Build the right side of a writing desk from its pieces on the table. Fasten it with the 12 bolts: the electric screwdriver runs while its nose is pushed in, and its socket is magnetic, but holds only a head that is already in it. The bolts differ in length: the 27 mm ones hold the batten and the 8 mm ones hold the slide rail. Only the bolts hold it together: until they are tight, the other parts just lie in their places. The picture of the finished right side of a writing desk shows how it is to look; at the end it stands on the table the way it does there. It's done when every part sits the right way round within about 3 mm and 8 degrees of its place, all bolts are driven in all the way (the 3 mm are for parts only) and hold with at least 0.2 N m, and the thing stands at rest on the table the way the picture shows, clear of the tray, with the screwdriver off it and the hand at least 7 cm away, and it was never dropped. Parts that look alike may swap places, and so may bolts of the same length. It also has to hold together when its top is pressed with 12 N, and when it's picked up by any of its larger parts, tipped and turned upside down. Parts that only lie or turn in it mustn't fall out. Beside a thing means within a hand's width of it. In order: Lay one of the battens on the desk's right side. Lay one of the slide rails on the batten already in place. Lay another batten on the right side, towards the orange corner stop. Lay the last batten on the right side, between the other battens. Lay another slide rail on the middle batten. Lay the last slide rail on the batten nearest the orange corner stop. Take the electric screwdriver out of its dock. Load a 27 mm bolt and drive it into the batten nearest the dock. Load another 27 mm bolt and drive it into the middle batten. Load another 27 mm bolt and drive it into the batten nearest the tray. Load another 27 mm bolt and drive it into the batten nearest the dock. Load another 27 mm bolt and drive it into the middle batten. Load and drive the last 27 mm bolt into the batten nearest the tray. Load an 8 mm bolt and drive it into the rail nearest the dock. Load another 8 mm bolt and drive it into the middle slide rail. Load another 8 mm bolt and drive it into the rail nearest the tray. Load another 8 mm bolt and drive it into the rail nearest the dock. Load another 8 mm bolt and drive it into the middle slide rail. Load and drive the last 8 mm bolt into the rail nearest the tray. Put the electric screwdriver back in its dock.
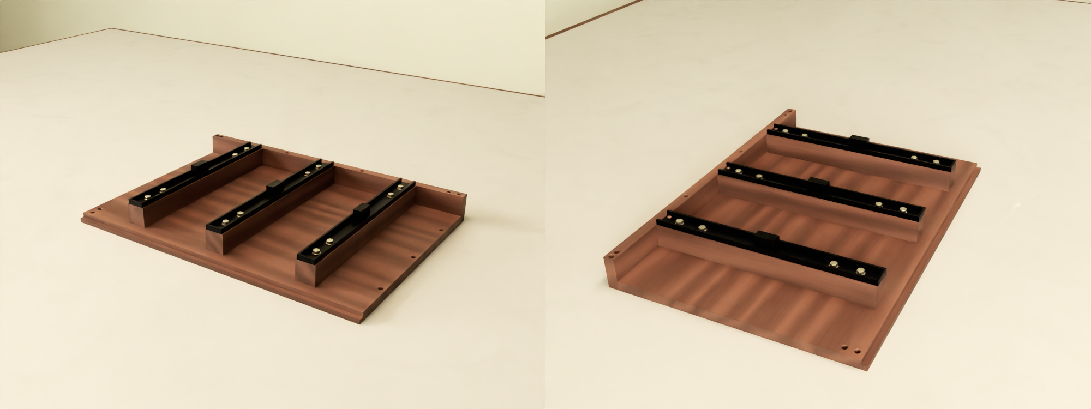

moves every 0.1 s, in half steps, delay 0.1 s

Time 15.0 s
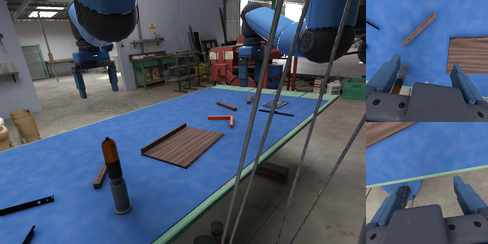C521 R559543444500600500573500568094e576507369 L429535415500600500573500568094e468488346

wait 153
L500500500500500500460
L498504496500504500460
L496512491500510500460
L493526481500518500500
L488540471500528500500
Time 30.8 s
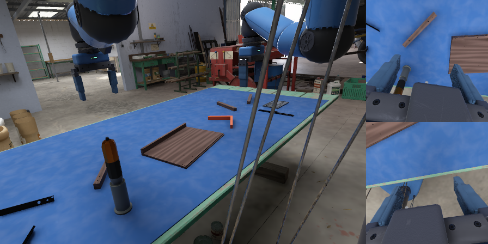C521 R559543444500600500573500568094e576507369 L429537414500600500577500564087e468488346

L485548467500534500466
L486552465500536500500
L486554465500538500500
L485556464500538500500
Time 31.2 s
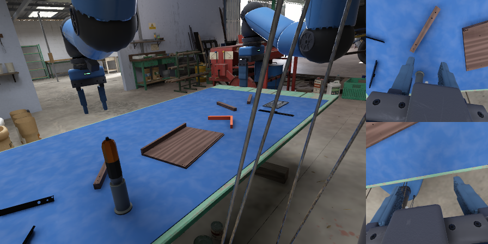C521 R559543444500600500573500568094e576507369 L426548406501600500591500542046e469492340

L484552466502536501500
L486550465500534500500
L489540472500528500500
L491528480500520500500
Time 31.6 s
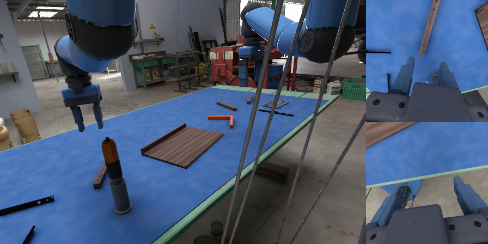C521 R559543444500600500573500568094e576507369 L422560399501600500599499516046e469494335

L496516491502512501500
L499506497
L500500500499500502500
hold
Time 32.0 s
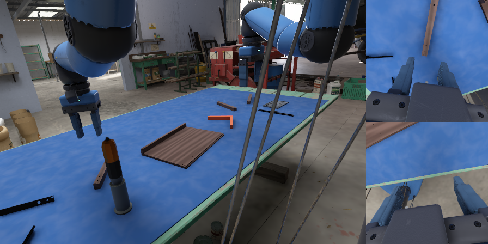C521 R559543444500600500573500568094e576507369 L422563397500600500600500509046e469495333

hold
R500504500 L500504500
R500516500e500516500 L500516500e500516500
R501532498e500536500 L500532500e500536500
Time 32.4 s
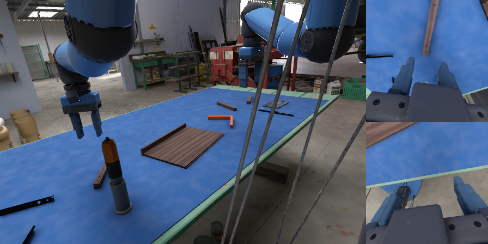C521 R559544444500600500573500568094e576507369 L422564397500600500600500509046e469495334

R501544498e500550500 L501544498e501550498
R500552500e500556500 L500552500e500556500
R500554500e499558502 L500554500e500558500
R500548500e499558502 L500548500e500558500
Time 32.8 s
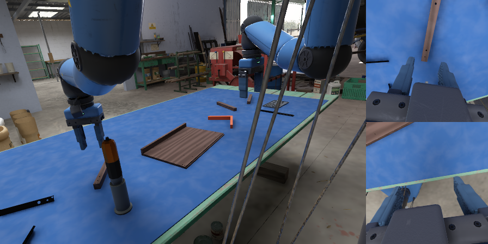C521 R560555444500600500573500568094e576516368 L422574397500600500600500509046e469504334

R500538500e500552504 L500538500e500552500
R500522500e500538504 L500522500e499538502
hold
L500500500
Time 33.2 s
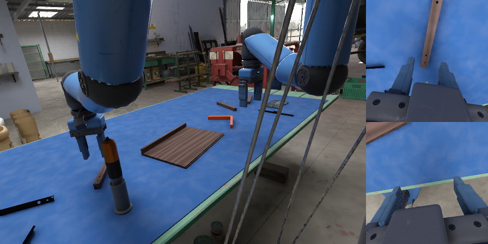C521 R559562444500600500573500568094e576526369 L422581397500600500600500509046e469514333

hold
hold
hold
hold
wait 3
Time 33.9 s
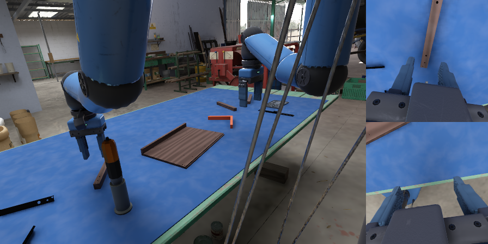C521 R560562444500600500573500568094e576526369 L422581397500600500600500509046e469514334

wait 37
L500502500500500500494
L499512502
L499524502
L499540502
L499554502501500498500
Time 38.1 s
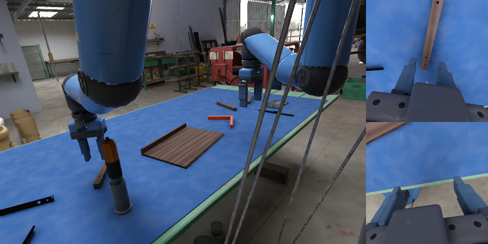C521 R560562444500600500573500568094e576526369 L422584397500600500600500509040e469513334

L499560502
L500556500
L500544500
L502532501
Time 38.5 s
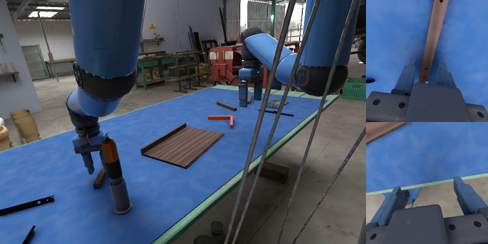C521 R559562444500600500573500568094e576526369 L421597398501600500600499509040e466511338

L502518501
L502508501
L500502500
hold
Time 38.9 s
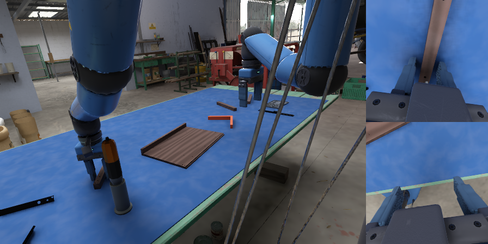C521 R560562444500600500573500568094e576526369 L422602398501600500600499509040e464509340

hold
R500500500
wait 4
L500500500500500500469
hold
hold
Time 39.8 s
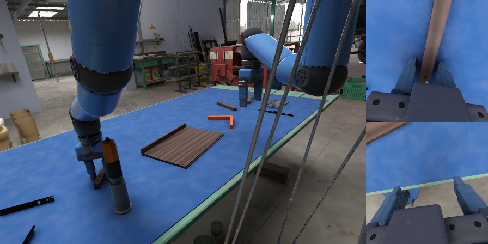C521 R559562444500600500573500568094e576526369 L422602398501600500600499509040e464509340

L500498500
hold
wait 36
L500496500
L502486501
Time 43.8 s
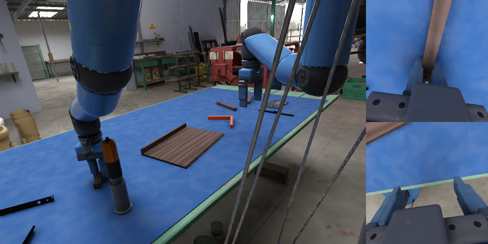C521 R559562444500600500573500568094e576526369 L422602398501600500600499509018e464509340

L504472500
L511456502500498500500
L520448506500492500500
L540448516500484500500
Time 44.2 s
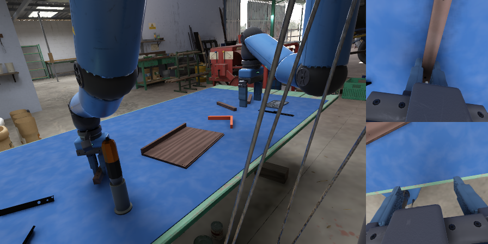C521 R559562444500600500573500568094e576526369 L423596398501600500600499510018e467511337

L561452524500478500500
L575462531500472500500
L583468533500468500500
L585470534500468500500
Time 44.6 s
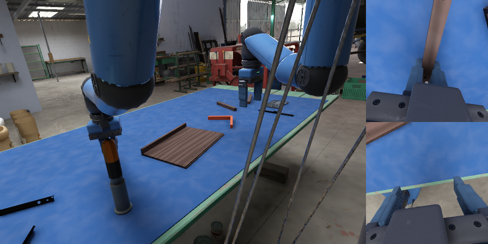C521 R559562444500600500573500568094e576526369 L435586403500600500597500526018e475515334

L586470533499470497500
L586470533499470497500
L586472536501468498500
L587474538500468500500
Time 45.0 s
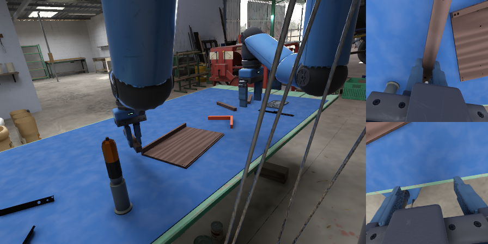C521 R559562444500600500573500568094e576526369 L454579410500600500588500548018e482516336

L587472538500470500500
L585468537501470498500
L583468533501468498500
L579472533500470500500
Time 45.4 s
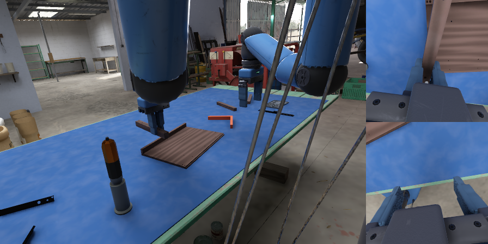C521 R560562444500600500573500568094e576526369 L473573419500600500574500568018e488515340

L569478529500476500500
L548484521501482498500
L527492510501490498500
L511498502500496500500
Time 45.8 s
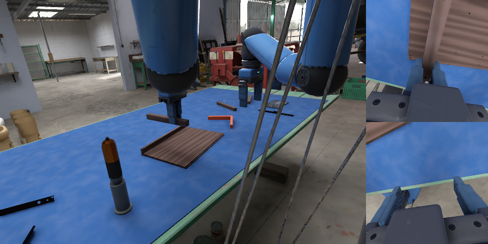C521 R560562444500600500573500568094e576526369 L488568425500600500559500581018e493512345

L502498501
hold
hold
R500502500 L500502500
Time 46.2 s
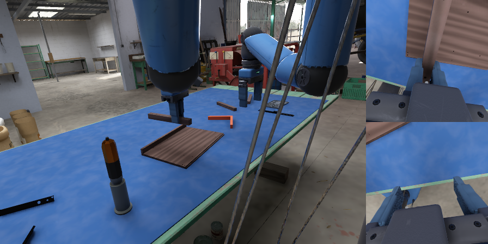C521 R559562444500600500573500568094e576526369 L489567426500600500558500582018e494512346

R500510500e500512500 L500510500e498512499
R501526498e500528500 L500524500e500528500
R501540498e500542500 L500540500e500544500
R500548500e500552500 L500550500e500552500
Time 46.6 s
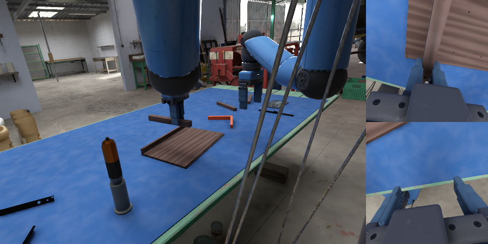C521 R560565444500600500573500568094e576529369 L489571426500600500558500582018e494515346

R500554500e499558502 L500552500e500558500
R500552500e499558502 L500550500e500560500
R500544500e499556502 L500544500e500556500
R500530500e501546503 L500532500e500546500
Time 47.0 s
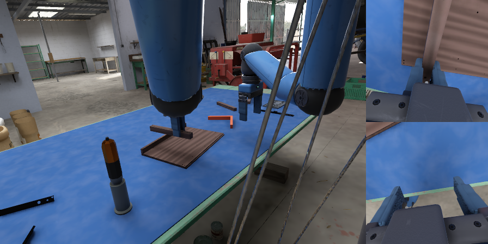C521 R560577444500600500573500568094e576539368 L489582426500600500558500582018e494525345

R500514500 L500514500
hold
L500498500
hold
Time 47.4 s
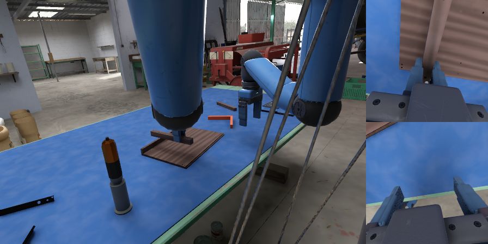C521 R559581444500600500573500568094e576544369 L489586426500600500558500582018e494531346

hold
hold
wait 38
L500502500
L501512498
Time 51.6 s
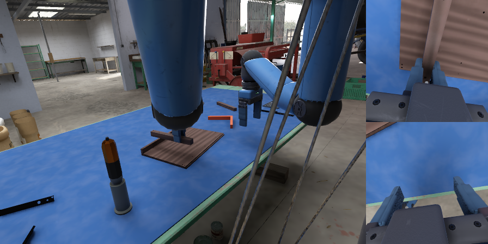C521 R560581444500600500573500568094e576544369 L489586426500600500558500582018e494531346

L499524497
L499538497500498500500
L499544497
L498538499
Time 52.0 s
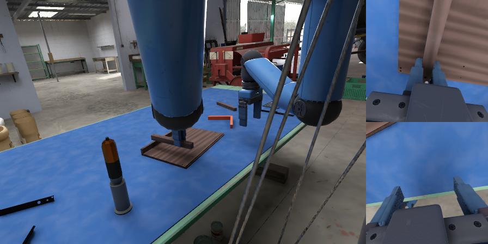C521 R560581444500600500573500568094e576544369 L489592425500600500557500582018e494531345

L499526502
L499516502
L499510502
L497508501
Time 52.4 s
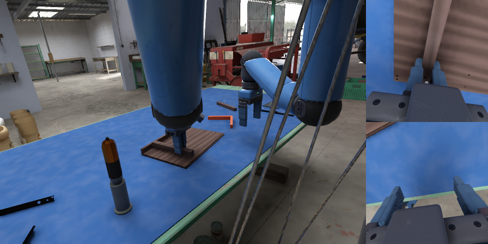C521 R560581444500600500573500568094e576544369 L489598425500600500557500582018e493530346

L498506499
L501504498
L501502498
hold
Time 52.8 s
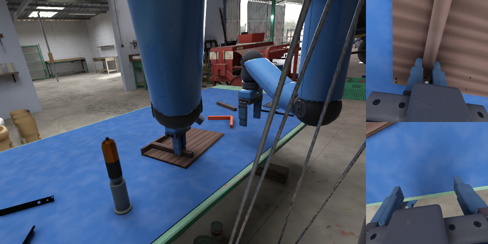C521 R560581444500600500573500568094e576544369 L488600425500600500557500582018e493530346

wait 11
L500500500500500500518
hold
hold
L500498500
hold
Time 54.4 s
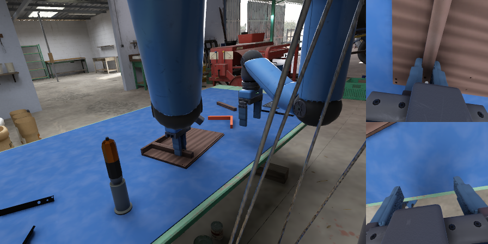C521 R560581444500600500573500568094e576544369 L488600425500600500557500582027e493530346

hold
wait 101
L500496500
L499486497
L498472496
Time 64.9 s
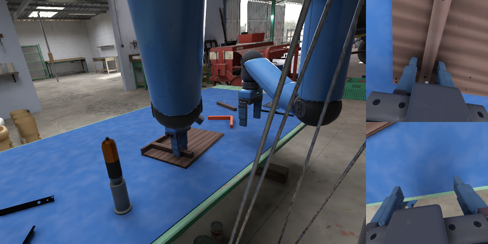C521 R560581444500600500573500568094e576544369 L488599425500600500557500582036e493530346

L492454495500498500500
L480444490500494500510
L458452476498488499500
L437468465498482499500
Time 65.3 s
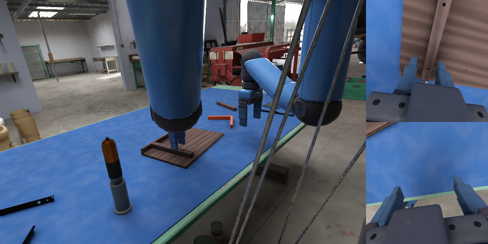C521 R560581444500600500573500568094e576544369 L486590424500600501556500583036e493532344

L421482457500478500500
R498498499 L411490451500476500500
L407494449500476500500
L406496450499476502500
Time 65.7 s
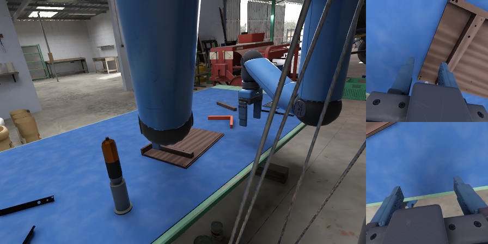C521 R559581444500600500573500568094e576544369 L469585415500600501542499591046e487535337

L405498452499476502500
L404498454498476499500
L403496451498476499500
L404496449499476502500
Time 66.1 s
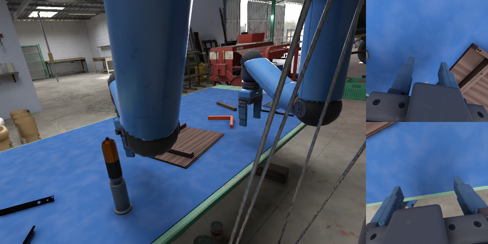C521 R559581444500600500573500568094e576544369 L448585404501600500524499597046e481536332

L406498450499476502500
L405498452499476502500
L404496454499476502500
L405494452500476500500
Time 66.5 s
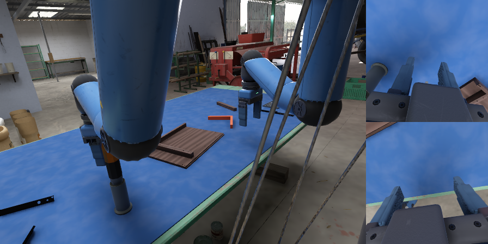C521 R559581444500600500573500568094e576544369 L427584393501600500506500600046e473536329

L406496450500476500500
L405498447499474502500
L407496449499474502500
L408494451502476501500
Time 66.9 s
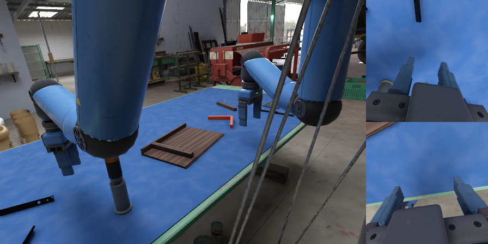C521 R559581444500600500573500568094e576544369 L406583382501600500486500599046e464533328

L410496455502478501500
L416500461499480502500
L438500470499484502500
L464498482499490502500
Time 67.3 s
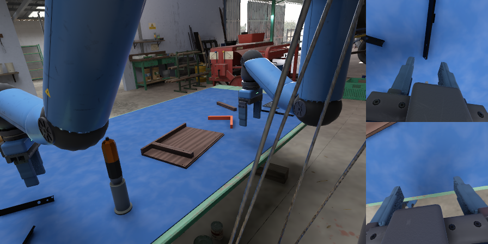C521 R559581444500600500573500568094e576544369 L386583372501600500470500595046e452527327

L485498493
hold
L500498500500500500500
hold
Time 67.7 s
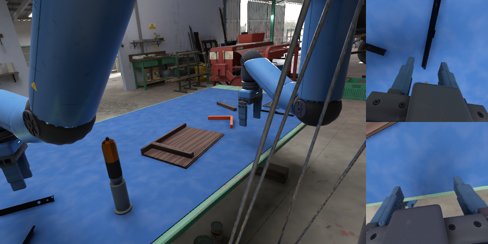C521 R559581444500600500573500568094e576544369 L381583370500600500465500594046e449525327

L500500500
hold
hold
hold
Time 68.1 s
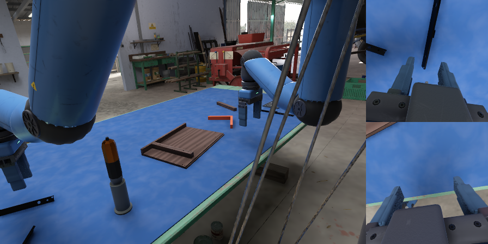C521 R559581444500600500573500568094e576544369 L381583370501600500465500594046e449525327

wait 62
L500500500500500500484
L500510500
L500528500
L501548498
L502562497
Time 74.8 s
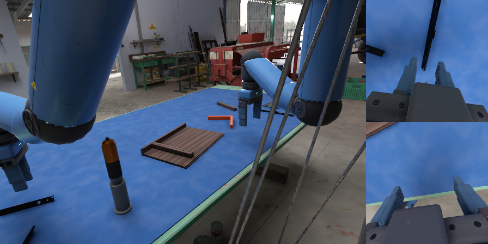C521 R559581444500600500573500568094e576544369 L381586370501600500465500594030e448525327

L503562495
L503550495
L505532492
L506514487
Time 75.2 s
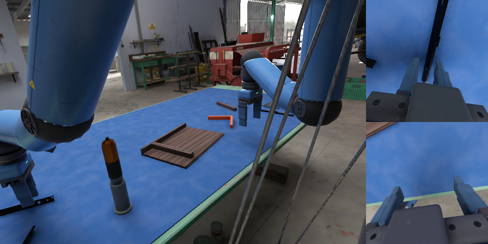C521 R559581444500600500573500568094e576544369 L382599369501600500465500594030e448524328

L506504483
L507500481
L506490483
L506480487500500500516
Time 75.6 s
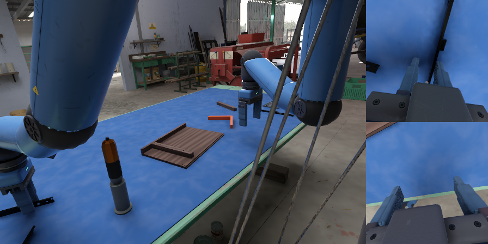C521 R559581444500600500573500568094e576544369 L383601366500600500465500594030e450527325

L501458498
L497434508
L496430514
L497442512
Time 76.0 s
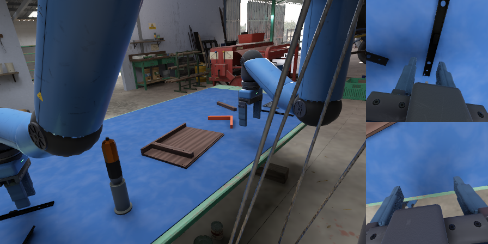C521 R559581444500600500573500568094e576544369 L383592365500600500465500594046e452528324

L498464506
L499486502
hold
hold
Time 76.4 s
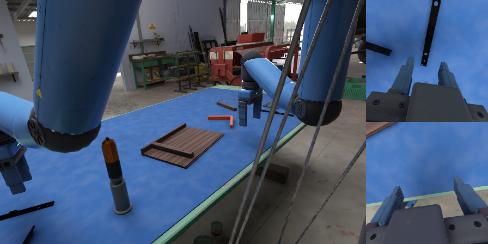C521 R559581444500600500573500568094e576544369 L383583367500600500465500594046e451527325

hold
L500498500
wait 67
L500502500500500500484
L500514500
L502528501
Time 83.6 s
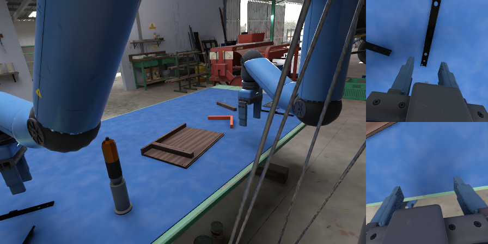C521 R559581444500600500573500568094e576544369 L383584367500600500465500594046e451527325

L502548501
L503562499
L503562499
L500552500
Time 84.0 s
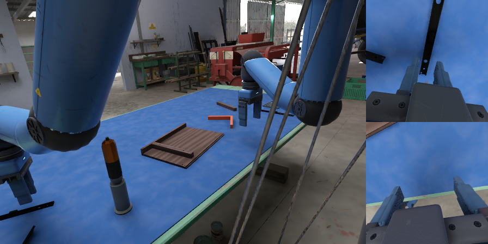C521 R559581444500600500573500568094e576544369 L383595367501600500465500594030e451527325

L498534499
L501518498
L500506500
hold
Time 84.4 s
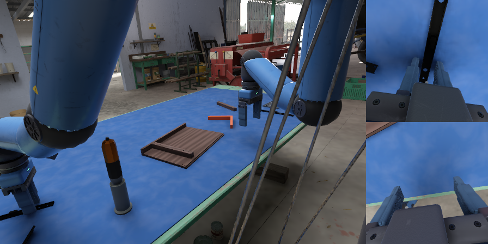C521 R559581444500600500573500568094e576544369 L383602367501600500465500594030e450526326

hold
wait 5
L500502500
L500506500
L501508498
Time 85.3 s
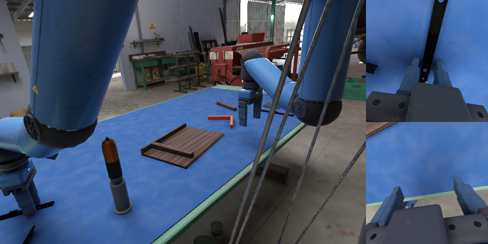C521 R559581444500600500573500568094e576544369 L383602367500600500465500594030e449526326

L499506497
L499506497
L500500500
hold
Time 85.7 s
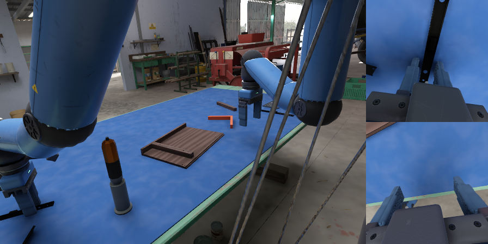C521 R560581444500600500573500568094e576544369 L383603367500600500465500594030e449526326

hold
hold
hold
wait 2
L500498500
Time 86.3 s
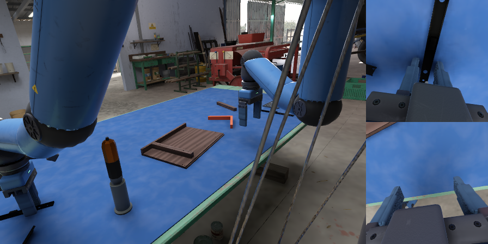C521 R559581444500600500573500568094e576544369 L383603367500600500465500594030e449526326

L500498500500500500477
hold
hold
hold
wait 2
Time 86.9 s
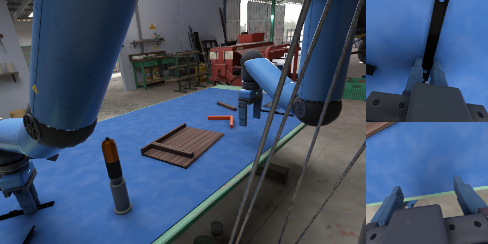C521 R559581444500600500573500568094e576544369 L383603367500600500465500594016e449526326

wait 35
L500498500
L500488500
L500474500
L503458502500502500500
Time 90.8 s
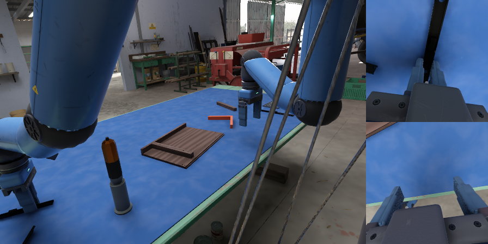C521 R559581444500600500573500568094e576544369 L383601367500600500465500594016e450526326

L508446505500506500500
L514454511500516500500
L518470516500526500500
L522484518500532500500
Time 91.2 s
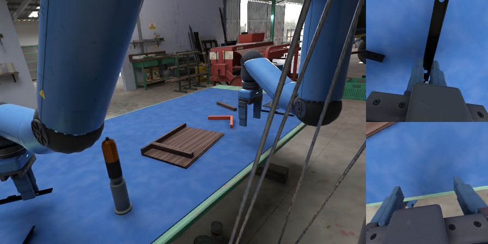C521 R559581444500600500573500568094e576544369 L385592369500600500474500596016e452528325

L523492519500534500500
L525494520498536499500
L527496522500536500500
L527498522500536500500
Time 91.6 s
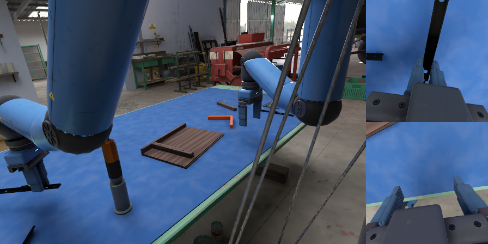C521 R559581444500600500573500568094e576544369 L390590373500600500500500600016e455529326

L528498520500536500500
L528498520500536500500
L528498520500536500500
L527496522500536500500
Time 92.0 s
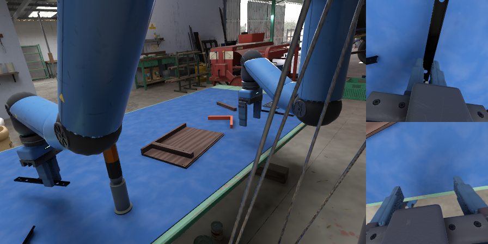C521 R559581444500600500573500568094e576544369 L397590378500600500528500596016e458531327

L528498523500536500500
L528500523500536500500
L528498520501536498500
L528498520501536498500
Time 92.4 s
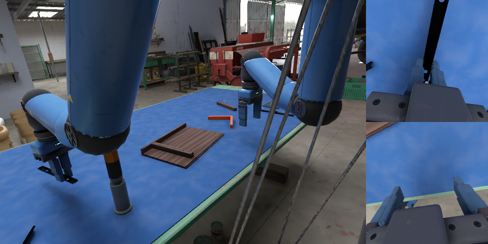C521 R559581444500600500573500568094e576544369 L403589383500600500554500584016e462531329

L527498522500536500500
L528498523500536500500
L528500523500536500500
L527500522500536500500
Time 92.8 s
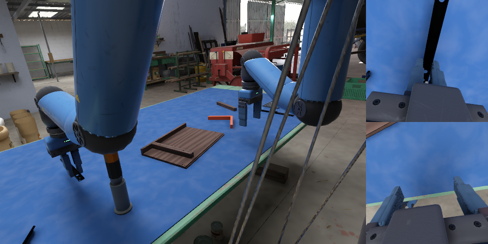C521 R559581444500600500573500568094e576544369 L409589387501600500575499566016e464532330

L527496522500536500500
L527496522500536500500
L526498523500536500500
L526498523502536501500
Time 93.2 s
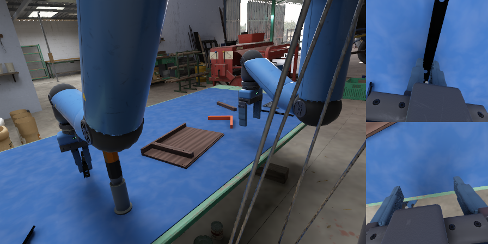C521 R559581444500600500573500568094e576544369 L415589392501600500591500542016e466532331

L526498523502536501500
L527498522500536500500
L527496522500536500500
L528496523501536498500
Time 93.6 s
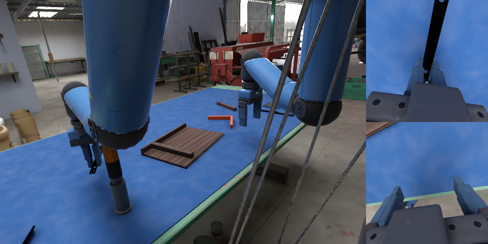C521 R559581444500600500573500568094e576544369 L421589397500600500599500515016e469532333

L528496523501536498500
L528496523500536500500
L528498523500536500500
L528498523500536500500
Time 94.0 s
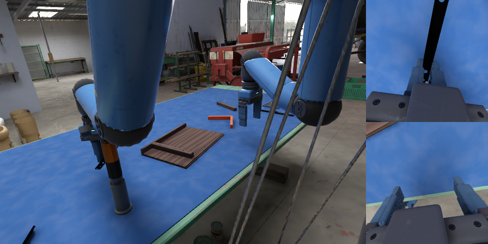C521 R559581444500600500573500568094e576544369 L427588402501600500599499487016e471532335

L527498522500536500500
L527498522500536500500
L527498522500536500500
L528498520500536500500
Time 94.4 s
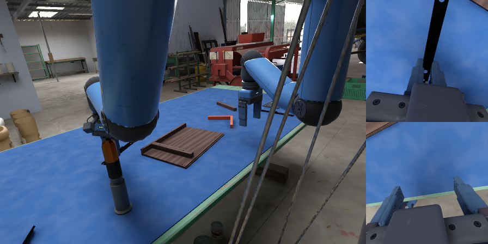C521 R559581444500600500573500568094e576544369 L433588407500600500592499460016e472531338

L528498520503536499500
L527498522503536499500
L527498522500536500500
L528498523500536500500
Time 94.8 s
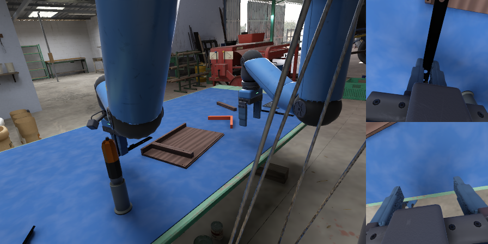C521 R559581444500600500573500568094e576544369 L439588412500600500577500436016e474531340

L527500522500536500500
L528498523500536500500
L529496521500534500500
L528498520500536500500
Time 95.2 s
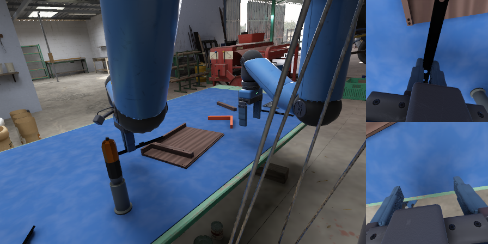C521 R559581444500600500573500568094e576544369 L445587417500600500556500417016e476529343

L525498520500536500500
L527496522501536498500
L527496522501536498500
L527496522500536500500
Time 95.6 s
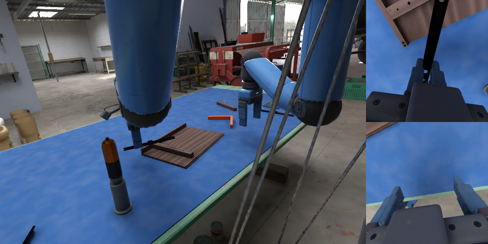C521 R559581444500600500573500568094e576544369 L451587422501600500531500405016e478528346

L528496523500536500500
L528498523500536500500
L528498523500536500500
L527498522500536500500
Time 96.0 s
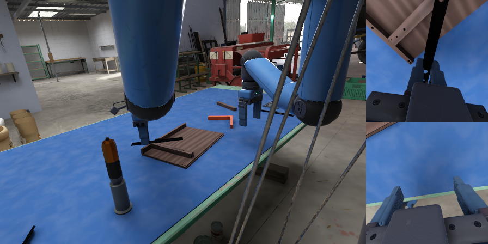C521 R559581444500600500573500568094e576544369 L457587427500600499503499400016e480526350

L527498522503536499500
L527498522501536498500
L527496522500536500500
L527496522500536500500
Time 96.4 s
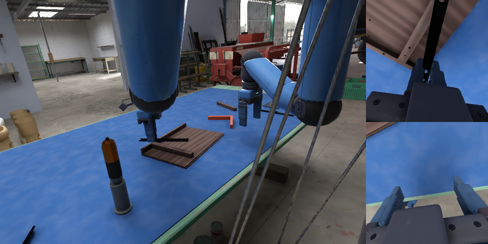C521 R559581444500600500573500568094e576544369 L463586432501600500475500403016e482524354

L525500520500536500500
L523504519500534500500
L521508516500530500500
L516516512501522498500
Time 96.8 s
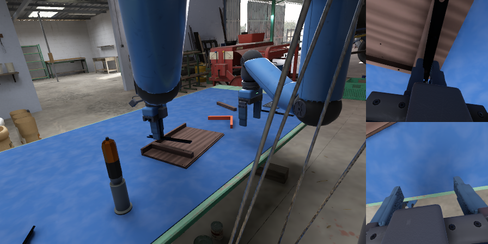C521 R559581444500600500573500568094e576544369 L469587436500600499450500413016e484520358

L511522509501512498500
L507522504500506500500
L501516503
hold
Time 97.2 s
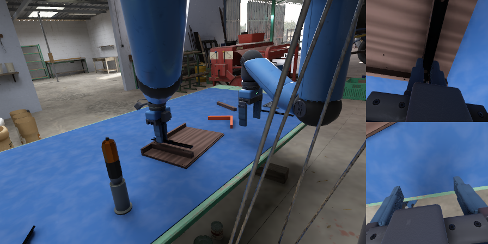C521 R559581444500600500573500568094e576544369 L471592438501600499443500418016e485518360

hold
L501500498
hold
hold
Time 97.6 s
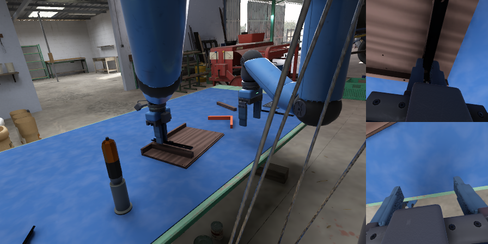C521 R559581444500600500573500568094e576544369 L471592438500600500443500418016e485518361

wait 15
L500500500
L500506500
L499510502502500501500
L499510502
L500510500
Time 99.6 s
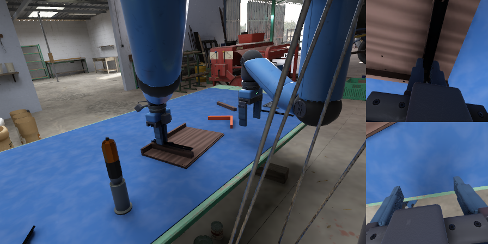C521 R559581444500600500573500568094e576544369 L470594438500600500443500418016e485517361

L500508500
L500506500
L500504500
hold
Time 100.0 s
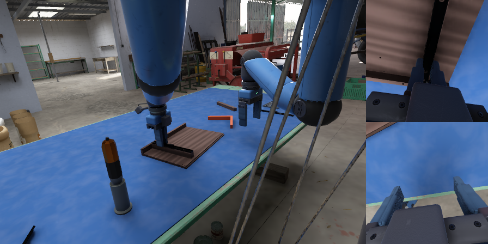C521 R559581444500600500573500568094e576544369 L470596438500600500443500418016e485517362

hold
hold
L502500501
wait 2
L500500500
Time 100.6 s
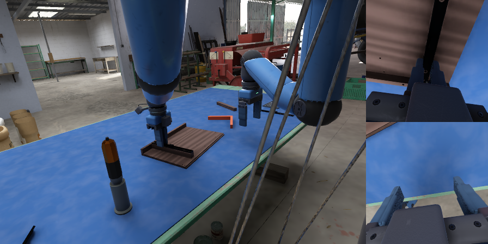C521 R559581444500600500573500568094e576544369 L470596438500600500443500418016e484516362

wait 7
L500500500500500500520
L500498500
hold
L501498498
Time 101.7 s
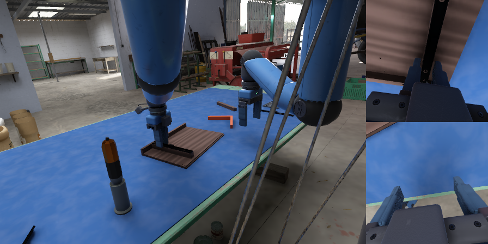C521 R559581444500600500573500568094e576544369 L470596438500600500443500418031e484516362

hold
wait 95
R500500500500500500460 L500498500
R497500508500504500460 L500488500
R493500519500510500460 L500476500
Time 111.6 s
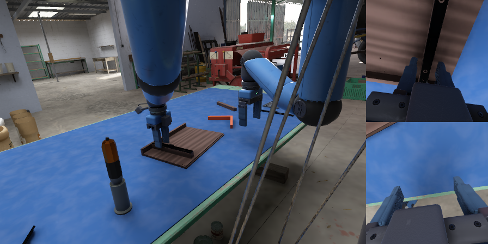C521 R559581444500600500573500568094e576544369 L471595438500600500443500418036e485517362

R483502534500518500500 L500460500
R476502549500526500462 L501446498
R472504556500530500500 L500450500
R472506560500532500500 L500466500
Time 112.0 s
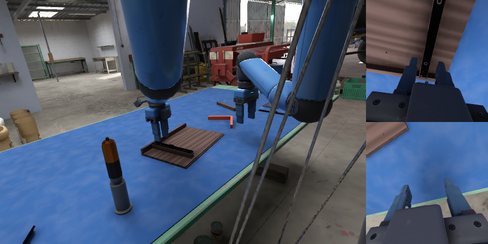C521 R556581451500600500581500558055e574544376 L471587438500600500443500418036e485519360

R470506562502534501500 L500484500
R469506563502534501500
R471506565500532500500
R471504565500532500500
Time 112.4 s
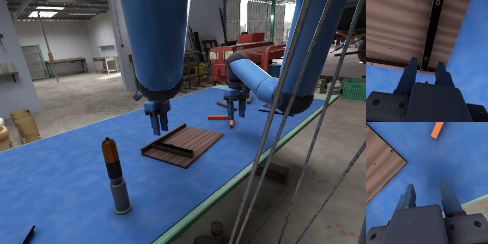C521 R549583465500600500594500535046e570542390 L471582438500600500443500418036e485519359

R472504560502532501500
R472504556502530501500
R482502540502522501500
R490498524502512501500
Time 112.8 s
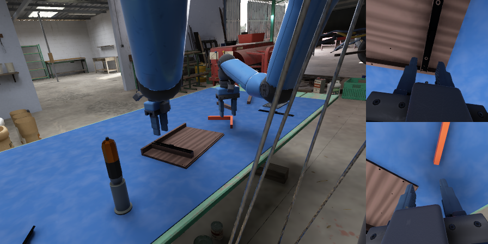C521 R543584478500600499599500512046e566538403 L471582438500600500443500418036e485519359

R496498510500506500500
hold
hold
hold
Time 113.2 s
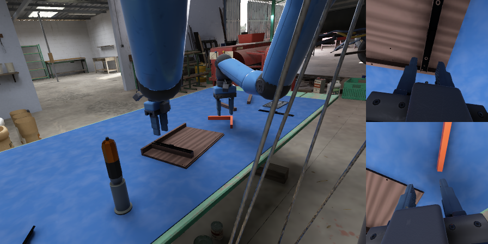C521 R542584482500600499600500505046e565537406 L471582438500600500443500418036e485519359

R500500500
B500498501
B499494502
B498490504
B497485505
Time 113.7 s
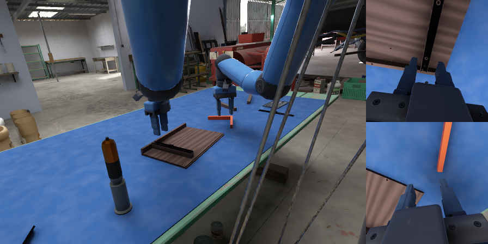C521 R542584482500600500600500506046e565537407 L471582438500600500443500418036e486519360

B497480507
B496476508
B495472510
B495468512
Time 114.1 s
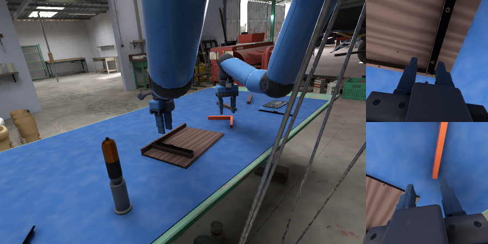C521 R546584487500600500600500508046e570537412 L476582442500600500445500417036e492519363

B494464513
B493461514
B493458515
B493455516
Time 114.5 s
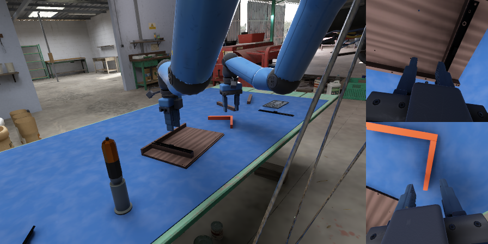C521 R552584495500600500599500512046e580537421 L484582447500600500448500415036e504519370

B493452517
B492450518
B492449518
B492448518
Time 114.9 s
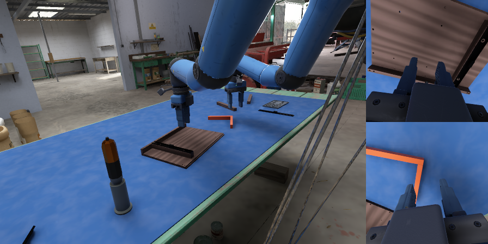C521 R561584507500600500599500517046e592537435 L495582456500600500452500412036e518519379

B492446519
B491446520
B491446519
B492447519
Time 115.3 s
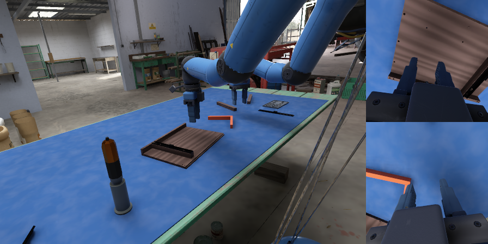C521 R569584521500600500597500523046e605537451 L507582466500600500458500409036e535519391

B492448519
B492449518
B492450518
B492452517
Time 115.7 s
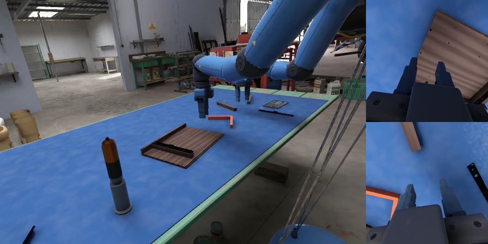C521 R577584536500600500596500528046e617537467 L518582477500600500463500407036e550519404

B492455516
B493457515
B494460514
B494464513
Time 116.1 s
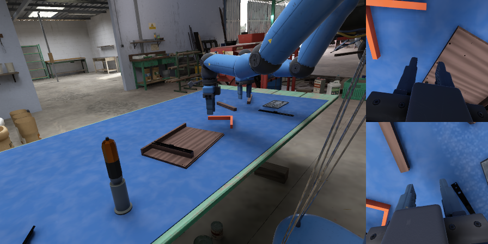C521 R583584549500600500594500533046e626537482 L527582487500600500468500405036e563519416

B495468512
B496472510
B496476508
B496480507
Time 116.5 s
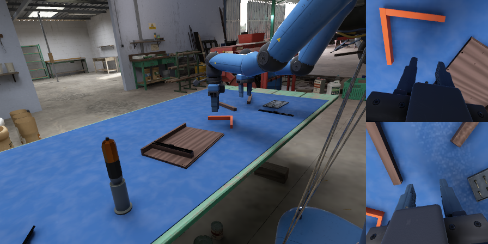C521 R587584558500600499593500537046e632537494 L533582495500600500471500404036e571519424

B497484506
B498489504
B499494502
hold
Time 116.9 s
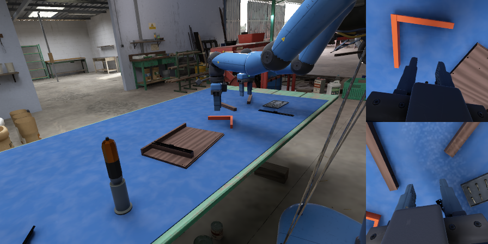C521 R589584563500600499592500538046e635537499 L536582499500600500473500404036e576519429

hold
hold
hold
hold
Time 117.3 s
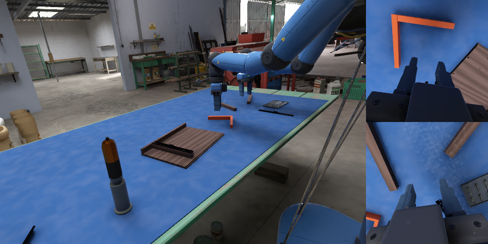C521 R589584563500600500592500538046e636537499 L536582498500600500473500404036e576519429

hold
hold
hold
hold
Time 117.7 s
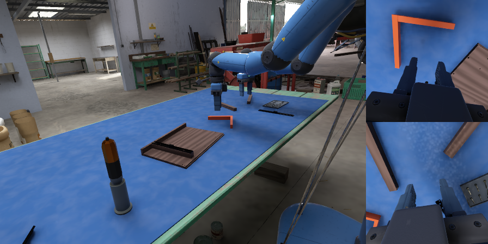C521 R589584563500600500592500538046e636537499 L536582499500600500473500404036e576519429

hold
hold
hold
hold
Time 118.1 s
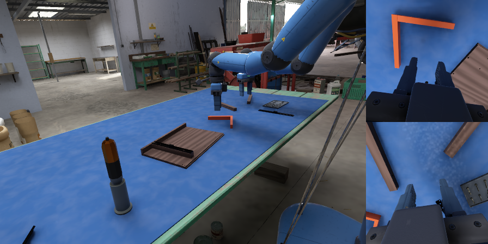C521 R589584563500600500592500538046e636537499 L536582499500600500473500404036e576519429

hold
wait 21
R494500502
R482502504
R461506508
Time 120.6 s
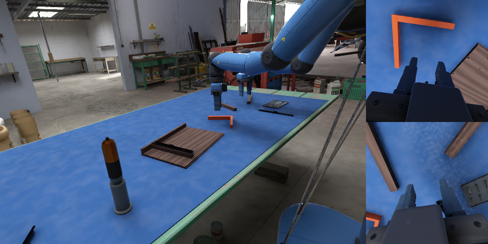C521 R588585564500600500592500538046e635537500 L536582499500600500473500404036e576519429

R437508514
R418512519
R411516520
R418520519
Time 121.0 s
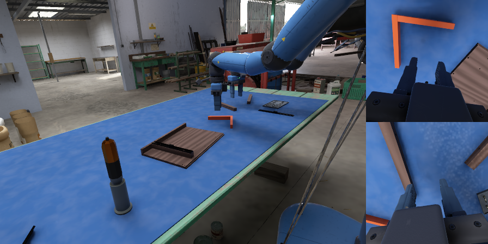C521 R573587567500600499592500538046e627532506 L536582499500600500473500404036e576519429

R437526514501498502500
R459534507
R480542503
R493544501
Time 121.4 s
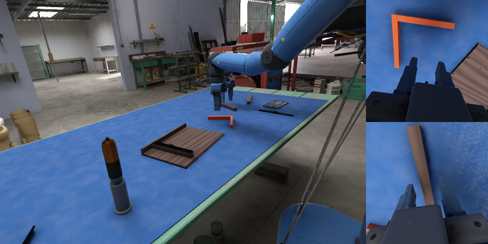C521 R561594570500600500592500539046e616523513 L536582499500600500473500404036e576519429

R499538498
R500528500
R498516501
R500506500
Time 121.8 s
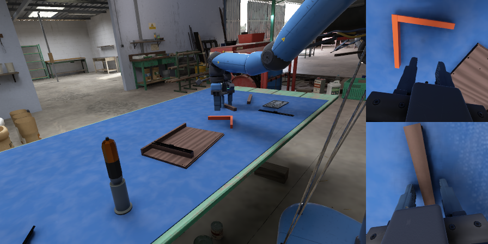C521 R560602570500600500592500539046e614520515 L536582499500600500473500404036e576519429

R502502499
hold
hold
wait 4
R500500500500500500463
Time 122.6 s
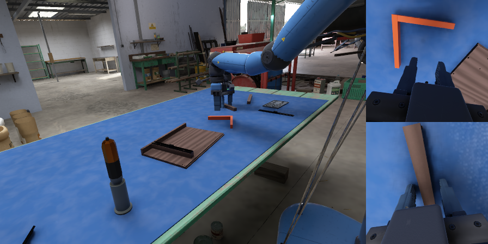C521 R560602570500600500592500539046e613520515 L536582499500600500473500404036e576519429

hold
hold
hold
hold
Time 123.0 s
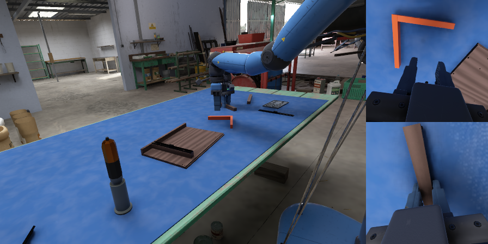C521 R560603570500600500592500539020e613519515 L536582499500600500473500404036e576519429

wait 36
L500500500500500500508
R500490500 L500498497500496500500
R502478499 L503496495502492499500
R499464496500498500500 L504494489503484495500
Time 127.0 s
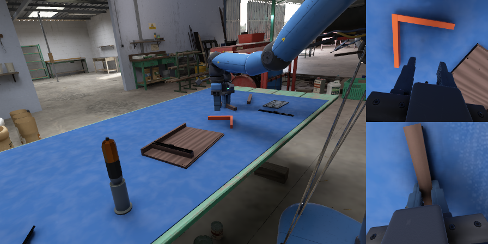C521 R560601570500600500592500539020e614520515 L536582498500600500475500403044e576519429

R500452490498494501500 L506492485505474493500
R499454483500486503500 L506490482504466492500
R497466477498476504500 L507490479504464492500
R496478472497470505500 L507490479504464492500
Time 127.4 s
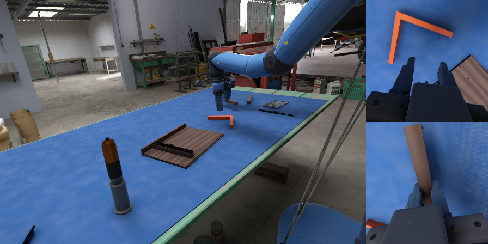C521 R560592567498600499589502546020e617524511 L537580495505600504496504400044e576522425

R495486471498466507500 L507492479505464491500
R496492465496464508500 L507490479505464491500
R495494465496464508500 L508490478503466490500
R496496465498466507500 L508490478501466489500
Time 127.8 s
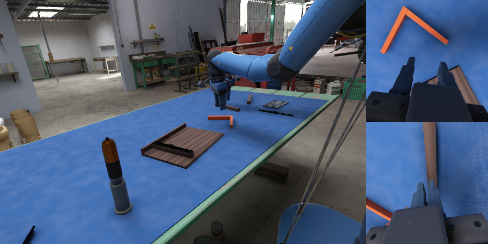C521 R559589560493600496573508568008e620528507 L539578490510599510524507403044e578527419

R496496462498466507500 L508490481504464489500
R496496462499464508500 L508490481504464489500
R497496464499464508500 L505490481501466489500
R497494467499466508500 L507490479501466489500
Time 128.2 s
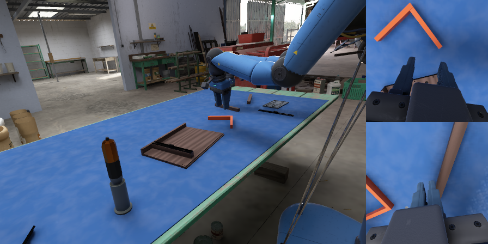C521 R558588552489599493551512585008e623531502 L541576486515598515550506414044e579530414

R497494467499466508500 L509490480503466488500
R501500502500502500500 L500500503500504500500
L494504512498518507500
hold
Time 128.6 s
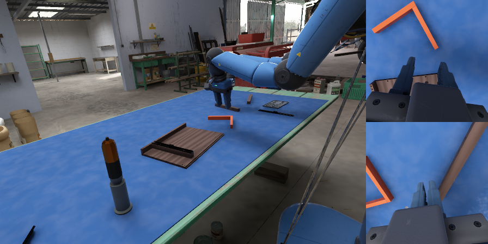C521 R558588549487599492543513589008e624533500 L541575485516597518558505419044e579532411

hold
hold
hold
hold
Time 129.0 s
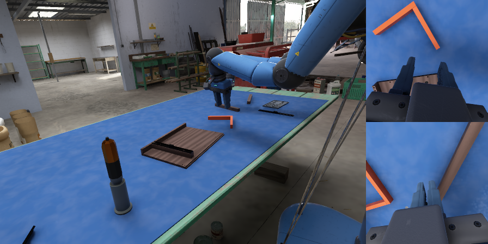C521 R558588549487599491543513589008e624533500 L541575485516597517558505419044e579531412

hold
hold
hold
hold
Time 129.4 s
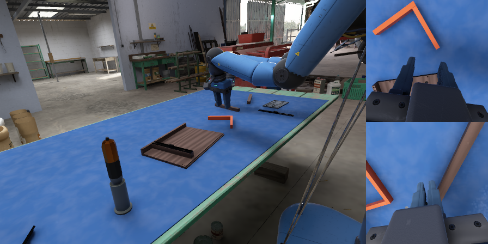C521 R558588549487599491543513589008e624533500 L541575485516597517558505419044e579531412

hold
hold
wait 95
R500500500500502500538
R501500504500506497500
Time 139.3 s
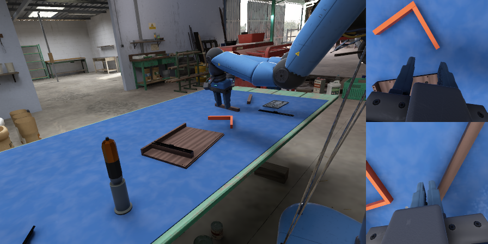C521 R558588549487599491543513589008e624533500 L541575485516597517558505419044e579531412

R500500510500510497500
R501500517502516496500
R504500525502522493500
R505502526504528492500
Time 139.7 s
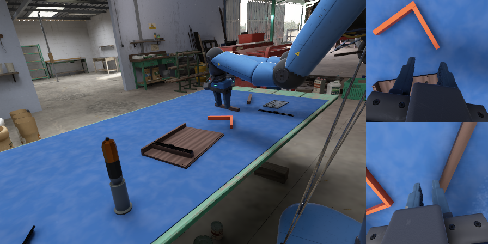C521 R558588552489599493550512586028e623532501 L541575485516597517558505419044e579531412

R507502528504530492500
R505500529503530490500
R504500530503532490500
R504502528504530492500
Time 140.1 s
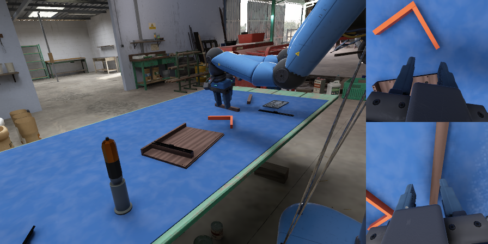C521 R559589558494600497569506572046e620529505 L541575485516597517558505419044e579531412

R507502525504524492500
R504500518502518496500
R502500509500512497500
hold
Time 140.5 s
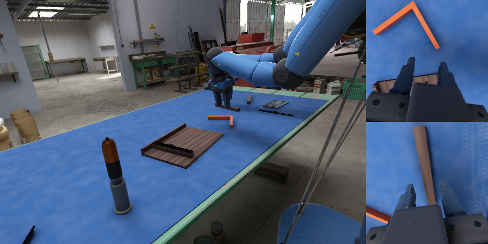C521 R560589563499600499581501558046e618526508 L541575485516597517558505419044e579531412

hold
hold
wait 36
R500500500500500500494
R500506500
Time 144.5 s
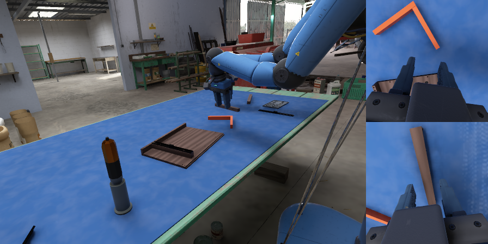C521 R560589563500600499583500556046e617526508 L541575485516597517558505419044e579531412

R497514500
R497528500503500500500
R500542500
R502546499
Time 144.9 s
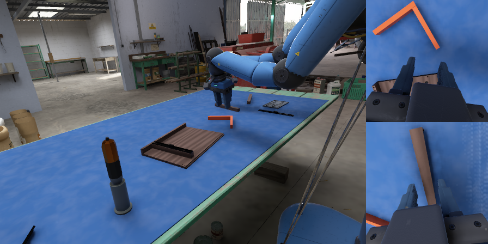C521 R560594564500600500583500556040e617525509 L541575485516597517558505419044e579531412

R500538500
R500526500
R500514500
hold
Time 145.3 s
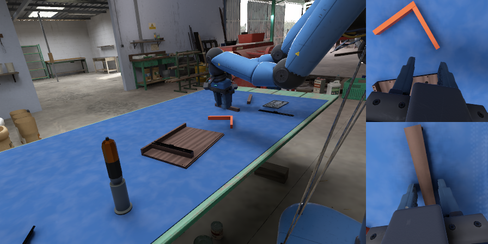C521 R560602564500600500583500556040e616524510 L541575485516597517558505419044e579531412

R500500500
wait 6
R500500500500500500469
hold
hold
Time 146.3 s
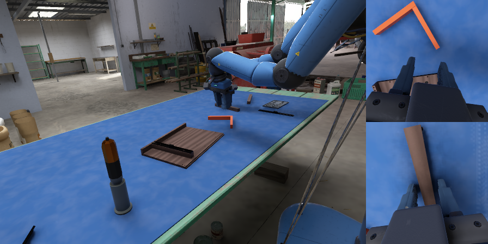C521 R560602564500600500583500556040e616524510 L541575485516597517558505419044e579531412

hold
hold
hold
hold
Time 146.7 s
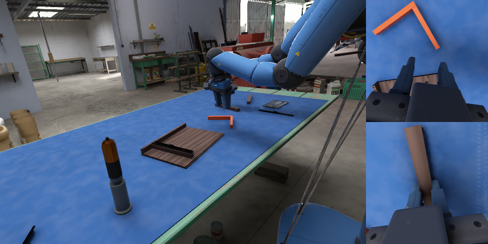C521 R560602564500600500583500556019e615524510 L541575485516597517558505419044e579531412

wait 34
R500496500 L502498499
R502484499 L502496496500496497500
R500470497500498500500 L503494490499488493500
R498458491498494501500 L505492483499480488500
R498452484498490501500 L509490480497474487500
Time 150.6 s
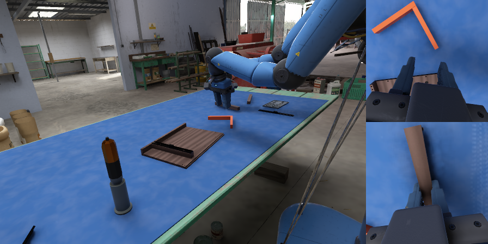C521 R560599564500600500582500557019e616525509 L541575484518597517561503421044e579532411

R497460480498480504500 L510490477496470485500
R497474474498472507500 L510488477496468482500
R496486470498466507500 L510488477496468482500
R494492467495464507500 L508488478496470482500
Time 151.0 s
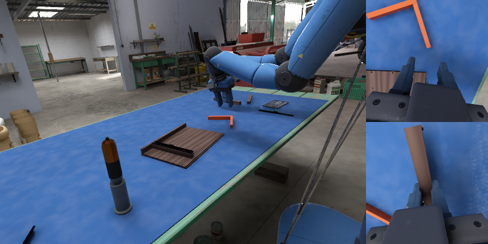C521 R559590559497600499573503568019e619528505 L543573479525595520577493437044e579533407

R496494465495464507500 L509490475498470481500
R497492464496464508500 L509490475498468481500
R497492464497464510500 L509488475496468482500
R497492464499464508500 L511488476496470482500
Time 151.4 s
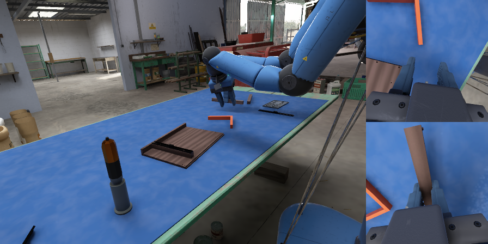C521 R558589552492600495551509586019e622531501 L545570474532591525588480458044e580535403

R497492464499464508500 L510490477498470484500
R497492464497464510500 L508488478498468484500
R496492465497464510500 L507488477496468482500
R496494465499466508500 L509488475496470482500
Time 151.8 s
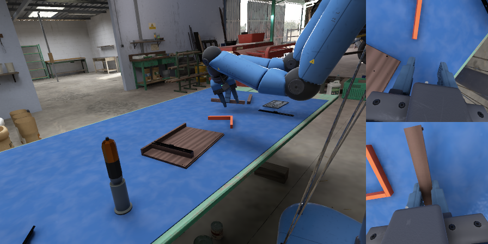C521 R557587544487599491524512596019e625534497 L547568469537588531593468481044e582538398

R494494464500466510500 L509488475496470482500
R496494462499464511500 L508488478496468482500
R497492464499464511500 L508488478496468482500
R496490465501464512500 L509488480496468482500
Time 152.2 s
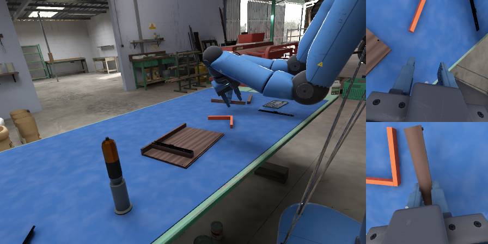C521 R556586536483597486496514599019e628536494 L549565464540583538589456504044e585540393

R497494467501466512500 L508488478496468482500
R496494465499466511500 L508488478498470481500
R497496464500464510500 L505486478499470483500
R497496464501464512500 L505488478498468484500
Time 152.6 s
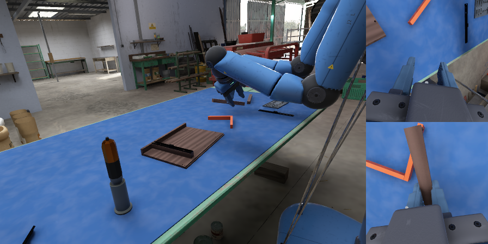C521 R555584528478596481469512594019e630538491 L550562459541579546579444526044e588541388

R497494464501466514500 L505488478496468482500
R497492464501466514500 L507488479496470482500
R497492467503466513500 L507490479496470482500
R497492467502466512500 L506494482496468482500
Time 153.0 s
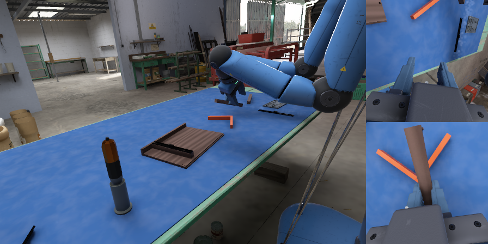C521 R554583520475594476444506582019e633539487 L551559454538575554562436545044e593543383

R497492464501466514500 L506496488496468482500
R496492462501466514500 L507498492498470484500
R496492465502466516500 L509504495497476487500
R497492467502466516500 L510510500498484491500
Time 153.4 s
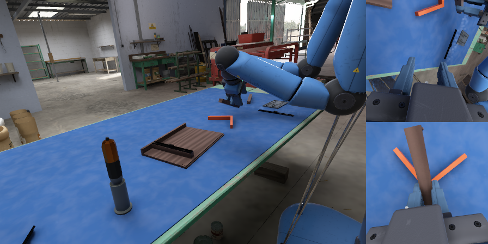C521 R553582512472591471424498565020e635540485 L553558451534572561540430559044e599544379

R497492467504466515500 L513518507499492496500
R497490464504468515500 L514522514
R497492464502468516500 L511518514
R497492464502466516500 L507512509
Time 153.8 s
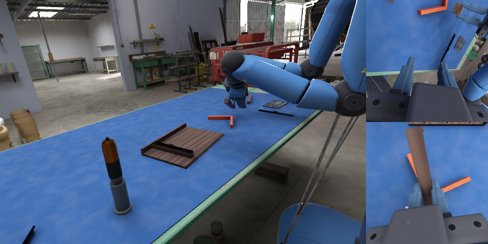C521 R553580504470589466411486543019e637541483 L555562452533571563532429563044e603544377

R497492464502466516500
R497492464504468518500
R497492464504468518500
R497492464502468519500 L500500500
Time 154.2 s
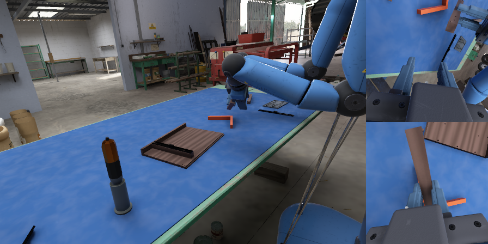C521 R552578497468586460405473518019e639542481 L556564454533571563533429563044e603544377

R498494466502468519500
R498494466504468518500
R498492466505468519500
R497492464503470520500
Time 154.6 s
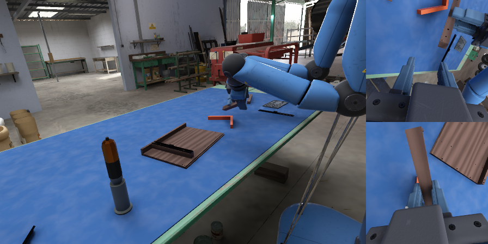C521 R551577489467582454408460494019e640542479 L556564454533571563533429563044e603544377

R496492465503470520500
R497492467503470520500
R498492466503468520500
R498492466503468520500
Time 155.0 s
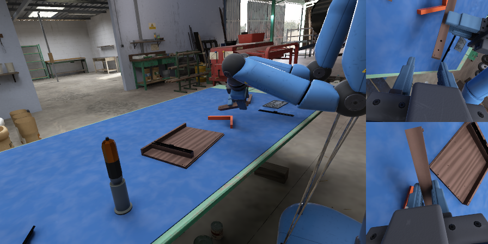C521 R551575481466579448420447472019e642543477 L556564454533571563533429563044e603544377

R498492466503470520500
R498492466505472522500
R498492466503472523500
R498492466503472523500
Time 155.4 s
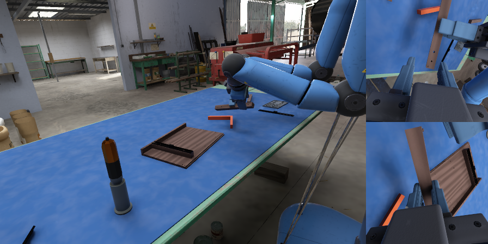C521 R550574473467575443439437453019e642543476 L556564454533571563533429563044e603544377

R498494466505472522500
R499494470503474520500
R498494478501480514500
R499496488501488507500
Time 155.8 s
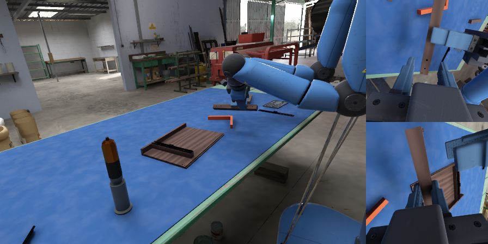C521 R550572466467571438461430440019e643543475 L556564454533571563533429563044e603544377

R501496494501494504500
R500498497
hold
hold
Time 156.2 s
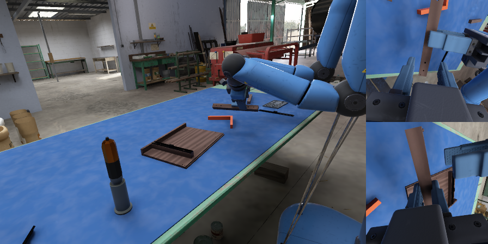C521 R550572464468570436468429438019e643543475 L556564454533571563533429563044e603544377

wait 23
L500500500500500500492
L501504504
L503512510500498500500
L507520515
L509526521
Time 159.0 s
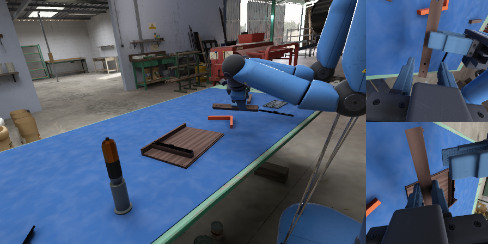C521 R549572464468570436468429438019e643543475 L557565455532571563532429563040e603544377

L510526523
L509524518
L507516512
L503510508
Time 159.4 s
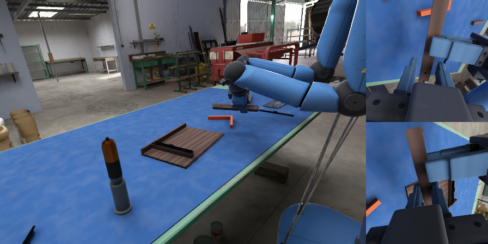C521 R549572464468570436468429438019e643543475 L559571459532571563532429563036e604544377

L501504504
hold
hold
L500500500498500501473
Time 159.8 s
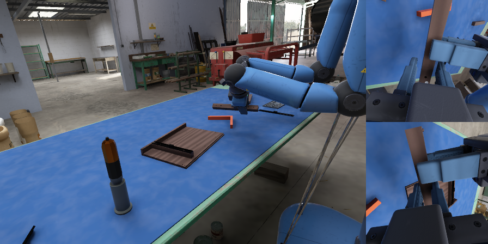C521 R549572464468570436468429438019e643543475 L559572461532571563532429563036e604544377

hold
hold
hold
L502500499
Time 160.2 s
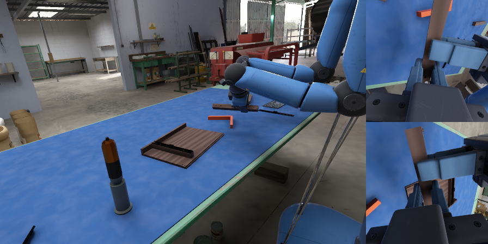C521 R549572464468570436468429438019e643543475 L559572461532571562532430564018e604544377

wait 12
R501500502500500500525
hold
hold
R500498500
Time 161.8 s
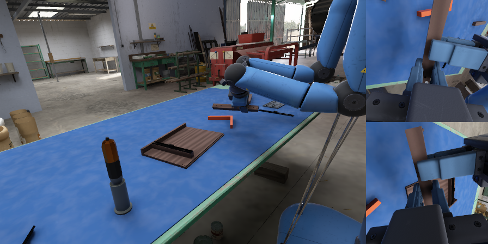C521 R550572464468570437468429438028e643543475 L559572461532572562532430564018e604544377

hold
hold
R502496503
R506490511
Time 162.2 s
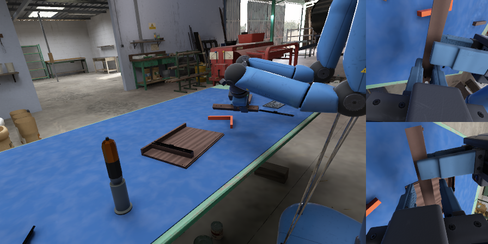C521 R549572464468570436468429438044e643543475 L559572460532572562532430564018e604544377

R511480520
R518468532499502498500
R521466542499506496500 L494500499498500501500
R518474542498510491500 L483504501494500502500
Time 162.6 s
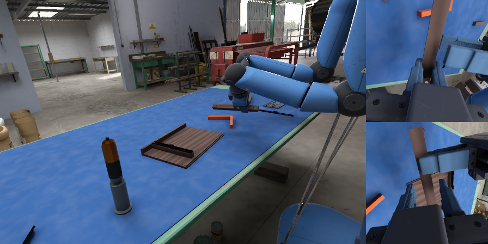C521 R552567469467570436467429438044e643543476 L559572460532571562532430564018e604544377

R511484537497518487500 L470510504486502508500
R506494533495524481500 L451518506477504513500
R505500532494528479500 L438522506472506517500
R505502532494530479500 L431522506469506519500
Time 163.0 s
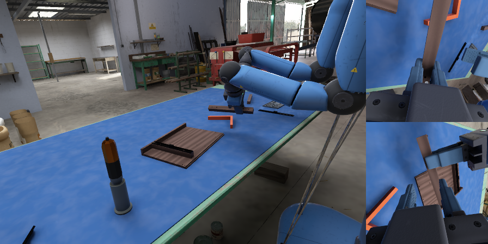C521 R555563477466572439453431445044e643543477 L552575461528579554537439570018e598544381

R508504532494530479500 L428522506468504520500
R508504532495530478500 L428522503468504520500
R508506532495530478500 L428520503469506519500
R508506532494530479500 L428522503469506519500
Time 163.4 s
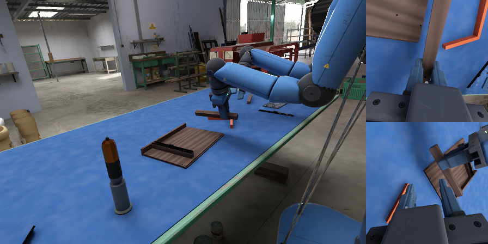C521 R556564485465575444431439462044e643543478 L537580462518593532547463580018e586540392

R508506532492530481500 L430524502469504519500
R506508531494530482500 L437524501469504519500
R506508531495532481500 L450526501475504517500
R508506532494532479500 L467532503484504512500
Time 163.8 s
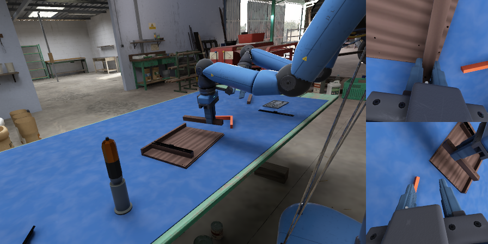C521 R558566492464577448416449483044e643543479 L521586463506599509554490583018e576534403

R508504532494530482500 L481532502492502506500
R509504531494530482500 L493524501
R509506531494532479500 L497514500
R506506531494532482500 L500506500
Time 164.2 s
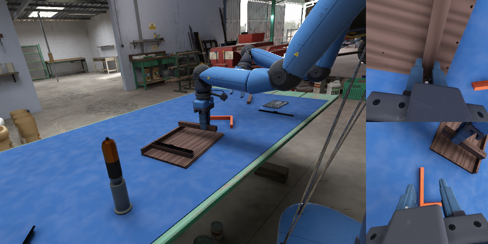C521 R559567499463580453408462507044e643543481 L516592463500600500556499583018e574531407

R505506532495532484500
R507506535494532482500
R507504535494532482500
R506504533495532484500
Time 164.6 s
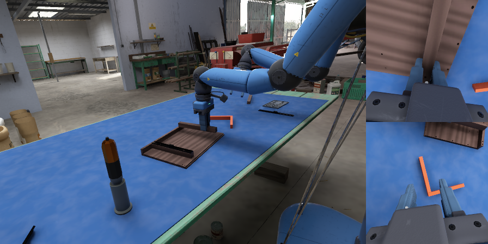C521 R561569506464583458408476532044e642542482 L516593463500600501556499583018e574531407

R506506531495532484500
R506506531493532485500
R508506532493534485500
R508506532495534484500
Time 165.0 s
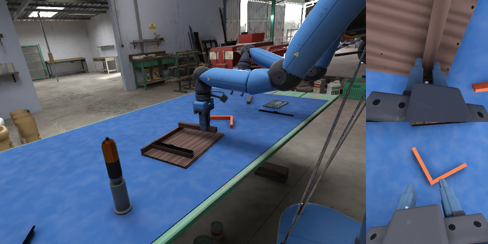C521 R562570514465586463417489555044e641542484 L516593463500600501556499583018e574531407

R508506532495532484500
R507506535493532485500
R507506535494534487500
R509506534494534487500
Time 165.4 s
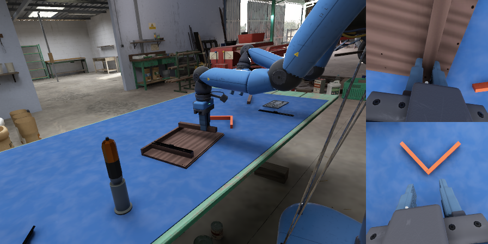C521 R564571521466588467433502574044e639541487 L516593463500600501556499583018e574531407

R508506532494534487500
R508506532496534485500
R509506534496534485500
R509506534494534487500
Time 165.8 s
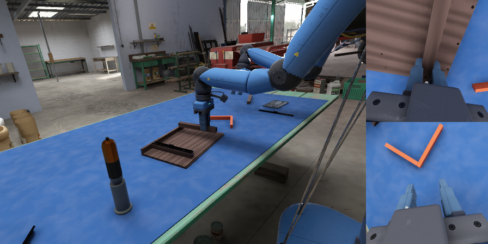C521 R566573529468591472456511589044e638540489 L516593463500600501556499583018e574531407

R508506532494534487500
R508506532496534488500
R509506534496534488500
R509504534496534488500
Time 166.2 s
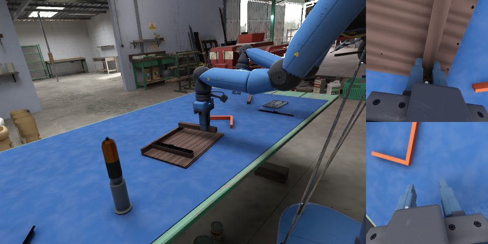C521 R567575536470593477482519597044e637539492 L516593463500600501556499583018e574531407

R509504534496534488500
R508506532496536488500
R508506532496536488500
R508504532497534490500
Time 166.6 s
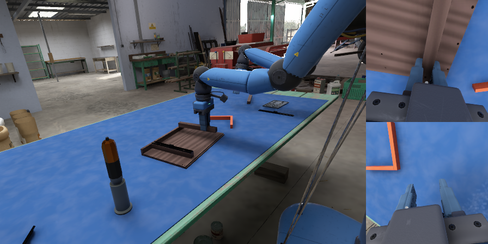C521 R569576544473594481511523597044e635538495 L516593463500600501556499583018e574531407

R508504532497534490500
R508504532497536490500
R510504533497536490500
R510506533497536490500
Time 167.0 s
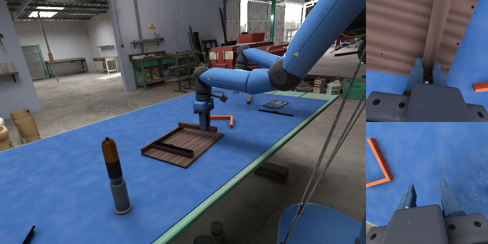C521 R571577551477596485538523589044e634537499 L516593463500600501556499583018e574531407

R508506532498536491500
R509504534498534491500
R509504534497534490500
R507504535497536490500
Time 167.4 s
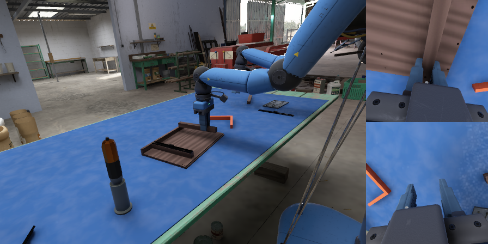C521 R573578558480597488563522575044e632535502 L516593463500600501556499583018e574531407

R508506532498536491500
R510506533499536493500
R510506533499536493500
R508504532501536492500
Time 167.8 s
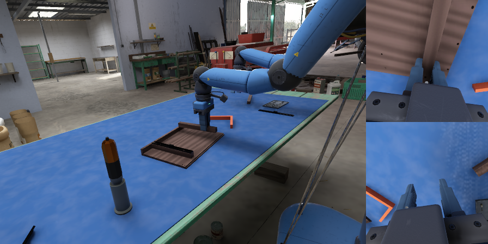C521 R574580566484598492582518554044e630532507 L516593463500600501556499583018e574531407

R508504532501536492500
R509504531498536491500
R510504533498536491500
R509506534499536493500
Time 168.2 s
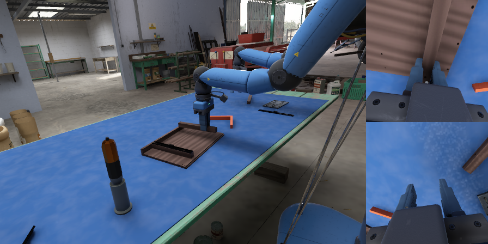C521 R576581573489599495595512529044e629530511 L516593463500600501556499583018e574531407

R509504534502536493500
R510502533502536493500
R510502533502536493500
R510504533502536493500
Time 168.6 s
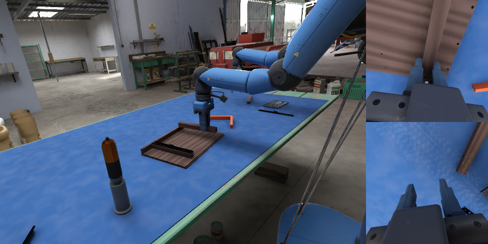C521 R578582581494600497600507501044e627526516 L516593463500600501556499583018e574531407

R510506533502536493500
R509506531502534493500
R508504527501528494500
R506500521500520497500
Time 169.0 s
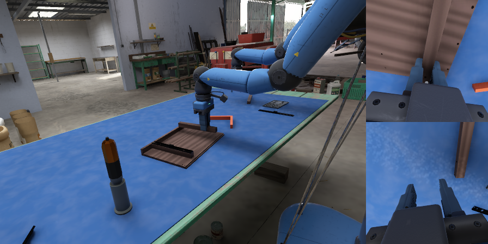C521 R581584588499600499597501474044e625522521 L516593463500600501556499583018e574531407

R503500510502512499500
hold
hold
R500500500500500500500
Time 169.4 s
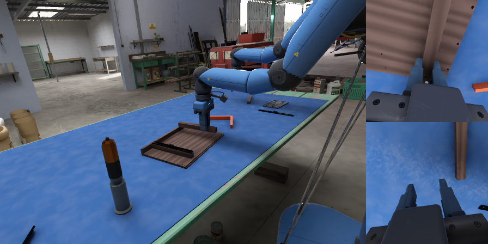C521 R581584591500600500593500464044e624519523 L516593463500600501556499583018e574531407

R500500500
hold
hold
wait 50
L500504497
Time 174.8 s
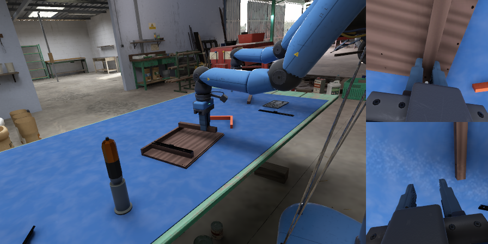C521 R581584591500600500593500464044e624519523 L516593463500600501556499583018e574531407

L499510496498502501500
L496518495
L496524498498502501500
L498524497
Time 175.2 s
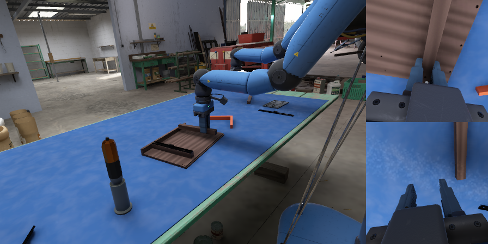C521 R581584591500600500593500464044e624519523 L516596462500600500557500582018e573531407

L497518500
L497512500
L500510500
L500510500
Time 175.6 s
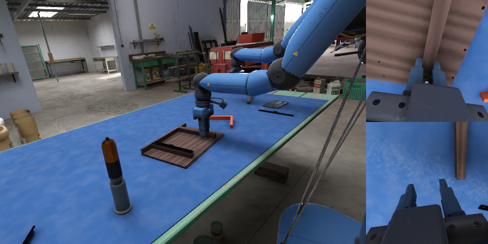C521 R581584591500600500593500464044e624519523 L515600462499600500557501582018e573531407

L500512500
hold
L500514500
hold
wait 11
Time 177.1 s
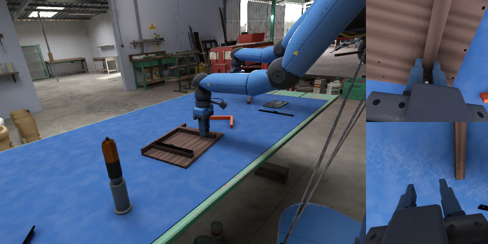C521 R582584591500600500593500464044e624519523 L515600463499600500557501582018e572530408

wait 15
L500512500
L500508500
L500502500
L502496499
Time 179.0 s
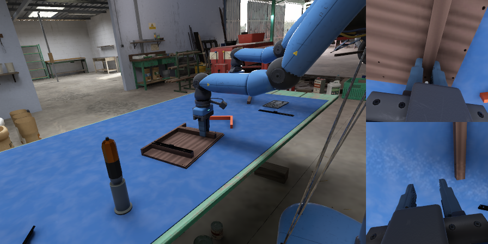C521 R582584591500600500593500464044e624519523 L515600463499600500557501582018e572531408

L502494499
L502492499
hold
hold
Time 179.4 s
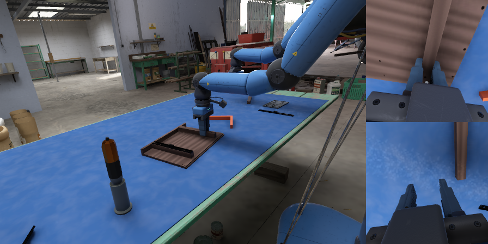C521 R581584591500600500593500464044e624519523 L515599462500600499557501582018e573531408

hold
hold
hold
hold
hold
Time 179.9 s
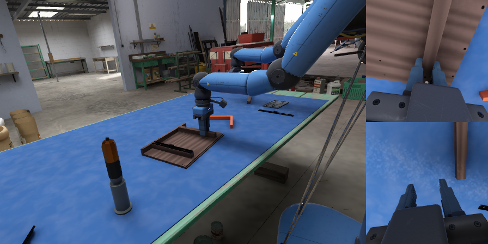C521 R581584591500600500593500464044e624519523 L515599462500600499557501582018e573531408

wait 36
L501500502
L501500504500502497500
L502500506
L502500506
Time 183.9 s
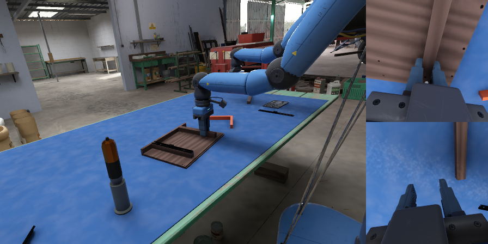C521 R581584591500600500593500464044e624519523 L515599463501600499558500582018e572530408

L502504503
L501504502
L500504500
L500504500500500497500
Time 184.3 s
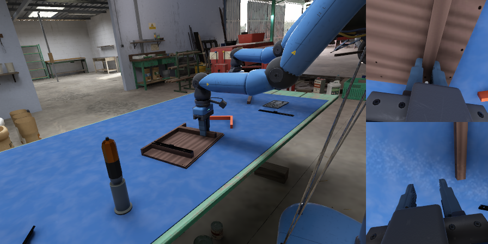C521 R581584591500600500593500464044e624519523 L516600464501600500558500582018e572530409

hold
hold
L500502497
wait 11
L499502498499500498518
L500500497
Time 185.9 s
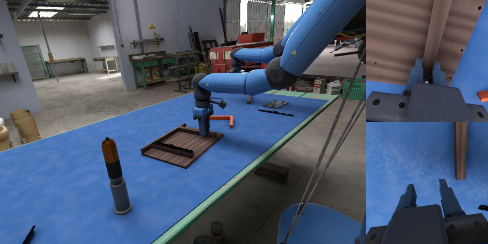C521 R581584591500600500593500464044e624519523 L516600464501600500558499582018e572530408

hold
L500498500
hold
hold
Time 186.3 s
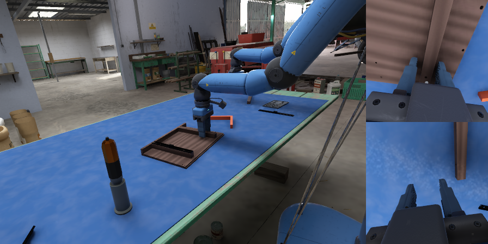C521 R581584591500600500593500464044e624519523 L515600463502600500558499582036e572530408

hold
hold
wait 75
R506500501
R517502505
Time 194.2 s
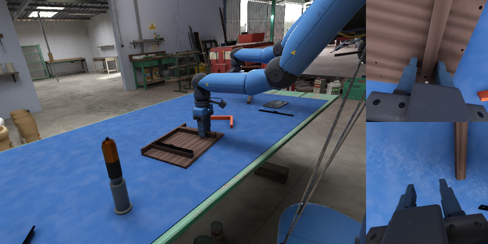C521 R581584591500600500593500464044e624519523 L516600464502600500558499582036e572530409

R534506511
R559510517
R577514523
R581518525
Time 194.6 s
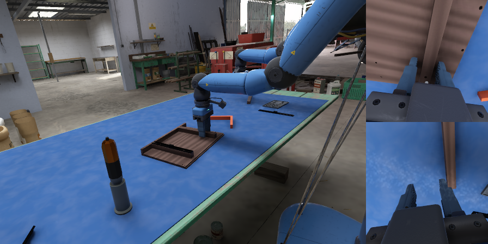C521 R591586594500600500593500464044e628521523 L515600464502600500558499582036e572530409

R571524523
R555530518
R536536510
R515540506
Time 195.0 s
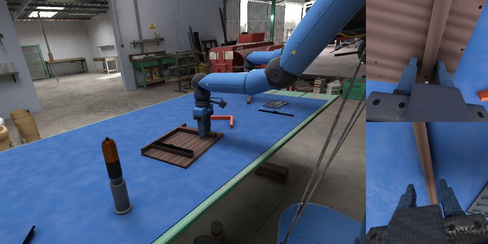C521 R605592598500600500593500464044e635523525 L516600464502600500558499582036e572530409

R505540503
R502534503
R501526502
R500516500
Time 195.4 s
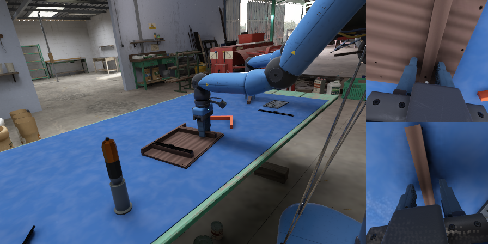C521 R607601599500600500593500464044e635521527 L516600464502600500558499582036e572530409

hold
R499500498
hold
R500500500
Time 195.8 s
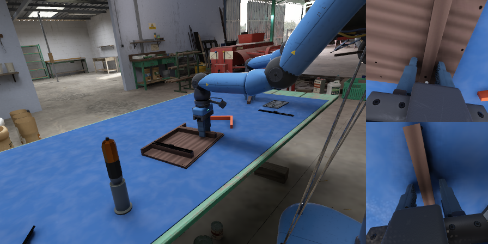C521 R607602599500600500593500464044e635520528 L516600464502600500558499582036e572530409

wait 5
R500498500500500500465
hold
hold
hold
hold
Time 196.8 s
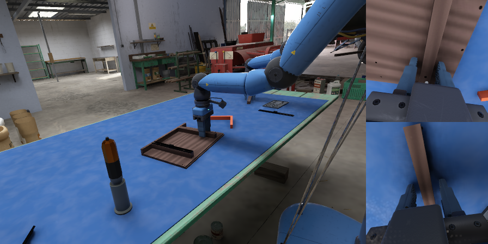C521 R607602599500600500593500464044e634520528 L516600464502600500558499582036e572530409

hold
hold
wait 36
L500498500
R499490498 L500488500
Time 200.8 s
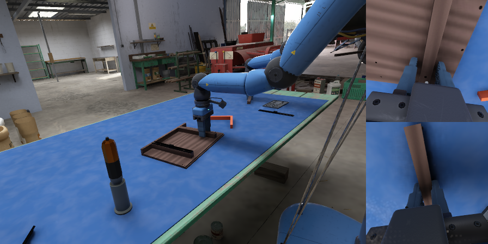C521 R607602599500600500593500464019e634520528 L516600464502600500558499582036e572530409

R498478497 L500474500
R490460490498502501500 L503454498
R482448481496504501500 L509438495503496500508
R467456465494508502500 L515440493509490498500
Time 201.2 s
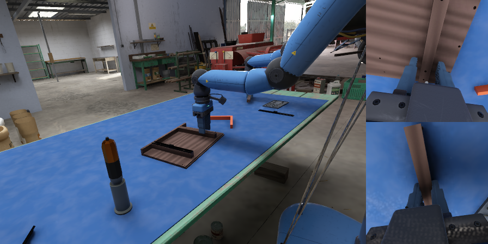C521 R605597598500600500593500463019e635522525 L516594464502600500558499582036e572530408

R451470447491512505500 L520450489516484498500
R438480434489516506500 L524458489520478497500
R432486427487518506500 L526466487522474495500
R431490422485516504500 L527470486525472496500
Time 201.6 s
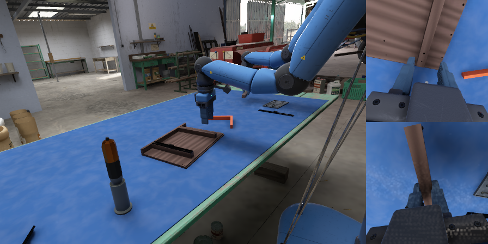C521 R595590588496600494589500455019e633526519 L520582462502599511548489587044e577535402

R431488419485516504500 L530470486525472496500
R432486421484518502500 L530468486525474496500
R432484424484518502500 L529470485525474496500
R434484420483516501500 L529470485525472496500
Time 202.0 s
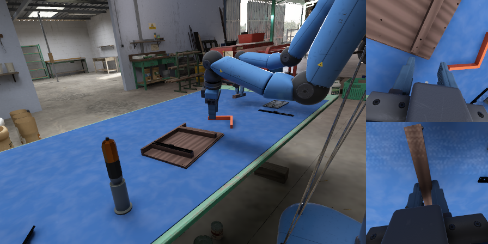C521 R580587570493598484583497444019e628528513 L526575459501595530528471592044e586540392

R437486417482514499500 L527468486525472496500
R439486416482516496500 L527468486526474497500
R441486416483516495500 L527468486526474497500
R445488418482514494500 L527470486525474496500
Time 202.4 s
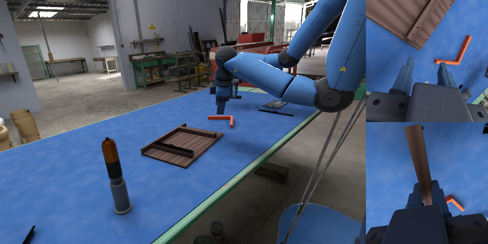C521 R566584552491596472575488435019e624529508 L532568456495588547508453588044e596543383

R448490419482514494500 L527470486525474496500
R450488414483514491500 L524474489525474496500
R454488409481514489500 L519478492523474497500
R457486407483512488500 L513488497519478498500
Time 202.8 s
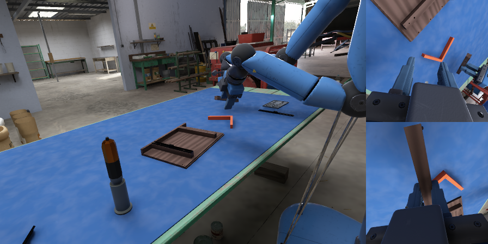C521 R554582533494592461566475430019e618528504 L538561453486578561489438577044e608544374

R460486407484512487500 L509498505516484498500
R460486407484512487500 L504510515510490500500
R461486406485512484500 L499520521
R464486406485510481500 L498520520
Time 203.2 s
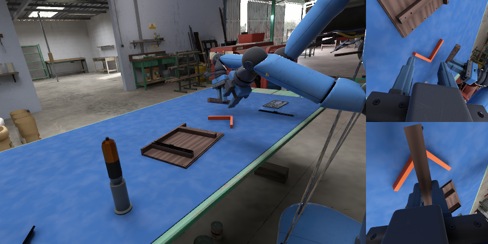C521 R544579512498587450556460428019e613528498 L540561454479571567478429567044e614544369

R466488405485510481500 L496514514
R467488404488510482500 L498508507
R467486404488508482500 L501502502502500499500
R469484402488508479500 L502498499
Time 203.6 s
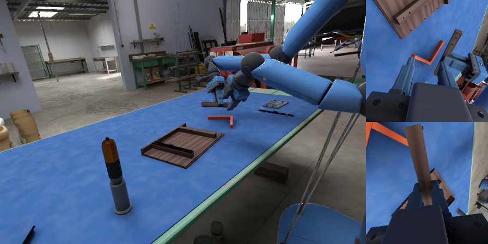C521 R537576491507581442543445429019e606525493 L539564457478571567478429567044e613544370

R473484401490508477500 L502498499500500500500
R477486406491506479500
R479488415492506481500 L500500500
R482490435495504484500
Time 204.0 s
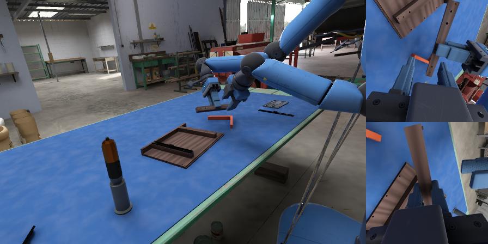C521 R530573469517574435529433431019e597520486 L539564457479571568478429567044e613544370

R488494459497502490500
R495496481
R499498496499500498500
hold
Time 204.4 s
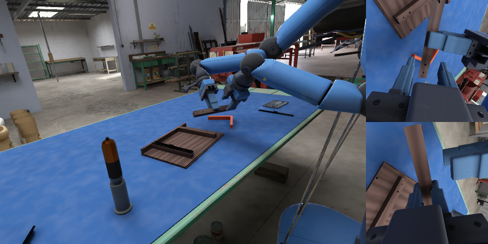C521 R527572459522571433522429433019e592516483 L539564457479571568478429567044e613544370

hold
hold
hold
hold
hold
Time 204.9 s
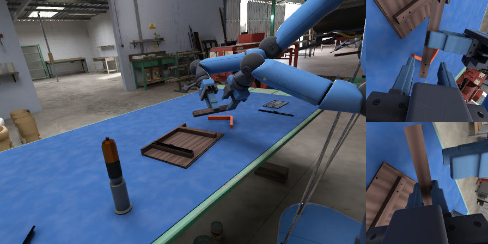C521 R527572459522570432521429433019e592515483 L539564457479571568478429567044e613544370

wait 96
L500502503500500500492
L499506506
L496510511
L494518518497500500500
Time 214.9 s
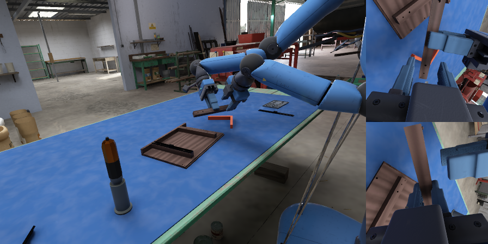C521 R528572459522570432521429433019e592515483 L539565458479571568478429567044e613544370

L492524522
L493522521
L496518518
L497512512
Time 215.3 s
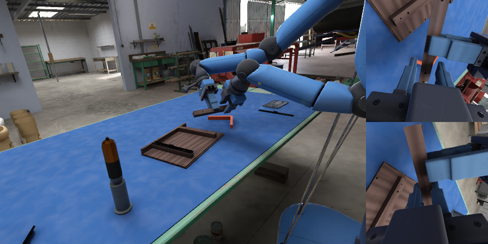C521 R527572459522570432521429433019e592515483 L538570462479571567478430568036e610544372

hold
L500502500
L500500500500500500473
hold
hold
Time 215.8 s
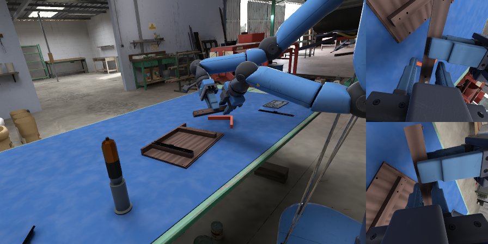C521 R528572459522570432521429433019e592515483 L537572464479571567478430568036e609544373

hold
hold
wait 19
R500500500500500500525
hold
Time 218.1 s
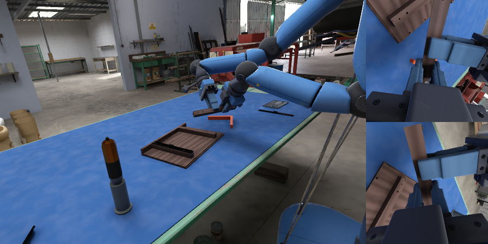C521 R527572459522570432521429433019e592515483 L537571464479571567478430568018e609544373

hold
hold
hold
hold
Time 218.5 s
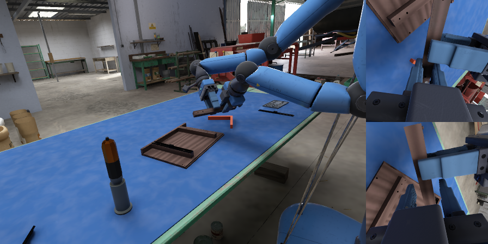C521 R527572459522570432521429433044e591515483 L537571464479571567478430568018e609544373

R500496503
R499488508
R495478519
R489466531
R489464537501498504500 L499500498498500501500
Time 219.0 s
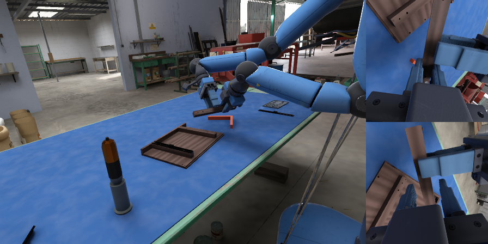C521 R527569461522570432521429433044e591515484 L537571464479571567478430568018e609544373

R492472535502492509500 L495502497496504501500
R496488524501484514500 L487506493490512500500
R498502517503478520500 L473512485481518502500
R500510513503476523500 L466514483478524505500
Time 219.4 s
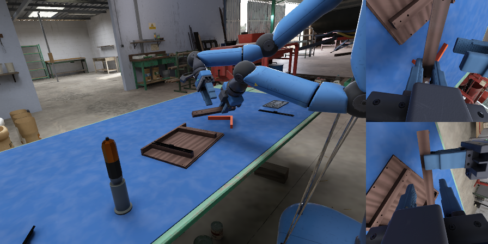C521 R525564468522572434530431434044e589512487 L536572463481574565481433571018e607544374

R500514510503474523500 L467516480477526503500
R502516509504474525500 L467518480475526504500
R505516506506472523500 L464516483475526504500
R509516508505472522500 L462516481475528504500
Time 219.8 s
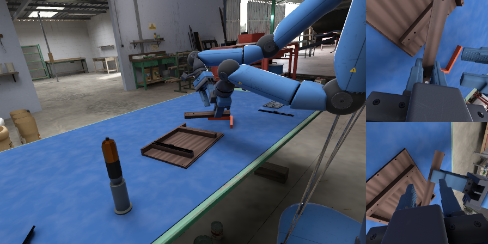C521 R525567471520578440554441441044e591514486 L528576459490584554498446584018e598544381

R507514509505472522500 L462514481475528504500
R509514508505472522500 L464514480475526504500
R512514506505472522500 L464516480475526504500
R518514506505472519500 L464516477475526504500
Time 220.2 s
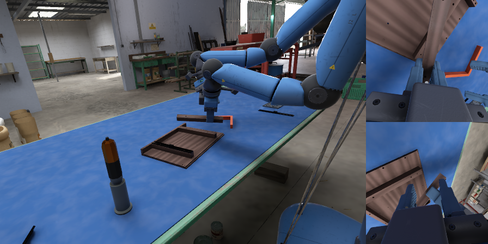C521 R527570473518583448575454453044e594517485 L520580455498592539518462591018e587541388

R518512506505470519500 L464514477475526504500
R519512508505470519500 L464516477475526504500
R523512507506470518500 L461516477475528504500
R528514506506470518500 L463514479475526504500
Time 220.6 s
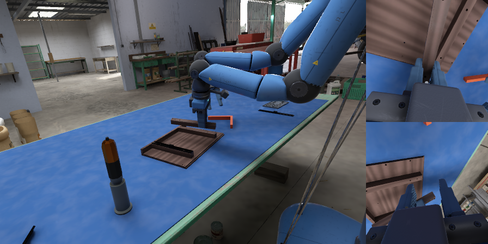C521 R530573474516588455590468470044e599522483 L512584450501598521538480590018e577537394

R529514505506470518500 L464516480475524504500
R532514505505470516500 L470520485481520505500
R538514506507468515500 L480526491490514503500
R542516505507468515500 L489528493494508502500
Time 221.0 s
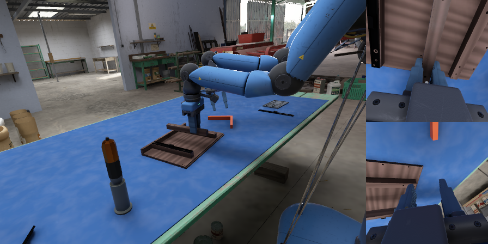C521 R537576476513592462598482491044e607529481 L504588445501600503555497584018e570533399

R543516506507468515500 L495522497
R546514507508468514500 L500512500
R552514507507468512500
R555516508507468512500
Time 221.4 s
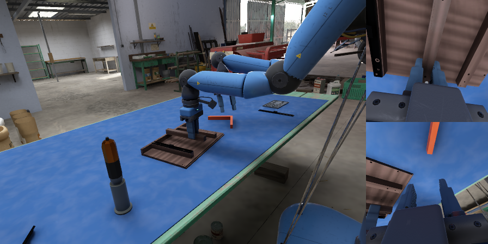C521 R546579477510595471599494515044e618535478 L502593445500600501558499582018e569532400

R556516507509468511500
R561514506509466511500
R564512503507466509500
R567512503507468509500
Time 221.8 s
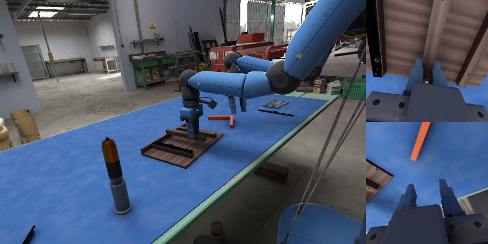C521 R559583479508597479592501540044e632541475 L502593445500600501558499582018e569532400

R567512503509466508500
R568512502509466508500
R572514501509466508500
R574514503511466507500
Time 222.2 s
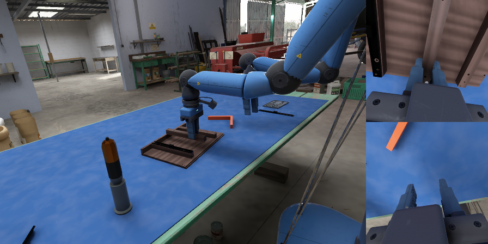C521 R574586479505599487578505562044e648544472 L502593445500600501558499582018e569532400

R572516504509468505500
R571516505509468505500
R571514505511468504500
R562512504510472503500 L500500500
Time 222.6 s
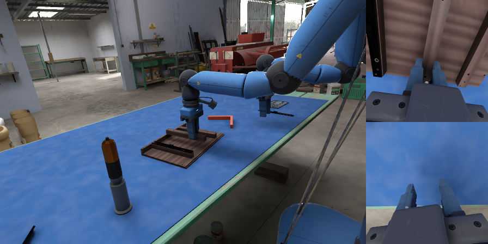C521 R590589480502600495560503580044e666544468 L502593445500600501558499582018e569532400

R544508504505482503500
R526504500503490500500
R510502500502496499500
hold
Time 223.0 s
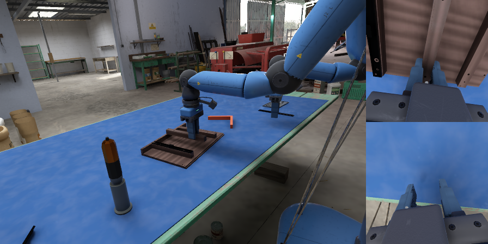C521 R600591481500600500546500589044e678542466 L503593445500600501558499582018e569532400

R500500500
hold
hold
hold
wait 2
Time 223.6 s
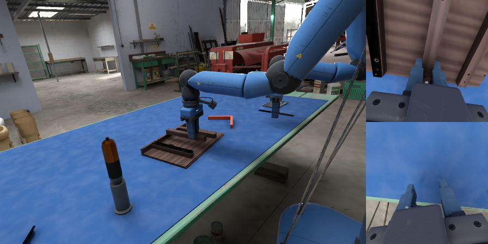C521 R600591481500600500546500589044e678542466 L502593445500600501558499582018e569532400

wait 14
L499502498
L500508497
L500516497497498500500
L502522499
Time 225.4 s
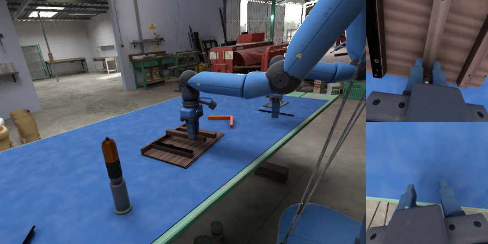C521 R600591481500600500546500589044e678542466 L502594444500600501558499582018e569532400

L498518501500500500500
L498512501
L498508501
L500508500
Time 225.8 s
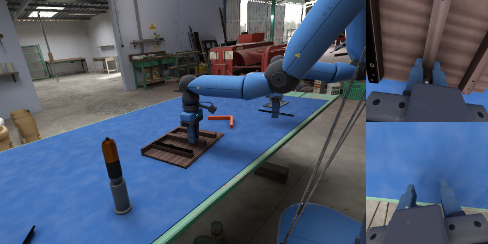C521 R600591481500600500546500589044e678542466 L502598444501600500557500582018e568531400

L499506498
hold
L502504499
hold
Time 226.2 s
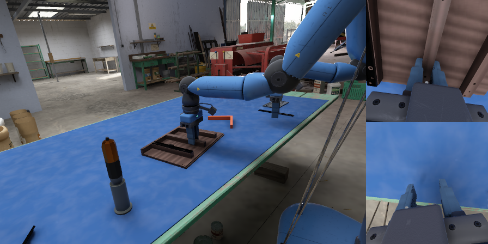C521 R601591481500600500546500589044e678542466 L502599445500600500557500582018e568531400

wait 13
L500502497500500500518
L500500497
hold
hold
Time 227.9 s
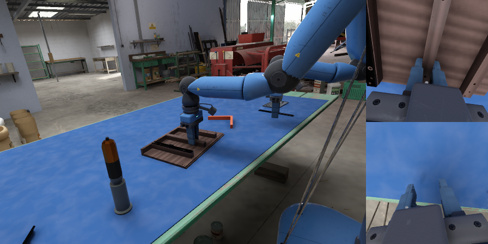C521 R600591481500600500546500589044e678542466 L502599445500600500557500582018e568531400

hold
L500498500
hold
hold
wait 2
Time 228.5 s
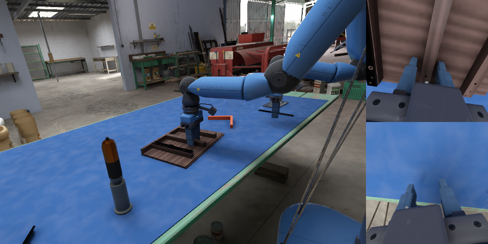C521 R600591481500600500546500589044e678542466 L502599444500600500557500582036e568531400

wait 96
L500496500
L500484500
L500468497
L501452492500498500500
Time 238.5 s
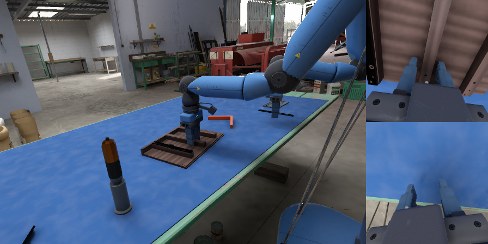C521 R600591481500600500546500589044e678542466 L502598444500600500557500582036e568531400

L499446483500492500510
L495456474499482498500
L491470466499474498500
L489480457500470500500
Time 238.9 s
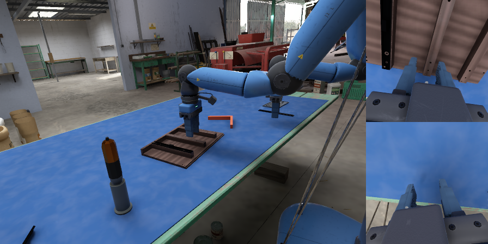C521 R601591481500600500546500589044e678542466 L501588441500600500551500586045e569532398

L489488450500466500500
L491494446500464500500
L489496445500464500500
L489494445500464500500
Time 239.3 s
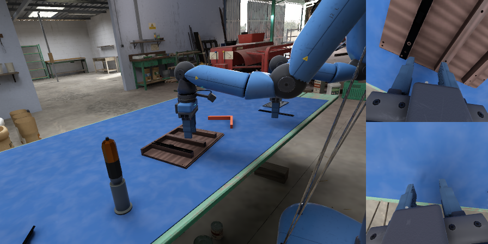C521 R600591481500600500546500589044e678542466 L499584430500600500528500596046e570534394

L488492443500464500500
L488492443500462500500
L489494445500464500500
L491496446497464500500
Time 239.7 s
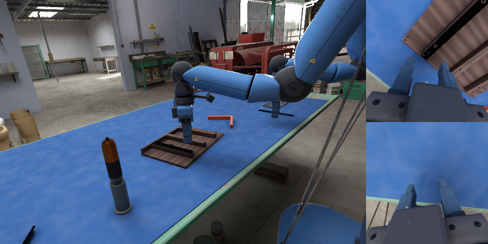C521 R600591481500600500546500589044e678542466 L496583418500600501500499600046e570535389

L491496446497464500500
L491494446500464500500
L491494443500464500500
L489494445500464500500
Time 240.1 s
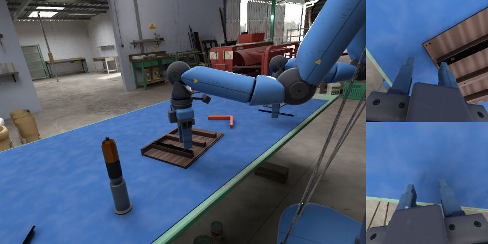C521 R600591481500600500546500589044e678542466 L494582406500600500472500596046e570536384

L489496447500464500500
L489496447498464501500
L488494446498464501500
L488492443500464500500
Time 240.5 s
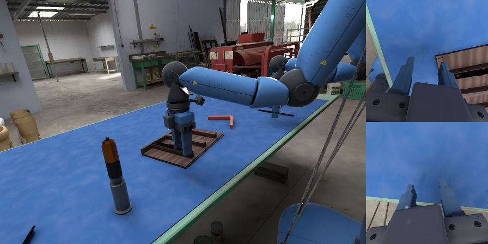C521 R600591481500600500546500589044e678542466 L492581394500600500447500585046e570536380

L489492445500464500500
L491494446500464500500
L491494446500464500500
L489494445500464500500
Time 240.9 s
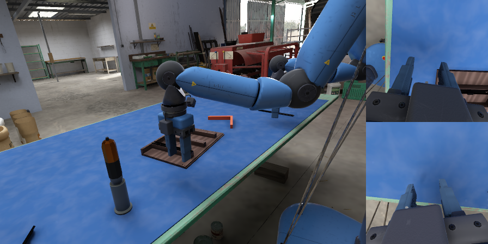C521 R600591481500600500546500589044e678542466 L489580381500600500425500566046e568535376

L489496445498464501500
L489496445498464501500
L488494446500464500500
L488492446500464500500
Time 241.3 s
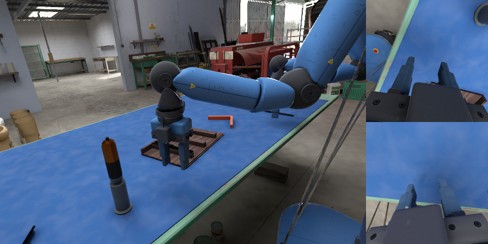C521 R600591481500600500546500589044e678542466 L487579369500600500410500543046e566534372

L491494446500464500500
L491494446500464500500
L491494443500464500500
L491494443498464501500
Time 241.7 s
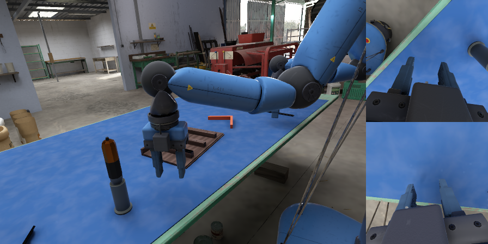C521 R600591481500600500546500589044e678542466 L484577357500600501401500516046e563532368

L489494445498464501500
L488492443500464500500
L488492443499464498500
L489494445499464498500
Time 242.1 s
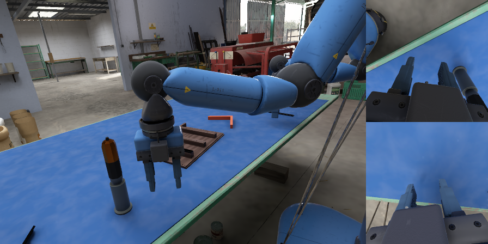C521 R600591481500600500546500589044e678542466 L482576344500600500401500488046e559530363

L489494445500464500500
L491492446498466501500
L493490452498470501500
L495494468500478500500
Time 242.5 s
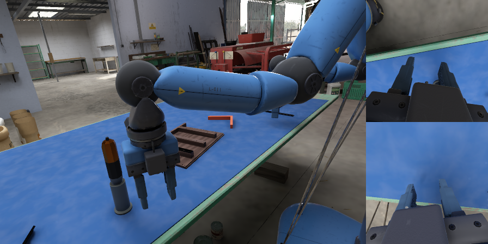C521 R600591481500600500546500589044e678542466 L480575332500600500408500461046e555526357

L497496480500486500500
L498498491
hold
hold
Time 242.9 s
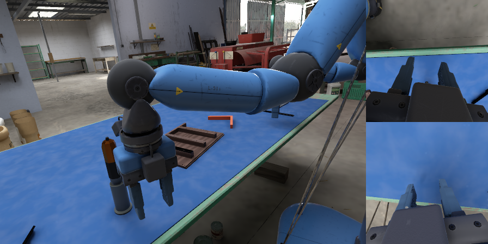C521 R600591481500600500546500589044e678542466 L479574327500600500413500451046e553524354

hold
L500500500 B500501499
B501506496
B503515492
B505524486
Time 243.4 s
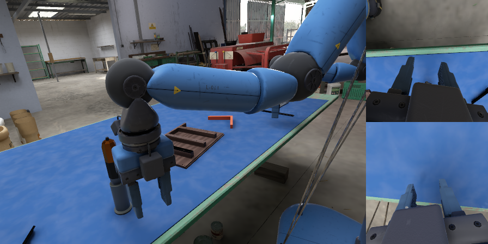C521 R600591480500600500547500588044e678542465 L477573327500600500412500452046e552524354

B506533481
B508541477
B509547473
B510551469
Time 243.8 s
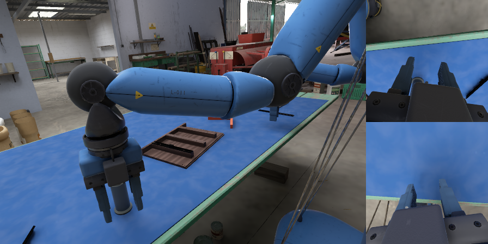C521 R594591471500600500552500585044e672542452 L462574326500600500410500457046e540524348

B511555467
B512557466
B512558466
B512557466
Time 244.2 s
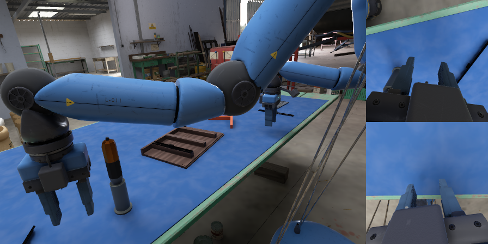C521 R584591457500600500561500579044e660542431 L438574326500600500406500467046e519524341

B512555467
B511551469
B509546473
B507540477
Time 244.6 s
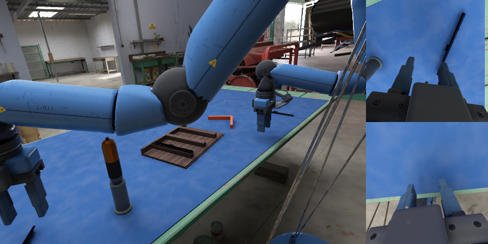C521 R573591444501600500568499573044e646542411 L414574329500600500403500476046e496524336

B506532481
B505524485
B503515491
hold
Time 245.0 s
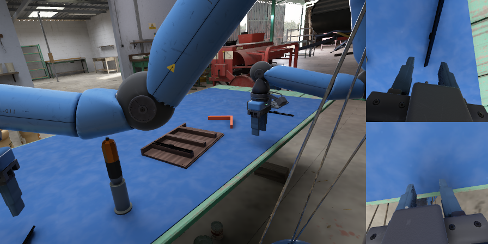C521 R566591438501600501572499569044e636542400 L401574331501600500402501481046e482524333

hold
hold
hold
hold
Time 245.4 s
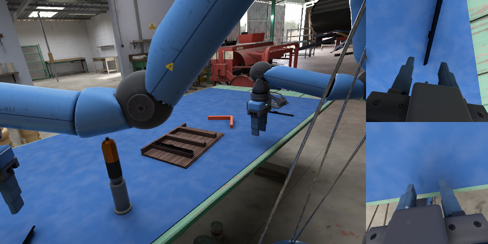C521 R567591438500600500572500569044e635542399 L402574332500600500402500482046e481524333

hold
hold
hold
hold
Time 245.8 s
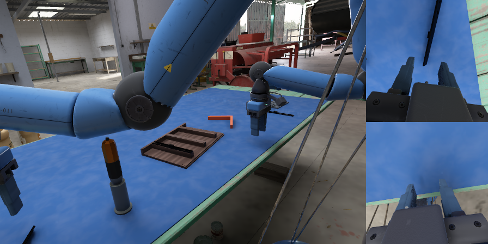C521 R566591438501600500572499569044e635542399 L401574331500600500402500482046e481524333

hold
hold
hold
L500502500
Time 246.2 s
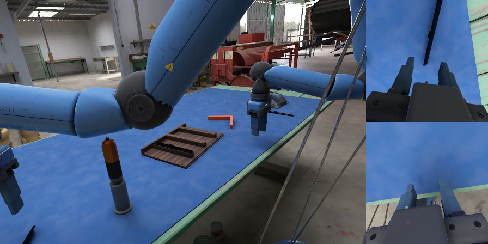C521 R566591438500600500572500569044e635542399 L401574331500600500402500482046e481524333

L501510498
L503520499
L501530498
L500536496
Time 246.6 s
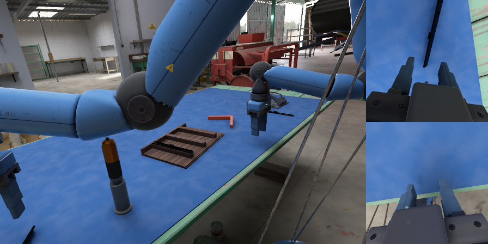C521 R566591438500600500572500569044e635542399 L402577331500600500402500482046e481524333

L500530496
L502520497
L503510499
hold
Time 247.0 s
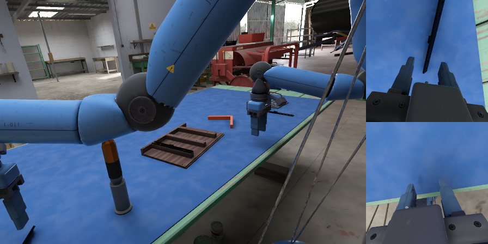C521 R566591438500600500572499569044e635542399 L402583330500600500402500482046e481524333

hold
hold
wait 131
R500504500 L500504500
R500514500e500514500 L500514500e498514499
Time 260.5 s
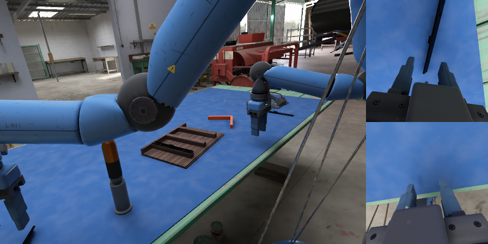C521 R566591438500600500572500569044e635542399 L402583331500600500402500482046e482525333

R500526500e500530500 L500524500e498528499
R500528500e500532500 L500528500e498532499
R500516500 L500516500
hold
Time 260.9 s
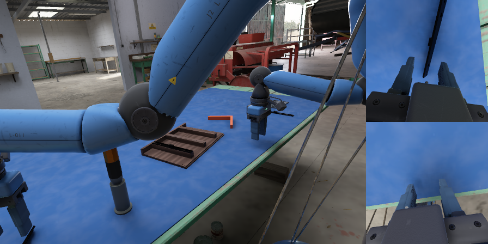C521 R566596438500600500572500569044e635547399 L402588331500600500402500482046e482529333

hold
hold
hold
hold
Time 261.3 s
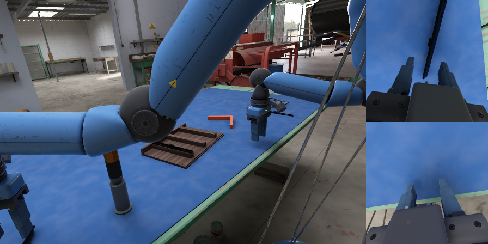C521 R566596438500600500572500569044e635547399 L402589331500600500402500482046e482530333

hold
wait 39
L496506502501500498484
L493518507503502499500
L489530514
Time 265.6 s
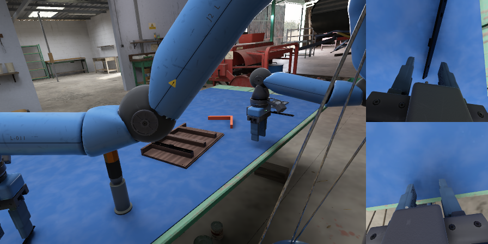C521 R566596438500600500572500569044e635547399 L402589331501600500402501482046e481529333

L486542517
L486546515500502500500
L488536507
L488522500
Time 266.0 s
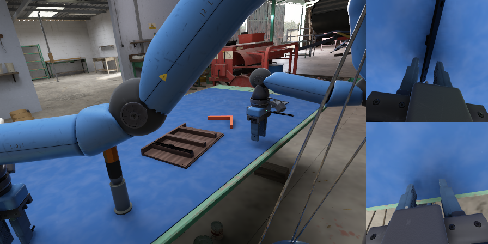C521 R566596438500600500572500569044e635547399 L399598334501600501401501483030e477526334

L485510497
L482502498
L481498497
L483490496
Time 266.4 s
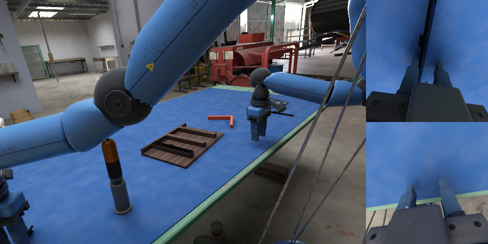C521 R566596438500600500572500569044e635547399 L396601334501600501401501483030e472521334

L489476498
L497456501499500502516
L506436502
L511428505
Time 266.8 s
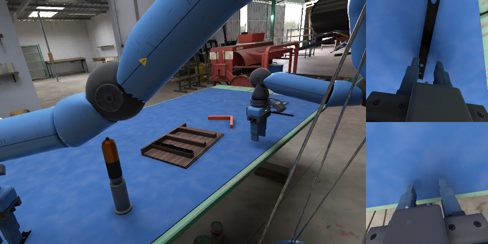C521 R566597438500600500572499569044e635547399 L393596333500600501401500483030e471520334

L512442503
L509464501501500498500
L504484500
hold
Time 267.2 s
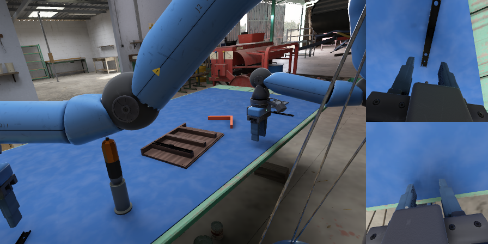C521 R566596438500600500572500569044e635547399 L395584334500600501401500483046e475524334

L500500500
hold
hold
hold
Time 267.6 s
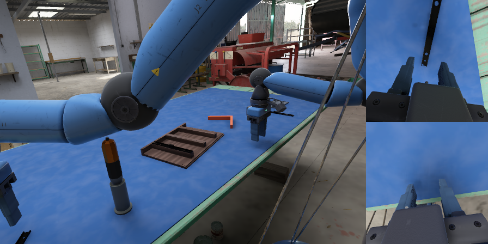C521 R566596438500600500572500569044e635547399 L395583334500600501401501483046e475524334

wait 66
L500504500500500500484
L500514500
L500530500
L500550500
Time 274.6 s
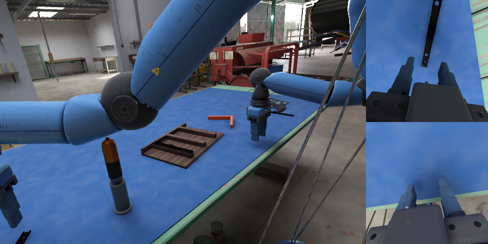C521 R566596438500600500572500569044e635547399 L395586334501600501401501483041e475524334

L500562500
L498560499
L498548499
L501532498
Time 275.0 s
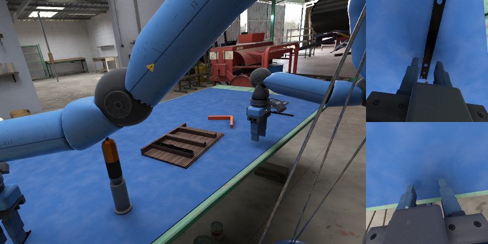C521 R566596438500600500572500569044e635547399 L395598334501600501401501483030e473522334

L501516498
hold
hold
hold
hold
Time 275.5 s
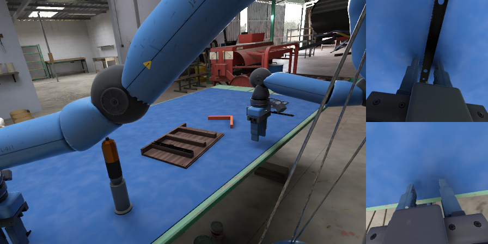C521 R566596438500600500572500569044e635547399 L395602333500600501401501483030e472521334

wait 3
L500500500
L500504500
L500506500
L500508500
L500506500
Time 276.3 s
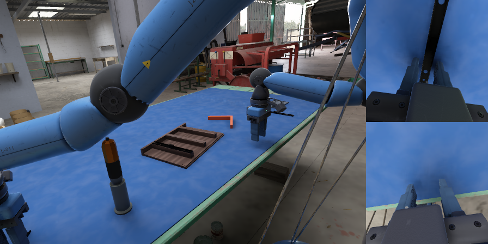C521 R566596438500600500572500569044e635547399 L395603333501600501401501483030e471520334

L500506500
L500500500
hold
hold
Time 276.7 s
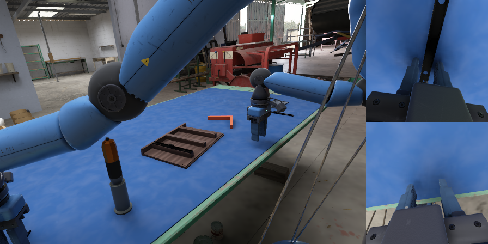C521 R566596438500600500572500569044e635547399 L395603333500600501401500483030e471520334

hold
hold
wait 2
L500498500
L500496500500498500477
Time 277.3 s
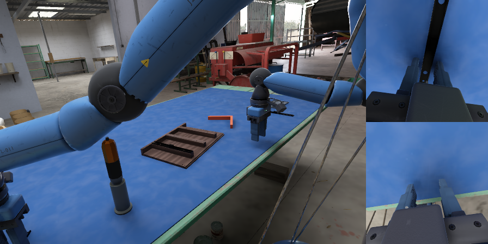C521 R566596438500600500572500569044e635547399 L395603333500600501401501483030e471520334

hold
hold
hold
hold
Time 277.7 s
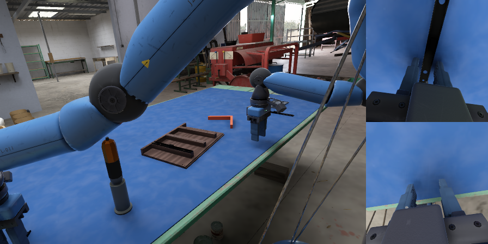C521 R566596438500600500572500569044e635547399 L395603333500600501402501482028e471520334

hold
hold
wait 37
L502488501
L502474501
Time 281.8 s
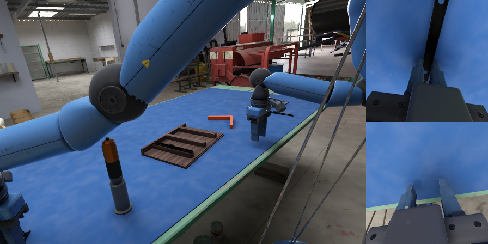C521 R566596438500600500572500569044e635547399 L395603333500600501402501482016e471520334

L506458506500504500500
L510446511500508500500
L514454516500516500500
L514466519500526500500
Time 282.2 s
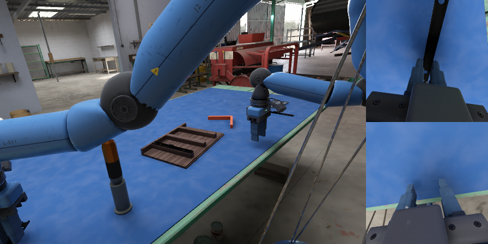C521 R566596438500600500572499569044e635547399 L396594335500600501401500485016e476524334

L515478521498532499500
L518486524499536497500
L519490526501538498500
L520490527500536500500
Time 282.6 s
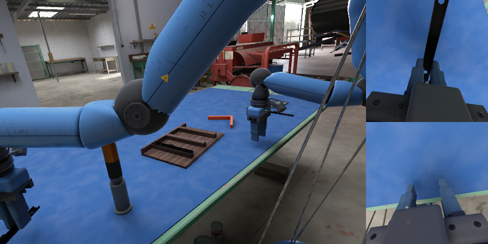C521 R566596438500600500572499569044e635547399 L400589340501600501400500509016e479528336

L522490529500536500500
L522490529500538500500
L520492527500538500500
L519492526500536500500
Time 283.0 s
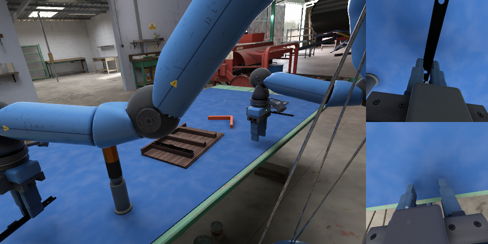C521 R566596438500600500572499569044e635547399 L404587346501600501407500537016e484531339

L520492527500536500500
L520492527500536500500
L522492529501536498500
L522492529501536498500
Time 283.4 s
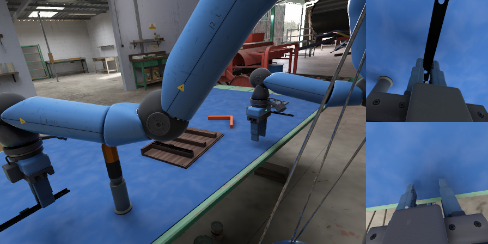C521 R566596438500600500572499569044e635547399 L409585352500600500421500562016e488534341

L521492530500538500500
L522494529500538500500
L522494529500536500500
L519494529500536500500
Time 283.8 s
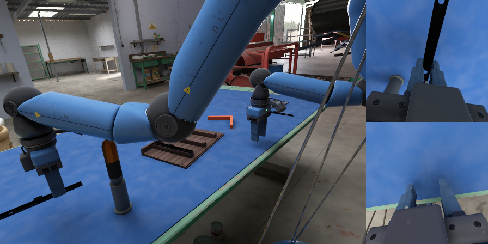C521 R566596438500600500572499569044e635547399 L414584358501600501442500582016e491536343

L520494527500536500500
L522496529500536500500
L519494529500538500500
L521492530500538500500
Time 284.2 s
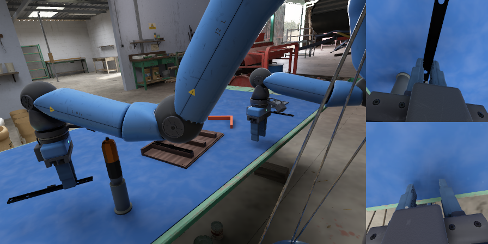C521 R566596438500600500572499569044e635547399 L418583365501600500467500594016e494537345

L521492530500536500500
L523494531500536500500
L522492529500536500500
L522494529500538500500
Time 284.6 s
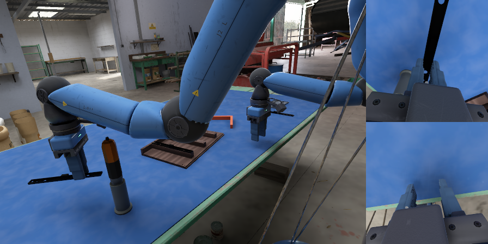C521 R566596438500600500572499569044e635547399 L423581372501600500496500600016e497539348

L520496527500538500500
L523496527500536500500
L523494527500536500500
L521494530500536500500
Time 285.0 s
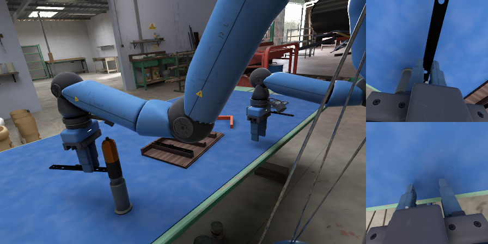C521 R566596438500600500572499569044e635547399 L428580378500600500524500597016e500540349

L519496529500536500500
L520496527500536500500
L520496527501536498500
L519496526501538498500
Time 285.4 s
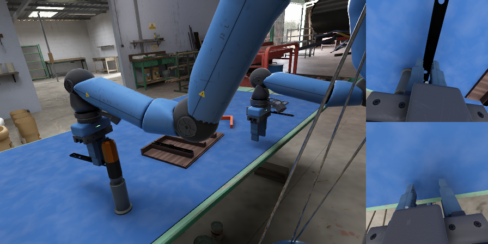C521 R566597438500600500572500569044e635547399 L432579384500600500551500586016e502540351

L519496526500538500500
L522498529500536500500
L521498530500536500500
L519498529500536500500
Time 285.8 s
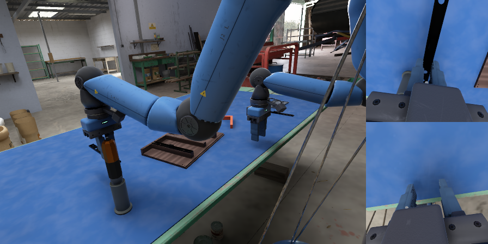C521 R566596438500600500572499569044e635547399 L437579390501600500573500568016e504541353

L511498519500522500500
hold
hold
hold
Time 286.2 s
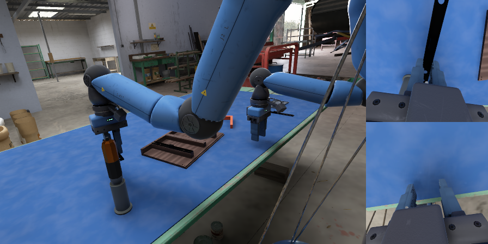C521 R566597438500600500572500569044e635547399 L439579395501600499584500555016e505541355

L500498500500502500500
L506498509500512500500
L518498521500526500500
L522498529500536500500
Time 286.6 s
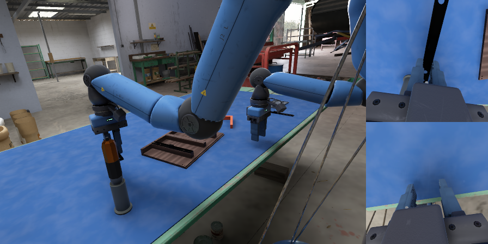C521 R566596438500600500572499569044e635547399 L440578395501600499586500551016e505541355

L520500527502538501500
L520500527502536501500
L522500529500536500500
L521500530500538500500
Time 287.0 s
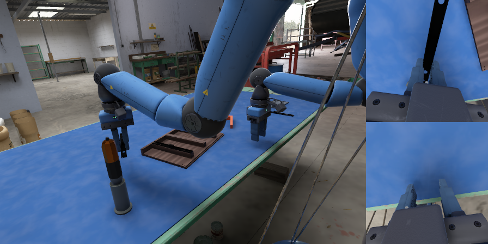C521 R566597438500600500572500569044e635547399 L444578401500600500597500526016e507541357

L521500530500538500500
L521500530500536500500
L521500530500536500500
L521502530501536498500
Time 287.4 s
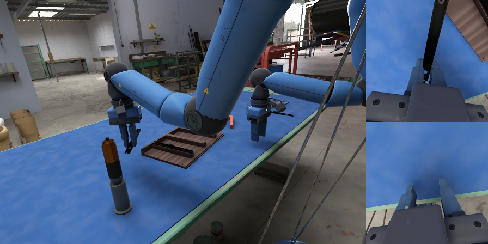C521 R566597438500600500572499569044e635547399 L449579408500600499600500497016e509541359

L521502530501536498500
L519500529502536501500
L520500527502538501500
L520502527500538500500
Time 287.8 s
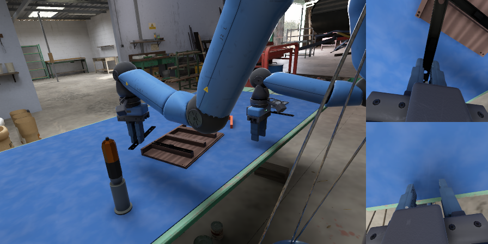C521 R566596438500600500572499569044e635547399 L454579415500600500595500469016e510541362

L519502529500536500500
L520504527500536500500
L523504527500536500500
L523504527500536500500
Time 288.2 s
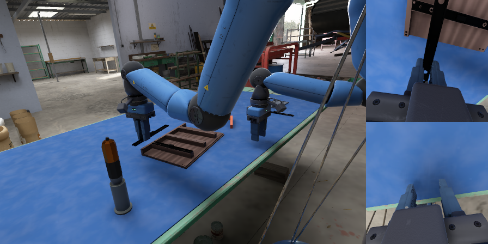C521 R566596438500600500572500569044e635547399 L458580421500600500582500443016e511540364

L522502529500538500500
L520502527501538498500
L519502529501536498500
L519504529502536501500
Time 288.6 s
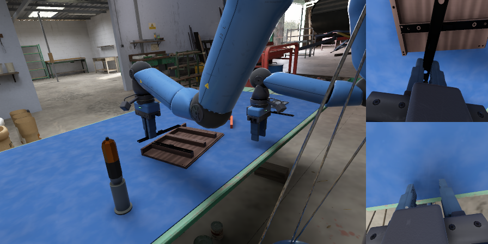C521 R566596438500600500572500569044e635547399 L463581427500600500563500422016e512540367

L522504529502538501500
L522504529500536500500
L521504530500536500500
L522504529500538500500
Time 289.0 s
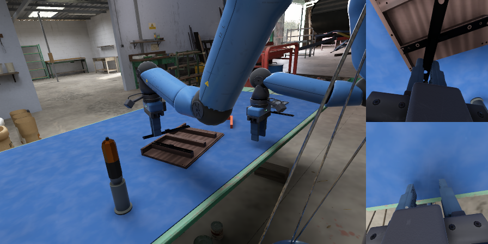C521 R566596438500600500572499569044e635547399 L468582434500600500538500408016e513539370

L522504529500536500500
L520504527501536498500
L520504527501538498500
L522504529500536500500
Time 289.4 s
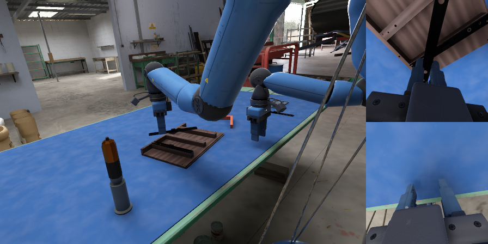C521 R566597438500600500572500569044e635547399 L472583440500600500510500401016e514537373

L523504531502536501500
L521506530502536501500
L521508530500538500500
L520508527500538500500
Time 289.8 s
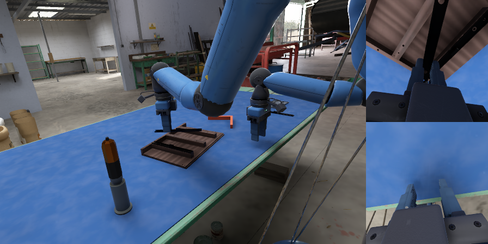C521 R566596438500600500572500569044e635547399 L477584447500600501482501402016e515536377

L520506527500536500500
L520508525500534500500
L519510522501532498500
L514518519501526498500
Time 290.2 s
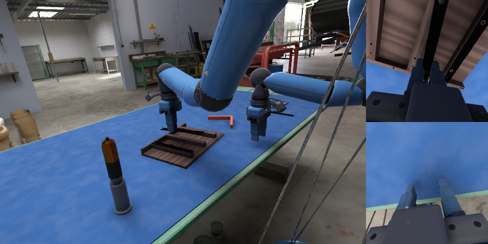C521 R566596438500600500572500569044e635547399 L482587453500600500455500411016e516534381

L507526514500516500500
L503526509500508500500
L502518504
L502510501
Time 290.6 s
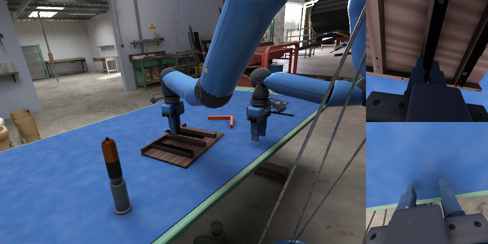C521 R566597438500600500572500569044e635547399 L484592456500600500443500418016e517533383

hold
hold
hold
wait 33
L500502500
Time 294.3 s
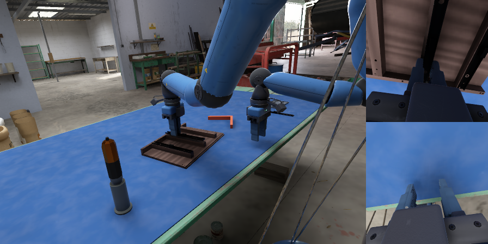C521 R566597438500600500572500569044e635547399 L484593456500600500443501418016e517533383

L502504501
L503506502
L505506503
L503506502
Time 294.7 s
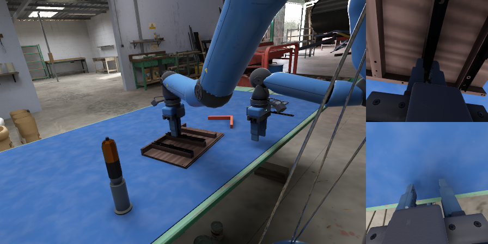C521 R566597438500600500572500569044e635547399 L484594457500600500443500418016e517532383

L502506501
L500504500
L500502500
L500502500
hold
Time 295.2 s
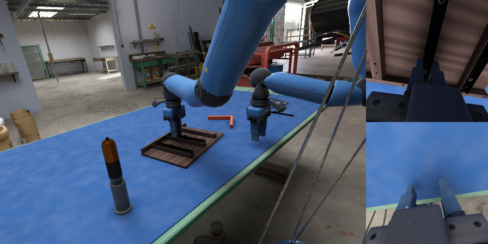C521 R566596438500600500572500569044e635547399 L484596457500600500443501418016e517532383

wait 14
L501502498500500500520
L501500498
hold
hold
L500498500
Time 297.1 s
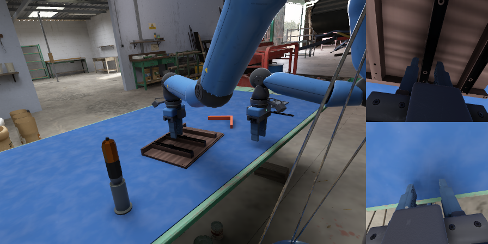C521 R566597438500600500572500569044e635547399 L485596457500600500443500418036e517532383

hold
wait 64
R502498501
R505494510
R511488524
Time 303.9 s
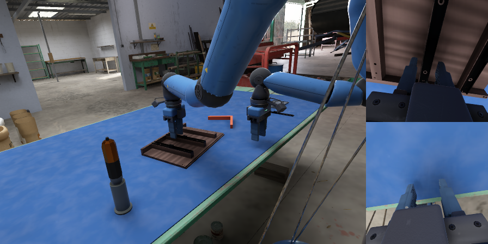C521 R567596438500600500572500569044e635547398 L485596457500600500443500418036e517532383

R518482538
R522478547
R518480542
R512486529
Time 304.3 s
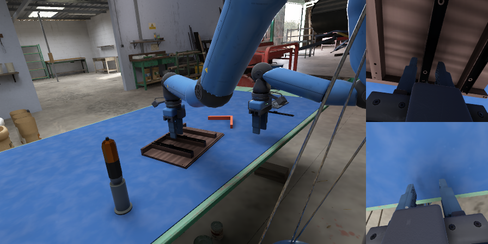C521 R570592447500600500572500569044e632547397 L485595457500600500443500418036e517532383

R507494514
R502498504
hold
hold
hold
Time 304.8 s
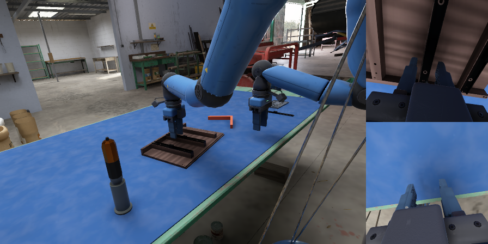C521 R572591450500600500572500569044e630548397 L485595457500600500443500418036e517532383

R500494500 L500494500
R500482500e500482500 L500482500e500482500
R500468500e500464500 L500468500e500466500
R500458500e500454500 L500458500e500454500
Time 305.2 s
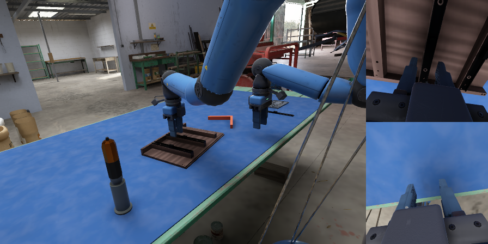C521 R571588450500600500572500569044e630546397 L485593457500600500443500418036e517531383

R501450498e500448500 L501450498e501448498
R500440500e500438500 L500440500e501440498
R500436500e500430500 L500436500e501430498
R500434500e501420498 L500434500e501420498
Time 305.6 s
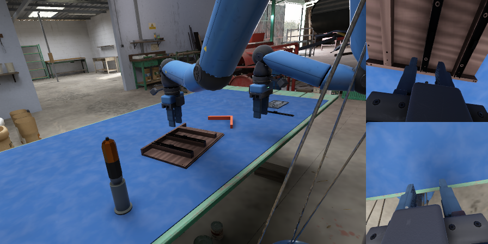C521 R572576450500600501572500569044e630536397 L485581457500600500443500418036e517521383

R500434500e501410498 L500434500e502414497
R499438502e501404498 L501438498e503408495
R499444502e504400498 L502444497e503406495
R497454501e505402496 L502454497e504410493
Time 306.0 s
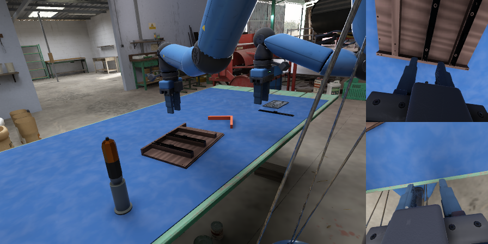C521 R572562450500600501572500569044e629527398 L484566457501600500443500418036e516510384

R498464499e506410494 L499466497e504416493
R500476500e506422494 L499478497e504430493
Re505442496 Le504448493
Re504462498 L502498497e503468495
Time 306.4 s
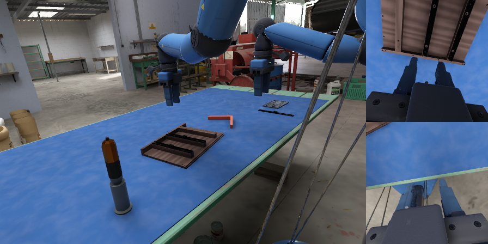C521 R572555450500600501572500569044e629516398 L484560457500600500443500418036e517501384

hold
hold
hold
hold
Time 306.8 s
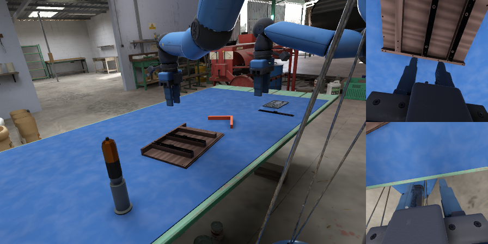C521 R572555450500600500572500569044e630512397 L485560457500600500443500418036e517496383

hold
R502498504
R510502511 L500498500
R520508525
R533518545
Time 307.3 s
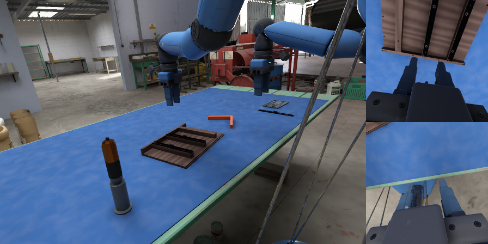C521 R572555451500600500572500569044e629512397 L485560457500600500443500418036e517497383

R546524561
R554526568
R560526570
R560526572
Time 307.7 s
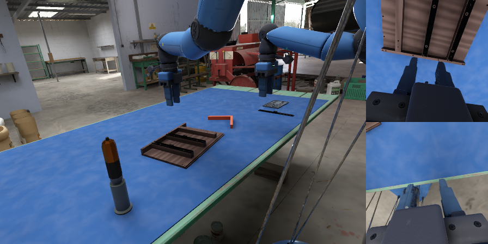C521 R582560463500600500572500569044e624512396 L485560457500600500443500418036e517497383

R559526571
R559528571
R559530571
R562530571
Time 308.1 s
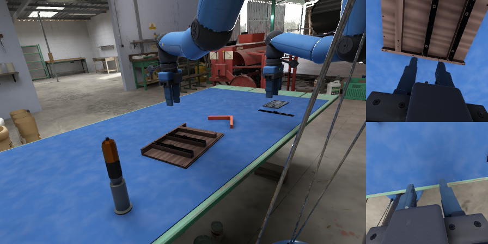C521 R595567479500600500572500569044e618513403 L484560457500600500443501418036e517497383

R564530570
R562530571
R559528571
R560528572
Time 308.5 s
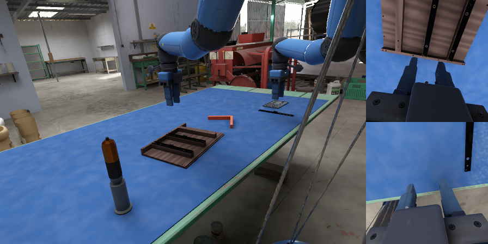C521 R608574494500600500572500569044e616513415 L485560457500600500443500418036e517497383

R560528572500498500500
R555526566
R546522558
R531516541
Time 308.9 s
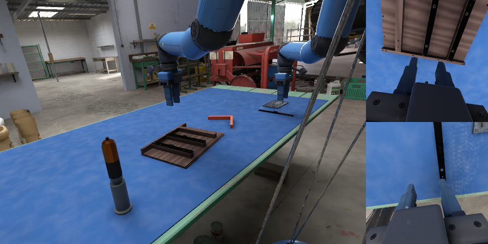C521 R621580510499600499572501570044e617511431 L485560457500600500443500418036e517497383

R516508522
R506502509
hold
hold
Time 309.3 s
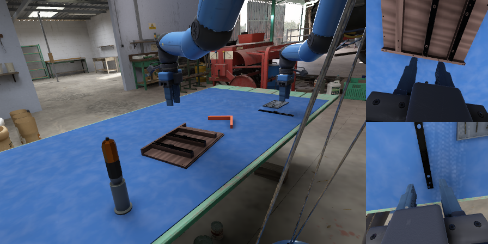C521 R626583516499600500572501570044e619509438 L485560457500600500443500418036e517497383

hold
hold
hold
hold
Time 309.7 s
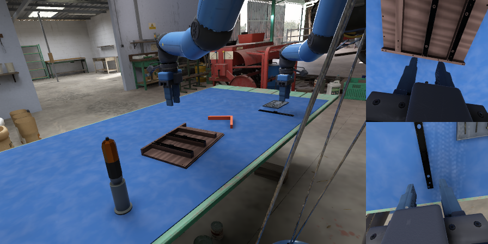C521 R626583516500600500572500570044e619509438 L485560457500600500443500418036e517497383

hold
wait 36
R500500500500500500486
R501508498
R501518498
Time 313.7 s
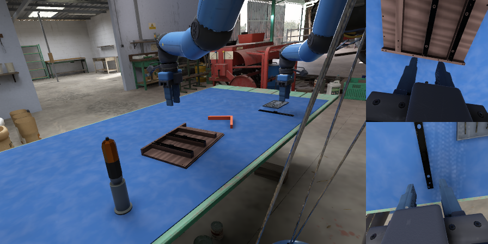C521 R626583516500600500572500570044e619509438 L485560457500600500443500418036e517497383

R501538498500502500500
R504558498
R503564499
R502560501
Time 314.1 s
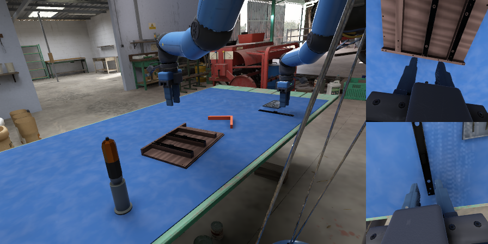C521 R626593516500600499572501569030e619508440 L485560457500600500443500418036e517497383

R500544500
R500524500
R499508502
hold
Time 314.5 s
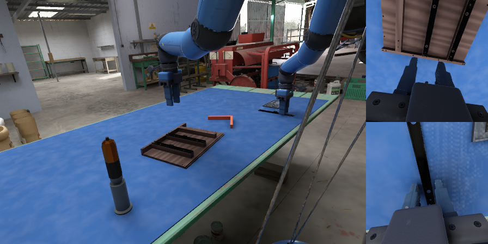C521 R626602516500600500572501569030e620506445 L485560457500600500443500418036e517497383

hold
R501500498
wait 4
R500500500
R500504500
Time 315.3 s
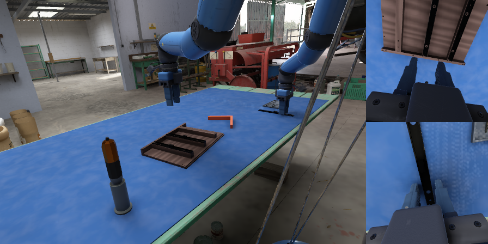C521 R626602516500600500572500569030e620506445 L485560457500600500443500418036e517497383

R500506500
R500508500
R500508500
R500506500
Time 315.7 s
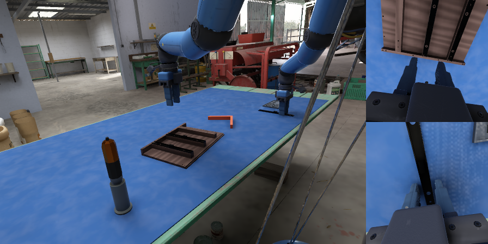C521 R626603516500600500572500569030e620506446 L485560457500600500443500418036e517497383

R500500500
hold
hold
hold
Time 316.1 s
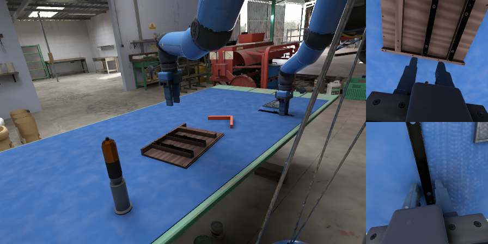C521 R626603516500600500572500569030e620506446 L484560457500600500443500418036e517497383

hold
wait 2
R500498500
R500496500500502500477
hold
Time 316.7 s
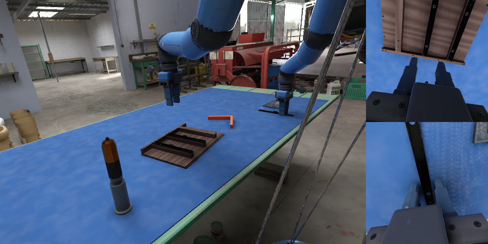C521 R626603516500600500573500569030e620506446 L485560457500600500443500418036e517497383

hold
hold
hold
hold
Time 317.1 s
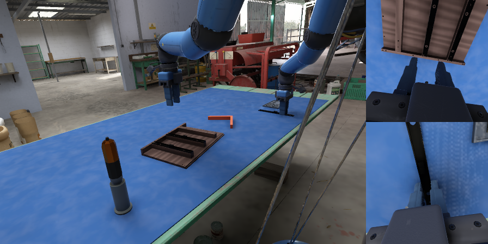C521 R626603516500600500573500568016e620506446 L485560457500600500443500418036e517497383

hold
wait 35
R500490500 L489502491
R498478499 L476508482
R493460496 L456516465
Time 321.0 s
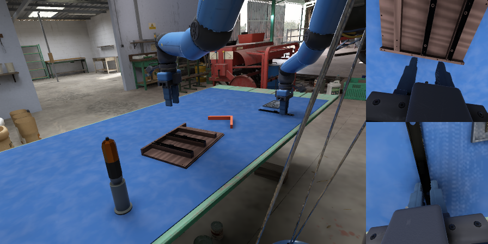C521 R626601516500600500573500568016e620506446 L483560456500600500443500418036e517497383

R484448492500498500500 L438522445
R466452483 L427526436
R445464474500496500500 L425528440
R426478467500496500500 L441524455
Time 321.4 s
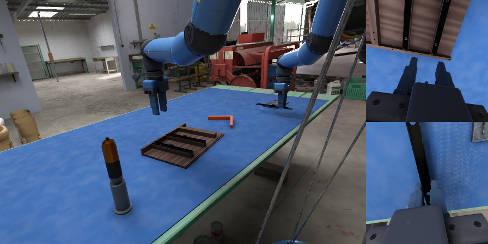C521 R621591513500600500572500569016e618509438 L469565444500600501443501418036e512499377

R416490460500496500500 L464514472
R413496458499496502500 L483506486
R410498459499496502500 L494502494
R408498458501494503500
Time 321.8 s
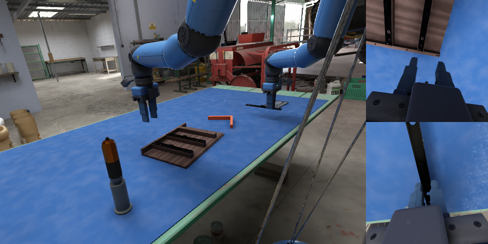C521 R602589505500600500570500572016e614511429 L462568439500600501443501418036e509499374

R407496456501494503500
R407494456499496502500
R408494458500496500500
R409496456500494500500
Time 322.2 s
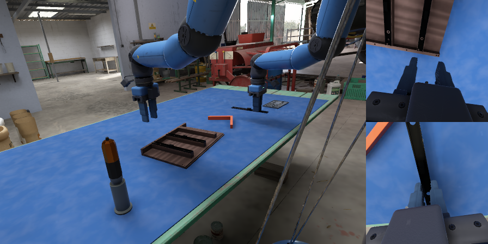C521 R582588495500600500567500574016e611512423 L462568438500600500443501418036e509499374

R409496456499494502500
R408496458499496502500
R407500459499496502500
R407498459499496502500
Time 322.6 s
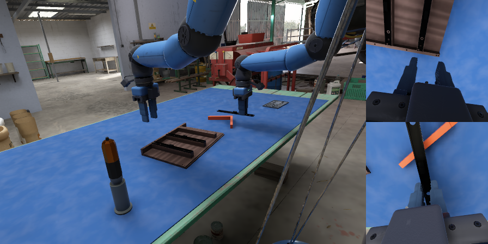C521 R562588485501600500564499577016e608512422 L462568439500600500443500418036e509499374

R407496459499496502500
R410494459499494502500
R410496459
R411496457501496503500
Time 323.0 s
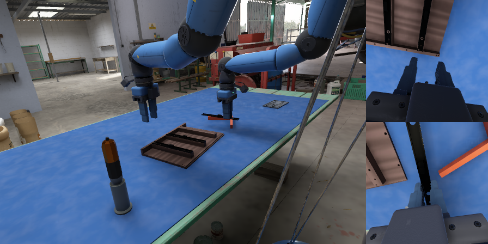C521 R542587476501600500561500579016e601511424 L462568439500600500443500418036e509499374

R409496456501494503500
R415500459
R424506467500496500500
R444516476
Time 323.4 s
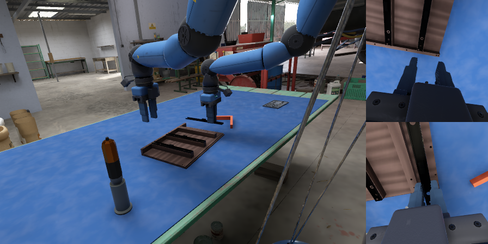C521 R523587467500600500559500581016e590508426 L462568439500600500443500418036e509499374

R466524486499498502500
R484522492
R493514496
R499508497
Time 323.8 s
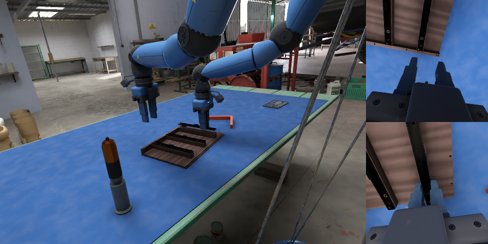C521 R516592464500600500558500582016e581505428 L462568439500600500443501418036e509499374

hold
hold
hold
hold
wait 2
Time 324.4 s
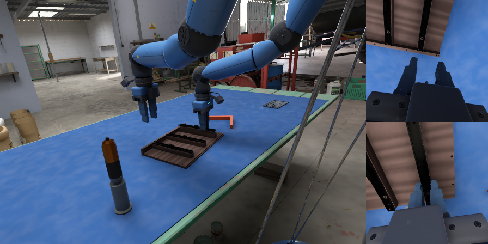C521 R515593464500600500558500582016e581504428 L462568439500600500443501418036e509499374

hold
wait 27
R500502500
R502506501
R499508502
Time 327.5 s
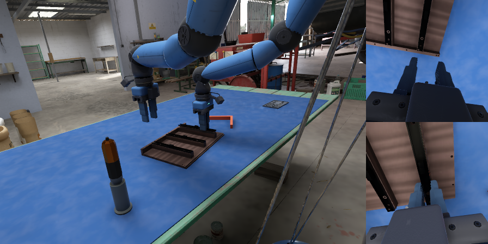C521 R516593464500600500558500582016e581504428 L462568439500600500443501418036e509499374

R499510502
R500508500
R502506501
R501504498501500498500
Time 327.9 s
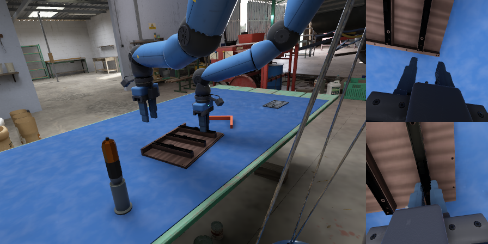C521 R515595464500600500558500582016e580504429 L462568439500600500443501418036e509499374

R501506498
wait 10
L500500500
hold
hold
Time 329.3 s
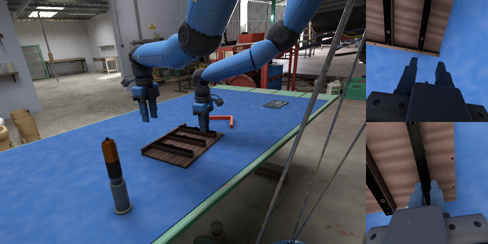C521 R515595464500600500558499582016e579503429 L462568438500600501443501418036e509499374

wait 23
R504502498
R502500497
hold
R501498498
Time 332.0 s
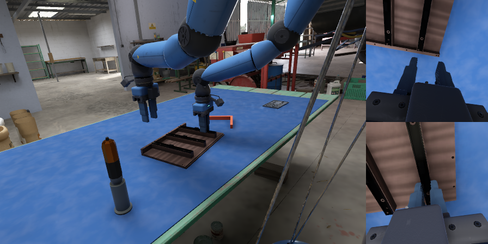C521 R516595464500600500558500582016e580504429 L462568439500600500443501418036e509499374

R501500498
hold
R500502500
hold
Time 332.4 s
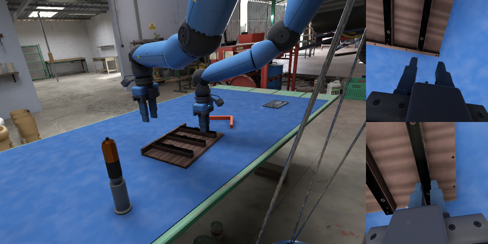C521 R516595464500600500558499582016e579504429 L462568438500600501443501418036e509499374

R500502500
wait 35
R501502498498500499520
hold
R503500499
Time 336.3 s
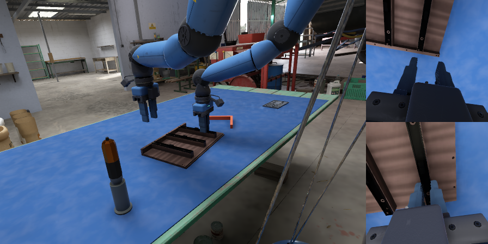C521 R516596464500600500558500582016e579503429 L462568438500600501443501418036e509499374

hold
R500498500500500500500
hold
hold
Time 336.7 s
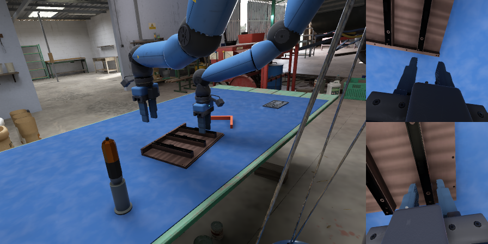C521 R516596464500600500558500582036e580504429 L462568438500600500443501418036e509499374

hold
R500500500
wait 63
R500492500
R500480500
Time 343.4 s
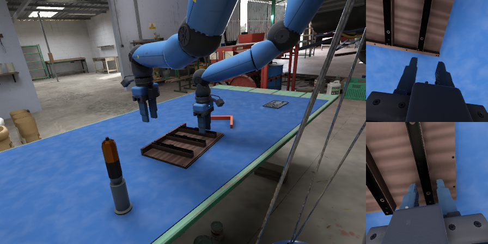C521 R516595464500600500558500582036e580504429 L462568438500600500443501418036e509499374

R507464504
R513448509500502500540
R532448516500502500540
R553460525500504500540
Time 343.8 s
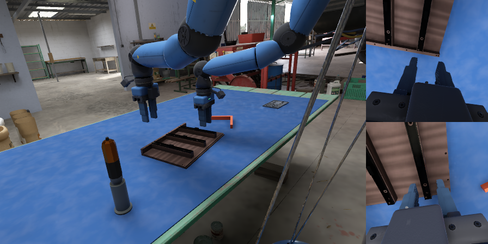C521 R518586465500600500558500581036e584506427 L462568438500600500443501418036e509499374

R571478534500506500540
R583492544498508499540
R590500549498508499540
R592504550501508498531
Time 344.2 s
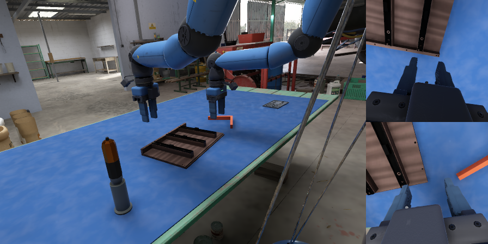C521 R534582473500600499562501578070e595510425 L462568438500600501443501418036e509499374

R592506550501508498500
R591504547501508498500
R591502547501508498500
R592500550500508500500
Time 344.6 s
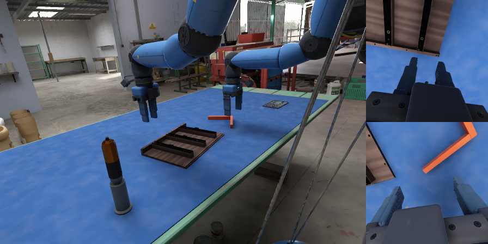C521 R554583484500600500567500575094e604512424 L462568438500600501443501418036e509499374

R592500550500508500500
R593504548501508498500
R593504548501508498500
R592502550501508498500
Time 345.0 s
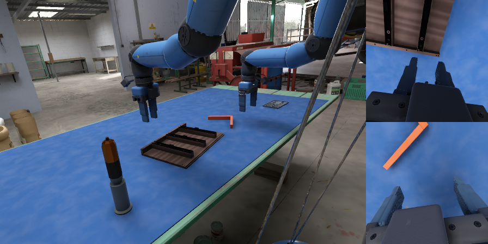C521 R575584495499600499571501570094e609512424 L462568438500600501443501418036e509499374

R589500550501506498500
R585500545501506498500
R569500537501506498500
R546498525
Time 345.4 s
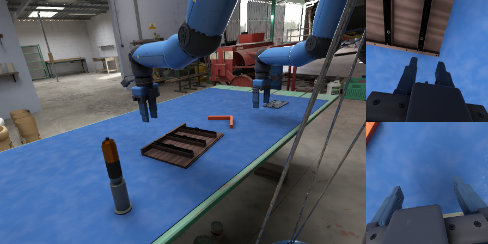C521 R594584505499600500575501567094e611512428 L462568438500600501443501418036e509499374

R525498514500502500500
hold
hold
hold
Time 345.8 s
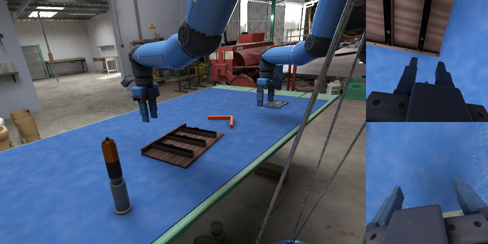C521 R598584508499600500575501566094e612511430 L462568438500600500443501418036e509499374

hold
B500497500
B500490500
B500480500
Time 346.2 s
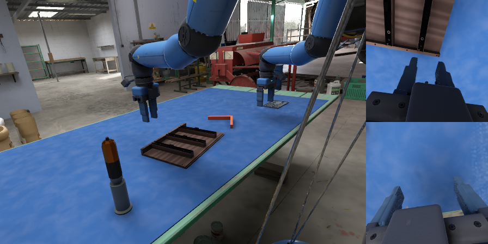C521 R598583508500600500575500566094e613511431 L462568439500600501443501418036e509499375

R505504503500500500500 B500471500
B500462500
B500455499
B500450499
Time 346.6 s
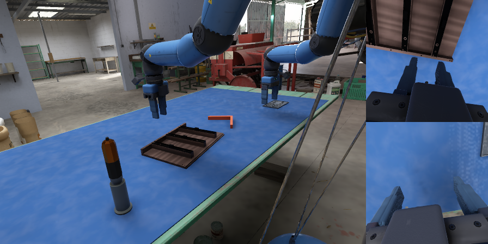C521 R609584518500600500575500566094e621511439 L472568449500600501443501418036e518499383

B500448500
B499447500
B499448500
B500450500
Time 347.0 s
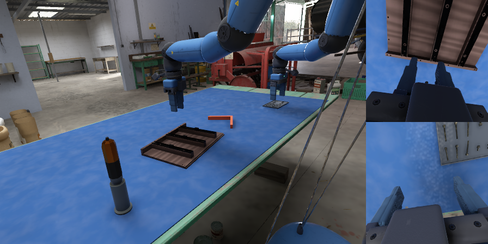C521 R626584534500600500576500565094e638511455 L490568465500600500443500418036e535499399

B500454500
B500461499
B500469499
B500477500
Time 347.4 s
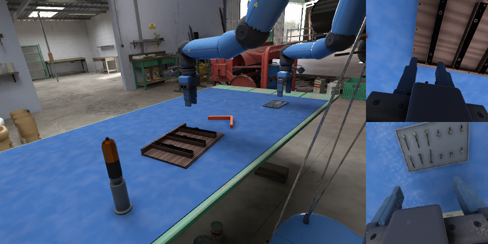C521 R641584548499600500576501565094e653511468 L504568479500600500443500418036e549499413

B500487500
hold
hold
hold
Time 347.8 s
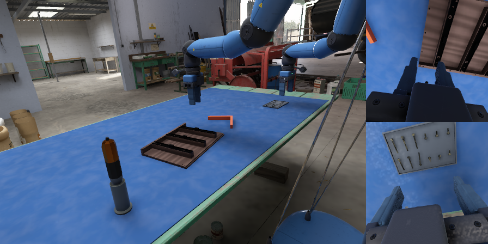C521 R644584551500600500576501565094e658511473 L508568482500600500443500418036e554499418

hold
R502500501
hold
hold
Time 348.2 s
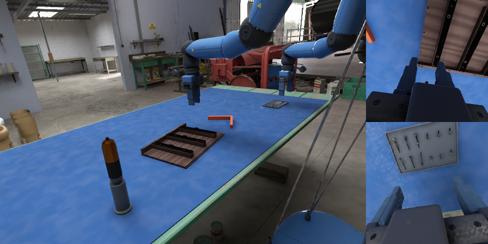C521 R644584550500600500576500565094e658511473 L507568482500600500443501418036e554499417

hold
hold
hold
hold
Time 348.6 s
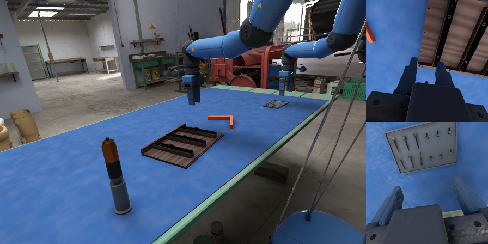C521 R644584550500600500576500565094e658511473 L507568482500600501443501418036e554499417

hold
hold
L499500497500496500534
L498500489500492500500
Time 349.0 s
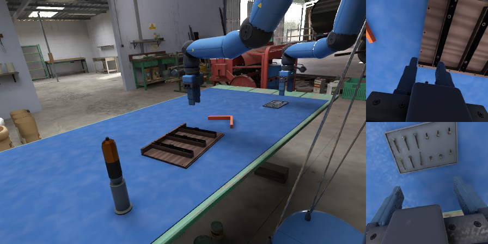C521 R644584550500600500576500565094e658511473 L507568482500600500443500418036e554499417

L493500477500484500500
L490500467500472500500
L487498461500466500500
L488498456500464500500
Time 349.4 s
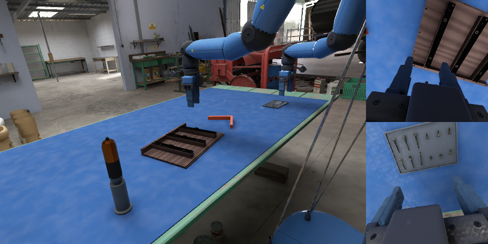C521 R644584550500600500576500565094e658511473 L505568476500600500457500410057e555501414

L488498456500462500500
L486498458500462500500
L488498459500464500500
L489498457500464500500
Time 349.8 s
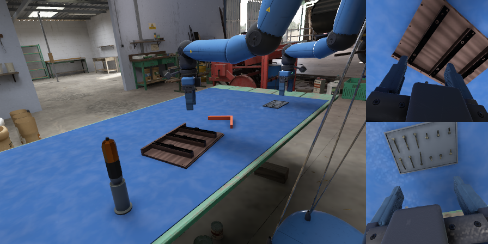C521 R644584550500600500576500565094e658511473 L503568467500600501484501401070e556504408

L490500456500462500500
L489500457500462500500
L490500456498464499500
L488500456498464499500
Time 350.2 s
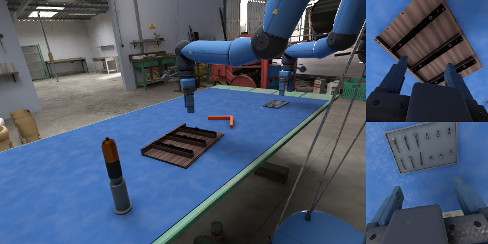C521 R644584550500600500576500565094e658511473 L500568457500600501513501401070e558507402

L486500455500462500500
L486498458500462500500
L489498457500464500500
L489498457499464502500
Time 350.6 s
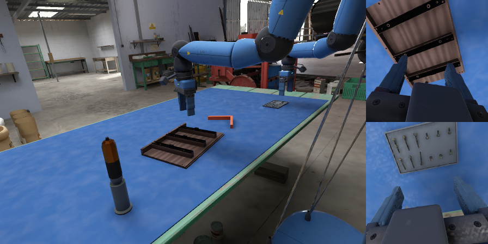C521 R644584550500600500576500565094e658511473 L497567448500600501541501409070e559508397

L489498457498462499500
L492500457498462499500
L491500459500464500500
L488502459500464500500
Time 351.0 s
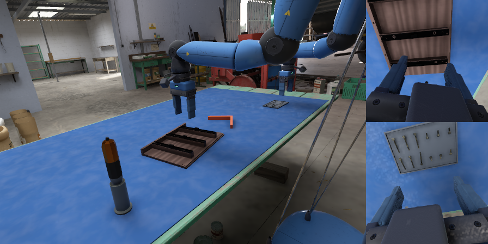C521 R644584550500600500576500565094e658511473 L495567438500600500566500424070e561509393

L488502459500462500500
L489498457500462500500
L488496456500464500500
L486498458499464502500
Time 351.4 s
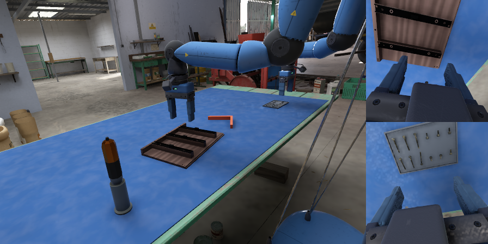C521 R644584550500600500576500565094e658511473 L492567429500600501584500446070e562510390

L486500458497462501500
L489500457498462499500
L490500456500464500500
L489500455500464500500
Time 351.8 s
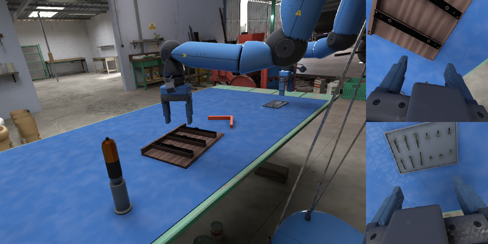C521 R644584550500600500576500565094e658511473 L490567419500600500596500473070e563511387

L488498456500462500500
L488498456500462500500
L488500456500464500500
L486498458500464500500
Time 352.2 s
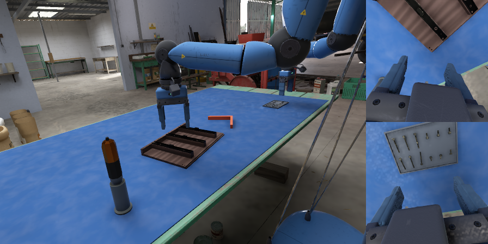C521 R644584550500600500576500565094e658511473 L487567410500600501600500501070e563511385

L486498458498462499500
L486500458498462499500
L486500458500464500500
L486500458499464502500
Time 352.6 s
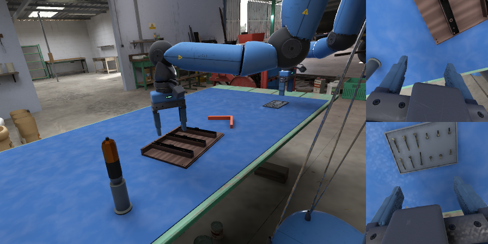C521 R644584550500600500576500565094e658511473 L484567400501600500595499530070e562511383

L488500456499462502500
L489500457500462500500
L489500457500464500500
L488500456500464500500
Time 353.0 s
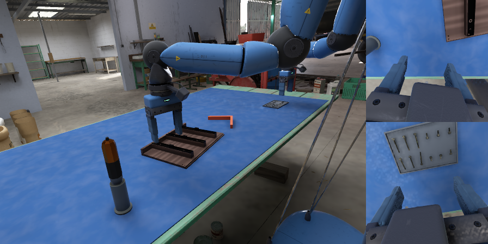C521 R644584550500600500576500565094e658511473 L481567391500600501583500556070e561511381

L488500456500462500500
L488498456498462499500
L488498456498464499500
L488498456500464500500
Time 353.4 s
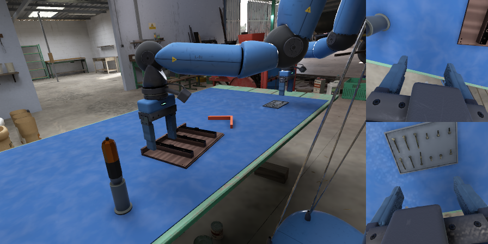C521 R644584550500600500576500565094e658511473 L478567381500600500563500577070e558510379

L488498456500462500500
L488496456500462500500
L489496457499464502500
L488498459499464502500
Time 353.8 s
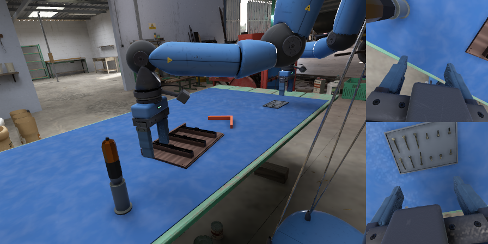C521 R644584550500600500576500565094e658511473 L476567371500600501539499592070e555509376

L485502460500462500500
L485502460500464500500
L480504464500468500500
L473510471498474499500
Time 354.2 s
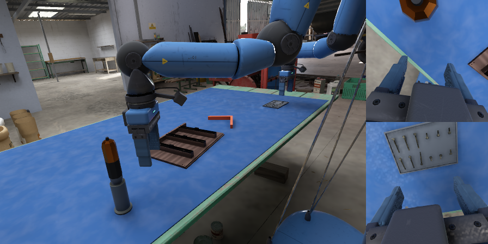C521 R644584550500600500576500565094e658511473 L472567363500600501512499599070e552508373

L471512482498484499500
L478510490
L488506497
L496502500
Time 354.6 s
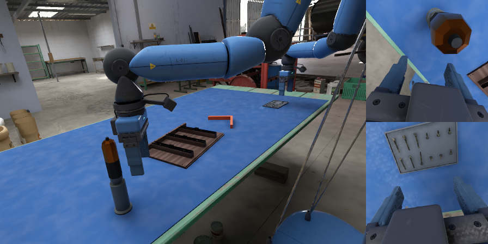C521 R644584550500600500576500565094e658511473 L467570359501600500501500600070e546505372

hold
hold
L500500500
hold
hold
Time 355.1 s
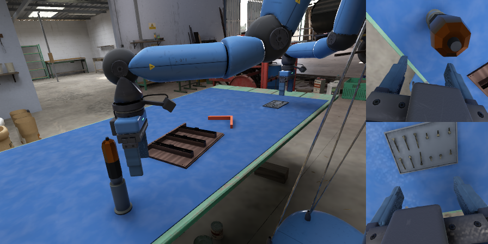C521 R644584550500600500576500565094e658511473 L467570359501600500502500600070e545505371

hold
hold
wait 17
L492500502500496500500
L482498503500492500500
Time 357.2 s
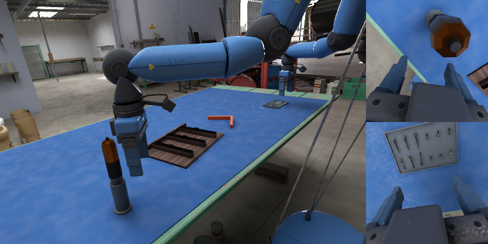C521 R644584550500600500576500565094e658511473 L467570359501600500501500600070e545505371

L468498506500488500500
L455500507500484500500
L451500506500484500500
L454498506502484501500
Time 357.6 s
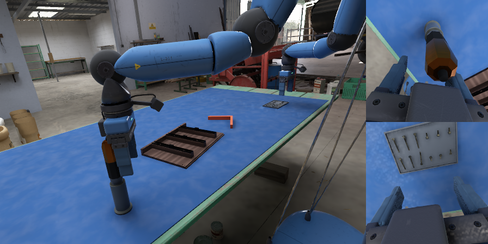C521 R644584550500600500576500565094e658511473 L459570360501600500491500600070e538501371

L459498505502486501500
L467496503499488502500
L478496500499492502500
L488498500500496500500
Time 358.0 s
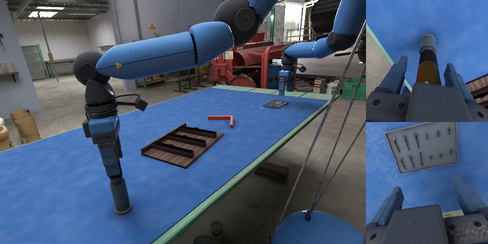C521 R644584550500600500576500565094e658511473 L450570361500600500481500598070e528495371

L494498501500498500500
hold
L500500500
L501500498500500500460
L501500498500500500460
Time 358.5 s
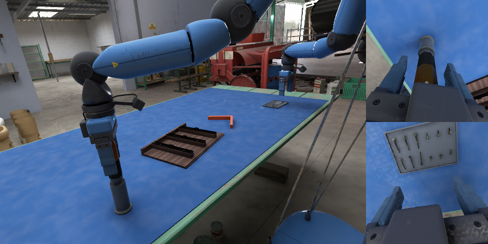C521 R644584550500600500576500565094e658511473 L449570361500600500480500598070e526493371

L500500500500500500460
hold
L500498500500500500460
L500498500500500500460
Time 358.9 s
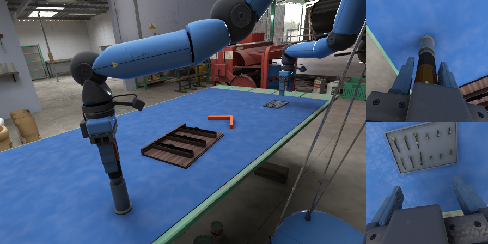C521 R644584550500600500576500565094e658511473 L449570361500600500480500598038e526493371

L500500500500500500468
hold
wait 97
R500500500500500500460
R499500502500504500460 L500496500
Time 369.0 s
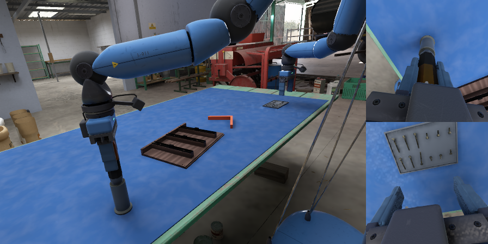C521 R644584550500600500576500565094e658511473 L449570361501600500480500598032e526493371

R499500502500510500460 L500490500
R498500503500520500500 L500472500
R497502505500528500460 L499452497
R497504505500534500460 L501434498
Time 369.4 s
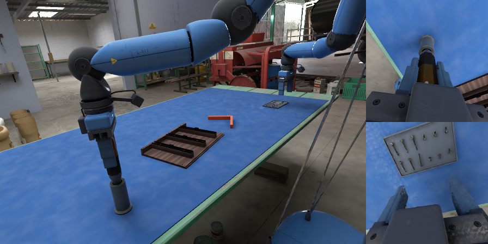C521 R643584551500600500583500556071e658511473 L449566361501600500480500598032e527494371

R497504505500536500460 L503424499
R495502504500538500460 L502422501
R495502504500538500460 L499428502
R495504504500536500466 L498444503
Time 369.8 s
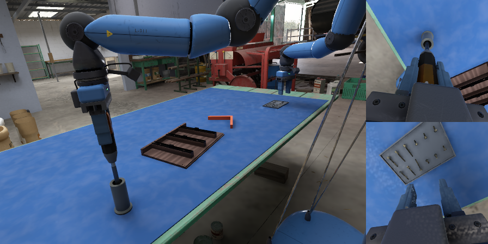C521 R642584552500600500595500531037e657511475 L449550361500600500480500598032e528495371

R495504504500536500500 L499462502
R494502506500538500500 L500478500
R496502507502538501500
R497502505502536501500
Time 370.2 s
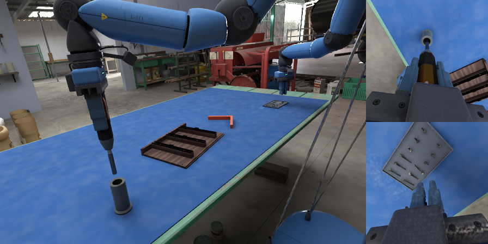C521 R641585553500600500600500502010e657510476 L449543361501600500480500598032e527494371

R496504502500536500500
R495502504500538500500
R497502505499538502500
R497504505499536502500
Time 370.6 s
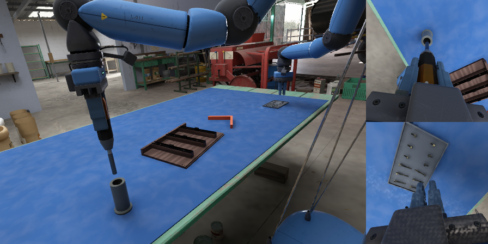C521 R640586554500600500596500474010e656510477 L449543361501600500480500598032e527494371

R497504505500536500500
R496502507500538500500
R496502507500538500500
R496502507500536500500
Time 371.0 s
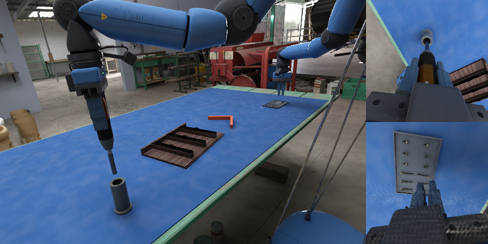C521 R639587555500600500585500447010e656509479 L449543361501600500480500598032e527494371

R495504504500536500500
R495504504500538500500
R497502505500538500500
R496502507500536500500
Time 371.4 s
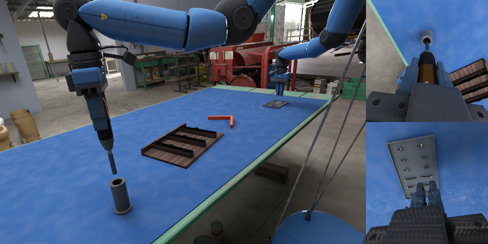C521 R637588556500600499566500425010e655509481 L449543361501600500480500598032e527494371

R496504507500536500500
R497504505502538501500
R495502504502538501500
R495502504500536500500
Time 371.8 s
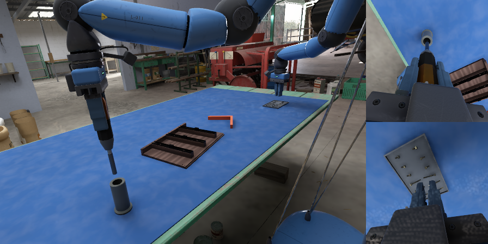C521 R636588558500600500542500409010e654508483 L449543361501600500480500598032e527494371

R497502505500536500500
R497502505500538500500
R496502507500538500500
R496502507500536500500
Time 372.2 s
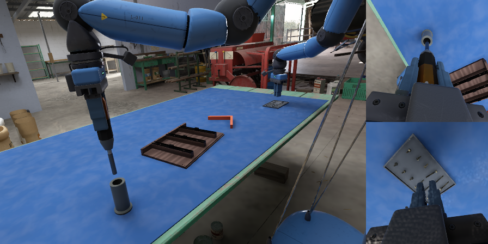C521 R635589559500600500514500401010e654507484 L449543361501600500480500598032e527494371

R497502505500536500500
R497502505500538500500
R495504504500538500500
R495504504500536500500
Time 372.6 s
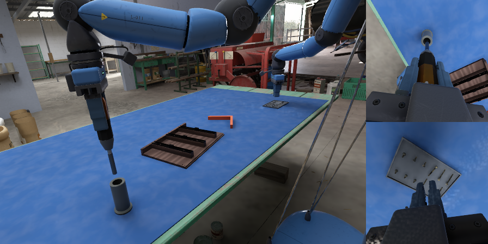C521 R634590560500600500485500401010e653507486 L449543361501600500480500598032e527494371

R497504505500536500500
R498504503500538500500
R496504502500538500500
R496504502502536501500
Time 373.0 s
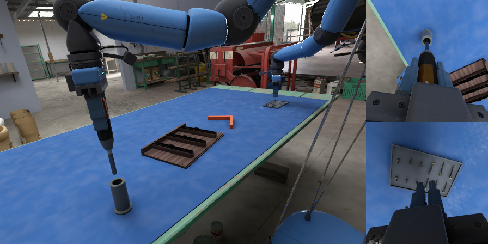C521 R633591561500600499458500409010e652506488 L449543361501600500480500598032e527494371

R498506503502536501500
R498508503500536500500
R495510504500532500500
R495518504500524500500
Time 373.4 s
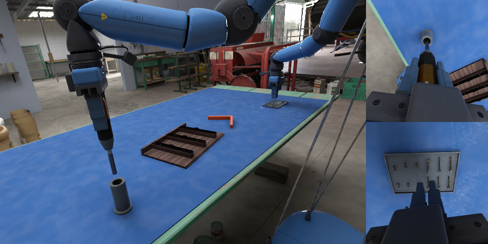C521 R632592562500600500434500425010e652505489 L449543361501600500480500598032e527494371

R497528505500514500500
R497528505500506500500
R498522503
R499512502
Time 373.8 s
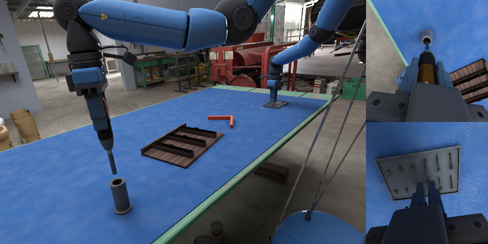C521 R631598562500600500427500431010e650503494 L449543361501600500480500598032e527494371

hold
hold
hold
hold
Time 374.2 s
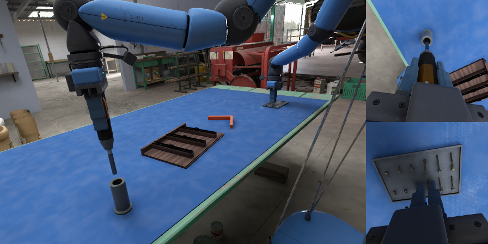C521 R631599563500600500427500431010e650502495 L449543361501600500480500598032e527494371

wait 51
R501502498
R501506498
R501508498500502500500
R500506500
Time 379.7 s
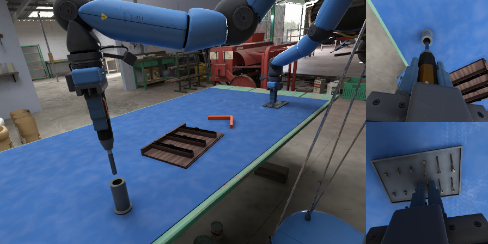C521 R631600562500600500427500431010e650502495 L449543361501600500480500598032e527494371

R500506500
R500508500
R500510500
R500510500
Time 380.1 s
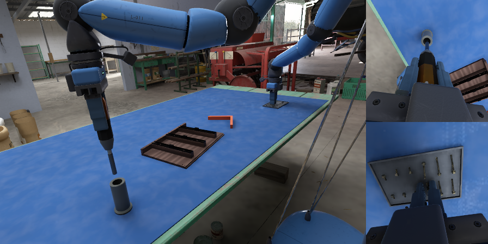C521 R631602562500600500427500432010e649501496 L449543361501600500480500598032e527494371

R501508498
R501508498
R502500501
hold
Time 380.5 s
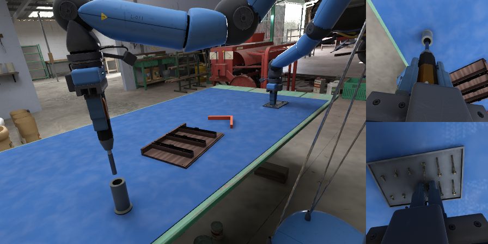C521 R631602562500600500427500432010e649500498 L449543361501600500480500598032e527494371

R502500501
hold
hold
hold
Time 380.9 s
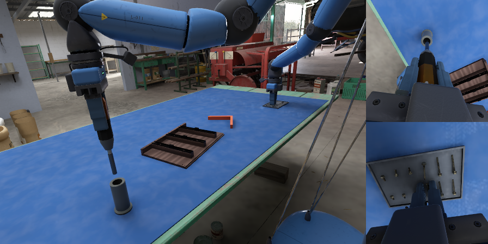C521 R631602562500600500427500432010e649500497 L449543361501600500480500598032e527494371

R501500498500500500497
hold
hold
R502500501
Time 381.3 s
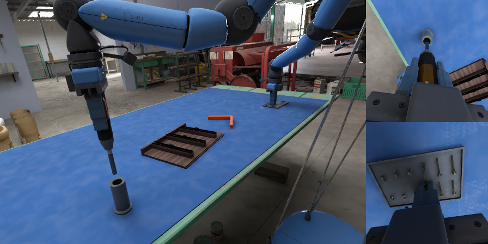C521 R631602562500600500427500432004e649501497 L449543361501600500480500598032e527494371

hold
R498498503
R497498505
R497498505
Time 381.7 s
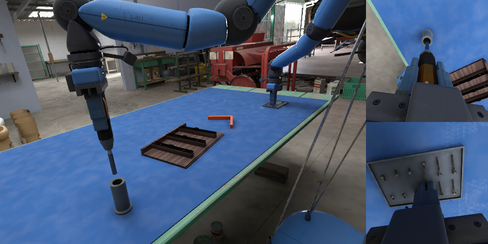C521 R631602563500600500427500432004e649500498 L449543361501600500480500598032e527494371

R500500504
R501502503
R500502500500500500495
hold
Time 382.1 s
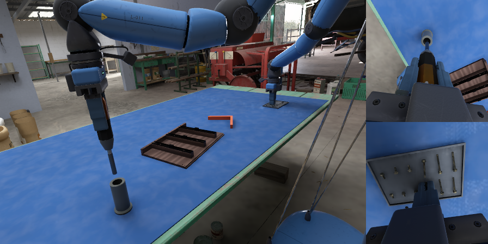C521 R630602563500600500427500432004e648499499 L449543361501600500480500598032e527494371

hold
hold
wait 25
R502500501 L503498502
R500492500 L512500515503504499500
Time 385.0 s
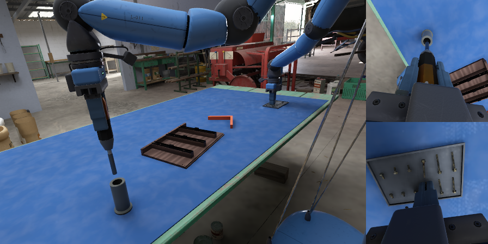C521 R630602563500600500427500432002e648499499 L449543361501600500480500598032e527494371

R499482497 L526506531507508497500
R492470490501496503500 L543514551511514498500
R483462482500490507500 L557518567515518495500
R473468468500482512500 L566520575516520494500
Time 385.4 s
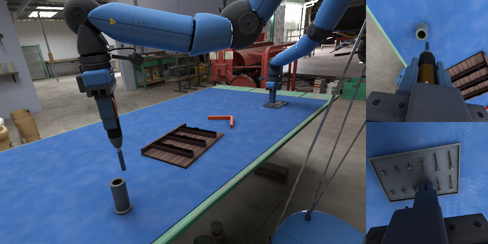C521 R629599562500600500428500431002e649502494 L454545368502600505486496599032e532498373

R463476457500474514500 L568520579518520495500
R456484450500470514500 L570522583518522495500
R450488449499468516500 L573520582518522495500
R446490447500468519500 L571518581519522493500
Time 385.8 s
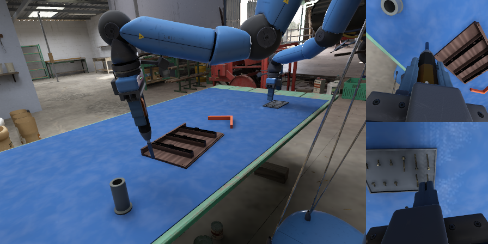C521 R622593554490600500441494419002e651508482 L469550386508598516501483599032e544504377

R448490448500468519500 L571514581519522493500
R451492447501468517500 L572510580519522493500
R454492446501470517500 L574506578519522493500
R454492446498470518500 L572502580518522495500
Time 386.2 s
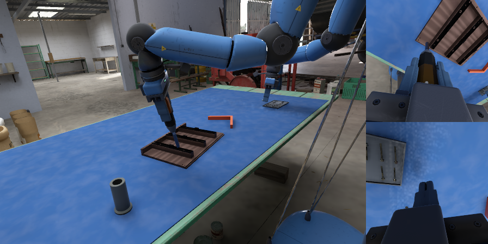C521 R610591542478597496464488407002e653511473 L485554403516595528516470594032e555509380

R452490445498468518500 L571498581519522496500
R453492444501468517500 L573496582520522494500
R450492444501470517500 L574494581519522493500
R448492443500470519500 L572492580519520493500
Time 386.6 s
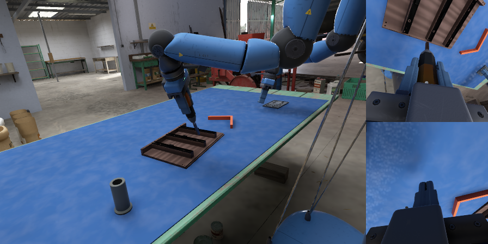C521 R600589530467594490489485402002e654512467 L501555421525589537530457585032e564511382

R450488444500468519500 L571492581519520493500
R453488444499468516500 L573488582519522493500
R453486444499468516500 L573484582520522494500
R454488442500470519500 L571480581520522494500
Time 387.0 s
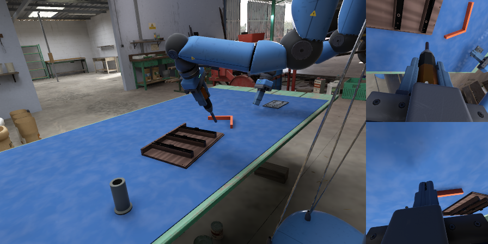C521 R588587517459589481515486402002e654513464 L517553439536583543541444572032e570512383

R454488442500470519500 L571480579519522493500
R456488443499468516500 L567482576518520495500
R456488443499468516500 L565486570516518494500
R456490443500468519500 L555496559512512496500
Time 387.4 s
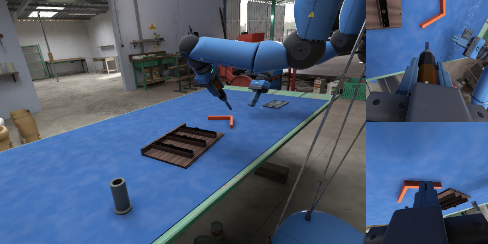C521 R578584504454584470540490409002e653513462 L533550457546575547549434557032e572513385

R455490445500470519500 L542508546508508498500
R458490447499470516500 L525512528
R462492452500474514500 L512510515
R470494464501480510500
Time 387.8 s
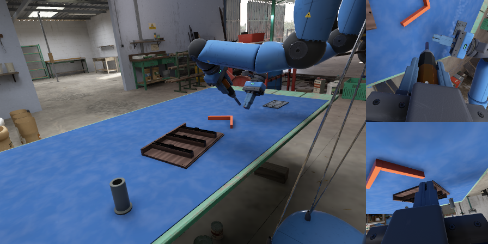C521 R568582492452577459561496421002e651512463 L543551467551571548552430549032e573513386

R482496476500488507500 L500500500
R492496490 L500498500501500498500
hold
hold
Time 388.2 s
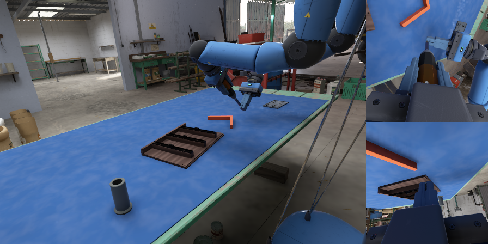C521 R563581487452575454569500428002e649512463 L543552468551571548551429549032e573513386

hold
hold
hold
hold
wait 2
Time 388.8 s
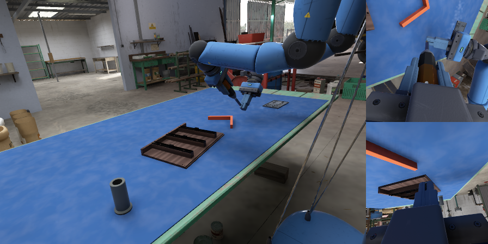C521 R564581487452575454569500427002e649512463 L543552468552571548551429549032e573513386

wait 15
L502504501
L505508503
L507510507
R501498498 L506508506
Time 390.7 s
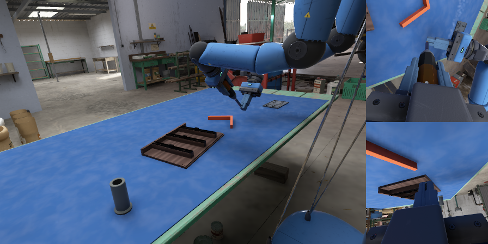C521 R564581487452575454569500427002e649512463 L544553468552571548551429549032e573513386

L505504503
L503502502
L503502502
L502502504
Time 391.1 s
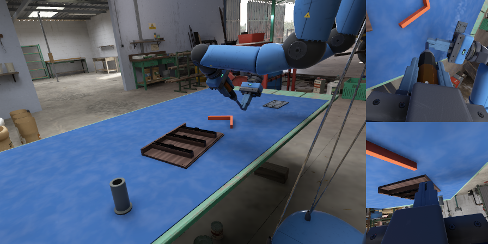C521 R564581487452575454569500427002e649512463 L545555469552571548551429549032e574513387

R500498500 L501502506
L498502503
L497504501
L500506496
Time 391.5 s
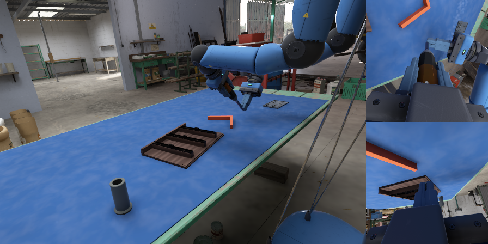C521 R564582487452575455569500427002e649512463 L545555470552571548551429549032e573512387

R499496497499498502500 L506502494
L509500496
L509496501
L507494507
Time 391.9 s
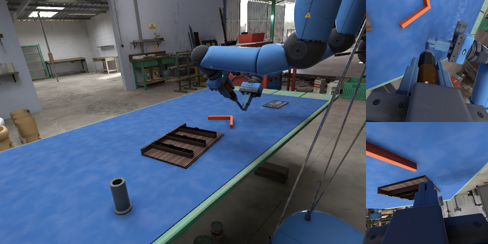C521 R564582487452575454569500428002e649512463 L545556469551571549551429549032e574513386

L504496509
L497500508
L493504503
L494506498
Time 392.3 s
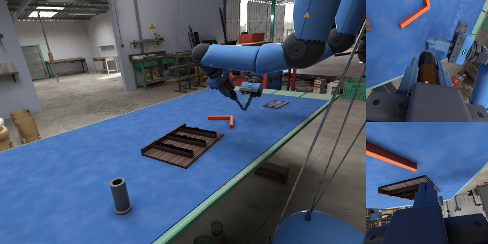C521 R564581487452575455569500428002e649512463 L545555470552571547551430549032e573513387

L499506494
L504502493
L509498496
L511496502
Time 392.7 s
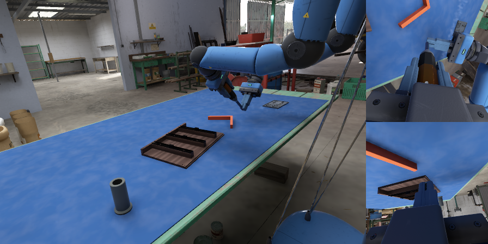C521 R564582487452575454569500428002e649512463 L545556469552570549550428548032e574513387

L506494509
L501496510
L498502506
L500506500
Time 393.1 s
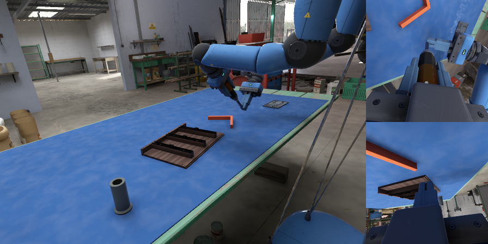C521 R564581487452575454569500428002e649512463 L546555470551572547552430550032e574513387

L503508499
L505508503
hold
L505502503
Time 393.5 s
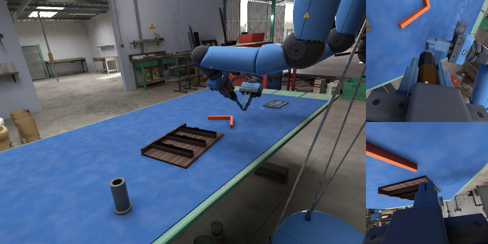C521 R564582487452575455569500428002e649512463 L546556470552570548551429549032e573513387

hold
hold
L498498499
L498494496
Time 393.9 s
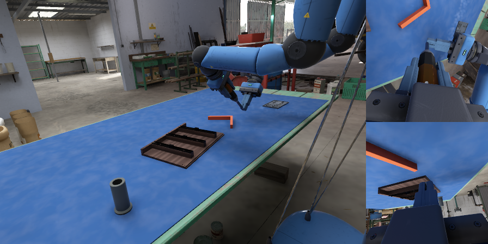C521 R564582487452575455569500428002e649512463 L546556470552571548551429549032e574513387

hold
hold
L502498501
hold
hold
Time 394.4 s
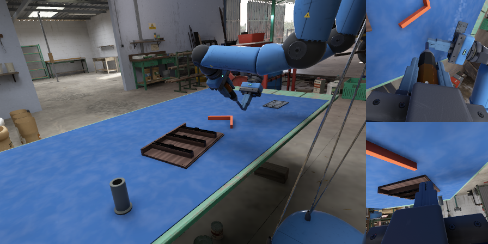C521 R564581487452575454569500428000e649512463 L545556470552571548551429549032e574513387

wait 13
R498500499500500500514
R498500499500500500510
hold
hold
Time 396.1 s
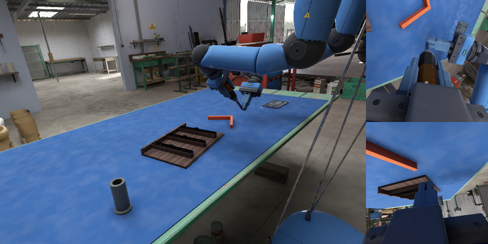C521 R564581487452575454569500428009e649512463 L545556470551571548551430549032e574513387

hold
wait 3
L498496499
R505498503 L496494495
R511494509 L492490490
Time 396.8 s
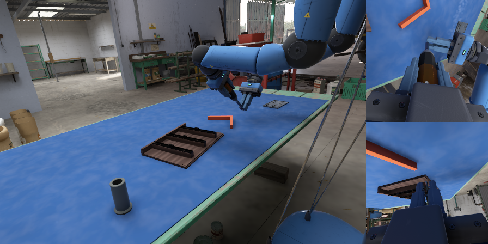C521 R564581487452575454569500428011e649512463 L545556470551571548551429549032e574513387

R520490517503498499500 L481482481498500503500
R529490528503494499500 L467476470494500506500
R540496538507484500500 L449482458488500511500
R547502545513476499500 L433490445483500520500
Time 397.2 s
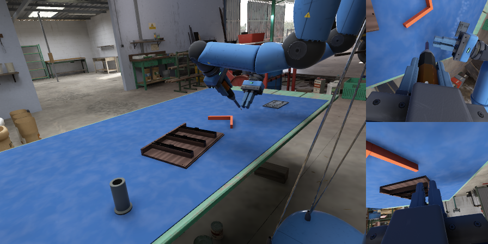C521 R568580491453575454571501429011e650512464 L541552465550573547553432551032e573513386

R552508548517472496500 L424494437478500524500
R556510550518470497500 L418496431475500524500
R558510551520468499500 L417496430474500526500
R558510551518468497500 L416494432476500527500
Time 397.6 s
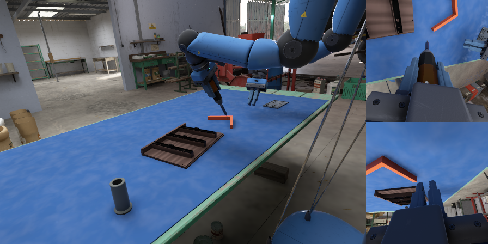C521 R579581501463581455583508445011e649511468 L525551452537587534562450560032e569512387

R555510552518468497500 L417494430476500527500
R554510553518468497500 L419492429474500529500
R556510553519468496500 L419494429474500526500
R558508551521468497500 L420496432475500524500
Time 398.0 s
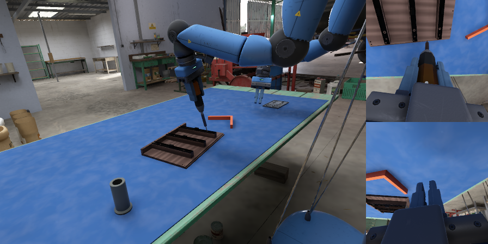C521 R591583513474587459594513469011e648510472 L506551437517597516570476567032e564511388

R556508553520468499500 L434504444480500520500
R554508553518468497500 L455512459485502516500
R554508553518468497500 L474512478
R556510553518468497500 L488510492498500503500
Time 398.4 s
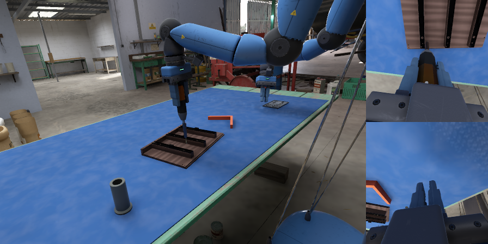C521 R604585524485593467599514495011e649510476 L492552425502600501573498569032e561510389

R556512553519470496500 L498506499
R556514553521470497500 L500500500499500502500
R555510554520468499500 L500498500
R557506556518468497500
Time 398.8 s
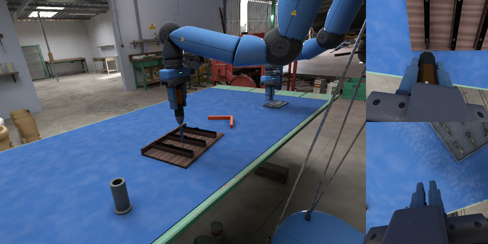C521 R616588536493597478597511520011e650509478 L491554424501600500573500569032e561510389

R554508556518468497500
R551510554518468497500
R547512549518472497500
R540518542515476498500
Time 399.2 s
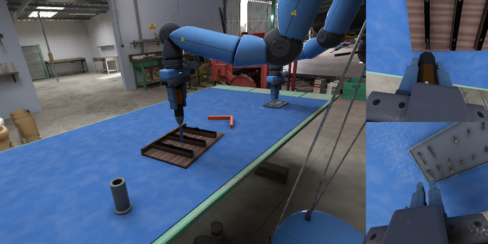C521 R628590549498600491589506545011e652508481 L491554424501600500573500569032e561510389

R530526531513482499500
R520534520507490500500
R511530509503496499500
R504520505
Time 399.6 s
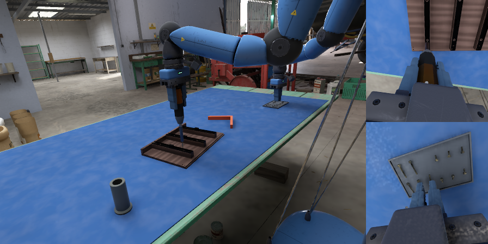C521 R635596556499600499582501557011e653507485 L491554424501600500573500569032e561510389

R500510500
R500502500
hold
hold
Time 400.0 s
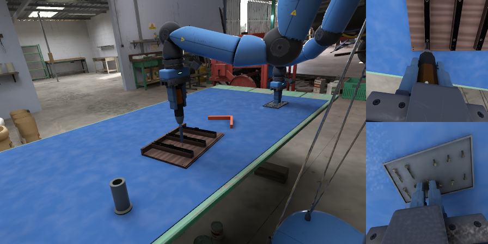C521 R635599557500600500582500558011e653506486 L491554424501600500573500569032e561510389

hold
hold
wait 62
L503500499
L504504500
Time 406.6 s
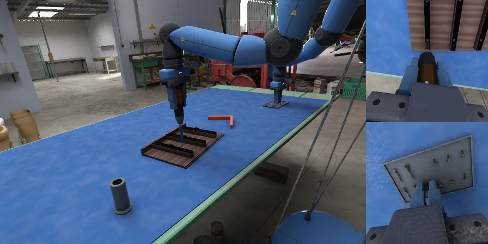C521 R635599557500600500582500557011e653506486 L491554424501600500573500569032e561510389

L504506500
L502506501
L500508500
L500508500
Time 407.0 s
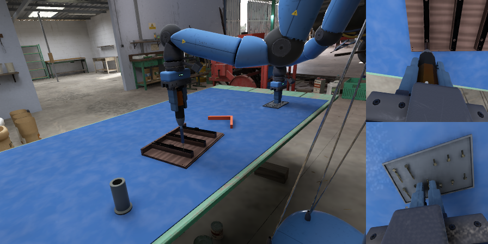C521 R635599557500600500582500557011e653506486 L491556424501600500573500569032e561510389

L498506499
L498506499
L500506500
L500506500
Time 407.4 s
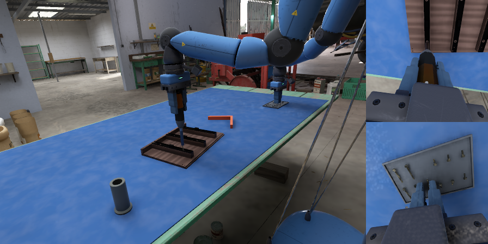C521 R635599557500600500582500557011e653506486 L491558424501600500573500569032e561510389

L500506500
L500508500
L500508500
L500508500
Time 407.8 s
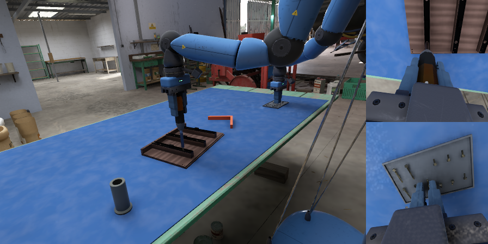C521 R635599557500600500582500557011e653506486 L491561424501600499573500569032e562510388

L501508498
L501506498
L500508500
L500512500
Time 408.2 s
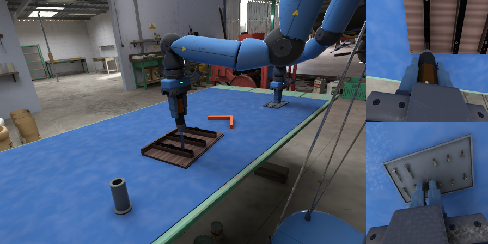C521 R636599556500600500582500557011e653506486 L491562424501600500573500569032e562510388

L500514500
L498498499
L500496500
hold
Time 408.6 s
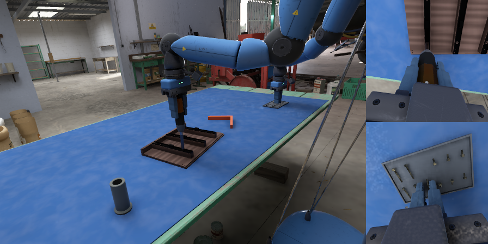C521 R636599556500600500582500557011e653506486 L491562424501600499573500569032e561510389

hold
hold
hold
hold
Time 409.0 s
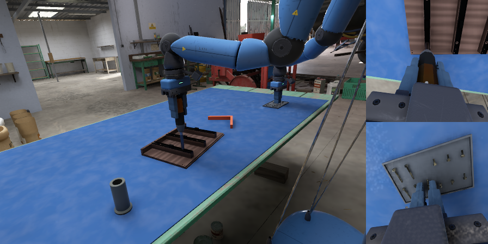C521 R635599556500600500582500557011e653506486 L491562424501600499573500569032e562510388

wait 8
L500504500
L503508499
L503512499
L503510499
L504508498
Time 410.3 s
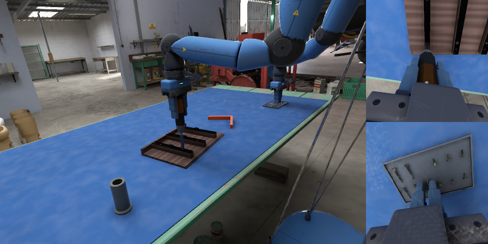C521 R636599556500600500582500557011e653506486 L491563424500600499573500569032e562510388

L503510499
L503510499
L503510499
L503512499
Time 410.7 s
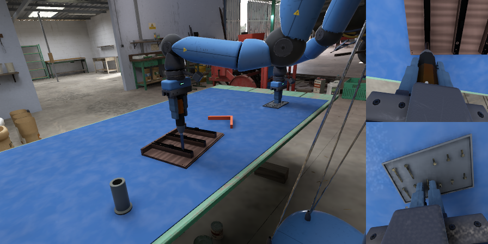C521 R636599556500600500582500557011e653506486 L491563424500600499573501569032e562510388

hold
hold
hold
hold
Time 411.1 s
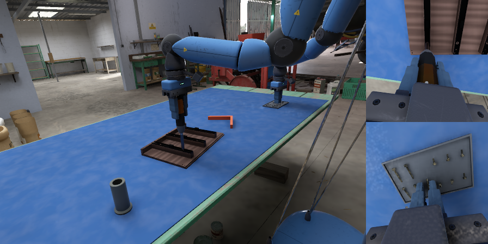C521 R636599556500600500582500557011e653506486 L491563424500600499573501569032e562510388

hold
hold
hold
hold
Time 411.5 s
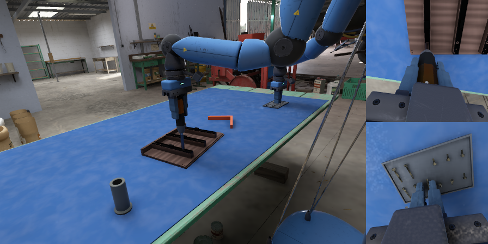C521 R636599556500600500582500557011e653506486 L491563423500600499573501569032e562510388

hold
hold
hold
hold
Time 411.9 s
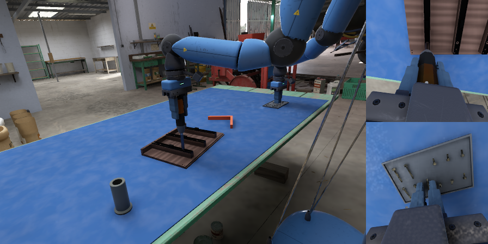C521 R636599556500600500582500557011e653506486 L491563423500600499573501569032e562510388

hold
hold
hold
hold
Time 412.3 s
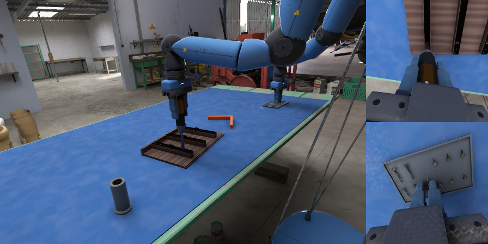C521 R636599556500600500582500557011e653506486 L491563424500600499573501569032e562510388

L500510500
L499510502
L498510499
L502510497
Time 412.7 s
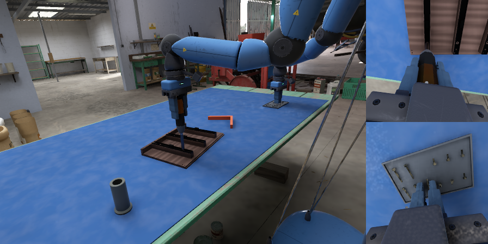C521 R636599556500600500582500557011e653506486 L491563424500600499573500569032e562510388

hold
L504510498
L504510500
L503510502
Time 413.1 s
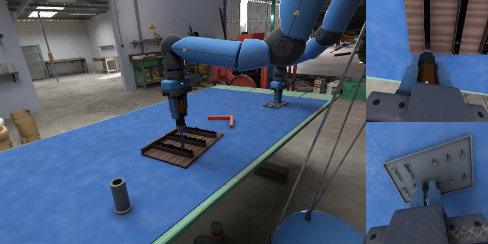C521 R636599556500600500582500557011e653506486 L491563423500600499573500569032e562510388

L502510504
hold
L501510498
hold
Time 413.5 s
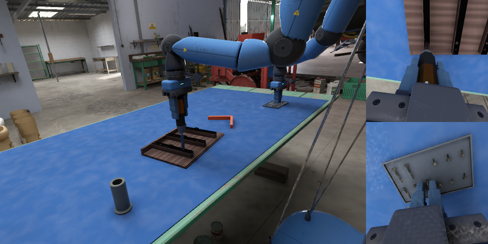C521 R636599556500600500582500557011e653506486 L491563424500600499573501569032e562510388

hold
hold
L501508498
hold
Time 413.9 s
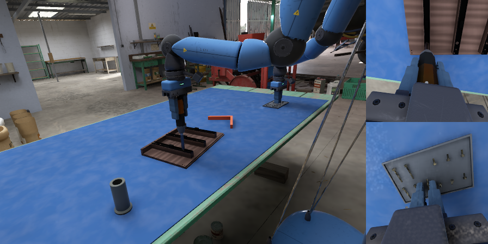C521 R636599556500600500582500557011e653506486 L491563424500600499573500569032e562510388

hold
L501510498
L504516498
L504520498
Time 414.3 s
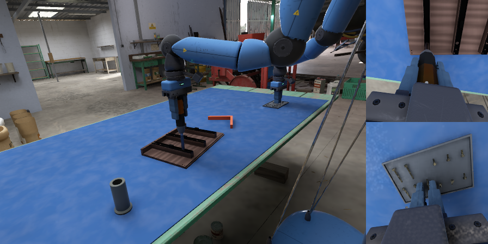C521 R636599556500600500582500557011e653506486 L491563424500600500573500569032e562510388

L504522498
hold
hold
hold
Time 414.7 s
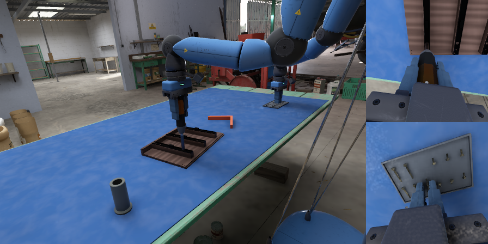C521 R636599556500600500582501557011e653506486 L491563423500600500573501569032e562510388

hold
R499502502 L504522498
R499506502
R498506503
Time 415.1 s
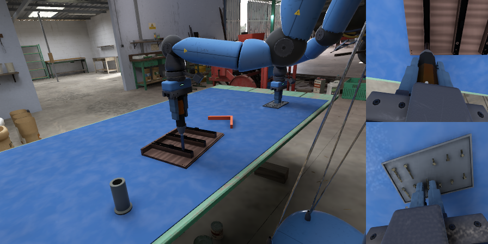C521 R636599557500600500582500557011e653506487 L491564424500600500573500569032e562510388

R498506503
R498506503500498500500
R497508501
R496508500
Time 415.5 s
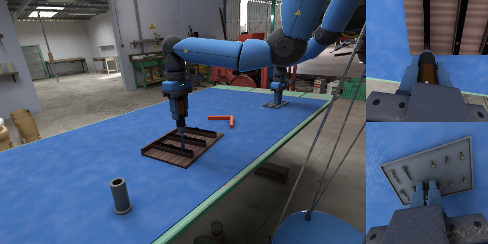C521 R636601557499600500581501558011e653506488 L491564424500600500573501569032e562511388

R497508501
R497508501 L504522498
R496508502
R497500501
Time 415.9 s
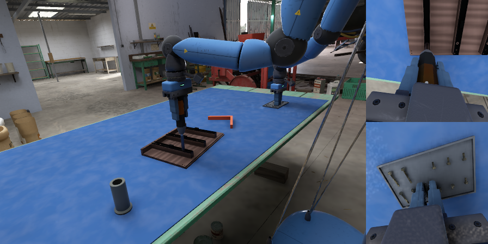C521 R636602557499600500581501558011e652505489 L491564423500600500573500569032e562511388

hold
hold
hold
hold
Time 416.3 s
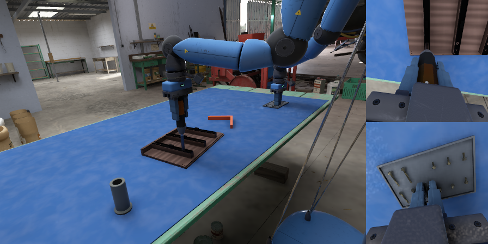C521 R636602557499600500581501558011e652505489 L491564424500600500573501569032e563511388

hold
R497500501500500500497
hold
L503522499
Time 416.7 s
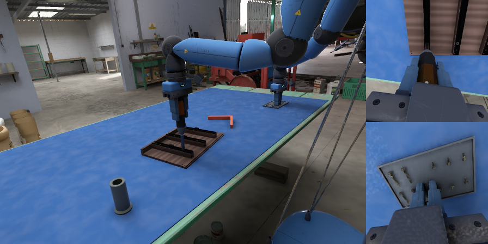C521 R636602557499600500581501558011e652505489 L491564423500600500573501569032e563511388

hold
hold
hold
R499498497
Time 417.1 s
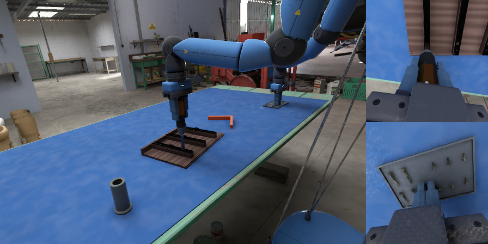C521 R636602557499600500581501558005e652505489 L491564424500600499573501569032e562510388

R500498496
R500500496 L502520497
R499502497
R499504497501500498495 L504522498
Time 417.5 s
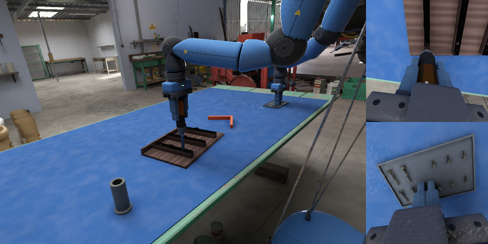C521 R636602556499600500581501558005e653506488 L491564424500600500573501569032e562511388

hold
hold
hold
hold
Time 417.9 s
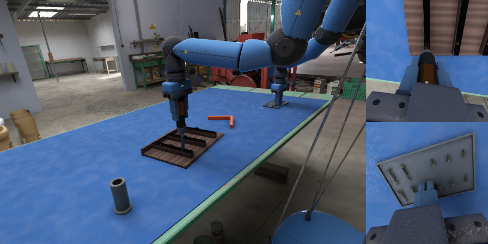C521 R637602556500600500581500558002e653506488 L491564424500600500573501569032e562511388

hold
hold
hold
L504522498
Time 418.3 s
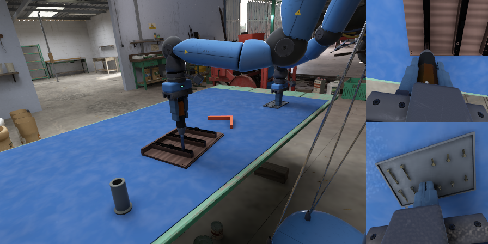C521 R637602556500600500581500558002e653506488 L491565424500600500573501569032e562511388

hold
hold
hold
hold
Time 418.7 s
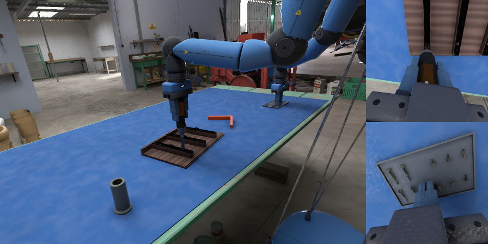C521 R637602556500600500581500558002e653506488 L491565423500600500572500569032e562511388

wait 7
L501516498
L500506500
L499500502
R497502501
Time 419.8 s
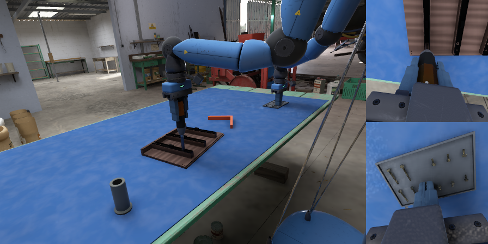C521 R637602556500600500581500558002e653506488 L491564423500600500573500569032e562511388

L501510498
L504520498
L504524498
L504522498
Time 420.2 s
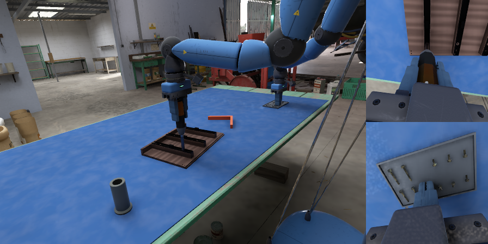C521 R636602556500600500581500558002e653506488 L491565423500600500572500569032e562510388

hold
hold
hold
hold
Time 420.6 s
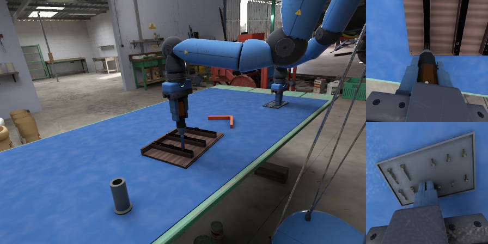C521 R637602556500600500581500558002e653506488 L491565423500600500573500569032e562510388

hold
hold
hold
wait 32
R497496501 L501514498
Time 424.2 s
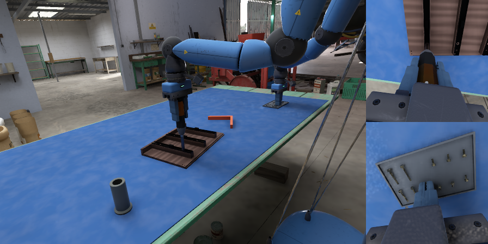C521 R637602556500600500581500558002e653506488 L491565423500600500573500569032e562510388

R497488501 L497504501
R493474496497504501500 L490500496503500495500
R487462487494508501500 L484502488512500489500
R474464474493512500500 L480506480518500483500
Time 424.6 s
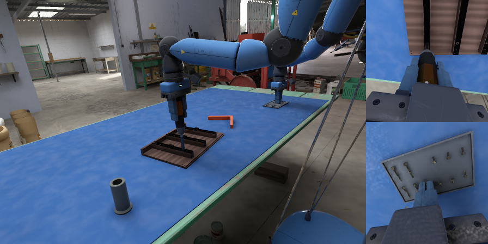C521 R636598555499600499583501556002e653507486 L490564423504600502572496569032e561510388

R464474460487520501500 L475508477523500479500
R455482452483528501500 L473510476523500479500
R448488448482530503500 L475510479519500481500
R445490446482530503500 L483510486513500487500
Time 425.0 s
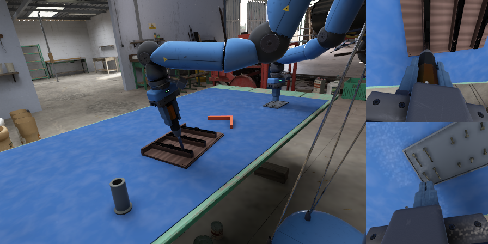C521 R627593546498599489591506541002e652508481 L485565418520596518570473566032e551507387

R444490443480530501500 L491508492506500494500
R444490443480530501500 L497500498503500499500
R445490441482532503500 L500492500
R442490442482532503500 L502482501
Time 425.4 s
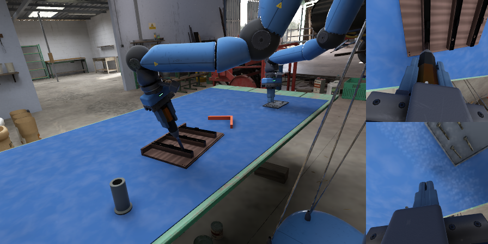C521 R615590534493597477598511518002e650509478 L483565416526594523568466565032e545505386

R441492443482530503500 L500468500
R443492444482530503500 L503466502
R443494444482532503500 L509472508502500497500
R444492447482532503500 L528476523506500494500
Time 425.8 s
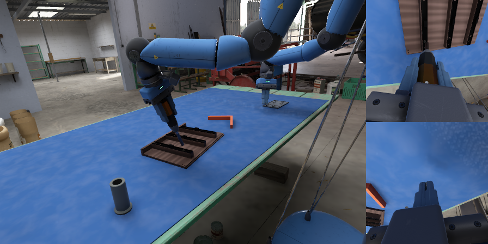C521 R602588521485593466599513492002e649510475 L483559417525594523568466565032e547505386

R444490447482530505500 L551476542508500491500
R444490447482530505500 L569480556509500489500
R442490446482532503500 L578482564512500489500
R442488446482532503500 L583482570514500485500
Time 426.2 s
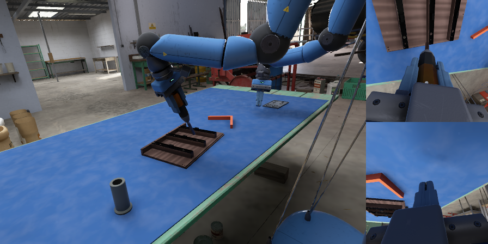C521 R589586509474587459594512467002e648510471 L495555427531591529566458562032e552508387

R442488446482530503500 L586480574514500485500
R442488446482530503500 L584482573514500485500
R442488446483532504500 L583486570514500485500
R445488446483532504500 L584488568514500485500
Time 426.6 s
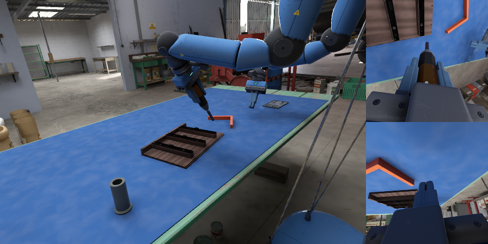C521 R576584497463581454583506445002e648511468 L513551443540584537561445558032e561510387

R449488450483528504500 L587488568514500485500
R460490462486522503500 L584488568513500487500
R475496477492516502500 L581490571513498487500
R486498489496508502500 L572500562512500489500
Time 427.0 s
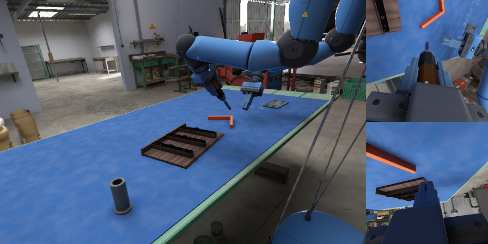C521 R566582487453575454571500429002e649512463 L532549458548576545555434552032e569512387

L557512548507500493500
R500500500500502500500 L538516534505500496500
L521512518
R500500500500500500500 L509506508
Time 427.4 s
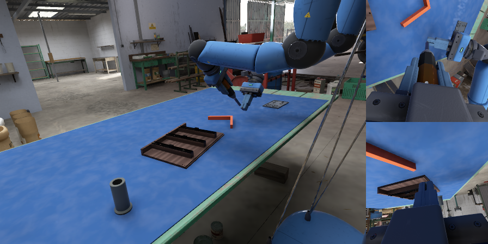C521 R565582486452575454569500427002e650512463 L543552467551571548552430549032e573513386

L503502502
hold
hold
hold
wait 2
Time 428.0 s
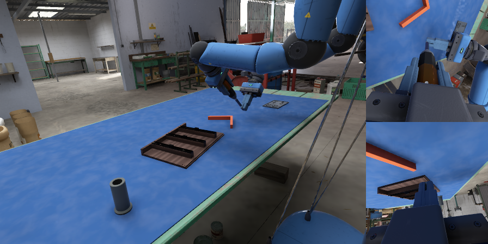C521 R564582486452575454569500427002e649512463 L544553468551571548551429549032e574513386

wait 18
L507504500
L511510502
R503498499 L508508503
L506504502
R500498500 L506504502
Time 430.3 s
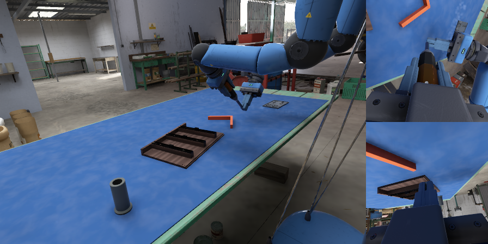C521 R565581486452575454569500427002e650512463 L545555469551571548551429549032e574513386

L505504503
L501500506
L500500504
L500502500
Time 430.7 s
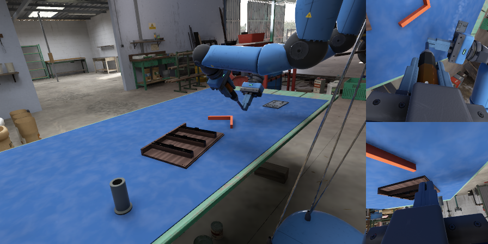C521 R565582486452575454569500427002e650512463 L546555469551571548552430549032e574513386

L500502496
L506500494
L510498495
L510494499
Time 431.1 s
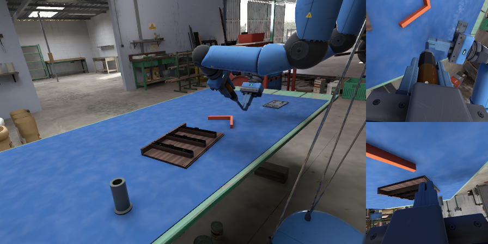C521 R565582486452575454569500428002e650512463 L546556469551571549551429549032e575513386

L508494505499500497500
L502496508
L495500508
L493504503
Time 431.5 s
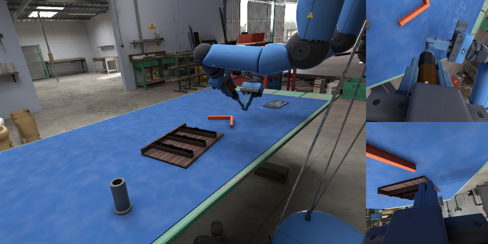C521 R565582486452575454569500427002e650512463 L547555469551571548551430549032e575513386

L495506497
L501506491
L506502490
L512498496
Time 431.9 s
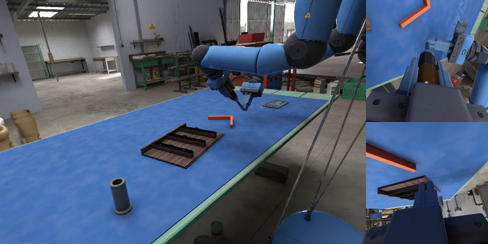C521 R565582486452575454569500427002e650512463 L546556469552570549551429549032e574513386

L512492503
L506492509
R498500499 L500494512
L496500507
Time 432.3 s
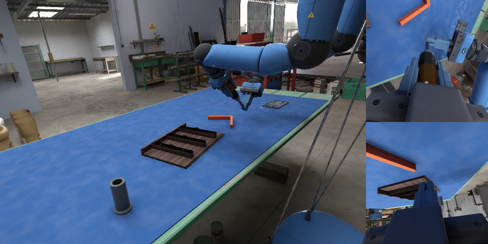C521 R565582486452575454569500427002e650512463 L547555469551571548551430549032e575513385

L497506501
L501510498
L506508502
R499494497
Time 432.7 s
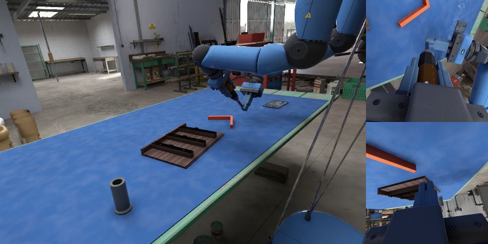C521 R565582486452575454569500427002e649512463 L546556469552570549551429549032e574513386

hold
hold
hold
L502498497
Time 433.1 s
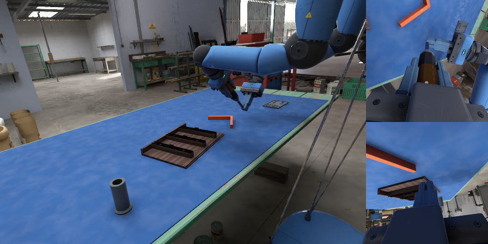C521 R565582486452575455569500427002e650512462 L547556470552571548551429549032e575513386

L499494494
L500496496
hold
hold
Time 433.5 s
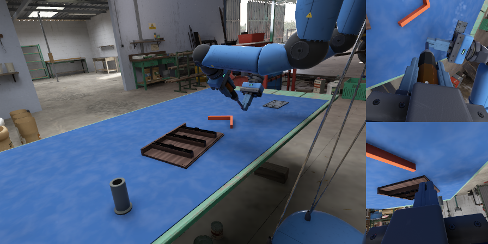C521 R565582486452575454569500427002e650512462 L546555469552571549551429549032e575513386

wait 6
L503502502
L505504503
L507506504
R498496499 L508506505
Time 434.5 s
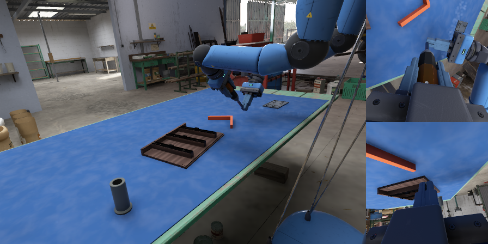C521 R565582486452575454569500427002e650512462 L546556469552571549551429549032e575513386

L507506504
L505504503
L502500501
L498492496
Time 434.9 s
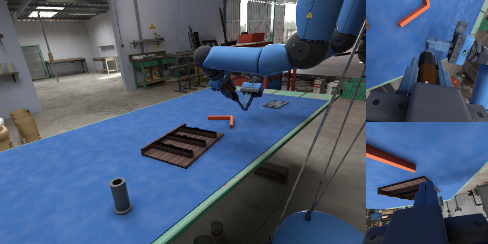C521 R565582486452575454569500427001e650512462 L547556470551571549551429549032e575513386

L496492495
hold
L501496498
hold
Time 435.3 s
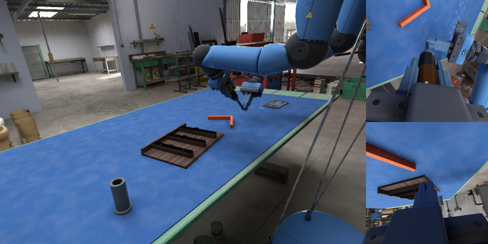C521 R565581486452575454569500427002e650512462 L546556469551571549551429549032e575513386

hold
hold
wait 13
R500502500500500500515
R500502500500500500508
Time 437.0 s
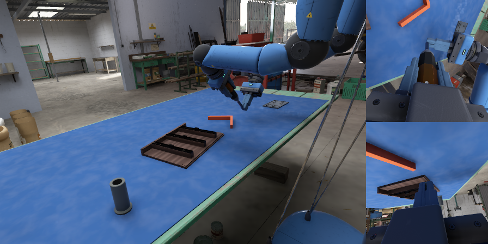C521 R565581486452574454569500428002e650512463 L546555469551571549551429549032e575513386

hold
hold
hold
hold
hold
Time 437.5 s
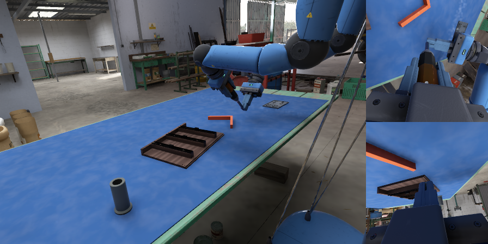C521 R565582486452574454569500428007e649512463 L546555469551571549551429549032e575513386

hold
L500498500
hold
R502498501 L498496499
R507494504 L496492495
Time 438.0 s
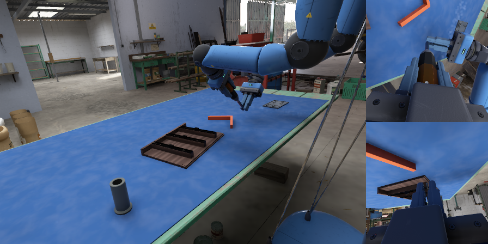C521 R565582486452574454569500428009e649512463 L546555469552571548551429549032e575513386

R512492510 L489488491499500502500
R522492521501502498500 L480482483498500503500
R528492530500508496500 L468480475493500507500
R535496539499516490500 L455486471486500515500
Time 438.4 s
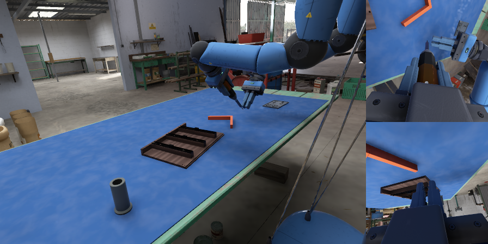C521 R568580490452575455568500426009e651512463 L543553466550573547552431550032e574513386

R537502545500524486500 L447492468480500520500
R540506549501528484500 L439494466478500524500
R540506552501530484500 L434494465477500525500
R542508553499532483500 L436494463476500527500
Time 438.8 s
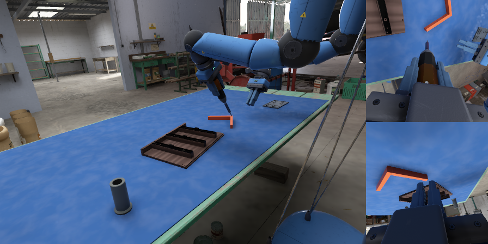C521 R576581500452580464553493415009e653513462 L531551459537586535562449559032e571512388

R542510553500532481500 L436492463473500528500
R543510551502532482500 L438492463473500528500
R545508552501530484500 L440494464476500527500
R545508552499530483500 L440496464476500527500
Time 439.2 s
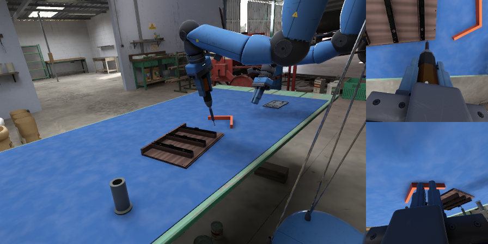C521 R586583512456586475529487405009e655513462 L516550451518597516570475567032e567511391

R543508551500532481500 L442496468478500524500
R544508550502532482500 L454504475481500519500
R544506550502530482500 L469512482487500513500
R545508552502530482500 L483512489
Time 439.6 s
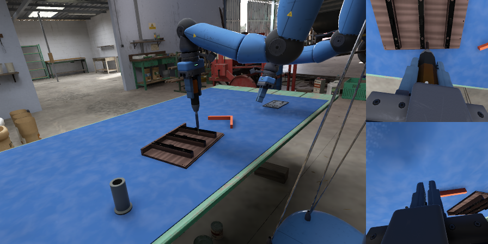C521 R596585523463592485504485401009e655513464 L505551444503600501572497569032e564510394

R543508551499532483500 L493510496498500503500
R543508551499532483500
R543508551502530482500
R544510550502530482500
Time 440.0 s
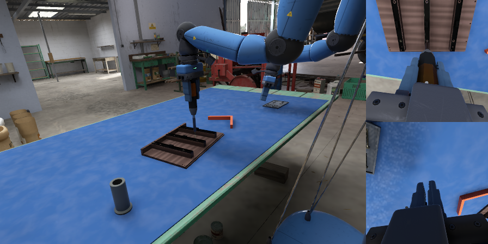C521 R605587535472596492478486403009e654512468 L504554444500600499572500569032e564510394

R547510549500532481500
R545508548500532481500
R544506550502530482500
R544508550501530484500
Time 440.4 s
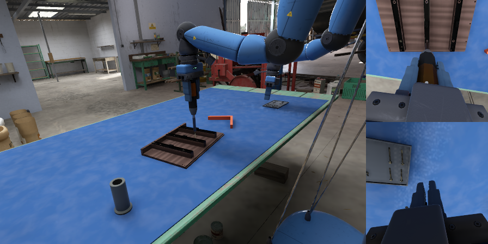C521 R615589546485599498454491412009e653510474 L504553444500600499572500569032e564510394

R543510549499530483500
R539514544501528484500
R532520535501524487500
R522528521501514491500
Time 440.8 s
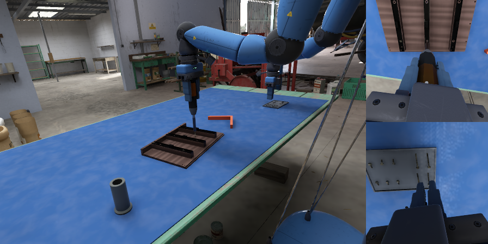C521 R624592556496600500435498424009e651507484 L504553444500600499572500569032e564510394

R512532510500506496500
R507526504
R503516502
hold
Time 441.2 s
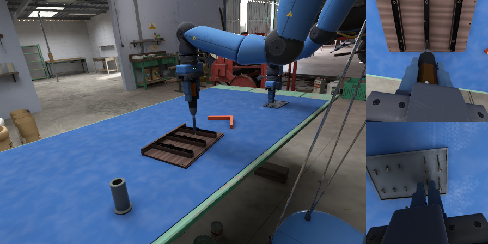C521 R627598559500600500431499428009e649504490 L504553444500600499572500569032e564510394

hold
hold
R500500500
hold
hold
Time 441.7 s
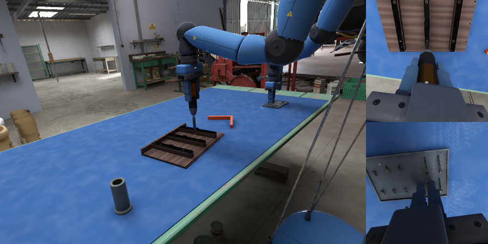C521 R627599559500600500431500427009e649504491 L504553444500600499572500569032e564510394

hold
hold
hold
hold
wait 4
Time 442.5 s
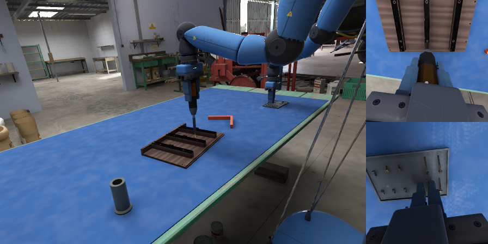C521 R627599559500600500431500427009e649504491 L504553444500600499572500569032e564510394

hold
hold
hold
hold
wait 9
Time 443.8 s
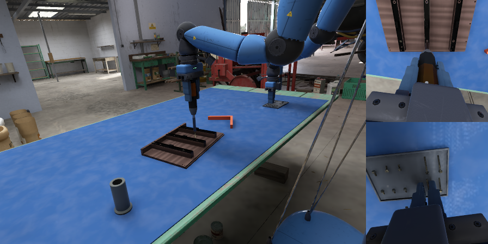C521 R627599559500600500431500427009e649504491 L504553444500600499572500569032e564510394

hold
hold
hold
hold
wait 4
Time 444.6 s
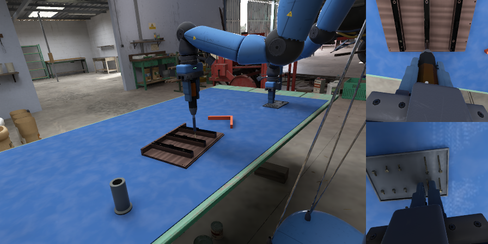C521 R627599559500600500431500427009e649504491 L504553444500600499572500569032e564510394

hold
hold
hold
hold
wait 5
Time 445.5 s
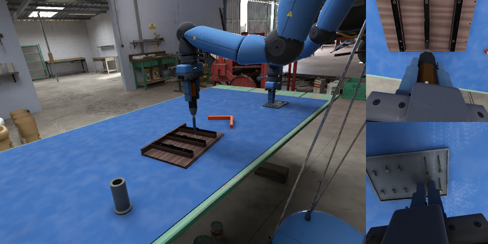C521 R627599559500600500431500427009e649504491 L504553444500600499572500569032e564510394

hold
hold
hold
hold
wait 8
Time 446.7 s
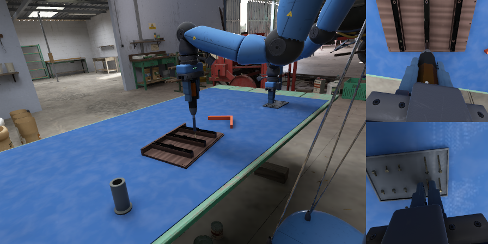C521 R627599559500600500431500427009e649504491 L504553444500600499572500569032e564510394

hold
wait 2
L502500497
L506502494
L507504493
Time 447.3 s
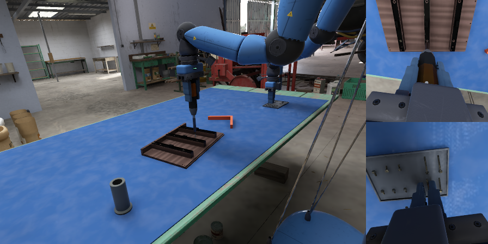C521 R627599559500600500431500427009e649504491 L504554443500600499572500569032e564510393

L505506496
L504508498
L501508498
L500508500
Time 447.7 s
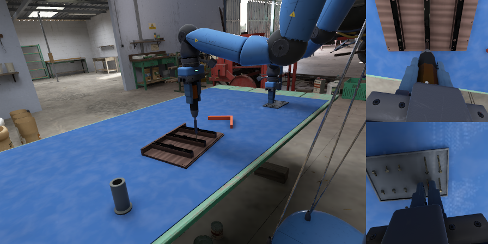C521 R627599559500600500431500427009e649504491 L505556443500600499572500569032e565511392

L498508499
L499506497
L499506497
L500508500
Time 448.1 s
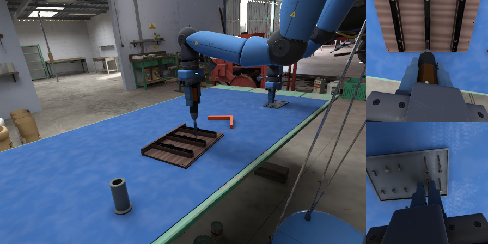C521 R627599559500600500431500427009e649504491 L504558442500600500572500569032e566511392

L500508500
L500506500
L501508498
L503508499
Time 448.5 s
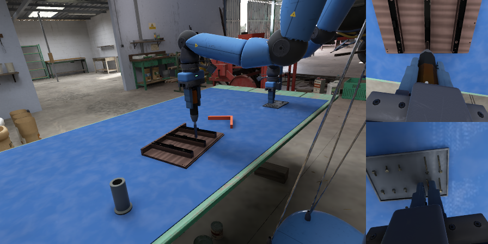C521 R627599559500600500431500427009e649504491 L504560442500600500572500569032e566511392

L503508499
L500506500
L500508500
L500512500
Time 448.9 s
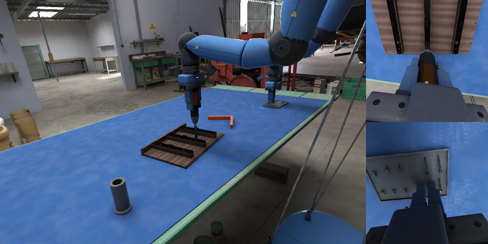C521 R627599559499600500431500427009e649504491 L505562442500600500572500569032e566511392

L500514500
L498498499
hold
hold
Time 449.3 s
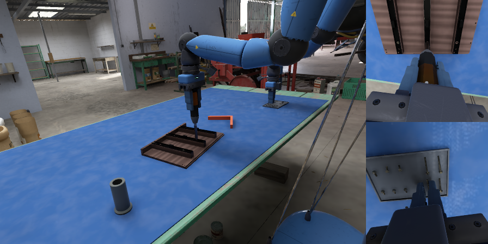C521 R627599559499600500431500427009e649504491 L505562443500600499572500569032e566511392

hold
hold
hold
hold
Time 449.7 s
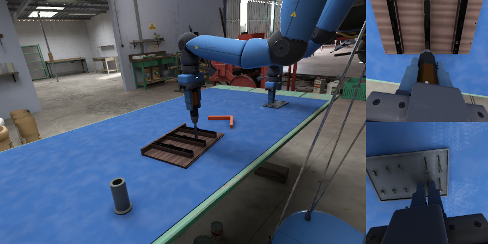C521 R627599559499600500431500427009e649504491 L505562443500600499572500569032e566511392

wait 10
L501506498
L501510498
L503512499
hold
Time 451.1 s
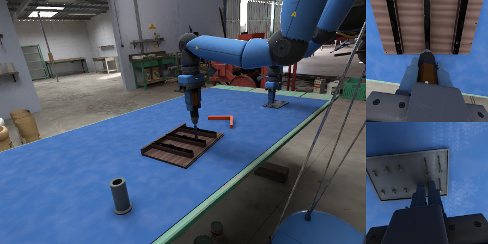C521 R627599559499600500431500427009e649504491 L505563442500600500572500569032e566511392

L502508497
L502510497
hold
L501510498
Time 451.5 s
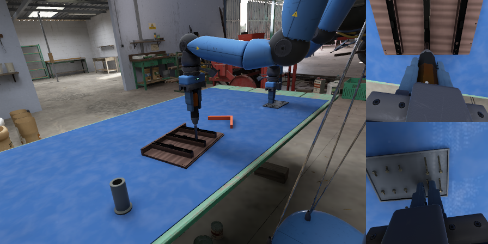C521 R627599559499600500431500427009e649504491 L505563443500600500572500569032e566511392

hold
hold
hold
hold
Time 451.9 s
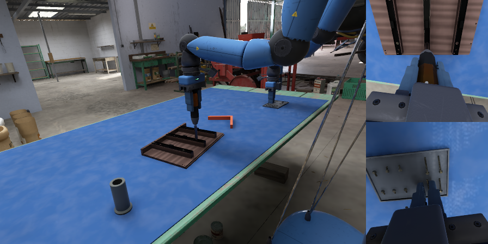C521 R627599559499600500431500427009e649504491 L505563443500600500572500569032e566511392

hold
L502510497
hold
L503518495
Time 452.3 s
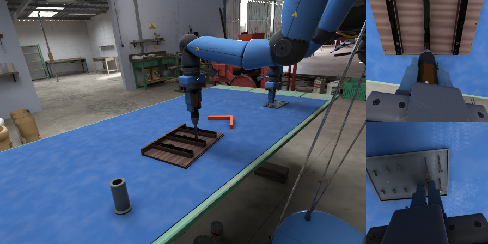C521 R627599559499600500431500427009e649504491 L505563443500600500572500569032e566511392

L503524495
hold
L503524495
hold
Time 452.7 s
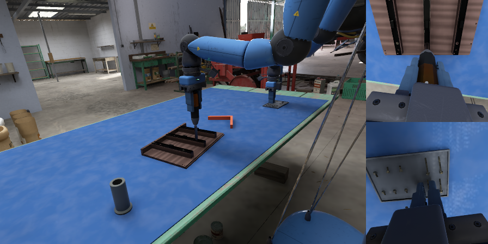C521 R627599559499600500431499427009e649504491 L505563442499600500572500569032e566511392

hold
hold
R497502501 L503526495
R497506498
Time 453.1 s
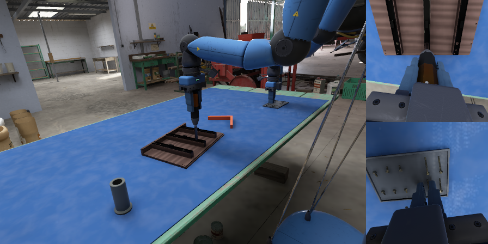C521 R627599559499600500431500427009e649504491 L505563442499600500572500569032e567511391

R497508498 L503526495
R497508498
R497508501
R497508501
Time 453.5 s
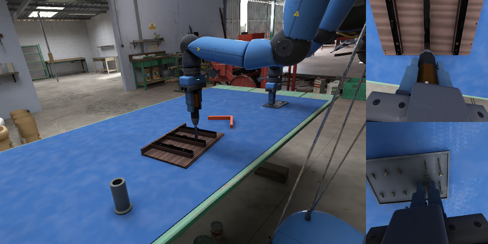C521 R627600558499600500431500427009e649504491 L505564442499600500572500569032e567511391

R497508501
R497510501
R497508501
R497506501
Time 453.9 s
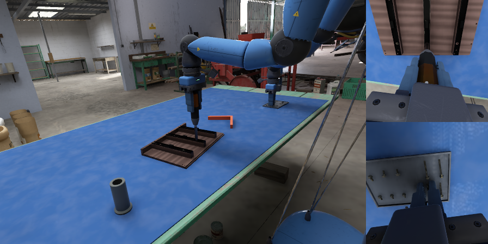C521 R627602558499600500431499427009e648503493 L505564442499600500572500569032e567511391

R497500501 L503526495
hold
hold
hold
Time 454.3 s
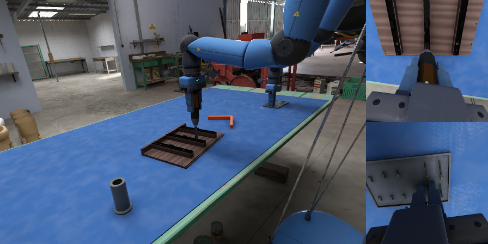C521 R627602558499600500431500427009e648503493 L505564442499600501572500569032e567511391

hold
hold
R496500502500500500503
R496500502500500500503
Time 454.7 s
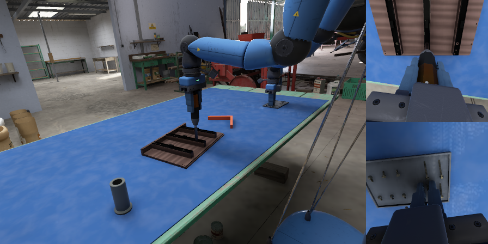C521 R627602558499600500431500427009e648503493 L505564442499600500572500569032e567511391

R497500501500500500503 L503526495
R497502501500500500503
R497502501500500500497
hold
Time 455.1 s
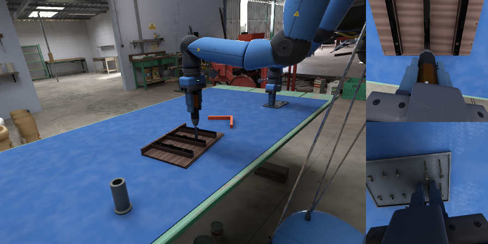C521 R627602558499600500431499427006e648503493 L505564442499600501572500569032e567511391

hold
R493500503 L503526495
R492500505
R491500506
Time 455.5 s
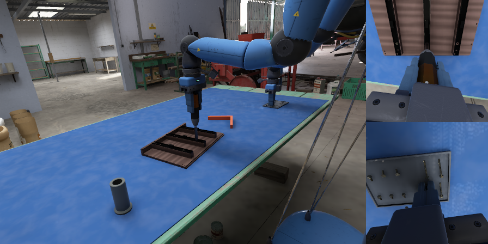C521 R627602559499600500431499427005e648503493 L505564442499600501572500569032e567511391

R492500505
hold
R497502501499500497495 L503526495
hold
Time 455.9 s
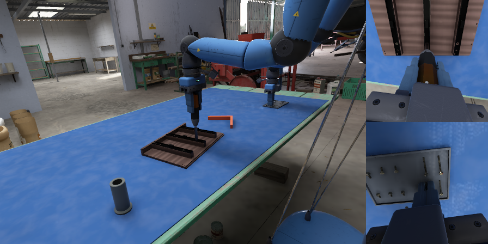C521 R626602559499600500431499427005e648502494 L505564442499600500572500569032e567511391

R497502501500500500500
hold
hold
hold
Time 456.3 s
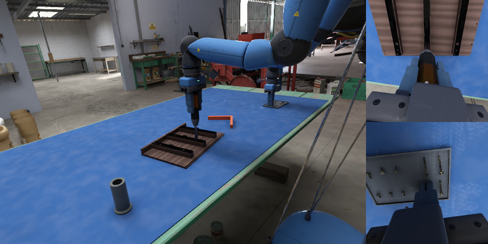C521 R626602559499600500431500427002e647502495 L505565442499600500572500569032e567511391

L503526495
hold
hold
hold
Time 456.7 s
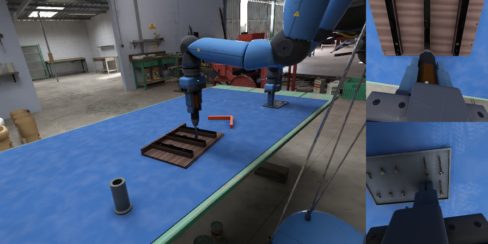C521 R626602559499600500431500427002e647502495 L505565442499600501572500569032e567511391

hold
L503524495
L501512498
L498500499
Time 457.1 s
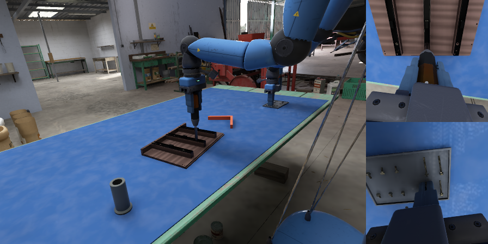C521 R626602559499600500431500427002e647502495 L505565442499600500572500569032e567511391

L498498499
hold
L505516496
L506528494
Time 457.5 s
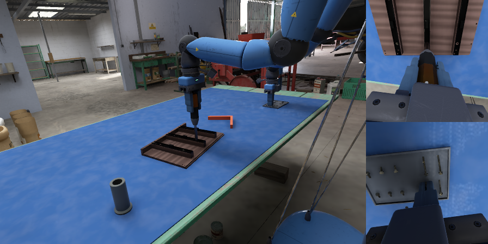C521 R626602559500600500431500427002e647502494 L505564443500600500572500569032e566511392

L506526494
hold
hold
hold
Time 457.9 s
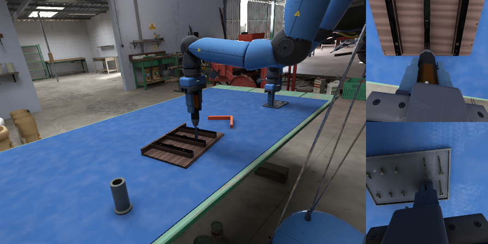C521 R626602559499600500431499427002e647502495 L505565442499600501572501569032e567511391

hold
hold
hold
hold
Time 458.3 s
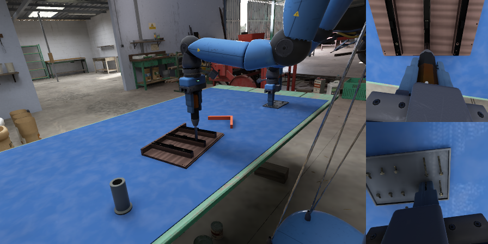C521 R626602559499600500431500427002e647502495 L505565442499600501572500569032e567511391

hold
hold
hold
hold
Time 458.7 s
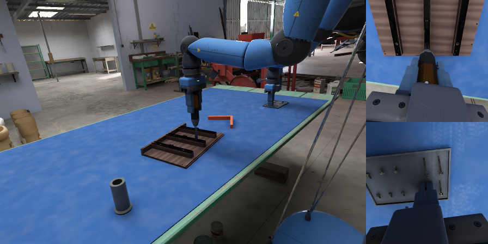C521 R626602559499600500431500427002e647502495 L505565442499600501572500569032e567511391

hold
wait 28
R497496501 L499514497
R496484500 L497500501
R490472494501498503500 L492496495503500492500
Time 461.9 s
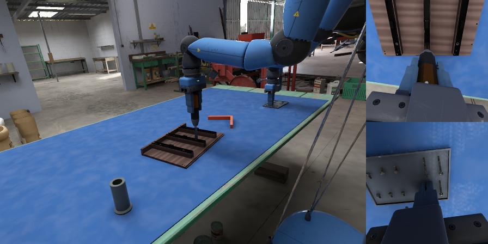C521 R626602559499600500431499427002e648502494 L505565442499600500572500569032e567511391

R485462483501494506500 L484500485511502486500
R476464468502486511500 L479504477519500481500
R463472455504478517500 L474506474521500478500
R455480445506472520500 L475508477521500478500
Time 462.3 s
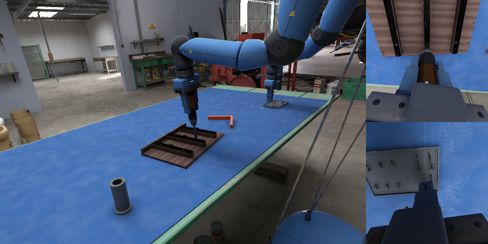C521 R622595556495600501435497424002e650507484 L502564440510599508572487569032e563510391

R451486440507470523500 L477508480517500480500
R450490437505470522500 L485506486512500489500
R452492438505472522500 L493506493506500494500
R453490437505472525500 L498500496
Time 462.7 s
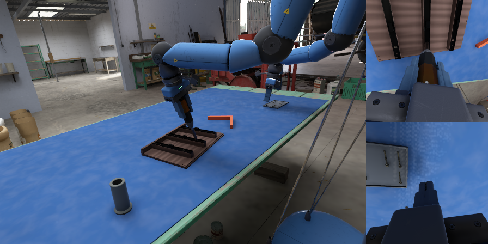C521 R612591542479598503454493411002e654512470 L497565435525594522568467565032e556508390

R451488435505470525500 L500492500
R451486435505470522500 L502480501
R451486435505470522500 L500466500
R451486435507472523500 L503466502501500498500
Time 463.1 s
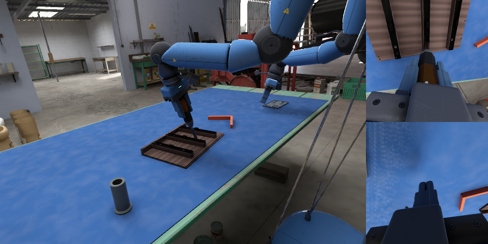C521 R601588528462592500477491403002e658513459 L497563435525594523568466565032e555508390

R452486434507472523500 L509474508502502497500
R452486434505470525500 L522480526503506495500
R453486437504470524500 L537480543505512492500
R454486438505472522500 L552480560506516490500
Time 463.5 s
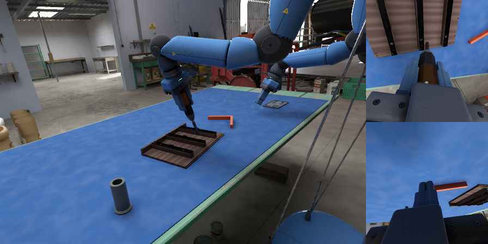C521 R590585514447585495500494400002e662514451 L499558438528593524569464563032e555508391

R458486440505472522500 L562484570508518488500
R467488451504478517500 L565488573507518485500
R477492469502486511500 L566488571508518484500
R489496484500492507500 L567486574510520485500
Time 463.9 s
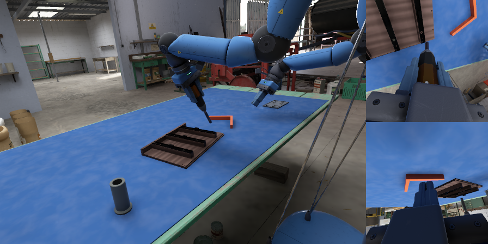C521 R581582501437576486521499402002e664513448 L512555452539589523573455552032e556508395

L566484575510520485500
L566482575508518484500
L566482575508518484500
L566484575510520485500
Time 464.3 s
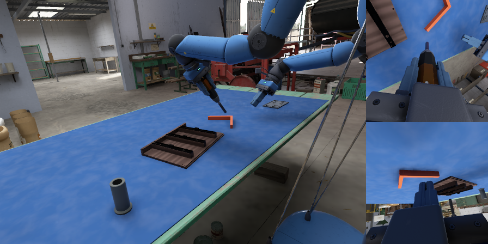C521 R580581499435574484524500403002e664513448 L526552469552582522573444538032e555506403

L565484573510520485500
L565486565509518487500
L564492560509516487500
L555502547506512490500
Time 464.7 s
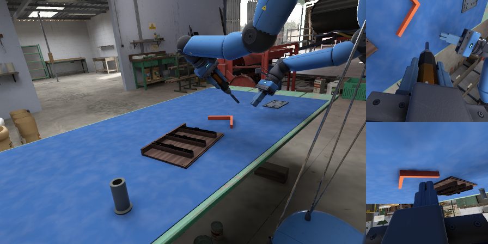C521 R580581499435574484524500403002e664513448 L541549485564575518571434523032e555502412

L546512532503506495500
L534516517502502497500
L521512508
L510506504
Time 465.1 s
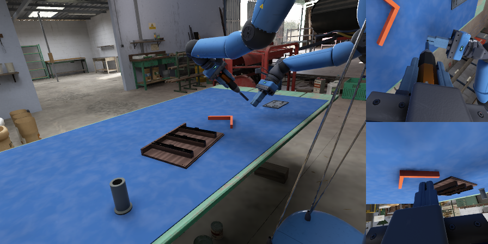C521 R580581499435574484524500403002e664513448 L551551493568571516569430517032e556500417

hold
hold
hold
hold
hold
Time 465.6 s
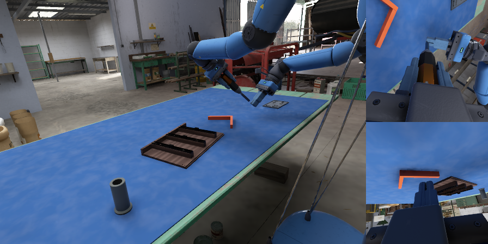C521 R580581499435574484524500403002e664513448 L552552493568571517569430517032e557500417

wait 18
L501500498
L504504498
L508508498
L510508499
R501498498 L507508500
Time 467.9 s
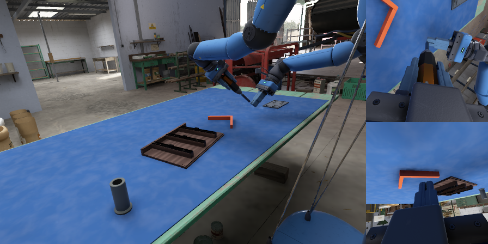C521 R580581499435574484524500403002e664513448 L553553493568571517569430517032e557500417

L504504500
L504502500
L506502502
L506502502
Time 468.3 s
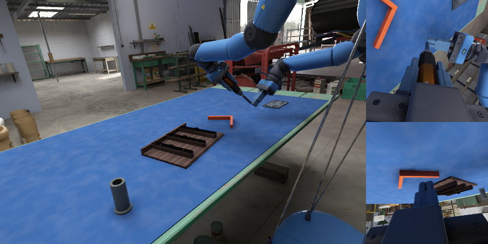C521 R580581499435574484524500403002e665513448 L555555493568571517569430517032e558500417

L502502504
L501502506
L500504500
L499504494
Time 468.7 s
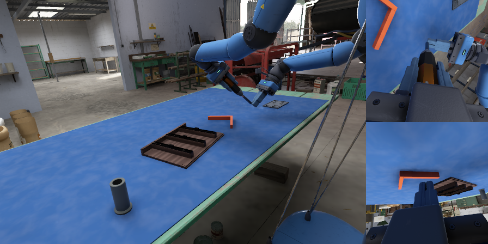C521 R580582499436575484524500403002e665513448 L555556494569571516569430517032e557500418

L504502490
R497496501 L508498491
L510496495
R497494501 L511494502
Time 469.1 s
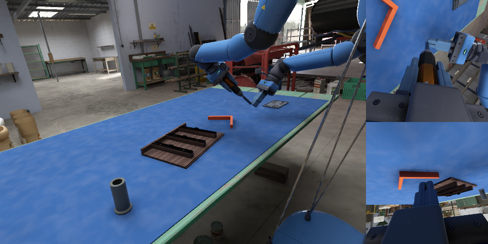C521 R580582499436575484524500403002e665513448 L555556493568571517569430517032e558501416

L505496508
L501500510
L497506505
L494508501
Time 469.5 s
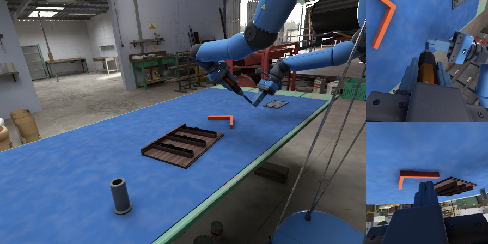C521 R580581499436575484524500403002e665513448 L555555494569571516569430517032e558500418

L496506495
L499502490
L506498490
L510494495
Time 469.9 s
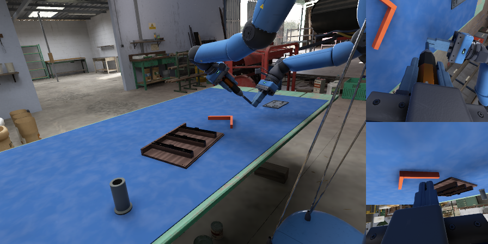C521 R580582499436575484524500403002e664513448 L554556493570570517568428517032e557500417

L511494502
L507496507
L501502506499502497500
L499506502
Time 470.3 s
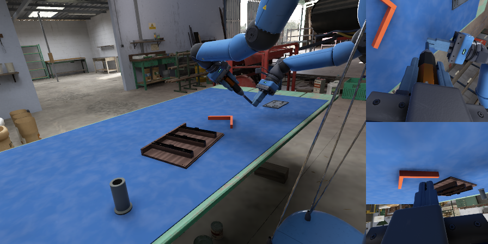C521 R580581499436575484524500403002e665513448 L556555493568572517570430517032e558501417

L503508499
L507508500
hold
L507504500
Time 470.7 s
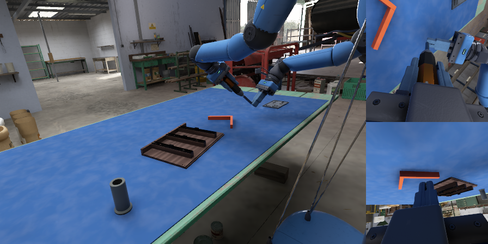C521 R580582499436575484524500403002e665513448 L555556493569570516568429517032e558500418

hold
L503502499
L498498499
L497496498
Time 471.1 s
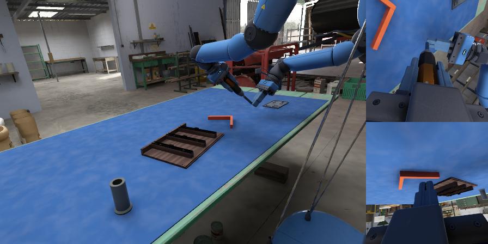C521 R580582499436575484524500403001e665513448 L556556493569571516569429517032e558500417

R498496499 L498496499
hold
hold
hold
hold
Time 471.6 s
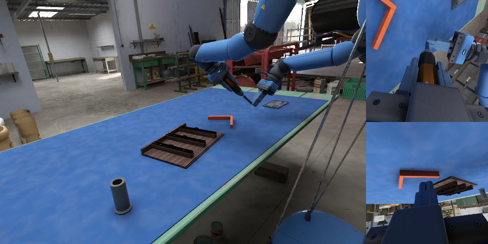C521 R580581499435574484524500403000e665513448 L555555493569570517568429517032e558500417

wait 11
R500500500500500500514
R500500500500500500510
hold
hold
hold
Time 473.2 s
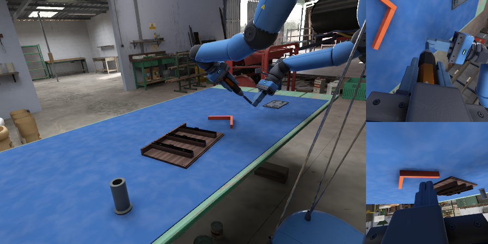C521 R580581499435575484524500403003e664513448 L555556493569571517569429517032e558500417

hold
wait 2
R503498499 L498496499
R507496500 L492492497
R516494505 L485486493500500500500
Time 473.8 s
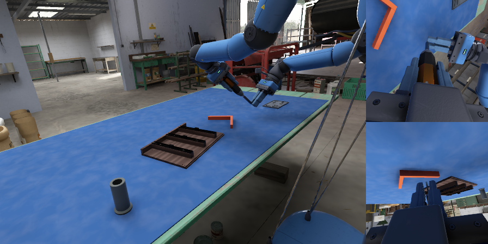C521 R580581499435574484524500403011e664513448 L555555493569571516569429517032e558500417

R527490513499504497500 L475480487498500503500
R538492522499510494500 L465482477497500512500
R543498532498516489500 L457488468496500521500
R545504541496522483500 L452492460494500527500
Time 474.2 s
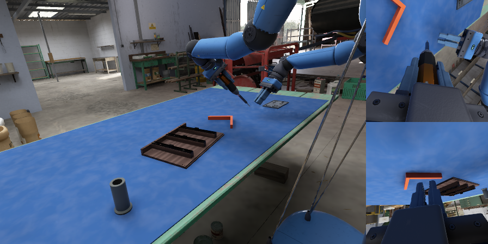C521 R587580503437576487519498402011e665513446 L548552490563576515574435518032e557501416

R546510546494526480500 L450494456491500532500
R548512552494528480500 L448496452490500534500
R548514552494528480500 L448496452492500535500
R549514550493528477500 L448494452492500535500
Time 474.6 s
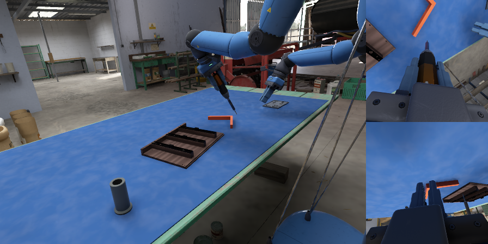C521 R597582514447584495498493400011e664513447 L537551480543590510587456521032e559504410

R549512550493528477500 L449494453490500534500
R549510553495528478500 L448494455490502534500
R549512550495530478500 L447494457492502535500
R550512548495530478500 L452500460491500532500
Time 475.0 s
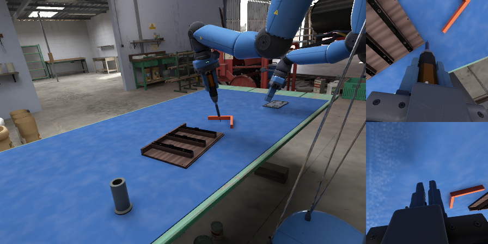C521 R608585525461592500476490404011e661514452 L525551469517598504596483523032e562507405

R551512550495528478500 L464508467494500525500
R551512550494528480500 L476512478496500517500
R551512547494528480500 L488512490
R551512547495528478500 L496510495
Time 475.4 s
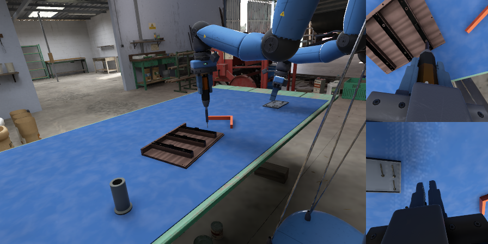C521 R619588536476597503453491412011e659513460 L518553463501600500597499523032e565509401

R552510548493528477500
R549512546494526480500
R542518539496524481500
R531524529496520483500
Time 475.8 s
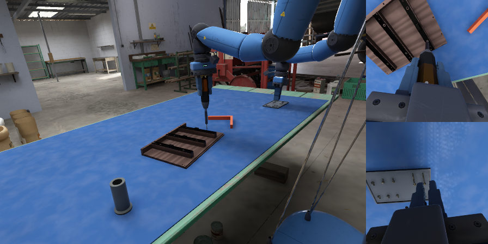C521 R630591546493600501435496424011e656512470 L518554463501600500597499523032e566509400

R519530522498514489500
R511532512
R506524506
R502512504
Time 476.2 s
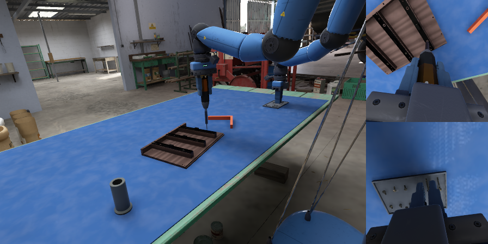C521 R634598550500600499429499430011e654509479 L518554463501600500597499523032e566509400

R500504500
hold
hold
hold
hold
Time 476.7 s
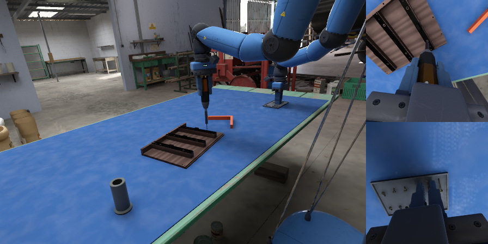C521 R634599551499600500429500430011e654509480 L518554463501600500597499523032e566509400

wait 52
L502502497
L504504493
L504506493
L502504497
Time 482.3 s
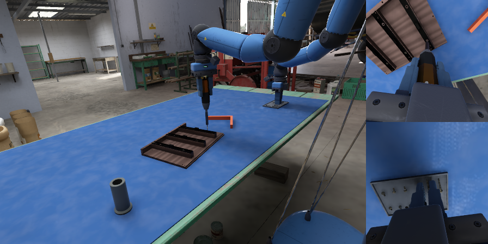C521 R634599551499600500429500430011e654509480 L518555462501600500597499523032e566509400

L501506498
L501506498
L500506500
L499508502
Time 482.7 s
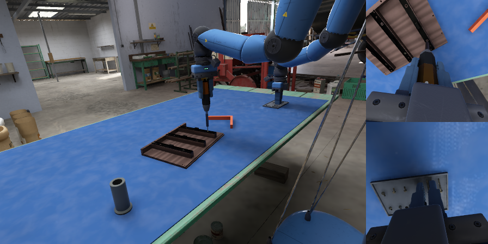C521 R634599551499600500429500430011e654509480 L518557462501600500597499523032e567509399

L500512500
L500514500
L500510500
L500506500
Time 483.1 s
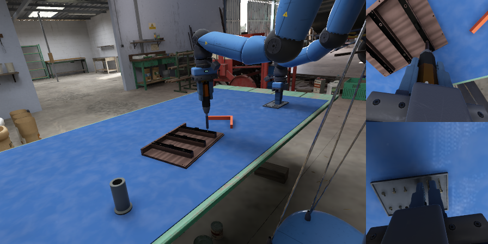C521 R634599551499600500429500430011e654509480 L518559462501600500597499523032e567509399

L503506499
L503506499
L502506501
L500508500
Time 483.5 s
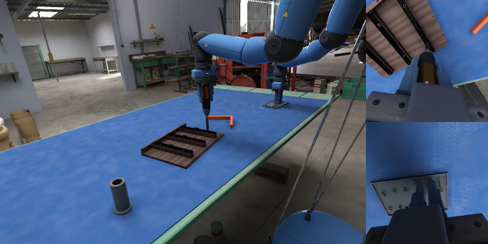C521 R634599551499600500429500430011e654509480 L518562462501600500597500523032e567510399

L500508500
L501512498
L501514498
L500498500
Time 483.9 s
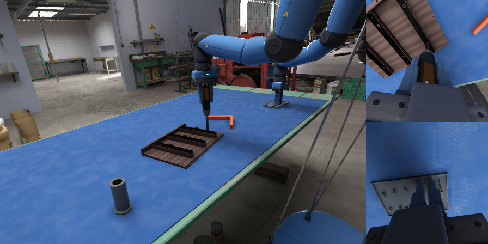C521 R634599551499600500429500430011e654509480 L518563462500600500597500523032e567509399

hold
hold
L501502498500500500500
hold
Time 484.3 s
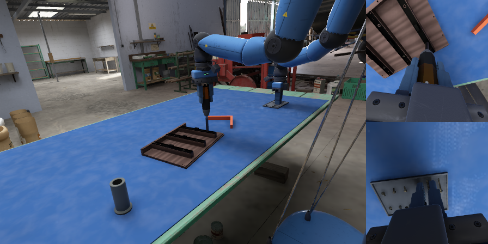C521 R634599551499600500429500430011e654509480 L518562462500600499597500523032e567509399

hold
hold
hold
hold
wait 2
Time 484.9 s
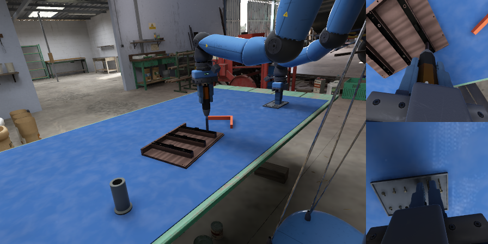C521 R634599551499600500429500430011e654509480 L518562462500600500597500523032e567510399

hold
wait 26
L501506498
L502510497
L502512497
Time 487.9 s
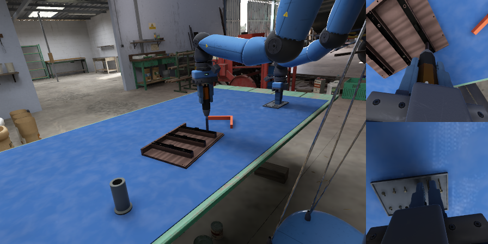C521 R634599551499600500429500430011e654509480 L518562462500600500597500523032e567510399

L502510497
L502508497
L502510497
hold
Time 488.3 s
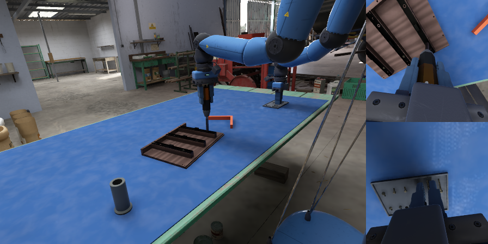C521 R634599551499600500429500430011e654509480 L519563462500600500597500523032e567510399

L502510497
hold
L502510497
hold
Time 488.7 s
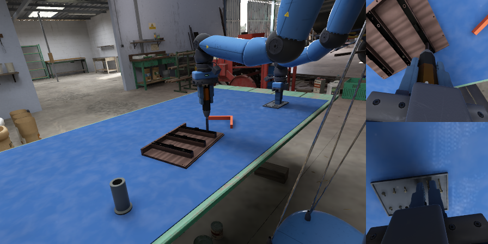C521 R634599551499600500429500430011e654509480 L519563462500600500597500523032e567510399

hold
hold
L502510497
hold
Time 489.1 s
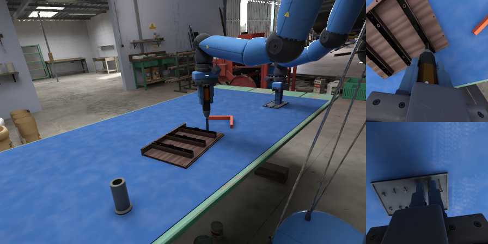C521 R634599551499600500429500430011e654509480 L519563462500600500597500523032e567510399

L502512497
hold
hold
L502514497
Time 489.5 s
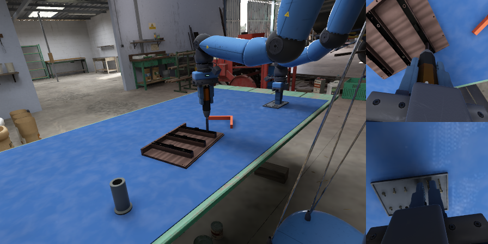C521 R634599551499600500429500430011e654509480 L519563462499600500597501523032e567510399

L502520497
L503522495
hold
hold
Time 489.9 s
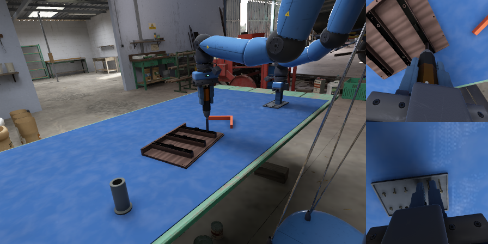C521 R634599550499600500429499430011e654509480 L519564462499600500597501523032e567510399

hold
hold
L503522495
R497504501 L503522495
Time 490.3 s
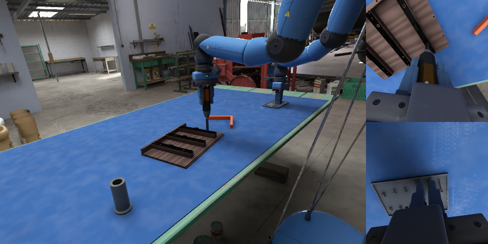C521 R634599551499600500429499430011e654509480 L519564462499600500597501523032e567510398

R497506501
R497508501
R497508501
R497508501
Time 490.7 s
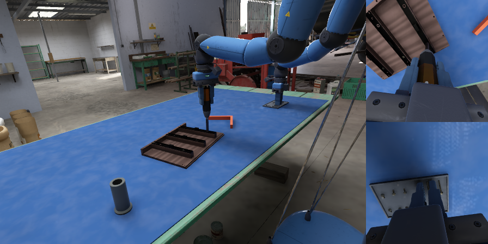C521 R634600550499600500429499430011e654509480 L519564462499600500597501523032e567510398

R497508501
R497508501
R499508502
R499508502
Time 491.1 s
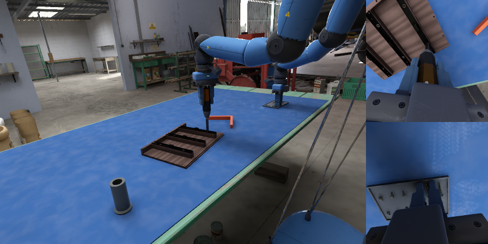C521 R634602550499600500429499430011e653509481 L519564462499600500597501523032e567510398

R499506502 L502522497
R497500501
hold
hold
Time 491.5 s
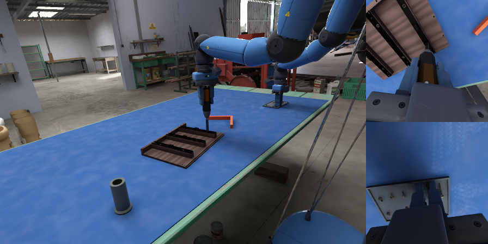C521 R634602550499600500429500430011e653508481 L519564462499600500597501523032e567510399

hold
hold
hold
R499500502500500500497
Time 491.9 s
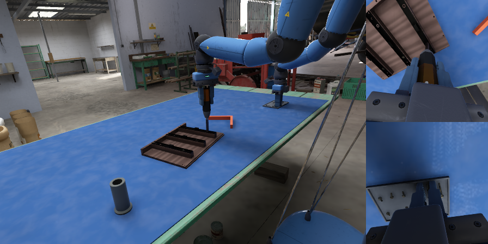C521 R634602550499600500429499430011e653508481 L519564462499600500597501523032e567510399

hold
R499502502499502497504 L503520495
hold
R497500501500500500500 L503522495
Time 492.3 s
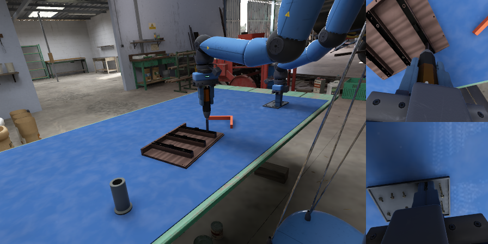C521 R634602550500600500428500430005e653508481 L519564462499600500597501523032e567510398

R496500502
R495500504
R492500505
R492500505
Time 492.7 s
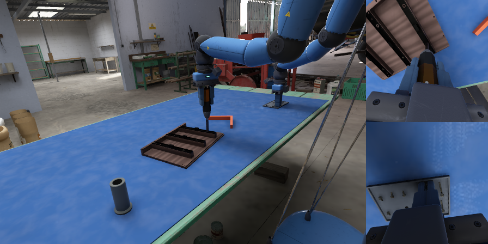C521 R634602551500600500428500430005e653508482 L519564462499600500597501523032e568510398

R495502504
R497504501500500500495
hold
hold
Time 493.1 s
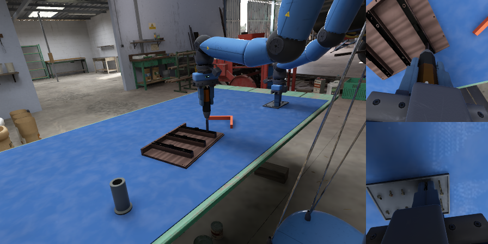C521 R633602551500600500428500430004e653508483 L519565462499600500597501524032e567510398

hold
L502522497
hold
hold
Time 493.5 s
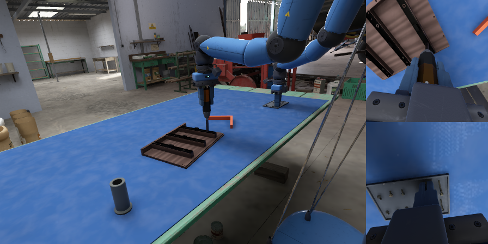C521 R633602551500600500428500430002e653508483 L519565462499600500597501523032e567510398

L503522495
hold
hold
R499504502 L501514498
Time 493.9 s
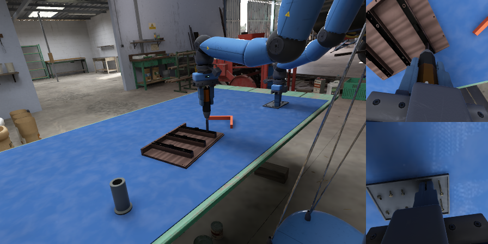C521 R633602551500600500428500430002e653508482 L519565462499600500597501523032e567510398

L500504500
L499498502
hold
L503510499
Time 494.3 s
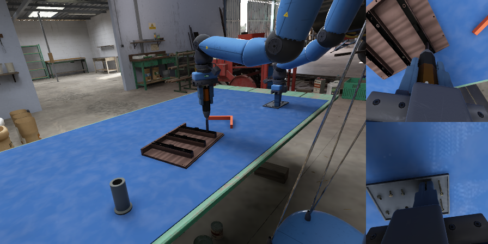C521 R633602551500600500428500430002e653508482 L518564462500600500597500523032e567510399

L505522496
L506524494
hold
hold
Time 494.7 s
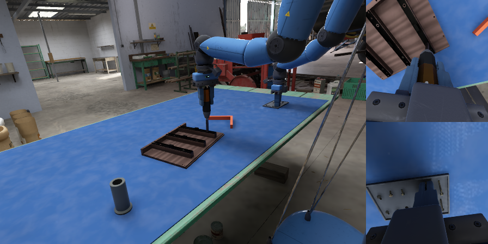C521 R633602551499600500428500430002e653508483 L519565462499600500597501524032e567510398

hold
hold
hold
hold
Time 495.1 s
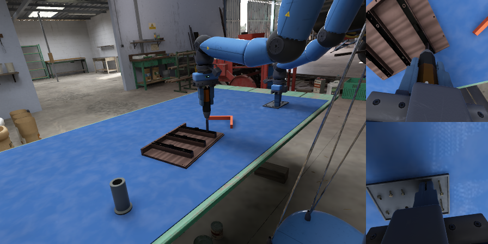C521 R633602551500600500428500430002e653508483 L519565462499600500597501523032e567510398

hold
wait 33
R497496501 L502512497
R497486501 L500502500
R492472495501496503500 L491498499499500490500
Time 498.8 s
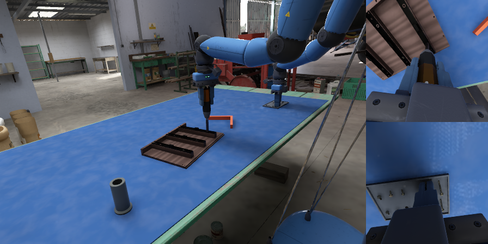C521 R633602551500600500428500430002e653508482 L519565462499600500597501523032e568510398

R484460485501492506500 L480500494503500481500
R471462472502484511500 L472504492507500474500
R457472460504476517500 L468508491508500469500
R449482453506472520500 L468510491508500469500
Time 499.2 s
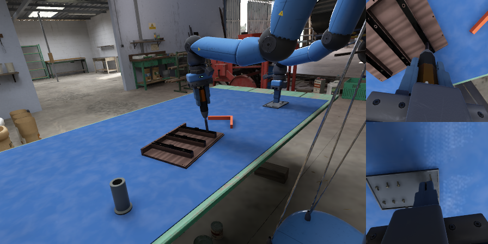C521 R629595548495600501433497426002e654511475 L515564461512599502596488523032e562508401

R444488450507472523500 L474510493506500473500
R442490449507470523500 L482508495505500482500
R442488449507470523500 L492504497504500491500
R444488447507470523500 L498498499
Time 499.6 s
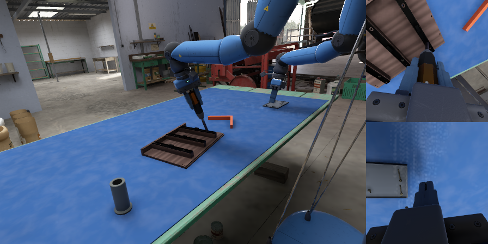C521 R617591537479598503452492413002e657513463 L508565460532594507592467522032e551503405

R444488447505470522500 L500492500500500500500
R444488447505470522500 L500480500
R444488443507470523500 L500466500
R444486443505470525500 L504466505501500498500
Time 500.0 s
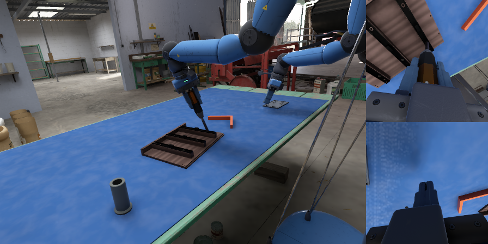C521 R605588525463593501475491404002e660514455 L508563460533594507591466522032e550503405

R446484444505470525500 L513472509500500496500
R446484444507470523500 L533474523502500489500
R444484443505470522500 L554472542505500484500
R446484444505472522500 L570474557507500478500
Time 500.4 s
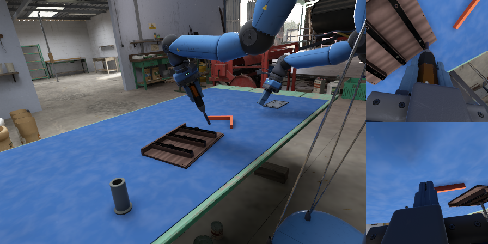C521 R592585512447585495499494400002e663514449 L511557462537593508590462522032e551503405

R449484446505472522500 L581476566507500474500
R460488458505478518500 L584476568506500473500
R473494471502484511500 L584474568506500473500
R486496484500492507500 L584478568507500474500
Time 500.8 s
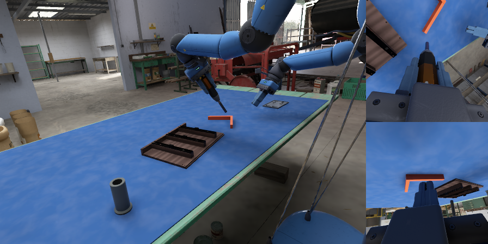C521 R581582501437577487520499402002e665513448 L528552476553584512582446520032e552502411

L582486564506500475500
R500500500 L574498552506500480500
L562508540504500486500
L543514525
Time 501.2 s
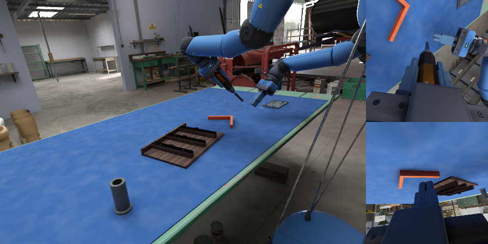C521 R579581499435575484523500403002e664513448 L546549490567573515571432517032e554500417

L524512511
L511506502
hold
L501498498501500498500
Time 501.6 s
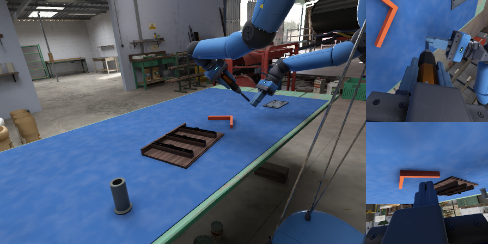C521 R579581499435575484523500403002e664513448 L553552493568571516569430517032e556500418

hold
hold
L498498499
hold
hold
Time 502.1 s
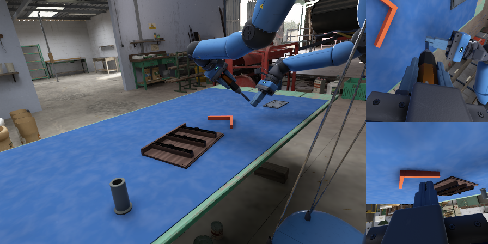C521 R579581499435575484523500403002e664513448 L552552493569571516569429517032e556500418

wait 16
L502500501
L503506499
L504510500
L506510502
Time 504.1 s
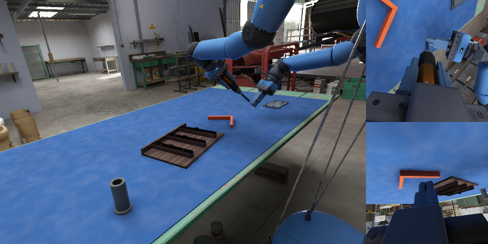C521 R579582499435575485523500403002e664513448 L553553493569571516569429517032e556500418

R501498498 L506506502
L504502500
L506502499
L506502499
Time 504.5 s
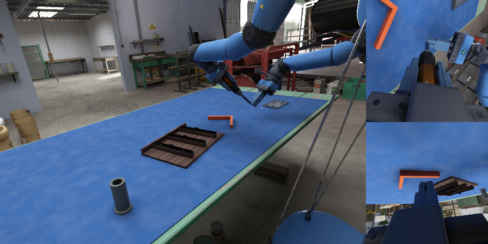C521 R579581499435575485523500403002e665513448 L554555494569571516569429517032e557500418

L504502500
L504502505
hold
L500502500
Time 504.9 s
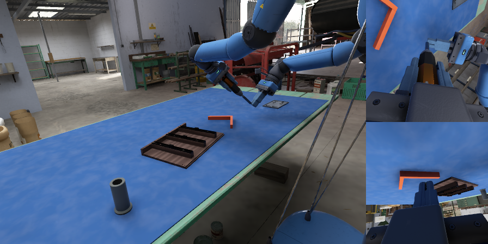C521 R580582499436575485523500403002e665513448 L554556494569571516569429517032e557499419

L499504497
L503502492
L508498491
L510494495
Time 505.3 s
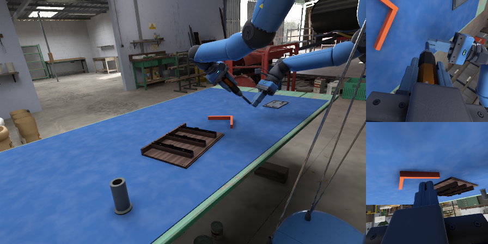C521 R580582499436575484523500403002e665513448 L554556494569571516569429517032e557500418

L511494502
L505498508
L501500510
L496504507
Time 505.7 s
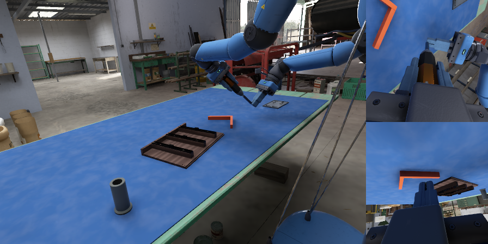C521 R580582499436575485523500403002e665513448 L555555494568571516569430517032e557500418

L494506501
L496506495
L499502490
L505498492
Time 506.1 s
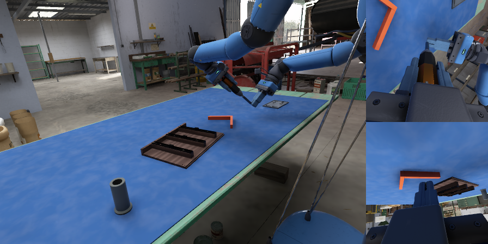C521 R579582499436575485523500403002e665513448 L554556494570570515568428516032e556499419

L509494496
L508494505499500502500
L506496509
L501502506
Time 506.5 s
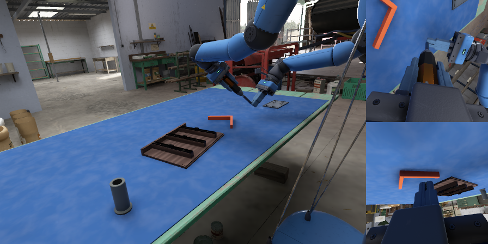C521 R580582499436575485523500403002e665513448 L555555493568571517569430517032e558500417

L500506500
L503508499
L507508500
hold
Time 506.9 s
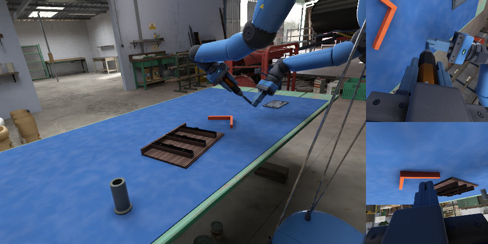C521 R580582499436575485523500403002e665513448 L555556494569570516568429517032e557500418

hold
hold
hold
L497498501
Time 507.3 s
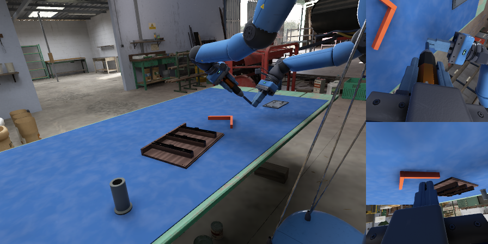C521 R580582499436575485523500403002e665513448 L555556493569570516568429517032e557500418

L496494500
hold
L500498500
hold
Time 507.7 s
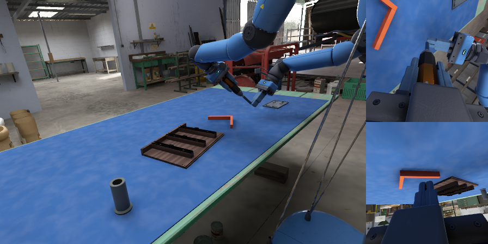C521 R579582499435575485523500403002e665513448 L555556493569570516568429517032e557500418

hold
hold
hold
L500498500
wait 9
R500500500500500500514
R500500500500500500508
hold
hold
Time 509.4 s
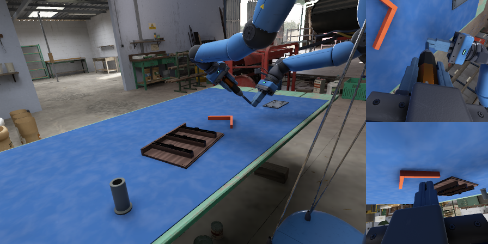C521 R579582499435575485523500403007e664513448 L555556494569571516569429517032e557500418

hold
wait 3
R503498499 L498496499
R509496501 L494492498
R517494504 L488486497
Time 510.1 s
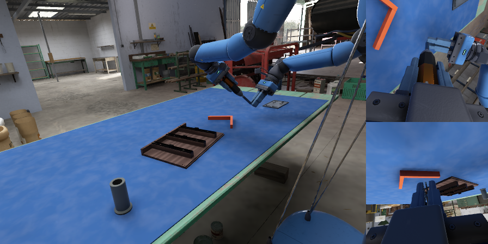C521 R579581499435575485523500403009e665513448 L554556493569571516569429517032e557500418

R529490511499502497500 L473482490499500502500
R537492524497508493500 L458480480498500506500
R539500539493516488500 L439482466497500512500
R540506552490524482500 L426490453496500517500
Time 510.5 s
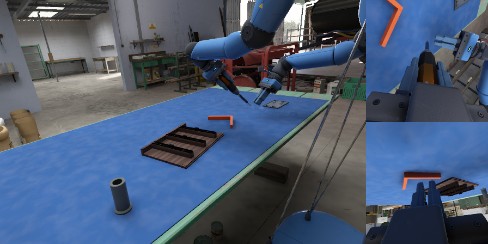C521 R585580502437576486520498402009e665513446 L549553491567573516570431517032e555500417

R540510556490528479500 L416494446496500521500
R542512557490528479500 L411498443493500522500
R540512559488528478500 L409498442493500522500
R540512559489528476500 L410496445495502523500
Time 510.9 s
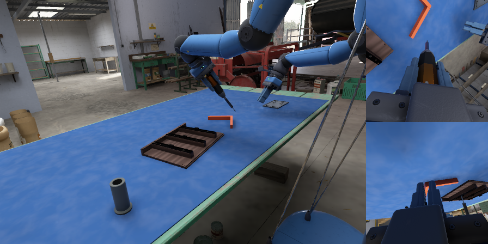C521 R594582514446583491500489401009e662514451 L530551480555582513580443520032e552500413

R540510559491528477500 L412496444494502525500
R542510557490528479500 L413496442494500525500
R545512560488530478500 L413498442495500523500
R544514561489530476500 L413498442495500523500
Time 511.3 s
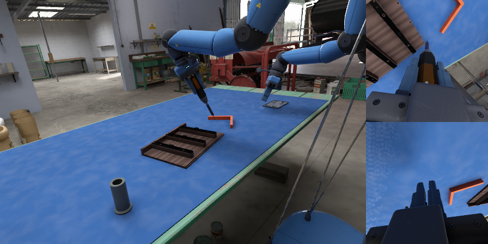C521 R603585527458591493476482405009e658513459 L511551468539592509589460521032e548500409

R542514560489528476500 L412496444494500525500
R542514557490528479500 L412494444494500525500
R543512556490528479500 L412492448494500525500
R542512553491528477500 L413492451495500523500
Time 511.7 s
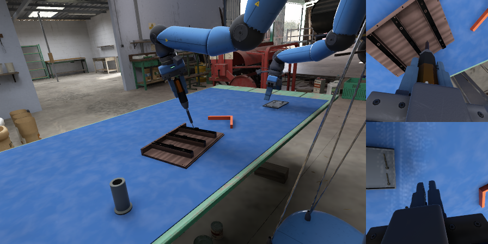C521 R613588541472596493452480414009e654511472 L491551455522597505595477523032e543499406

R539514551490526479500 L413494447493500522500
R530522545490522482500 L419500448493500522500
R522530533494516487500 L438508463496500517500
R513532520497508493500 L461514475498500511500
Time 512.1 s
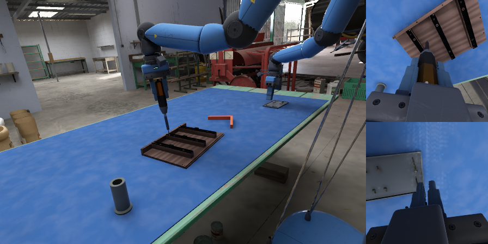C521 R621592552486598488434482427009e651506487 L472550444506600501597494524032e538497404

R506526509 L483514486498500506500
R503516502 L495508497
R501508498503500499500
hold
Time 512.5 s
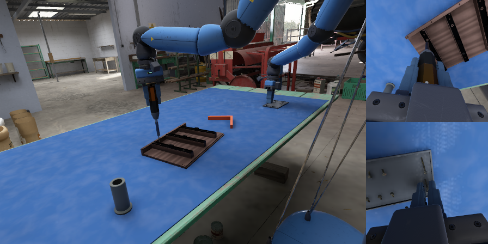C521 R623598555488598487431483430009e649502494 L467554441501600499597499524032e537497403

hold
hold
hold
hold
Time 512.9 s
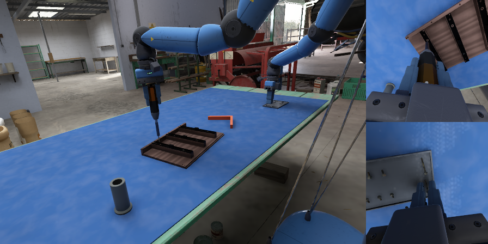C521 R622598555488599488430484430009e649502494 L467554441501600500597499524032e537497403

hold
hold
hold
hold
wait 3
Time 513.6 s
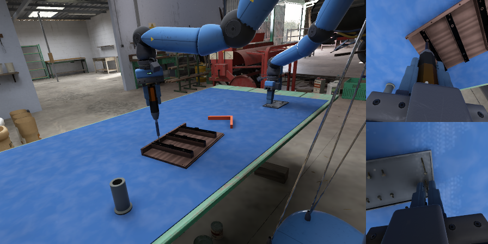C521 R622598555488599488430484430009e649502494 L467554441501600500597499524032e537497403

hold
hold
hold
hold
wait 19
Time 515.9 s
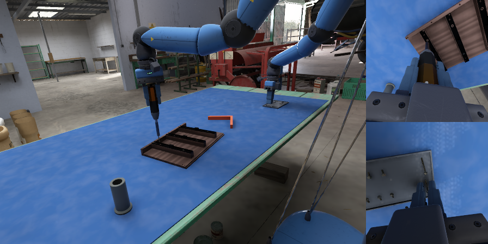C521 R622598555488599488430484430009e649502494 L467554441501600500597499524032e537497403

hold
hold
hold
hold
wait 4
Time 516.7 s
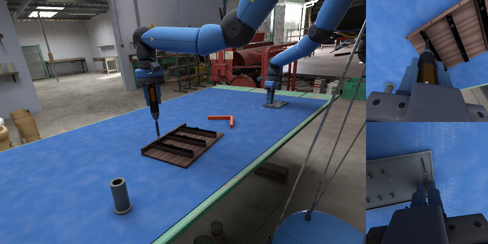C521 R622598555488599488430484430009e649502494 L467554441501600500597499524032e537497403

hold
hold
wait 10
L503498499
L504500498
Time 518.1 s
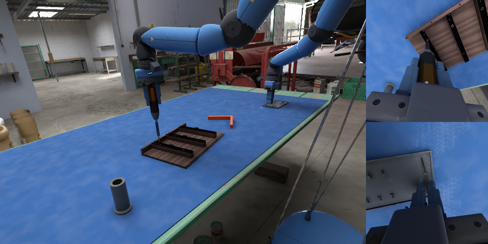C521 R622598555488599488430484430009e649502494 L467554441501600500597499524032e537497403

L505504496
L504508498
L503508499
L502508501
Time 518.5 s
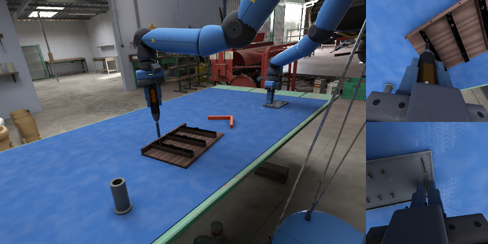C521 R622598555488599488430484430009e649502494 L468555440501600500597499524032e538497402

L502508501
L500508500
L501510498
L501512498
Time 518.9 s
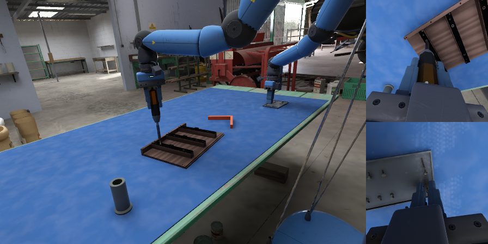C521 R623598555488599488430484430009e649502494 L468557440501600499597499524032e537497403

L501514498
L501516498
L500498500
L497484501
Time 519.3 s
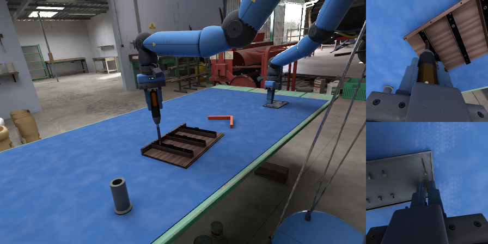C521 R623598555488599488430484430009e649502494 L468559440501600499597499524032e538497402

L500488500
hold
hold
hold
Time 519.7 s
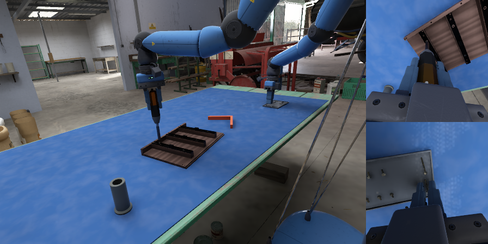C521 R622598555488599488430484430009e649503494 L468558440501600500597499524032e537497402

L501498498
L501500498
L503504499
L503506499
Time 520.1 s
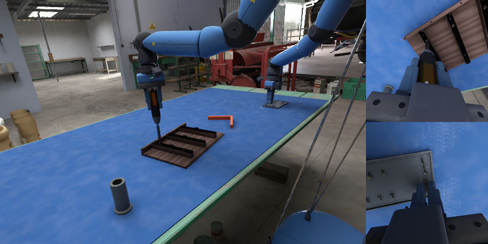C521 R622598555488599488430484430009e649502494 L468558440501600500597499524032e538497402

L502506501
L500506500
L500508500
L501508498
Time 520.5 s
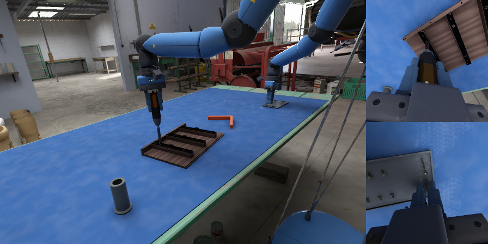C521 R623598555488599488430484430009e649502494 L468560440501600500597499524032e538497402

L501508498
L501510498
L501512498
L501514498
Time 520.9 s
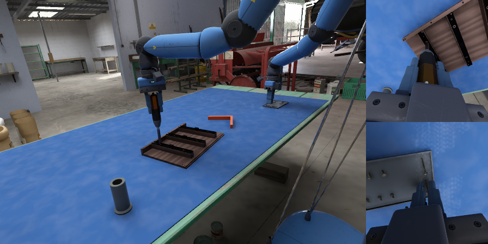C521 R623598555488599488430484430009e649502494 L468562440500600500597500524032e538497402

L500516500500502500500
L500498500500500500500
L503498499
hold
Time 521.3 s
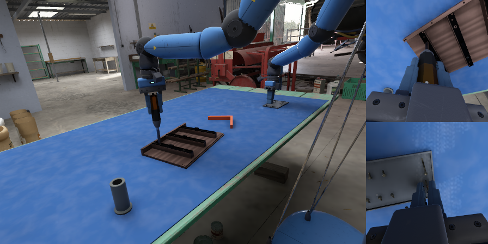C521 R623598555488599488430484430009e649502494 L468561440500600500597501523032e538497402

hold
hold
hold
hold
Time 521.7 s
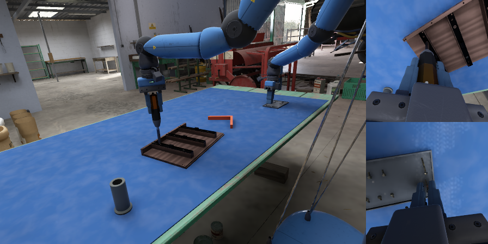C521 R623598555488599488430484430009e649502494 L468561440500600499597500524032e538497403

hold
hold
hold
hold
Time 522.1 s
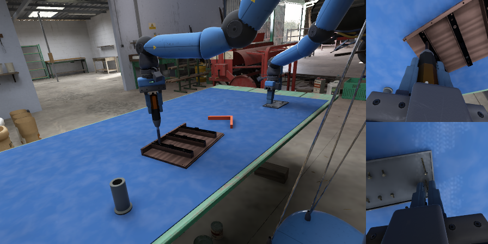C521 R623598555488599488430484430009e649502494 L468561440500600499597500524032e538497402

hold
hold
hold
hold
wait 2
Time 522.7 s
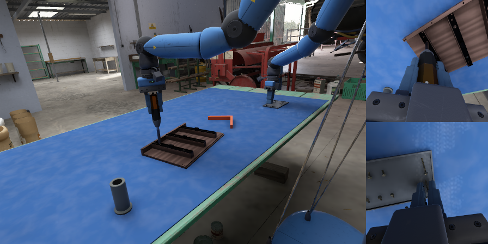C521 R623598555488599488430484430009e649502494 L468561440500600499597500524032e538497402

L504508498
L505514496
hold
L505510496
hold
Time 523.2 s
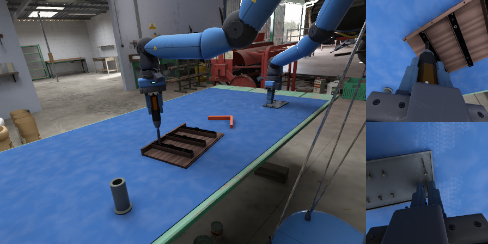C521 R623598555488599488430484430009e649502494 L468562440499600500597501524032e538498402

L504512498
hold
L504510498
hold
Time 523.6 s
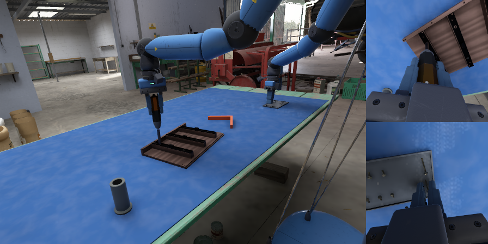C521 R623598555488599488430484430009e649502494 L468563440499600500597501524032e538498402

hold
hold
hold
hold
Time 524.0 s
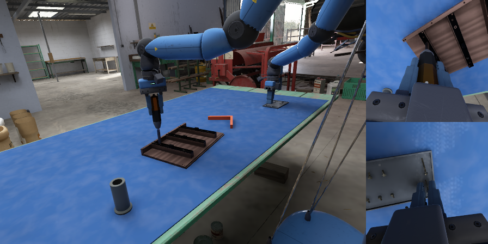C521 R623598555488599488430484430009e649502494 L468563440499600500597501524032e538498402

L504510498
L505516496
L505522496
L506522494
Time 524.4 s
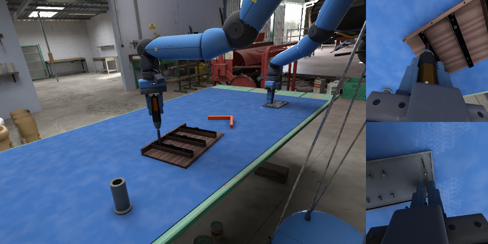C521 R623598555488599488430484430009e649502494 L468563440499600500597501524032e538498402

hold
L505522496
hold
hold
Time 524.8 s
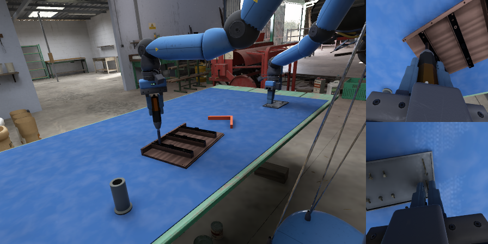C521 R623598555488599488430483430009e649502494 L468563440498600500597501524032e538498402

R497502501 L505524496
R497504498500502500500
R497506498
R496506500500502500500
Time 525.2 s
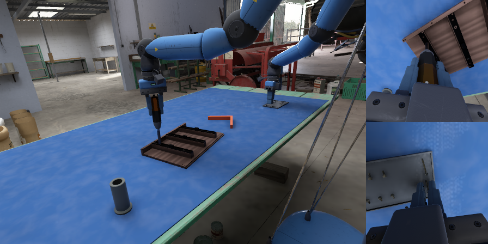C521 R623599554488599489430483430009e649502494 L468563440499600500597501524032e538498402

R494506501 L505524496
R496508500501502498500
R497510501
R498510499
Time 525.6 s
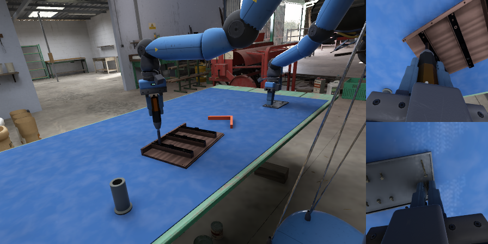C521 R623600554488599489429484431009e649502494 L468564440499600500597501524032e538498402

R497508501
R497506501 L505524496
R496506502
R497500501
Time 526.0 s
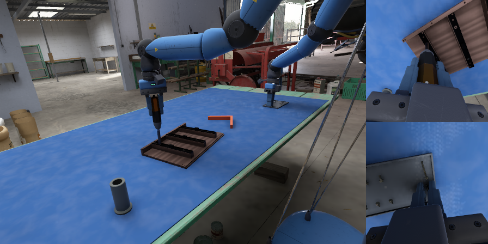C521 R623602554488599489429484431009e648501496 L468564440499600500597501524032e538498402

L505524496
hold
hold
hold
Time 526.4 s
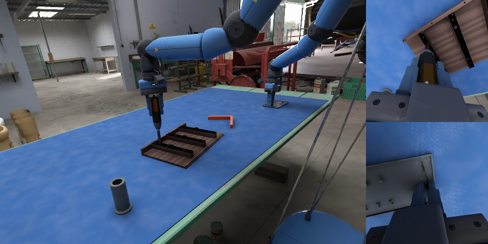C521 R623602554488599489429484431009e649502495 L468564440499600500597501524032e538498402

hold
R496500502500500500503
R496500502498500499503 L505524496
R496500502498500499503
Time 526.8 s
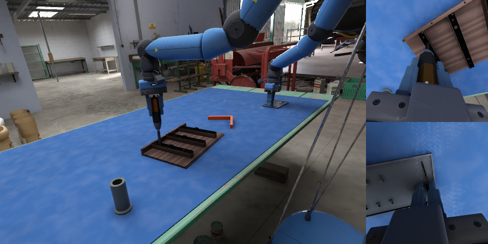C521 R623602554488599489429484432009e649501496 L468564440499600500597501524032e538498402

R497500501500500500503
R498502499500500500495
L506524494
hold
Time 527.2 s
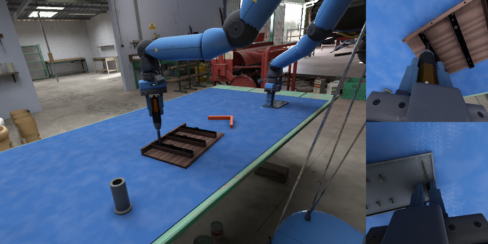C521 R623602554488599489429484432012e648501496 L468564440499600500597501524032e538498402

hold
hold
L505524496
hold
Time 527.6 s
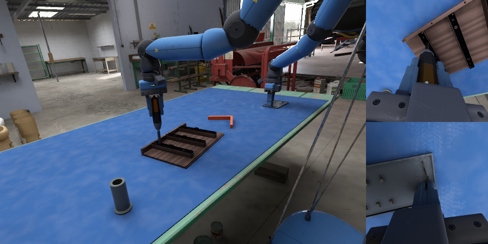C521 R623602554488599489429484432004e648501496 L468564440499600500597501524032e538498402

R498502503
R501504506501500498500 L505524496
R502502508505500496500
R502502508507500493500
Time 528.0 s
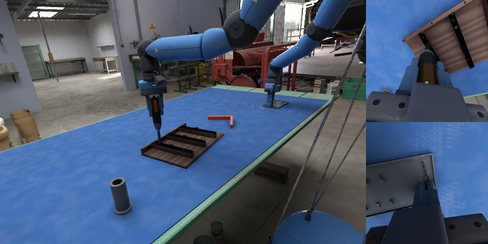C521 R623602554488599489429484432004e648501497 L468564440499600500597501524032e538498402

R501504503509500489500 L507524497
R497502501511500486500
R494502501513500487500
R492500505511500490500
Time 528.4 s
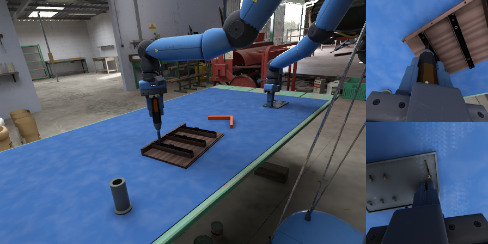C521 R624602555496600496428494431004e648503493 L468565440499600500597502524032e538498402

R494500506
R494502506 L505526496
R496504502
R497504501498500499495
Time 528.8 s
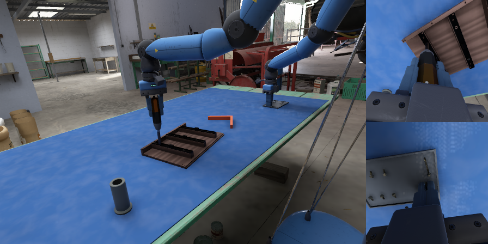C521 R623602556500600501428500431004e647503491 L468565440499600500597501524032e538498402

hold
hold
hold
hold
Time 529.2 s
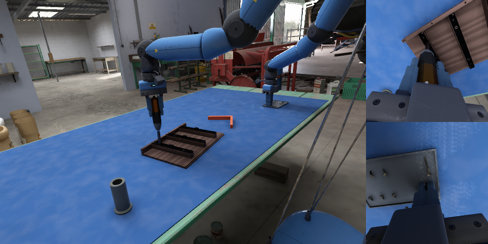C521 R623602556500600500428500431004e646503492 L468565440499600500597501524032e538497402

hold
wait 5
L505520496
L503510499
L501504498
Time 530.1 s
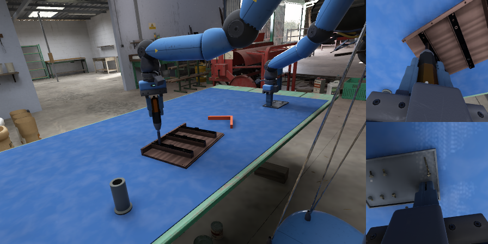C521 R623602556500600500428500431002e646503492 L468565440499600500597501524032e538498402

hold
L504512498
L507524497
L509526496
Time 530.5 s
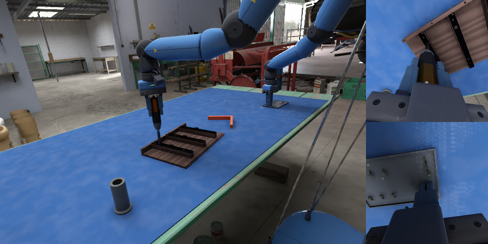C521 R623602556500600500428500431002e646503492 L468564440500600500597500524032e538497402

L508526495
hold
hold
hold
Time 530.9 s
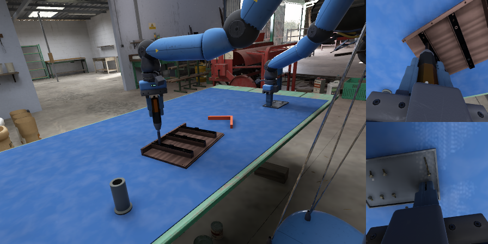C521 R623602556500600500428500431002e646503492 L468565440498600500597502524032e538498402

hold
hold
hold
hold
hold
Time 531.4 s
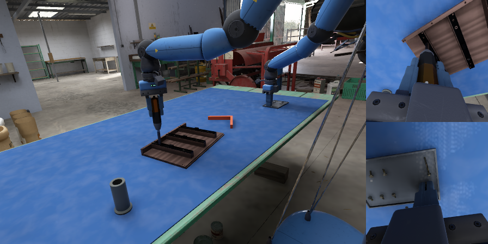C521 R623602556500600500428500431002e646503492 L468565440499600500597501524032e538498402

hold
hold
hold
hold
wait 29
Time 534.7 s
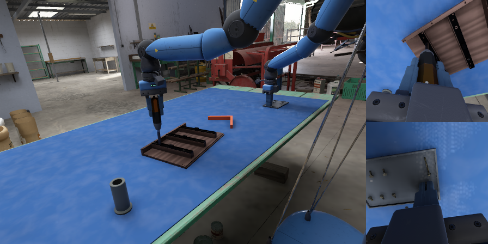C521 R623602556500600500428500431002e646503492 L468565440499600500597501524032e538498402

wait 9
L505524496
L504514498
L501504498
L501502498
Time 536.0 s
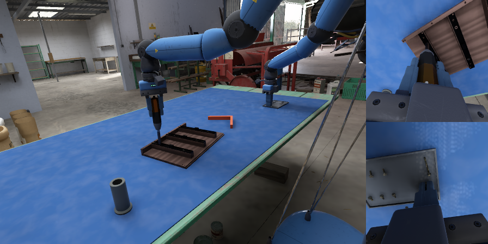C521 R623602556500600500428500431002e646503492 L468564440499600500597501524032e538498402

hold
L505518496
L508528495
L508526495
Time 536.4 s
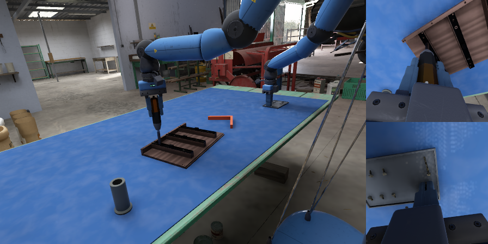C521 R623602556500600500428500431002e646503492 L468565440499600500597501524032e538498402

hold
L506526494
hold
hold
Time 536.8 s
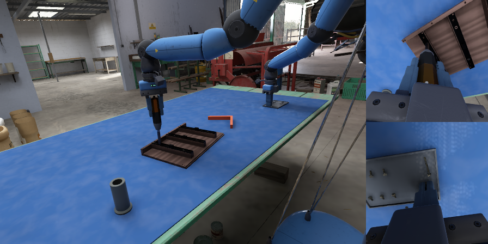C521 R623602556500600500428500431002e646503492 L468565440499600500597501524032e538498402

hold
hold
hold
hold
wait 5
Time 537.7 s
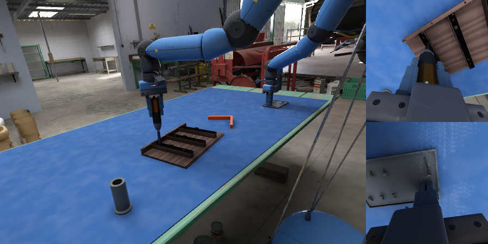C521 R623602556500600500428500431002e646503492 L468565440499600500597501524032e538498402

hold
hold
hold
hold
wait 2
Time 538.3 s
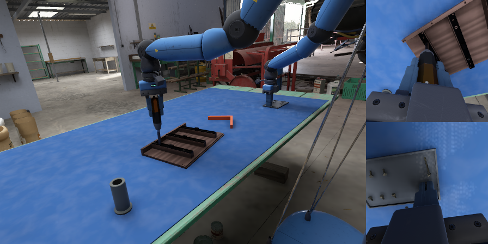C521 R623602556500600500428500431002e646503492 L468565440499600500597501524032e538498402

hold
hold
hold
hold
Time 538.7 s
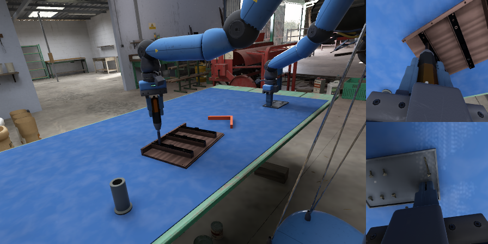C521 R623602556500600500428500431002e646503492 L468565440499600500597501524032e538498402

hold
hold
hold
hold
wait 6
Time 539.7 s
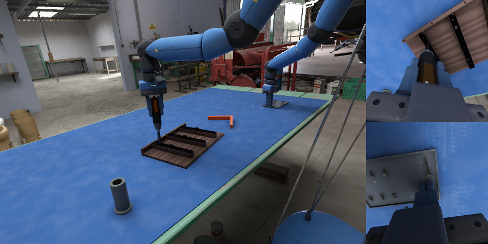C521 R623602556500600500428500431002e646503492 L468565440499600500597501524032e538498402

hold
hold
hold
hold
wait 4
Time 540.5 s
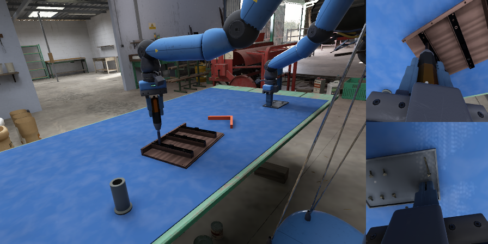C521 R623602556500600500428500431002e646503492 L468565440499600500597501524032e538498402

hold
hold
hold
hold
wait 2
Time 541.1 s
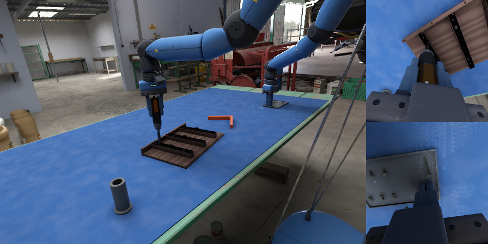C521 R623602556500600500428500431002e646503492 L468565440499600500597501524032e538498402

L505522496
L502510497
L501502498
L501502498
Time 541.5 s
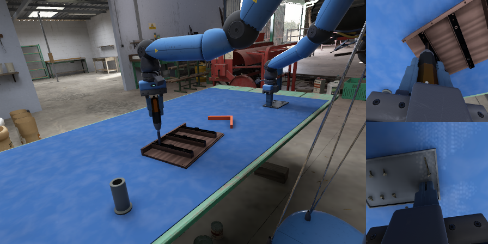C521 R623602556500600500428500431002e646503492 L468564440499600500597501524032e538498402

L503504499
hold
hold
hold
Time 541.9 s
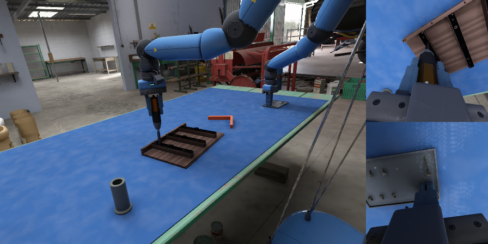C521 R623602556500600500428500431002e646503492 L468564440499600500597501524032e538498402

hold
hold
hold
hold
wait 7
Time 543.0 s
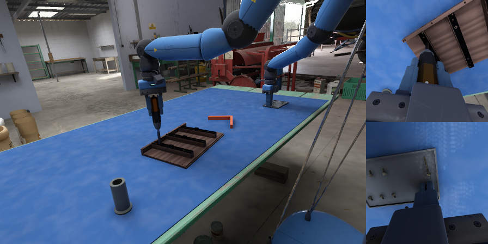C521 R623602556500600500428500431002e646503492 L468564440499600500597501524032e538498402

hold
hold
hold
hold
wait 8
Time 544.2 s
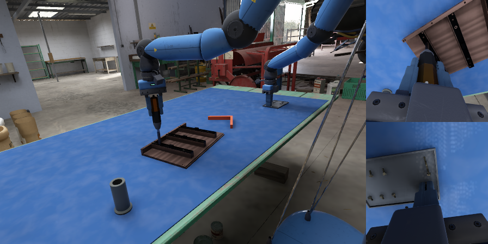C521 R623602556500600500428500431002e646503492 L468564440499600500597501524032e538498402

hold
hold
hold
hold
hold
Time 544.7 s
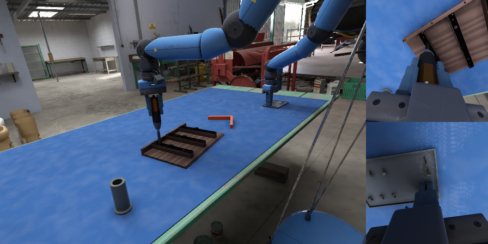C521 R623602556500600500428500431002e646503492 L468564440499600500597501524032e538498402

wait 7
L504502498
L504500498
L504500498
L504502498
L505516496
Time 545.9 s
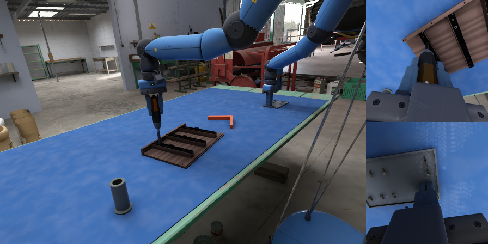C521 R623602556500600500428500431002e646503492 L468564440499600500597501524032e538498402

L508530495
L508526495
L508526495
hold
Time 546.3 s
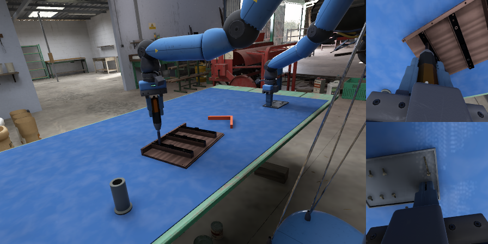C521 R623602556500600500428500431002e646503492 L468565440498600501597501525032e538498402

hold
hold
hold
hold
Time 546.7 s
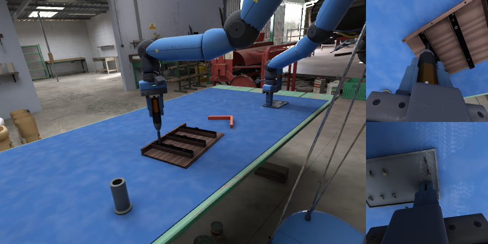C521 R623602556500600500428500431002e646503492 L468565440498600500597502524032e538498402

hold
hold
hold
hold
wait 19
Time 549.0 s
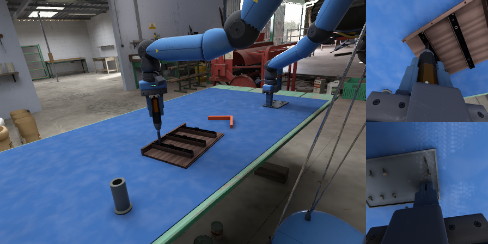C521 R623602556500600500428500431002e646503492 L468565440498600500597502524032e538498402

hold
hold
hold
hold
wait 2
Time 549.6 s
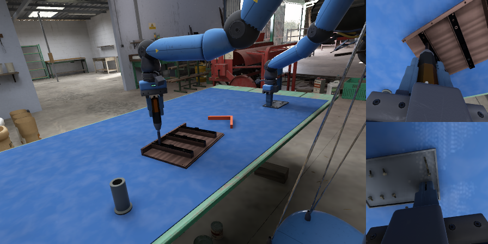C521 R623602556500600500428500431002e646503492 L468565440498600500597502524032e538498402

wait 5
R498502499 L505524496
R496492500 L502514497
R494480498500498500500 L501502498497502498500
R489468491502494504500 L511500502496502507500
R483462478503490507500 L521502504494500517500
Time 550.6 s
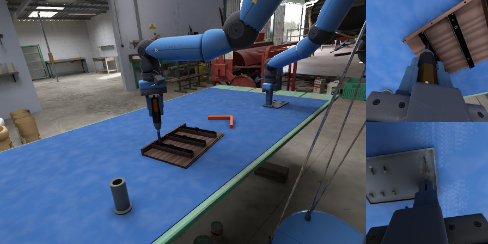C521 R622600556500600500429500430002e647504490 L468564440498600499597502523032e539498402

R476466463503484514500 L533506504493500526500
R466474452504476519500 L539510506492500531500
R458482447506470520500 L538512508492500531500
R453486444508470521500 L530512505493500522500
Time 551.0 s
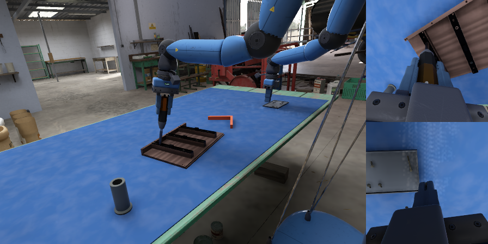C521 R616593547488599503440495420003e651509477 L475564442476597494594525522032e552505399

R451488440507470523500 L517512504495500511500
R451490440507470523500 L509508501498500503500
R452490441507470523500 L504500500
R453488439505468522500 L503490499
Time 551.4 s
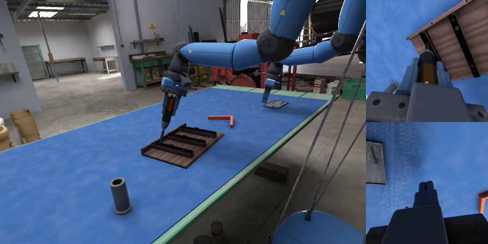C521 R605590534471596503461492408002e656513464 L479565443466594492591535521032e560508397

R455486440505470522500 L503478499
R455486440505470525500 L502466501
R456488439505470525500 L506468506501498498500
R456488439507470523500 L514476511500500496500
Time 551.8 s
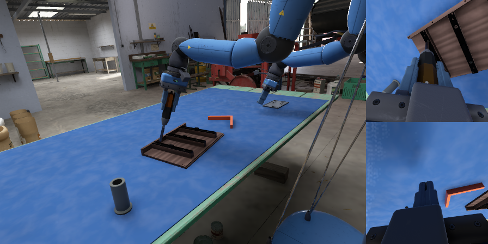C521 R595587521455589499486492401002e660514455 L479561443468594491592533522032e560508397

R454486438505470522500 L534480524504500486500
R454484438505470522500 L553484539506500475500
R456484439505470522500 L569486549508500469500
R462486445506474520500 L575488553508500465500
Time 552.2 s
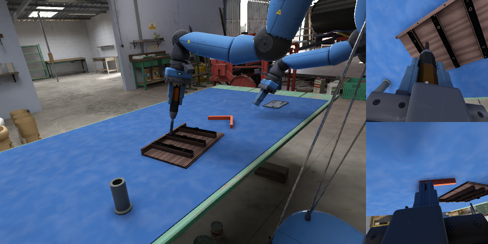C521 R585584507442581491510496401002e663514450 L488557449481598495595520523032e559508399

R473488461504480517500 L579488555508500465500
R483492475502486511500 L580488556508500465500
R494496487 L579488555509500463500
L579488555509500463500
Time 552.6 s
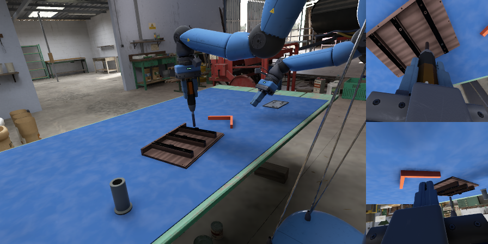C521 R579581499435575485523501403002e664513448 L505555462508600501597492523032e557506404

R500500500 L580488553509500463500
L579488551509500463500
L579486551509500463500
L580484553509500463500
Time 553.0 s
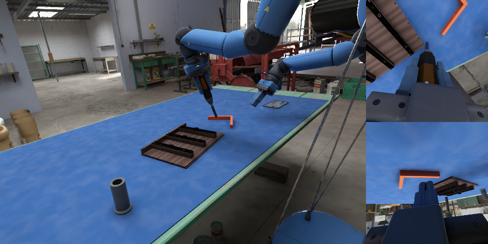C521 R579581499435575485523500403002e665513448 L522552473535593507591464522032e555504408

L579484555509500463500
L578484557509500463500
L575486553508500465500
L570492547509500468500
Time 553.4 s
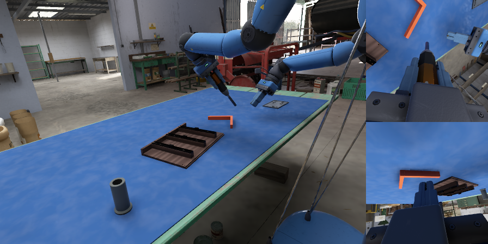C521 R579581499435575485523500403002e665513448 L539549485559580513578440519032e554501414

L563504535505500477500
L552514526504500486500
L535516515
L520512506
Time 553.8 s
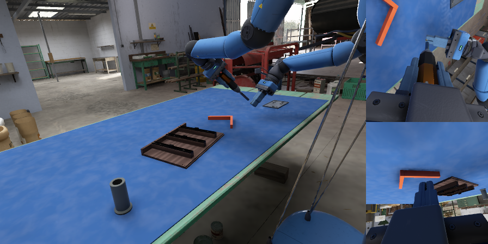C521 R579581499435575485523500403002e665513448 L552551493570570516568428516032e556499418

hold
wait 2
L500498500
hold
hold
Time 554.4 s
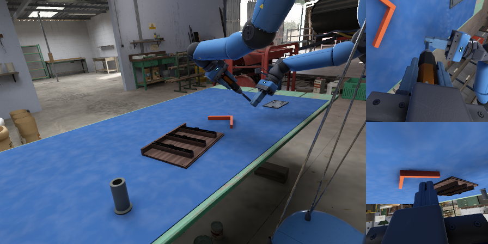C521 R579581499435575485523500403002e665513448 L553553493570570516568428516032e556500418

hold
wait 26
L500506500
L500512500
R500498500 L502508501
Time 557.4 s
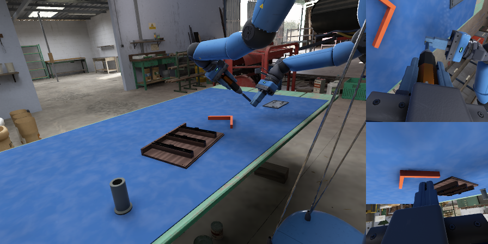C521 R579581499435575485523500403002e665513448 L553553493570570516568428516032e556500418

L503504502
R501498498 L504504500
L504504500
L505502503
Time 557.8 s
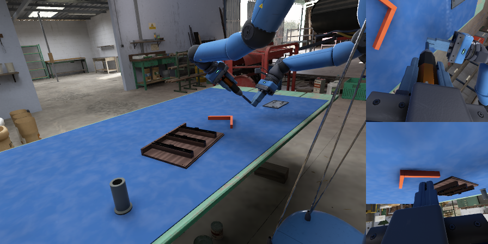C521 R579581499435575485523500403002e665513448 L554555494570570516568428516032e556499418

L504500505
L502502501501498498500
L499504497
L503502492
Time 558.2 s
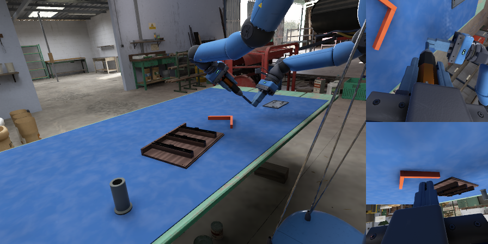C521 R580582499436575485523500403002e665513448 L554556494570570515568428516032e556499419

L506498490
L509496494
L509494501
L506496509
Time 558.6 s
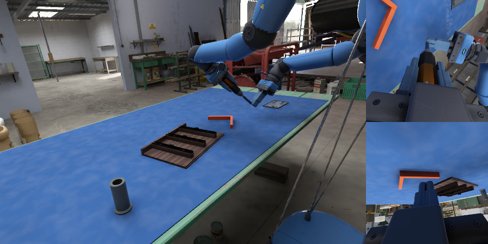C521 R580581499436575485523500403002e665513448 L554555493570570517568428516032e557500417

L502498511
L498502506
L497506501
L497506493
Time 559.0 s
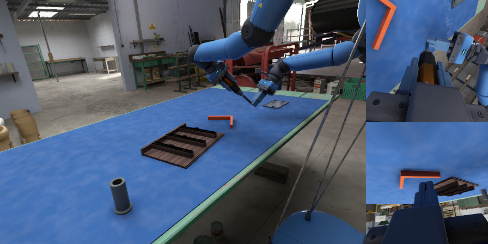C521 R580581499436575485523501403002e665513448 L554555494570570515568428517032e556499420

L501504491
L506498490
L510494495
L511492502
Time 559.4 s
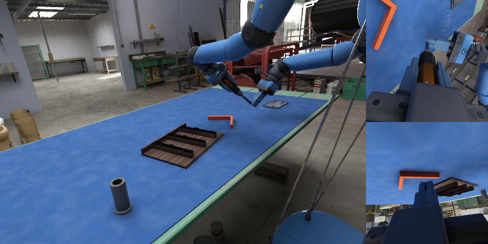C521 R579582499436575485523500403002e665513448 L554556493570569517567428516032e557500417

L509494508
L504500505
L502506501
L504508500
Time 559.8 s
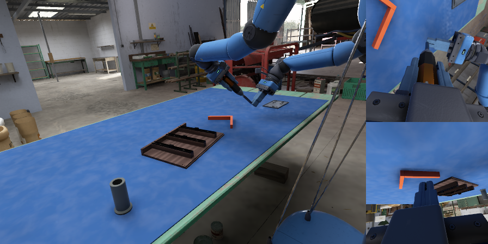C521 R580581499436575485523500403002e665513448 L555555494569570516569429517032e557500418

L507506500
L509504501
hold
hold
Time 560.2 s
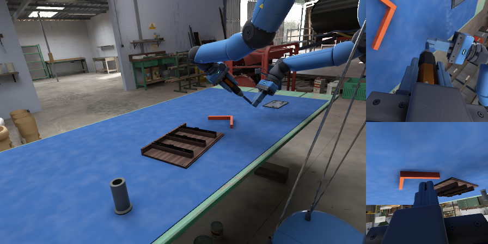C521 R580582499436575485523500403002e665513448 L555556493570570516568428517031e557500418

L503500502
L500498500
L498494499
L498496499
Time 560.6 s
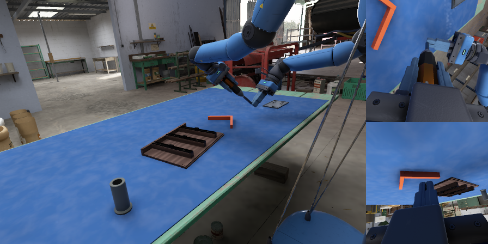C521 R580582499436575485523500403002e665513448 L555556494570570516568428517032e557499419

hold
R500498500
hold
hold
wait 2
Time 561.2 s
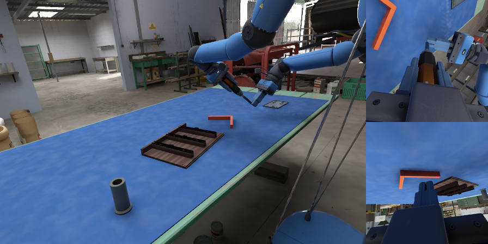C521 R579581499435575485523500403002e665513448 L554556493570569516567428516032e556499418

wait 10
R500500500499500502514
R500500500499500502508
hold
hold
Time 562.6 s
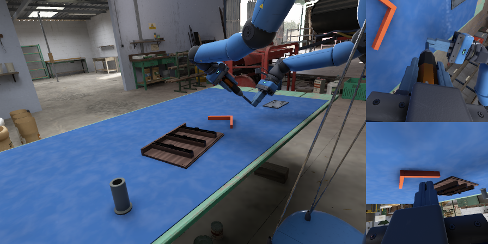C521 R579581499435574485523500403002e665513448 L554556494570570516568428516032e557500418

hold
L500496500
hold
hold
hold
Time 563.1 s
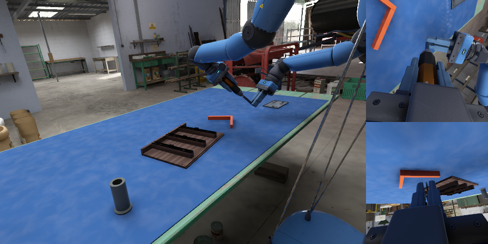C521 R579581499435574485523500403009e665513448 L555556494570569516568428516032e557500418

hold
R503498499 L498494499
R511494502 L494490498
R522492507501500498500 L483486494500500500500
R531490515498504496500 L466480486500500504500
R539494525495510492500 L446482477498500511500
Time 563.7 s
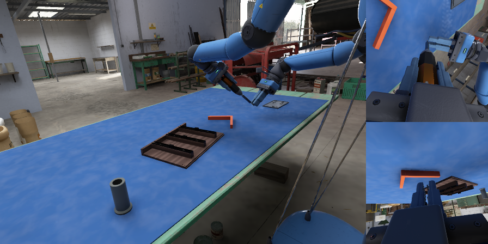C521 R582580500435575485523500403009e665513447 L553554493570570516568428516032e556499418

R543502537494518487500 L428488468495500518500
R547508545491524480500 L415492462494500525500
R549512550490526479500 L409494456492500528500
R549514553488526478500 L409494453492500531500
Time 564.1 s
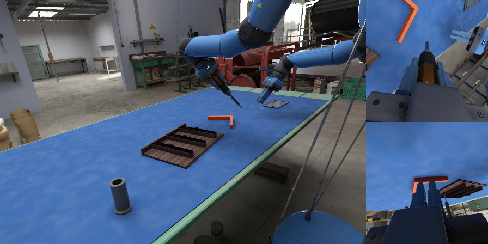C521 R591581508441580489510494401009e664513447 L538552487560579514577439518032e552499416

R550512551489528476500 L407494452492500531500
R549510553489528476500 L405494451492500531500
R548514552489528476500 L403494452492500531500
R548516552491528477500 L404498453492500531500
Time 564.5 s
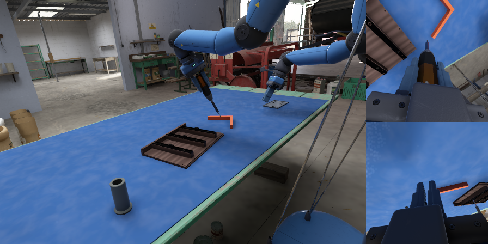C521 R602583519453588492488485402009e661514453 L517551476540591509589459521032e549499413

R549514550491528477500 L403496455492500531500
R550512548489528476500 L402496456492500531500
R551510550489528476500 L404496457494500532500
R551510550490526479500 L418500462494500527500
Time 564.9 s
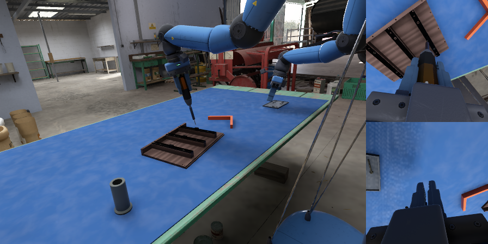C521 R613587531467594493464481409009e658513461 L495551466518598503596482523032e545498411

R551512550490526479500 L439508473494500520500
R549516546491526477500 L462514485496500514500
R544520542490524479500 L484512495
R534526532492520483500 L496506500
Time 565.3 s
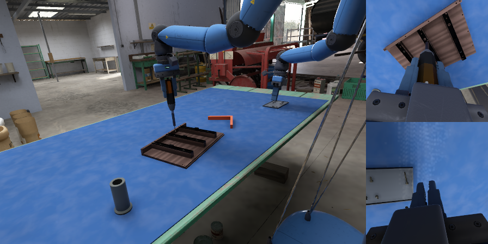C521 R624590541482598490443481420009e656511473 L481553460502600500597498523032e543497410

R523532520496512491500 L500502500
R512532510500506496500
R507522504501502498500
R502512501
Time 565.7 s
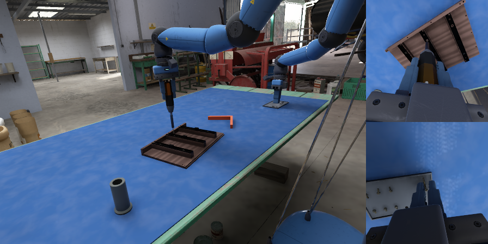C521 R629597547488599488434483427009e654508482 L481554460501600499597499523032e542497410

R501504498
hold
hold
hold
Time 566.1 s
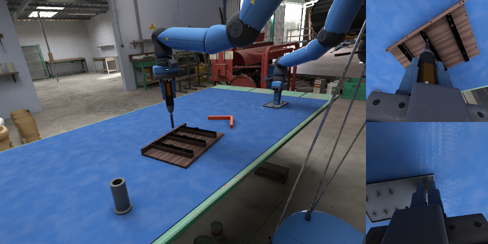C521 R630598547489599488434483427009e654508483 L481554460501600499597499523032e542497410

hold
hold
hold
hold
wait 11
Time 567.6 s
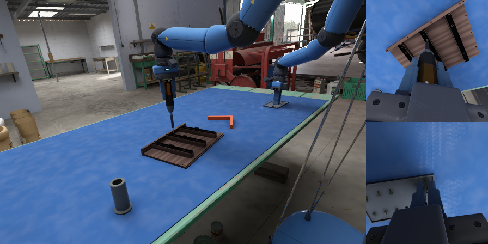C521 R630598547489599488434483427009e654508483 L481554460501600499597499523032e542497410

hold
hold
hold
hold
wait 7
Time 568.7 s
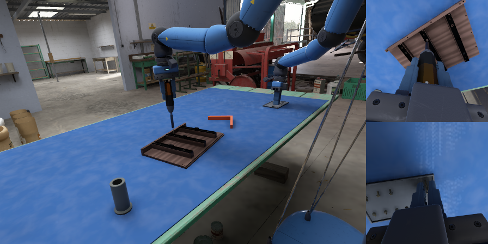C521 R630598547489599488434483427009e654508483 L481554460501600499597499523032e542497410

hold
hold
hold
hold
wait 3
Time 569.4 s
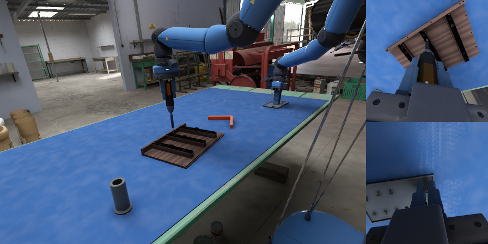C521 R630598547489599488434483427009e654508483 L481554460501600499597499523032e542497410

hold
hold
hold
hold
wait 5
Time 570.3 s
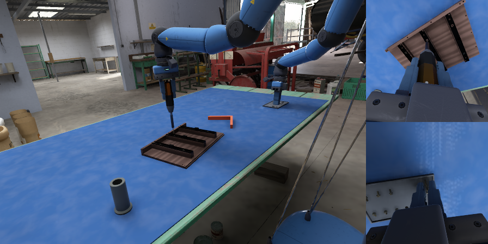C521 R630598547489599488434483427009e654508483 L481554460501600499597499523032e542497410

hold
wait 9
L501500498
L501504498
L501506498
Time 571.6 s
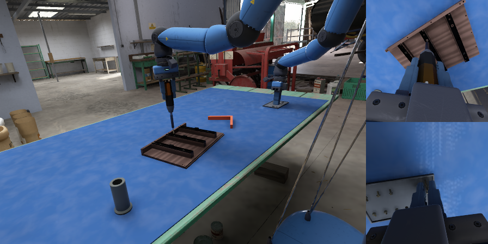C521 R630598547489599488434483427009e654508483 L481554460501600499597499523032e543497410

L501506498
L503506499
L503506499
L500506500
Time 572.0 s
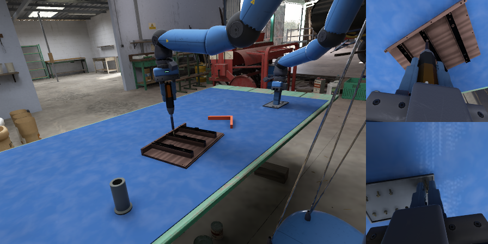C521 R630598547489599488434483427009e654508483 L481556460501600499597499523032e543497410

L500508500
L500506500
L500506500
L500506500
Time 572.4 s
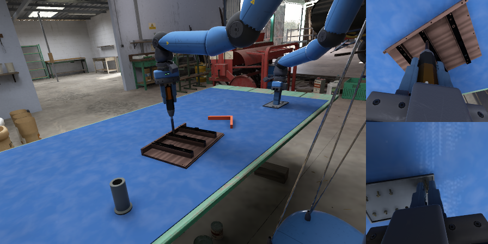C521 R630598547489599488434483427009e654508483 L481559460501600499597499523032e543497410

L500506500
L502506501
L502508501
L500508500
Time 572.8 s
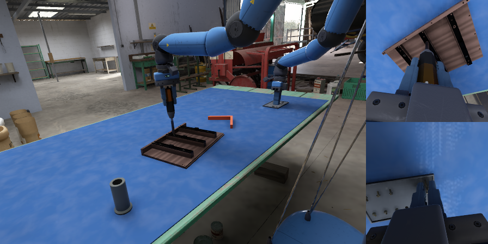C521 R630598547489599488434483427009e654508483 L481561460501600499597499523032e542497410

L500506500
L500508500
L500512500
L500516500
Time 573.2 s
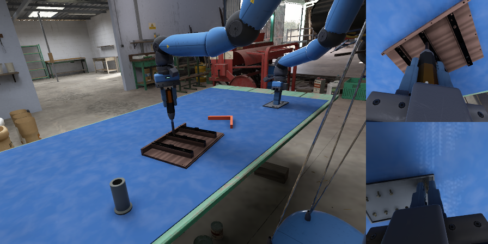C521 R630598547489599488434483427009e654508483 L481562460501600499597499523032e542497411

L502518501
L500498500
hold
hold
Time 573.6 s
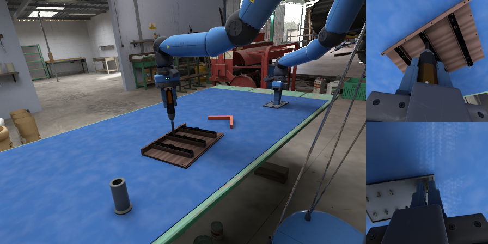C521 R630598546488599488434483427009e654508483 L481562460501600499597499523032e542497411

hold
hold
hold
hold
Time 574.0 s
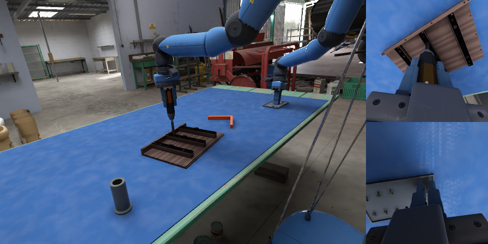C521 R630598547489599488434483427009e654508483 L481562460502600499597499523032e542497411

hold
hold
hold
hold
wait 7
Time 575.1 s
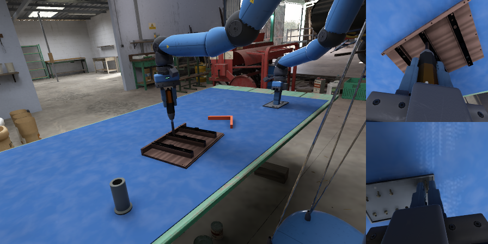C521 R630598547489599488434483427009e654508483 L481562460501600499597499523032e542497411

L503508499
L503512499
L504512498
L504510498
L504510498
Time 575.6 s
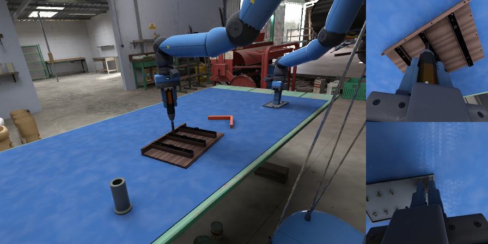C521 R630598547488599488434483427009e654508483 L481563460501600499597499523032e542497410

L503512499
L503512499
L503512499
hold
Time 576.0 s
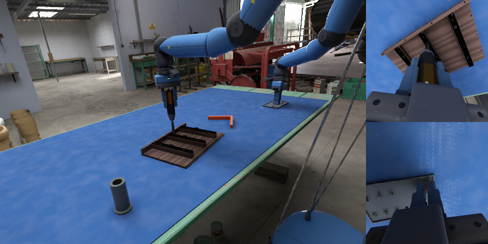C521 R630598547488599488434483427009e654508483 L481563460501600499597500523032e542497410

hold
hold
hold
hold
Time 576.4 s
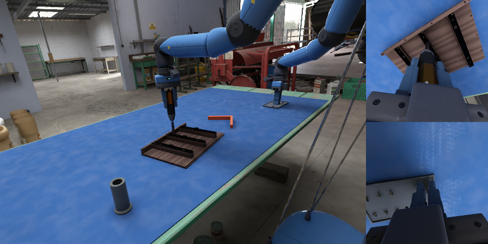C521 R630598547488599488434483427009e654508483 L481563460501600499597500523032e542497410

L504512498
hold
L504518498
L505526496501500498500
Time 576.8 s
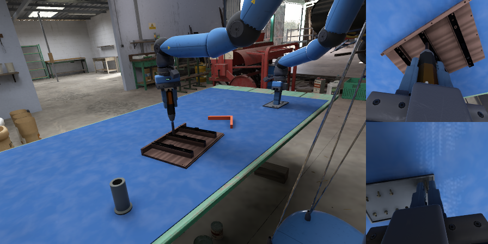C521 R630598547488599488434483427009e654508483 L481563460500600499597500523032e543497410

L507528497
hold
hold
hold
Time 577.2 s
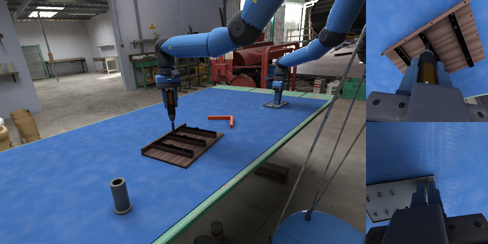C521 R630598546488599488434483427009e654508483 L481563460499600499597501523032e543497410

hold
R497502501 L505528496
R497504501500502500500 L505530496
R496506502
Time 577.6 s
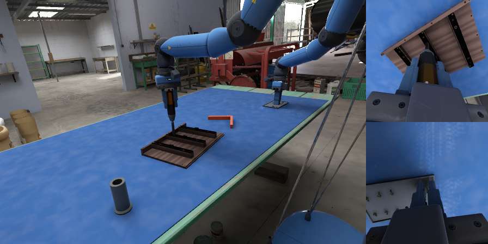C521 R630598546488599488434483427009e654508483 L481564460500600499597500523032e543497410

R494508501
R494508501499502497500
R494510501
R496510502500500500500
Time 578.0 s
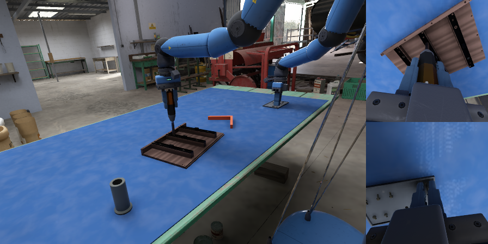C521 R630600546488599488432484428009e654508483 L481564460500600499597500523032e543497410

R497508501
R497508501
R496508502
R496510502
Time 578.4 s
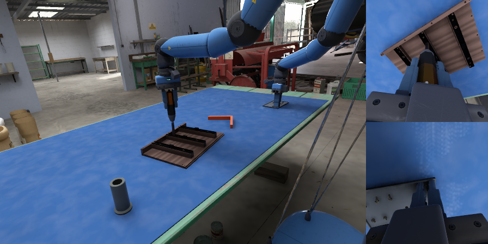C521 R630602546488599488432483428009e653507484 L481564460500600499597500523032e543497410

R496502502 L504528498
hold
R496502502
hold
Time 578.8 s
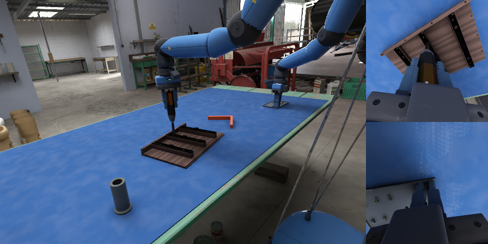C521 R630602546488599488432483428009e653507484 L481564459500600500597500523032e543497410

L505528496
hold
R496502502500500500503
R496502502500500500503 L504530498
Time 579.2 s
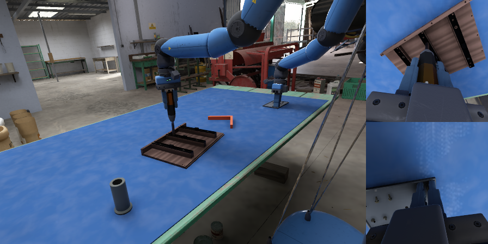C521 R630602546488599488432483428009e653507484 L481564459500600500597500523032e543497410

R496502502500500500503
R496502502500500500503
R497502501501500498495
hold
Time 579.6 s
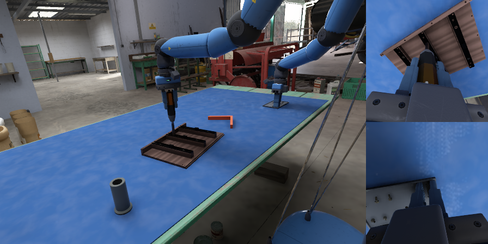C521 R630602546488599488433483428012e653507484 L481564460500600499597500523032e542497410

R496500502498500499500
hold
R496502502
hold
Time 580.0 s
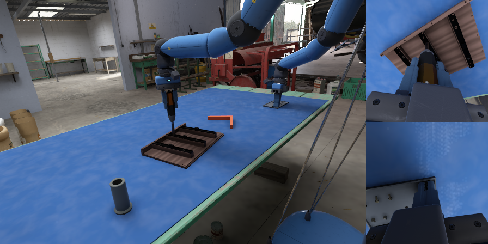C521 R630601547488599488432483428005e653507485 L481564460500600499597500523032e542497410

R499502502 L505530496
R500502504
R501504506501500498500
R503502507505500496500
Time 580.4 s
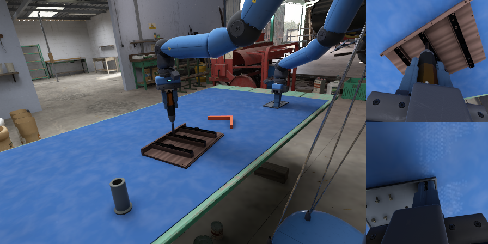C521 R630602547488599488432483428005e653507485 L481565459500600500597500524032e542497410

R501502506507500493500
R498502503509500489500
R496502502513500487500
R493502503513500487500
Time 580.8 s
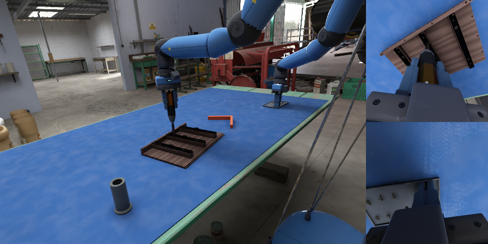C521 R631602547493600493432490427005e653508482 L481565459500600500597500524032e543497410

R491500506509500489500
R491500506
R492502505
R493504503500500500500
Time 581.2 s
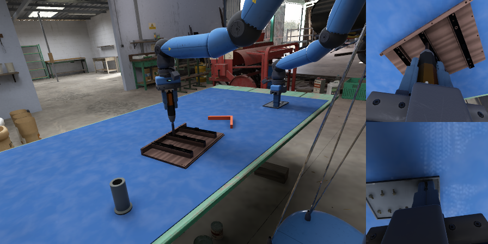C521 R630602548500600500431500427005e652509480 L481565459500600500597500523032e543497410

R496504502500500500495
R496502502
hold
hold
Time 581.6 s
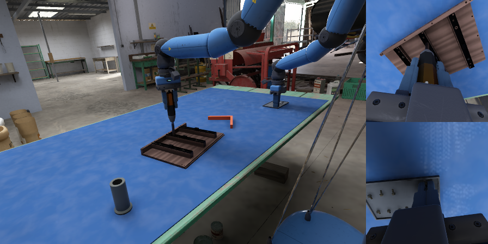C521 R630602548500600500431500427005e652509480 L481565459500600500597500523032e543497410

hold
hold
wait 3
L504522498
L500506500
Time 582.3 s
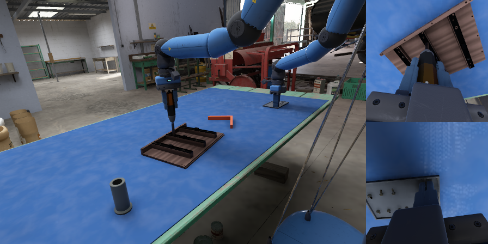C521 R630602548500600500431500427002e652509480 L481565459500600500597500523032e543497410

L499496502
L499494502
L503506499
L507524497
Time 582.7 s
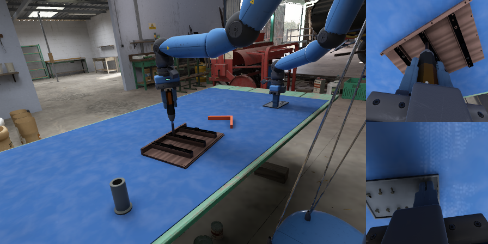C521 R629602549500600500431500427002e652509480 L481564460501600499597499523032e542497410

L508532495
L507530497
hold
hold
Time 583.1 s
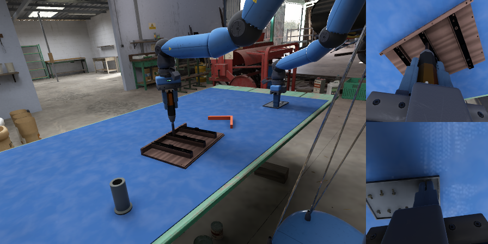C521 R630602548500600500431500427002e652509480 L481565459499600500597501524032e543497410

hold
hold
hold
hold
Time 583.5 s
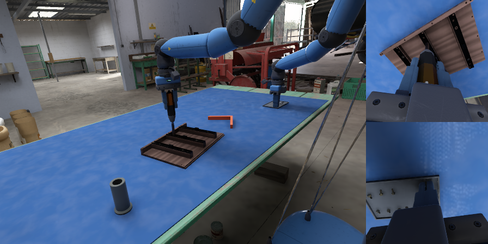C521 R630602548500600500431500427002e652509480 L481565460500600499597500524032e542497410

hold
hold
hold
hold
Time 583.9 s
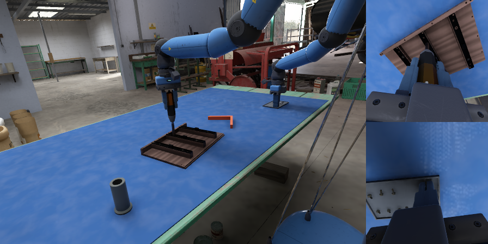C521 R630602548500600500431500427002e652509480 L481565460500600500597500523032e542497410

hold
hold
hold
hold
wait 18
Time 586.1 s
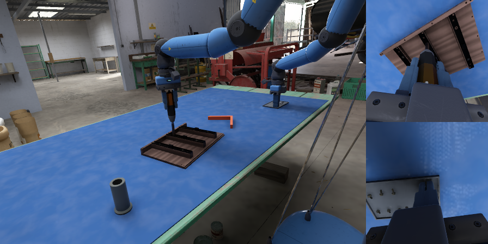C521 R630602548500600500431500427002e652509480 L481565460500600500597500523032e542497410

hold
hold
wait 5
R496496500 L502520497
R496486500 L500506500
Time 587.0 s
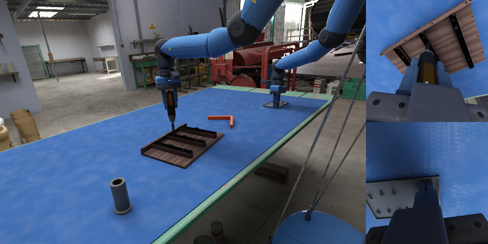C521 R630602548500600500431500427002e652509480 L481565460500600500597500523032e542497410

R490474496501498503500 L507500504498500503500
R486464489501494506500 L519500507498500515500
R476464478504486509500 L531504508495500526500
R464474463504478517500 L537506509495500530500
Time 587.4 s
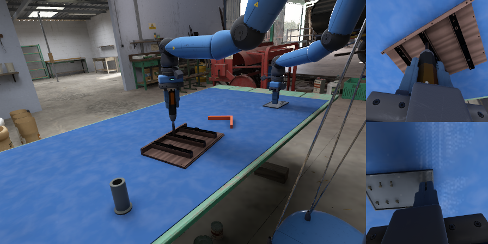C521 R627596547497600502434499425002e654510475 L483564461493600496597508524032e546499410

R453482455503474521500 L537508509497500531500
R446488451505472522500 L532510509497502527500
R444490450505472522500 L522510507496502517500
R444490450505472522500 L510508504500500507500
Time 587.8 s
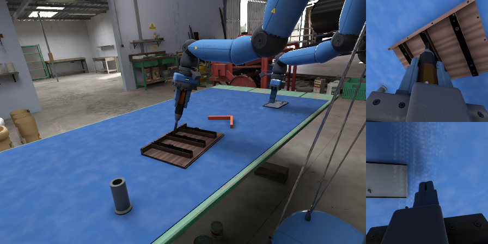C521 R617592536481598503451494413002e656513465 L491565462469595492592532522032e559506406

R447488449507470523500 L504502500502500501500
R448488448507470523500 L502492501
R450488449507472523500 L500482500
R450486449504472524500 L500466500
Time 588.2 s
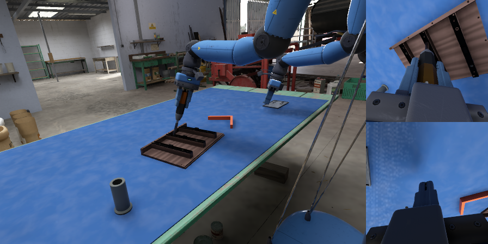C521 R605589525465594502473492404002e660514456 L492564462468594491592533522032e561506405

R449486446504470524500 L504466500
R449486446507470523500 L510474504499500497500
R448486443507472523500 L521482508502500489500
R448484443505472522500 L536482518506500480500
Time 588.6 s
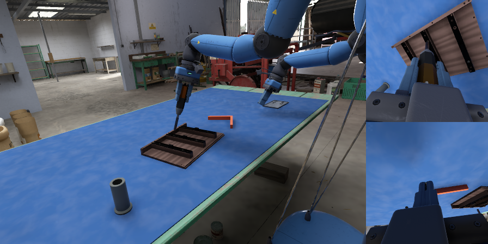C521 R593586513449586496497494400002e663514450 L493558463470595492593531522032e561506405

R451486447505472522500 L550486525508500472500
R452488448505472522500 L559488531509500468500
R463490457503478518500 L562490533508500465500
R475492472501486513500 L564488534508500465500
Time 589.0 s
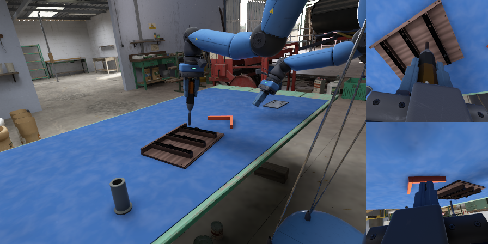C521 R583583502438577488518499402002e665513448 L504556469492600498597509523032e560505407

R487494487500492507500 L566486535509500463500
R496498495 L567486533509500463500
L564484534508500465500
R500500500 L564486534508500465500
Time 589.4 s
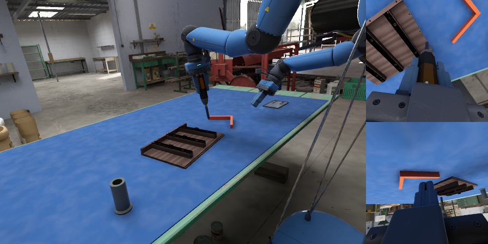C521 R580582499435574484523500403002e665513448 L519553476519598504595481523032e557503411

L564488534509500463500
L564488534509500463500
L564488534508500465500
L562484533509500463500
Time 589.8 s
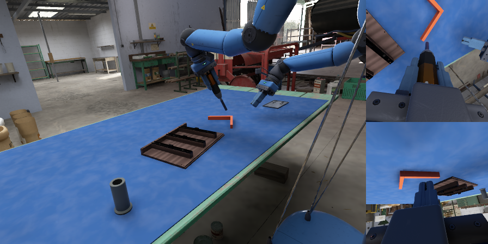C521 R580582499435574484523500403002e665513448 L533551484544589510586454521032e555501414

L562484530508500465500
L560490529507500467500
L555500526507500474500
L546510520505498484500
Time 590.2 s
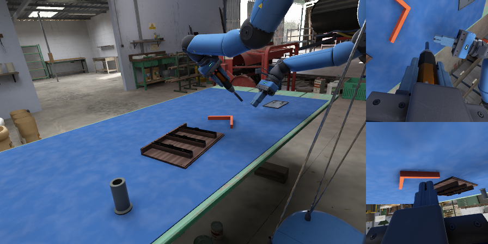C521 R580582499435574484523500403002e665513448 L546549491565574515572433518032e554500417

L535516513501498491500
L523514508500500496500
L511506505
hold
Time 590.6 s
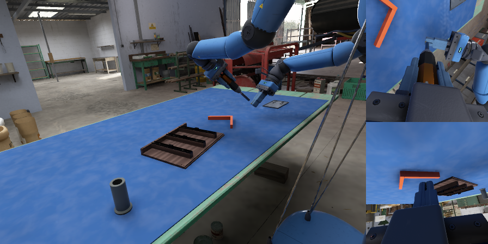C521 R580582499435574484523500403002e665513448 L553552494569570517568429517032e556500418

hold
hold
L501498498
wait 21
L502504497
L504512493
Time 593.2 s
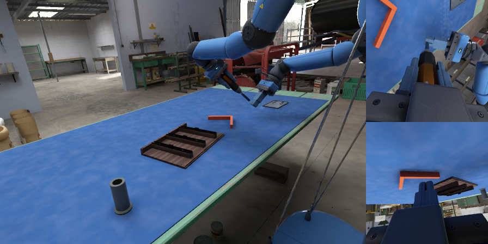C521 R580582499435574484523500403002e665513448 L553552494569570517568429517032e556500418

L508514495
L510510499
R501498498 L509504501
L504502500
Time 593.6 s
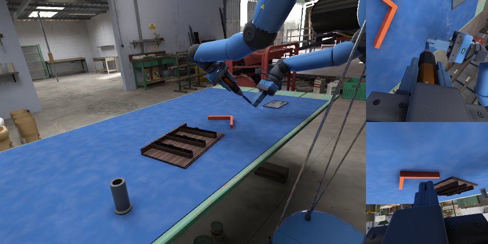C521 R580582499435574484523500403002e665513448 L554555493569570517568429517032e557500417

L504502500
L507504500
R500498500502500501500 L505504503
L501502506
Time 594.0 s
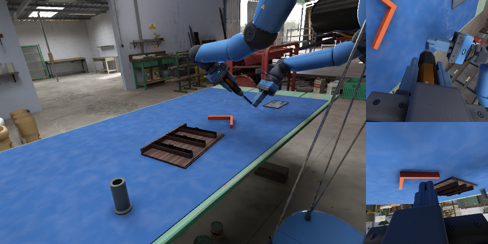C521 R580582499435575485523500403002e665513448 L555556493569570516568429517032e558500417

L501502503
L498506499
L502504494
L505500492
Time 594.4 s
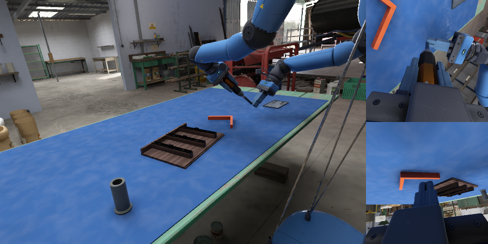C521 R580582499436575485523500403002e665513447 L555556493570570516567428517032e557500418

L508496495
L507494500
L507496504
L504498509
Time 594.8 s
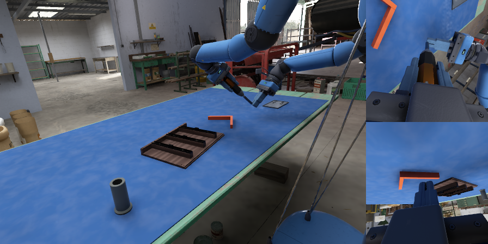C521 R580582499435575485523501403002e665513447 L555556493569571517569429517032e558501416

L499502509
L495506504
L496506495
L499504490
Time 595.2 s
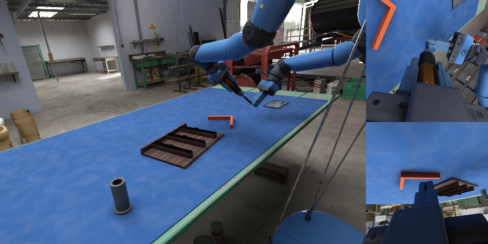C521 R580582499435575485523501403002e665513447 L555556494570570515568429517032e557499419

L505500489
L510494492
L512494500
L509496508
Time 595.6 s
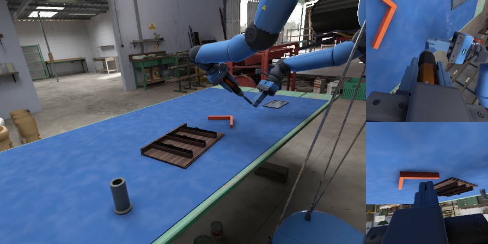C521 R580582499435575485524500403002e665513448 L555556492569570518568429517032e558501416

L505500508
L501504503
L503508499
L507508500
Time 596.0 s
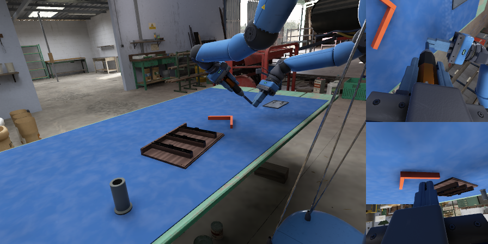C521 R580582499435575485523501403002e665513447 L556556493569571516569429517032e558500417

L510506499
hold
hold
hold
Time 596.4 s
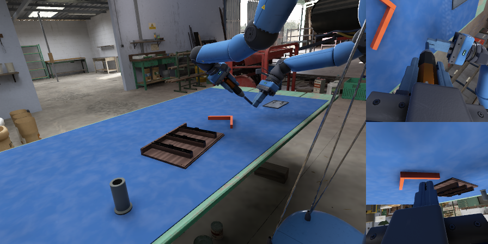C521 R580582499436575485523501403002e665513447 L556557493569570517568429517032e558501417

L502500501
L498494499
hold
L503498499501500498500
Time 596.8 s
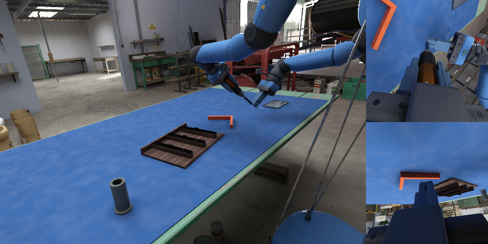C521 R580582499435575485523501403001e665513447 L556556493569571516568429517032e558500417

hold
hold
hold
hold
hold
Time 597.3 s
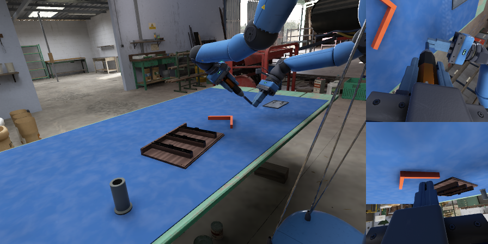C521 R580582499435575485523501403002e665513447 L555556493569570517568429517032e558501417

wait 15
R498498499500500500514
R498500499500500500508
hold
hold
hold
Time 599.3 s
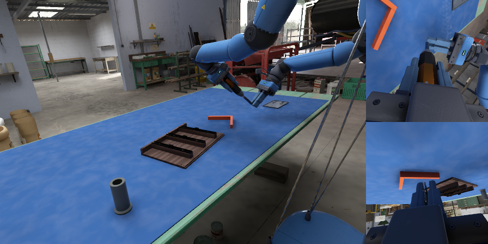C521 R580582499435575485523501403012e665513448 L556556493569571517568429517032e558501417

L501498498
hold
R503496502 L498496499
R510492504 L495490497
R520490506500498500500 L481484493499500502500
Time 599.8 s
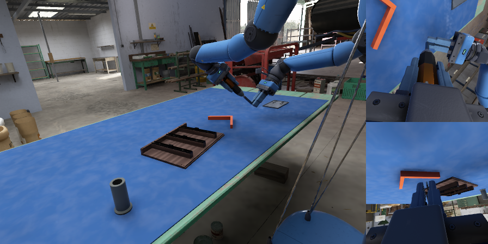C521 R580581499435575485523501403009e665513448 L555556493569570517568429517032e558501417

R531490511503494499500 L466476490500500504500
R532492516507488497500 L444478483498500511500
R526496522512480496500 L425484476494500520500
R520500527515474495500 L411490472493500526500
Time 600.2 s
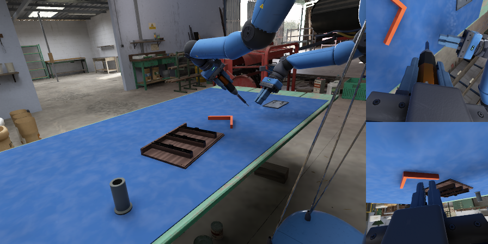C521 R587579502437576483530504405009e665513447 L546552490564575516573434518032e555500417

R519506529518470495500 L401494470493500529500
R520506532519470493500 L397496468492500531500
R522506533519470493500 L397494468492502531500
R522506533519468493500 L397494468494502532500
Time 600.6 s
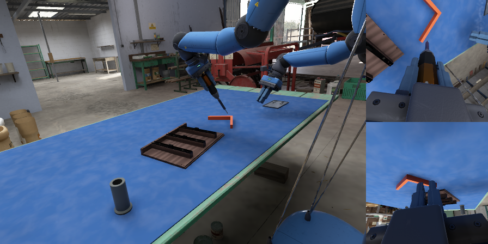C521 R591581509444581481551515415009e662514452 L524551483546588511585453521032e550498416

R523508531519468493500 L397494465493500533500
R522506533519470493500 L397494465491500532500
R522504533519470493500 L394490465491500532500
R520504532519468493500 L397492468492500531500
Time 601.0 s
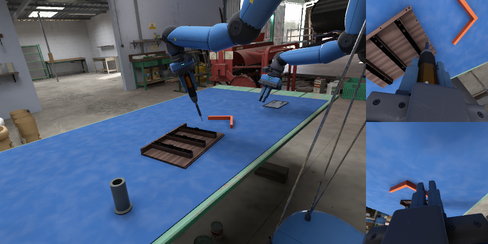C521 R596582517453586480570523433009e659513458 L501551476523597505594476523032e545496416

R518506531519468493500 L403492469493500529500
R518508531519470493500 L424492475494500525500
R517508532518470495500 L450494482496500517500
R520506532518470495500 L473496490498500511500
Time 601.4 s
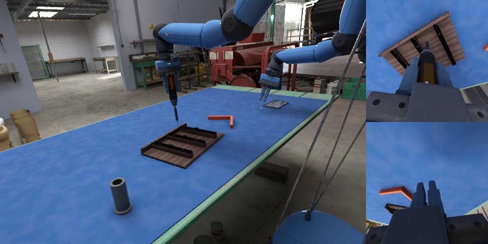C521 R600584524462591483585527455009e656513463 L483550470504600500597496524032e540493416

R522504533519470493500 L490496496500500504500
R522506533519468493500
R521508535519468493500
R520506536519470493500
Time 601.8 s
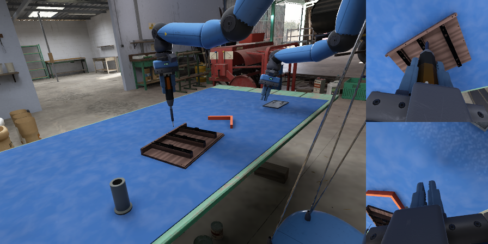C521 R604585531470595487594527481009e655512467 L480550469501600500597499524032e540493416

R519504533519470493500
R519504533520470494500
R521506535519470496500
R519506533518470495500 L501496498
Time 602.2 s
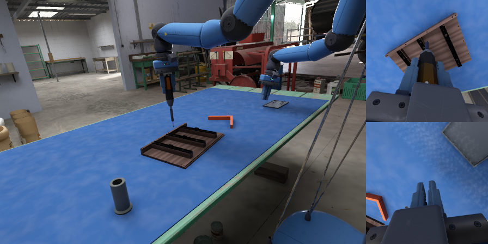C521 R608587539476597495597524508009e654511470 L480550469501600500597499524032e540493416

R517504532519468493500
R519504533519468493500
R521504535519470493500
R521504535519470493500
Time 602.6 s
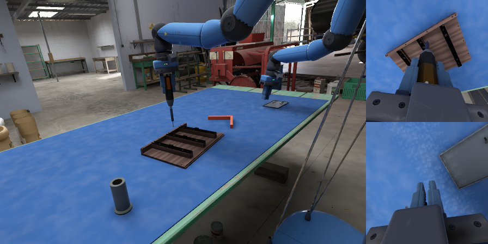C521 R612588547481598504593516534009e653511472 L480550469501600500597499524032e540493416

R519504533520470494500
R517504532518470495500
R517504532518472495500
R513502527515478495500
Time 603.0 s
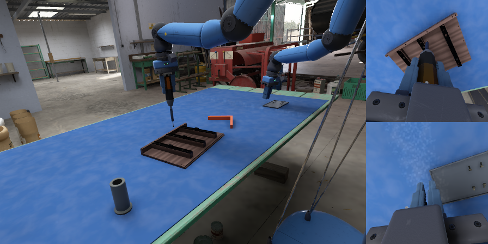C521 R616589554483598513583506556009e653511474 L480550469501600500597499524032e540493416

R511502516509484496500
R506500509506490499500
hold
hold
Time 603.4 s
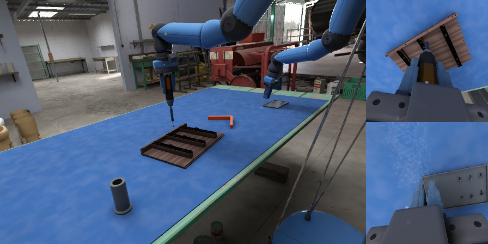C521 R618590558484597518576501565009e653510475 L480550469501600500597499524032e540493416

hold
hold
B500495500
B500484501
B500471503
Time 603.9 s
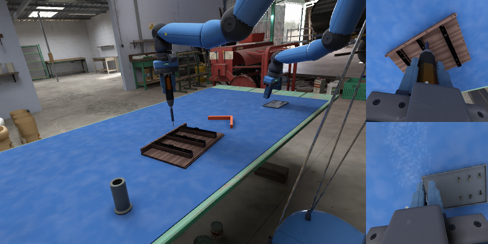C521 R619590558484597518576500565009e654510475 L481550469502600500597498524032e540493416

B500463504
B499462503
B499469502
B500482502
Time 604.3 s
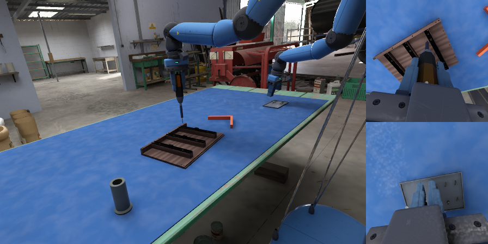C521 R630590570483597518576501566009e664510485 L493549480501600500597499524032e551493425

hold
hold
hold
R498498499
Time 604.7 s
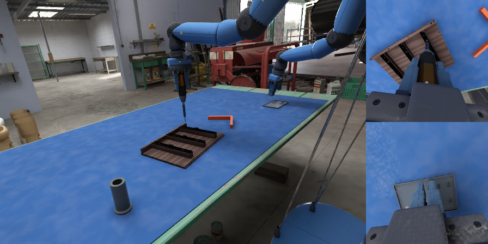C521 R630590571484597518575501566009e667510488 L493550480502600500597498525032e554493428

hold
hold
hold
hold
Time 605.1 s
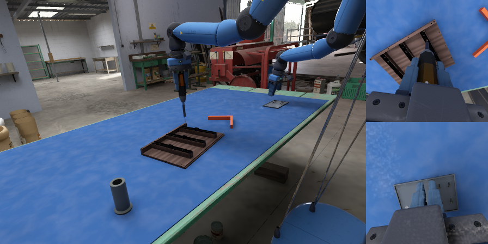C521 R631590571483597518575501566009e667510488 L494549481501600500597499525032e554493428

hold
hold
B500500500
hold
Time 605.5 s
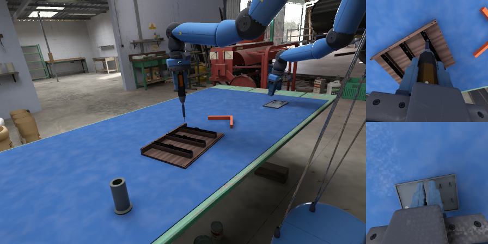C521 R630590571484597518575500566009e667510488 L493550480502600500597498525032e554493428

hold
hold
R501506496 L499500497
R498512492 L497506493
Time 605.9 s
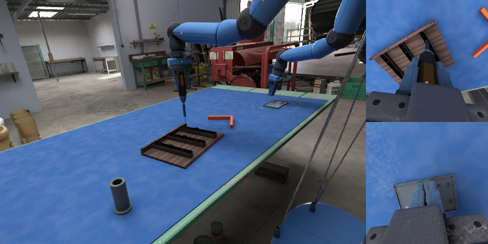C521 R631590571483597518575501566009e667510489 L494550481501600500597499525032e554493428

R497524493501502498500 L496512492
R498534496 L496514495
R498530499 L498510499
R502520501 L502506501
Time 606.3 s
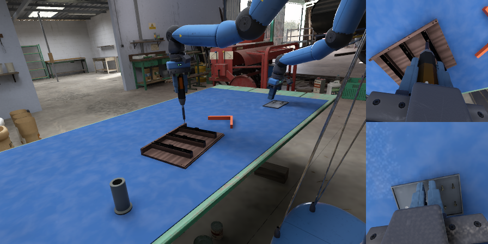C521 R630596570484597518576500565009e666510489 L493553479502600500597499525032e554493428

L502502501
hold
hold
hold
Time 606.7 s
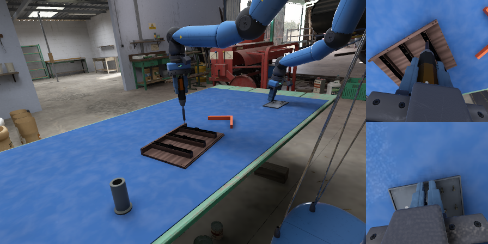C521 R630598570484597518576500565009e666510491 L493554480501600500597499525032e554493428

R501500498
hold
hold
hold
hold
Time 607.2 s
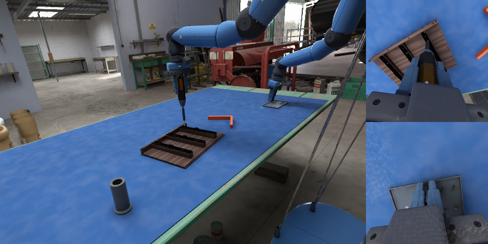C521 R630598570484597518576500565009e666510490 L493554480501600500597499525032e554493428

hold
hold
hold
hold
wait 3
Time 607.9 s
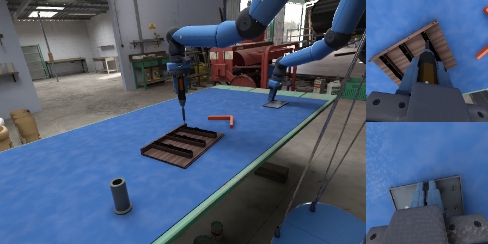C521 R630598570484597518576500565009e666510490 L493554479501600500597499525032e554493428

hold
hold
hold
hold
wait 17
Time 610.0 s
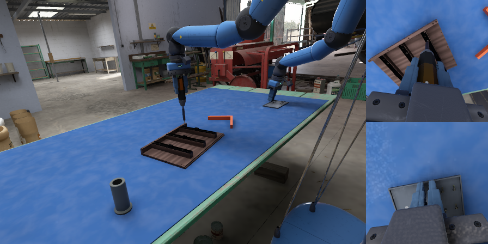C521 R630598570484597518576500565009e666510490 L493554479501600500597499525032e554493428

hold
hold
hold
hold
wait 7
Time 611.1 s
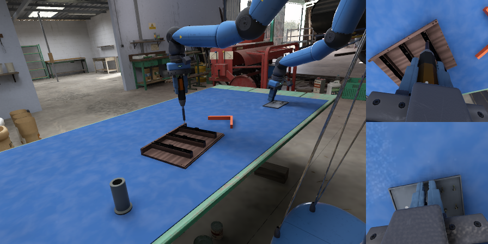C521 R630598570484597518576500565009e666510490 L493554479501600500597499525032e554493428

hold
hold
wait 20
L501498498
L505500496
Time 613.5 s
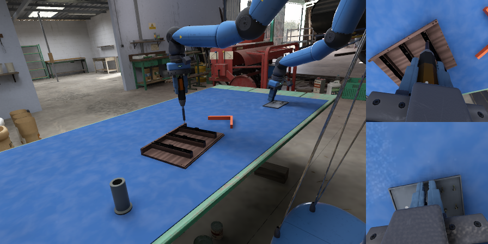C521 R630598570484597518576500565009e666510490 L493554479501600500597499525032e554493428

L508500496
L511502495
L508504496
L505508496
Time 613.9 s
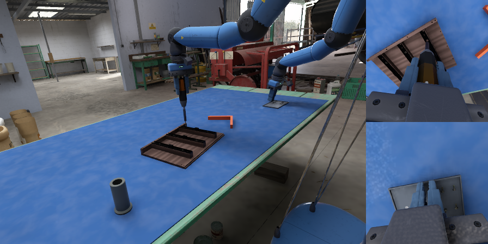C521 R630598570484597518576500565009e666510490 L495555479501600500597499525032e555494427

L501508498
L500508500
L500508500
L500510500
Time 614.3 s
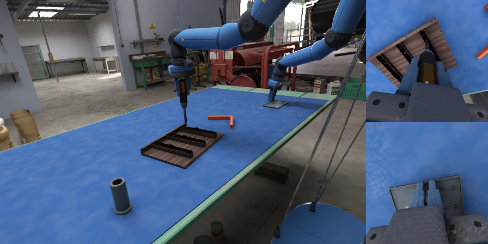C521 R630598570484597518576500565009e666510490 L495557478501600500597499525032e555494427

L500512500
L500514500
L500512500
L500508500
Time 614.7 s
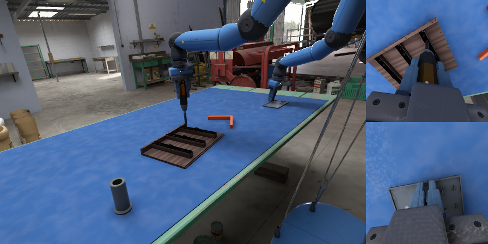C521 R630598570484597518576500565009e666510490 L495560479501600500597499525032e555494427

L503506499
L503504499
L503504499
L501506498
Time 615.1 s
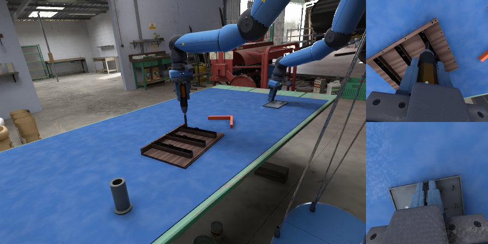C521 R630598570484597518576500565009e666510490 L495562479501600500597499525032e555494427

L501510498
L500514500500500500500
L500516500
L500498500
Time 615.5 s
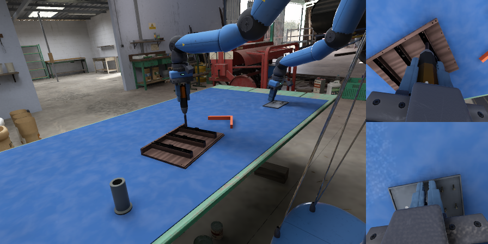C521 R630598570484597518576500565009e666510490 L495563479501600500597499525032e555494427

hold
hold
hold
hold
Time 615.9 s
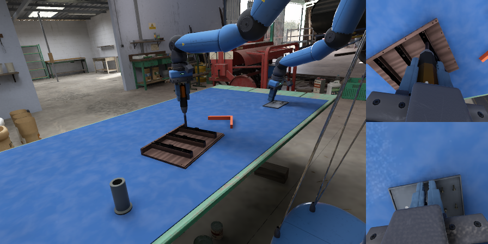C521 R630598570484597518576500565009e666510490 L495562479501600500597499525032e555494427

hold
hold
hold
hold
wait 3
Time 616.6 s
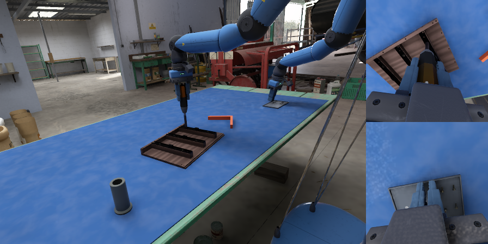C521 R630598570484597518576500565009e666510490 L495562479501600500597499525032e555494427

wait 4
L501506498
L504510498
L504512498
L504512498
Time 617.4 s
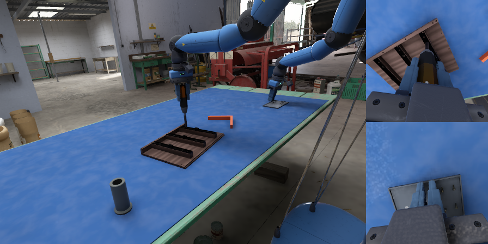C521 R630598570484597518576500565009e666510490 L495562479501600500597499525032e555494427

hold
L504510498
L504512498
hold
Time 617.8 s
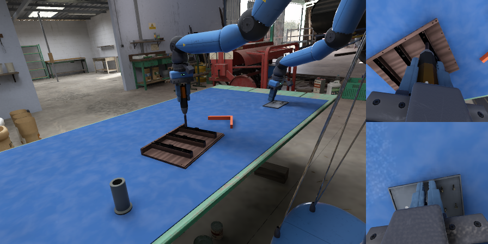C521 R630598570484597518576500565009e666510490 L495563479500600500597500525032e555494427

L502512497
hold
hold
hold
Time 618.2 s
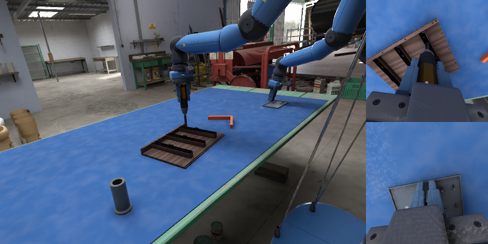C521 R630598570484597518576500565009e666510490 L495563478500600500597500525032e555494427

hold
L504512498
L504514498
L504518498
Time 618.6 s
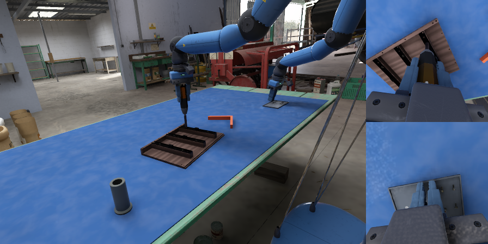C521 R630598570484597518576500565009e666510490 L495563478500600500597500525032e555494427

L505524496
hold
hold
hold
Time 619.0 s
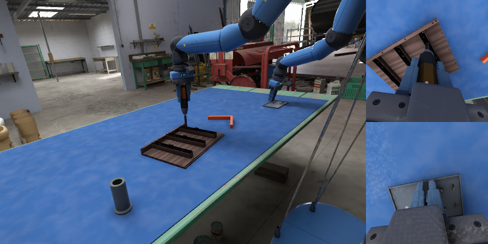C521 R631598570484597519576500565009e666510490 L495563478500600500597500525032e555494427

hold
hold
R499504502 L505524496
R499506504
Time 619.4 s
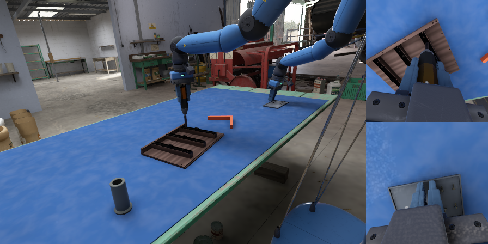C521 R631598570484597519576500565009e666510490 L495563478500600500597500525032e555494427

R500508507502502501500
R500508507
R499508504
R498508503
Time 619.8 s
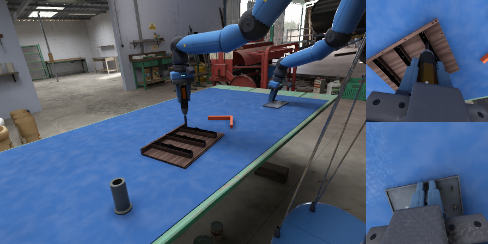C521 R631599571484597519577500564009e666509491 L495563478500600500597500525032e555494427

R497510501
R497508501
R497508501 L503524495
R497508501
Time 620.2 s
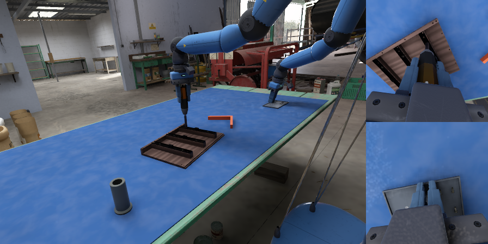C521 R631601571484597519577500564009e665509492 L495564478500600500597500525032e555494427

R497508501
R497502501 L504524498
hold
hold
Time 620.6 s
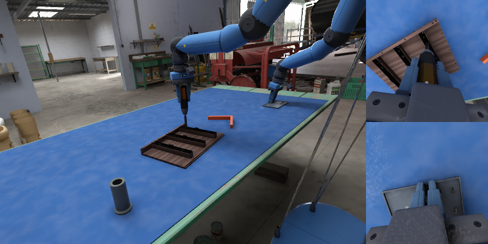C521 R631602571484597519577500564009e665509493 L495564478500600501597500525032e555494427

hold
hold
hold
R496502502500500500503
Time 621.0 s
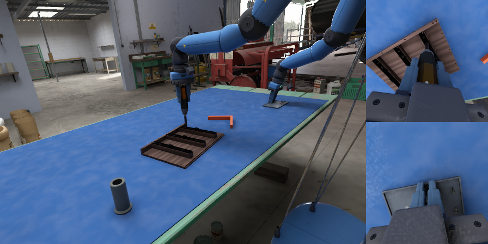C521 R631602571484597519577500564009e665509493 L495564478500600500597500525032e555494427

R496502502500500500503 L505524496
R497502501500500500503
R497502501500500500497
hold
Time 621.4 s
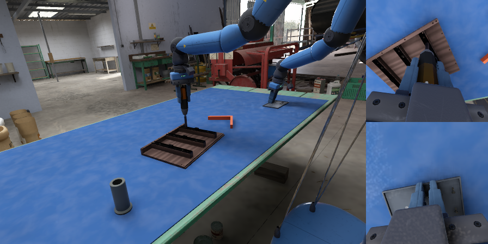C521 R631602571483597520577500564012e665509493 L495564478500600500597500525032e555494427

hold
L505524496
hold
R498502499
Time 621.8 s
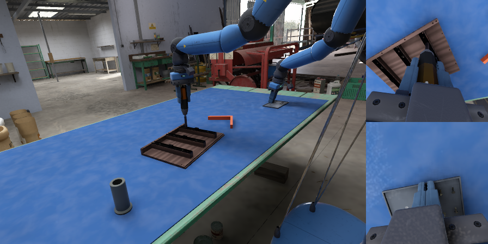C521 R631602571483597520577500564004e665509492 L495564478500600500597500525032e555494427

R501500496
R504500493495500497500 L502524497
R504502493488500490500
R503506495480500482500 L505524496
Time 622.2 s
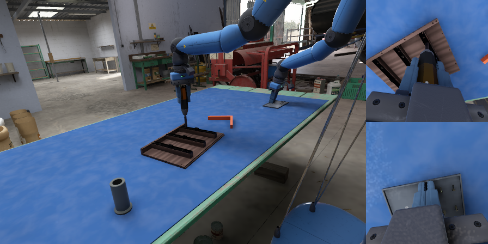C521 R632601570484597518576500564004e666509492 L495564478500600500597500525032e555494427

R501506498474500478500
R500504500475500479500
R498502499486500488500 L504524498
hold
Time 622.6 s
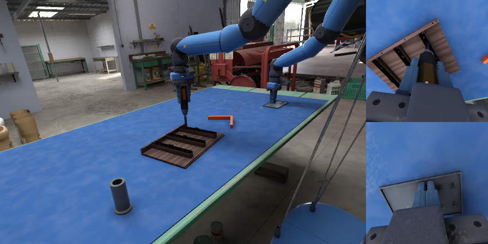C521 R633602569498600502576500564004e660504504 L495564478500600500597500525032e555494427

R498502499
R497504501500500500495
hold
hold
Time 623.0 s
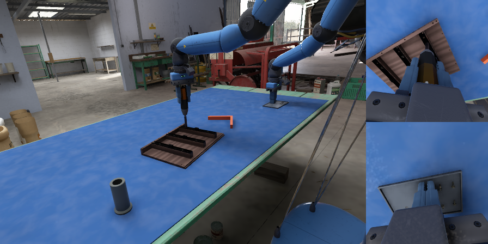C521 R633602568499600500577500564004e659503505 L495564478500600500597500525032e555494427

hold
hold
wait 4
L502520497
L501506498
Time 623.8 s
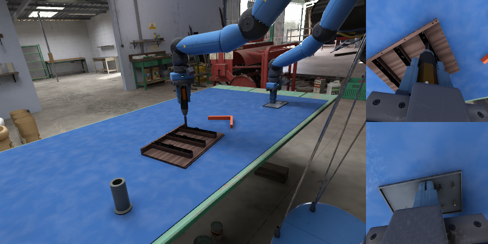C521 R633602568500600500577500564002e659503505 L495564478500600500597500525032e555494427

L500494500
R497504501500500500500 L500494500
L502504501
L504520498
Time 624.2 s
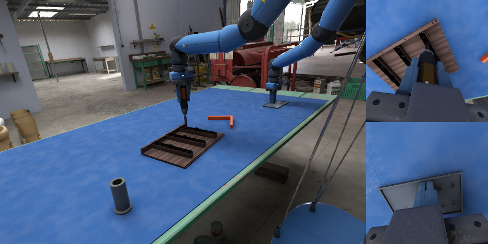C521 R633602569500600500577500564002e659503505 L495563478501600500597499525032e555494427

L507530497
L505526496
L505526496
hold
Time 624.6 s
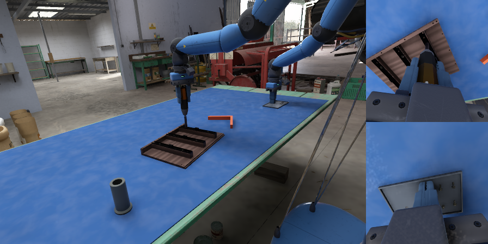C521 R633602568499600500577500564002e659503505 L495564478500600500597500525032e555494427

hold
hold
hold
hold
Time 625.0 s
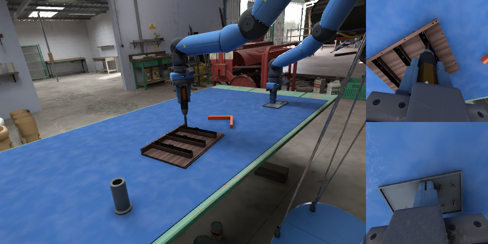C521 R633602568500600500577500564002e659503505 L495564478500600500597500525032e555494427

hold
hold
hold
hold
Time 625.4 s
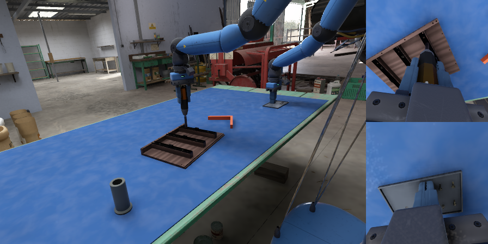C521 R633602568500600500577500564002e659503505 L495564478500600500597500525032e555494427

hold
hold
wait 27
R497498501 L503516499
R497488501 L502504501
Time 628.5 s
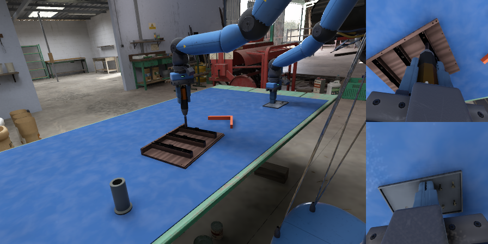C521 R633602568500600500577500564002e659503505 L495564478500600500597500525032e555494427

R492474495498502499500 L508500503499500504500
R487464484496508499500 L520500506497500515500
R480466472492516502500 L532504506495500526500
R473474461489524502500 L539506509494502532500
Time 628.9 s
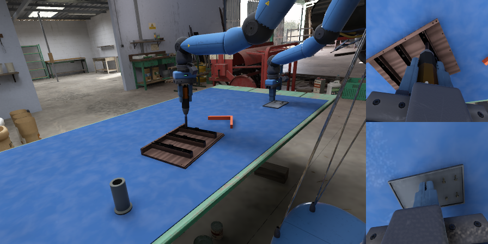C521 R631596566500600498579502561002e660505501 L498564479492600497596509525032e559497427

R466484454486530500500 L537508510493502529500
R461488450483532501500 L531510508495500523500
R456490447483532501500 L521510504497500515500
R456492443483532501500 L512508503498500506500
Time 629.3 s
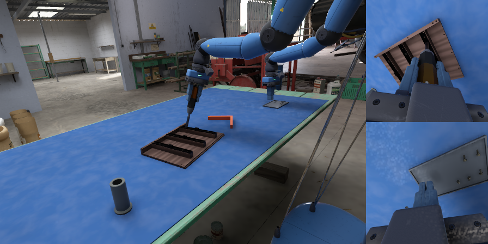C521 R623592556497599487591508541002e660507497 L505565481469595492592532523032e571503423

R457492441483532501500 L504500501500500500500
R458490444484532502500 L502492501501500498500
R458490444484532502500 L502480501
R458488444482532502500 L501464503
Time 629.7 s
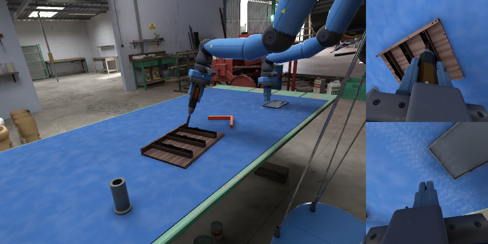C521 R613590543493597476598511516002e658508493 L506564481468594491591533523032e574504423

R458488444482532502500 L503466499
R457488445484532502500 L507476497501498498500
R458488444484532502500 L518482495505494492500
R458488444484532502500 L530482494511492483500
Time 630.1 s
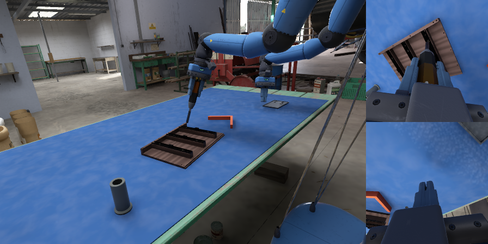C521 R604588530485593467599513490002e658509489 L507558481470595492592531524032e574504422

R457488445484532502500 L540484493513490477500
R457490445483532501500 L545488494513488473500
R459492446483532501500 L548490496516486472500
R458490451483534503500 L551492495516486472500
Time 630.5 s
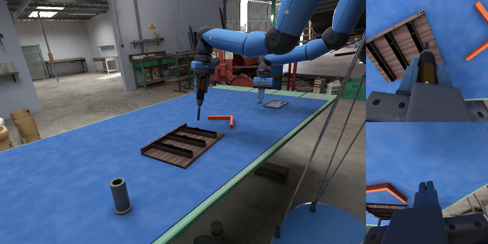C521 R594585518476589461593510464002e659510484 L516555480488599501593511534032e574506419

R458488451483534503500 L552490494516486472500
R458488451484532502500 L549488494517486471500
R458488451484530502500 L548490493517486471500
R461488450484530502500 L547488495517486471500
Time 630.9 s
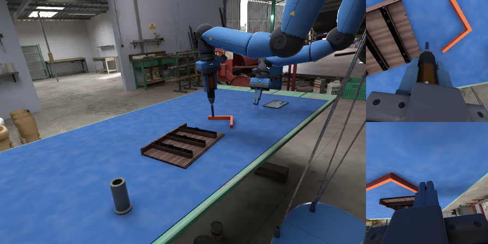C521 R585583507464583458581505441002e661511480 L527553479509599513589486544032e576508414

R469490463487524501500 L549488494514486471500
R480494475492516502500 L548488496516488472500
R490496486496508502500 L549490494517488471500
L549486494517486471500
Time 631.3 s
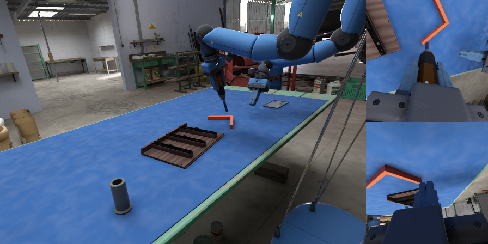C521 R579581500457580457570500429002e663512476 L538551478528592527578462549032e579510409

L548488493516486472500
L547488495516488472500
L544490498516488472500
L542494501514488476500
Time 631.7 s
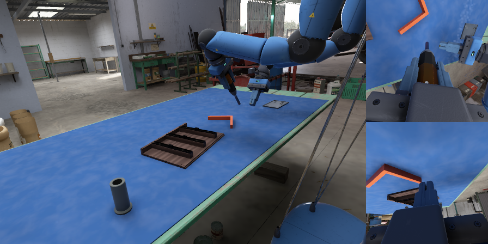C521 R578581500457579457570500429002e663512476 L548549477544580542562440551032e584512403

L539504506510492481500
L536512511506496487500
L527514510
L516510508501498498500
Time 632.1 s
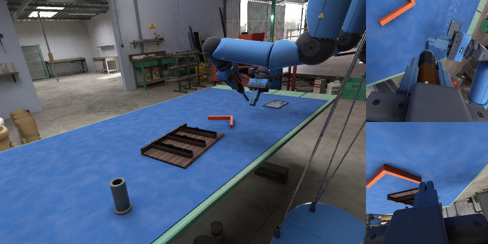C521 R578581500457579457570500429002e663512476 L556551479550571549551430550032e588513399

L507506504
hold
hold
hold
hold
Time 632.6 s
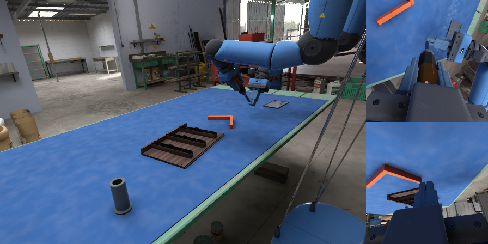C521 R578581500457579457570500429002e663512476 L558552480550571549550430550032e589513398

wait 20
L503500502
L508506505
L510508507
L508508505
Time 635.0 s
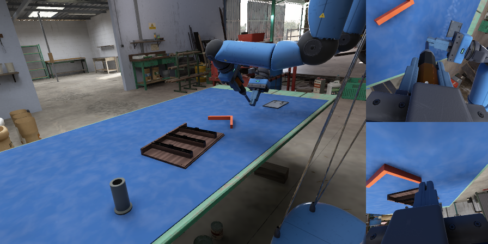C521 R578581500457579457570500429002e663512476 L558553480550571549550430550032e589513398

R500498500 L507504504
L505502503
L503502502
L505502503
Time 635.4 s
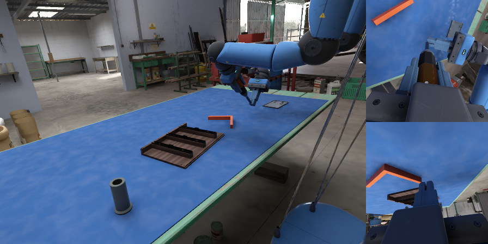C521 R578581500457579457570500429002e663512476 L560554482550571549550430550032e590513398

L502502504
L498502506
L498502503
L501502498
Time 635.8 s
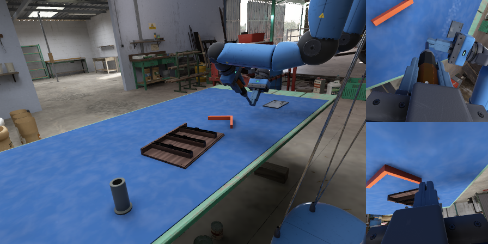C521 R579581500457580458570500429002e663512476 L560555482551571549550430550032e589513399

R499496497 L503502495
L508498496
L510496499
L509494504
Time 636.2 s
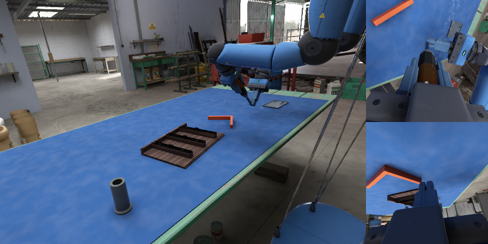C521 R579581500457580458570500429002e663512476 L560555482550571550550429550032e590513398

L503496507501502498500
L496498509
L494502506
L493504500
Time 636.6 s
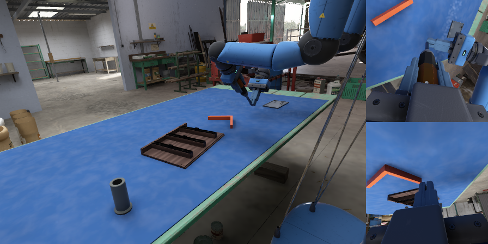C521 R579581500457580458570500429002e663512476 L560555483550572548551430550032e589513399

L499504494
L504504491
L509500494
L511494498
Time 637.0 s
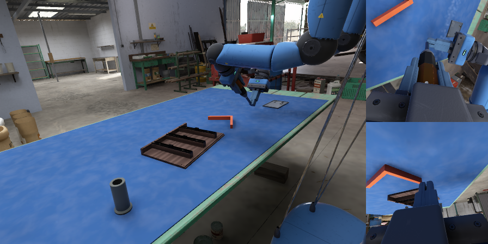C521 R578581500457580458570500429002e663512476 L560555482551570550550429549032e589513399

L508492505
R499498502500502500500 L505492511
L502498508
L499504502
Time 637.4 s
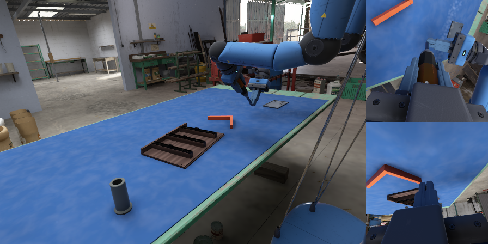C521 R579581500457580458570500429002e663512476 L561554482549572549551431551032e590513398

L502506501
L507506504
L507506504
hold
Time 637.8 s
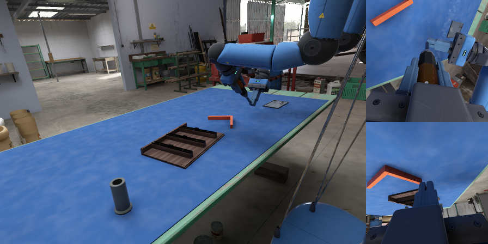C521 R579581500457580458570500428002e663512476 L561556483550571549551430550032e590513399

hold
hold
L502498501
L499494497
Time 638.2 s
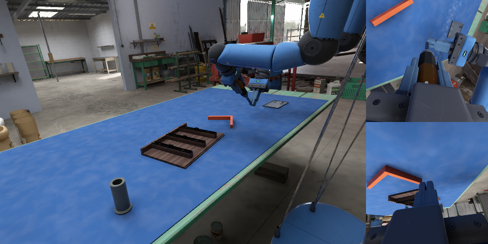C521 R579582500457580458570500428002e664512476 L561556483550571549550430550032e590513399

L499494497
hold
hold
hold
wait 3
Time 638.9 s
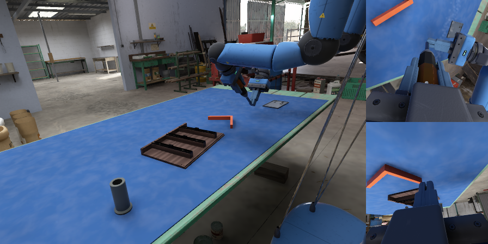C521 R579581500457580458570500428002e663512476 L560555482550571549551430550032e590513398

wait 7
R499498497499500502514
R499500497499500502508
hold
R500500500
hold
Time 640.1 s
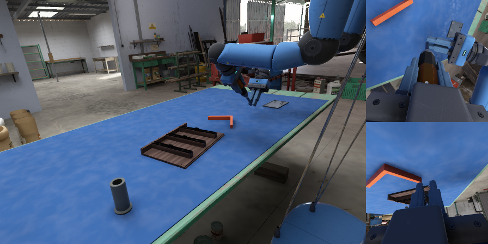C521 R578581500456579458570500428010e663512476 L561555482550571549551430550032e590513398

hold
hold
R503496502 L498494496
R508494505 L493490493
R517490514499502497500 L485486486
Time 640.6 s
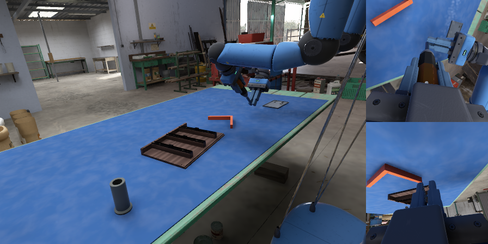C521 R579581500456579458570500428009e663512476 L560555482550571550551429550032e590513398

R525488524501506496500 L476480475498500503500
R532492531501512491500 L461484460493500507500
R541500536500520486500 L444492447488500511500
R541504539500526481500 L433496439485500516500
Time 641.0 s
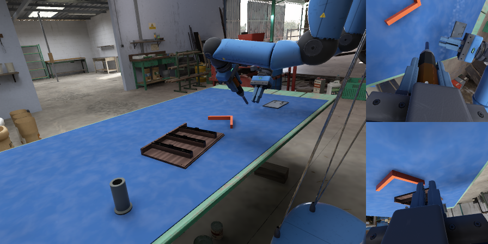C521 R585579506458582461564497424009e666513475 L553552475547575547553433552032e589513398

R541508539500530478500 L426502434482500520500
R543510540500532478500 L422504432481500518500
R545512541500530478500 L425502429481500518500
R545510541500530478500 L423502428480500520500
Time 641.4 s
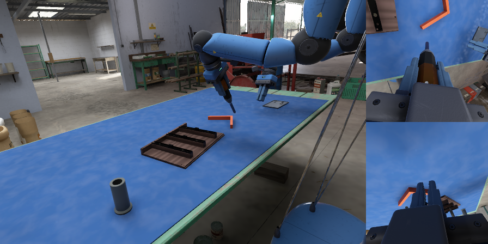C521 R594581515463588469544488411009e668513474 L537553460536586536561449560032e584512399

R546510540502530479500 L420500428481500521500
R548510536503530478500 L421500427481500521500
R548510536501530477500 L424498426480500520500
R546508540500530478500 L423498428480500520500
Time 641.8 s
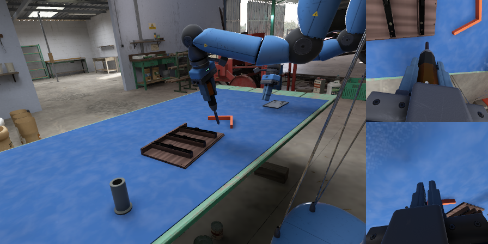C521 R605583524472593477520483403009e669513474 L520553444522595522568468566032e579511399

R546506542500530478500 L422498429480500520500
R547508541500532478500 L422502429480500520500
R547508538500532478500 L425506432482500520500
R547508538500530478500 L440510442485500516500
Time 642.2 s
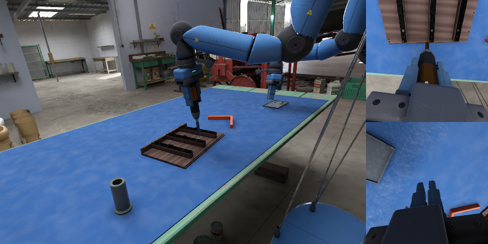C521 R615585533483597482493481402009e668513477 L503554429508599508571489569032e573510399

R547508538500530478500 L458516458487500513500
R547508538501530477500 L475516476
R546508540501530477500 L489512491498500503500
R546508540502530479500 L497506498
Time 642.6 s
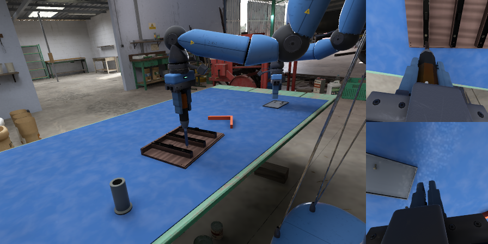C521 R625587541495599485467484407009e667512481 L494558421501600501572499570032e570509399

R547508538502530479500
R546508535500530478500
R546506535500530478500
R546508532500528478500
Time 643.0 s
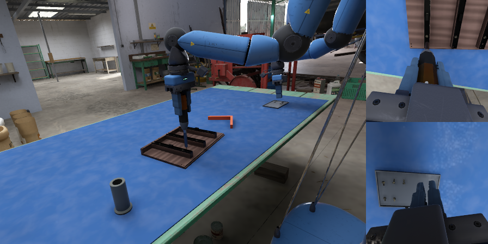C521 R635589550508598484444491418009e664510488 L494559421500600501572499570032e571509398

R541512529500526481500
R530522524500520486500
R518532517501512491500
R511530509501506496500
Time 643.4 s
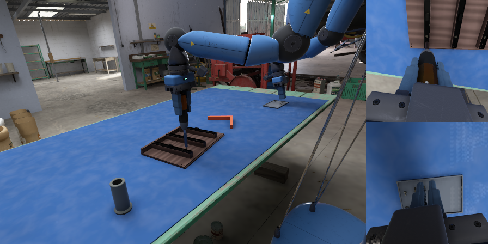C521 R643593556517597482430499429009e662507497 L494559421500600501572499570032e571509398

R506522502
R503512499
hold
R500500500
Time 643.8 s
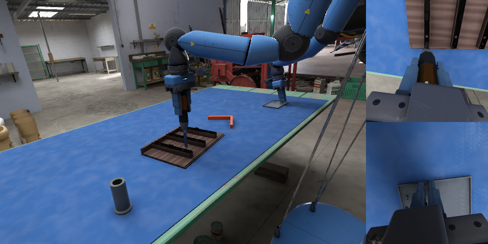C521 R644598556518597481429500430009e661505501 L494559421500600501572499570032e571509398

hold
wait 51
L504498498
L506500494
L507502493
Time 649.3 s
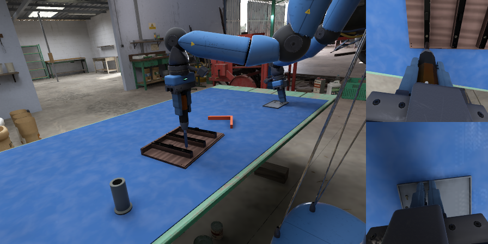C521 R644598556518597482429500430009e661505501 L495559421500600501572499570032e571509398

L505504496
L503506499
L502506501
L501506503
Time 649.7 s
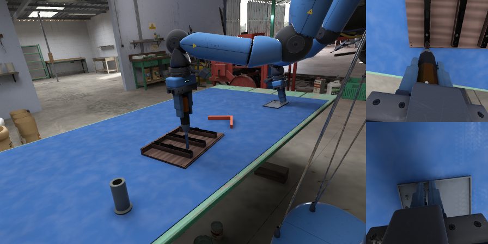C521 R644598556518597482429500430009e661505501 L495560420500600501572499570032e572509398

L501506503
L500506500
L500510500
L498512499
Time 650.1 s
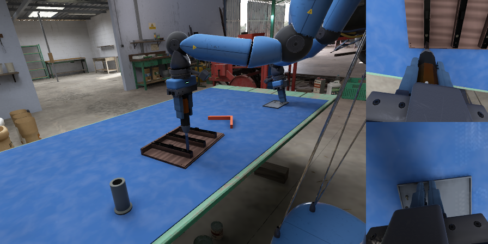C521 R644598556518597482429500430009e661505501 L495562420500600500572500570032e572509398

L497514501
L498498499
L500496500
hold
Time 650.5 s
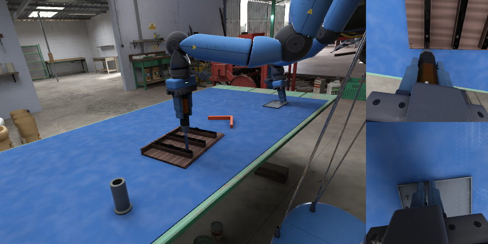C521 R644598556518597482429500430009e661505501 L495561420500600500572500570032e572509398

L500500500
hold
hold
hold
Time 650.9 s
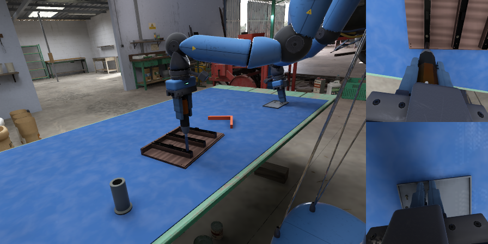C521 R644598556518597482429500430009e661505501 L495562420500600500572499570032e572509398

L502498501
L500500500
L500504500
L500508500
L500512500
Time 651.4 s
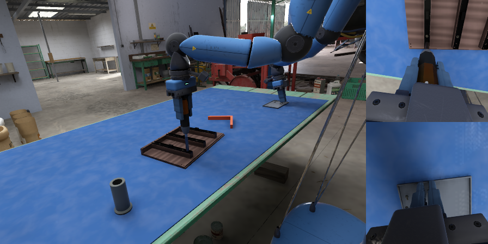C521 R644598556518597482429500430009e661505501 L495563420500600500572500570032e572509398

L500514500
L498498499
L500496500
L502502501
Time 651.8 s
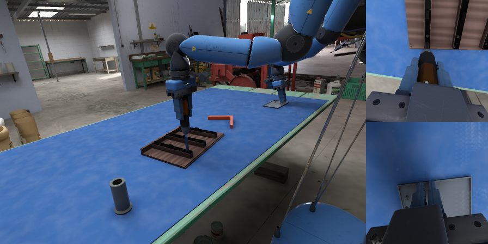C521 R644598556518597482429500430009e661505501 L495563420500600500572500570032e571509398

hold
hold
hold
hold
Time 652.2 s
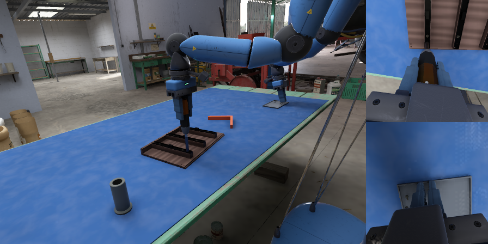C521 R644598556518597482429500430009e661505501 L495563420500600500572500570032e572509398

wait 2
L502506501
L503512499
hold
L504508501
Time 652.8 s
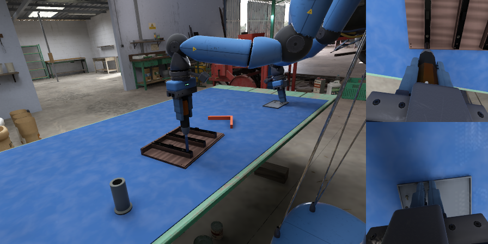C521 R644598556518597482429500430009e661505501 L495563420500600500572500570032e572509398

L504508501
L504510501
L503512499
hold
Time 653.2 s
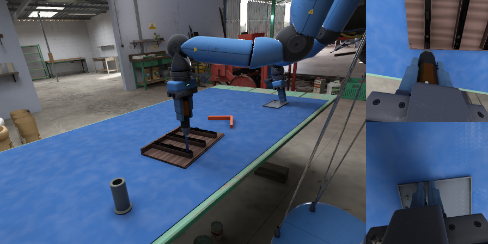C521 R644598556518597482429500430009e661505501 L495563420499600500572501570032e572510398

hold
hold
hold
hold
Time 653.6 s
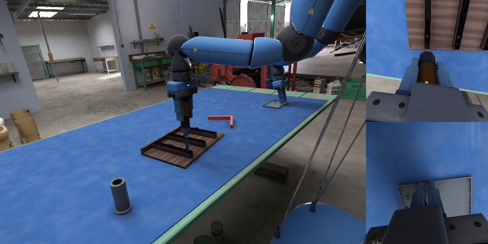C521 R644598556518597482429500430009e661505501 L495564420499600500572500570032e572510398

hold
L504510501
L504512501
L504518501
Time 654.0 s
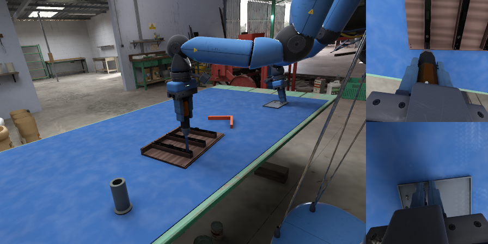C521 R644598556518597482429500430009e661505501 L495564420499600500572500570032e572510398

L506522499
hold
hold
hold
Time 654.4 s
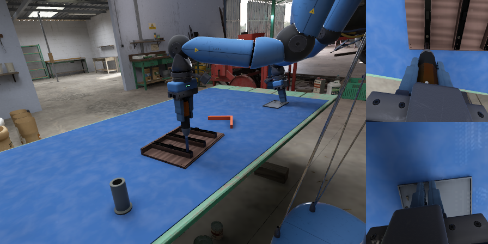C521 R645598556518597482429500430009e661505501 L496564420498600500572501570032e573510398

hold
hold
R498502499 L506522499
R498506499
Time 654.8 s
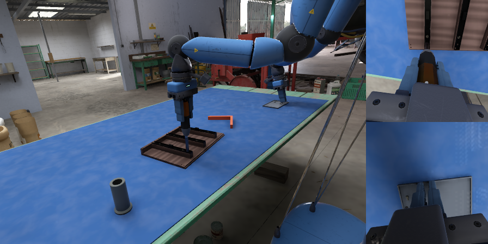C521 R644598556518597482429500430009e661505501 L495564420499600500572501570032e573510398

R498506499498498499500
R499506502 L504522501
R499508502
R498508499
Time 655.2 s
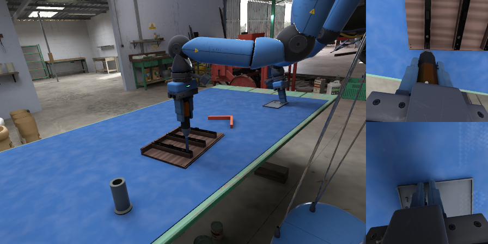C521 R645599556518597481429499429009e660505502 L495564420499600500572501570032e573510398

R498508499
R497510501 L506522499
R497508501
R498506499
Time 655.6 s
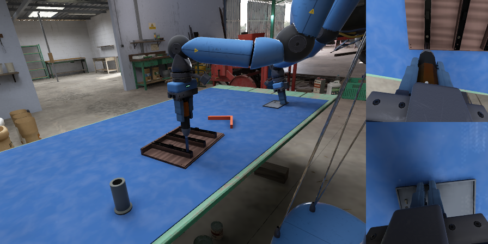C521 R645601556518597481429499429009e660504503 L495564420499600500572501570032e572510398

R497500501
hold
hold
hold
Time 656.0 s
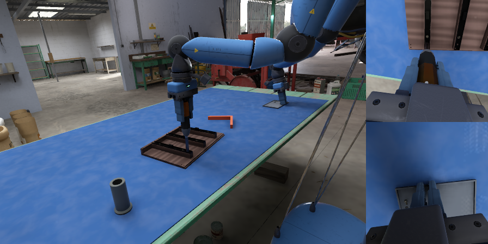C521 R645602556518597481429499429009e660504503 L495564420499600500572501570032e573510398

hold
hold
R497500501501500498503
R498500499501500498503
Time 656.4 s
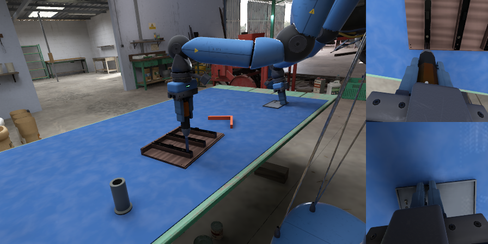C521 R645602556518597481429499429009e660504503 L495564420499600500572501570032e573510398

R498500499498500499503
R497500501498500499503
R497500501500500500495
hold
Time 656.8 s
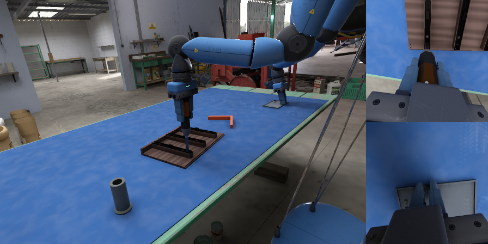C521 R645602556519596481429500429012e660504504 L495564420499600500572501570032e573510398

hold
hold
R496500502
R492498504
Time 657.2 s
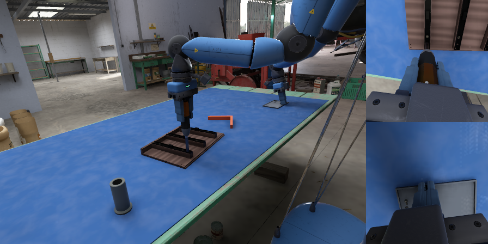C521 R645602556518596481429500429004e660504503 L495564420499600500572501570032e573510398

R487500508503500502500
R486502510511500512500
R490504508520500520500
R495504504525500524500
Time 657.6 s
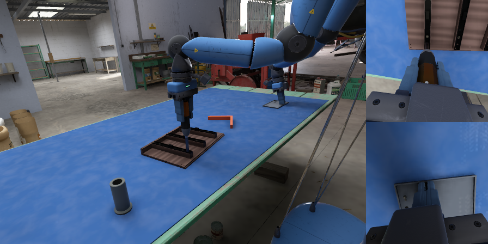C521 R643602558514598485429499429004e661505502 L495564420499600500572501570032e573510398

R497504501523500523500
R496502499
R494502501503500502500
R496504502
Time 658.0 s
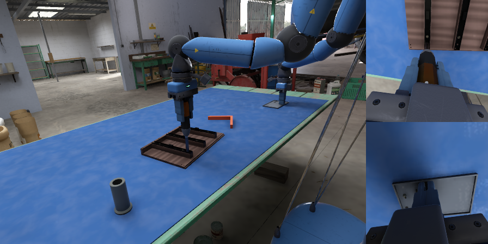C521 R643602558500600500429500429004e667510490 L496564420498600501572501570032e573510398

R496504502500500500495 L504524501
hold
hold
hold
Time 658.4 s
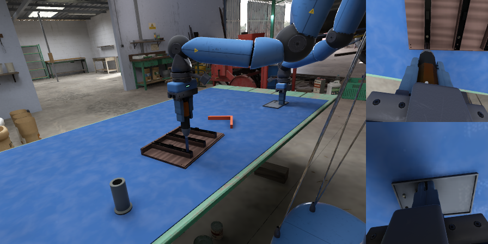C521 R643602558500600500429500429004e667510490 L495564420499600500572501570032e572510398

hold
hold
hold
hold
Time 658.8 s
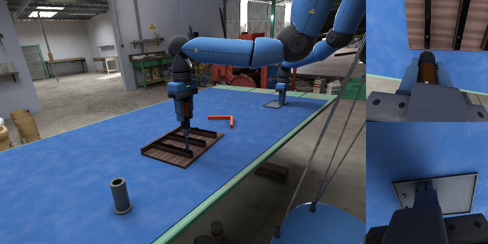C521 R643602558499600500430500429002e667510490 L495564420499600500572501570032e572510398

hold
L503520499
L502508501
L499498502
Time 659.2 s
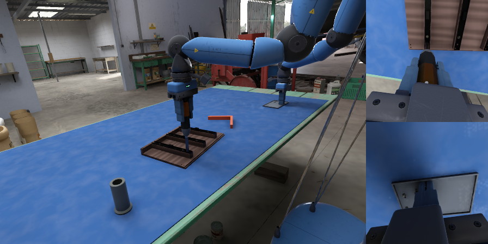C521 R643602558499600500429500429002e667510490 L495564420499600500572501570032e572510398

L499496502
L502504501
L504520501
L504528501
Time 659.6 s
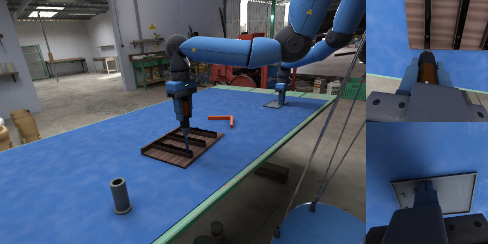C521 R642602558500600500429500429002e667510490 L495564420500600500572500570032e572509398

L504524501
hold
hold
hold
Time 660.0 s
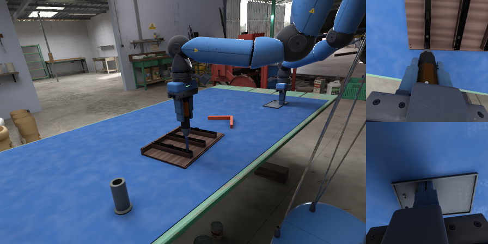C521 R643602558499600500430499429002e667510490 L495564420499600500571501570032e572509398

hold
hold
hold
hold
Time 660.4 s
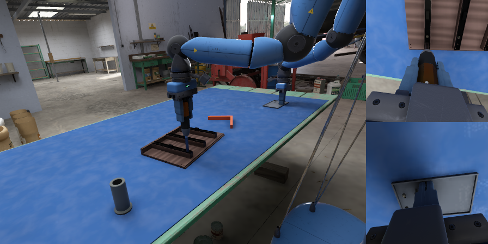C521 R643602558499600500429500429002e667510490 L495564420499600500572501570032e572509398

hold
hold
hold
hold
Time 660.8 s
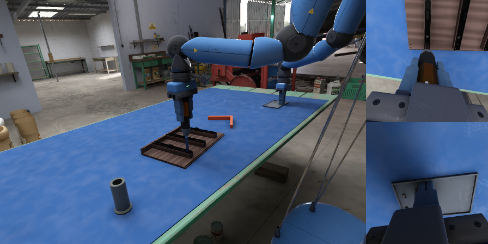C521 R643602558499600500429500429002e667510490 L495564420499600500572501570032e572509398

hold
hold
hold
hold
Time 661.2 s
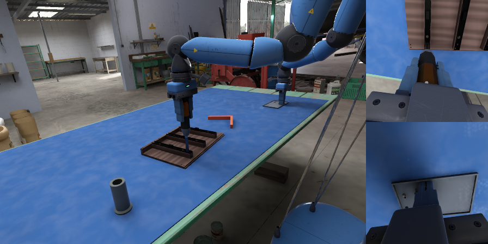C521 R643602558499600500429500429002e667510490 L495564420499600500572501570032e572509398

hold
hold
hold
hold
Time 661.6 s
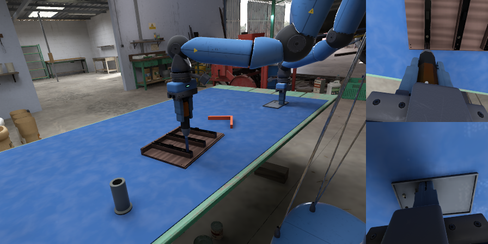C521 R643602558499600500429500429002e667510490 L495564420499600500572501570032e572509398

hold
hold
hold
hold
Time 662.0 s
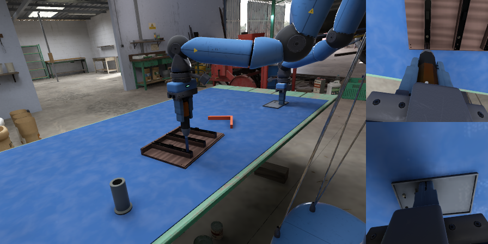C521 R643602558499600500429500429002e667510490 L495564420499600500572501570032e572509398

hold
hold
hold
hold
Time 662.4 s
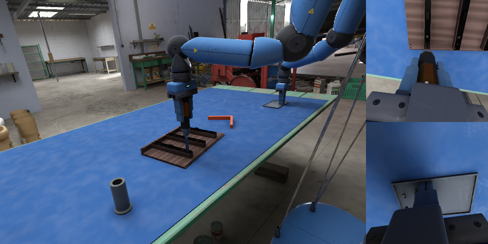C521 R643602558499600500429500429002e667510490 L495564420499600500572501570032e572509398

hold
hold
hold
hold
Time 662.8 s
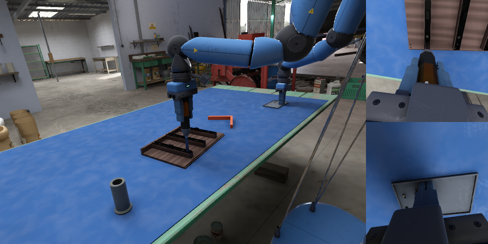C521 R643602558499600500429500429002e667510490 L495564420499600500572501570032e572509398

hold
hold
hold
hold
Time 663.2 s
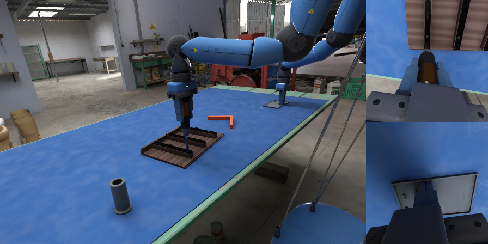C521 R643602558499600500429500429002e667510490 L495564420499600500572501570032e572509398

hold
hold
hold
hold
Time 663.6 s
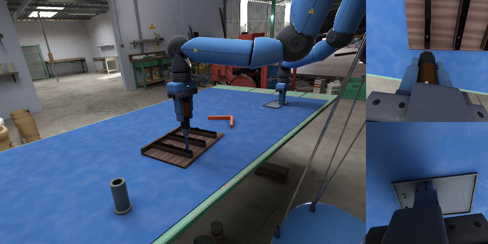C521 R643602558499600500429500429002e667510490 L495564420499600500572501570032e572509398

hold
hold
hold
R496496499 L502516501
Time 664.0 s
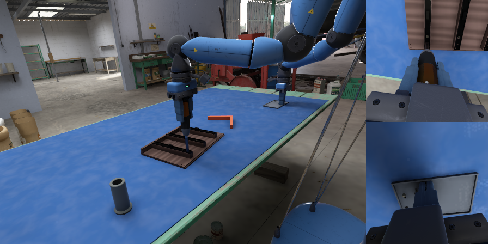C521 R643602558499600500429500429002e667510490 L495564420499600500572501570032e572509398

R497486498 L499506502
R490472493500496500500 L491502496507500493500
R482462488499492504500 L484504487513500487500
R471466479499484509500 L477508480519500482500
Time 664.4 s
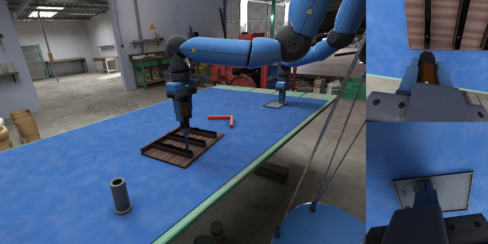C521 R642599558499600500430500428002e667511488 L494564420502600501572498570032e570509398

R462476467500474512500 L473512475524500478500
R454486460500468514500 L475512476523500479500
R451490458499468516500 L479514481521500483500
R449492457499468516500 L484512487515500488500
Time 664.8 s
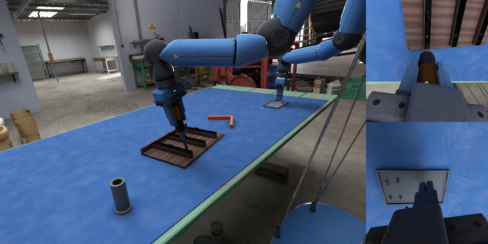C521 R634593551491600499445494417002e669512481 L489565415518597517569475568032e557504395

R448490456499466516500 L492508495508500496500
R448490456501466517500 L498500499
R448492456501466517500 L500492500
R450492455499466516500 L500482500
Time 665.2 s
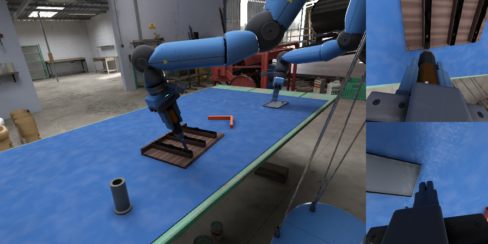C521 R622591541480598495469489406002e670513475 L487565412525594524568466565032e551501393

R451490454498468518500 L500468500
R453490452498468518500 L505466503
R451488454499466516500 L512474508501500498500
R451488454501466517500 L527478525504500498500
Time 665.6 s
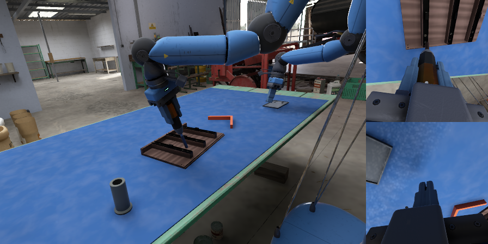C521 R611589531470595488495486401002e671513472 L487560413524594524568466565032e553502393

R451490454501468517500 L544478546508498498500
R451492454499468516500 L560480561511498498500
R452492456498466518500 L572486569512498496500
R452490456498466518500 L576490574512500493500
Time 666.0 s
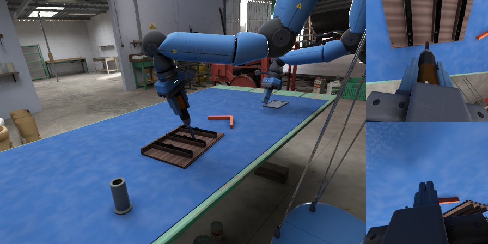C521 R600587520463591480522488403002e671513472 L496556422524593529567462564032e561506395

R451488454499466516500 L576492574513500492500
R451488451499466516500 L575492571513500492500
R451488454501468517500 L575490571513500492500
R455488456499468516500 L578490571512500489500
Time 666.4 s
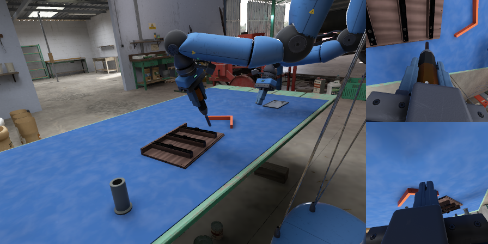C521 R589584510458585469548492413002e668513473 L513554438529588537564454561032e573510397

R458488455499468516500 L579490569512500489500
R468490465500476512500 L578488571510500488500
R481494478500486507500 L577484572512502486500
R491496489499492504500 L577482572512502486500
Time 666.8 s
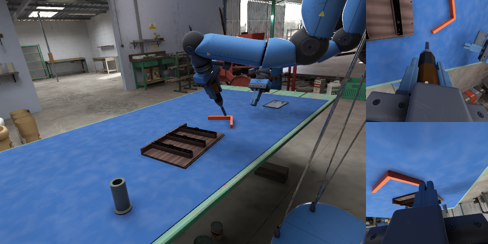C521 R580582501457581459567498426002e664512475 L530552453535583544560444557032e583512397

L575482571510502485500
L572486569508502484500
L570494565507502483500
L559504556506502487500
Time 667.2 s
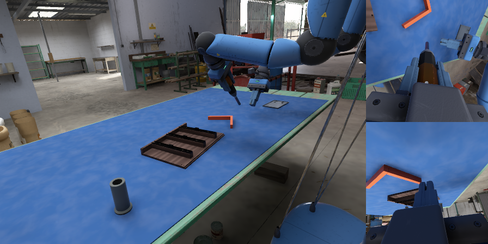C521 R578581499457580458570499428002e663512476 L547549469545575548555434552032e587513398

L546514542504502493500
L530516527502500497500
L516512515
L506506509501500498500
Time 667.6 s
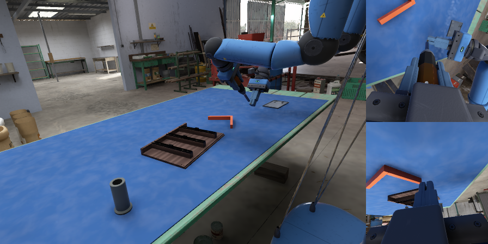C521 R579581500457580458569499428002e663512476 L557551479550571549551430550032e589513398

hold
hold
hold
hold
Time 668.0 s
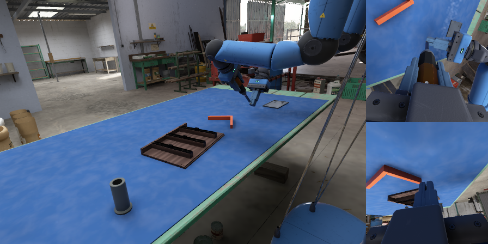C521 R578582500457580458569499428002e663512476 L558552480550571549550429550032e589513398

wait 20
L502500501
L503504502
L505508503
L507508504
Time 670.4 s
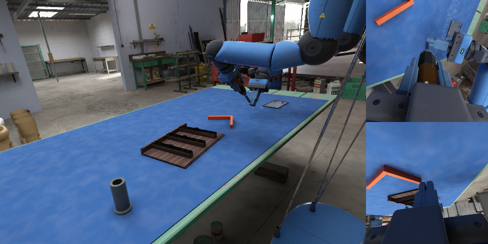C521 R579581500457580458569499428002e663512476 L558553480550571550550429550032e589513398

R500498500 L507504504
L505500503
L502500504
L504504505
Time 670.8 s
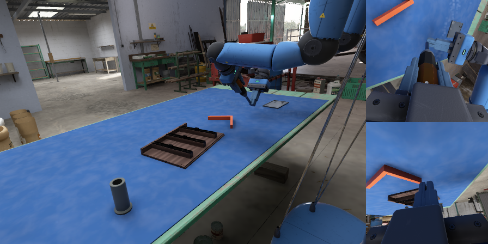C521 R578581500457580458569499428002e663512476 L560555481550571549550429550032e589513398

L502504504
L501502506
L499502504
L499504497
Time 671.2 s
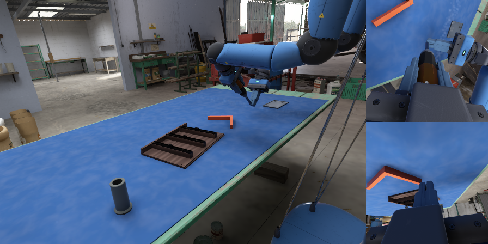C521 R579582500457580458569499428002e663512476 L560555482551571549551429550032e589513399

L504504493
R498496496 L509502494
L511498498
R498494499 L509494504
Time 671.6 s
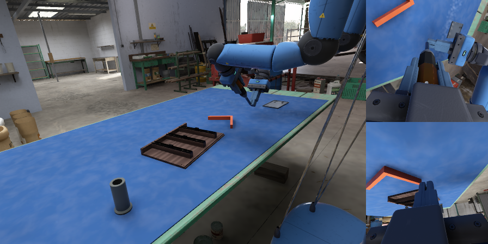C521 R579582500458580458569499428002e663512476 L560556482550571550551429550032e590513398

L503494509
L498498511
L496504507
R497498498 L496508499
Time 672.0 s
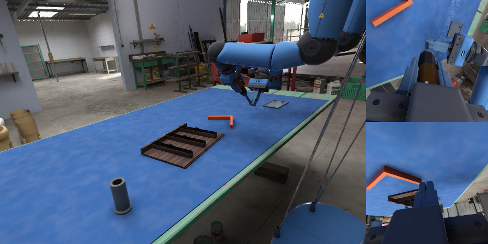C521 R579582500457580458569499428002e663512476 L560555483550571549551430550032e589513399

L499508494
L507506490
L511502491
L515498495
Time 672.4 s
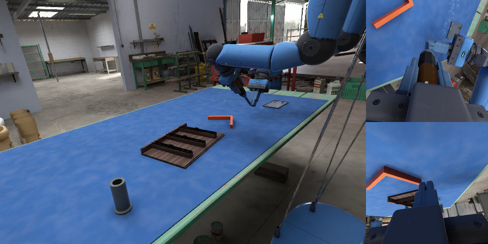C521 R579582499458580458569499428002e663512476 L559556482550570550550429549032e589513399

L511494505
L505494511
L499498509
L497504501
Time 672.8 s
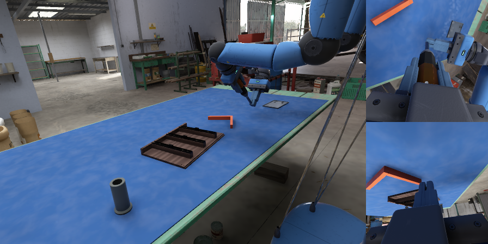C521 R579582500458580458569499428002e663512476 L561555482550571549551430550032e590513399

L501510498
L504510501
L507508500
L506506502
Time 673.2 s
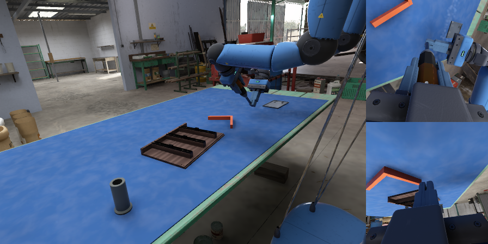C521 R579582500458580458569499428002e663512476 L560556483551570550550429549032e589513399

hold
hold
L503500499
L501496496
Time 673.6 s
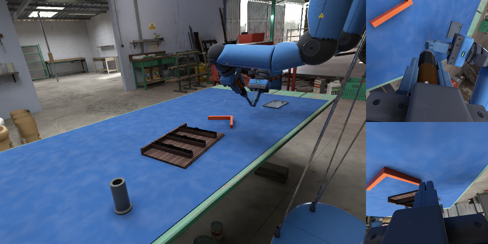C521 R579582500458580458569499428001e663512476 L560556483550571550550429550032e589513399

L499496494
hold
hold
hold
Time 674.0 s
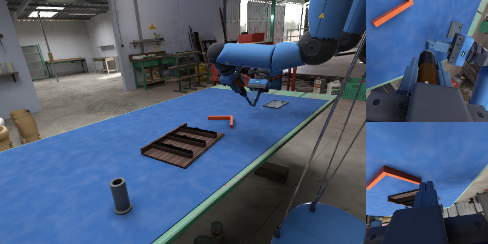C521 R579582499457580458569499428001e663512476 L560555482550571550551429550032e589513399

hold
hold
hold
hold
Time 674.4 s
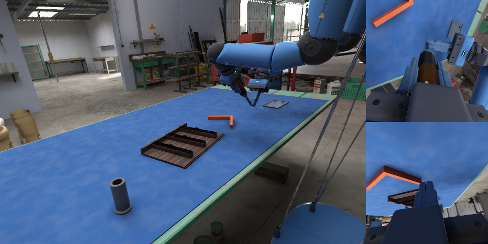C521 R579582500457580458569499428001e663512476 L560555482550571550551429550032e589513399

hold
hold
hold
hold
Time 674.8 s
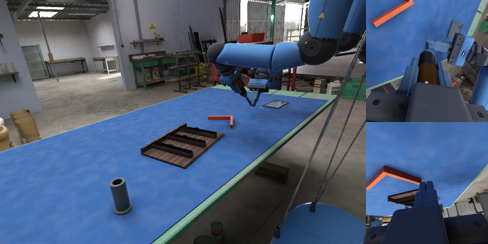C521 R579582500457580458569499428001e663512476 L560555482550571550551429550032e589513399

hold
hold
R498498499499500502514
R498498499499500502509
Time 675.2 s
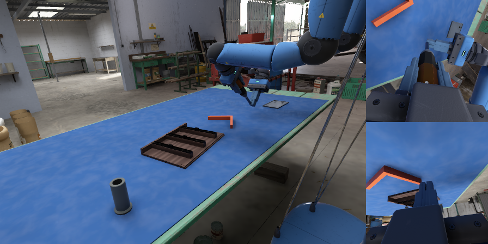C521 R579582500457580458569499428001e663512476 L560555482550571550551429550032e589513399

hold
hold
hold
hold
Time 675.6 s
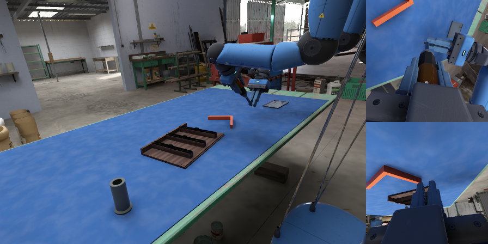C521 R578582500457580458569499428009e663512476 L560555482550571549550429550032e589513399

hold
hold
R502498501 L500496500
R507496504 L498492496
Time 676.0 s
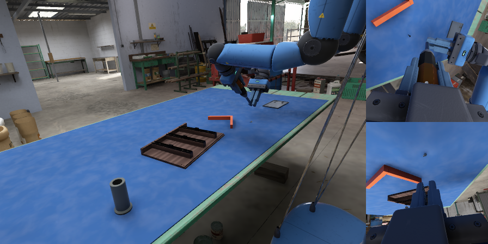C521 R578582499457580458569499428009e663512476 L560555482550571549550429550032e589513399

R512492510 L491488489
R520488520503496499500 L478482478498500503500
R527488528506492499500 L463480469493500507500
R533496536510486499500 L447486458486500515500
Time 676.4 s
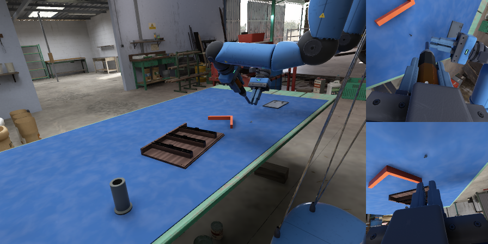C521 R581580502457580458570500429009e664512476 L558553480549572549551430550032e589513398

R538504544516478498500 L434494447480500520500
R540506548520474499500 L426502442477500523500
R542508549523472498500 L423506439476500525500
R541510551521472497500 L422504437474500526500
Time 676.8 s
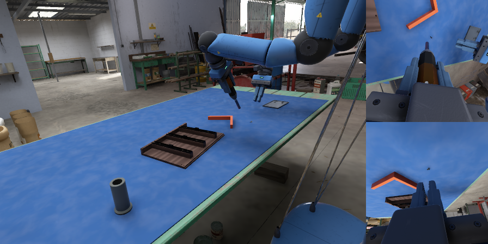C521 R589580511464585461580507441009e664512478 L544552469539584538560446559032e586512400

R540510552521472497500 L423502435474500526500
R542510552521472497500 L421500434475500527500
R542508552523472498500 L420500436474500528500
R541508551523472498500 L420502436474500526500
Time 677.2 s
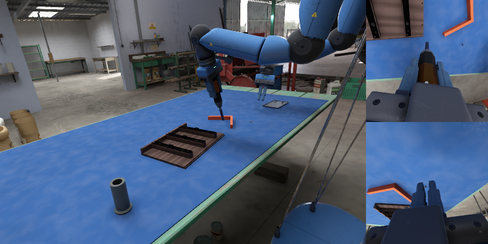C521 R598583523473591468591514461009e663512481 L527553455521596521568471567032e581511401

R540510552523472498500 L428506438475500524500
R539510554521472497500 L442512450480500520500
R540508555521472497500 L459514468486500515500
R543508555521472497500 L478514483
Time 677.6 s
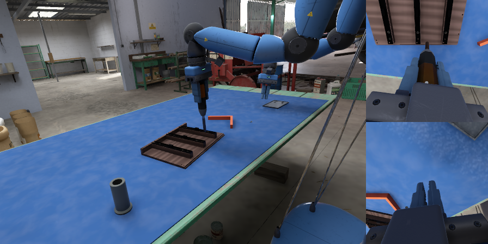C521 R607585535480596479597517484009e663511483 L511555442504600503571495570032e578511402

R543508555523472498500 L492512495
R540506555523472498500
R540504552523472498500
R539506554523472498500
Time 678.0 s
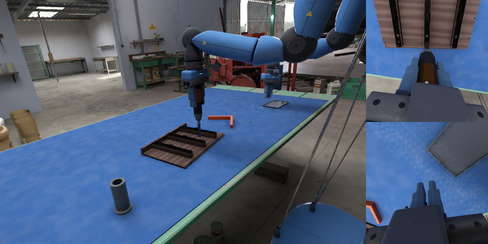C521 R616587547484598491598517509009e664511485 L508558440501600500572499570032e577511402

R539508554521472497500 L501498498
R539506554521472497500
R539506554523472498500
R539508554523472498500 L500496500499500502500
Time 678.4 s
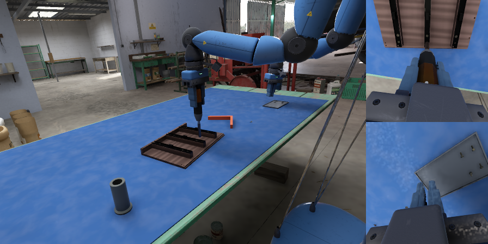C521 R625588559486599504594512532009e666511487 L508558440501600500572499570032e578511402

R540512552521472497500
R535516545521474497500
R527520535518480498500
R518528524510486499500
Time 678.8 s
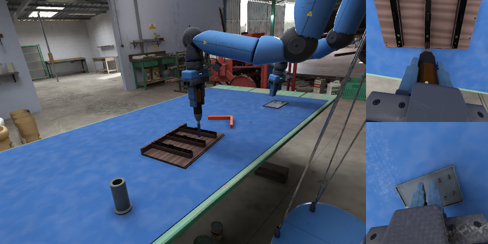C521 R633591571485597517585504553009e667510489 L508558440500600500572500570032e578511402

R509534515506492499500
R503526509
R501516503 L502498501
R500506500
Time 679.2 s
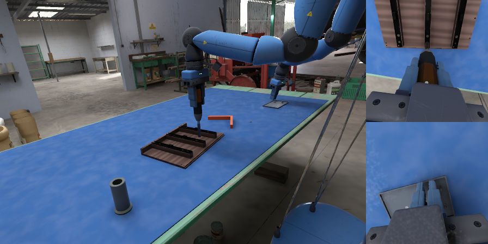C521 R635597574485597521581500559009e667509492 L508558440500600500572500570032e578511402

hold
hold
hold
hold
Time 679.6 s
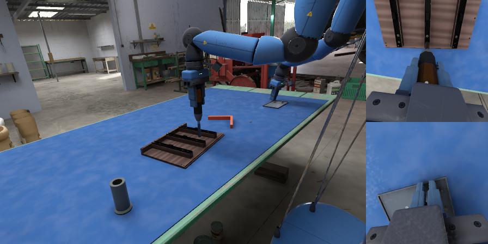C521 R635598575485597521581500559009e667509493 L508558440500600500572500570032e578511402

hold
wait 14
R498500496500500500540
R492498483500498500540
R483492465498494499540
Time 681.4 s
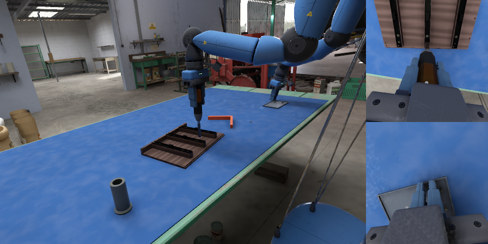C521 R635598574485597521581500559009e667509492 L508558440500600500572500570032e578511402

R466486442496490495540
R456484425496486495540
R451484418494486494540
R449484414494486494531
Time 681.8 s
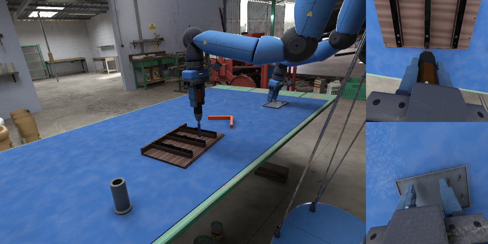C521 R628596563486597518577499564049e667512483 L508558440500600500572500570032e578511402

R445484413494484494500
R445486413493484496500
R448484411493486496500
R451482410494486494500
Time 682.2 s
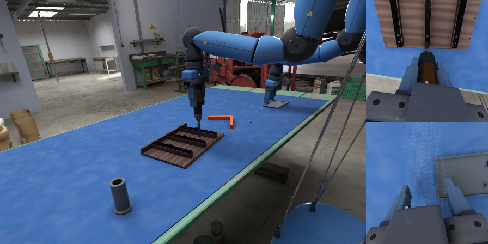C521 R616592543489599513569498573071e669513474 L508558440500600500572500570032e578511402

R452482413494484494500
R449482414493484496500
R448482411492484495500
R448482411492486495500
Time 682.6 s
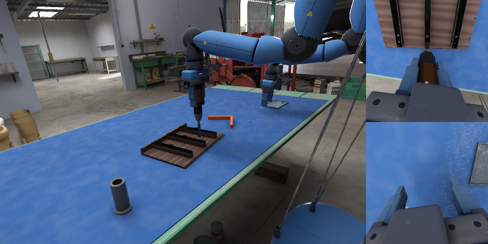C521 R605588524493599508560498580080e670513470 L508558440500600500572500570032e578511402

R446482412493486496500
R446484414494484494500
R450484419494486494500
R457486431493488496500
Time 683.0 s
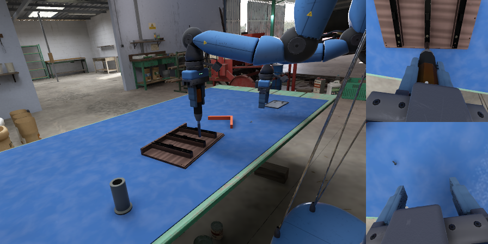C521 R594585504497600504550498587080e667513469 L508558440500600500572500570032e578511402

R471492450495492497500
R484496470497494498500
hold
hold
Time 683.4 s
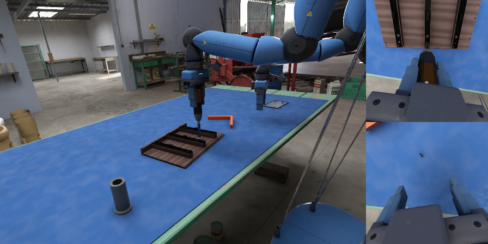C521 R587583493500600501544499590080e663513470 L508558440500600500572500570032e578511402

hold
hold
hold
hold
hold
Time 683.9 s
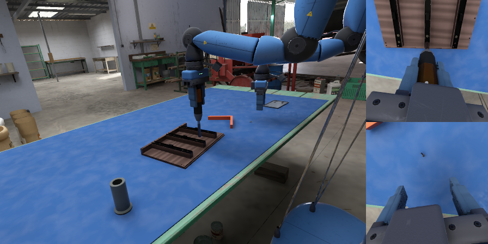C521 R587583493500600500544500590080e663513470 L508558440500600500572500570032e578511402

hold
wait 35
R498500499500498500460
R494502501500494500460
R489506502500488500460
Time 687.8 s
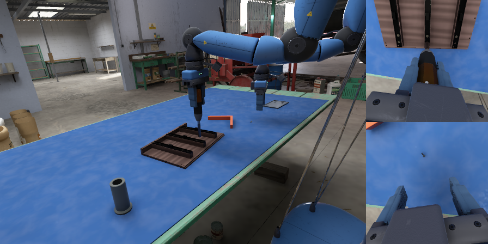C521 R587583493500600500542500591080e663513470 L508558440500600500572500570032e578511402

R481512504500478500500
R475518505500470500460
R472520506499466502460
R472520506499464502466
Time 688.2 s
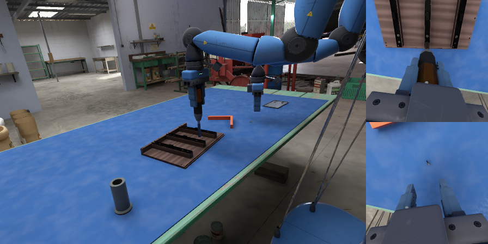C521 R582586494500600500525500597040e658512471 L508558440500600500572500570032e578511402

R474518507500464500500
R477520506500466500500
R478522505502470501500
R481528504502476501500
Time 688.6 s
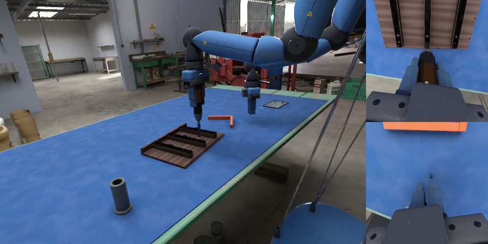C521 R576591495500600500498500600011e650510473 L508558440500600500572500570032e578511402

R486534503500484500500
R492534502500492500500
R496526502
R499514502
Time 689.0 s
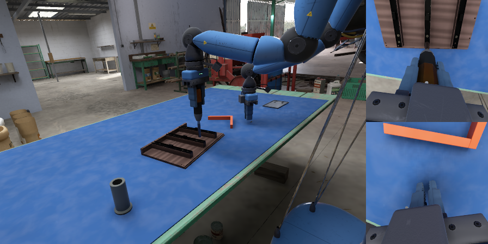C521 R573598496500600500488500599011e644508475 L508558440500600500572500570032e578511402

R502504501
hold
hold
hold
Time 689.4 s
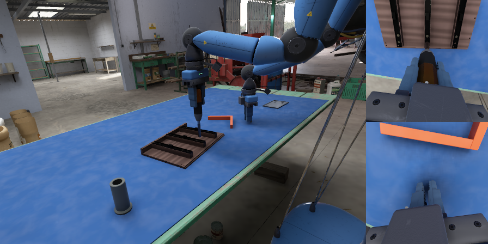C521 R573600496500600500488500599011e643507475 L508558440500600500572500570032e578511402

R500500500
hold
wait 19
R500502500500502500500
R499506502500504500500
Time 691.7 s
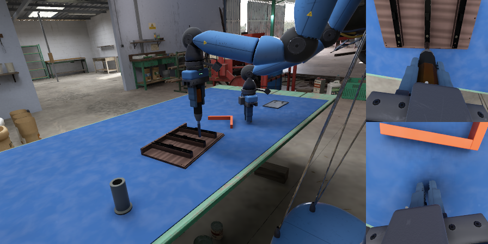C521 R573600496500600500488500599011e643507475 L508558440500600500572500570032e578511402

R499506504500506500500
R499506504499506502500
R499506502499504502500
R500506500
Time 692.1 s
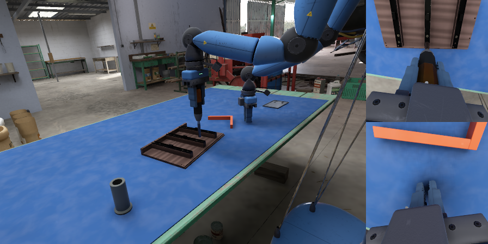C521 R573602497500600500492500600011e642507476 L508558440500600500572500570032e578511402

R500506500
R500508500
R500508500
R500508500
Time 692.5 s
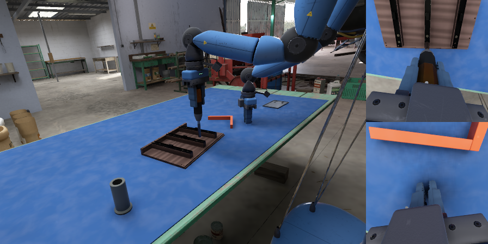C521 R573603497500600500493500600010e640506476 L508558440500600500572500570032e578511402

R500500500
hold
R500500500
hold
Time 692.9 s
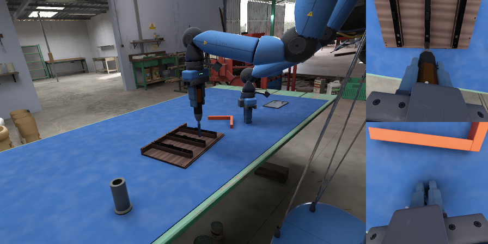C521 R573603497500600500493500600010e640506477 L508558440500600500572500570032e578511402

hold
hold
R503500499500500500497
hold
hold
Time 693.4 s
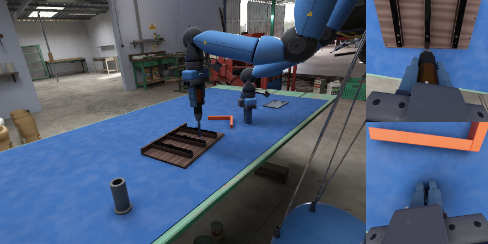C521 R573603497500600500493500600011e640506477 L508558440500600500572500570032e578511402

hold
hold
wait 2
R503498499
R507498500
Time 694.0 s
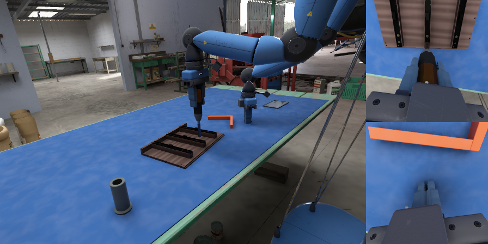C521 R573603497500600500493500600005e640506476 L508558440500600500572500570032e578511402

R507498500
R507498500
hold
R503502499500500500495
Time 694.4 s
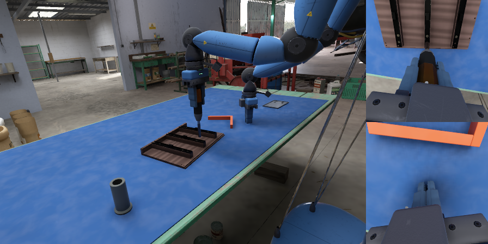C521 R574603497500600500493500600005e642507476 L508558440500600500572500570032e578511402

R500502500
hold
hold
hold
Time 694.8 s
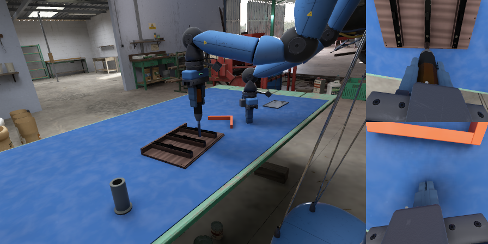C521 R575603497500600500493500600002e642507476 L508558440500600500572500570032e578511402

hold
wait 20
R500496500 L506496502501498498500
R500488500 L521494504506494499500
R503476499500502500500 L541492508509490497500
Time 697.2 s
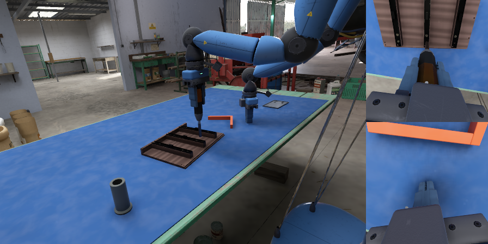C521 R574603497500600500493500600002e642507476 L509558440501600501571499571032e578511402

R508464498499506497500 L566488512517484492500
R511462498496512495500 L586486516524478489500
R512472496493522493500 L594486517524476489500
R511484495491528492500 L595488519525474488500
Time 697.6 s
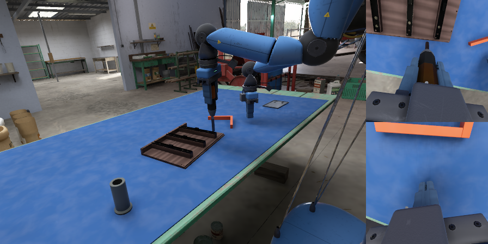C521 R576596496502600498500502600002e646508475 L524556443505599515560485579032e588513396

R508488496491532489500 L594488521527474489500
R508488496489532488500 L591486522527474489500
R508488496489532488500 L592484520527474489500
R509488494491534489500 L593482518527474489500
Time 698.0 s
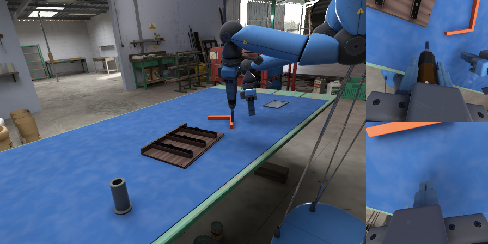C521 R578593495509599488524509597002e644507477 L545553448508593535541465584032e605513386

R511488495491534489500 L596480518527476489500
R511488495489532491500 L598480519527476489500
R509488494488532490500 L597484523527474489500
R509490494489532488500 L591488526527474489500
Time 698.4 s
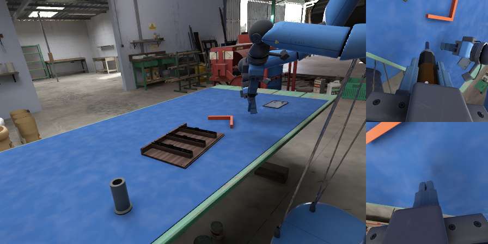C521 R580590494513597478549513586002e642506479 L566550452506584554521446582032e622508372

R508490496491534489500 L583490526527476489500
R509490494491534489500 L570496525524480489500
R509490494489532488500 L549508527515486491500
R508490496489532488500 L532516528509492497500
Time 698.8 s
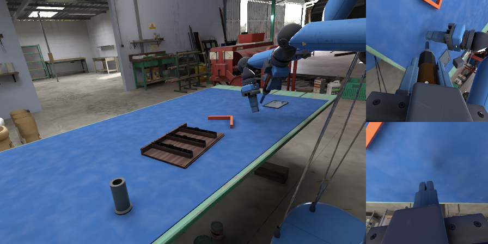C521 R582588493514593467570514570002e642506481 L583549458502573568503432573032e625500351

R508490496491532489500 L516516523506496499500
R508490496489532491500 L506510513
R509490494489534491500 L503504507
R509488494489534488500
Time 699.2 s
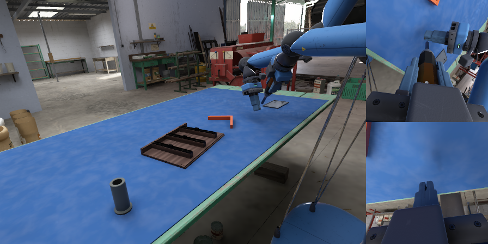C521 R583586492512589456587512548002e643506482 L585552462501571570500430571032e617500348

R507488493489532488500
R506488494491532489500
R506490494491532489500
R505490496489532491500
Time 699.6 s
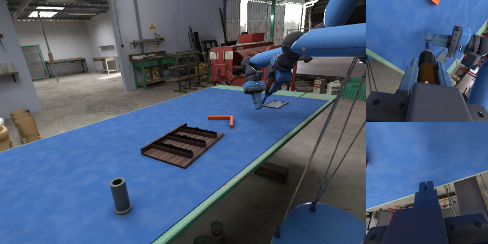C521 R585583491507585447597507524002e645507483 L586552462501571570500430571032e616501348

R507490497489532491500
R507490497491528492500
R505492496494518494500
R504496498496510495500
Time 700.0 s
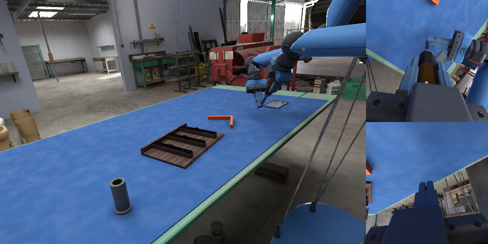C521 R586581490500580440600501502002e649508483 L586552462501571570500430571032e616501348

R501498498
R498498499500502500500
R500500500
hold
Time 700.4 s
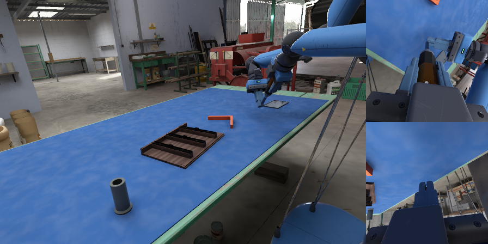C521 R586581490499580439600500498002e649508483 L586552462501571570500430571032e616501348

hold
hold
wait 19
L501500503
L501504506
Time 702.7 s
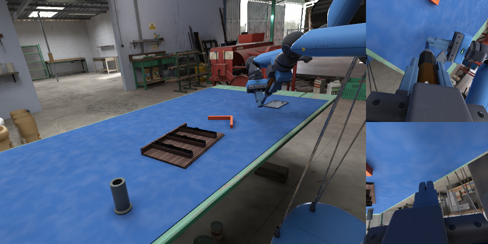C521 R586581490499580439600500498002e650508483 L586552462501571570500430571032e616501348

L502506508
R500498500 L503506507
L501506506
L499504504
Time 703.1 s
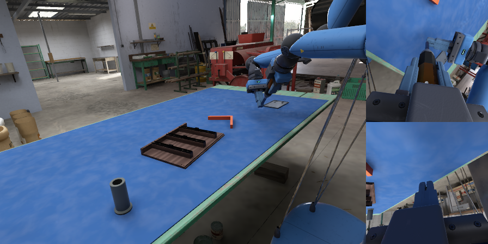C521 R586581490499580439600500498002e650508483 L586554464501571570500430571032e615502348

L499502502
L494500501
L496502499
L501504496
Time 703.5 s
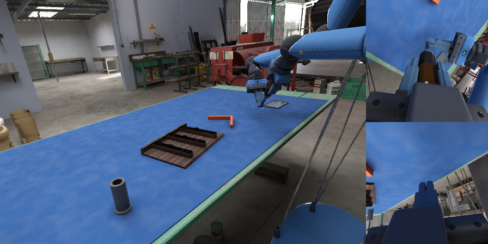C521 R586581490499580440600500498002e650508483 L586555464501571570500430571032e615502349

L505502496
L509500501
L508496505
L504494508
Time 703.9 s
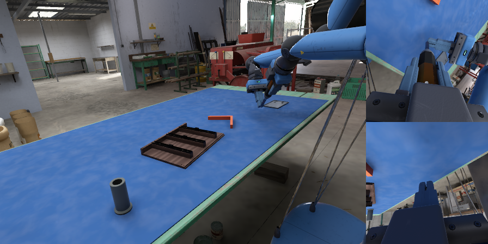C521 R586581490499580440600500498002e650508483 L586555464500571570500430571032e614501348

L497494508
L491496506
L490500501
L496506495
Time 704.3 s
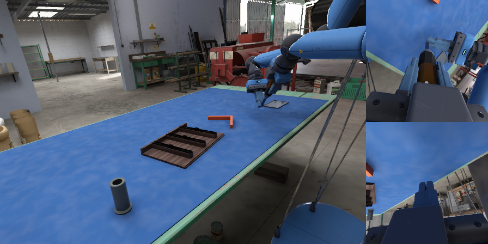C521 R586581490499580440600500498002e650508483 L586554464501572570500430572032e614502349

L502506494
L508504496
L512502500
L510496507
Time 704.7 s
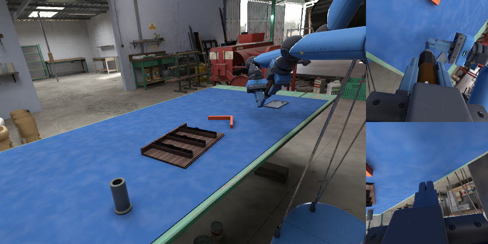C521 R586581490499580440600500498002e650508483 L586555463501571570500430571032e615501348

L503492509
L493492510
L494498506
L498504499
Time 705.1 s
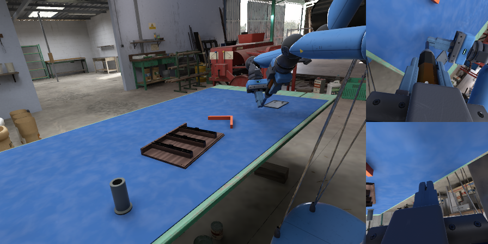C521 R586581490499580440600500498002e650508483 L586554464501572570500430572032e613502349

L501508498
L501508503
L499506504
hold
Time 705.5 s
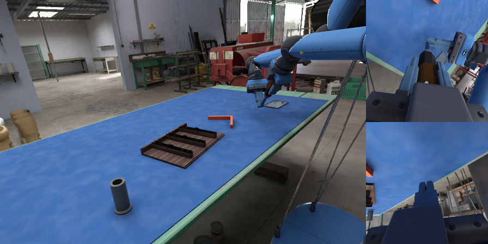C521 R586581490499580440600500498002e650508483 L586555464501571570500430571032e614502349

hold
hold
L502498501
L501494498
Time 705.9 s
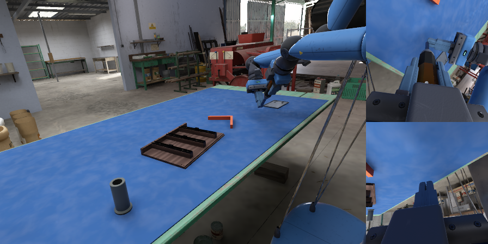C521 R586581490499580440600500498001e650508483 L586555465501571570500430571032e614502349

L499494497
L500498500
hold
hold
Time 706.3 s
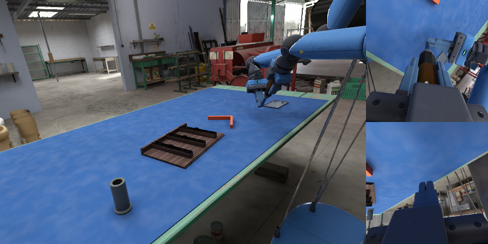C521 R586581490499580440600500498002e650508483 L586554464501571570500430571032e614502349

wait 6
L501504503
L501506506
L500506507
L500506507
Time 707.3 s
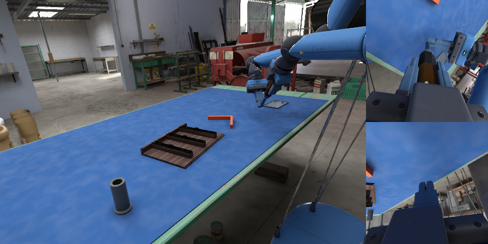C521 R586581490499580440600500498002e650508483 L586555464501571570500430571032e614502349

L500504507
L501500503
L501494496
L500492493
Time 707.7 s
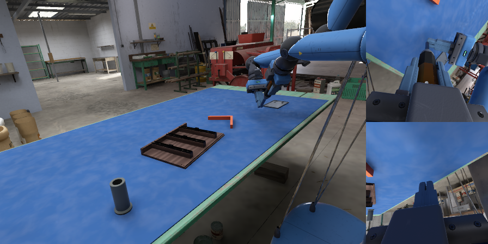C521 R586581490499580440600500498001e650508483 L586555465501571570500430571032e614502349

L499494497
hold
hold
hold
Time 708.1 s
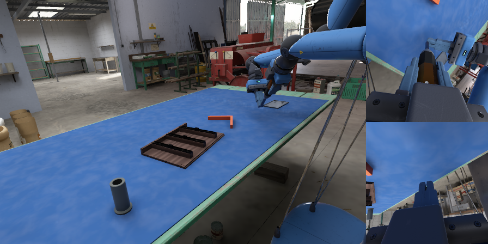C521 R586581490499579439600500498002e650508483 L586555464501571570500430571032e614502349

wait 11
R500500500500500500514
R500500500500500500508
hold
hold
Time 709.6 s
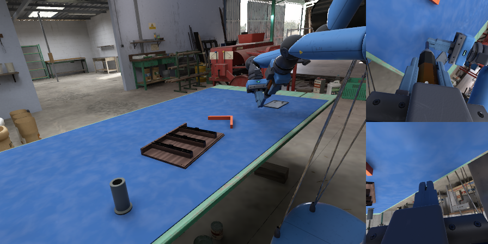C521 R586581490499579439600500498006e650508483 L586555464501571570500430571032e614502349

R501500498
L501498498
hold
hold
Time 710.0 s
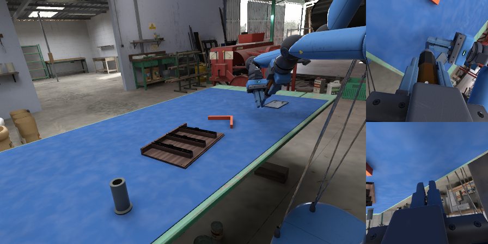C521 R586581490499579439600500498009e650508483 L586555464501571570500430571032e614502349

R501498503 L501496498
R499496509 L502492494
R502492518502498501500 L497488486500500500500
R510488533504498501500 L489482481497500501500
R519492548509494501500 L473482475493500500500
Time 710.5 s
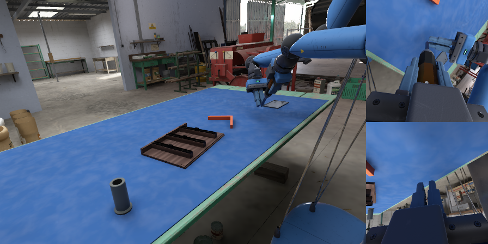C521 R586580492499580440600500499009e649508484 L586553463501572570500430572032e616501348

R532502564516488505500 L449490471486500500500
R545508577523486508500 L429496473480500501500
R552512585526482508500 L413498476476500501500
R554514588528480509500 L403502477473500501500
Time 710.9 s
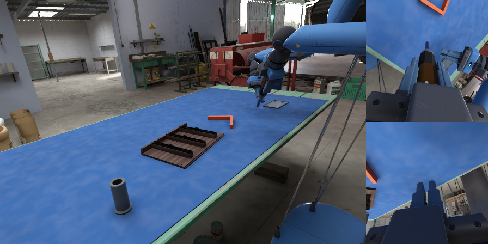C521 R593580505500586449600504506009e652508485 L576551457501578562501438578032e624503357

R558518591531480508500 L401506476471498500500
R559520589531480508500 L401506473471498500500
R556516590531480508500 L402506471473500501500
R556514590531480508500 L403504470472500503500
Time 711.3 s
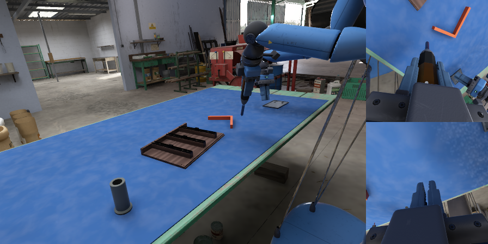C521 R606584525500595469597507522009e658510485 L554552451501590544500456590032e616511377

R556514590531480508500 L403500472472500503500
R553512590529480510500 L403498477473500501500
R553510590529482510500 L402500474471498500500
R553512590531482508500 L402500474471498500500
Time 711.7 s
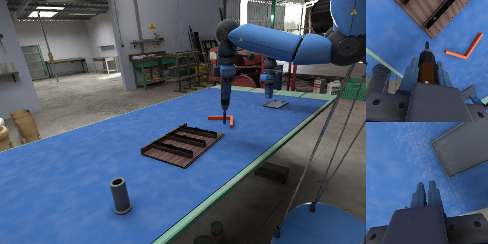C521 R618587545496599490592508538009e663511486 L533553445501597525501475597032e599514390

R553510590531480508500 L407500474473500501500
R551512586531480508500 L417504477477500502500
R546518578528482509500 L439510484482500502500
R539526561522486507500 L462514489487500501500
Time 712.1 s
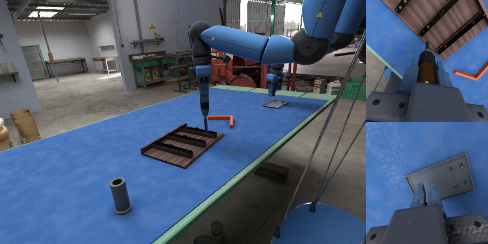C521 R629589565489599511585504552009e666511487 L513555440501600505501495600032e582512399

R526532541514492504500 L483512496
R515534522508496503500 L494508501499500502500
R504526508
R501514503
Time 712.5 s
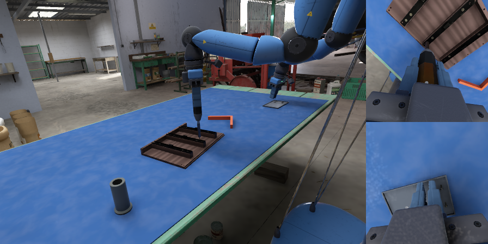C521 R635596574484597520581501559009e667509492 L508558439500600499501501600032e578511401

hold
hold
hold
hold
hold
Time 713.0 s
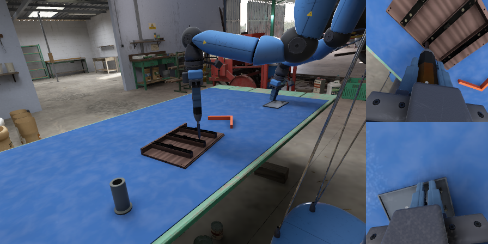C521 R635598575484596521581501559009e667509493 L508558439500600499501501600032e578511402

hold
hold
hold
hold
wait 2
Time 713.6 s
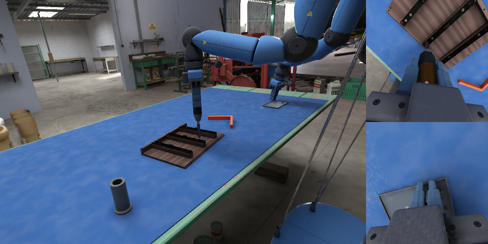C521 R635598575484596521581501559009e667509493 L508558439500600499501501600032e578511402

hold
hold
hold
hold
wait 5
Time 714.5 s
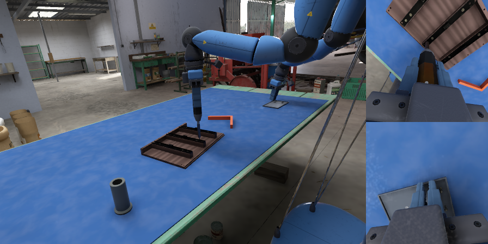C521 R635598575484596521581501559009e667509493 L508558439500600499501501600032e578511402

hold
hold
hold
hold
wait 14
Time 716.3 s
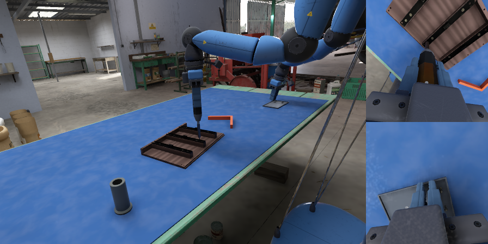C521 R635598575484596521581501559009e667509493 L508558439500600499501501600032e578511402

hold
hold
hold
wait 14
L504500501
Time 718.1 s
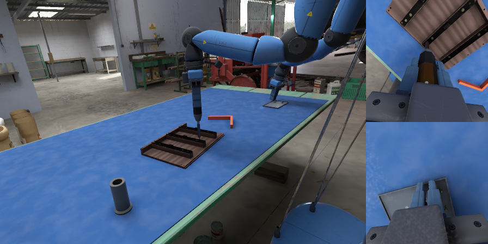C521 R635598575484596521581501559009e667509493 L508558439500600499501501600032e578511402

L509502501
L509504501
L504506501
L500508500
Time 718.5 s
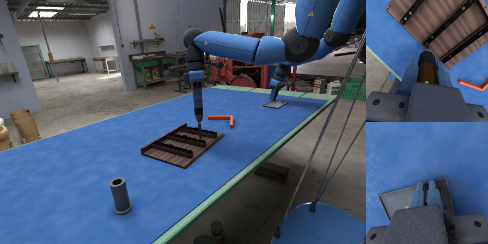C521 R635598575484596521581501559009e667509493 L509559439500600499501501600032e579511401

L500508500
L500506500
L501508498
L501508498
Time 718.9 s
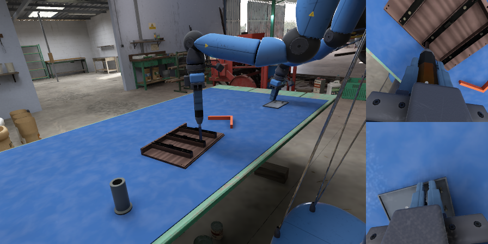C521 R635598575484596521581501559009e667509493 L509561439500600499501501600032e579511401

L501508498
L500512500
R500500500 L500514500
L497498501
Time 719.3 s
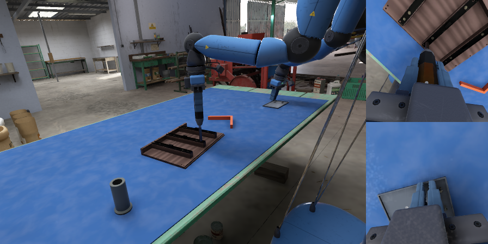C521 R635598575484596521581501559009e667509493 L509563439500600499501501600032e579511401

L500496500
hold
hold
hold
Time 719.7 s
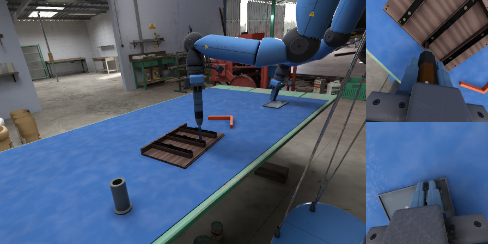C521 R635598575484596521581501559009e667509493 L509562439500600499501501600032e579511401

hold
hold
hold
hold
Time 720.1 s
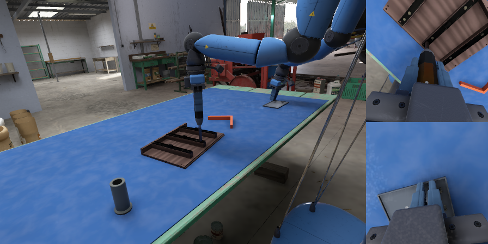C521 R635598575484596521581501559009e667509493 L509562439500600499501501600032e579511401

L501504498
L501508498
L504512498
hold
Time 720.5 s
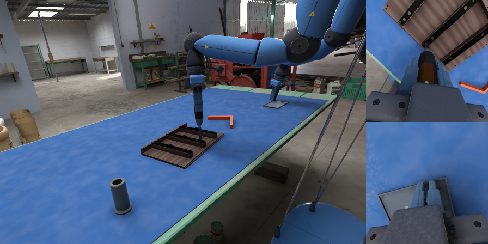C521 R635598575484596521581501559009e667509493 L509563439500600499501501600032e579511401

L504508498
L504510498
L502510497
L502510497
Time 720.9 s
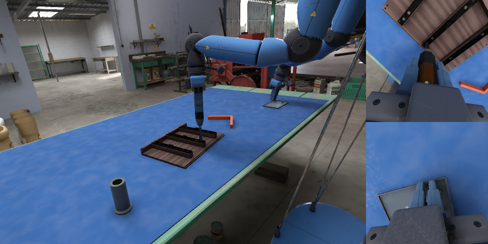C521 R635598575484596521581501559009e667509493 L509563439499600500501500600032e580511401

L502510497
hold
hold
hold
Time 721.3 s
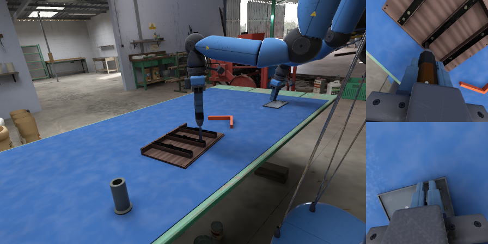C521 R635598575484596521581501559009e667509493 L509563439499600500501500600032e580511401

hold
hold
L502510497
L502512497
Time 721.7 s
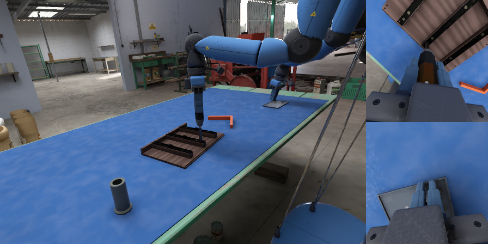C521 R635598575484596521581501559009e667509493 L509563439499600500501500600032e580511401

hold
hold
hold
hold
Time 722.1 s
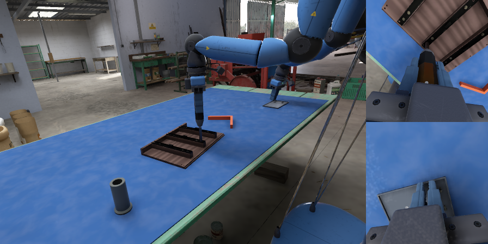C521 R635598575484596521581501559009e667509493 L509564439499600500501500600032e579511401

L504512498
hold
hold
L502514497
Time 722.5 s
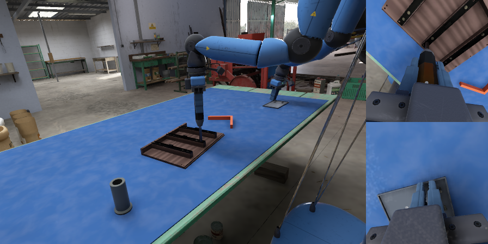C521 R635598575484596521581501559009e667509493 L509564439499600500501500600032e580511401

L505520496
L506526494
hold
hold
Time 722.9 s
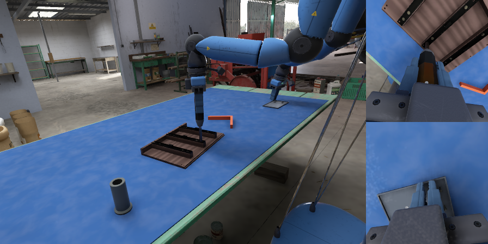C521 R636598575484596521581501559009e667509493 L509564439499600500501500600032e580511401

hold
hold
hold
R497502501 L505528496
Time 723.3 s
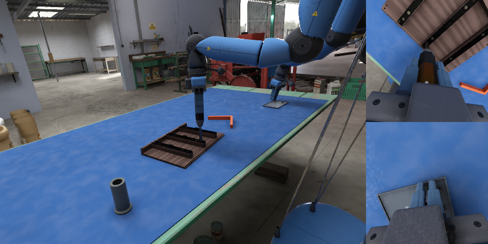C521 R636598575484596521581501559009e667509493 L510564439499600500501500600032e580511400

R499506502500502500500
R501506503500504500500
R499506504
R498508503
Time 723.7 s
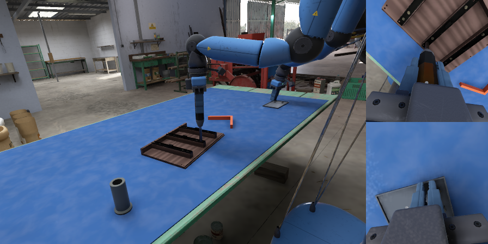C521 R636599575484596521582501558009e667509493 L510564439498600500501500600032e580511401

R497508501
R496508499
R494508501
R494508501
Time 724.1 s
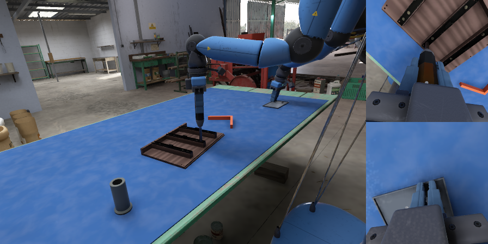C521 R636601575484596521582501557009e666509494 L510564439498600500501500600032e580511401

R497506501
R497500501
hold
hold
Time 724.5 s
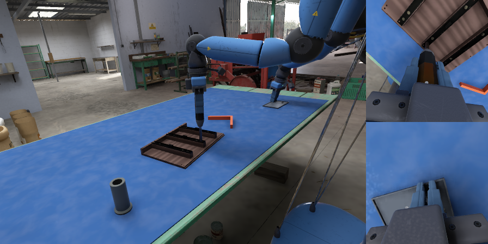C521 R636601575484596521582501557009e666508495 L510564439498600500501500600032e580511400

hold
R496500499
hold
R496500499500500500503
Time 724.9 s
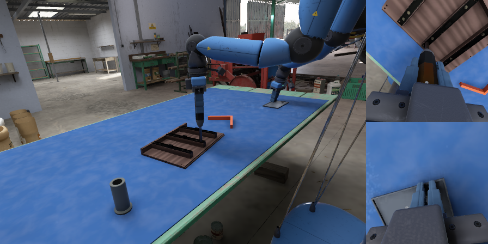C521 R636601575484596521582501557009e666508495 L510564439498600500501500600032e580511401

R496500499500502500503
R497500501501502498503
R497500501501500498503
R496500499500500500495
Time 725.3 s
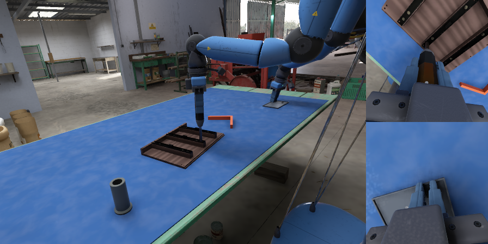C521 R636601575484596522582501557012e666508495 L510564439498600500501500600032e580511401

hold
hold
hold
hold
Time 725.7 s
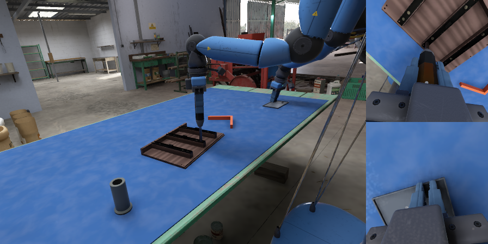C521 R636601575484596522582501557005e666509494 L510564439498600500501500600032e580511401

R499500497
R502500494
R502502489492498495500
R502504489481498485500
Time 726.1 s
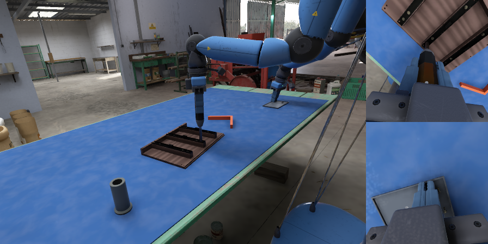C521 R637601574484596522582501557004e667509493 L510564439498600500501500600032e580511401

R502504494474500481500
R499506497469500477500
R498502499478500483500
hold
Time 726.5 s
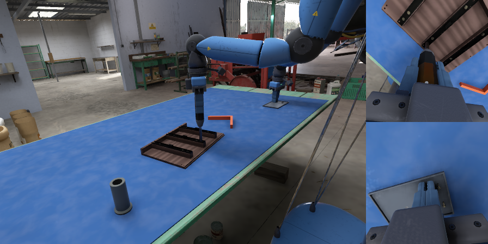C521 R638602573496600504582501557004e662504505 L510564439498600500501500600032e580511400

R498502496
R497502498500500500495
hold
hold
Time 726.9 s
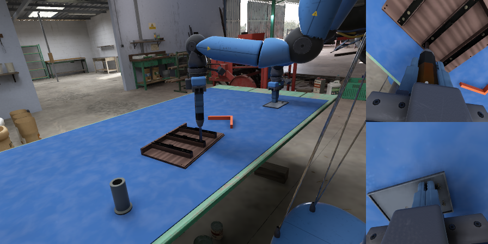C521 R638602572499600500582501557004e660502508 L510564439498600500501500600032e580511401

hold
hold
hold
hold
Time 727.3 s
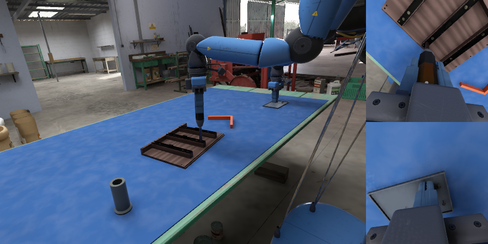C521 R638602572499600500582501557002e660502508 L510564439498600500501500600032e580511401

hold
hold
hold
L502520497
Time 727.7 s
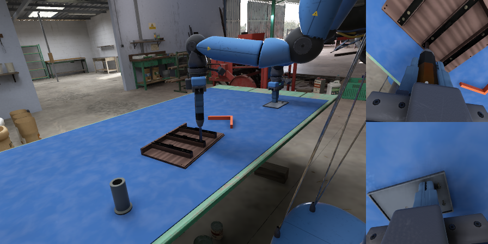C521 R638602572499600500582501557002e660502508 L510564439498600500501500600032e580511401

L498504499
L497496501
hold
L504510498
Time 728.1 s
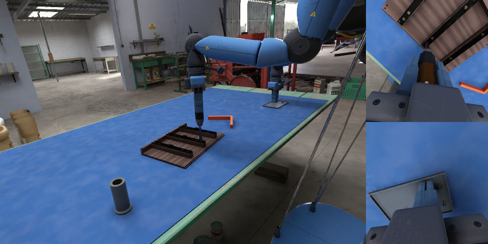C521 R638602572500600500582500557002e660502508 L509563439500600500501500600032e579511401

L507524497
L508530496
hold
hold
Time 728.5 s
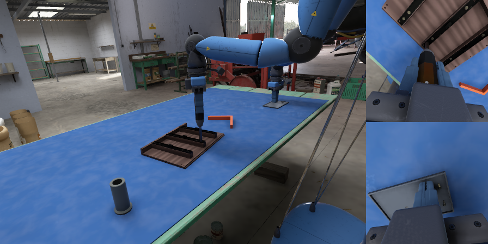C521 R638602572499600500582501557002e660502508 L510564439499600500500500600032e580511401

hold
hold
hold
hold
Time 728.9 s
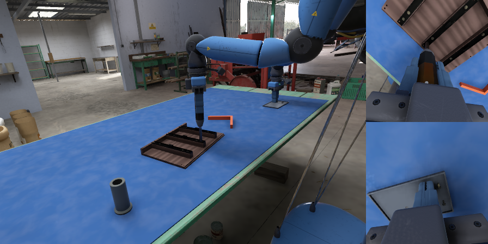C521 R638602572499600500582501557002e660502508 L510564439499600500501500600032e580511401

hold
hold
hold
hold
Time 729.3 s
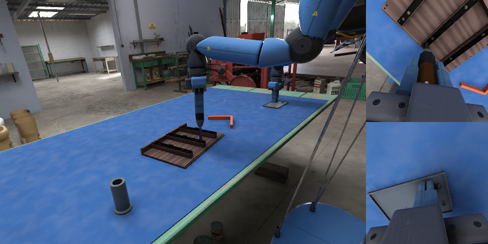C521 R638602572499600500582501557002e660502508 L510564439498600500501500600032e580511401

hold
hold
hold
hold
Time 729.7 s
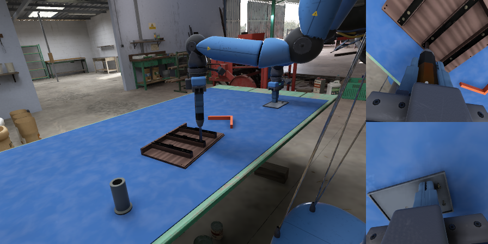C521 R638602572499600500582501557002e660502508 L510564439498600500501500600032e580511401

hold
hold
hold
hold
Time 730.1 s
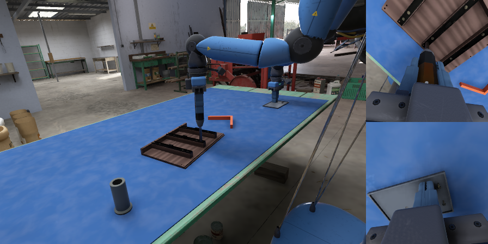C521 R638602572499600500582501557002e660502508 L510564439498600500501500600032e580511401

hold
hold
hold
hold
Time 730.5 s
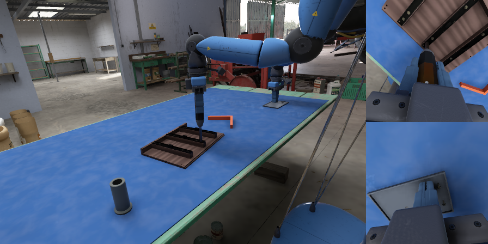C521 R638602572499600500582501557002e660502508 L510564439498600500501500600032e580511401

hold
hold
hold
hold
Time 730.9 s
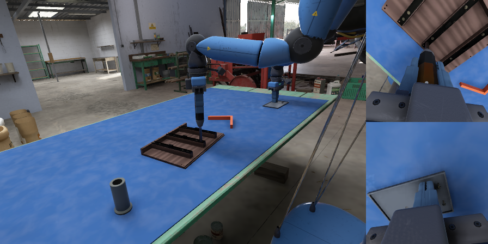C521 R638602572499600500582501557002e660502508 L510564439498600500501500600032e580511401

hold
hold
hold
hold
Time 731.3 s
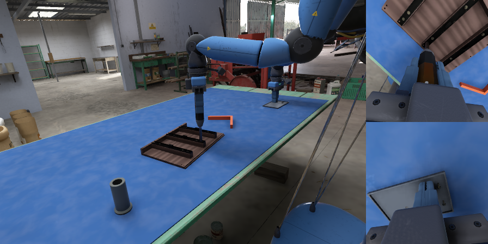C521 R638602572499600500582501557002e660502508 L510564439498600500501500600032e580511401

hold
hold
hold
hold
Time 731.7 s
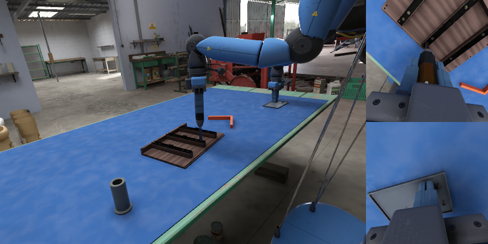C521 R638602572499600500582501557002e660502508 L510564439498600500501500600032e580511401

hold
hold
hold
hold
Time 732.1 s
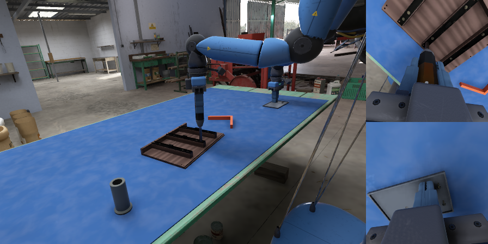C521 R638602572499600500582501557002e660502508 L510564439498600500501500600032e580511401

hold
hold
R497500501 L502524497
R496492499 L500514500
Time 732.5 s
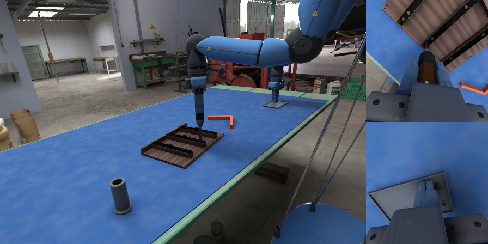C521 R638602572499600500582501557002e660502508 L510564439498600500501500600032e580511401

R495480497 L498504499501500496500
R490470486497506501500 L498500489509500497500
R486462474493512500500 L499502476520500499500
R478466457488520500500 L501506465529500500500
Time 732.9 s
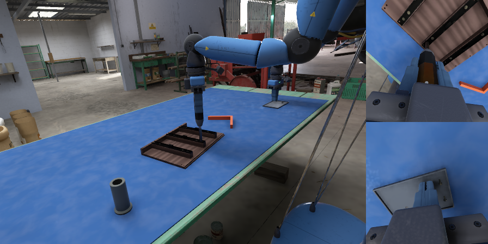C521 R637599571499600499583501556002e662504504 L509563438501600502501498600032e580511400

R469474441486526500500 L502508461533500500500
R461484431484532502500 L501510465531500501500
R456492428482534502500 L502510472523500501500
R456494428482532502500 L499508483514500500500
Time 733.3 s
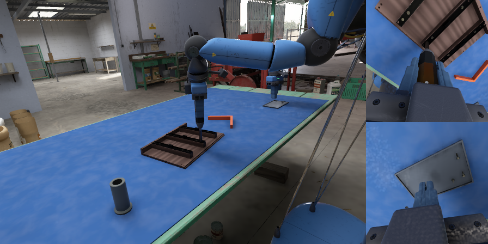C521 R630592559498599490592506538002e662508496 L509564430500596527501473596032e586513394

R456492428482532502500 L500506493507500500500
R457492426482534502500 L499500497
R459492428482534502500 L501492498500500500500
R458490429482534502500 L500478500
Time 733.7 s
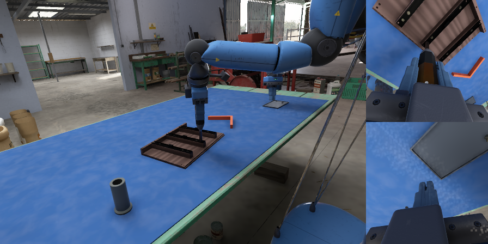C521 R621590543492597478599511513002e663510489 L509565428500594534501466594032e587513393

R458490429482532502500 L502466501
R461492429483532503500 L507468504503504499500
R462490430483534503500 L517476511504506498500
R461490429482534502500 L537476524507514497500
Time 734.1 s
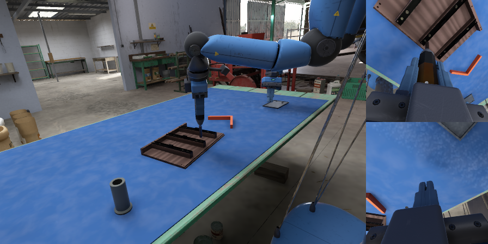C521 R612588527484594469598512486002e664512482 L510559428501594534502466594032e587513393

R458490429482532502500 L558476538512524496500
R458488429482532502500 L572480547516528494500
R458486429483534503500 L577484553517530492500
R458486429482534505500 L581484556518532490500
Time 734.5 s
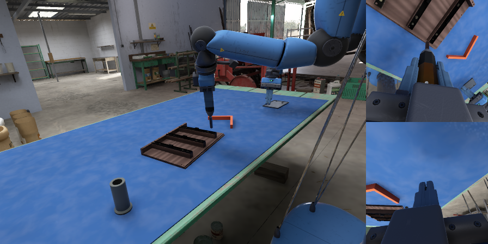C521 R602586511475589461591509460002e668513475 L521555436510591541515458590032e592513392

R460488430482534505500 L581484556518534490500
R459488435483532503500 L580484553519534493500
R462488441484530502500 L581486551519532493500
R471490457487522501500 L583486552518532490500
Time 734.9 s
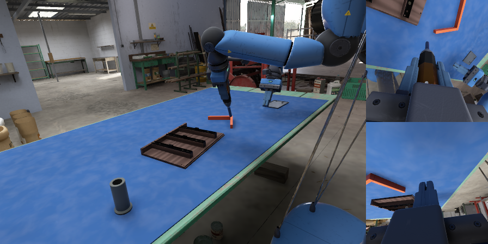C521 R593583496463583458578504437002e673514468 L539552448526584548533446577032e597514391

R482496473492514502500 L582484554518532490500
R491498489 L576488555517532492500
R497500498499502502500 L570496553517530492500
R500500500 L561506545513520494500
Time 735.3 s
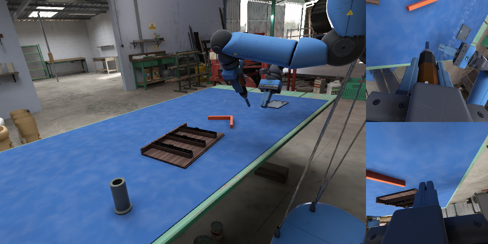C521 R589581489457580458570500428002e675514466 L556549460543576549546435560032e599514390

L548512536508512496500
L532514524504506498500
L517512514
L507506504
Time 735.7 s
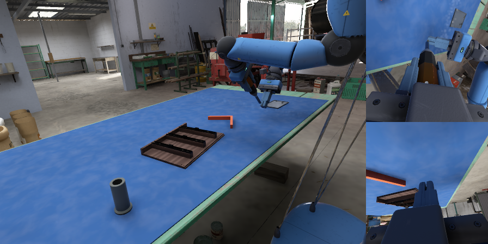C521 R589582489457580458570500428002e675514466 L567551468550571549551430550032e600514389

hold
hold
L500498500
hold
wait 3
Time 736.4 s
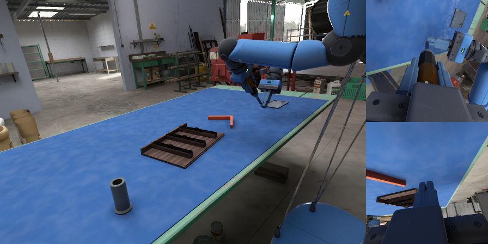C521 R589582489457580458570500428002e675514466 L568552469550571549551430550032e600514389

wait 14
L503500502
L507504507
L509506508
R500498500 L508506505
L505504503
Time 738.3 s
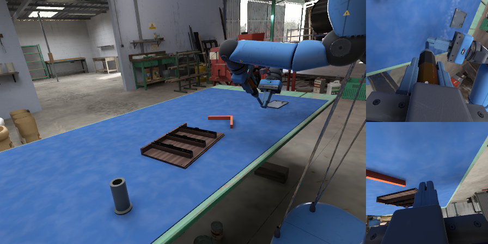C521 R589582489457580458570500428002e675514466 L569554470550571549551430550032e600514389

L503502502
L503502502
L503504502
L502502504
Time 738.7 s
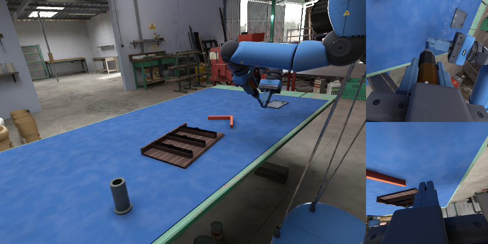C521 R589581489457580458570500428002e675514466 L570555471550571549551430550032e600514389

L498500506
L498502503
R499496497 L499504497
L503504495
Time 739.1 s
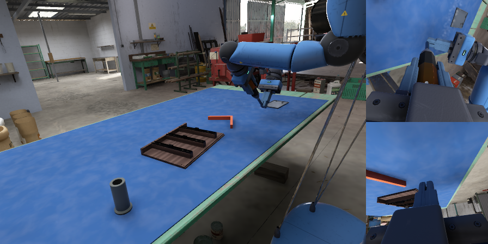C521 R589582489457580458569500428002e675514466 L570555471551571548551430550032e599514390

L509500494
L509498497
L508496503
L503496507
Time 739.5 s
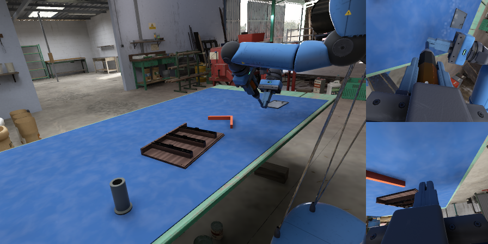C521 R589582489457580458570500428002e675514466 L570555470550571550551430550032e601514388

L496498509
L494502506
L494506501
L501508496
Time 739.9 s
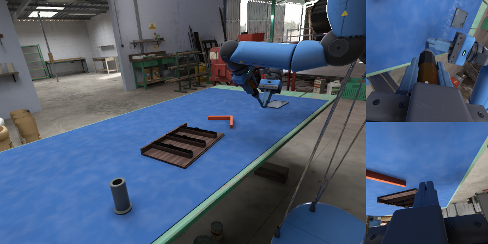C521 R589581489457580458569500428002e675514466 L570555472551572548551430550032e599514389

L505506492
L510500492
L514496497
L509494504
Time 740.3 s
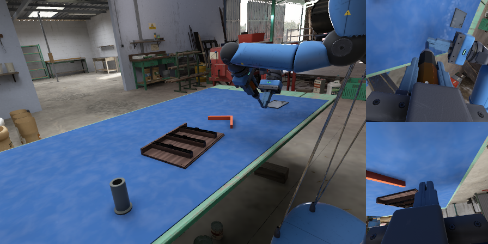C521 R589582489457580458570499428002e675514466 L570555470550571550550429550032e601514388

L505494511499502497500
L502500508
L499504502
L501508498
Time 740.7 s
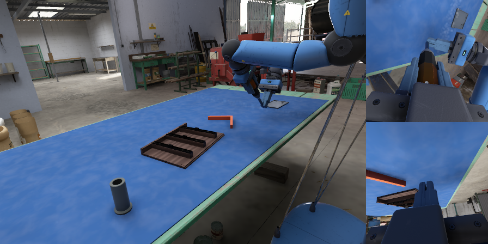C521 R589581489457580458570500428002e675514466 L571555471549572548551431551032e601514388

L505508503
L507506504
hold
R497496498499500502500
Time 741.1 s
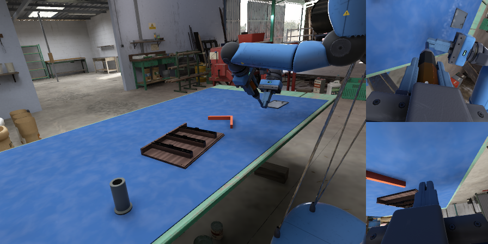C521 R589582489457580458570500428002e675514466 L571556471550571549551430550032e600514389

R497496498
L501500498
L498494496
hold
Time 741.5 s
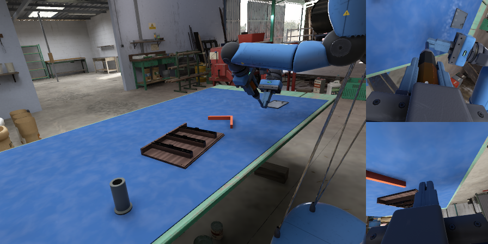C521 R589582489457580458569500428002e675514466 L571556471550571549550430550032e600514389

hold
hold
R500498500
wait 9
R498500499500500500514
R498500499500500500508
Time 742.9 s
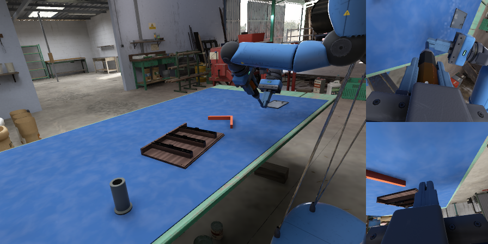C521 R589581489457580458570500428002e675514466 L570555471550571549550430550032e600514389

hold
hold
hold
hold
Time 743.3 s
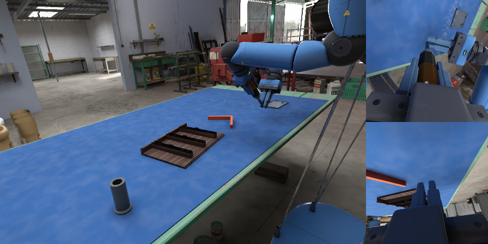C521 R588581489457580458570500428015e675514466 L571555471550571549550430550032e600514389

hold
hold
hold
R505496503 L498492496
R511494509 L493488493
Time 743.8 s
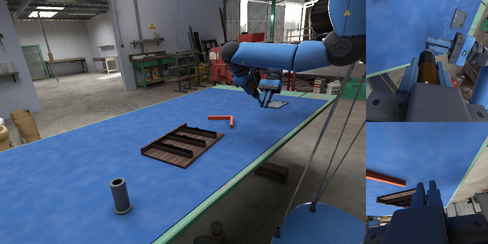C521 R589581489457580458570500428010e675514466 L570555471550571549550430550032e601514388

R520492518501502498500 L482484488499500502500
R526490526501506496500 L471480483494500506500
R532492535498516492500 L456486483488500511500
R535498542497524486500 L443496484483500518500
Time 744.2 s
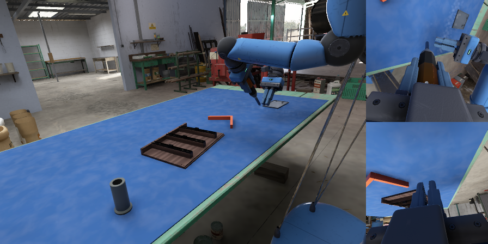C521 R593579494457581460567498426009e676514465 L565552468548574547553433552032e599514390

R537504546498528482500 L432500484478500522500
R537508549499530480500 L427502483476500525500
R536510547500530478500 L426502485475500527500
R536510547500530478500 L428502486475500527500
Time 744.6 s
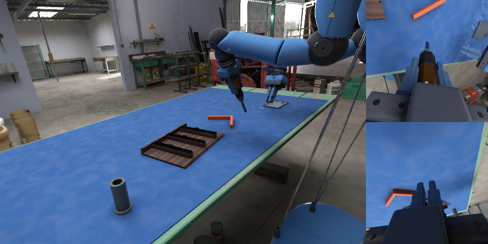C521 R601581504461586467548489413009e676514465 L550553465534588533563453562032e593513395

R539508547499530480500 L429498484474500526500
R538508544499530480500 L427500483474500526500
R537508546499532480500 L429502487475500527500
R537510549499532480500 L434504488476500525500
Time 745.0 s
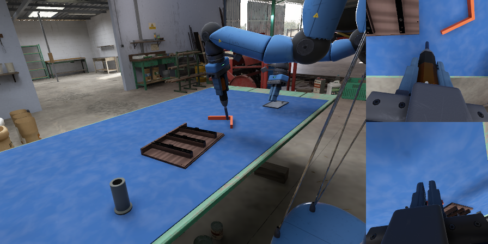C521 R610583515468591475524482405009e675514466 L534554461515598514570479569032e586512401

R539510547500530478500 L446508488481500521500
R537506546500530478500 L459514492487500516500
R540506545499530480500 L477516495492500509500
R541508544499530480500 L492512497
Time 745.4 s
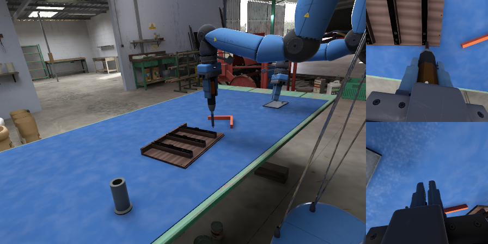C521 R618585525477595480498479402009e673514469 L523556459501600501571498570032e582511405

R542506545499530480500 L498506499
R544506543499532480500
R541506544500532478500
R538508544498530477500
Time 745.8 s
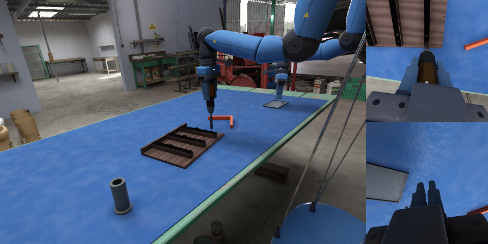C521 R627586535487598483471480406009e671513474 L522558459501600500571499570032e581511406

R537508546499530480500
R538506544499530480500
R541506544499530480500
R540504545499530480500
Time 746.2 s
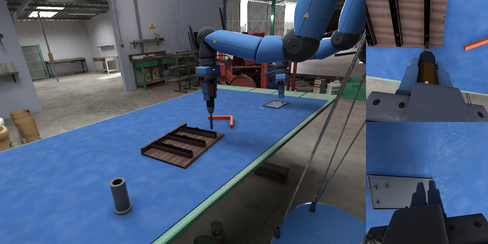C521 R636588545499599483447485416009e668512482 L522558459501600500571499570032e581511406

R540506545499530480500
R541508544500530478500
R537510539499530480500
R531514533499526483500
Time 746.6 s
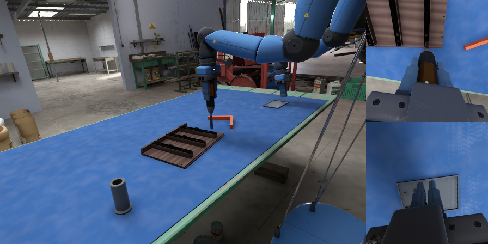C521 R645590555510598481427494432009e665509493 L523558459501600500571499570032e581511406

R522524524500518488500
R515532517500510493500
R509528508
R503520502
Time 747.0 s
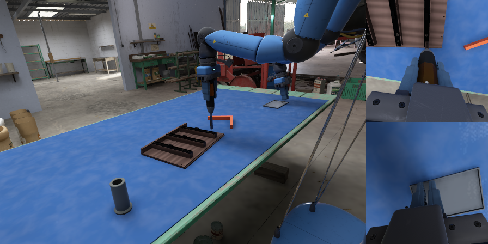C521 R649596560515596478419500441009e663505503 L523558459501600500571499570032e581511406

R500510500
hold
R500500500
hold
hold
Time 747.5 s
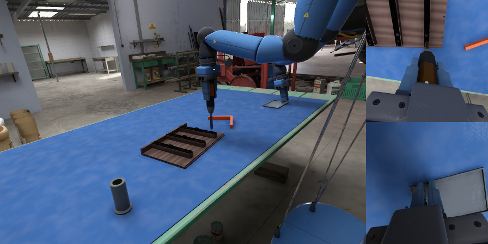C521 R649598560515596479419500441009e662504505 L523558459501600500571499570032e581511406

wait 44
L502500497
L504504493
L503506495
L501506498
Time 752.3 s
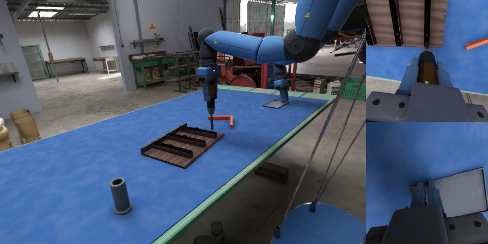C521 R649598560515596479419500441009e662504505 L523559458501600500571499570032e582511405

L500506500
L500508500
L498508499
L498510499
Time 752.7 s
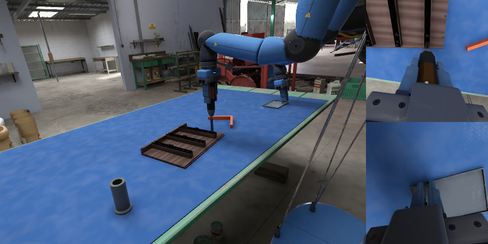C521 R649598560515596479419500441009e662504505 L523561458501600500571499570032e582511405

L500508500
L500508500
L500514500
L500514500
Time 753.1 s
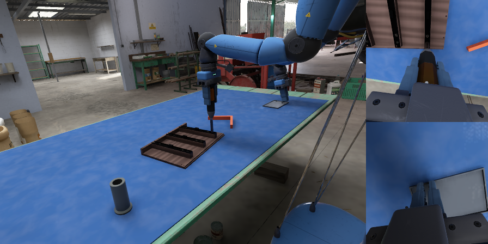C521 R649598560515597479419500441009e662503505 L523563458501600500571499570032e582511405

L500498500
hold
L500502500
hold
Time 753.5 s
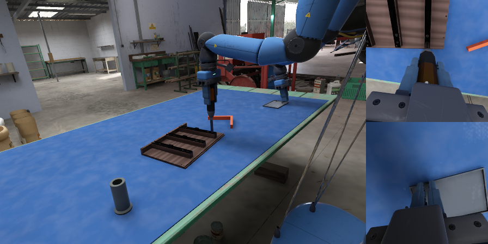C521 R649598560515596479419500441009e662504505 L523562458501600500571499570032e582511405

hold
hold
hold
hold
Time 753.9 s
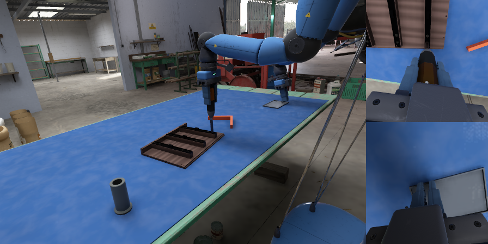C521 R649598560515597479419500441009e662504505 L523562458501600500571499570032e582511405

hold
L501508498
L502512497
L504510498
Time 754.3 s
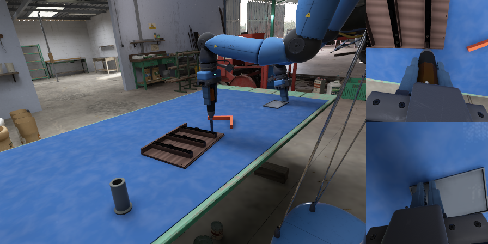C521 R649598560515596479419500441009e662504505 L523563458501600500571499570032e582511405

L504508498
hold
L501510498
L501512498
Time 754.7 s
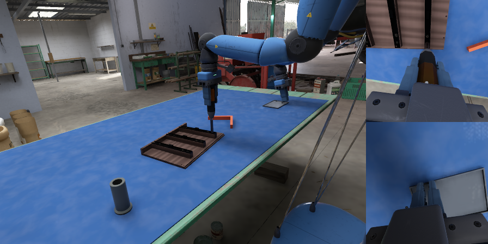C521 R649598560515597479419500441009e662504505 L523563458500600500571500570032e582511404

hold
hold
hold
hold
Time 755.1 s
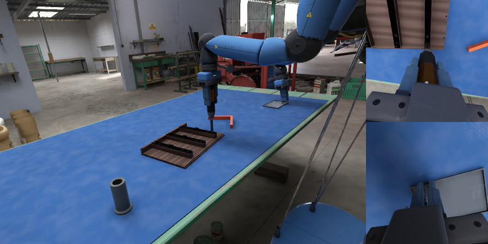C521 R649598560515597479419500441009e662504505 L523563458500600500571500570032e582511405

hold
hold
L502510497
hold
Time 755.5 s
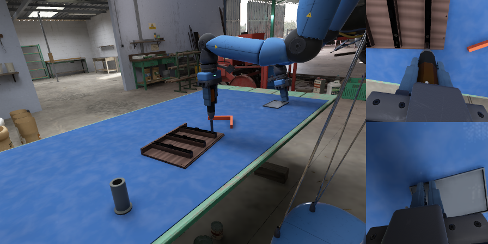C521 R649598560515597479419500441009e662504505 L523564458500600500571499570032e582511405

L504512498
hold
L502514497
L502520497
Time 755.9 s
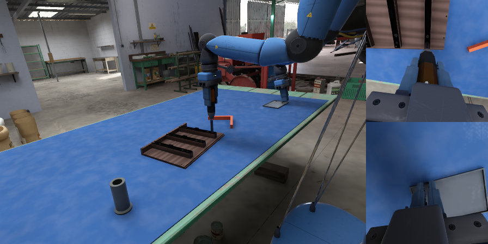C521 R649598560515597479419500441009e662504505 L523564458500600501571500570032e582511404

L505522496
hold
hold
L502522497
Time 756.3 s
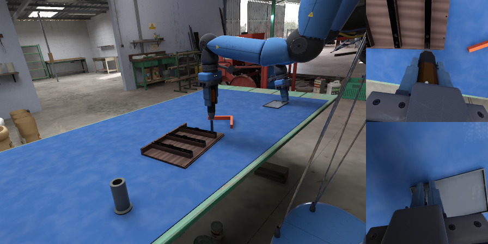C521 R649598560515597479419500441009e662503505 L523564458499600501571500570032e583511404

hold
hold
R496504499
R494506498498500499500
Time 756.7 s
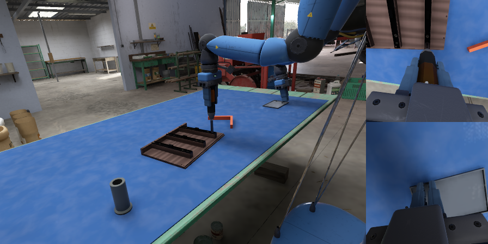C521 R649598560515597479419500441009e662503505 L523564458500600501571500570032e582511404

R494506498
R496506499498502499500 L502522497
R496506499
R496508502
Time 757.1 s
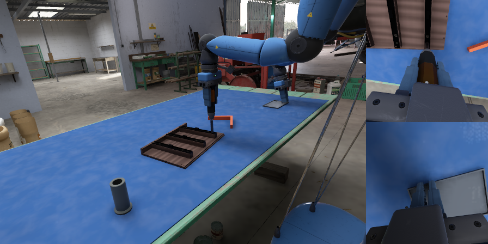C521 R649600559516596478419499442009e661503507 L523564458500600501571500570032e582511405

R497510501
R497508501
R497508501
R496506502
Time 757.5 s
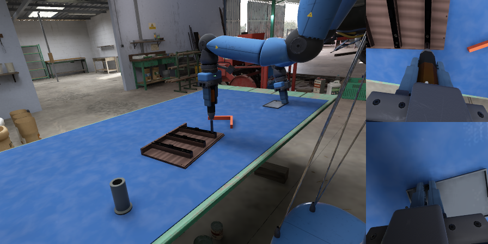C521 R649601559516596478419499442009e661501509 L523564458500600501571500570032e582511405

R497500501
hold
hold
hold
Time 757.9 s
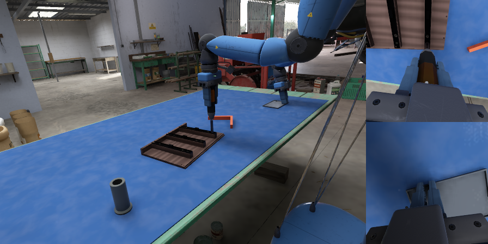C521 R649601559516596478419499442009e661501509 L523564458500600501571500570032e582511404

hold
hold
R497500501500500500503
R497500501500500500503
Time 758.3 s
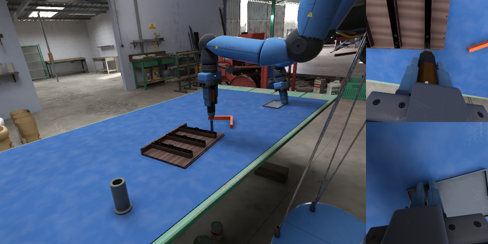C521 R649601559515596478419499442009e661501509 L523564458500600501571500570032e582511405

R497500501501500498503
R497500501501500498503
R497502501498500499495
hold
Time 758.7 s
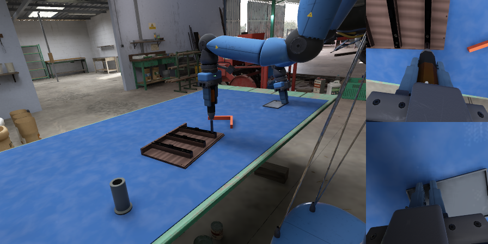C521 R649601559516596478419500442012e661502508 L523564458500600501571500570032e582511405

R498500503500500500500
hold
hold
R493500503
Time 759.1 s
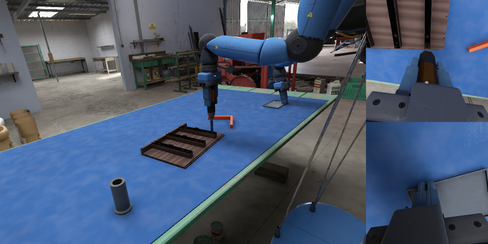C521 R649601559516596478419500442004e661501509 L523564458500600501571500570032e582511405

R490498508502500501500
R490500512510500507500
R491504511522500514500
R494506506527500520500
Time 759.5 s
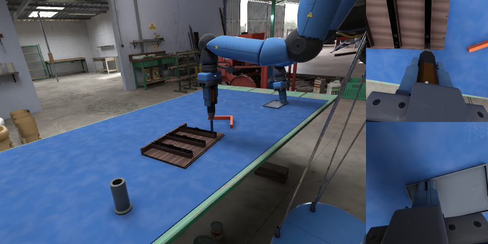C521 R647601561512598483419500442004e661502508 L523564458500600500571500570032e582511405

R496504502529500521500
R496502502520500513500
R496504502
hold
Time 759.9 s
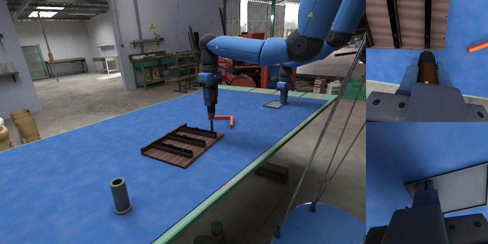C521 R647602562500600500419500441004e667509493 L523564458500600501571500570032e582511405

R497504505500500500495
hold
R497502501
hold
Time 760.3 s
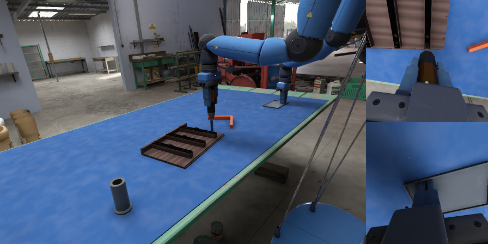C521 R647602562500600500419500441004e667509493 L523564458500600500571500570032e582511405

hold
R497502501498500499500
hold
hold
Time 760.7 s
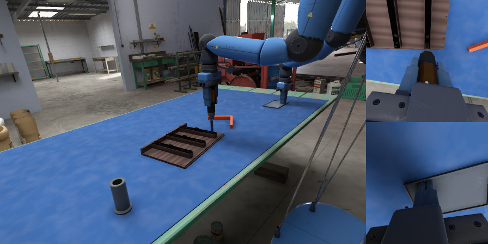C521 R647602562500600500419500441002e667509493 L523564458500600501571500570032e582511405

hold
hold
hold
hold
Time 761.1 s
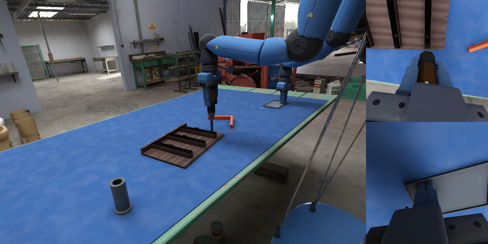C521 R647602562500600500419500441002e667509494 L523564458500600501571500570032e582511405

L501510498
L499498502
L499494502
L500500500
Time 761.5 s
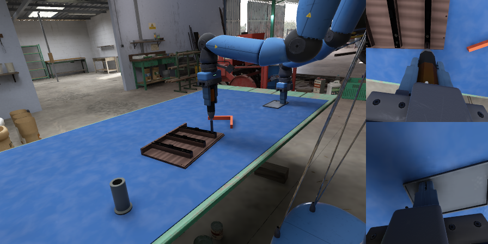C521 R646602562500600500419500441002e667509493 L523563458501600500571499570032e582511405

L502514497
L506526494
L506522494
hold
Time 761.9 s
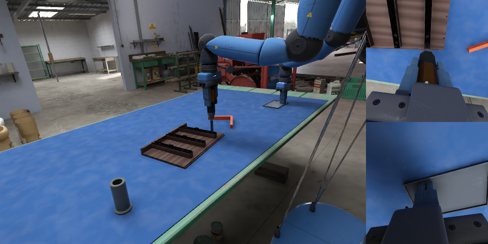C521 R647602562500600500419500441002e667509493 L523564458500600501571499571032e582511404

L503522495
hold
hold
hold
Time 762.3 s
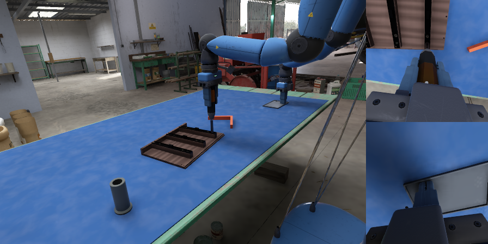C521 R647602562500600500419500441002e667509494 L523564458500600501571499570032e583511404

hold
hold
hold
hold
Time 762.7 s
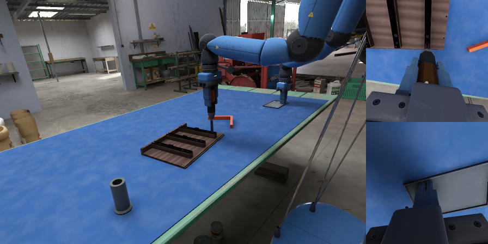C521 R647602562500600500419500441002e667509494 L523564458499600501571500570032e583511404

hold
hold
hold
hold
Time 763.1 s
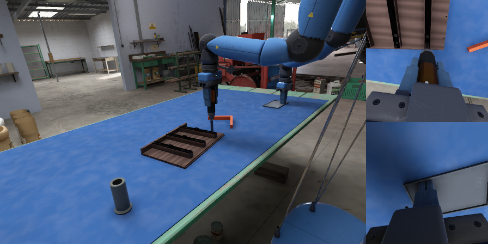C521 R647602562500600500419500441002e667509493 L523564458500600501571499570032e583511404

hold
hold
hold
hold
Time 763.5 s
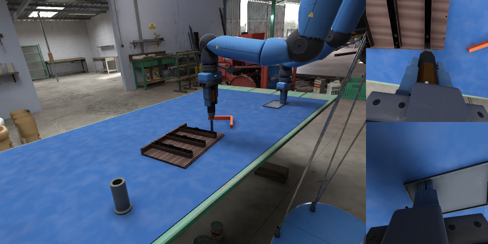C521 R647602562500600500419500441002e667509493 L523564458500600501571499570032e583511404

hold
hold
hold
hold
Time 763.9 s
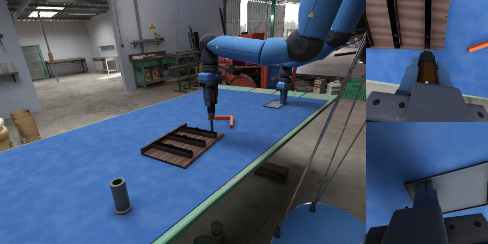C521 R647602562500600500419500441002e667509493 L523564458500600501571499570032e583511404

hold
hold
hold
hold
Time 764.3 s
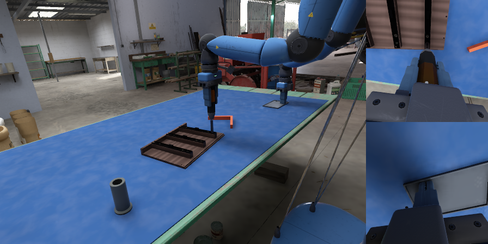C521 R647602562500600500419500441002e667509493 L523564458500600501571499570032e583511404

hold
hold
hold
hold
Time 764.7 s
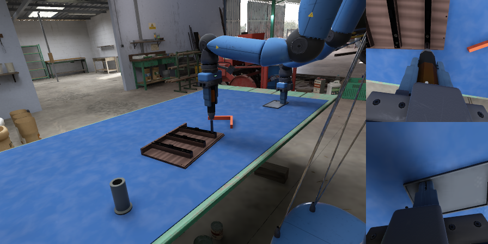C521 R647602562500600500419500441002e667509493 L523564458500600501571500570032e583511404

hold
hold
hold
hold
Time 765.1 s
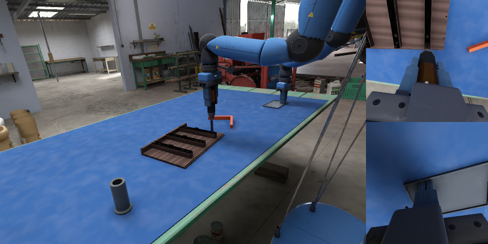C521 R647602562500600500419500441002e667509493 L523564458500600501571499570032e583511404

hold
hold
hold
hold
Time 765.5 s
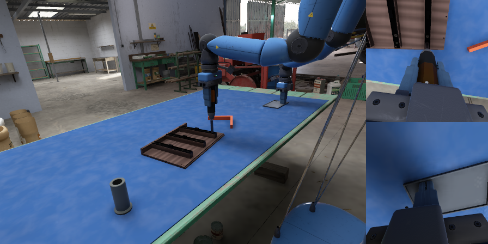C521 R647602562500600500419500441002e667509493 L523564458500600501571500570032e583511404

hold
hold
hold
R497498501 L501516498
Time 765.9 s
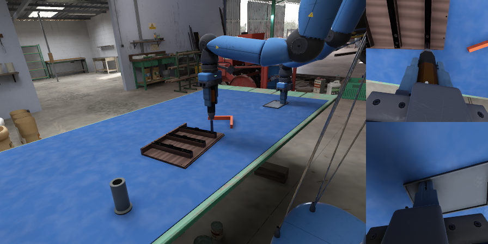C521 R647602562500600500419500441002e667509493 L523564458500600501571499570032e583511404

R496488499 L499506502
R491476496500496500500 L492502497502500494500
R484464492501492503500 L486502488510500488500
R472464484500486507500 L480506480518500483500
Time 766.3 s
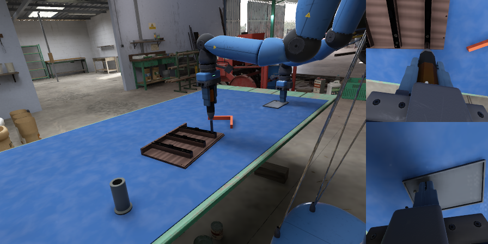C521 R645599562500600500420500440002e667510491 L522564457503600502571496570032e582511405

R462474475500476512500 L476510475523502479500
R452482468501468513500 L476510475524500478500
R444488465502466516500 L479510477520500480500
R439492465501466517500 L484510485514500485500
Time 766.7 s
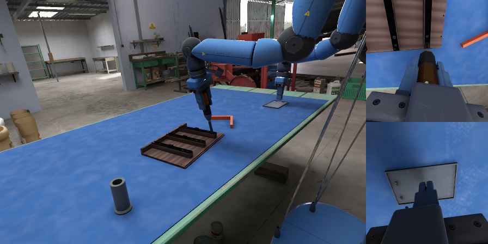C521 R636593555491600500434494425002e668511485 L517564452520596519569473567032e576510403

R439492465500466514500 L491508492507500493500
R442492464500466514500 L498502496502500497500
R442490464501468517500 L499494497
R440492463501468517500 L501484498
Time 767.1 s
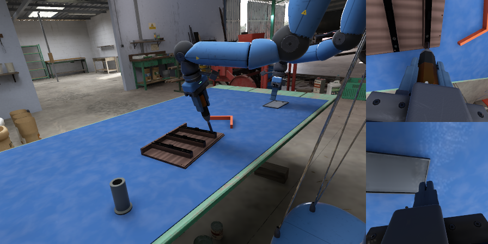C521 R623591548480598497457488411002e668512480 L515565450525594524567465566032e573509402

R442492462502466516500 L501470498
R444492461502466516500 L503466502
R445492464499466516500 L508472510504500498500
R444492465499466516500 L520476525507500493500
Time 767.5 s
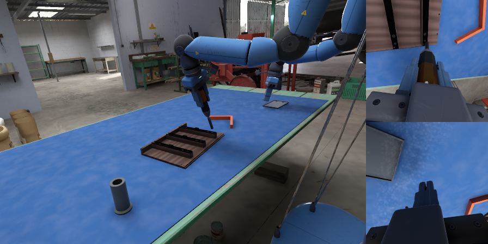C521 R610589539470595491483486403002e668512478 L515559451525594524567465566032e573509402

R444490465502466516500 L536474547510500488500
R443490463502466516500 L550474566514500485500
R443490460501466517500 L558474576519500482500
R443490460501466517500 L563474580520500480500
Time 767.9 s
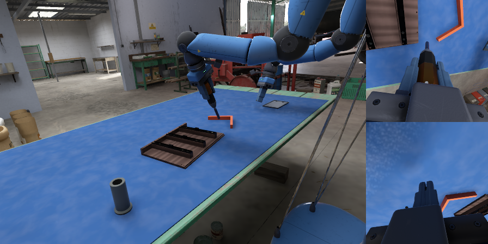C521 R597587531463591483511486402002e666512479 L524554462534588532563453562032e574509404

R445488459500466514500 L566474582520500480500
R447488460500466514500 L564480581520500480500
R446488462502466516500 L562488577520500480500
R446488462502466516500 L554496567515500484500
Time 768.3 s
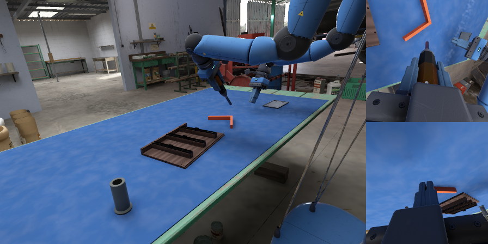C521 R584585522458587473537490408002e662511481 L538550480546577545555436554032e575509406

R448488463500466514500 L544508550509500489500
R449488464500468514500 L530512534506500494500
R451488465502468516500 L518512519
R458492470501474513500 L509506508
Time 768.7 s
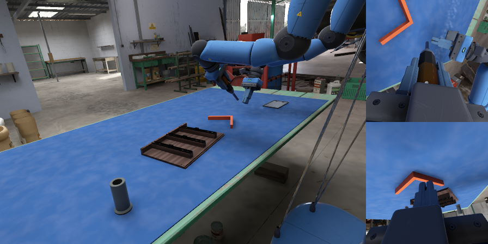C521 R573582514457582463561496420002e655509484 L546552490551570549550429549032e577509409

R471494479499482509500
R484496487499490504500
L501498498
hold
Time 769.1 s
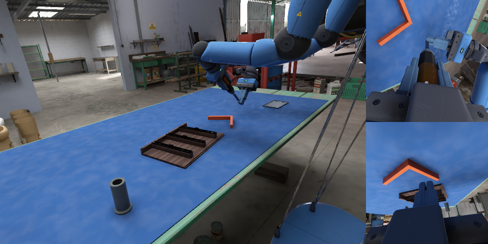C521 R567581510457580458570500429002e650508486 L547552491551570549550429549032e577509409

hold
L500498500
hold
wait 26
L500500500
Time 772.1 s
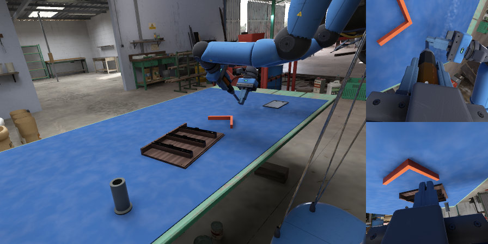C521 R567581510457580458570500428002e650508486 L547553491551570549550429549032e577509409

L503506502
L505508503
R500498500 L505506503
L505504503
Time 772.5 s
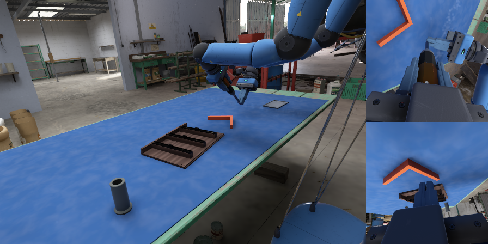C521 R567581510457580458570500428002e650508486 L548554491551570549550429549032e577509409

L505504503
L502502504
R500498500 L499502504
hold
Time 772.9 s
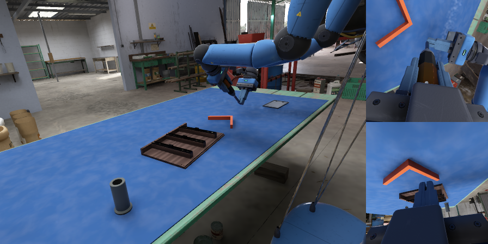C521 R567581510457580458570500428002e650508487 L548555492551570549550429549032e577509409

L498502499
L502504494502498501500
L505502492
L508498496
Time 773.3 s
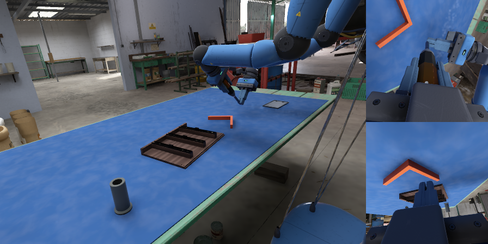C521 R567582510457580458570500428002e650508487 L548556492552569550549428549032e577509409

L509494501
L507494507
L502496508
L496500507
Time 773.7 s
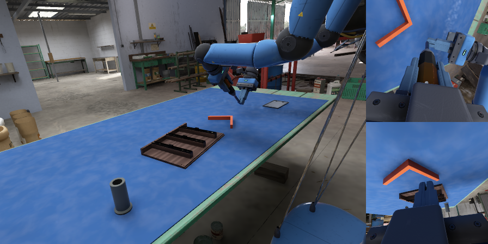C521 R567581510457580458570500428002e650508487 L549555492550571550550430550032e578510409

L493504503
L495506497
L501504491
L505500492
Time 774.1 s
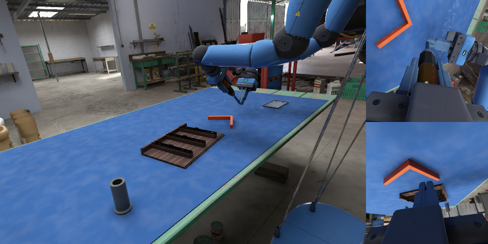C521 R567581510457580458570500428002e650508487 L548556492552569550549428549032e577509410

L509496497
L509492501
L504492508
L502494508
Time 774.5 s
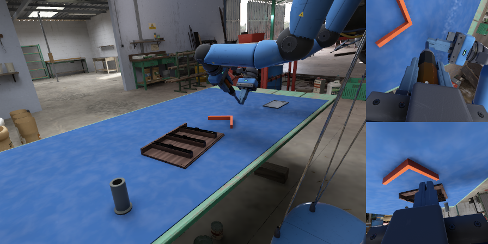C521 R567581510457580458570500428002e650508487 L549555492550571550550429550032e579510408

L499500502
L501504498
L503506499
R499496497499500502500 L505506503
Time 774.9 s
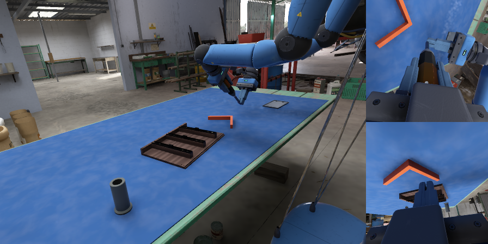C521 R567581510457580458570500428002e650508487 L549556492551570550550429549032e578509409

hold
R498496499
hold
L502500501
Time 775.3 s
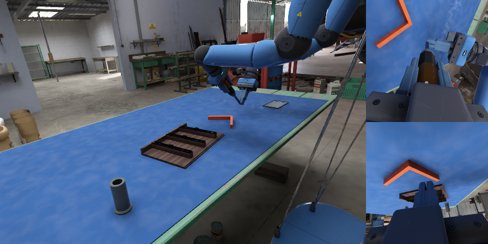C521 R567582510457580458569500428002e650508486 L549556492551570550550429549032e578509409

L499496497
L498492496
hold
hold
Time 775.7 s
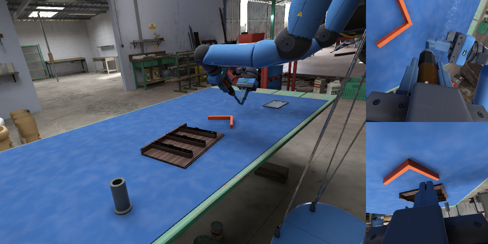C521 R567581510457580458570500428001e650508487 L548555492551570550550429549032e578509409

hold
hold
hold
hold
hold
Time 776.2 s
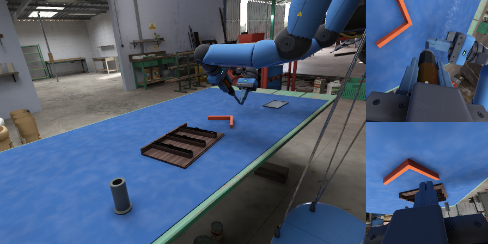C521 R567581510457580458570500428001e650508487 L548555492551570550550429549032e578509409

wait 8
R500500500500500500514
R500500500500500500509
hold
hold
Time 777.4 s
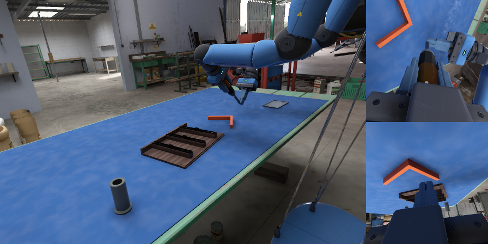C521 R567581510457580458570500428001e650508487 L548555492551570550550429549032e578509409

hold
hold
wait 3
R503496502 L498494496
R508494505 L493488493
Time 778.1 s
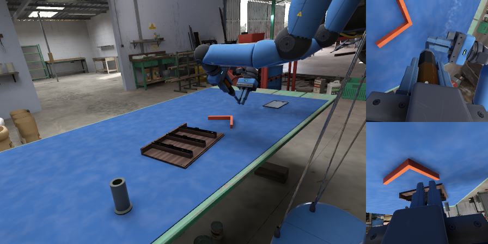C521 R567581510457580458570500428009e650508487 L548555492551570550550429549032e578509409

R519490515502498501500 L479482484499500502500
R527488525504494501500 L466480475498500503500
R534492532510488499500 L445486464492500509500
R541498536516482498500 L424494455486500515500
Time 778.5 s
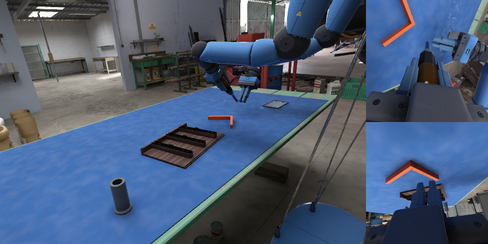C521 R570579514457580458571501430009e652508487 L544552489550571549551430550032e576509409

R546504540520476499500 L410500451485500516500
R547510541522474500500 L404502449482500517500
R549512542522472500500 L401502447481500518500
R548510544523472498500 L401500447481500521500
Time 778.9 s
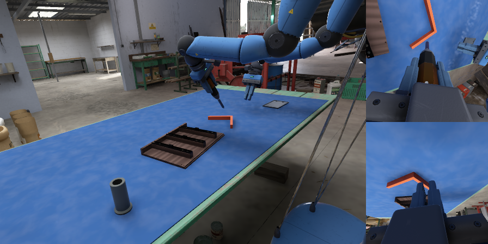C521 R580580522464586463582510443009e654508488 L525552478541582540558443558032e568506411

R547508545523472498500 L402500445482500520500
R546508542523472498500 L401500442481500518500
R546508542523472498500 L400500444480500520500
R548506544524474499500 L400502444481500521500
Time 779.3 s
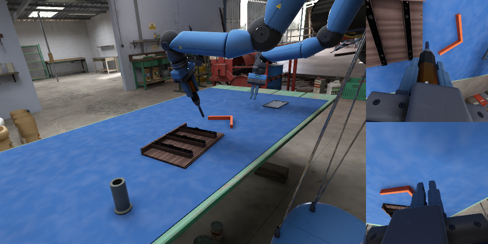C521 R591582532472592472592518465009e656509489 L503553466528592527566461564032e557501412

R548506544524474499500 L400502444482500520500
R548508544523472498500 L403500443482500520500
R548508544523472498500 L405498445481500521500
R547506545522472500500 L405500447481500521500
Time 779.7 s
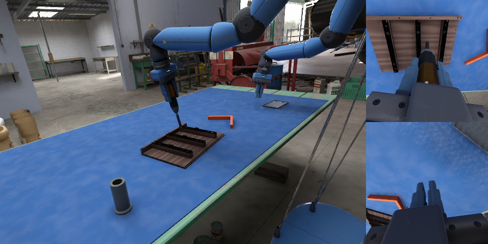C521 R601584542477596483597521489009e660509488 L481554454514598514570480568032e546494413

R546506547522472500500 L419504456485500516500
R546506547523474498500 L439512469488500511500
R546508547524474499500 L463516483492500509500
R547508545524472499500 L486514493
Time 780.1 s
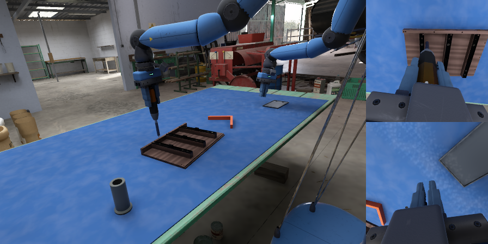C521 R611586552480598495597521513009e662510488 L464556444503600502571497570032e536485415

R547508545523472498500
R545506544523472498500
R544506543523472501500 L502498501
R545504541523474501500
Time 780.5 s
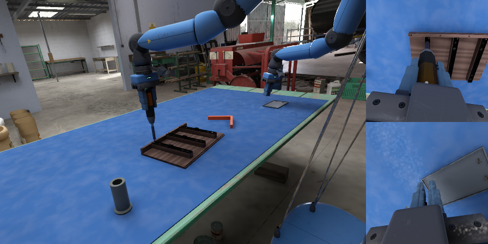C521 R621588563480598508591516537009e665510487 L462558444501600500572499570032e535483415

R545506541523474498500
R542508542523472498500
R539512540522474500500
R536516536520478499500
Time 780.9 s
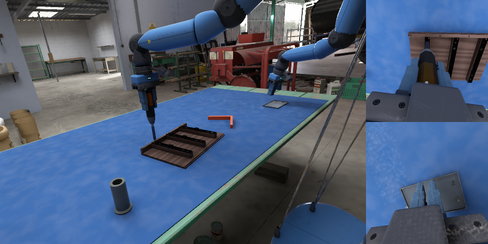C521 R631589572476595520581508558009e668511487 L462559444501600500572499570032e535483415

R527524525514484500500
R516532515507492500500 L501496498
R509528508504496501500
R504518505503498499500
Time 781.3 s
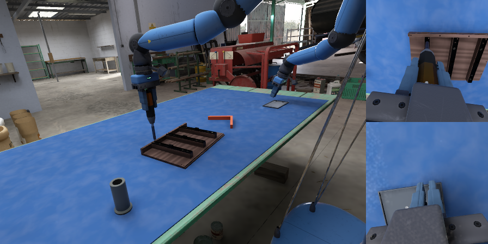C521 R636595578474593527573501568009e669510490 L462558444501600500572499570032e535483415

R500510500
hold
R501500498
hold
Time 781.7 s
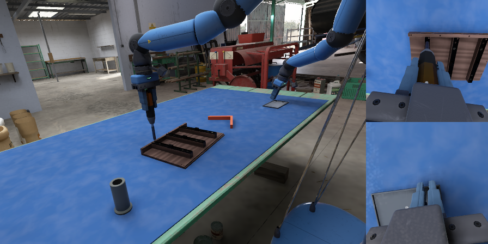C521 R637597579474592528573500569009e669510492 L462559444501600500572499570032e535483415

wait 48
L502498501
L504502501
L506506499
L503506499
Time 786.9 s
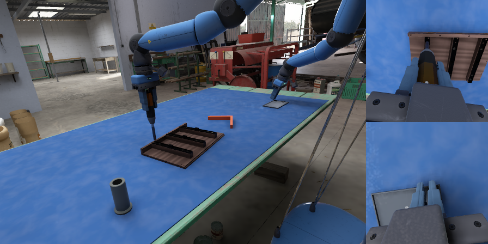C521 R637598579474592528573500569009e669510492 L462559444501600500572499570032e535484415

L501506498
L500506500
L500506500
L500506500
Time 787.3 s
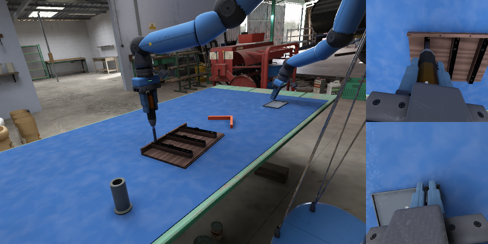C521 R637598579474592528573500569009e669510492 L463561443501600500572499570032e535483415

L500506500
L502510501
L502514501
L502514501
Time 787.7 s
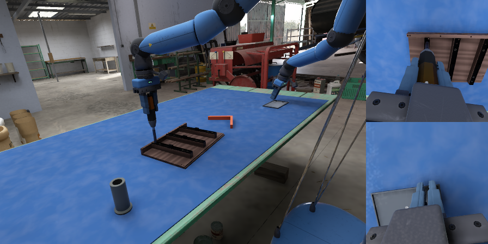C521 R637598578473592528573500569009e669510492 L463562444501600500572499570032e534482416

L497500501500500500500
L500498500
hold
hold
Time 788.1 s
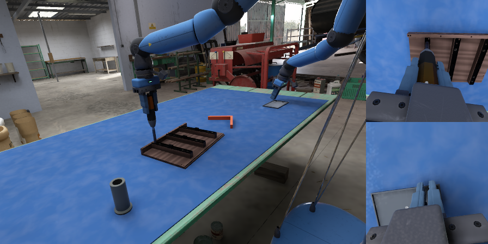C521 R637598578473592528573500569009e669510492 L462562444501600500572500570032e534482416

hold
hold
hold
hold
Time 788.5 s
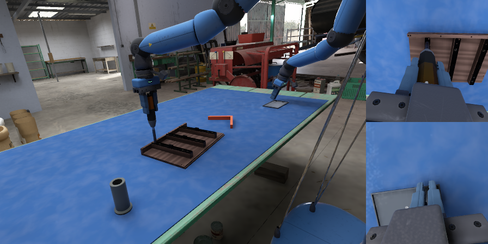C521 R637597578473592528573500569009e669510492 L463562444500600500572500570032e534482416

hold
L503506499
L504510501
L506514499
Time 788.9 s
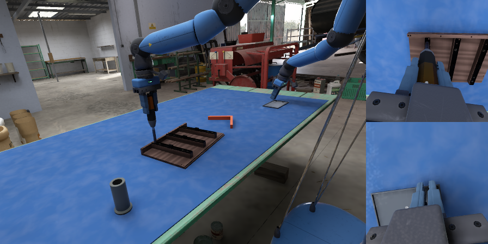C521 R637598578473592528573500569009e669510492 L463562444500600500572500570032e534482416

L506514499
hold
hold
L504512501
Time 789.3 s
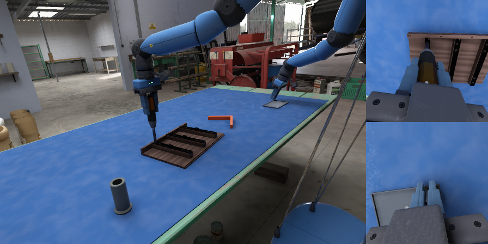C521 R637597578473592528573500569009e669510492 L463563444500600500572500570032e534483416

L506514499
hold
hold
hold
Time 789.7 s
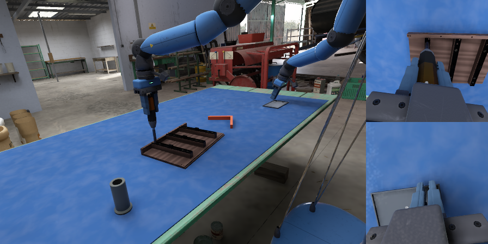C521 R637597578473592528573500569009e669510492 L463563444499600500572501570032e534483416

hold
hold
hold
hold
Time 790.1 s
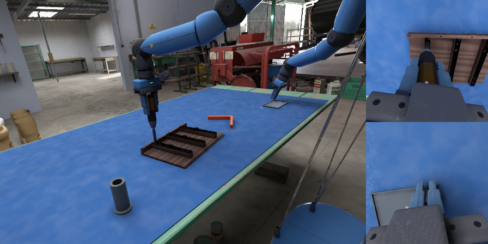C521 R637597578473592528573500569009e669510492 L463563444499600500572501570032e534483415

hold
hold
hold
hold
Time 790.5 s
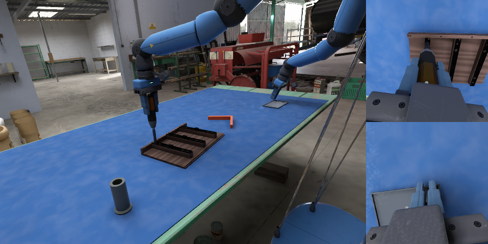C521 R637597578473592528573500569009e669510492 L463563444499600500572501570032e534483415

hold
hold
L504514501
L503514499
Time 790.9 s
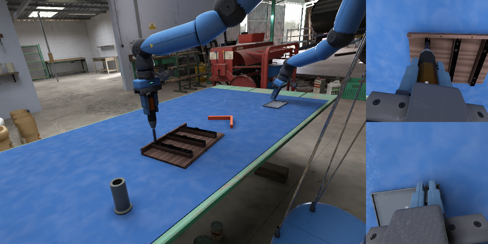C521 R637597578473592528573500569009e669510492 L463563444499600500572501570032e534483415

L502514501
L503514499
L502512497
L502510497
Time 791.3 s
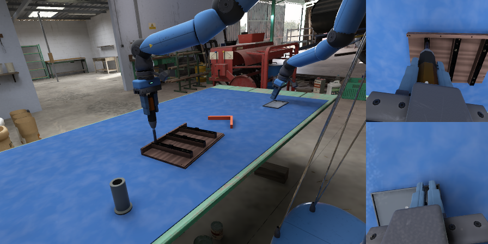C521 R637597578473592528573500569009e669510492 L463563444500600500572500570032e533482416

L507510497
L508512498
L504512501
hold
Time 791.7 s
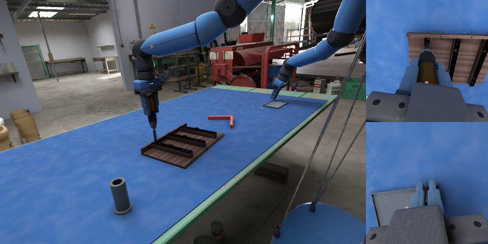C521 R637597579473592528573500569009e669510492 L463564443500600501571500570032e535483415

L502512504
L503512502
L504512498
hold
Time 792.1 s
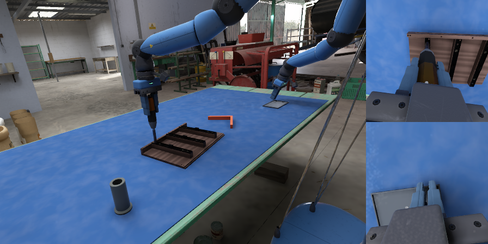C521 R637598579473592528573500569009e669510492 L463564444500600498571501571032e534482416

hold
hold
hold
hold
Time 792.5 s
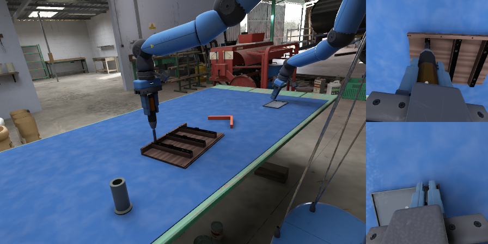C521 R637597578473592528573500569009e669510492 L463564444499600499571501571032e534483416

hold
L504522498
L507526497
hold
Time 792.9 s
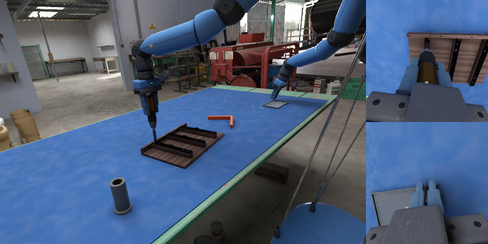C521 R637597578473592528573500569009e669510492 L463563444500600500572500570032e533481416

L507526497501500498500
hold
L506526499
L506526499
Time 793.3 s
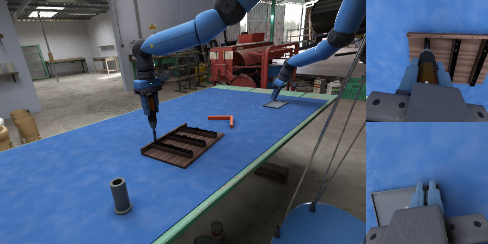C521 R637597578473592528573501569009e669510492 L463563444500600500571500570032e534482416

hold
hold
R497504501 L506528499
R499506502
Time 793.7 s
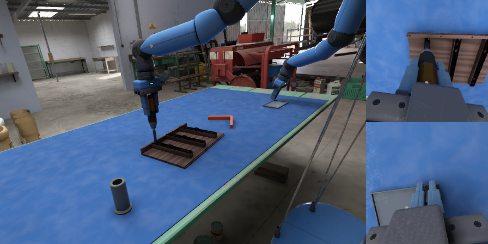C521 R637597578473592528573501569009e669510492 L463564444500600500571500570032e533482416

R501506503
R498506503
R496508502
R497508501
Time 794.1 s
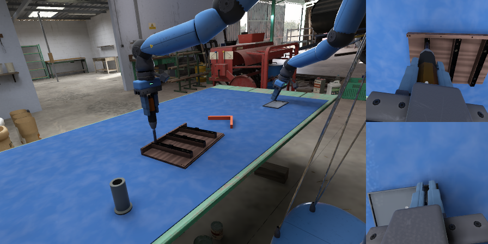C521 R638599579473592528573501569009e669509493 L463564444500600500571500570032e533481416

R497508501
R497508501
R497510501
R497508501
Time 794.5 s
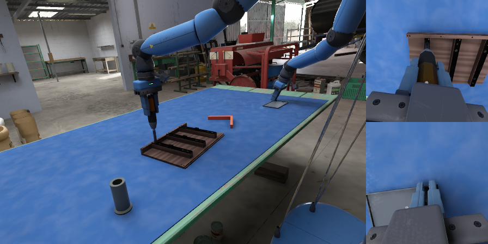C521 R638601579473592528573500569009e669509494 L463564444500600500571500570032e533481416

R497506501
R496510502
R496500502
hold
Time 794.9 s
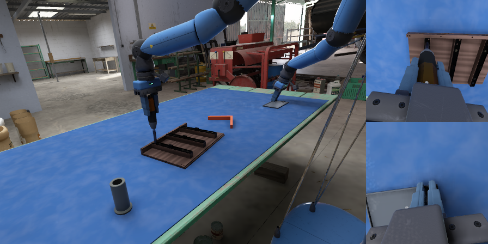C521 R638601579473592528573500569009e669509494 L463564443500600500571500570032e533481416

R496502502
hold
hold
hold
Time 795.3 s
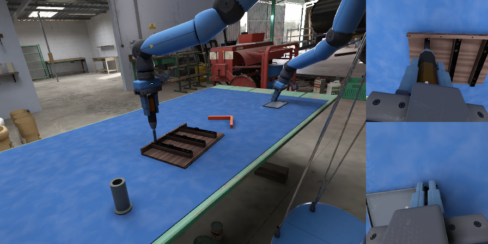C521 R638601579473592528573501569009e669509494 L463564444500600500571500570032e533481416

R496500502
R499500504
R502500504496500495500
R505502496485500486500
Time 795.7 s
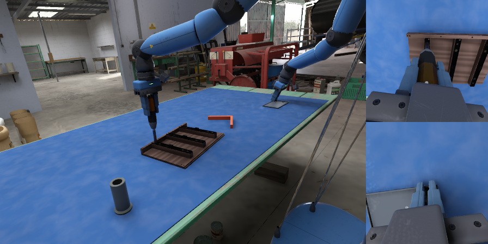C521 R638601579473592528573501569009e669509494 L463564444500600500571500570032e533481416

R506504494482500481503
R502502497487500487503
R500500500496500495503
R499500502501502498496
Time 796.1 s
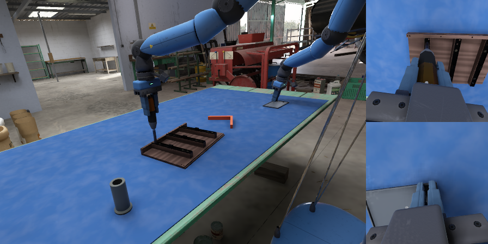C521 R639601578482597518573501569011e667507499 L463564444500600500571500570032e533481416

hold
R499500502500500500500
R501500498495500497500
R504502491489500488500
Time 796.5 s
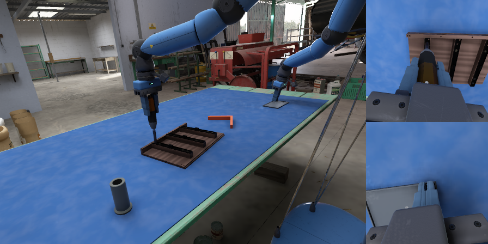C521 R640601578482597518573501568003e667507499 L463564444500600500571500570032e533481416

R505504489482498481500
R502506494477500477500
R499504497477500480500
R498500499486500488500
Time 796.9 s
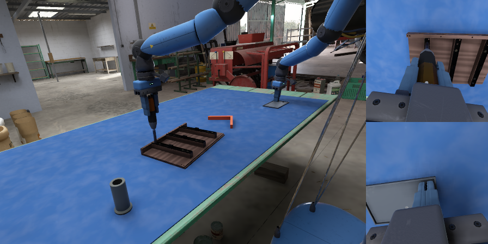C521 R642602576494600506573500568003e664503507 L463564444500600500571500570032e533481416

R498500499496500495500
R497502498
R497502498500500500495
hold
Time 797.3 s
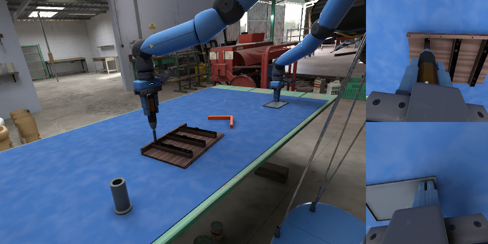C521 R642602576499600500573501568003e661500512 L463564444500600500571500570032e533481416

R496502502
hold
hold
hold
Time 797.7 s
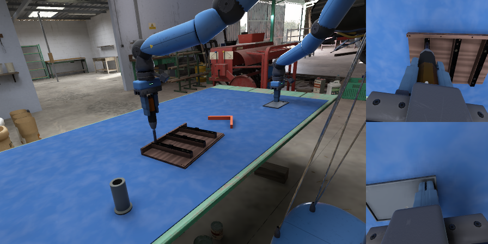C521 R642602576499600500573501568002e661500512 L463564444500600500571500570032e533481416

hold
hold
hold
hold
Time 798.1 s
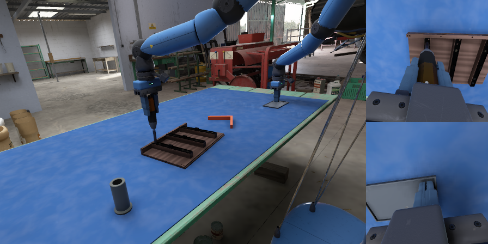C521 R642602576499600500573501568002e661500512 L463564444500600500571500570032e533481416

hold
hold
L506520499
L503504499
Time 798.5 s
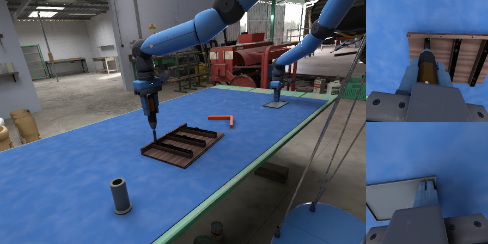C521 R642602576499600500573501568002e661500512 L463564444500600500571500570032e533481416

L502492501
L502494501
L503504499
L506520499
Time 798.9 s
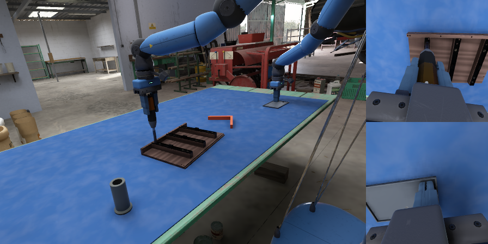C521 R642602576500600500573500568002e661500512 L463563444500600500572500570032e535483415

L508530498
L507524497
L507524497
hold
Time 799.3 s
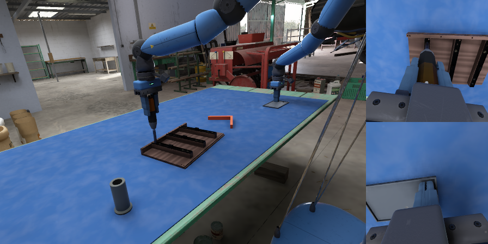C521 R642602576499600500573501568002e661500512 L463564443499600500571500570032e534482416

hold
hold
hold
hold
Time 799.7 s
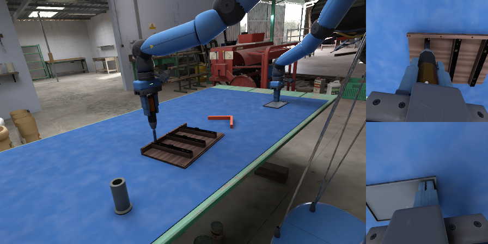C521 R642602576499600500573501568002e661500512 L463564443500600500571500570032e534482416

hold
hold
hold
hold
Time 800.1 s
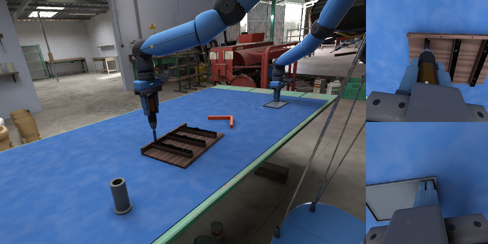C521 R642602576499600500573501568002e661500512 L463564443499600500571500570032e534482416

hold
hold
hold
hold
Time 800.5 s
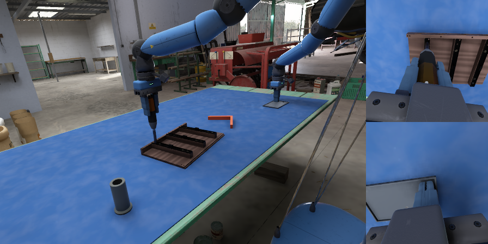C521 R642602576499600500573501568002e661500512 L463564443499600500571500570032e534482416

hold
hold
hold
hold
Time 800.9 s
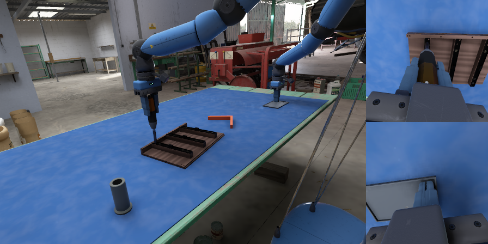C521 R642602576499600500573501568002e661500512 L463564443499600500571500570032e534482416

hold
hold
hold
hold
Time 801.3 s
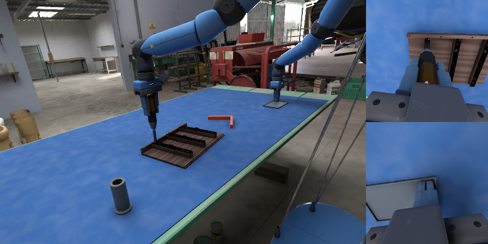C521 R642602576499600500573501568002e661500512 L463564443499600500571500570032e534482416

hold
hold
hold
hold
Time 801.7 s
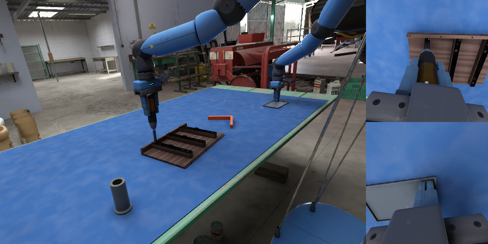C521 R642602576499600500573501568002e661500512 L463564443499600500571500570032e534482416

hold
hold
hold
hold
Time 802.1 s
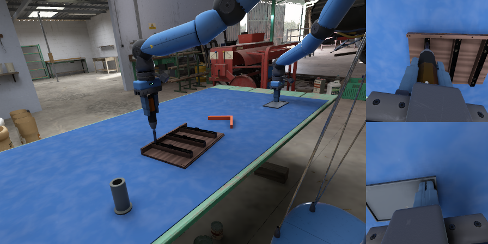C521 R642602576499600500573501568002e661500512 L463564443499600500571500570032e534482416

hold
hold
hold
hold
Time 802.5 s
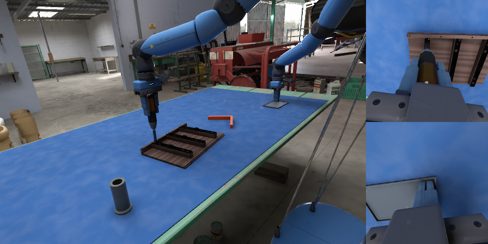C521 R642602576499600500573501568002e661500512 L463564443499600500571500570032e534482416

hold
hold
hold
hold
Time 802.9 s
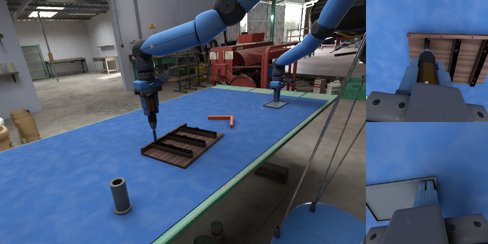C521 R642602576499600500573501568002e661500512 L463564443499600500571500570032e534482416

hold
hold
R497498501 L506520499
R497490501 L503506499
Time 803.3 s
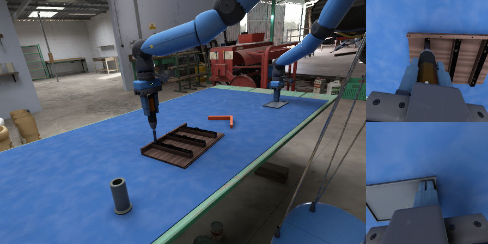C521 R642602576499600500573501568002e661500512 L463564443499600500571500570032e534482416

R492476497498502499500 L502498504497500501500
R483462486497506498500 L511498512491500506500
R468456472492512497500 L521502519485500516500
R449462454487518498500 L528506526480502523500
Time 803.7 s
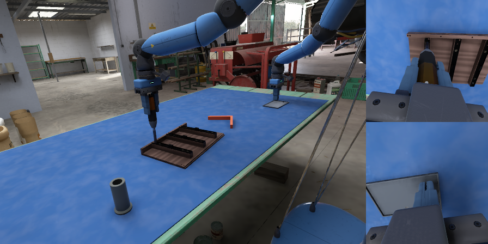C521 R640597574500600499575501567002e662503507 L464563445498600496571504570032e536484417

R433468442482524498500 L528508526480500523500
R425474436480530494500 L525510524482500520500
R420476433477532495500 L518508519486500515500
R419476430479530496500 L511508512493500507500
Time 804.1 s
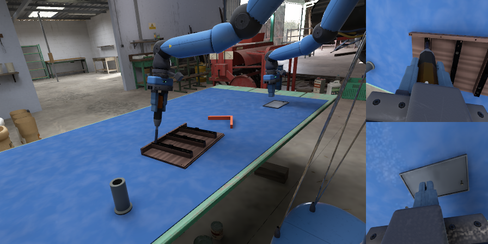C521 R627590563502599487585505552002e658504502 L469564450480596480569528567032e548493421

R420476428479530496500 L507502504498500503500
R421476427479530496500 L504494501
R421476427479530496500 L503484499
R422476429479532496500 L500470500
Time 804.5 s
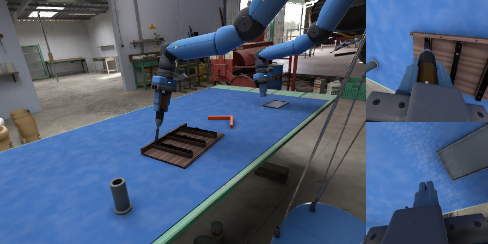C521 R609585547501596471595508530002e651503501 L471565451476594476568534565032e551494422

R421476431478532497500 L503464502
R418474432478530497500 L509470501501498498500
R416474431479530496500 L521476504508496496500
R415472432479532496500 L543476511514494493500
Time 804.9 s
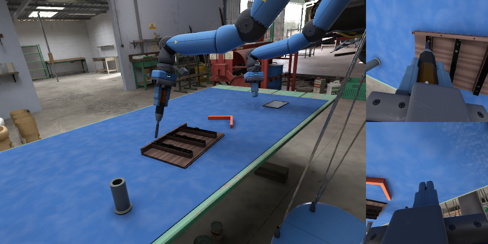C521 R592579532496590457600508506002e645501500 L472559452477594477567533566032e552495421

R420472433481532497500 L564476518519490489500
R423474435481530497500 L580478524524488485500
R436480441482526498500 L589478528528488483500
R456484457487518498500 L594480528528486483500
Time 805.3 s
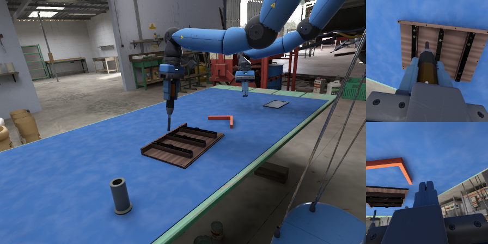C521 R574574517488583446598503483002e638499499 L484554456486598490565517574032e559501417

R473490475493512500500 L594482528528486483500
R485496490 L591484529528486483500
L589484528528486483500
L589482525528488483500
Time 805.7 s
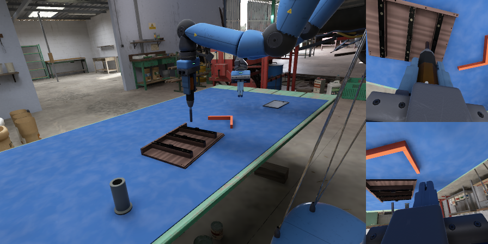C521 R567572511483580442596501473002e636498497 L505550462499599511557492582032e570507410

R503498499 L589478525529488481500
L588476529529486481500
L588476529528486483500
L588476529530486484500
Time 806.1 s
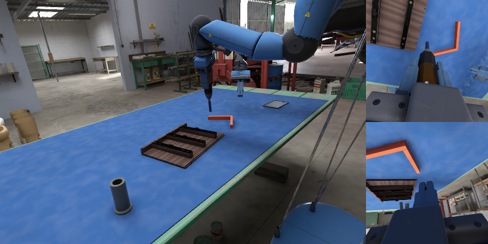C521 R567571511483580442596501473002e636499497 L524545468509594532546467583032e581511403

R500500500 L587476528531486482500
L585478527529486481500
L582480528528488483500
L577484529527488484500
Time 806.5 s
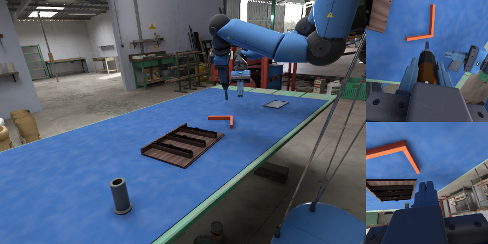C521 R567571511483580442596501473002e636498497 L543541474516583553531445577032e594513394

L566492531523490487500
L550504533515494491500
L533514529509496494500
L517514521
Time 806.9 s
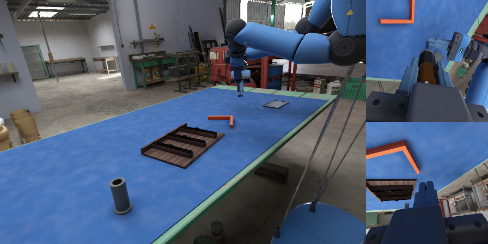C521 R567571510483580442596501473002e636498497 L557539481519572567520431569032e602513387

L506508513
hold
hold
hold
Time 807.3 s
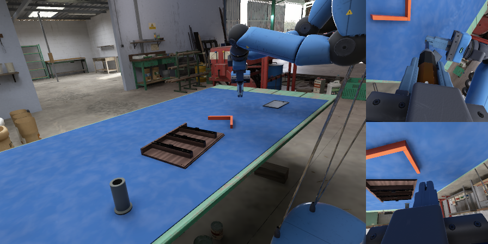C521 R567572511483580442596501473002e636498497 L560542484520571568518429568032e602513386

hold
hold
L500498500503500499500
hold
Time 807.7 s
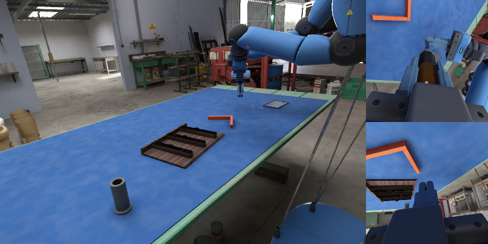C521 R567571511483580442596501473002e636498497 L560542484519571568519429568032e602513386

hold
hold
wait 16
L502506501
L501514503
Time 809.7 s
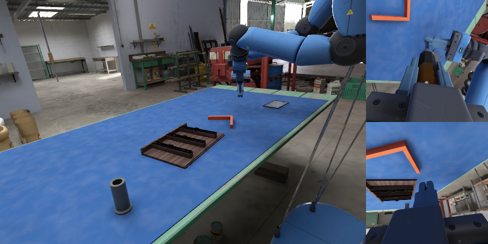C521 R567571511483580442596501473002e636498497 L560542484520570568518429568032e602513386

L501514503
R500498500 L501508506
L501502506
L501502503
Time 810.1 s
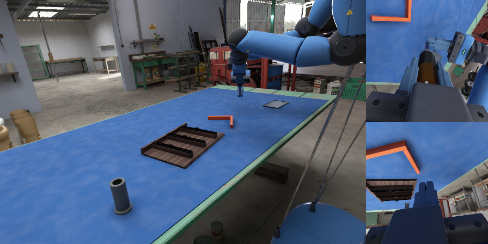C521 R567571511483580442596501473002e636498497 L560545485520570568518429568032e602513386

L499502502
R501498498 L496500502
R501498498498500499500 L497502498
L501504496
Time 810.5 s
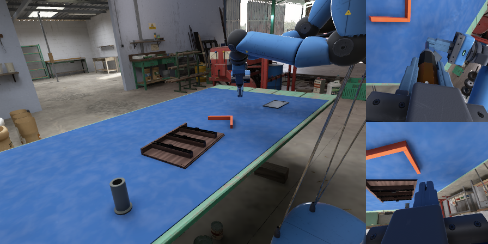C521 R567571511483580443596501473002e636498497 L559545486520570568518429568032e601513387

L505502496
L508498498
L506496502
R500496500 L504494505
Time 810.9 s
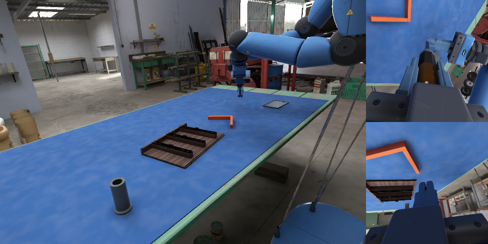C521 R567572511484580442596500473002e636498497 L560546485519570569518428567032e603513386

L498494506
L492496504
L492502502
L493506496
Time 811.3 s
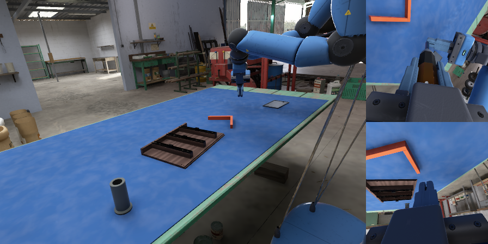C521 R567571511484580442596500473002e636498497 L559545486520571568518429568032e601513387

L500504493
L507504493
L511500498
L509494504
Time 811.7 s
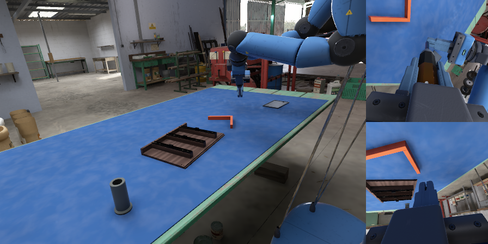C521 R567572511484580442596500473002e636498497 L559546485520569569518428567032e602513386

L503492509
L495494511
L496498507
L497502501
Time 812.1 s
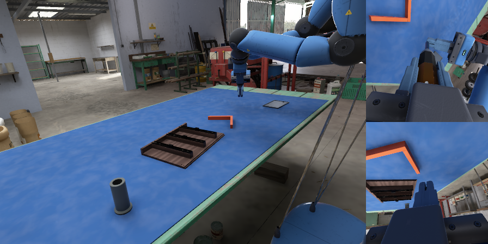C521 R567571511484580442596500473002e636498497 L560545486519571568519429568032e602513387

L500506500
L503508502
hold
L502502504
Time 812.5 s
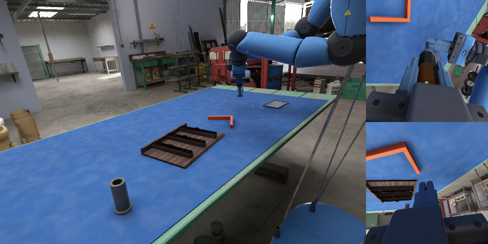C521 R567572511484580443596500473002e636498497 L560546486520570569518428567032e602513387

hold
L501502503
L498498499
R501498496 L499494494
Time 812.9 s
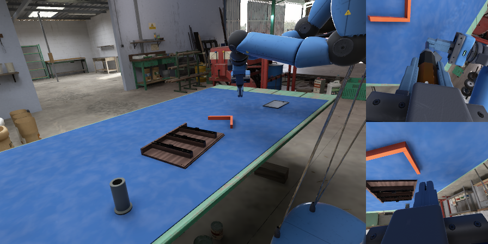C521 R567572511484580443596500473002e636498497 L560546486520570569518429568032e602513387

R501496496 L499494494
hold
hold
hold
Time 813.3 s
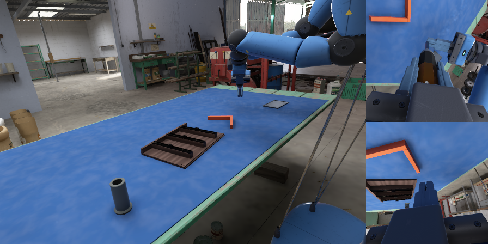C521 R567571510484580442596500473002e636498497 L560545485520570569518429568032e602513386

L500498500499500502500
hold
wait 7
R500500500500500500515
R500500500500500500508
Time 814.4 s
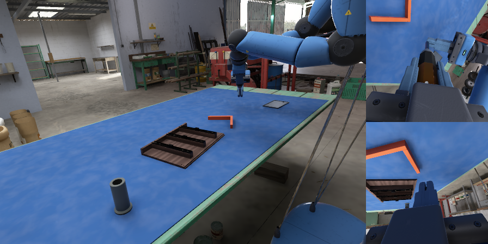C521 R567571511484580442596500473002e636498497 L560545486520570568519429568032e602513387

hold
hold
hold
hold
hold
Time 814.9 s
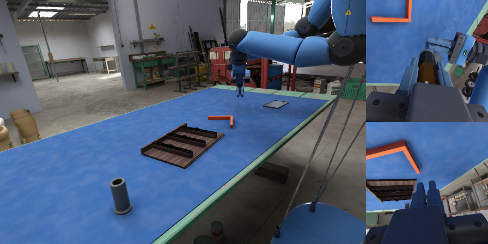C521 R567571511484580442596500473009e636498498 L560545486519571568519429568032e602513387

R504496505 L499492494
R507492514 L495488489
R516490527503496502500 L488484482500500500500
R525492538508492503500 L477484477496500502500
R545502544513486502500 L452490475488500504500
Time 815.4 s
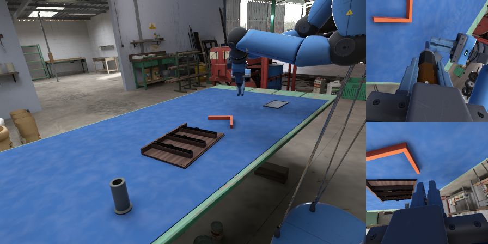C521 R568570514484580443597501474009e636498499 L558544483519571568519429568032e602513386

R560514547519480503500 L428502474481500504500
R571520549523476505500 L411510475477500506500
R575520549524474507500 L403512477476500508500
R575520549527474506500 L400514477475500510500
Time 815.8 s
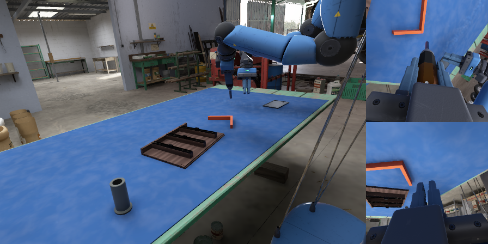C521 R581572524488587452599507488009e643501498 L544544478517580558521440577032e594513394

R577522551527474506500 L397512478473498508500
R576524552527474506500 L397510478474498507500
R575524554527474506500 L396510480476500508500
R574522556527474506500 L396512480475500510500
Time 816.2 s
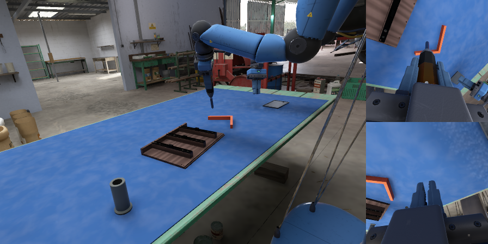C521 R598577536491595469599512510009e652506494 L521547473512590541524457587032e579510404

R574520556527472506500 L398512476473500508500
R574520556526472505500 L399510475473500508500
R575520557527474506500 L401508476475500510500
R574520556527474506500 L403510477475500510500
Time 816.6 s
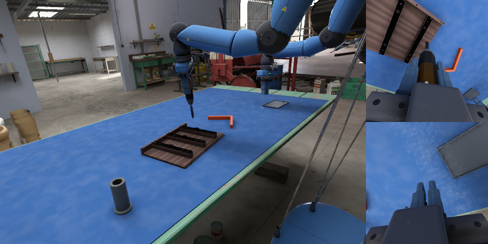C521 R614582548491599486594513533009e661509490 L499551468507597522526477594032e562503413

R574520556527474506500 L407510477476500508500
R571520556527474506500 L427514483481500507500
R570520553527474506500 L449522490487500506500
R566522548527476506500 L474520495
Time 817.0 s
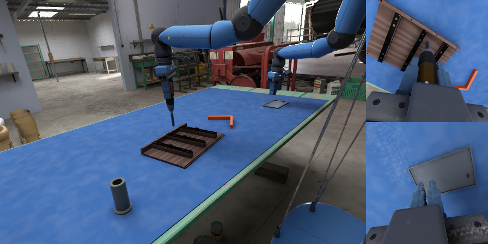C521 R630587561487599504584509553009e667511486 L479554463502600504527495596032e547492420

R561526542524478504500 L491510499
R545532530517484504500 L498504499499500502500
R527538518511492502500
R513534509506496502500
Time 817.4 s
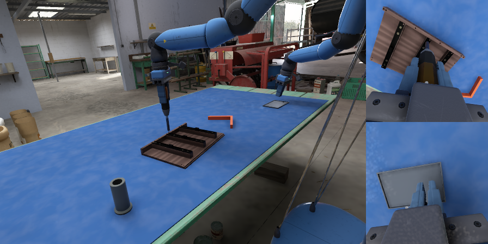C521 R643593570481597518574502567009e671511485 L475558463500600501527499596032e544489422

R506522502
R501510498
R500502500
hold
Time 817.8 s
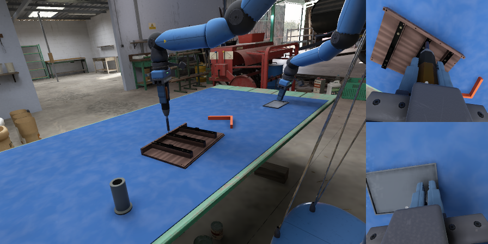C521 R645598571480596520573501569009e671511487 L475558463500600501527499596032e544489422

hold
hold
hold
hold
hold
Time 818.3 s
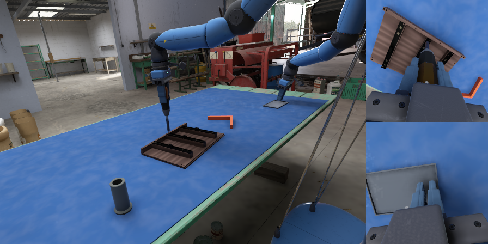C521 R644598571481596520573500569009e671511487 L476558463500600501527499596032e544489422

hold
hold
hold
hold
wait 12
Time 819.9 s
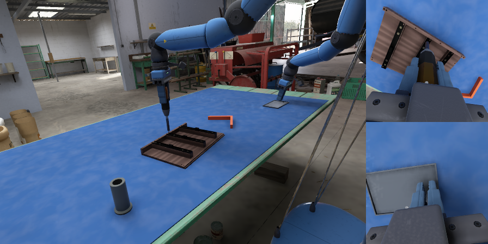C521 R644598571481596520573500569009e671511487 L476558463500600501527499596032e544489422

hold
hold
hold
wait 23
L506500499
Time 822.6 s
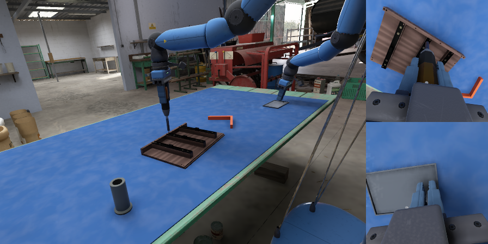C521 R644598571481596520573500569009e671511487 L476558463500600501527499596032e544489422

L508502498
L509502497
L506504499
L503508499
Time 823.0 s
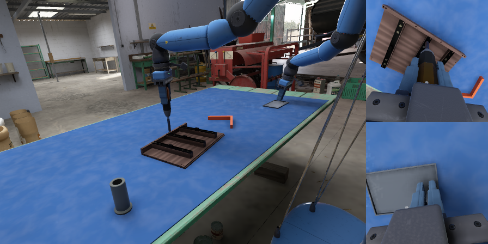C521 R644598571481596520573500569009e671511487 L477559462500600501527499596032e545490422

L500508500
L500506500
L500506500
L500506500
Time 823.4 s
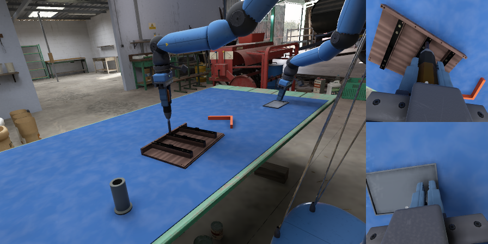C521 R644598571481596520573500569009e671511487 L477562462500600501527499596032e545490422

L500504500
L501508498
L500512500
L500512500
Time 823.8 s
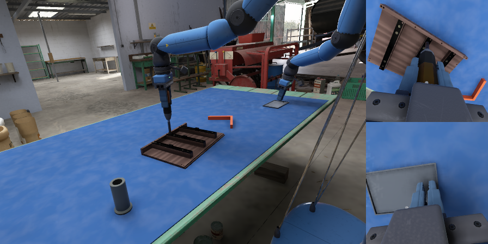C521 R645598571480596520573500569009e671511487 L477563462500600501527499596032e544489422

L500510500
L497500501
L500498500
hold
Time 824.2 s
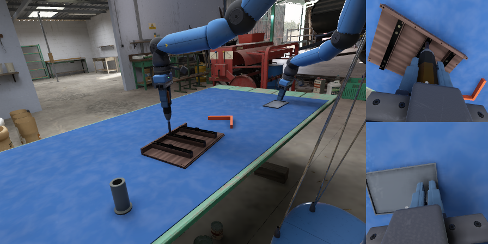C521 R645598571480596520573500569009e671511487 L477562462501600500527499596032e544488422

hold
hold
hold
hold
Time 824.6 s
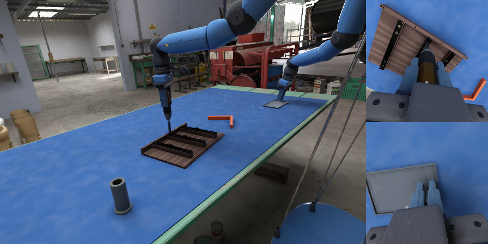C521 R645598571480596520573500569009e671511487 L477562462500600501527499596032e544489422

hold
hold
hold
L501508498
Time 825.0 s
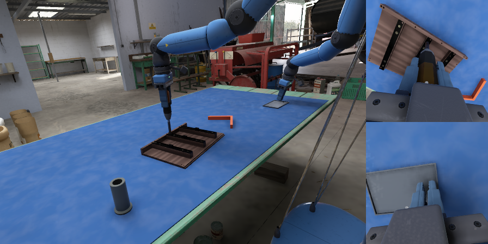C521 R645598571480596520573500569009e671511487 L477562462501600500527499596032e544489422

L502512497
L502512497
L504512498
hold
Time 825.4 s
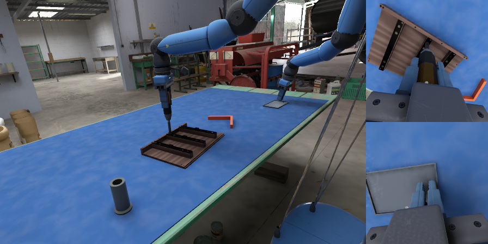C521 R645598571480596520573500568009e671511487 L477563462500600501527499596032e544489422

hold
L501512498
hold
hold
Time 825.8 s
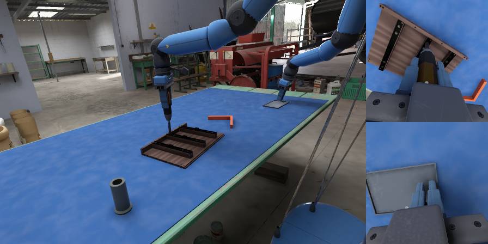C521 R645598571480596520573500569009e671511487 L477563462500600501527499596032e545489422

L504512498
hold
hold
hold
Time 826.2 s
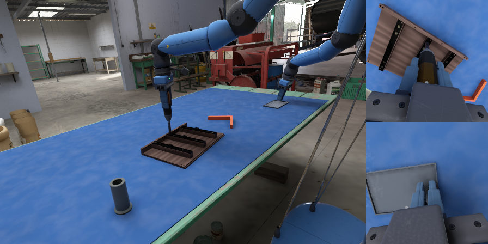C521 R645598571480596520573500569009e671511487 L477563462500600501527499596032e545489422

L501512498
L502514497
L504520498
L505526496
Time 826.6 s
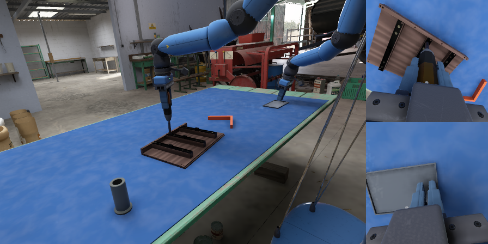C521 R645598571480596520573501569009e671511487 L477564462500600501527499596032e544489422

L505528496
L505528496
hold
hold
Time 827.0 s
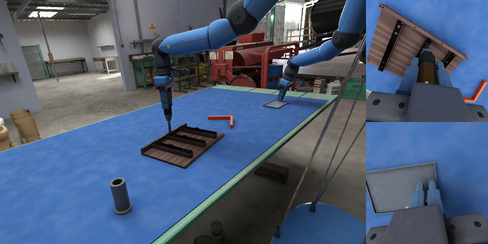C521 R645598571480596520573501569009e671511487 L477564462499600501527499596032e544489422

hold
R497502501 L505530496
R497504501
R497506501500502500500
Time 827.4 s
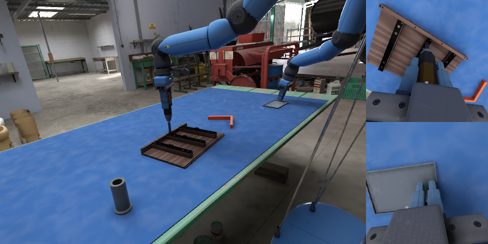C521 R645598571480596520573501569009e671511487 L477564462499600501527499596032e544489422

R496506502 L505530496
R496506502
R496508502
R496510499
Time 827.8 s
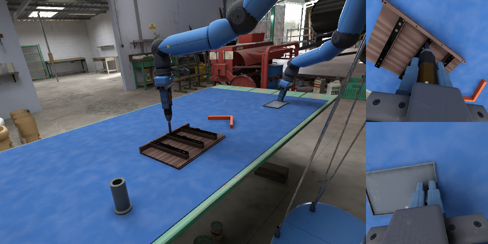C521 R645600571480596521573501568009e671511488 L477564462500600501527499596032e544489422

R496510499
R496508499
R496508499
R497508501
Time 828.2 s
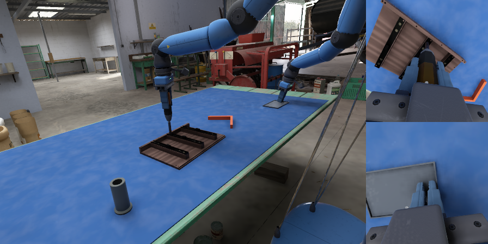C521 R645601571480596521573501568009e671511488 L477564462500600502527499596032e544489422

R494500501
hold
R496502502
hold
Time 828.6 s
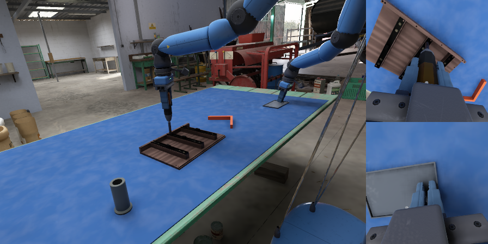C521 R645601571480596520573501568009e671511488 L477564462500600502527498596032e544489422

hold
hold
R497500501
R498500503
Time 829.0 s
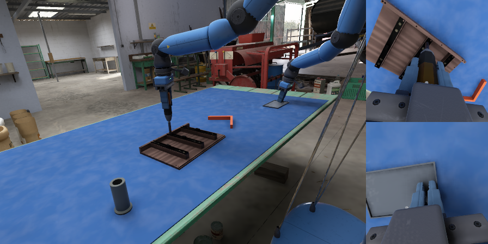C521 R645601571480596521573501568009e671511489 L477564462500600502527499596032e544489422

R501500503499502497500
R505500496496502495500
R507500493496500495503
R502500497498500496503
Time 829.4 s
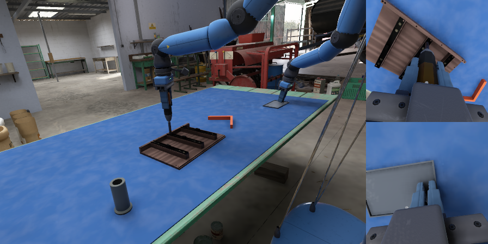C521 R646601571482596519574501567009e671511489 L477564462500600502527499596032e544489422

R500500500498500499503
R497500501498500499503
R497500501499500497503
R499500502501500498496
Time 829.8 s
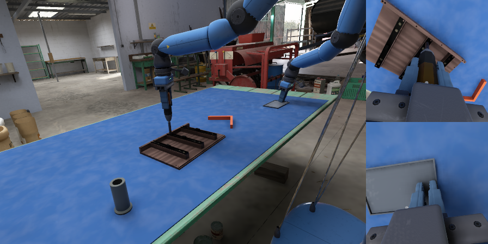C521 R647601570482597518574501568012e671511489 L477564462500600502527498596032e544489422

hold
hold
hold
hold
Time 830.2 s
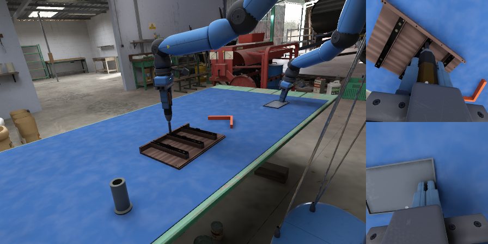C521 R647601570482597518574501568005e671511488 L477564462499600502527499596032e544489422

R494502501496500495500
R497502501488500490500
R498504499480500482500
R498506499475500476500
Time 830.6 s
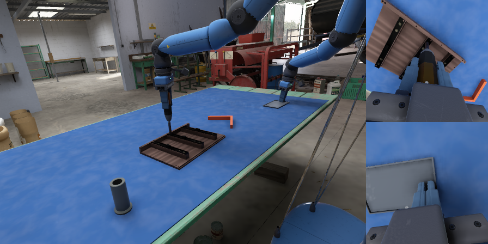C521 R648601570487598513574501568005e670510491 L477564462499600502527499596032e544489422

R499504497478500478500
R498500499488500490500
hold
R496502499
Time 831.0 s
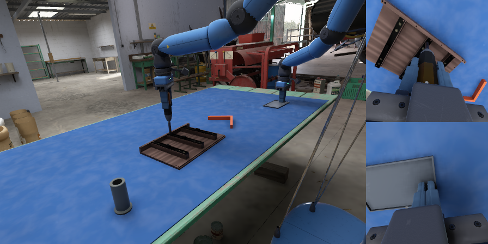C521 R648602569499600500574501567005e666506501 L477564463500600501527499596032e544489422

R497502498501500498495
hold
hold
hold
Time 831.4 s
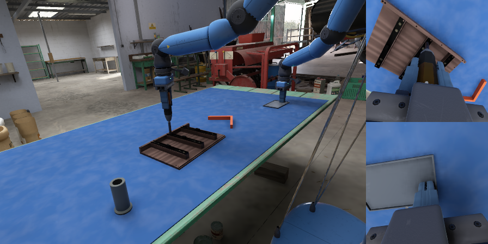C521 R648602569499600500574500567002e666506501 L477564462499600502527498596032e544489422

R496502502
hold
hold
hold
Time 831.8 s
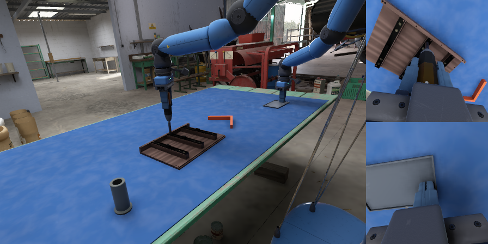C521 R648602569499600500574500567002e666506501 L477564462500600502527499596032e544489422

hold
L503524495
L501508496
L497494498
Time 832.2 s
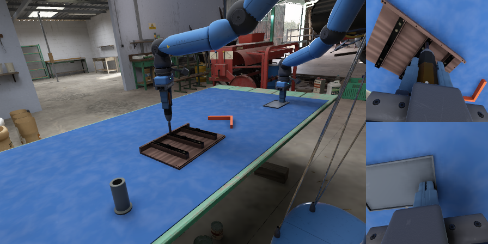C521 R648602569499600500574500567002e666506501 L477564462499600502527498596032e545489422

L497494498
L499504497
L503522495
L506536494
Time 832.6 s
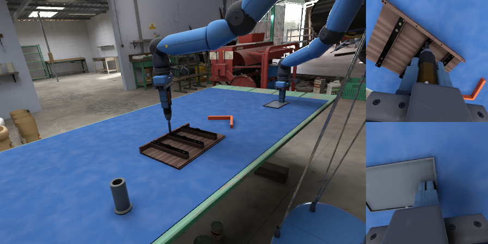C521 R648602569499600500574500567002e666506501 L477563462501600502527498596032e544489422

L506532494
hold
hold
hold
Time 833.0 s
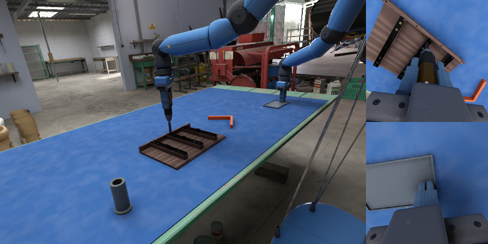C521 R649602569499600500574501567002e666506501 L478564462499600502527498596032e544489422

hold
R494502501
hold
hold
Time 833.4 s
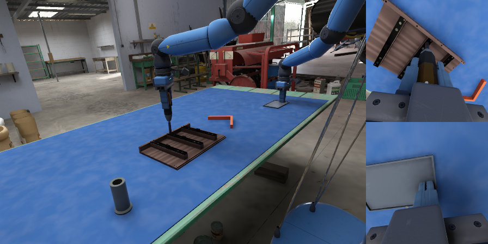C521 R648602569499600500574500567002e666506501 L477564462500600502527498596032e544489422

hold
hold
hold
hold
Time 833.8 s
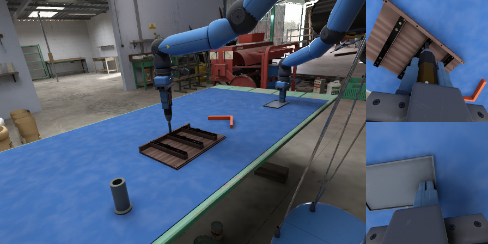C521 R648602569499600500574500567002e666506501 L477564462500600502527498596032e544489422

hold
hold
hold
hold
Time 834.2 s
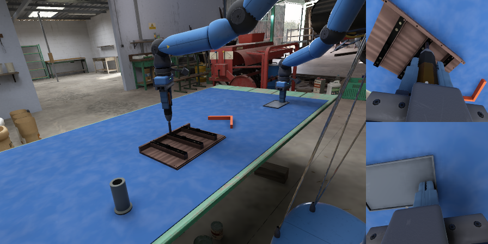C521 R648602569499600500574500567002e666506501 L477564462500600502527498596032e544489422

hold
hold
hold
hold
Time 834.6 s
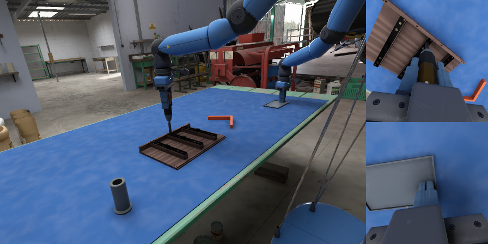C521 R648602569499600500574500567002e666506501 L477564462500600502527498596032e544489422

hold
hold
hold
hold
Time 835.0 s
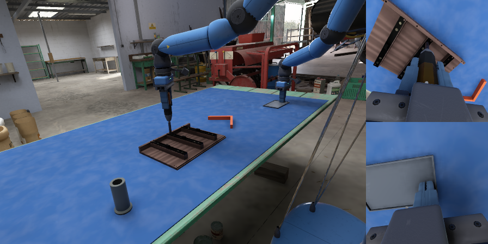C521 R648602569499600500574500567002e666506501 L477564462500600502527498596032e544489422

hold
hold
hold
hold
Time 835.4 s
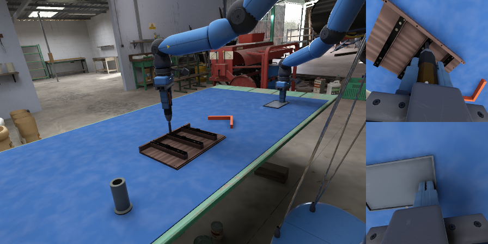C521 R648602569499600500574500567002e666506501 L477564462500600502527498596032e544489422

hold
hold
hold
hold
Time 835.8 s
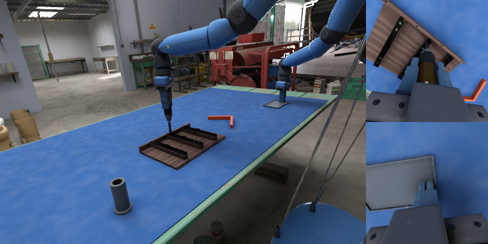C521 R648602569499600500574500567002e666506501 L477564462500600502527498596032e544489422

hold
hold
hold
hold
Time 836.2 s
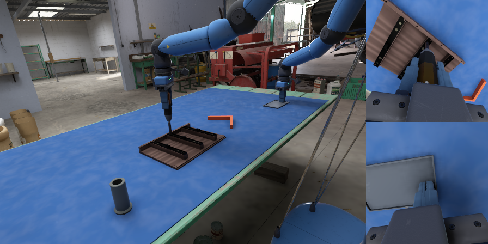C521 R648602569499600500574500567002e666506501 L477564462500600502527498596032e544489422

hold
hold
hold
hold
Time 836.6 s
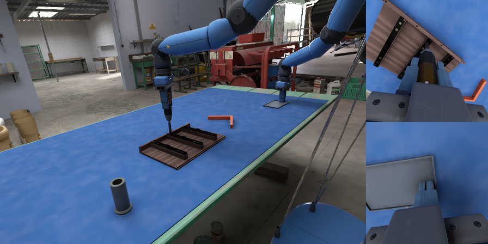C521 R648602569499600500574500567002e666506501 L477564462500600502527498596032e544489422

hold
hold
hold
hold
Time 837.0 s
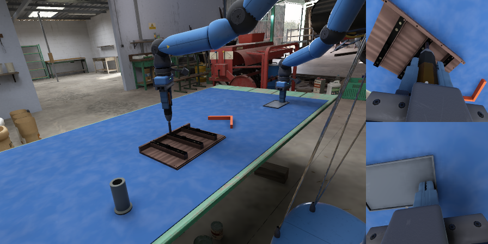C521 R648602569499600500574500567002e666506501 L477564462500600502527498596032e544489422

hold
hold
hold
hold
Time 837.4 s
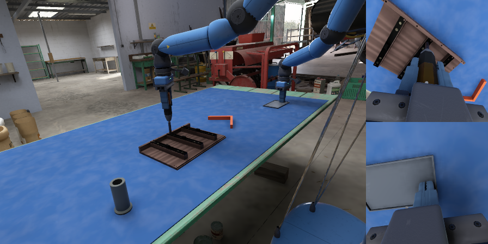C521 R648602569499600500574500567002e666506501 L477564462500600502527498596032e544489422

hold
hold
hold
hold
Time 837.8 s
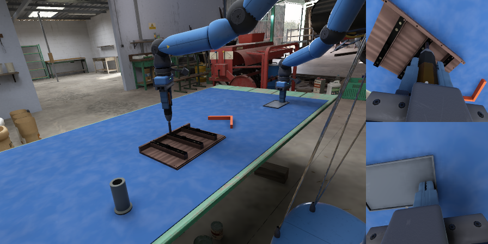C521 R648602569499600500574500567002e666506501 L477564462500600502527498596032e544489422

hold
hold
hold
hold
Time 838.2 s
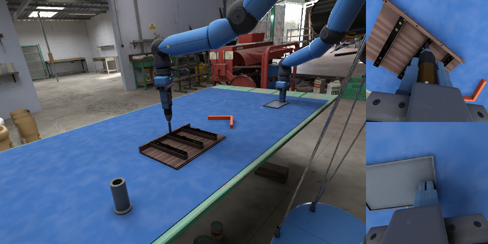C521 R648602569499600500574500567002e666506501 L477564462500600502527498596032e544489422

hold
hold
hold
hold
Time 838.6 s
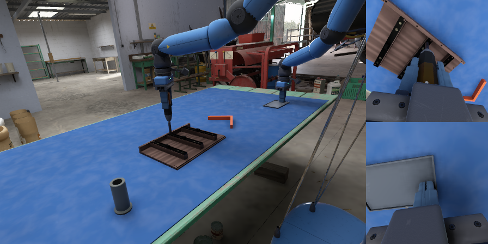C521 R648602569499600500574500567002e666506501 L477564462500600502527498596032e544489422

hold
hold
hold
hold
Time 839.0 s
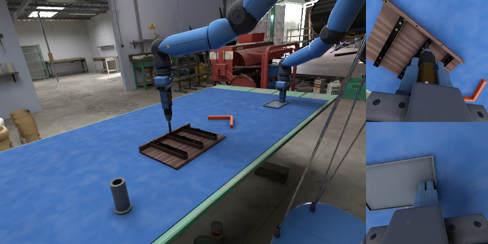C521 R648602569499600500574500567002e666506501 L477564462500600502527498596032e544489422

hold
hold
hold
hold
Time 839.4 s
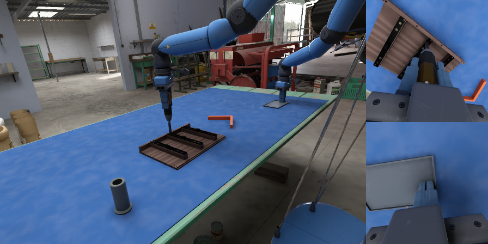C521 R648602569499600500574500567002e666506501 L477564462500600502527498596032e544489422

hold
hold
hold
hold
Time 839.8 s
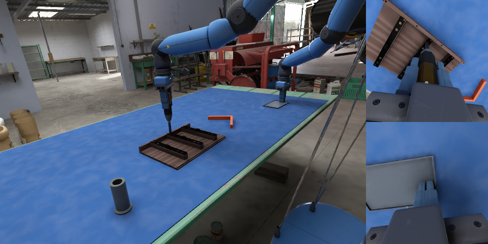C521 R648602569499600500574500567002e666506501 L477564462500600502527498596032e544489422

hold
hold
hold
hold
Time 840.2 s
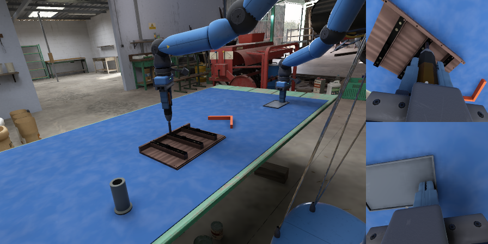C521 R648602569499600500574500567002e666506501 L477564462500600502527498596032e544489422

R494498501 L503526495
R496490499 L502510501
R491478496498502499500 L500500500501500498500
R483464486496506499500 L495498489511500495500
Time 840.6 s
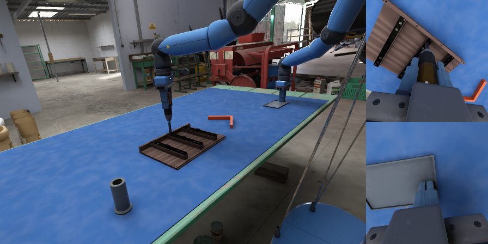C521 R648601569499600500574500567002e666507500 L477564463500600501527499596032e545489422

R471460471491510499500 L492502476523500494500
R454468453488518497500 L491506466532500492500
R438478438482526495500 L491508463533500493500
R429486429479528496500 L492510468529500493500
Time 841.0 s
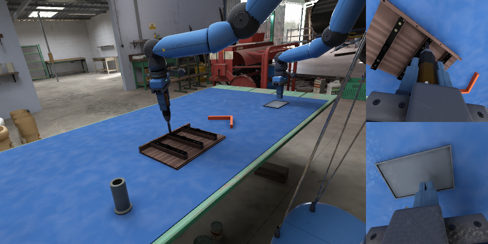C521 R639593561501600493581503559002e665508495 L476563457506598519526480594032e544492415

R426488427479530496500 L493508478520500494500
R426490427479530496500 L496506488512500496500
R427488426478530497500 L499502494506500499500
R427486426478530497500 L502494501
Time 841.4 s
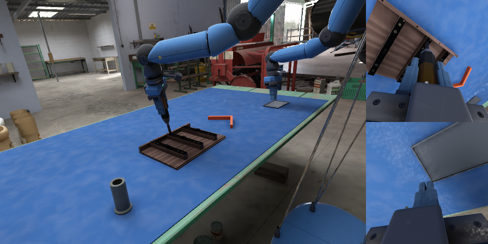C521 R623590545501597477592507538002e661509492 L474565452510594533525466590032e543493409

R427486426479530496500 L502484501
R427486426479530496500 L502468501503500499500
R426486423478530497500 L504460501
R425484424478530497500 L513472499503500499500
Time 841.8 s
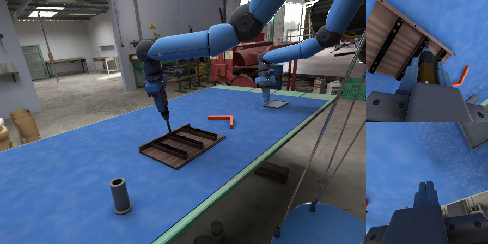C521 R607587528498593463599508515002e656508491 L474560453509594533525465590032e544494408

R425486429479532496500 L527480503504500498500
R422486429481532497500 L552480508507500497500
R420486428481530497500 L578480513509500497500
R426486430479528498500 L597484516512500496500
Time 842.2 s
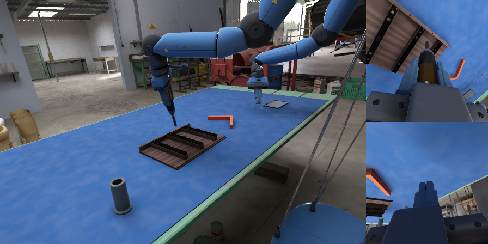C521 R590584512491586450599505491002e651507489 L483556454510592537525462589032e551499407

R439486440482526498500 L606488517515500495500
R455490459488520500500 L607490515515500495500
R474494478493512500500 L604490516515500495500
R489498491 L607488515515502495500
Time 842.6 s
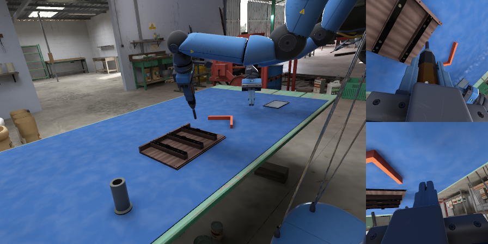C521 R578581501484581443597501474002e647506488 L506553458512588546523452585032e570508402

L608488518513502494500
L605490519513500494500
L604490520515500495500
L605488519515500495500
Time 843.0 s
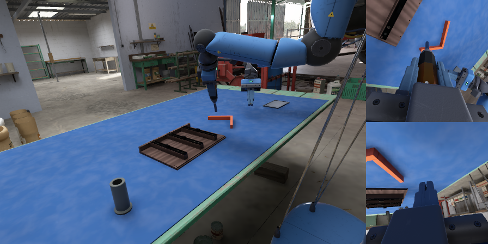C521 R577581500484580442596501473002e646506488 L529551462515582555522443579032e589513395

R500498500 L605486519515500495500
L604486516515500495500
L603486515515500495500
L595492519512502496500
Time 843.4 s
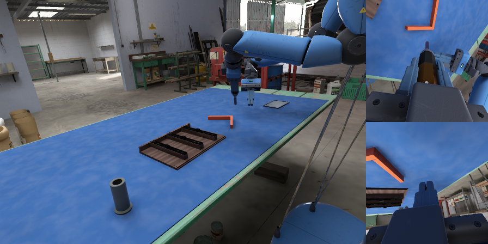C521 R577581500483580442596501473002e646506488 L552548466517576563520435573032e606513385

L581500522511502495500
L560512525509500497500
L537518524
L517516518
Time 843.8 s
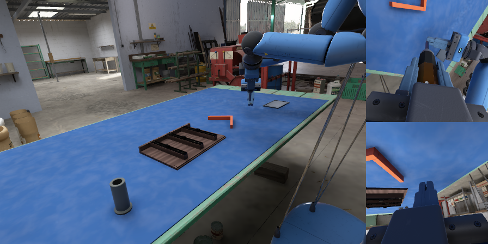C521 R577581500483580442596501473002e646506488 L568550471519571568519429568032e614511375

L506510513
hold
hold
hold
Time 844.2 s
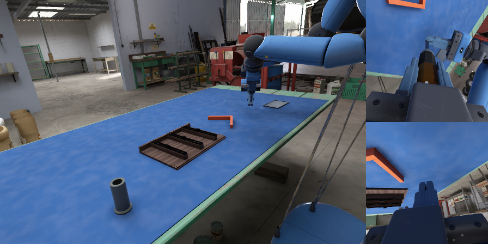C521 R577581500483580442596501473002e646506488 L570552473519571568519429568032e613511374

hold
hold
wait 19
L500502500
L501508503
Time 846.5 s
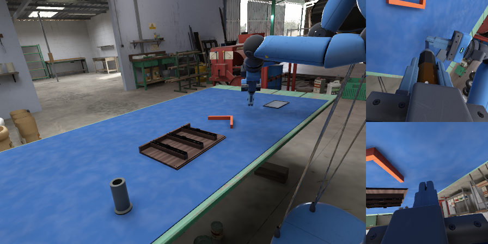C521 R577581500483580442596501473002e646506488 L570552473519571568519429568032e613511375

L501508506
R500498500 L501506506
L502504504
hold
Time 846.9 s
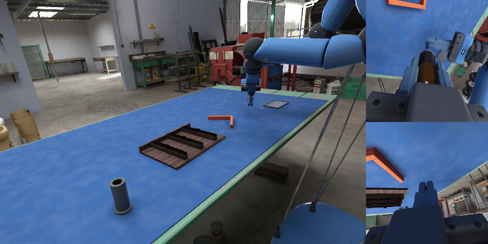C521 R577581500483580442596501473002e646506488 L570554474519571568519429568032e613511375

L501502503
L502504504
L499502504
L496500502
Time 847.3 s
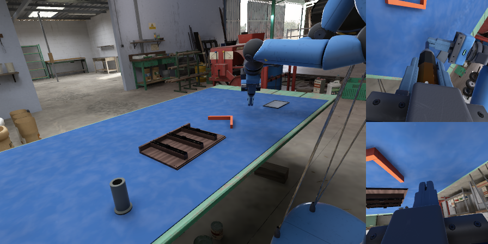C521 R577581500484580443596501473002e646506488 L570555475519571568519429568032e612511375

R501498498 L497502501
L499504497
L505502496
L509500497
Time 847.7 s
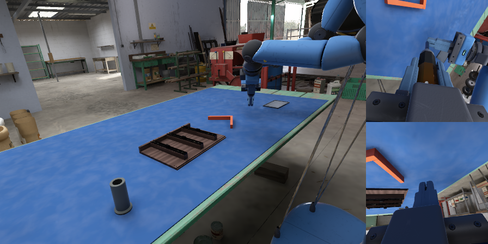C521 R577581500483580443596501473002e646506488 L570555475520570568518429568032e612511375

L509496501
L506494506
L500496507501502498500
L494498506
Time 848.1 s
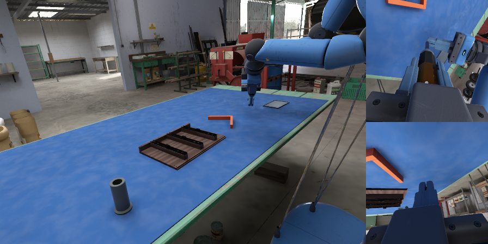C521 R578581500484580443596500473002e646506488 L571555475518571568519430569032e612511374

L492500502
L492504497
L499504494
L506502494
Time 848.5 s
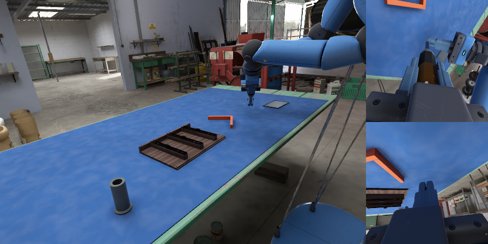C521 R577581500483580443596501473002e646506488 L570555475520570568519429567032e612511376

L509500497
L511496502
L504492508
L496492509
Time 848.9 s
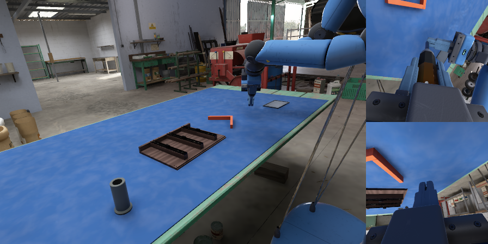C521 R578581500484580443596500473002e646506488 L571555474518570569518429568032e613511374

L493496507
L496500502
L501504503
L503508507
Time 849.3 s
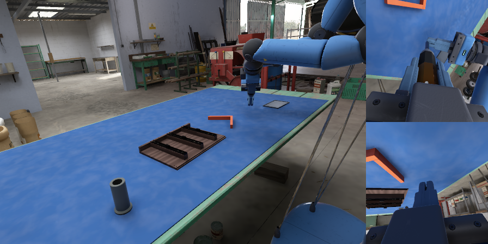C521 R577581501483580443596501473002e646506488 L570555475519571568519429568032e612511375

L503506507
L501504506
hold
hold
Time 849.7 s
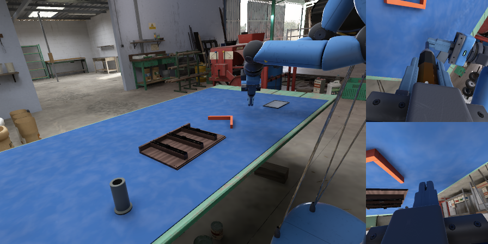C521 R577581501484581443596501473001e646506488 L570556476519570568518429568032e612511375

L500498500
L501492496
L501492496
L499494497
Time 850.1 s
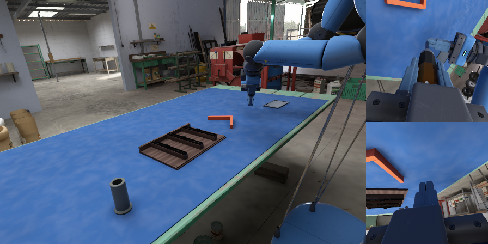C521 R577581500483580443596501473001e646506488 L570555475519570568518429568032e612511375

hold
hold
hold
hold
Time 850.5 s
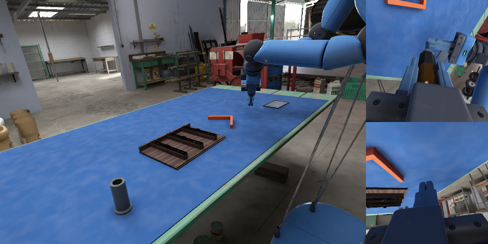C521 R577581500483580442596501473001e646506488 L570555475519570568519429568032e612511375

hold
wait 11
R500502500500500500514
R500502500500500500509
hold
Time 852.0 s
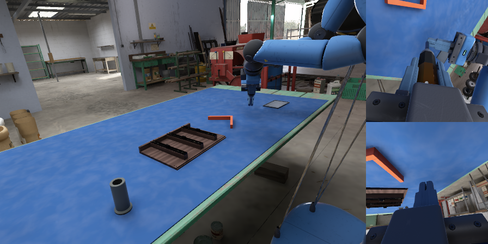C521 R577581500483580442596501473001e646506488 L570555475519571568519429568032e612511375

hold
hold
hold
hold
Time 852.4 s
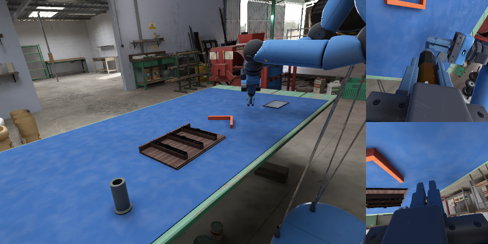C521 R577581500483580442596501473010e646506488 L570555475519570568519429568032e612511375

hold
R502496501 L499496497
R504494505 L498490492
R507490514 L492484487497500501500
R512486525 L478480486494500501500
R526482534500500500540 L454484489491500503500
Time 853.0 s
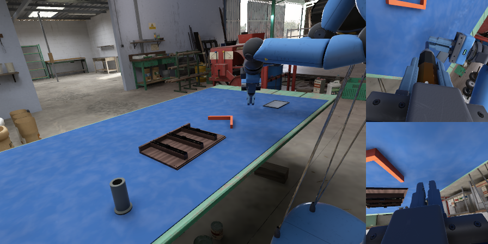C521 R578580502483580442596501473010e647506489 L569553473519571568519430569032e613511375

R542480542500500500540 L427494498482500505500
R555480551500500500540 L408502509474500507500
R562482555500500500540 L398504517473500508500
R566482553498500499540 L394504516472500510500
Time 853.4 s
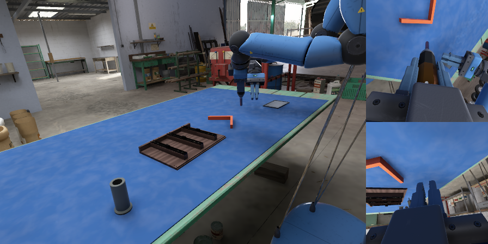C521 R587576511483580443596501473017e651507490 L555552473517580557521440577032e604513385

R565482547498498499539 L393502513472500510500
R551484539 L394500512470498509500
R534488525 L395498510470498509500
R517494514 L395498510472500510500
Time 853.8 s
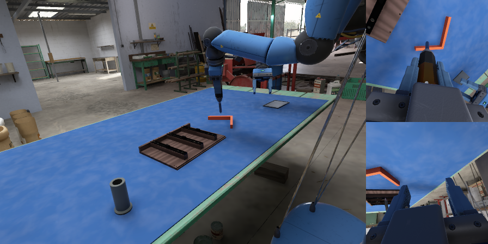C521 R600572522483580442596501473070e656507493 L531553476511592538525461589032e585512402

L397498511473500508500
L399498512473500508500
L400500511472500510500
L412504509475500510500
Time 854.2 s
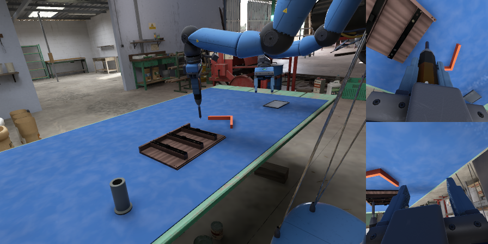C521 R602572524483580442596501473070e656507493 L508554478505598517527483595032e566504417

L435508508481500507500
R503498499 L461512505489500505500
L484512502496500502500
L497508501
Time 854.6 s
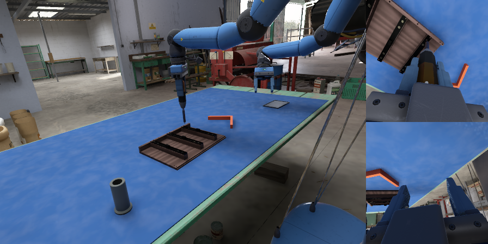C521 R602572524484580442596501474070e656507493 L493557480501600501527499596032e554493428

hold
hold
hold
hold
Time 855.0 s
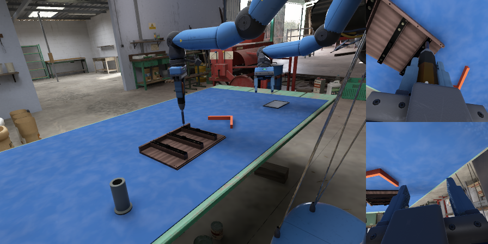C521 R602571524484580442596501474070e656507493 L492558480500600501527499596032e553492428

hold
hold
hold
L503496499499500502500
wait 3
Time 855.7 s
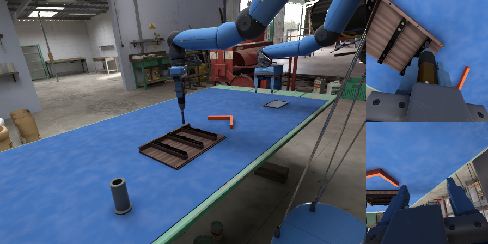C521 R602571524484580442596501474070e656507493 L493558480500600500527500596032e554493428

hold
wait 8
L503500499
L507504497
L508506498
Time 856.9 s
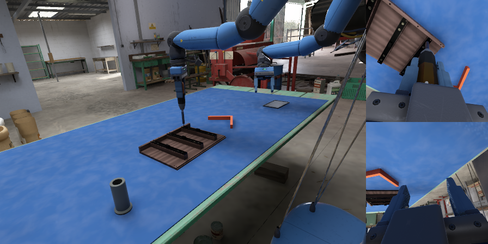C521 R602572524484580442596501474070e656507493 L493558480500600501527500596032e554493428

L503504499
L500506500
L500506500
L500506500
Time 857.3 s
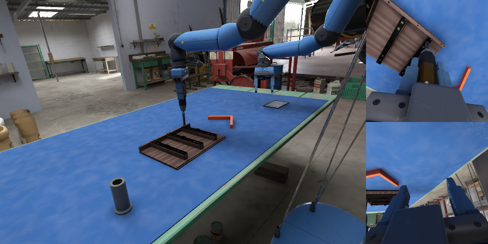C521 R602571524484580442596501474070e656507493 L493560480500600500527500596032e554493428

L500508500
L500508500
L500508500
L501512498
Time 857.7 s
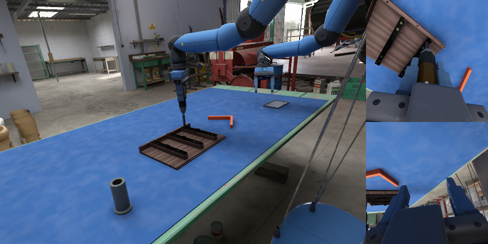C521 R602571524484580442596501474070e656507493 L493562480500600500527500596032e554492428

L501514498
L500516500
L499498502
hold
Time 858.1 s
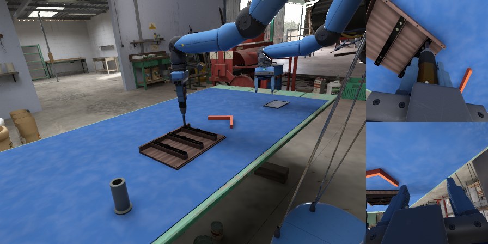C521 R602571523483580442596501474070e656507493 L494563480500600500527500596032e553492429

hold
hold
hold
L501502498
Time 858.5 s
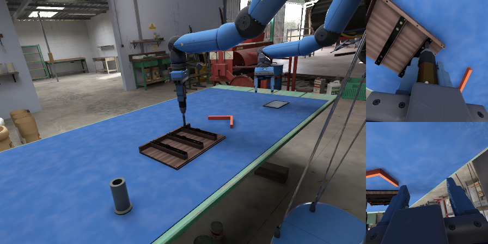C521 R602571524484580442596501474070e656507493 L493562480500600500527500596032e553492429

hold
hold
hold
hold
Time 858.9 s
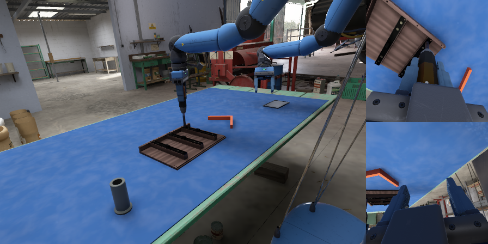C521 R602571524484580442596501474070e656507493 L494562480500600500527500596032e554493428

L501508498
L501512498
L502512497
hold
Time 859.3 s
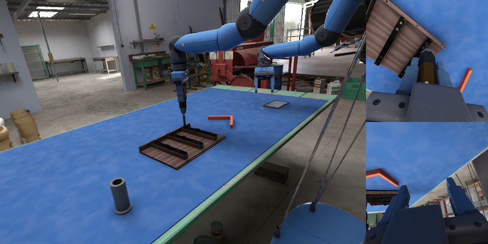C521 R602571524483580442596501474070e656507493 L494563480500600501527500596032e554493428

L502510497
L501512498
hold
hold
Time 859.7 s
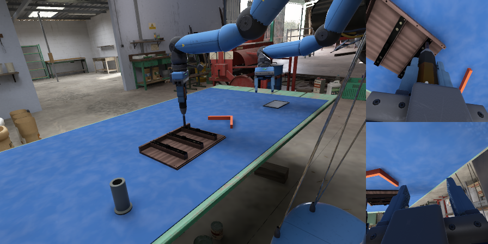C521 R602571524483580442596501474070e656507493 L494563480499600501527499596032e554493428

hold
hold
hold
L502510497
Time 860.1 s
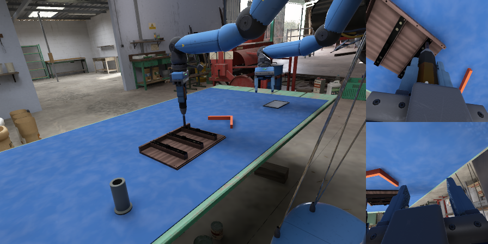C521 R602571524483580442596501474070e656507493 L494563480500600501527499596032e554493428

hold
L501512498
L501514498
L504520498
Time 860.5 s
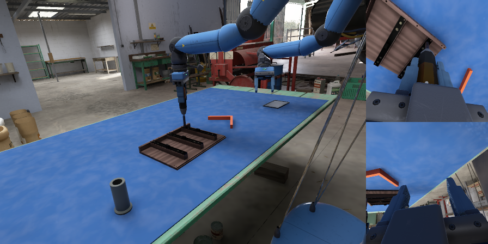C521 R602571523483580442596501474070e656507493 L494564480499600501527499596032e554493428

L505522496
L503524495
hold
hold
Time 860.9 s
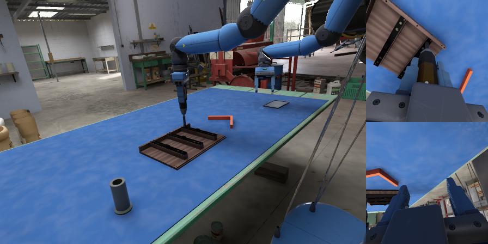C521 R603571523483580442596501474070e656507493 L494564480499600501527499596032e554493428

hold
hold
L502524497
hold
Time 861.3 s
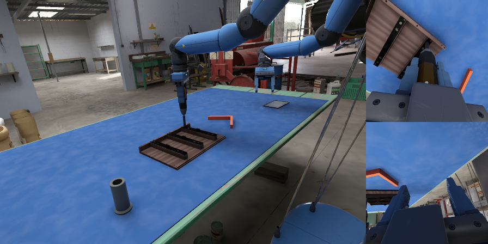C521 R603571523483580442596501474070e656507493 L494564480499600501527499596032e554493428

hold
hold
hold
hold
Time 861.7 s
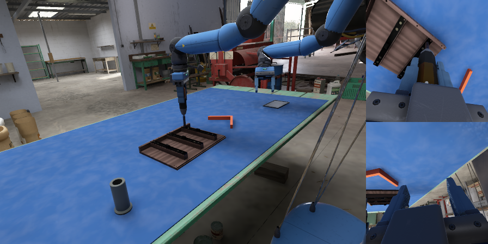C521 R603571523483580442596501474070e656507493 L494564480499600501527499596032e554492428

hold
hold
hold
hold
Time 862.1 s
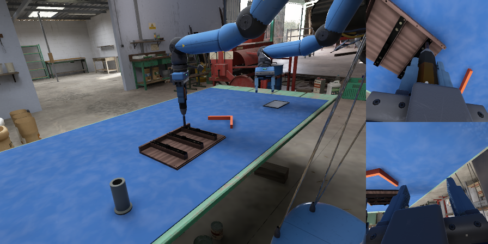C521 R603571523483580442596501474070e656507493 L494564480499600501527499596032e554492429

hold
hold
hold
hold
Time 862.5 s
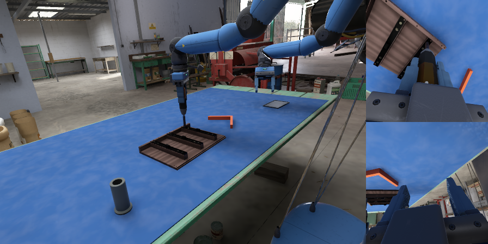C521 R603571523483580442596501474070e656507493 L494564480499600501527499596032e554492429

L501510498
L500496500
L498494499
hold
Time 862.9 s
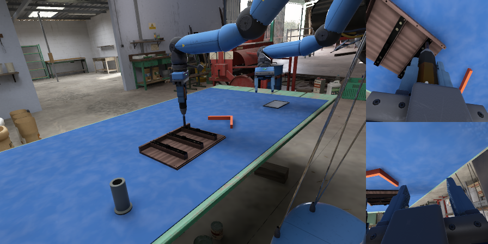C521 R602571524483580442596501474070e656507493 L494563480500600500527500596032e554493428

L502514497
L503528495
L503526495
L503524495
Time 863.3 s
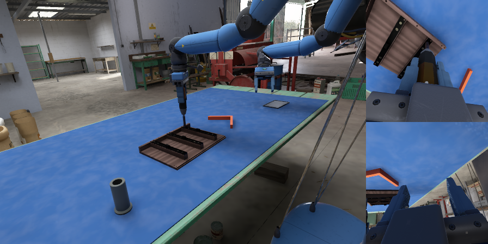C521 R602571523483580442596501474070e656507493 L494564480500600501526499596032e553492428

hold
hold
hold
hold
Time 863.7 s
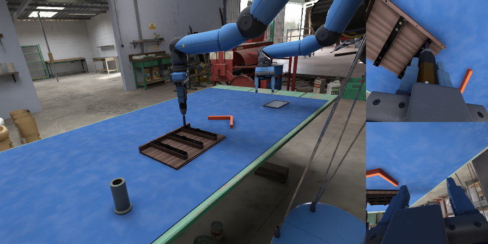C521 R603571523483580442596501474070e656507493 L494564480499600501527499596032e554492428

hold
hold
hold
hold
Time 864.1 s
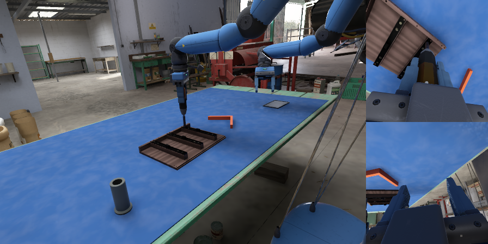C521 R603571523483580442596501474070e656507493 L494564480499600501527499596032e554493428

hold
hold
hold
hold
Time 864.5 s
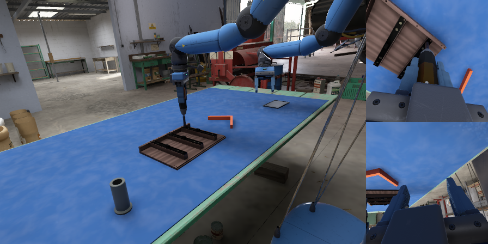C521 R603571523483580442596501474070e656507493 L494564480499600501527499596032e554493428

hold
hold
hold
hold
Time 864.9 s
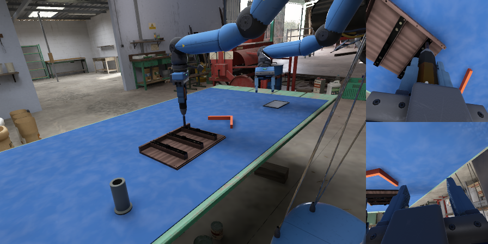C521 R603571523483580442596501474070e656507493 L494564480499600501527499596032e554493428

hold
hold
hold
hold
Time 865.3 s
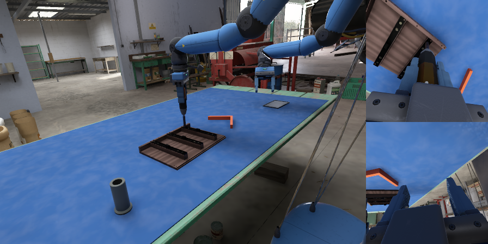C521 R603571523483580442596501474070e656507493 L494564480499600501527499596032e554493428

hold
hold
hold
hold
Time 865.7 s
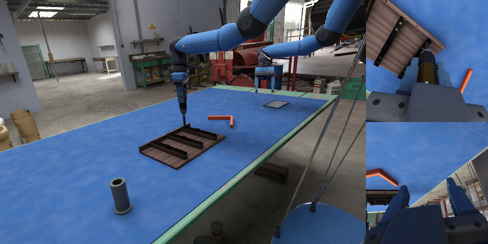C521 R603571523483580442596501474070e656507493 L494564480499600501527499596032e554493428

hold
hold
hold
hold
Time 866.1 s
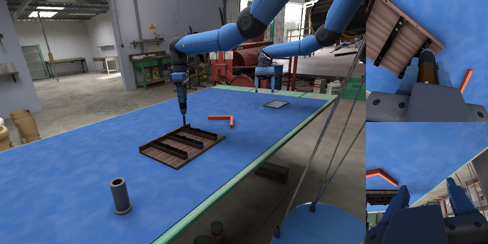C521 R603571523483580442596501474070e656507493 L494564480499600501527499596032e554493428

hold
hold
hold
hold
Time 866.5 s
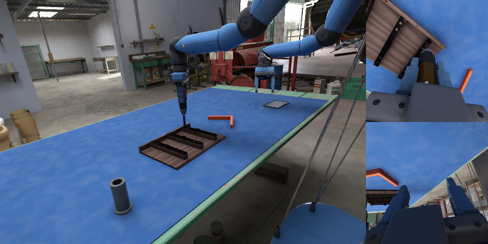C521 R603571523483580442596501474070e656507493 L494564480499600501527499596032e554493428

hold
hold
hold
hold
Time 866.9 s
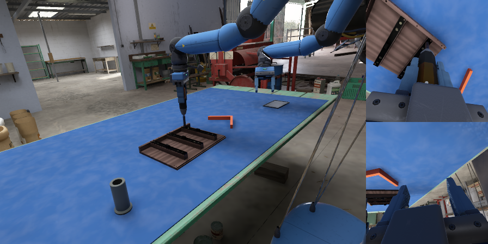C521 R603571523483580442596501474070e656507493 L494564480499600501527499596032e554493428

hold
hold
hold
hold
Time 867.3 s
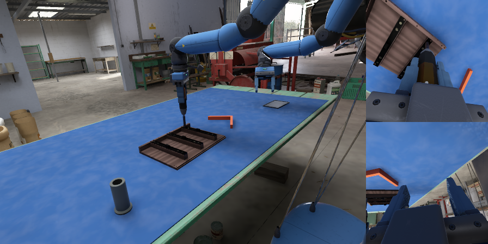C521 R603571523483580442596501474070e656507493 L494564480499600501527499596032e554493428

hold
hold
hold
hold
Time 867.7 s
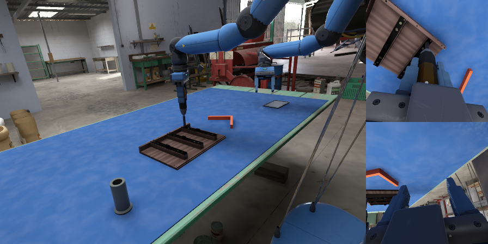C521 R603571523483580442596501474070e656507493 L494564480499600501527499596032e554493428

hold
hold
hold
hold
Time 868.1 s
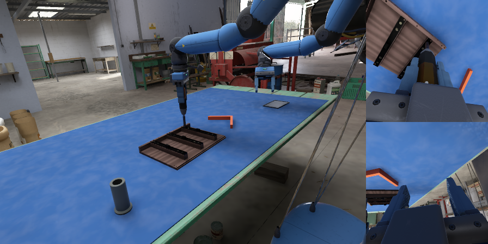C521 R603571523483580442596501474070e656507493 L494564480499600501527499596032e554493428

hold
hold
hold
hold
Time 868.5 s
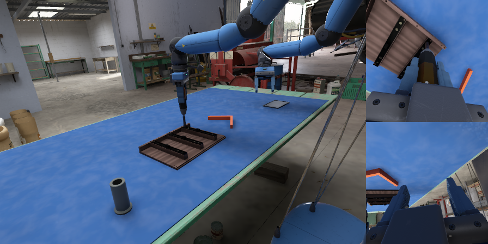C521 R603571523483580442596501474070e656507493 L494564480499600501527499596032e554493428

hold
hold
hold
hold
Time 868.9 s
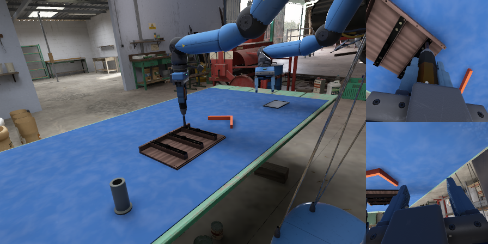C521 R603571523483580442596501474070e656507493 L494564480499600501527499596032e554493428

hold
hold
hold
hold
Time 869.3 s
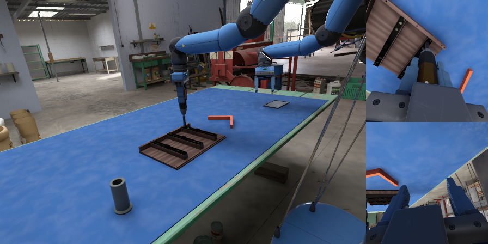C521 R603571523483580442596501474070e656507493 L494564480499600501527499596032e554493428

hold
hold
hold
hold
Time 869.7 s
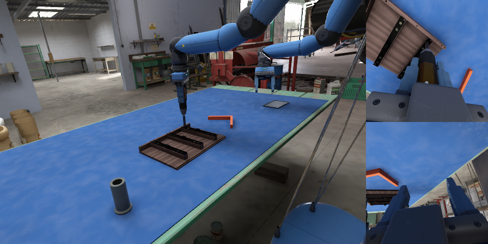C521 R603571523483580442596501474070e656507493 L494564480499600501527499596032e554493428

hold
hold
hold
hold
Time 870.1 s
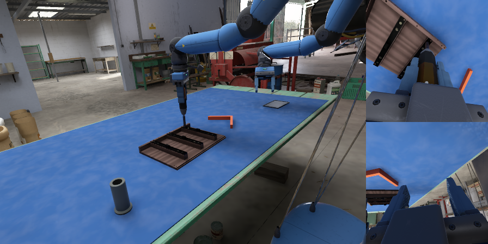C521 R603571523483580442596501474070e656507493 L494564480499600501527499596032e554493428

hold
hold
hold
hold
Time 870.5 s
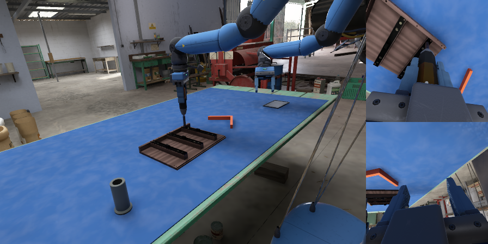C521 R603571523483580442596501474070e656507493 L494564480499600501527499596032e554493428

hold
hold
hold
hold
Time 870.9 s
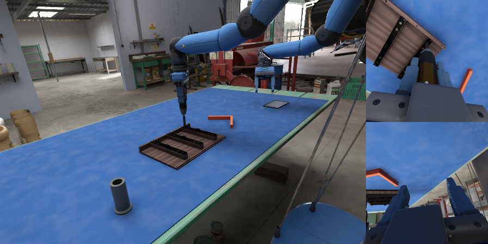C521 R603571523483580442596501474070e656507493 L494564480499600501527499596032e554493428

hold
hold
hold
hold
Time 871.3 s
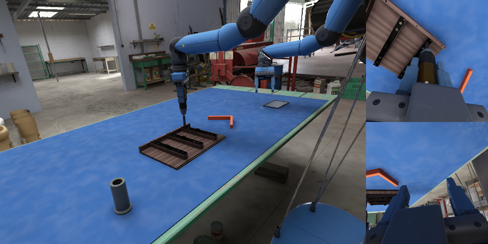C521 R603571523483580442596501474070e656507493 L494564480499600501527499596032e554493428

hold
hold
hold
hold
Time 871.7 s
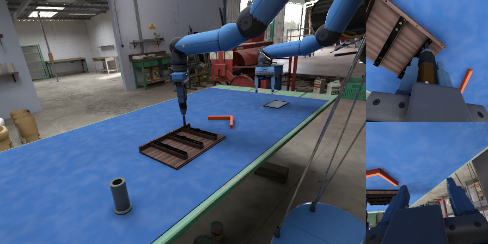C521 R603571523483580442596501474070e656507493 L494564480499600501527499596032e554493428

hold
hold
hold
hold
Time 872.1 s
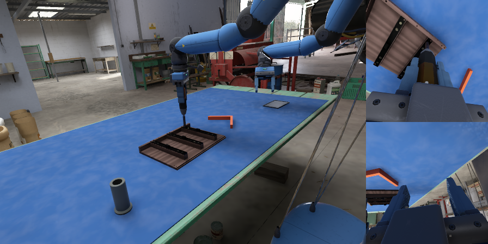C521 R603571523483580442596501474070e656507493 L494564480499600501527499596032e554493428

hold
hold
hold
hold
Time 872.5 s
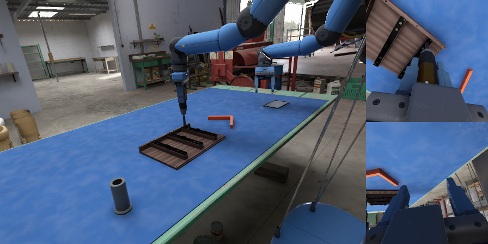C521 R603571523483580442596501474070e656507493 L494564480499600501527499596032e554493428

hold
L502518497
L500506500
L498498496504500498500
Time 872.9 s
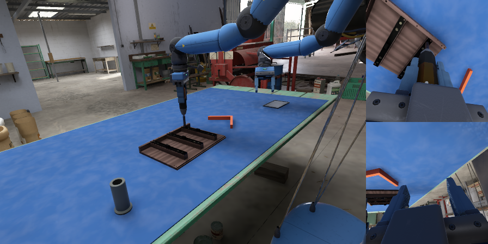C521 R603571523483580442596501474070e656507493 L494564480499600501527499596032e554493428

L493498486513500494500
L490504475523500494500
L490508465530500494500
L490508465533500493500
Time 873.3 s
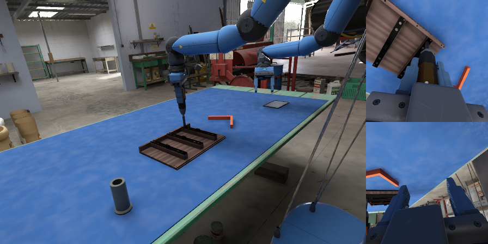C521 R602571524484580442596501474070e656507493 L492563477504599510527489596032e554495423

L490508467528500494500
L491508477519500496500
L494506487511500498500
L499500494504500501500
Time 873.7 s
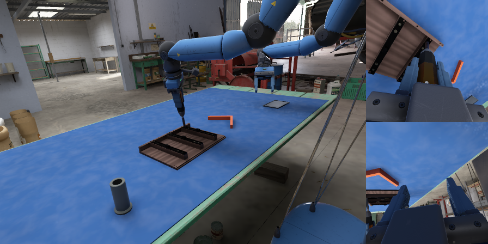C521 R602571523483580442596501474070e656507493 L490564470509595531526467591032e555499414

L499492497
L500482500
L500466500
L501460496503500499500
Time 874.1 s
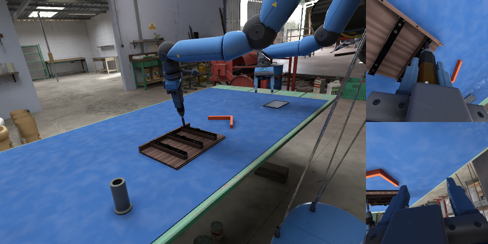C521 R602572524484580442596501473070e656507493 L490564470509594532525466591032e556500413

L499470487501498498500
L493474471498496499500
L479466445496492499500
L470460423493490500500
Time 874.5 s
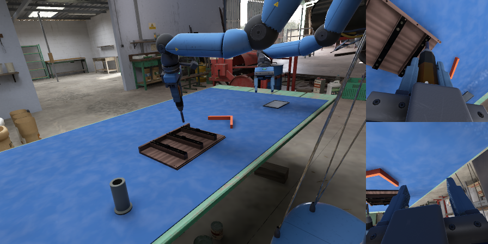C521 R602571524484580442596501474070e656507493 L489556466509594533524466591032e556500412

L465460412493488500500
L463462406493488500500
L465464405490488501500
L466464406490486501500
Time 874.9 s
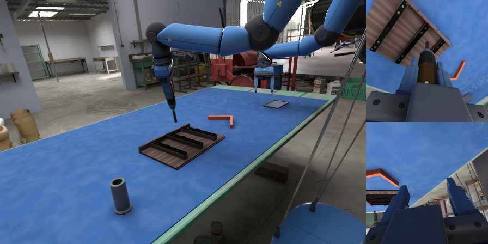C521 R602571524484580442596501474070e656507493 L482548448506596528516471594032e554501406

L466462406491486499500
L463462404491488499500
L460464404490488501500
L463466404490486501500
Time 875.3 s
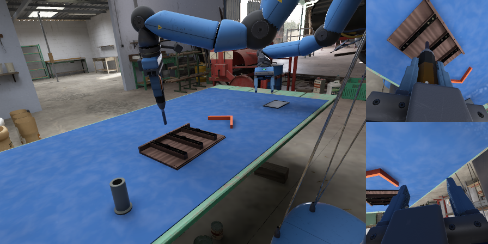C521 R602571524484580442596501474070e656507493 L474540427504597522506478597032e549499400

L464464405490486501500
L466464406491488499500
L465460408490488501500
L466460406490486501500
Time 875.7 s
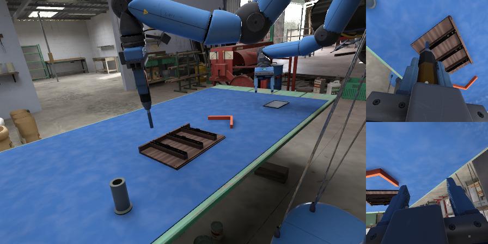C521 R602571524484580442596501474070e656507493 L465533406502599515496485599032e542494393

L466460403492486502500
L466460403492488502500
L466460403490488501500
L464462405491486499500
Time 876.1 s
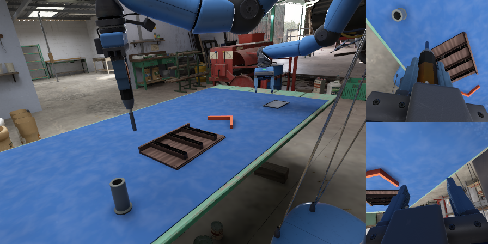C521 R602571524484580442596501474070e656507493 L457525384500600509487492599032e534487385

L468462407491488499500
L473464420492490502500
L480474446494492501500
L488484471497496501500
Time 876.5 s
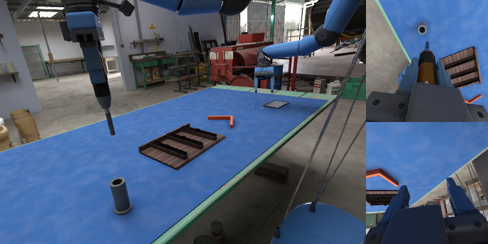C521 R602571523484580442596501474070e656507493 L450518364500600502478498597032e527477377

L496490488
hold
hold
hold
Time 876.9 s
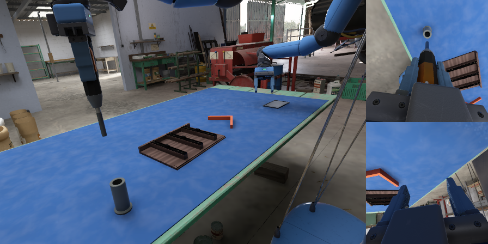C521 R602571524484580442596501474070e656507493 L449516360500600501476499597032e525475375

R500502500 L500502500
R500514500e500514500 L500512500e499514502
R503530499e501534498 L502528501e500534500
R503544499e501548498 L502540501e500548500
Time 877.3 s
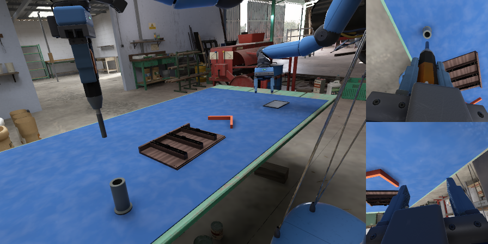C521 R602573524484580442596501474070e656508494 L448517360500600501476499597032e525476375

R500552500e500554500 L500548500e500552500
R500554500e500556500 L500550500e499556502
R500550500e500558500 L502546501e499556502
R502540501e500552500 L502536501e497548501
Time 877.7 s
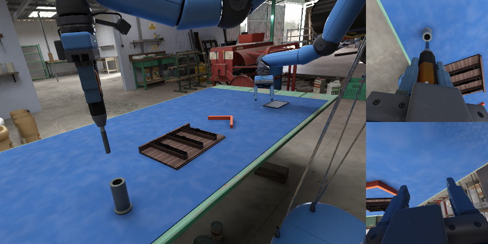C521 R602584523484580442596501473070e656518494 L448529360500600501476499597032e525486375

R502526501e501540498 L501522498e497536501
L501506498
hold
hold
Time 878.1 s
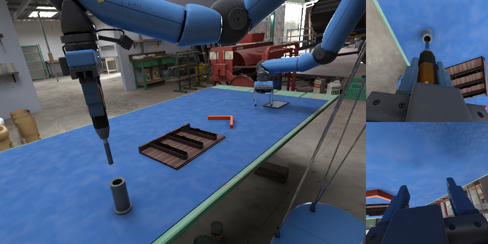C521 R602590524484580442596501474070e656526493 L448535360500600501476499597032e525494375

hold
L502498501
hold
hold
L502504501
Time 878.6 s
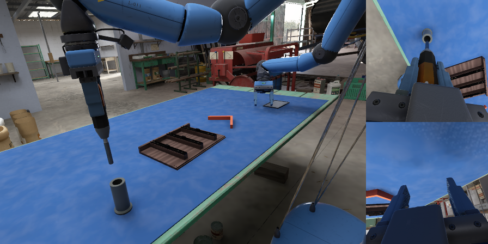C521 R602590523484580442596501474070e656526493 L448535360500600501476499597032e525493375

L504514501
L503526502497498501500
L503532502
L502530504
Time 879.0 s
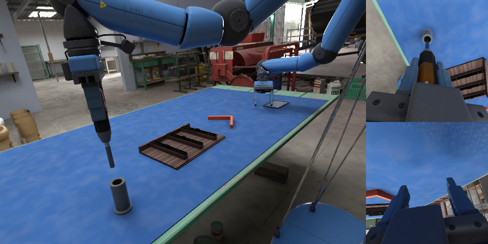C521 R602590523484580442596501474070e656526493 L449538361500600500475500597032e526495376

L502522501
L502510501
L503500499
hold
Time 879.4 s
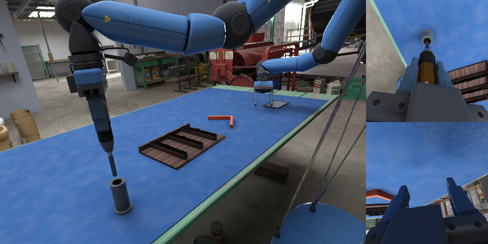C521 R602590524484580442596501474070e656526493 L449544361500600500475500597032e527496376

hold
hold
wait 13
L502502501
L502508501
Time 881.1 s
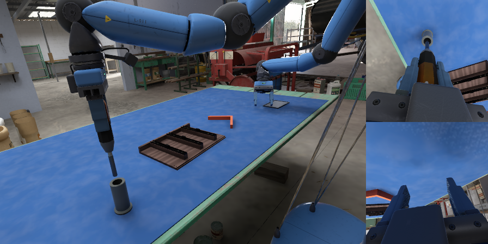C521 R602590524484580442596501474070e656526493 L449544361500600500475500597032e527496376

L503524502
L502542501
L502556501
L500558500
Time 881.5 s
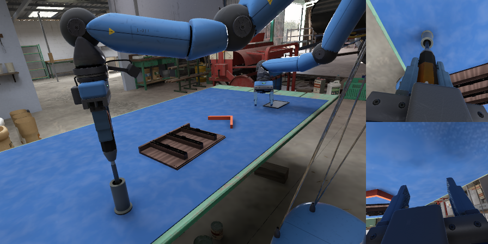C521 R602590524484580442596501474070e656526493 L449552361500600500475500597032e528497377

L502554501
L502546501
L502536501
L501522498
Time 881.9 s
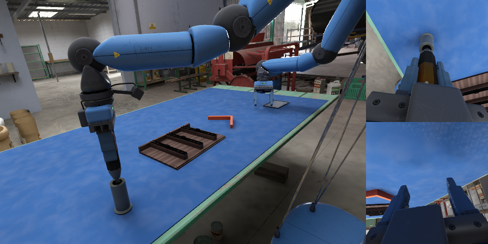C521 R602590523484580442596501474070e656526493 L450564362500600500475500597032e528497377

L501510498
hold
hold
hold
hold
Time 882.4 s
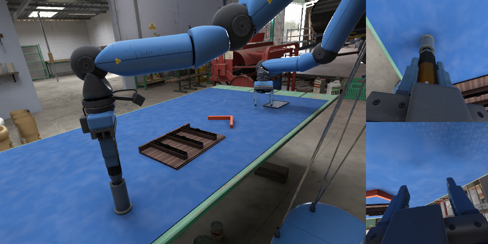C521 R602590523484580442596501474070e656526493 L450567361500600500475500597032e527497377

L500498500
L500504500
L500506500
L501506498
L501506498
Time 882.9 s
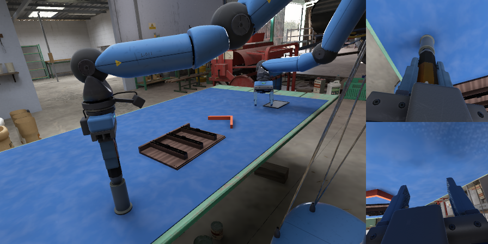C521 R602590524484580442596501474070e656526493 L449568361500600500475500597032e527496377

L500506500
L502496501
hold
L500498500
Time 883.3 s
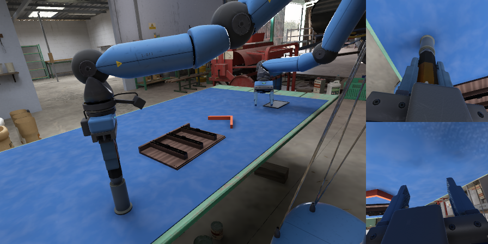C521 R602590524484580442596501474070e656526493 L450569361499600500475500597032e527496376

hold
hold
hold
hold
L500498500
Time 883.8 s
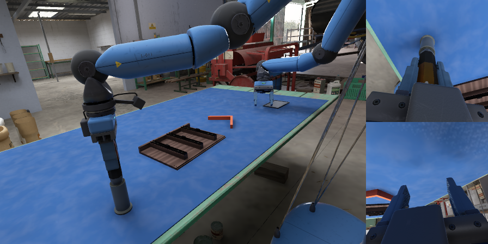C521 R602590523484580442596501474070e656526493 L450569361500600500475500597032e527496376

L500500500
hold
hold
hold
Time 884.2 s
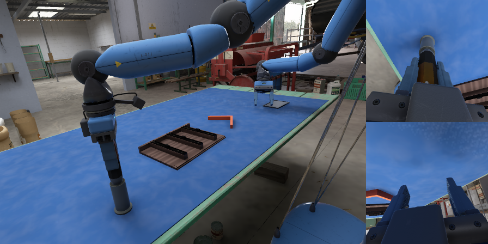C521 R602590524484580442596501474070e656526493 L449569361500600500475500597032e527496376

hold
L500504500500500500538
hold
hold
hold
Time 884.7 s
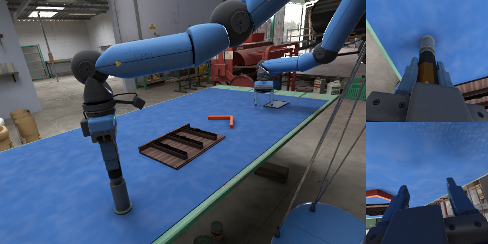C521 R602590524483580442596501474070e656526493 L450569361500600500475500597040e526495376

L500500500
hold
hold
hold
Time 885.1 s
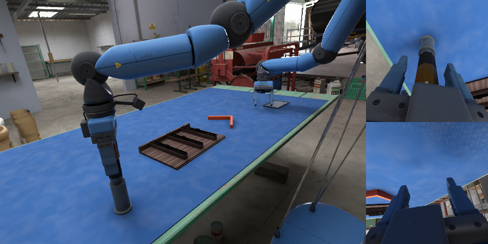C521 R602590524484580442596501474070e656526493 L449569361500600500475500597070e527496376

hold
hold
hold
L506500502
L516498505
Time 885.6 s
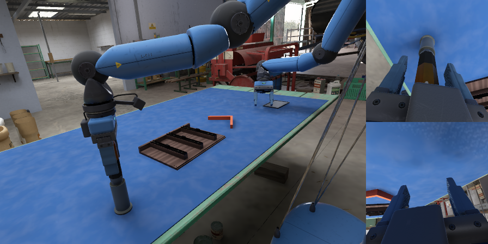C521 R602590524484580442596501474070e656526493 L449569361500600500475500597070e527496376

L532498509
L547498512
L556502513
L556502513
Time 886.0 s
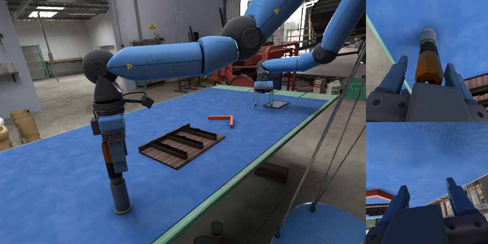C521 R602590524484580442596501474070e656526493 L456569363500600500475500597070e534505378

L546502511
L531500508
L515500503
L504500501
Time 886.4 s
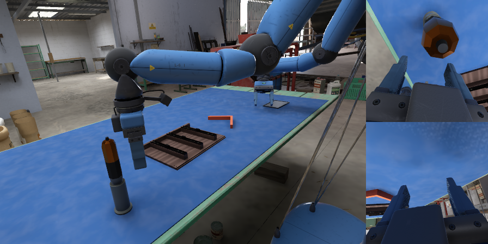C521 R602590524484580442596501474070e656526493 L466569365500600500475500597070e544514380

hold
hold
hold
hold
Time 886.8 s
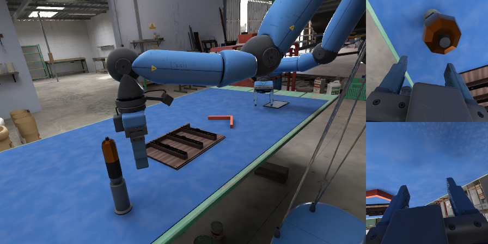C521 R602590524484580442596501474070e656526493 L466569366500600500475500597070e545514380

hold
L500500500
hold
hold
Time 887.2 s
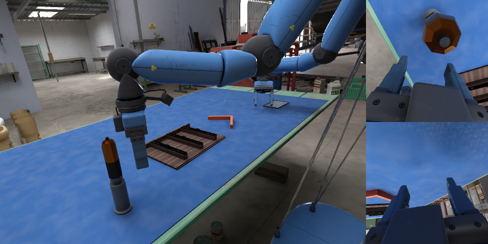C521 R602590524484580442596501474070e656526493 L466569366500600500475500597070e545514380

done
